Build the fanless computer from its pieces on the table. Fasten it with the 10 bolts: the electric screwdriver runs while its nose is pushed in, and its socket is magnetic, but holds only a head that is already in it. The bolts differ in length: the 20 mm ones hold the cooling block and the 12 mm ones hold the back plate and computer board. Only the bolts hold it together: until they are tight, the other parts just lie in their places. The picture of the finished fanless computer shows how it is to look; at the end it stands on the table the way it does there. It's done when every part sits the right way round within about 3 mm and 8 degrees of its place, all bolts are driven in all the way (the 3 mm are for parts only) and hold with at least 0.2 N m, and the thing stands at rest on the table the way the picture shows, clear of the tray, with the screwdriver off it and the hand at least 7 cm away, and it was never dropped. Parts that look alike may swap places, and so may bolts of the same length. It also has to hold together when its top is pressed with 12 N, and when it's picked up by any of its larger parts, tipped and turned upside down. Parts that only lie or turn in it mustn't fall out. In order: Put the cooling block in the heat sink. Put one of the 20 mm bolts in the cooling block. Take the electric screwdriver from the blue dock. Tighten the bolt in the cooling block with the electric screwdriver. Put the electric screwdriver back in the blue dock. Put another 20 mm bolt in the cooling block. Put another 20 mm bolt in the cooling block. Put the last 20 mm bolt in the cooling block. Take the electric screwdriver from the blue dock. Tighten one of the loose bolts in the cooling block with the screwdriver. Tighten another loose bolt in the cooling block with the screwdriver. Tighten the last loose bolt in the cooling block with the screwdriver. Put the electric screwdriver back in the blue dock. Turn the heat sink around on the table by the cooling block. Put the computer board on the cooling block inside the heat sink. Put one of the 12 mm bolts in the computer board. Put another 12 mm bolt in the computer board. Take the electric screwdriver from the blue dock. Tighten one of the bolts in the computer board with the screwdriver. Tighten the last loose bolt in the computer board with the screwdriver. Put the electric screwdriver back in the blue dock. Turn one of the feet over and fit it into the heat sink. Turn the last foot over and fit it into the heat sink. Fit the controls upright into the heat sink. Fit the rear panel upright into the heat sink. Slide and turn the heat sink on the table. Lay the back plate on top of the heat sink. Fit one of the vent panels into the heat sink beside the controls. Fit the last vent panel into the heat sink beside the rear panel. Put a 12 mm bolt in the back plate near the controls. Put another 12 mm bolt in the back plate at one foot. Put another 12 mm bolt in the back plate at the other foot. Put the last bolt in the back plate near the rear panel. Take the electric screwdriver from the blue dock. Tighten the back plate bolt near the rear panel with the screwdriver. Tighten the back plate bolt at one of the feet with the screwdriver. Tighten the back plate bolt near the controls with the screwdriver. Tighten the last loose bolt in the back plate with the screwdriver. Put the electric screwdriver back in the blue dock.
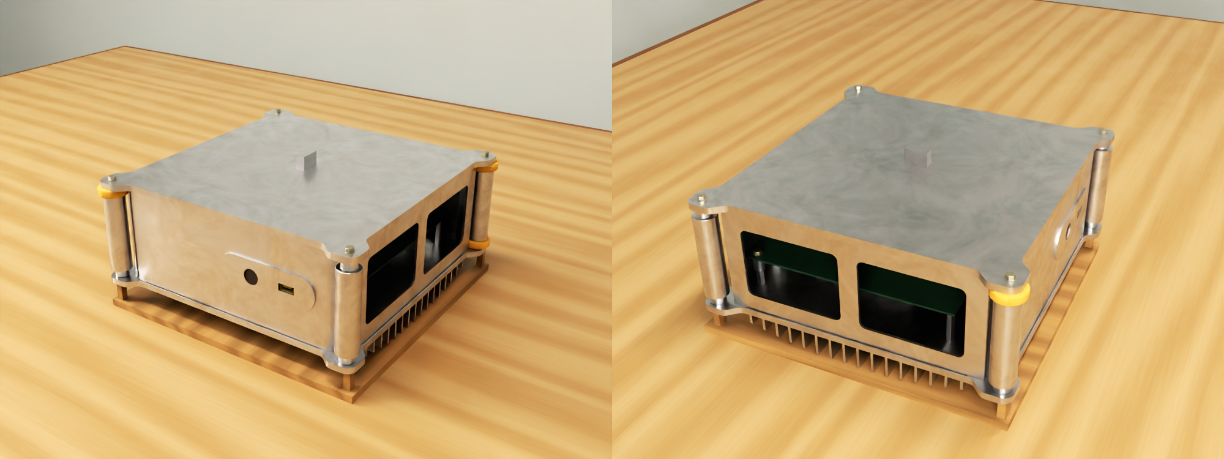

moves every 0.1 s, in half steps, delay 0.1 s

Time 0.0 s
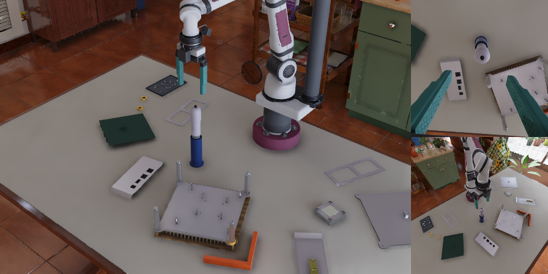C535 R487722624500600500578500437080

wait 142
R502502495500498500500
R506504487500494500500
R513510471499490502500
R522520453499482502500
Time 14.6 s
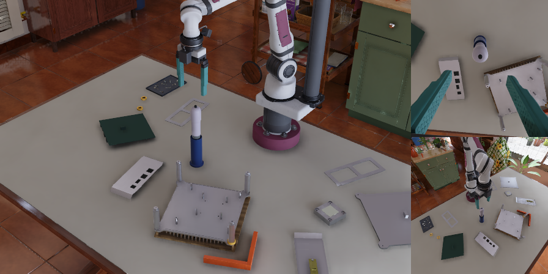C535 R489723621499600500580500440080

R534528436500476500500
R546534424501472498500
R553540419501468498500
R558546421500468500500
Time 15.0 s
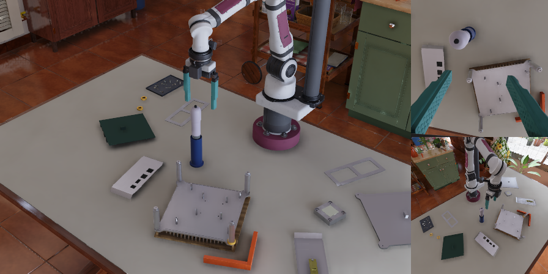C535 R497730606499600501590501457080

R561548424498470499500
R565550424499470497500
R568548428499470497500
R572546429499470497500
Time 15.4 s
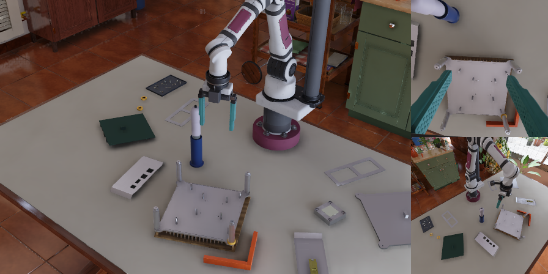C535 R510740591499600502597501477080

R576546434499470497500
R577548438499470497500
R579548444498472499500
R581546449496472498500
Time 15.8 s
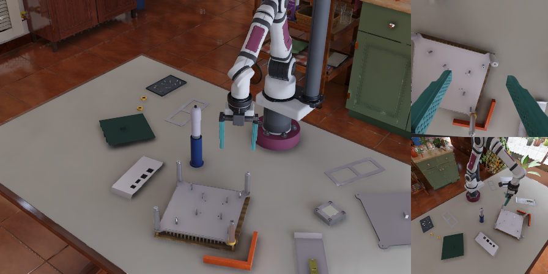C535 R526750578499600503600501497080

R585546453497472497500
R590544457499474497500
R593544461498474499500
R593544465496474498500
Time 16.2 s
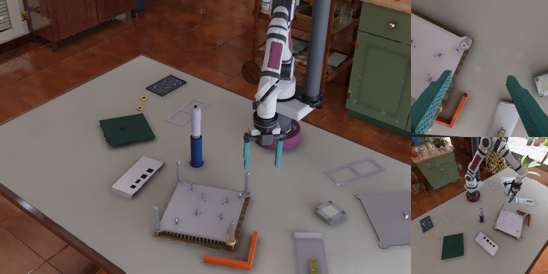C535 R544759570498600503599501517080

R593546470497474497500
R594546473497476497500
R595546480497476497500
R595548484497476497500
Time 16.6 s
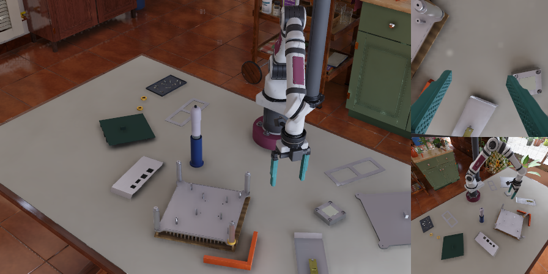C535 R563769564499600502594501534080

R594548488497476497500
R597548489495476496500
R591546493496478498500
R578544498497482497500
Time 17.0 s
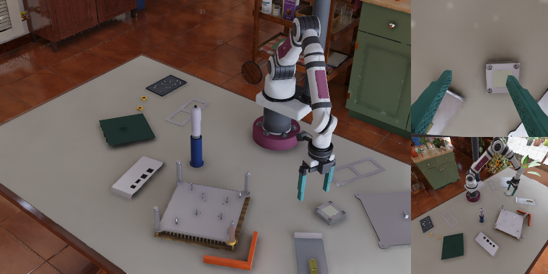C535 R582779563499600500587501549080

R559538501499486497500
R539528500499490497500
R522516499
hold
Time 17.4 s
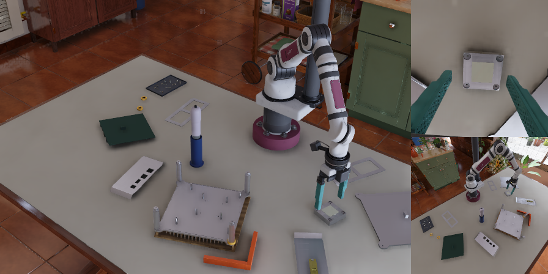C535 R591785563500600500583500555080

hold
R500500500
hold
hold
hold
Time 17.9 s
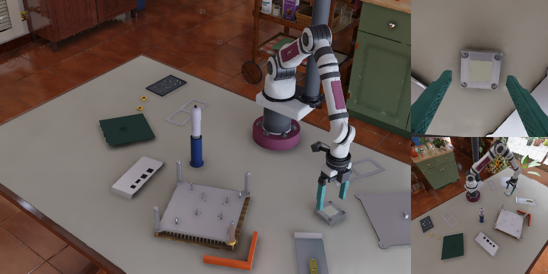C535 R592785563500600500583500555080

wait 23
R500506500
R502514501500498500500
R504526500
R506536501
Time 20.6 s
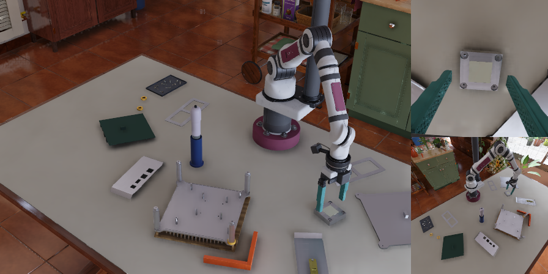C535 R592788563500600500583500556080

R504538500498498499500
R501534498
R500526500
R500518500500500500500
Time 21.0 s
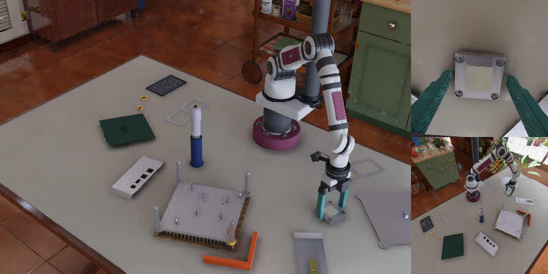C535 R593795563500600499582500557080

R500510500
hold
R500502500
R500500500500500500460
R500500500500500500460
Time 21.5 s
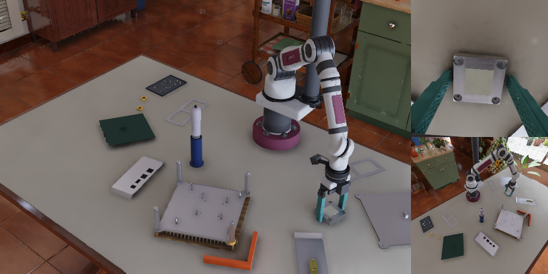C535 R593796563500600500582500557080

R500500500500500500460
R500500500500500500460
R500500500500500500490
R500500500500500500490
R500500500500500500490
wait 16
R500496500
R498490499
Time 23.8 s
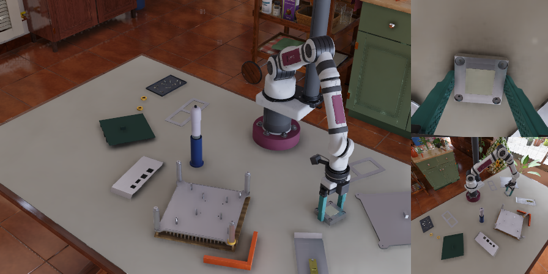C535 R593796563500600500582500557067

R492480498500502500500
R482468496500506500500
R462460491500512500500
R441458490502516501500
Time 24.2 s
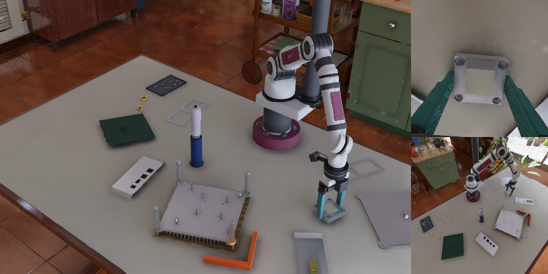C535 R590791562501600499584500554067

R417460489502522501500
R400464487502528501500
R390470489502530501500
R388472490501532503500
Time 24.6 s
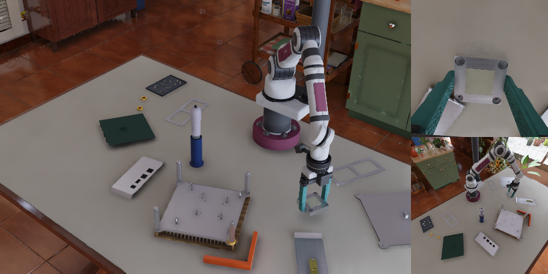C535 R573784559501600500592499539067

R389474493501532503500
R389476493501530503500
R388476495501530503500
R388478499501532503500
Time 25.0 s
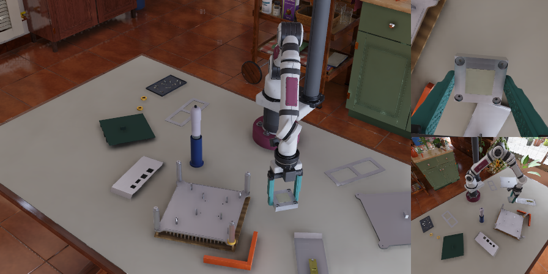C535 R550779558501600501598499518067

R389478502499530502500
R389480507499530502500
R388482508498530504500
R388486508498530504500
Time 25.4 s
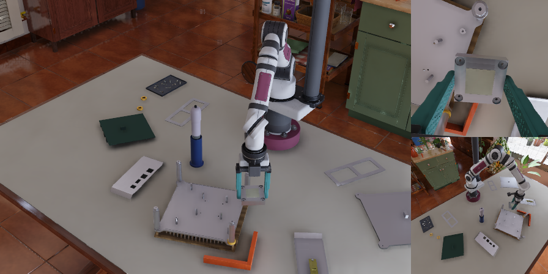C535 R527774559501600500600499497067

R397490508499526502500
R410496509499522502500
R432500509499516502500
R455502508499512502500
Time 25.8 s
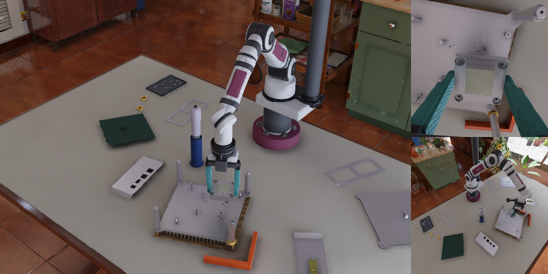C535 R507773561501600499598499479067

R477502503
R491500500
hold
hold
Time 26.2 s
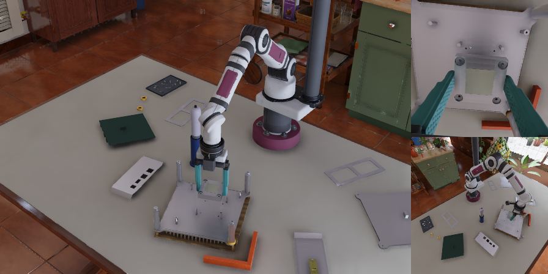C535 R503773561500600499597500476067

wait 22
R500504500
R500512500
R500524500
R499534502502500501500
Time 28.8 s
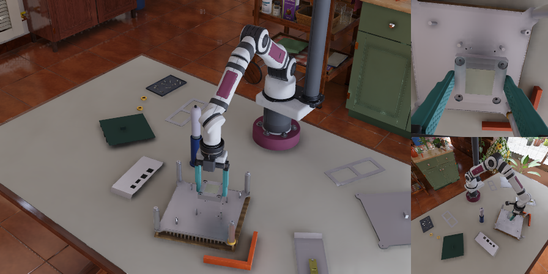C535 R503775561500600499597500476067

R498540499
R498536499
R498530499500500500500
R500526500
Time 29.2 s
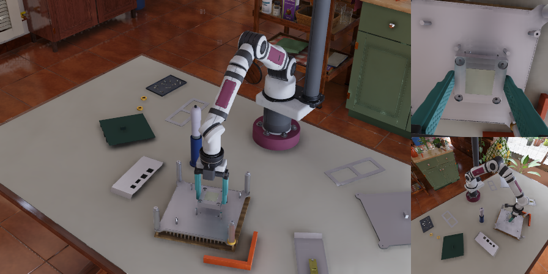C535 R503783561500600500597500476067

R500522500
R502518501
R502514501
R500510500
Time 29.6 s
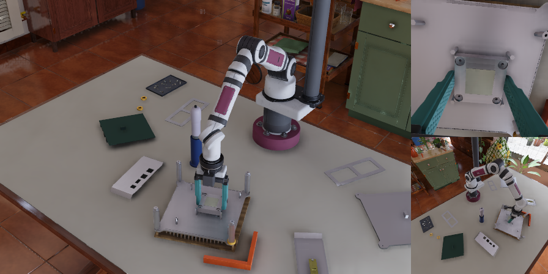C535 R503788561500600500597500476067

R500506500
R501506498
R503506499
R502508501
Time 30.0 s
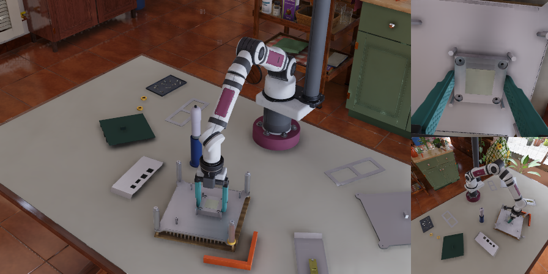C535 R503789561500600500597500476067

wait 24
R501510503
hold
R502508505
hold
hold
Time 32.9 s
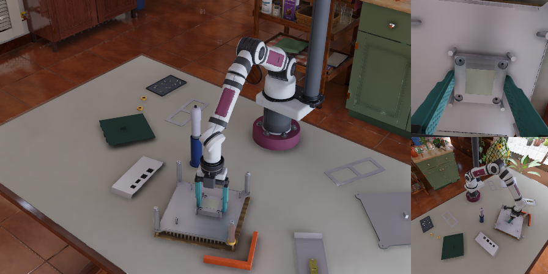C535 R503789561500600500597500476067

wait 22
R501506503
R501502503
R502492501
R502478501
R500468500500498500500
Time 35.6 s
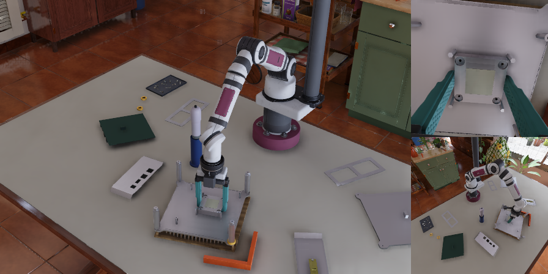C535 R503788562500600500597500476067

R500466500500494500500
R500470500500480500500
R500478500500460500500
R500486500500440500500
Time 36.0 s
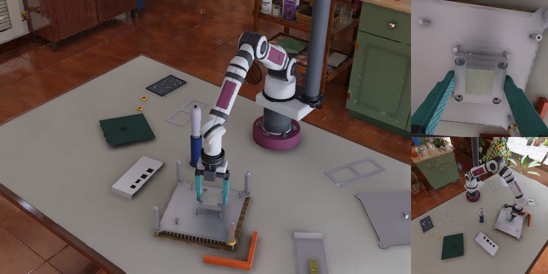C535 R503782562500600500599500486067

R500492500500424500500
R500496500500414500500
R498496499500410500500
R498494499500412500500
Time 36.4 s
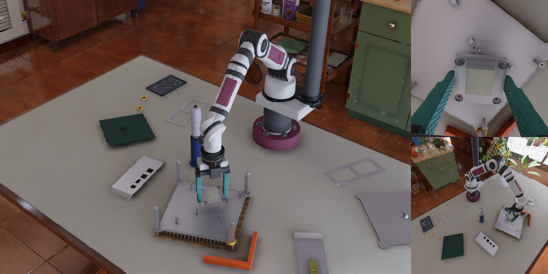C535 R503780562500600500592500540067

R501496498500412500500
R501496498500414500500
R499496497500418500500
R499496497500436500500
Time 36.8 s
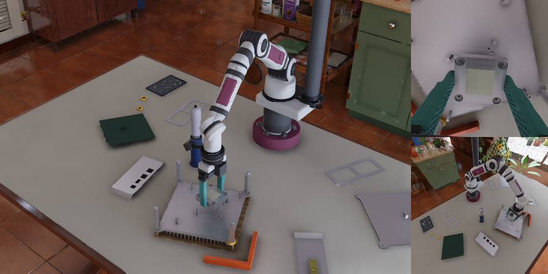C535 R503780562500600500551500586067

R501498498500456500500
R500498500500476500500
hold
hold
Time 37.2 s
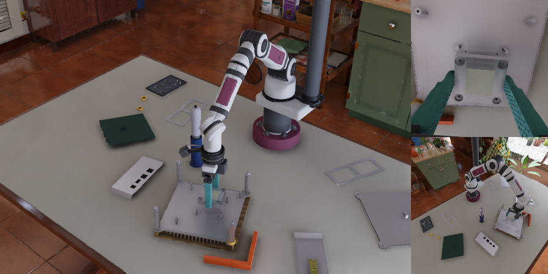C535 R503779561500600500524500597067

hold
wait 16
R500502500
R502512501
R502522501
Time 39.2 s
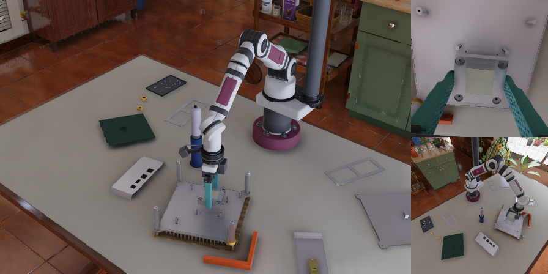C535 R503780561500600500525500597067

R500528500499500502500
R497528501
R497526501
R500520500
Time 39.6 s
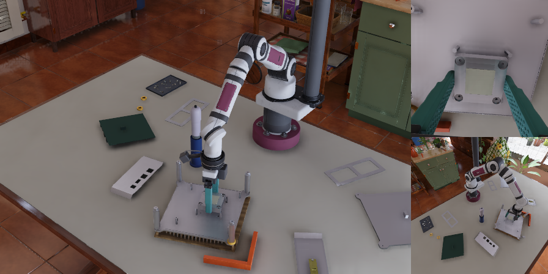C535 R503786561499600500525500597067

R500516500
R500510500
R500508500
R500506500
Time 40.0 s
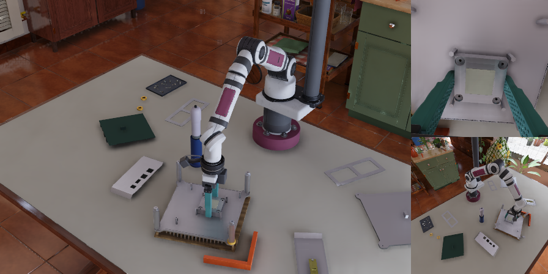C535 R503789561499600500525500597067

R500506500
R500508500
hold
hold
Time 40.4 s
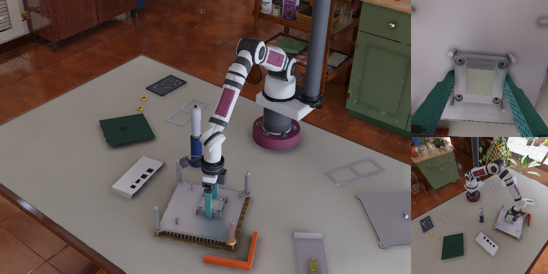C535 R503789561500600500524500597067

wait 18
R498506499499500502514
hold
hold
hold
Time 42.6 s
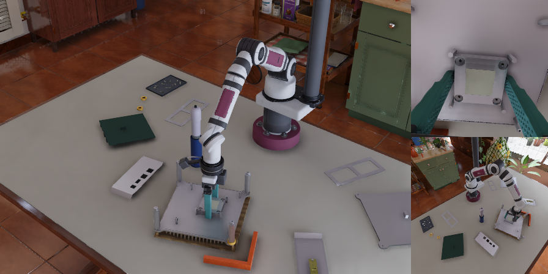C535 R503790561500600500524500597080

hold
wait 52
R501498503
R501488503
R500472500
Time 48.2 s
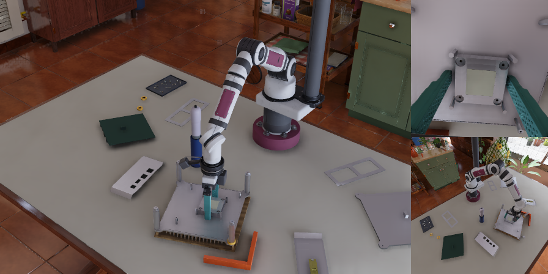C535 R503789561499600500524500597080

R497456501500500500460
R489442504497502501460
R481432509496502505460
R464432521495504506460
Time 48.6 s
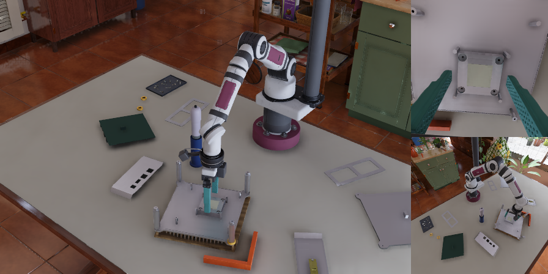C535 R501779562499600498525502597067

R447434535491506509460
R433446551493508510466
R425458563495508511500
R421470572498510510500
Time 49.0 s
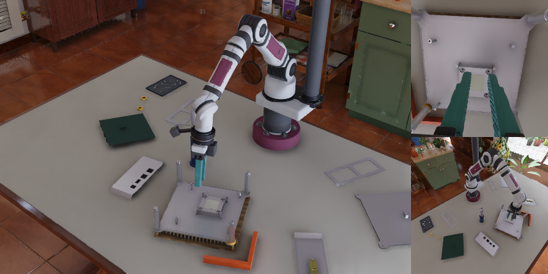C535 R490767570492599493529509595012

R419478577499510511500
R421482581501510512500
R426486585501512512500
R428488590502512510500
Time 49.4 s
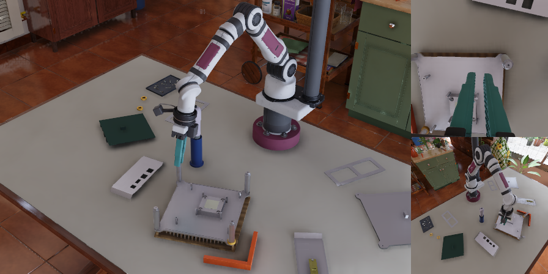C535 R474762586484598492535513593012

R431492594505512509500
R438494597505512509500
R442494599505512509500
R445492600505512509500
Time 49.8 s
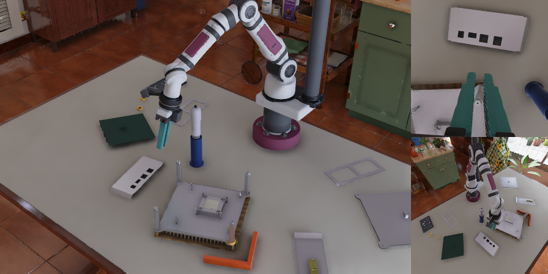C535 R460760605478597494542514590012

R449492602507512510500
R455494607507512508500
R458496611507512508500
R464500611506514505500
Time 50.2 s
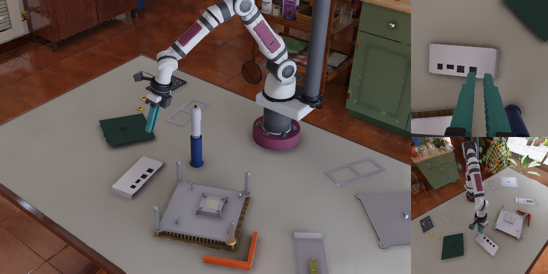C535 R450759627473596499548514586012

R470504609508514506500
R476506610508512506500
R480504612508512506500
R484504616507514503500
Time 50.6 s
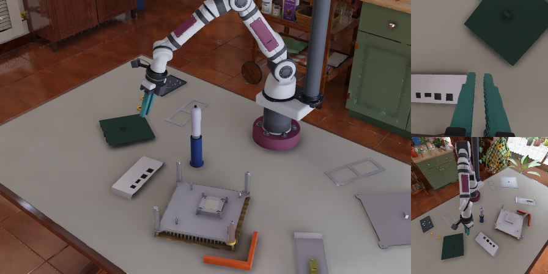C535 R444759649469595505555513583012

R487504615507514503500
R494506614509512504500
R500508616510512502500
R506508617510512502500
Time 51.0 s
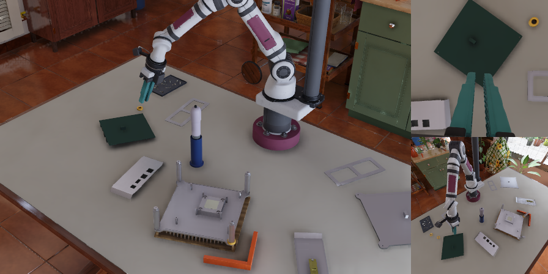C535 R442760672468594512562511578012

R512510618508514502500
R517510616508514502500
R520510615509514500500
R526508611511512501500
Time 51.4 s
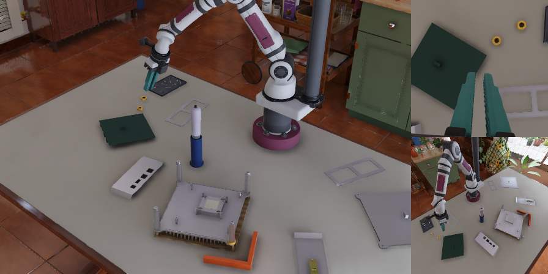C535 R445762696468593519568509572012

R532508609509512500500
R539512606509512500500
R544514606509514500500
R547514603507514499500
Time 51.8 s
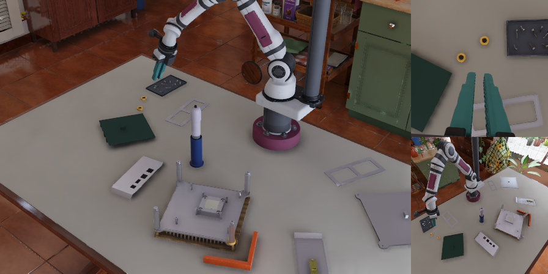C535 R452764718470592526574505567012

R548514601508512497500
R548516592508510497500
R544518577506510496500
R534516555
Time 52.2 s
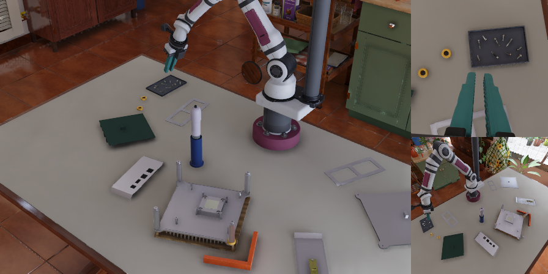C535 R462767738473591532579502561012

R521512536503504497500
R511506518
hold
hold
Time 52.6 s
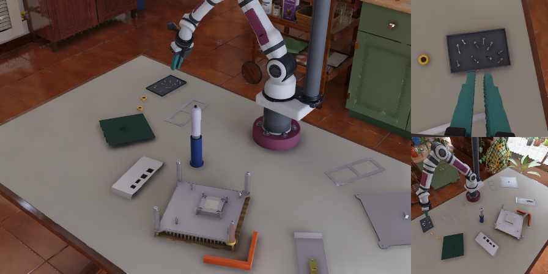C535 R466769744475591534581500559012

hold
hold
hold
hold
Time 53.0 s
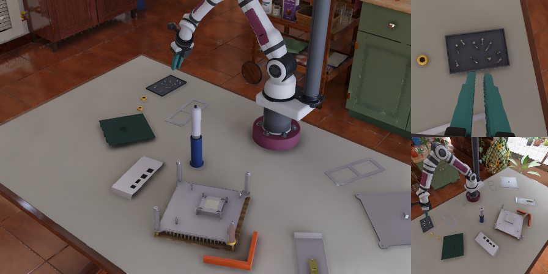C535 R466769744475591534581500559012

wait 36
R499502502498502499500
R496502509497506497500
R494504522495512491500
R492508536491518485500
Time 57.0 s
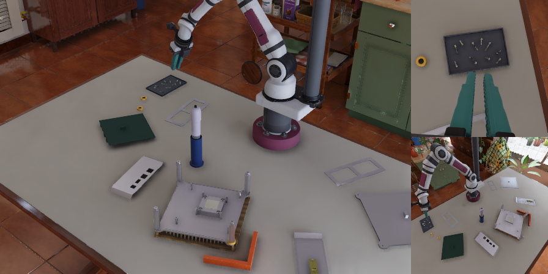C535 R465769746479592533583499556012

R491516544486524483500
R487526547481530483500
R485532546479532484500
R482536544477532487500
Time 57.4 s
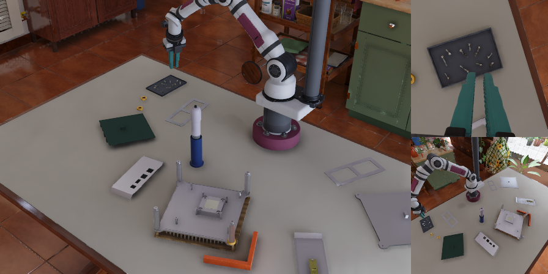C535 R463774756497597523592493539012

R482538540478530494500
R483542538478528499500
R482542534481524502500
R486538526484520506500
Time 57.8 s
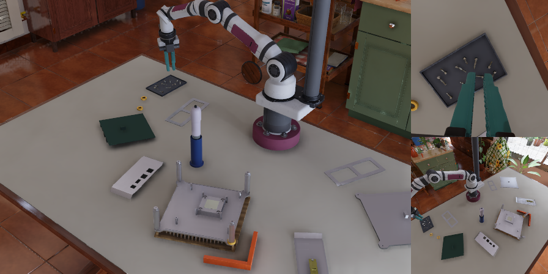C535 R459782763504600506598495521012

R490532522488516508500
R493524515493510506500
R496516509498506504500
R498508505
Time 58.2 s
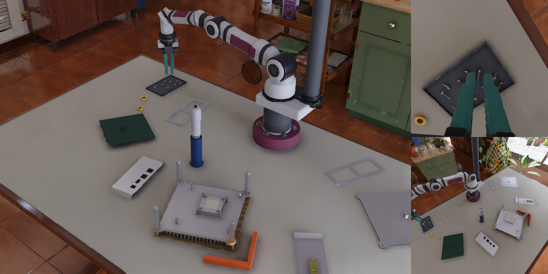C535 R458788766501600500599499512012

hold
hold
hold
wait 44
R500504500
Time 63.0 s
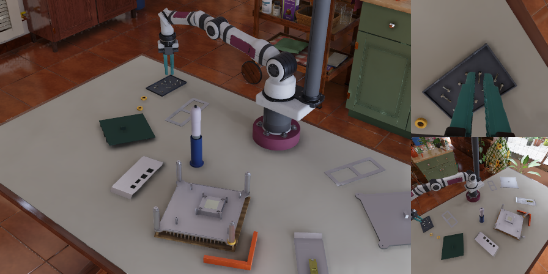C535 R458788766500600500599500512012

R500508500
R502518501498502499500
R501526503500504500500
R501528503500504500500
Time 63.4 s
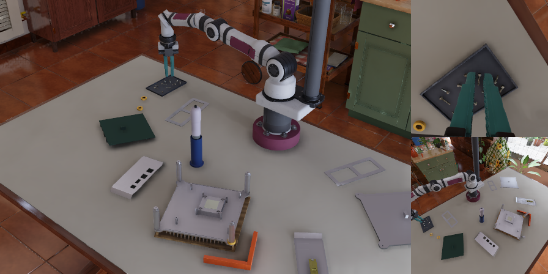C535 R458791767500600500599500511012

R499526502
R499520502
R500512500
R500504500
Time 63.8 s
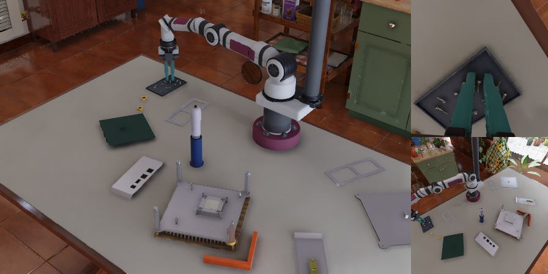C535 R458796767501600500600500510012

hold
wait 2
R500500500500502500488
hold
hold
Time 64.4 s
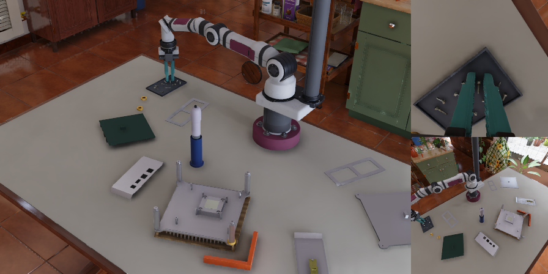C535 R458796767500600500600500509012

hold
hold
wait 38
R500496500
R500492500
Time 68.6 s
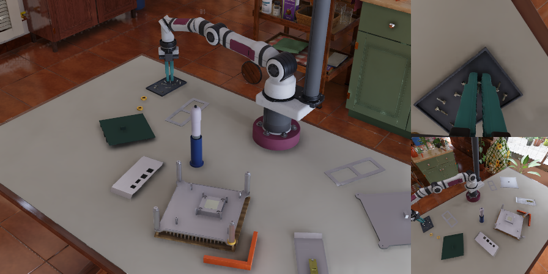C535 R458795767500600500600500509006

R496478498499500502500
R494460493
R489438486498504504500
R484422477497508507500
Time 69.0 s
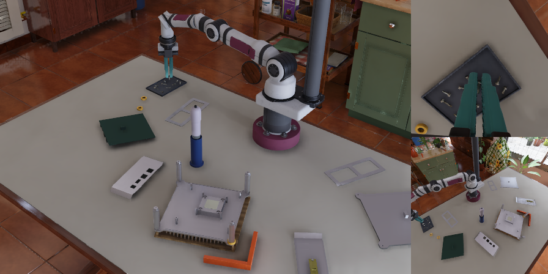C535 R456788765499600500600501508006

R476416465493510510500
R470416451490514513500
R464420440485518513500
R462424430483520514500
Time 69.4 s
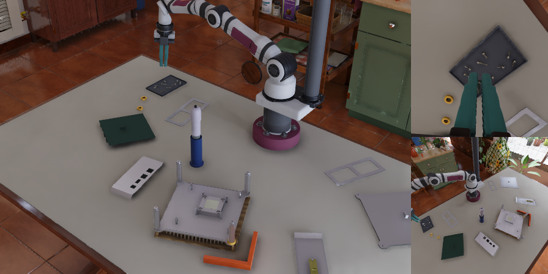C535 R450770756490599495599510498006

R459428422481520513500
R456434414478520514500
R457438408474522513500
R460444405473522512500
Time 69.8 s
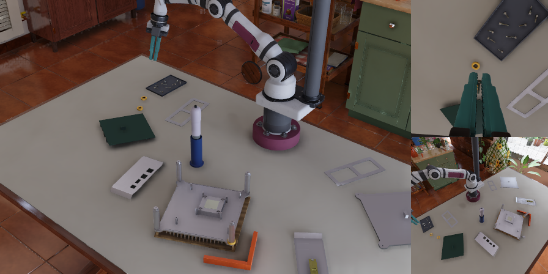C535 R442757739478596483596518481006

R463450402470522508500
R465452398468522507500
R468454397467522505500
R470454396465522504500
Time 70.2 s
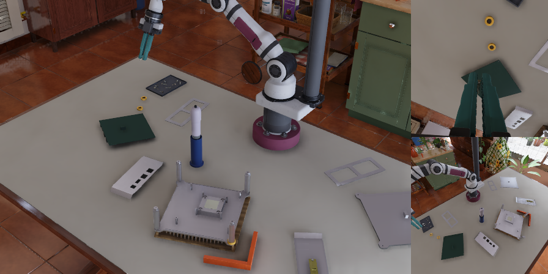C535 R435746719470590468591517462006

R472456393464520501500
R472456388461520498500
R477456386461520493500
R485458388459520492500
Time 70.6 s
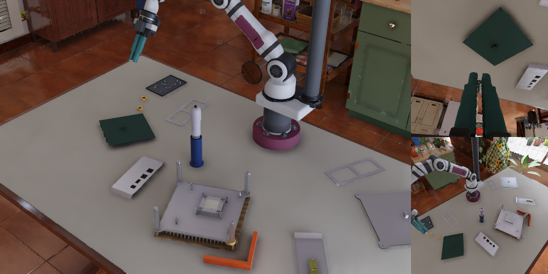C535 R429737696465580452584505446006

R492462387458520490500
R497464386457518487500
R502466384457516483500
R504466385456516480500
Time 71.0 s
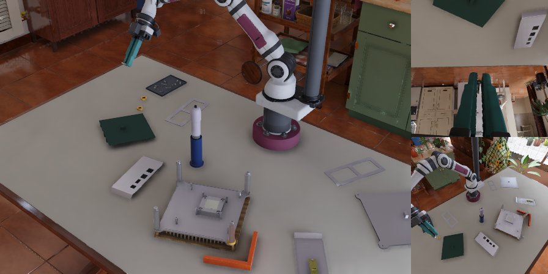C535 R429730673464568436575481437006

R509466385458516476500
R517468387457514474500
R521470386456514471500
R522470389457512469500
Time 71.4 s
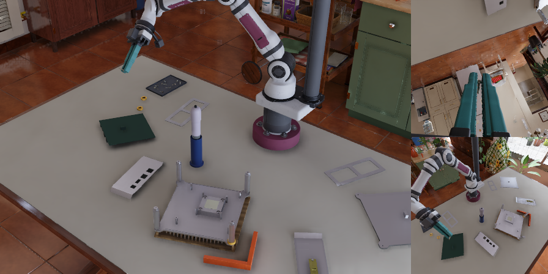C535 R432723649466553422562450439006

R523474392459510466500
R527476393459510464500
R533480394461510460500
R539480395460508458500
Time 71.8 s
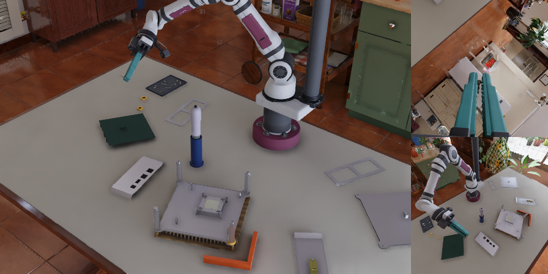C535 R437718627471537412540421453006

R543482396462506454500
R547484398464504453500
R551488402465504451500
R558490406467504447500
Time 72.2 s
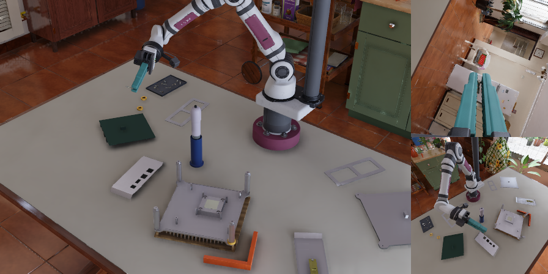C535 R447715606476523406509404475006

R562492407469502446500
R563496410472500445500
R567500412473500444500
R568504414476498443500
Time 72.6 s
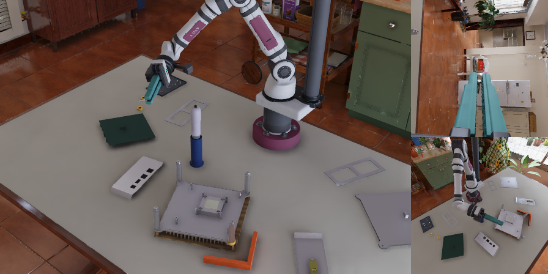C535 R460713588481512403471404495006

R573508417478498442500
R578514421481496441500
R582520426484496440500
R583528428487496437500
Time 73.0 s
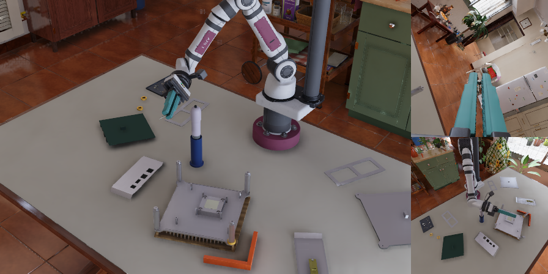C535 R475716572485505401435425506006

R581538434491496439500
R580546440494496440500
R580558446500498443500
R577570452503498444500
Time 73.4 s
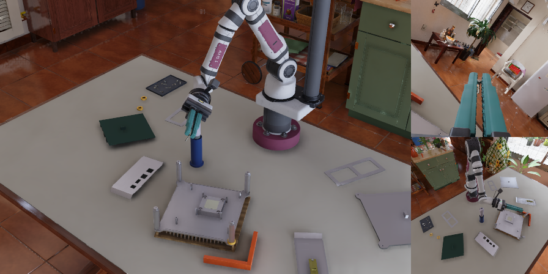C535 R492725559489506401409459508006

R567582460508498449500
R556592469512498455500
R545600479513500462500
R534604487514500469500
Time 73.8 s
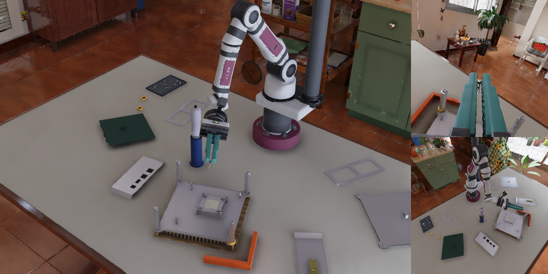C535 R504743552493516402401489506006

R521602492514500480500
R513598495510500487500
R507590499508500493500
R504582502
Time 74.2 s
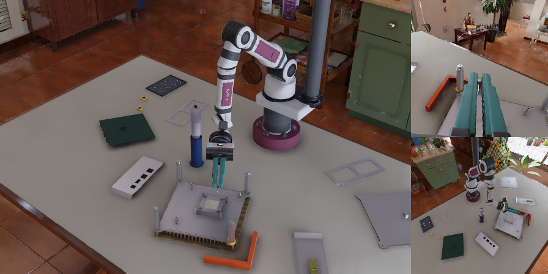C535 R507763551495523403400500505006

R502570501
R500558500
R499542502
R499526502
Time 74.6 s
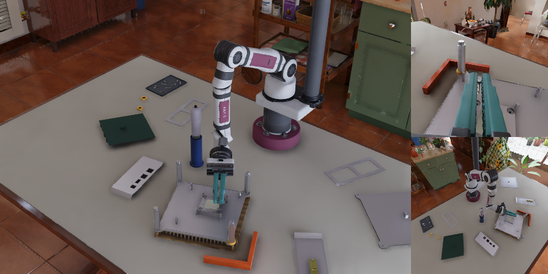C535 R507776551495524403400501505006

R499512502
R500504500
hold
hold
hold
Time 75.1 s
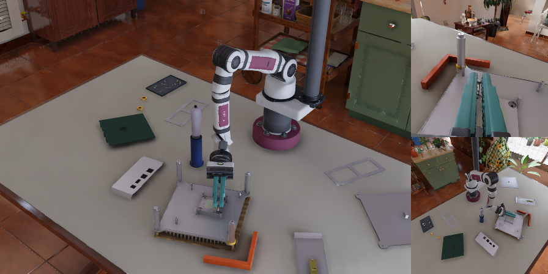C535 R507777551495524403400500505006

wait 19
R500504500501500498500
R500508500504500495500
R500512500505500494500
R500512500505500494500
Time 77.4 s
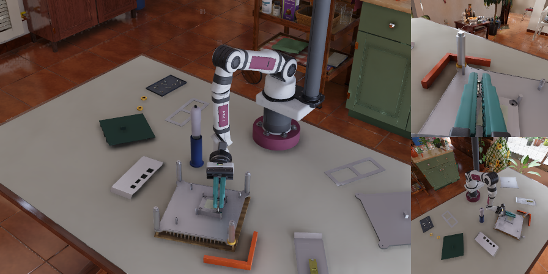C535 R507779551496526404400503505006

R500512500504500495500
R500508500
R500506500
hold
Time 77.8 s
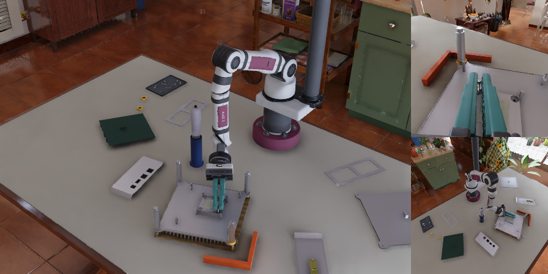C535 R507781551496528404400505505006

hold
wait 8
R500502500
R500504500496500500500
R501504503492500503500
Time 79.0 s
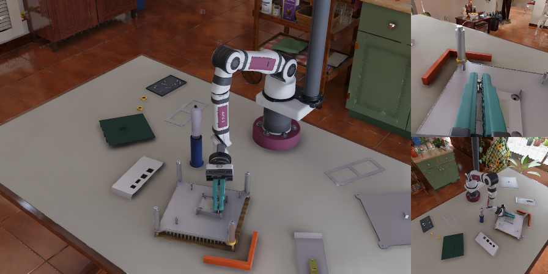C535 R507781551496528404400505505006

R501506503488500503500
R500508504488500503500
R500508504488502501500
R500506504493502501500
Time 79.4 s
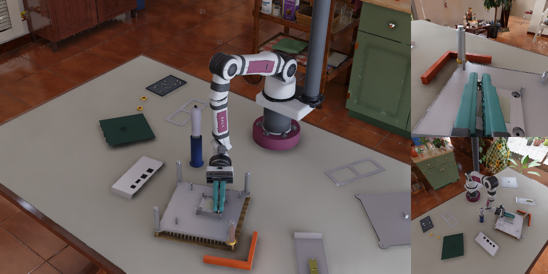C535 R507782552496520402400504505006

hold
R499502502499500502514
R499500502500500500506
hold
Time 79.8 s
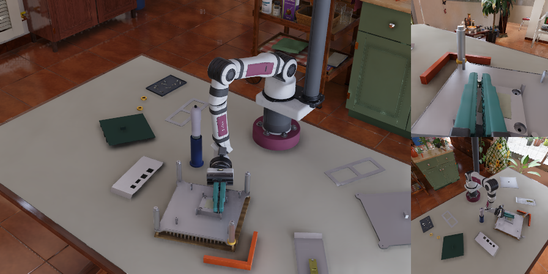C535 R507783552495517402400503506006

hold
hold
hold
hold
hold
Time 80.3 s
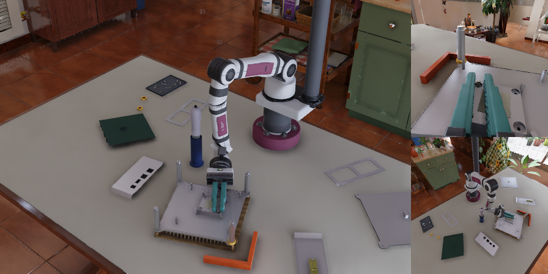C535 R507783552495517402400503506012

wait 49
R500498500
R501494498
R501486498
R500476500
R502462501
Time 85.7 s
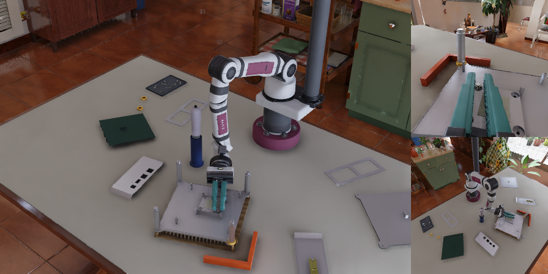C535 R507780552495518402400503506012

R500446500
R502434501
R502424501497500503500
R501414498494498504540
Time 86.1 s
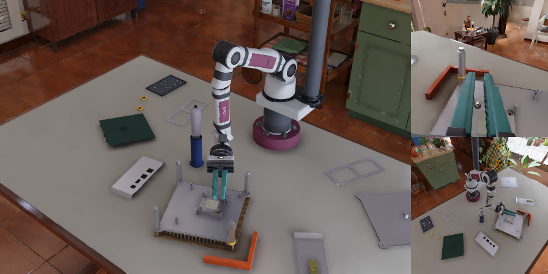C535 R508767552494517402400503506012

R496406498492498507500
R492396503489498510500
R490388507485500513500
R488386512482498516500
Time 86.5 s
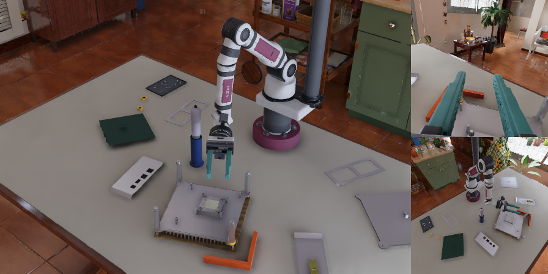C535 R507746553494511401400496505052

R483388519481498518500
R482390525481496518500
R479392532483496519500
R476394542484496521500
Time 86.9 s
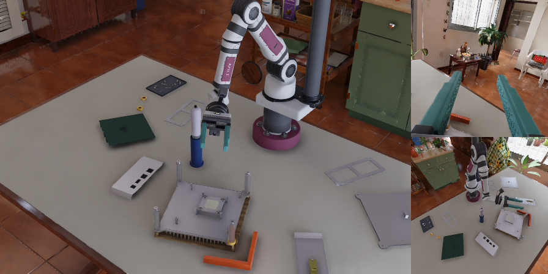C535 R503723558496498400401485504052

R477398551487496525500
R478406558489494528500
R474416567493494530500
R470428574499494530500
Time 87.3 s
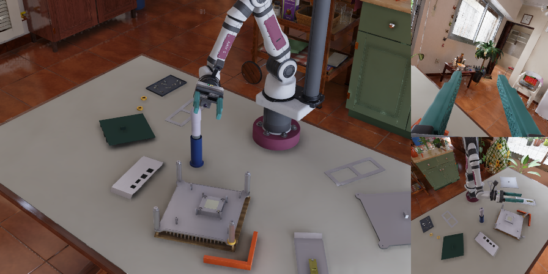C535 R498704570500491400406466502052

R467440582506494531500
R465456587514494533500
R464474593523494532500
R467494597531494528500
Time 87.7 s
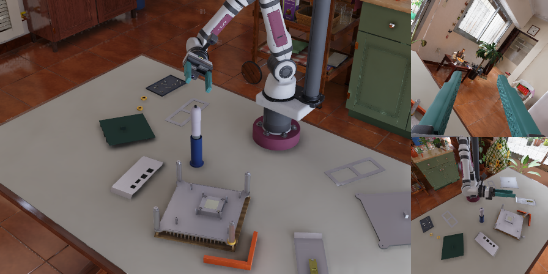C535 R492695588506502400416446494052

R470516599537494521500
R473536598540494514500
R473554598544494505500
R477568593544492496500
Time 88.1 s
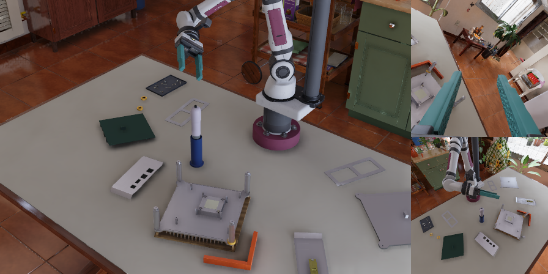C535 R486701608508530405422442475052

R485580586539492487500
R491592577534492478500
R496598566530490472500
R497604554523490469500
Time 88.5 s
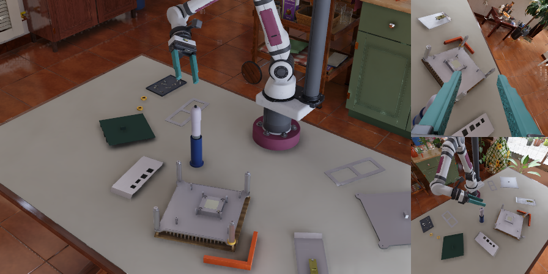C535 R484718624519549415418461458052

R500608544518490466500
R501608536511492466500
R501604527509494467500
R502598519505494469500
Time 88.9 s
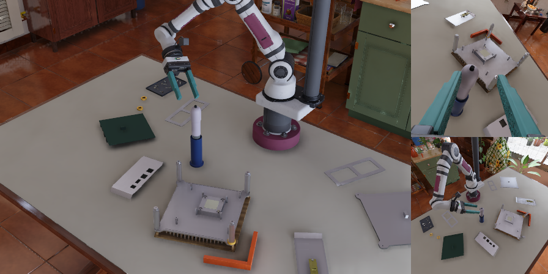C535 R484740632537549421414485451052

R503592512504496473500
R503574508501498478500
R504552506501500487500
R501530503501500494500
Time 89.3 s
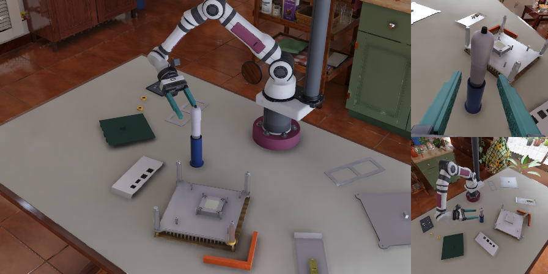C535 R484756634546543422414499449052

R500514500
R500504500
hold
hold
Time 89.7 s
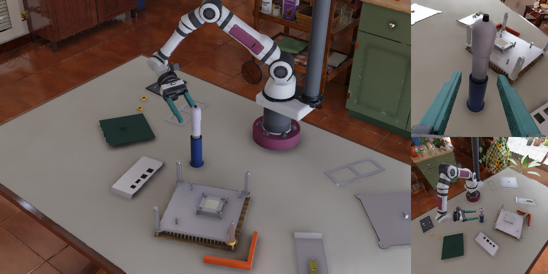C535 R485757634547542422414500449052

hold
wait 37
R501500498
R504504491
R511508481
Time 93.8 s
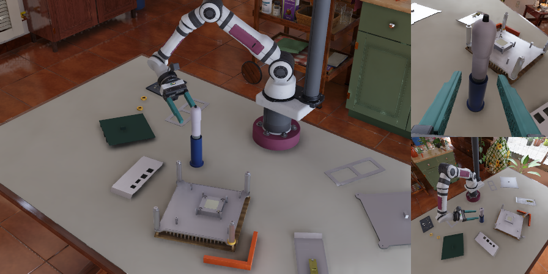C535 R485758633546543422414500449052

R519514467
R524518458
R525516459
R522510466
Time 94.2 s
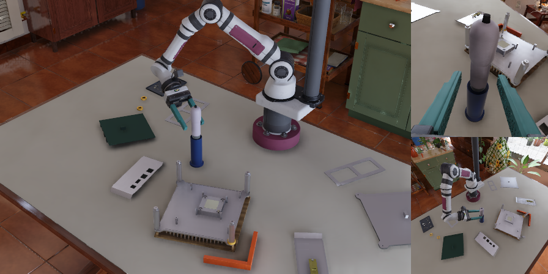C535 R489761625547542422414500448052

R515504476
R508502486
hold
hold
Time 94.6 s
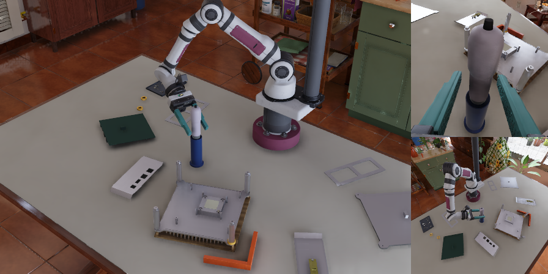C535 R492761622547543422414500449052

R500500500500500500460
R500500500500500500460
R500500500500500500460
R500500500500500500460
R500500500500500500470
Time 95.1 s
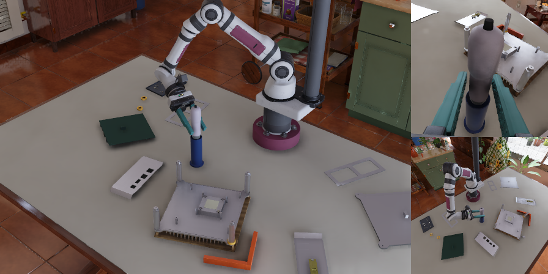C535 R492761622546543422414500449029

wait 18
R500498500
R500494500
R500484500
R500470500
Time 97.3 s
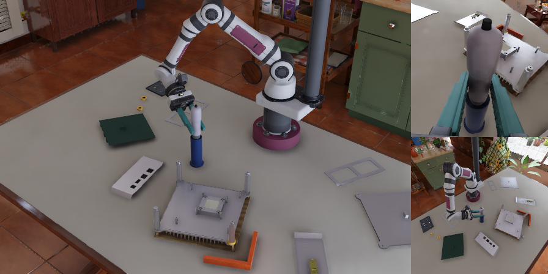C535 R492760622546543422414500449029

R497454501
R496438500
R496428498
R501420498
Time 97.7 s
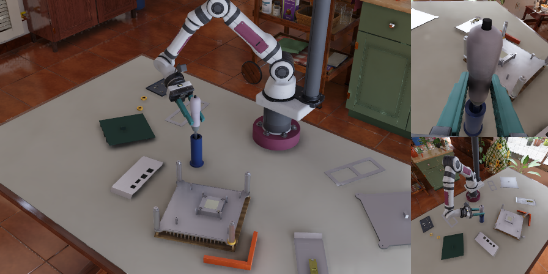C535 R491748622546543423414500449029

R500418496
R500424487497498501500
R501440470497496501500
R504460447498494504500
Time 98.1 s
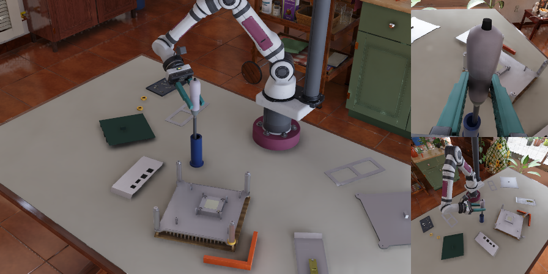C535 R491733619547544423415499448029

R509480423498494504500
R513500405497494503500
R515512395497494503500
R516520393497494501500
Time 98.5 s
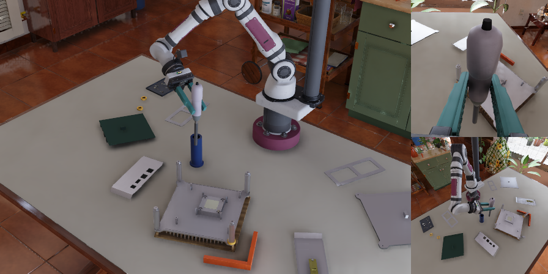C535 R494732600550544425418497443029

R519524392498496499500
R523526392498498499500
R526528395
R525530397500500500500
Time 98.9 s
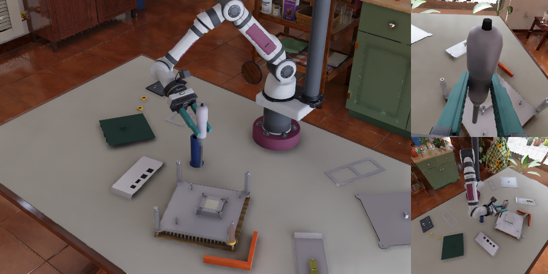C535 R499737578553543427420497440029

R524532403501500498500
R525532417500502496500
R523528436
R515522457501502498500
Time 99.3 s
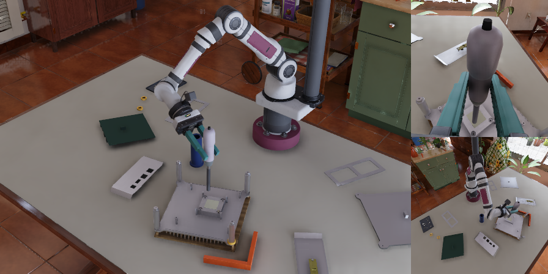C535 R504744561554542427420499440029

R508516477
R502510492
hold
hold
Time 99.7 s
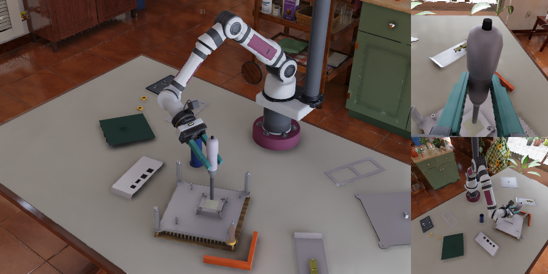C535 R505746558554543428420500440029

hold
R500498500
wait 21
R502500496
R504502491
R507504490
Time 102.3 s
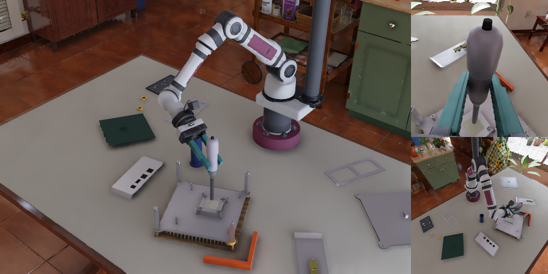C535 R506746557554543428420500440029

R507502490
R507502490
R507502490
R506502492
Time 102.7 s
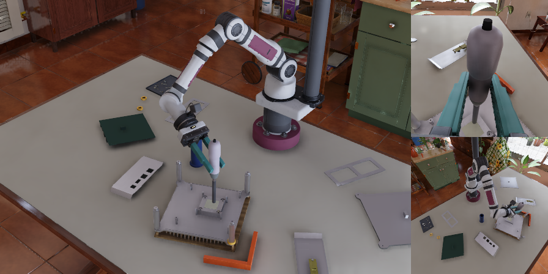C535 R507747555554543428420500440029

R506502492
R507502490
R507502490
R506502492
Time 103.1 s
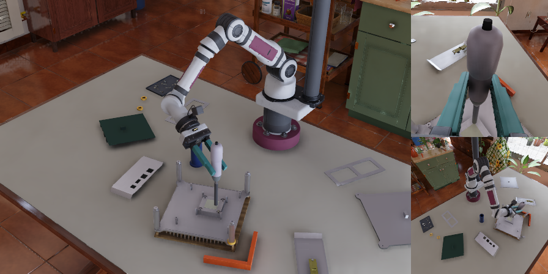C535 R509748552554543428420500440029

R504502491
R505502489
R507502490
R506504492
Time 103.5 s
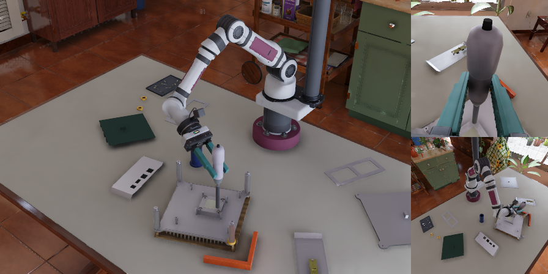C535 R510748550554543428420500440029

R502506495
R501508498
R500508500
R499508502
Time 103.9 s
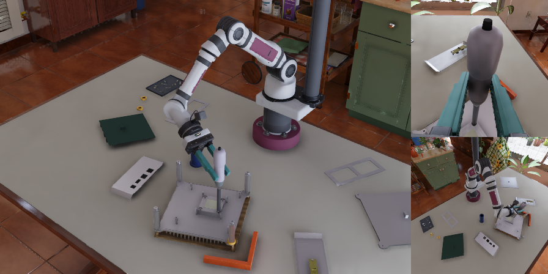C535 R510750550554543428420500440029

R499506502
R501508503
R502508501
R500508500503500499500
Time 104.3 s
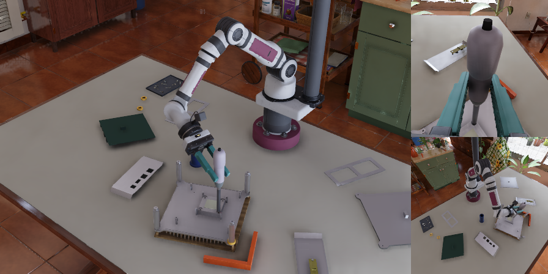C535 R510751550554542427420499440029

R500508500
R500506500
hold
hold
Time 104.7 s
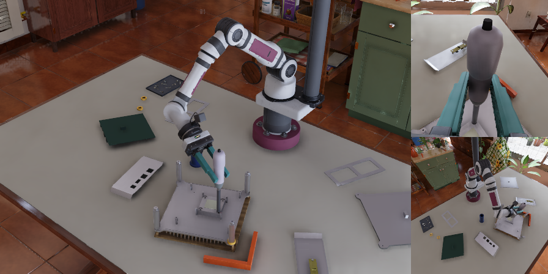C535 R510751550554542427420500440029

hold
R501506503
hold
hold
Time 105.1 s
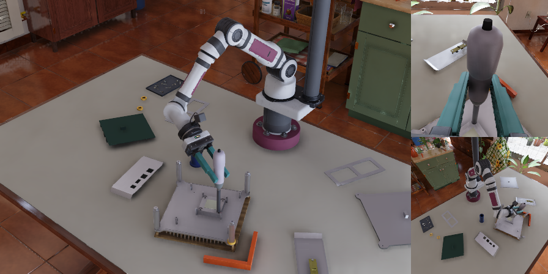C535 R510751550554542427420500440029

hold
hold
R500506500
hold
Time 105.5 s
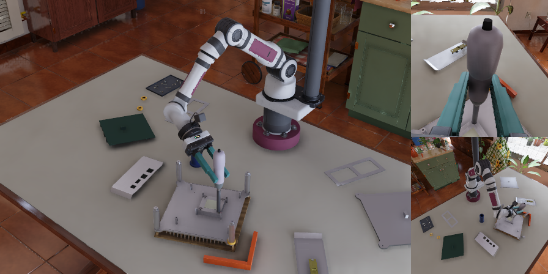C535 R510752550554542427420500440029

hold
R502506501
hold
hold
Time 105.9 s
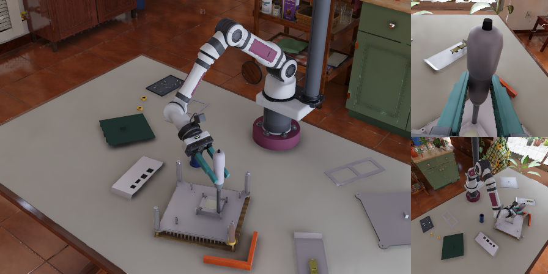C535 R510752550554542427420500440029

R502506501
hold
hold
R500506500
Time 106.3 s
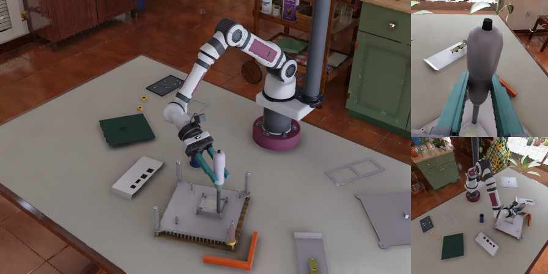C535 R510752550554542427420500440029

hold
hold
hold
hold
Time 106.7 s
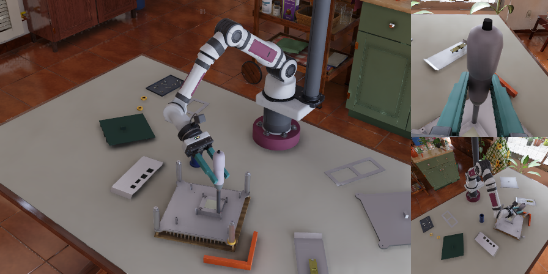C535 R510752550554542427420500440029

hold
R502506501
hold
hold
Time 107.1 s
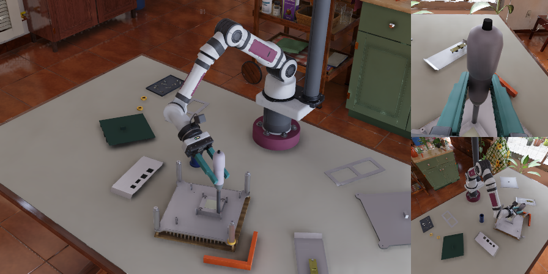C535 R510752550554542427420500440029

R502506501
hold
hold
R502506501
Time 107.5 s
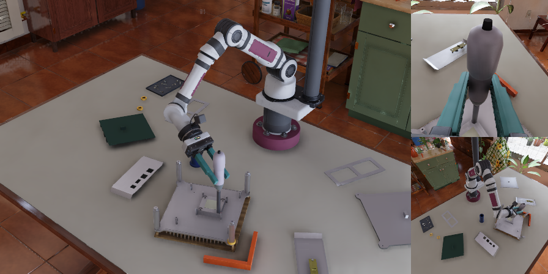C535 R510752550554542427420500440029

hold
hold
R500506500
R500508500
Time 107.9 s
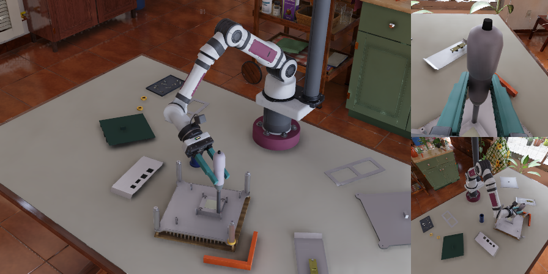C535 R510753550554542427420500440029

hold
hold
R502508501
hold
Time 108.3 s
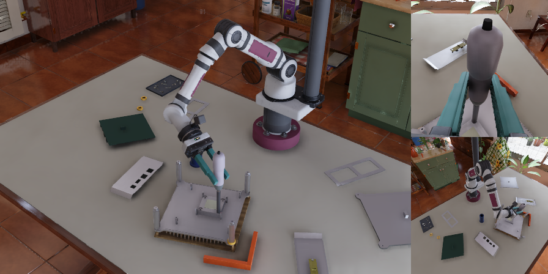C535 R510753550554542427420500440029

hold
hold
hold
hold
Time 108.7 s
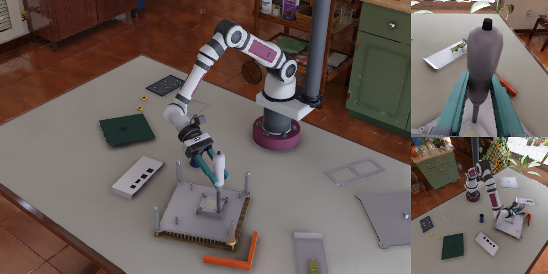C535 R510753550554542427420500440029

hold
R502508501
hold
hold
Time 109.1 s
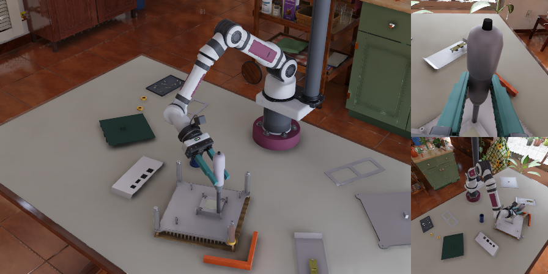C535 R510753550554542428420500440029

hold
hold
hold
hold
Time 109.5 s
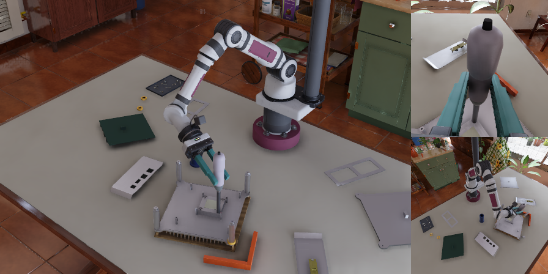C535 R510753550554542427420500440029

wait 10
R502504501
R500502500
R500498500
R502494501
R500486504
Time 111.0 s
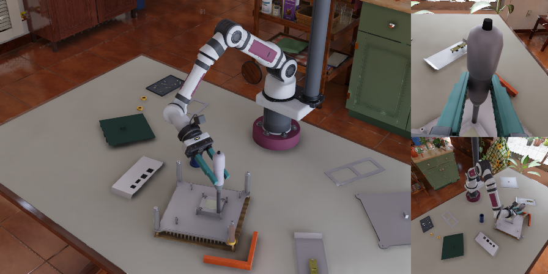C535 R510752550554542427420500440029

R497474512500500500500
R488464527500500500500
R480462544499498502500
R474462563498498504500
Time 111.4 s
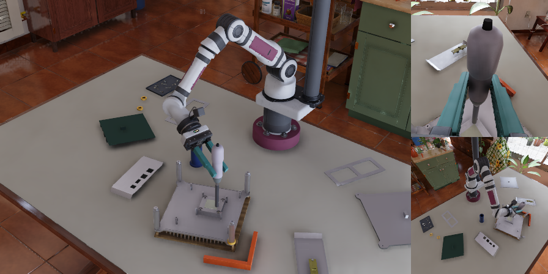C535 R508746555554543427420499440029

R468464580
R466466594497500501500
R466466599
R469470602499500502500
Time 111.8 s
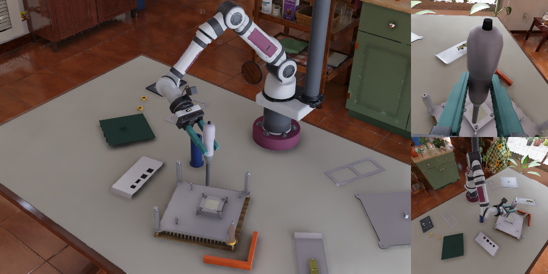C535 R501739573552542426419497441029

R473474602502500501500
R477476604502502501500
R478476606500504500500
R478478606501504498500
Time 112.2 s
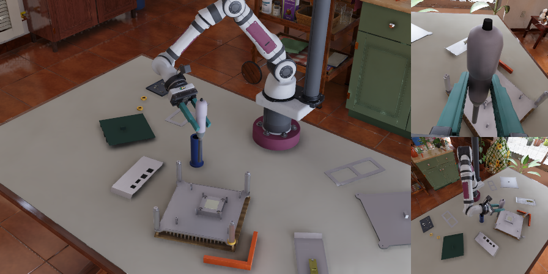C535 R495734595549543425418496444029

R480480605503504499500
R486486597502506496500
R492494589502506496500
R496508571502504495500
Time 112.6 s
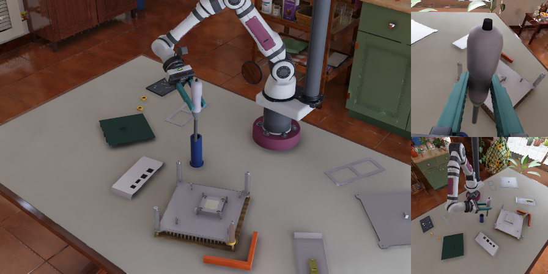C535 R492731615546543423415498448029

R497522549501502494500
R497536525
R498546510
R499554502
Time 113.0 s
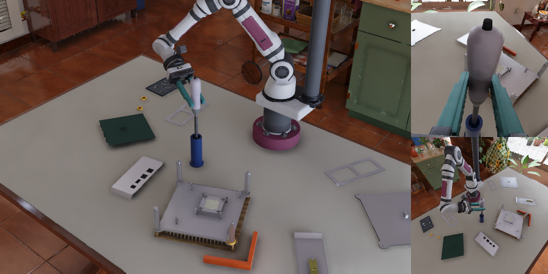C535 R491738622547542422414500448029

R500560500
R500562500502502501500
R499562502
R501558503
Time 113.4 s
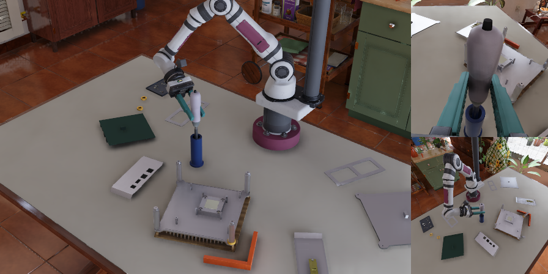C535 R491751622547542422414500449029

R502552501
R500540500
R500528500
R502516501
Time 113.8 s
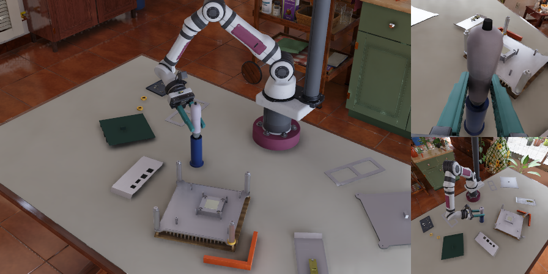C535 R492760622546542422414500449029

R502510501
R500504500
hold
hold
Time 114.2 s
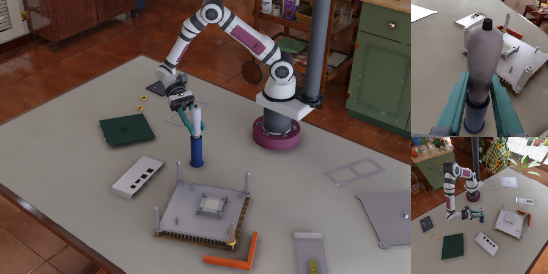C535 R492761622546543422414500449029

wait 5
R502500501500500500523
hold
hold
R500500500501498498500
R500500500
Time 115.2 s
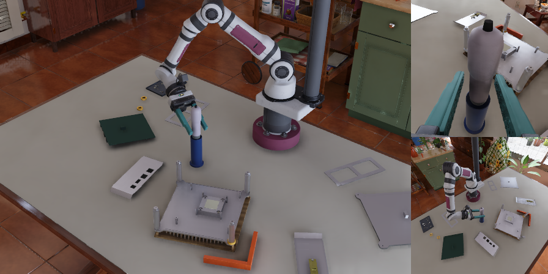C535 R492761622546543422414500449052

hold
hold
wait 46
R496498505
R492496512
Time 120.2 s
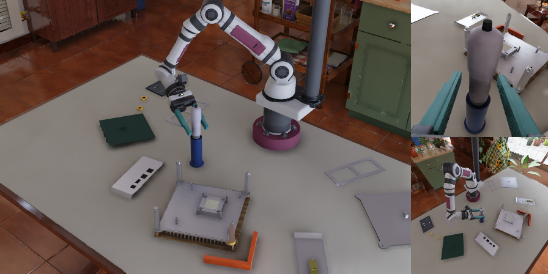C535 R491761622547543423414501449052

R484492526
R477488540499500502460
R468486556501500507500
R462490568504498515500
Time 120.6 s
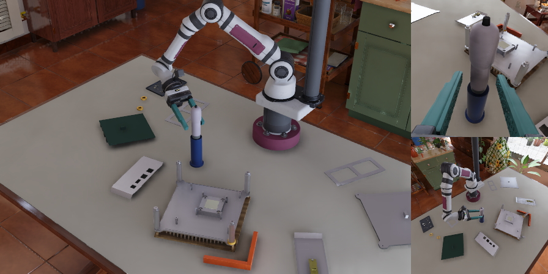C535 R487759630546544422414499449035

R458500582508496526500
R456510592513494534500
R456520601517492541500
R459526604520488542500
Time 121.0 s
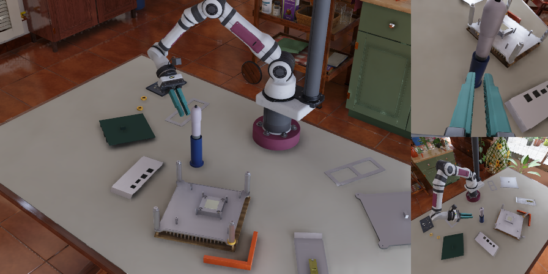C535 R478760648537558428418484445012

R464528609523486541500
R464526611525486538500
R466528612524486535500
R466530612524486533500
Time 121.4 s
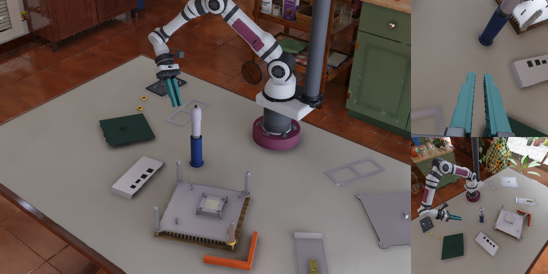C535 R471765671525577441430472434012

R469532611526484530500
R473532613527482528500
R477532613526482525500
R480532612527482523500
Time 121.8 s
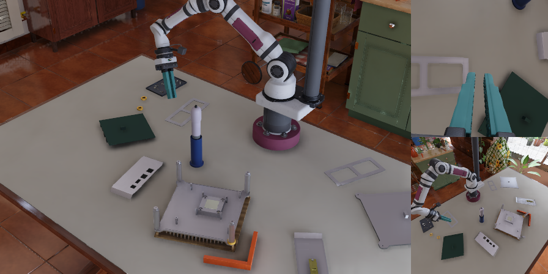C535 R465772694515589457444472422012

R482532613528482521500
R481532614527482519500
R482532613527482517500
R487532615528480515500
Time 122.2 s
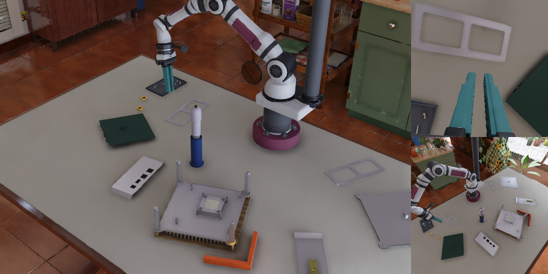C535 R461778717507596474458479412012

R491532617527480512500
R492532618527480512500
R495532608524482509500
R497530593523484508500
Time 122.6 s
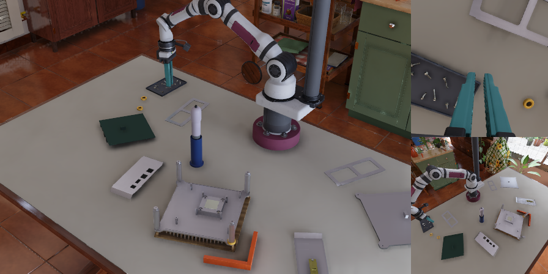C535 R460785740502600491472492404012

R499524570517488506500
R502518545512492503500
R501510522508496502500
hold
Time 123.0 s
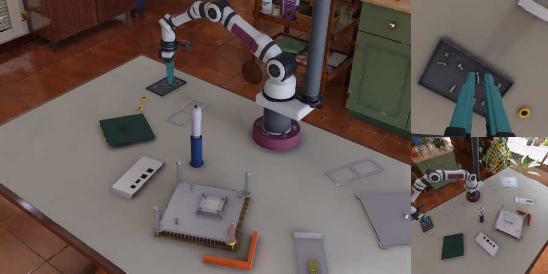C535 R460789750500600499478499402012

hold
hold
hold
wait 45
R502504501500498500500
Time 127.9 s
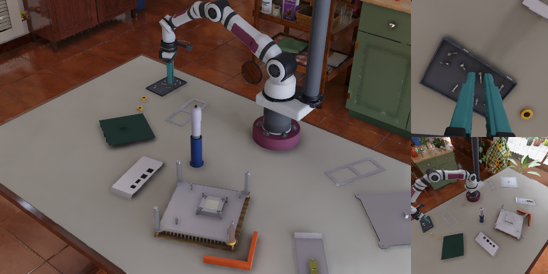C535 R460789750500600500478500402012

R502510501500494500500
R500520500500488500500
R498528499500486500500
R498526499500490500500
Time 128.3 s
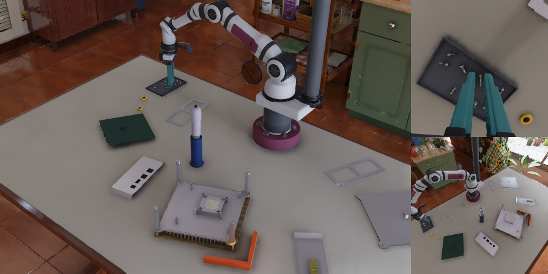C535 R460792750500600500485500401012

R500520500500494500500
R500514500500496500500
R500508500
hold
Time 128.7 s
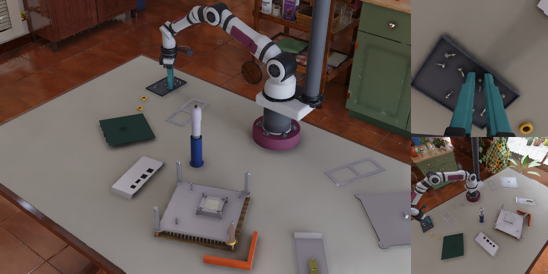C535 R460795750500600500488500401012

hold
R500504500500500500488
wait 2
R501504503
hold
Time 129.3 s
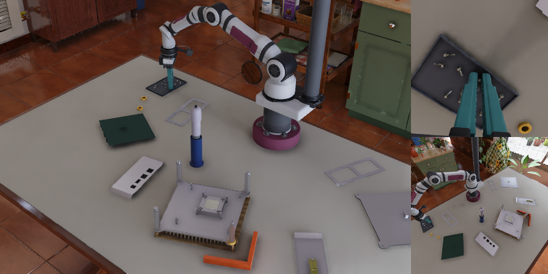C535 R460795750500600499488499401006

hold
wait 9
R501504503502500501514
R501504503502500501506
hold
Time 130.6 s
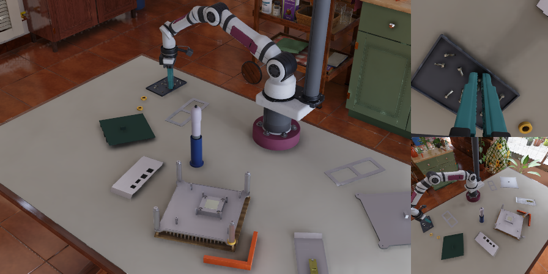C535 R460795751499600500488500401011

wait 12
R500502500
R500500500
R500490500
R500478500
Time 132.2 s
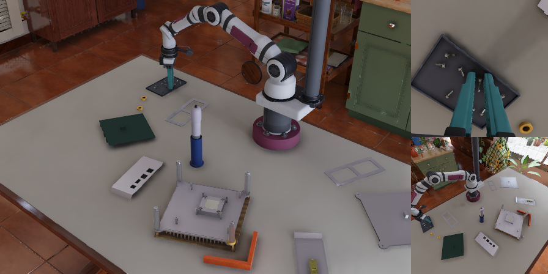C535 R460794750499600500488500401012

R500470500
R500470500
R500476500
R502486501
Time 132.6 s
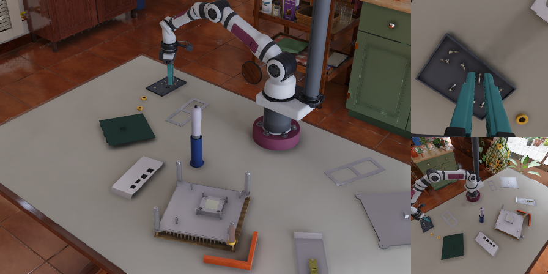C535 R460789750499600500488500401012

hold
R499498502
hold
R500500500
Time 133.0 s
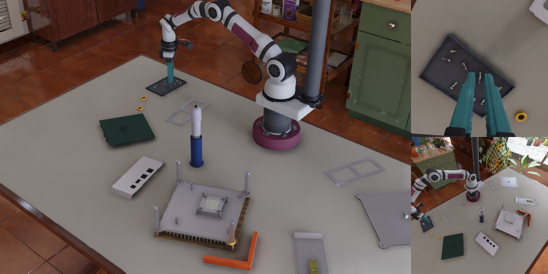C535 R460788751499600500488500401012

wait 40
R497498501
R496500500
R491508500500498500500
R491520500
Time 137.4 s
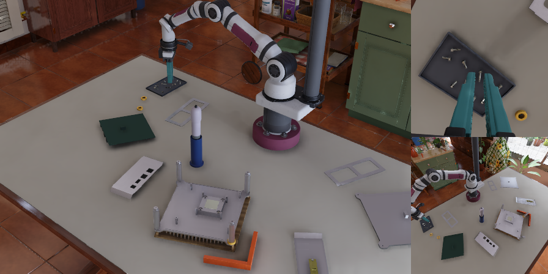C535 R459788751499600500489500401012

R491528500
R496530498
R499524497
R500518500
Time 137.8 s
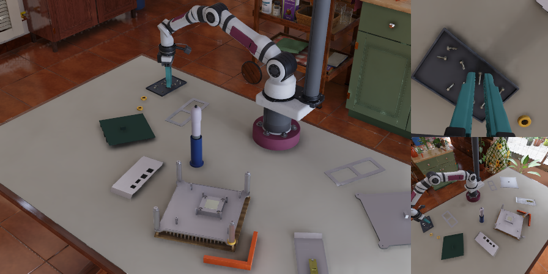C535 R458794751500600500489500401012

R500512500
R500506500
R498502499
hold
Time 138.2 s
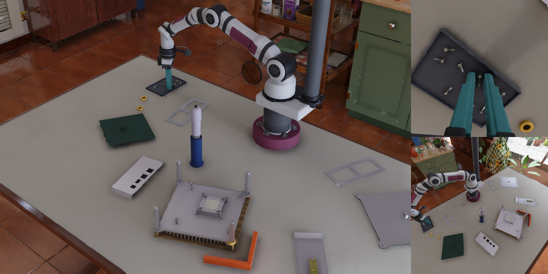C535 R458796750499600500489500401012

hold
R500500500500500500488
hold
hold
hold
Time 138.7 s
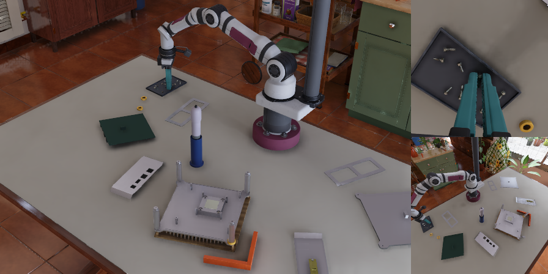C535 R458796750499600500489500401006

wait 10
R500494500
R497490501
R494492504
R489498504
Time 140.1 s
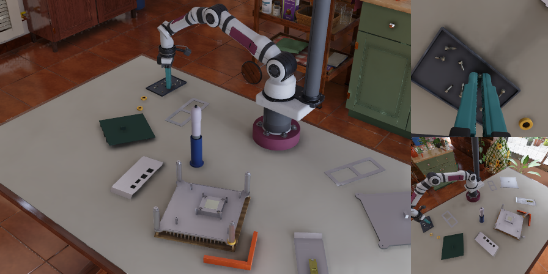C535 R457794751500600500489500401006

R491504505
R497508503
hold
R500502500500500500514
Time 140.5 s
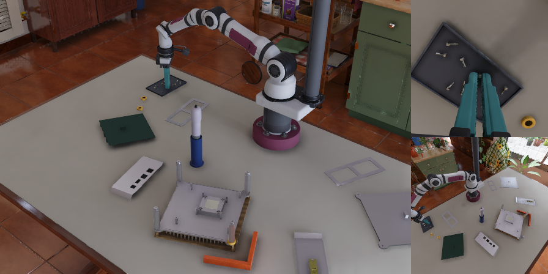C535 R456795751500600500489500401006

R500500500500500500506
hold
hold
hold
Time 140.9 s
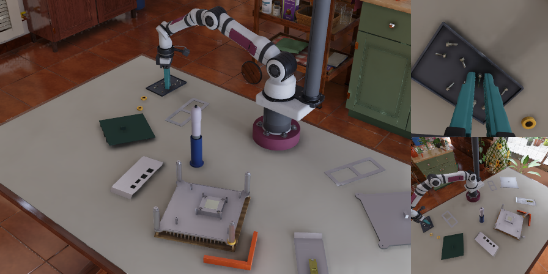C535 R456795751500600500489500401012

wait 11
R500498500
R500494500
R502486501
R504478500
R506474501
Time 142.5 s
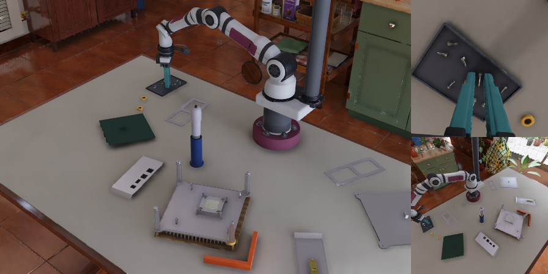C535 R457793751499600500489500401012

R508472502
R511478501
R509488500
hold
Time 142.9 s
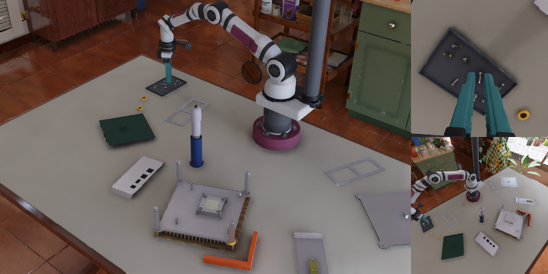C535 R458788751499600500489500401012

R503500499
hold
hold
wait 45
R500504500
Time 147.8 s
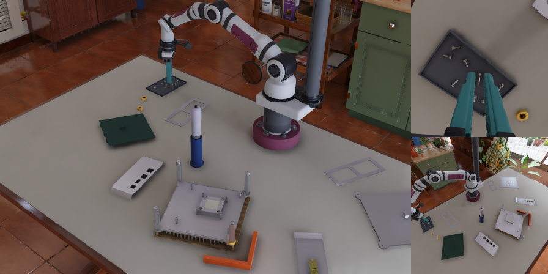C535 R459788751500600500489500401012

R500510500
R500520500
R499528497500502500500
R499528497
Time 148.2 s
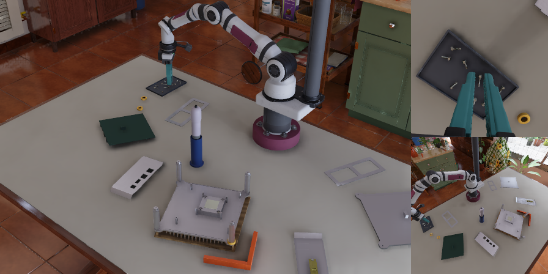C535 R459792751500600500488500401012

R500522500500502500500
R500514500
R500508500
R498504499
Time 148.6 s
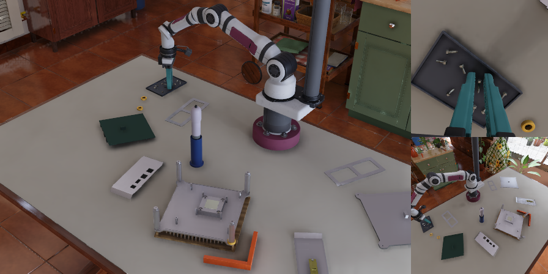C535 R459796751500600500488500401012

hold
hold
R500500500500500500488
hold
hold
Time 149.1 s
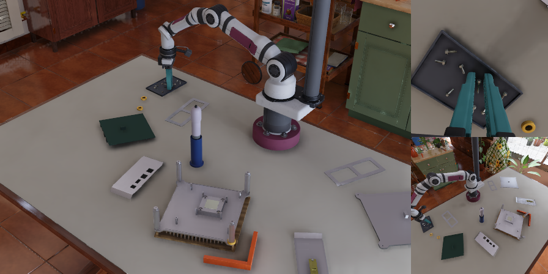C535 R459796751500600500488500401007

hold
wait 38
R500494500
R500488500
R500472500
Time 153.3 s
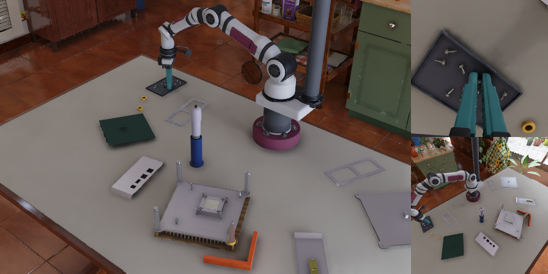C535 R459795751500600500488500401006

R498454499501500503500
R496432494502502505500
R493418486500504509500
R492406474497506512500
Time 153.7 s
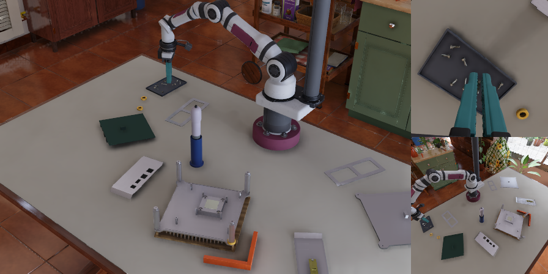C535 R458784750497600501487501401006

R492400465496506514500
R492400455493508515500
R490406445489510515500
R487410437484512517500
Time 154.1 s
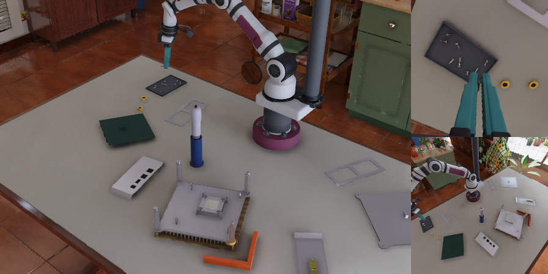C535 R456764743486599499481497402006

R484414429481512518500
R484418420478514519500
R486422415476514518500
R489428409472512518500
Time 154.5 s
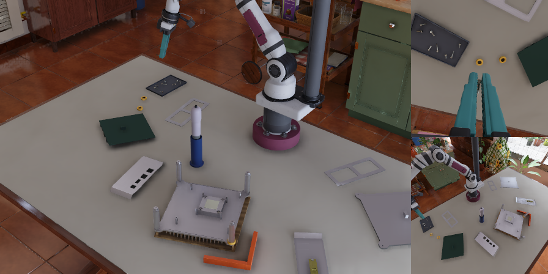C535 R453746728473596489473482405006

R489434405468512516500
R489438403467512515500
R492442402465512515500
R496446399464510512500
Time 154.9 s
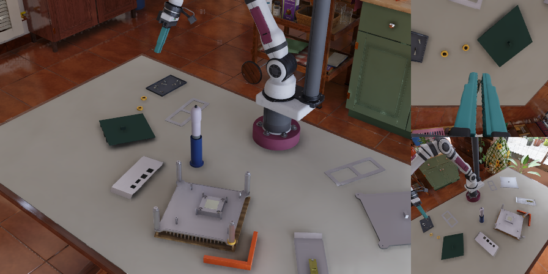C535 R451733708460588474468460414006

R499448396460510510500
R503452393458508510500
R503454387457508507500
R507456384456506504500
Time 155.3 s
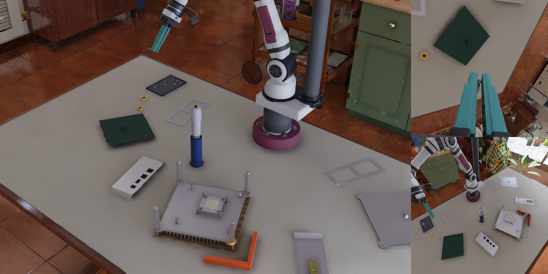C535 R452723687451575455466437430006

R510460386454506503500
R512464387452504500500
R511466389452502495500
R512468387452502494500
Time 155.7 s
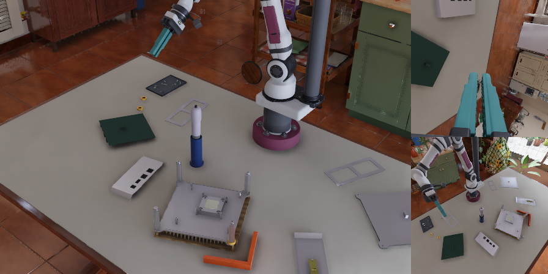C535 R454715664448558437464418455006

R516470388453502492500
R522472389452500489500
R528476392451498486500
R529480392453496483500
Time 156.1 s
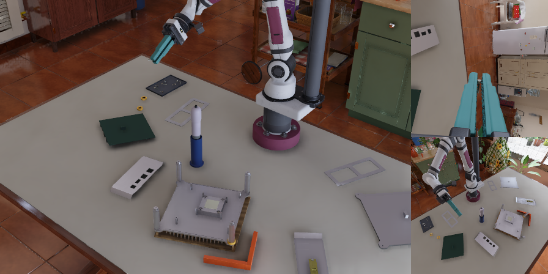C535 R457709641450538422457411484006

R531484393455494479500
R532488391456492476500
R535494391457492474500
R536498391460492473500
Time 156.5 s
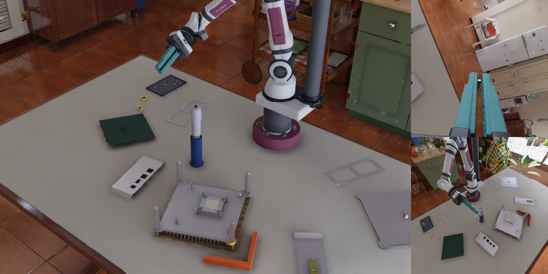C535 R464706619457519412444418509006

R537504394463492470500
R540510397467490467500
R543516401469490466500
R544524404474492466500
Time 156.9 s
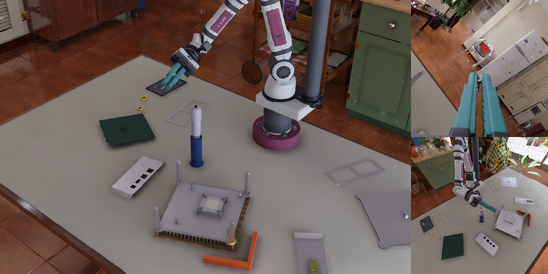C535 R471707598464505407427436524006

R543532405479492464500
R542540407482492463500
R543548412485492465500
R545560417490494465500
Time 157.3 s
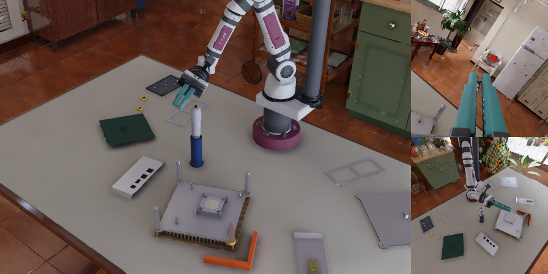C535 R480714578469499405413460529006

R541568424493494466500
R537580433499496469500
R534588441503498470500
R531598451506498472500
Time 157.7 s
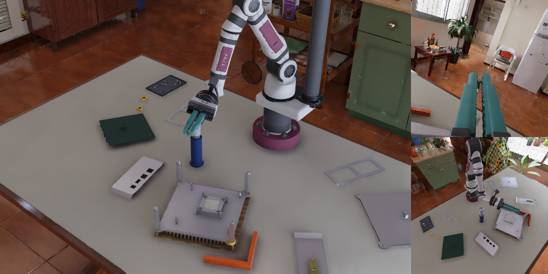C535 R488728563472502404405482527006

R524602462509500476500
R518606475512500479500
R514606484512500483500
R510602492510500487500
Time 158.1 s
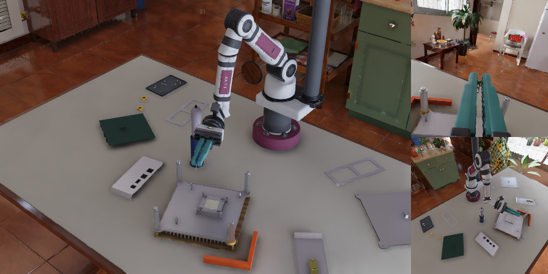C535 R492749556473512404404496526006

R507596494508500493500
R503586497
R500576500
R501564503
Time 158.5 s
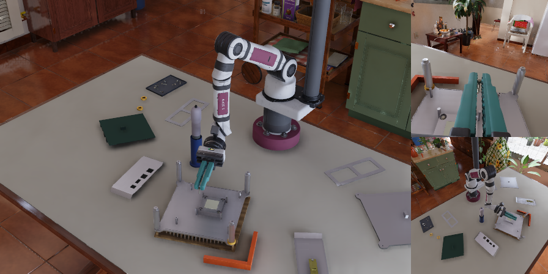C535 R493768555474516405403500526006

R501550503
R501532503
R502518501
R502508501501500498500
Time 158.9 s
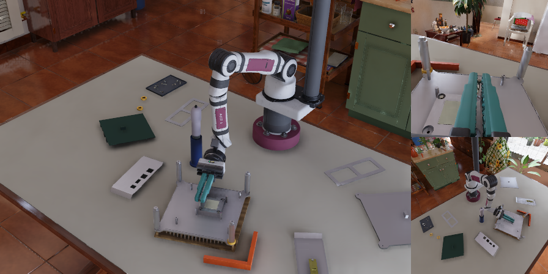C535 R493777555474517405403500526006

hold
R500500500
hold
hold
hold
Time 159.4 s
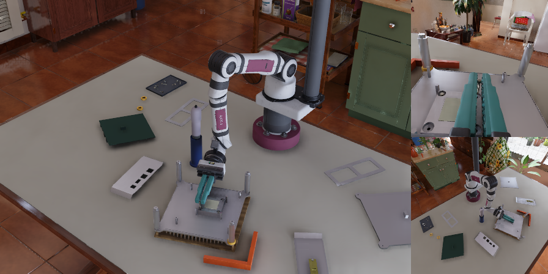C535 R494778555474517405403500526006

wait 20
R500504500498500499500
R500506500496500498500
R500510500496500498500
R499512502496500498500
R499510502
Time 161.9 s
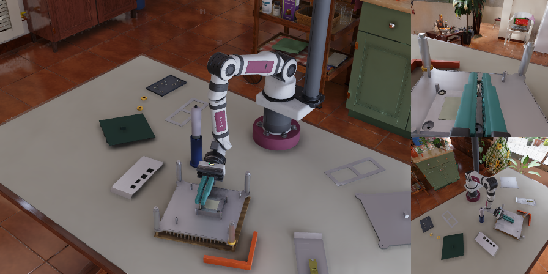C535 R494779555475515405403502526006

R499506502498500499500
R502506501
hold
hold
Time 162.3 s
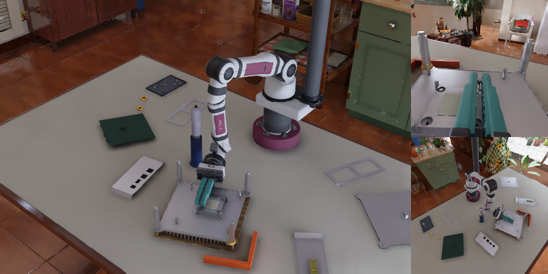C535 R494780555474513404403503526006

hold
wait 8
R501502498
R501500498501500498500
R501498498499500497500
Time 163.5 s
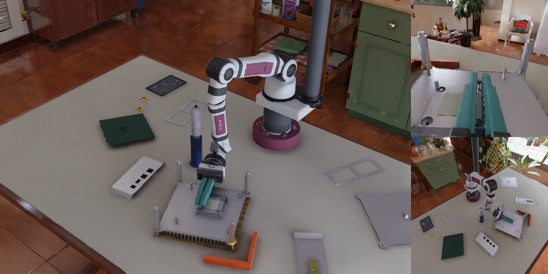C535 R494780555475514404403503526006

R500500500
R500502500498500499500
R500504500
R500504500
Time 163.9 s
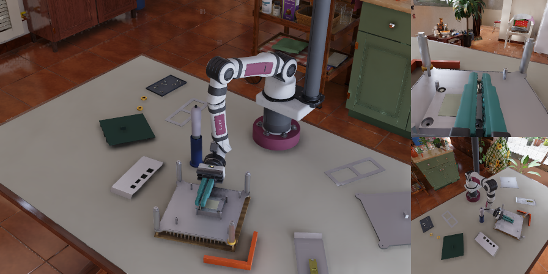C535 R494780555475513404404504526006

hold
hold
R500500500
hold
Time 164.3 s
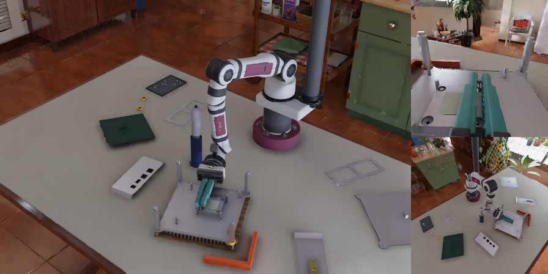C535 R494781555475513404404504526006

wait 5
R500502500502500501500
R500506500504500502500
R501508498505500504500
R503510499506500505500
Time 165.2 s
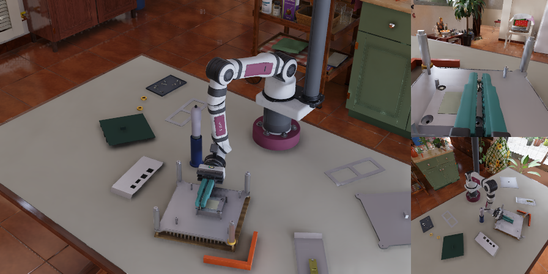C535 R494781555475514404404503526006

R503508499507500503500
R500506500
R500502500502500501515
R500500500500500500506
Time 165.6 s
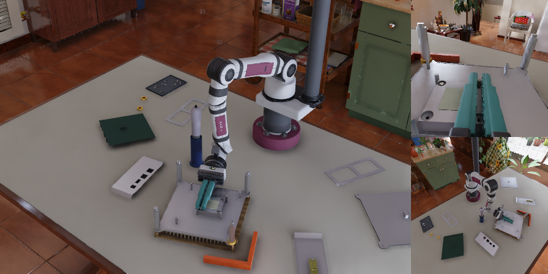C535 R494783555474517405403500526006

hold
hold
hold
hold
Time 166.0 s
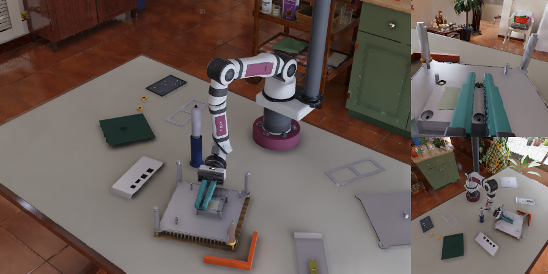C535 R494783555474517405404500526012

hold
hold
hold
hold
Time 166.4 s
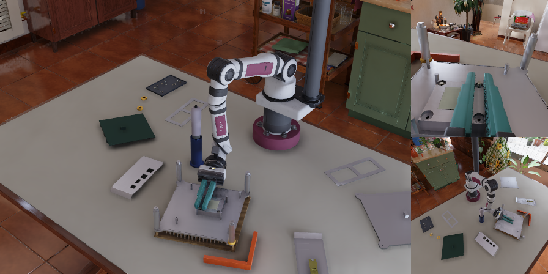C535 R494783555474517405404500526012

hold
hold
hold
hold
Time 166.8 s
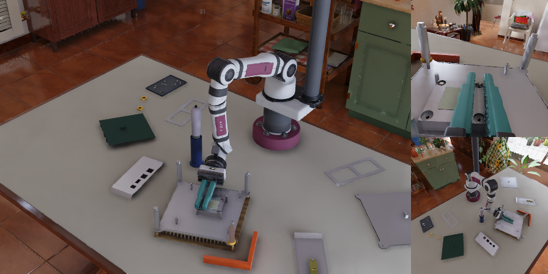C535 R494783555474517405404500526012

hold
hold
hold
hold
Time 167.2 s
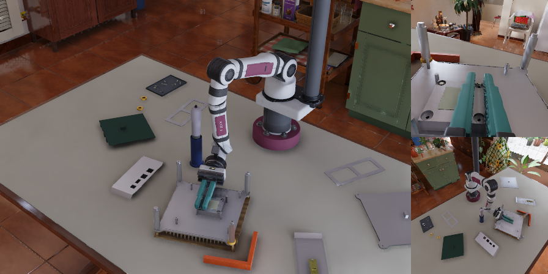C535 R494783555474517405404500526012

hold
hold
hold
hold
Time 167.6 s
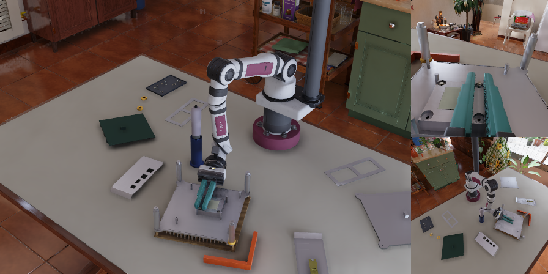C535 R494783555474517405404500526012

hold
hold
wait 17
R500498500
R500494500
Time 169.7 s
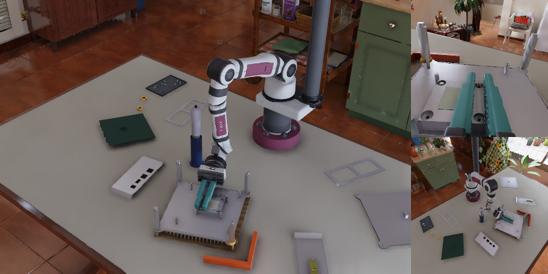C535 R494783555474517405404500526012

R500484500
R498472499
R498458499
R498444499
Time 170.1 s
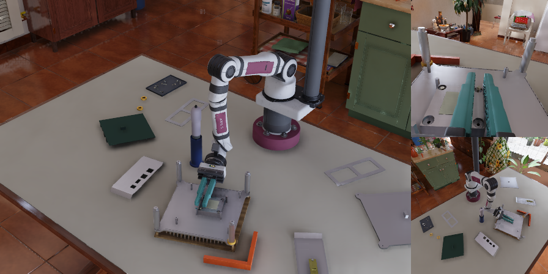C535 R494778555474517405404500526012

R498430499
R500420500497500501500
R499410502494500504500
R496402505491500505500
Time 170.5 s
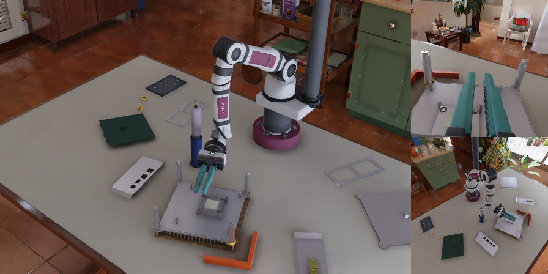C535 R494764555474517405404500527012

R488394512487500505500
R484392521485500504500
R479394532483500503500
R472396542482502501500
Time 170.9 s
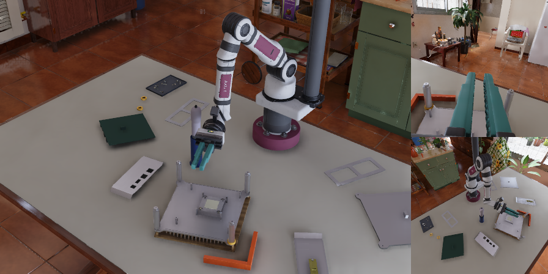C535 R491742559473508404404499527012

R468402551481502498500
R464408560482502496500
R460416568485502493500
R456428572488502492500
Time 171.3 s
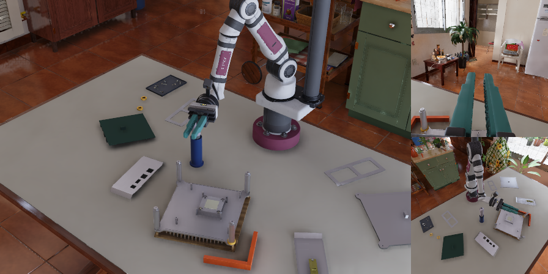C535 R485722570472498404404504528012

R453438578490502493500
R452444581494504493500
R451452588497504492500
R451458592500504491500
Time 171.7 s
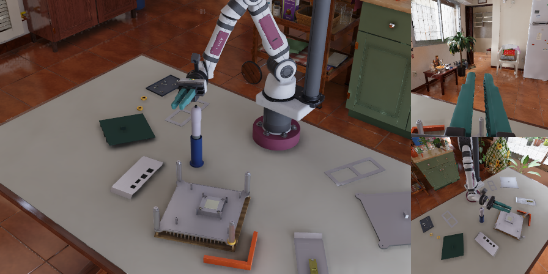C535 R475710587470495405405510530012

R451464597502506490500
R453470597507508490500
R453476602511508490500
R454482605514508489500
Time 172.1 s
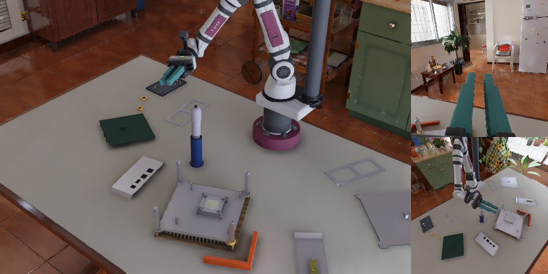C535 R466703607466500406407516534012

R456490605517510488500
R459496604518510484500
R461498605521512483500
R464502609524514482500
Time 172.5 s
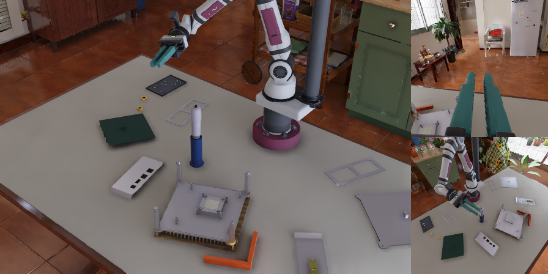C535 R458701628462515409411520541012

R466508612524514480500
R468512613525516479500
R470516614526518477500
R472518615527520475500
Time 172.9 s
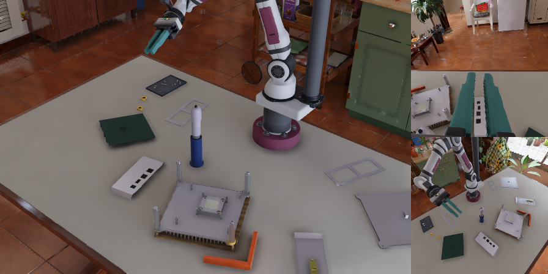C535 R451702651456536418419524553012

R474520614527522475500
R478524615527524475500
R482526617527526475500
R485530619526528472500
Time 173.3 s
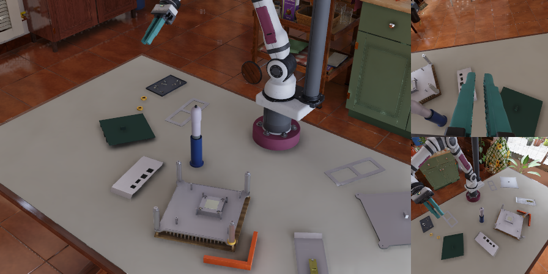C535 R446706674454558433432526569012

R486534621526530472500
R488538622526530472500
R492542619524532471500
R495544617523534473500
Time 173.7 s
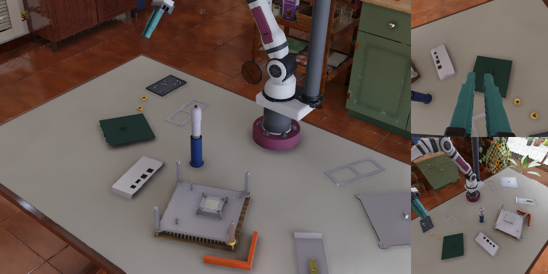C535 R444713699456577454453524585012

R499548614523534473500
R501552613523534473500
R502558611521534474500
R504564607520534476500
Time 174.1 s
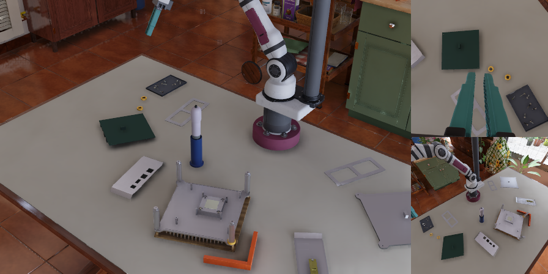C535 R444722722463590475478518596012

R505570599520534476500
R509576592518532475500
R509582586517530477500
R510590579514526480500
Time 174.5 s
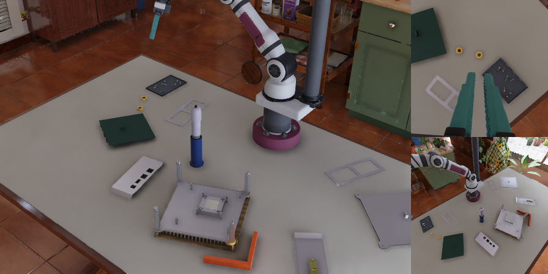C535 R445736741476597493503508600012

R510596570513524482500
R510600560510520483500
R507604547507516484500
R506610536504510486500
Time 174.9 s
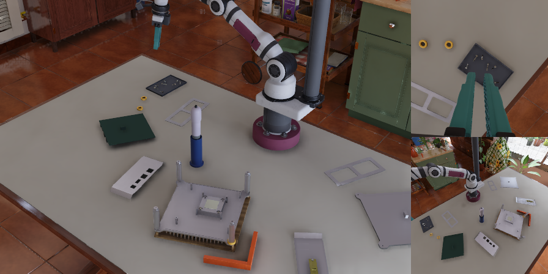C535 R447755755488599503519500598012

R503608523502506490500
R500604515502504492500
R498594508500502496500
R499582502
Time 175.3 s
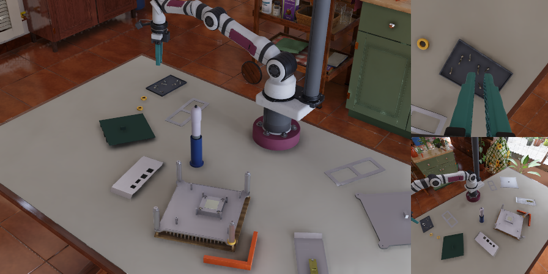C535 R448777759496600504523497597012

R500560500
R500540500
R500524500
hold
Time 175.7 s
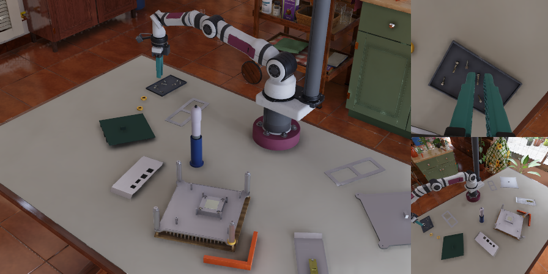C535 R448788759496600503523498597012

hold
hold
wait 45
R500504500
R502508501
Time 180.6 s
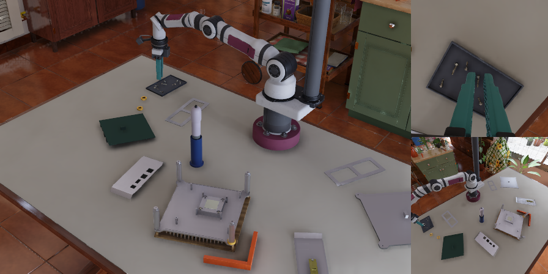C535 R448788759496600504523498597012

R502516501
R502526501
R503530499
R503524499
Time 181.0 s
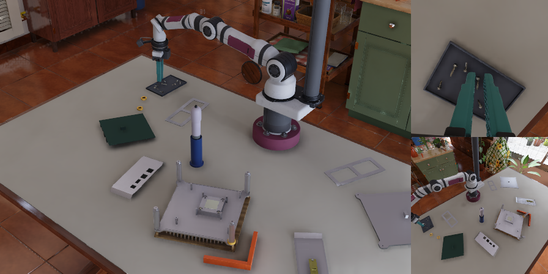C535 R448792759496600503523498597012

R502516501
hold
R500504500
R500502500500500500488
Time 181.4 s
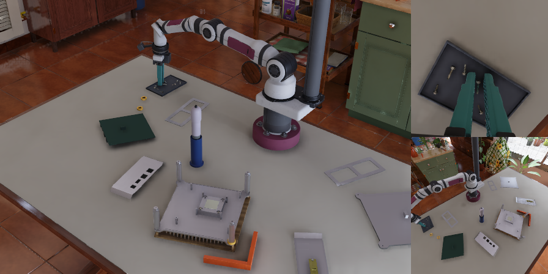C535 R448795759496600504523498597012

hold
hold
hold
hold
hold
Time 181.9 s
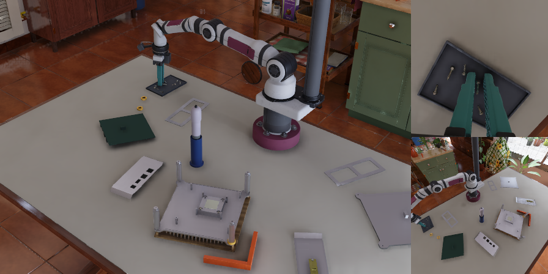C535 R448796759496600504523498597012

hold
hold
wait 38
R500498500
R500492500
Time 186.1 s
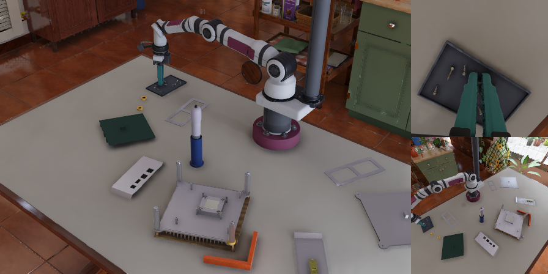C535 R448795759496600504523498597006

R500482500
R501468498
R501452498
R501436498
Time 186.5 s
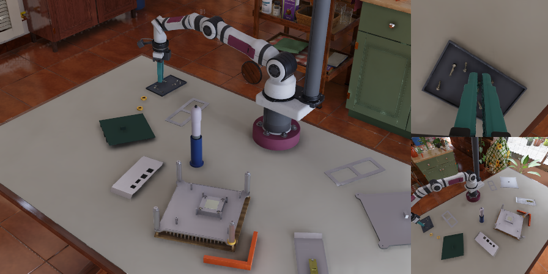C535 R448789759495600504523497597006

R501422498500498500500
R499412497501498503500
R495408491500496504500
R490404484501492507500
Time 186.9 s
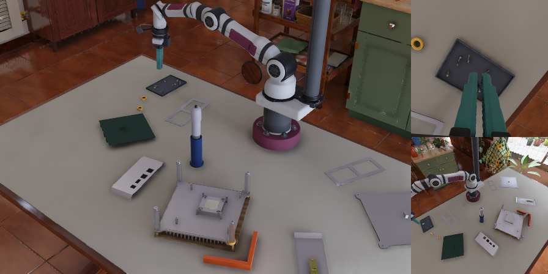C535 R448772758493600504522497598006

R484402473499488511500
R483402461499484513500
R478404448495480515500
R473412439493476516500
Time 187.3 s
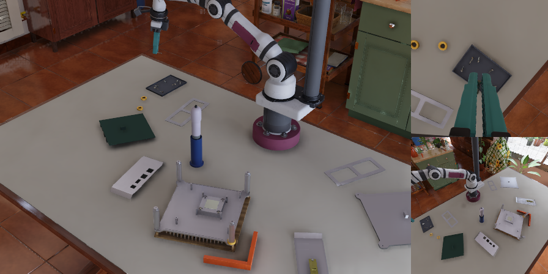C535 R444751751484599503511499599006

R469418429492472518500
R466426421490468517500
R467432413490466517500
R470436407487462518500
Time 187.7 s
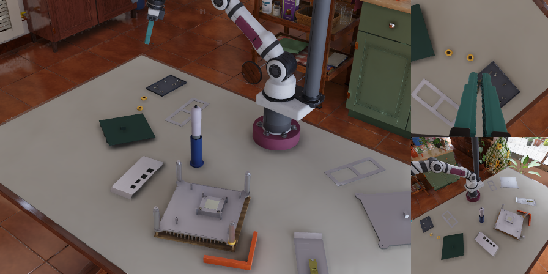C535 R438735735472596493489504599006

R472442402486462520500
R474444398484460521500
R478450395484458521500
R481456392484458521500
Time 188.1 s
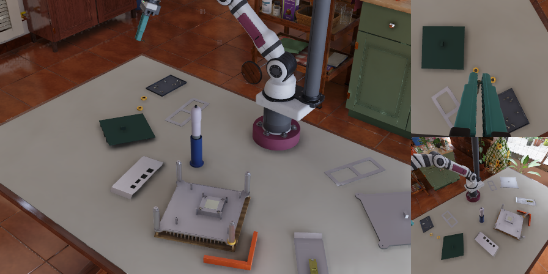C535 R433724715463590475461509592006

R485458390484458521500
R490458388482458520500
R495462386479458521500
R500464385479458521500
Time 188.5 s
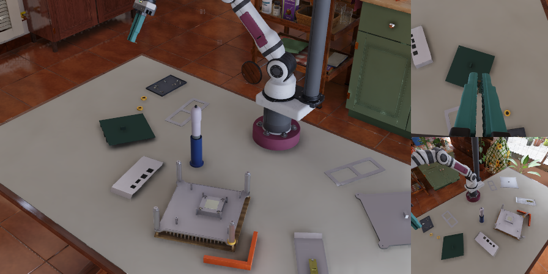C535 R430715691461580455435511575006

R504466385477458522500
R509468385477460522500
R515472386475460521500
R521474382473462521500
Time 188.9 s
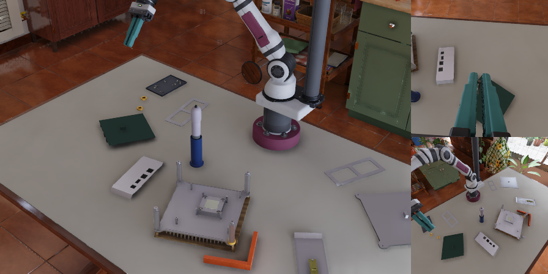C535 R432708668466566433415509552006

R525476382470464522500
R530478386470466522500
R534480388469468521500
R539480390468470518500
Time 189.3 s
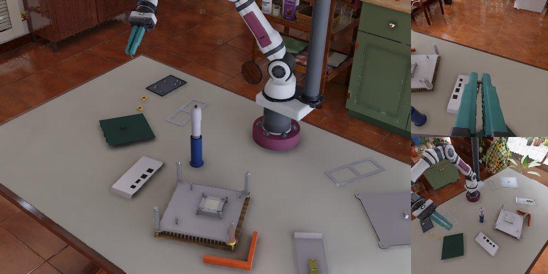C535 R438704644475546415404503529006

R544482395467472515500
R547486398465476515500
R550490400465478515500
R554494401466482513500
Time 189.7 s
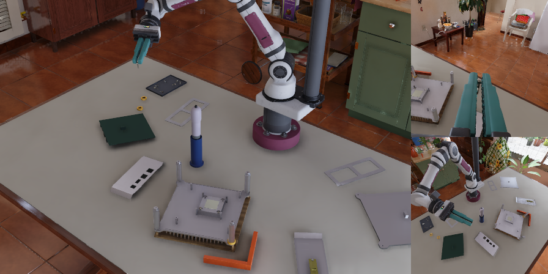C535 R448700623487522403401496513006

R558498406465486510500
R561498409466488507500
R565502411469490506500
R569508413472494505500
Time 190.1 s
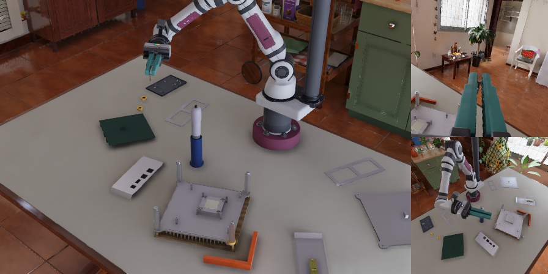C535 R461700604494498400400492506006

R571516418475498502500
R573522423479500502500
R573530428484500501500
R573538432487502499500
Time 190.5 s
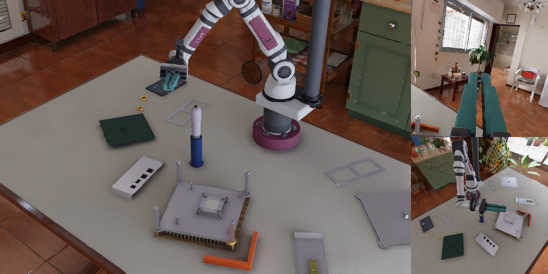C535 R475704588494482402401492508006

R573544437492504498500
R575552442498504499500
R577562447503504499500
R577572452508504497500
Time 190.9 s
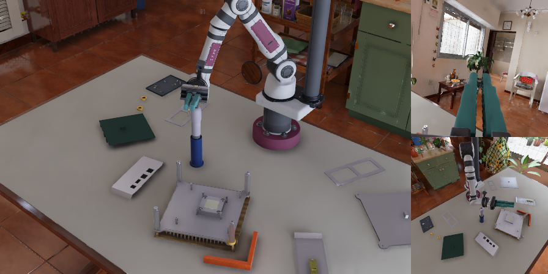C535 R490714576490479403401493512006

R574582459512504497500
R570590468517502497500
R560596475520500496500
R548602478520498494500
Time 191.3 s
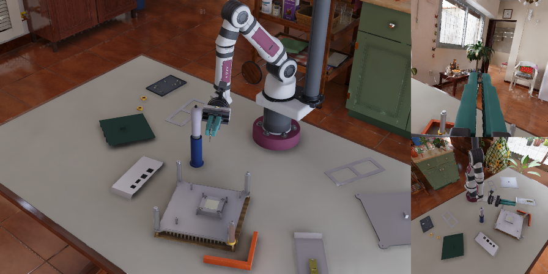C535 R504731568487488402401494514006

R536606484520498494500
R525608489519500491500
R518606495517500492500
R512600497514500493500
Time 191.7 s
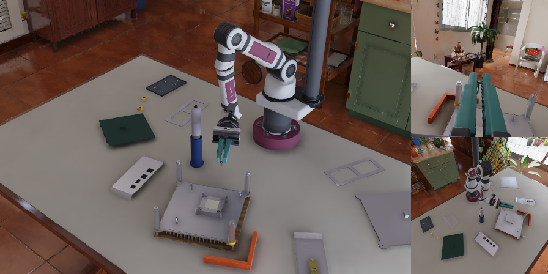C535 R510753566487501401401497513006

R506592501509500495500
R503582503
R500570504
R499558502503500499500
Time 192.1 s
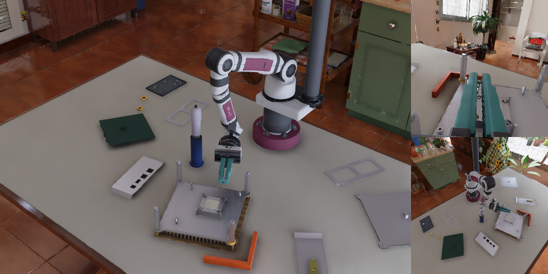C535 R511770566487504401401499513006

R500544500
R502528501
R502514501
hold
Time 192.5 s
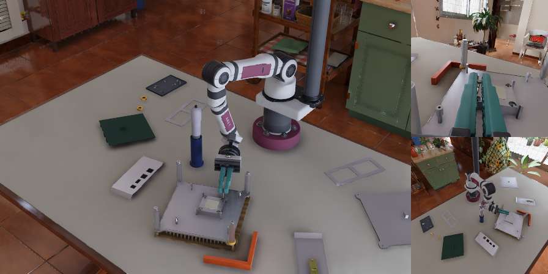C535 R511777566487505401401499513006

hold
hold
R500500500
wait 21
R500504500498500504500
R500508500499500506500
R500510500499500506500
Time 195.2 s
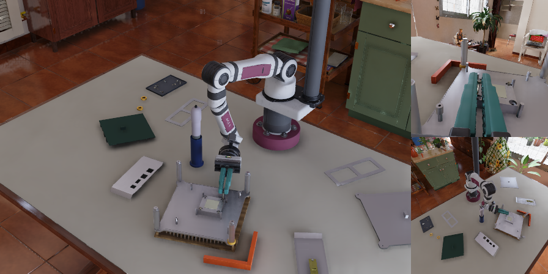C535 R511778566487504401401498513006

R500510500500500504500
R500508500
R499506502499500502500
R499506502
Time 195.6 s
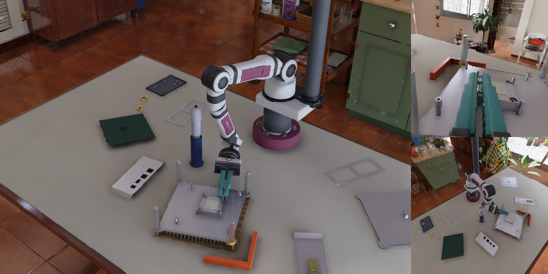C535 R511779566487504401401495513006

hold
R500502500
hold
hold
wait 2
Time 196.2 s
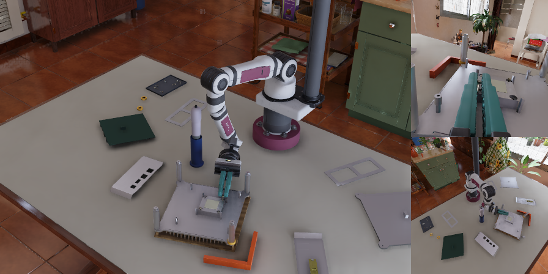C535 R511780566487503401401495513006

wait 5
R500502500
hold
R499500502500500500514
R499500502500500500506
hold
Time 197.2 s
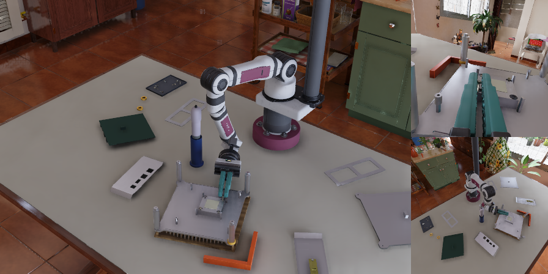C535 R511780566487503401401495513016

R500500500
hold
hold
hold
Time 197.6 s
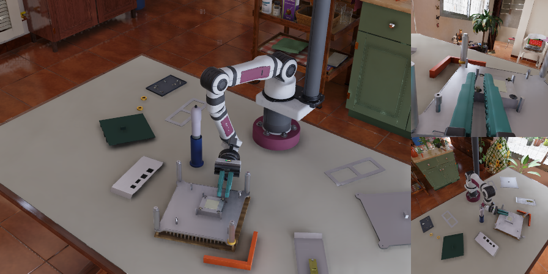C535 R511780566487503401401495513012

hold
hold
hold
hold
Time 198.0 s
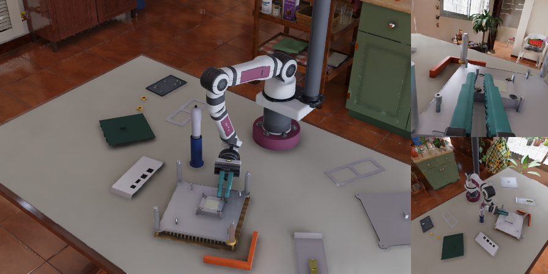C535 R511780566487503401401495513012

hold
hold
hold
hold
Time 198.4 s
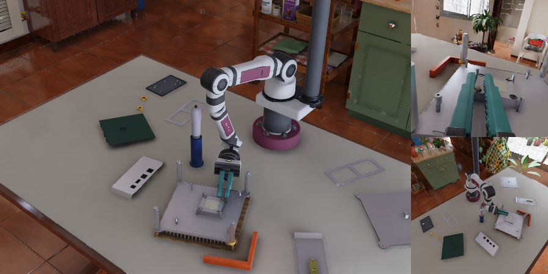C535 R511780566487503401401495513012

hold
hold
hold
hold
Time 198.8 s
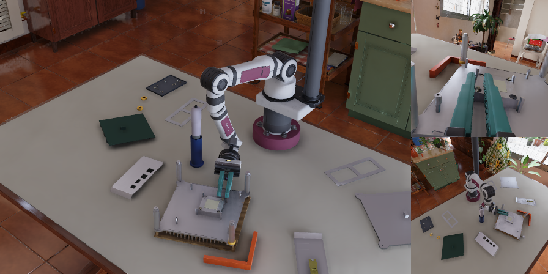C535 R511780566487503401401495513012

hold
hold
hold
hold
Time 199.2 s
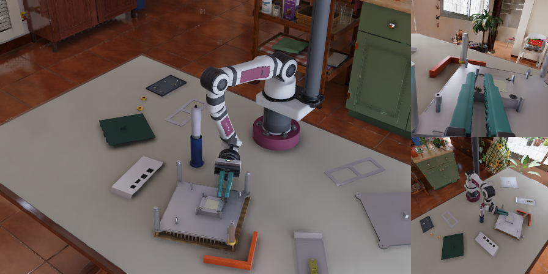C535 R511780566487503401401495513012

hold
hold
hold
hold
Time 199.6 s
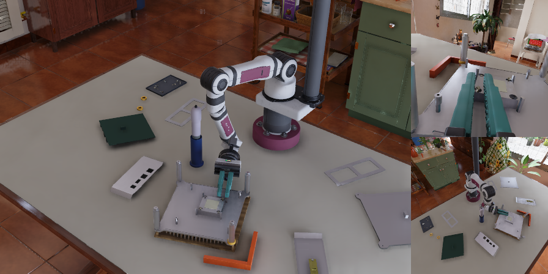C535 R511780566487503401401495513012

hold
hold
hold
hold
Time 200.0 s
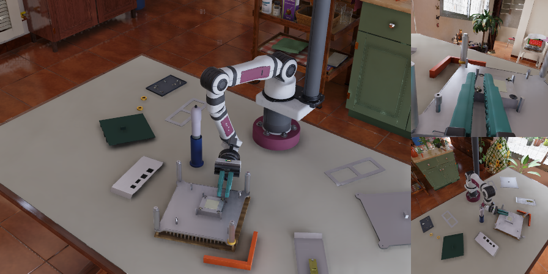C535 R511780566487503401401495513012

hold
hold
hold
hold
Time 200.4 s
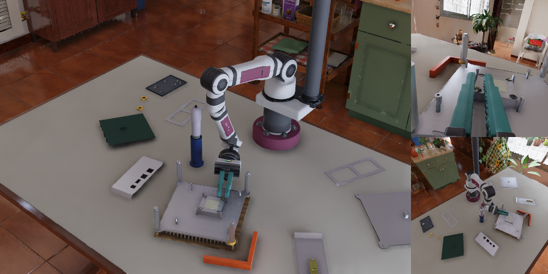C535 R511780566487503401401495513012

hold
hold
hold
hold
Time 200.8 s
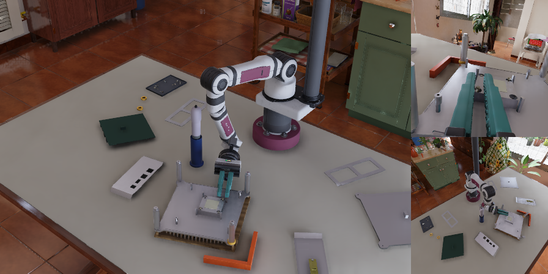C535 R511780566487503401401495513012

hold
hold
hold
hold
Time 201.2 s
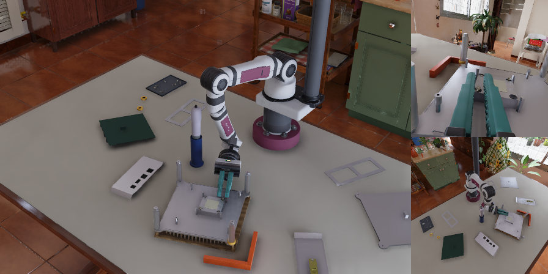C535 R511780566487503401401495513012

hold
R500496500
R500488500
R500478500
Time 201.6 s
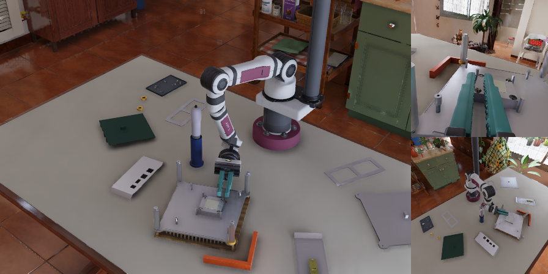C535 R511779566487503401401495513012

R500466500
R500452500
R498438499
R498426499
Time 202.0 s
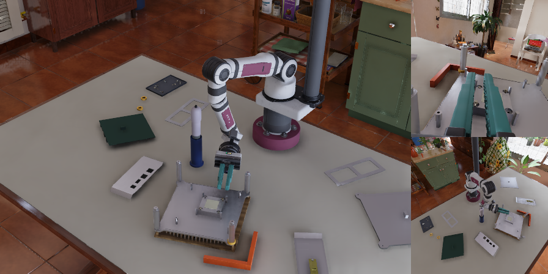C535 R511770566487504401401495513012

R498416499497500503500
R497406503492500503500
R491398505487500505500
R485394509483500503500
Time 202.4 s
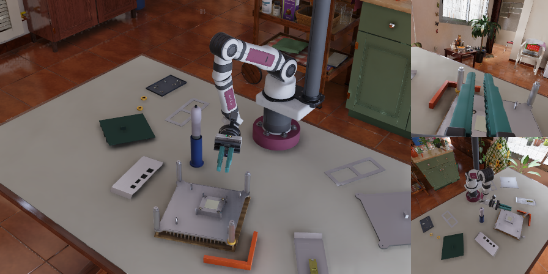C535 R510751567487500401401493513012

R478392514481500502500
R471392524479500502500
R466394535479500497500
R461402546481500494500
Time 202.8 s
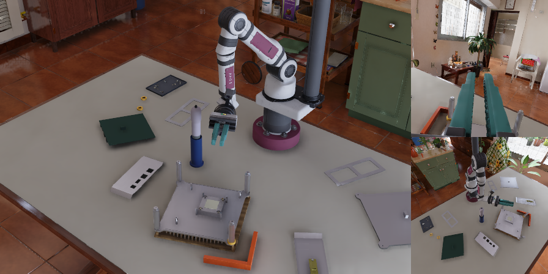C535 R505730572486488402401495514012

R456410557483498490500
R450420565485498489500
R448428571489498486500
R445438572493498486500
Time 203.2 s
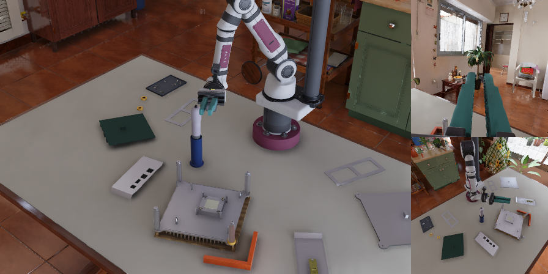C535 R495713585486480403401504513012

R444446574497498488500
R445456578503498488500
R445464582508498486500
R444472584513500486500
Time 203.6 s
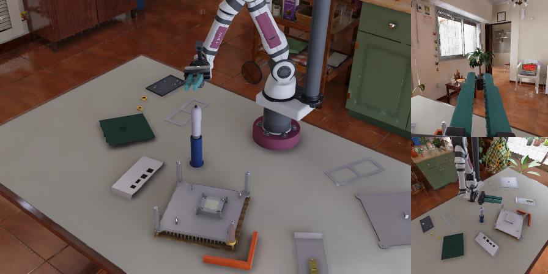C535 R484704601487484402402513511012

R446478585517502486500
R444484589523504484500
R443490591526506481500
R444496593529508480500
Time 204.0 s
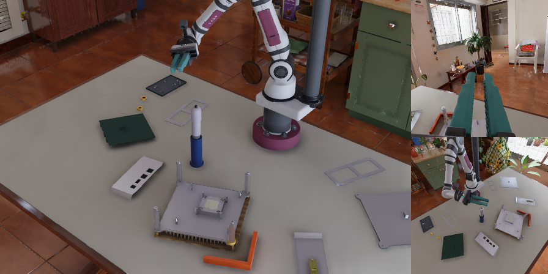C535 R473700619484501401404522516012

R447500597531510479500
R450506600535514476500
R451512603536518475500
R453514604535520472500
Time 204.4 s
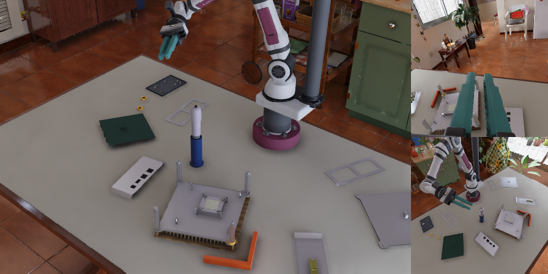C535 R463701639479527406410532530012

R454516606536524470500
R458518611536528470500
R462520612534532469500
R464524611532536468500
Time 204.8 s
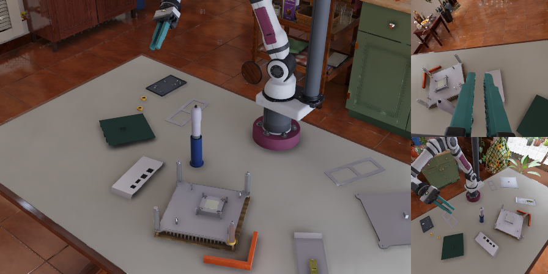C535 R454704662472554421425540553012

R464528611530538468500
R464530611529540469500
R467532610529542471500
R471538612527544470500
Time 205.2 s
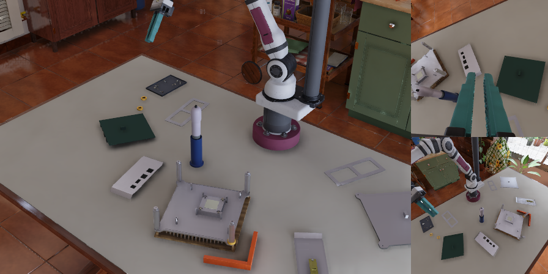C535 R447710684468574442452540578012

R474542614526546472500
R480546612523546473500
R482548611522548475500
R483554609522548475500
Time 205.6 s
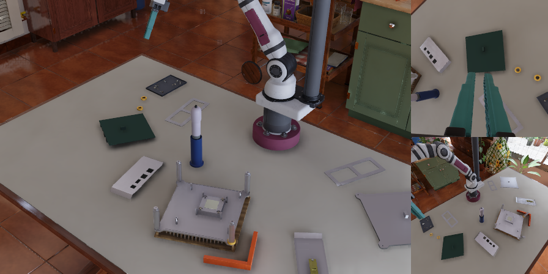C535 R443719706469588465487533594012

R487558606522548477500
R491562601521546479500
R494568599520544481500
R496576591517542481500
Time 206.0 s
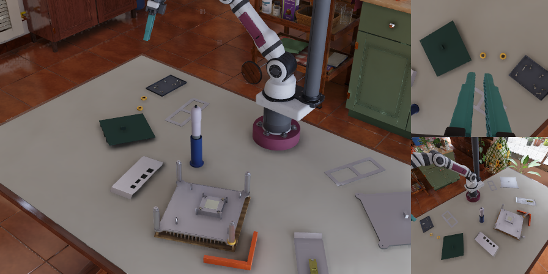C535 R441731727475596486522520595012

R498582587515540482500
R500590577514534484500
R502596569514530484500
R500600557511526485500
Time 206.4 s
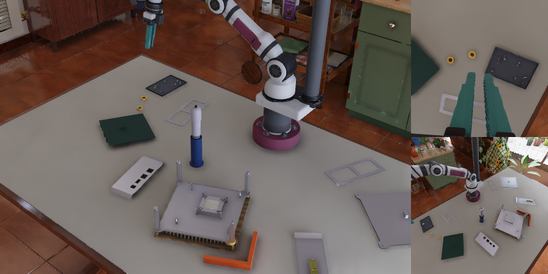C535 R441749743485599499547508588012

R501600547508520488500
R501602531505514489500
R502602521502510490500
R501598512501506494500
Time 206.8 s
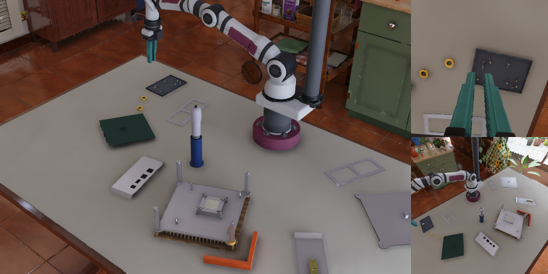C535 R442769750494600503557501582012

R500590509502504496500
R500576504
R500560500500500500500
R500542500
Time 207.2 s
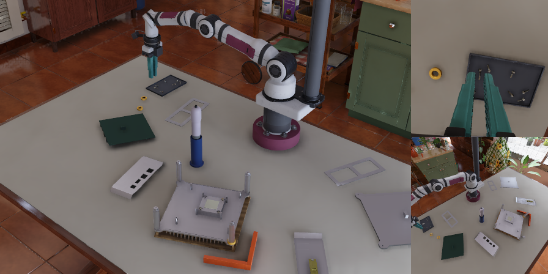C535 R442785751496600503558500581012

R499524502
R500512500
hold
hold
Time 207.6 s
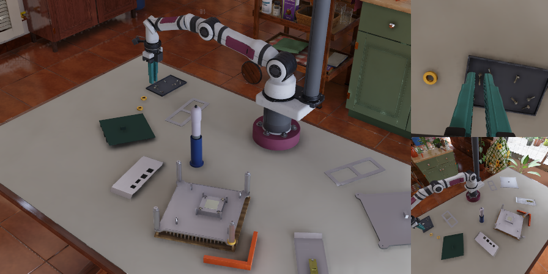C535 R442788751496600503558500581012

hold
hold
hold
hold
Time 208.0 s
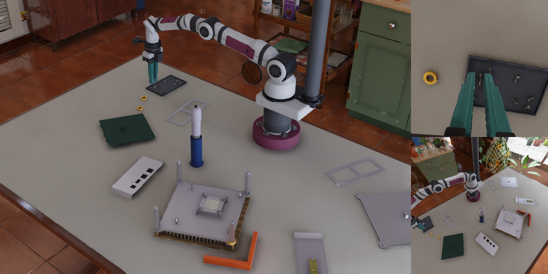C535 R442788751496600503558500581012

hold
hold
hold
hold
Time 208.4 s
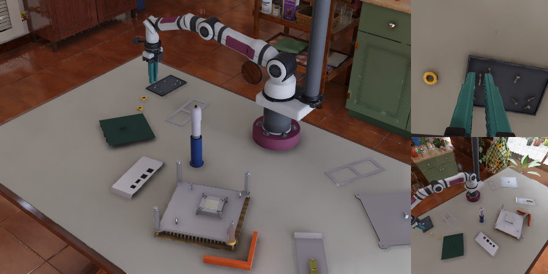C535 R442788751496600503558500581012

hold
hold
hold
hold
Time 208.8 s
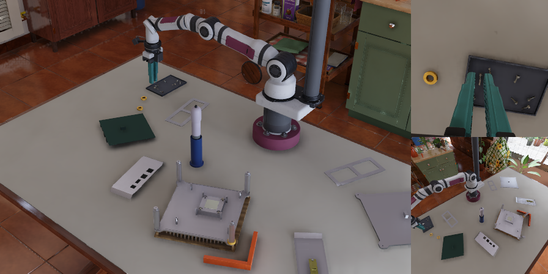C535 R442788751496600503558500581012

hold
hold
hold
hold
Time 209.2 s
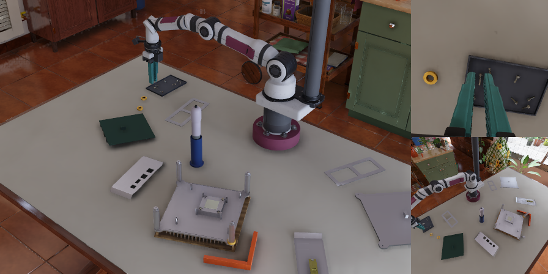C535 R442788751496600503558500581012

hold
hold
hold
hold
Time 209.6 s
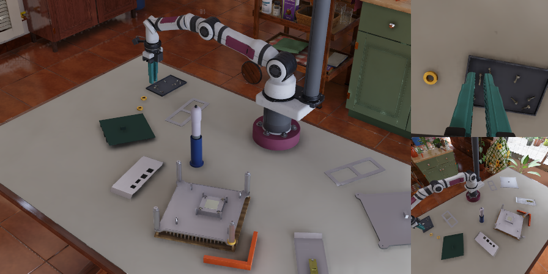C535 R442788751496600503558500581012

hold
hold
hold
hold
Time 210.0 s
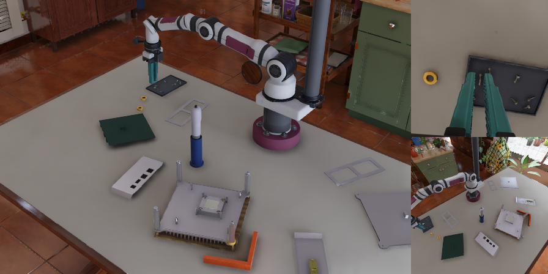C535 R442788751496600503558500581012

hold
hold
hold
hold
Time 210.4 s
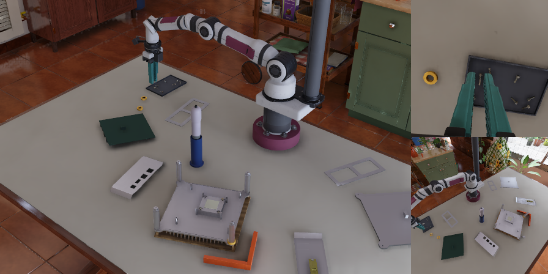C535 R442788751496600503558500581012

hold
hold
hold
hold
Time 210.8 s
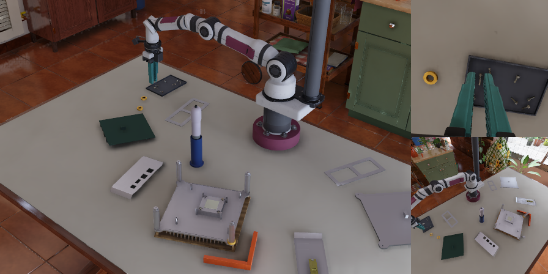C535 R442788751496600503558500581012

hold
hold
hold
hold
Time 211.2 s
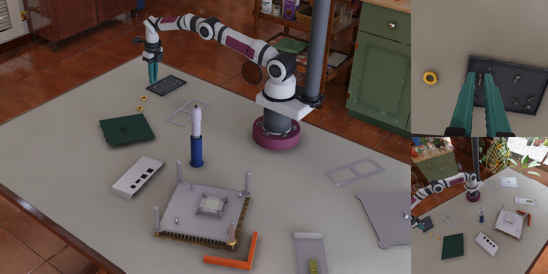C535 R442788751496600503558500581012

hold
hold
hold
R500500500500500500497
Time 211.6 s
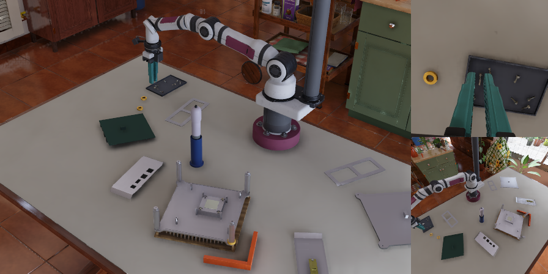C535 R442788751496600503558500581012

R503498499500500500507
R506496496499498497500
R512504492498498495500
R518516489496496494500
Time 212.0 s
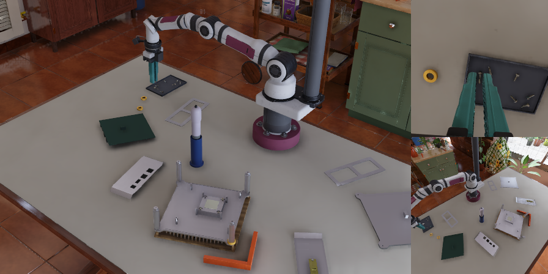C535 R443788750497600502557500582009

R518526489
R514530493497498497500
R506526496
R501518498
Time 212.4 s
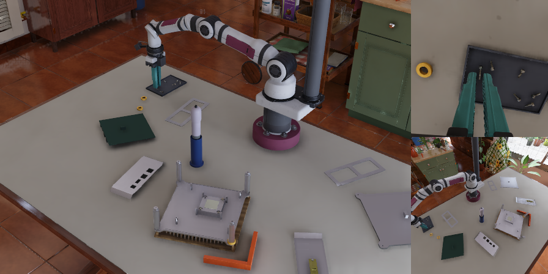C535 R446794748500600500556500583009

R500512500
R500508500
hold
hold
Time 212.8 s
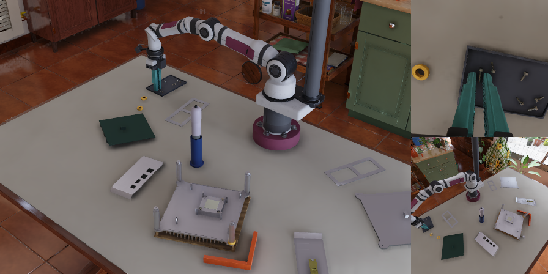C535 R446796748500600500556500583009

hold
R500500500500500500491
hold
hold
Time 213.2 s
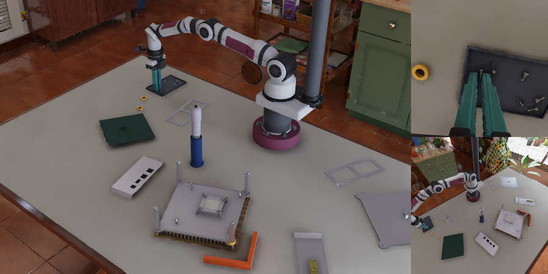C535 R446796748500600500556500583002

hold
hold
hold
hold
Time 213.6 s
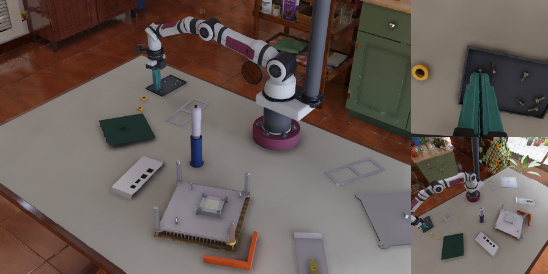C535 R446796748500600500556500583002

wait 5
R500500500500500500514
R500500500500500500510
hold
hold
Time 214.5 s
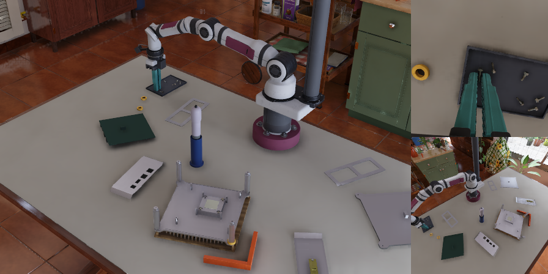C535 R446796748500600500556500583012

hold
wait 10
R500496500
R502492501
R506476505
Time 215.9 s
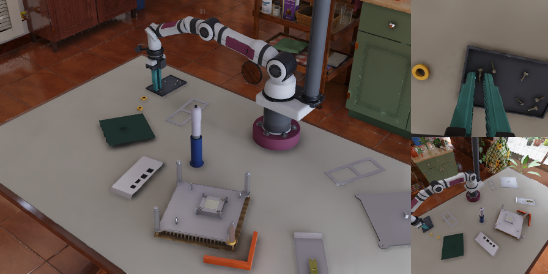C535 R446795748500600500556500583012

R512456508502502501500
R523436513503504503500
R537420519504506506500
R550418521504508506500
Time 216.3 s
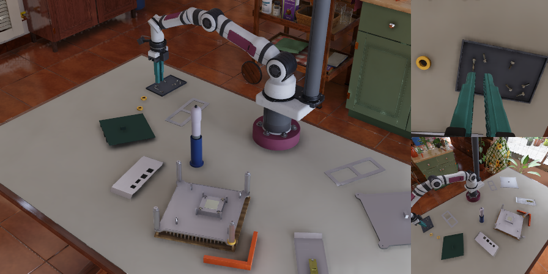C535 R450783751497600503558500581012

R553426518504510506500
R546446515503510503500
R533466510502508501500
R517486506
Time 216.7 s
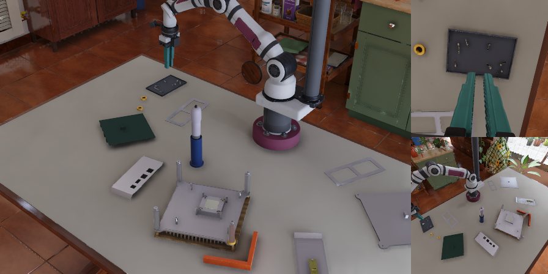C535 R459771754493600505563500577012

R508496502
R502498501500500500500
hold
R500500500
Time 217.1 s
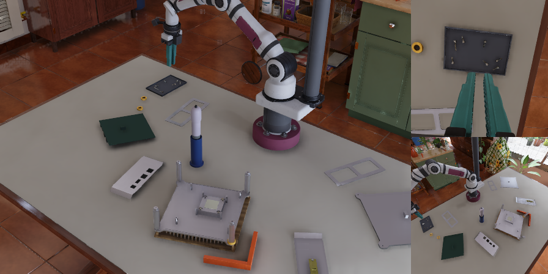C535 R460770754493600505564500577012

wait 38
R498500499
R492502498
R481506498500498500500
R466516498499494497500
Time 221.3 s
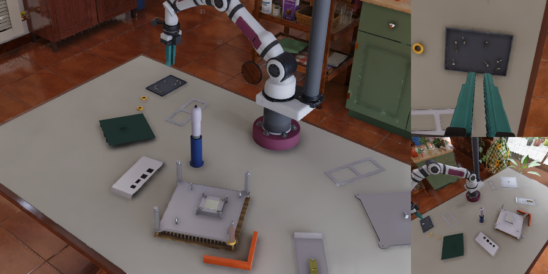C535 R459771754493600505563500577012

R454528494499494497500
R445544490499494497500
R444554488498494499500
R449558486498494499500
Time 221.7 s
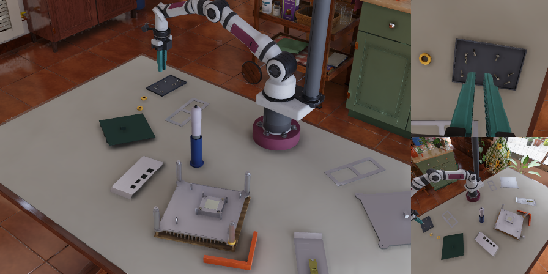C535 R448779752496600504560499580012

R458554490500494500500
R472540494
R482526496
hold
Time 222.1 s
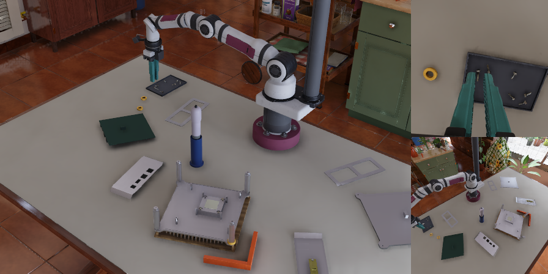C535 R442787750496600503558499582012

R496504500499500502500
hold
hold
hold
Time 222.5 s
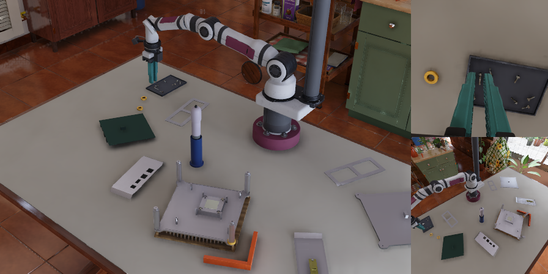C535 R442788750496600503558500582012

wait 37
R504498502500502500500
R506496505498508499500
R513500510499516497500
R520512514497524497500
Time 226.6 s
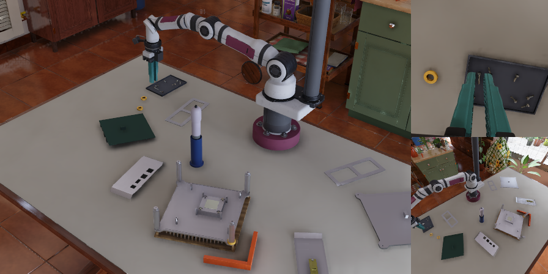C535 R442787751496600503561500580012

R525522513495528496500
R519530511495524496500
R510532507497514497500
R505526504499506497500
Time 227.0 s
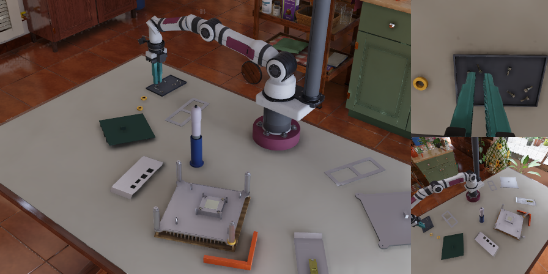C535 R447792754499600500573500568012

R501516503
R500510500
R498506499
hold
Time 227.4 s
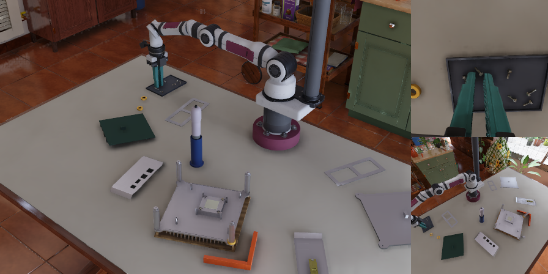C535 R447796754500600500574500567012

hold
R500500500500500500488
hold
hold
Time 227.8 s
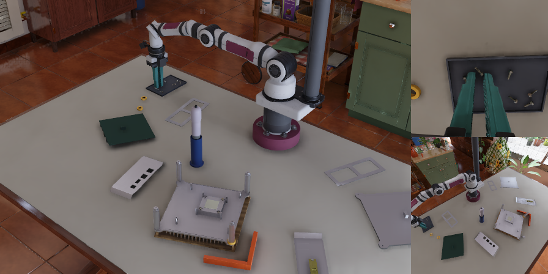C535 R447796754500600500574500567004

hold
hold
hold
hold
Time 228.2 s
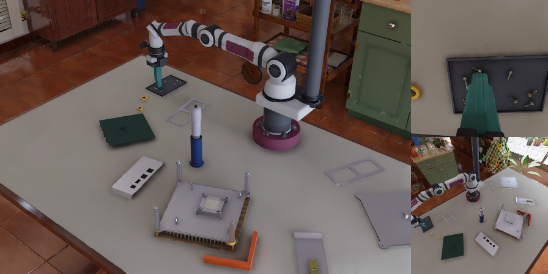C535 R447796754500600500574500567000

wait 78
R500498500
R500494500
R497484497500496500500
R492472494500490500514
R487468490500484500512
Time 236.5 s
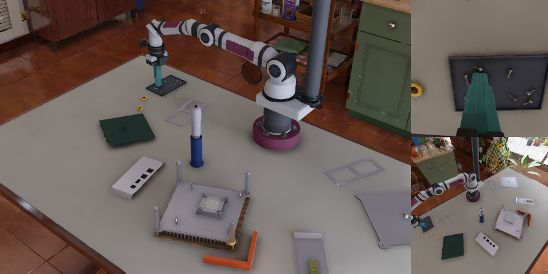C535 R446793753500600500572500569000

R484470486500480500500
R485478484500478500500
R489490486500482500500
R493498490500488500500
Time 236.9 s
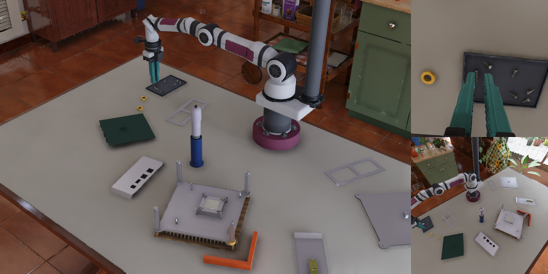C535 R443788750500600500562500579012

R495500496
hold
hold
hold
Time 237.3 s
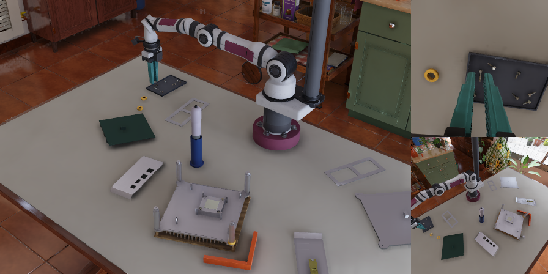C535 R443788750500600500560500580012

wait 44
R502504501
R502510501
R502518501
R502526501
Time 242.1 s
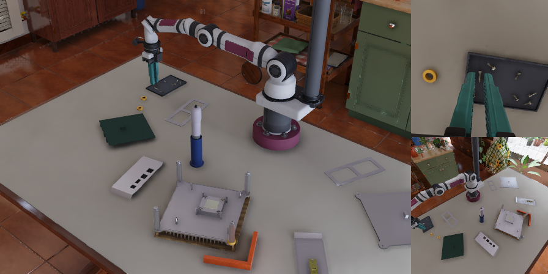C535 R443790750500600500560500580012

R501528503
R501524503
R500518500
R500512500
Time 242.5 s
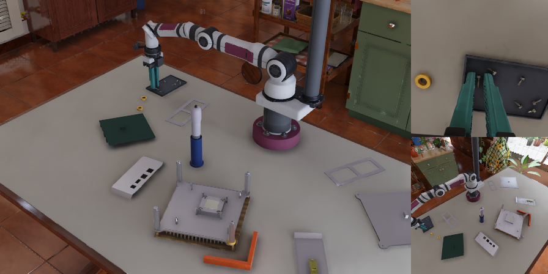C535 R443795750500600500560500580012

hold
hold
R500500500498498499488
hold
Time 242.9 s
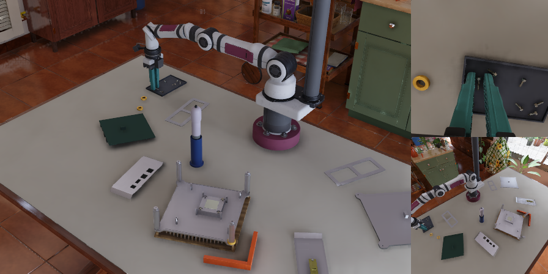C535 R443796750500600500560500580012

R500502500500500500500
hold
hold
hold
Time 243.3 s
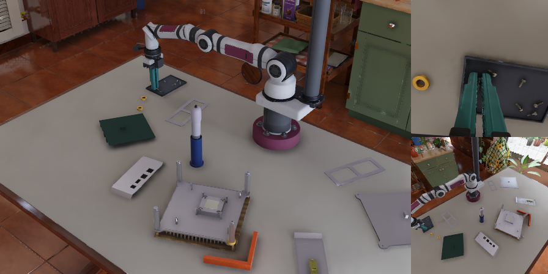C535 R443796750500600500559500580006

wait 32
R500498500
R498494499
R498480495500494500500
R499468484499486497500
R500456467500472491500
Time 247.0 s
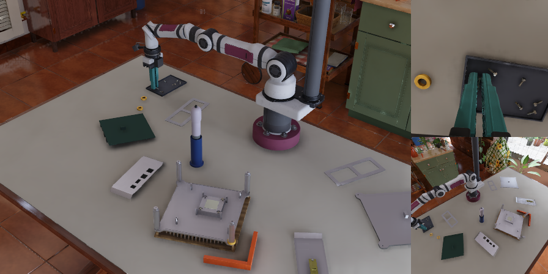C535 R443793750500600500557500582006

R503450446501458487500
R504448429500444485500
R504450414500432480500
R508454409499424478500
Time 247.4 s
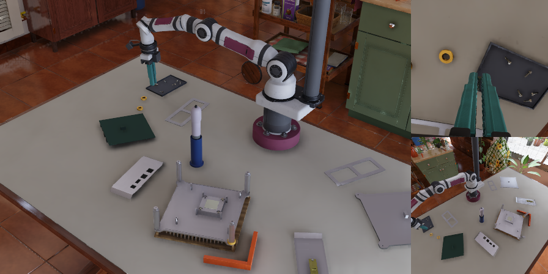C535 R443783738508600503528495596006

R513460409497422477500
R515464410497422477500
R514466412497422477500
R513468414496422476500
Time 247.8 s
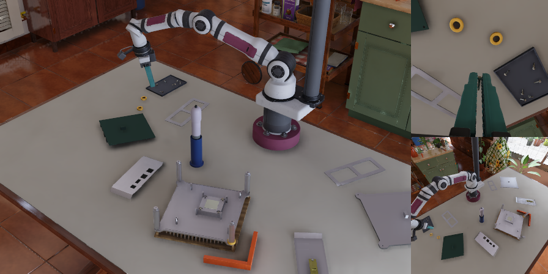C535 R445775719520597511472495596006

R513470414496422476500
R513470414496424474500
R512472415496424474500
R513474414496422474500
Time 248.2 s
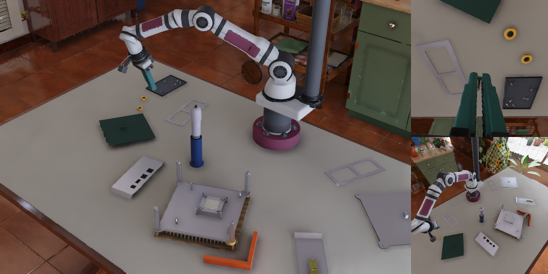C535 R447769702526594523426505567006

R514474412496424474500
R518474413497424472500
R522476418498424471500
R523478420501424470500
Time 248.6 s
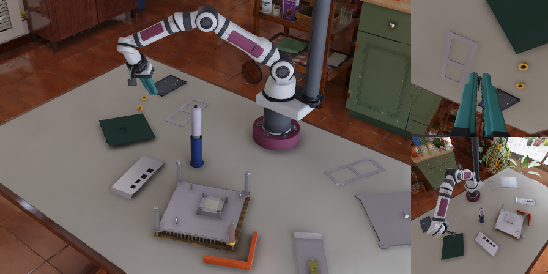C535 R450763684526589537404521518006

R521480420501426470500
R521480420502426468500
R522480424503426469500
R522482424503426469500
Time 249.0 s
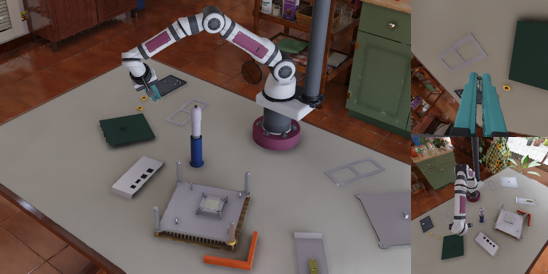C535 R455759668521583551415541468006

R521482421506426468500
R521482421509428467500
R522482422509428467500
R524484423511430466500
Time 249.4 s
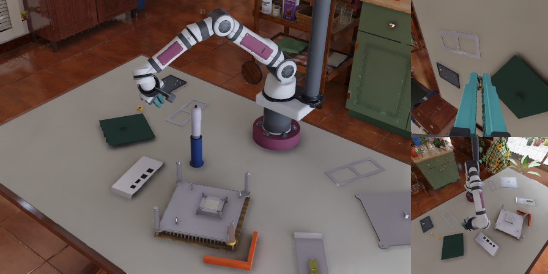C535 R459755652508576564453559435006

R525486421513428466500
R525488421515430467500
R527490422518430466500
R529492423520432465500
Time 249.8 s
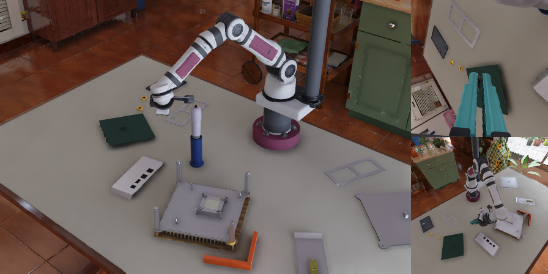C535 R465752635490569571505572431006

R529492423522432466500
R520494441518448475500
R511498472
hold
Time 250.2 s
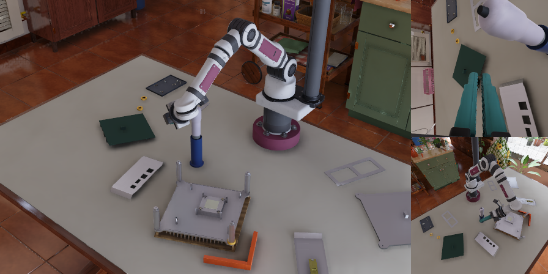C535 R470751622473563573545575452006

hold
R500500500500500500500
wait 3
R499500497501498498500
R508498473509478489500
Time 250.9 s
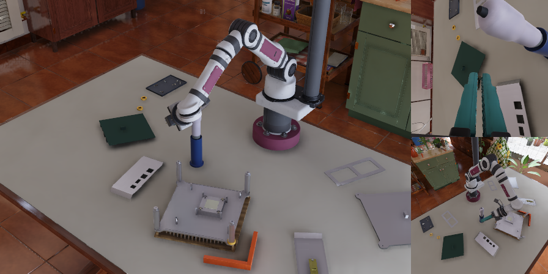C535 R470751622473563573545575452006

R520496441521452479500
R531496422530438472500
R535496419534434469500
R537500420536436470500
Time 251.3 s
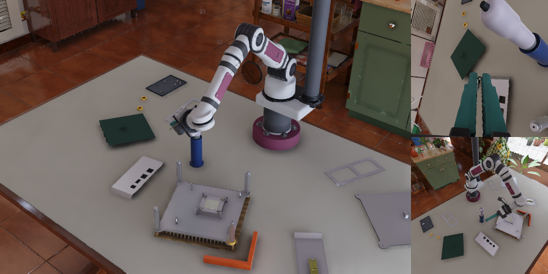C535 R475750610458556571568572483006

R537504420539436472500
R539510419543438473500
R542516418545440474500
R544526419548442476500
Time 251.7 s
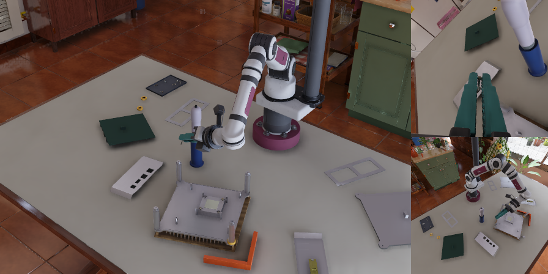C535 R483751593438547563576554536006

R546536420550444477500
R543550425549450479500
R540564432548456482500
R530576448539466487500
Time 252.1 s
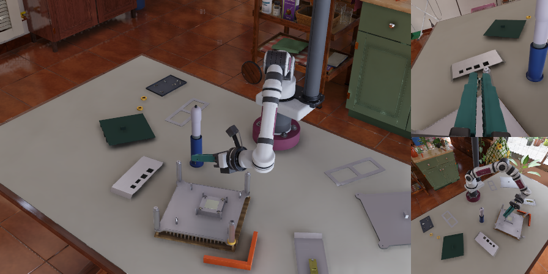C535 R492759577423537552562522576006

R523584464530474492500
R514576480518484495500
R506562492511492496500
R501542498
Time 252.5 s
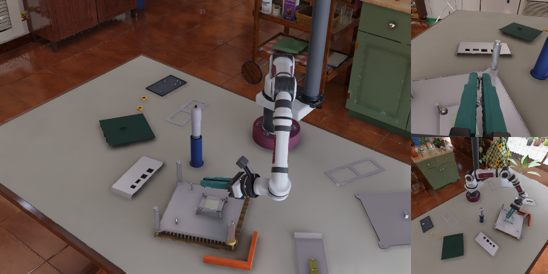C535 R496775571417531546549503587006

R500526500
R500512500
hold
hold
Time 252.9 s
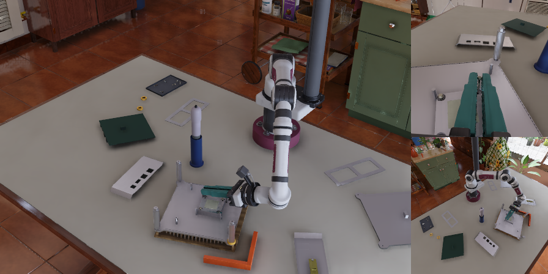C535 R496780571417531546549502587006

hold
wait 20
R500504500
R500508500499500502500
R500510500
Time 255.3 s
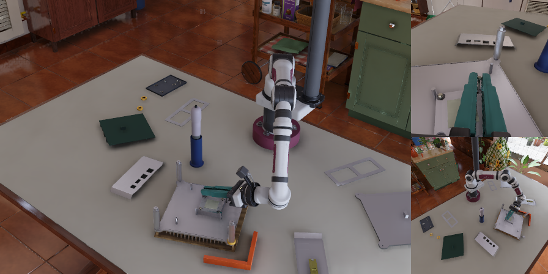C535 R496780571417531546549502587006

R500510500499500502500
R500508500
R500506500
hold
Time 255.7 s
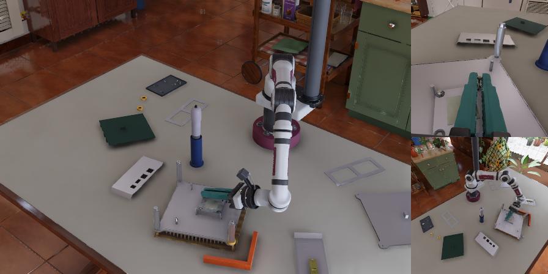C535 R496782571416530546549503587006

R500504500
hold
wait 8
R500502500
R500504500
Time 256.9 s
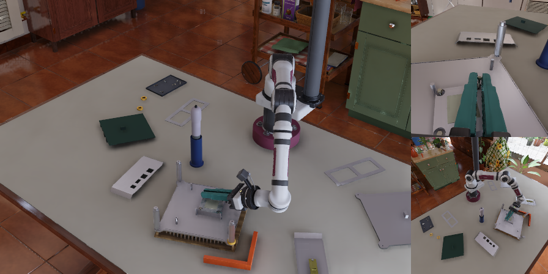C535 R496782571417531546549503587006

R500504500501500498500
R500504500
R500504500501500498500
R500504500501500498515
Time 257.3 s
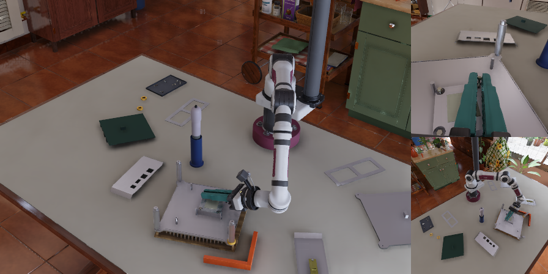C535 R497783571417531546549502587006

R499502502500500500506
R499502502500500500500
R500500500
hold
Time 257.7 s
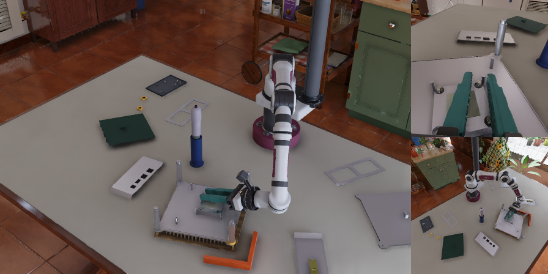C535 R496783571417531546549502587012

hold
hold
hold
hold
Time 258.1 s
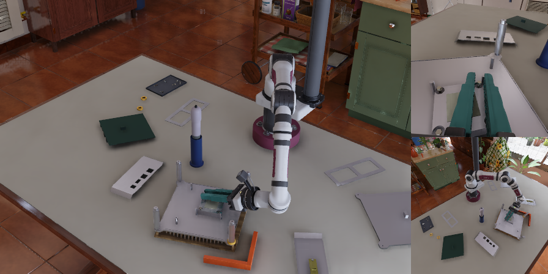C535 R497783571417531546549502587012

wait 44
R500496500
R500488500
R499476502
R498466508500504500540
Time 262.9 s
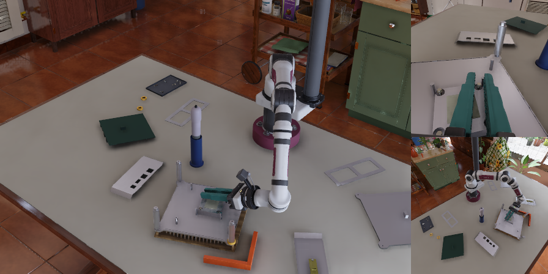C535 R496781571417531546549502587012

R495452524499510497500
R492440542497518497500
R488432565495526496500
R489432581494532495500
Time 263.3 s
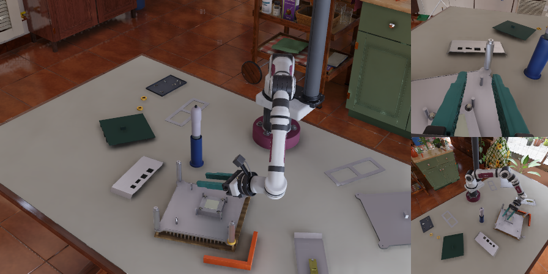C535 R495769579423534554558503581051

R488436593493538497500
R488442598493544497500
R490450603494548495500
R496460606494550495500
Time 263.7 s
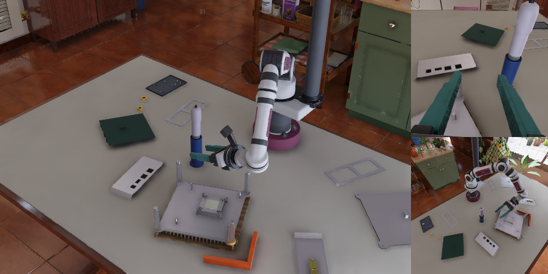C535 R492757599442541571579504562052

R501480595498546495500
R504498577501540494500
R505512551504528495500
R504516530503516497500
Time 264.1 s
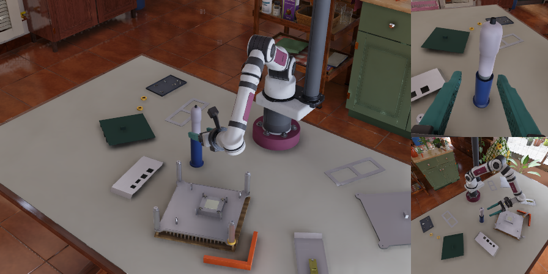C535 R493756615465543583592502538052

R502510514503508499500
hold
R500502500
hold
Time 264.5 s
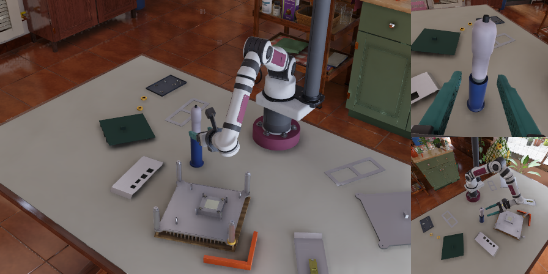C535 R493757616468543585594501535052

hold
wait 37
R498502505
R496504514
R492510527
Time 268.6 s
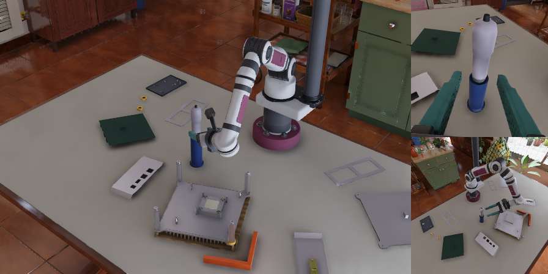C535 R493758618468542585594501535052

R486516540
R484518545
R486514544
R489508534
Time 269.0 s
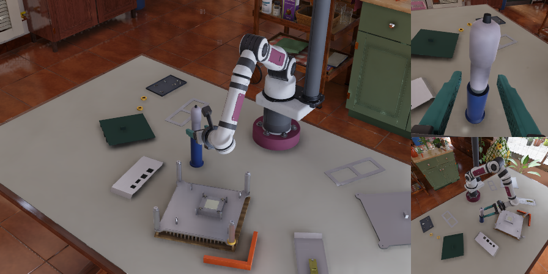C535 R490761626468542585594501535052

R492502523
R497500512
hold
hold
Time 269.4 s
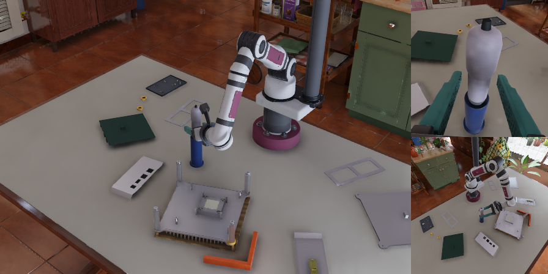C535 R489761630468543585594501535052

R500500500500500500460
R500500500500500500460
R500500500500500500460
R500500500500500500467
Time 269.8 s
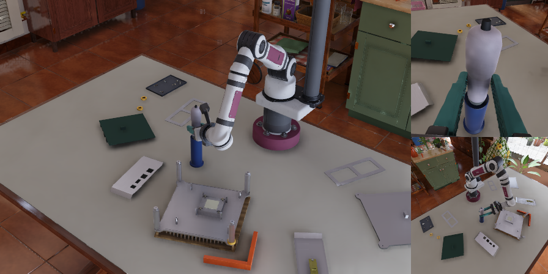C535 R489761629468543585594501535030

hold
R502500501501500498500
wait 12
R502496501
R502492501
R502480501
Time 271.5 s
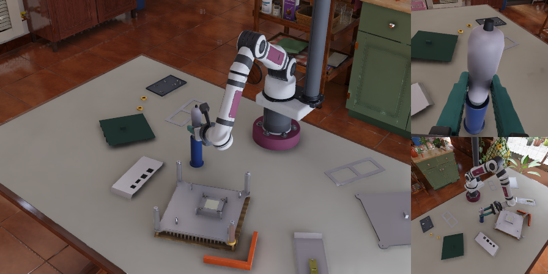C535 R489761630468543584594500535030

R500466500
R500450500
R500438500
R500426500
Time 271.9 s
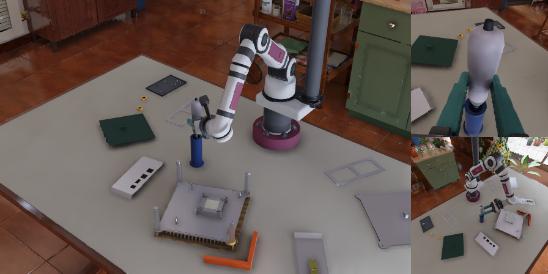C535 R489751630468543584593500535030

R497420501
R498422495503496503500
R500430487503488503500
R499446469505474504500
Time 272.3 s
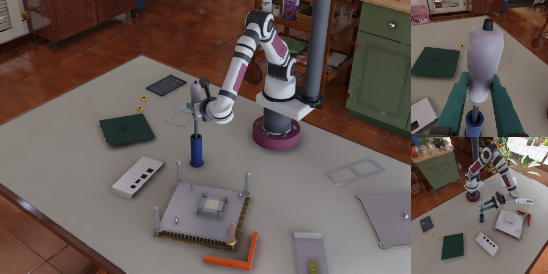C535 R489736628464543583592501539030

R498462451505460504500
R499482425506442505500
R501500402505432504500
R508514387504428502500
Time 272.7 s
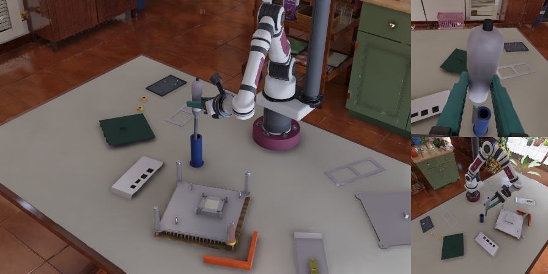C535 R488731614434538565571502570030

R512522382502428501500
R517528380501430498500
R522530380500434496500
R527534383498440495500
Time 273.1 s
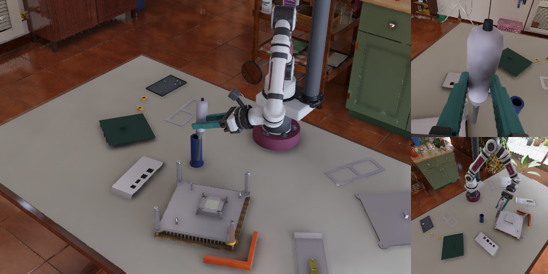C535 R492736589411537527530500596030

R531536389498444495500
R533536403499452493500
R531532422500462491500
R523524445499472493500
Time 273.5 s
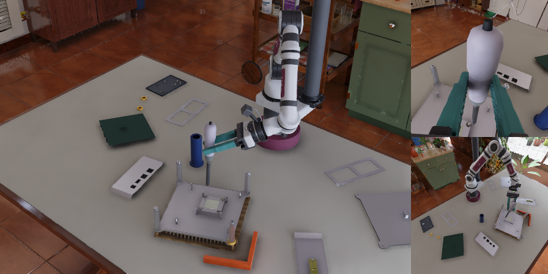C535 R498743569409541497496500600030

R511518466500482496500
R505512485
hold
R501500498
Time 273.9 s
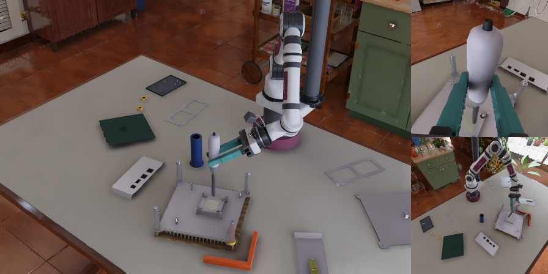C535 R500746565410542489488500599030

hold
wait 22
R497500503
R493502506
R490502507
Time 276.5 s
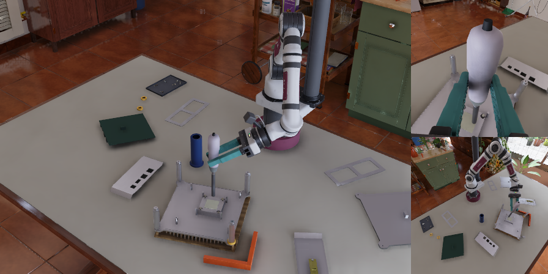C535 R499746565410542490489500599030

R490502507
R490502507
R490502507
R492502507
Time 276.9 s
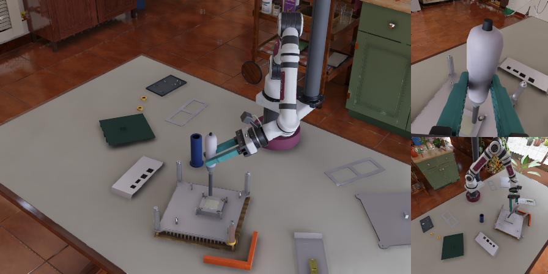C535 R497747566410542489489500599030

R492502507
R490502507
R490504507
R492504507
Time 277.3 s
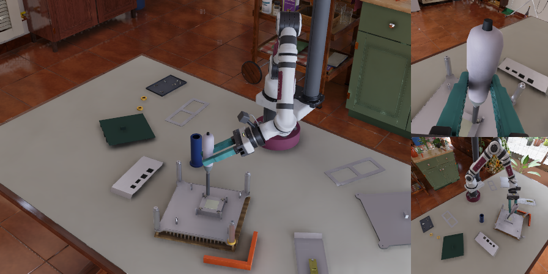C535 R495748568410542490489500599030

R492506507
R492504507
R495506506
R498506504
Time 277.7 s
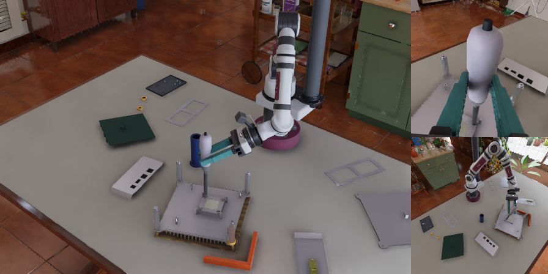C535 R494749569410542489488500599030

R499506502
R500506500
R500504500
R502506501
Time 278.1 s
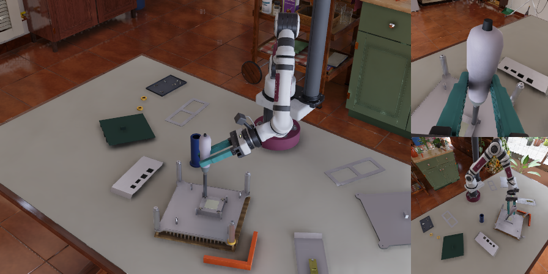C535 R494750569410542490489500599030

R500508500
hold
R500506500
hold
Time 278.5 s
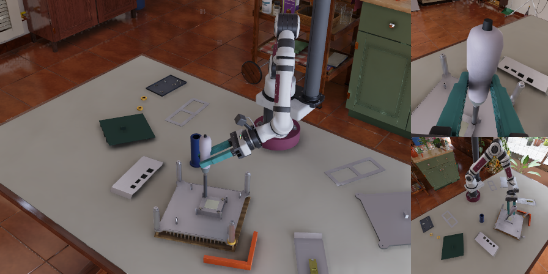C535 R494751569410542490489500599030

R502504501
hold
hold
R500506500
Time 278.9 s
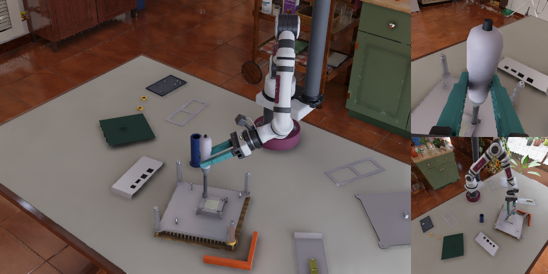C535 R494751570410542490489500599030

hold
R498506499
hold
hold
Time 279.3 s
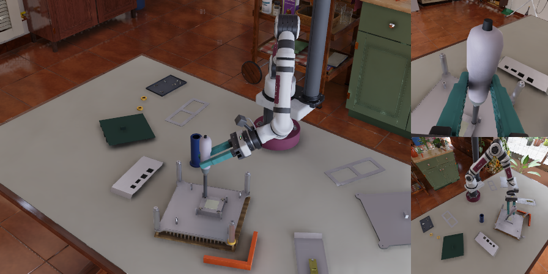C535 R494751569410542490489500599030

hold
R500506500
hold
hold
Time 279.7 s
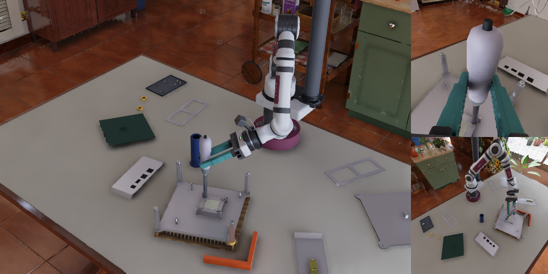C535 R494752569410542490489500599030

hold
R500506500
hold
hold
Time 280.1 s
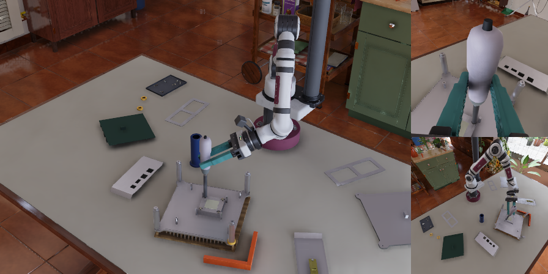C535 R494752569410542490489500599030

hold
hold
R500506500
hold
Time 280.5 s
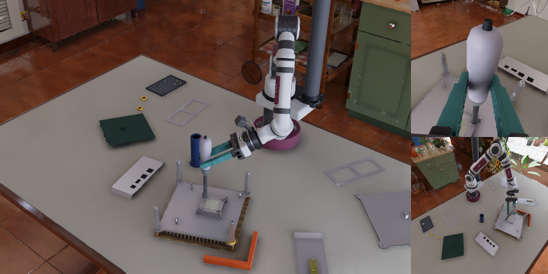C535 R494752569410542490489500599030

R500506500
hold
R500506500
hold
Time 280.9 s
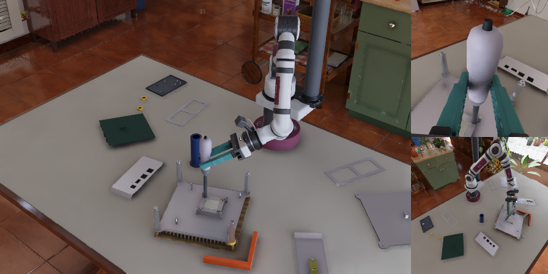C535 R494752569410542490489500599030

hold
R498506499
hold
R499504502
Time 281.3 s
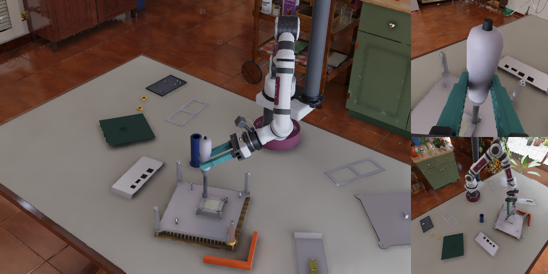C535 R494753569410542490489500599030

R499504502
R500506500
hold
hold
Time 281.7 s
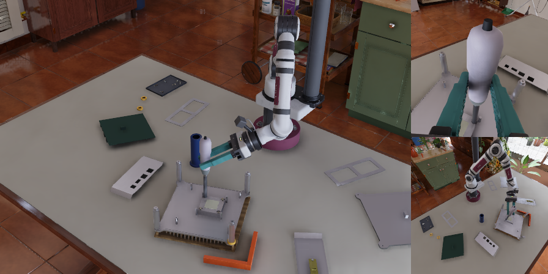C535 R494753569410542490489500599030

hold
R498506499
hold
R500506500
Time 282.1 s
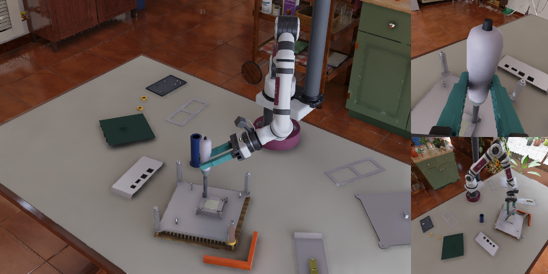C535 R494753569410542490489500599030

hold
R499506502
hold
R500506500
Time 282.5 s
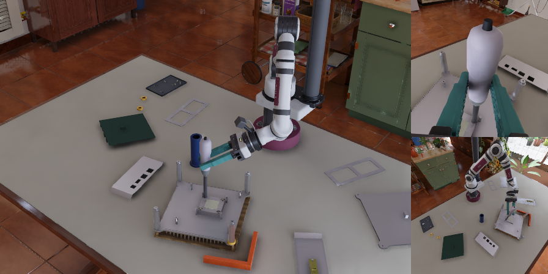C535 R494753570410542489489500599030

hold
R500508500
hold
hold
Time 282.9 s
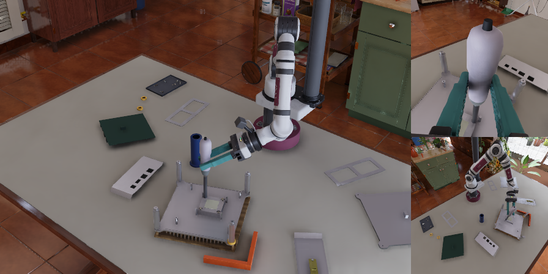C535 R494753570410542490489500599030

R498506499
hold
hold
R500506500
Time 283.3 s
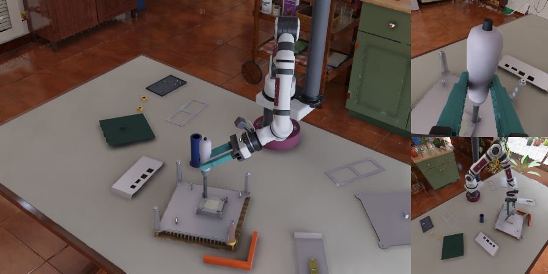C535 R494753569410542490489500599030

hold
hold
hold
hold
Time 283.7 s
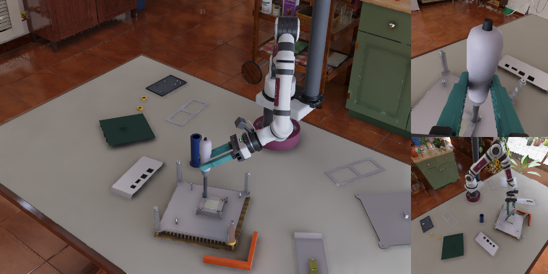C535 R494753569410542490489500599030

hold
hold
hold
hold
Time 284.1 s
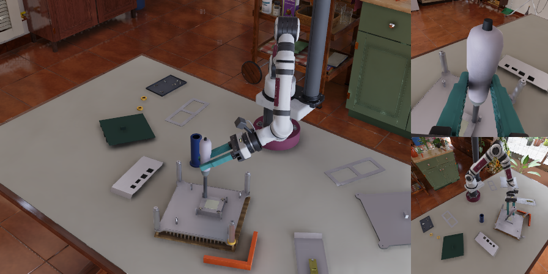C535 R494753569410542490489500599030

hold
hold
hold
hold
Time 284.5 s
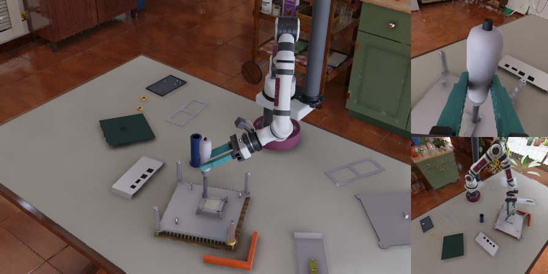C535 R494753569410542490489500599030

hold
R500502500
R500500500
R500494500
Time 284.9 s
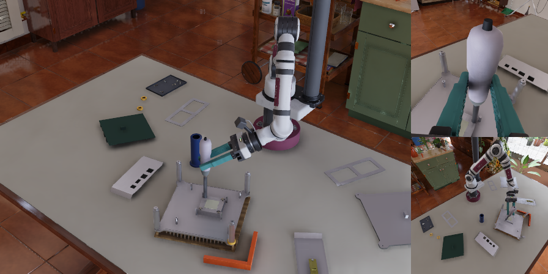C535 R494753569410542490489500599030

R500488500
R503480497498500499500
R511472494
R528472491497500501500
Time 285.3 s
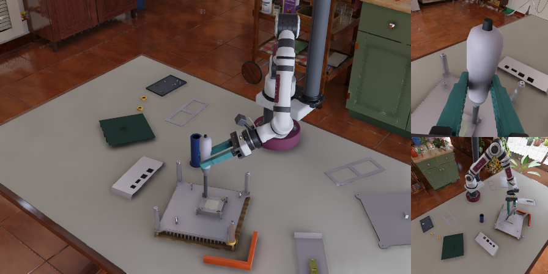C535 R495749569410543489489501599030

R541478488
R550488488
R547496489
R536504492503500499500
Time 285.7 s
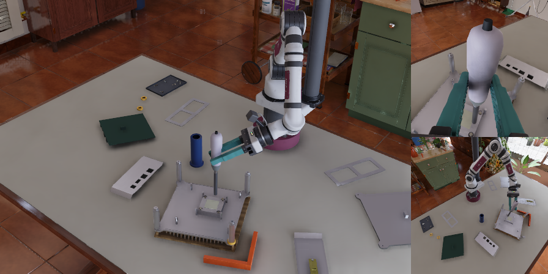C535 R504747567410542489489502599030

R523508497
hold
hold
hold
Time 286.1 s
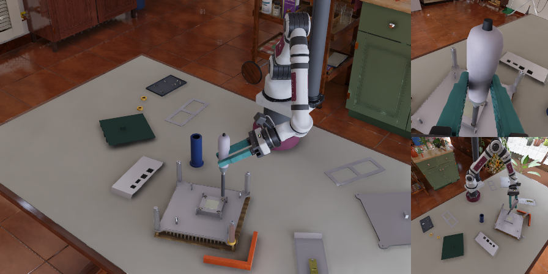C535 R507748566410543489489501599030

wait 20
R501500498
R501504498
R502506501
R502508501
R500508500
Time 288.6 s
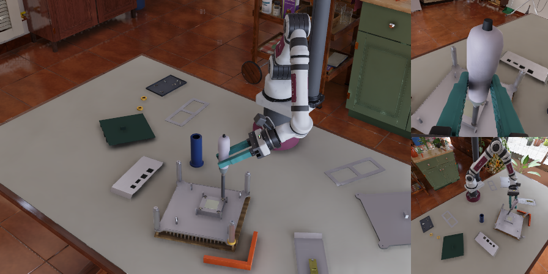C535 R507749566410543489489501599030

R500508500
R499506502
R499506502
R500506500
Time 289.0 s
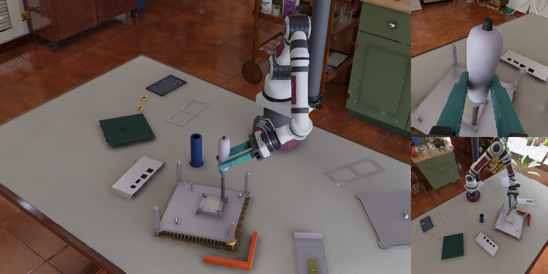C535 R507750566410542489488501599030

R500506500
R500504500
hold
R500504500
hold
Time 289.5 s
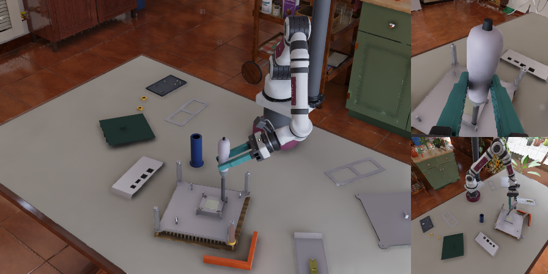C535 R507751566410542489489501599030

R500504500
hold
R500504500
hold
R500504500
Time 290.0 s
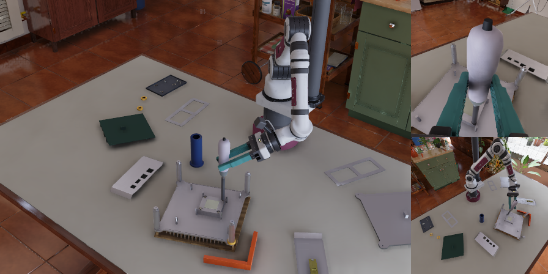C535 R507751566410542489489500599030

hold
hold
R499506502
hold
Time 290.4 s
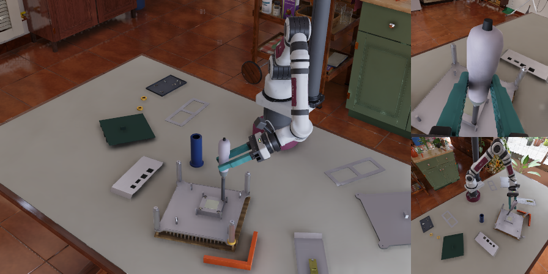C535 R507751566410542489489500599030

hold
hold
R498506499
hold
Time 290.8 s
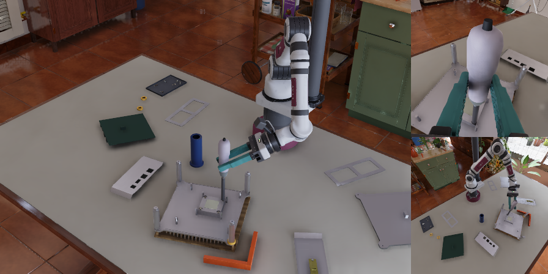C535 R507752566410542489488501599030

hold
R500504500
hold
hold
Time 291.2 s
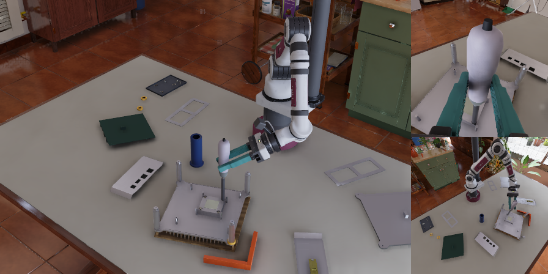C535 R507752566410542489489500599030

R500506500
hold
hold
hold
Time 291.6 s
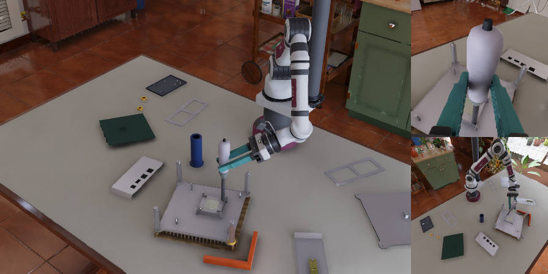C535 R507752566410542489488500599030

R500506500
hold
hold
hold
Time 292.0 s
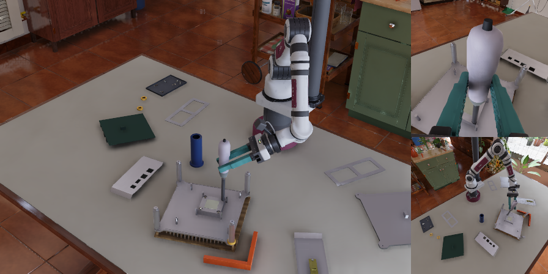C535 R507752566410542489488500599030

R499506502
hold
R499506502
hold
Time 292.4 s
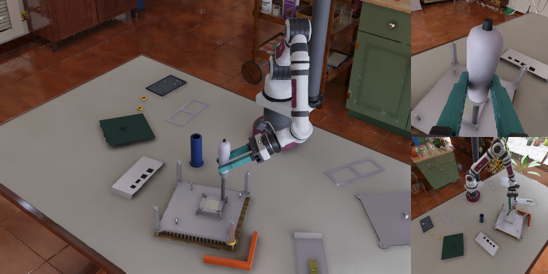C535 R507753566410542489488501599030

R500506500
R500506500
hold
R499506502
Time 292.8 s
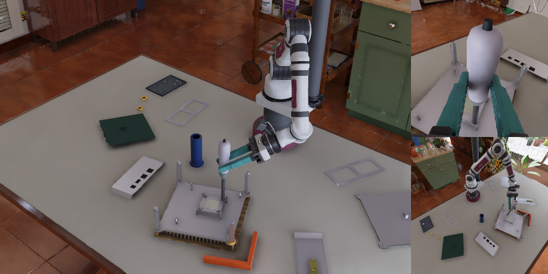C535 R507753566410542489488500599030

hold
hold
hold
hold
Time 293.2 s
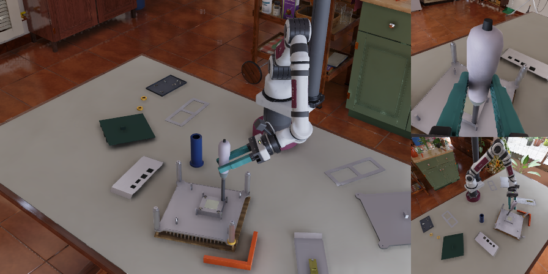C535 R507753566410542489488501599030

R499506502
R497508501
hold
R500506500
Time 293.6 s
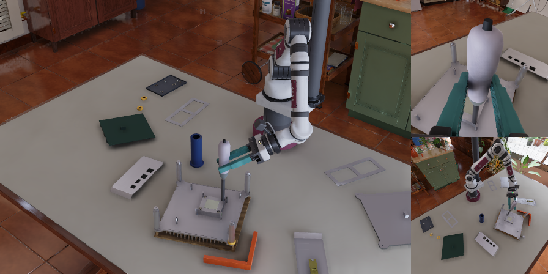C535 R507753566410542489489501599030

R500506500
hold
hold
hold
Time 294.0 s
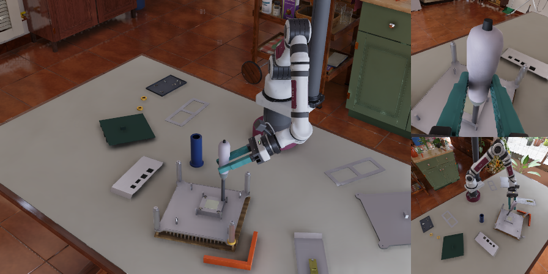C535 R507753566410542489489501599030

hold
hold
hold
hold
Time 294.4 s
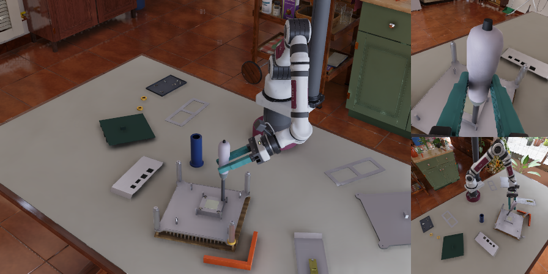C535 R507753566410542489488500599030

hold
hold
hold
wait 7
R500500500
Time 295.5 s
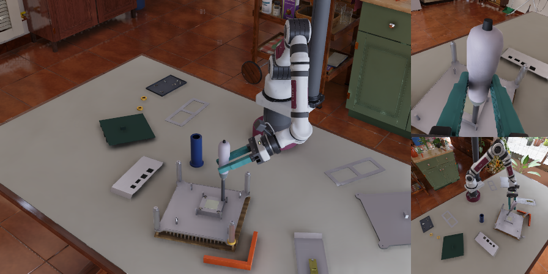C535 R507753566410542489488501599030

R500494500
R500488500
R495482498
R487470490498500499500
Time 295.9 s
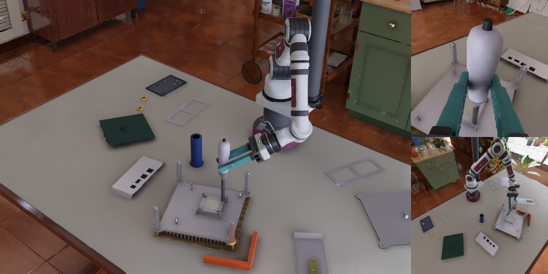C535 R507751566410543489489500599030

R471468478
R455474468497500501500
R441486464
R437496465
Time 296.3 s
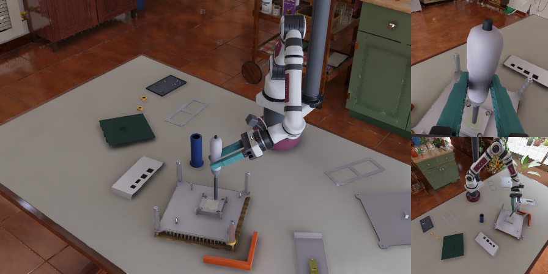C535 R498746560410543489489502599030

R449506472502498501500
R468510483
R484506491
hold
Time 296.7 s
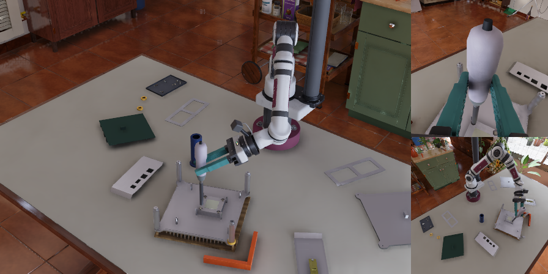C535 R490748556410543489488501599030

hold
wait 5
R500500500502500501500
hold
hold
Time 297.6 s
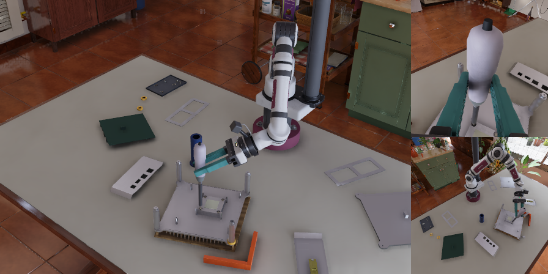C535 R490748556410543489488500599030

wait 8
R500500500
R500504500
R499508502
R499510502
R500508500
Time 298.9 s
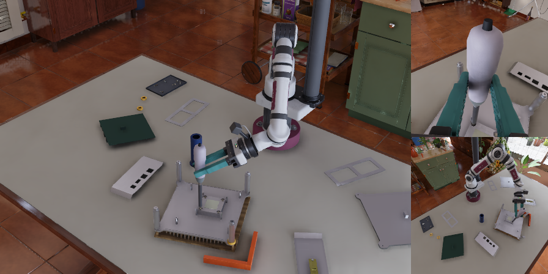C535 R490750556410542489488500599030

R502506501
R502506501
R500506500
R500508500
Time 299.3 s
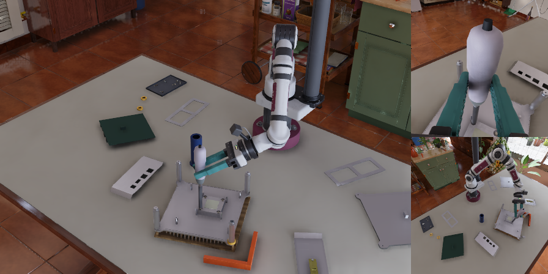C535 R490751556410542489488500599030

hold
R500506500
R498506499
hold
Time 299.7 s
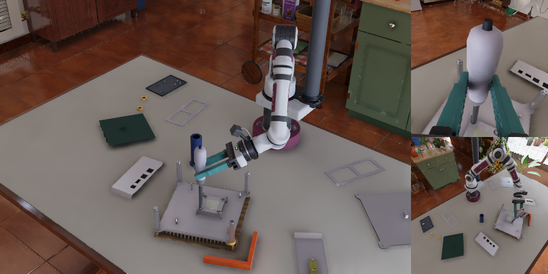C535 R490751556410542489488501599030

hold
hold
hold
R499504502
hold
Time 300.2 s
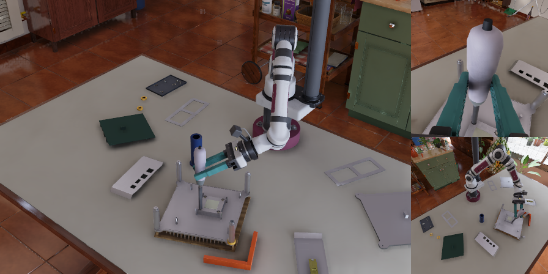C535 R490751556410543489488500599030

hold
hold
R499506502
hold
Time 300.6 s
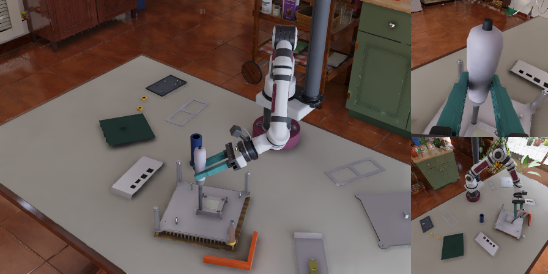C535 R490751556410542489488501599030

hold
R500504500
R500506500
hold
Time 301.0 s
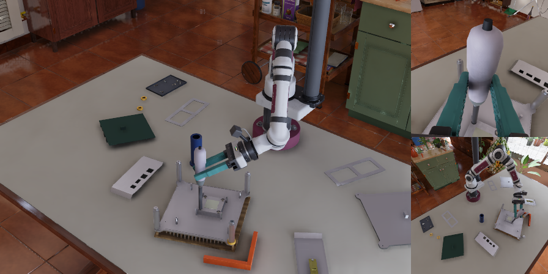C535 R490752556410542489488500599030

hold
hold
hold
R499506502
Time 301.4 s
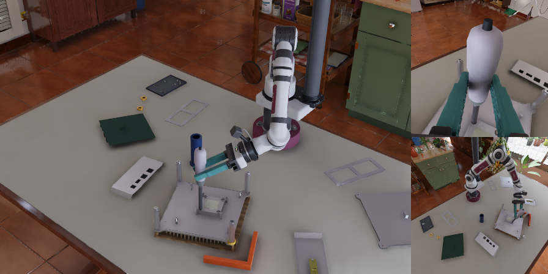C535 R490752556410542489488500599030

hold
hold
hold
R499506502
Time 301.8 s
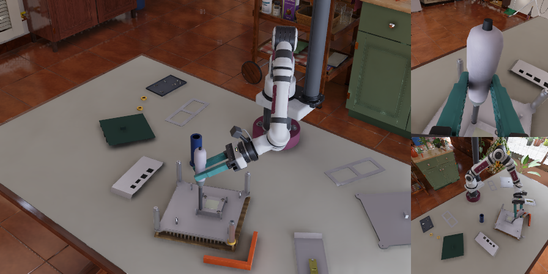C535 R490752556410542489488500599030

hold
R499506502
hold
R499506502
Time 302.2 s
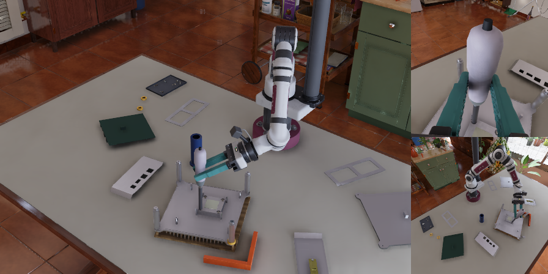C535 R490752556410542489488501599030

hold
R499506502
hold
R499506502
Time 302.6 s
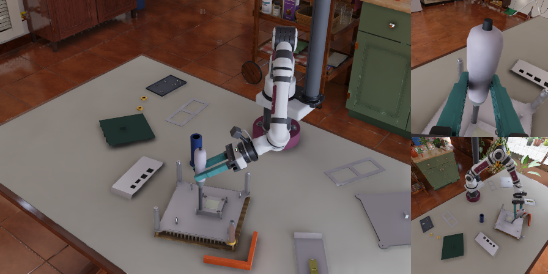C535 R490752556410542489488501599030

hold
hold
R499506502
hold
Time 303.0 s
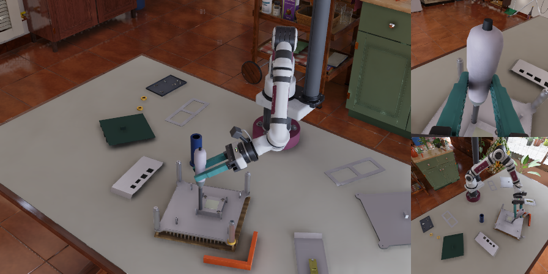C535 R490753556410542489488501599030

R499506502
hold
R499508502
hold
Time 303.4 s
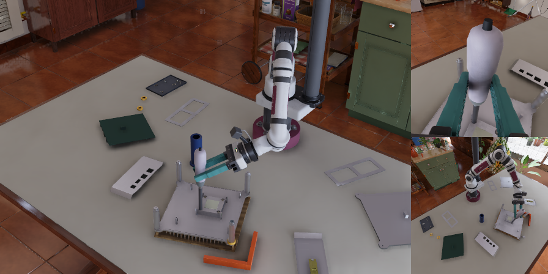C535 R490753556410542489488501599030

hold
R500506500
hold
hold
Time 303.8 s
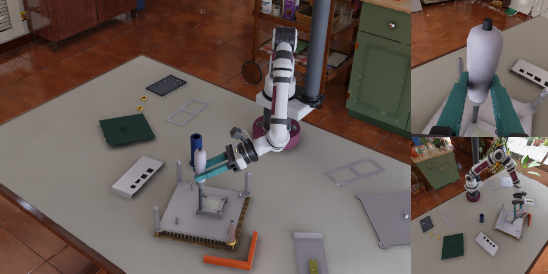C535 R491753556410542489488500599030

R499506502
hold
R499506502
hold
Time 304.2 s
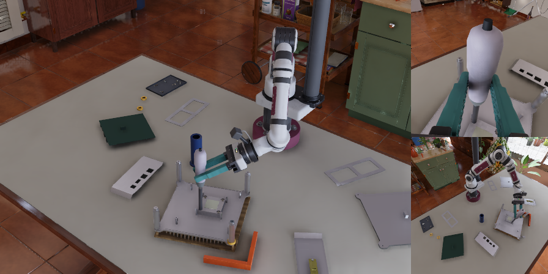C535 R490753556410542489488500599030

hold
hold
hold
hold
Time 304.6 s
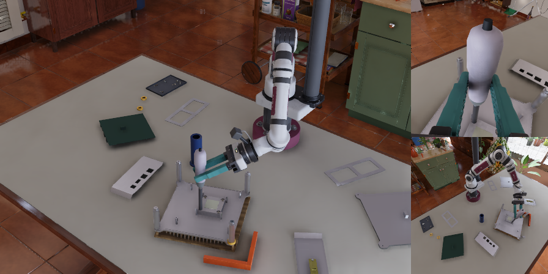C535 R490753556410542488487500599030

hold
hold
hold
hold
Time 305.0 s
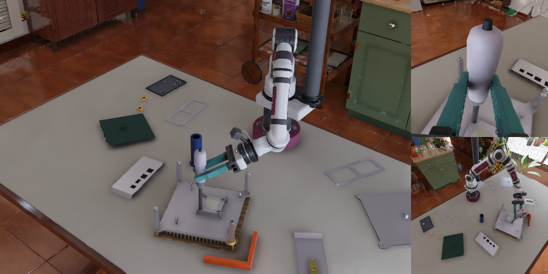C535 R490753556410542489488500599030

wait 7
R499502502
R499496502
R499490502
R498480508500502500500
R497468516500506500500
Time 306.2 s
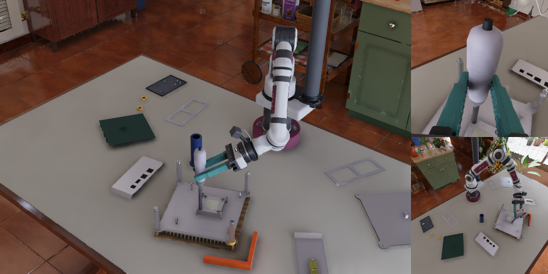C535 R490751557410543489489501599030

R491462533500514504500
R486460555500524504500
R483458580500534504500
R480458601499542506500
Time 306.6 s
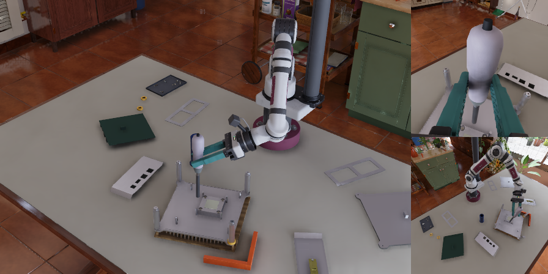C535 R488743567409541503503501600030

R482462613501550507500
R487466619502554505500
R493468622501558503500
R497474622501562503500
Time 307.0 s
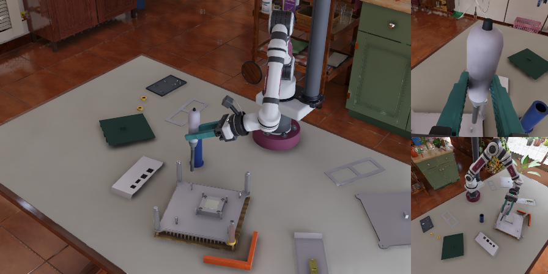C535 R485736591415539535538501592030

R502476622500568500500
R506476622498572499500
R513484616496572498500
R516494604496568498500
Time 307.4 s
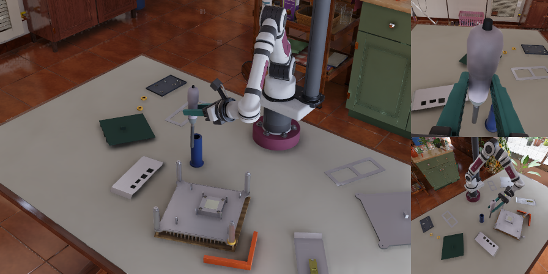C535 R486732616441541570577502564030

R515508582499556497500
R514520557500542496500
R509534533501526498500
R502542514500512500500
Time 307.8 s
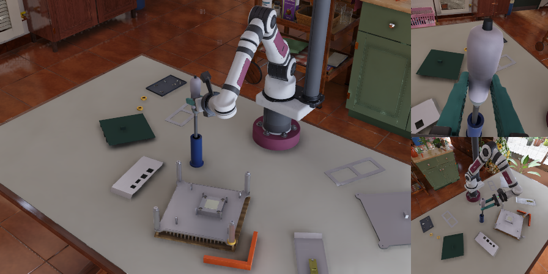C535 R489736629466542584593501537030

R500550504
R500556500
R500562500
R500564500
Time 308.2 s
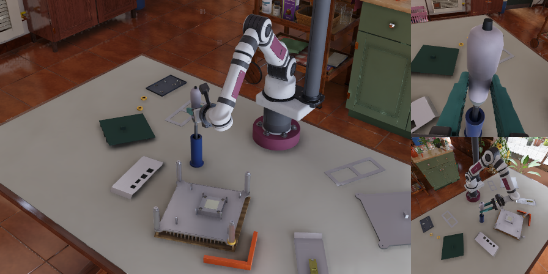C535 R488748629468542585594501535030

R499558502
R502552501
R502540501
R500528500
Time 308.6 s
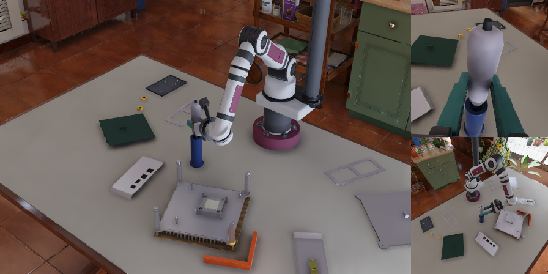C535 R489759630467542585593501536030

R498518499
R500510500
R499504502
hold
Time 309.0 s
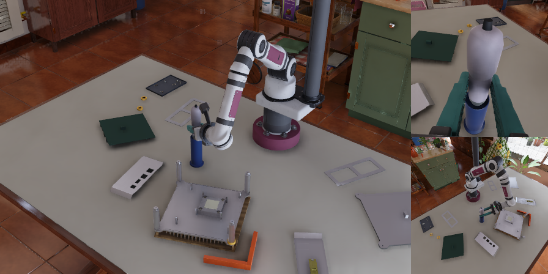C535 R488761629467543584593501536030

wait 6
R499500502500500500523
hold
hold
hold
R501500503
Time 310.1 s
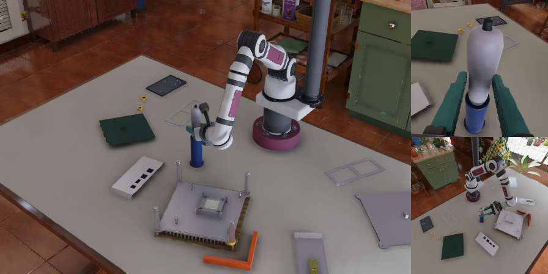C535 R488761630468543584593501536051

hold
R500500500
hold
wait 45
R502498495
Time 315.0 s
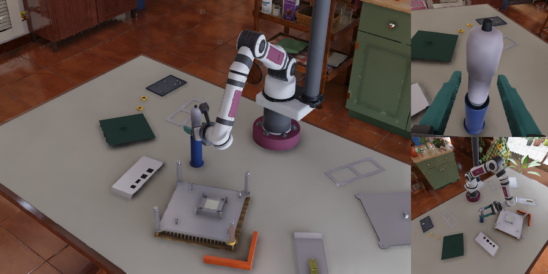C535 R488761630467543584593501536053

R505496485
R511492472
R514486460500500500528
R516482450495504506500
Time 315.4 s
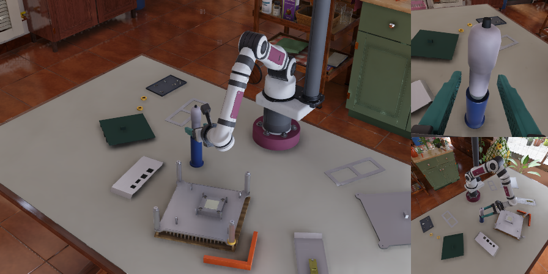C535 R490760624467543584593501536053

R518482447487510514500
R515488448478518525500
R509496451466526535500
R505502456458534544500
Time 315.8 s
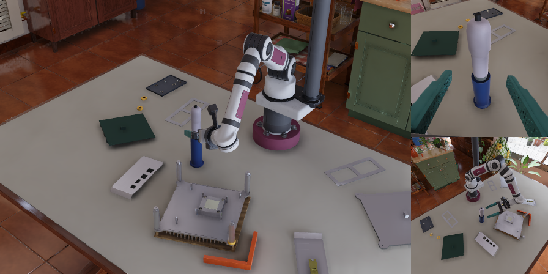C535 R493757614470550581595521523080

R504506458452540548500
R506508459452544548500
R506510459452548546500
R505512460453552545500
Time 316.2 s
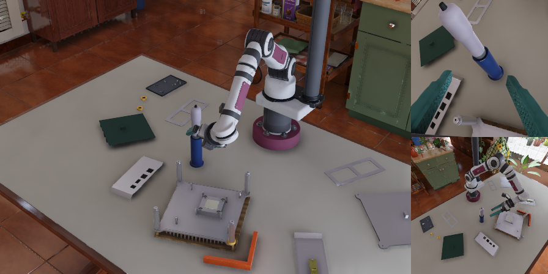C535 R495759605473566570583553482080

R503512460454556543500
R504512458456558539500
R506512459458560538500
R506514459460562535500
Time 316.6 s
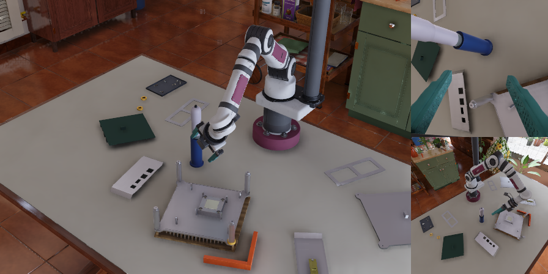C535 R496761596478579557548560436080

R504514458459564532500
R504512458460566530500
R504512458463568529500
R506514459464570525500
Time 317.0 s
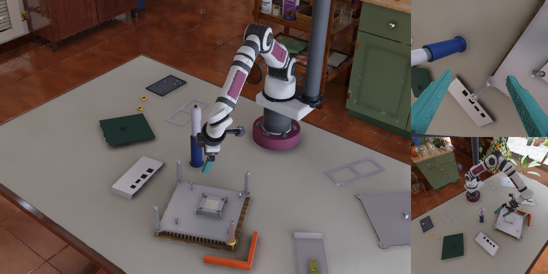C535 R496764587483588543498544410080

R508514458466572522500
R508514458467574520500
R508514458468576518500
R508512458469576514500
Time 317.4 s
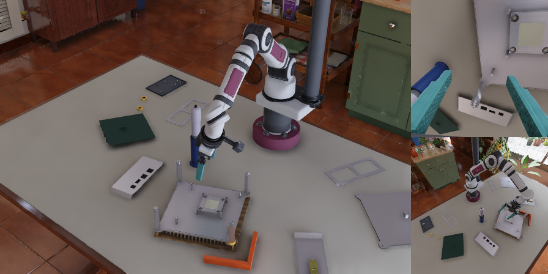C535 R498767579488595529446519418080

R508512458471576511500
R508514458472576509500
R508516458474578508500
R510518458476580504500
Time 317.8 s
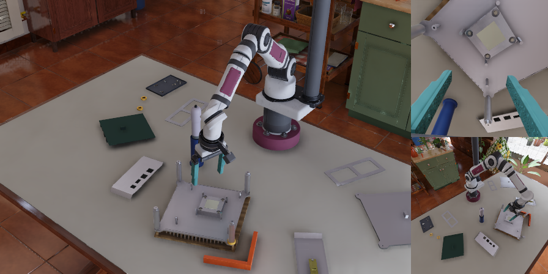C535 R500770570494599515410501457080

R510518458477578503500
R509518462480572500500
R507516466483566499500
R507514475488550497500
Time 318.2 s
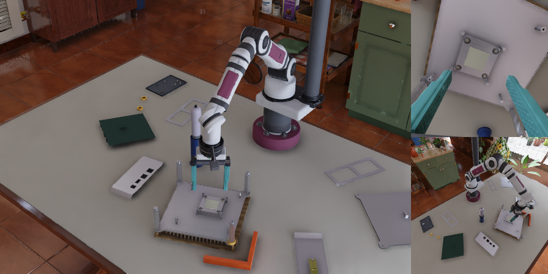C535 R501773562498600504400498509080

R506512483492534498500
R502508490496516498500
R502504496498506499500
hold
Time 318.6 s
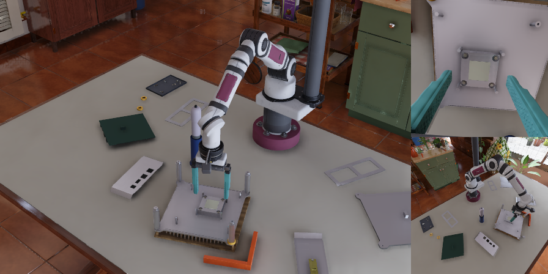C535 R502775559500600500403500525080

hold
hold
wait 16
R500506500
R500512500
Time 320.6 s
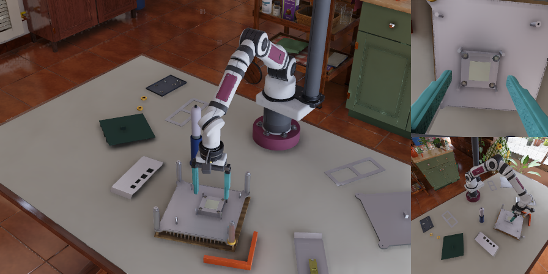C535 R502775559500600500403500525080

R501524498
R501536498
R499542497
R500540500
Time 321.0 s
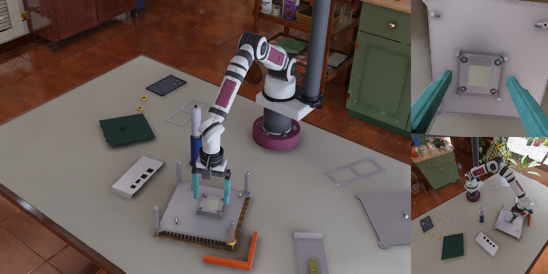C535 R502782559500600500403500525080

R500534500
R500528500
R500518500
R500512500
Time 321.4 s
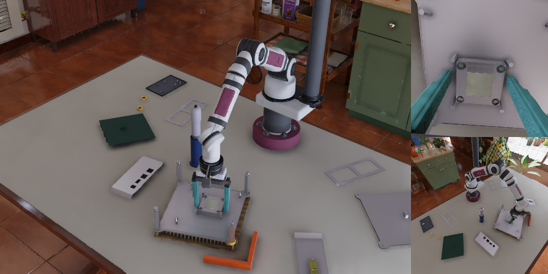C535 R502788559500600500403500525080

R500506500
hold
hold
R500500500500498500460
R500500500500498500460
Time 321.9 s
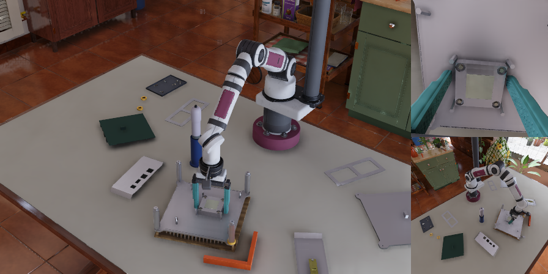C535 R502789559500600500403500524080

R500500500500500500460
R500500500500500500460
R502500501500500500490
R502500501500500500490
R502500501500500500490
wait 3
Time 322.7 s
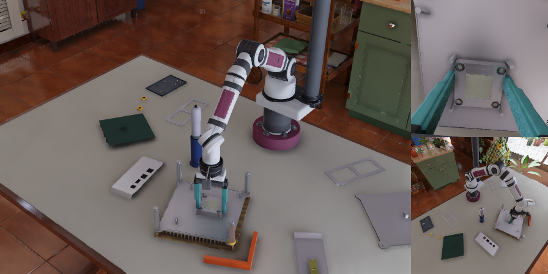C535 R502789559500600500403500524067

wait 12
R502498501
R499498502
R496496505500494500500
R492494507500488500500
R487492509500480500500
R482490510500472500500
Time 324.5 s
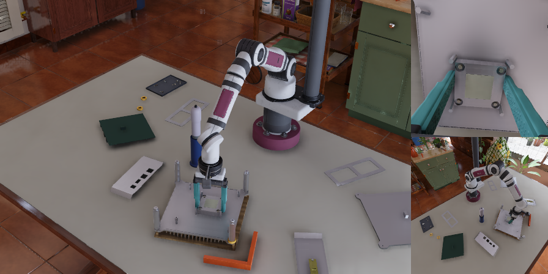C535 R501789561500600500402500518067

R480488511500464500500
R479488512500460500500
R477488516499456502500
R475488517499452502500
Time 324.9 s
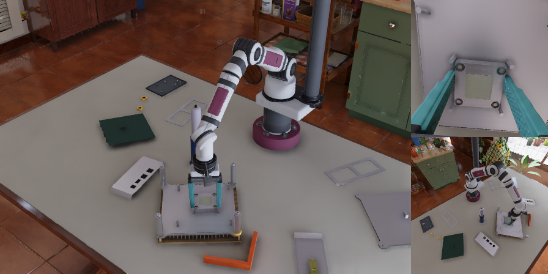C535 R497788563501600500401501487067

R476490520499450502500
R476490520498448504500
R479490517498448504500
R482490516501448503500
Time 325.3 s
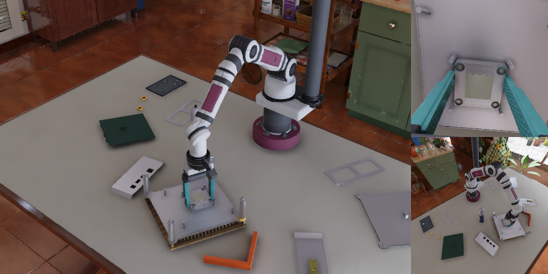C535 R492788567501600499414500449067

R482490516501450503500
R484490515499450502500
R485490513499448502500
R486490511499448502500
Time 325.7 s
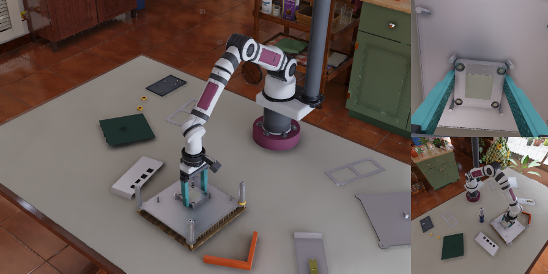C535 R489788570501600500441501419067

R490492508499450502500
R492490507499450502500
R494492508499450502500
R495490506497448501500
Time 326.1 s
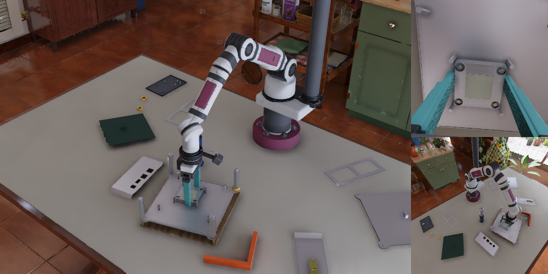C535 R488788572501600501477501403067

R498492505497448501500
R501490503499450502500
R504492500499454502500
R507492499498456499500
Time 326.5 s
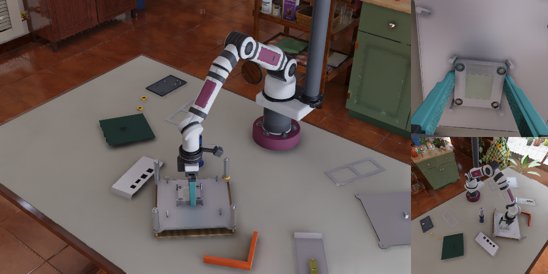C535 R488788573500600501517501401067

R507494499498460499500
R509494500500468500500
R507496499499476502500
R506496501498480499500
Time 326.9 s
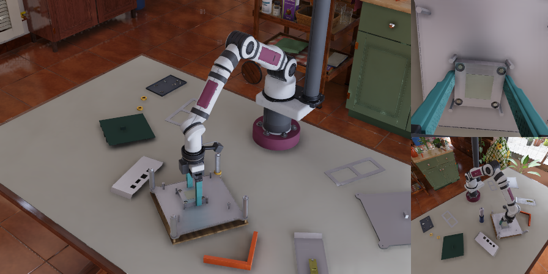C535 R490789573500600500540500408067

R504496500500486500500
R504498500500490500500
R504500502500492500500
hold
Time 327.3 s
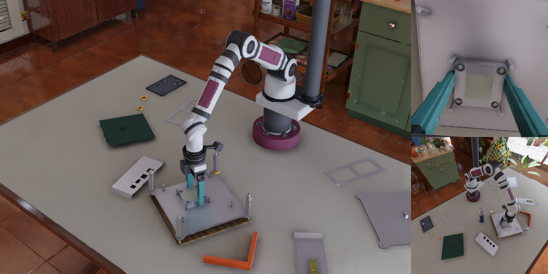C535 R490789573500600499545500411067

hold
hold
R502500501
hold
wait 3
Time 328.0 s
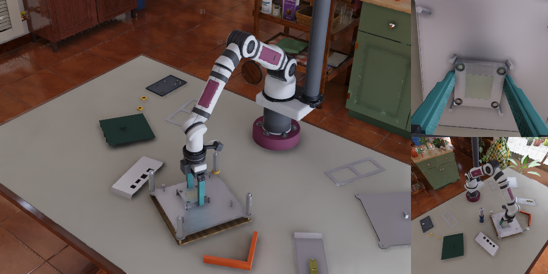C535 R490789573500600500545500411067

hold
R502502501501496498514
hold
hold
R500500500500496500500
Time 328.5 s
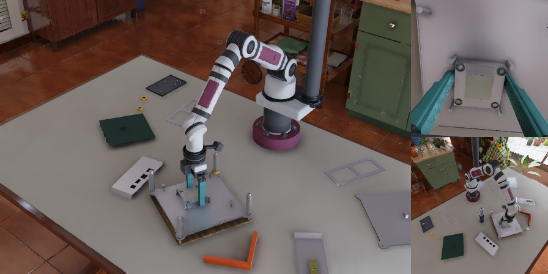C535 R491789573500600500546500411080

hold
hold
hold
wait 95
R500496500
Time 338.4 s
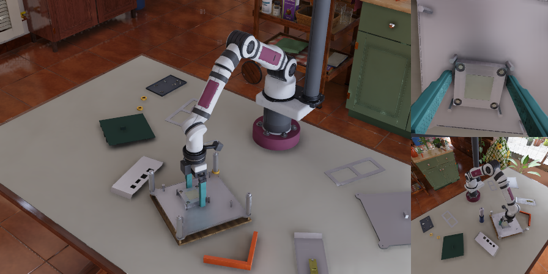C535 R491789573500600500547500412080

R500490500
R497478501
R497466503500500500460
R488458512500502500460
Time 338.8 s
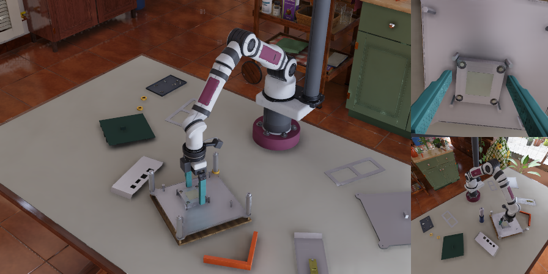C535 R490784573500600500547500412077

R474456523500502500460
R457462542501502498460
R438470558503502497474
R428480571503504497500
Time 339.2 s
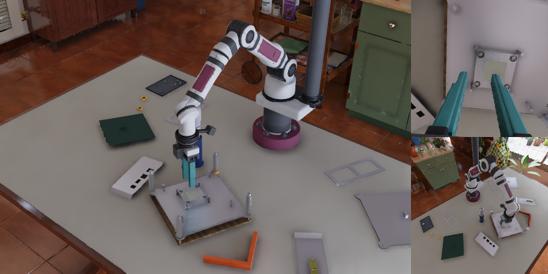C535 R482776581501600500546500411023

R424486580503504499500
R425492582501504498500
R427496583501506498500
R430498585503506499500
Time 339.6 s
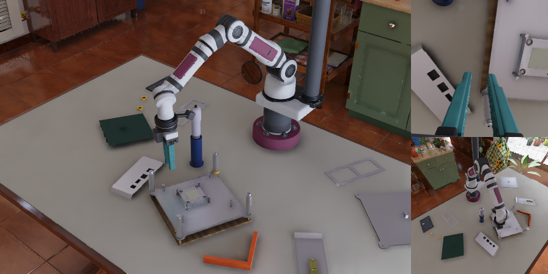C535 R466774598503600500543499410023

R435496589
R434496591502504501500
R434496591500506500500
R434498591499504502500
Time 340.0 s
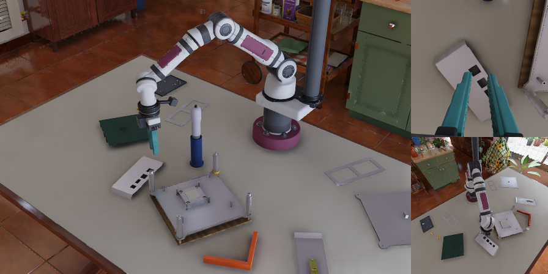C535 R453773616504600500540498408023

R433498595501504503500
R434500595500504504500
R436500596
R441502596500502504500
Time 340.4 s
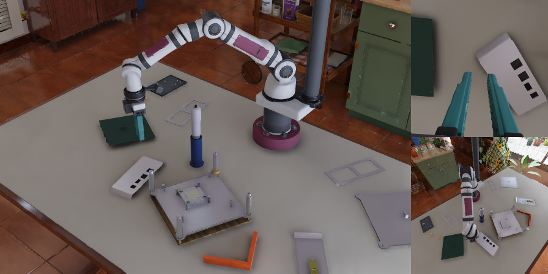C535 R440773635503600499537498407023

R443502597499502506500
R446504599499502506500
R446504603501500507500
R451506598501500507500
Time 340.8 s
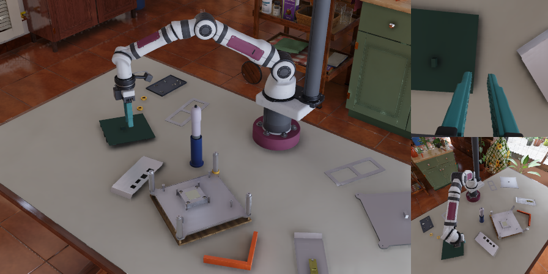C535 R429773656500600498537498407023

R458508586501500507500
R469510567501500507500
R479510545
R488506525
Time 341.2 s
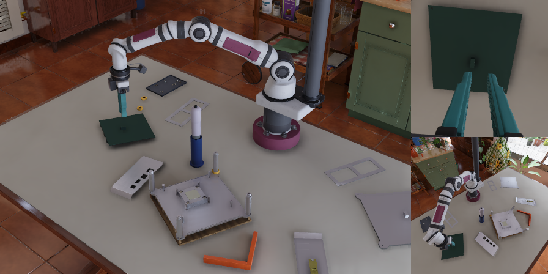C535 R422775670496600498537499407023

hold
hold
hold
hold
hold
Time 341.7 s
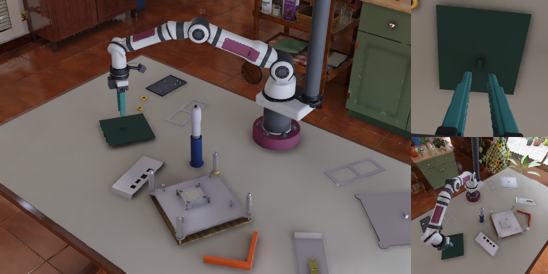C535 R422775671496600498537500407023

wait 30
R500502500
R500508500
R500518500
R497530501
R497540501
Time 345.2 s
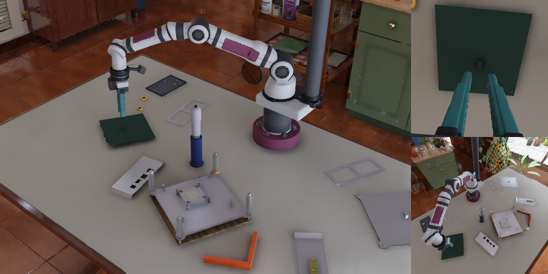C535 R422778671496600498537500407023

R497548501
R500548500
R500540500
R500532500
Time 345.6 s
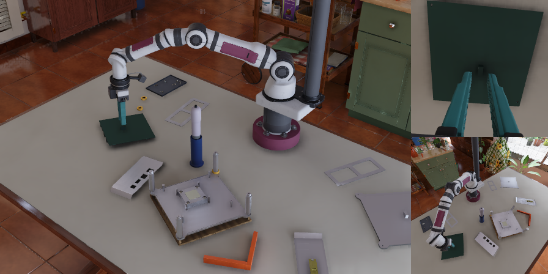C535 R421787671496600498537500407023

R500526500
R500520500
R500512500
R500506500
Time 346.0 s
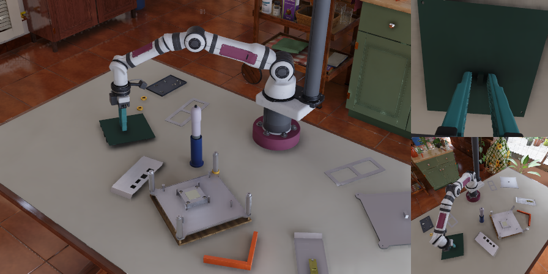C535 R421792671496600498537500407023

hold
hold
R500500500500500500478
hold
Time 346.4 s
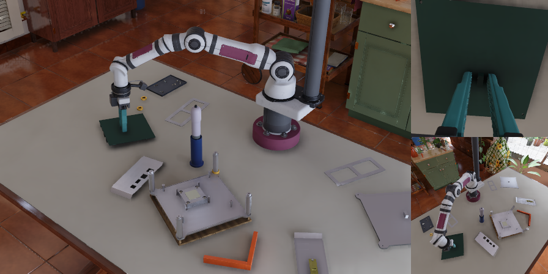C535 R421793671496600498537500407020

hold
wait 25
R500498500
R501494498
R499486497
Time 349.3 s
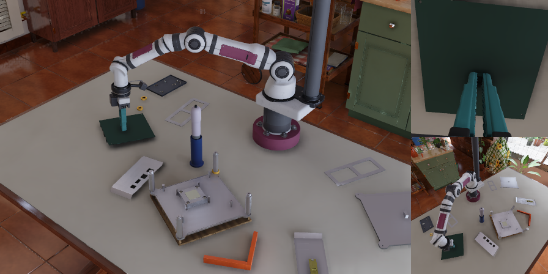C535 R421793671496600498537500407007

R499476497
R499460493499504502500
R499444484500508504500
R499434469499512506500
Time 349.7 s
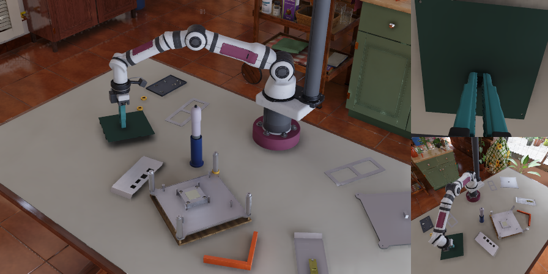C535 R421786670494600498535500406007

R499428453498518505500
R502432437496526505500
R506438428496530505500
R513448418494532504500
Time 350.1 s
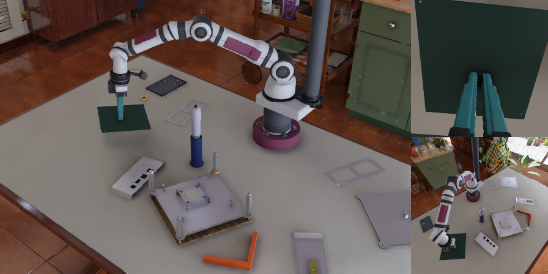C535 R421772659490599498520500402007

R518454413494532504500
R523460411492532503500
R530464410491532500500
R534470410491532500500
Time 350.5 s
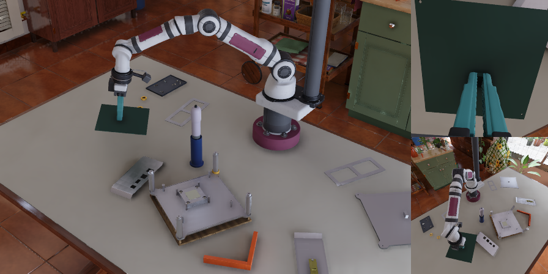C535 R425763642486599497497496400007

R535474408492532498500
R539476410492532498500
R546478413490532498500
R553482417490530498500
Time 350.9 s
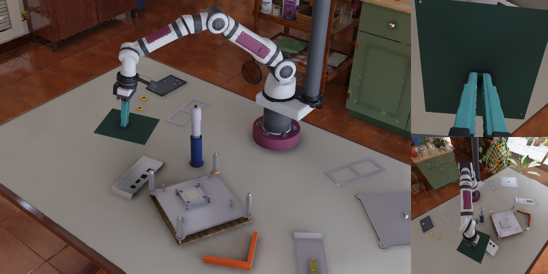C535 R433757623485599495474491404007

R556484416491530496500
R558486417492530494500
R561488420492530494500
R565492426492530494500
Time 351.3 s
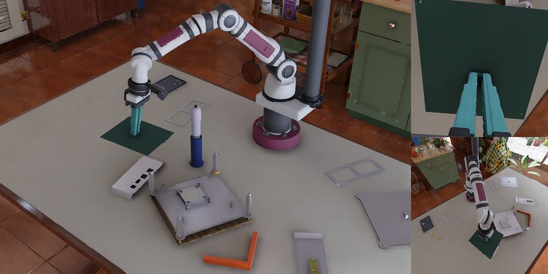C535 R445754606486599492453486413007

R567496431493530492500
R570498433495532491500
R576498436495532491500
R579502437495530491500
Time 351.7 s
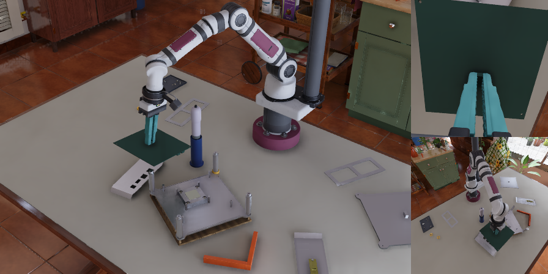C535 R459753591488599492434486426007

R581510443498530490500
R582518450501530489500
R583528454501530487500
R576540464503528488500
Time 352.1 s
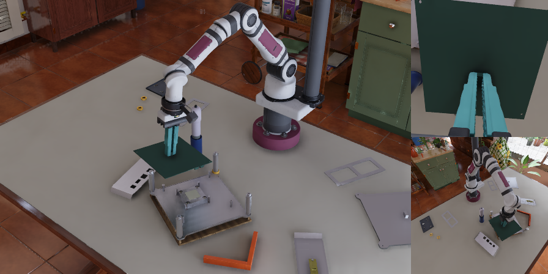C535 R476756580492599493419490442007

R566552475508524488500
R549562485507516490500
R528564491506510492500
R515558496
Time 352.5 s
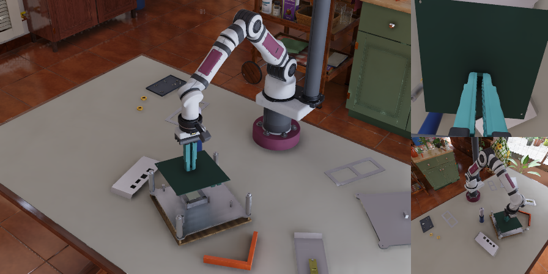C535 R488767575499600498411498455007

R507548499501502498500
R504534502
R501522503
R499512502
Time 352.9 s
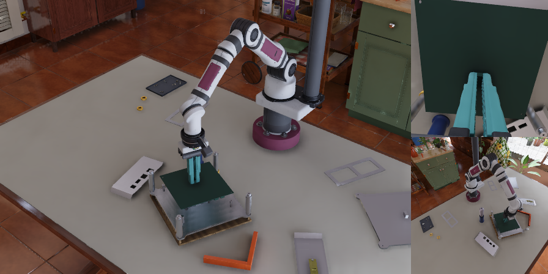C535 R489776575500600499410500457007

hold
hold
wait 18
R500504500502500501500
R502508501
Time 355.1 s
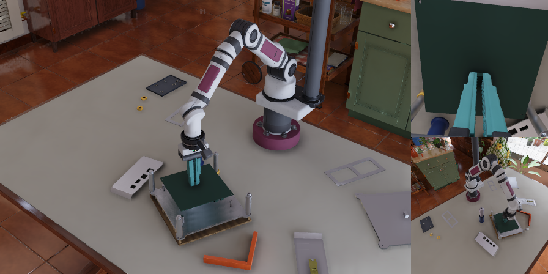C535 R489777575500600499410500457007

R501514498
R501518498
R500518500501500498500
R500514500
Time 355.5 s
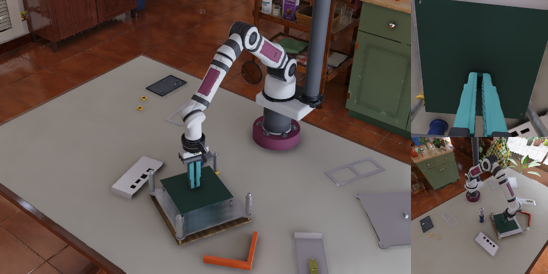C535 R489780575500600500410500456007

hold
R500502500
hold
hold
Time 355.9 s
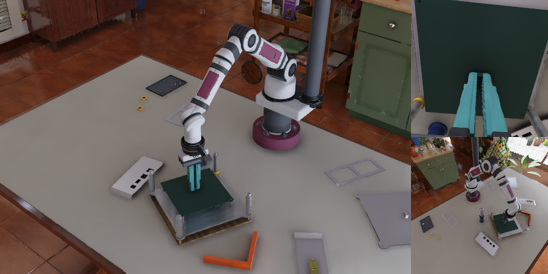C535 R489782575501600500410501456007

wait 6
R500500500
R500502500502500501500
R500504500
R500506500503500499500
R499506502
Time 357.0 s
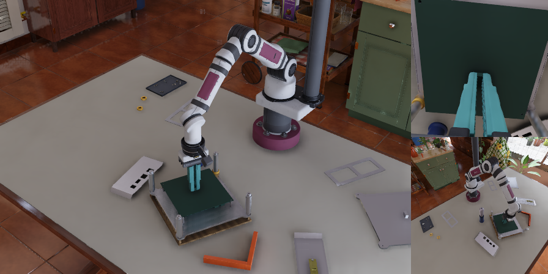C535 R489783575501600501410501456007

hold
R501504503
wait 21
R500504500501500498515
R500504500501500498510
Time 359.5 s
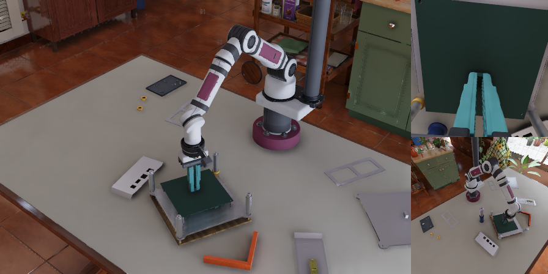C535 R489783575501600501410501457007

hold
R500502500
hold
hold
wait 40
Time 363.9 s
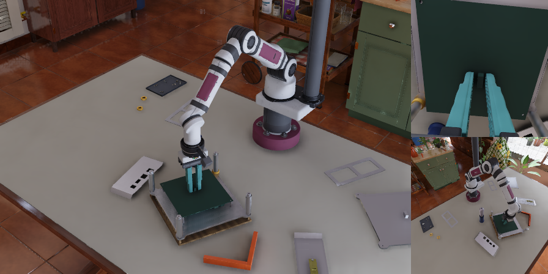C535 R489783575501600502410502457017

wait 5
R500496500
R500488500
R496478505500498500500
R491470516500494500495
R480470535503488497500
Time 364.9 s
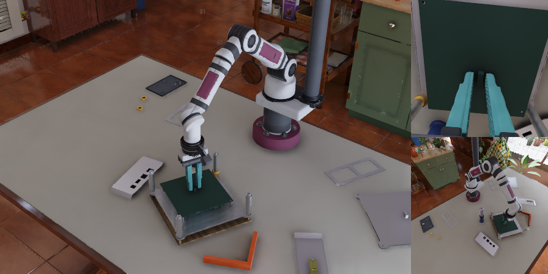C535 R489780576501600502410502456017

R469474554504484495500
R457482575505480494500
R450490589503476493500
R450498596504474491500
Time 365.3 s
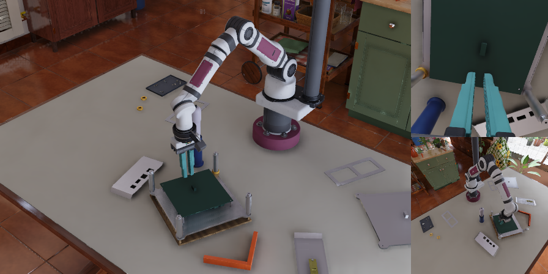C535 R482775588504600504417506445012

R452502599504474491500
R453504597502476490500
R453506597500476491500
R456508601500476491500
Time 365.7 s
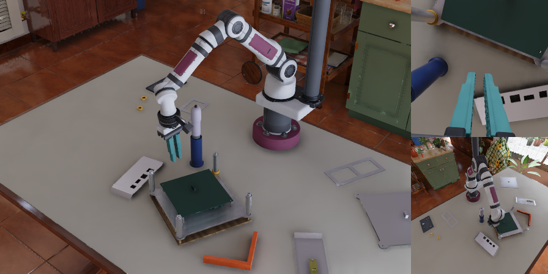C535 R472775608510599506428511431012

R460506603499478493500
R460504603497480492500
R462504603496480494500
R463506604495480496500
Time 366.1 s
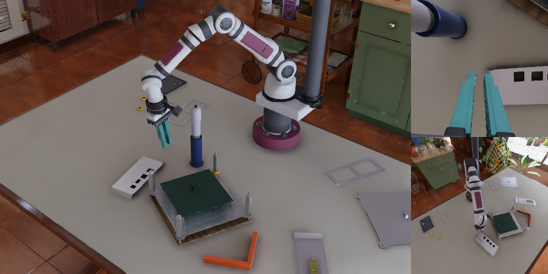C535 R463776629516599505441513421012

R466508603495480496500
R468508604495480498500
R470508605495480498500
R471506606494480499500
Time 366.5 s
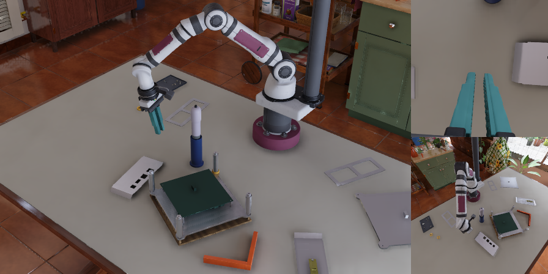C535 R456778650518598502453510413012

R471506606493478501500
R474506609493478501500
R478506611494478504500
R480508612494478504500
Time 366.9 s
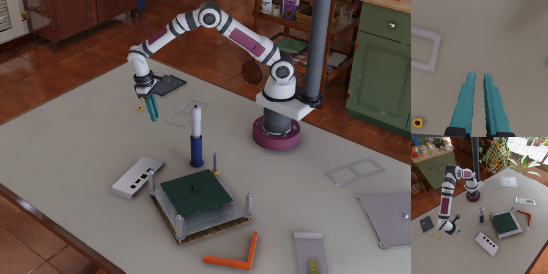C535 R451779672518598498466505406012

R481508610495478506500
R483510609495478506500
R483512609497478507500
R484510612497476507500
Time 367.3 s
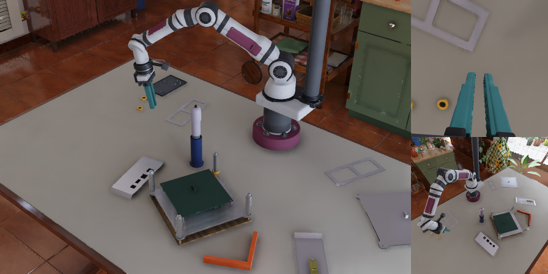C535 R447780695515599496481498402012

R485508610498474510500
R489510610499474511500
R493512611501474512500
R498514611503472512500
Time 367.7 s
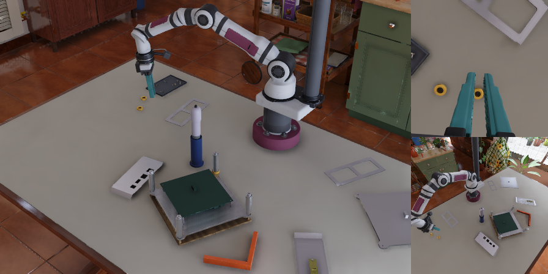C535 R445782717510599495499495400012

R500516610505472513500
R500516610506472511500
R501514608508472512500
R503514600508474510500
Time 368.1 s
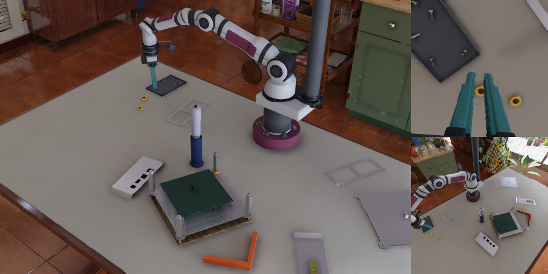C535 R445785739503600498519498402012

R503514585508478510500
R503512561507484508500
R502510538506490505500
R499506517
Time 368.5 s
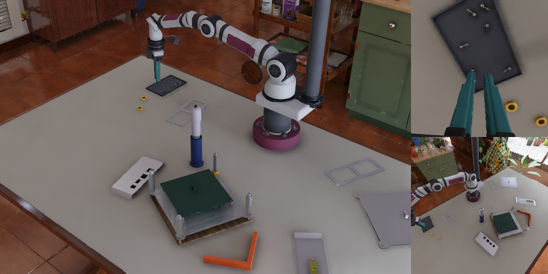C535 R446788755496600502533503406012

R497502507502498501500
hold
R500500500
hold
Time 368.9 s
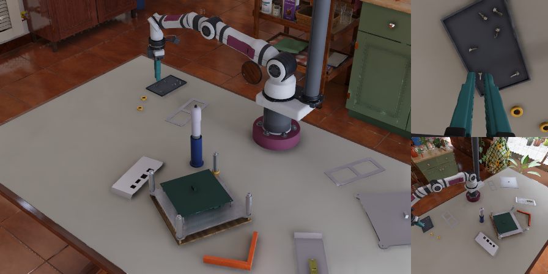C535 R446788756496600503534504406012

R500500500
hold
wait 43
R500502500
R500508500500498500500
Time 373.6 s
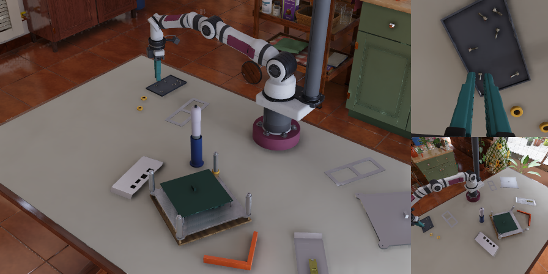C535 R446788756496600503534505406012

R500518500500494500500
R500526500500490500500
R500528500500490500500
R501526498
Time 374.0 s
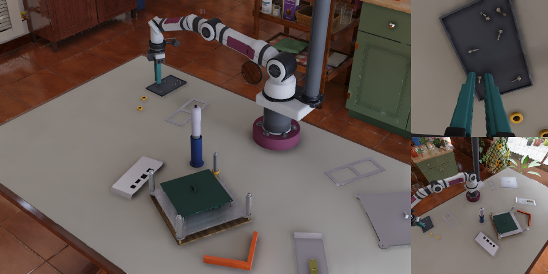C535 R446793756496600503539504408012

R500518500
R500512500
hold
hold
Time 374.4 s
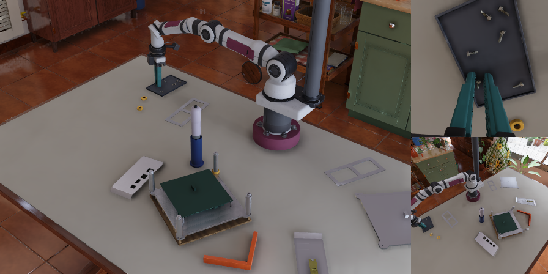C535 R446796756496600503540505408012

R499500502
R499500502500498500488
R500500500
hold
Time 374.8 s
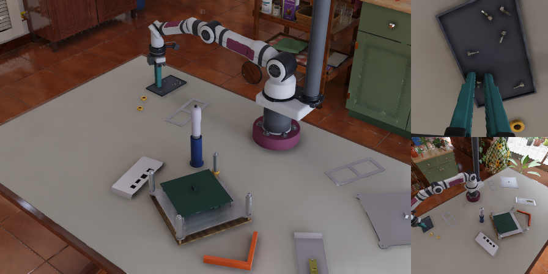C535 R446796756496600503541505409007

hold
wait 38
R500494500
R500488496
R497476483496502500500
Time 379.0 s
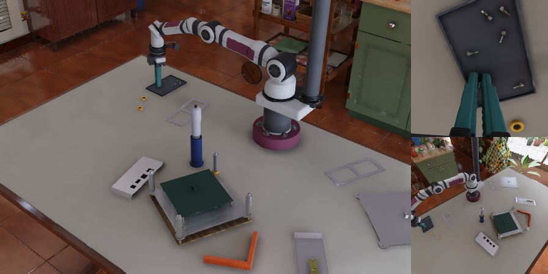C535 R446795756496600503541505409006

R494464464491502500500
R490452440487502500500
R486446419482504501500
R487446404478504501500
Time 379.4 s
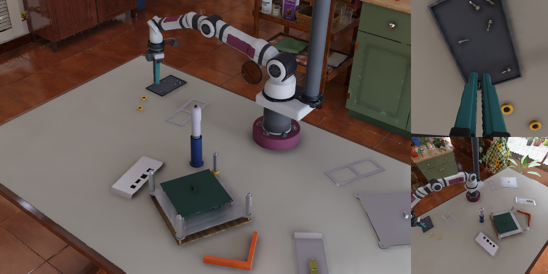C535 R444787747495600497539499408006

R489448398475504502500
R493448396475504502500
R495448395475504502500
R498448394474504499500
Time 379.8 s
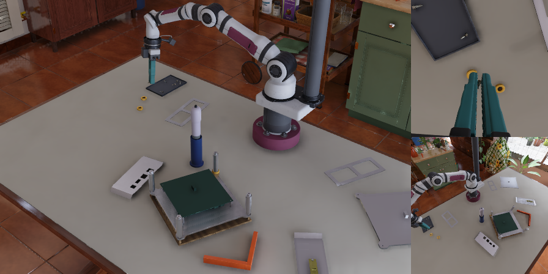C535 R442776726493598482536486408006

R499448392474504499500
R499448392474504499500
R499446392476504500500
R502446391476502500500
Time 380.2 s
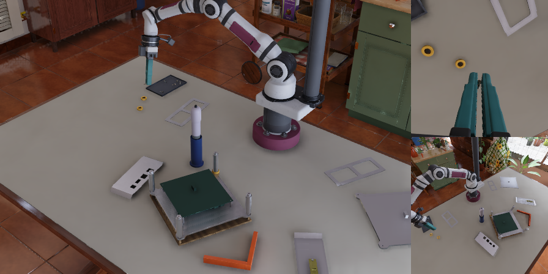C535 R442766705492594467533471410006

R506448391474502499500
R508448391474502499500
R509446394475500497500
R509444394475500497500
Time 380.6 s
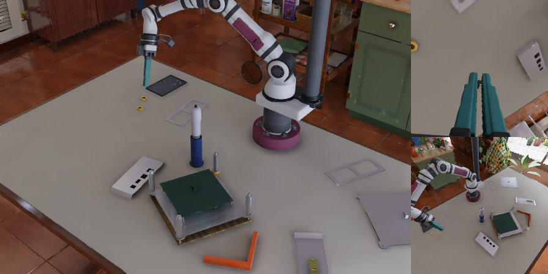C535 R443755683491587452532457415006

R509444394475500497500
R513446394475500497500
R518448394475498497500
R520450393476496495500
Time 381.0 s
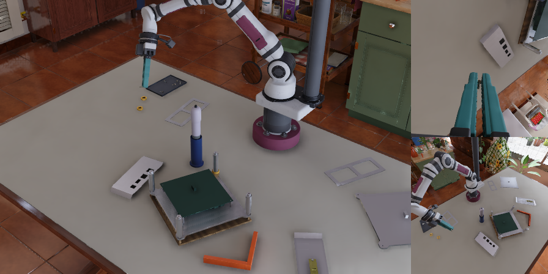C535 R446744661492579439531444423006

R522450394476496495500
R521448395476496495500
R521448395476496495500
R523448396476494495500
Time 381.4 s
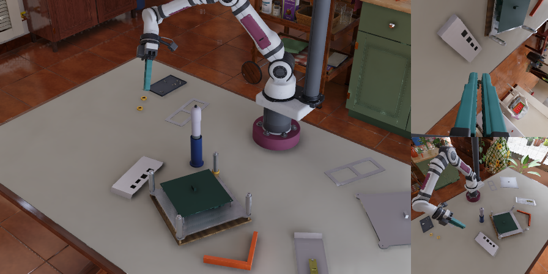C535 R450733640496568427531432434006

R530446397477494494500
R531448398475494493500
R531446398475492493500
R533444399475490493500
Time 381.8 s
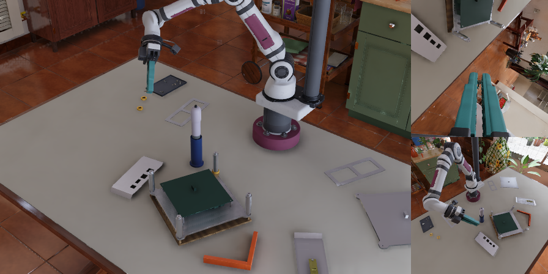C535 R456723619501556417530421447006

R535442399476490491500
R536446402476490491500
R537448405474490490500
R538448407475490488500
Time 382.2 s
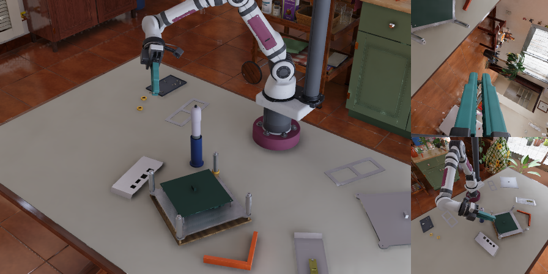C535 R463711598511542410528412462006

R543448412474492484500
R548450423472496474500
R554456439469500462500
R558468454469506448500
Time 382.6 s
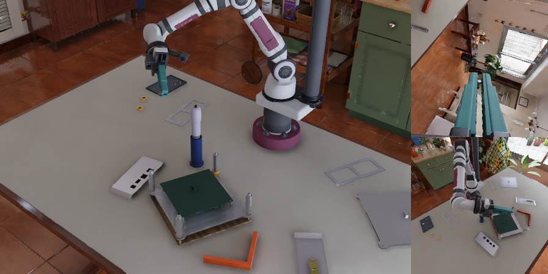C535 R472701581519523404516403480006

R561484462470510436500
R561504467472512426500
R562522471477510421500
R561538473480510418500
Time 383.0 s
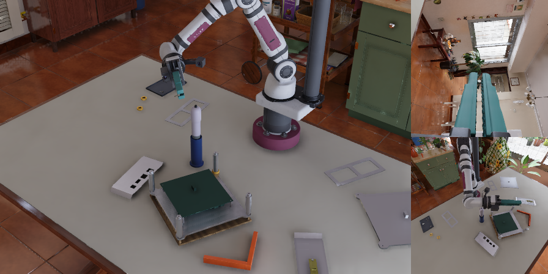C535 R485699574514494401469405501006

R561550473486512419500
R559564472492512422500
R558578474499510425500
R556586475505510432500
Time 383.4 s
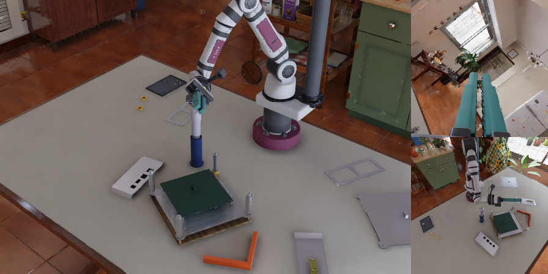C535 R497710568498481402423437514006

R552592478509510438500
R548600478513510447500
R542604480515508457500
R538608484517506464500
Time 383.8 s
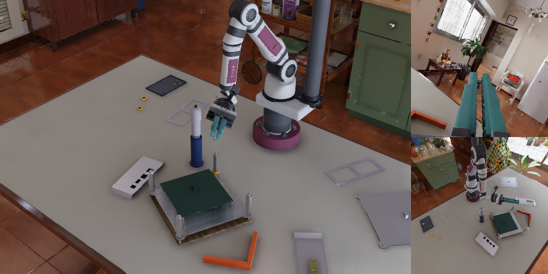C535 R507730563484491402405473518006

R533612491519504469500
R529614498521504474500
R528614502523504478500
R523608504521502483500
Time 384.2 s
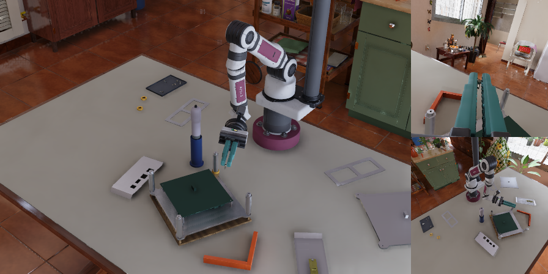C535 R514753561480507402402491519006

R515600505517500486500
R509580504513500491500
R505562502
R502540501
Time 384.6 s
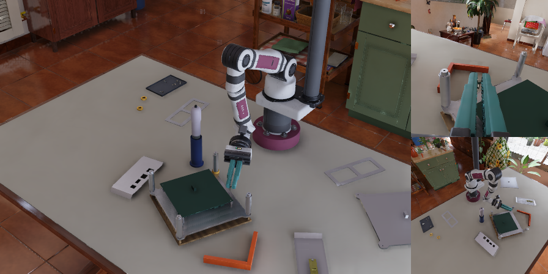C535 R517772562481518404402498519006

R500522500503500499500
R499508502
hold
hold
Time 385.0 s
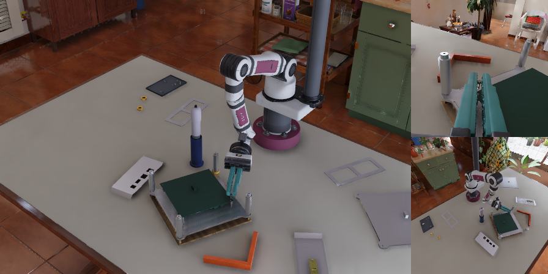C535 R517776562481520404402498519006

hold
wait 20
R500504500
R501508498502500501500
R500510500504500502500
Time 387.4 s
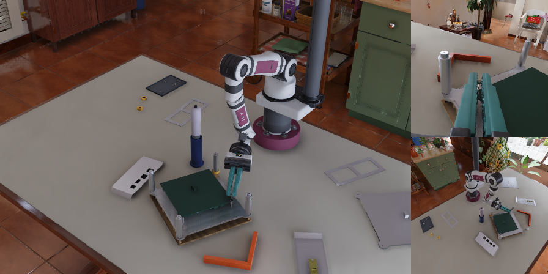C535 R517777562481520404402498519006

R500510500
R500510500
R500508500502500501500
R500506500
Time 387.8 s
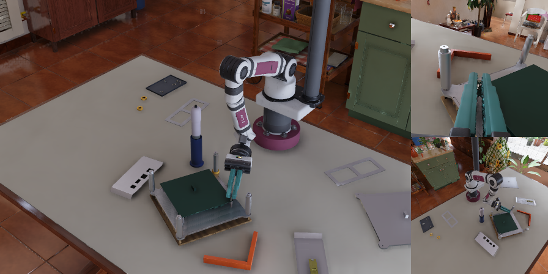C535 R517778562481521404402497519006

hold
R499508502
hold
hold
hold
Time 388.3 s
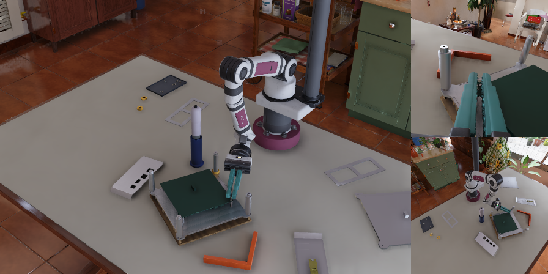C535 R517778562481521404402497519006

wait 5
R500506500
R500502500505502498500
R502500501
R501500503507500499500
hold
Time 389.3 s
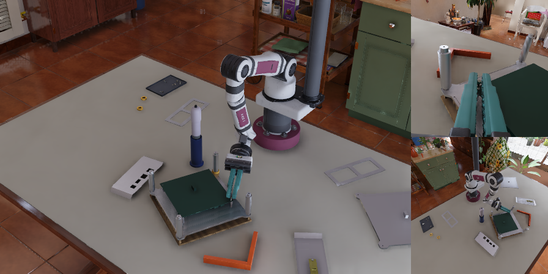C535 R517778562480524405402497519006

R500502500
R500504500
R500506500
hold
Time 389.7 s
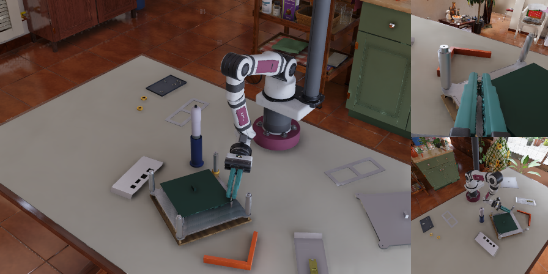C535 R517779562481524405402497519006

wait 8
R500504500502500501500
R500500500
R498500499498500504500
R497498501495500506500
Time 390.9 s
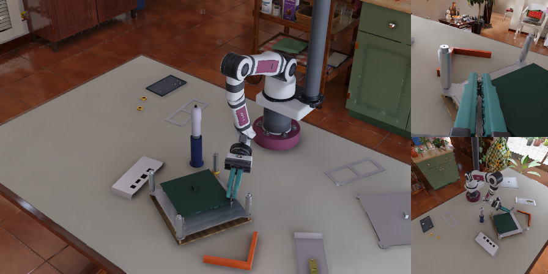C535 R517779562480524405402496519006

R499500502495500506500
hold
R501502498
R501504498
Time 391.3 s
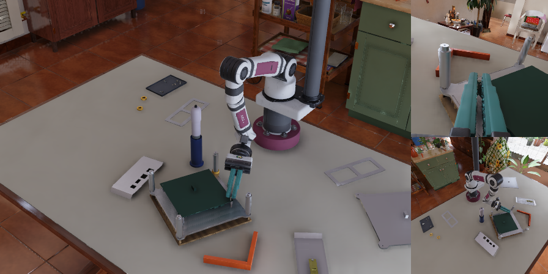C535 R517779562480521404402494519006

hold
hold
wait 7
R500502500500500496500
R500504500502500490500
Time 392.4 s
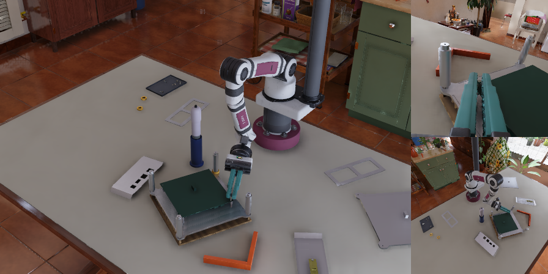C535 R517779562480521404402495519006

R499506502502500490500
hold
R500502500
R500502500500500500514
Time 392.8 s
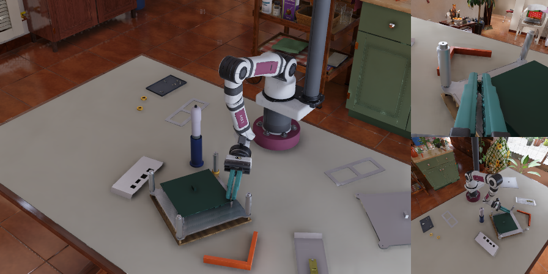C535 R517780562481523405402499519006

R500500500500500500506
R500500500
hold
hold
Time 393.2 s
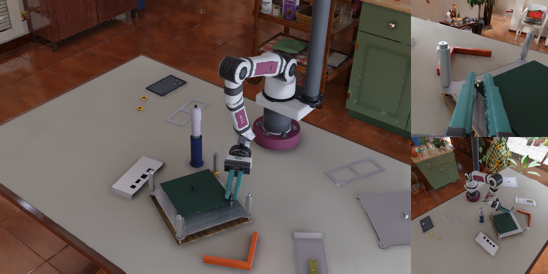C535 R517780562481523405402499519012

hold
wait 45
R500498500
R500492500
R500482500
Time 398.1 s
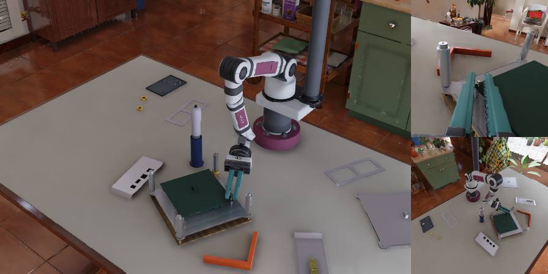C535 R517779562481523405402499519012

R500470500
R498454499496500500500
R495436498491500500500
R490416498487500500500
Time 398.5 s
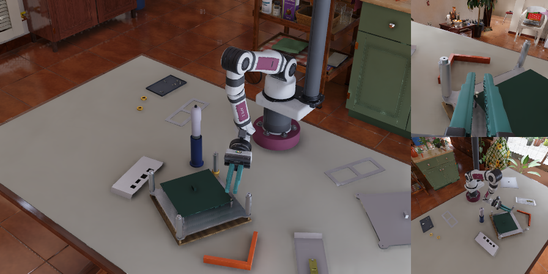C535 R516770562481521404402499520012

R486400498482500501500
R481392498478500501500
R474390499475500497500
R471388502473498492500
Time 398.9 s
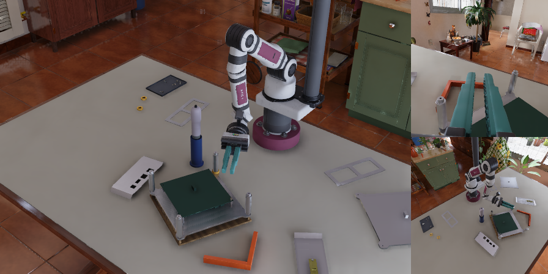C535 R513749562481508402402503520012

R467388509471496487500
R463390514471492482500
R457394518473488481500
R450398519477484483500
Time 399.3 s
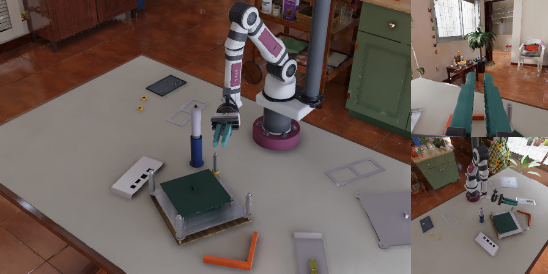C535 R505727565486492401402517513012

R446404522481480485500
R442410522486476487500
R438418525494474489500
R437428528506472492500
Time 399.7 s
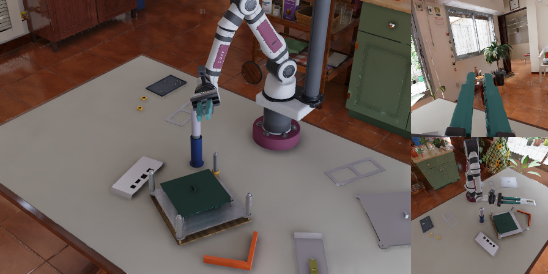C535 R493708569501484401404527494012

R434438529518472495500
R430456534531478494500
R424478540541484492500
R422504550547494489500
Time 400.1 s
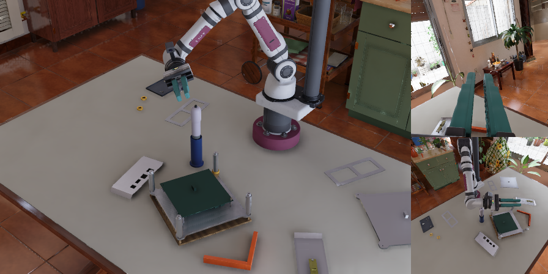C535 R479699577519504402407534484012

R427526559547504484500
R437540570542512480500
R450548580535518476500
R457552588530524474500
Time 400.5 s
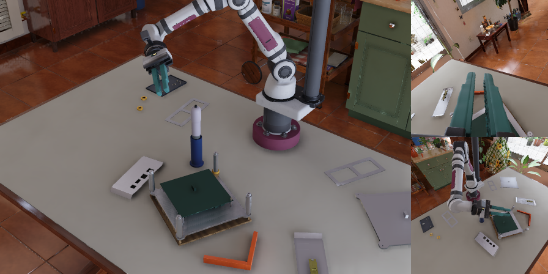C535 R465706591516531406413549502012

R462552593527526475500
R466550594525526474500
R468550595525526474500
R470548594524526476500
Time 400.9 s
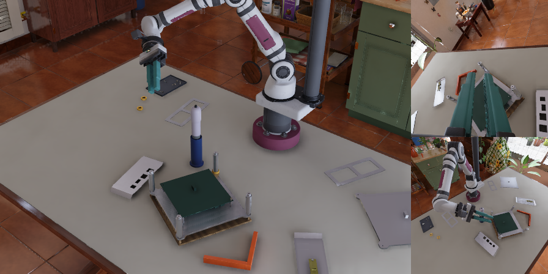C535 R458716611506546411426561527012

R472550595522526475500
R474550596522528475500
R476550597522528475500
R477548599522526477500
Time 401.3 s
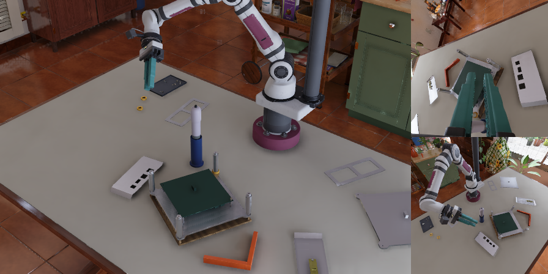C535 R452726632498559419444567550012

R479552603522526477500
R482552602522528477500
R486552599519528478500
R486550597519528478500
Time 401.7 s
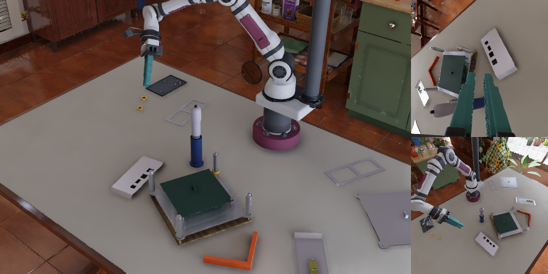C535 R448736653494570429467566568012

R486548599521528479500
R487548602520528481500
R490550603519528482500
R495550603519528482500
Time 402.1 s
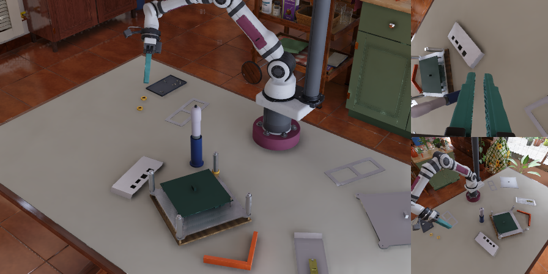C535 R445746675491580440491559580012

R496546604519530482500
R500544601519530482500
R501546599519528482500
R499548598520528485500
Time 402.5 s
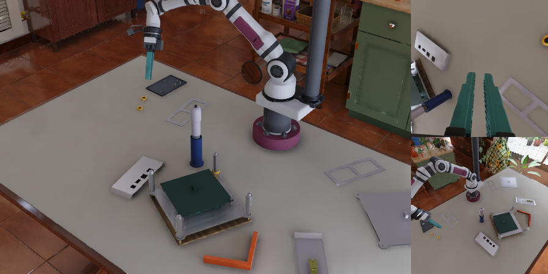C535 R445755697491588453515548587012

R499550598519528487500
R503550600519530487500
R504552601519530487500
R505552599521528488500
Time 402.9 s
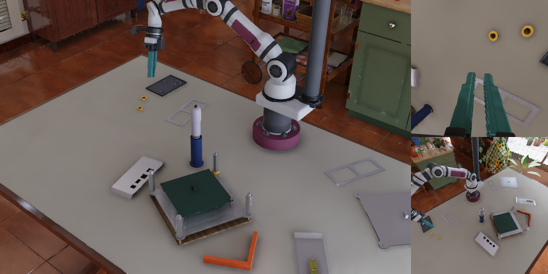C535 R445764718491594467538533586012

R507552600523528488500
R510552603522530490500
R510552603521530492500
R513554602521530492500
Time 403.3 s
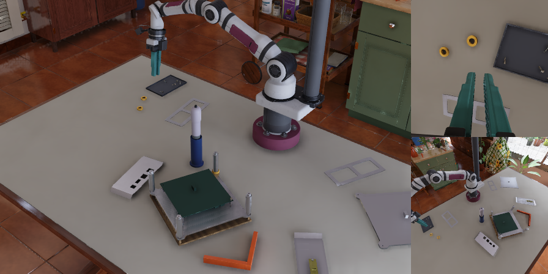C535 R447774740493598483558518580012

R517554598523528493500
R517552589521526497500
R513548578519524498500
R508540559514518498500
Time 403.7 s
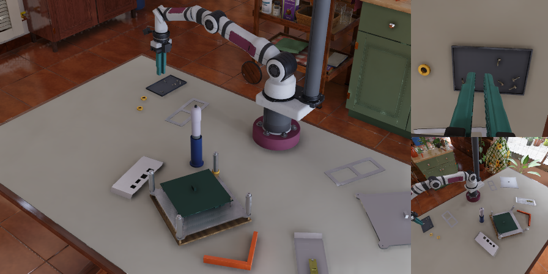C535 R451784759495600498573505568012

R506530536512512499500
R501520516
R499508506
hold
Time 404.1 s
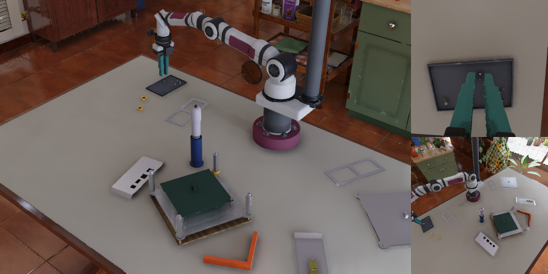C535 R451788765496600503577501564012

R498502499500500500500
hold
hold
R501500498
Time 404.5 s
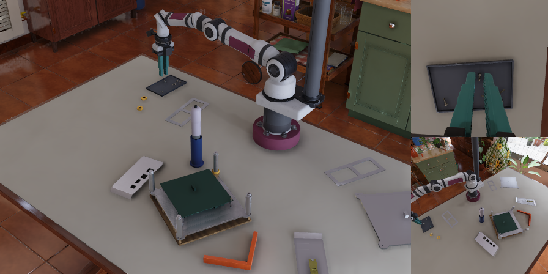C535 R451788765496600503577501564012

hold
hold
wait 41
R500502500
R500508500
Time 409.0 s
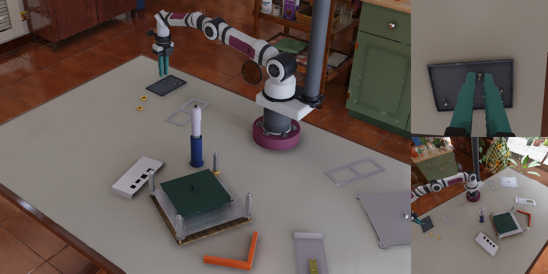C535 R451788764496600503577501564012

R501518503500502500500
R501526503
R501528503500502500500
R499524502500502500500
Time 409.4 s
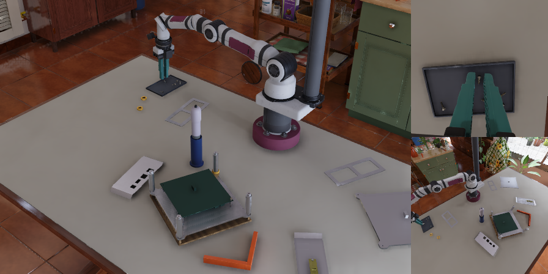C535 R452793765496600503577501563012

R500518500
R500510500
hold
R500502500
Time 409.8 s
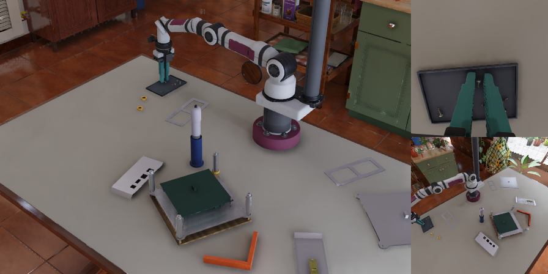C535 R452795765496600503578501563012

R500502500500500500488
hold
hold
hold
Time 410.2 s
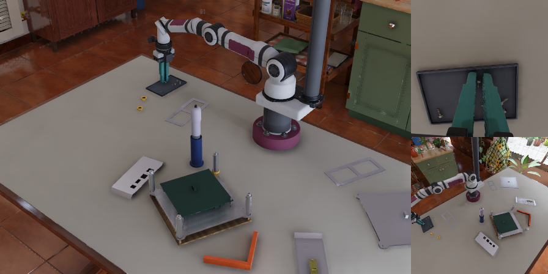C535 R452796765496600503578501563006

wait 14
R500496500
R500492500
R498486490498496499500
R494478475496488500500
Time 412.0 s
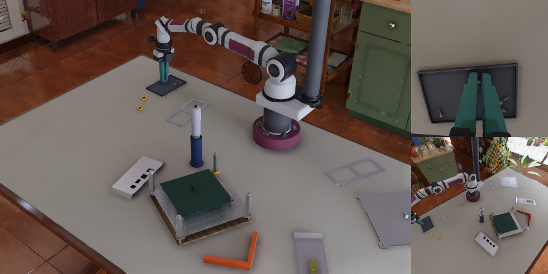C535 R452795765496600503578501563006

R489472453488478501500
R486470430481468502500
R482470408476460504500
R481470392473454505500
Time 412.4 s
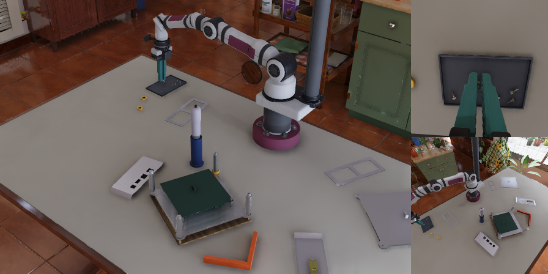C535 R449789754495600494565508576006

R482474382471452506500
R485478379472452509500
R489480380471452511500
R490482381470452513500
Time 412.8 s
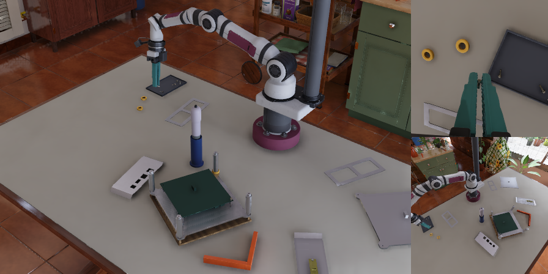C535 R445784730495597475536525590006

R492482382469452514500
R493482385470454517500
R493482385472456518500
R494482383471456520500
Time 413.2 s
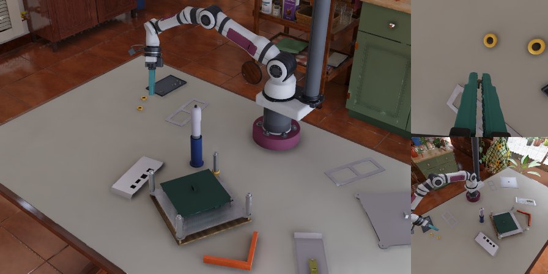C535 R444780707497589455502545589006

R497482382471458520500
R501480382470460522500
R504480381470460522500
R506480382469460523500
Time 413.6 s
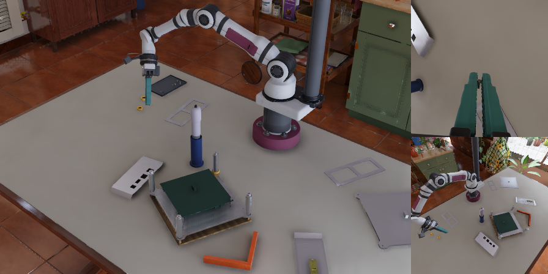C535 R443777682500579439469558575006

R508480382469462523500
R509482383469464525500
R513484385469466525500
R515484386468466527500
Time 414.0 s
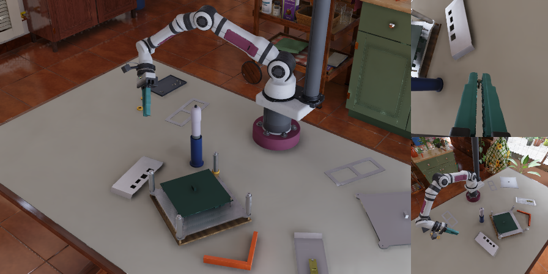C535 R445773658506566425441563551006

R518486389470468528500
R520488388469470530500
R519486390469472530500
R519484392469472530500
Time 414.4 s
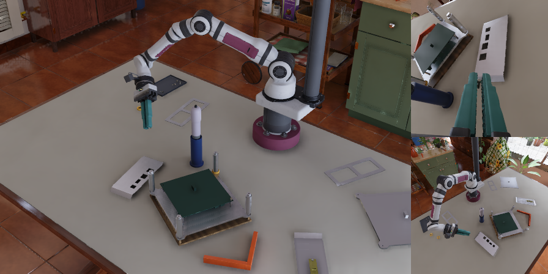C535 R449770635513551415421557522006

R520486393469474530500
R525490393468476532500
R529490392467478533500
R529490392467480533500
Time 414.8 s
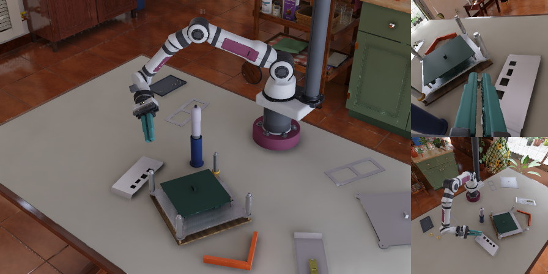C535 R453768613520535409408540496006

R531494393468482532500
R535500395470482532500
R535514404472486531500
R531526417475490526500
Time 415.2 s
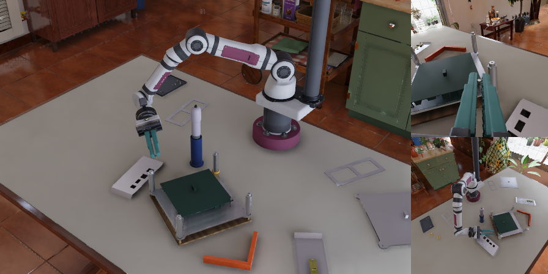C535 R460767591526521406404515477006

R523534440480494519500
R515538463488496512500
R506532481495498506500
R501524494
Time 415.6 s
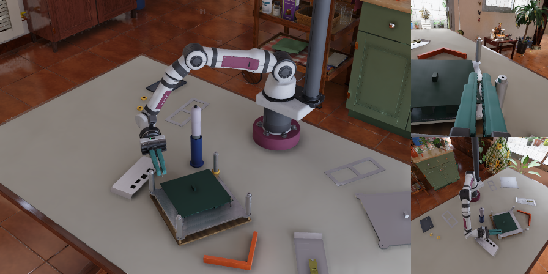C535 R465774580529512405404500471006

R500514500
hold
hold
hold
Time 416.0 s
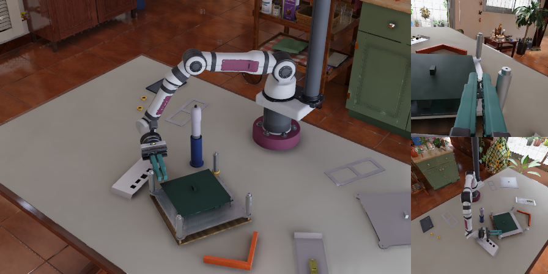C535 R465776580529513405404499471006

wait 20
R500502500
R500506500
R500508500503500499500
R500510500
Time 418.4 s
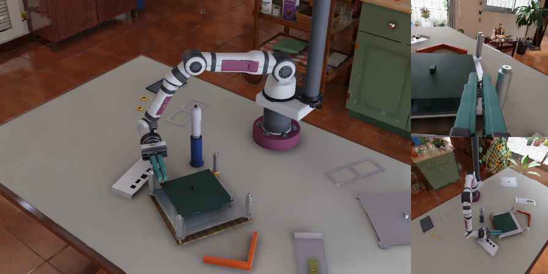C535 R465777580529513405404500471006

R500510500
R500510500502500501500
R500506500
R500506500
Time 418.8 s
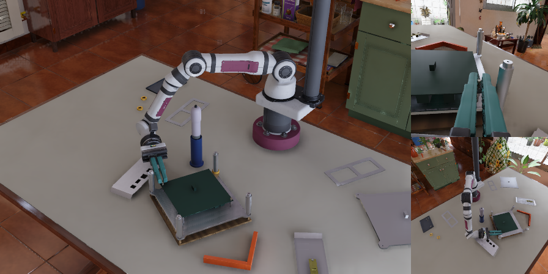C535 R465779580529514405404500471006

hold
hold
hold
hold
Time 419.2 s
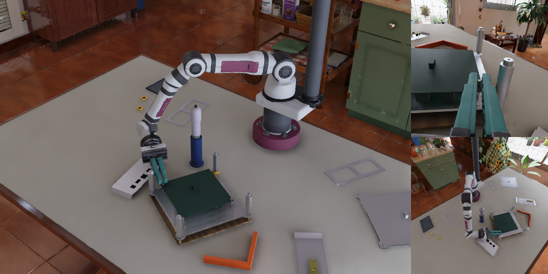C535 R465779580529514405404500471006

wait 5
R500500500499500497500
R500502500501500494500
R500504500502500492500
R502506501
R502504501499500497500
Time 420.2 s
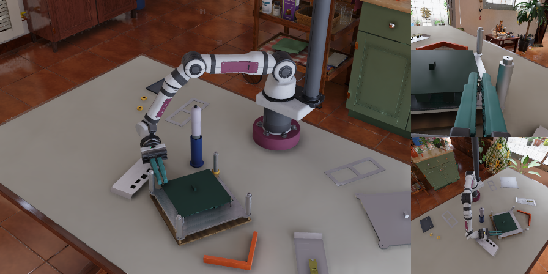C535 R465780580529514405404504471006

R500502500500500500514
R500500500500500500506
hold
hold
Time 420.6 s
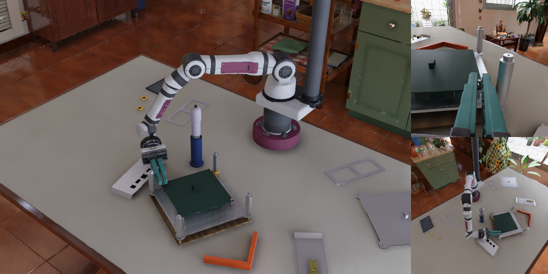C535 R465780580529513405404505471014

hold
hold
hold
hold
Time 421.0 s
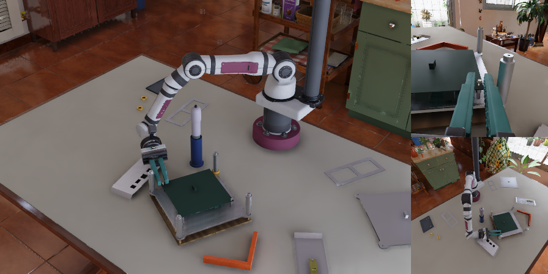C535 R465780580529513405404505471012

hold
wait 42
R500498500
R500494500
R500486500
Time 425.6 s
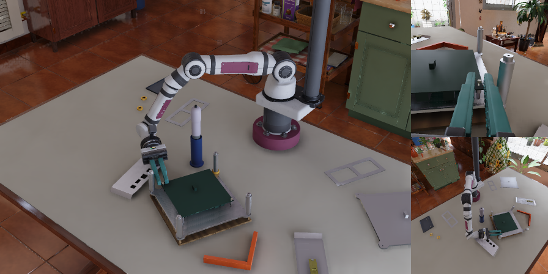C535 R465780580529513405404505471012

R499474502
R498460505499500502500
R492444514500500504500
R487432529501502507500
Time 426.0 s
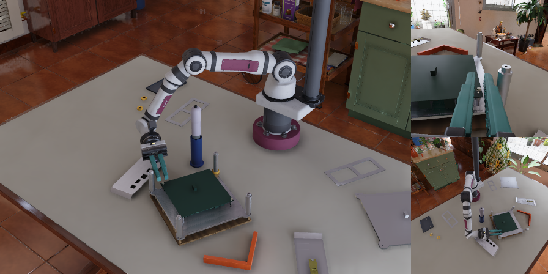C535 R465774581529514405404504472012

R485424548502502510500
R484424563501500512540
R485430577502500514500
R488440585506498516500
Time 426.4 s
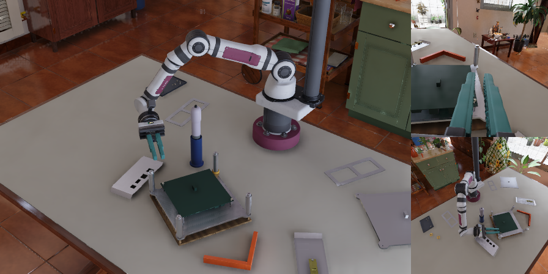C535 R461758592526517405404497473019

R493446592509498515500
R502450596510496516500
R513456601512492517500
R527464600516486514500
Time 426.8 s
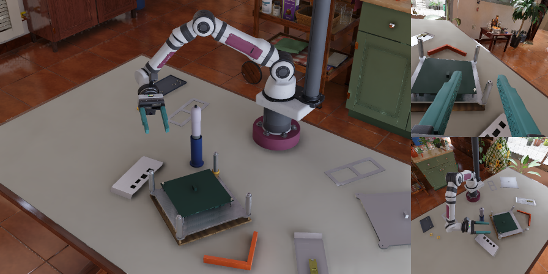C535 R461747611523526406405487472052

R545476593519476511500
R561494578522468506500
R573518557523462497500
R572540540519460491500
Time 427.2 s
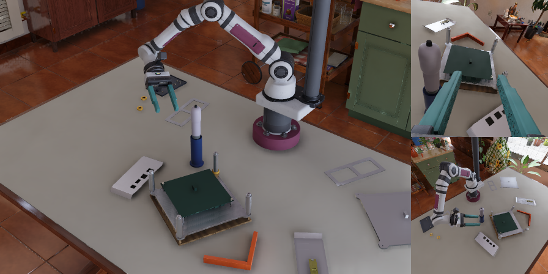C535 R471744629535541416411486456052

R563554522515464487500
R546556510509470484500
R529546504506482487500
R513530500502492492500
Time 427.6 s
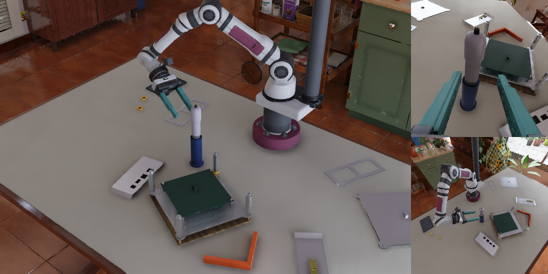C535 R482754633557543430423498437052

R504514500502496496500
R500504500501498498500
hold
hold
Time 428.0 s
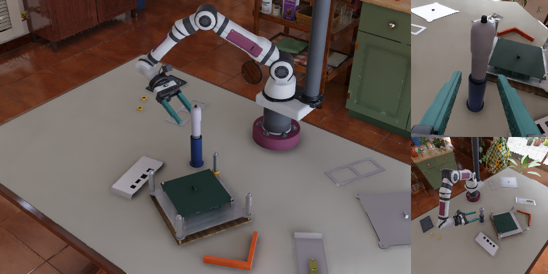C535 R483757633559542431424500435052

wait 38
R504502495
R509506489
R519512478
R528520467
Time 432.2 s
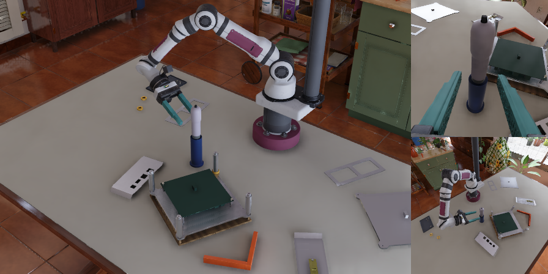C535 R484758631559542431424500435052

R532520464
R530516468
R522508475
R515502482
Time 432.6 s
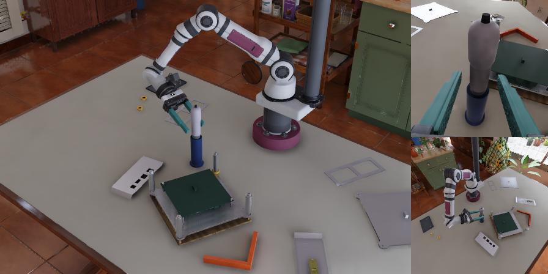C535 R491761624559542431424500435052

hold
R503500497
R500500500500500500460
R500500500500500500460
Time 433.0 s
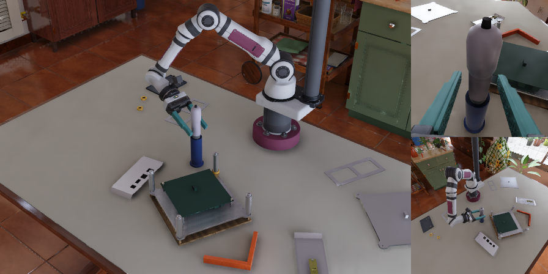C535 R492762622559542431424500435052

R500500500500500500460
R500500500500500500467
hold
hold
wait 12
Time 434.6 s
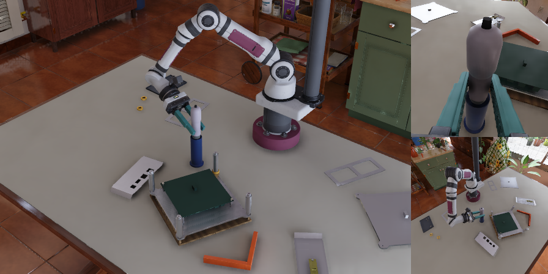C535 R492762622559542431424500435030

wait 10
R500496500
R500490500
R500478500
R500464500
R500448500
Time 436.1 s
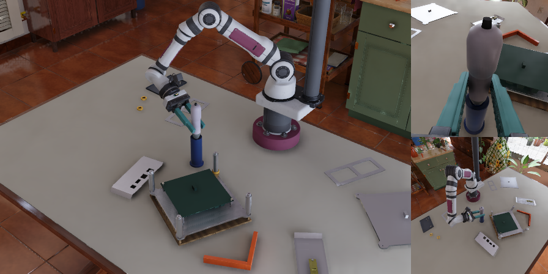C535 R492757622559543431424500435030

R498434499
R498424499
R498420499
R494424493
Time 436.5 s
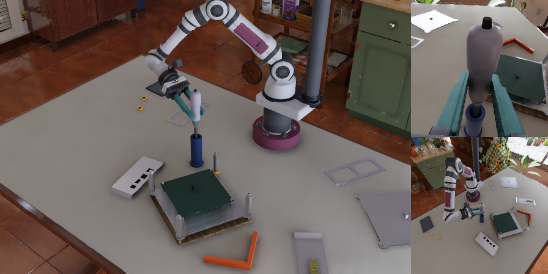C535 R492743622559543431424500435030

R488434483500500500500
R476450467
R463466450501500503500
R450486431499502502500
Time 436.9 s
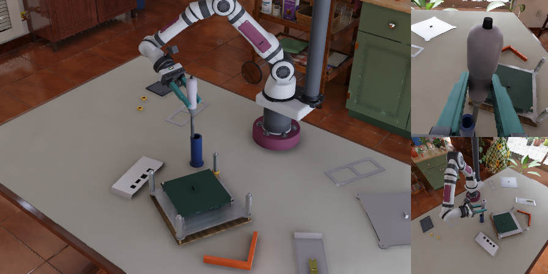C535 R487732616559544433425501434030

R442502416500504500500
R441516407500506500500
R440522405500508500500
R443528404498510499500
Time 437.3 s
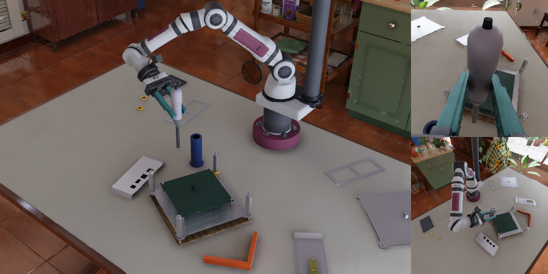C535 R475734598559545432424502435029

R444532406496510500500
R451534416
R458532428496508500500
R470526449496508500500
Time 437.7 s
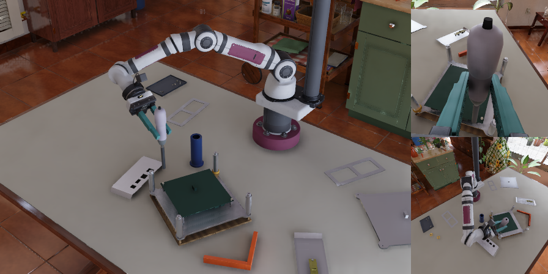C535 R466740581556543430421502438029

R482520468
R491512487
R495504496
hold
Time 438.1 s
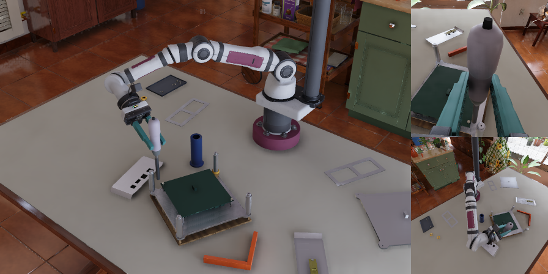C535 R463743577555542428420501440029

hold
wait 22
R504502502
R508506502
R514510504
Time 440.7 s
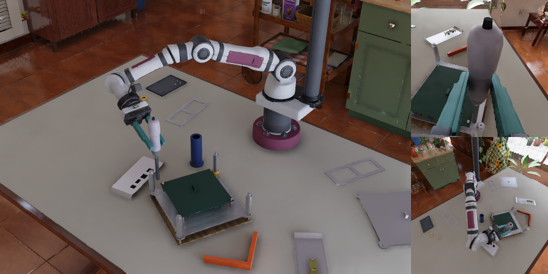C535 R464743577554542427420501440029

R517514506
R515514505
R510512502
R504506502500500500500
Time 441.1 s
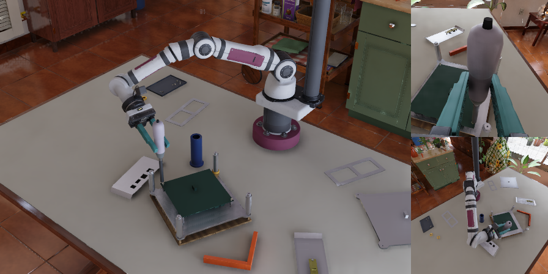C535 R467746577554542427420500440029

R499504502
R499502502
R499504502
R499504502
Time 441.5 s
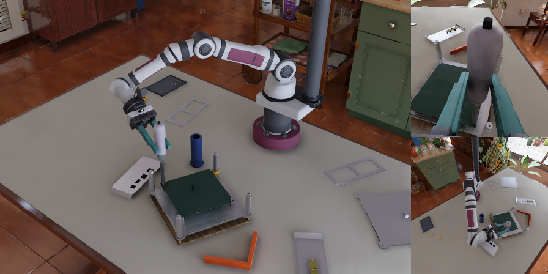C535 R467747578554542427420500440029

R500508500
hold
R502506501
R501504503
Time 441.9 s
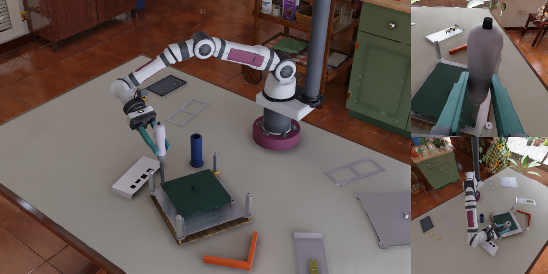C535 R467748577554541427420499440029

R500502504
hold
R499502502
R498504499
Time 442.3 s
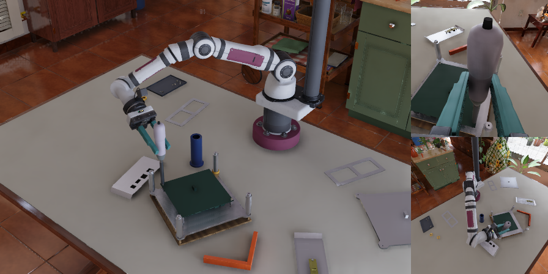C535 R467748578554541427420499440029

R501504498
hold
hold
R504504502
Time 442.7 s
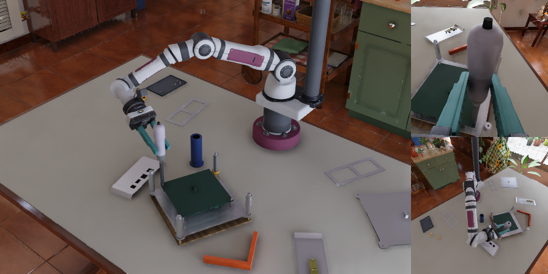C535 R467748577554542427420500440029

hold
R505504502
hold
R503502503
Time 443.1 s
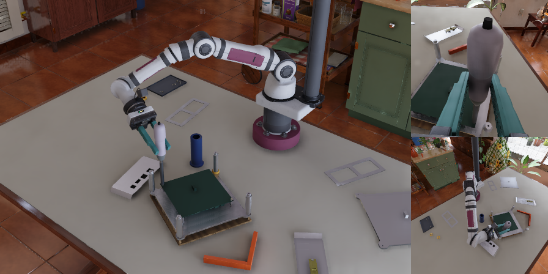C535 R467748577554542427420499441029

R500502504
R498504504
hold
hold
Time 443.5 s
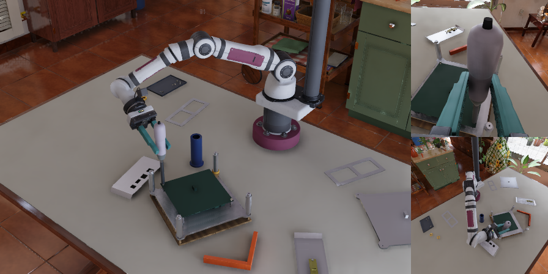C535 R467748578554541427420500440029

R500504500
R500506500
R500508500
R502508501
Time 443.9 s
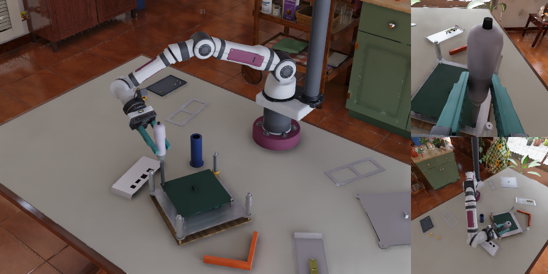C535 R467748577554541427420500440029

hold
R501506503
R501508503
hold
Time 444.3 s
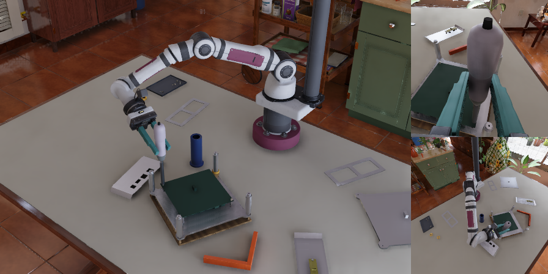C535 R467748578554541427420499440029

hold
hold
R501508503
hold
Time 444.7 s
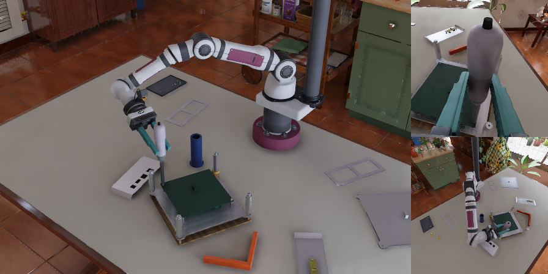C535 R467748578554541426420499440029

hold
hold
R501508503
hold
hold
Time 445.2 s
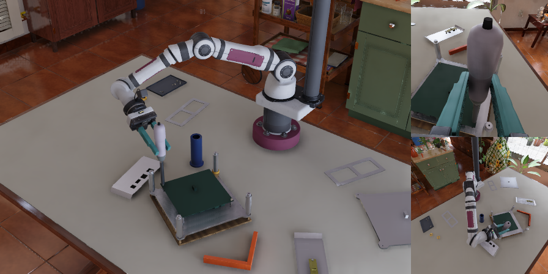C535 R467748578554541426420499440029

R501508503
hold
hold
hold
hold
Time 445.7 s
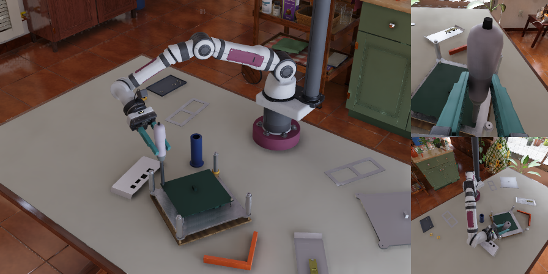C535 R467748578554541426420499440029

hold
hold
hold
hold
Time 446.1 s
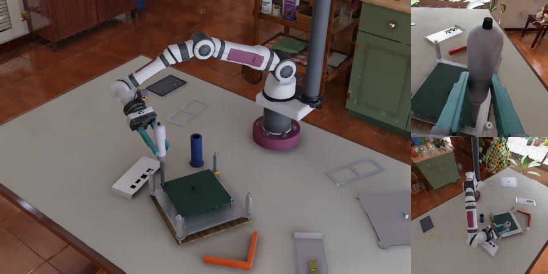C535 R467748578554541426420499441029

hold
hold
hold
hold
hold
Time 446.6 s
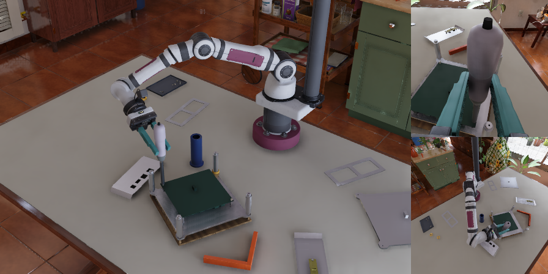C535 R467748578554541426420499441029

hold
hold
hold
hold
hold
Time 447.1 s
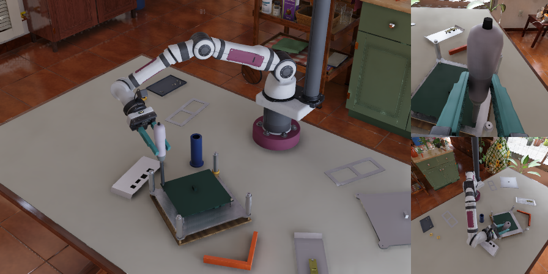C535 R467748578554541426420499441029

hold
R501506503
R501502503
R501496503
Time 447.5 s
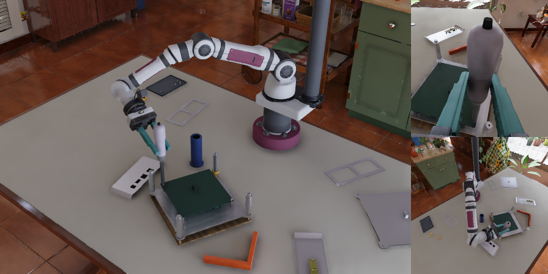C535 R467748578554541426420499440029

R501494503
R500496500
R500496500
hold
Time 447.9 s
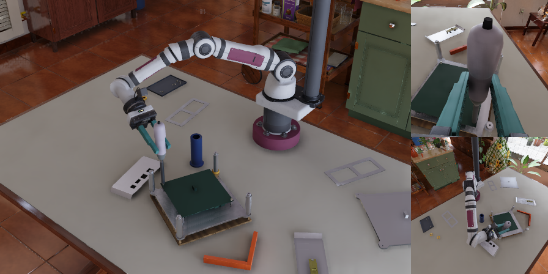C535 R467747578554542427420501440029

R500496500
hold
hold
hold
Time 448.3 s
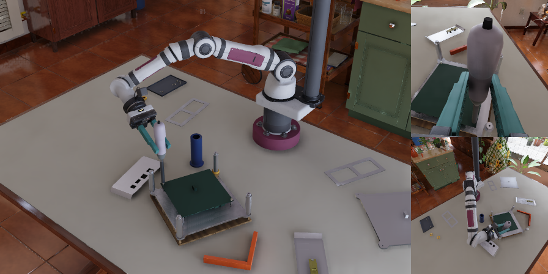C535 R467747578554542427420501440029

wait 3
R500500500
R500502500
R500504500
R500504500
R500506500
hold
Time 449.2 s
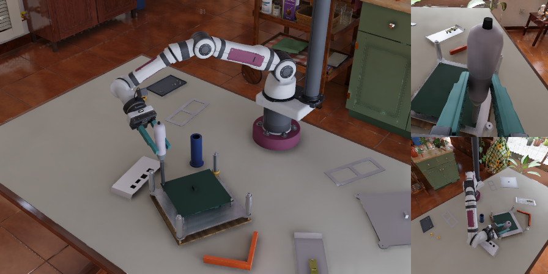C535 R467748578554542427420500440029

hold
hold
hold
hold
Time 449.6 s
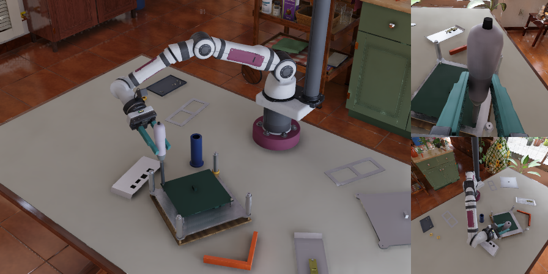C535 R467748578554541427420500440029

R499504502
hold
R501504503
R504504502
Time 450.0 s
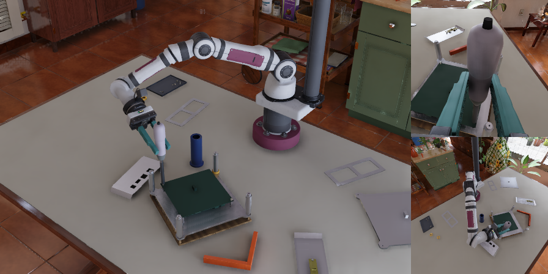C535 R467748578554541427420500440029

R504504500
R503504499
R501506498
R499506497
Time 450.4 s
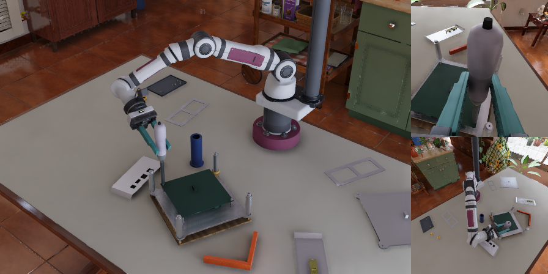C535 R467748577554542427420500440029

hold
R502502501
hold
R501504503
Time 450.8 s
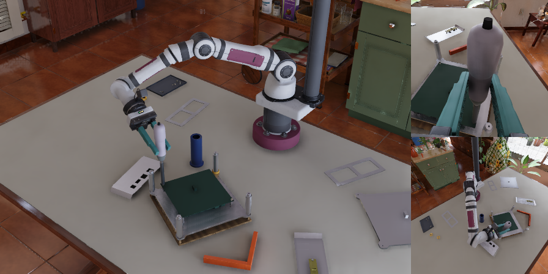C535 R467748577554541427420500441029

hold
R500506500
R499506502
R497504503
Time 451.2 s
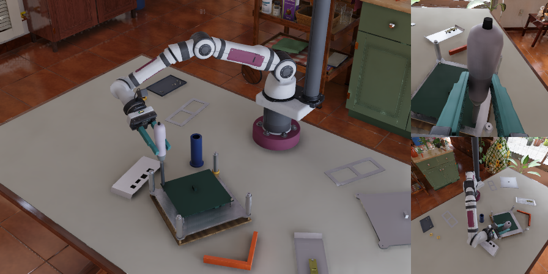C535 R467748577554541427420500440029

hold
R498506504
R499506506
hold
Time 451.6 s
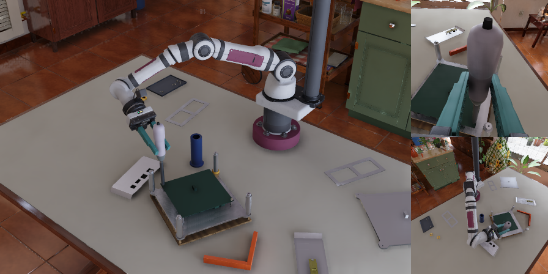C535 R467748577555540427420500440029

R500506500
hold
R500506500504502502500
hold
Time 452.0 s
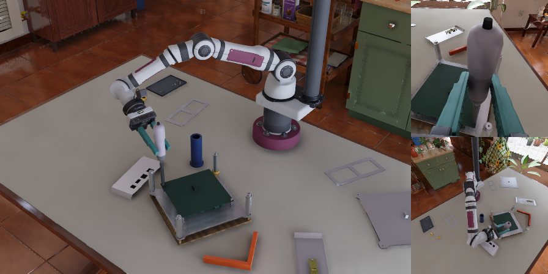C535 R467748577554541427420500440029

R499504502
R499504502500500500500
R500506500
R500506500498500499500
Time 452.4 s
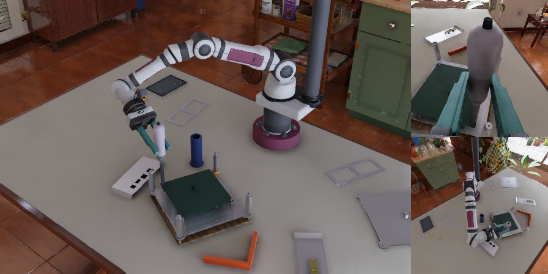C535 R467748577554540426419500441029

R501508498
hold
R503508499
R502508501501498498500
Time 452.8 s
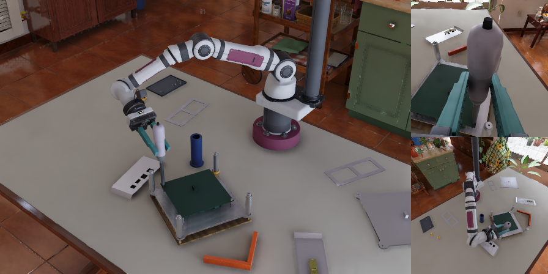C535 R467748577554540426419500441029

R500510500
R502510501503500499500
R502510501
hold
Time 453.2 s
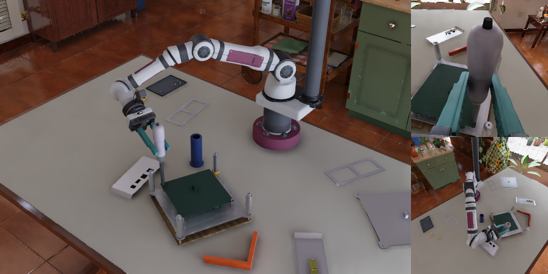C535 R466749577554540426419500441029

R502510501502498501500
hold
R502508501502500501500
R500506500
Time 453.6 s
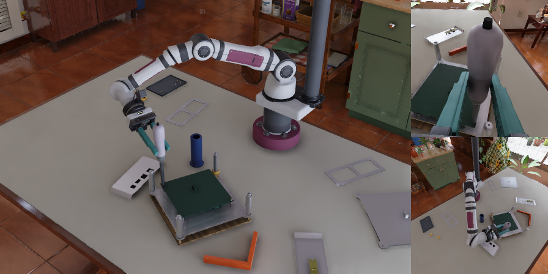C535 R466749578554540426419500441029

hold
R500506500
R502506501
hold
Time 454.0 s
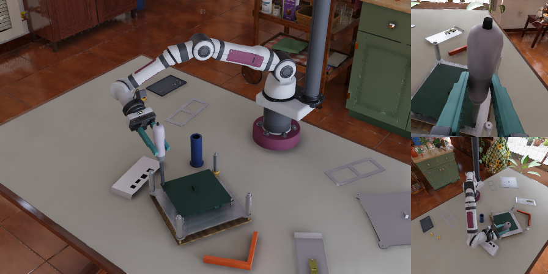C535 R466748577554540426419500441029

R502504501
hold
R500506500
hold
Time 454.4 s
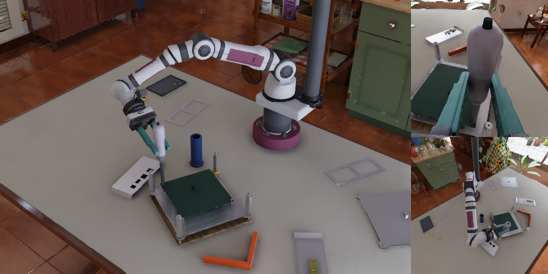C535 R466748577554540426419500441029

hold
R502504501
hold
hold
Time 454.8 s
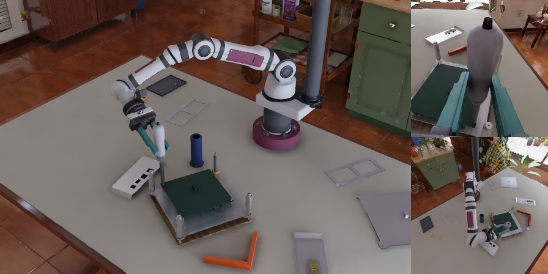C535 R467748577554540426419500441029

R500506500
hold
R502506501
hold
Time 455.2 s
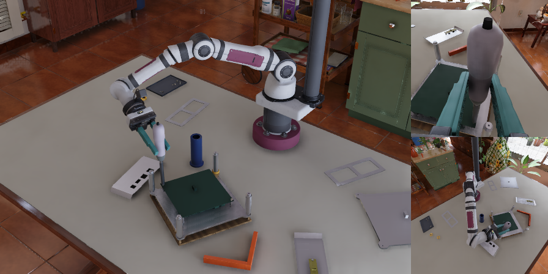C535 R467748577554540426419500441029

R499504502
hold
hold
R500506500
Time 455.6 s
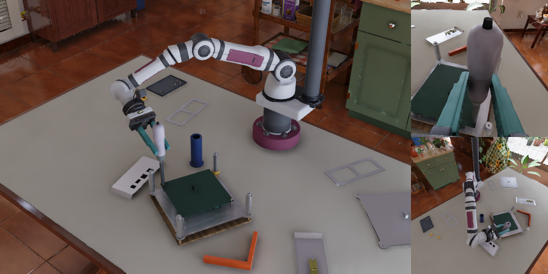C535 R466748578554540426419500441029

hold
hold
R501504503
R503506503
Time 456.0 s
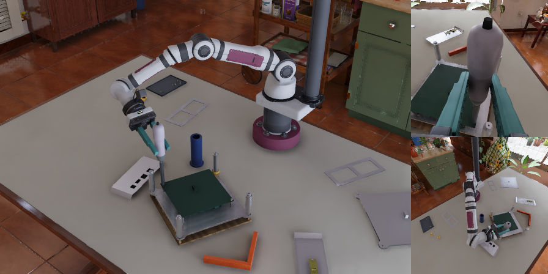C535 R466748578554540426419500441029

R504506500
hold
R500504500
R499504502
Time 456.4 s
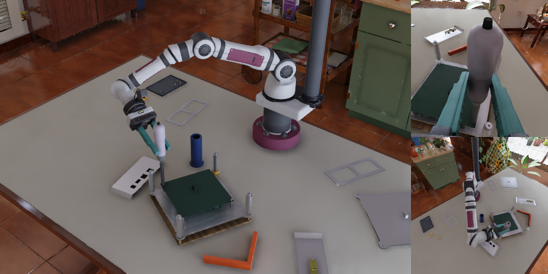C535 R467748577554540426419500441029

hold
hold
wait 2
R501506498
R502506496
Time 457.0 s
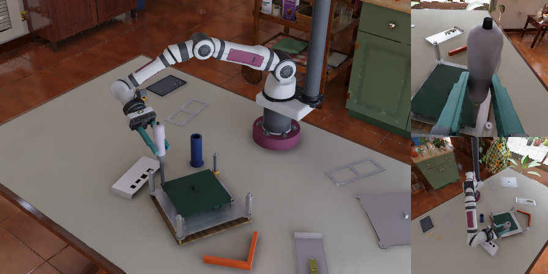C535 R467748578554540426419500441029

R499504497
R498504499
R499504502
R502504501
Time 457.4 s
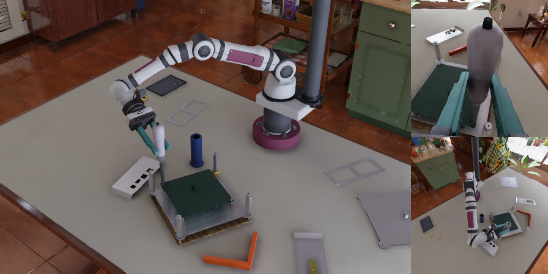C535 R466748577554540426419501441029

hold
hold
hold
R499506502
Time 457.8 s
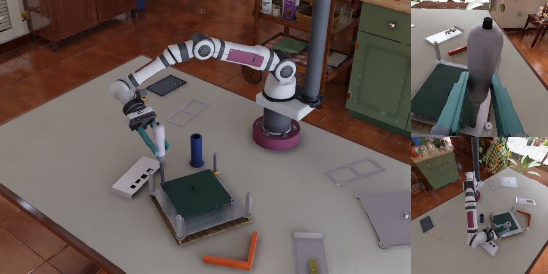C535 R466748577554540426419501441029

R497506501
R497504501
R498504504
R501504503
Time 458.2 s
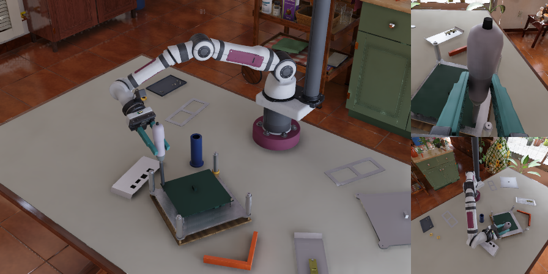C535 R466748577555540426419501441029

hold
hold
R500506500
hold
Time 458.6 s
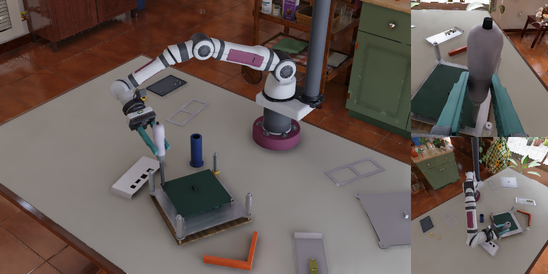C535 R466748578554540426419501441029

hold
R500504504
R502504505
R502506505
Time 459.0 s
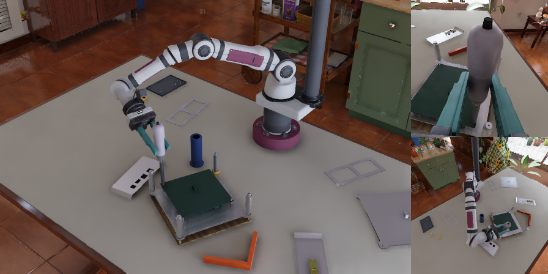C535 R466748578554539426419500441029

R504506502
R504506502
hold
R504506500
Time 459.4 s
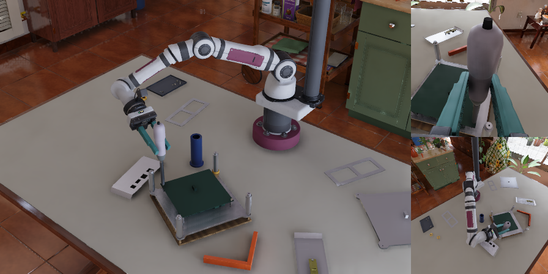C535 R467748578554540426419499441029

hold
R504504500
R502504501
R500504500
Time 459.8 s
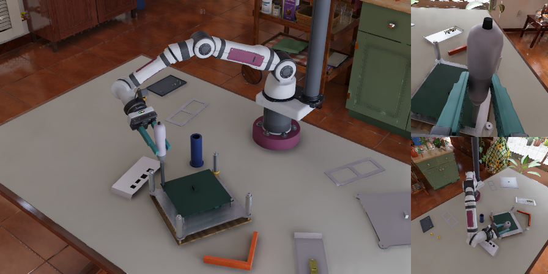C535 R467748578554540426419499441029

hold
R502506501
hold
R503504499
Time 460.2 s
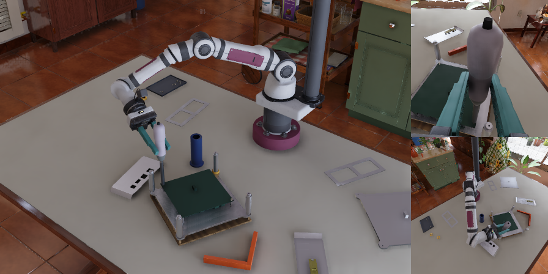C535 R467748578554540426419500441029

R503504497
R502504495501500498500
R502506496
R501504498
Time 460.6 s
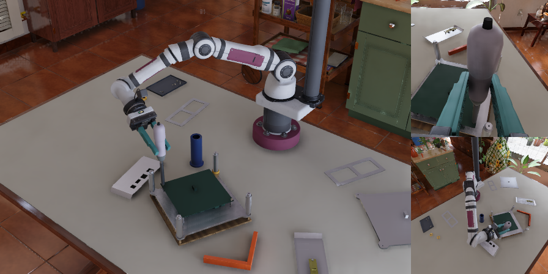C535 R467748577554541426419500441029

R499504497
R502504496
R503504499
hold
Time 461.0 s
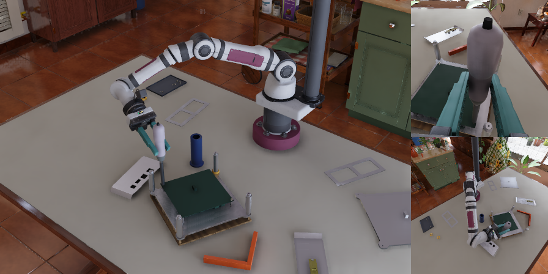C535 R467748577554541426419501441029

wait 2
R501504498
R497504497
R496504498
hold
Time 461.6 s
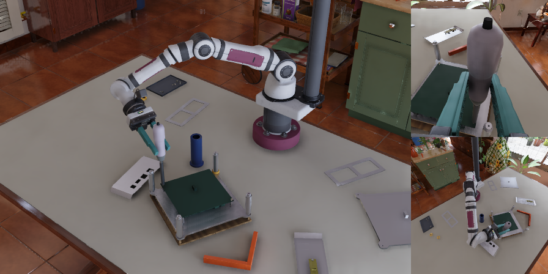C535 R466748577554541427419501441029

R497504501
R499504502
R498504504
hold
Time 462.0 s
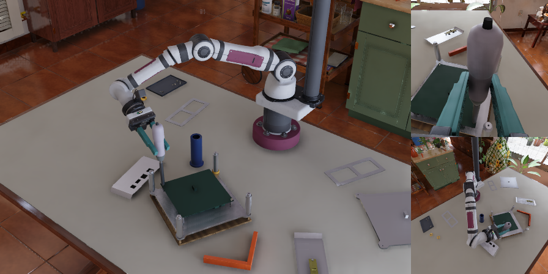C535 R466748577554540426419501441029

R498504499
hold
R500506500
hold
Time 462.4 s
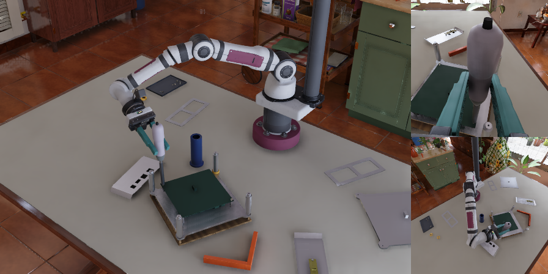C535 R466748577555540426419501441029

R500504500
R499502502
R500504504
hold
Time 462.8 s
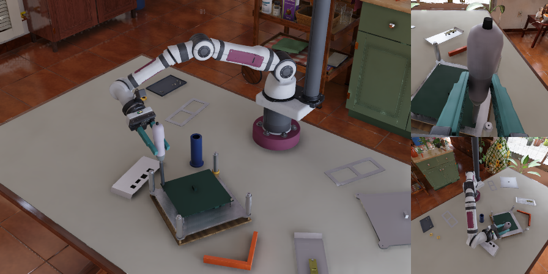C535 R466748578554539426419501441029

R502506505
R503506503
R504504502
R504506502
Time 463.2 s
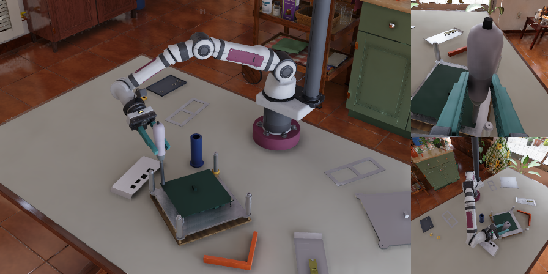C535 R466748578554539425419500441029

R504506502
R504504500
R502504501
hold
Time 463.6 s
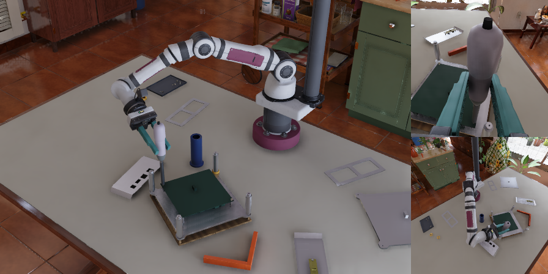C535 R467748578553540426419499441029

R501506503
R502506501
hold
hold
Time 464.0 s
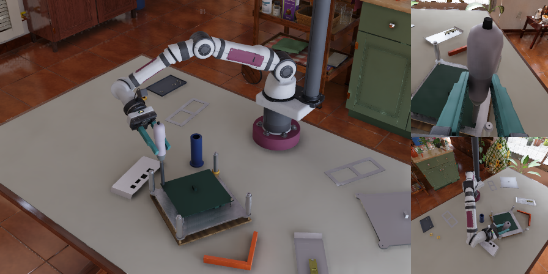C535 R467748578554540426419499441029

R503504497
hold
R502504496
R501506498
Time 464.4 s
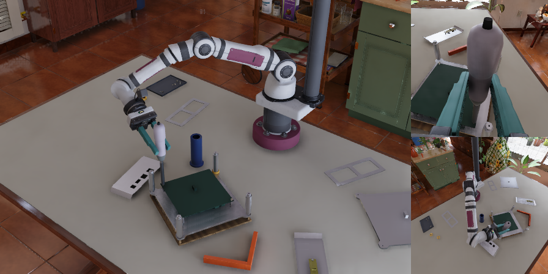C535 R467748577554541426419500441029

R498506499
R500504500
hold
R503504499
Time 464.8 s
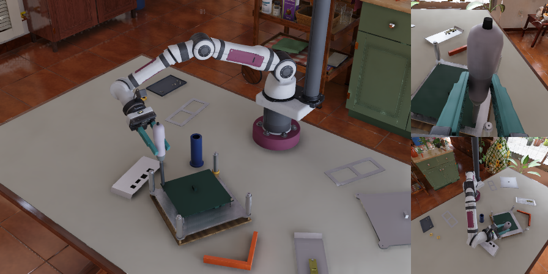C535 R467748577554540426419500441029

hold
hold
R502504501
hold
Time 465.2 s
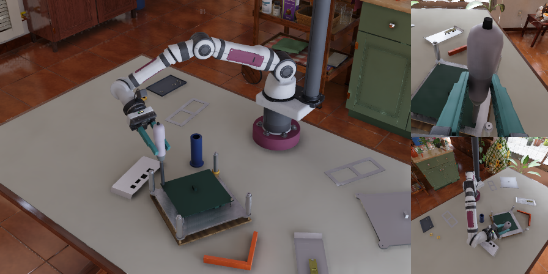C535 R467748577554540426419500441029

R500504500500502500500
R500504500500504500500
hold
R500504500
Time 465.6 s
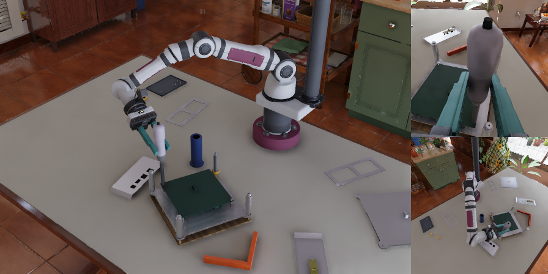C535 R467748577552540425418500443029

hold
hold
hold
hold
hold
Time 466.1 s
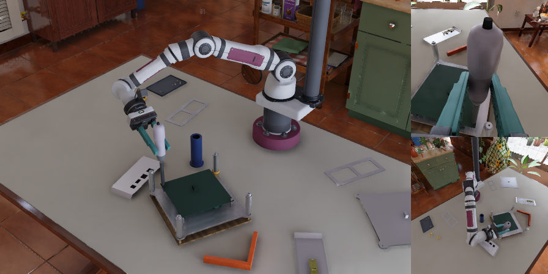C535 R467748577552540425418500443029

hold
hold
hold
R500502500500498500500
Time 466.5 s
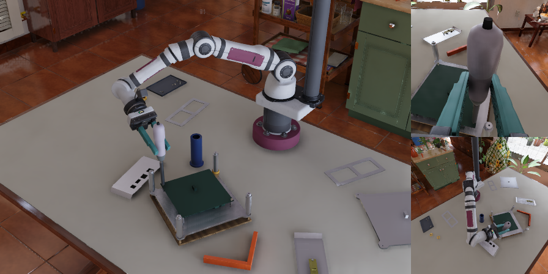C535 R467748577552540425418500443029

R500500500500496500500
R500498500
hold
R500498500
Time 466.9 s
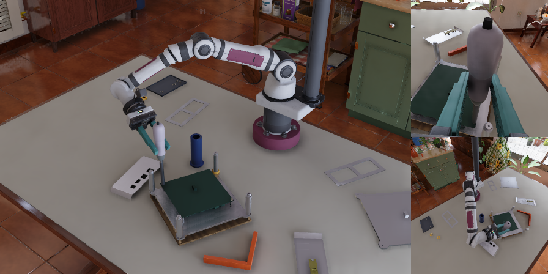C535 R467748577554540426419500441029

hold
hold
hold
hold
hold
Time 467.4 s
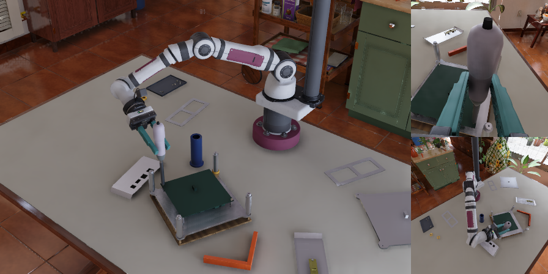C535 R467748577554540426419500441029

hold
hold
hold
R502498501502500501500
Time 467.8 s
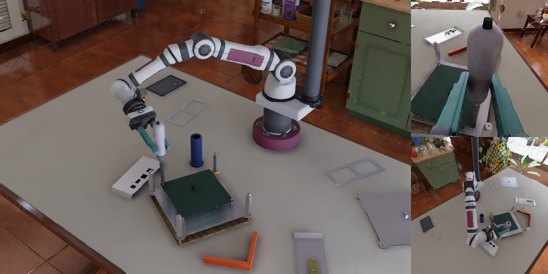C535 R467748577554540426419500441029

R501498503504498502500
R501496503
R502496501502498501500
hold
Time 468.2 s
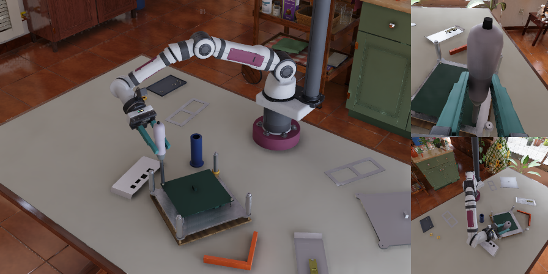C535 R467747578554542427420501441029

hold
hold
hold
hold
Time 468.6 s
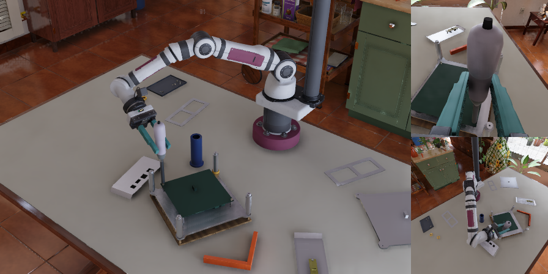C535 R467747578554542427420501440029

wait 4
R499500502
R499502502
R500504500
R500504500
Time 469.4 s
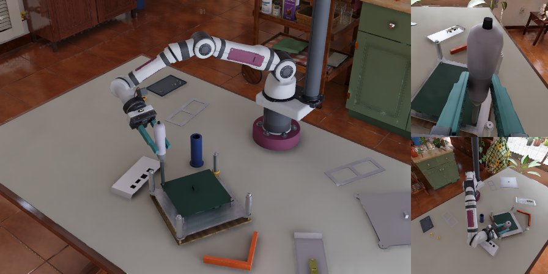C535 R467747578554542427420500440029

R500506500
hold
hold
hold
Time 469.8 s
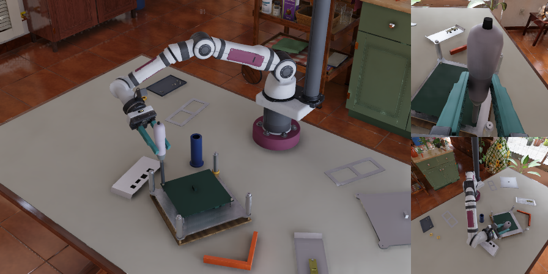C535 R467748578554542427420501440029

hold
R499504502
hold
hold
hold
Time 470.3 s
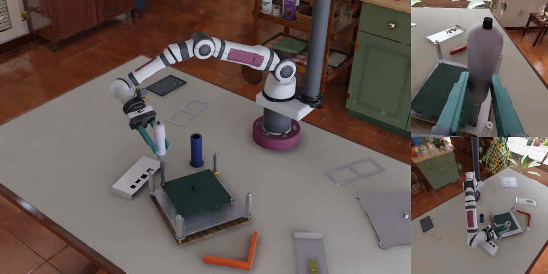C535 R467748578555541427420501440029

hold
hold
R501506503
hold
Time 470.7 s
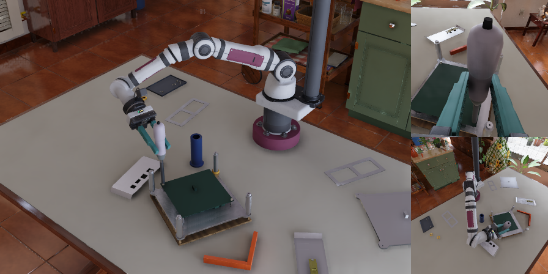C535 R467748578555541427420501440029

R502504501
hold
hold
R500506500
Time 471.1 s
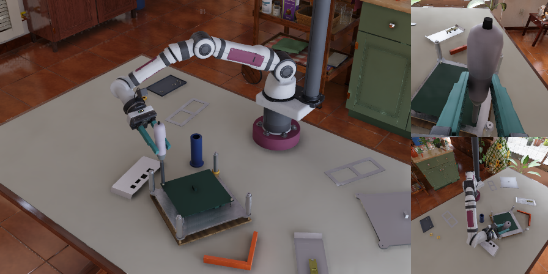C535 R467748578554542427420500440029

hold
R500504500
R503504499
hold
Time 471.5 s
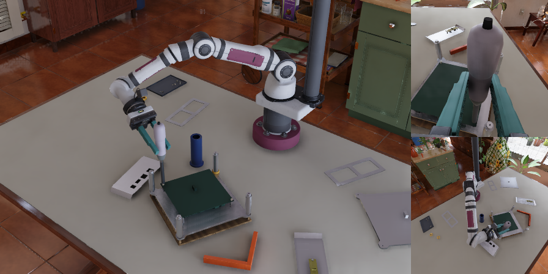C535 R467748578554542427420500440029

R501504498
hold
R500504500
hold
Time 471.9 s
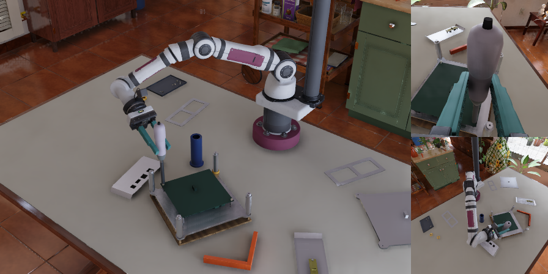C535 R467748578554542427420501440029

hold
hold
R501504498
R499504497
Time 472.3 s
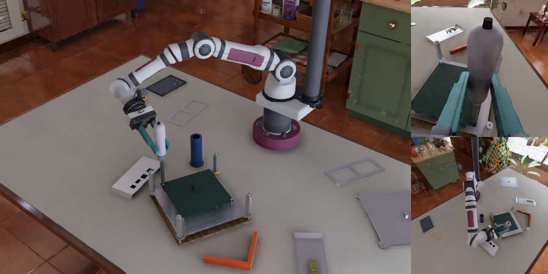C535 R467748578554542427420500440029

R498504499
R497504503
R498504505
R498506505
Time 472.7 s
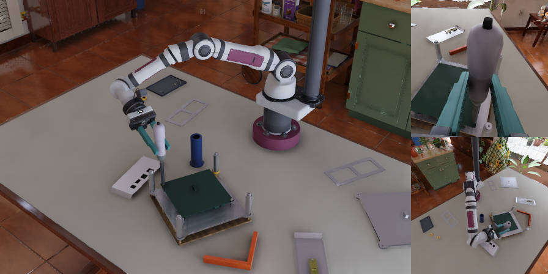C535 R467748577555541427420501440029

R499506506
R498506508
R499506502
hold
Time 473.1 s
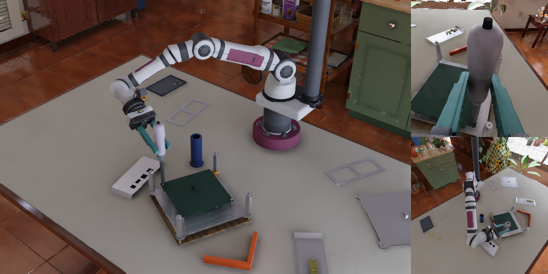C535 R467748578555540427420500440029

R500506500505502502500
R499506502504502502500
hold
R500504500
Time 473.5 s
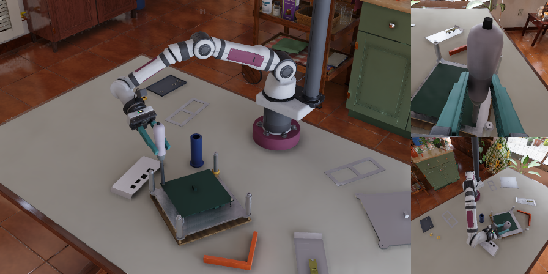C535 R467748578554541426419501441029

R500504500500500500500
R500506500498500499500
R499506502496500498500
R500506500
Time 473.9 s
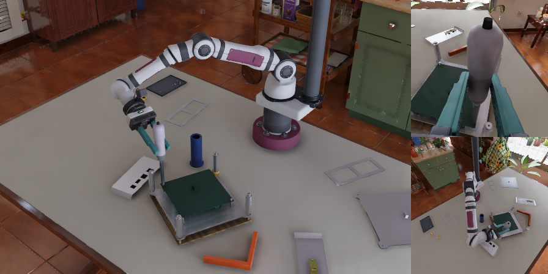C535 R466748578554540426419500441029

R501506498498500499500
R503508499
hold
R500508500501500498500
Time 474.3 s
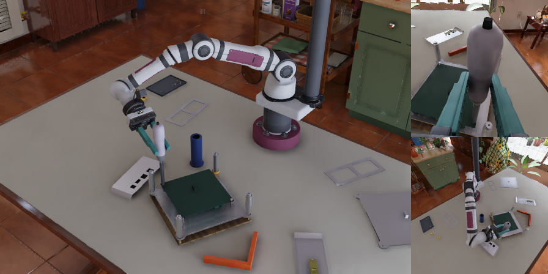C535 R466748578554539426419500441029

R500510500
R502510501502500501500
hold
R503506499
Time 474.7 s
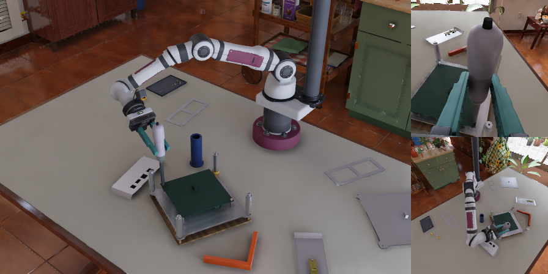C535 R466749578554539425419500441029

hold
hold
R500506500
hold
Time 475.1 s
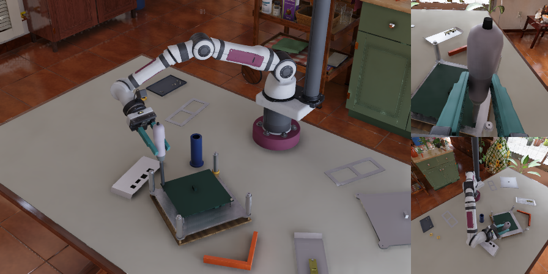C535 R466749578554539426419500441029

R502504501
hold
hold
hold
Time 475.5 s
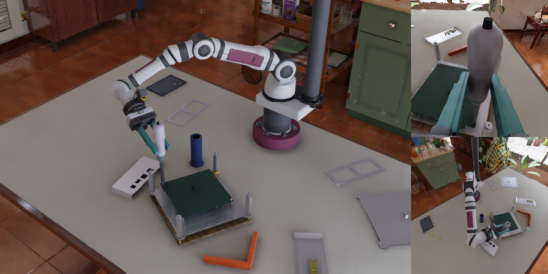C535 R466748578554539426419500441029

hold
hold
hold
hold
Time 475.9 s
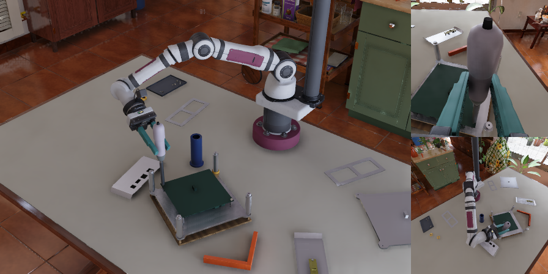C535 R466748578554539426419500441029

hold
R500504500
hold
hold
hold
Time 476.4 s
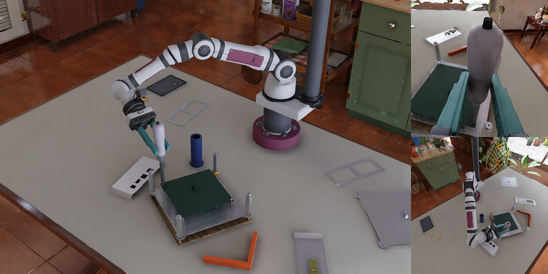C535 R466748578554539426419500441029

hold
R500506500
hold
R501506503
R503504503
R504504502
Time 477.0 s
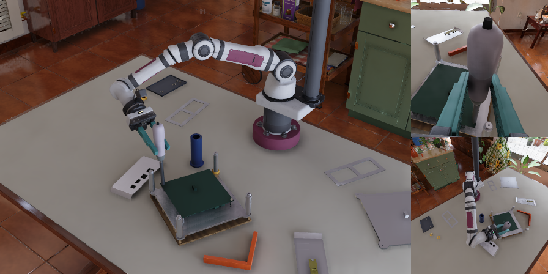C535 R466748578554539425419500441029

R503506499
R502506496
hold
R501504498
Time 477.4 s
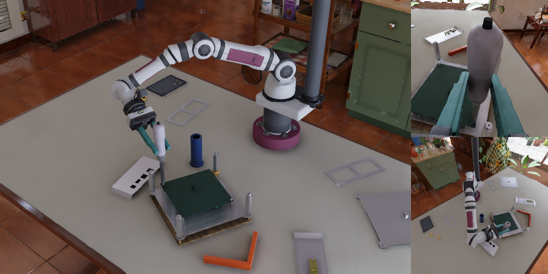C535 R467748578554540426419500441029

R499504497
R498504499
R497506501
hold
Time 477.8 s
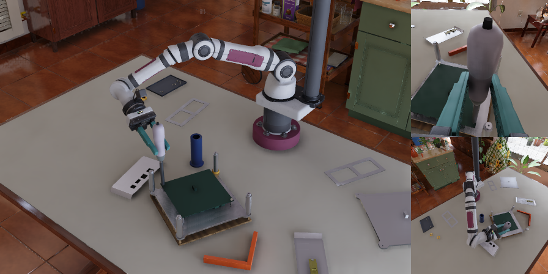C535 R466748577554540426419501441029

R497504501
R499504502
R502504501
R502504501502498501500
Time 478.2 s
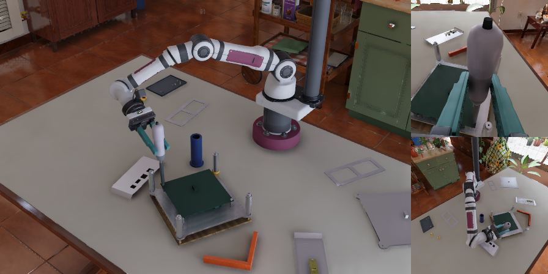C535 R466748578554539426419501441029

R502504501502498501500
hold
R499504502
R498506504
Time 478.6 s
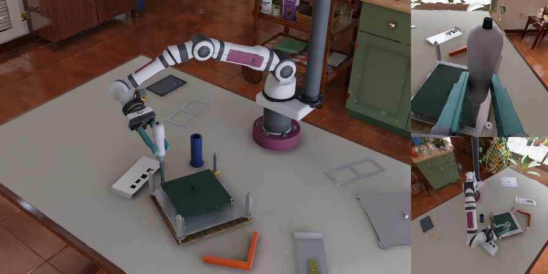C535 R466748578555539426420500441029

R500506504
R502504505
R501504503
R500506500
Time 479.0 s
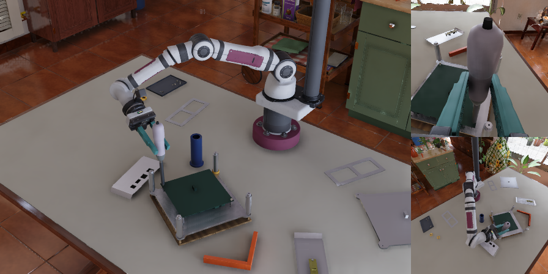C535 R466748578555538426419500441029

hold
R500504500
hold
hold
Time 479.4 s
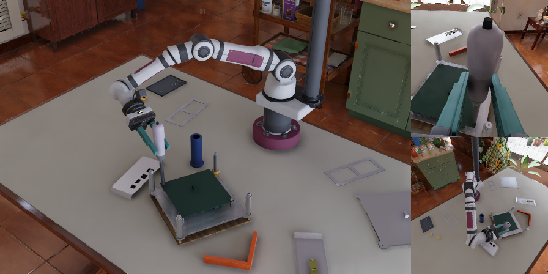C535 R466748578555539426420500441029

R503506503502502501500
R505504504
R505504502
R504506500
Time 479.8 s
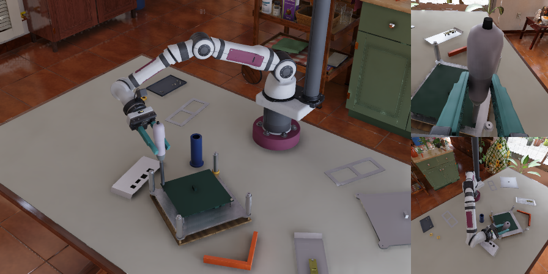C535 R467748578554539425419499442029

R505506498
R503504497
hold
R502504501
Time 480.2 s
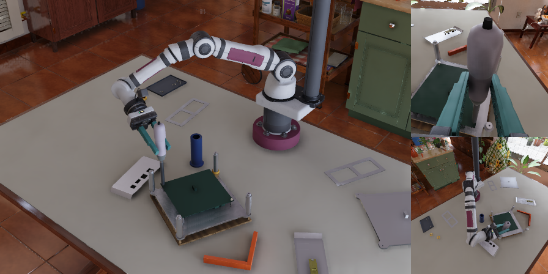C535 R467748578553540426419499441029

hold
hold
R502506501
hold
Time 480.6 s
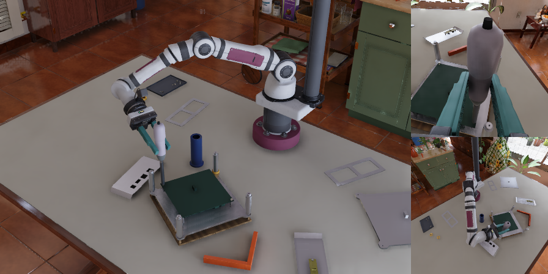C535 R467748578553540425419499441029

R503504497
R502504496
R502504496
R500504496
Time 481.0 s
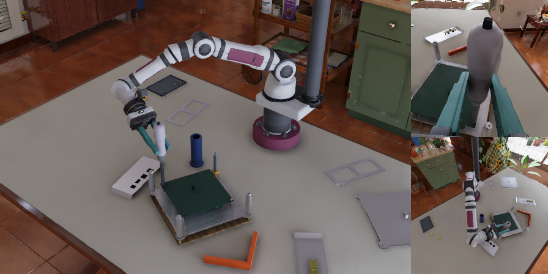C535 R467748577554540426419500441029

hold
R499504497
R498506499498502499500
R498504499
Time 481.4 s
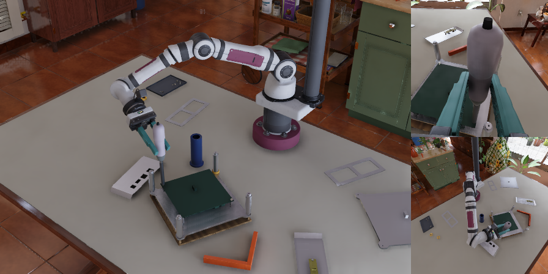C535 R466748577554540426419501441029

R498504499
hold
R500504500
R502504501499498502500
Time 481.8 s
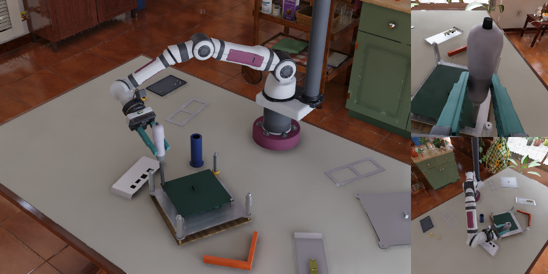C535 R466748577554540426419501442029

hold
hold
R497504501
R497504503
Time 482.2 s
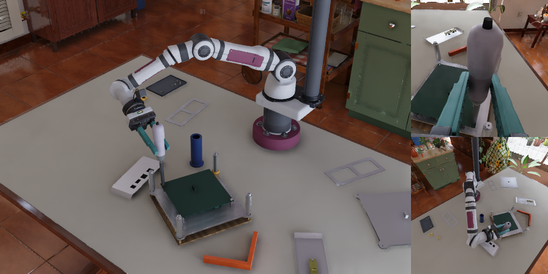C535 R466748577554540426419501441029

R497506503
R498506504
R500504504
R499504502
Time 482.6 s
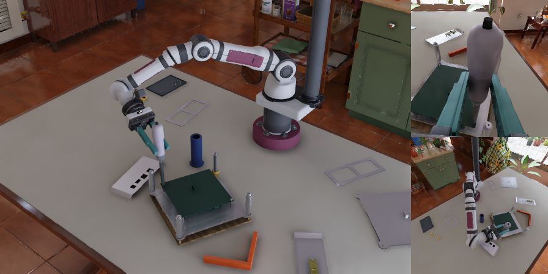C535 R466748578555539426419501441029

hold
hold
hold
hold
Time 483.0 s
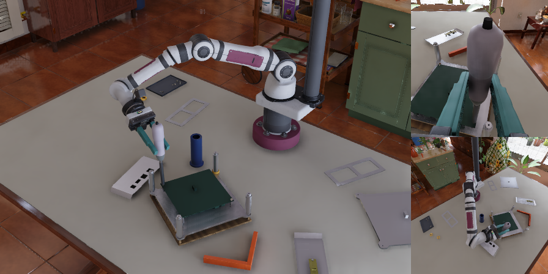C535 R466748578555539426419501441029

R501504503
R502504505
hold
R502506505
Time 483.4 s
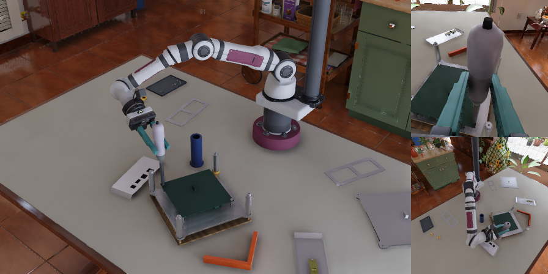C535 R466748578554539425419500441029

R503506503
R504506502
R504506500
hold
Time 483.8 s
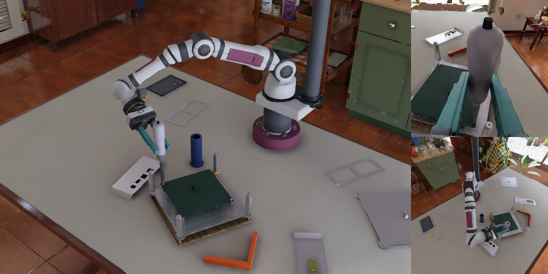C535 R467748578554539425419499441029

R504506500
R504504500
R503504499
hold
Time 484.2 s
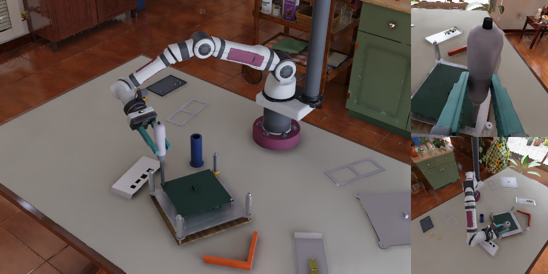C535 R467748578553540425419499441029

R502506501
hold
R502504501
R500504500
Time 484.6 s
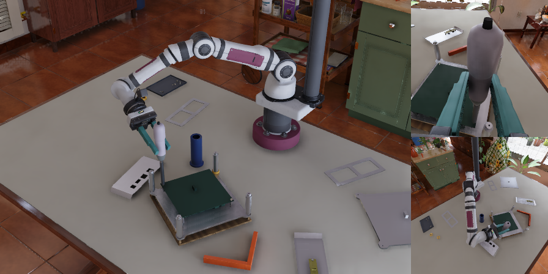C535 R467748578554540426419499441029

R501506498
R503506499501502498500
R501504498
R498504499
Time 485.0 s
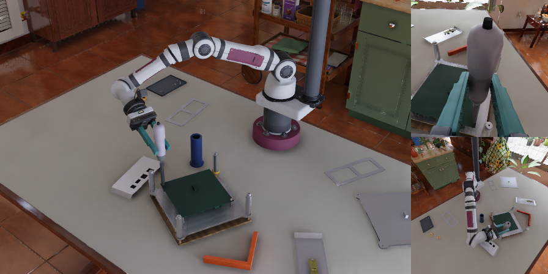C535 R467748578553540425418500442029

hold
hold
hold
R502504501
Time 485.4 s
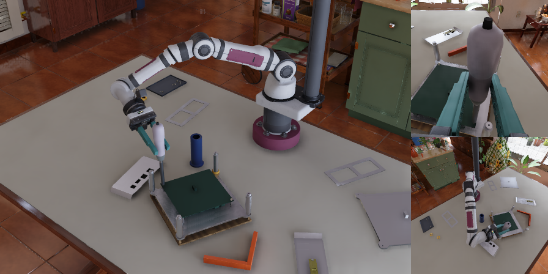C535 R466748578554540425419501442029

R500504500
R500504500
hold
hold
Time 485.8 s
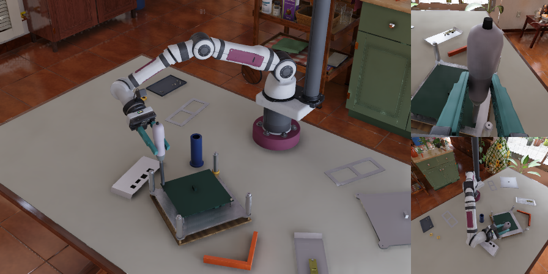C535 R466748578554539425419501442029

hold
hold
hold
hold
hold
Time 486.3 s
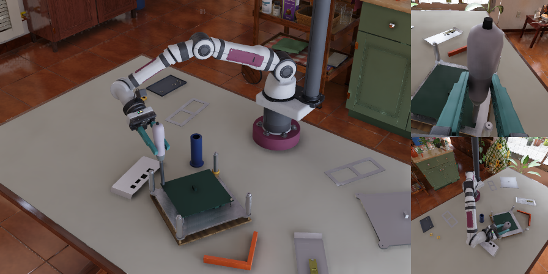C535 R466748578554539425419501442029

hold
hold
hold
R500502500
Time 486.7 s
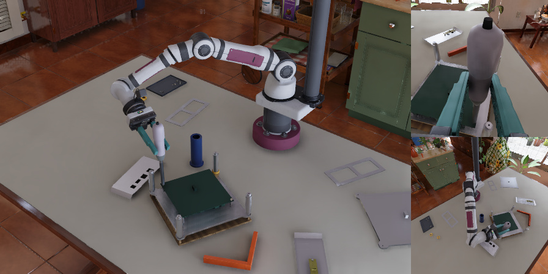C535 R466748578554539425419501442029

R500500500
R500498500
R500498500
hold
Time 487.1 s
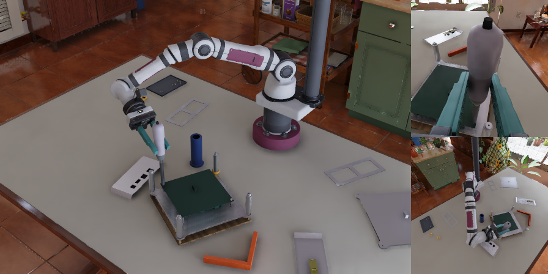C535 R466748578554540425419501442029

hold
hold
hold
hold
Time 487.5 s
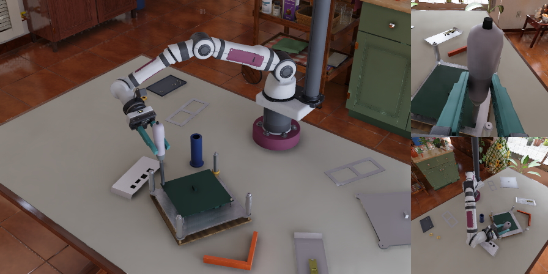C535 R466748578554540425419501442029

hold
hold
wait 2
R502498501500498500500
R504498502502498501500
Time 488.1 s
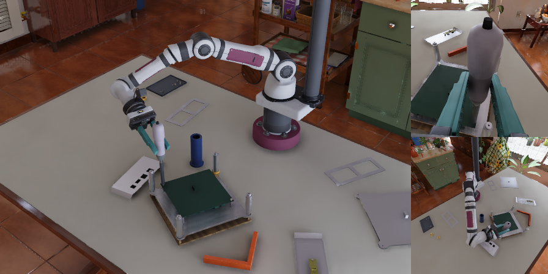C535 R466748578554540425419501442029

R504496502504498502500
R504496502504498502500
hold
R502496501
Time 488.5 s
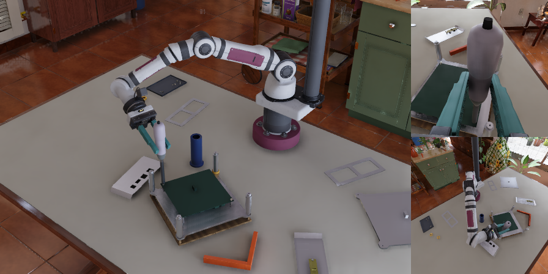C535 R467747578554542427420501441029

R502498501500498500500
R500498500
hold
hold
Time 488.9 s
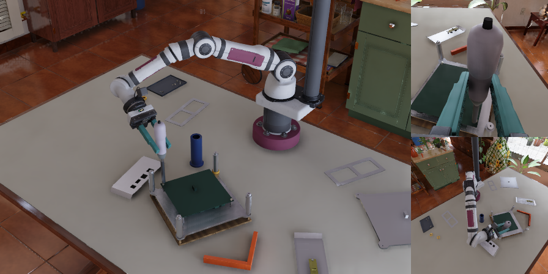C535 R467747578555542428420501440029

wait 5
R500502500
R500504500
R500504500
R500504500
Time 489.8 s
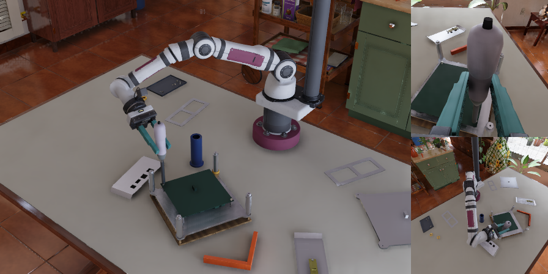C535 R467747578555542428420501440029

R500506500
hold
hold
hold
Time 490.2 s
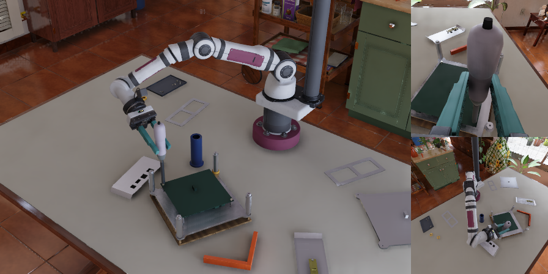C535 R467748578555542428420501440029

hold
hold
R499504502
R501504503
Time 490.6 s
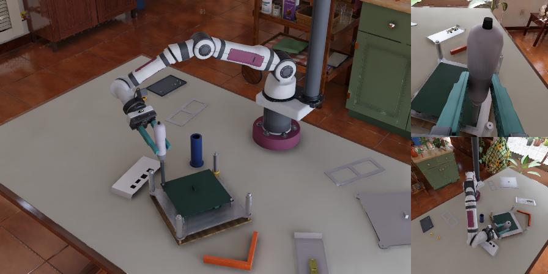C535 R467748578555542427420500440029

R504504502
R504504500502500501500
R503504499
R500504500
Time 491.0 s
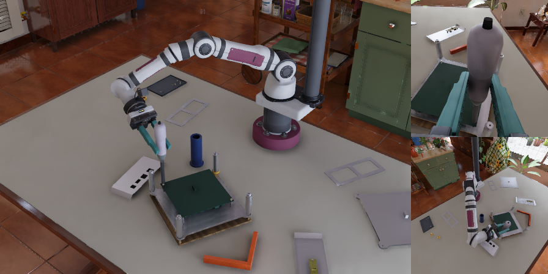C535 R467748578554542427420500440029

R500504500501502498500
R500504500
hold
hold
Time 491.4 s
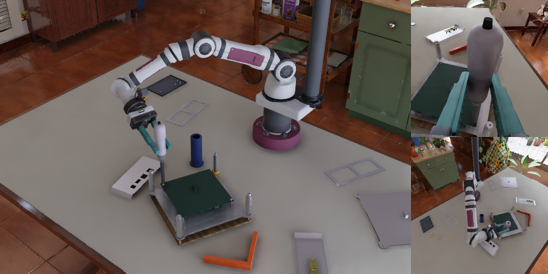C535 R467748578554542427419500441029

R502504496
hold
hold
R500504500
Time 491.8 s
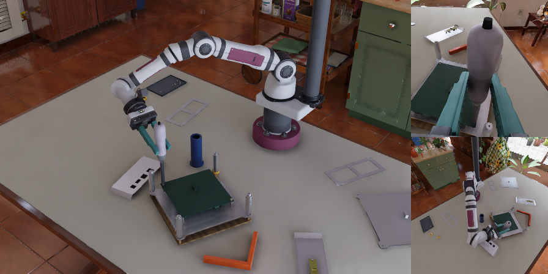C535 R467748577554542427419500441030

R499504502
hold
hold
R500504500
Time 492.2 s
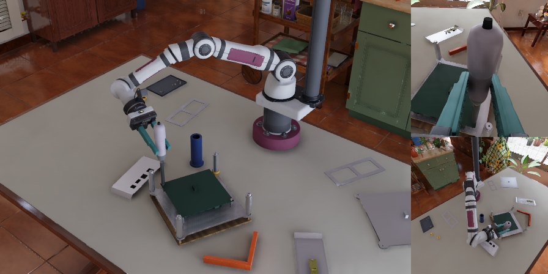C535 R467748577554541427419500441030

hold
hold
hold
hold
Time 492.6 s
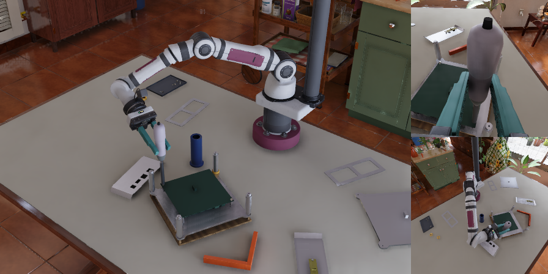C535 R467748577554541427419500441030

R500506500
R499504502
R498504505
R499504506
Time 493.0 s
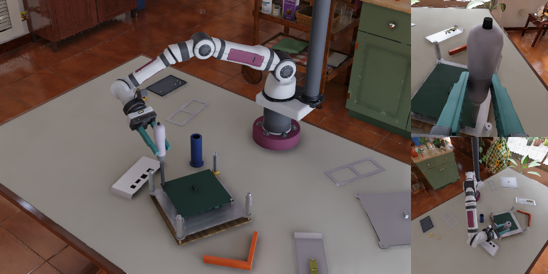C535 R467748577554541426419500441029

R499506506
R499504506
R499504506
R501506507
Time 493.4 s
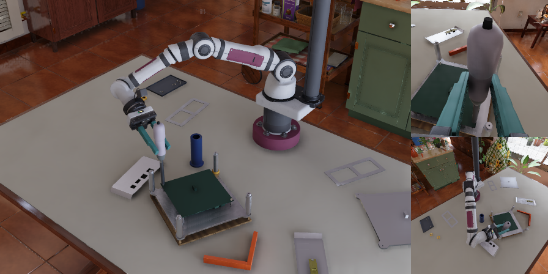C535 R467748578554540426419500441029

R502506505
R500504500
hold
R500504500
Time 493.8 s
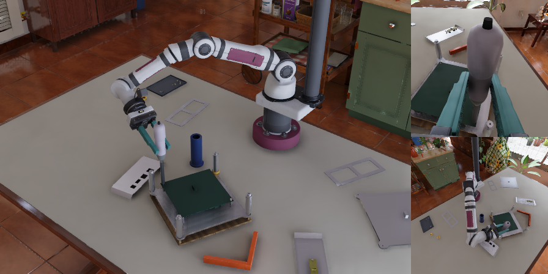C535 R467748578554541427420500441029

hold
R500506500
hold
R500506500500502500500
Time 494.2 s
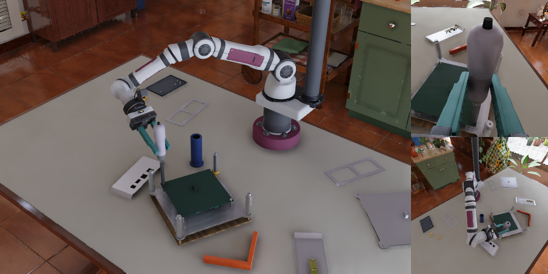C535 R467748578554541427419500441029

R500506500498502499500
R502506501498500499500
R502508501
hold
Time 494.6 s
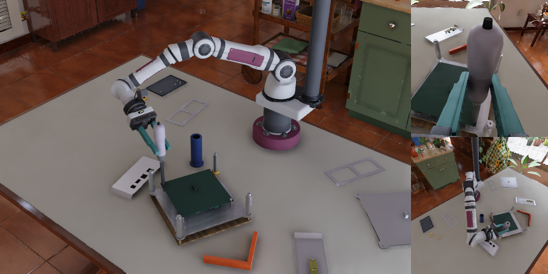C535 R467749578554541426419500441029

R501508498
R501508498
R500510500
R502510501500500500500
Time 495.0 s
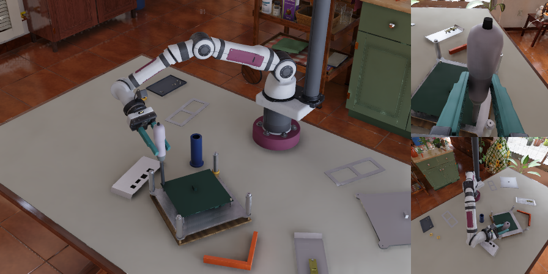C535 R467749578554540426419500441029

hold
R503510499503500499500
hold
R502508501
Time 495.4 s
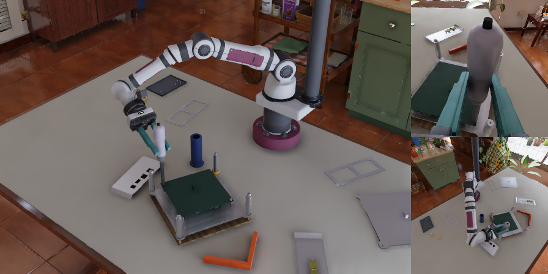C535 R467749578554541426419500441029

hold
R502508501500498500500
hold
R500506500
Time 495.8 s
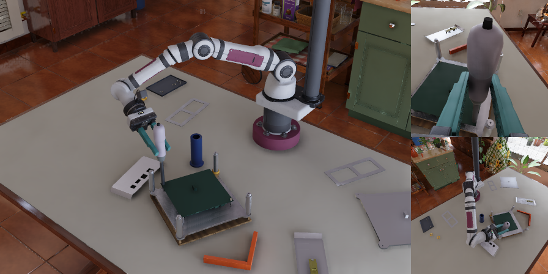C535 R467750578554540426420500441029

hold
R501504498
hold
hold
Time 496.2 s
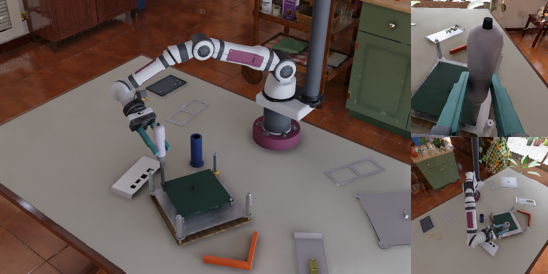C535 R467749578554541427420500441029

R502504501
hold
hold
hold
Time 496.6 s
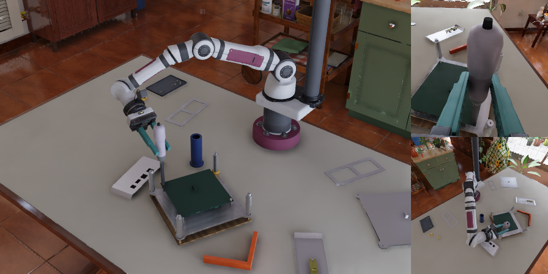C535 R467749578554541426420500441029

R500504500
hold
hold
R500498500500500500500
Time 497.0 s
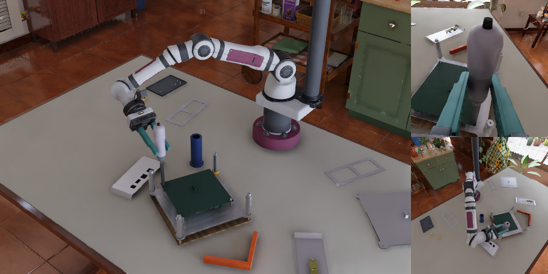C535 R467749578554540426420500441029

hold
hold
R500502500
hold
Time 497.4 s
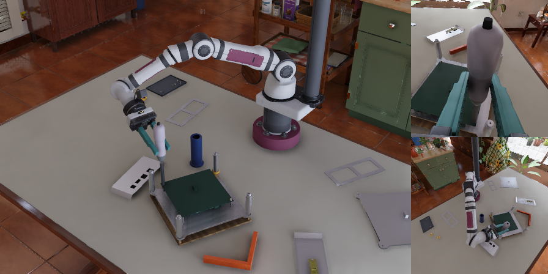C535 R467749578554540426420500441029

hold
hold
hold
hold
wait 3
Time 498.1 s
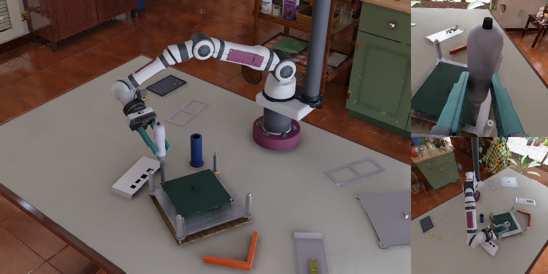C535 R467749578554540426420500441029

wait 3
R500500500
R500498500
R498492499
R497480497502500501500
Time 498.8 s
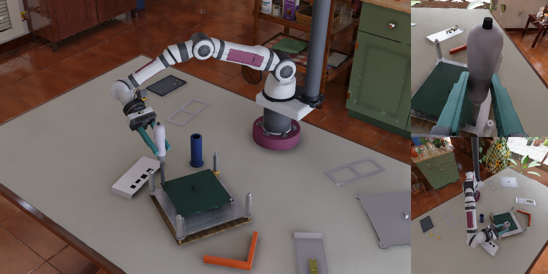C535 R467749578554540427420500440029

R493472492
R490472489501500503500
R488478488
R489488491500500500500
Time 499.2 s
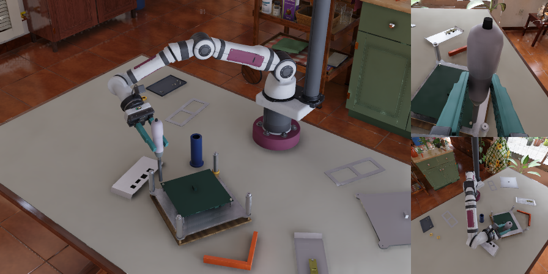C535 R465744576554542427420500440029

R493496492
R495498496
hold
hold
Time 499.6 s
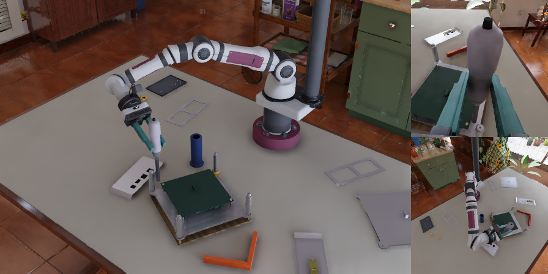C535 R464743575554542427420500440029

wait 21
R502500501
R505504504
R509506509
R512510512501500498500
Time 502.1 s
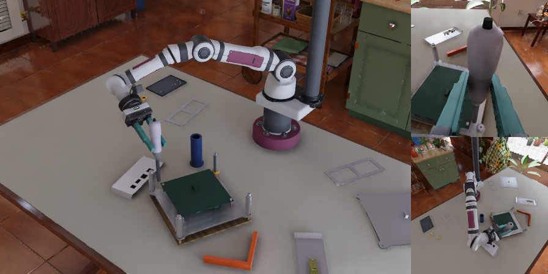C535 R465744576554542427420500441029

R514514513
R509512509
R505508504502498501500
R502506501
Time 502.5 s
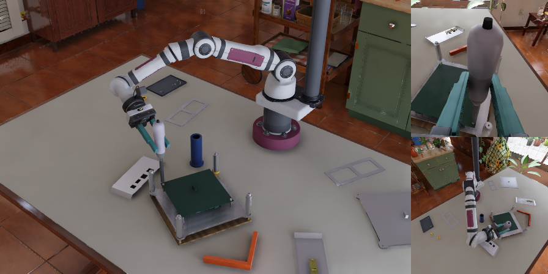C535 R467747578554542428420501440029

R502506501
hold
R501502498
R501500498
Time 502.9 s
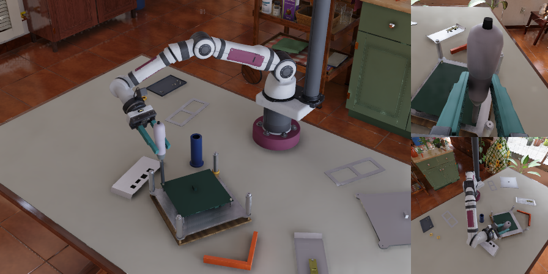C535 R467748578555543428420501440029

R500500500
R500502500
R500504500
hold
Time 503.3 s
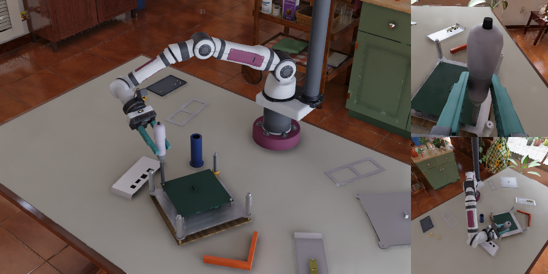C535 R467748578555543428420501440029

hold
R499498502
R497496501
hold
R498498499
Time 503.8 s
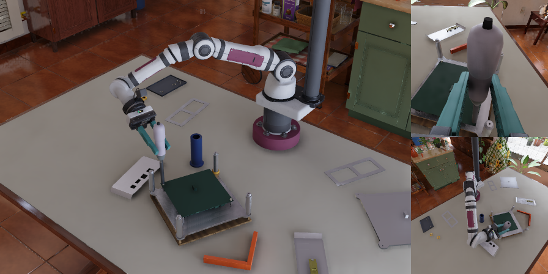C535 R467748578555543428420501440029

R499500497
R502500496
hold
R503498499
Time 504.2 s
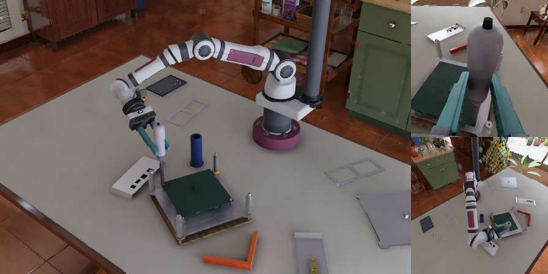C535 R467748577555543428420501440029

hold
R504498502
R503498503
hold
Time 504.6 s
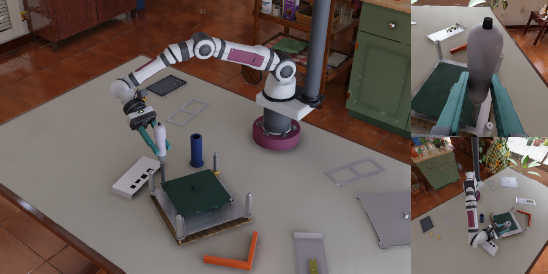C535 R467748578554543428420501440029

R498498504
R498500504
R497500503
R496498500
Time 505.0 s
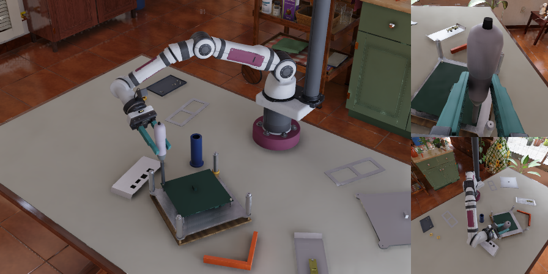C535 R467748578555543428420501440029

R499498497
hold
R501502498
R500504500
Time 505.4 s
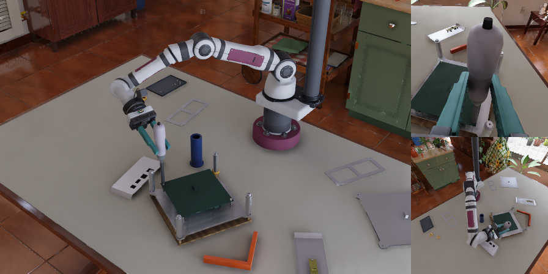C535 R467748578555543428420501440029

hold
R500502500
hold
R500500500
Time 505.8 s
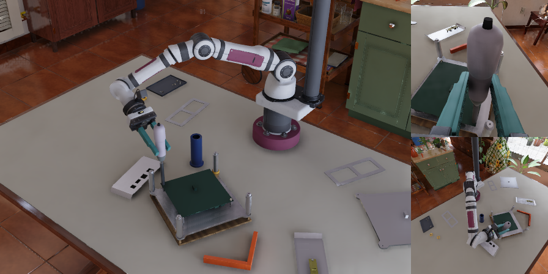C535 R467749578555543428420501440029

hold
R500500500
hold
hold
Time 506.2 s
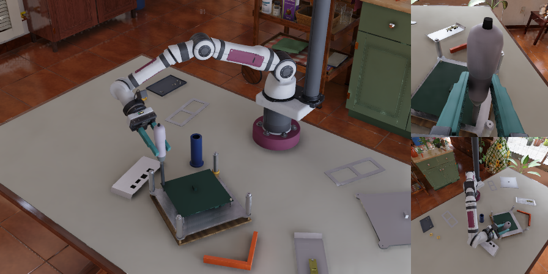C535 R467749578555543428420501440029

R499500502
hold
hold
R500502500
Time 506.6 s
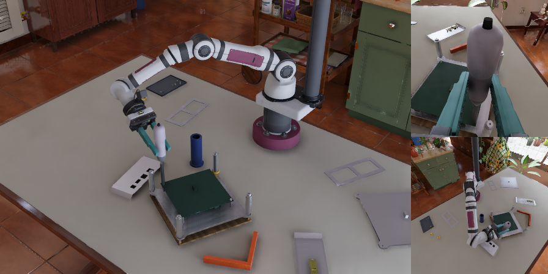C535 R467749578555542428420501440029

hold
hold
hold
hold
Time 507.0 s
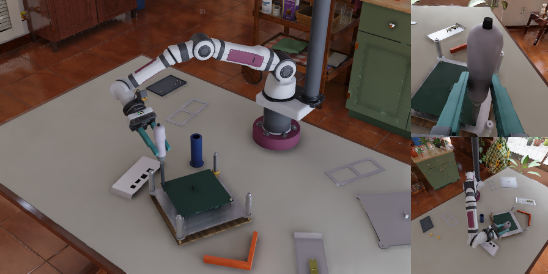C535 R467749578555542428420501440029

R500504500
hold
hold
hold
hold
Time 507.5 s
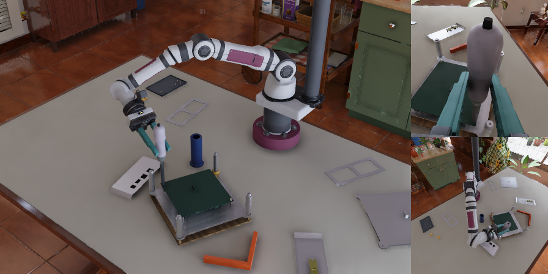C535 R467749578555542428420501440029

hold
hold
hold
hold
hold
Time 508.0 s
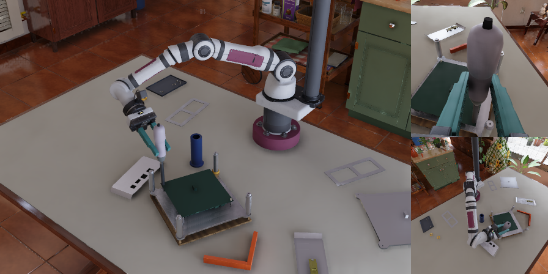C535 R467749578555542428420501440029

hold
hold
hold
hold
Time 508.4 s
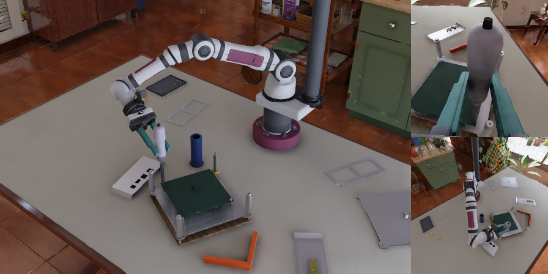C535 R467749578555542428420501440029

hold
hold
hold
hold
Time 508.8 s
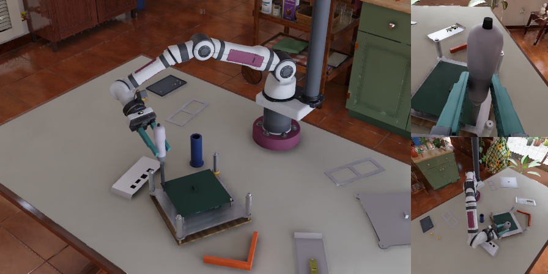C535 R467749578555542428420501440029

hold
hold
R502504501
hold
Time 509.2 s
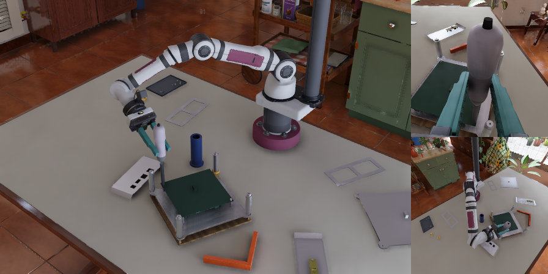C535 R467749578555542428420501440029

hold
hold
R500506500
hold
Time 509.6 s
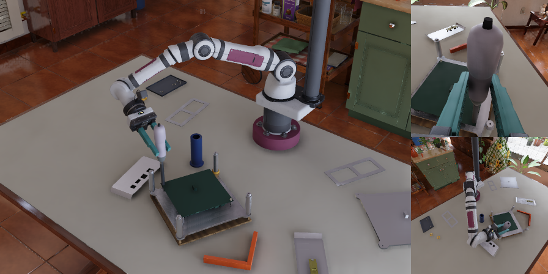C535 R467749578555542428420501440029

hold
hold
R500506500
hold
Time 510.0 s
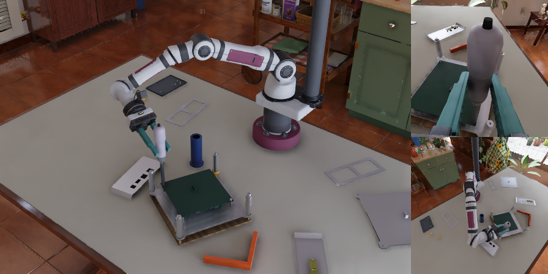C535 R467750578555542428420501440029

hold
hold
R500506500
hold
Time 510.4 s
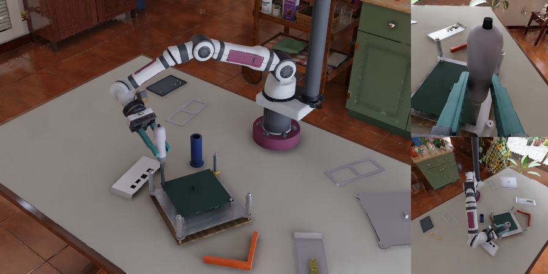C535 R467750578555542428420501440029

R500506500
hold
hold
hold
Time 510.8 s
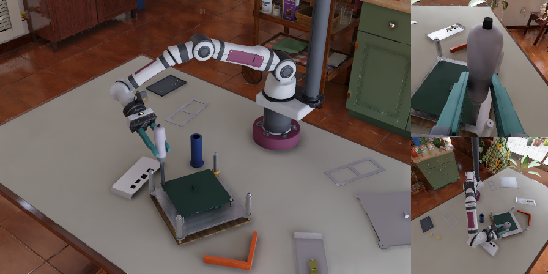C535 R467750578555542428420501440029

hold
hold
hold
hold
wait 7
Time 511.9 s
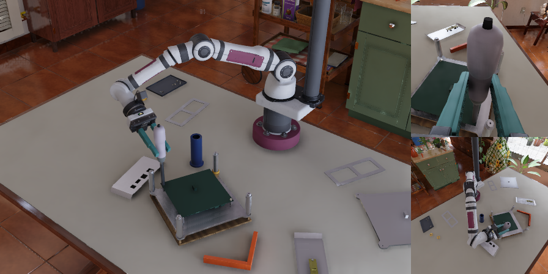C535 R467750578555542428420501440029

hold
hold
hold
hold
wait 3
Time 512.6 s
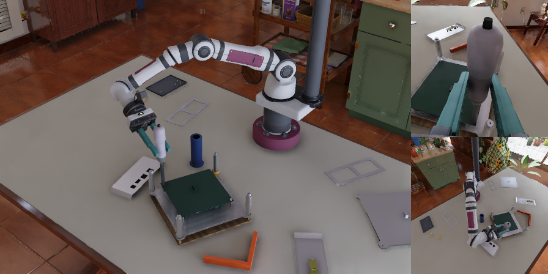C535 R467750578555542428420501440029

hold
hold
hold
hold
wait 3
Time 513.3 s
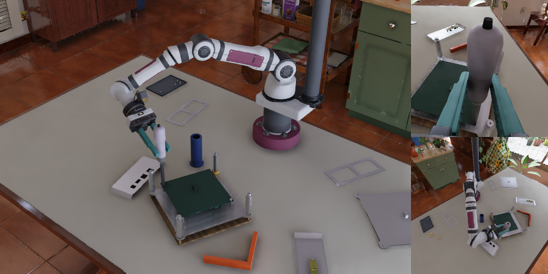C535 R467750578555542428420501440029

hold
R500502500
R500500500
R500496500
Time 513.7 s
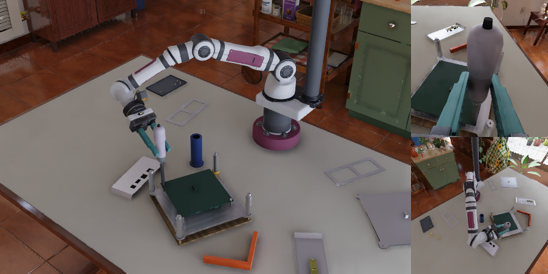C535 R467750578555542428420501440029

R500490500
R509480495500500500500
R521468488
R541466477496500498500
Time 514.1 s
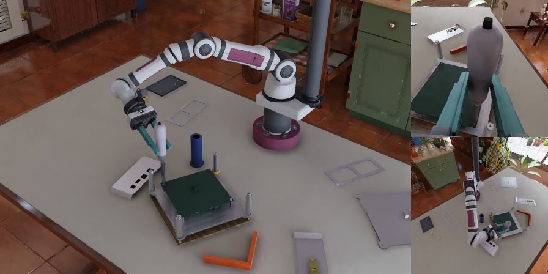C535 R469746577554542428420501440029

R562468469497500497500
R581474462497500497500
R595480460497500497500
R602484459
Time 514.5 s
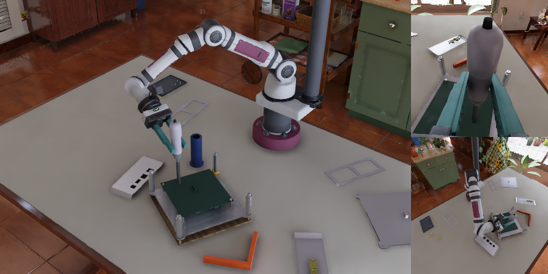C535 R484741569554540426419501441029

R602488461
R601496462
R598504468502498501500
R592510472503498503500
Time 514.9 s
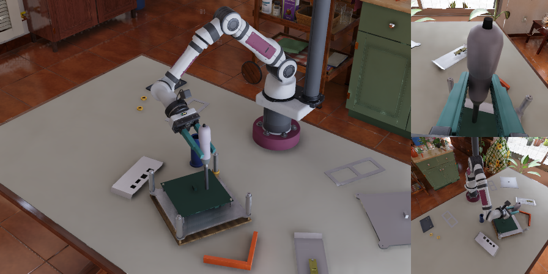C535 R505740561554540426419501441029

R579510477504498502500
R558510485504498502500
R536508492
R517504497
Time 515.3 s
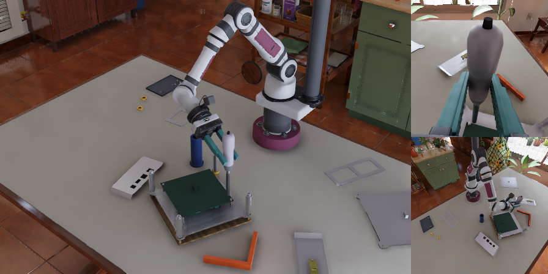C535 R518743558554543427420501441029

hold
hold
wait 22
R501502503
R500506504
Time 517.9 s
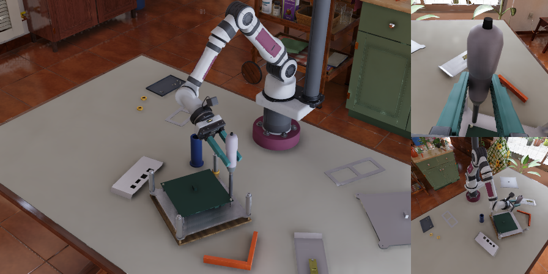C535 R519743558554542428420501440029

R501510507
R500514509
R500514509
R500512504
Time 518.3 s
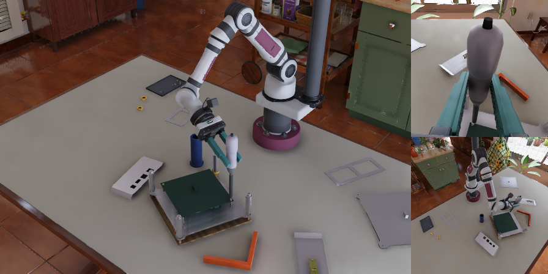C535 R519745559554542427420501440029

R502508501
R502506501
R502504501
R501502503
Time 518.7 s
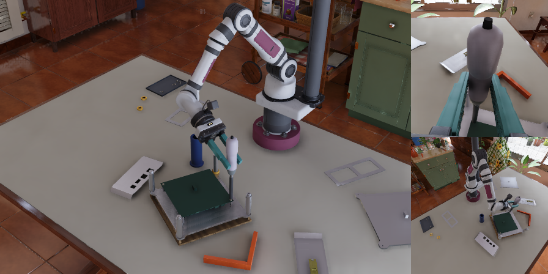C535 R519747560554542428420501440029

hold
R502500501
R503502499
R501506498
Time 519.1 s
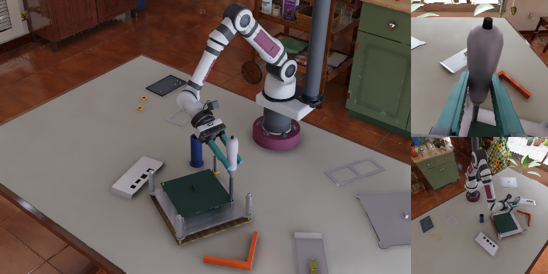C535 R519747560554542427420500440029

R500506500
hold
hold
R501502503
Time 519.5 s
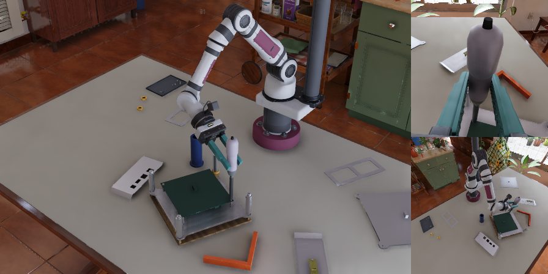C535 R519748560554542427420500440029

R501500503
hold
R500502500
R501502498
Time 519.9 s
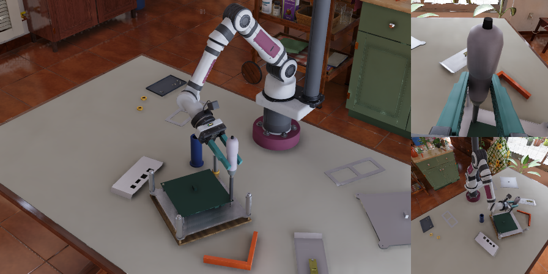C535 R519748560554542427420500440029

hold
R503502499
hold
R504502500
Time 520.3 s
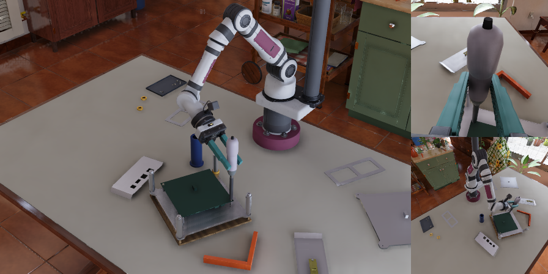C535 R519748560554543427420500440029

R504502502
R503502503
hold
R501502503
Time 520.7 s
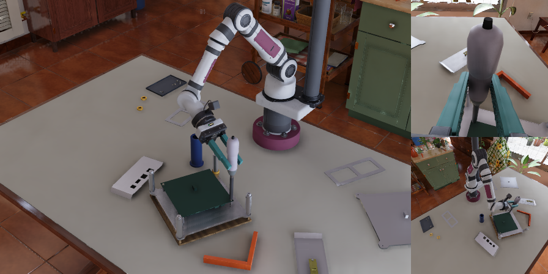C535 R519748560554542427420499440029

hold
R498504504
hold
R500502500
R503504499
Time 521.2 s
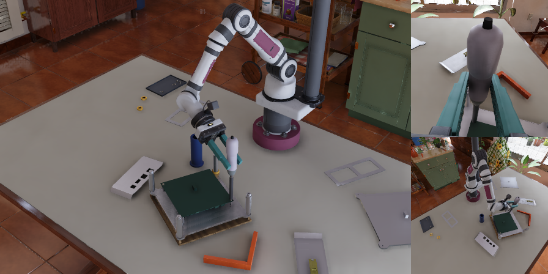C535 R519748560554542427420500440029

R503506499
R502508501
R500506500
hold
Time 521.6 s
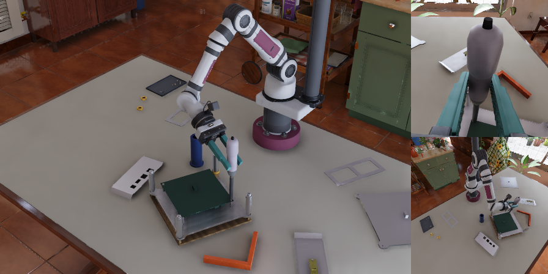C535 R519748560554542427420500440029

hold
R502506501
hold
hold
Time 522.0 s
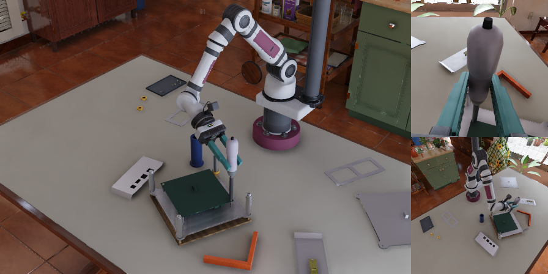C535 R519748560554542427420500441029

hold
R502506501
hold
hold
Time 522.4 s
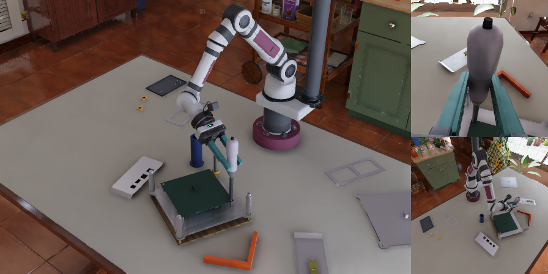C535 R519748560554542427420500441029

hold
R502506501
hold
R503508499
hold
R502508501
hold
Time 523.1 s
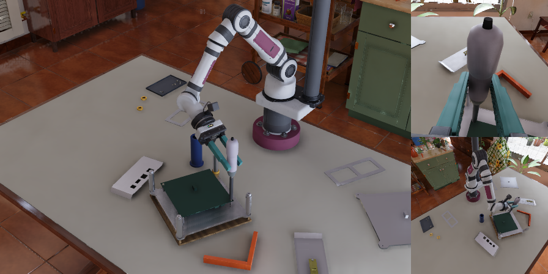C535 R519749560554542427420500441029

hold
hold
hold
hold
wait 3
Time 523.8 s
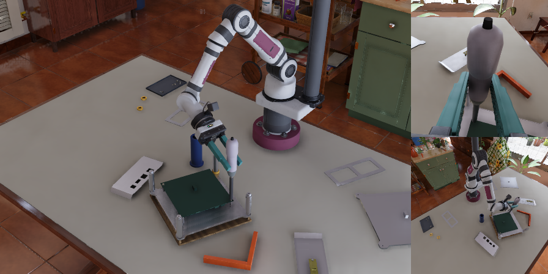C535 R519749560554542427420500441029

hold
hold
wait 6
R502506501
R503504499
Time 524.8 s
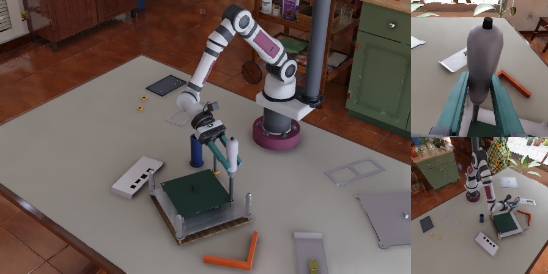C535 R519749560554542427420500441029

R503500499
R502496501
R502494501
R502494501
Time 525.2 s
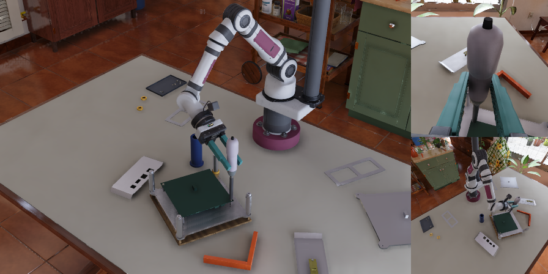C535 R519748560554542427420500440029

R502494501
hold
hold
hold
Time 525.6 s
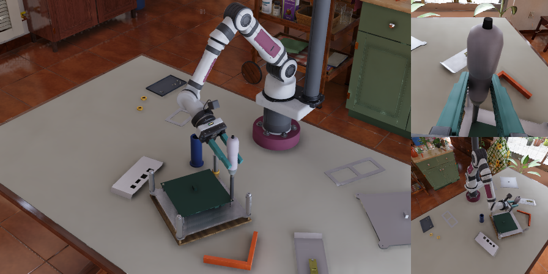C535 R520747560554543428420501440029

hold
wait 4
R500500500
R500502500
R500504500
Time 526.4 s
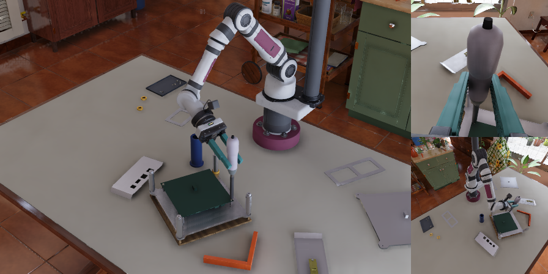C535 R520747560554542428420501440029

R500504500
R499504502
hold
R500502500
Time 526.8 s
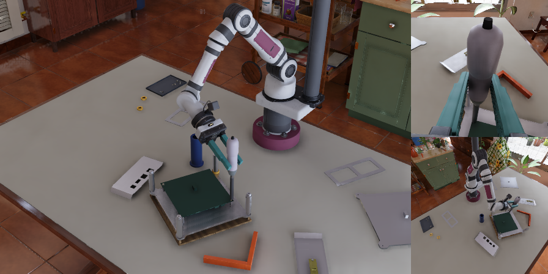C535 R519748560554542427420500440029

hold
R500502500
hold
hold
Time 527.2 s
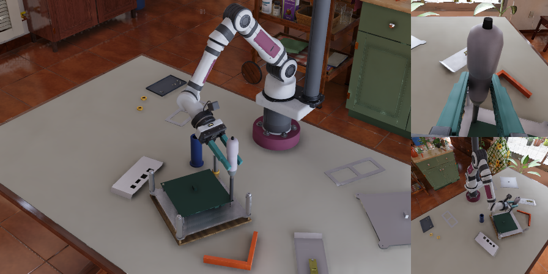C535 R519748560554542427420501440029

hold
R500504500
hold
R502502501
R500502500
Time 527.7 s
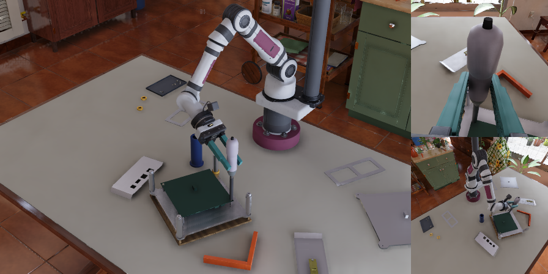C535 R519748560554542427420501440029

hold
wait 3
R502504501
hold
hold
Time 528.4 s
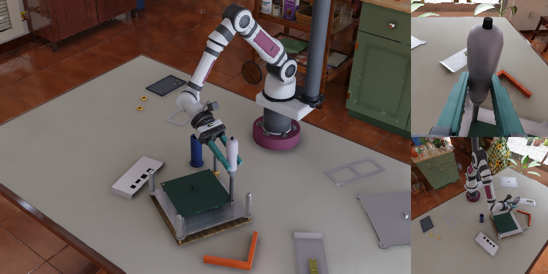C535 R519748560554542427420500440029

R500502500
hold
R500504500
R500506500
hold
R502506501
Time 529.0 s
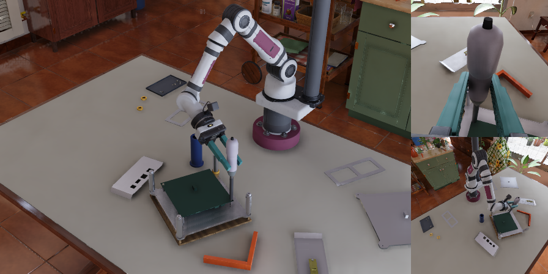C535 R519749560554542427420501440029

R503506499500500500500
R501508498
hold
R500508500
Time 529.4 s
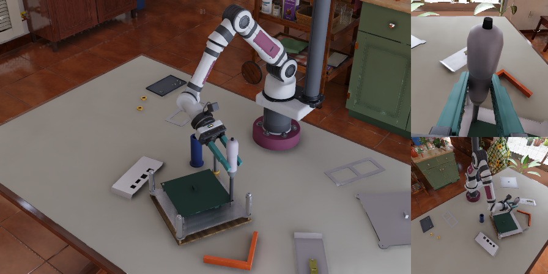C535 R519749560554542427420501440029

R502508501
R502508501
hold
hold
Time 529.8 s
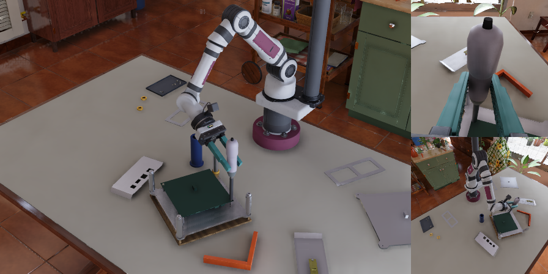C535 R519749560554542427420501440029

hold
hold
hold
hold
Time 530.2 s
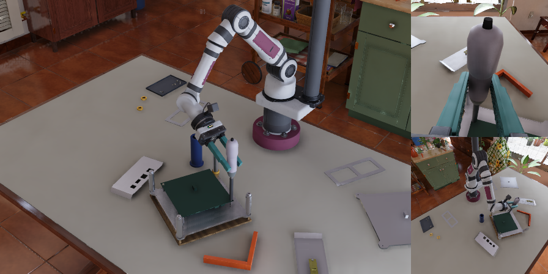C535 R519749560554542427420501440029

R500508500
R500506500503500499500
hold
R502504501
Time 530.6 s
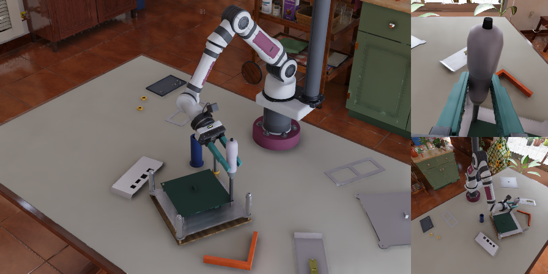C535 R519749560554542427420501440029

hold
hold
hold
hold
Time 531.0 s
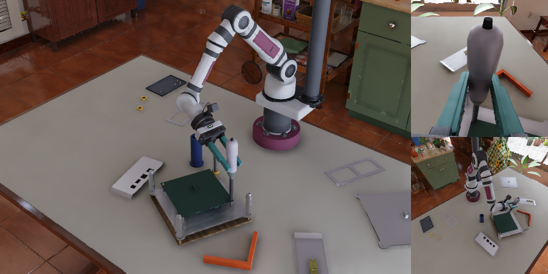C535 R519749560554542427420501441029

R502504501
hold
hold
hold
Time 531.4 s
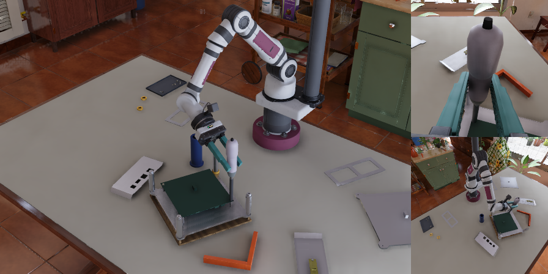C535 R519749560554542427420501441029

R502504501500500500500
R500506500
R500498500
R500498500
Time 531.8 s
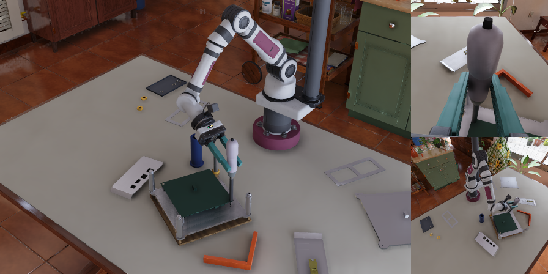C535 R519749560554542427420501440029

hold
hold
hold
hold
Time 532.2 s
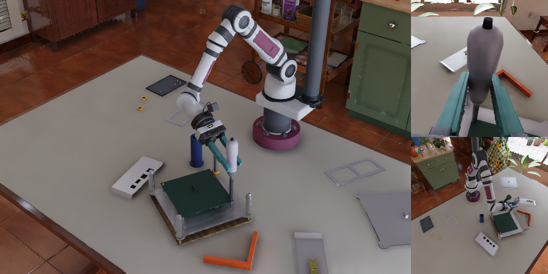C535 R519749560554542427420501441029

hold
hold
hold
hold
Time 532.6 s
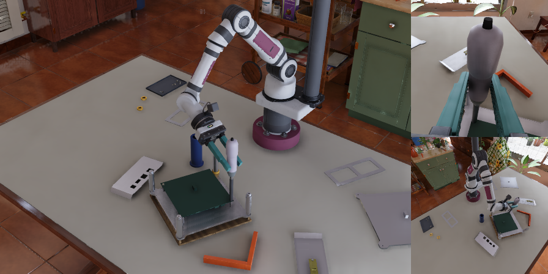C535 R519749560554542427420501441029

hold
hold
hold
hold
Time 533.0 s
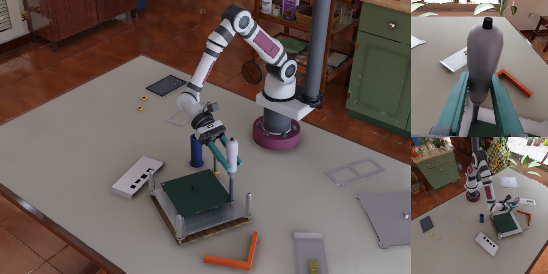C535 R519749560554542427420501441029

hold
hold
R500498500
R503494499
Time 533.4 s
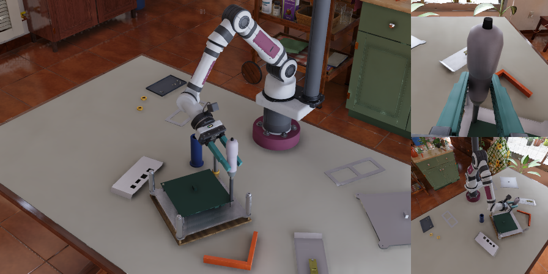C535 R519749560554542427420501440029

R503484499
R503472497
R507470494497500501500
R508476493
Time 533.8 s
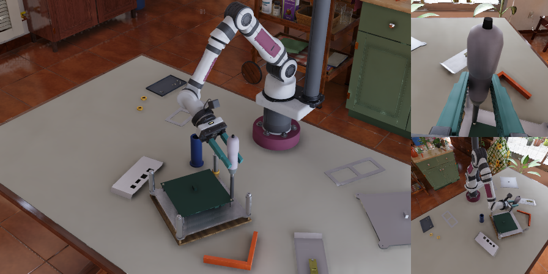C535 R520745559554542427420500441029

R507486494
R505494498501498498500
hold
hold
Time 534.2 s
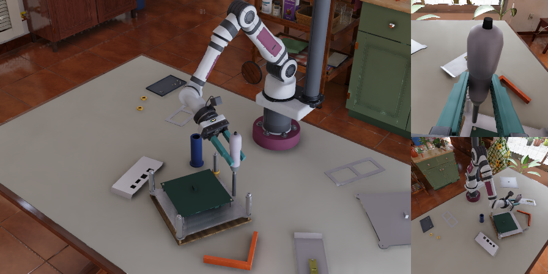C535 R521743559555542428420500440029

R500498500
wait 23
R497502503500502500500
R493508506
R490514508
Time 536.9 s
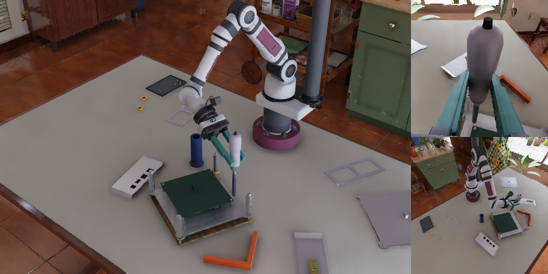C535 R521744559554542427419500441029

R492516507
R496512505
R499506502
R499504502
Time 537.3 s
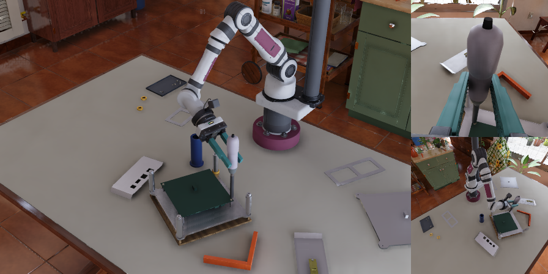C535 R520747560554542427419500441029

R500504500
R501504498
hold
R502500496
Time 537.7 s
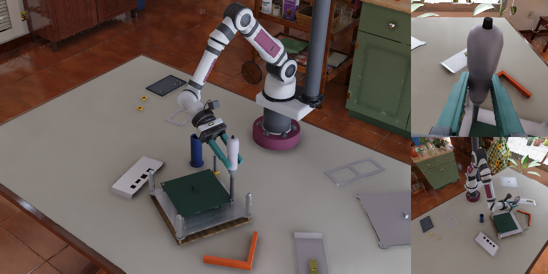C535 R520747560554542427419501441029

hold
R502500501
hold
R499504502
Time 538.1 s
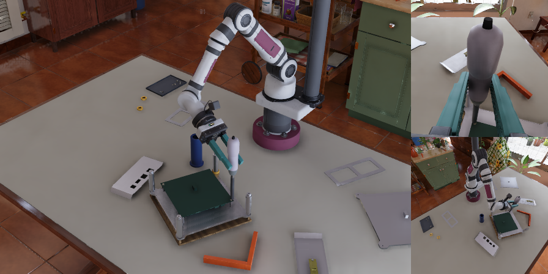C535 R520748560554542427419500441029

R500506500
hold
hold
R499496502
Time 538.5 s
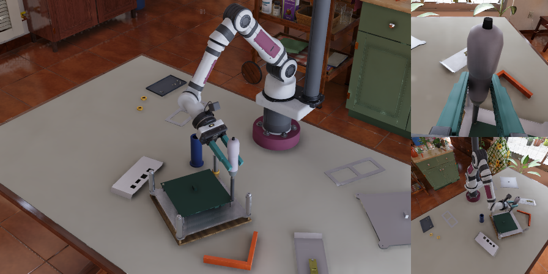C535 R520748560554542427419500441029

R497496501
hold
R498498499
R499498497
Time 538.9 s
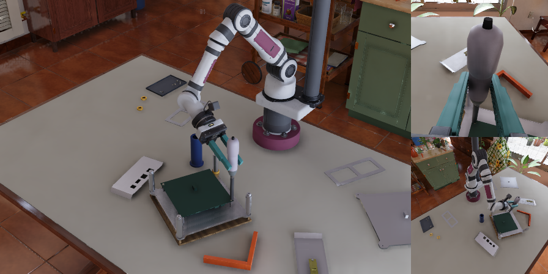C535 R520748560554542427419501441029

R501498498
R503500499
hold
R502498501
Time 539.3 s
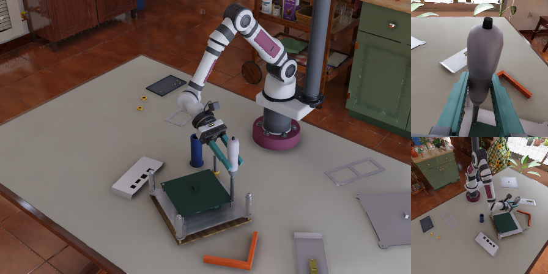C535 R520748560554542427419500441029

R504498502
hold
R499500502
R497498503
hold
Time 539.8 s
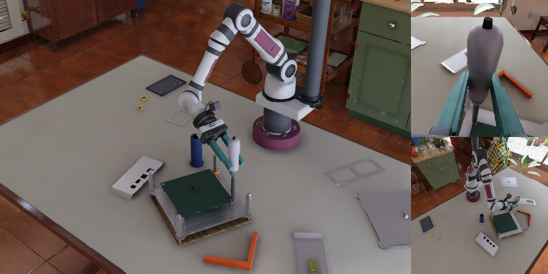C535 R520748560554542427419500441029

R497498501
R497500501
R498500499
R501500498
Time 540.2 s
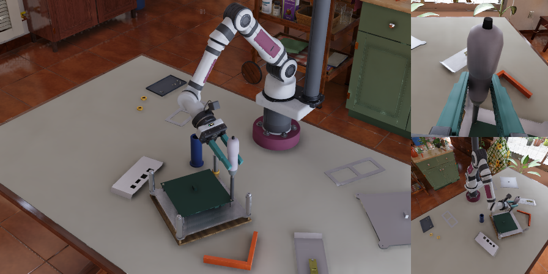C535 R520748560554542427420500441029

R501502498
R501504498
hold
R500502500
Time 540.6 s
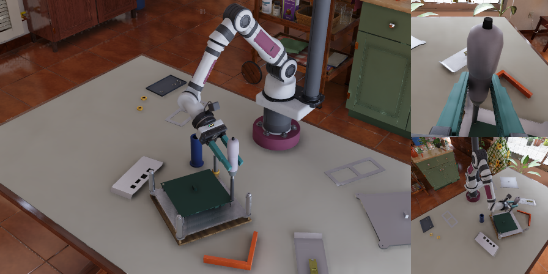C535 R520748560554542427419501441029

R499502502
hold
R500504500
R500504500
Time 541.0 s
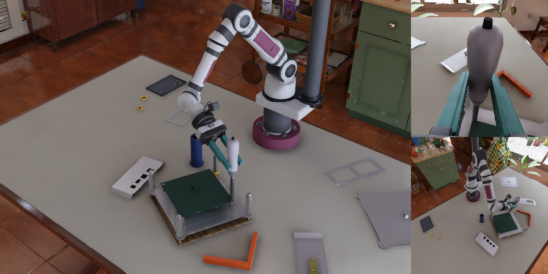C535 R520748560554542427419501441029

hold
hold
hold
hold
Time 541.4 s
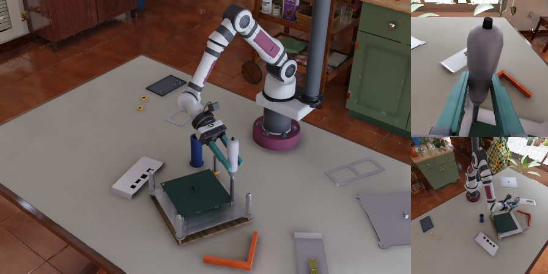C535 R520749560554542427419501441029

hold
R502504501
hold
R502506501
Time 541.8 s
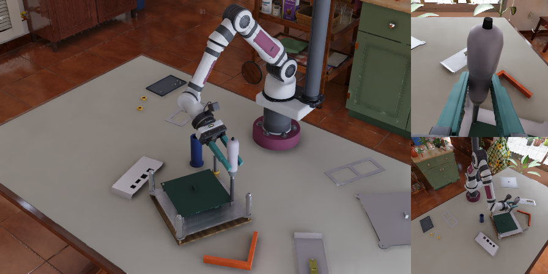C535 R520749560554542427419500441029

hold
hold
hold
hold
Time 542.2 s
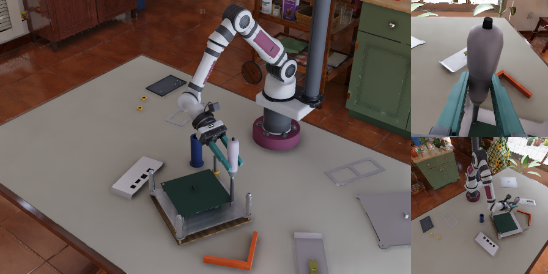C535 R520749560554542427419499441029

hold
hold
hold
hold
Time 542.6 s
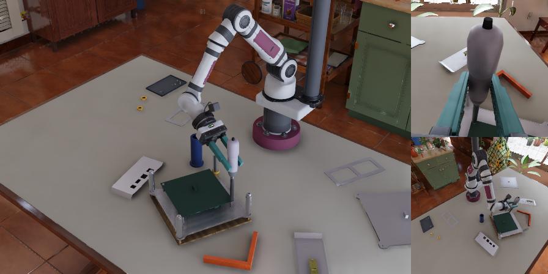C535 R520749560554542427419500441029

hold
hold
hold
hold
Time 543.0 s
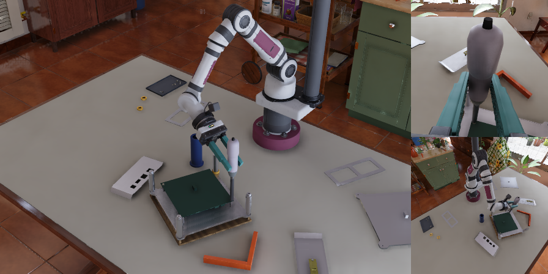C535 R520749560554542427419500441029

hold
hold
hold
hold
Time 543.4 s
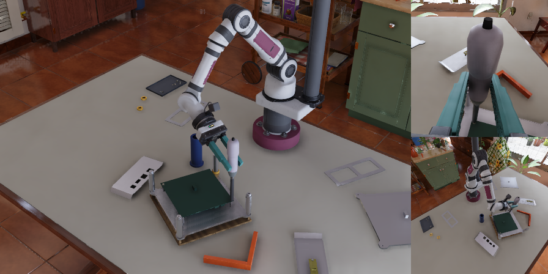C535 R520749560554542427419500441029

hold
hold
hold
R502502501
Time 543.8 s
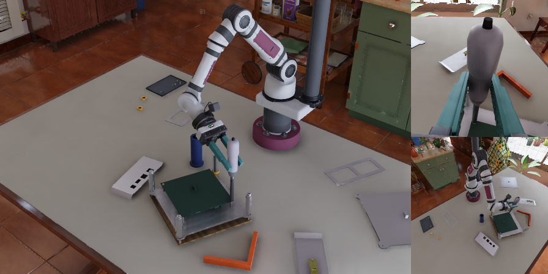C535 R520749560554542427419500441029

R502498501
R500494500
R500492500
R498490499
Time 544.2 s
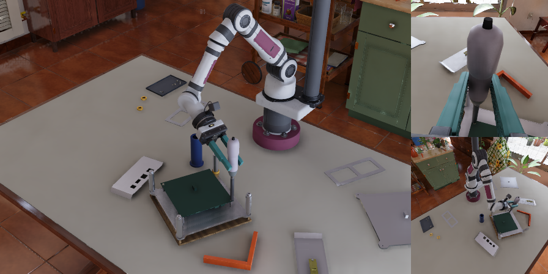C535 R520748560554542427419500441029

R499492502
R499494502
hold
hold
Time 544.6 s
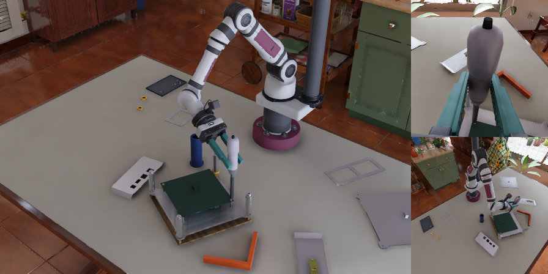C535 R520747560554542427419500441029

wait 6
R500502500
hold
R500504500
R500504500
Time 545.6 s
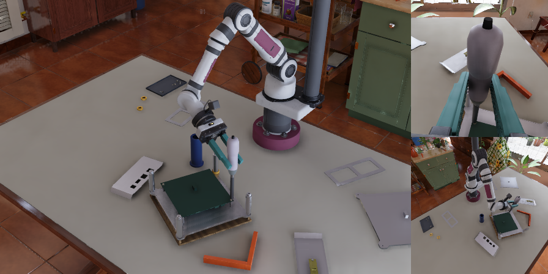C535 R520748560554542427419500441029

R500504500
R500504500
R500504500
R500504500
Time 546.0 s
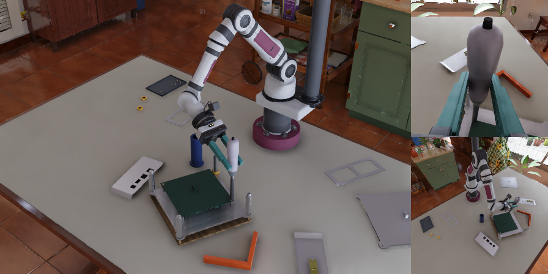C535 R520749560554542427419501441029

hold
R500504500
hold
hold
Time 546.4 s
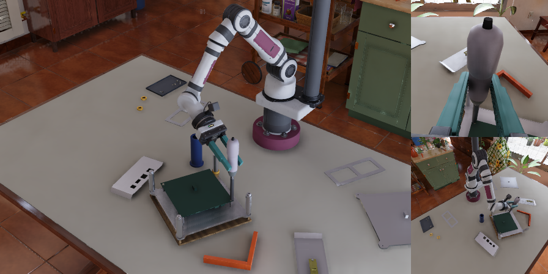C535 R520749560554542427419501441029

R499502502
R502502501
R503504499
hold
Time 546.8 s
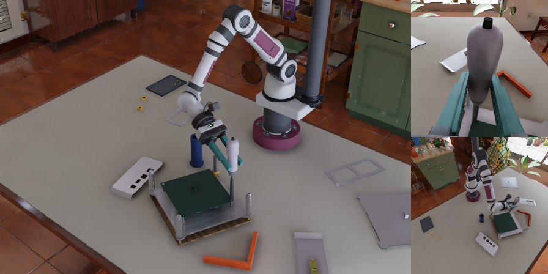C535 R520749560554542427419500441029

hold
hold
hold
hold
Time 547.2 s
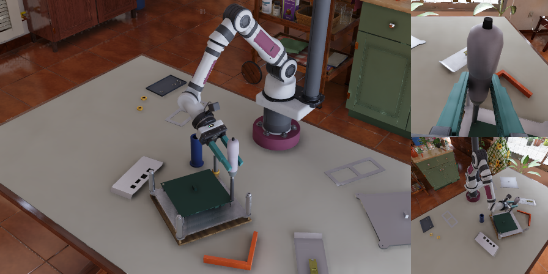C535 R520749560554542427419500441029

R503504499
hold
R501502498
R498502499
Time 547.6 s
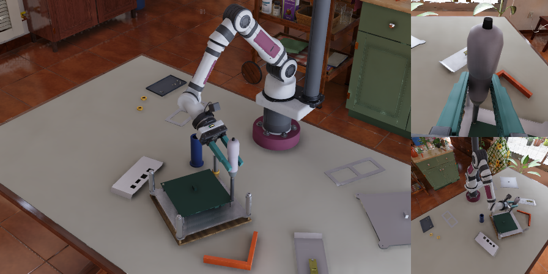C535 R520749560554542427419500441029

hold
hold
hold
R500504500
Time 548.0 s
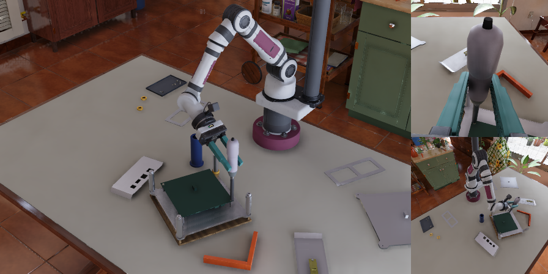C535 R520749560554542427419501441029

hold
R497504501
hold
hold
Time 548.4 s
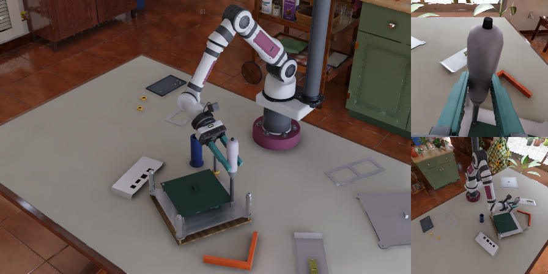C535 R519749560554542427419501441029

R502502501
R502504501
hold
R499504502
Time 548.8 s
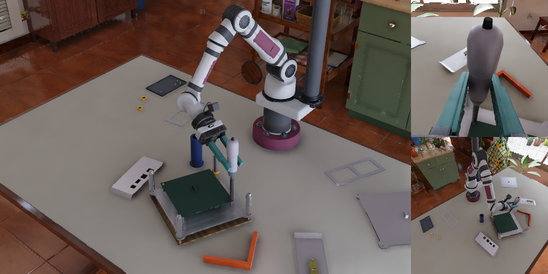C535 R519749560554542427419500441029

hold
hold
hold
hold
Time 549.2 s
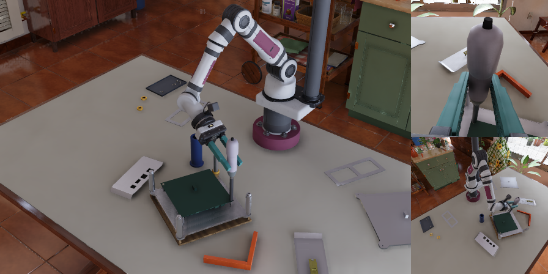C535 R519749560554542427419500441029

hold
hold
R503504503
hold
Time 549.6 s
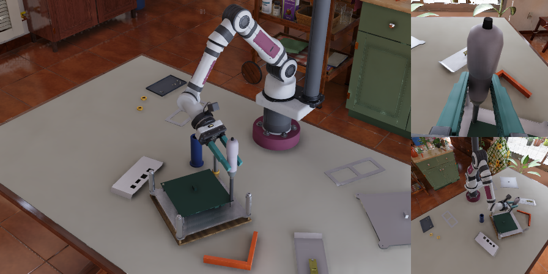C535 R519749560554542427419500441029

R503504503
R503504503
R505504502
R504504500
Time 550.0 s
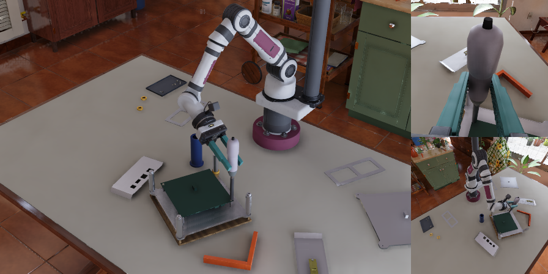C535 R520749560554542427419500441029

R500502500
R497504501
R497504501
hold
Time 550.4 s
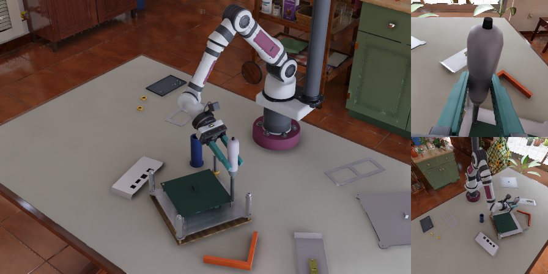C535 R520749560554541427419500441029

hold
R502504501
R505504498
hold
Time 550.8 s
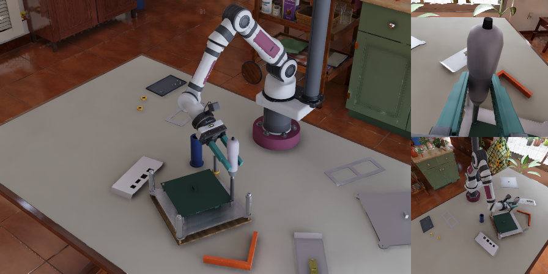C535 R520749560554542427419500441029

R501502498
R497504501
hold
R499504502
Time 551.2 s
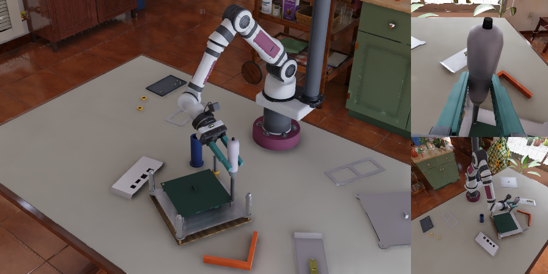C535 R520749560554542427419500441029

hold
hold
R503504499
R503504497
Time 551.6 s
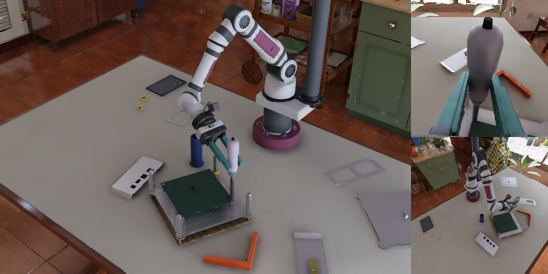C535 R520749560554542427419500441029

R502504496
hold
R500502500
R499502502
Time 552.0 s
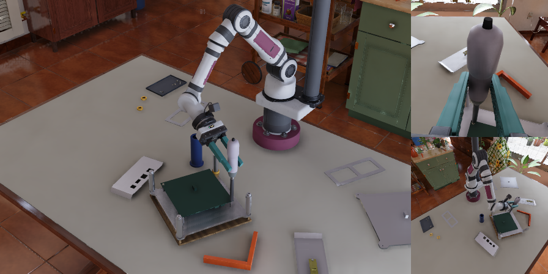C535 R520749559554542427419500441029

R497504501
R498504504
R498504504
R498504504
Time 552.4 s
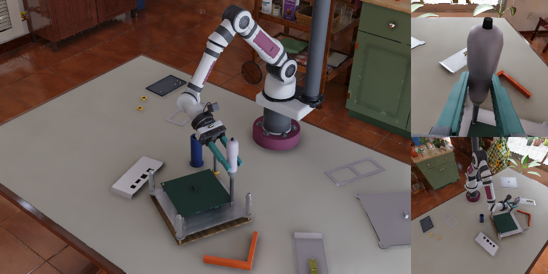C535 R519749560554542427419500441029

R498504504
hold
R500504504
R503504503
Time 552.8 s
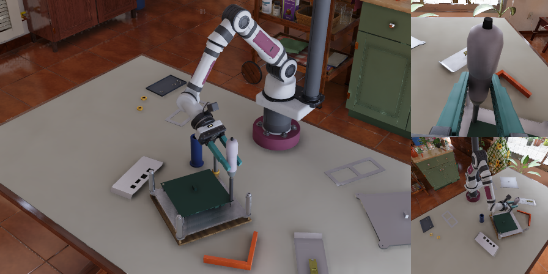C535 R519749560554542427419500441029

R503504503
hold
R499502502
R498504499
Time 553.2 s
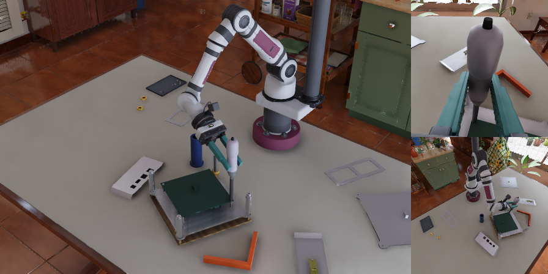C535 R519749560554542427419500441029

hold
R500506500502502501500
hold
R499506502500500500500
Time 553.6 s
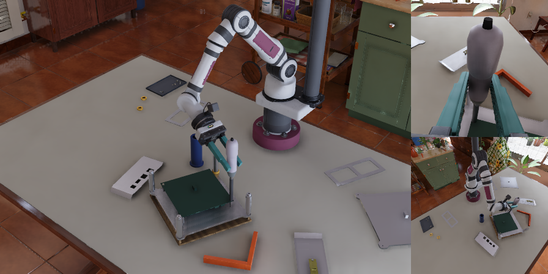C535 R519750560553542426419500441029

R500506500
R500506500498500499500
R502506501
R500506500
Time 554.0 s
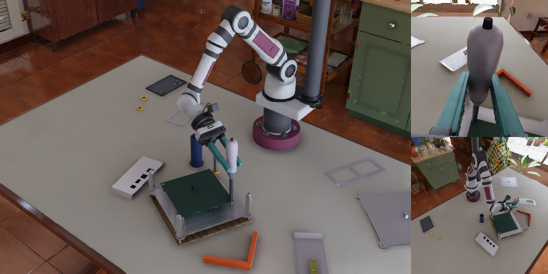C535 R519750561554541426419500441029

R501508498
hold
R502508501500498500500
hold
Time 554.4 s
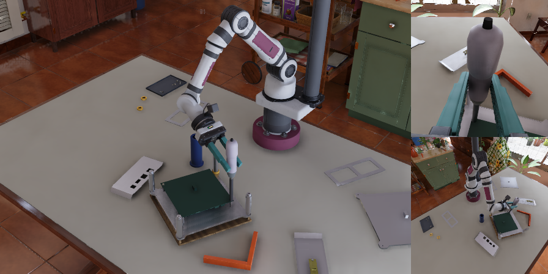C535 R519750561554541426419500441029

R502506501
hold
R501504498
hold
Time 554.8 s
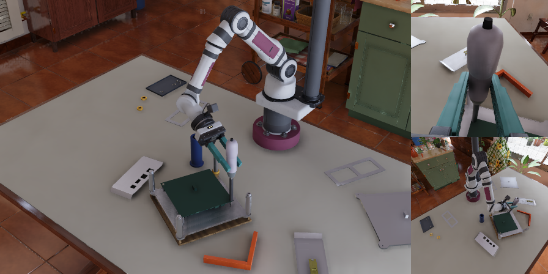C535 R519750561554541427420500440029

hold
R502502501
hold
hold
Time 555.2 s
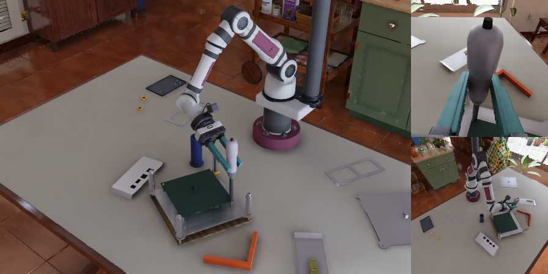C535 R519750561554541427420500440029

hold
hold
hold
hold
R500502500
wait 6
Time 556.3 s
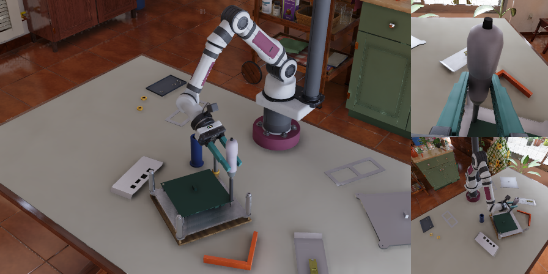C535 R519750561554541427420500440029

hold
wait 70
R502502501
R502500501
R502496501
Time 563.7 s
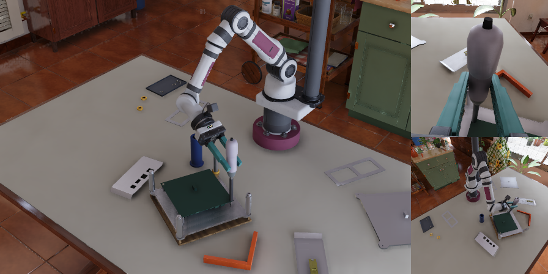C535 R519750561554541427420500440029

R500490500503500499500
R497482503502498501500
R489472515
R479466532498498504500
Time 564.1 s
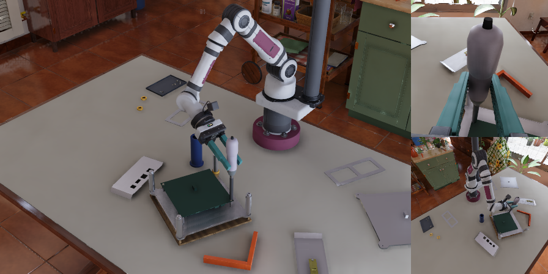C535 R519747561555542428420500440029

R470462552497496503500
R459460569496494505500
R454466580497494503500
R453470588497494503500
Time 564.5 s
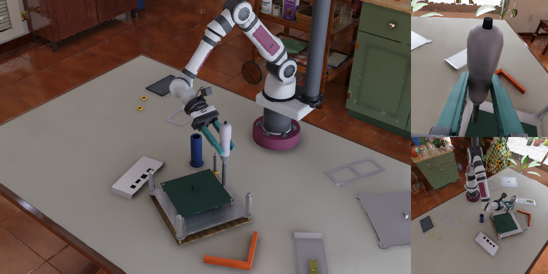C535 R512740573555542428422496438029

R456474592
R457476595499494502500
R460476596
R461476599503496499500
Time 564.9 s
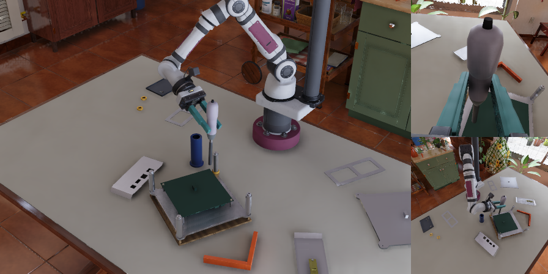C535 R502734592557542429424494436029

R463480600
R467488597505498498500
R471498588506498496500
R478510571505498494500
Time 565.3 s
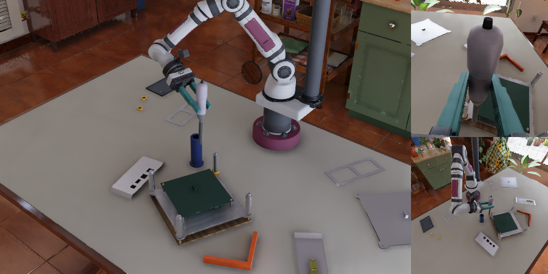C535 R495731613557544431424497435029

R486524549502498495500
R491534529502500496500
R494544513
R498552504
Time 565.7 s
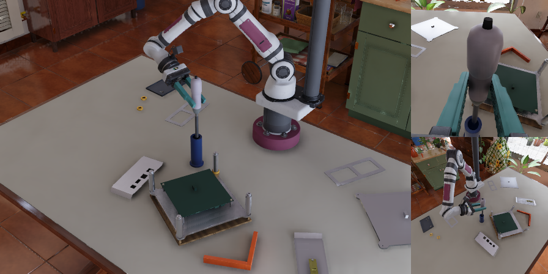C535 R492737622559543432424500435029

R498558499
R499560502
R499560502502500501500
R502560501
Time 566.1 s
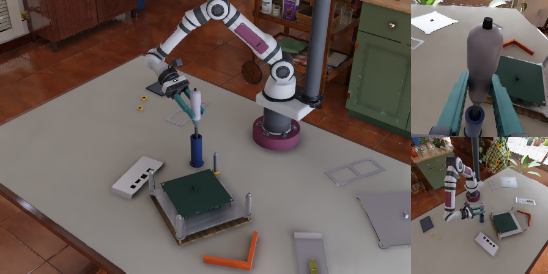C535 R492749622559543432424501435029

R502554501
R502544501
R499530502
R500520500
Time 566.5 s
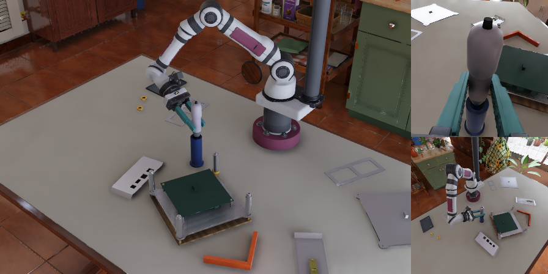C535 R492759622559543432424501435029

R500512500
R501506498
hold
hold
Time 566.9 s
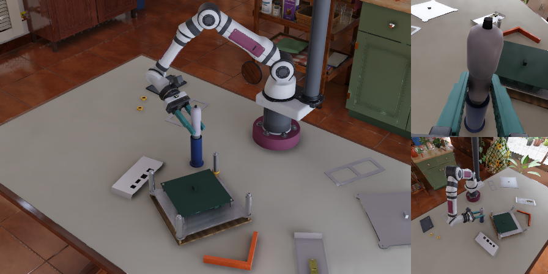C535 R492762622559544432424501435029

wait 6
R503502497498500499523
hold
hold
R500500500
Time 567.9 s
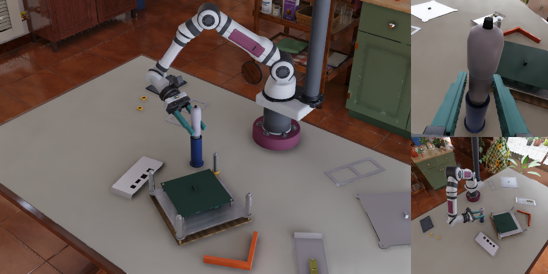C535 R492762622559543432424501435051

hold
hold
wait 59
R497498503
R491496509
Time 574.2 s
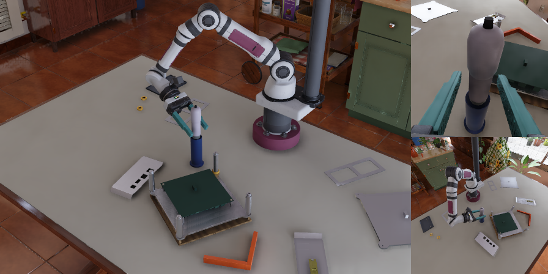C535 R492762622559543432424501435052

R482492520
R472486533500500500484
R460486545502506501500
R448488556502514501500
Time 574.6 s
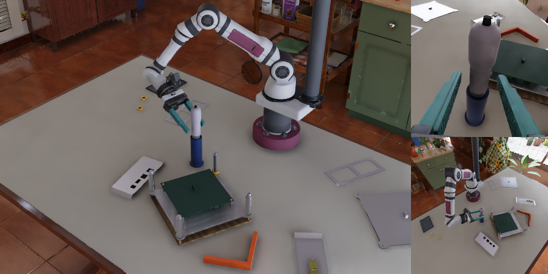C535 R488760627559543432424501435052

R440498563504524502500
R435508569505536502500
R432518577505546502500
R429528584505552502500
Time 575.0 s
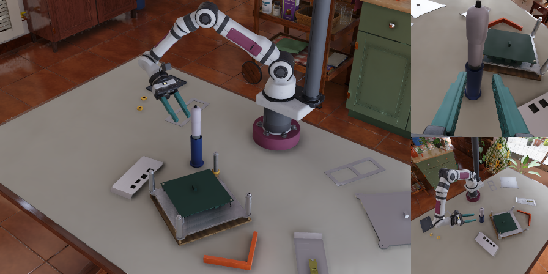C535 R475760641544546423413501451036

R427532588507552503500
R426532589508552502500
R429532588508552502500
R435534589506550501500
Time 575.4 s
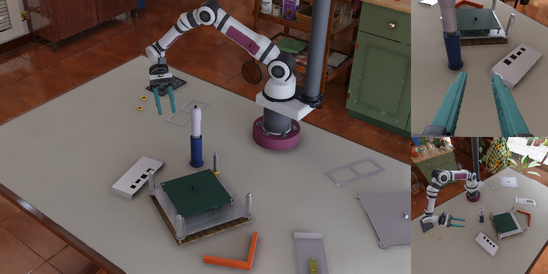C535 R460766659514549414401502485036

R440536593506550501500
R441540596506548501500
R444540598506548501500
R445538600506548501500
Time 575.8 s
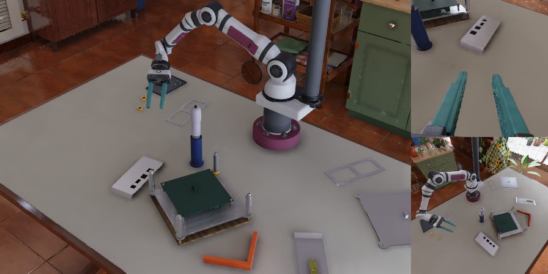C535 R448773678485552416402502519036

R445538600506546501500
R445540600504546500500
R451540592504542500500
R462538584504538502500
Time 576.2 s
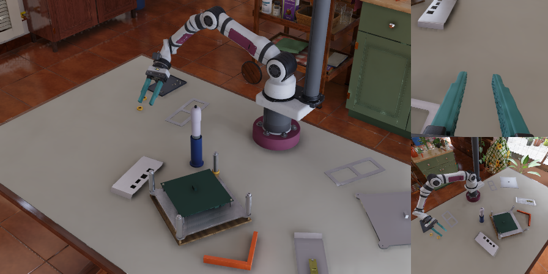C535 R437781698461554426412502548036

R472534566504530502500
R484526545502520501500
R492518523503512499500
R496508509
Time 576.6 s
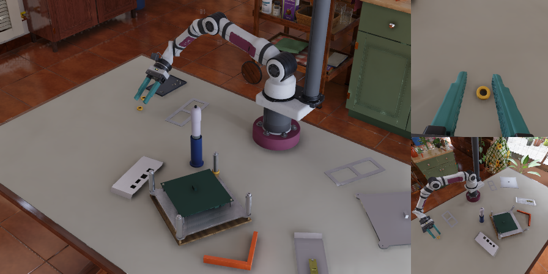C535 R432787710449555434422501562036

hold
hold
hold
hold
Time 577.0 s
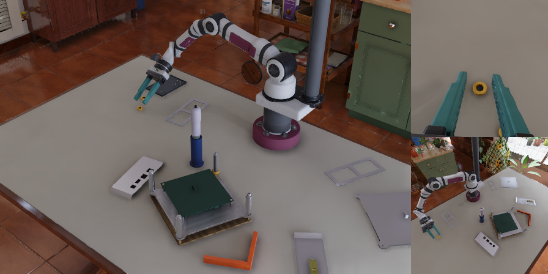C535 R432787711448556435423501563036

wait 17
R500504500
R499508502499500502500
R497516503
R497524503
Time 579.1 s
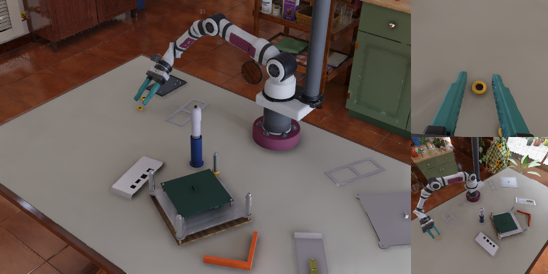C535 R431789711447555435423501563036

R497526501
R499522502
R499516502
R500510500
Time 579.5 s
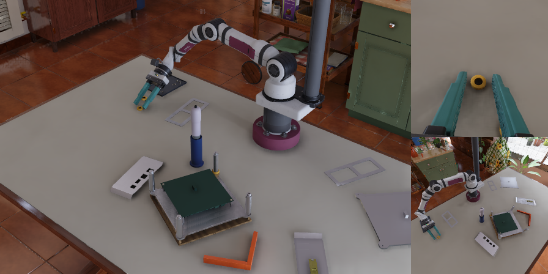C535 R431794711447555435423501563036

R500506500
hold
hold
R500500500500500500464
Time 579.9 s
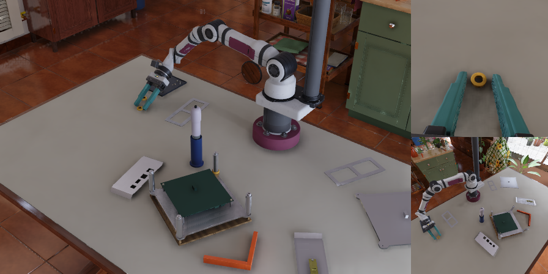C535 R431795711447555435423501563036

hold
hold
R500500500
hold
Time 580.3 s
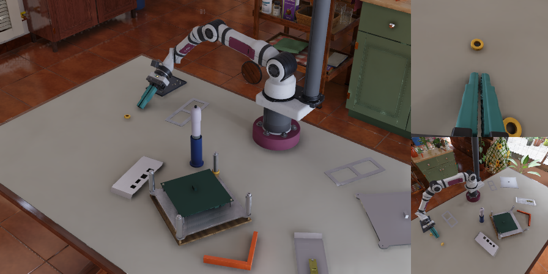C535 R431795711447555435423501563000

hold
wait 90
R500498500
R500492500
R496480494
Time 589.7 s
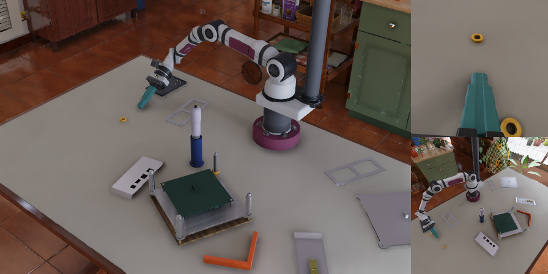C535 R431794711447555435423501563000

R488468483
R475464464500500500536
R460466444
R452474432
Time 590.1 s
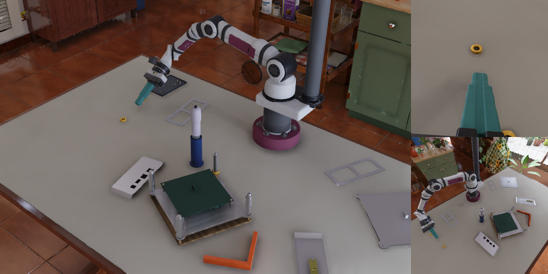C535 R427788706447555435423500564005

R451488429
R459500440
R475508458
R488508477
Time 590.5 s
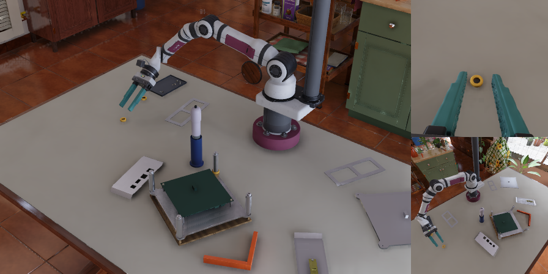C535 R418786693447555435423501563036

R495506491
hold
R500500500
hold
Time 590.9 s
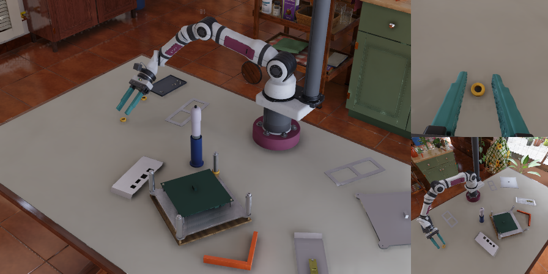C535 R417787691447555435423500563036

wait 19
R500506500
R497514501
R498524499
R500528500499500502500
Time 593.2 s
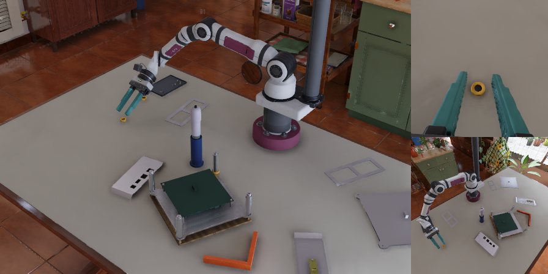C535 R417789691447555435423501563036

R500526500
R500522500
R500514500
R500508500
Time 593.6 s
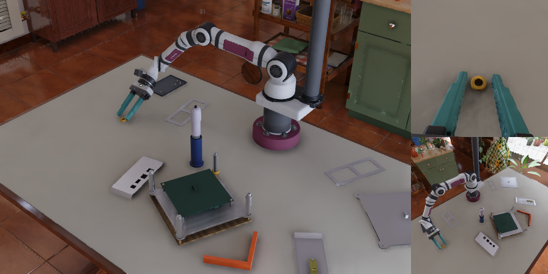C535 R417794691447554435423500563036

hold
hold
R500500500500500500496
hold
hold
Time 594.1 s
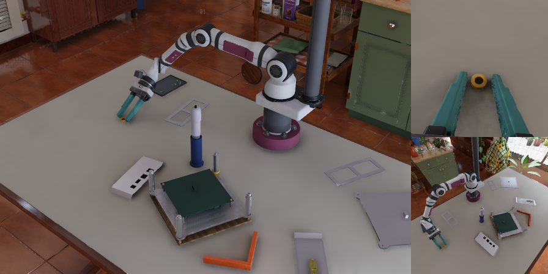C535 R417794691447554435423500563036

R500500500500500500496
hold
R500500500500500500496
hold
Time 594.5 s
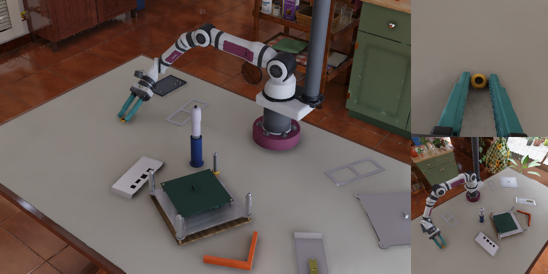C535 R417794691447554435423500563024

R500500500500500500496
hold
R500500500500500500496
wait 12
R500496500
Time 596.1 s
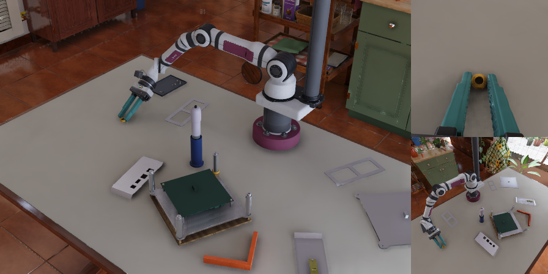C535 R417794691447554435423500563023

R502490501
R503484497504496495500
R505476494510490492500
R512474488523478484500
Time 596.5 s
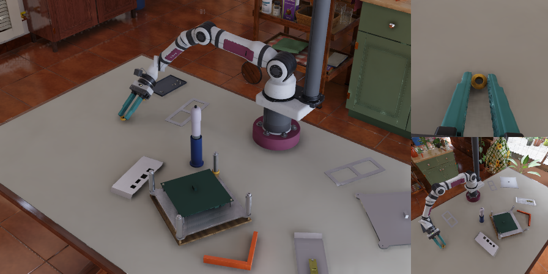C535 R418791690450558435421500561023

R520476485536470475500
R526484487552466469500
R528490495562466465500
R528494502569470464500
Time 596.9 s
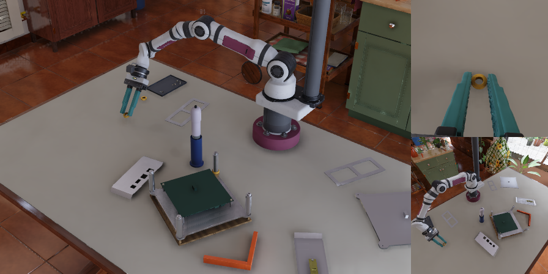C535 R423788688477584451409500542023

R526494505575474466500
R523494508580476470500
R520492509581478476500
R518492508582478480500
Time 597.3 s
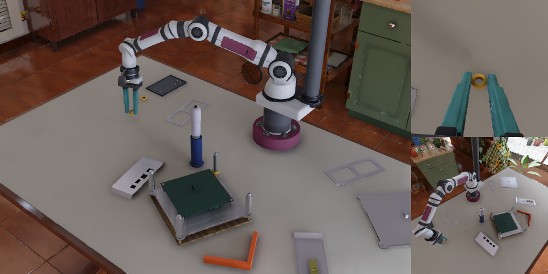C535 R428787689501600500404501527023

R518494508582476485500
R516498509582474489500
R512502508579470495500
R504514502570468497500
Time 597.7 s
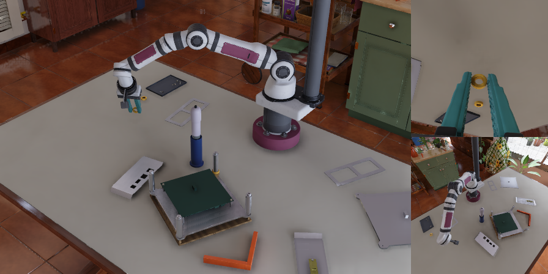C535 R431786691503584554400498509023

R497524497557470500500
R496532494539476500500
R500534496522484499500
R501528498510492498500
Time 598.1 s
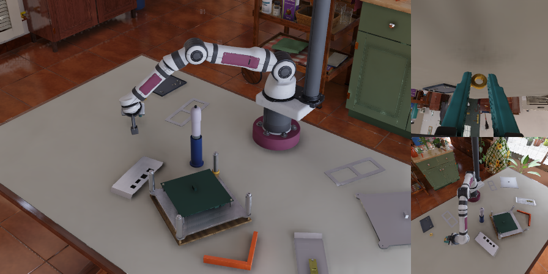C535 R430792690493564576400499491023

R502518501
R502510501
R500506500
hold
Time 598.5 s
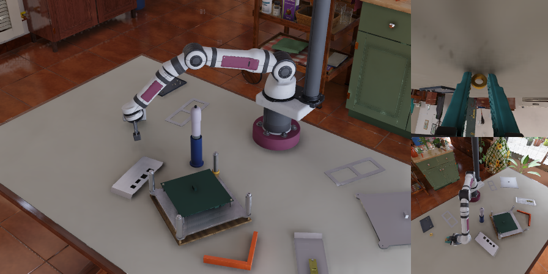C535 R431795691492563577401500490023

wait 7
R500500500500500500514
R500500500500500500513
hold
hold
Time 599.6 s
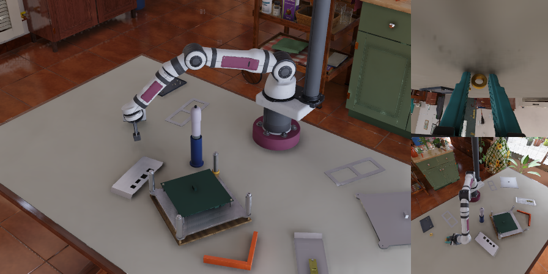C535 R431795691492563577401500490037

hold
hold
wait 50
R500496500
R500492500
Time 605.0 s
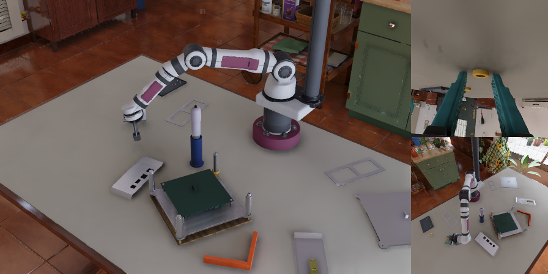C535 R431795691492563577401500490036

R502484501497504503500
R502476501491510505500
R504474502482520510500
R504474502473530516500
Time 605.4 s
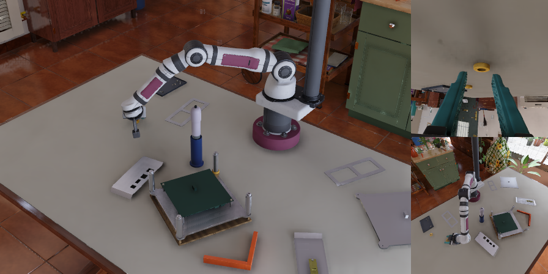C535 R431791691494566574400497494036

R504480500462542520500
R503486497452550522500
R502492495450554523500
R499494493448556522500
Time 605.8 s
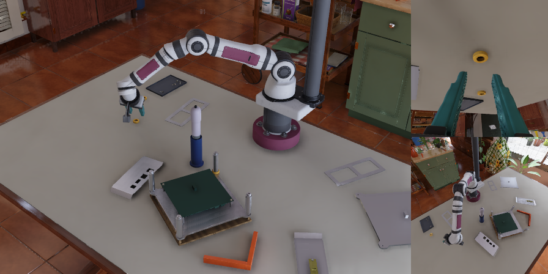C535 R432787690503585553405485528036

R498496495449556521500
R498500495449556521500
R496502494455550517500
R494504495461542513500
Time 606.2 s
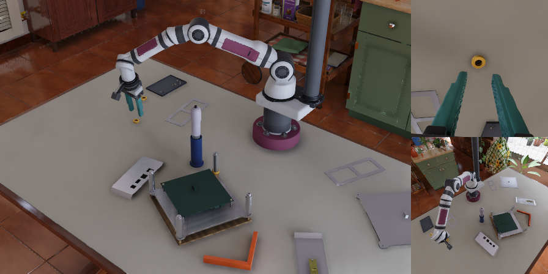C535 R431787689503598519426490567036

R495506498472532509500
R498506499482520505500
R501504498490510502500
hold
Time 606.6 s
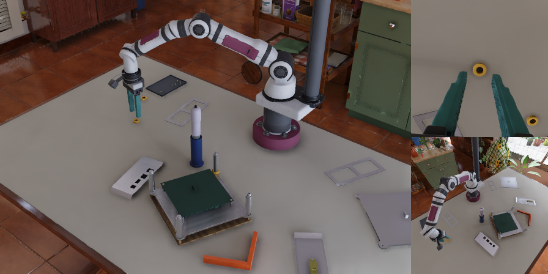C535 R430788689500600501441499581036

hold
hold
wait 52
R500502500
R500508500
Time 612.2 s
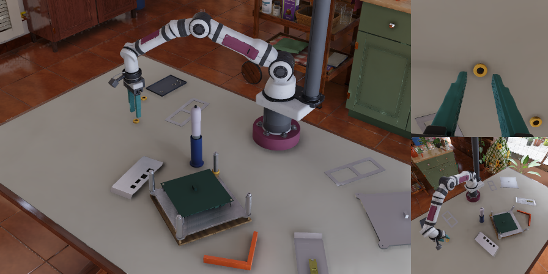C535 R431788689500600500442500581036

R502516501
R501524503
R499532502
R499530502
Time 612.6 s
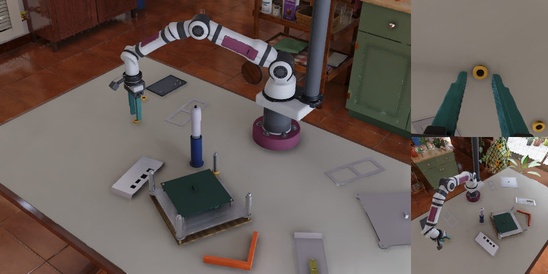C535 R431793689500600500442500581036

R500524500
R500516500
R500510500
R499506502
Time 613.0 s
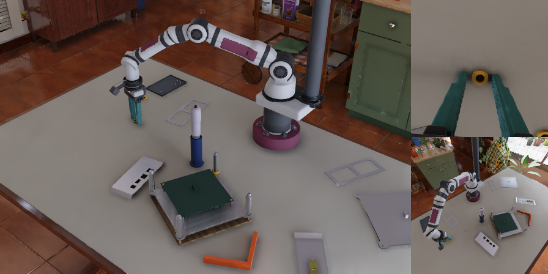C535 R431796689500600500442500581036

hold
R500500500
R500500500501500498493
hold
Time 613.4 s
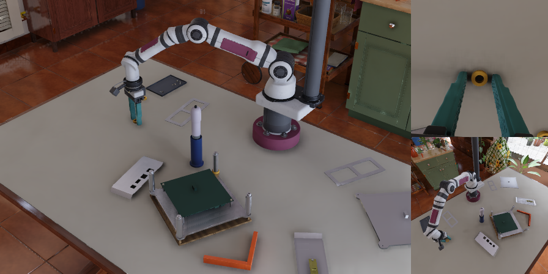C535 R430797689500600500442500581036

hold
R501500498500500500493
hold
R500500500500500500493
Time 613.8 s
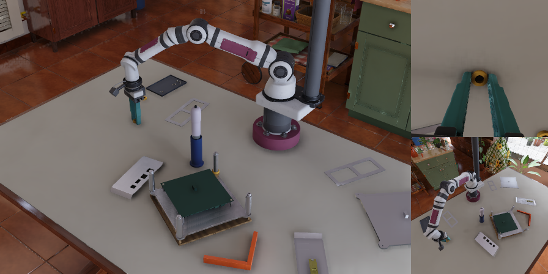C535 R431797689500600500442500581024

hold
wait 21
R500498500
R500496500
R501490498
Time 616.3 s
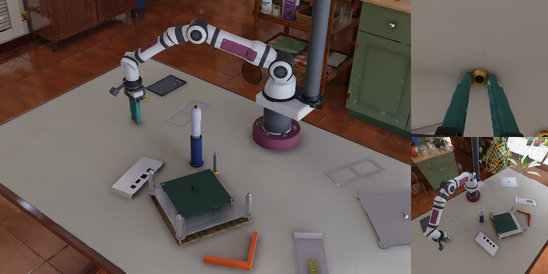C535 R431796689500600500442500581023

R502480492499498502500
R500470480499496502500
R499464460500490500500
R501462439500486500500
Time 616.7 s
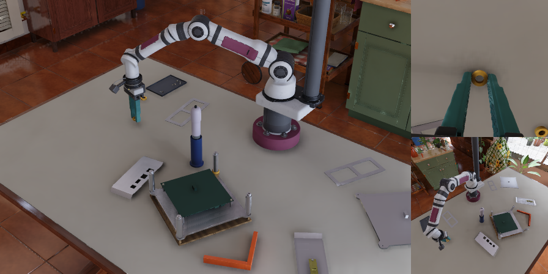C535 R431791685499600500439499579023

R508464416500482500500
R513466400500478500500
R519472392500476500500
R523476392498476499500
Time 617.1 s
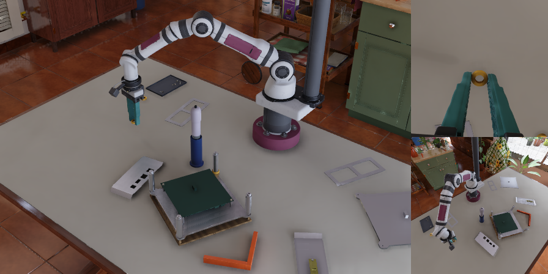C535 R433784666498600501428498570023

R529476394498474499500
R535474395498474499500
R540474397498474499500
R545474402498474499500
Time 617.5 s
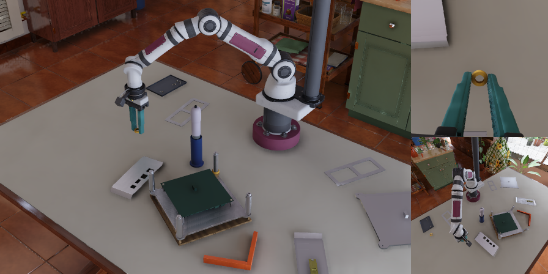C535 R440779644498600501417498555023

R550476404499474497500
R556476407499474497500
R563476410499474497500
R571478416498474499500
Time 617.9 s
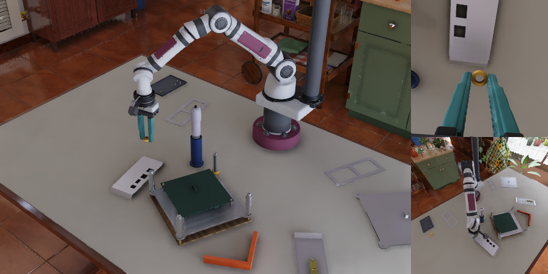C535 R451774625498600501408498539023

R577478419498472499500
R580476420499472497500
R586474427499472497500
R592474439497472497500
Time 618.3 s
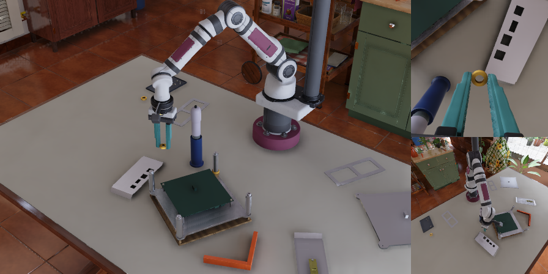C535 R468769609497600500402497520023

R598476450497474497500
R600476460499474497500
R601474476499474497500
R602476494499476497500
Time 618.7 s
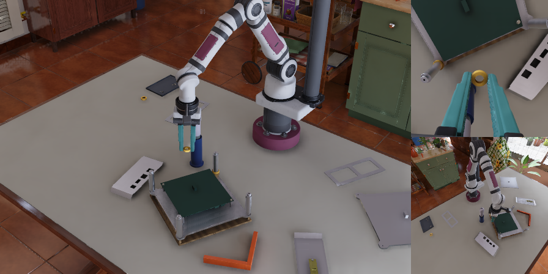C535 R488763600497600499400497501023

R592484511500482496500
R574494521502488495500
R552500521502492495500
R531506519504496495500
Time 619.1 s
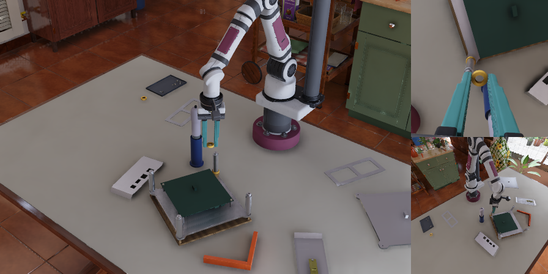C535 R504761603499600499400499491023

R515506511
hold
hold
hold
hold
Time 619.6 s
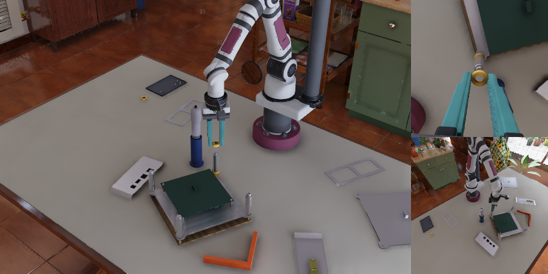C535 R505762605500600501400500491023

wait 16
R500504500
R500514500498500499500
R501524503
R501530503498500499500
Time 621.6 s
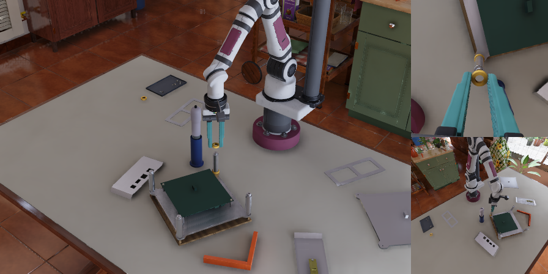C535 R505765605501600500400501491023

R502528501
R502520501
R499512502
R499508502
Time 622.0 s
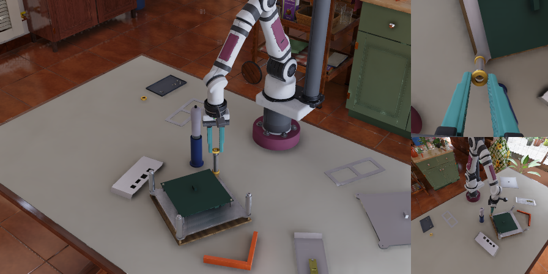C535 R506769605501600499400501491023

R500506500
R500504500501500498500
hold
hold
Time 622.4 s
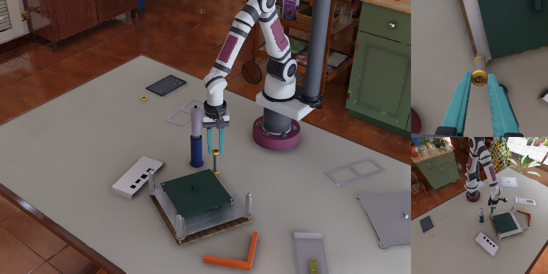C535 R506770605502600500400502491023

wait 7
R499502502
R501504503
R501506503
R500508500500500500500
hold
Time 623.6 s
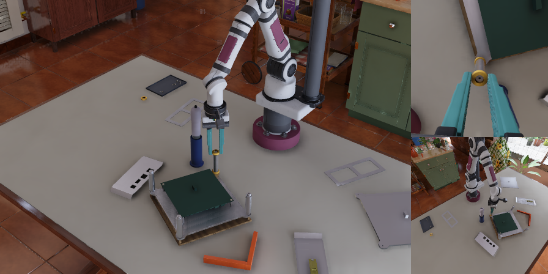C535 R506771605502600499400502491023

R500502500500500500514
R499500502500500500509
hold
hold
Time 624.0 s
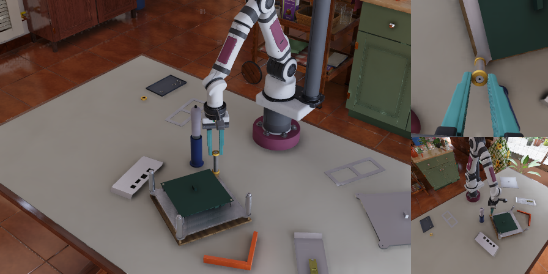C535 R505771605502600499400502491034

hold
hold
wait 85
R502494501
R500484500
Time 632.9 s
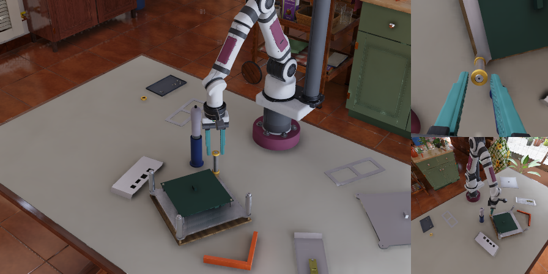C535 R506771606502600499400502491032

R498470499499500502500
R495452498495498506504
R494434499491496511500
R490418502487490518500
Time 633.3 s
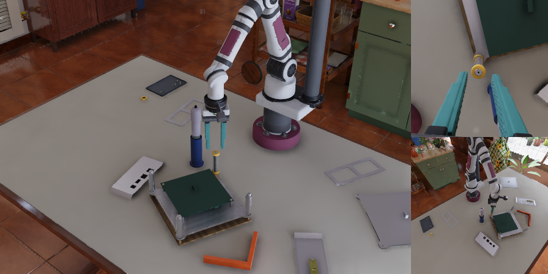C535 R505761605497600495401497489036

R481408507487484525500
R471402515490476533500
R461404528498466539500
R450414541510456542500
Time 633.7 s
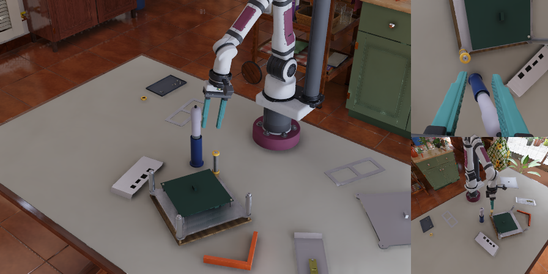C535 R499742609477596486407474474036

R438430553523450541500
R434448562537446539500
R433466570548444535500
R432482577555446529500
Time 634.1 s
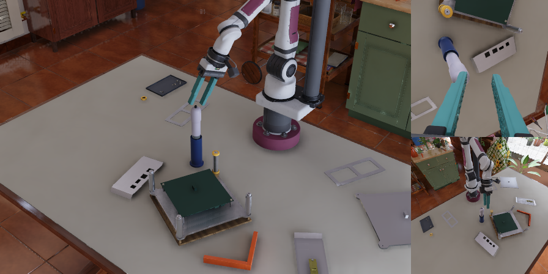C535 R487730621456590493433462436036

R435496580563448522500
R438504582567450513500
R441510585569452507500
R442516588570452501500
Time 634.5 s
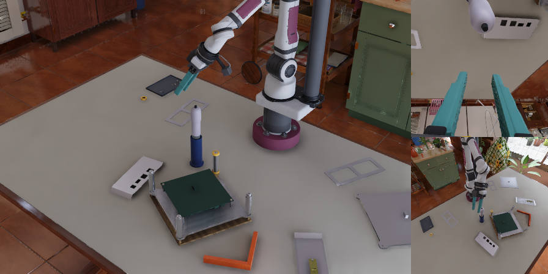C535 R474731637446583513466493406036

R444522584571454495500
R444524584571454489500
R448528586572456482500
R450532589570456477500
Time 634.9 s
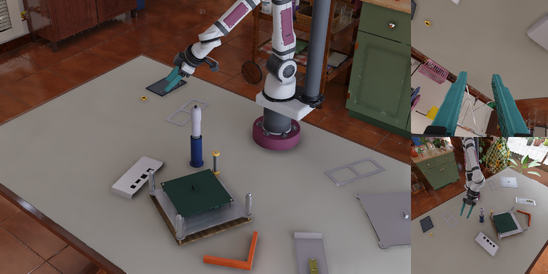C535 R463736655444576534499540408036

R453534588569456474500
R454538587566458471500
R455542589563458467500
R456546592561458462500
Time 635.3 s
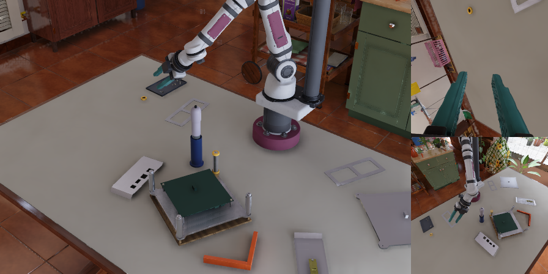C535 R453744673447568550536572440036

R461550594560458459500
R466552594557458458500
R465554592553460456500
R464556589551460455500
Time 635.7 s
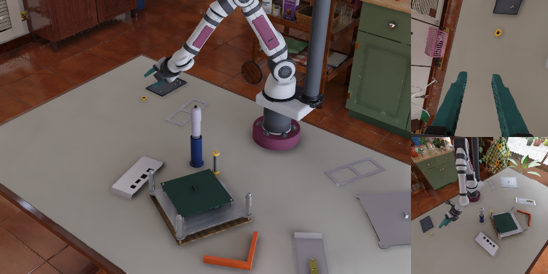C535 R445754693450562561569571485036

R467558591549460456500
R472560590545460455500
R473564587542462456500
R474568585540464457500
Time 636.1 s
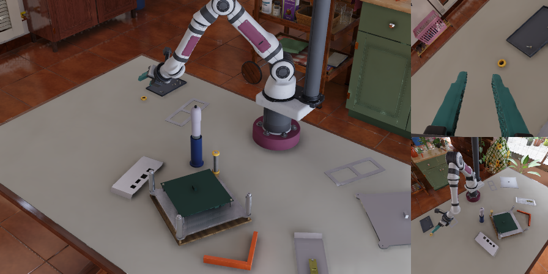C535 R438766711451557566586543526036

R478572582536464459500
R482574578533466462500
R488572565526472468500
R492564547521478474500
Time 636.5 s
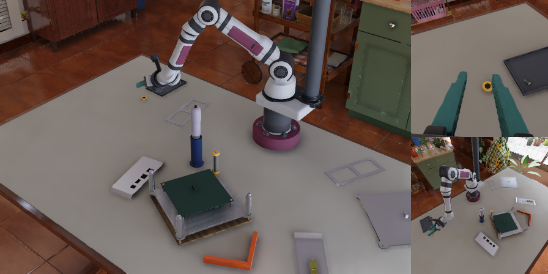C535 R434780727451555568585511552036

R496548527513486482500
R500532515507492490500
hold
hold
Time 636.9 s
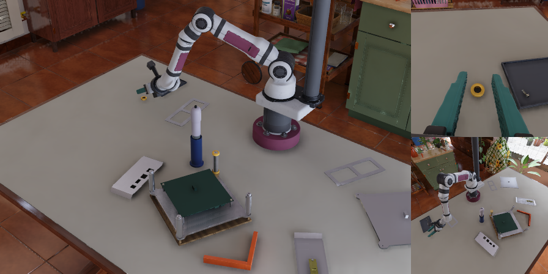C535 R434787731451554568581500558036

hold
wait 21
R500504500
R500510500
R498516499
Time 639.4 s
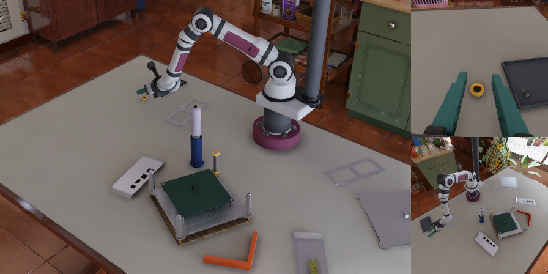C535 R434788731451554568582501558036

R498522499
R498526499
R500524500
R500518500
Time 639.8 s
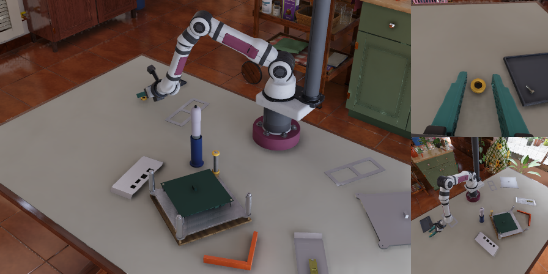C535 R433792731451554568582500558036

R500512500
hold
hold
hold
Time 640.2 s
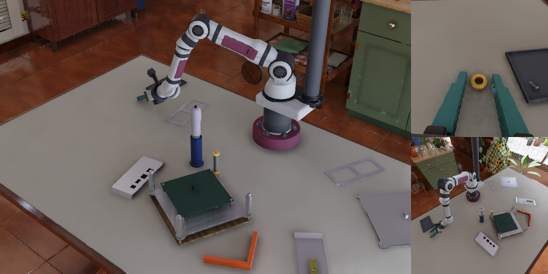C535 R433794731451554568581501558036

R500500500500500500496
hold
hold
R500500500500500500496
hold
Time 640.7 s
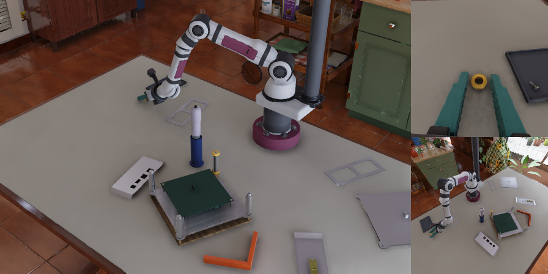C535 R433794731451554568582501558028

R500500500500500500496
hold
R500500500500500500496
hold
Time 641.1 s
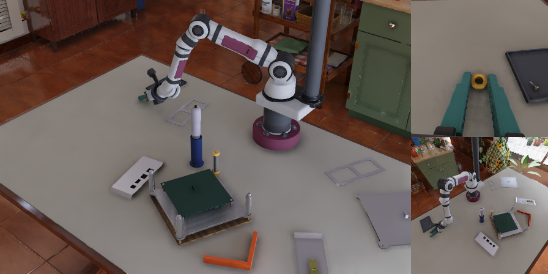C535 R433794731451554568582501558023

R500500500500500500496
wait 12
R500496500
R500492500
R501484498498504504500
R499476497495510511500
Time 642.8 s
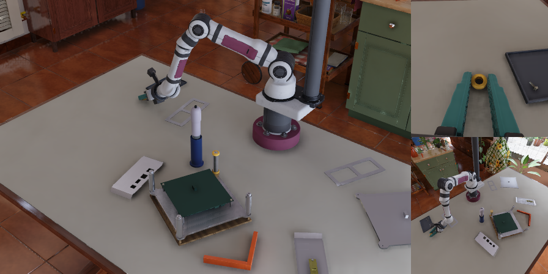C535 R433793731451554568582501558023

R499470493488522521500
R500472487483532532500
R502476481478540543500
R503480479477546551500
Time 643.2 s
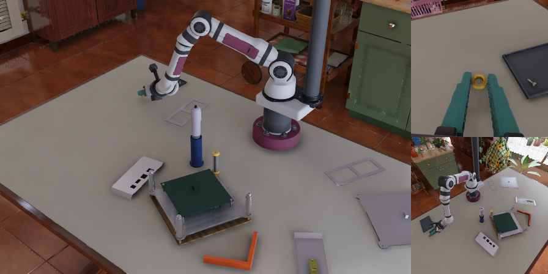C535 R433788729454552571588521542023

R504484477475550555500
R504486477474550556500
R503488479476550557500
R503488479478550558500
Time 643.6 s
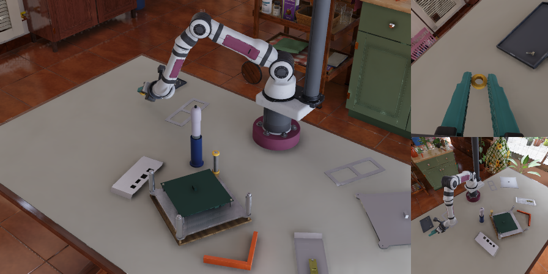C535 R434784724460549577580560504023

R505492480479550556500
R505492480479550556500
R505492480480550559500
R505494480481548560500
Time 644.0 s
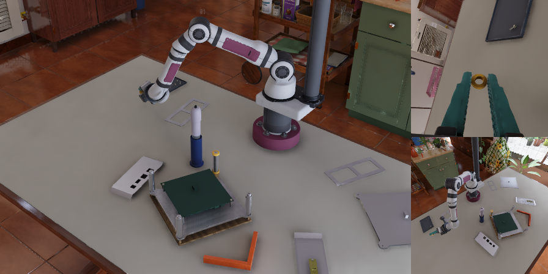C535 R435783720469547583544584469024

R506496481481548560500
R506496478481548560500
R506496478481548560500
R506498481482550558500
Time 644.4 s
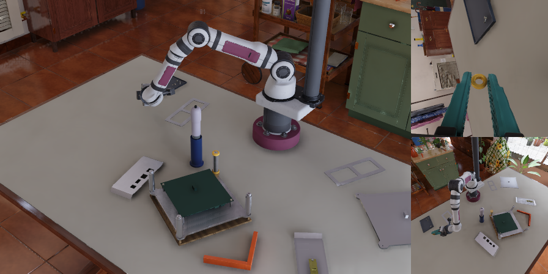C535 R436782716478547586492587451023

R506498481484550559500
R506500481485550557500
R507504479487552558500
R506506478487552558500
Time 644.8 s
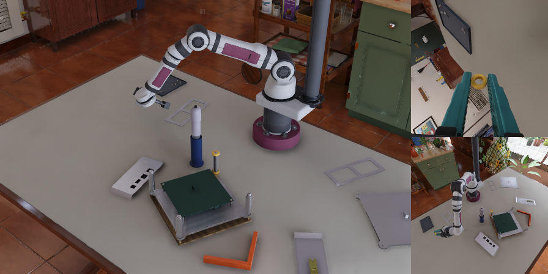C535 R438782711490550586441566454023

R506508478488552556500
R505512480488554556500
R505518480488556554500
R507524479488554550500
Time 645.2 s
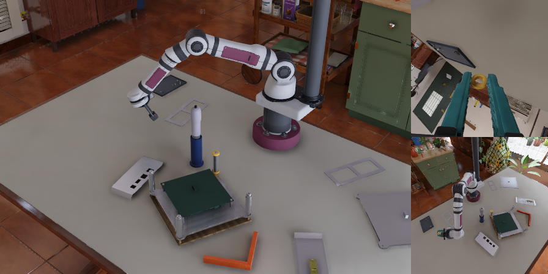C535 R438784707501555583407531481023

R506530481492548542500
R503536484493540534500
R502534490496526523500
R502530495496514514500
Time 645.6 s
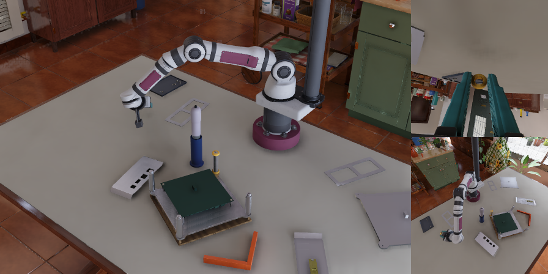C535 R439790703511562578401503512023

R501522498498506505500
R500516500
R500510500
hold
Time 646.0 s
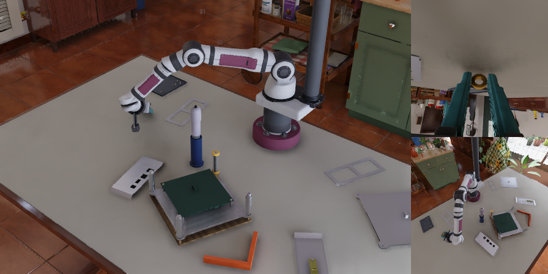C535 R440794703513563577401500516023

hold
R500500500
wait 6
R500500500500500500515
R500500500500500500513
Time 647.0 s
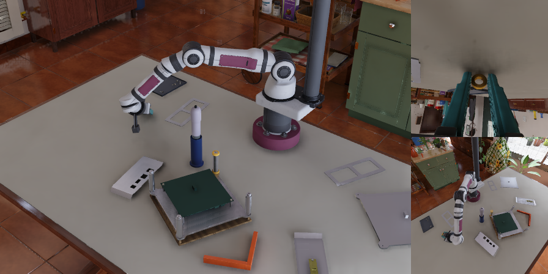C535 R440795703512563577401500516023

hold
hold
hold
hold
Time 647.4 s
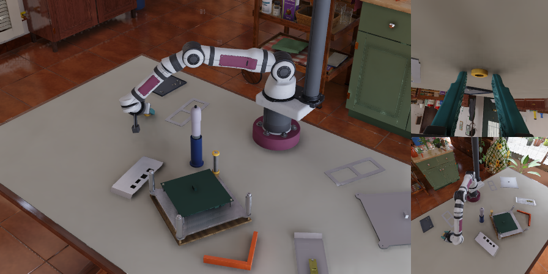C535 R440795703512563577401500516036

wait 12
R500496500
R501492498
R501484498497504503500
R500474500491508505500
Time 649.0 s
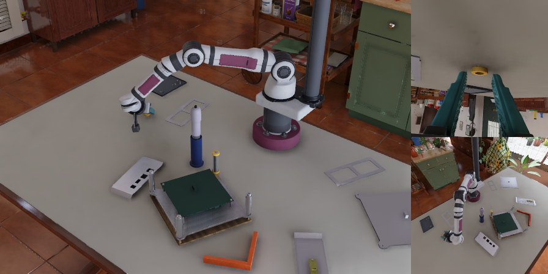C535 R440793703513564576401499517036

R502468501481518509500
R504470500469528514500
R505476498459538518500
R504484495451546521500
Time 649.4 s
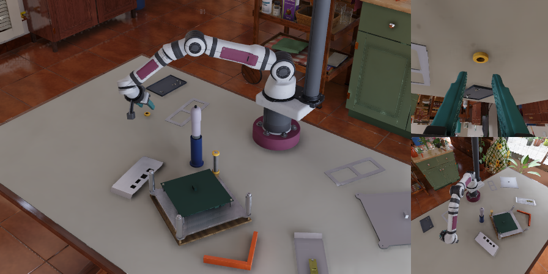C535 R441787703518579559406495535036

R498492495451544521500
R494500493456540519500
R494504495467528514500
R496506498478518510500
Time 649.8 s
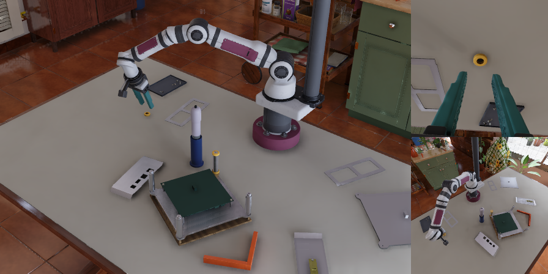C535 R440786701518595527420499560036

R497504501
R498502499497504503500
R500502500
hold
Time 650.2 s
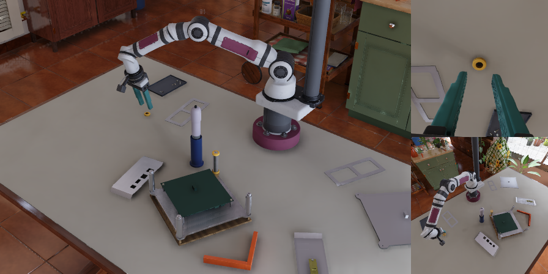C535 R439787701517596522423499563036

hold
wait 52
R500506500
R500514500
R502526501
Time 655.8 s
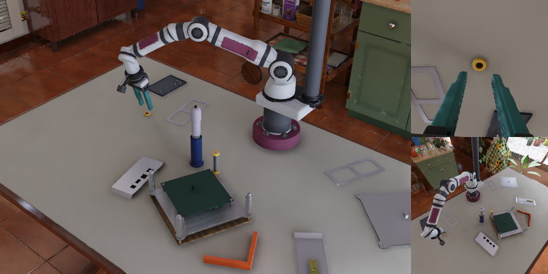C535 R440788701517596522423499563036

R504532502
R503530503
R501526503
R499516502500500500500
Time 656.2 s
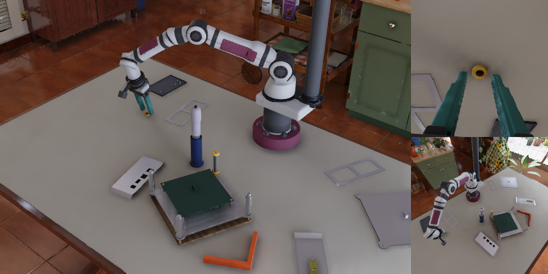C535 R440795702517596522423499563036

R500510500
hold
hold
hold
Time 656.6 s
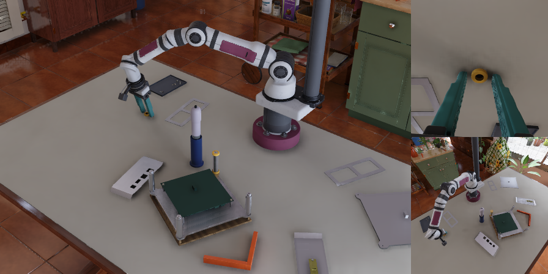C535 R440796702517596522423499563036

R500500500500500500493
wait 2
R500500500500500500504
R500500500500500500493
hold
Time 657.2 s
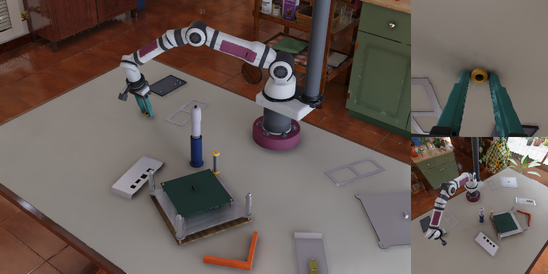C535 R440796702517596522423500563029

hold
R500500500500500500493
hold
hold
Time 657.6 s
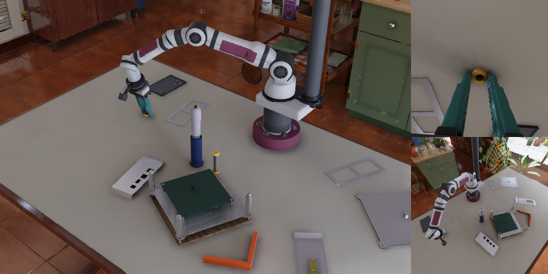C535 R440796702517596522423500563023

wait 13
R500496500
R498492499
R500482496500498500500
R501470489498494499500
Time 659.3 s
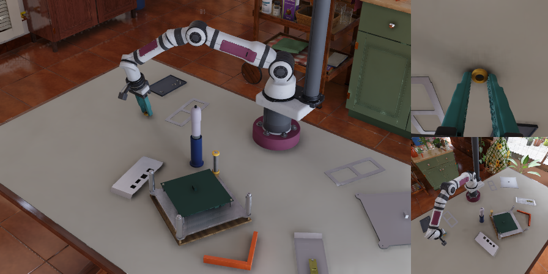C535 R440794701517596522422499563023

R500458471498486499500
R497452453496478498500
R498448431495466496500
R502448415494458495500
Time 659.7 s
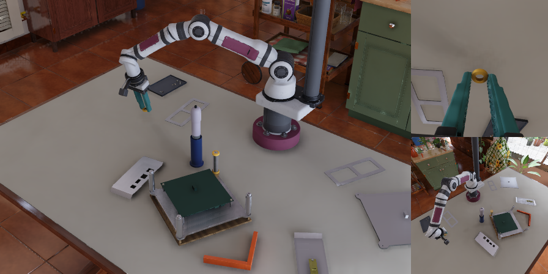C535 R440785692514596522413501550023

R501452402494452493500
R502460395494448493500
R503464392493446492500
R505468392492448494500
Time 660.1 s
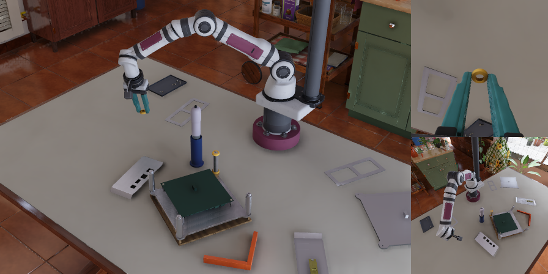C535 R440776671509597524401506516023

R509470394494448495500
R512472391494446495500
R514476392494446495500
R511476390494446495500
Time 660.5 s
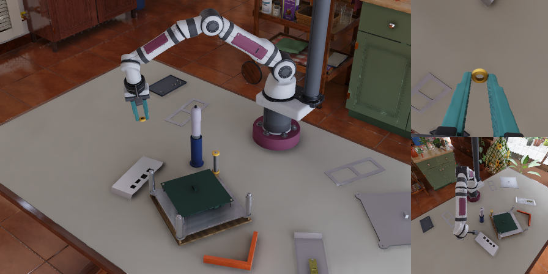C535 R442770649504597523403509478023

R511478390493446497500
R513478389495446498500
R519480390494446499500
R521480391494446499500
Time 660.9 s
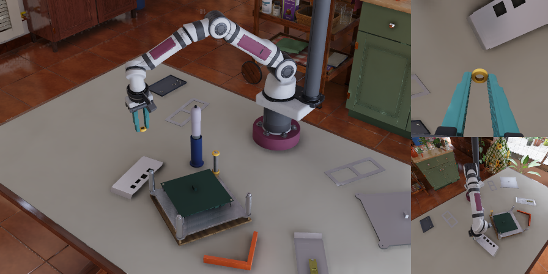C535 R446765627497598520419509442023

R524480390494448499500
R527480389494448499500
R527482387496446500500
R529484388496446500500
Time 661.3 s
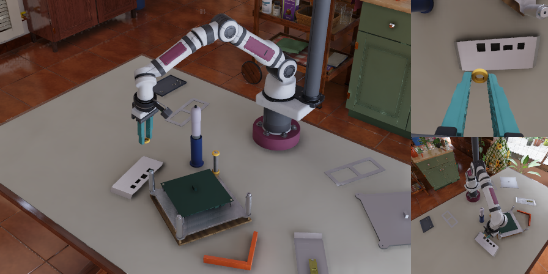C535 R451761604490598515446507416023

R528488390495448502500
R528490390492448503500
R530490391494448504500
R534490392494450504500
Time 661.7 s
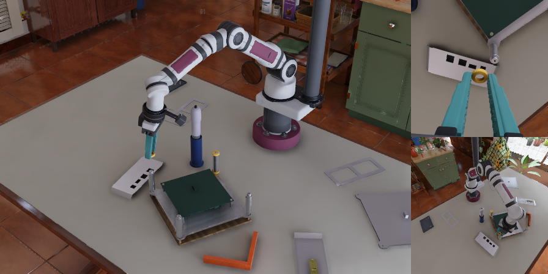C535 R457758582484598507480504402023

R536492393494450504500
R538494392494450504500
R541494391493450506500
R542498389493450506500
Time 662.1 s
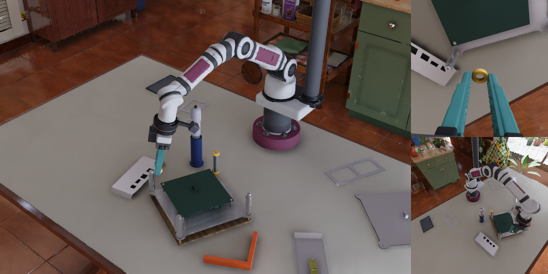C535 R466756560480598498515501401023

R545502391492450507500
R548508395492452507500
R545514406493458506500
R538520423496464505500
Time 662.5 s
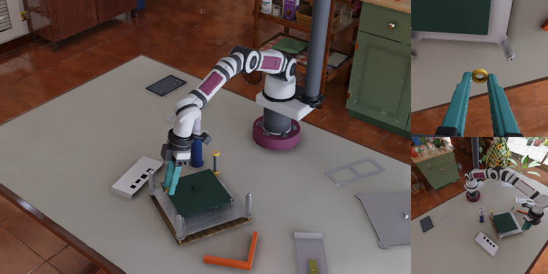C535 R475758539478597488546500411023

R529520445496474505500
R520518465497484503500
R510512483497492501500
hold
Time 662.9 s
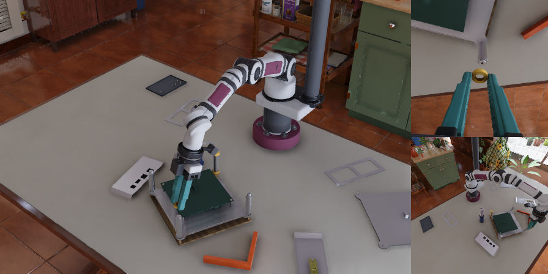C535 R480761531478596483558499418023

hold
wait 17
R500502500
R500510500
R500520500499500502500
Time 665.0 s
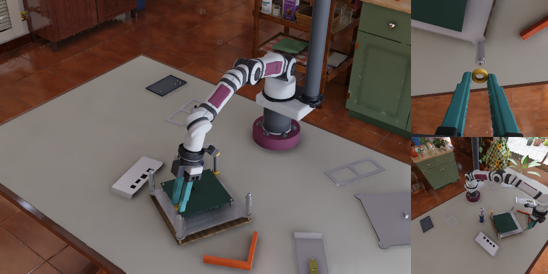C535 R480762531478596483558499419023

R498528499498500505500
R498530499
R500524500498500504500
R500516500
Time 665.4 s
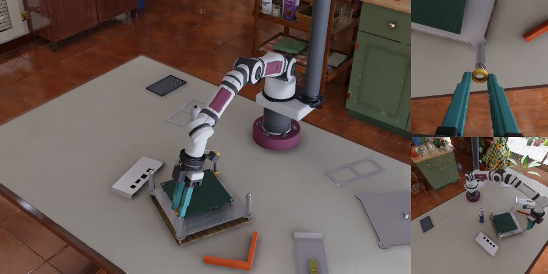C535 R480767531475595482558500419023

R500508500
R500506500
hold
R500502500
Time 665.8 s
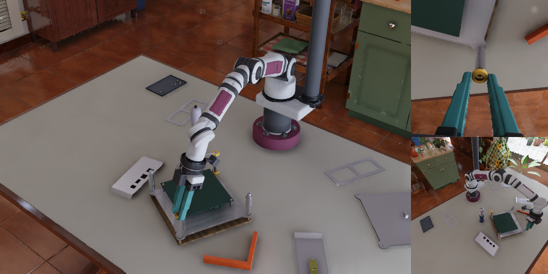C535 R480769531475595482558500419023

hold
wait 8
R500502500
R500506500
R500506500
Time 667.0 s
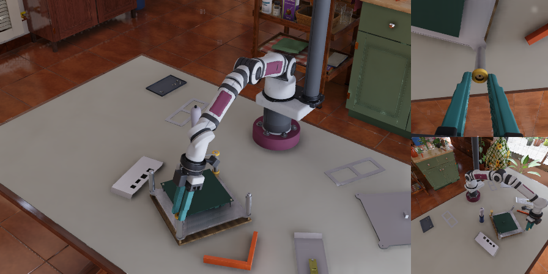C535 R480770531475595482558500419023

R500506500
hold
R500502500500500500515
R500502500500500500509
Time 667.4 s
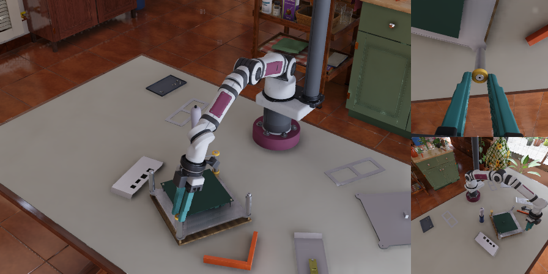C535 R480771531475595482558500419026

hold
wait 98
R500498500
R500494500
R503486499
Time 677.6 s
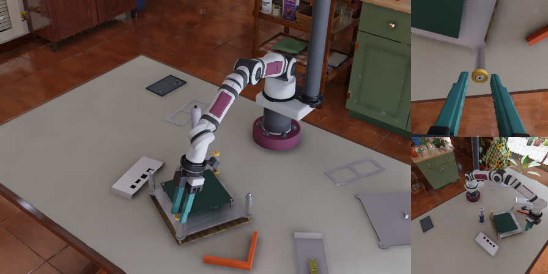C535 R480770531475595482558500419032

R508478497500498500500
R519474493500494500503
R536476488500490500500
R557484482503484499500
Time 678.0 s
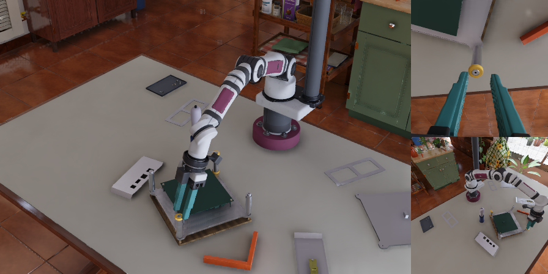C535 R484766530475595481561500421035

R578494474503476497495
R590504471503472497500
R599512471503472497500
R604514470503470497500
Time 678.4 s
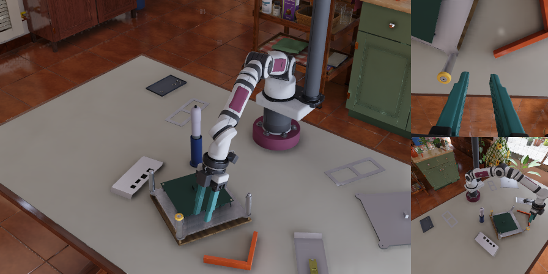C535 R501766524480596479574501433030

R605518473503470497500
R603520477502470496500
R605520478502470496500
R602520479501470498500
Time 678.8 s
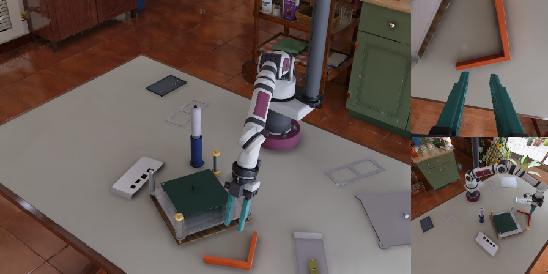C535 R523770519486596477587501451030

R605522478501470498500
R605524478501470498500
R606524480499470497500
R605526482499470497500
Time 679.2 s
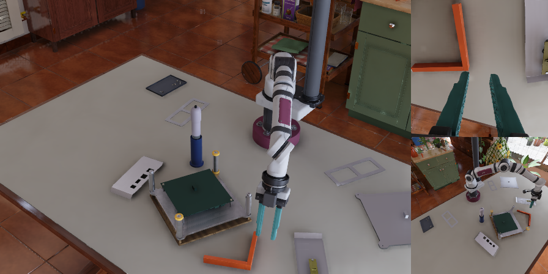C535 R545774515491596475596501470030

R603528486499472497500
R596528487496474498500
R585528488496476498500
R569524490499480497500
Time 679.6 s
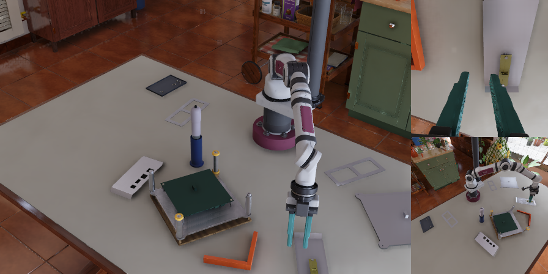C535 R565780512496596473599501489030

R546518495499486497500
R526512496
hold
R503502499
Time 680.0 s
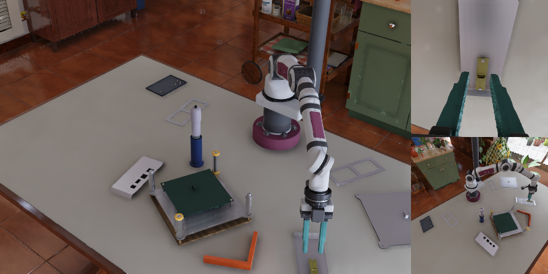C535 R571783511499596472600500495030

hold
R500500500500498500500
hold
hold
hold
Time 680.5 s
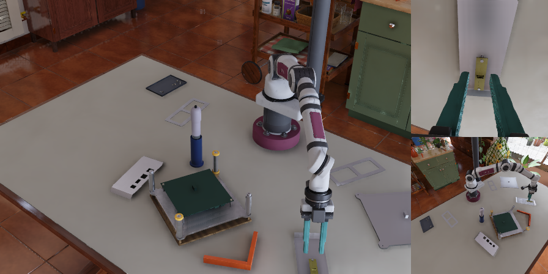C535 R571783511499596472600500496030

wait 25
R501506498
R502514496
R502526495
R502534492
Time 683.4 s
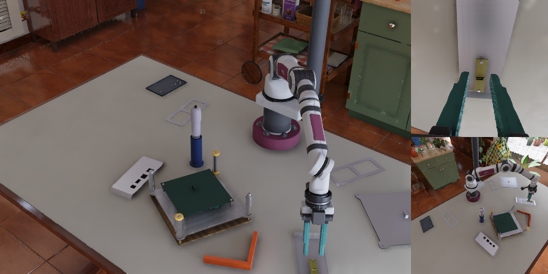C535 R572786511499596472600500496030

R502536495500498500500
R502530496
R501522498
R499516497
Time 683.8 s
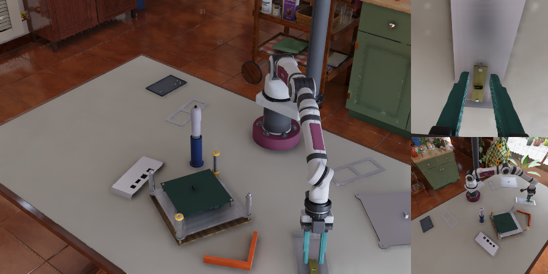C535 R572792510499596473600500497030

R501510498
hold
hold
hold
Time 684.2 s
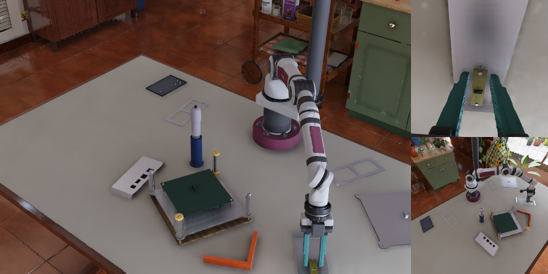C535 R572794510499596472600500497030

R500500500500500500493
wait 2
R500500500500500500493
R500500500500500500493
R500500500500500500493
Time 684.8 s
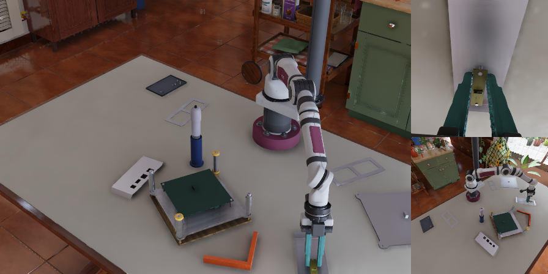C535 R572794510499596472600500497020

hold
R500500500500500500493
R500500500500500500504
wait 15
R500500500500504500500
R500500500500508500500
R497498501500516500500
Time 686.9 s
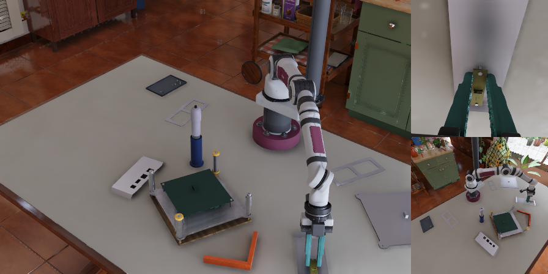C535 R572794510498596472600500494019

R496498500500522500500
R496498500500530500500
R496500500500536500500
R495500502500538500500
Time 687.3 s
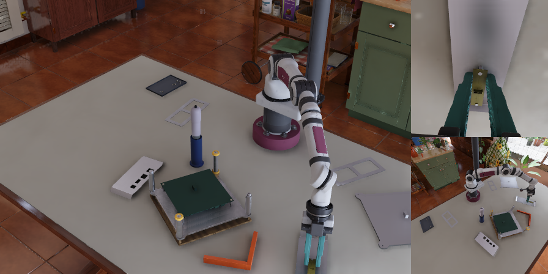C535 R571793510493596473597500474019

R494500504500538500500
R494498504500540500500
R494500504500540500500
R494500504500538500500
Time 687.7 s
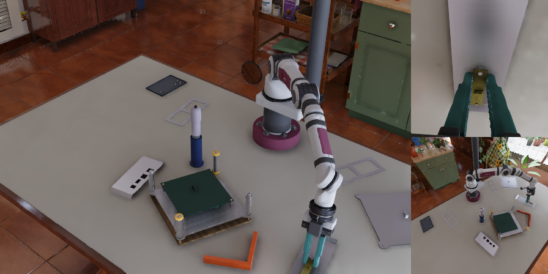C535 R570793510486596477585500448019

R497500503500536500500
R497500503500532500500
R497500503499526502500
R497500503500518500500
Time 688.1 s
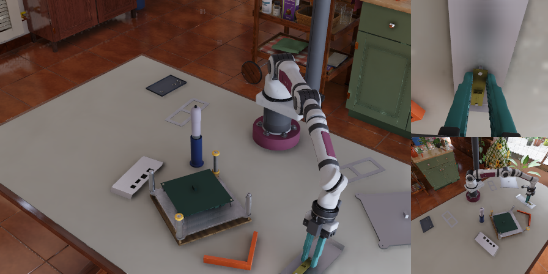C535 R569794511481596480571500429019

R499498502500510500500
hold
R500500500
hold
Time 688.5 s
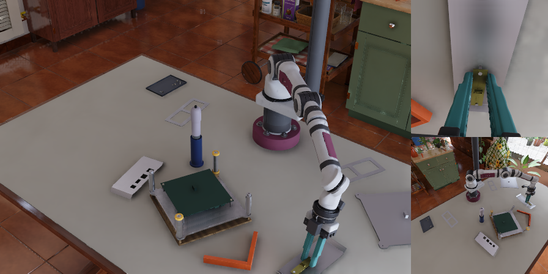C535 R569793511480596481568500426019

hold
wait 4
R500500500500502500514
R500500500500502500511
hold
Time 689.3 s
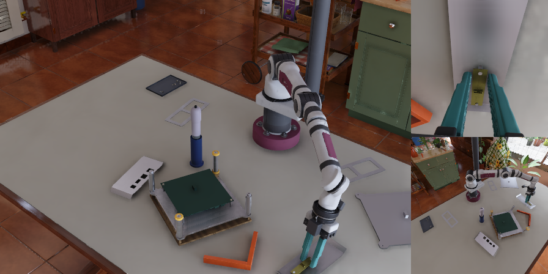C535 R569793511480596481567500426032

hold
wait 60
R500498500
R500494500
R500488500501496498491
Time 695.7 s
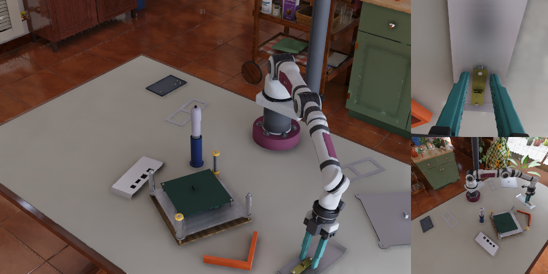C535 R569793511480596481567500426030

R499480502502488496500
R497474501502476495491
R497470501505462489492
R497470501505448485500
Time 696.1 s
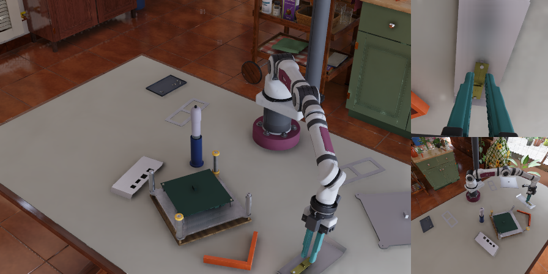C535 R569788511487597480578498438013

R496470500501434483500
R494474499495426482500
R494476499489424482500
R492478498482424485500
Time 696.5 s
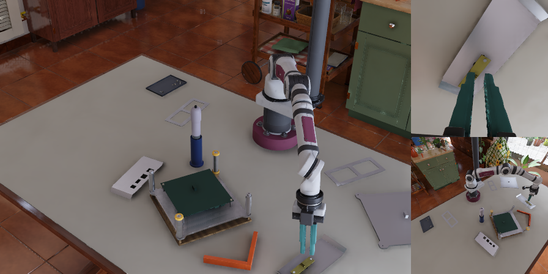C535 R567783512510597477598486483013

R493480497475426488500
R491482496468428492500
R489484495464430497500
R487488494462436500500
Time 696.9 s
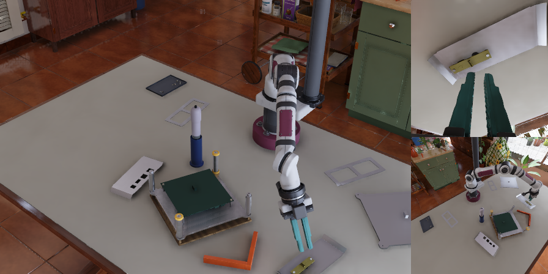C535 R565779511530590467591483537013

R487494494463446503500
R488498497469458506500
R490502498477472507500
R495502498487484505500
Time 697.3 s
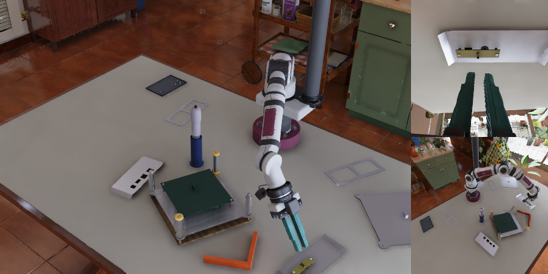C535 R563778510538583459576497565013

hold
hold
hold
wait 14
R501506498
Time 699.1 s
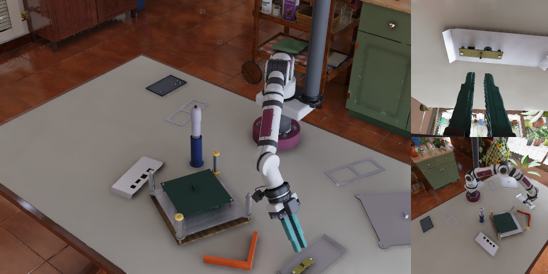C535 R563778510539582458574500567013

R503514497
R509524495
R512534492
R511540490
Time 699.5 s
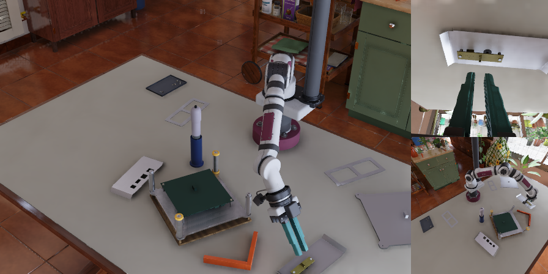C535 R564783509539582458574499567013

R509540491
R507534494
R503524497
R501514498
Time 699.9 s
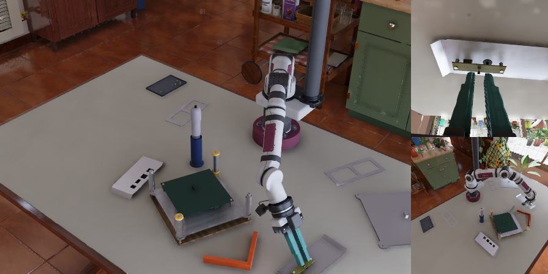C535 R566790507539582458574499567013

R500508500
R500504500
hold
hold
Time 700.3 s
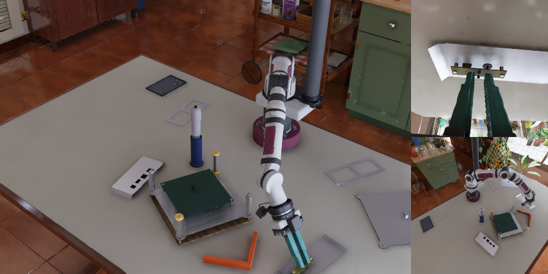C535 R566791507539582458574500567013

R500500500500500500494
hold
hold
R500500500500500500497
hold
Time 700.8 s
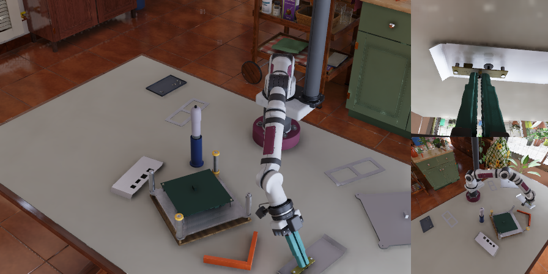C535 R566791507539582458574500567004

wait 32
R500498500
R500492500
R497484501
R496476505502504496500
R489466510506514492500
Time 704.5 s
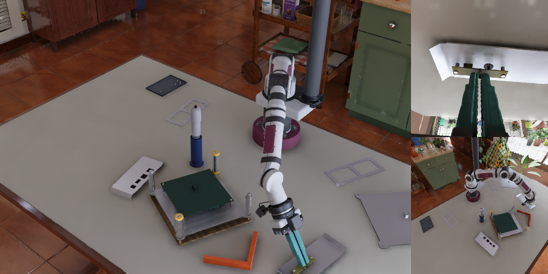C535 R565789507539582458574500567004

R482456516511524485500
R472452522514534478500
R466452526520544472500
R463454529523548469500
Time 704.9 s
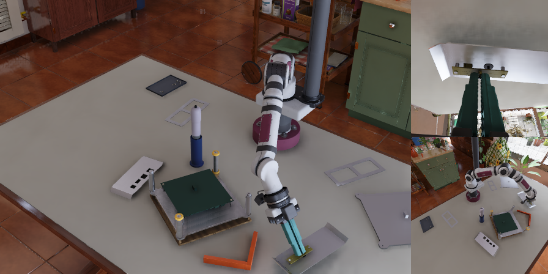C535 R561780511540580456585485551004

R458454529524552467500
R457456531522552466500
R459458532523552464500
R459460532523552464500
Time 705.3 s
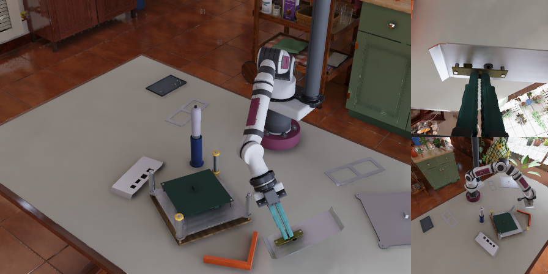C535 R553771517542578453590459514004

R459462532523552464500
R460464530523552464500
R462466531521552463500
R464466532521550463500
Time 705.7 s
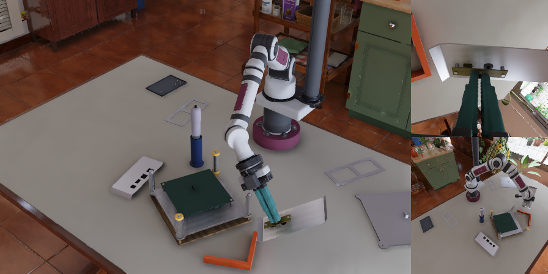C535 R544763523543574449575439474004

R463468534522550462500
R463468534520550461500
R463468534520550461500
R462468535520550461500
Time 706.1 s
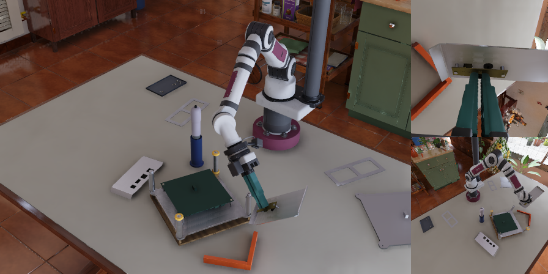C535 R537756530543570443541429443004

R462472535518548460500
R463474534516548459500
R464478532516548459500
R464478532519548458500
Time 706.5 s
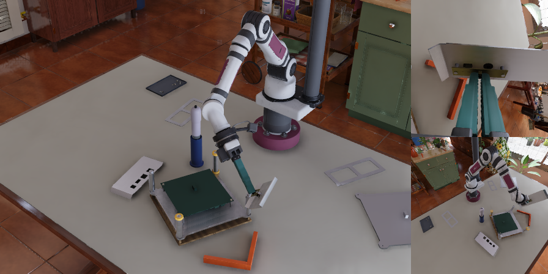C535 R529751537542565437497432427004

R464482532517548457500
R464484530517546457500
R466488531515546457500
R468494532515544457500
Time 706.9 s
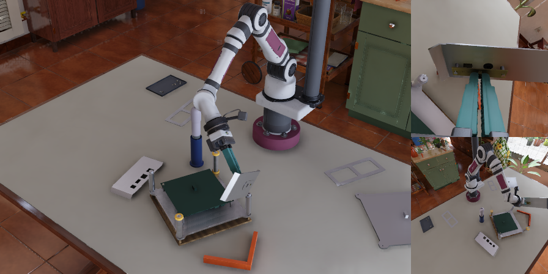C535 R521747544539561431453449428004

R470502532516544455500
R471514531516542455500
R474526528517538457500
R477538522517532464500
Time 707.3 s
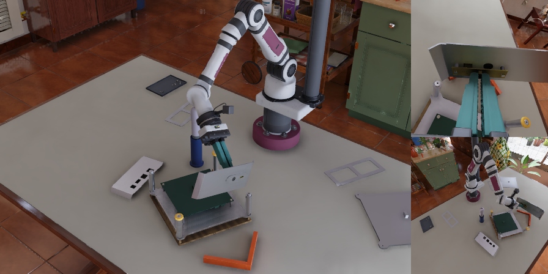C535 R515749551536557426420478444004

R483542519514524469500
R490536513509514480500
R495526506505508489500
R499514502
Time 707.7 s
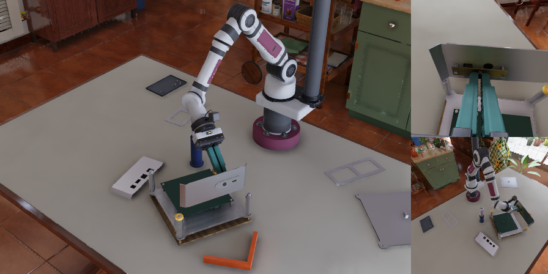C535 R511756554536557426410499456004

R499504502501500498500
hold
hold
hold
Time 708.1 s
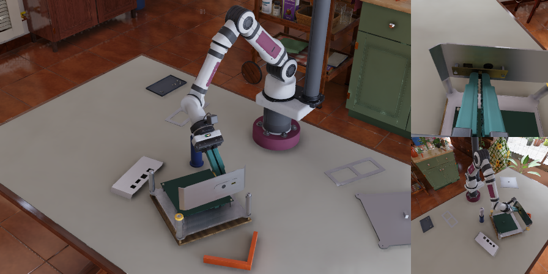C535 R511758554536557426410501456004

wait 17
R501502498499502502500
R501504498
R500510500499504502500
R499520502
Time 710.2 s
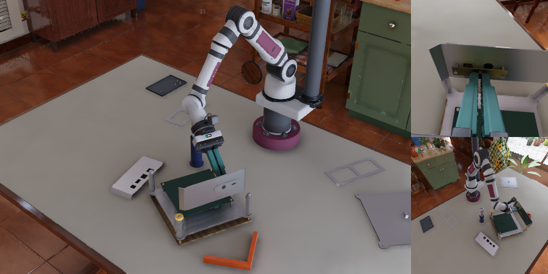C535 R511758554535557426410500457004

R500532500499502502500
R501540498500502500500
R501544498500502500500
R500548500
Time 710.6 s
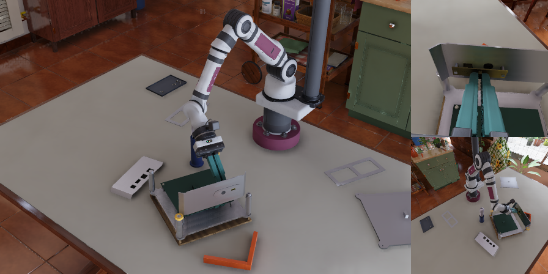C535 R511765554534557425409500459004

R499548502
R497546501499500502500
R498538499
R499530497498500504500
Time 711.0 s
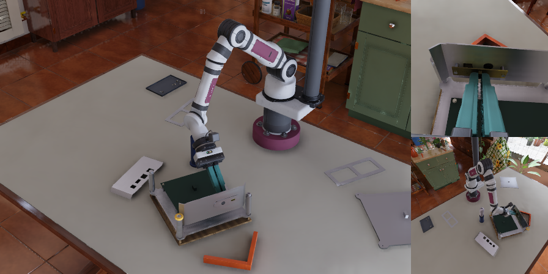C535 R511775554533557425409499459004

R497518497
R498512499498500504500
hold
R500502500
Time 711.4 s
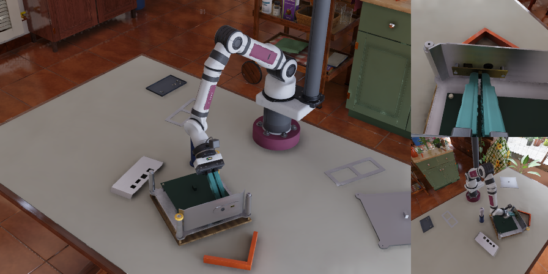C535 R511779553532557424409497459004

hold
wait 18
R500500500498500499500
R500502500
R500504500
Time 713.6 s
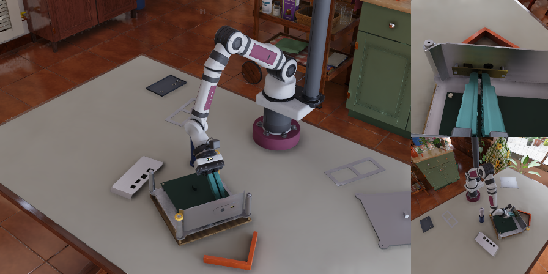C535 R511779553532556424409497459004

R500506500
R500506500
hold
R501502498
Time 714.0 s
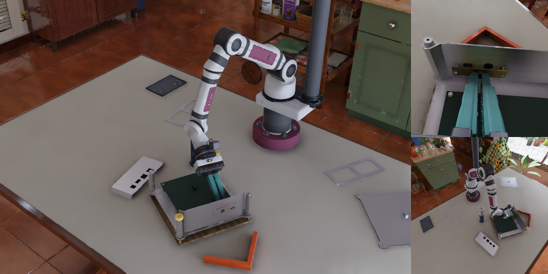C535 R511780553532556424409497459004

R502502496
R503502497
hold
hold
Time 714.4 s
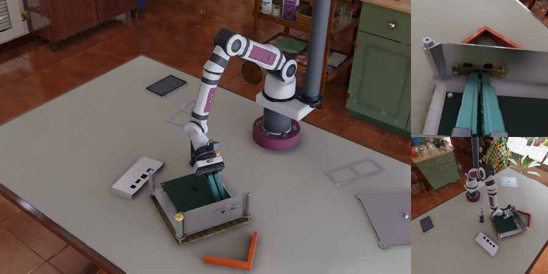C535 R511781553532556424409497459004

R500500500
hold
R499502502
R501502503
hold
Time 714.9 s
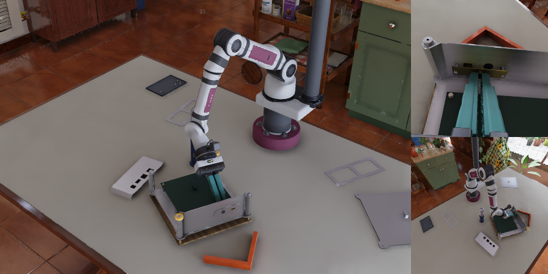C535 R511781553532556424409497459004

R504500502503500499500
hold
R504502502501500498500
hold
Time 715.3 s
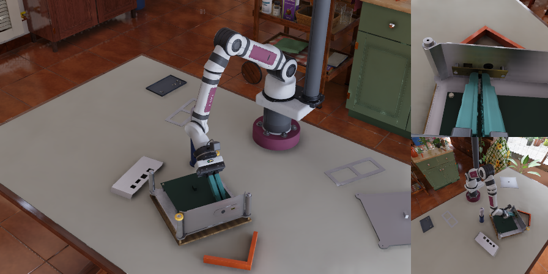C535 R511780553532556424409497460004

R503502499502498496500
hold
R501504498502498496500
hold
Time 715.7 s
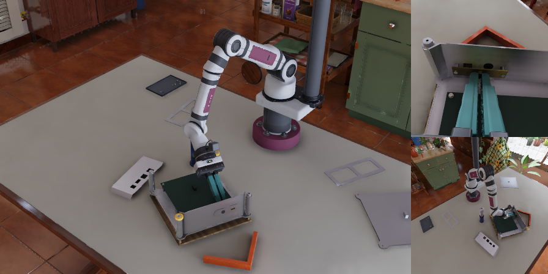C535 R511781553534556425409500459004

R502504501501500498500
hold
hold
R502504501503502499500
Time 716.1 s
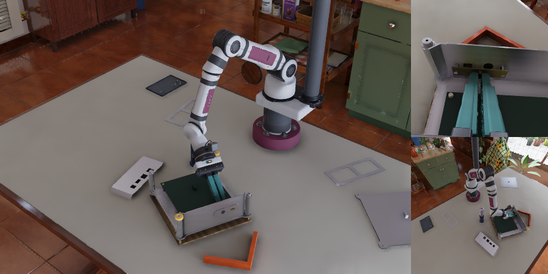C535 R511781553534556424409500459004

hold
R501502503
R501504503502502501500
hold
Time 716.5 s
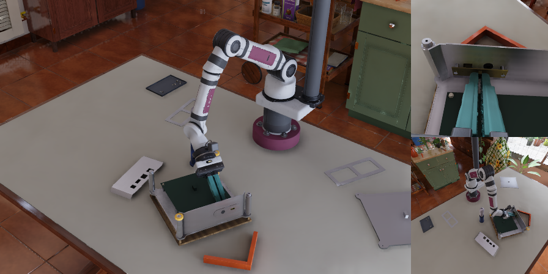C535 R511781553533556424408501460004

hold
R502502501
R502502501501498503500
hold
R500502500
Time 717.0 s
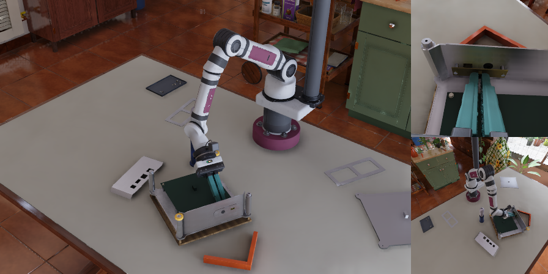C535 R511781553533556424408500460004

hold
hold
R500502500500500500500
hold
hold
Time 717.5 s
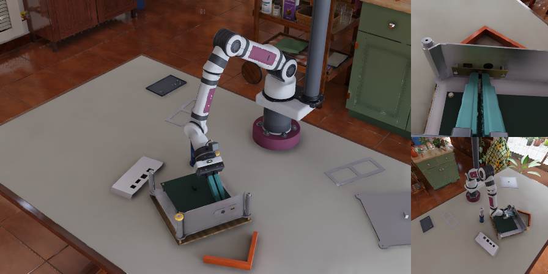C535 R511781553533556424408499460004

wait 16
R500502500500500500514
R500502500500500500509
hold
R501502498502500501500
hold
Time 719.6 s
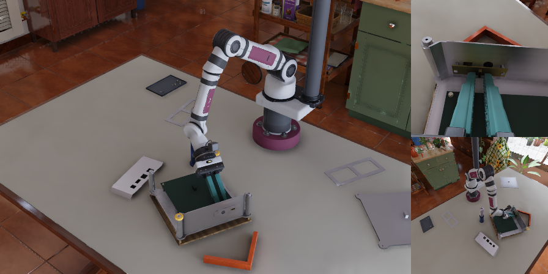C535 R511781553533556424409500460013

hold
hold
hold
hold
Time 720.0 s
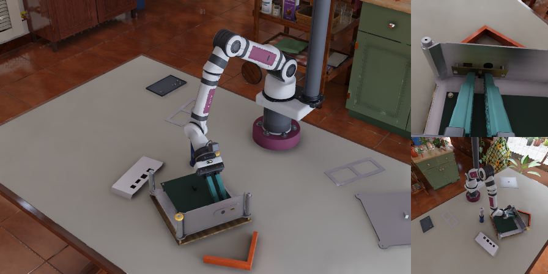C535 R511781553533556424409499460013

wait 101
R499498502
R498496505
R496492509
R493484515
R492470518499500502500
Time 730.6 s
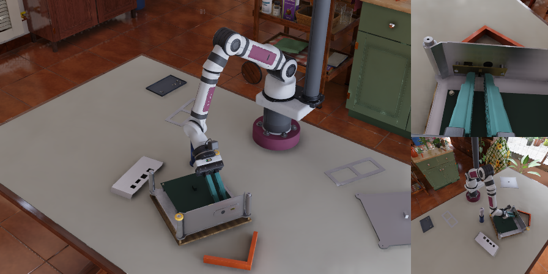C535 R510779555533556424409499460013

R488456521496498505500
R485438519492494514500
R479422517487488523500
R475414517484480535500
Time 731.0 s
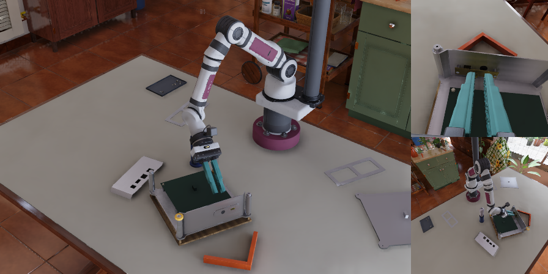C535 R507767559531555422411489457013

R470412517479472545508
R464422521478466558500
R461436524477460564500
R458454525481454566500
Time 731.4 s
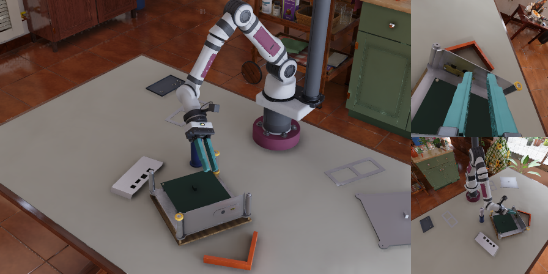C535 R500751564527555421434450443021

R458470525483452565500
R457482527485452566500
R455490530488450565500
R455498532491448564500
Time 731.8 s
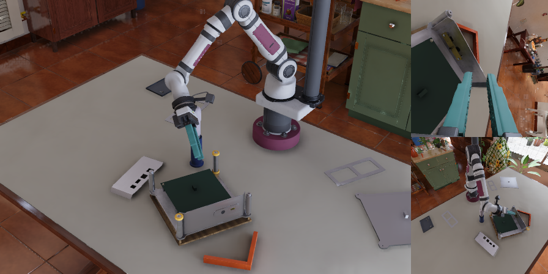C535 R492746569528559425487425436021

R455502532491448562500
R454508534492446560500
R454510534495444559500
R454514534496442557500
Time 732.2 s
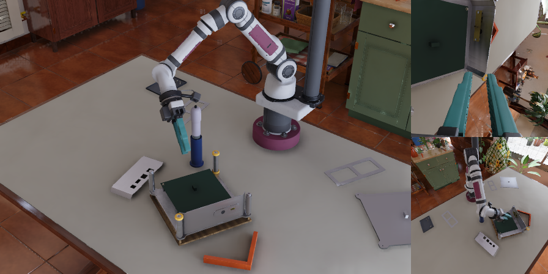C535 R482748576529568432544428446021

R456518535496440557500
R455522536497438554500
R457524537498438552500
R456528539501436551500
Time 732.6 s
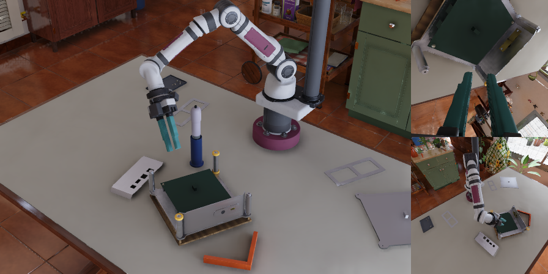C535 R473752584528577443585452478021

R455530541502434549500
R454534543503430546500
R455538545505428542500
R455544545505428537500
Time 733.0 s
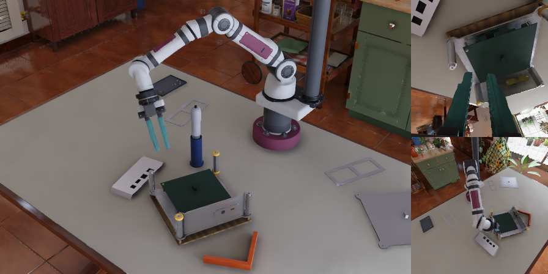C535 R463759593526587458596483524021

R454546547506426536500
R454552547507426532500
R454560547509426528500
R461562542511434520500
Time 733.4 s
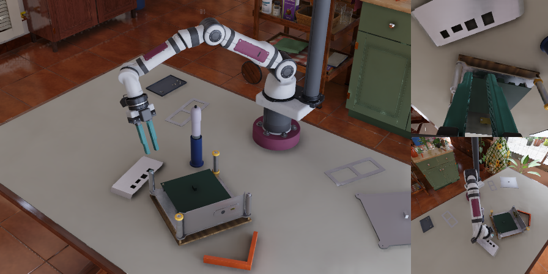C535 R454769603524594476572500570021

R468560536509446515500
R478550523507462510500
R490536513505478504500
R496520505504490502500
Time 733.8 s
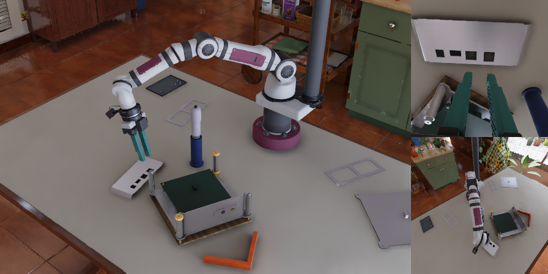C535 R449779609523596487548500588021

hold
hold
hold
hold
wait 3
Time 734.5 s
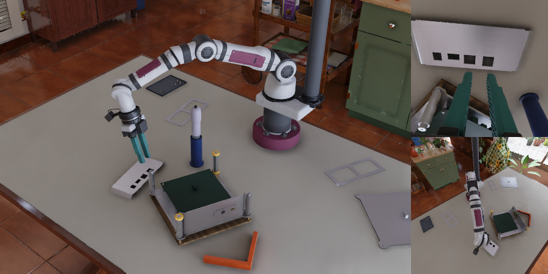C535 R449780609523597488547499588021

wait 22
R500506500
R501514498
R503526497
R503538497
R504544495
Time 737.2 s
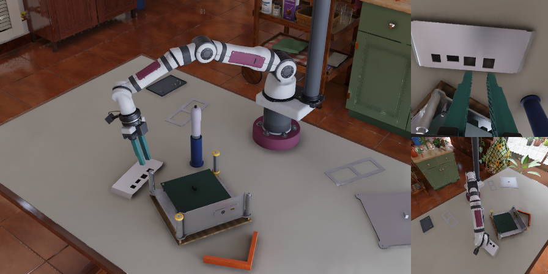C535 R449784608523597488547499588021

R504542495
R503534497
R502524501
R500516500
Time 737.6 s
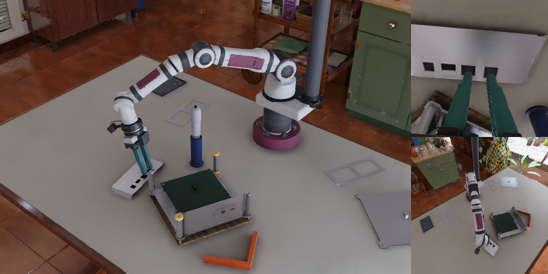C535 R450792608523597488547499588021

R500508500
R498504499
hold
R500500500
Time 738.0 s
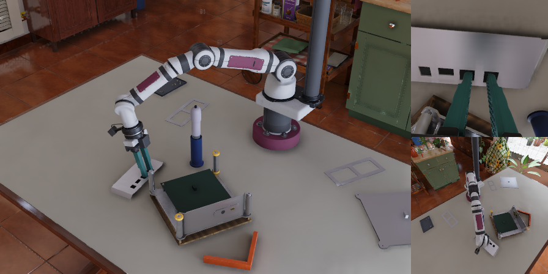C535 R450794608523597488547499588021

R500500500500500500492
hold
R500500500
R500500500500500500494
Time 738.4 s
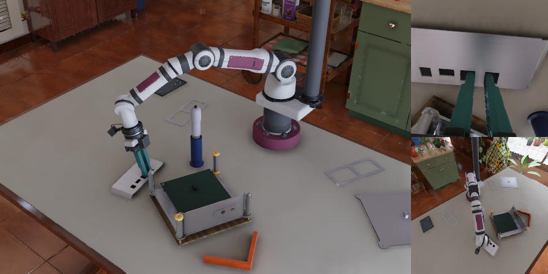C535 R450794608523597488547499588013

hold
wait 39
R500498500
R500494500
R500488500
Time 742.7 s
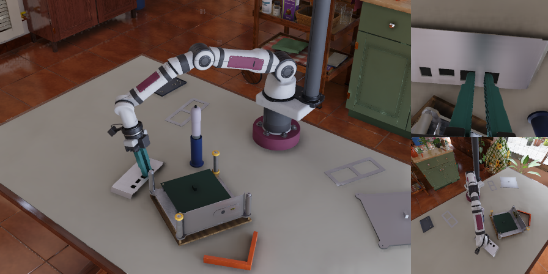C535 R450794608523597488547499588013

R500478500499500502500
R499464497497504501500
R497448492497512501500
R495434487496526498500
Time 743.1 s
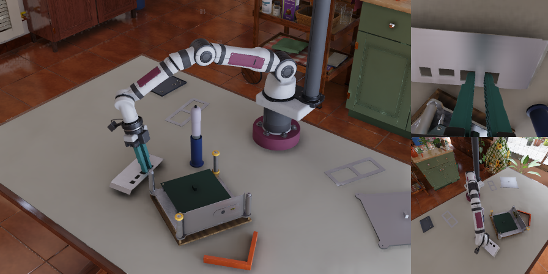C535 R449786607522597486550501586013

R495428482495540496500
R495428478494550493500
R494434475492558488500
R496444474492564483500
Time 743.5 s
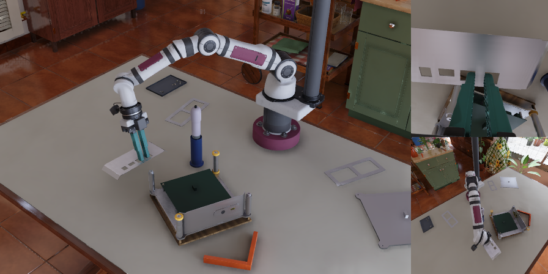C535 R448772603520595476577501564013

R498454475492564479500
R503460475493562477500
R503464475495560473500
R506468478494560469500
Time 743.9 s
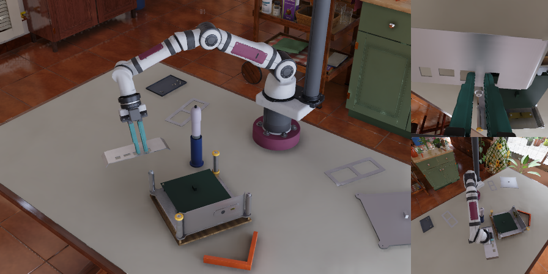C535 R449763598521590462596488524013

R506470481493558466500
R508474482494558464500
R512476483498556462500
R514478484499554458500
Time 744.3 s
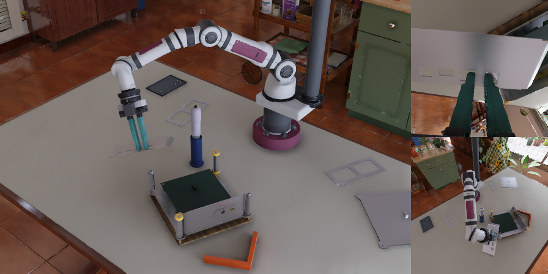C535 R450758594524583450592464485013

R516480485500550456500
R517482486498550455500
R518484489501548454500
R520484489503546451500
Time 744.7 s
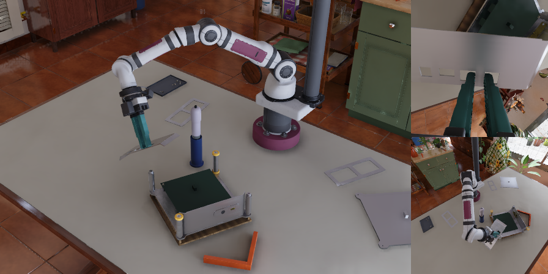C535 R454754591529574440565438455013

R522486490504544449500
R523488493504544449500
R524490496504542449500
R526492496504540447500
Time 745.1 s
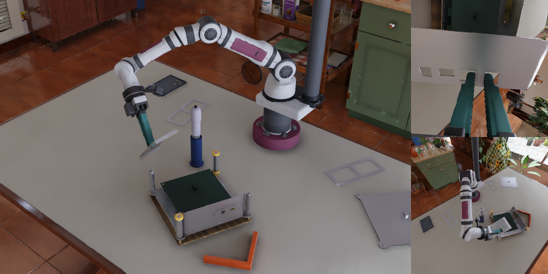C535 R459751589534564432521424439013

R527494495506538443500
R528496495507536442500
R528500497507534442500
R529502500509532442500
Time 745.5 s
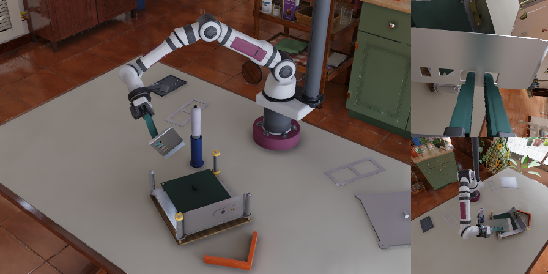C535 R464750588539553424473428436013

R528504502509530442500
R529506504510530441500
R529508504510530441500
R529516504510528439500
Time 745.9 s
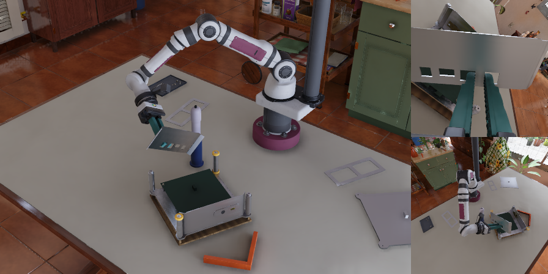C535 R470752589541541418433452443013

R529526504510524439500
R524532505509520442500
R522538506507518451500
R515536505507514461500
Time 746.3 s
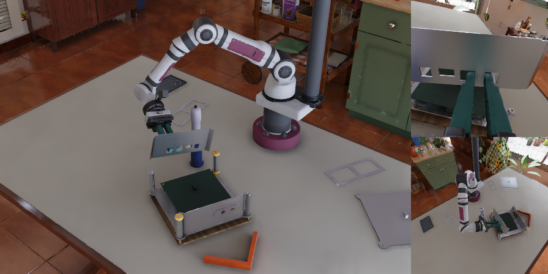C535 R475758590542529414412488454013

R510530502505508474500
R506522501504504486500
hold
hold
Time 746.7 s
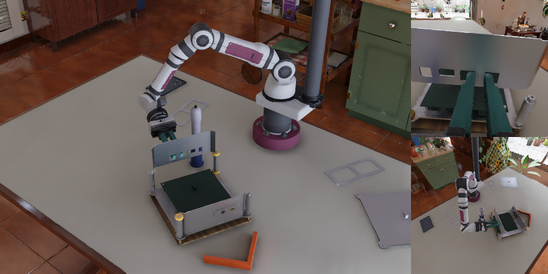C535 R477763590541526413410501457013

hold
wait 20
R500502500
R502510501
R502520501498500499500
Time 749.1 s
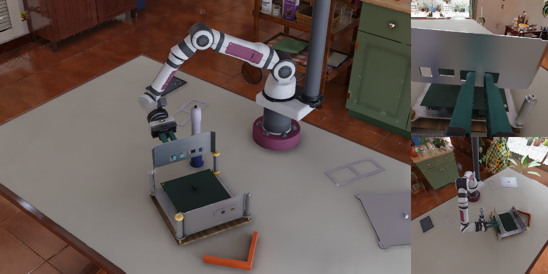C535 R477764590542526413410501457013

R500530500
R500538500
R500544500
R500550500
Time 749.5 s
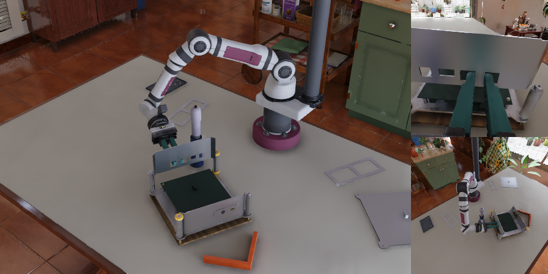C535 R477771590542525413410501457013

R500548500
R502546501
R504538502503502499500
R504530502503502497500
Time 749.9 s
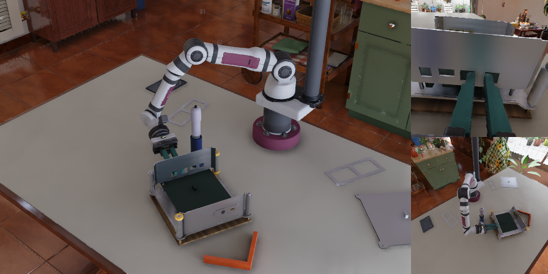C535 R477781590542525413410501457013

R504520502
R504512502503500499500
R504506502
hold
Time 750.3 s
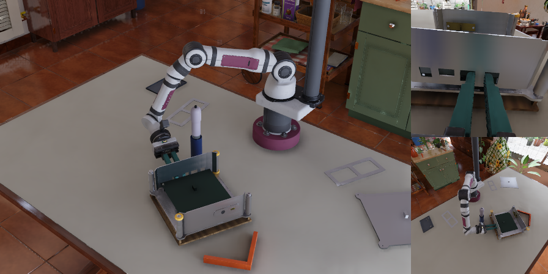C535 R478784590542526413409503458013

hold
R500500500
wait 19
R500502500
R500504500
R499506502
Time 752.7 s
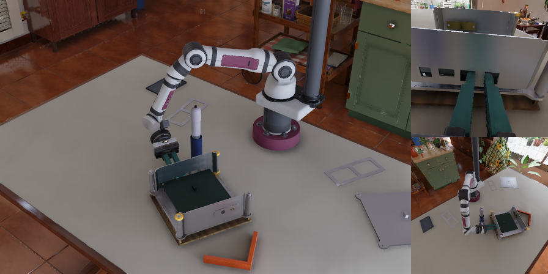C535 R478784590542526413410503457013

R499506502
R498504499
R498504499
R499504502
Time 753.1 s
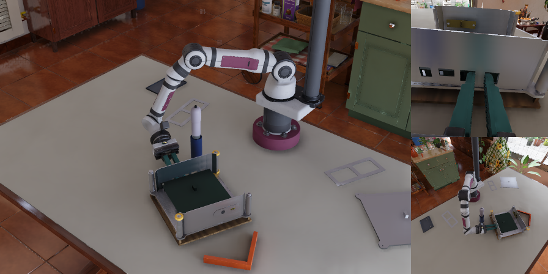C535 R478785591542526413410503457013

R499502502
R499500502
R499500502
hold
R497500501
R498502499
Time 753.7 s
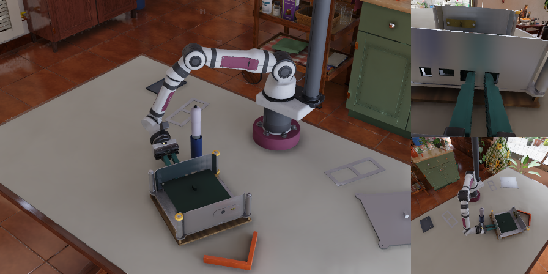C535 R477785591542526413410502457013

R498502499
R498500499
R498500499
R498502499500500500500
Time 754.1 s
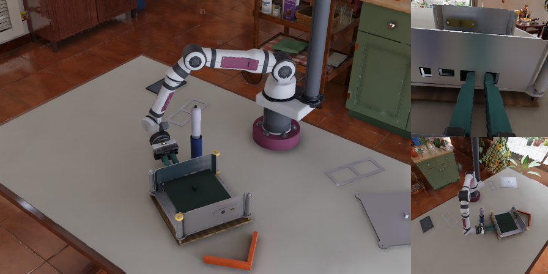C535 R477786590542526413410502457013

R497502501
R497502501499500502500
hold
R498502499501500503500
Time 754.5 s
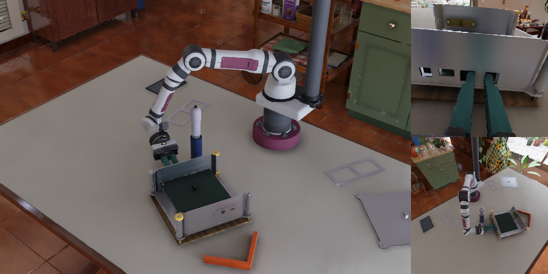C535 R477786591542526413410501457013

hold
R499504502501500503500
R499504502499500502500
hold
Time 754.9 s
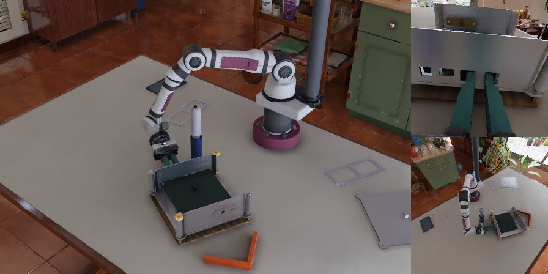C535 R477786591542525413410500457013

R500504500
R500502500501502503500
hold
R501504498502502501500
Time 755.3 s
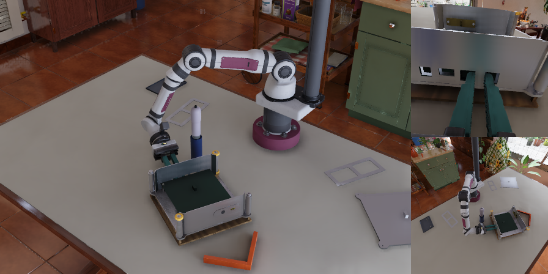C535 R477786591541526412410500457013

R501504498502502501500
hold
R501502498
R503502499502500501500
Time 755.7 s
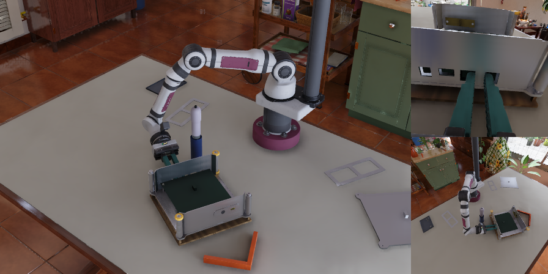C535 R477786591540526412409500458013

hold
hold
R503502499501498498500
hold
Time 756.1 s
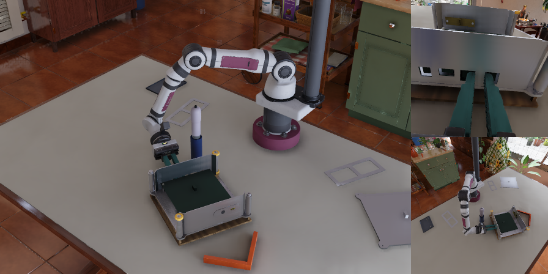C535 R477786590541526413409500458013

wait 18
R500502500500500500515
R500502500500500500508
hold
hold
hold
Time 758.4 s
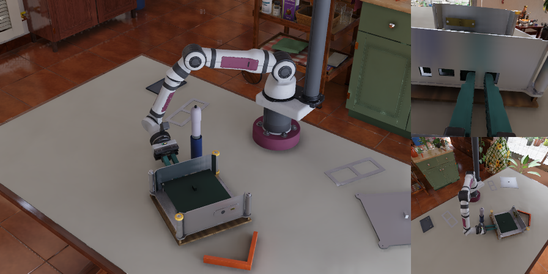C535 R477786590541526413409500458021

hold
hold
hold
hold
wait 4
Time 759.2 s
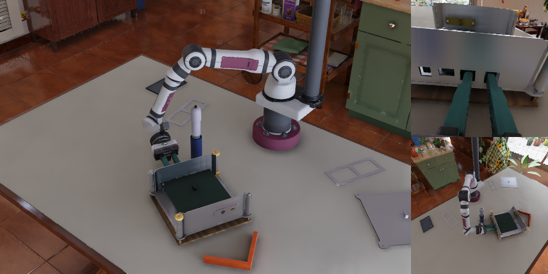C535 R477786590541526413409500458021

hold
hold
hold
hold
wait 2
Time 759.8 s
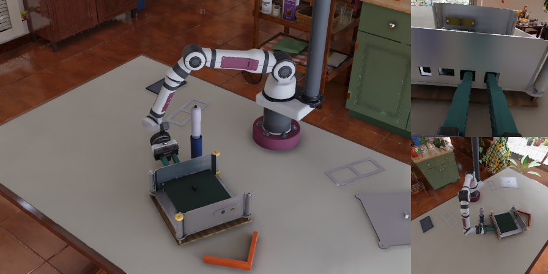C535 R477786590541526413409500458021

hold
hold
hold
hold
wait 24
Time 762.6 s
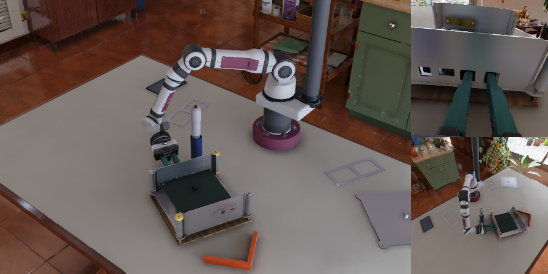C535 R477786590541526413409500458021

hold
hold
hold
hold
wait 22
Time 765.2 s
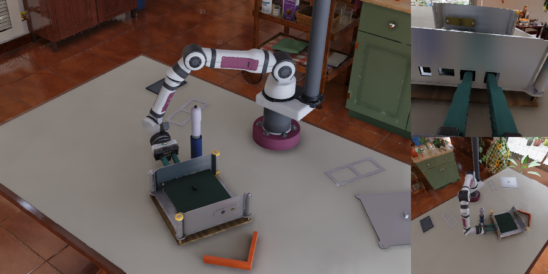C535 R477786590541526413409500458021

hold
hold
hold
hold
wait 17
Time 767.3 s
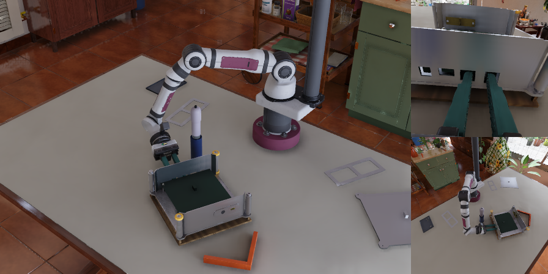C535 R477786590541526413409500458021

hold
hold
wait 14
R498498504
R495496511
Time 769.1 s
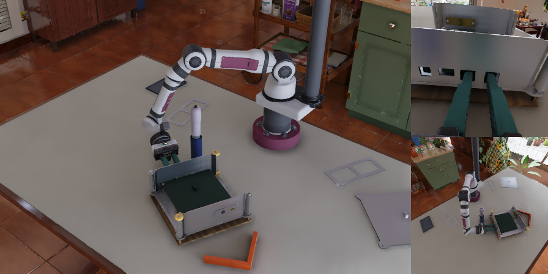C535 R477786591541526413409500458021

R492492518
R490482522
R491468524501498503515
R495448520502496505500
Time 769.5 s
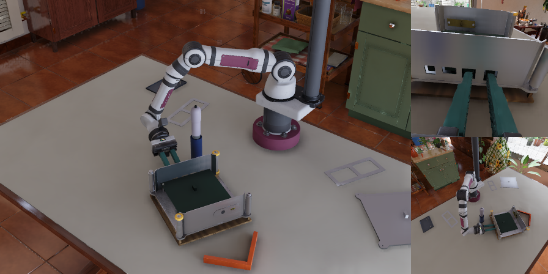C535 R475782595541527413410500457021

R499430511505494509500
R510418498508488510500
R521412483514482513500
R538416469520476518500
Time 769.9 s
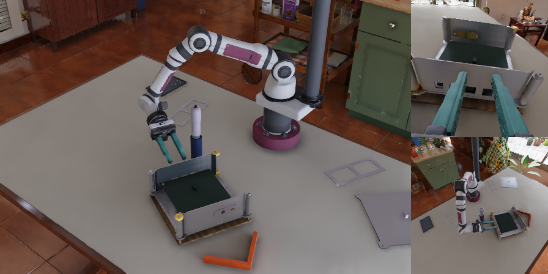C535 R477766595544536418413496451036

R551426462528470521500
R560442455535464525500
R565456449540462527500
R571470445543464531500
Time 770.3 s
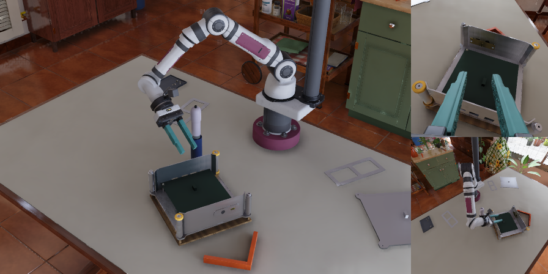C535 R489754586552562441427496431036

R575482442542466533500
R576492440539468535500
R577500438535472538500
R578510439533474539500
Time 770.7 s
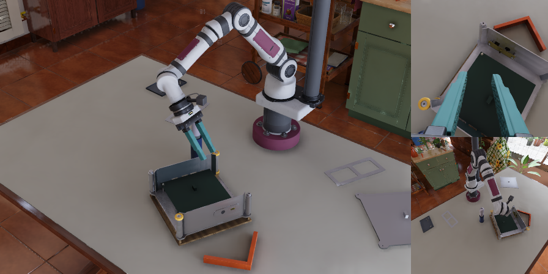C535 R505752574542587474445502417036

R577520443528476539500
R573528446521478540500
R570530448516480538500
R565532453511482534500
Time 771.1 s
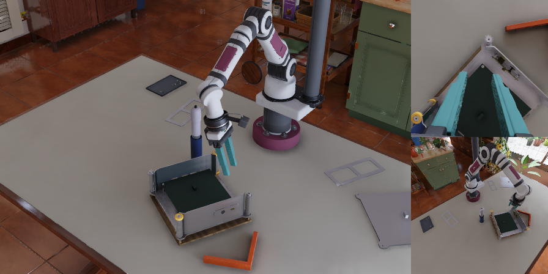C535 R520757563518598495458503409036

R559532457506484529500
R545526468503488521500
R531520479500494513500
R516512490499496506500
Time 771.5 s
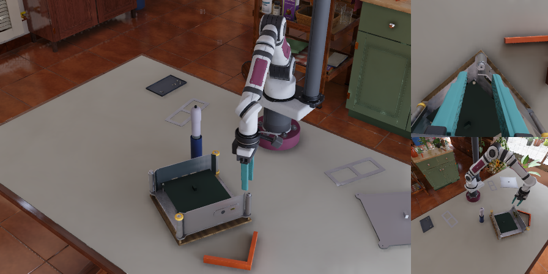C535 R530763556501600500466500406036

hold
hold
hold
hold
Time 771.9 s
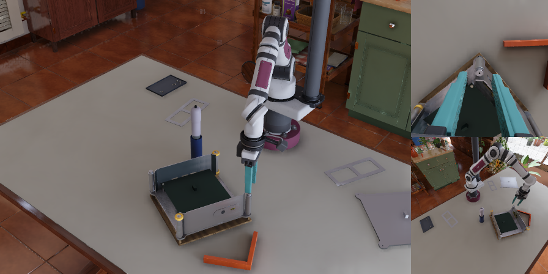C535 R530763555500600500467500406036

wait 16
R500502500
R500510500
R500520500
R500530500
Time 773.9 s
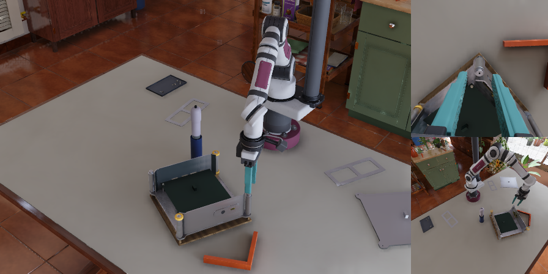C535 R530765555500600500467500406036

R500536500
R500536500
R500530500
R501518498
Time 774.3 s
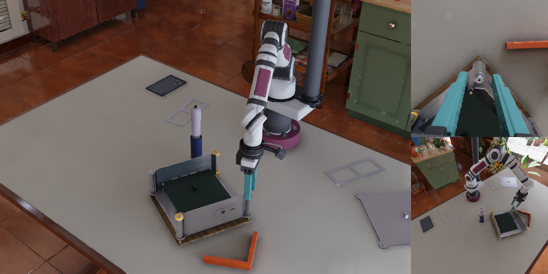C535 R530772555500600500467500406036

R501510498
hold
hold
R500500500500500500464
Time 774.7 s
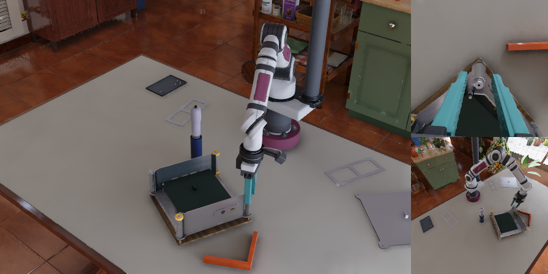C535 R531774555500600500467500406036

hold
hold
hold
hold
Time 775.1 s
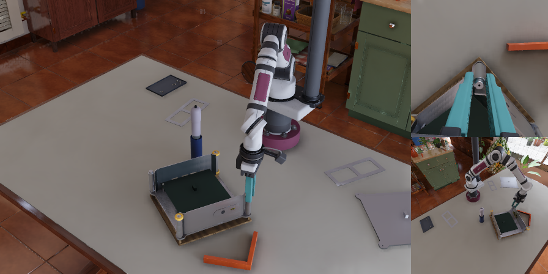C535 R531774555500600500467500406018

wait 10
R498500495500502500500
R495500491500504500500
R493500481500506500500
R489500475500508500500
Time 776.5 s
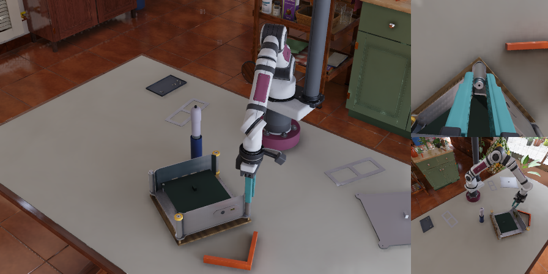C535 R530774554500600500464500407018

R486500467500512500500
R484500464499514502500
R479500460499514502500
R476500456498516499500
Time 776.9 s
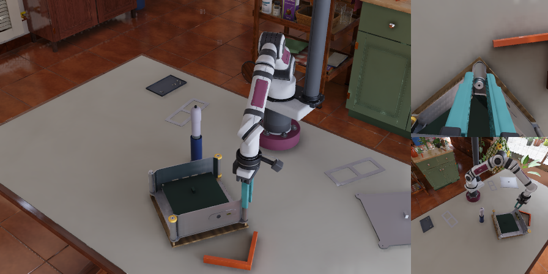C535 R527774547500600501456501410018

R472500454498516499500
R471500458499516502500
R474500462499516502500
R476500465499514502500
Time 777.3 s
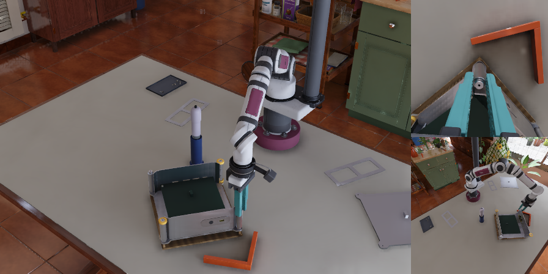C535 R522774538500600501445501416018

R480498471498510499500
R484498477498508499500
R490498484498506499500
R493498490499504502500
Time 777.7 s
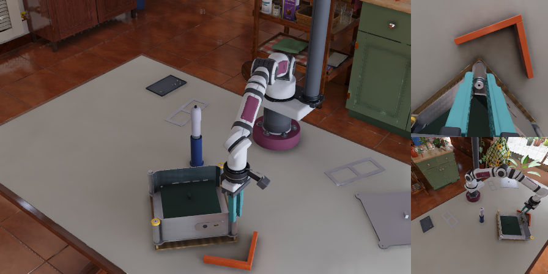C535 R519774534501600500440501420018

hold
R499498497500500500518
hold
R500500500
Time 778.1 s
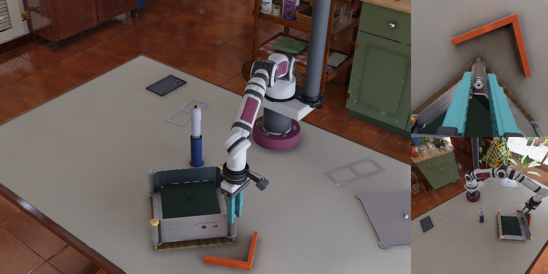C535 R519774533500600500439500421036

hold
hold
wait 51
R500496500
R500488500
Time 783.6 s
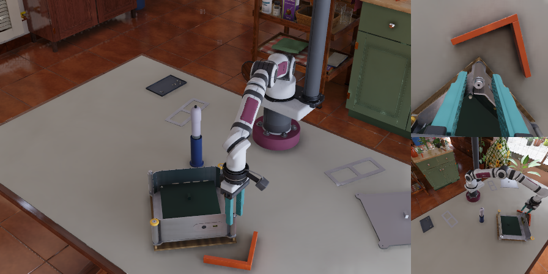C535 R519774533500600500439500421036

R496476500
R492466503
R477460512499500502500
R459460523501500503500
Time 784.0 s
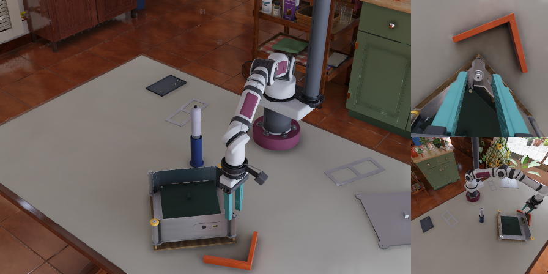C535 R516767534500600500439500421036

R437468537503500503500
R421480552503500503500
R410486562504500506500
R406490567504500506500
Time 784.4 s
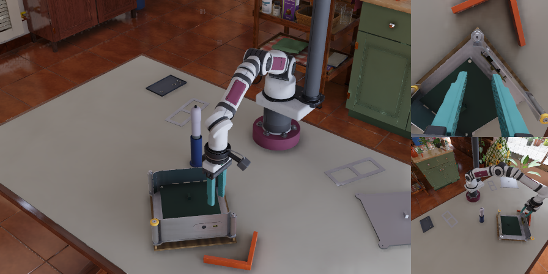C535 R501762544497600501439499421036

R404492570506498505500
R403496572506500505500
R404498575504500506500
R406500576504500506500
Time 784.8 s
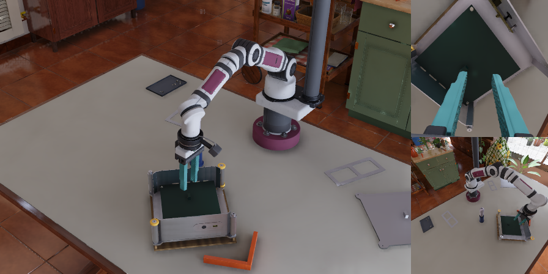C535 R481761558494600503439499420036

R409500575504500506500
R409502573506500507500
R417504570506500505500
R430510562505500504500
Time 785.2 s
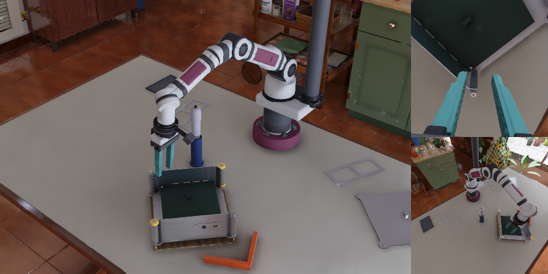C535 R463761573491599506440499420036

R446512550505500504500
R466512535
R483508519
hold
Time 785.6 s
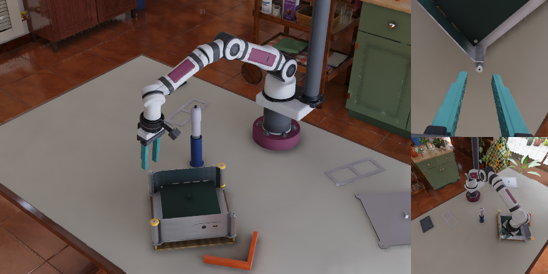C535 R455763581489599508440500420036

hold
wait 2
R500500500
hold
hold
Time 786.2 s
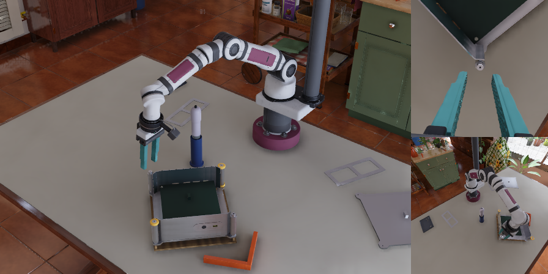C535 R455763581489599508440500420036

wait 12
R500504500
R500512500
R501524498
R501534498
R501536498
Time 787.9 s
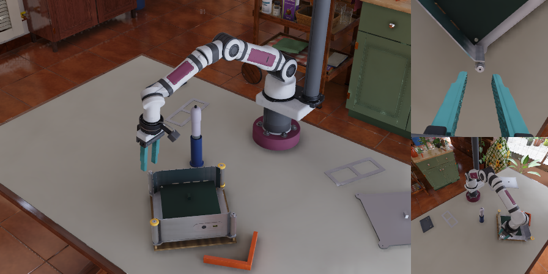C535 R455767581489599508440500420036

R501532498
R502526501
R500518500
hold
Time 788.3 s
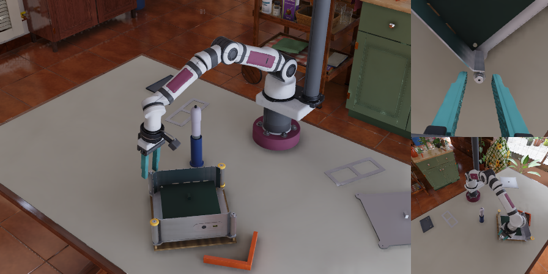C535 R455773581489599508439500420036

hold
R500500500500500500464
hold
hold
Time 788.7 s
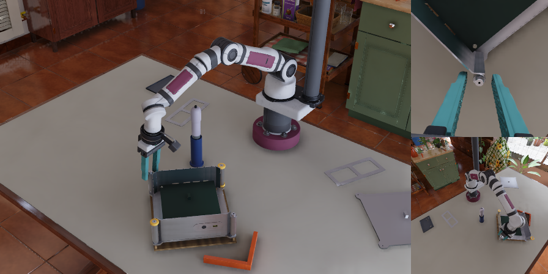C535 R455774581489599508439500420024

hold
hold
hold
hold
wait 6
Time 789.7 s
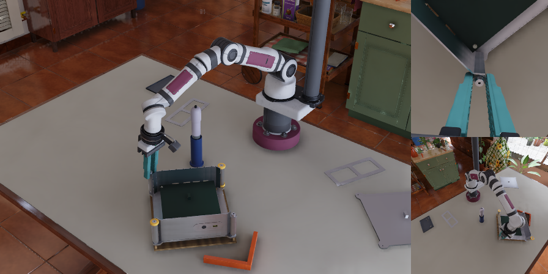C535 R455774581489599508439500420018

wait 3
R503498503500502500500
R507498510500504500500
R512498517500506500500
R519498522500510500500
R525498527501512498500
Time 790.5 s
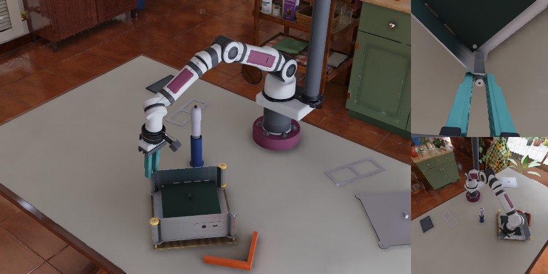C535 R457774583489599508437499422018

R530498531503514499500
R533498535501516498500
R534498535501516498500
R537498535501516498500
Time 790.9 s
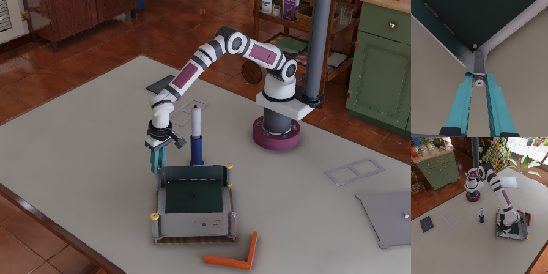C535 R462774589490599509429499429018

R538498533501518498500
R540498532501518498500
R541498530501518498500
R542500528501516498500
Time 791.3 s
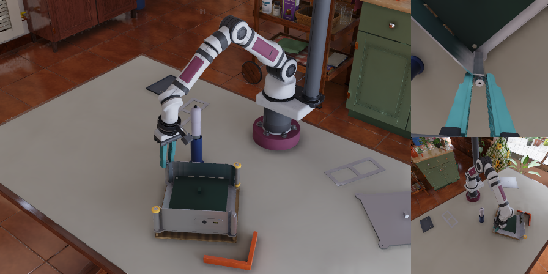C535 R469774596491599510421499439018

R543500526501516498500
R547500528501516498500
R547498526501518498500
R546498525501516498500
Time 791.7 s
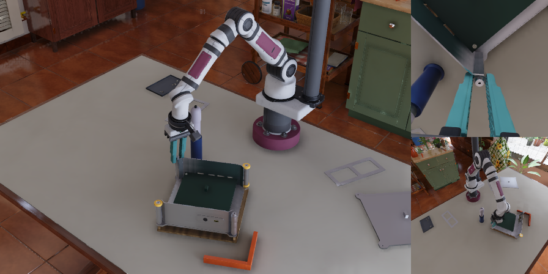C535 R477774601492599511414499449018

R545498523501516498500
R545498521501516498500
R548498520501518498500
R549498518501516498500
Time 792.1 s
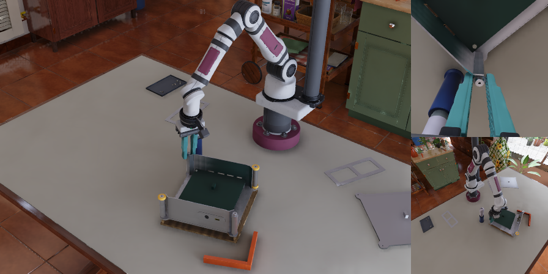C535 R486774606494599512409499459018

R545498516501516498500
R542498515501514498500
R536498512501512498500
R531498510501510498500
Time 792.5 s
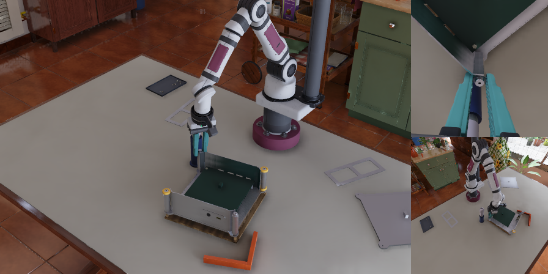C535 R495774609495599513405499470018

R521498507501506498500
R515498507501504498500
hold
R505498502500502500518
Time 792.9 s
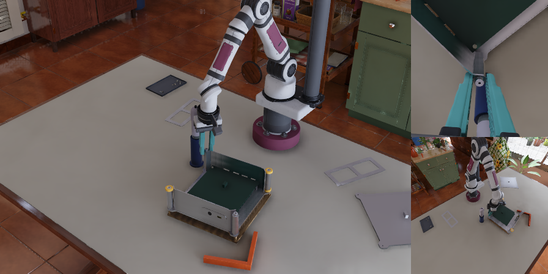C535 R498774610496599513403500474018

hold
hold
hold
hold
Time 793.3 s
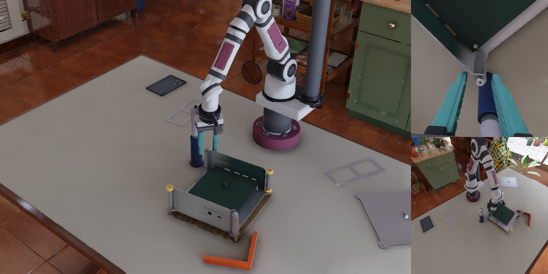C535 R499773611496599513403499475036

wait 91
R500498500
R500494500
R498484499500498500500
R497474497500496500500
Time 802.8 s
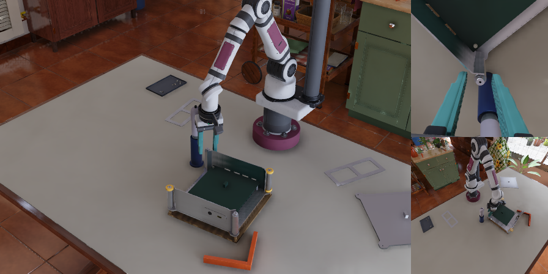C535 R499773611496599513403500475036

R499466493501488498486
R501462487499474497500
R504464477497460497500
R506472468498444495500
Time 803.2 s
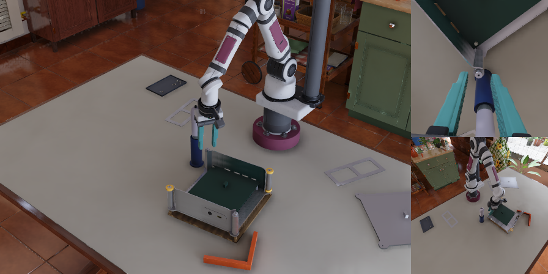C535 R499765609495599512407500462022

R508482459499432493500
R508488458497426492500
R508492458497424492500
R509494456498422495500
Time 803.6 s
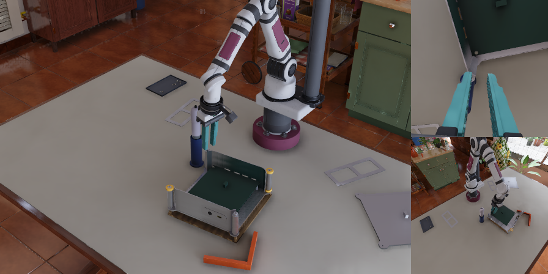C535 R501762600495600508436503423022

R510496454498422495500
R511496457498422495500
R513498457498422495500
R513498457498422495500
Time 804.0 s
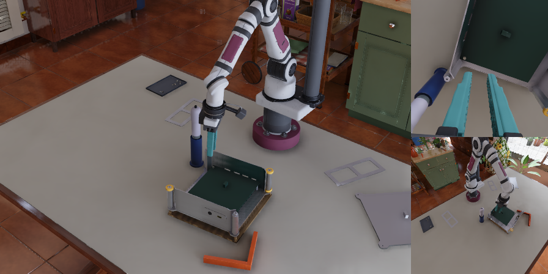C535 R503761591495600505487504401022

R513500457498422495500
R515500458498422495500
R517502457498424495500
R515502457498424495500
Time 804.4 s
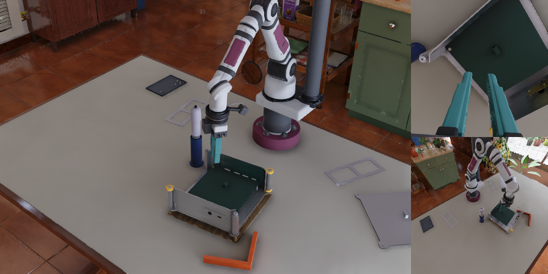C535 R506761583497600502542503409022

R515506458497426497500
R514510465497434497500
R511512472499450497500
R506510481499466497500
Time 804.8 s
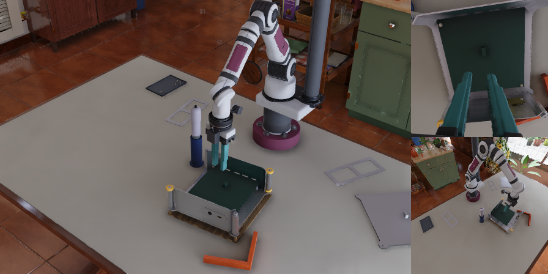C535 R509762575499600500580501440022

R502508490499480497500
hold
R501500498
hold
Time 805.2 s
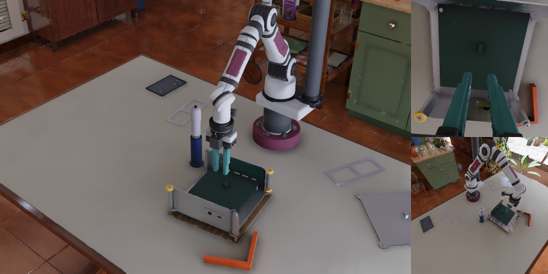C535 R510763573500600500587500451022

R500500500
hold
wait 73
R508500497
R518498495500498500500
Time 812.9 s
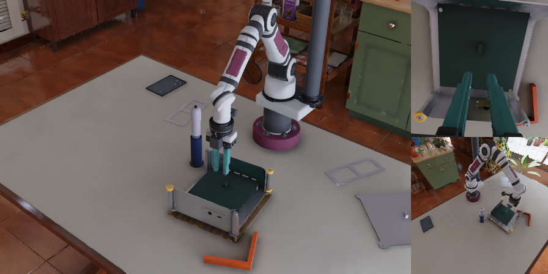C535 R510763573500600500587500450022

R536498488502494501500
R555496481503490499500
R575498475503488497500
R589498473503486497500
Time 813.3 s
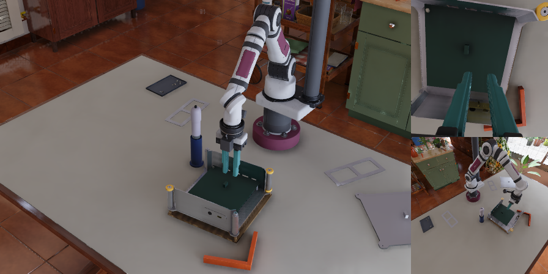C535 R521763569500600502590501456022

R598502474505484498500
R604506475505482498500
R606508476505482498500
R605506478503484497500
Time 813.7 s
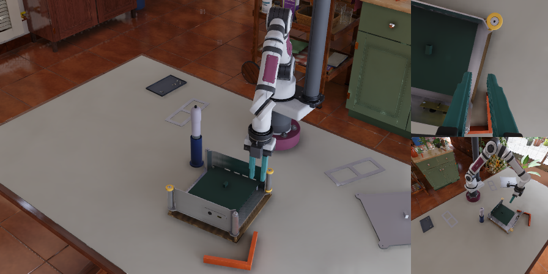C535 R542764564500600506594502467022

R604508479503484497500
R605510482503484499500
R607510483503484499500
R606508485501484498500
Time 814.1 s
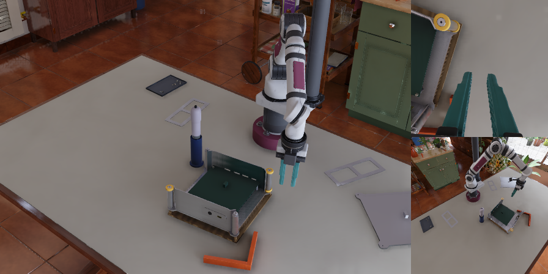C535 R563765560498600508597504478022

R606508485501484498500
R605508486501484498500
R606510489499486497500
R606512489498486499500
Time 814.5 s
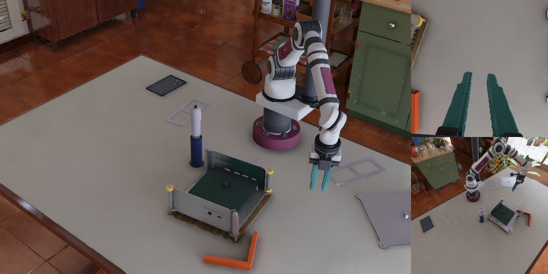C535 R585767558497600509599504489022

R607512492498486499500
R608514494496488498500
R609514497495488496500
R608514499495488496500
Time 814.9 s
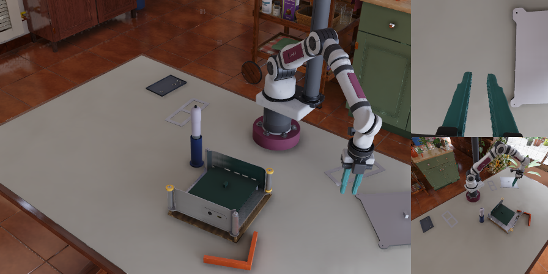C535 R607770557496600507600504498022

R606514500495490496500
R607514503495490496500
R608516505494490495500
R608518510494490495500
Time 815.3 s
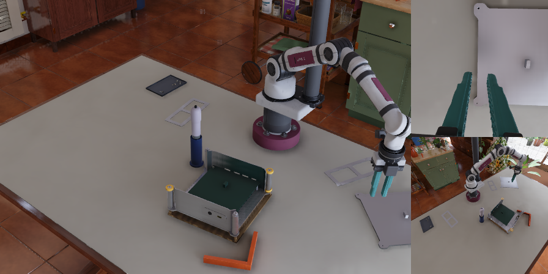C535 R629773558497600504600503505022

R599518510494492495500
R582518509496494494500
R561516506496496494500
R540512503
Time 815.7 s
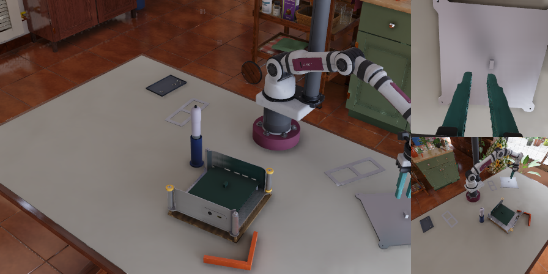C535 R646776560499600501599501510022

R520508500
R507504499
R503500499
hold
hold
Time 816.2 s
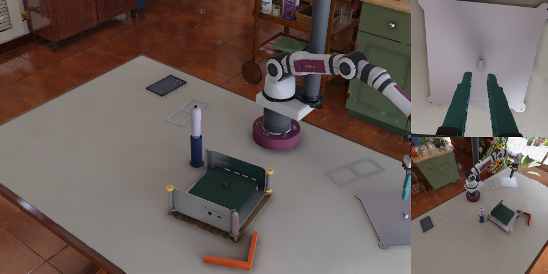C535 R649777560500600500599500510022

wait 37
R500502500
R500508500
R502516501
R502530501
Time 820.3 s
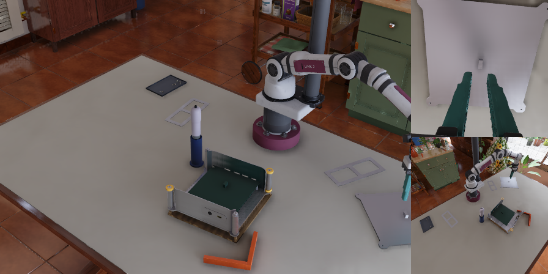C535 R649779560500600500599500510022

R504542502
R504548502
R504548502
R504542502
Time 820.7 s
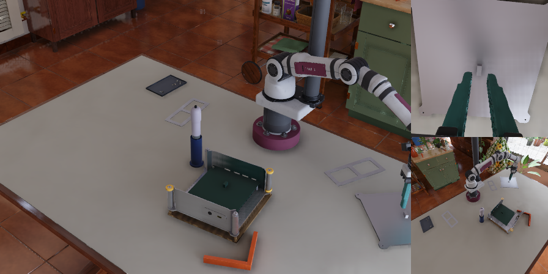C535 R649788560500600501599500510022

R502534501
R500526500498500499500
R500520500
R500514500
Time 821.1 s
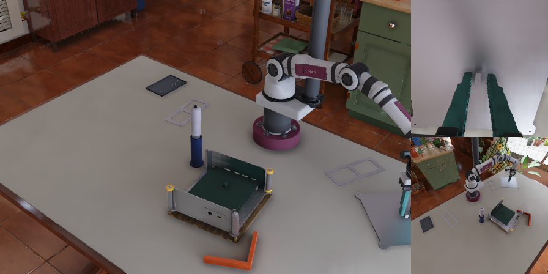C535 R650794561500600500599500510022

R498508499
hold
hold
hold
R500500500500500500478
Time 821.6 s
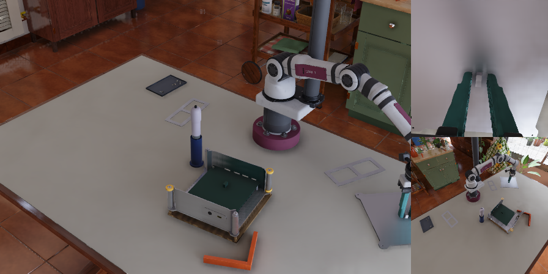C535 R649795560500600500599500510022

hold
hold
hold
hold
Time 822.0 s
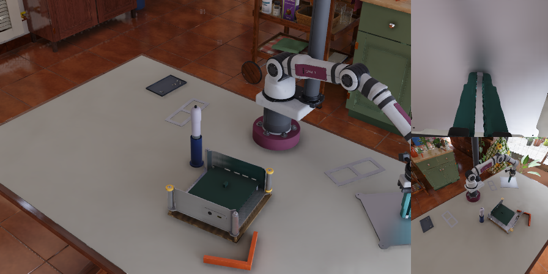C535 R649795560500600500599500510008

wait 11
R502498501
R501494503
R499486502
R494476499
R480466495502502501500
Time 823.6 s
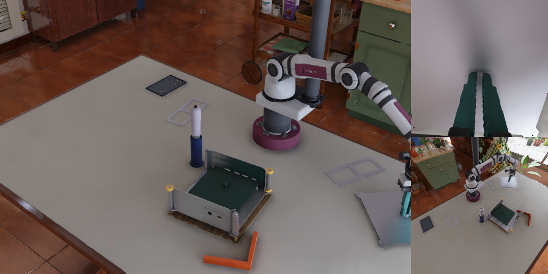C535 R649793561500600500599500510008

R466456493
R448452489503504503500
R427454486503506503500
R415460488505508504500
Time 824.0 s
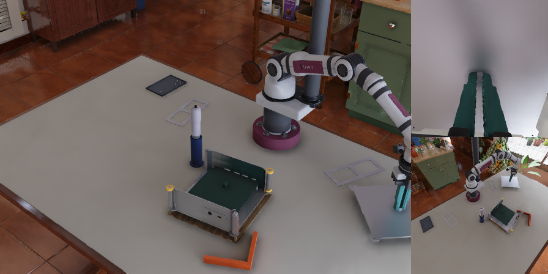C535 R638785559499600502600501508008

R410462490505508502500
R409464492505510504500
R407466491503510503500
R408466493504510502500
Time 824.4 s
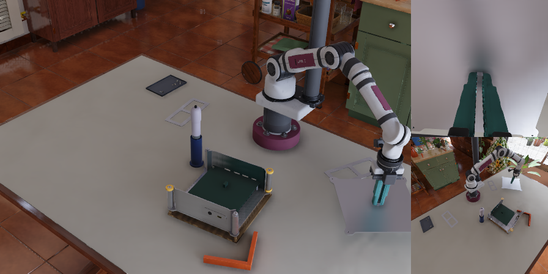C535 R620778557498600504600502501008

R409466496504510502500
R409466498504512502500
R410466500502512501500
R411466503502512501500
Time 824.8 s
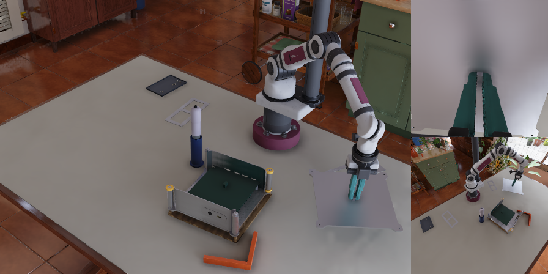C535 R602772556499600506600502494008

R409466507501512503500
R409468507499512502500
R407472506500512500500
R407474506500514500500
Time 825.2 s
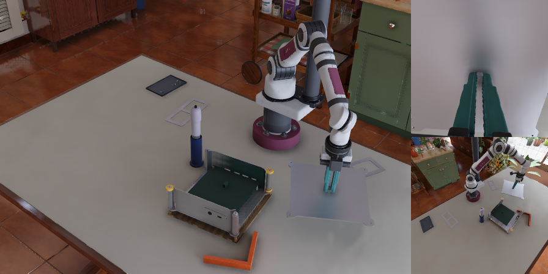C535 R583766557500600506599501485008

R406472508499514502500
R405472510497514501500
R404472513497514501500
R404472513497516503500
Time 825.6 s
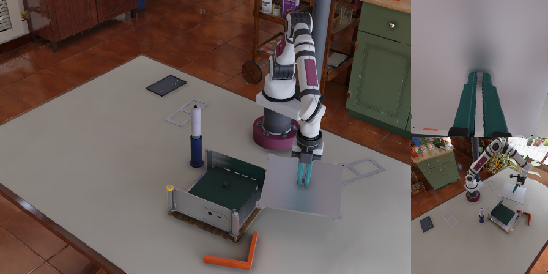C535 R564762559501600504597500475008

R406474512497514503500
R407476515497514501500
R408476518495516502500
R409476520495516502500
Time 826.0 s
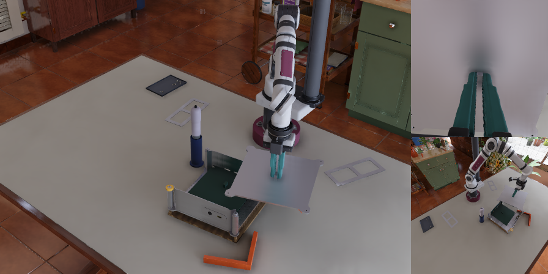C535 R545757562501600501594500465008

R409478522497516503500
R408484524498516504500
R410492525498516504500
R421504523499512502500
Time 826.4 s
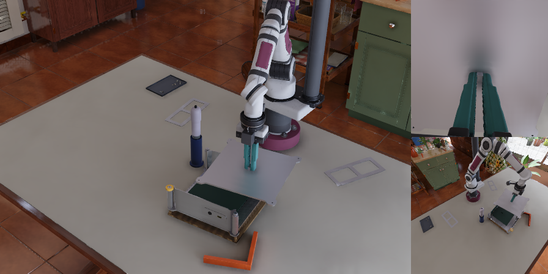C535 R526754567500600498589500455008

R436518519502510501500
R456530515
R473538510502504501500
R487538505
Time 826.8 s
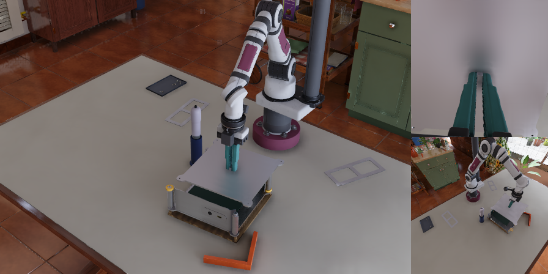C535 R516761570500600499587500450008

R496530500502502501500
R498522499
R500514500
R500510500
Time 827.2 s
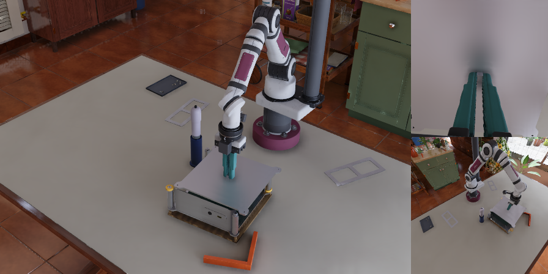C535 R516767570499600500586501450008

R500506500
R500502500
R500500500500500500500
hold
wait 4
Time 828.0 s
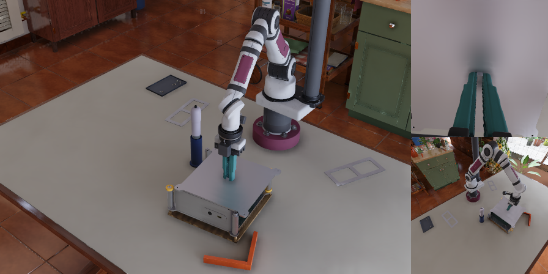C535 R516768570500600500586500450008

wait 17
R499500502
R499500502501500503500
R497500501503500503500
R497500501503498503500
R497500501503498503500
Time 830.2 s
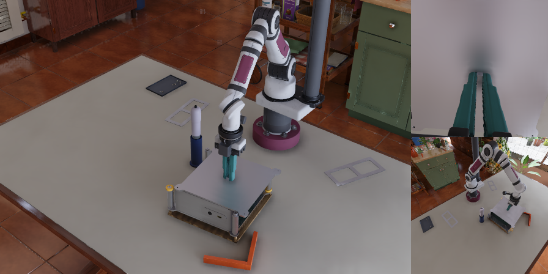C535 R516768570499600500586501450008

R495500502
R492498503
R490498502
R490498502
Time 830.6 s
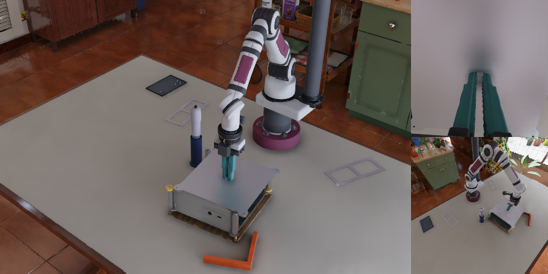C535 R515768571498600501587502450008

R490498502
R490498502
R490498502
R492496503
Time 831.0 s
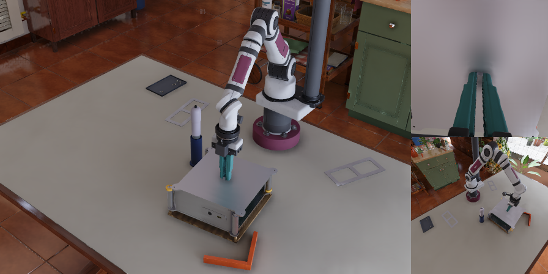C535 R513768571498600501587502450008

R492496503
hold
R497498501
R497498501
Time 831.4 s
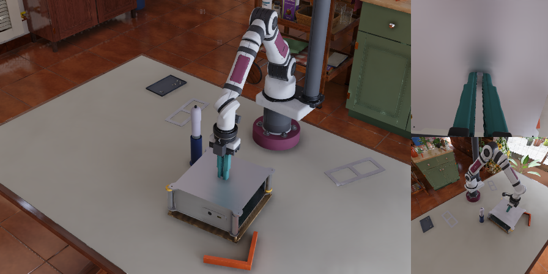C535 R511768571498600501587502450008

R496496505
R495496506
R496496509
R495498506
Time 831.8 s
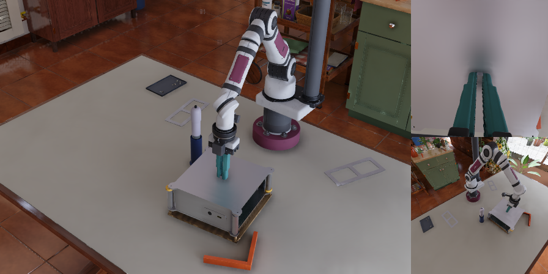C535 R511768572498600501587502450008

R496498505
R497498503
R497496503
R495496502
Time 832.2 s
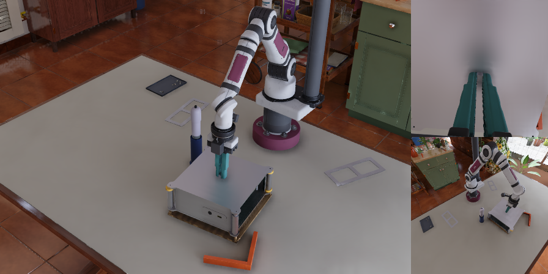C535 R510768573498600501587502450008

hold
R495496502
hold
hold
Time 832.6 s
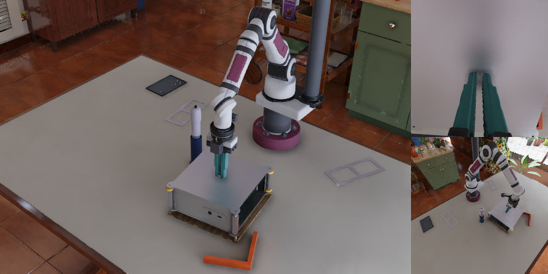C535 R510768573499600501587501450008

R497498501501500503500
R497500501
hold
R497498503500500500500
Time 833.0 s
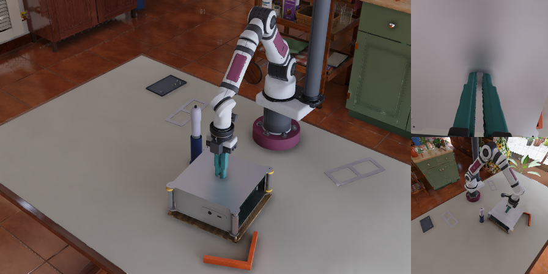C535 R510768573499600500587501450008

R497498503500502500500
R497498501501502503500
hold
hold
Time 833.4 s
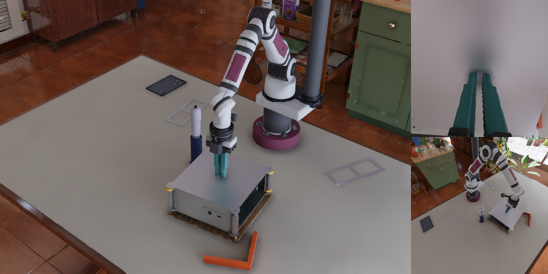C535 R510768573499600500587501450008

R497498501502498501500
hold
R497498501501498503500
hold
R500498500499500502500
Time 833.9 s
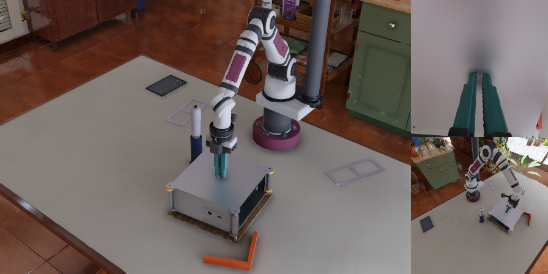C535 R510768573499600500587501450008

hold
R500498500500500500500
hold
hold
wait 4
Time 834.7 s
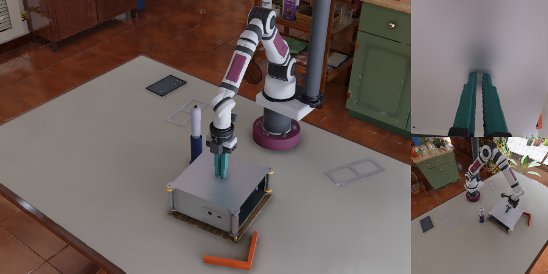C535 R510768573500600500587500450008

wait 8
R500502500500500500514
R500502500500500500513
hold
hold
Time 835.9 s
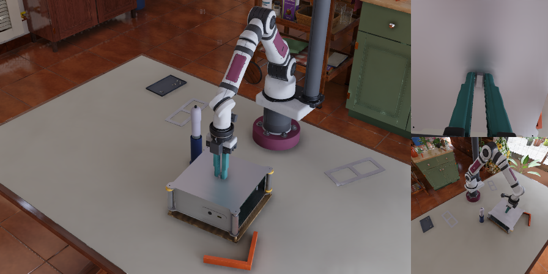C535 R510768573500600500587500450022

hold
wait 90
R500496500
R500490500
R503480497
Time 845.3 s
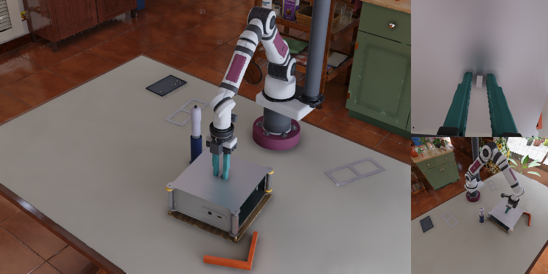C535 R510768573500600500587500450021

R511470496500498500500
R530468492500494500500
R552472488501490498504
R575482486503484497500
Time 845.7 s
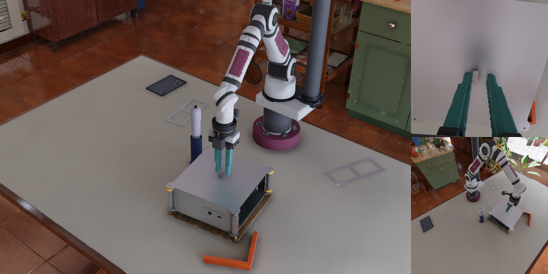C535 R514762572499600500588501453021

R596494487505480494500
R608502490505480494500
R613506492506478492500
R613508499508476493500
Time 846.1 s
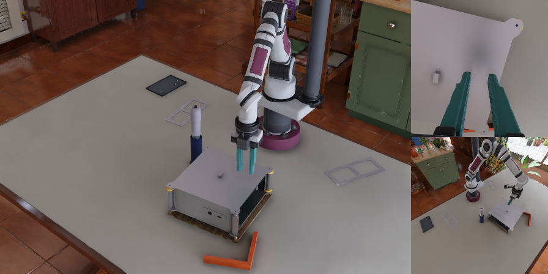C535 R534761569502600503594500465025

R611510507510476493500
R612510514510478493500
R610510519510478493500
R607512527510476493500
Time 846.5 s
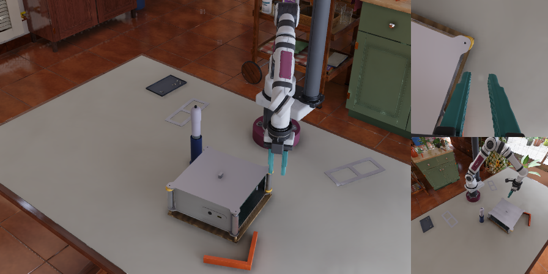C535 R557762571504599510598498481025

R604514532510476493500
R602516538511476496500
R599516543512476497500
R598516549512476497500
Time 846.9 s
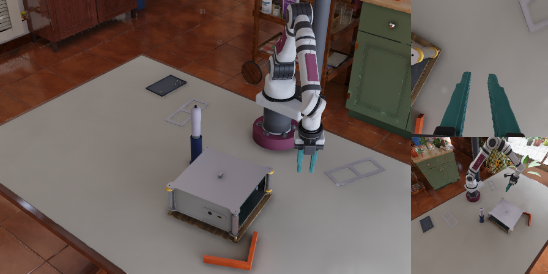C535 R578765578503598518600498498025

R598518556512476497500
R594520563513474500500
R588522567515474500500
R584524571515476500500
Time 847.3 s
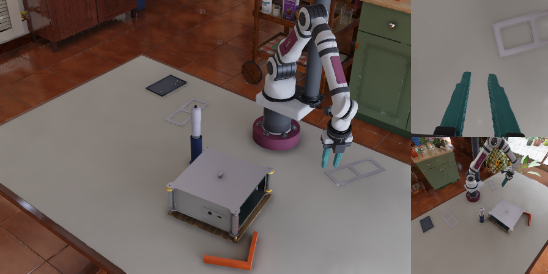C535 R597769590498596526599498516025

R578526575514476502500
R572532579515476505500
R565540578517476506500
R553544571515480505500
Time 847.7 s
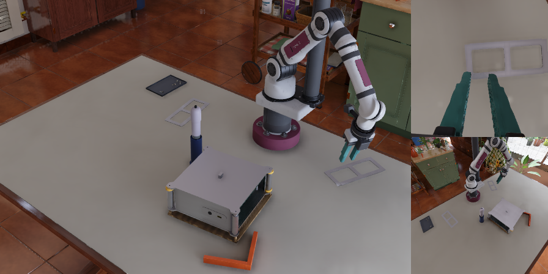C535 R613775605489593535594499533025

R538546561515484507500
R524538544511490505500
R514528526507494503500
R508516512
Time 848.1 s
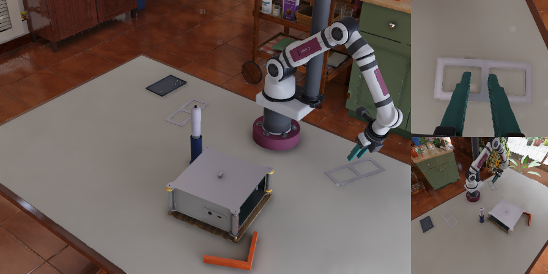C535 R620783616480589541591501543025

R503506503503500499500
R500502500
hold
R500500500500500500500
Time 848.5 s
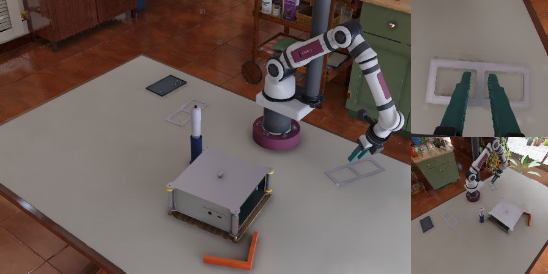C535 R621785617480588542590500543025

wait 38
R500506500
R501514498
R503528499
R504538500500498500500
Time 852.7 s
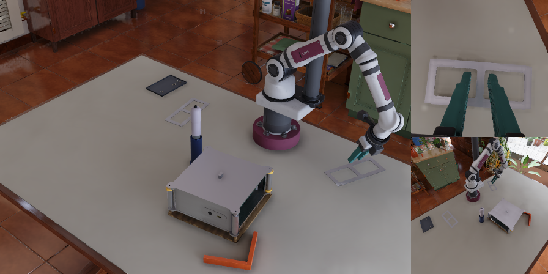C535 R621787617480588542590500543025

R504538500
R503532497
R503524497
R503518499
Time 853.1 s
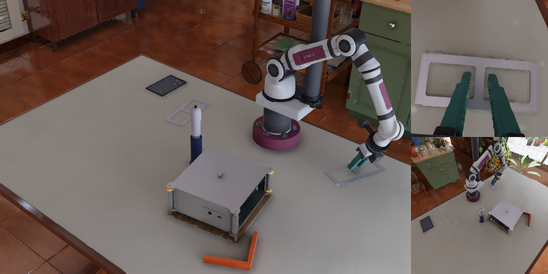C535 R622794617479588543590500544025

R502512501
R500508500
hold
R500504500498500499492
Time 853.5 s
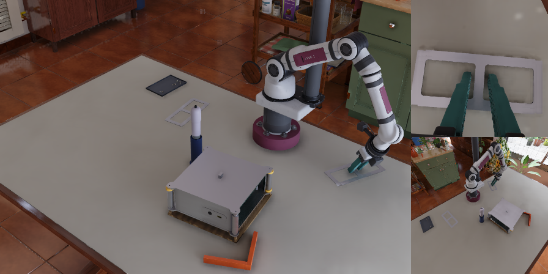C535 R622796617479588543590500544024

hold
hold
hold
R497504501502500501493
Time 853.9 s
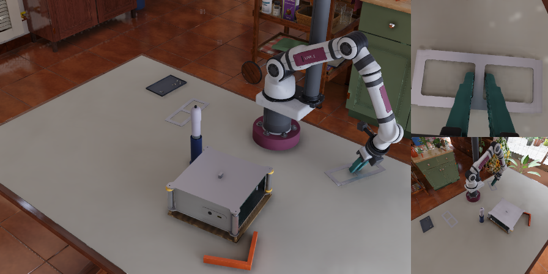C535 R622796617480589542590500544017

hold
R497504501499500502494
hold
R497504501500500500494
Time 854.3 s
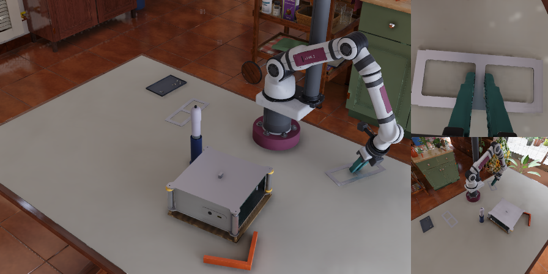C535 R622796617479588542590500544014

hold
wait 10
R497500501
R498494499
R500484500
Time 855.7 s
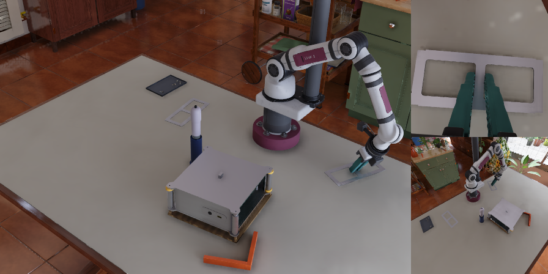C535 R622795617479588542590500544014

R502472501
R499462502
R500456500
R500452500
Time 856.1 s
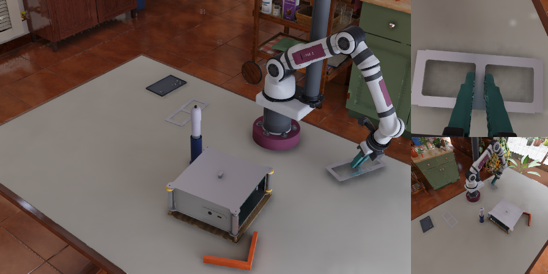C535 R622788617480589542590500544014

R500450500
R500448500
R501446498
R501446498
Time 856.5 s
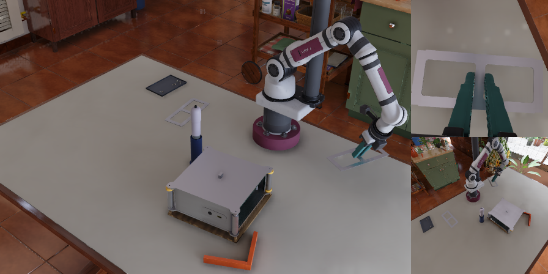C535 R622777617480589542590500544014

R501448498
R503448499
R498452499502502501500
R490454498502504501500
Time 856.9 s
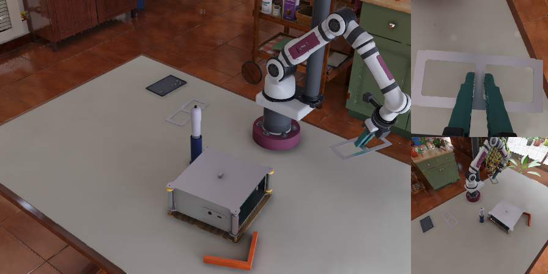C535 R622766616480589542590500543014

R477462492502510501500
R461476484499520502500
R444488479499528502500
R429496477501534503500
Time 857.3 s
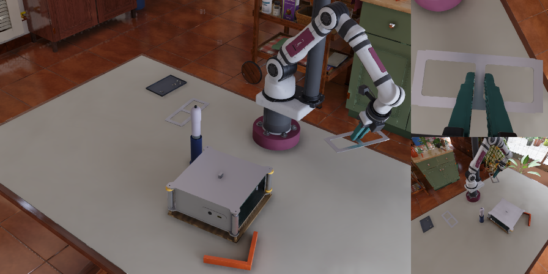C535 R615761613486589544595500531014

R424500474502538501500
R420500472499540502500
R418498472499540502500
R418500473501540503500
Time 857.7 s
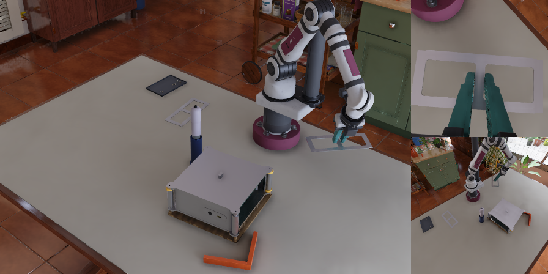C535 R598761608499588547600499503014

R417502475501540503500
R415502479498540504500
R415502479498540504500
R416502477501542503500
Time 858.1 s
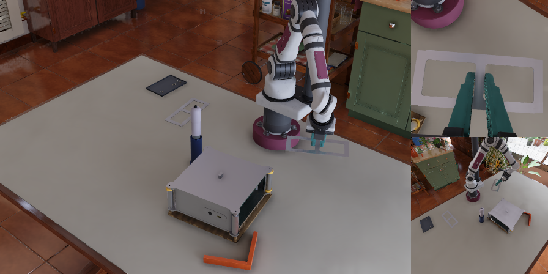C535 R581761603513588545596499474014

R416500477501542503500
R412500480499540502500
R412500482499540502500
R413500482501542503500
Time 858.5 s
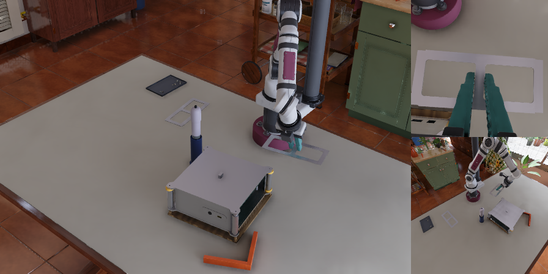C535 R564761599526588540584499446014

R415500483500542504500
R414500487500540504500
R413500489499542502500
R413500489499542502500
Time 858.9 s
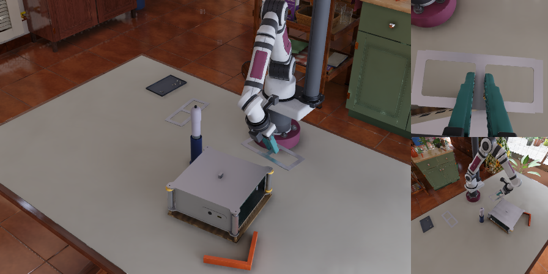C535 R546760596537588530565500424014

R411500488501542503500
R413502489501542503500
R413502493501542503500
R412502495499542502500
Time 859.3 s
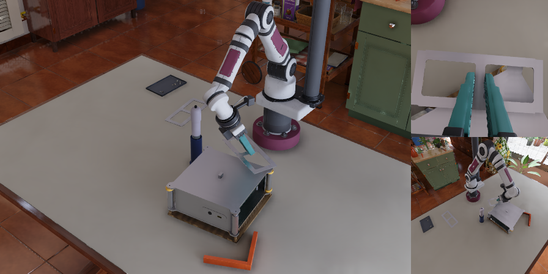C535 R528760594544588519539500408014

R411502497499542502500
R409502496501542503500
R409502496501542503500
R407502497501544503500
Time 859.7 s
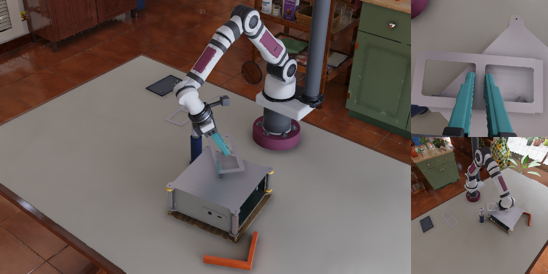C535 R510760593547588505510501400014

R406504499499544502500
R408504500499544502500
R410504500499542502500
R411504501501540503500
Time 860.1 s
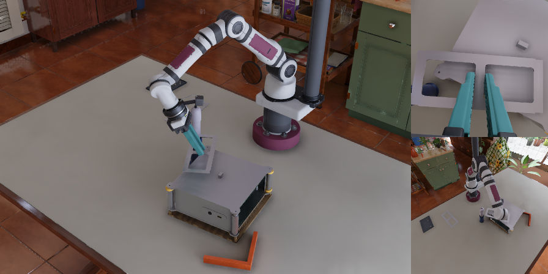C535 R491760593547588490479501402014

R417504504499538502500
R428502504499534502500
R441506504499528502500
R454516503501522503500
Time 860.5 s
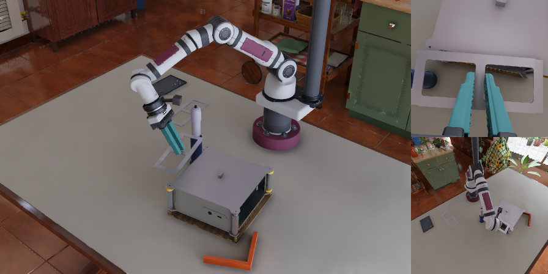C535 R476761594543588480456501410014

R469530501499514502500
R483542499499508502500
R492552498
R497560501
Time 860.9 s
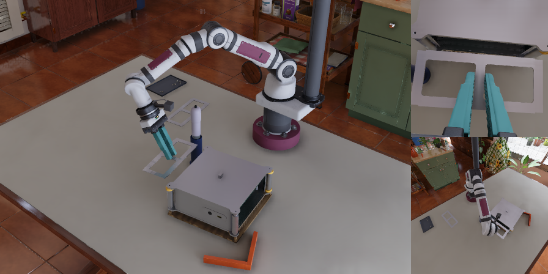C535 R472769594541588477450500413014

R500560500
R503554499
R509546495
R515536491
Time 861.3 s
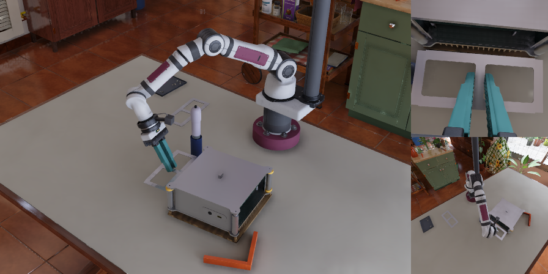C535 R472780594541588477450500413014

R521528488
R526518487
R523512488
R515508491
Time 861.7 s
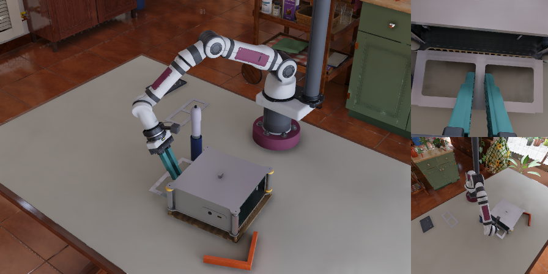C535 R477785591540588477450500413014

R509504495
R503500497
hold
hold
hold
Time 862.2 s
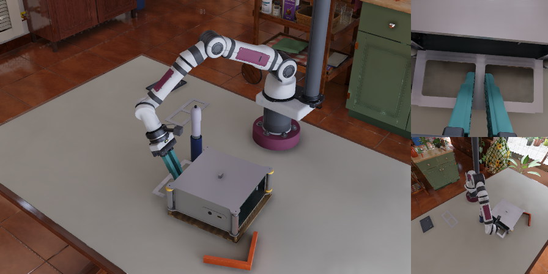C535 R478786591541588477450500413014

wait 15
R500502500
R500504500501502498500
R500508500499502497500
R499512502497502497500
R499514502495500491500
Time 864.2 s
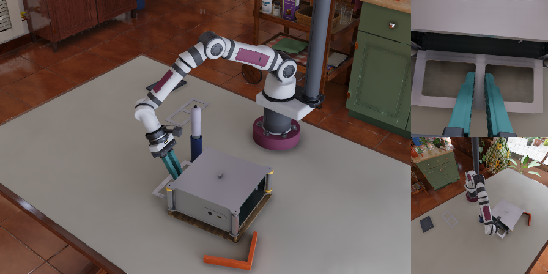C535 R478787591542588476449500414014

R501514503491500485500
R502512501487500481500
R500510500485500475500
R500510500484500473500
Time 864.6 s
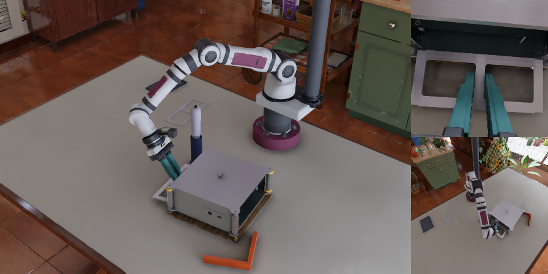C535 R478790591553579469450500414014

R500510500484502473500
R500506500488502479500
R501504498491500485500
R500502500494500493500
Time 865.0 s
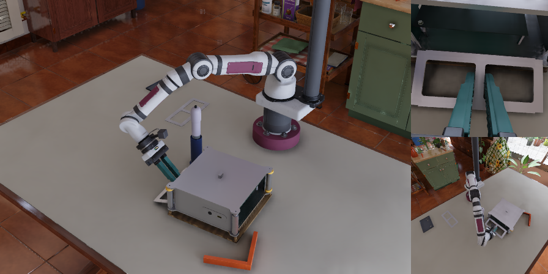C535 R478791591565567463449501414014

R500502500497500497500
hold
hold
hold
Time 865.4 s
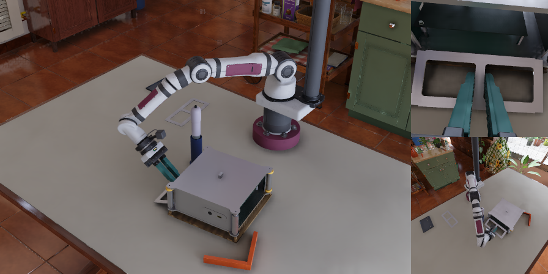C535 R478791591566565462450501414014

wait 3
R500500500500500500514
R500500500500500500511
hold
hold
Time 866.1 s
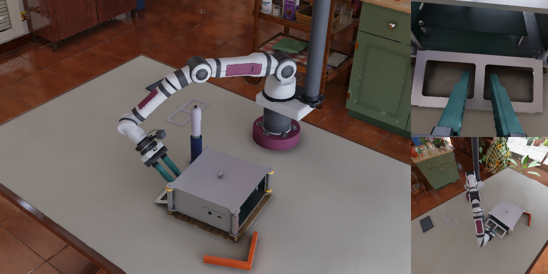C535 R478791591566565462450501414025

hold
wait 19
R500500500501500503500
R501502498503500508500
R501504498509500515500
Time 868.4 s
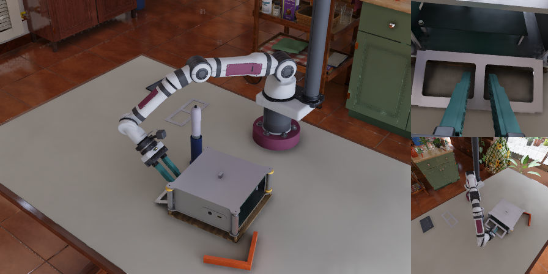C535 R478791591564567463449500414025

R500506500515500525500
R500506500521500531500
R500506500521498536500
R499506502521498536500
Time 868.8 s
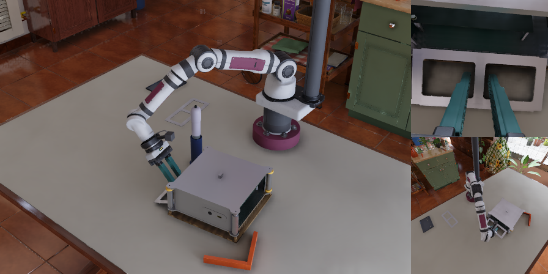C535 R478793591549583472450500414025

R497504503523498537500
R497504501523500537500
R499502502523498537500
R499502502521498536500
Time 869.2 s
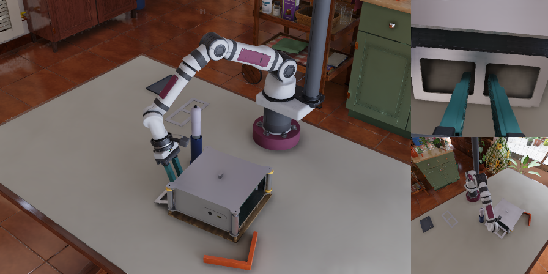C535 R478794591525596486450501413025

R497502503522498534500
R497500501517500530500
R498500499511500520500
R498500499506500511500
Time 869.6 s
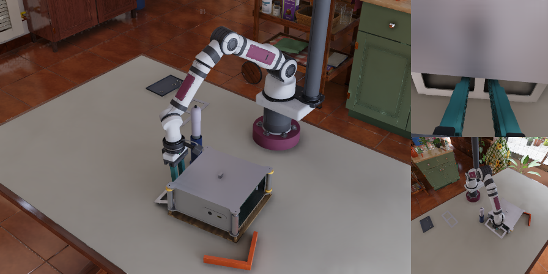C535 R477794591505600497450500413025

R500500500
R500500500502500501492
R500500500
hold
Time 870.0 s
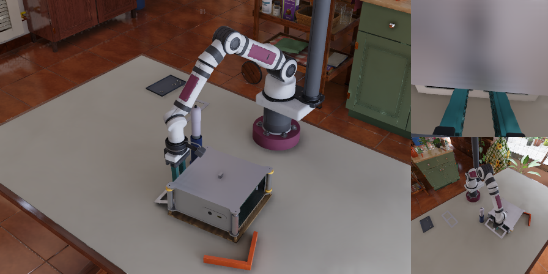C535 R477794591503600499450501413017

R500500500500500500493
hold
R500500500500500500494
hold
R500500500500500500494
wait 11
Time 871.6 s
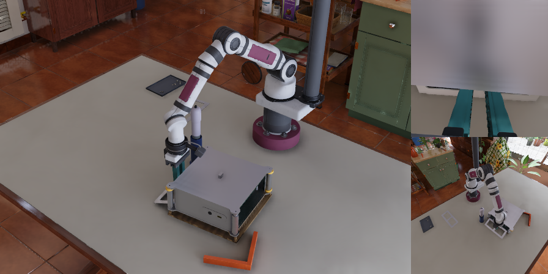C535 R477794591503600499450501413014

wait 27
R499498502
R494492504
R488484508
R482474510
R477464512499500502500
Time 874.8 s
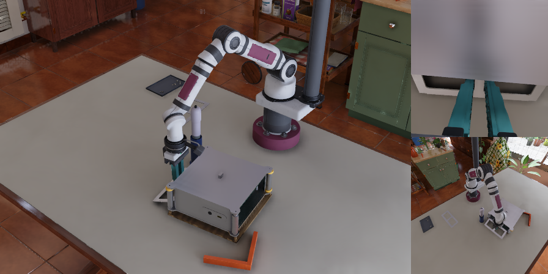C535 R476792592503600499450501413014

R477452512498498504500
R480440511498496505500
R488426503497494507500
R495412498496490509500
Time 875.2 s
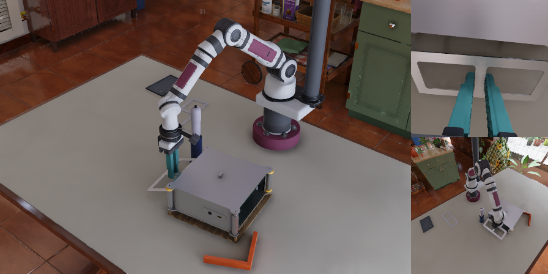C535 R471781594500600497452497412014

R504408491495484511500
R514406484496476514500
R522408481500468513500
R525408479502462514500
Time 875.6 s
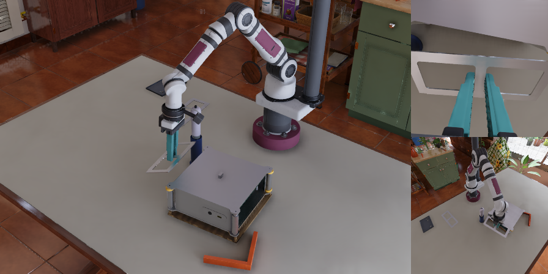C535 R473762592491599493465490407014

R529412476507454514500
R535418472511446514500
R537426471514442513500
R540436470517440512500
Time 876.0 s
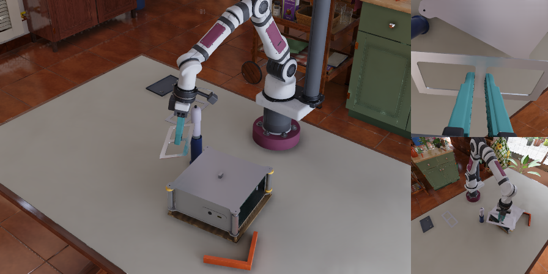C535 R479744587483598494499494400014

R544446472522438510500
R544454472524438511500
R544462472524440509500
R545468470525440507500
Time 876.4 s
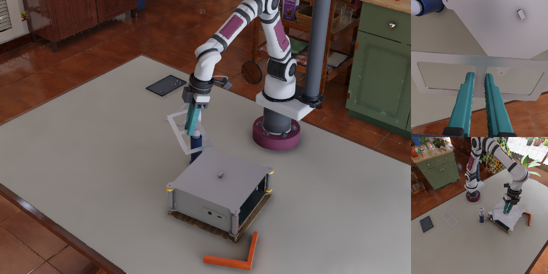C535 R488733581475597500542510410014

R546474471530442507500
R546478471530442507500
R546482471532442508500
R548486471532444506500
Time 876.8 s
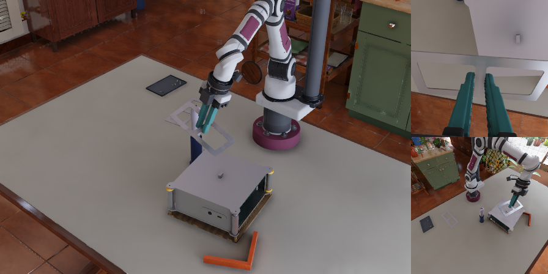C535 R498727576468595508573530439014

R549492470535446505500
R550498472537446506500
R550502472538446504500
R553504471538448504500
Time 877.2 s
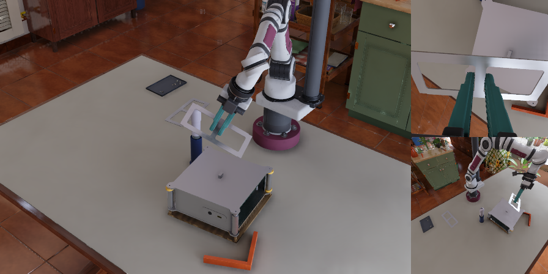C535 R508726570459589518588544481014

R555510472542450504500
R556514473544450505500
R557518476544452505500
R559524476544454505500
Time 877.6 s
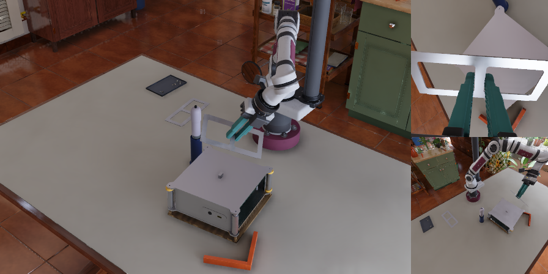C535 R520728564448581527585546528014

R560532475546456506500
R559540472548458505500
R561548473548460505500
R559556476545466503500
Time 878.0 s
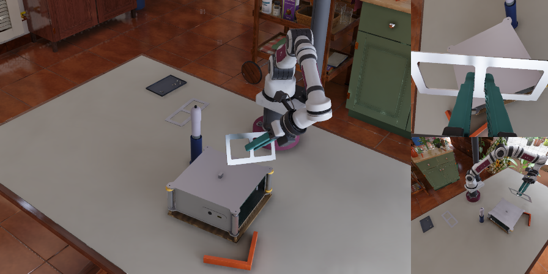C535 R532735559435568534568532565014

R556564479540470503500
R547574480536474503500
R540584481531480503500
R533590485525484503500
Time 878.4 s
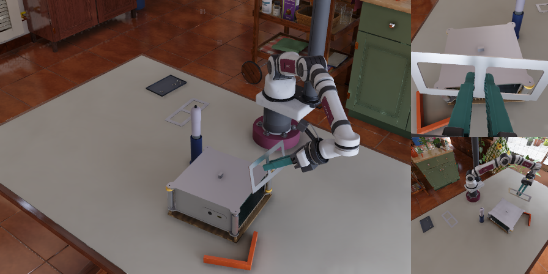C535 R543749555426555538552512585014

R527586490519488502500
R516578494513492501500
R509562495507496499500
R503544497
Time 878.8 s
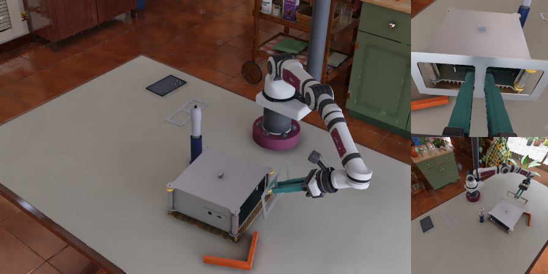C535 R548766553422549539546502589014

R501524498501500498500
R500510500
hold
R500500500
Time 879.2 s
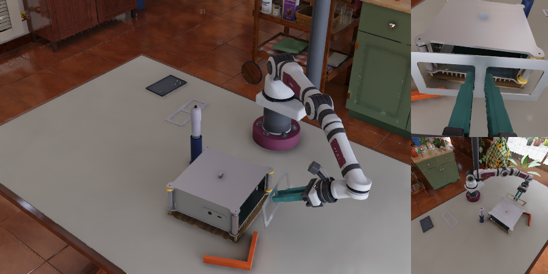C535 R548770553422549540546500589014

hold
hold
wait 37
R495504502
R486512507
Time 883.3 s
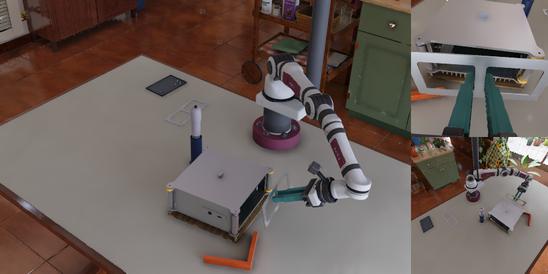C535 R548770553422549539546501589014

R475520511500502500500
R468526512498504499500
R466530513498504499500
R465530515499504497500
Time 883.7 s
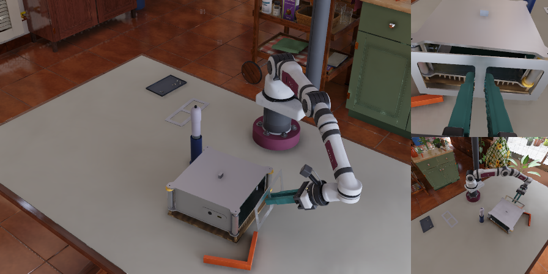C535 R542775555423549541547501588014

R467530515499504497500
R467526514497504497500
R473518512
R478510510498502499500
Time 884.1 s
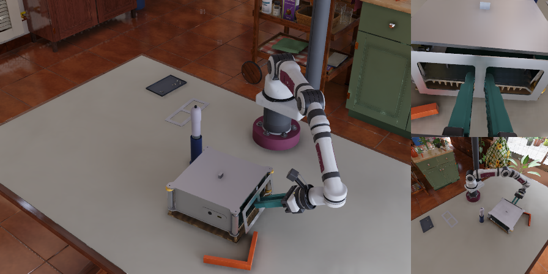C535 R535781558425551542550501587014

R486504507
R491500505
R497496503
R499494502
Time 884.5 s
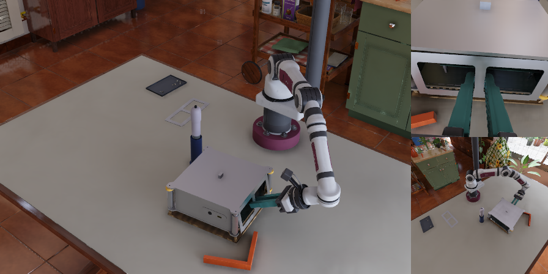C535 R533781559425551542550502587014

R500494500
R503498499501500503500
R502500501502500501500
R501500503
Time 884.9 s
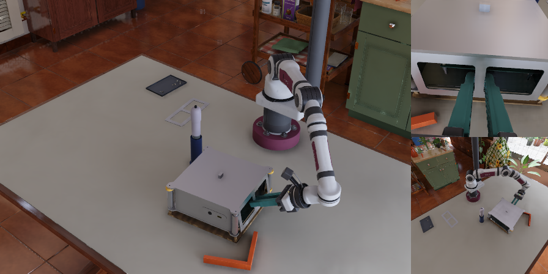C535 R533781559425550543550501587014

hold
R500498500498500499500
R500498500497500501500
R501496498497500503500
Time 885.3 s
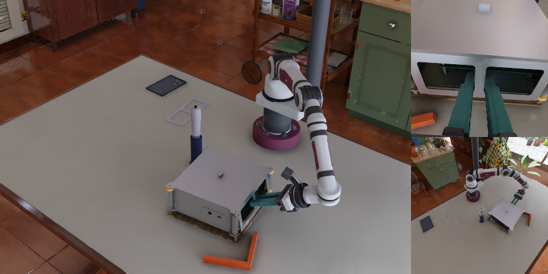C535 R533780560425551542550502587014

R501498498498500504500
hold
R499500497501500503500
hold
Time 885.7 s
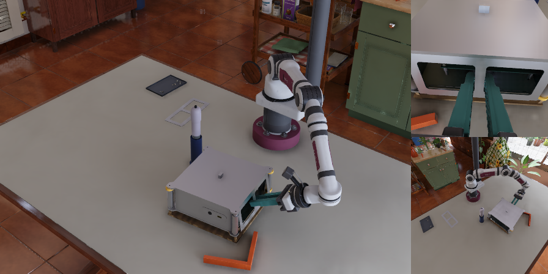C535 R533780559424550542550503587014

R500494500501500503500
R500490500503498503500
R496490500507498510500
R493494501509498513500
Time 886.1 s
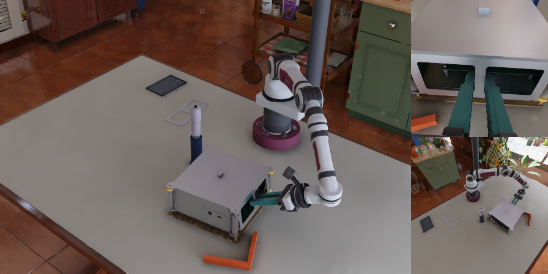C535 R533779559422546543550503587014

R492496503510498516500
R494498504510500516500
R496500505509500515500
R498502504507500514500
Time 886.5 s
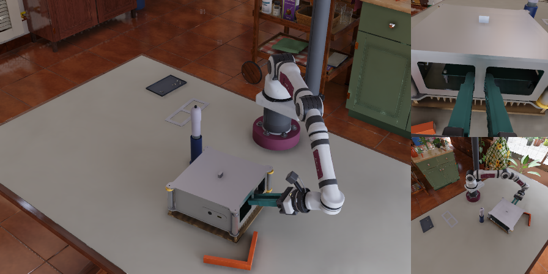C535 R531779560418535545549503587014

R501502503505500509500
R501502503
R502502501
R502504501
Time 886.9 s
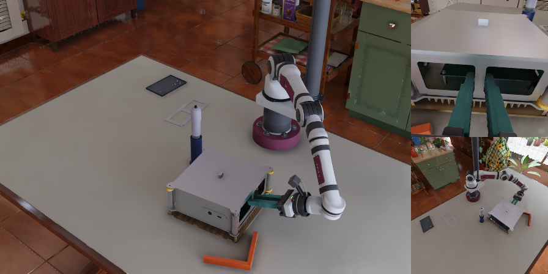C535 R531779560417531546549503587014

R500502500501500503500
hold
hold
R502500501499500497500
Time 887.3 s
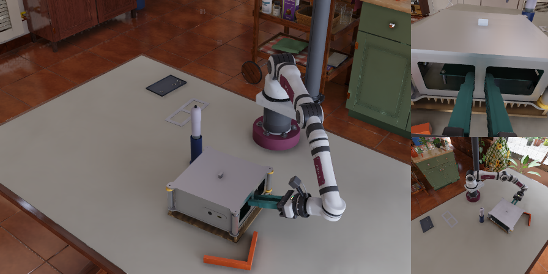C535 R531780560416530546549503587014

R500502500497500497500
R501502498497500497500
R501500498497502497500
R503500499497500497500
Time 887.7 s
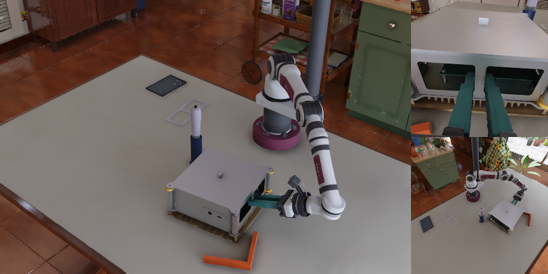C535 R532780560417533546549503587014

R503502499497500497500
hold
R501500498501500503500
R499502497503500503500
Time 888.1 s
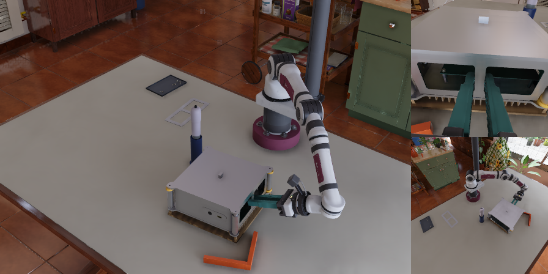C535 R532780560417533545549503587014

hold
hold
R499500502499500497500
R498502504497500497500
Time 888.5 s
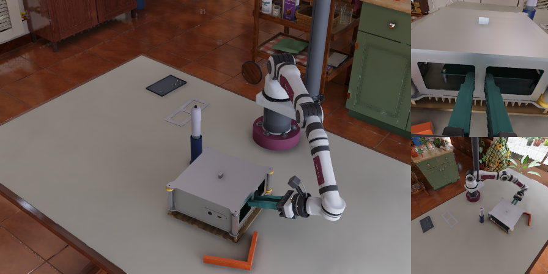C535 R531780560417532546549503587014

hold
hold
hold
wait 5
R500502500501500498514
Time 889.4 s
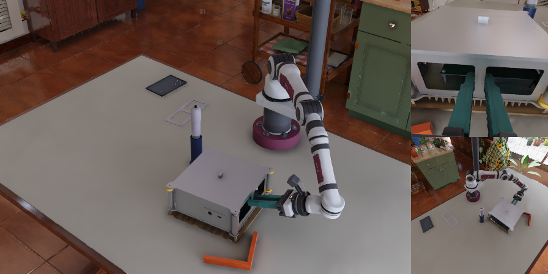C535 R531780560417534545549503587014

R500502500501500498511
hold
hold
hold
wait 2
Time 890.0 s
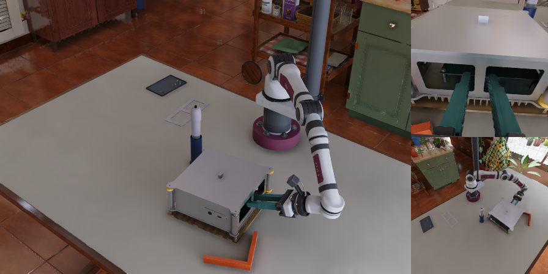C535 R531780560418534545549503587025

hold
hold
hold
hold
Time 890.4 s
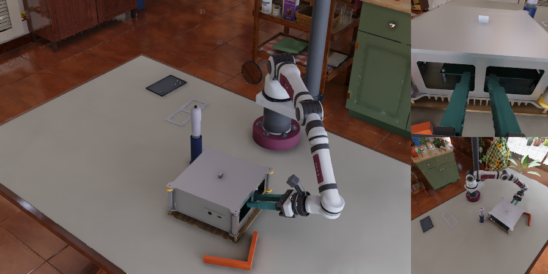C535 R531780560418534545549503587025

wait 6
R503498499
R506496496
R511494494
R519490491499500497500
R529484489498498495500
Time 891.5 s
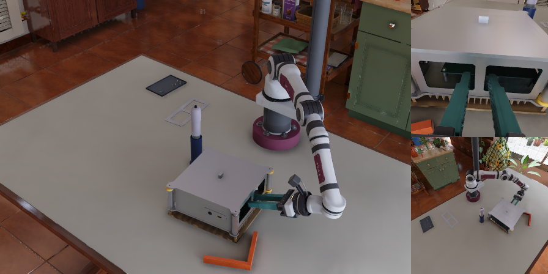C535 R533779559418534545549503587025

R538478484497498492500
R545474483497496488500
R548470482496496485500
R545472483495496487500
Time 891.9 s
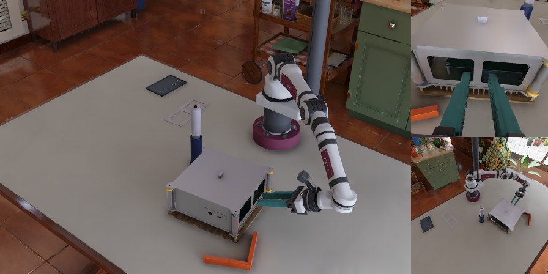C535 R541774556419541543547501588025

R538476484496496489500
R527484490497498492500
R516490494498498495500
hold
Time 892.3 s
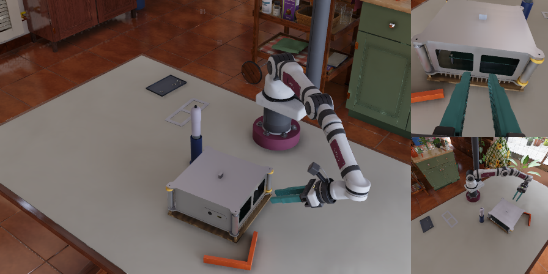C535 R548770554422548540545500589025

hold
R500500500
hold
hold
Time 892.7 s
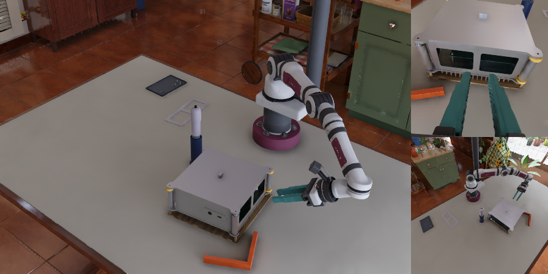C535 R549770553422548539545500589025

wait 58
R496496500498502499500
R489490504497504497500
R474482508493510492497
R456472515486518487500
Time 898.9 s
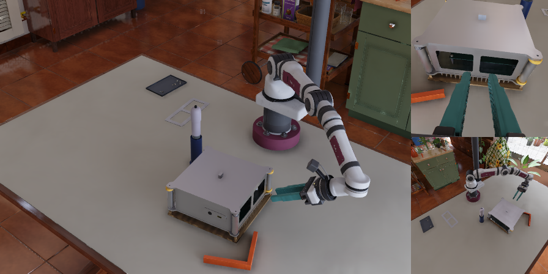C535 R546768554424551540548501588025

R442466526477528483507
R437466537466540478500
R437470542456550476500
R440474539450556475500
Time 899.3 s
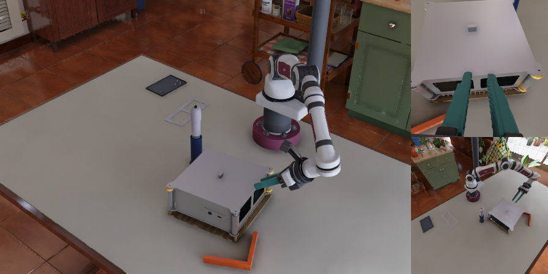C535 R534762561445571543570511571022

R445478534449560477500
R449480530450564479500
R453482525453566483500
R455484521456568486500
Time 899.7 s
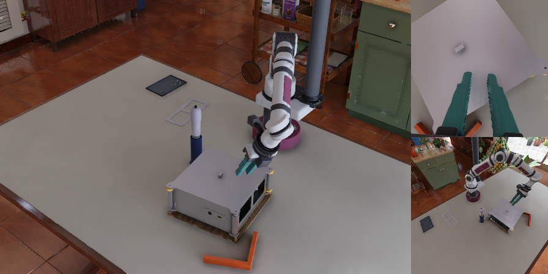C535 R523758567474591532594517528022

R458486520457570487500
R458488520459570488500
R461490517464566488500
R467494515472560489500
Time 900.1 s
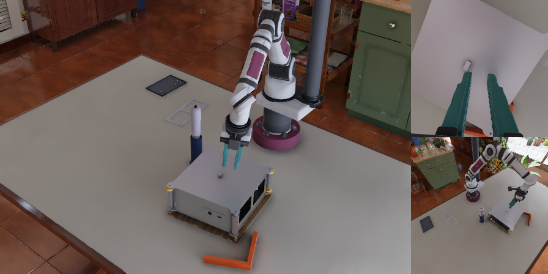C535 R514755571494599511597508475022

R473498512479548493500
R481502509486534496500
R489502506493518497500
R494502504496508498500
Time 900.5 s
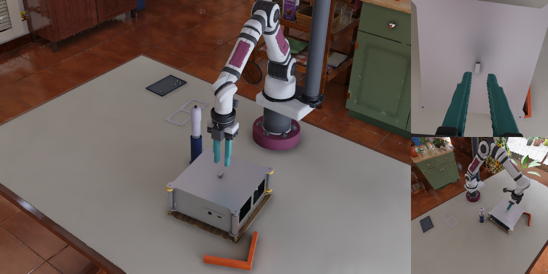C535 R510755573500600500587500450022

hold
R500500500
hold
hold
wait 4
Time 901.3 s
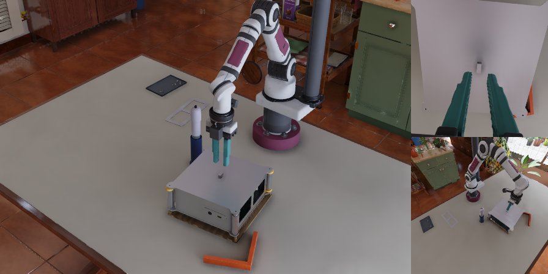C535 R510755573500600500586500450022

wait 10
R500502500
R500508500
R500518500
R500528500502498501500
R500536500
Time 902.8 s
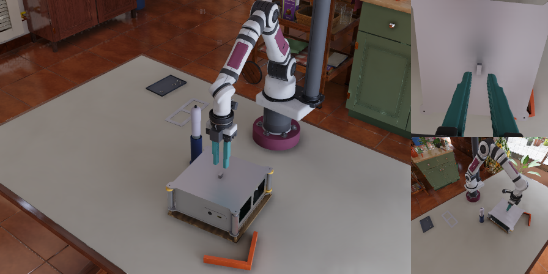C535 R510759573500600500587500450022

R500538500
R500534500
R498526499
R497520501
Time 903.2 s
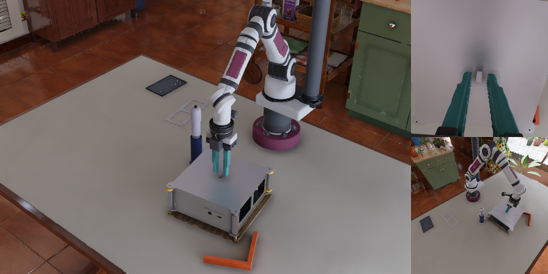C535 R510766573500600501587500450022

R499512502
R500508500
hold
hold
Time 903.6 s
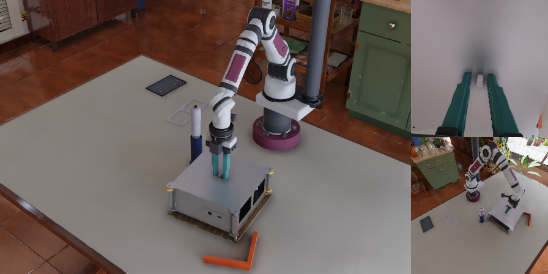C535 R509768573500600500587500450022

R500500500500500500492
hold
hold
R500500500500500500492
R500500500500500500494
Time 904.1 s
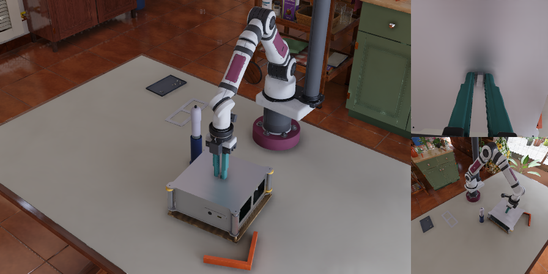C535 R509768573500600500587500450010

R500500500500500500496
hold
hold
R500500500500500500497
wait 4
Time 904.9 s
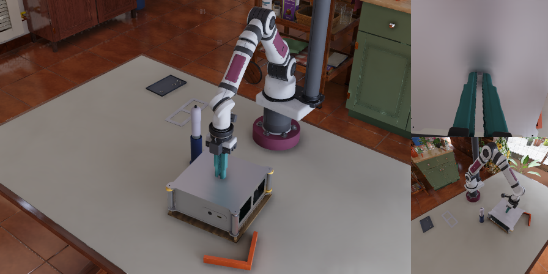C535 R510768573500600500587500450008

hold
hold
hold
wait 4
R501500498501500503500
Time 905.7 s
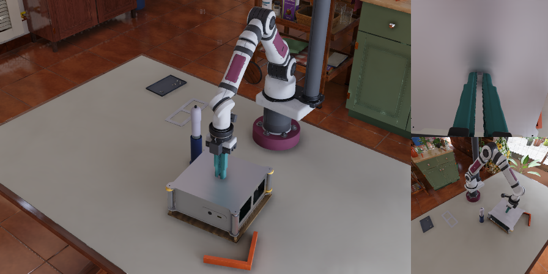C535 R510768573500600500587500450008

R501500498503500503500
R501500498503500503500
hold
R501500498501500503500
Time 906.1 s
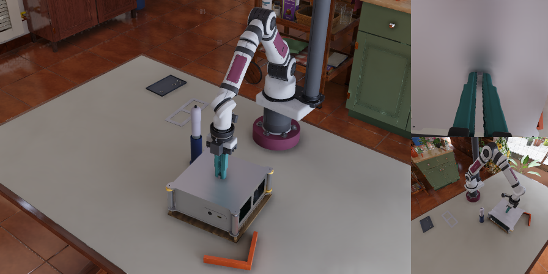C535 R510768573499600501587502450008

R503500497
hold
R506500496
R507500494
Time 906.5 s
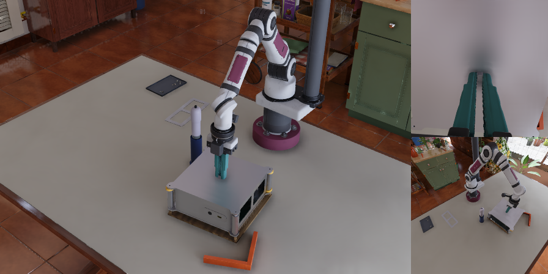C535 R510768572498600502587503450008

hold
hold
R505502498
R503504499
R502502501
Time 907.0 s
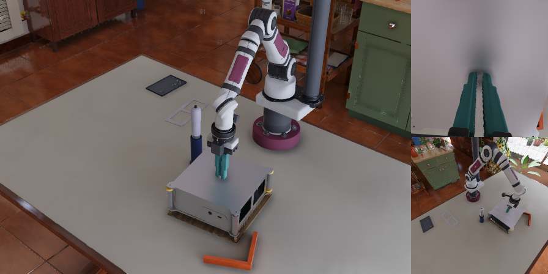C535 R510768572497600502587503450008

R501502503
hold
hold
R503500499
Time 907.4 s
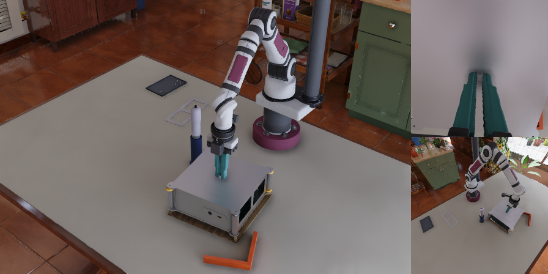C535 R510768573498600501587502450008

R505500498
R507500499
R508500497
hold
hold
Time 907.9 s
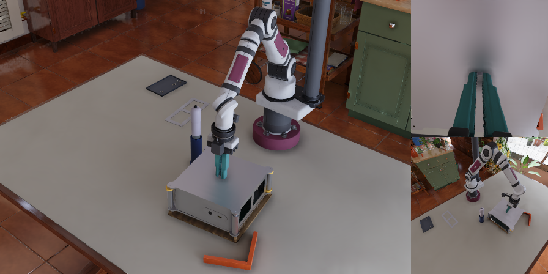C535 R510768573497600502587503450008

R505502498
R503502499
hold
R500502500
hold
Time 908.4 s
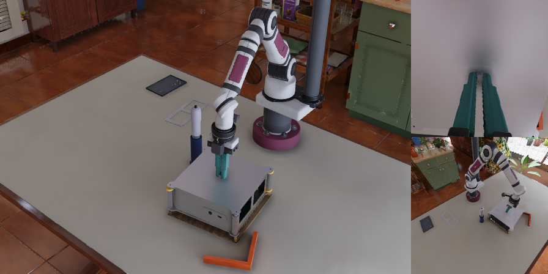C535 R510768573498600502587503450008

hold
R503500499
R503500497
R506500496
hold
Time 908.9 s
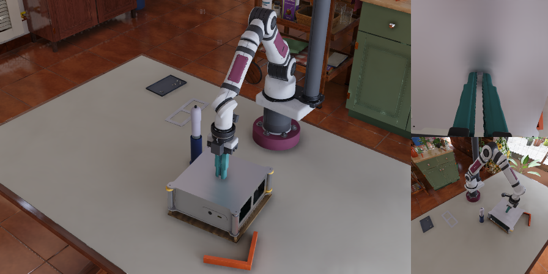C535 R510768573498600502587503450008

R506502496
R506502496
hold
R503502497
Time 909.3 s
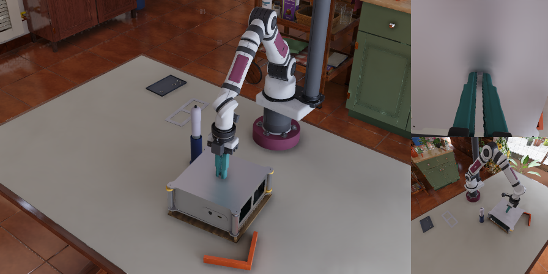C535 R510768572497600502587503450008

R501502498
R499502497
R498500499
hold
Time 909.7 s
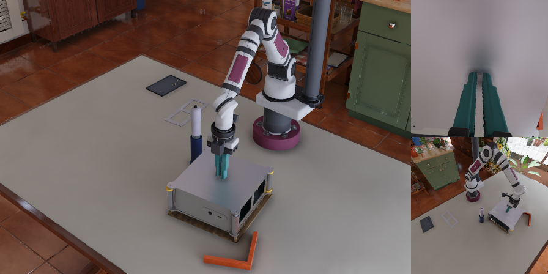C535 R510768572498600502587503450008

R501500498
R503500497
R504500495
R507500494
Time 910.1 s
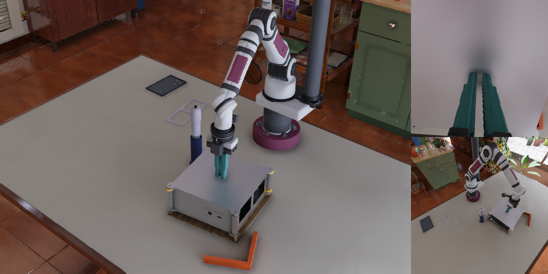C535 R510768572498600502587503450008

hold
hold
R503498497
hold
R500500500
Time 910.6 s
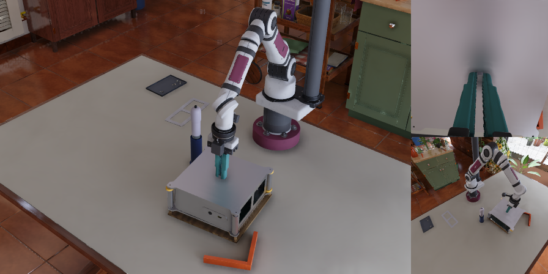C535 R510767572497600502587503450008

hold
hold
R500498500
hold
R503498499
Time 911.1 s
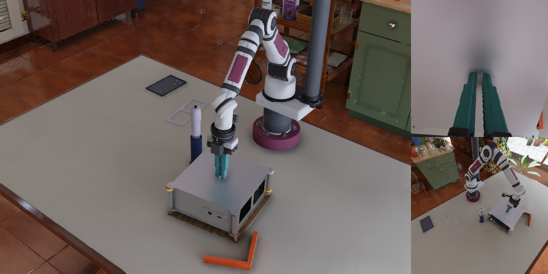C535 R510768572498600502587503450008

R505498498
hold
R505500498
hold
hold
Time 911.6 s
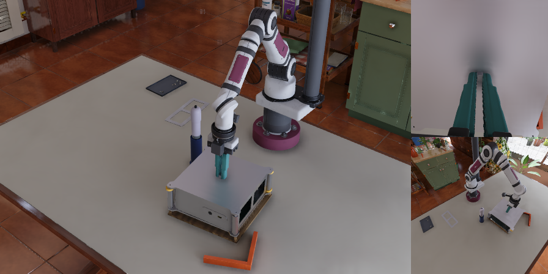C535 R510767572497600502587503450008

R503500499
R502500501
R499500502
hold
R500500500
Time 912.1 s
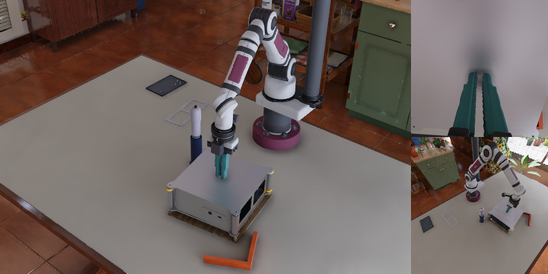C535 R510768572498600502587503450008

R500498500
R497498501
R497498503
R497498503
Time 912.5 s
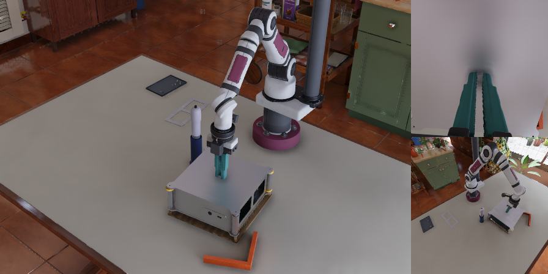C535 R510768573498600501587502450008

hold
R497496501
R497498501500500500500
R497498501499500497500
R497498501499500497500
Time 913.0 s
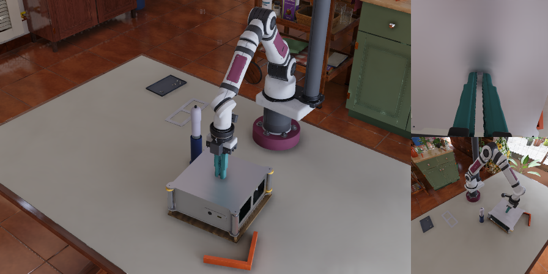C535 R509768573499600501587501450008

hold
hold
R500498500
R502498496500500500500
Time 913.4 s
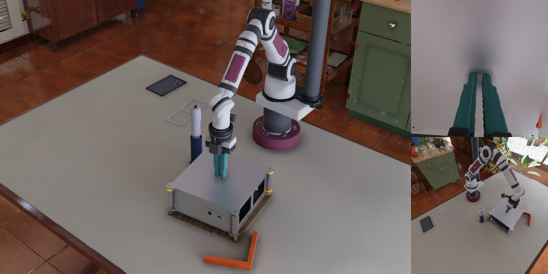C535 R509768573500600500587500450008

R503498497
R503498497
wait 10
R503498499
R502498501
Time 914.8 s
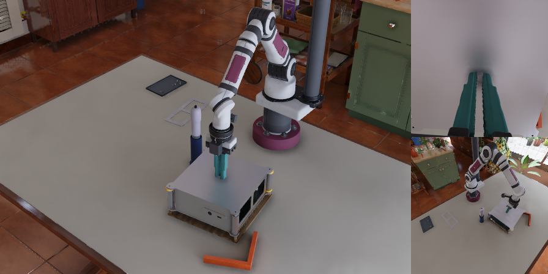C535 R510768572500600500587500450008

R499498502
R497498501
R497498501
hold
hold
R500498500
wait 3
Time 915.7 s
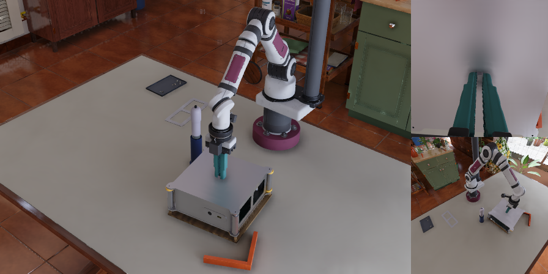C535 R510768573500600500587500450008

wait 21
R502498501
hold
hold
hold
hold
hold
hold
R502502501500500500512
hold
hold
hold
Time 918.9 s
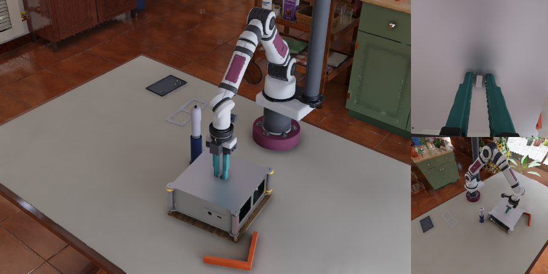C535 R510768573500600500587500450020

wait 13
R500498500
R499494502
R500486500
R501478498502496501500
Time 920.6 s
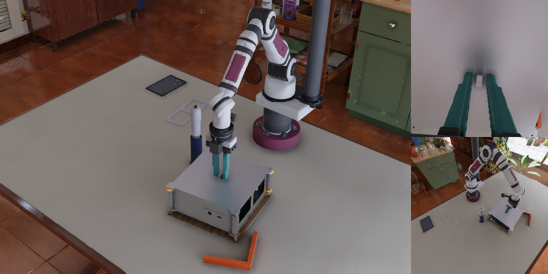C535 R510767573500600500587500450020

R504470495504490502500
R512468492509476504500
R521470488515462507505
R528478486522448510500
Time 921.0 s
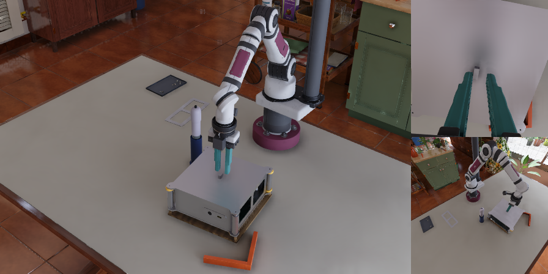C535 R512761571497600506593505465021

R533486485530438511500
R537492482534434511500
R539496478538432513500
R540498479540434514500
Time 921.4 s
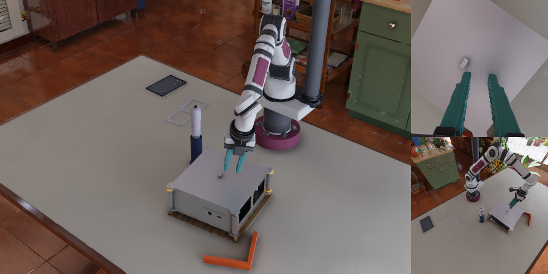C535 R520758568481595524598516513025

R541498477541436516500
R543500473544438518500
R546502471548440520500
R550506468549442522500
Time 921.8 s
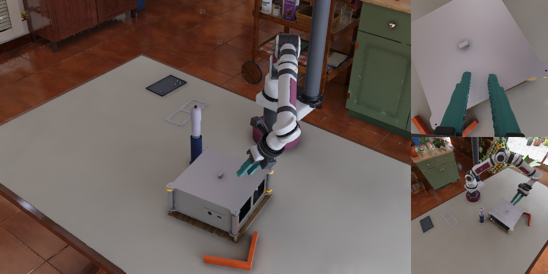C535 R529758562455581539579516559025

R556512464548448524500
R564522461543454526500
R567532465538462524500
R560542475527472519500
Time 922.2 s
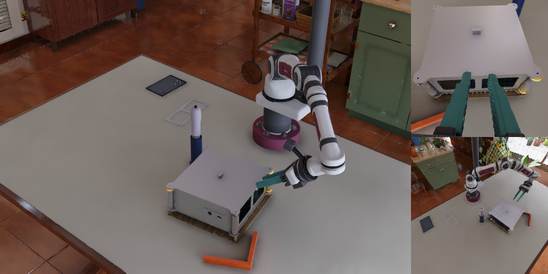C535 R541761555429557541553504585025

R545548483518482515500
R527540490
R513528495503496503500
hold
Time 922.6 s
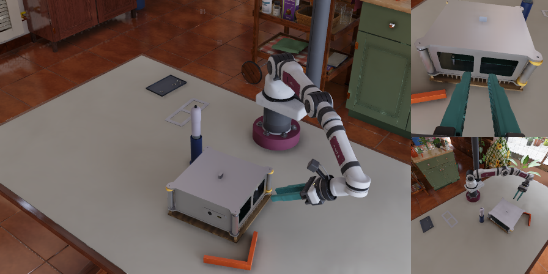C535 R548769553422549539545501589025

R502504501
hold
hold
hold
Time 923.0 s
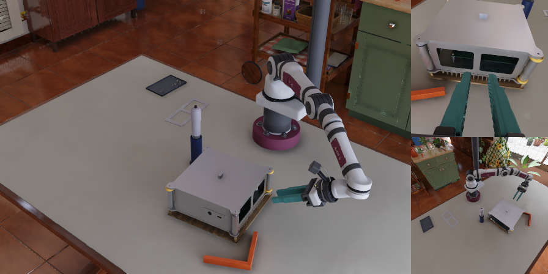C535 R548770553422549539545501589025

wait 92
R498498499
R496488500500502500500
R486476502500504500500
R470464508498510499500
R453458516497514497500
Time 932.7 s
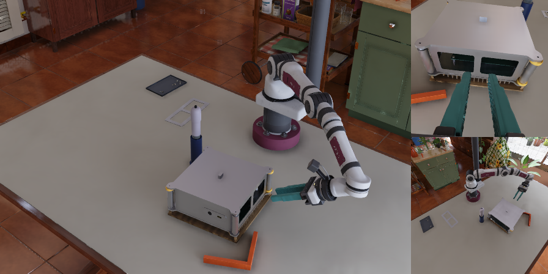C535 R546766553423549540547501588025

R434458525495520496500
R421464534495526496500
R412474543494530495500
R410484549494532495500
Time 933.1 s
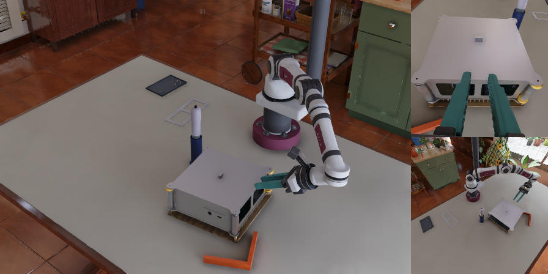C535 R532759559432553550560502580025

R411490554493532497500
R412494559493534497500
R414498564493534497500
R417502566493536497500
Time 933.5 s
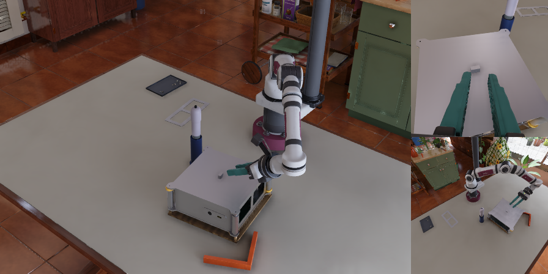C535 R514757570447558561577504564025

R420502569492536498500
R423504572490538498500
R428506575490538498500
R434508577489540499500
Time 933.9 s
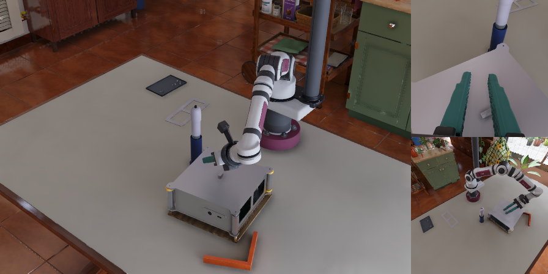C535 R497757584465564569591505541025

R438508582489542499500
R440508583488544501500
R444510584488544501500
R448512586488544501500
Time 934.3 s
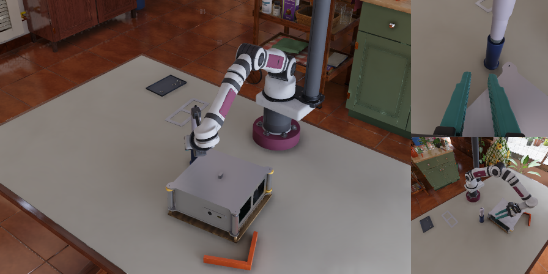C535 R485759601487570570599507511025

R453514588488546503500
R456516592487548505500
R461518594489548506500
R469518596489550506500
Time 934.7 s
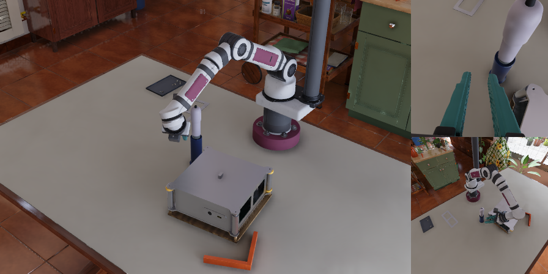C535 R475762619508576564597508478025

R473518598489552506500
R476518597489552506500
R479520598490552508500
R485520601491554509500
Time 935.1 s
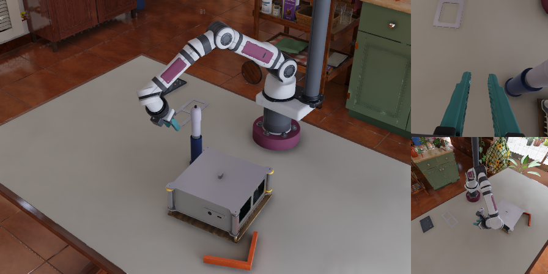C535 R470766639527582550582508443025

R489520601491556509500
R495520601491558509500
R502520597493558510500
R507522596494560508500
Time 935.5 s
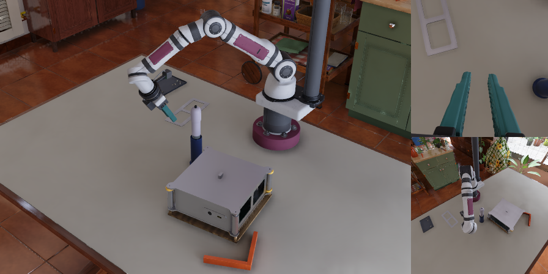C535 R468771660539587531552507415025

R512522594494560508500
R517524593496562509500
R520524591496564509500
R523526590497564507500
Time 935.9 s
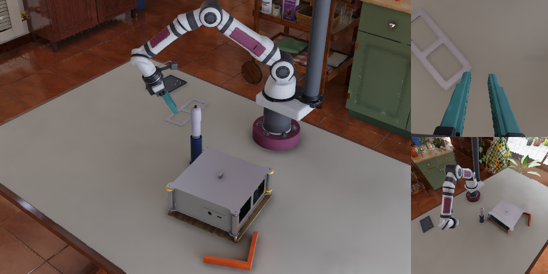C535 R471775679542590508509505401025

R527526589498564508500
R531528587499562506500
R531526576499556506500
R529524562498546504500
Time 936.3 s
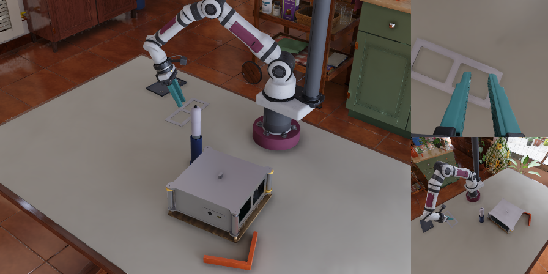C535 R476781698536592487464501407025

R520518542499532502500
R513512526502520501500
hold
hold
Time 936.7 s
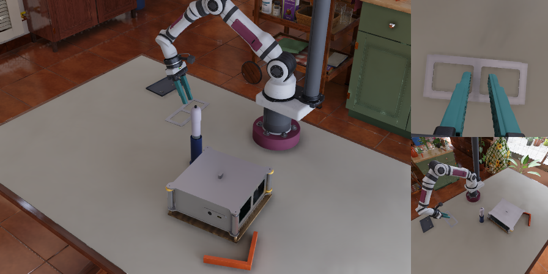C535 R480784706531593479445500417025

hold
R499500502500500500500
hold
hold
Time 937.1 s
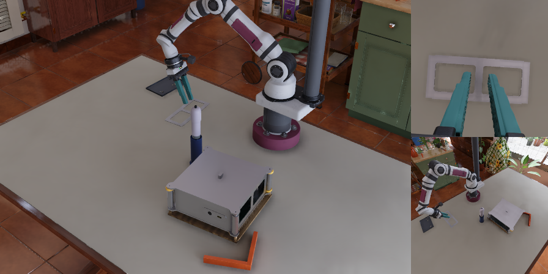C535 R480784706531593480445500417025

hold
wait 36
R500504500
R500512500
R500524500500498500500
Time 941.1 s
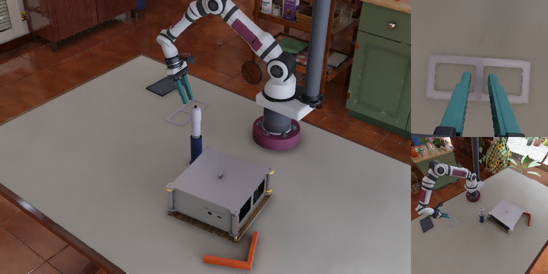C535 R480785706531593480445500417025

R500538500
R498542499500498500500
R498536499500498500500
R498526499
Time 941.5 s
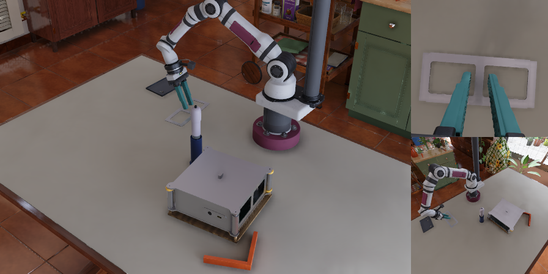C535 R480792706532593480446500416025

R500518500
R500512500
R500508500
hold
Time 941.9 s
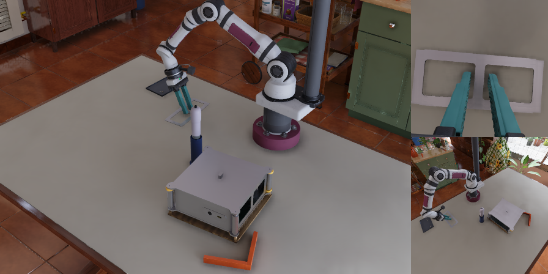C535 R480796705532593480446500416024

hold
R499504502500500500492
hold
hold
hold
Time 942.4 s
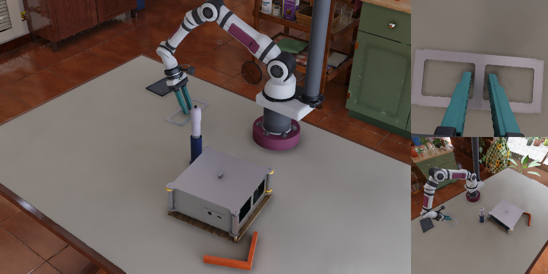C535 R480796706532592479446500416017

R500504500502500501493
hold
R502504501500500500494
hold
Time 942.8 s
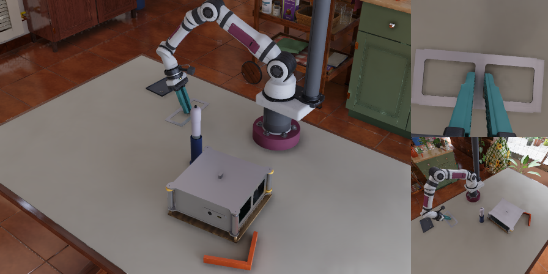C535 R480796706532593480446500416013

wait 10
R502502501
R502498501
R502490501
R500478500
R498468499
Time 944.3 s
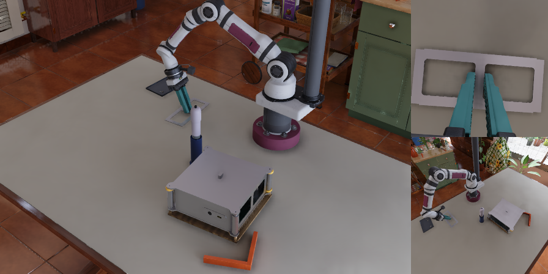C535 R480795706532593480446500416013

R495462498
R484464491
R472472480
R455482464
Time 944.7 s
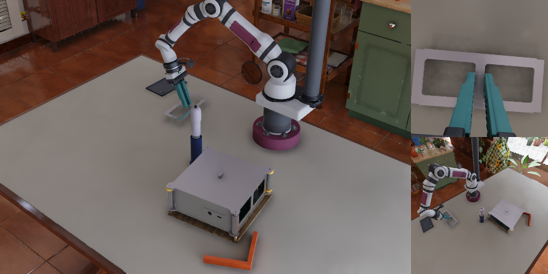C535 R478787704532593480446500416013

R444492450
R439498441
R436502438499498502500
R438502434
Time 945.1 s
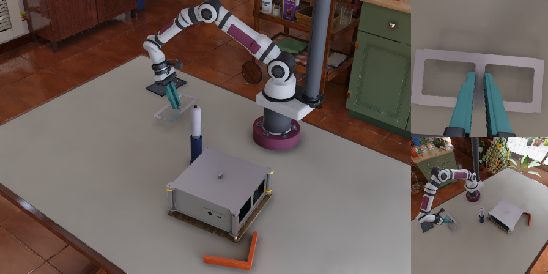C535 R466786694533592480447501416013

R439502431
R442502430
R446502427499500502500
R451502425
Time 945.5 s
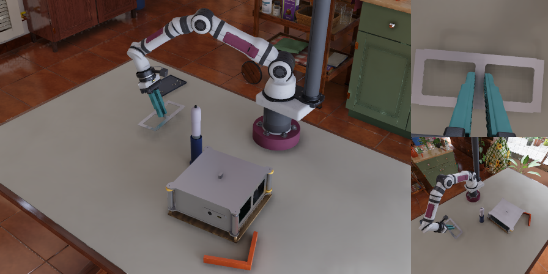C535 R454786680533592481447501415013

R456502423
R465502418
R471504414499500502500
R479504411499498502500
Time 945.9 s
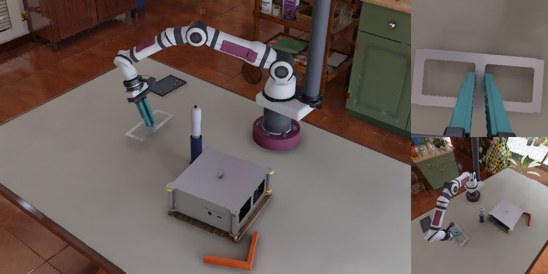C535 R446786663533593481448501415013

R486502410
R493498409
R501498412
R511500413
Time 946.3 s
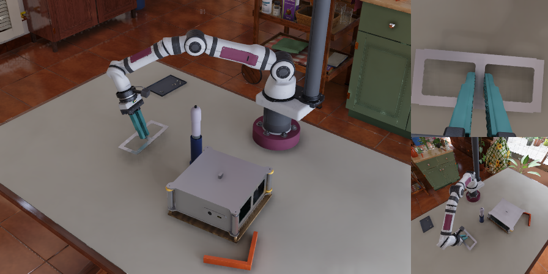C535 R444786645532593482448501414013

R520500412
R527500416498498499500
R533498418
R537498418
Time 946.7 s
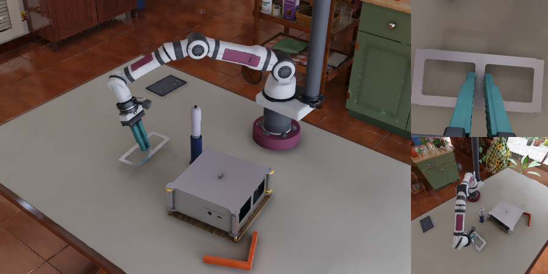C535 R448786627532593482449501414013

R541496420
R547498422
R550498424
R550498428
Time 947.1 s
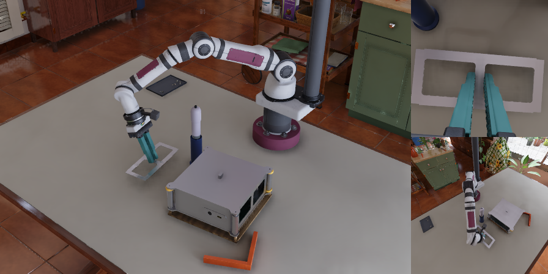C535 R457786611532593481449501414013

R551498436498498499500
R546496446
R540496457
R533494467
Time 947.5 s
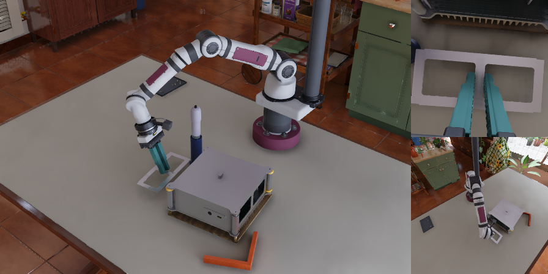C535 R467785598532593481450500413013

R529490476
R526490481
R525496485
R524504487
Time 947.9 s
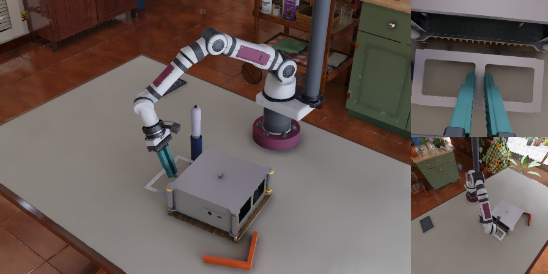C535 R473784593532593481450500413013

R524510487
R518510489
R512506492
R506502496
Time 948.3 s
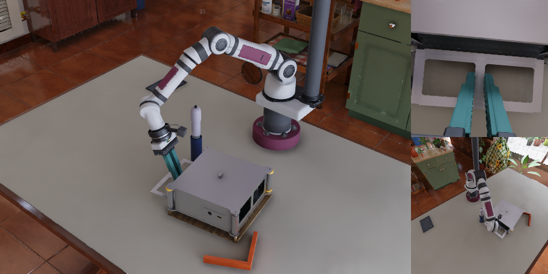C535 R477786591533593481450500413013

hold
hold
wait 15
R500502500
R500504500
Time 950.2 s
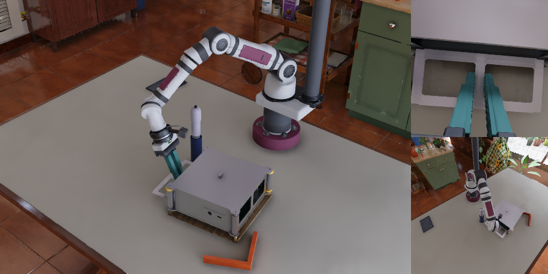C535 R478786590533593481450500413013

R500506500
R500510500499500497500
R500514500496500494500
R500514500492500488500
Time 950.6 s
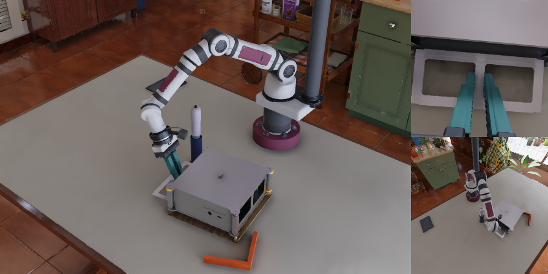C535 R478788590535592480450500413013

R498512499490502484500
R498510499486502478500
R500510500483500475500
R502508501484500473500
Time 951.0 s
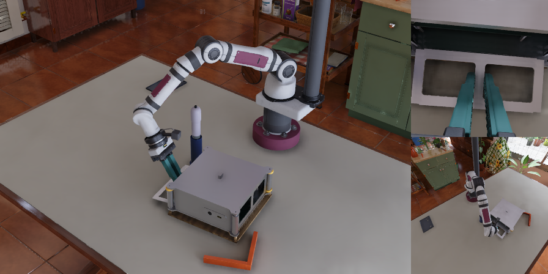C535 R478790590548583472450500413013

R502506501485500475500
R500506500489500482500
R500504500492500488500
hold
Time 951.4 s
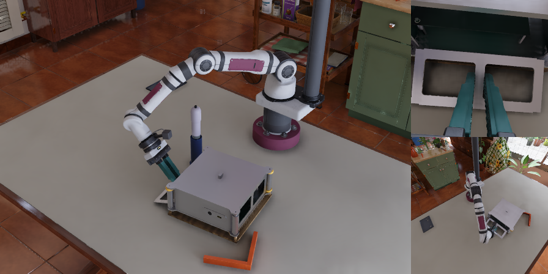C535 R478791590559573466450500413013

hold
hold
hold
hold
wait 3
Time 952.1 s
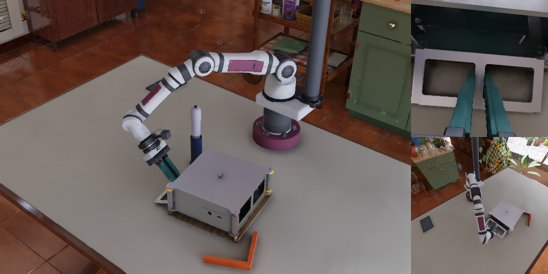C535 R478791590559573466450500413013

R500500500500500500515
R500500500500500500512
hold
hold
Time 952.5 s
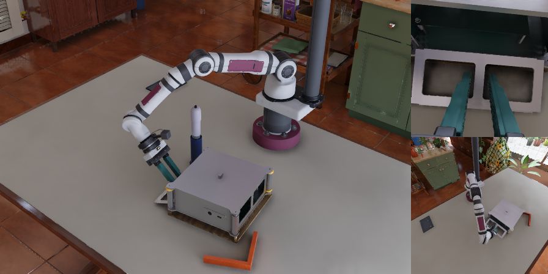C535 R478791590559573466450500413025

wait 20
R500502500503500503500
R500502500507500510500
R500504500511500518500
R500506500516500527500
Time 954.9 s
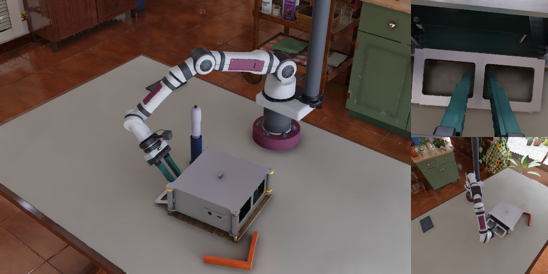C535 R478792590554578469450500413025

R500506500518500532500
R499506502520500533500
R499506502522500534500
R499504502522500534500
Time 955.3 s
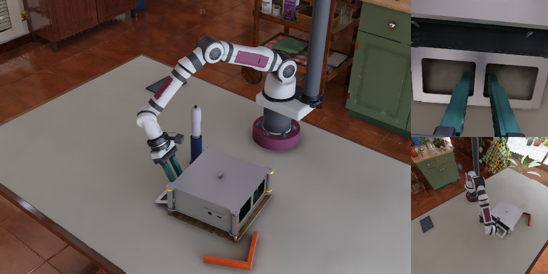C535 R478794591534592480450500414025

R499502502522498534500
R497502503522498534500
R497502503520500533500
R497502501517500530500
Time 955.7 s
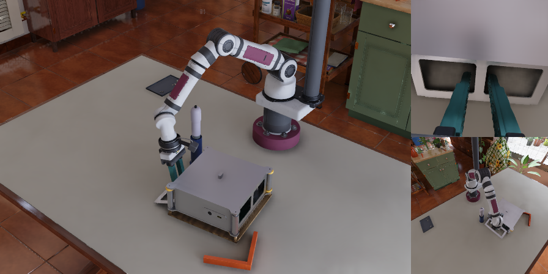C535 R478794591511599495450501414025

R500500500512500521500
R498498499507500514500
hold
R500500500
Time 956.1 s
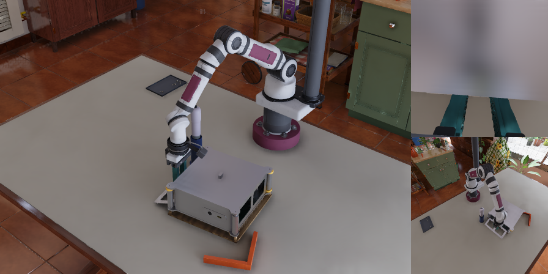C535 R477794591499600500450500414025

hold
R501500498500500500492
hold
R500500500
R501500503500500500493
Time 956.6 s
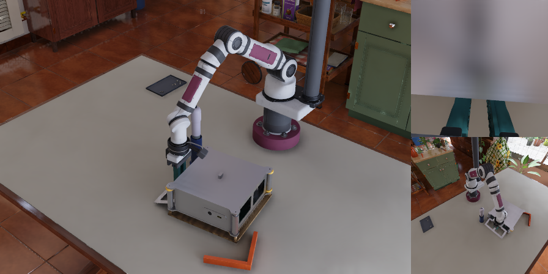C535 R477794591499600500450500413017

hold
R500500500500500500494
hold
hold
hold
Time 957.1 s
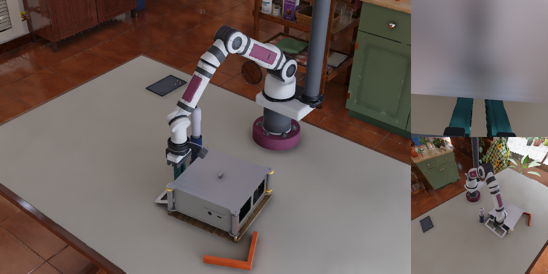C535 R478794591499600500450500413013

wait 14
R497498501
R495494502
R489486504
R483478508
R476468513502500496500
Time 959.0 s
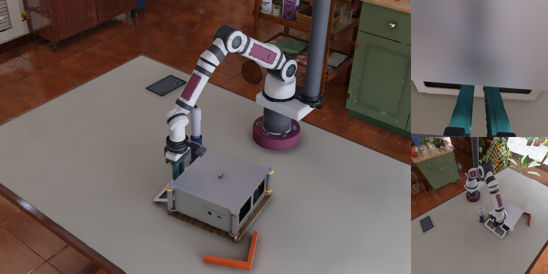C535 R475791592499600500450500413013

R473462516502500492500
R477458516501500483500
R484454515498502471500
R496456509492502455500
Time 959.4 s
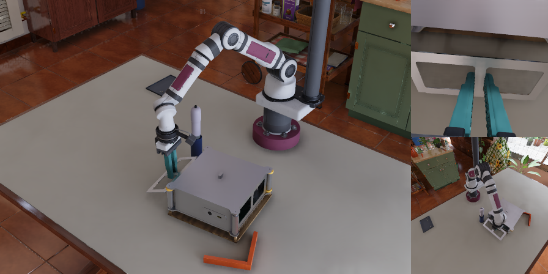C535 R471783595511599500450506414013

R503458503484502444500
R505462498475504440500
R504466495466506440500
R503470493460510442500
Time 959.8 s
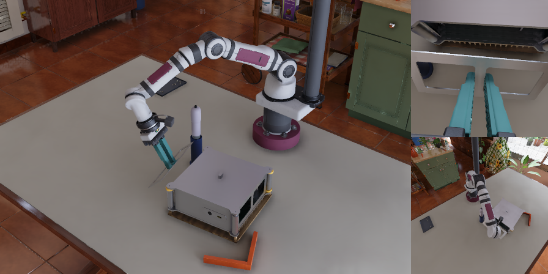C535 R471774595549586485452512413013

R502474495456510447500
R498482495457512454500
R496488494460512462500
R498494495470510473500
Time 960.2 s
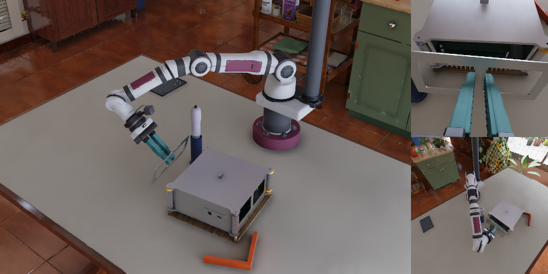C535 R471770594571558459448503415013

R499498497481506483500
hold
R500502500497502497500
hold
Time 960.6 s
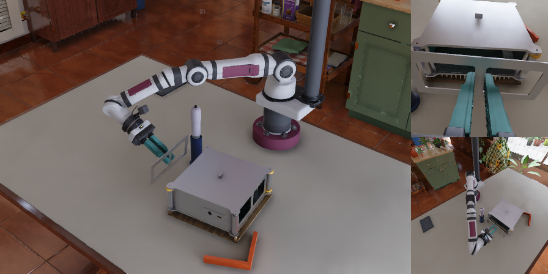C535 R471770594573549452445500416013

hold
hold
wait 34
R503504497
R510512493499498502500
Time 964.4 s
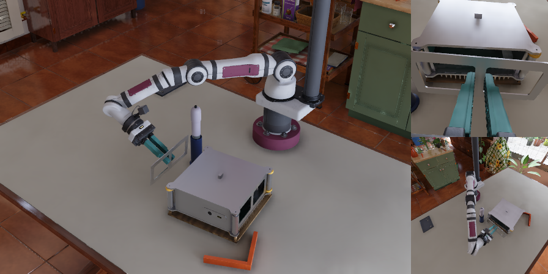C535 R471770594573548452445500416013

R521520488501496503500
R529526485502496505500
R534528483502496505500
R534528483502496505500
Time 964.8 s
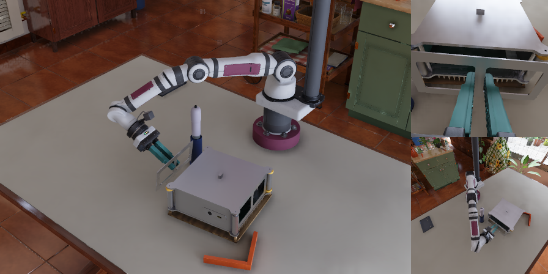C535 R477775591573551454448499415013

R533530485502496505500
R532530484502498505500
R526522486502498505500
R523512488500498504500
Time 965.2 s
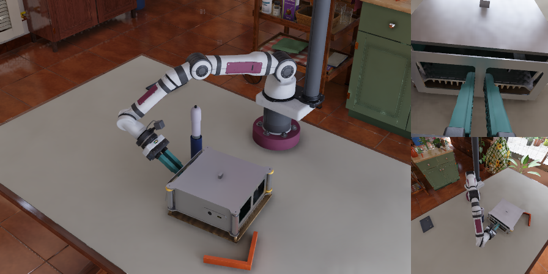C535 R483781587572554456449498414013

R517506492501498503500
R510502493
R503498497
R503494499
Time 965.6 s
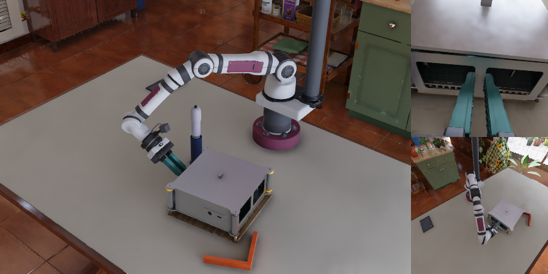C535 R486782586572555457450498413013

R500494500498500499500
R497496501499500497500
R496498500
R499500497500500500500
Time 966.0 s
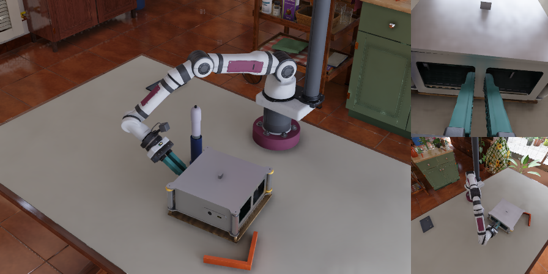C535 R485781586572554457450498413013

hold
hold
R499498502502500501500
R499496502503500499500
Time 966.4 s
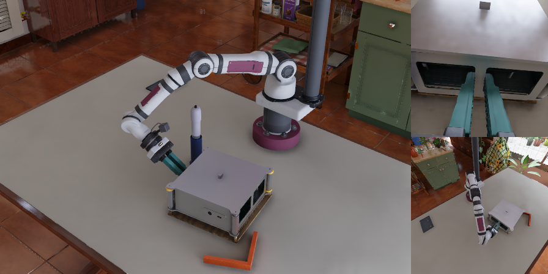C535 R485781586572554457450498413013

hold
R502498501500500496500
hold
hold
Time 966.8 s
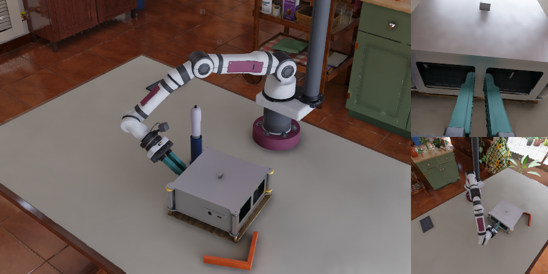C535 R486780586573553457450500414013

R499496502
R499492502499500497500
R503492499494500493500
R503496497492500488500
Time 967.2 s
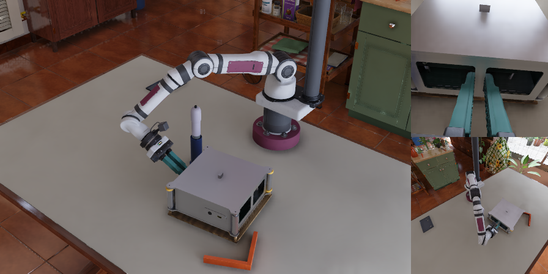C535 R486779586574551457450500414013

R503498497491498485500
R505498498490500484500
R505498498490500484500
R503498497491500485500
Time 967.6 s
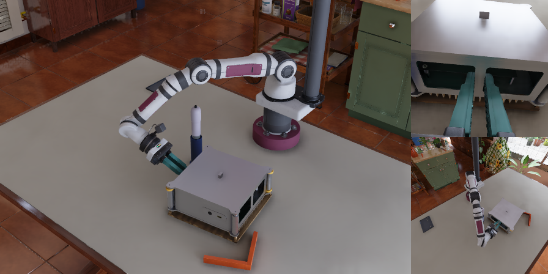C535 R487779585579540454450500413013

R503498499494500489500
R501500498
R500502500
R500504500
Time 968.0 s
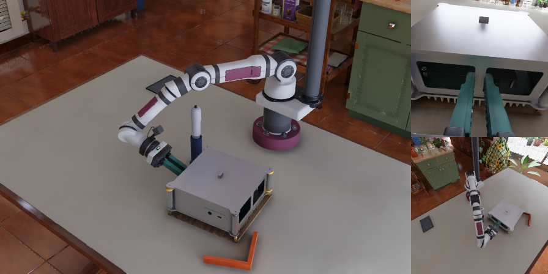C535 R487780585581535453450500413013

hold
R502504501499502497500
R501502503
R501502503502500501500
R499502502503498503500
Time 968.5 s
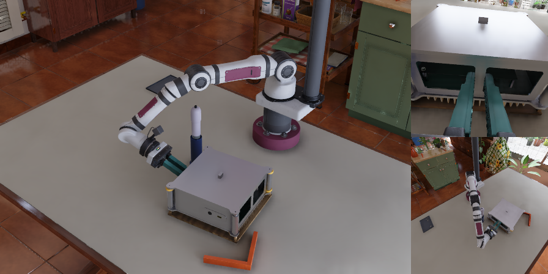C535 R487780585581534452449500414013

R499502502502498505500
R499502502502500505500
R497500501503500503500
hold
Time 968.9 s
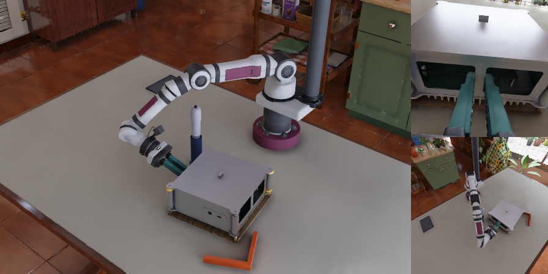C535 R487780585580537453450500414013

hold
R498500499500500500500
R499500497499500497500
hold
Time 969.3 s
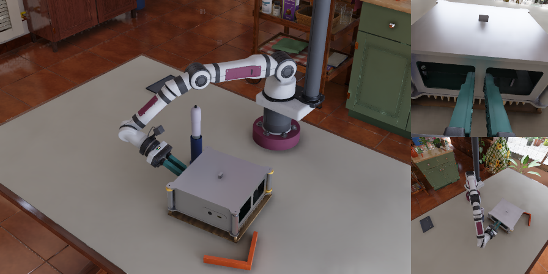C535 R487780585580537454450500413013

R499500497498500499500
hold
R501502498501500503500
hold
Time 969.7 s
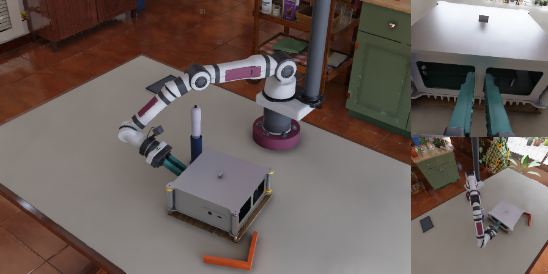C535 R487780585581537454450500413013

hold
hold
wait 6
R501502498499502502514
R501502498499502502512
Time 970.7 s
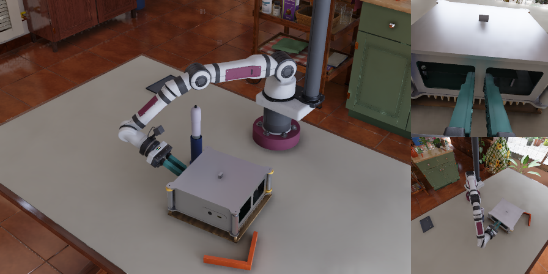C535 R487780585580538453450500414013

hold
hold
hold
hold
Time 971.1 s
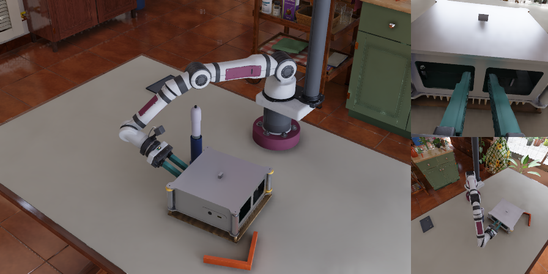C535 R487780585580538453449499414025

hold
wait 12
R497498501
R497498503
R491496505
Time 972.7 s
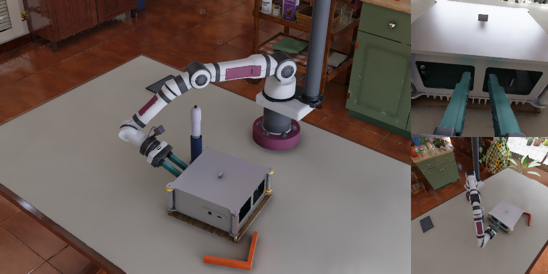C535 R487780585580538453449499414025

R485492509502500501500
R476486513503500503500
R468480518502502505500
R458474525504504506500
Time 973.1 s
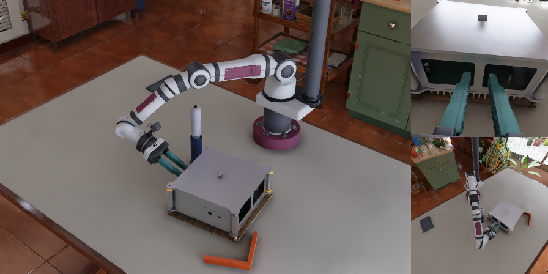C535 R482777588579540453449499414025

R454468528506504507500
R458470525507504508500
R465476519506504507500
R474482513504504506500
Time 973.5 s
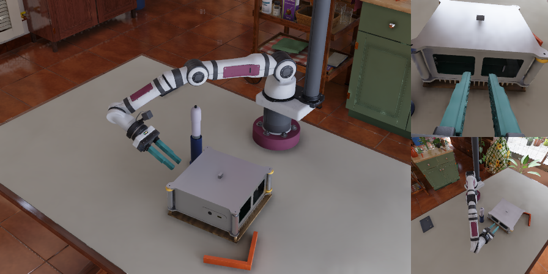C535 R474771593575547453446500416025

R483488508
R491494505
hold
hold
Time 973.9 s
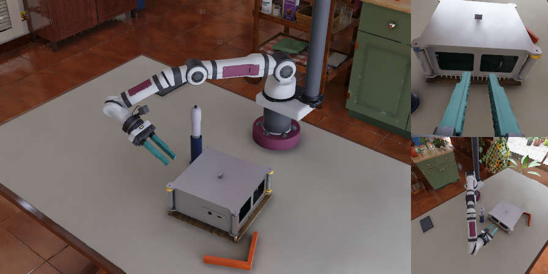C535 R471770594574548452445500416025

R500502500
hold
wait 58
R499498502502500501500
R495498511501500503500
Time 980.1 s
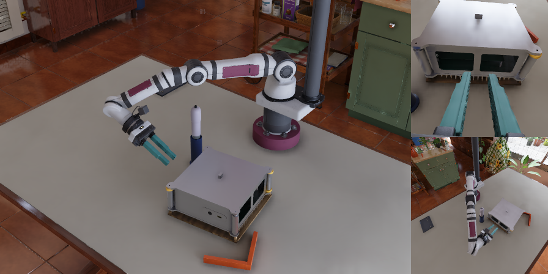C535 R471770594574548452446500416025

R490498526502502505487
R483500547503504508500
R474502567505506513500
R469504587508506517500
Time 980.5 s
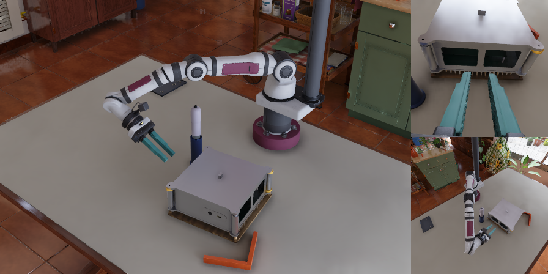C535 R468770601570552452444499417016

R468506600509506519500
R469506607509504519500
R470510609510504522500
R470512609512504523500
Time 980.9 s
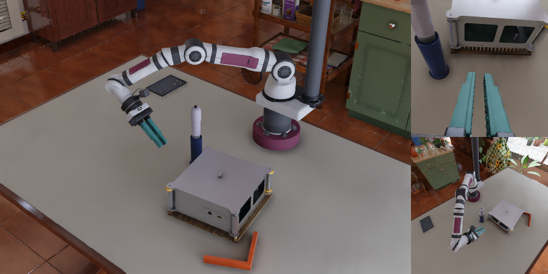C535 R462771621560563451440495420012

R472514610512504521500
R475514612512504521500
R478514611512504521500
R481512610514502522500
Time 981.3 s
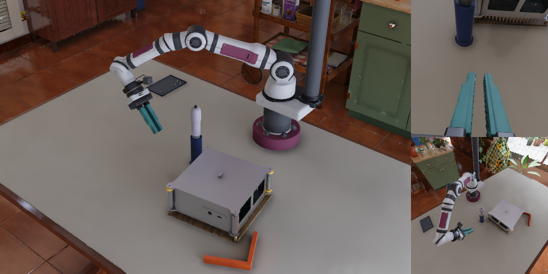C535 R456774644548575454438491422012

R482512611516502523500
R482512611516502523500
R483512613517502521500
R486516612518502519500
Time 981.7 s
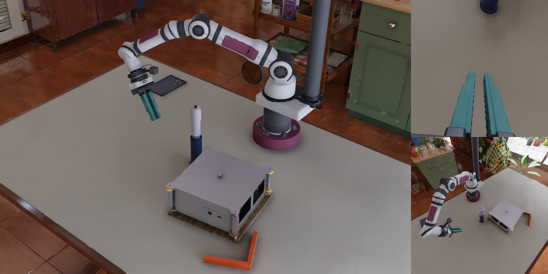C535 R452776667534585461438489422012

R489516611518502519500
R492516613518500519500
R497516613518500519500
R499514614519500517500
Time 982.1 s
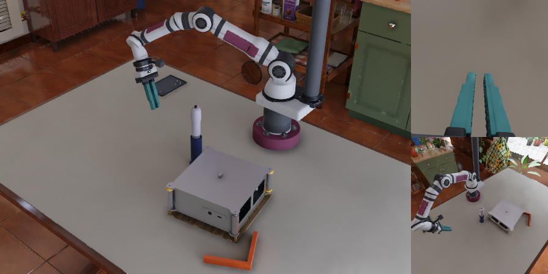C535 R450780690522593470438489422012

R499512614521500516500
R500514615521500516500
R502518615521498516500
R503522614522498514500
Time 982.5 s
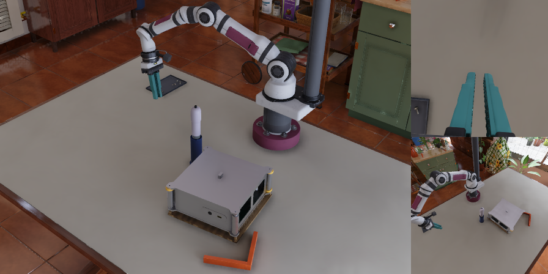C535 R451783713511598482439492421012

R503522609520498514500
R505520599519498511500
R506518584518498508500
R506514558513500506500
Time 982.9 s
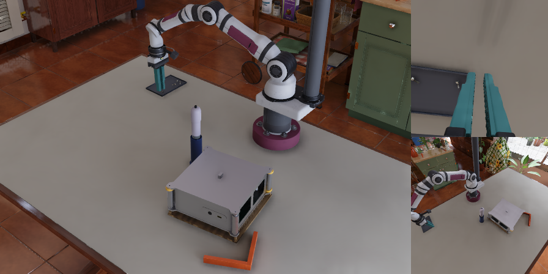C535 R452787735502600495441497419012

R506510536509500504500
R503506517
hold
hold
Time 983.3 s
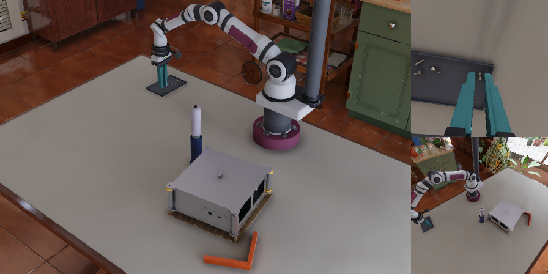C535 R453789741500600500441500419012

hold
hold
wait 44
R497506501
R497512501500498500500
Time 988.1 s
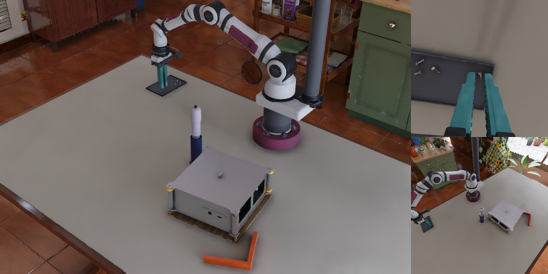C535 R452789741500600500441500419012

R498522499500496500500
R499526497500496500500
R498526499
R498520499
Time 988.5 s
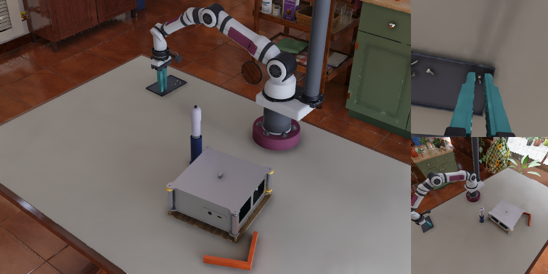C535 R452794741500600500443500418012

R500514500
hold
hold
R500500500500498500488
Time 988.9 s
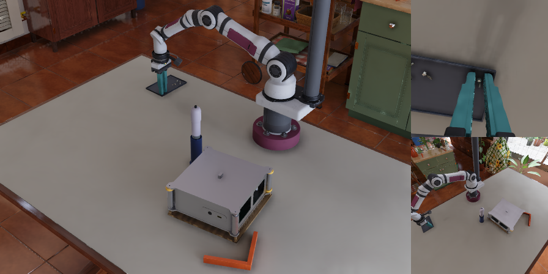C535 R452796741500600500443500418012

hold
hold
hold
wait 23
R500496500
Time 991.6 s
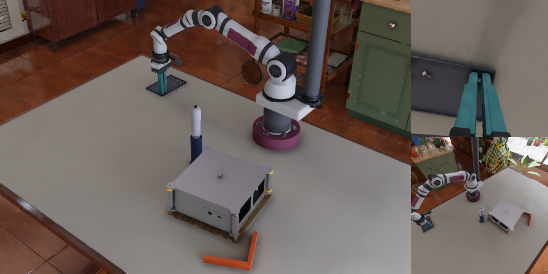C535 R452796741500600500444500417006

R499492497
R492484488499502502500
R484476473497502503500
R472470450492502503500
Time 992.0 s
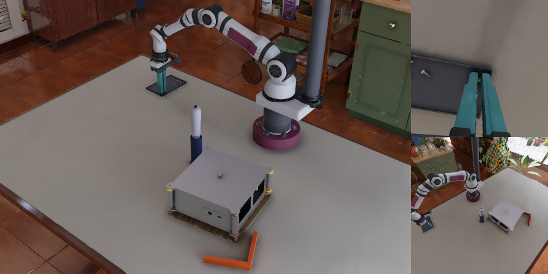C535 R451793738499600499443499418006

R463468428489504504500
R457468410487504505500
R457468401487504505500
R461472397485504504500
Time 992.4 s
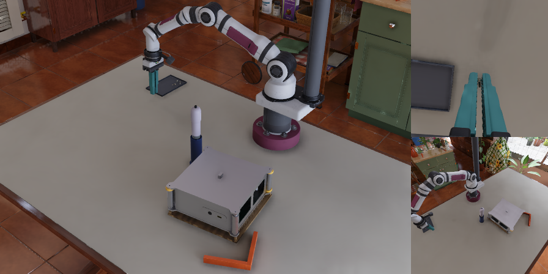C535 R442786721496600492441491420006

R465476394483504503500
R468478391481504502500
R469480389482504501500
R475480387482502501500
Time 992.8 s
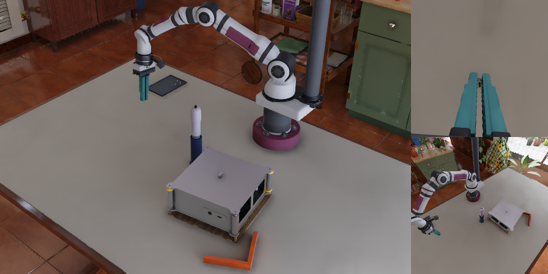C535 R436781699494598482439482423006

R479478387482502501500
R484478387481502498500
R490480388480502495500
R496480388482502496500
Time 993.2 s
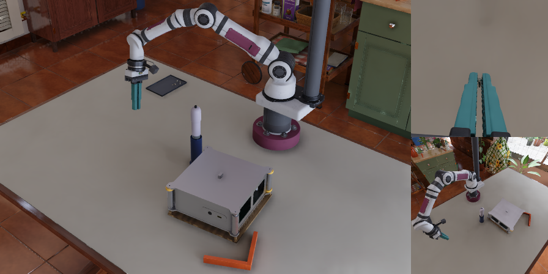C535 R432777676495595470437474427006

R501478388482502496500
R503478387481500494500
R508480387482500492500
R511482384482500492500
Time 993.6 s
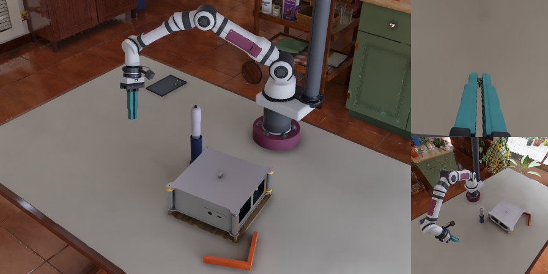C535 R433773653499592460436469430006

R516482384482500492500
R523480387483500490500
R530480391483500488500
R534480392482500485500
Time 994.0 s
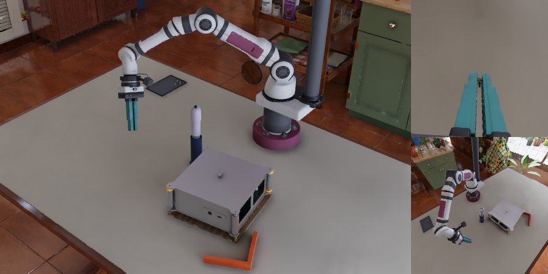C535 R437769630505586450433466434006

R533480394482500485500
R537480394484500486500
R543482392485498484500
R546482394485498484500
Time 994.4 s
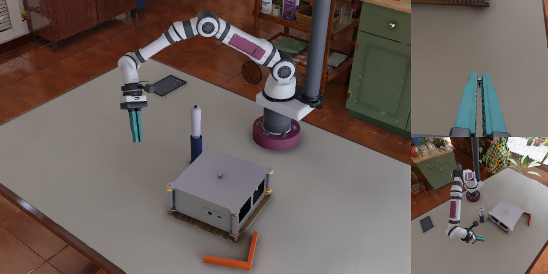C535 R445765608514580442430466437006

R551482398486498483500
R554480401486498483500
R557480405487496481500
R560480407488496479500
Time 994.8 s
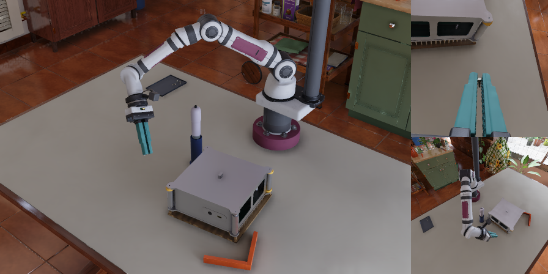C535 R456761587524572435427470439006

R565482406489496480500
R572484410490496478500
R575486413490496478500
R579486418491496476500
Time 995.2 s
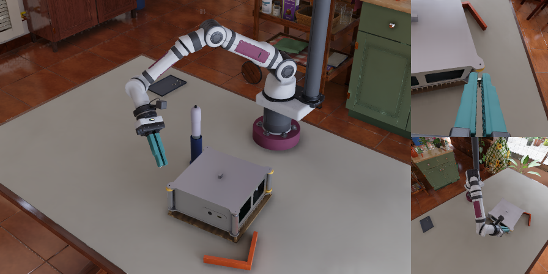C535 R471757569536564432425477438006

R584488422493494477500
R585490425494494475500
R584490426496494476500
R588490428496494474500
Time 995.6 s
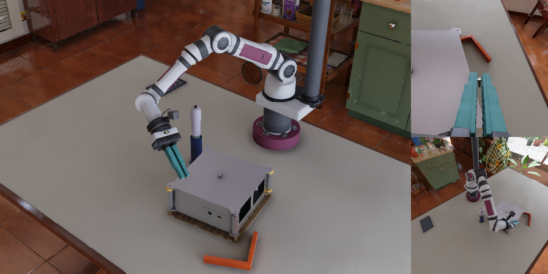C535 R488755553549554432424487436006

R594492433499494473500
R597496441499494473500
R597500446501494474500
R590508453501494474500
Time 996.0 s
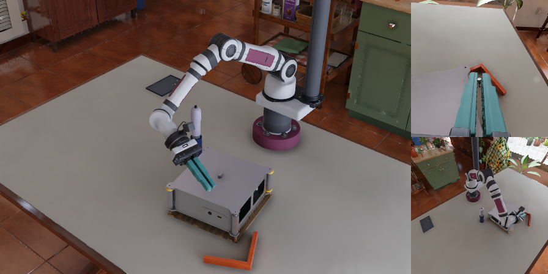C535 R508754540561544434426501433006

R577520461502494477500
R556532473504496482500
R536536484503498488500
R517530492
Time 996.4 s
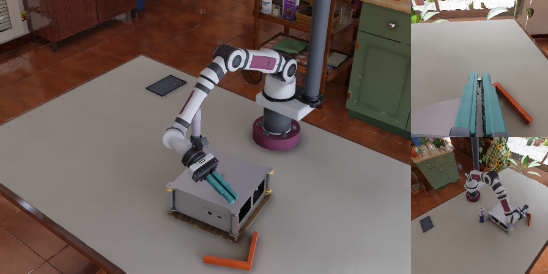C535 R520760534568537437429512430006

R507520499501500498500
R501510503
R499504502
hold
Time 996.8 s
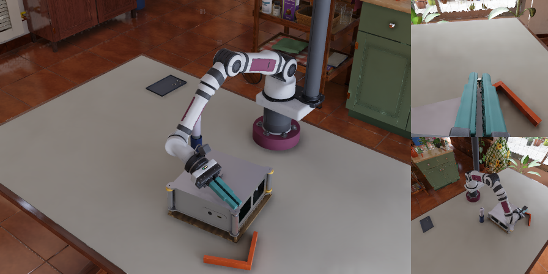C535 R521762534568537437429513430006

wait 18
R500502500
R497506501499500502500
R497506501
R498506499497500503500
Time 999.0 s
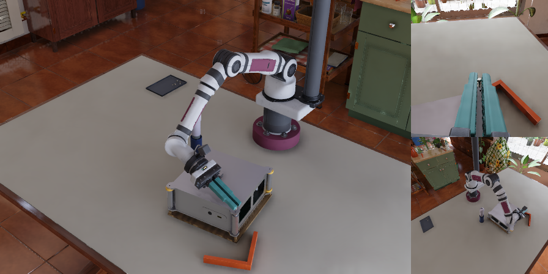C535 R520763534568537437429512430006

hold
R500502500
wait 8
R500502500
R500504500498500499500
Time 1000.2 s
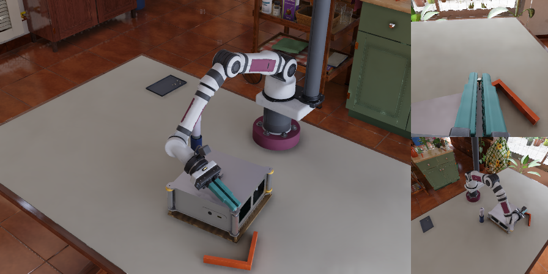C535 R520764534568537437429511430006

R500506500
R500508500498500499500
R500508500
R500506500
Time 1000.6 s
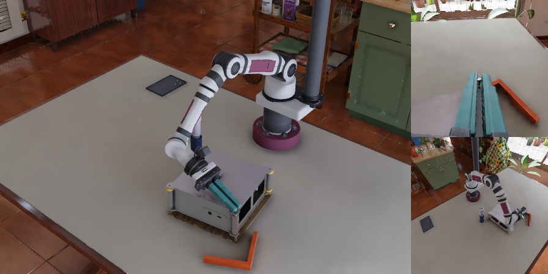C535 R520765534568536436429510430006

R500506500
hold
hold
hold
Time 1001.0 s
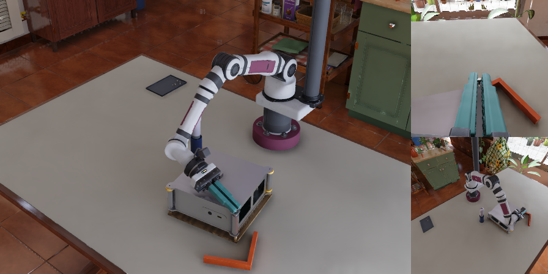C535 R520766534568536436429510430006

hold
hold
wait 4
R500502500502500501500
hold
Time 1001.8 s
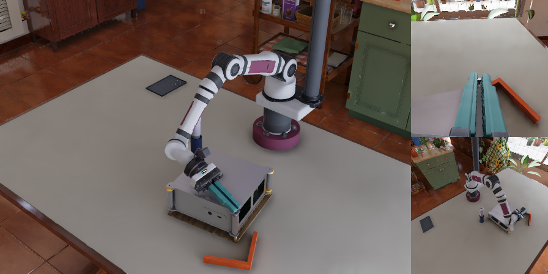C535 R520766534568536436429510430006

R500502500502500501500
R500502500502500501500
R500502500502500501514
R500502500502500501506
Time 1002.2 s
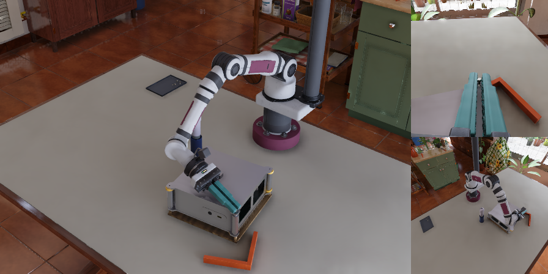C535 R520766534568537437429511430006

hold
hold
hold
hold
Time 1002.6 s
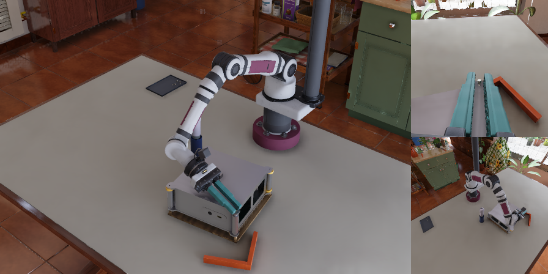C535 R520766534568537437429511430012

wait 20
R500498500
R500494500
R498490499
R495482502499500502500
R484476506498500505500
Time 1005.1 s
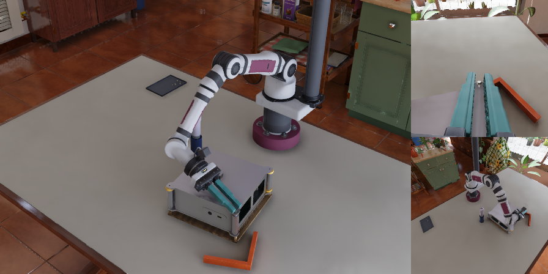C535 R520765534568537437429511430012

R467476515495500511500
R447478524493502515500
R425486538493504521500
R411494550492504527500
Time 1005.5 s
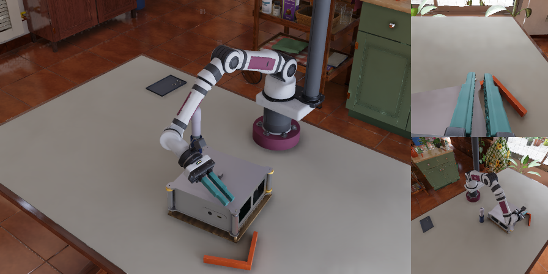C535 R512760538564540435428502431012

R406500556493502530500
R407504559495502531500
R408508561497502531500
R408508566497502531500
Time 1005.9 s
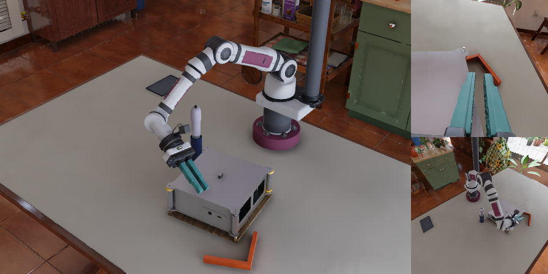C535 R493760549553549431428484433012

R409508573499502530500
R413508579500502529500
R418508583502500529500
R422508585502500529500
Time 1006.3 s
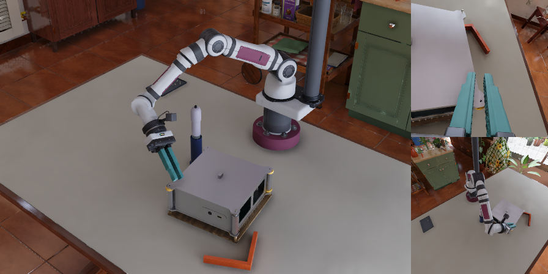C535 R474761565541558430432468434012

R426508585505500528500
R430508587505498527500
R432506592507498527500
R435508598508498526500
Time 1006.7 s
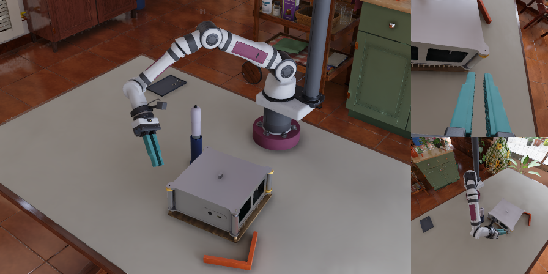C535 R459763583529567431440457433012

R441508601508498526500
R445508600509498524500
R448510604511498525500
R451512607513496524500
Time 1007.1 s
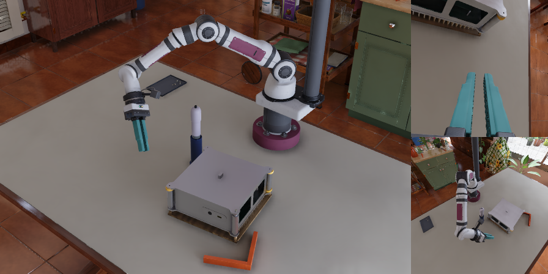C535 R447764603517574435449450430012

R454512611514496522500
R458510611512496521500
R464508611513496519500
R471506612516496518500
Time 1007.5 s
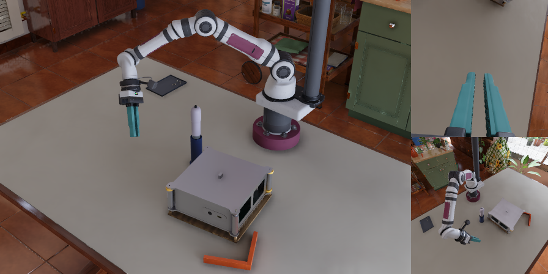C535 R438766626507581442459449424012

R476510614517496516500
R481514614517494516500
R483516613518494515500
R488514613518494515500
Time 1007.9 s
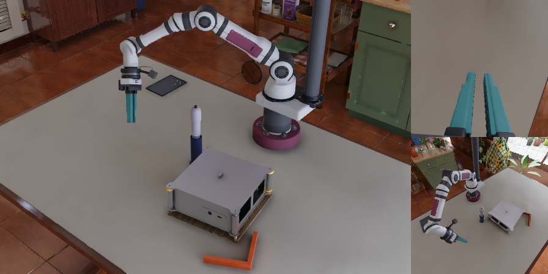C535 R433768650499587451468453418012

R493510616518492513500
R499508618519492511500
R505510619520492509500
R510512617518492508500
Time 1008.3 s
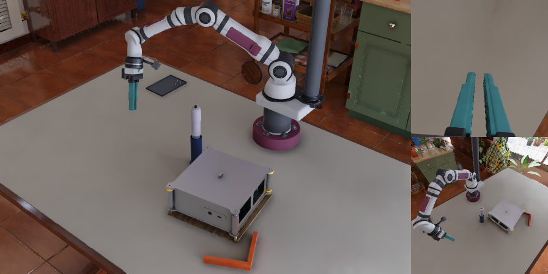C535 R432770673493592461476460411012

R516512615518492508500
R519514612519492506500
R522514611520492505500
R524516610519490502500
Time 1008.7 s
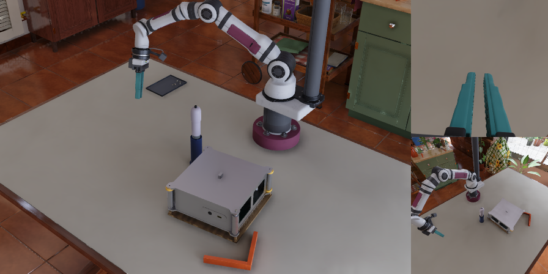C535 R436773697490595472483470406012

R529518610519490502500
R536520609520490500500
R543518608518490499500
R548518608517490497500
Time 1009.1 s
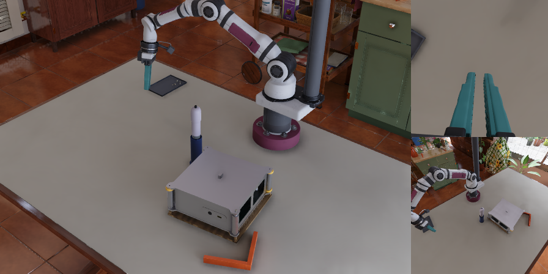C535 R442776719490598483490482402012

R551518605517490497500
R553522601518490495500
R557526596516490494500
R558530590514490493500
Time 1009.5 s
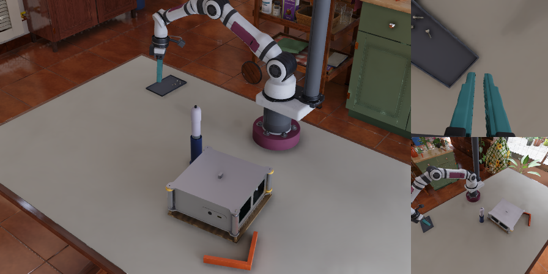C535 R453780741493600493497493400012

R554532580510490492500
R545532565508492493500
R534528542507494494500
R520520524504496495500
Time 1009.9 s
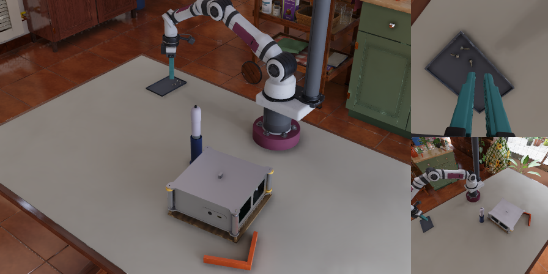C535 R463786756498600498503498400012

R508510510
hold
hold
R500500500
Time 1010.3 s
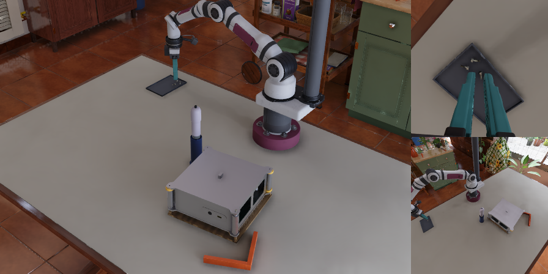C535 R465788758500600500504500400012

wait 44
R500504500500498500500
R500510500500494500500
R500518500500492500500
R498526499500488500500
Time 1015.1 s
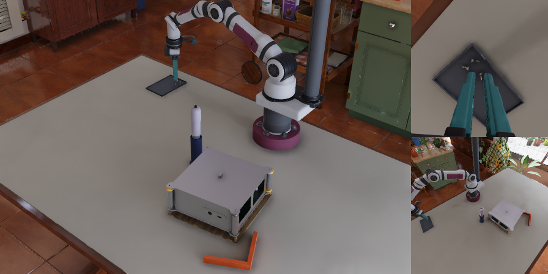C535 R465789758500600500507500400012

R498528499500490500500
R501524498502492501500
R501516498
R498508499
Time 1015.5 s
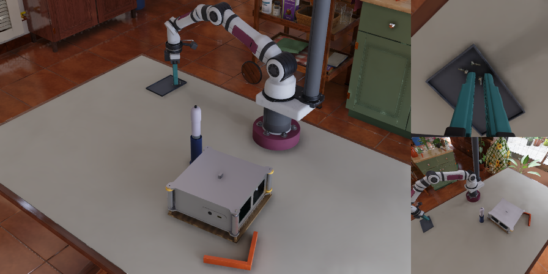C535 R465795758500600500513500401012

R500504500
R500502500
hold
R500500500500500500488
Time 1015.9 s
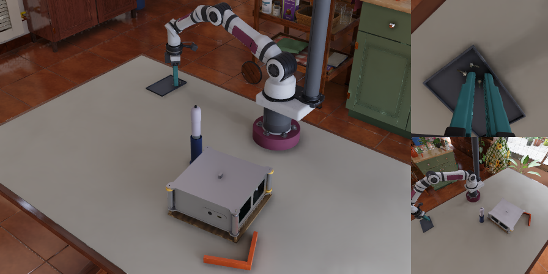C535 R465796757500600500513500401012

hold
hold
hold
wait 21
R500496500
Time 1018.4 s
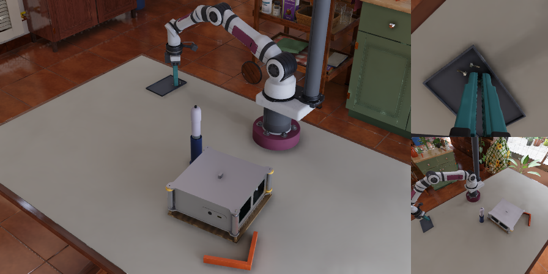C535 R465796758500600500513500401006

R499492497
R492484488499496497500
R484476473500492496500
R472472450499484493500
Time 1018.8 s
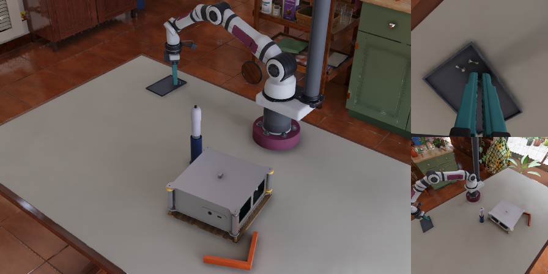C535 R463792755501600500516500401006

R466472430501478489500
R464474415500474487500
R464476406500472487500
R464478400500470485500
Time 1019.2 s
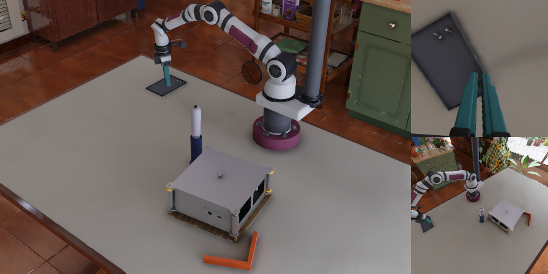C535 R456787739509600502533499406006

R468480397503470484500
R472480397503470484500
R478482395503470484500
R483484393505472485500
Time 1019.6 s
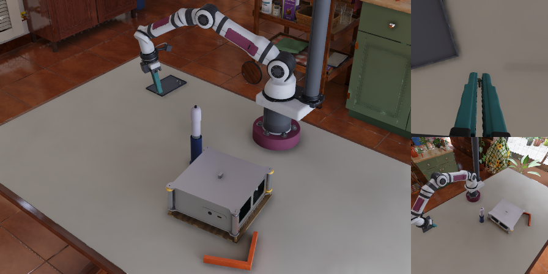C535 R450783717519598509553497415006

R489484394507470485500
R494482394507470485500
R496480393507470485500
R501480393508470486500
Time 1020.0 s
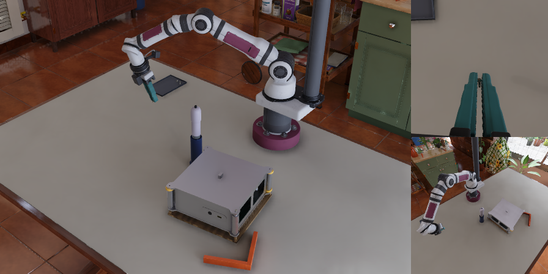C535 R448779695526595520569496428006

R506482395508470486500
R512482396511470485500
R517482396513470486500
R521482397512470488500
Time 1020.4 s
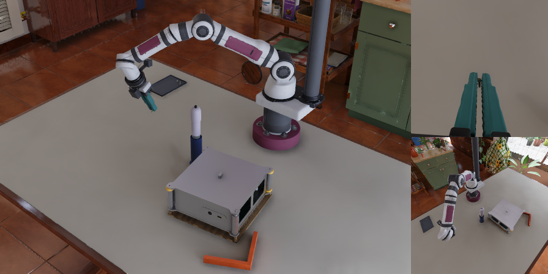C535 R450775674529590534583495444006

R525482402514470489500
R530482401514470489500
R532480400515470491500
R538480403517470492500
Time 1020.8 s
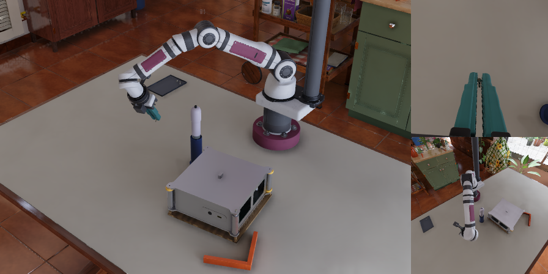C535 R456771653525583549593494463006

R542480407517470492500
R546482409519470493500
R550480411518470495500
R554482415519470498500
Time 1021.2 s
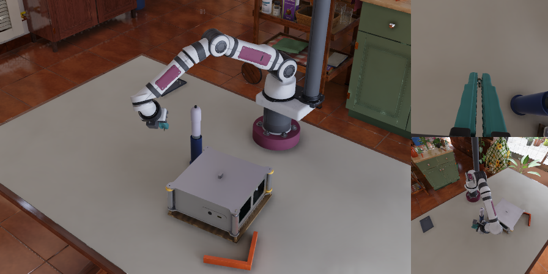C535 R466767634515575565599494484006

R560484417518470499500
R565484420520470500500
R569482422519470502500
R572482425520470505500
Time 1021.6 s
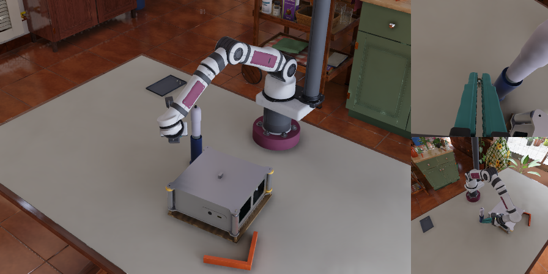C535 R479763617498565576600496506006

R574482428520470505500
R579484433519470506500
R582484436518470508500
R585484440517470510500
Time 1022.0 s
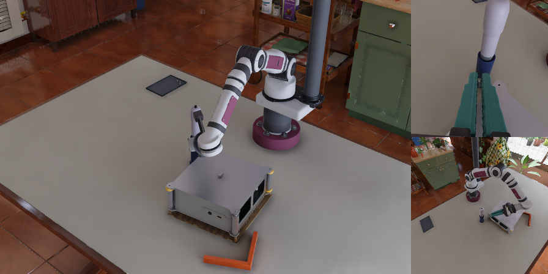C535 R495759603477553581596499528006

R587484441515470511500
R589486449514470513500
R591486454513468515500
R595486460514468517500
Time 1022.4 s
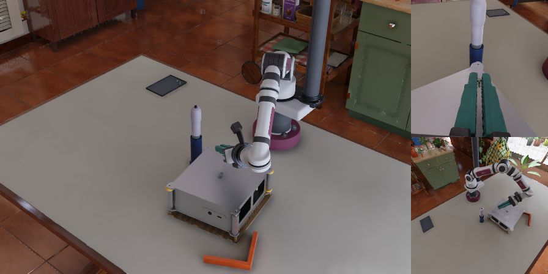C535 R513756592453541578587504549006

R597488461511468518500
R598492468509470519500
R599496477508470521500
R589508488509472519500
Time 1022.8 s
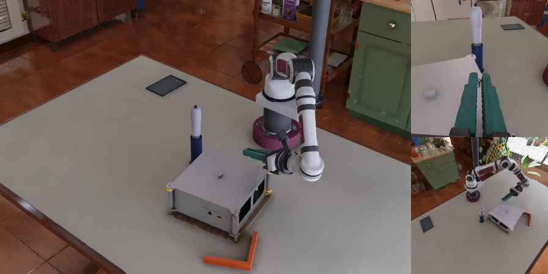C535 R534754585431528567572512569006

R576520493508476517500
R553530495505484513500
R533536500503490508500
R515532500501494503500
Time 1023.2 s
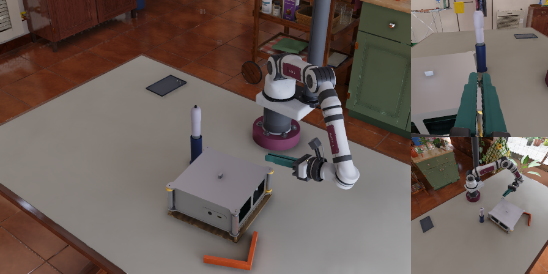C535 R546759584420518558560516578006

R504522500
R500512500
hold
hold
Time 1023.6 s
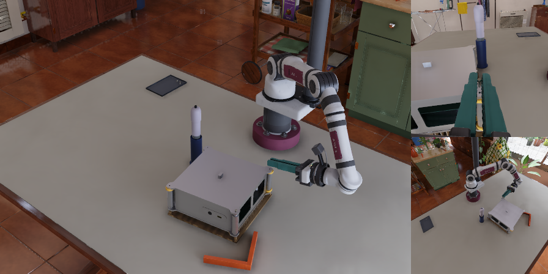C535 R547762584420518557559516579006

hold
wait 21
R499502497503500499500
R499506497505502498500
R500506500505500498500
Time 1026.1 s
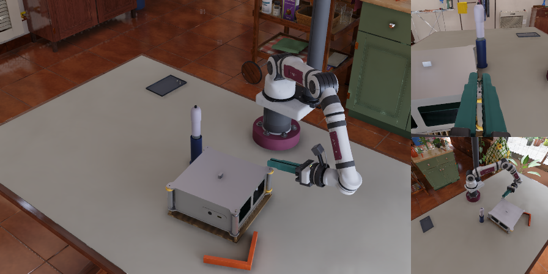C535 R546763584420517558560514579006

R500506500503500497500
hold
hold
hold
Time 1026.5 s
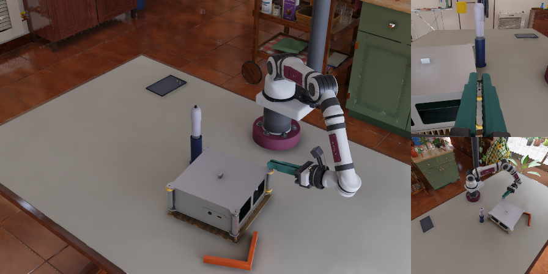C535 R546763584420517558560512579006

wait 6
R500502500499500497500
R500506500497500492500
R500508500
R500506500497500497500
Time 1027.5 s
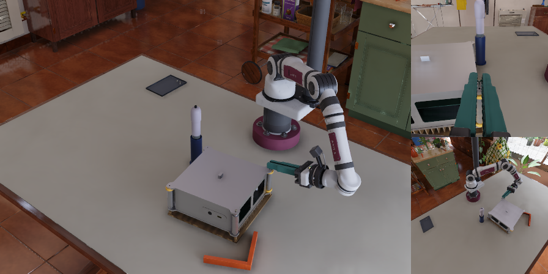C535 R546764584421521558560511579006

R500506500
hold
hold
hold
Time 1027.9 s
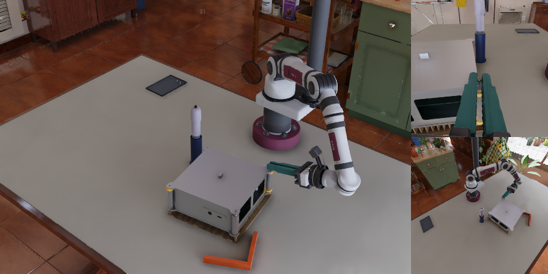C535 R546765584421521558560511579006

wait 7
R500502500
R498502499
R498502499
R500502500
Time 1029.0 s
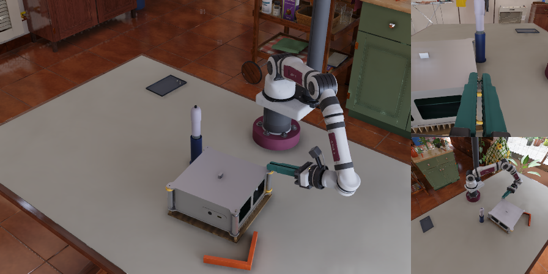C535 R546765584421522558561511579006

hold
R500500500500500500514
R500500500500500500506
hold
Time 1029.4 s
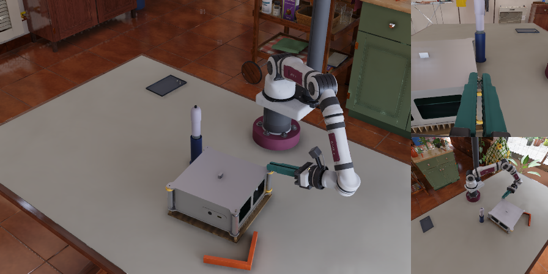C535 R546766584421521558561511579012

hold
hold
hold
hold
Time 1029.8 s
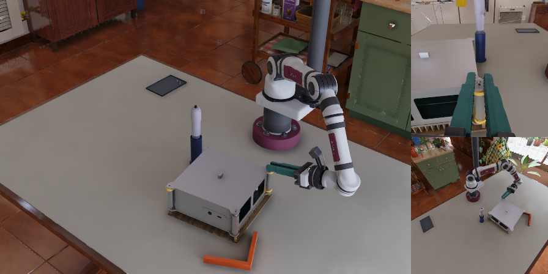C535 R546766584421521557560511579012

hold
hold
hold
hold
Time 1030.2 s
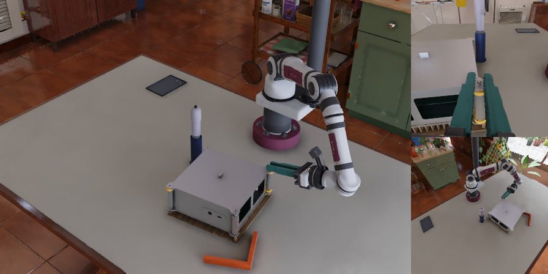C535 R546766584421521557560511579012

hold
hold
hold
hold
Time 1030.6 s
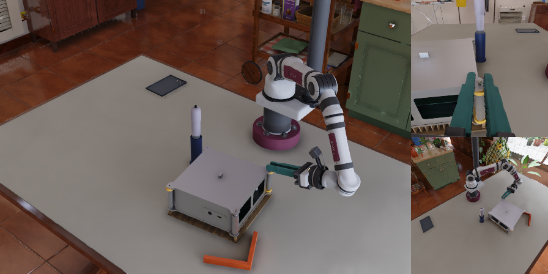C535 R546766584421521557560511579012

hold
hold
hold
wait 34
R500494500
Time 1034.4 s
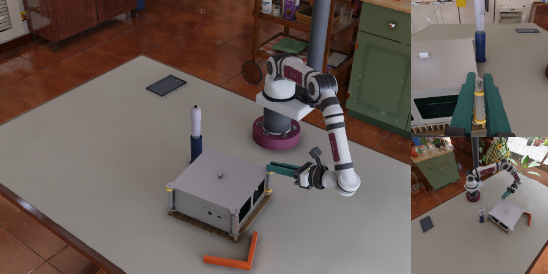C535 R546766584421521557560511579012

R498488499
R496478500497502501500
R490472502495504502488
R472468503485514504500
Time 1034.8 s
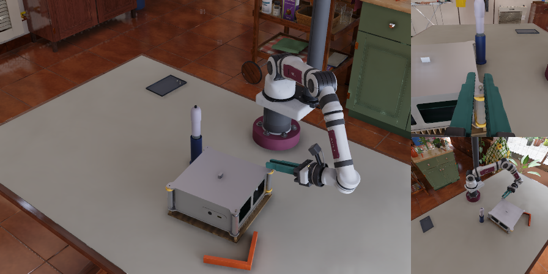C535 R545762584422522558561513578012

R452468504474524508500
R430474510461536513500
R414486516453546520500
R405496525452552524500
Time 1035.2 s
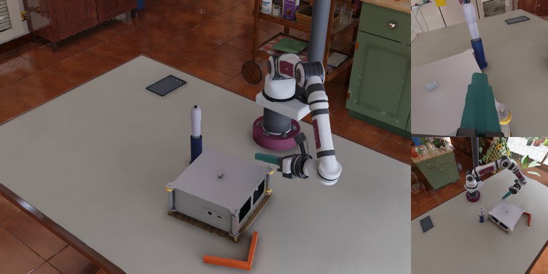C535 R532757585435532569576536555000

R403504530454556528500
R402506537457558531500
R402508541459558532500
R406510547461560533500
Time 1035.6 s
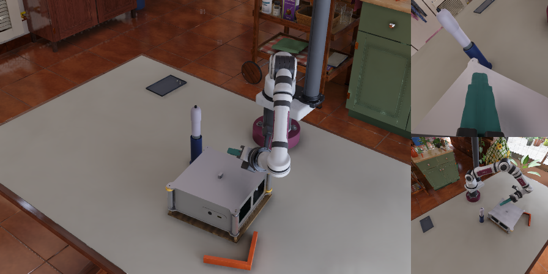C535 R512758593458545579578562506000

R411512551465560534500
R414510558468562536500
R414510562470564537500
R415512565474566539500
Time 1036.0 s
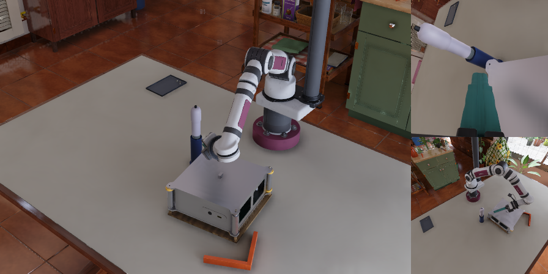C535 R494760604482557580553574459000

R419514566475566539500
R426516572478566538500
R430516576481568537500
R436514578484568539500
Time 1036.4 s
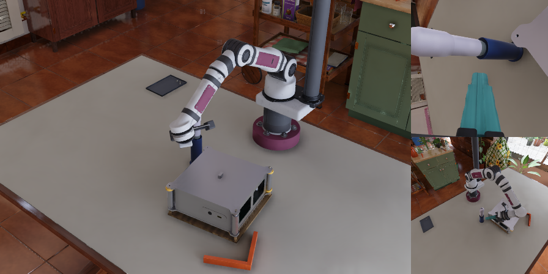C535 R478763619504567574505574433000

R438514582486568540500
R441516585489570539500
R444518589490570537500
R451516592492572536500
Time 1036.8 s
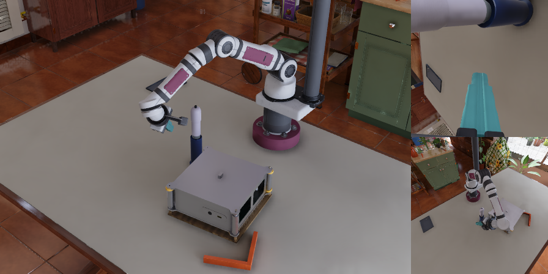C535 R466766636519577561453562437000

R456514596495572535500
R460514598498572534500
R461516599498572532500
R465518601499572530500
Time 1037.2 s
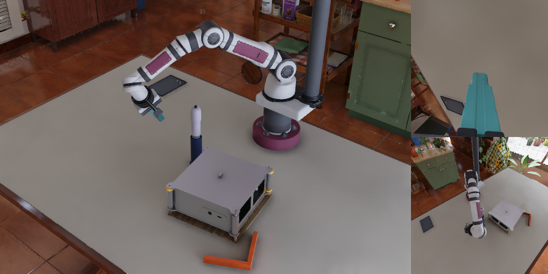C535 R457769656529584546415544471000

R469520602501574531500
R473518602502574529500
R478514602505574528500
R487514606505574527500
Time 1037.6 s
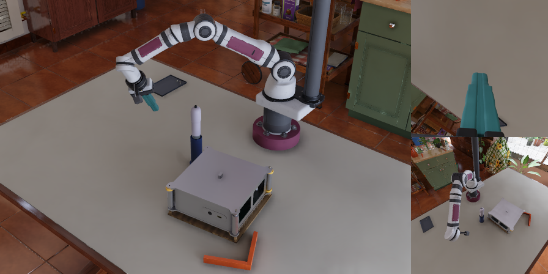C535 R451773677531590530406526521000

R493514602504568524500
R496510566503544517500
R497504525
hold
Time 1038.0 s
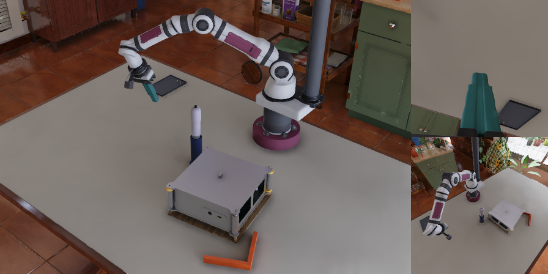C535 R450774691529593521416515552000

hold
R501500498500500500500
hold
R500500500
hold
R500502504500502500500
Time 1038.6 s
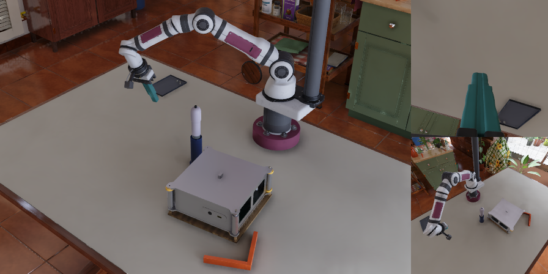C535 R450774691529593522416514552000

R500506538501526507500
R502514578503556517500
R506518602505572522500
R510518608506576520500
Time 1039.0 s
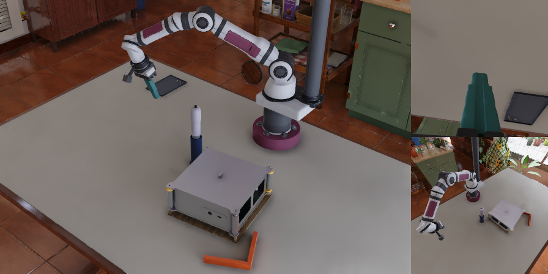C535 R451777705526596514435506576000

R515516610506576520500
R518514609506576520500
R520512606505574518500
R522514605506574516500
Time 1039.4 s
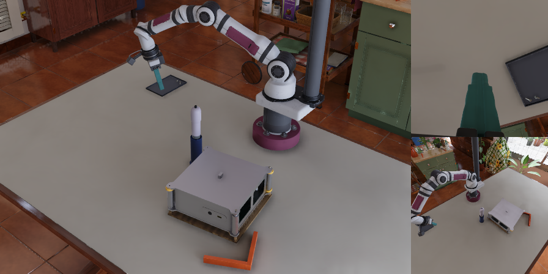C535 R454780727518598505484498599000

R530516604506574516500
R535516602506576516500
R543516599506574516500
R549520595505572513500
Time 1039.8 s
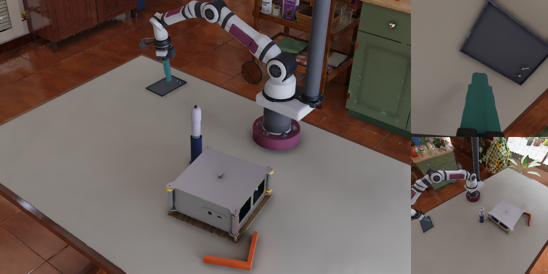C535 R461783748508600500537497593000

R549520586503566512500
R546520574504558511500
R535516553504542506500
R523514532503528503500
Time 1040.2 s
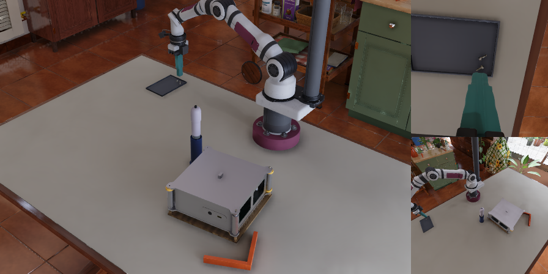C535 R471787763501600499571500570000

R510508516501514503500
hold
hold
hold
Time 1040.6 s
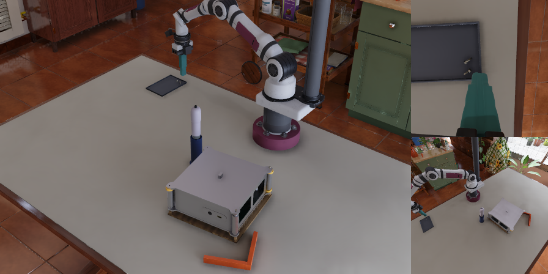C535 R472788765500600500575500566000

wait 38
R500502500
R500510500
R503518499
R503528499
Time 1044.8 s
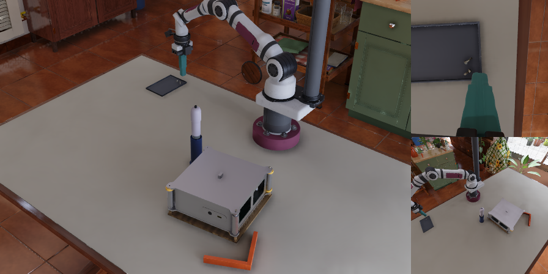C535 R472789765500600500575500566000

R502532501
R500524500
R499512497
R496504494
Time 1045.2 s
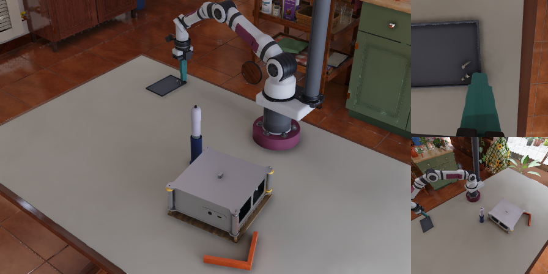C535 R472795765500600500575500566000

R493502492
R489500491
R489500491
R489500491
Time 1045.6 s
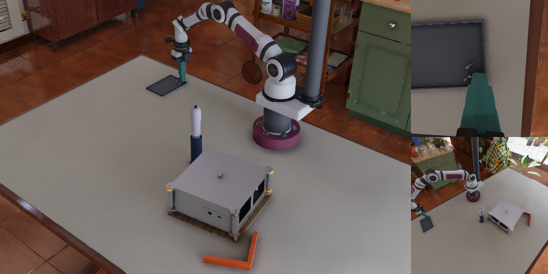C535 R471795763500600500575500566000

R488500492
R488500492
R489500491
R489500491
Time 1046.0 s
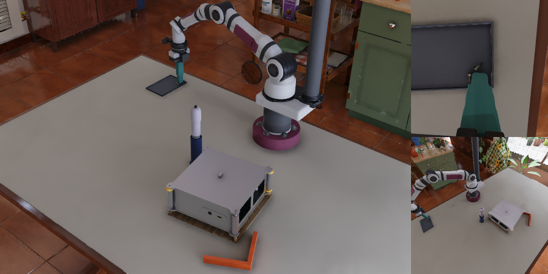C535 R468795761500600500575500566000

R489498491
R491498491
R493498492
R497492497
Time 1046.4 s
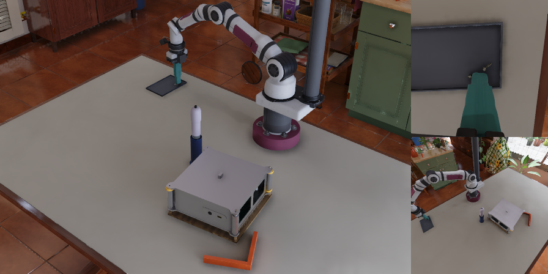C535 R466795759500600500575500566000

R498482499500500500514
R495474496501500498512
R487470490
R486472487500500500500
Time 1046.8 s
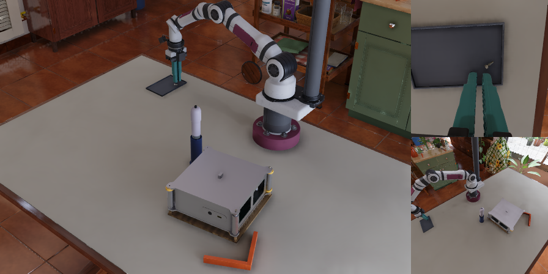C535 R465791758500600500575500566012

R488480488
R493490492
hold
hold
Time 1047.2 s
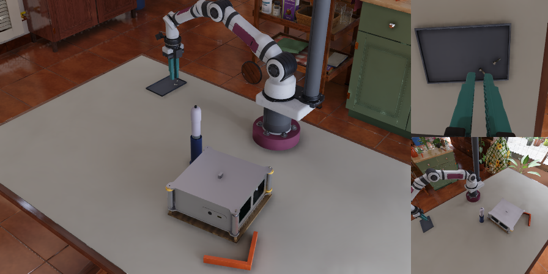C535 R463787757500600500575500566012

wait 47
R500500500500498500500
R500496500500492500500
R499490502502480501500
R497486501502462501500
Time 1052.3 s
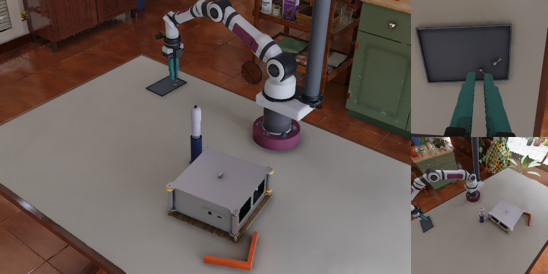C535 R463787757500600500573500569012

R497488501502446501500
R497494501500430500500
R497502501500422500500
R498510499498428499500
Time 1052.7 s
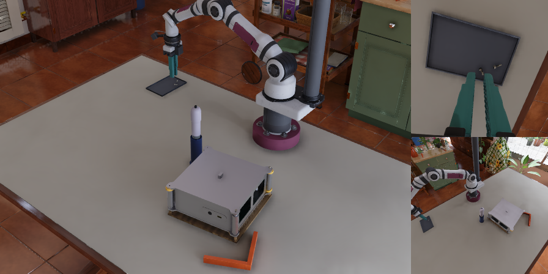C535 R462785757499600501538499592012

R498516499498438499500
R498516499498456499500
R498514499500474500500
R500508500500488500500
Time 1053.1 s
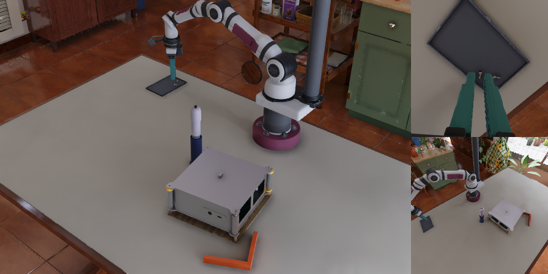C535 R462788757500600500500500600012

R500504500
hold
hold
hold
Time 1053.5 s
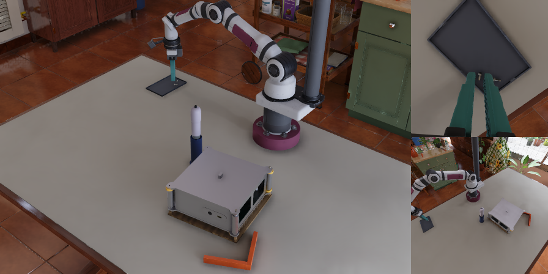C535 R462788757500600500497500600012

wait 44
R499506502
R499512502500504500500
R499522502500506500500
R499526502500508500500
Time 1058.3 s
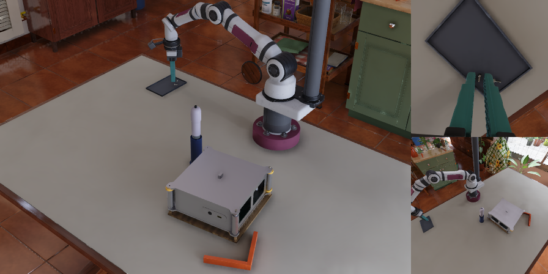C535 R462791757500600500499500600012

R499526502500506500500
R499522502500504500500
R500516500
R500508500
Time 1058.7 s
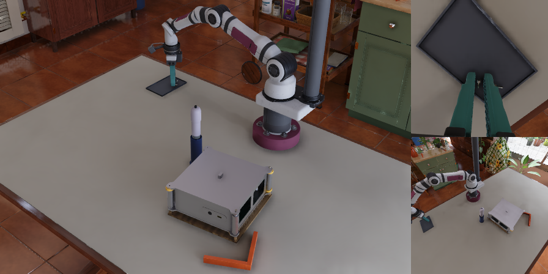C535 R462796757500600500502500600012

R500502500
hold
R500500500500500500488
hold
hold
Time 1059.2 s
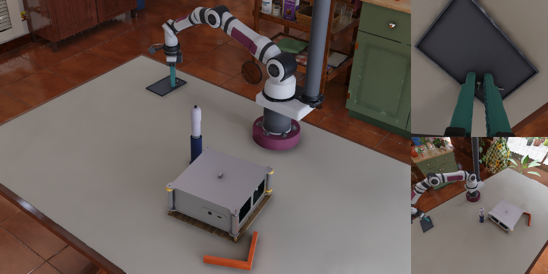C535 R462796757500600500502500600007

hold
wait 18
R500496500
R500492500
R497484488497496501500
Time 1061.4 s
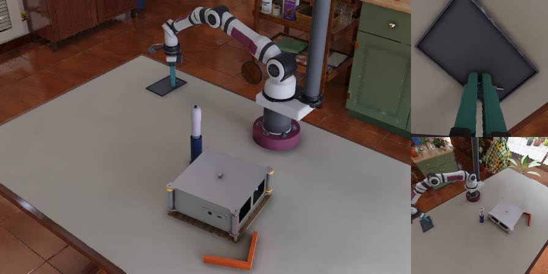C535 R462795757500600500502500600006

R493476473496492500500
R486470449489488499500
R480468427484482501500
R474472407479476503500
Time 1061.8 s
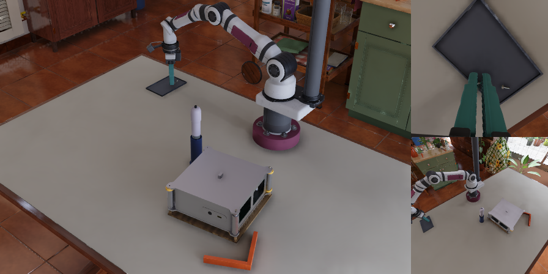C535 R460790750500600495496505600006

R474476394477472503500
R475478385474470504500
R478476384474470504500
R483476384473472505500
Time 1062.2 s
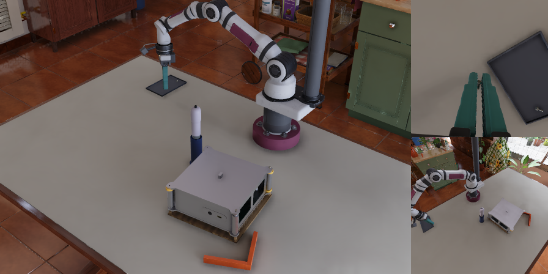C535 R454785728500598481476519595006

R488476382473470505500
R491478386473470505500
R491478386473470505500
R490478388473470507500
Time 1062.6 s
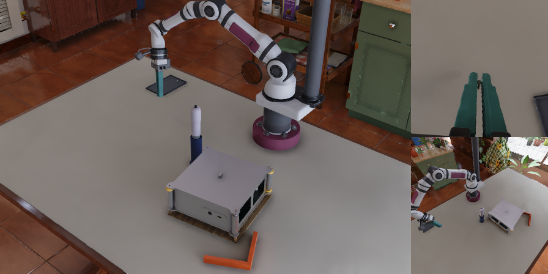C535 R452781704502593464456533584006

R490478388473470507500
R492478388474472508500
R496478388474472508500
R498478389473470507500
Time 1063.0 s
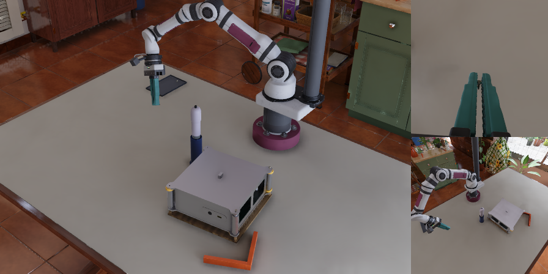C535 R450776681506586450438543566006

R498478389473470507500
R501480388472472509500
R506482386472472509500
R508482387472472509500
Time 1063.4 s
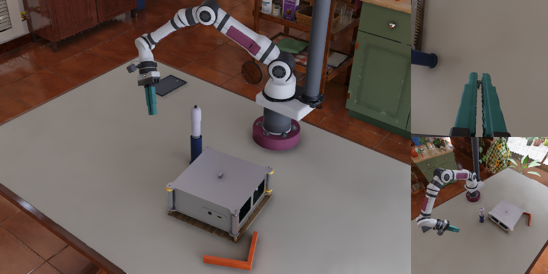C535 R450772659513577437424549543006

R510482388471472511500
R511482389471474511500
R512480387471474511500
R514480388471474511500
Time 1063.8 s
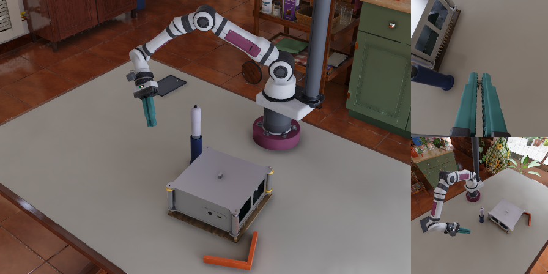C535 R452768635522565427414549518006

R516478388470474513500
R519478390470474513500
R521478391470476513500
R521482391468476512500
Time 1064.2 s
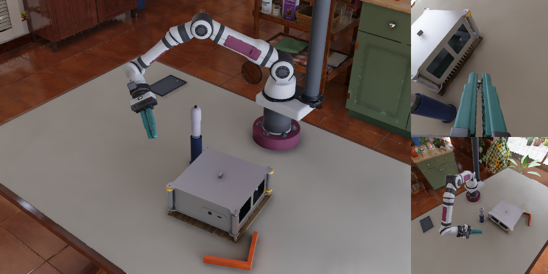C535 R456764613532553421410542492006

R524482390467476514500
R528484390467478514500
R532482391467480515500
R533482394467480515500
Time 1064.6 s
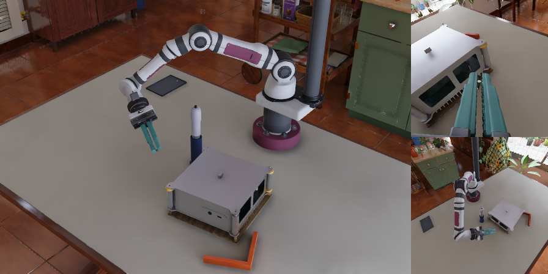C535 R462760590541538417410529468006

R535482395465480515500
R533490403467480515500
R534500416469484514500
R527510436475490511500
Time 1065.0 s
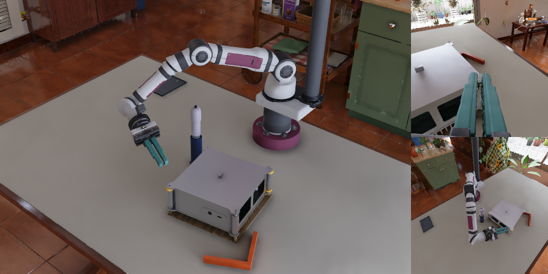C535 R469757569551524417414510450006

R518518456482494505500
R509520476490496502500
R504518491
R501512498
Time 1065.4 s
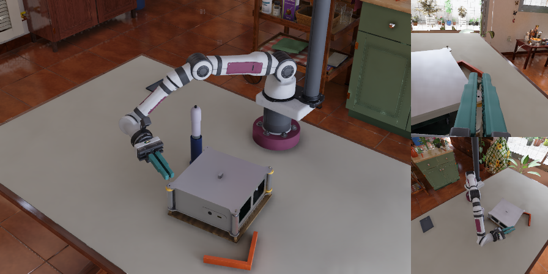C535 R472760561554517418416501445006

hold
hold
hold
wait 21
R500500500501500503500
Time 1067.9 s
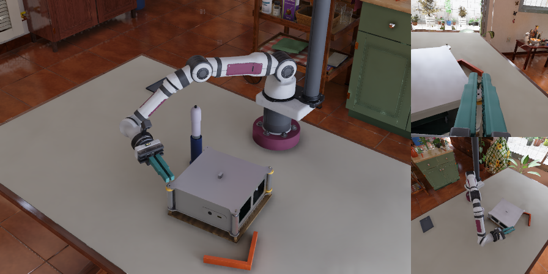C535 R472762561554517417416501446006

R500504500501500507500
R500508500501500512500
R500510500503500512500
R500510500503500508500
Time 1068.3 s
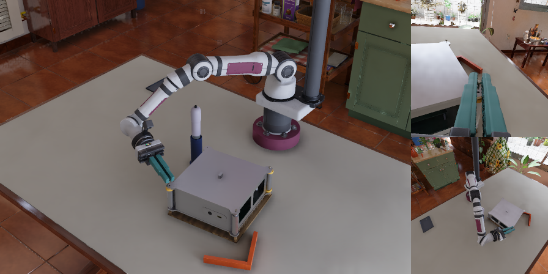C535 R472763561552522418416496446006

R502510501503500503500
hold
R500504500
hold
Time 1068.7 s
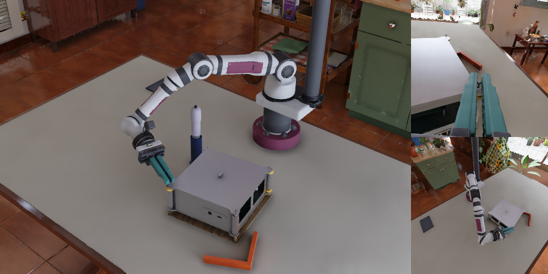C535 R472764561552523418416496446006

R502504501
hold
hold
R500500500500500500500
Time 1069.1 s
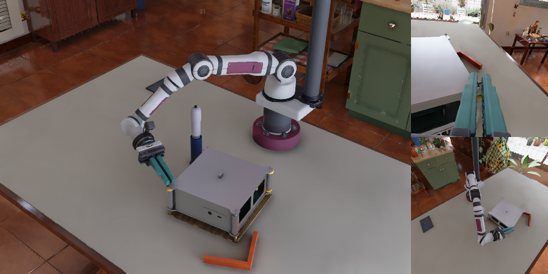C535 R473764561552523418416495446006

hold
hold
hold
hold
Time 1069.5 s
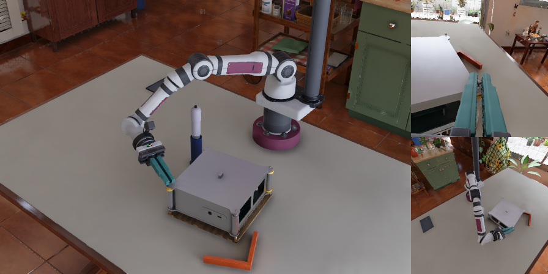C535 R473764561552523418416496446006

hold
R500502500
hold
hold
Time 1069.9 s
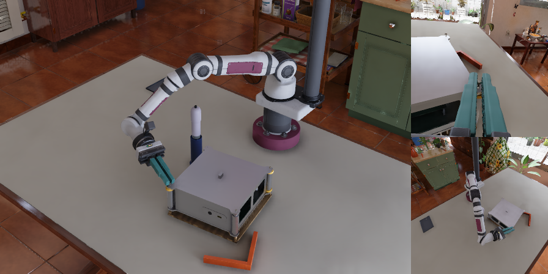C535 R473765561552523418416495446006

R498500499
hold
R500500500500500500514
R500500500500500500506
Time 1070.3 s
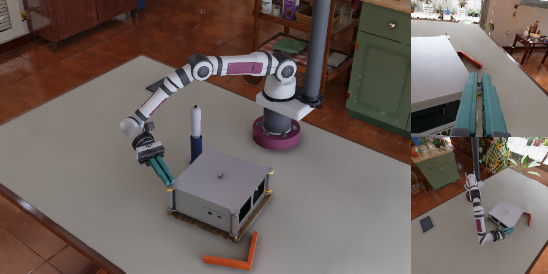C535 R472765561552523418416496446006

hold
hold
hold
hold
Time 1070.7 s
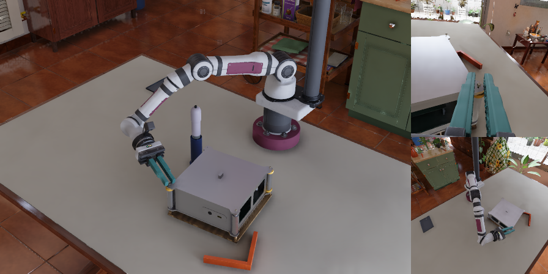C535 R472765561552523418416496446012

hold
hold
hold
hold
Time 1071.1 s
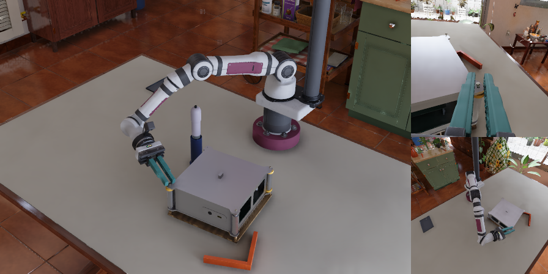C535 R472765561552523418416496446012

hold
hold
hold
hold
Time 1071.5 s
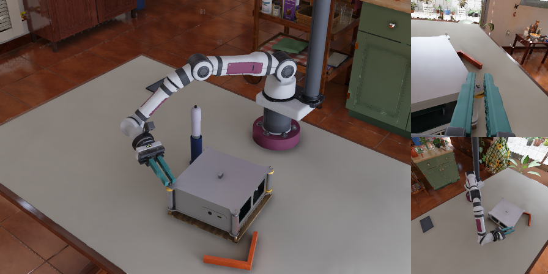C535 R472765561552523418416496446012

hold
hold
hold
hold
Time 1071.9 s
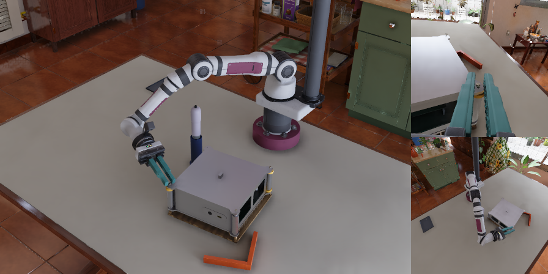C535 R472765561552523418416496446012

hold
hold
hold
hold
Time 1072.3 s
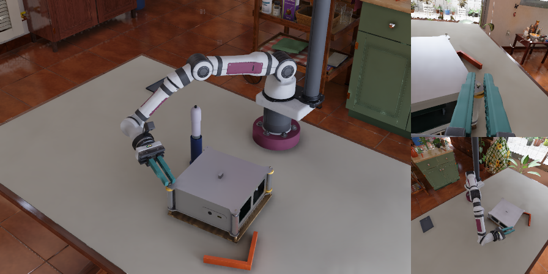C535 R472765561552523418416496446012

hold
R500496500
R499490502
R496482505
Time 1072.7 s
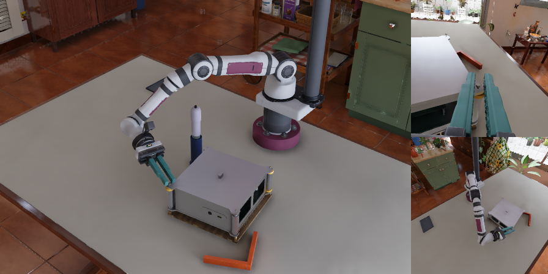C535 R472764561552523418416496446012

R492476514502502501500
R489478530506504501500
R481484551513508501500
R475492574516510503500
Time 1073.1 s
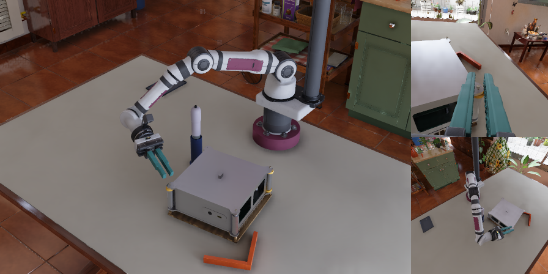C535 R470760567549527417414497449012

R468498593519512502500
R464506602521512503500
R466510603521512503500
R470516605521512503500
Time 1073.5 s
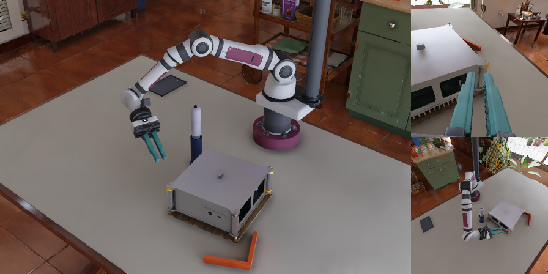C535 R463760587540539417410502457012

R473516607523512504500
R475516607523512504500
R478516606521512503500
R479516609521512503500
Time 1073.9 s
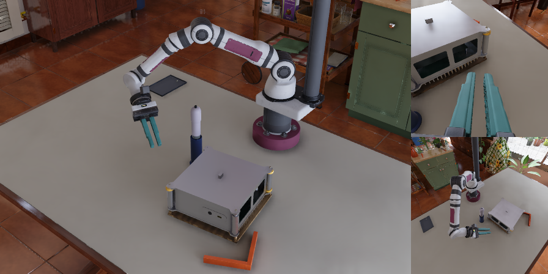C535 R457763609531552420406505467012

R478518611523512504500
R480516612523512504500
R482516613523512504500
R485518614522512506500
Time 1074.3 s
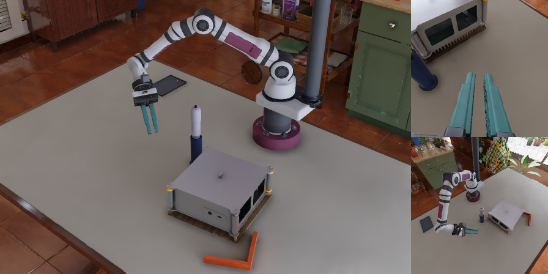C535 R453767632522564426403507476012

R487520615522512506500
R491520615523512504500
R493518616523512504500
R496518615523512504500
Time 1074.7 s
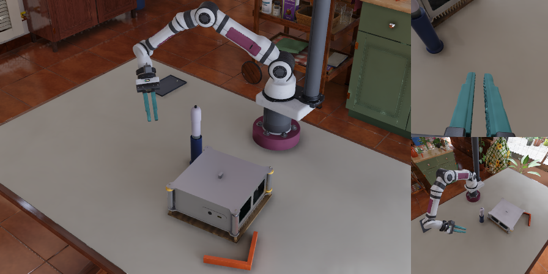C535 R451770656514574434401506486012

R499518614523512504500
R499518614523510504500
R500518615525510503500
R503518614525510503500
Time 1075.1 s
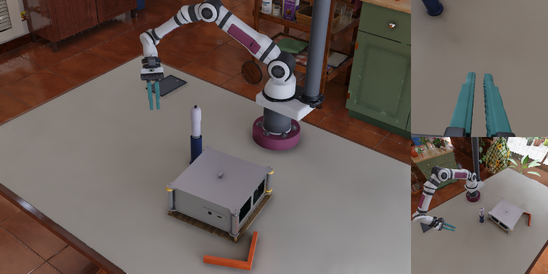C535 R451774679507583445400505495012

R505516614525510503500
R507516615523510502500
R508518613523510502500
R511520615525510503500
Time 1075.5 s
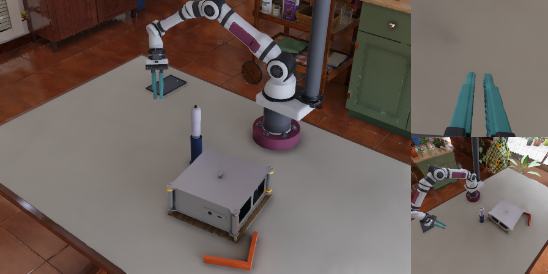C535 R452777702502591458400504503012

R516518615526510501500
R517516618524510500500
R518516620524508500500
R524518616525508498500
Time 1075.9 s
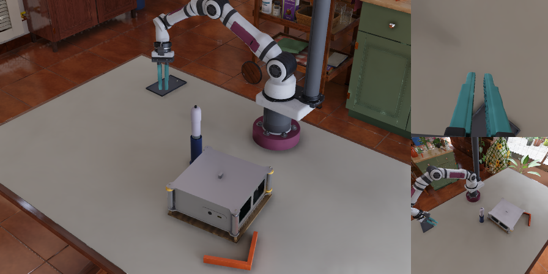C535 R456781726499596473401502510012

R526520615527508499500
R527522614527508499500
R526524611525506498500
R525524599522506499500
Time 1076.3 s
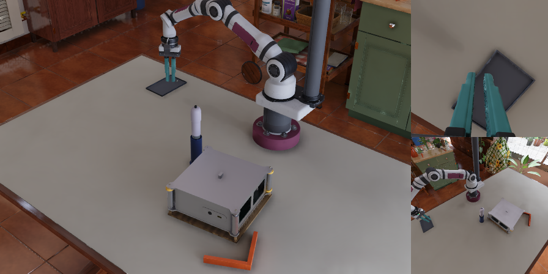C535 R461785749499599490401501516012

R522522582519506498500
R515516558514504498500
R508512535510502498500
R503506517506500501500
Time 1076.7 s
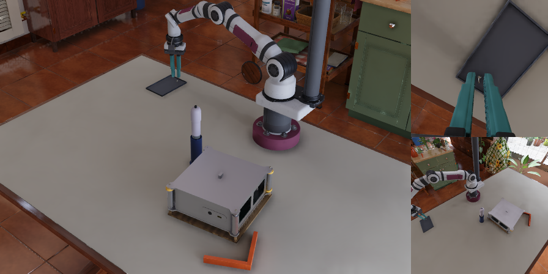C535 R465788762500600499402500519012

hold
hold
R500500500
hold
hold
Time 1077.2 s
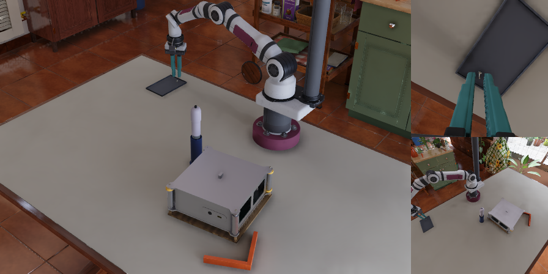C535 R465789763500600500402500519012

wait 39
R500502500
R498506499
R498514499
R499522497
R499528497
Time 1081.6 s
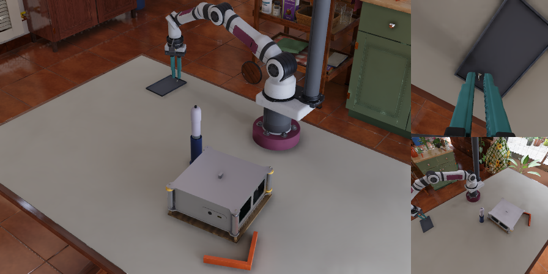C535 R465791762500600500402500519012

R499526497
R500520500
R500512500
R500506500
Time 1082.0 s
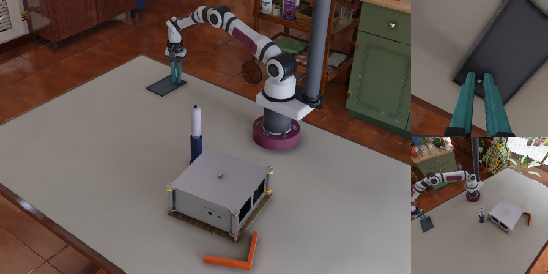C535 R465796762500600500402500519012

hold
R500502500500500500488
hold
R500500500
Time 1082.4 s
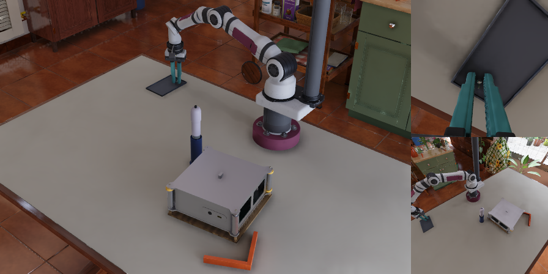C535 R465796762500600500402500519012

hold
hold
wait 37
R500496500
R500490500
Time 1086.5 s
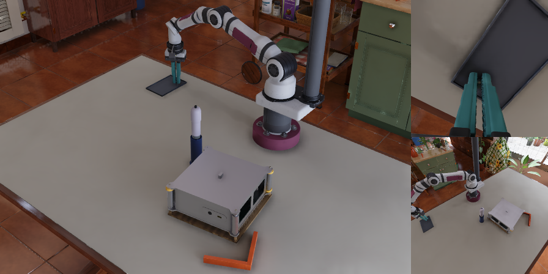C535 R465796762500600500402500519006

R497476497
R493456492502498501500
R488436483501494503500
R482420472501492503500
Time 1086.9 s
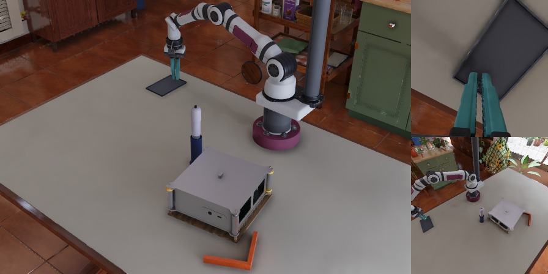C535 R463787760498600501401498517006

R476416456501488503500
R471418443498484504500
R466424430497480503500
R466430421496478500500
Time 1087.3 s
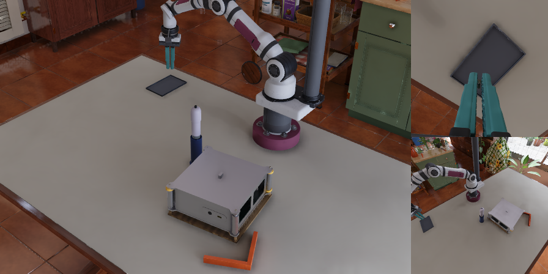C535 R458770750496600502400495506006

R466436412494474499500
R469440404492474498500
R471444401492474498500
R472448397492472498500
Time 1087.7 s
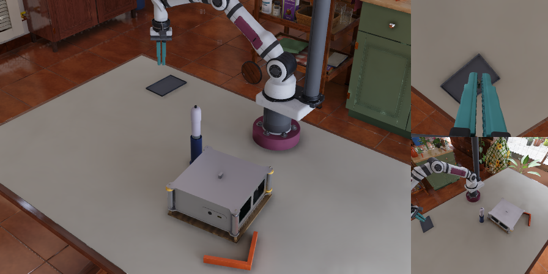C535 R451758731496600498401496489006

R475452396490470498500
R482456395490470498500
R487460393488472497500
R493464391488470497500
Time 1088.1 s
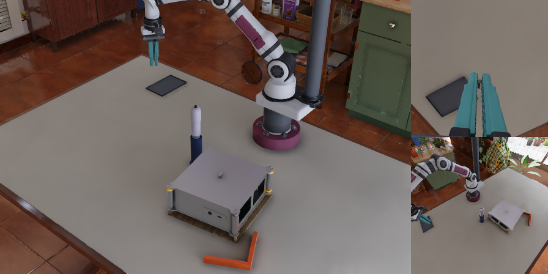C535 R447748709499600492405496468006

R498468389489470495500
R502468389489470495500
R508470387488468492500
R514472388486468492500
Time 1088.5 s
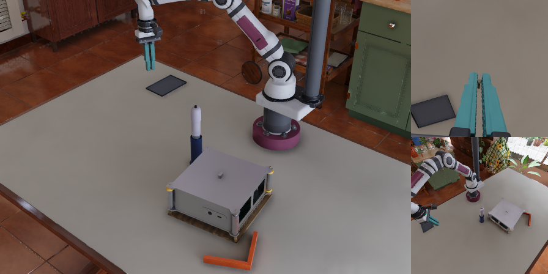C535 R448742687505599486414497449006

R519472386486468492500
R526472386486468492500
R531476389485468489500
R535476391485468489500
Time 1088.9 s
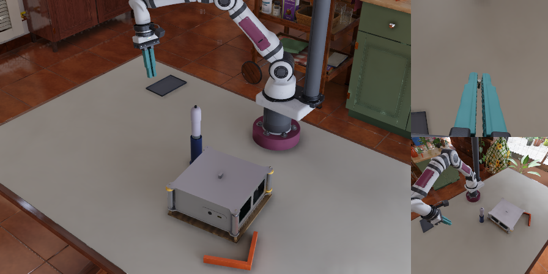C535 R453736664514597480428496431006

R540478393484466486500
R547480398485466484500
R554484401483468484500
R563486401482468481500
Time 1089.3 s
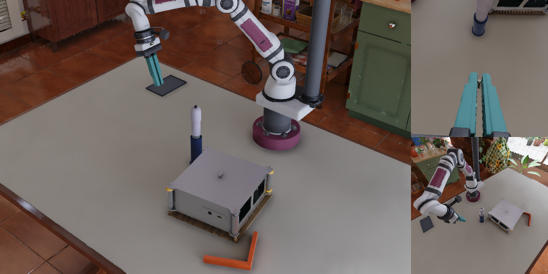C535 R462732643528593476445495416006

R571488403482468476500
R577490408482468472500
R585498416481470465500
R588510424480472458500
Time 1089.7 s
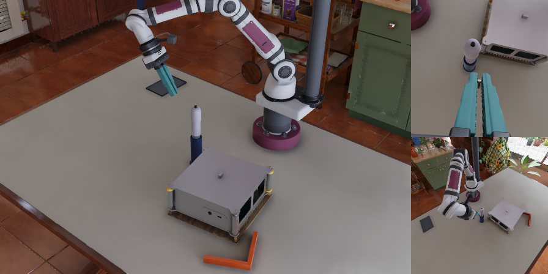C535 R478730624550583474464493407006

R586526432479476449500
R582542441482482443500
R568558456486492439500
R553572471491500439500
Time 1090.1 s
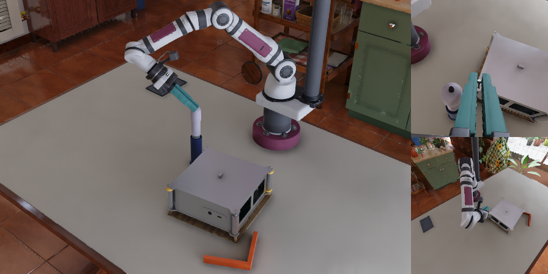C535 R494738612580554475474493404006

R536584484495504447500
R521590492499504460500
R510582498501504474500
R505568498502502486500
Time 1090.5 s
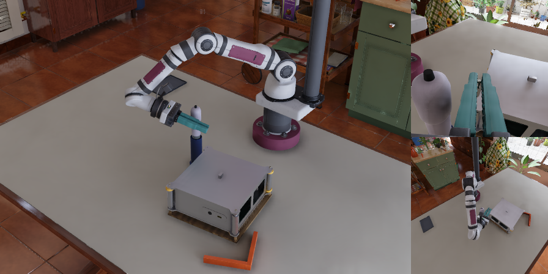C535 R500755610592526472471500404006

R503546499
R502526501
R500512500
R500504500
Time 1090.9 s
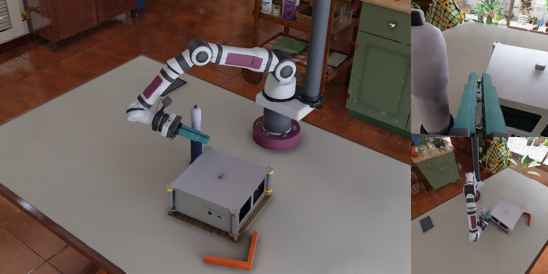C535 R500762610593524472471501404006

R500500500500500500500
hold
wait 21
R500502500498500499500
R500504500496500500500
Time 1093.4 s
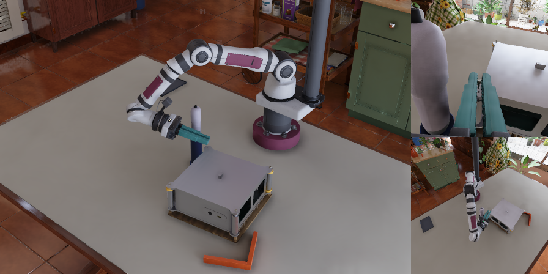C535 R500762610593524472471501404006

R500506500494500499500
R500508500494502499500
R499510502494502499500
R499510502
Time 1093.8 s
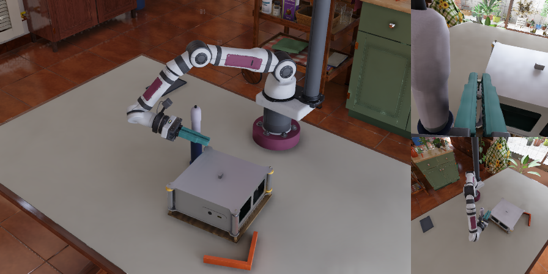C535 R500764610593522470470497405006

R500506500
R501504498
hold
hold
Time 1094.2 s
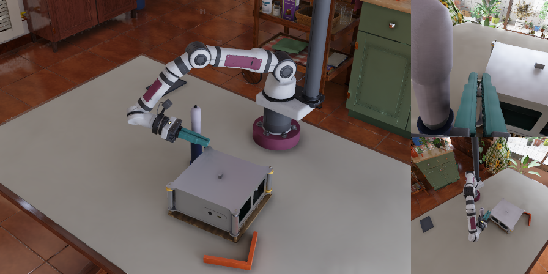C535 R500764610593522470470497405006

hold
hold
hold
hold
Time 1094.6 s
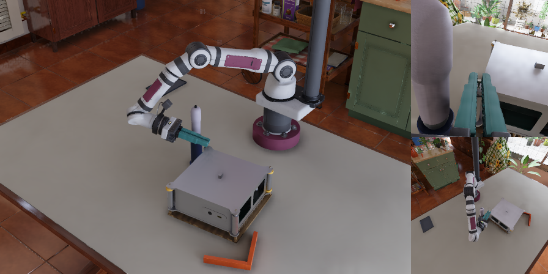C535 R500764610593522470470497405006

hold
hold
hold
hold
R503502499
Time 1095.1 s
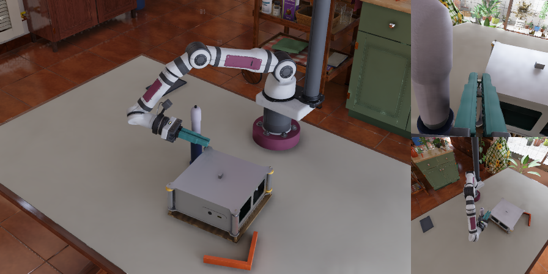C535 R500764610593522470470497405006

R503500499500500500500
R500498500499498497500
hold
R500500500499500497500
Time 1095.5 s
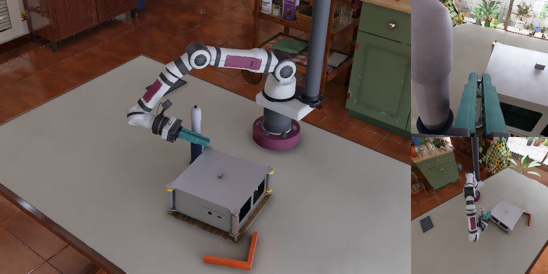C535 R500764610593521471471496404006

R500504500
hold
R500504500
R500504500499500502500
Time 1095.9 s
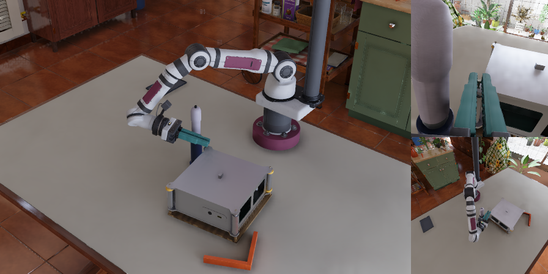C535 R500764610593519470470497405006

hold
hold
hold
hold
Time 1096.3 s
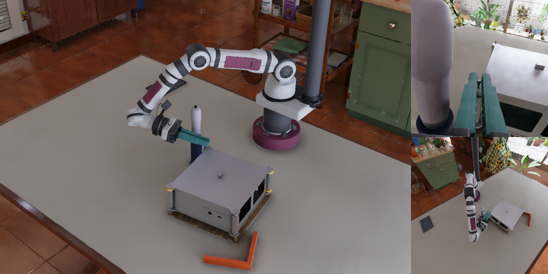C535 R500764610593519470470496405006

hold
hold
hold
hold
R500500500501500503500
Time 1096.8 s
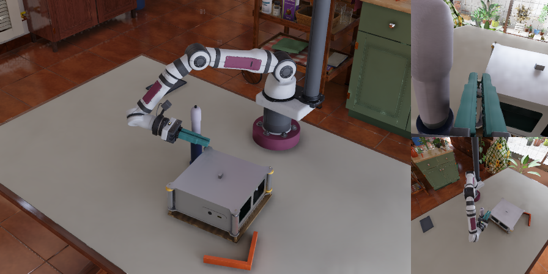C535 R500764610593519470470496405006

R500498500500500504500
R500496500500500509500
R500498500501500512500
R500502500
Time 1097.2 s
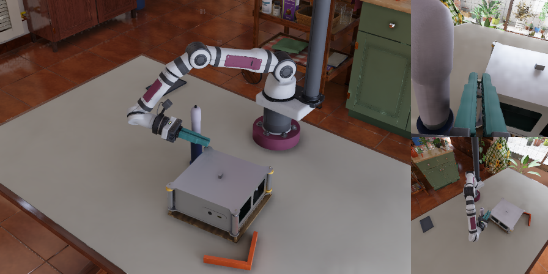C535 R500764610592524470470495405006

R501504498
R501504498
R500504500
hold
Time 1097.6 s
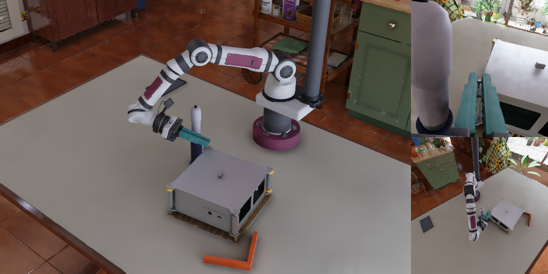C535 R501765610592526470470495405006

hold
R498500499
hold
hold
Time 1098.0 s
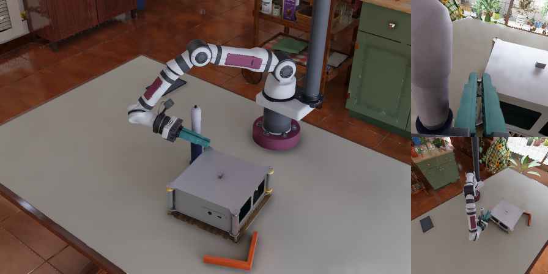C535 R500765610592526470470495405006

hold
hold
hold
hold
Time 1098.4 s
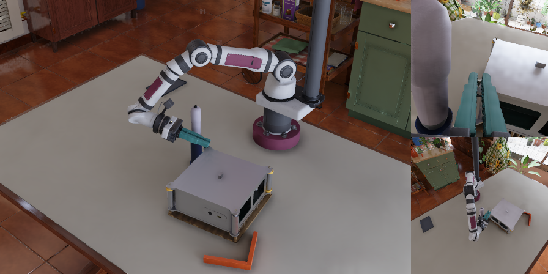C535 R500765610592526470470495405006

R500500500503500499500
R500500500505500498500
R500502500508500497500
R500502500509500495500
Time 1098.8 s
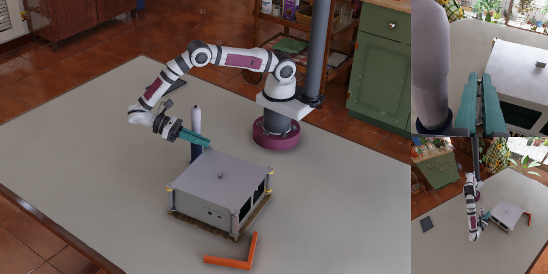C535 R500765610592525471470498405006

hold
R500500500501500498514
R500500500500500500506
hold
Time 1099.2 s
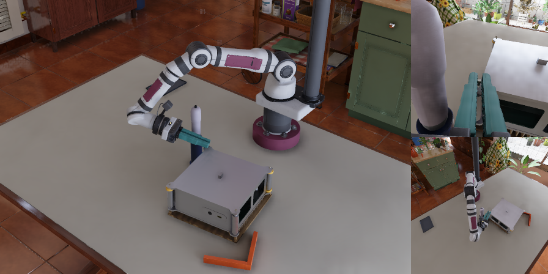C535 R500765610593524472470501404017

hold
hold
hold
hold
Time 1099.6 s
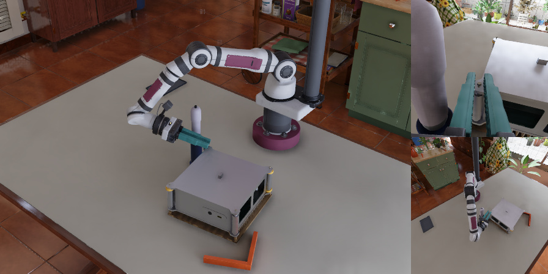C535 R500765610593525472470501404012

hold
hold
hold
hold
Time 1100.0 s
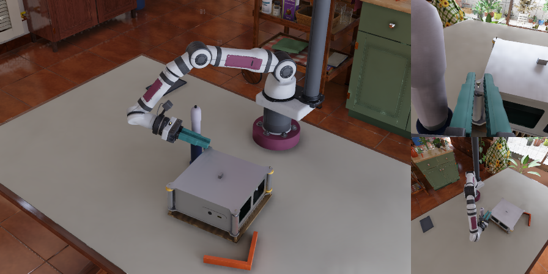C535 R500765610593525472470501404012

hold
hold
hold
hold
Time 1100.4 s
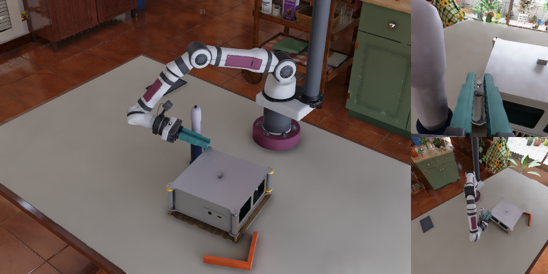C535 R500765610593525472470501404012

hold
hold
hold
hold
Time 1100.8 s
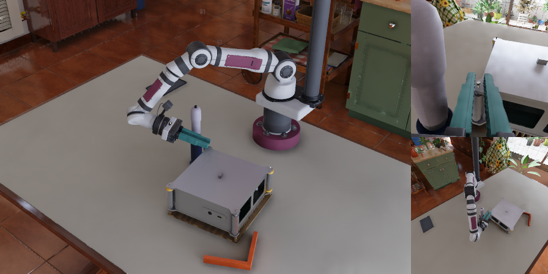C535 R500765610593525472470501404012

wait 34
R499496502
R497488501
R494478499499500502500
R487468499499500506500
R468460498497502516500
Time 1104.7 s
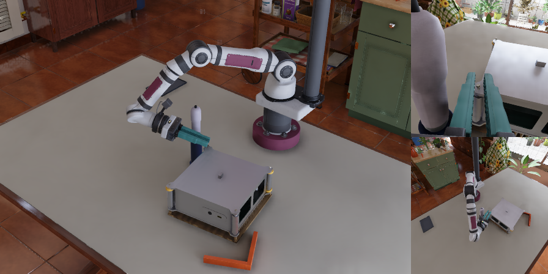C535 R499762610592526472470501405012

R445460499495504526540
R423466509496506533500
R416474525498512534500
R428486551503518523500
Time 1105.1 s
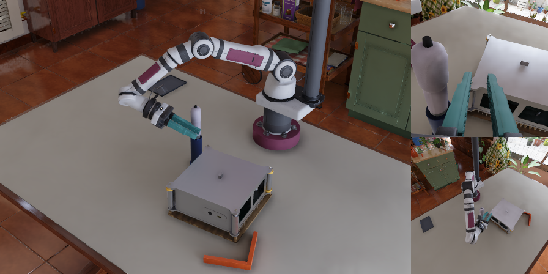C535 R487754611585542468468492406036

R452498571507520508500
R480510577509520495500
R503518570508518486500
R513520548506512483500
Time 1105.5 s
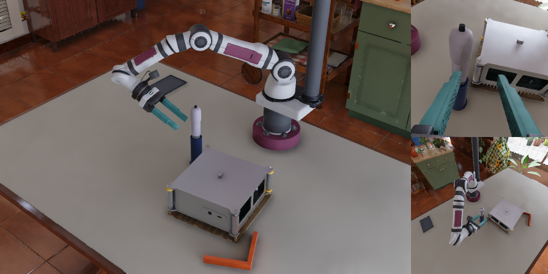C535 R479754625577547458455495411052

R514516526504506486500
R510510511
hold
hold
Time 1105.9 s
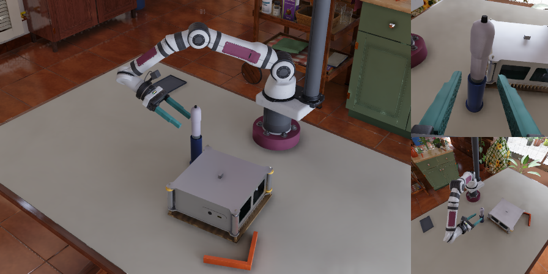C535 R481757630579542456451500413052

hold
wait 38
R503502497
R511506494
R524512487
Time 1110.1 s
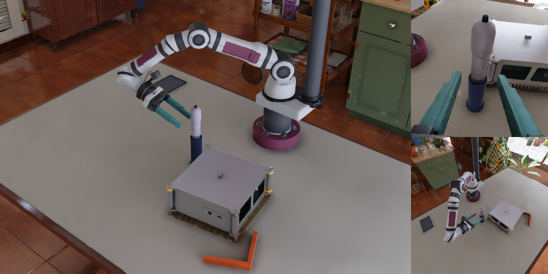C535 R482757629579542456451500413052

R536518479
R544518476
R541514477
R532508484
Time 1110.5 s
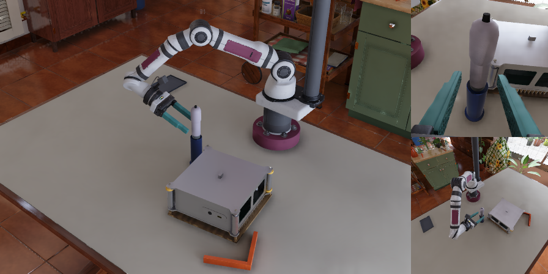C535 R489761625579542456451500413052

R520504489
R511500494
hold
hold
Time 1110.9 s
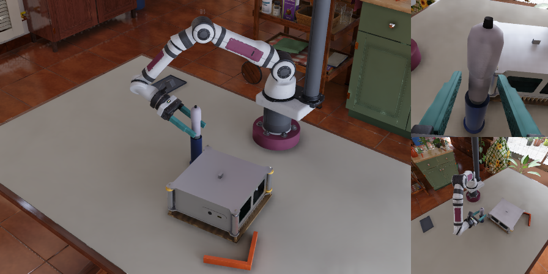C535 R493761623579542456451500413052

R500500500500500500460
R500500500500500500460
R500500500500500500460
R500500500500500500460
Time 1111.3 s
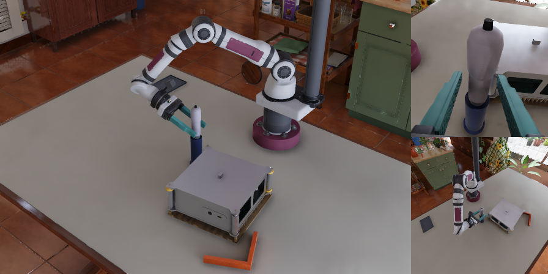C535 R493761623579543456451500413036

R500500500500500500464
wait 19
R498496499
R498488499
R498474499
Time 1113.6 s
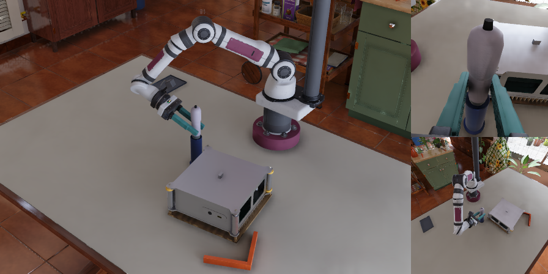C535 R493761623579543456451501413030

R500458500
R499442502
R499430502
R502420501
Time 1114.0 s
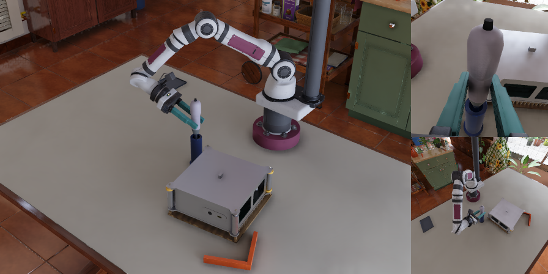C535 R493752623579543456451500413029

R503418499
R506418492497502501500
R510424478496508505500
R519438458495520506500
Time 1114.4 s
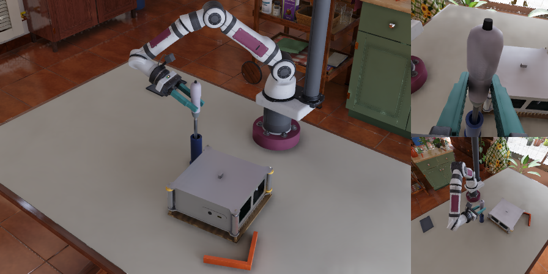C535 R494735622577544454450499414029

R527456440496530505500
R529478432498542499500
R524494434501548494500
R516504450502540492500
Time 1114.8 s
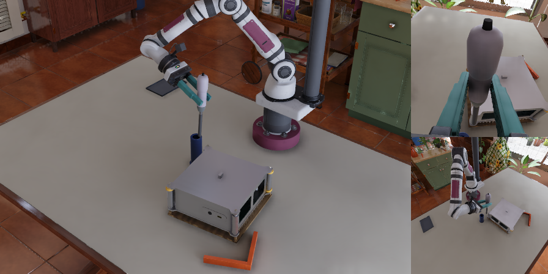C535 R499727610563544437431496428029

R509506471502526492500
R503504488502514495500
R502502496
hold
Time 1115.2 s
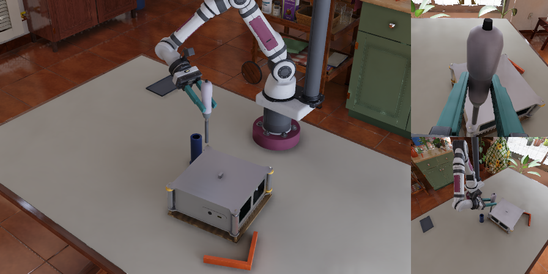C535 R501728604554543428420501440029

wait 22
R499500502
R500504504
R502506505
R502508505
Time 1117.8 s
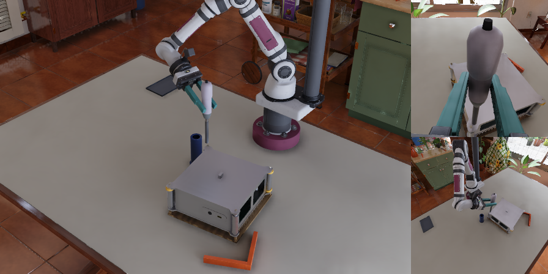C535 R501729605554543428420501441029

R502508505
R502510505
R502510505
R500508504
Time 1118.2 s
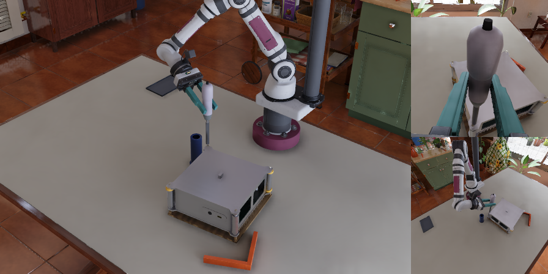C535 R502731606554543427420501441029

R499508502
R500508500
R500506500
R502506501
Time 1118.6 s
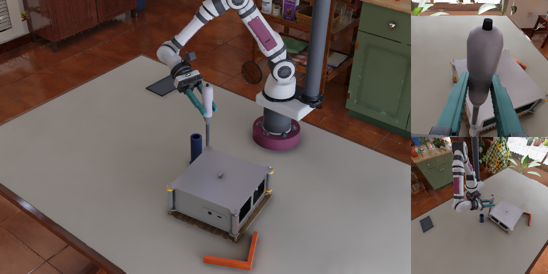C535 R502733606554543428420501441029

R500506500
R500506500
hold
R502504501
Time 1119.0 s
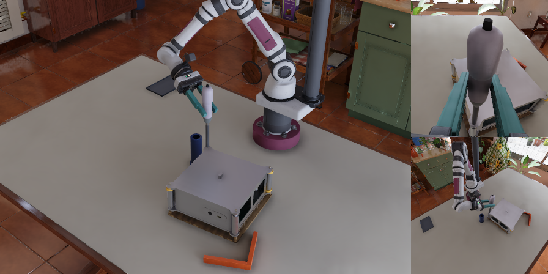C535 R502734606554542427420500441029

hold
R502504501
hold
R500506500
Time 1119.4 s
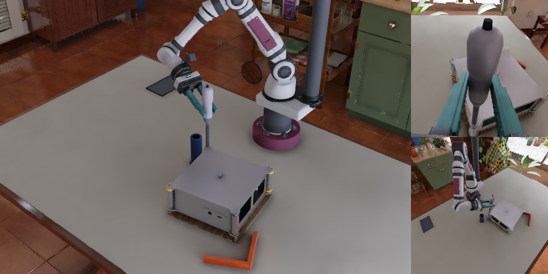C535 R502734606554542427420500441029

hold
hold
hold
hold
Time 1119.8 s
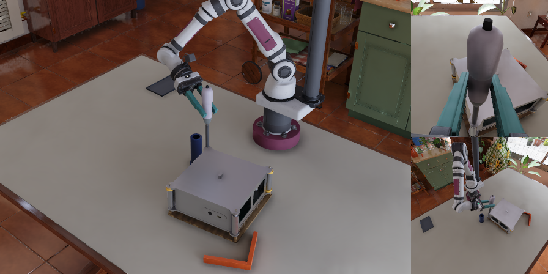C535 R501734606554542427420501441029

hold
hold
hold
hold
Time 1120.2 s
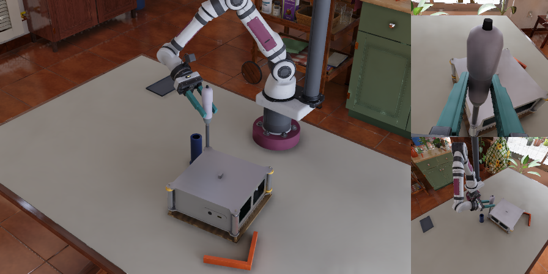C535 R501734606554542427420501441029

R500504500
R500506500
hold
hold
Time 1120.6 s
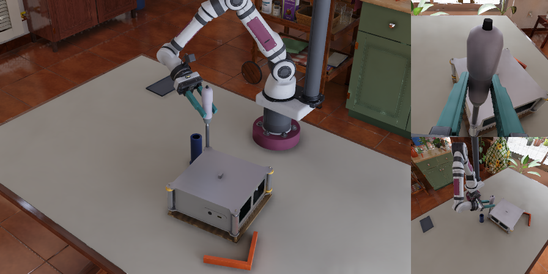C535 R501734606554542427420501441029

R500506500
hold
hold
hold
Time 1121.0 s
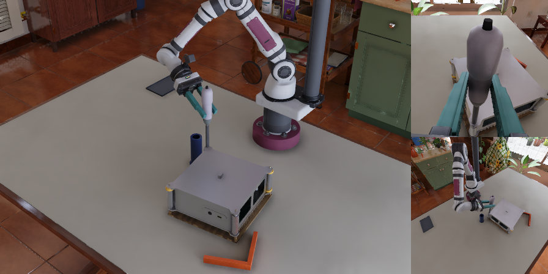C535 R501735606554542427420501441029

hold
R502506501
hold
hold
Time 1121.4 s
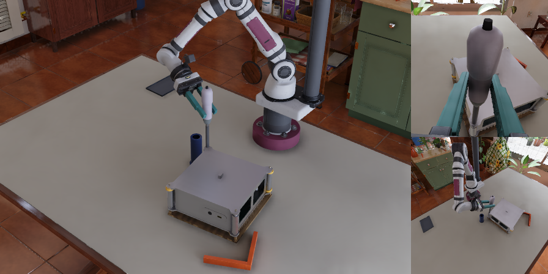C535 R501735606554542427420501441029

hold
R502506501
hold
hold
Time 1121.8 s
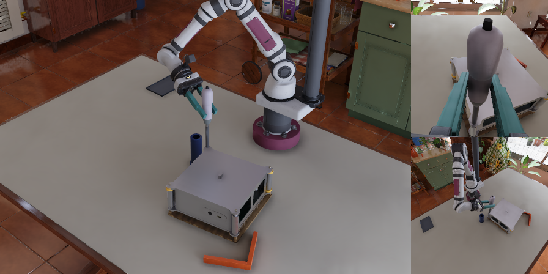C535 R502735606554542427420500441029

R500506500
hold
R501506498
hold
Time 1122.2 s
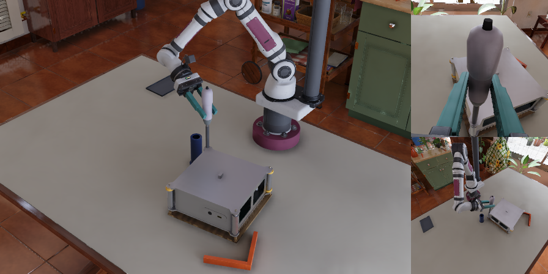C535 R501735606554542427420501441029

hold
R500506500
hold
hold
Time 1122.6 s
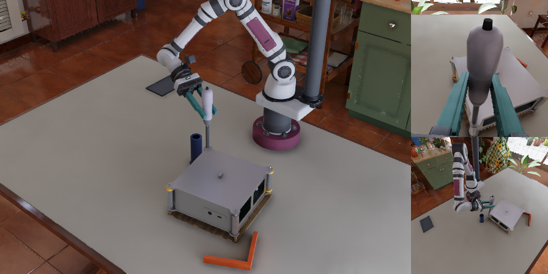C535 R501735606555542428420501440029

hold
hold
hold
hold
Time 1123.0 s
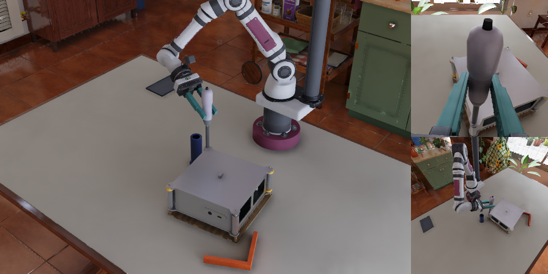C535 R501735606554542427420501441029

hold
hold
hold
hold
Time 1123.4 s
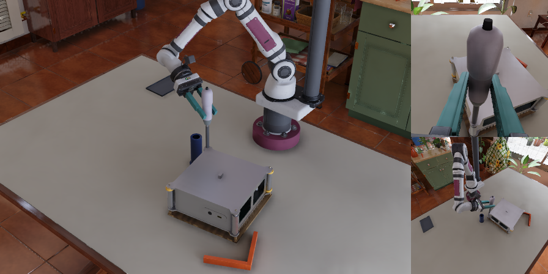C535 R501735606554542427420501441029

hold
hold
hold
hold
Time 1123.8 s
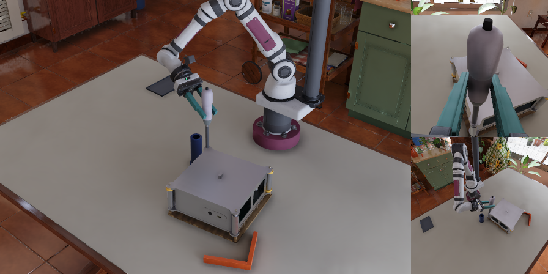C535 R501735606554542427420501441029

hold
hold
hold
hold
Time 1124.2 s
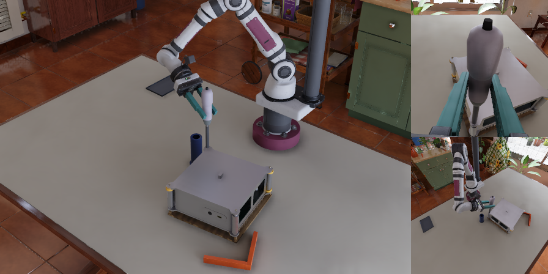C535 R501735606554542427420501441029

R503504499
R502502501
R500496500
R500490500
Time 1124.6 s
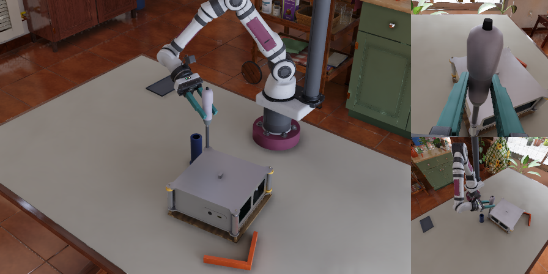C535 R501735606554542427420501441029

R504482495499500502500
R511474490498500504500
R525468474497500503500
R542468460497500503500
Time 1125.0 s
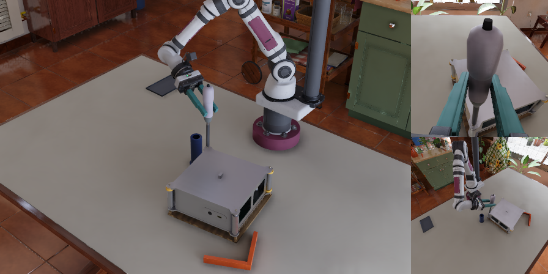C535 R503731605553543427420499441029

R561474444497500503500
R576482436495502502500
R586490436
R594496439
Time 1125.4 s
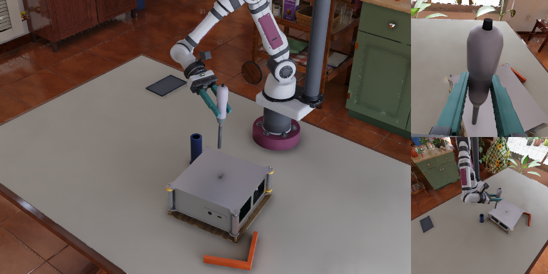C535 R516727593552542426419496441029

R599500446
R600502454
R595506466502498496500
R585512477502498495500
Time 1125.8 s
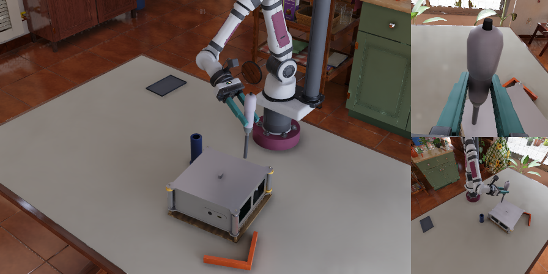C535 R537727582551542425419496442029

R565514488504498495500
R544512491504498495500
R524506496
hold
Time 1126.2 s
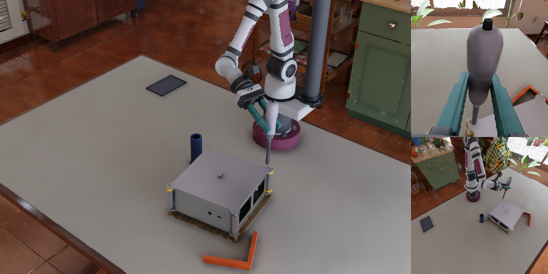C535 R549730579554543427420500441029

hold
hold
R500500500
hold
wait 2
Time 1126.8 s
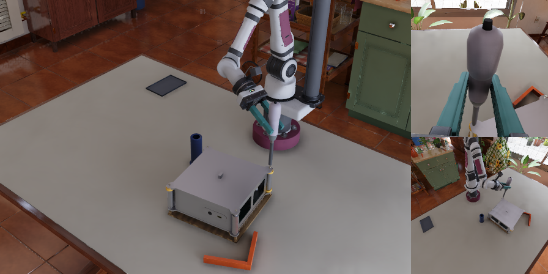C535 R549731579554543427420500440029

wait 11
R500500500
R500504500
R499508502
R499510502
R499510502
hold
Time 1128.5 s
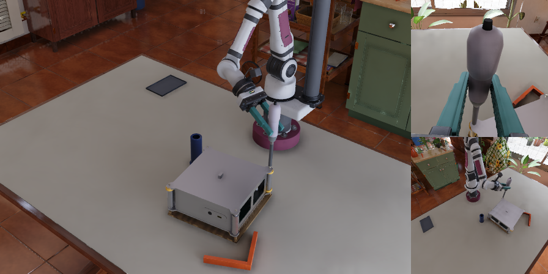C535 R549732579554543427420500440029

R500504500
R502506501
R501506503
R499504502
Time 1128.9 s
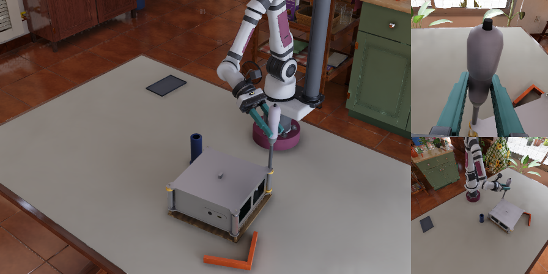C535 R549733579554542427420500441029

hold
R500506500
hold
hold
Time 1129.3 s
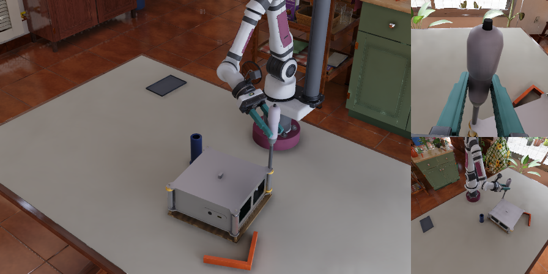C535 R549734579554542427420500441029

R500504500
hold
hold
R500506500
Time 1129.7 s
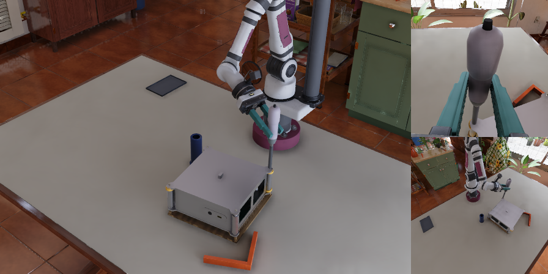C535 R549734579554542427420500440029

hold
hold
hold
hold
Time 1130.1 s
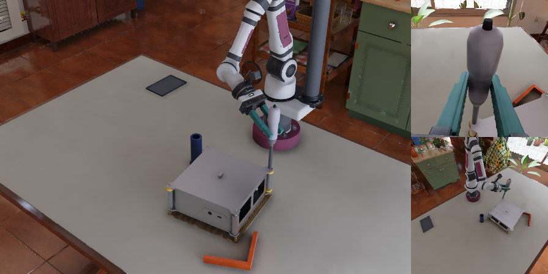C535 R549734579554542427420500440029

hold
R500506500
hold
hold
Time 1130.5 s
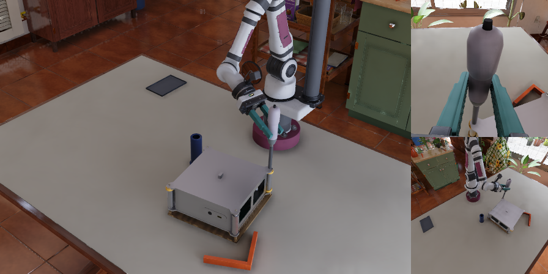C535 R549734579554542427420500440029

hold
hold
R500506500
hold
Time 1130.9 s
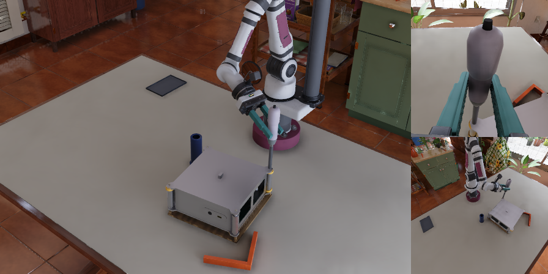C535 R549734579554542427420500440029

hold
hold
hold
R502506501
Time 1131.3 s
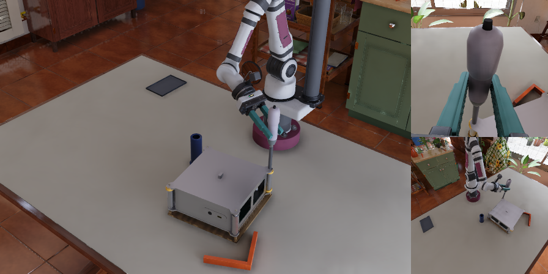C535 R549735579554542427420500441029

hold
hold
hold
hold
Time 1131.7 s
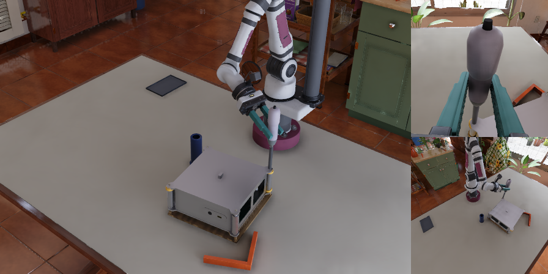C535 R549735579554542427420500441029

R500506500
hold
hold
hold
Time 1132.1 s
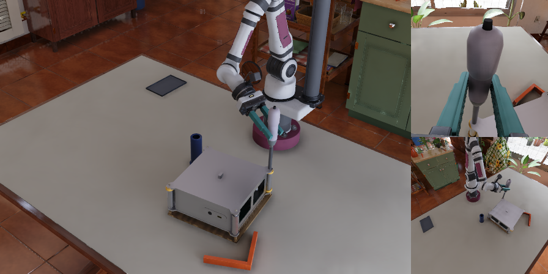C535 R549735579554542427420500441029

hold
R500506500
hold
hold
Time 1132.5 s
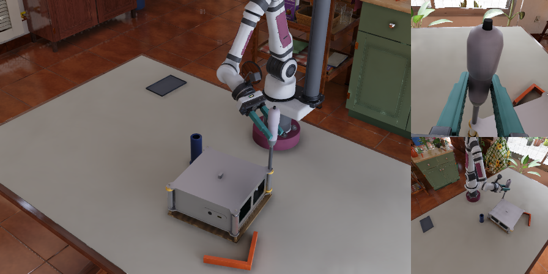C535 R549735579554542427420500441029

hold
hold
hold
hold
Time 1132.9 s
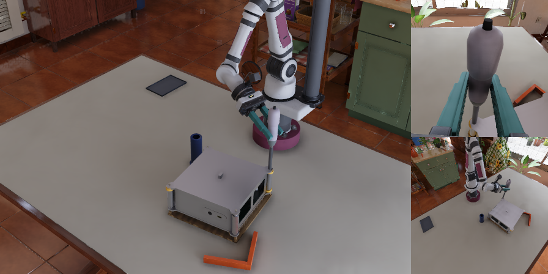C535 R549735579554542427420500440029

hold
hold
hold
hold
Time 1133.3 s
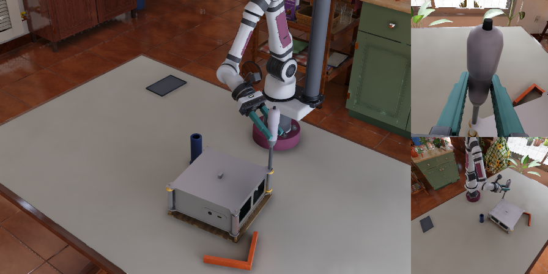C535 R549735579554542427420500440029

hold
hold
hold
hold
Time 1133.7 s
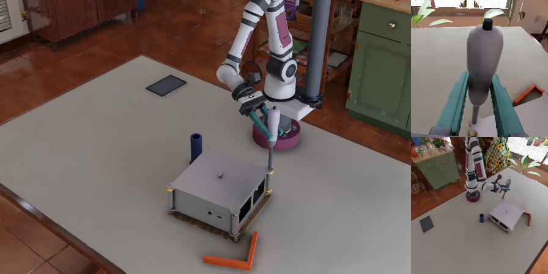C535 R549735579554542427420500440029

hold
hold
hold
hold
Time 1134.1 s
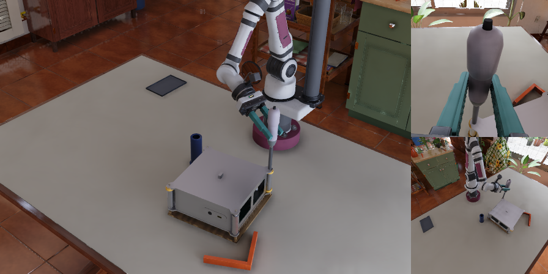C535 R549735579554542427420500440029

hold
hold
R500500500
R500496500
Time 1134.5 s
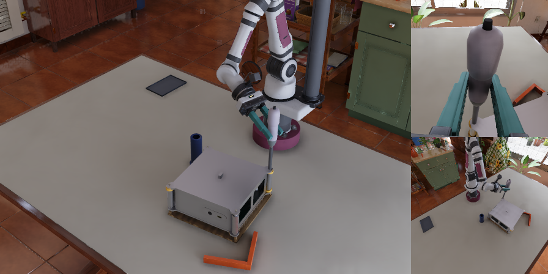C535 R549735579554542427420500441029

R500490500
R498484495
R493474486499498502500
R482470468
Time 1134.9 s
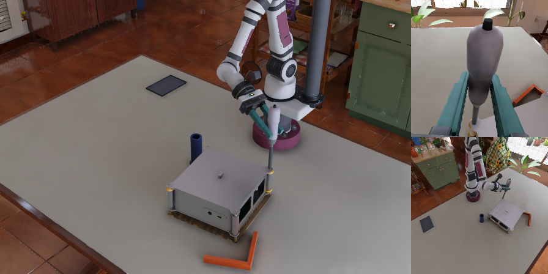C535 R549733578554543428420500440029

R471470447497496503500
R461476427
R452482412497498501500
R444490406500500500500
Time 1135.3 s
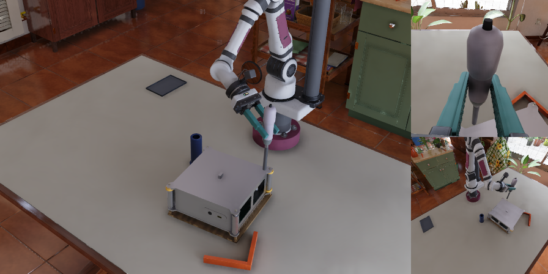C535 R543728566556543429422499438029

R440494405
R440500405498504499500
R444504406498506499500
R447508414498508499500
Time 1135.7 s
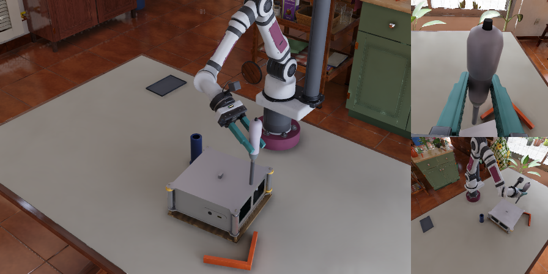C535 R531727547557543430422500437029

R453510426
R465510447498506499500
R476510465
R487506481
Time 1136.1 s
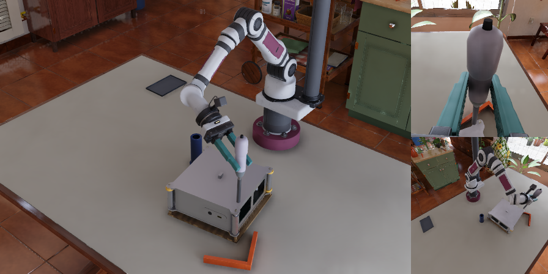C535 R523729533555543428420500439029

hold
hold
hold
hold
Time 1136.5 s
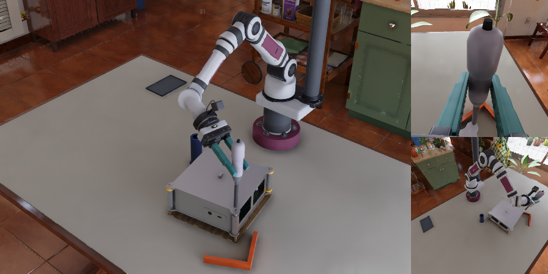C535 R522730531554543428420500440029

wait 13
R500502500
R500506500
R500508500
R502510501
R502510501
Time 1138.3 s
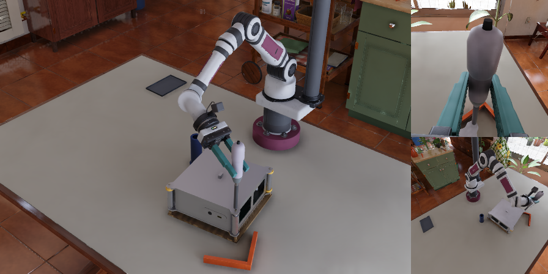C535 R522732531554543428420500440029

R500508500
R500506500
R500504500
R500506500
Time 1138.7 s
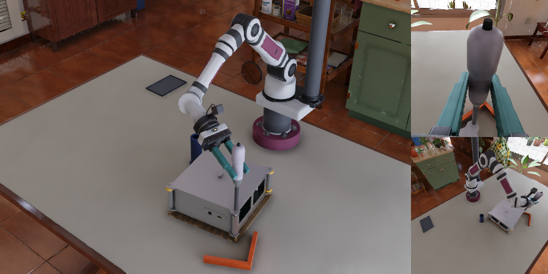C535 R522733531554543428420500440029

R500504500
R500504500
hold
R500504500
R500506500
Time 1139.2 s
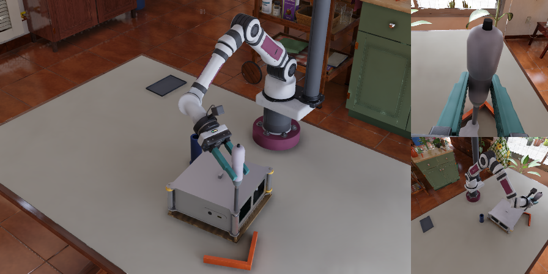C535 R522733531554543428420500440029

hold
hold
hold
hold
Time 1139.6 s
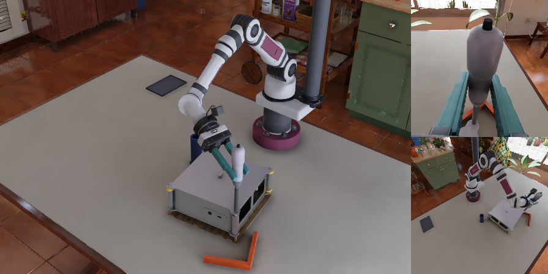C535 R522734531554543428420500440029

R500506500
hold
hold
hold
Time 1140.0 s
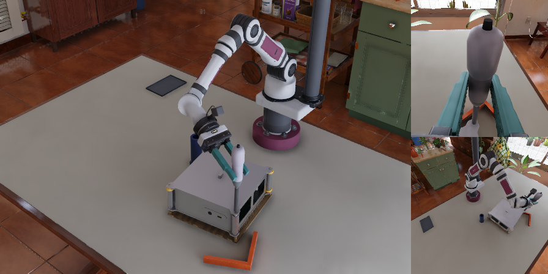C535 R522734531554542428420500440029

hold
R500506500
hold
hold
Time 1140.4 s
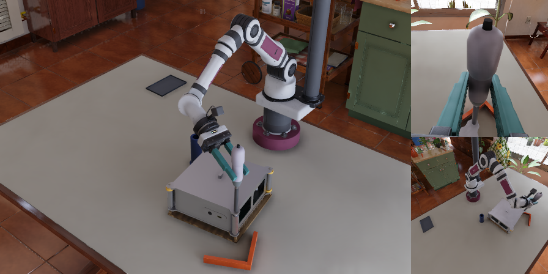C535 R522734531554542428420500440029

R500506500
hold
hold
R500506500
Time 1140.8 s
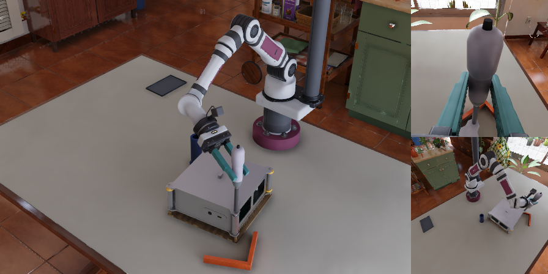C535 R522734531554542428420500440029

hold
hold
R500506500
hold
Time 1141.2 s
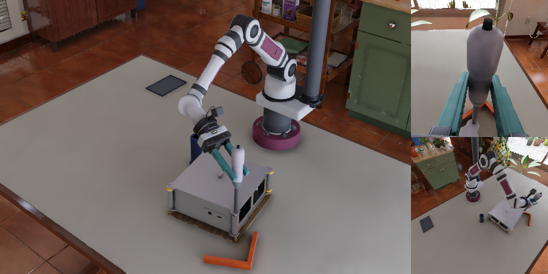C535 R522735531554542427420500440029

R500506500
hold
R500506500
hold
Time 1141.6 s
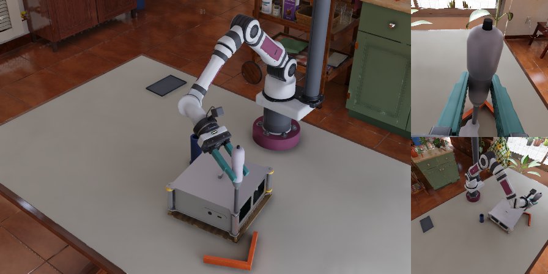C535 R522735531554542427420500440029

R500508500
hold
hold
hold
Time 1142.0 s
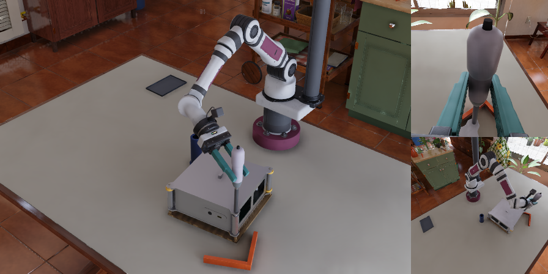C535 R522735531554542427420500440029

hold
R501506498
hold
R500506500500500500500
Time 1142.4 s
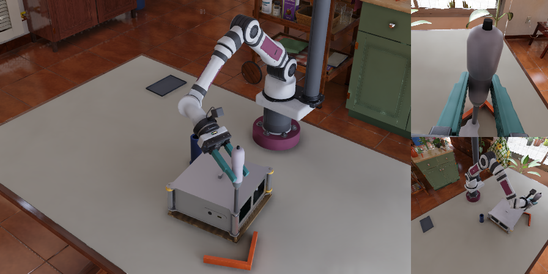C535 R522735531554543428420500440029

R500506500
hold
hold
hold
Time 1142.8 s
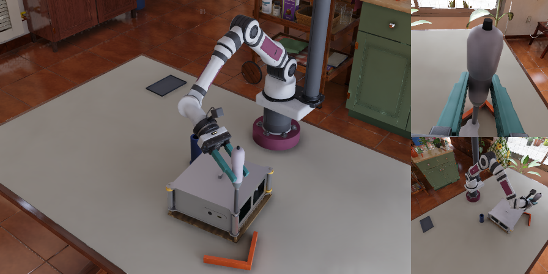C535 R522735531555542428421500439029

hold
hold
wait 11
R501504498
R501500498
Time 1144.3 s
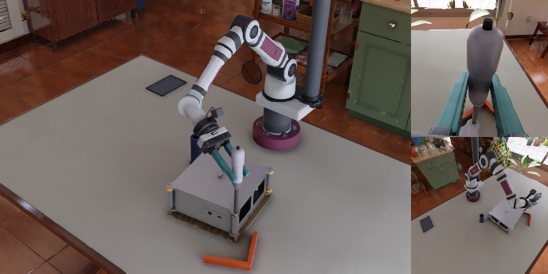C535 R522735531554542428420500440029

R500496500
R499490502
R492482503
R481470507
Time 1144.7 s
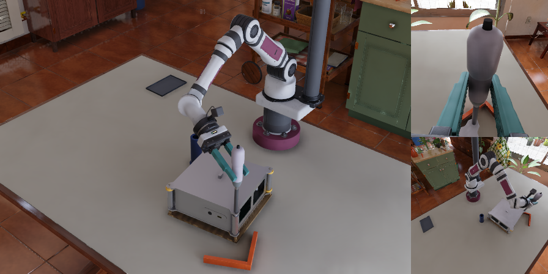C535 R522733531554542428420500440029

R461468517497500501500
R442472526
R422478537498500499500
R411482545
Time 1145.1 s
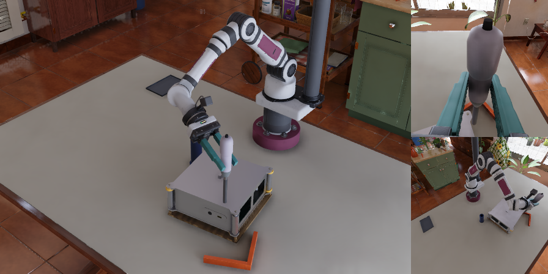C535 R510728537554542427420499440029

R407490550498500499500
R408496552
R409502555500500500500
R408506557
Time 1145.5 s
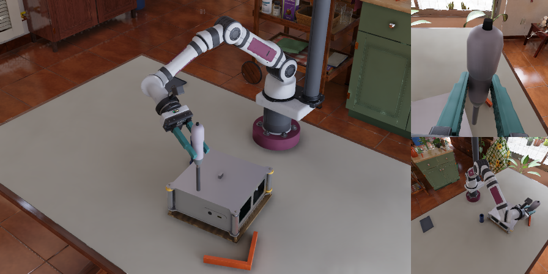C535 R491726548555541427420499440029

R416510554502500501500
R428512546
R447514533502502501500
R469512521
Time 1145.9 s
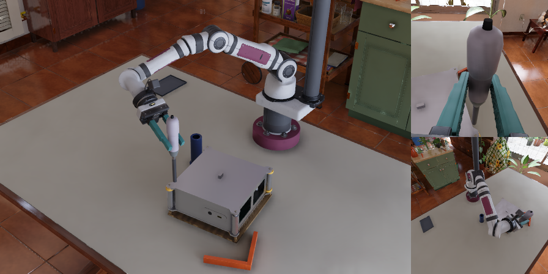C535 R476729557554543428420500440029

R486508511
hold
hold
hold
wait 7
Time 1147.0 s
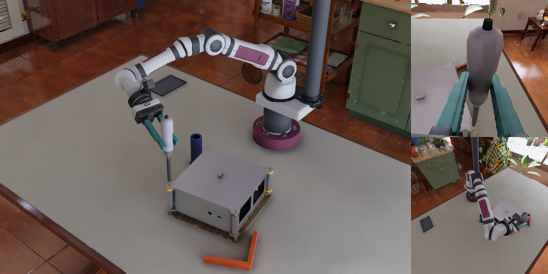C535 R475730559554543427420500440029

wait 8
R498502499
R498504499
R500508500
R502510501
R500510500
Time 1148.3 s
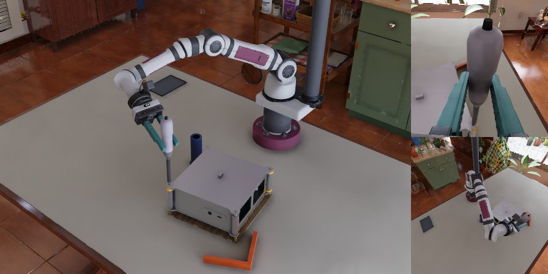C535 R474731558554543427420500440029

R500510500
R500508500
R500506500
R499506502
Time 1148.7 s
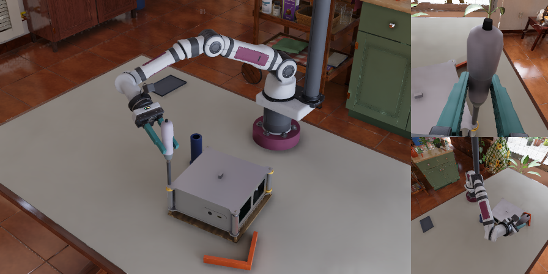C535 R474733558554543427420500440029

R499508502
R500508500
R500508500
hold
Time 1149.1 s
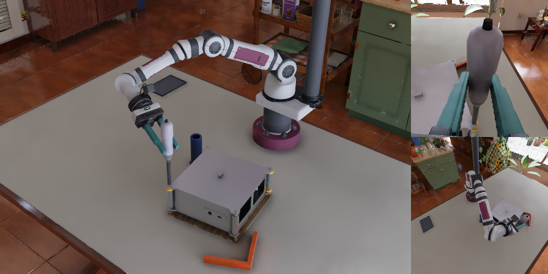C535 R474733558554542427420500440029

hold
hold
R500506500
hold
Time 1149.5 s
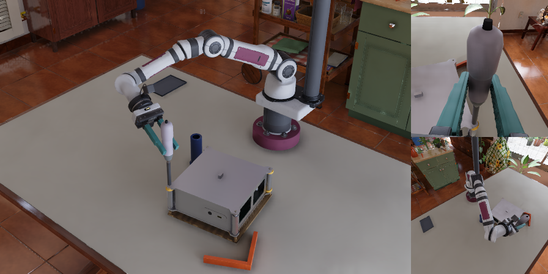C535 R474734559554543427420500440029

hold
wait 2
R500506500
hold
R501508498
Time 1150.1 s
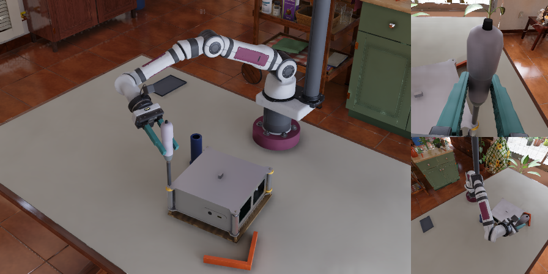C535 R474734559554543427420500440029

hold
hold
R500508500
hold
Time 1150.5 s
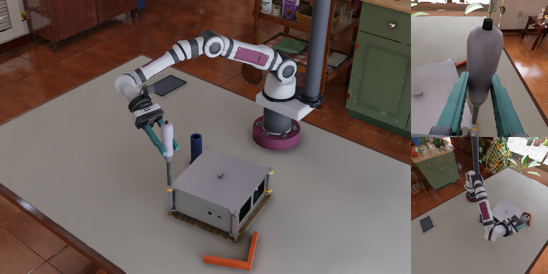C535 R474734558554543428420500440029

hold
hold
hold
R501508498
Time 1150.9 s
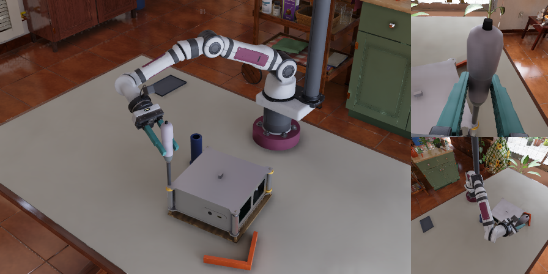C535 R474734559554543427420500440029

hold
hold
hold
hold
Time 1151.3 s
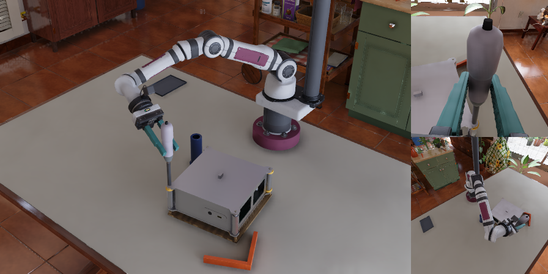C535 R474734558554543428420500440029

hold
R500508500
hold
R501508498
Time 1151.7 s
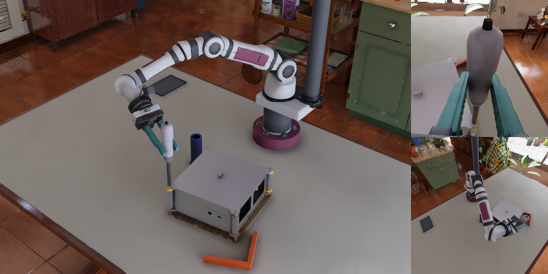C535 R474735559554543427420500440029

R501508498500500500500
hold
R503508499
hold
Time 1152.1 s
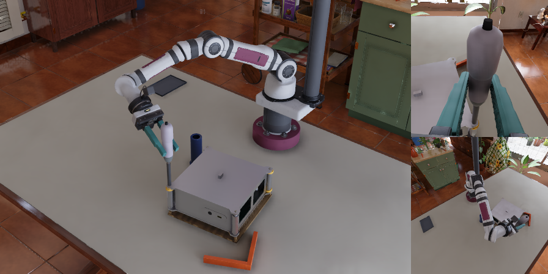C535 R474735558554543428420500440029

hold
hold
R500508500
hold
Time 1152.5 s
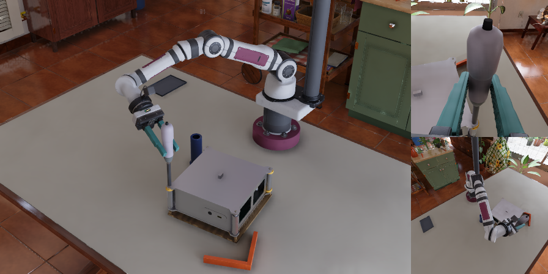C535 R474735558554543427420500440029

hold
hold
hold
hold
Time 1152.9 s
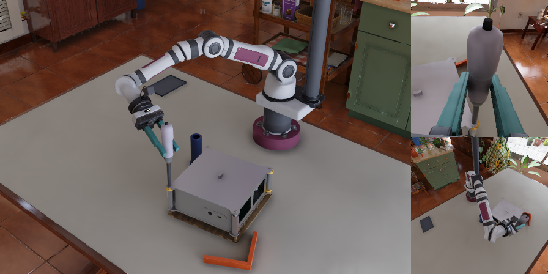C535 R474735559554543427420500440029

hold
hold
hold
hold
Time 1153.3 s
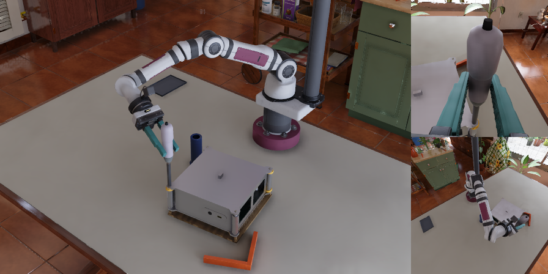C535 R474735559554543427420500440029

hold
hold
hold
hold
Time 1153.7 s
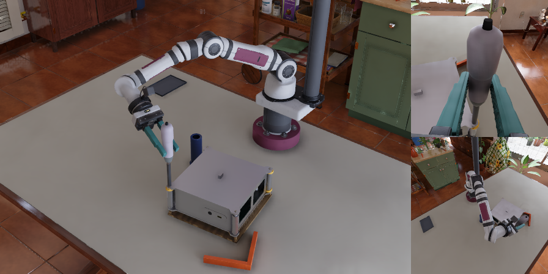C535 R474735559554543428420500440029

hold
hold
hold
hold
hold
hold
hold
R501508498
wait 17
R500504500
R500502500
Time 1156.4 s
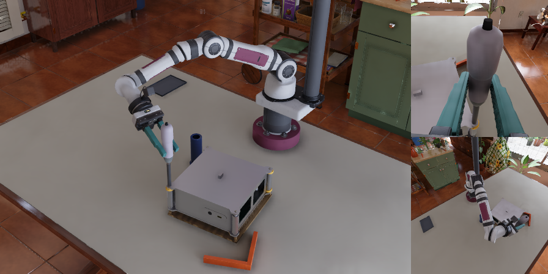C535 R474735558554543428420500440029

R500498500
R501494498
R500488504
R503478512501496503500
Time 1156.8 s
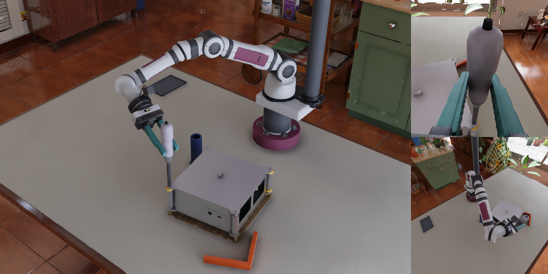C535 R474735558554543428420500440029

R507474534501492507500
R509478552501486512500
R516482576501480512500
R522486596503476512500
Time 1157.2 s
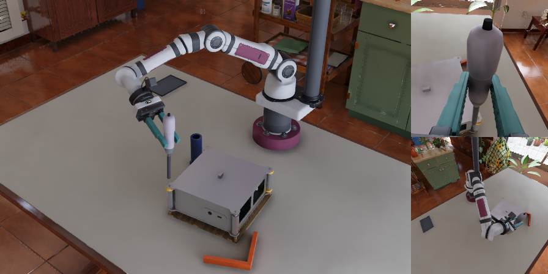C535 R476730566556546431424496435029

R525490608504474511500
R528494612506472507500
R531498611505472502500
R533500610505474498500
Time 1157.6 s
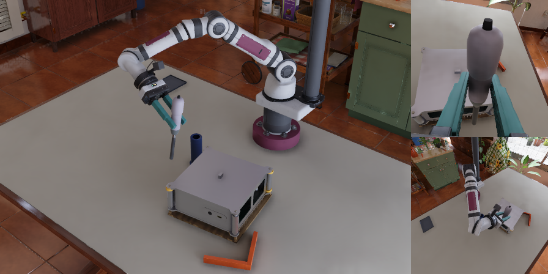C535 R481728588563552442436492424029

R535500606503478493500
R536500604502480490500
R535506597502484486500
R532516585501486483500
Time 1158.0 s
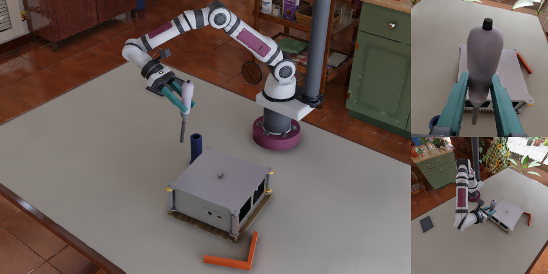C535 R488729610572550452446495416029

R526526564500490485500
R518534543499494488500
R511542525
R504548511
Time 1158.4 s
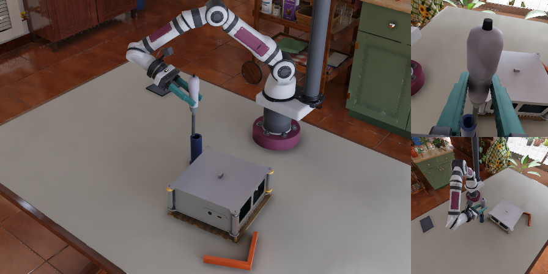C535 R492735622579543455451500413029

R500554504
R500558500
R498562499500500500500
R498564499
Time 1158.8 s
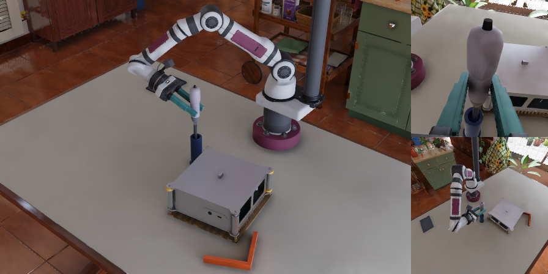C535 R493746623579542456451500413029

R500558500
R500550500
R500538500
R502526501
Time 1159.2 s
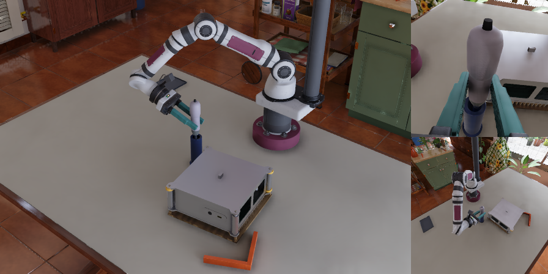C535 R493758623579542456451500413029

R502516501
R502518501
hold
hold
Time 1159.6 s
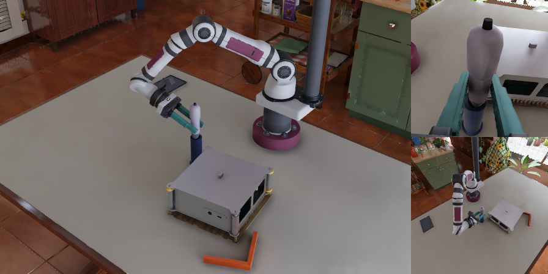C535 R493759623579541455450499413029

hold
hold
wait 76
R504514502
R504510502
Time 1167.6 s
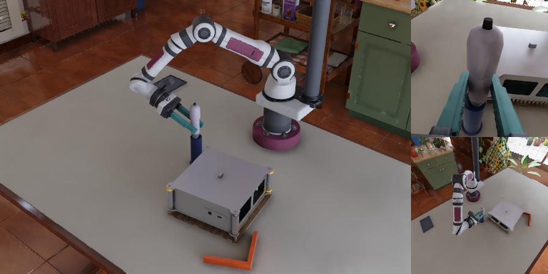C535 R493759623579541455451499413029

R504502502
R503496503
R501490503
R500488500
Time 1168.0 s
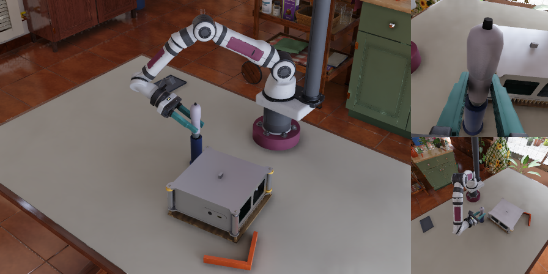C535 R493759623579542456451500413029

R500492500
hold
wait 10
R500500500
R500504500
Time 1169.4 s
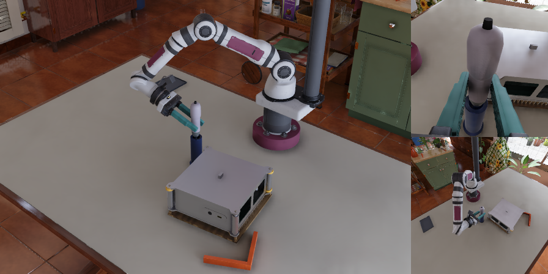C535 R493758623579542456451500413029

R500506500
R500508500
R500510500
R499510502
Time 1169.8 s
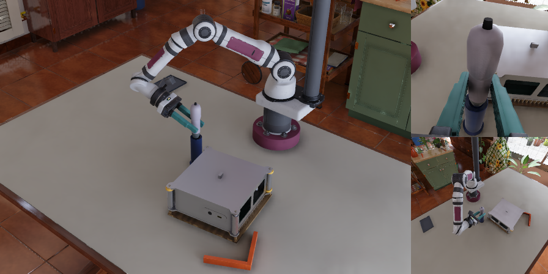C535 R493760623579542456451500413029

R499508502
R499508502
R500506500
R498504499
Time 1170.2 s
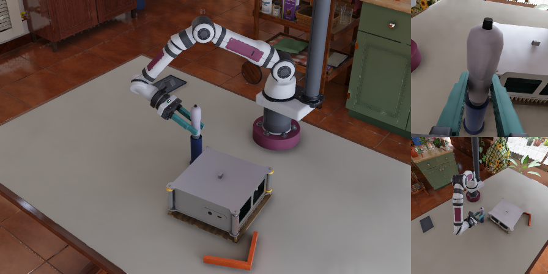C535 R493761623579542456451500413029

hold
R500498500500500500500
R498498499
hold
hold
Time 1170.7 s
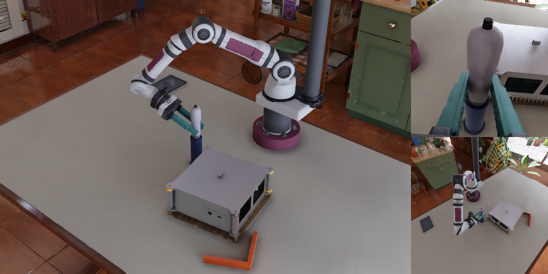C535 R493761623579542456451501413029

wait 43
R498500499499500502523
hold
hold
hold
hold
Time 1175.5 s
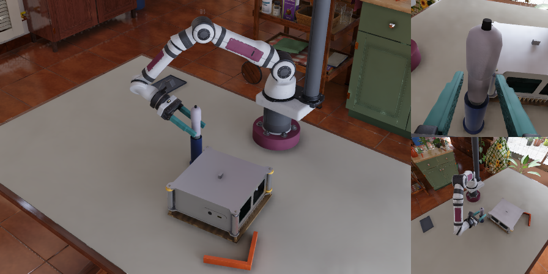C535 R493761623579542456451500413052

hold
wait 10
R497500503
R491498505
R482494510
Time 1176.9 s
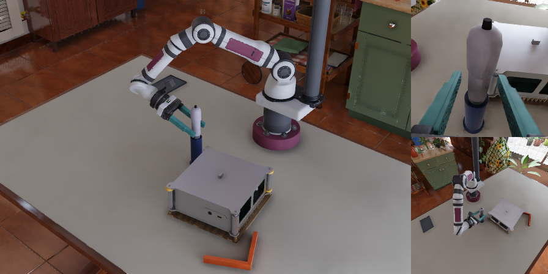C535 R492761623579542456451500413052

R469488514
R460486519
R457486522
R462488520
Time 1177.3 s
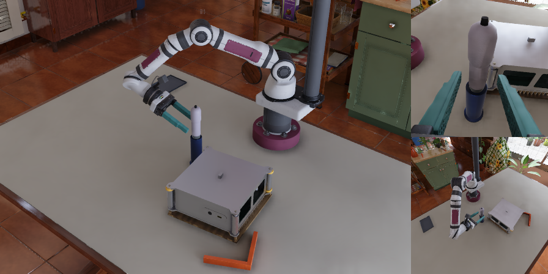C535 R485758627579542456451500413052

R473492516
R487496509
R494498504
hold
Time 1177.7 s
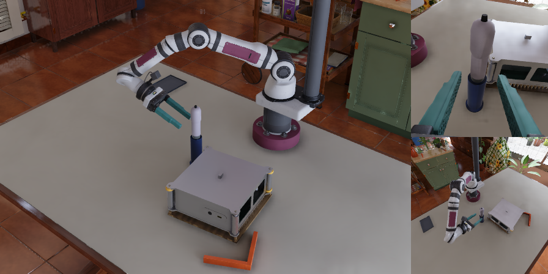C535 R481757630579542456451500413052

hold
hold
hold
hold
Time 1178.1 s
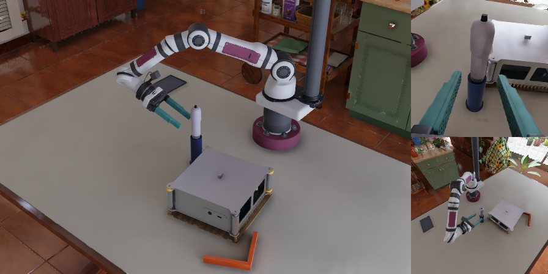C535 R481757629579542456451500413052

hold
hold
hold
hold
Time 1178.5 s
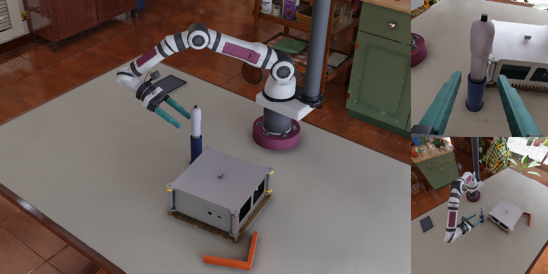C535 R481757629579542456451500413052

done
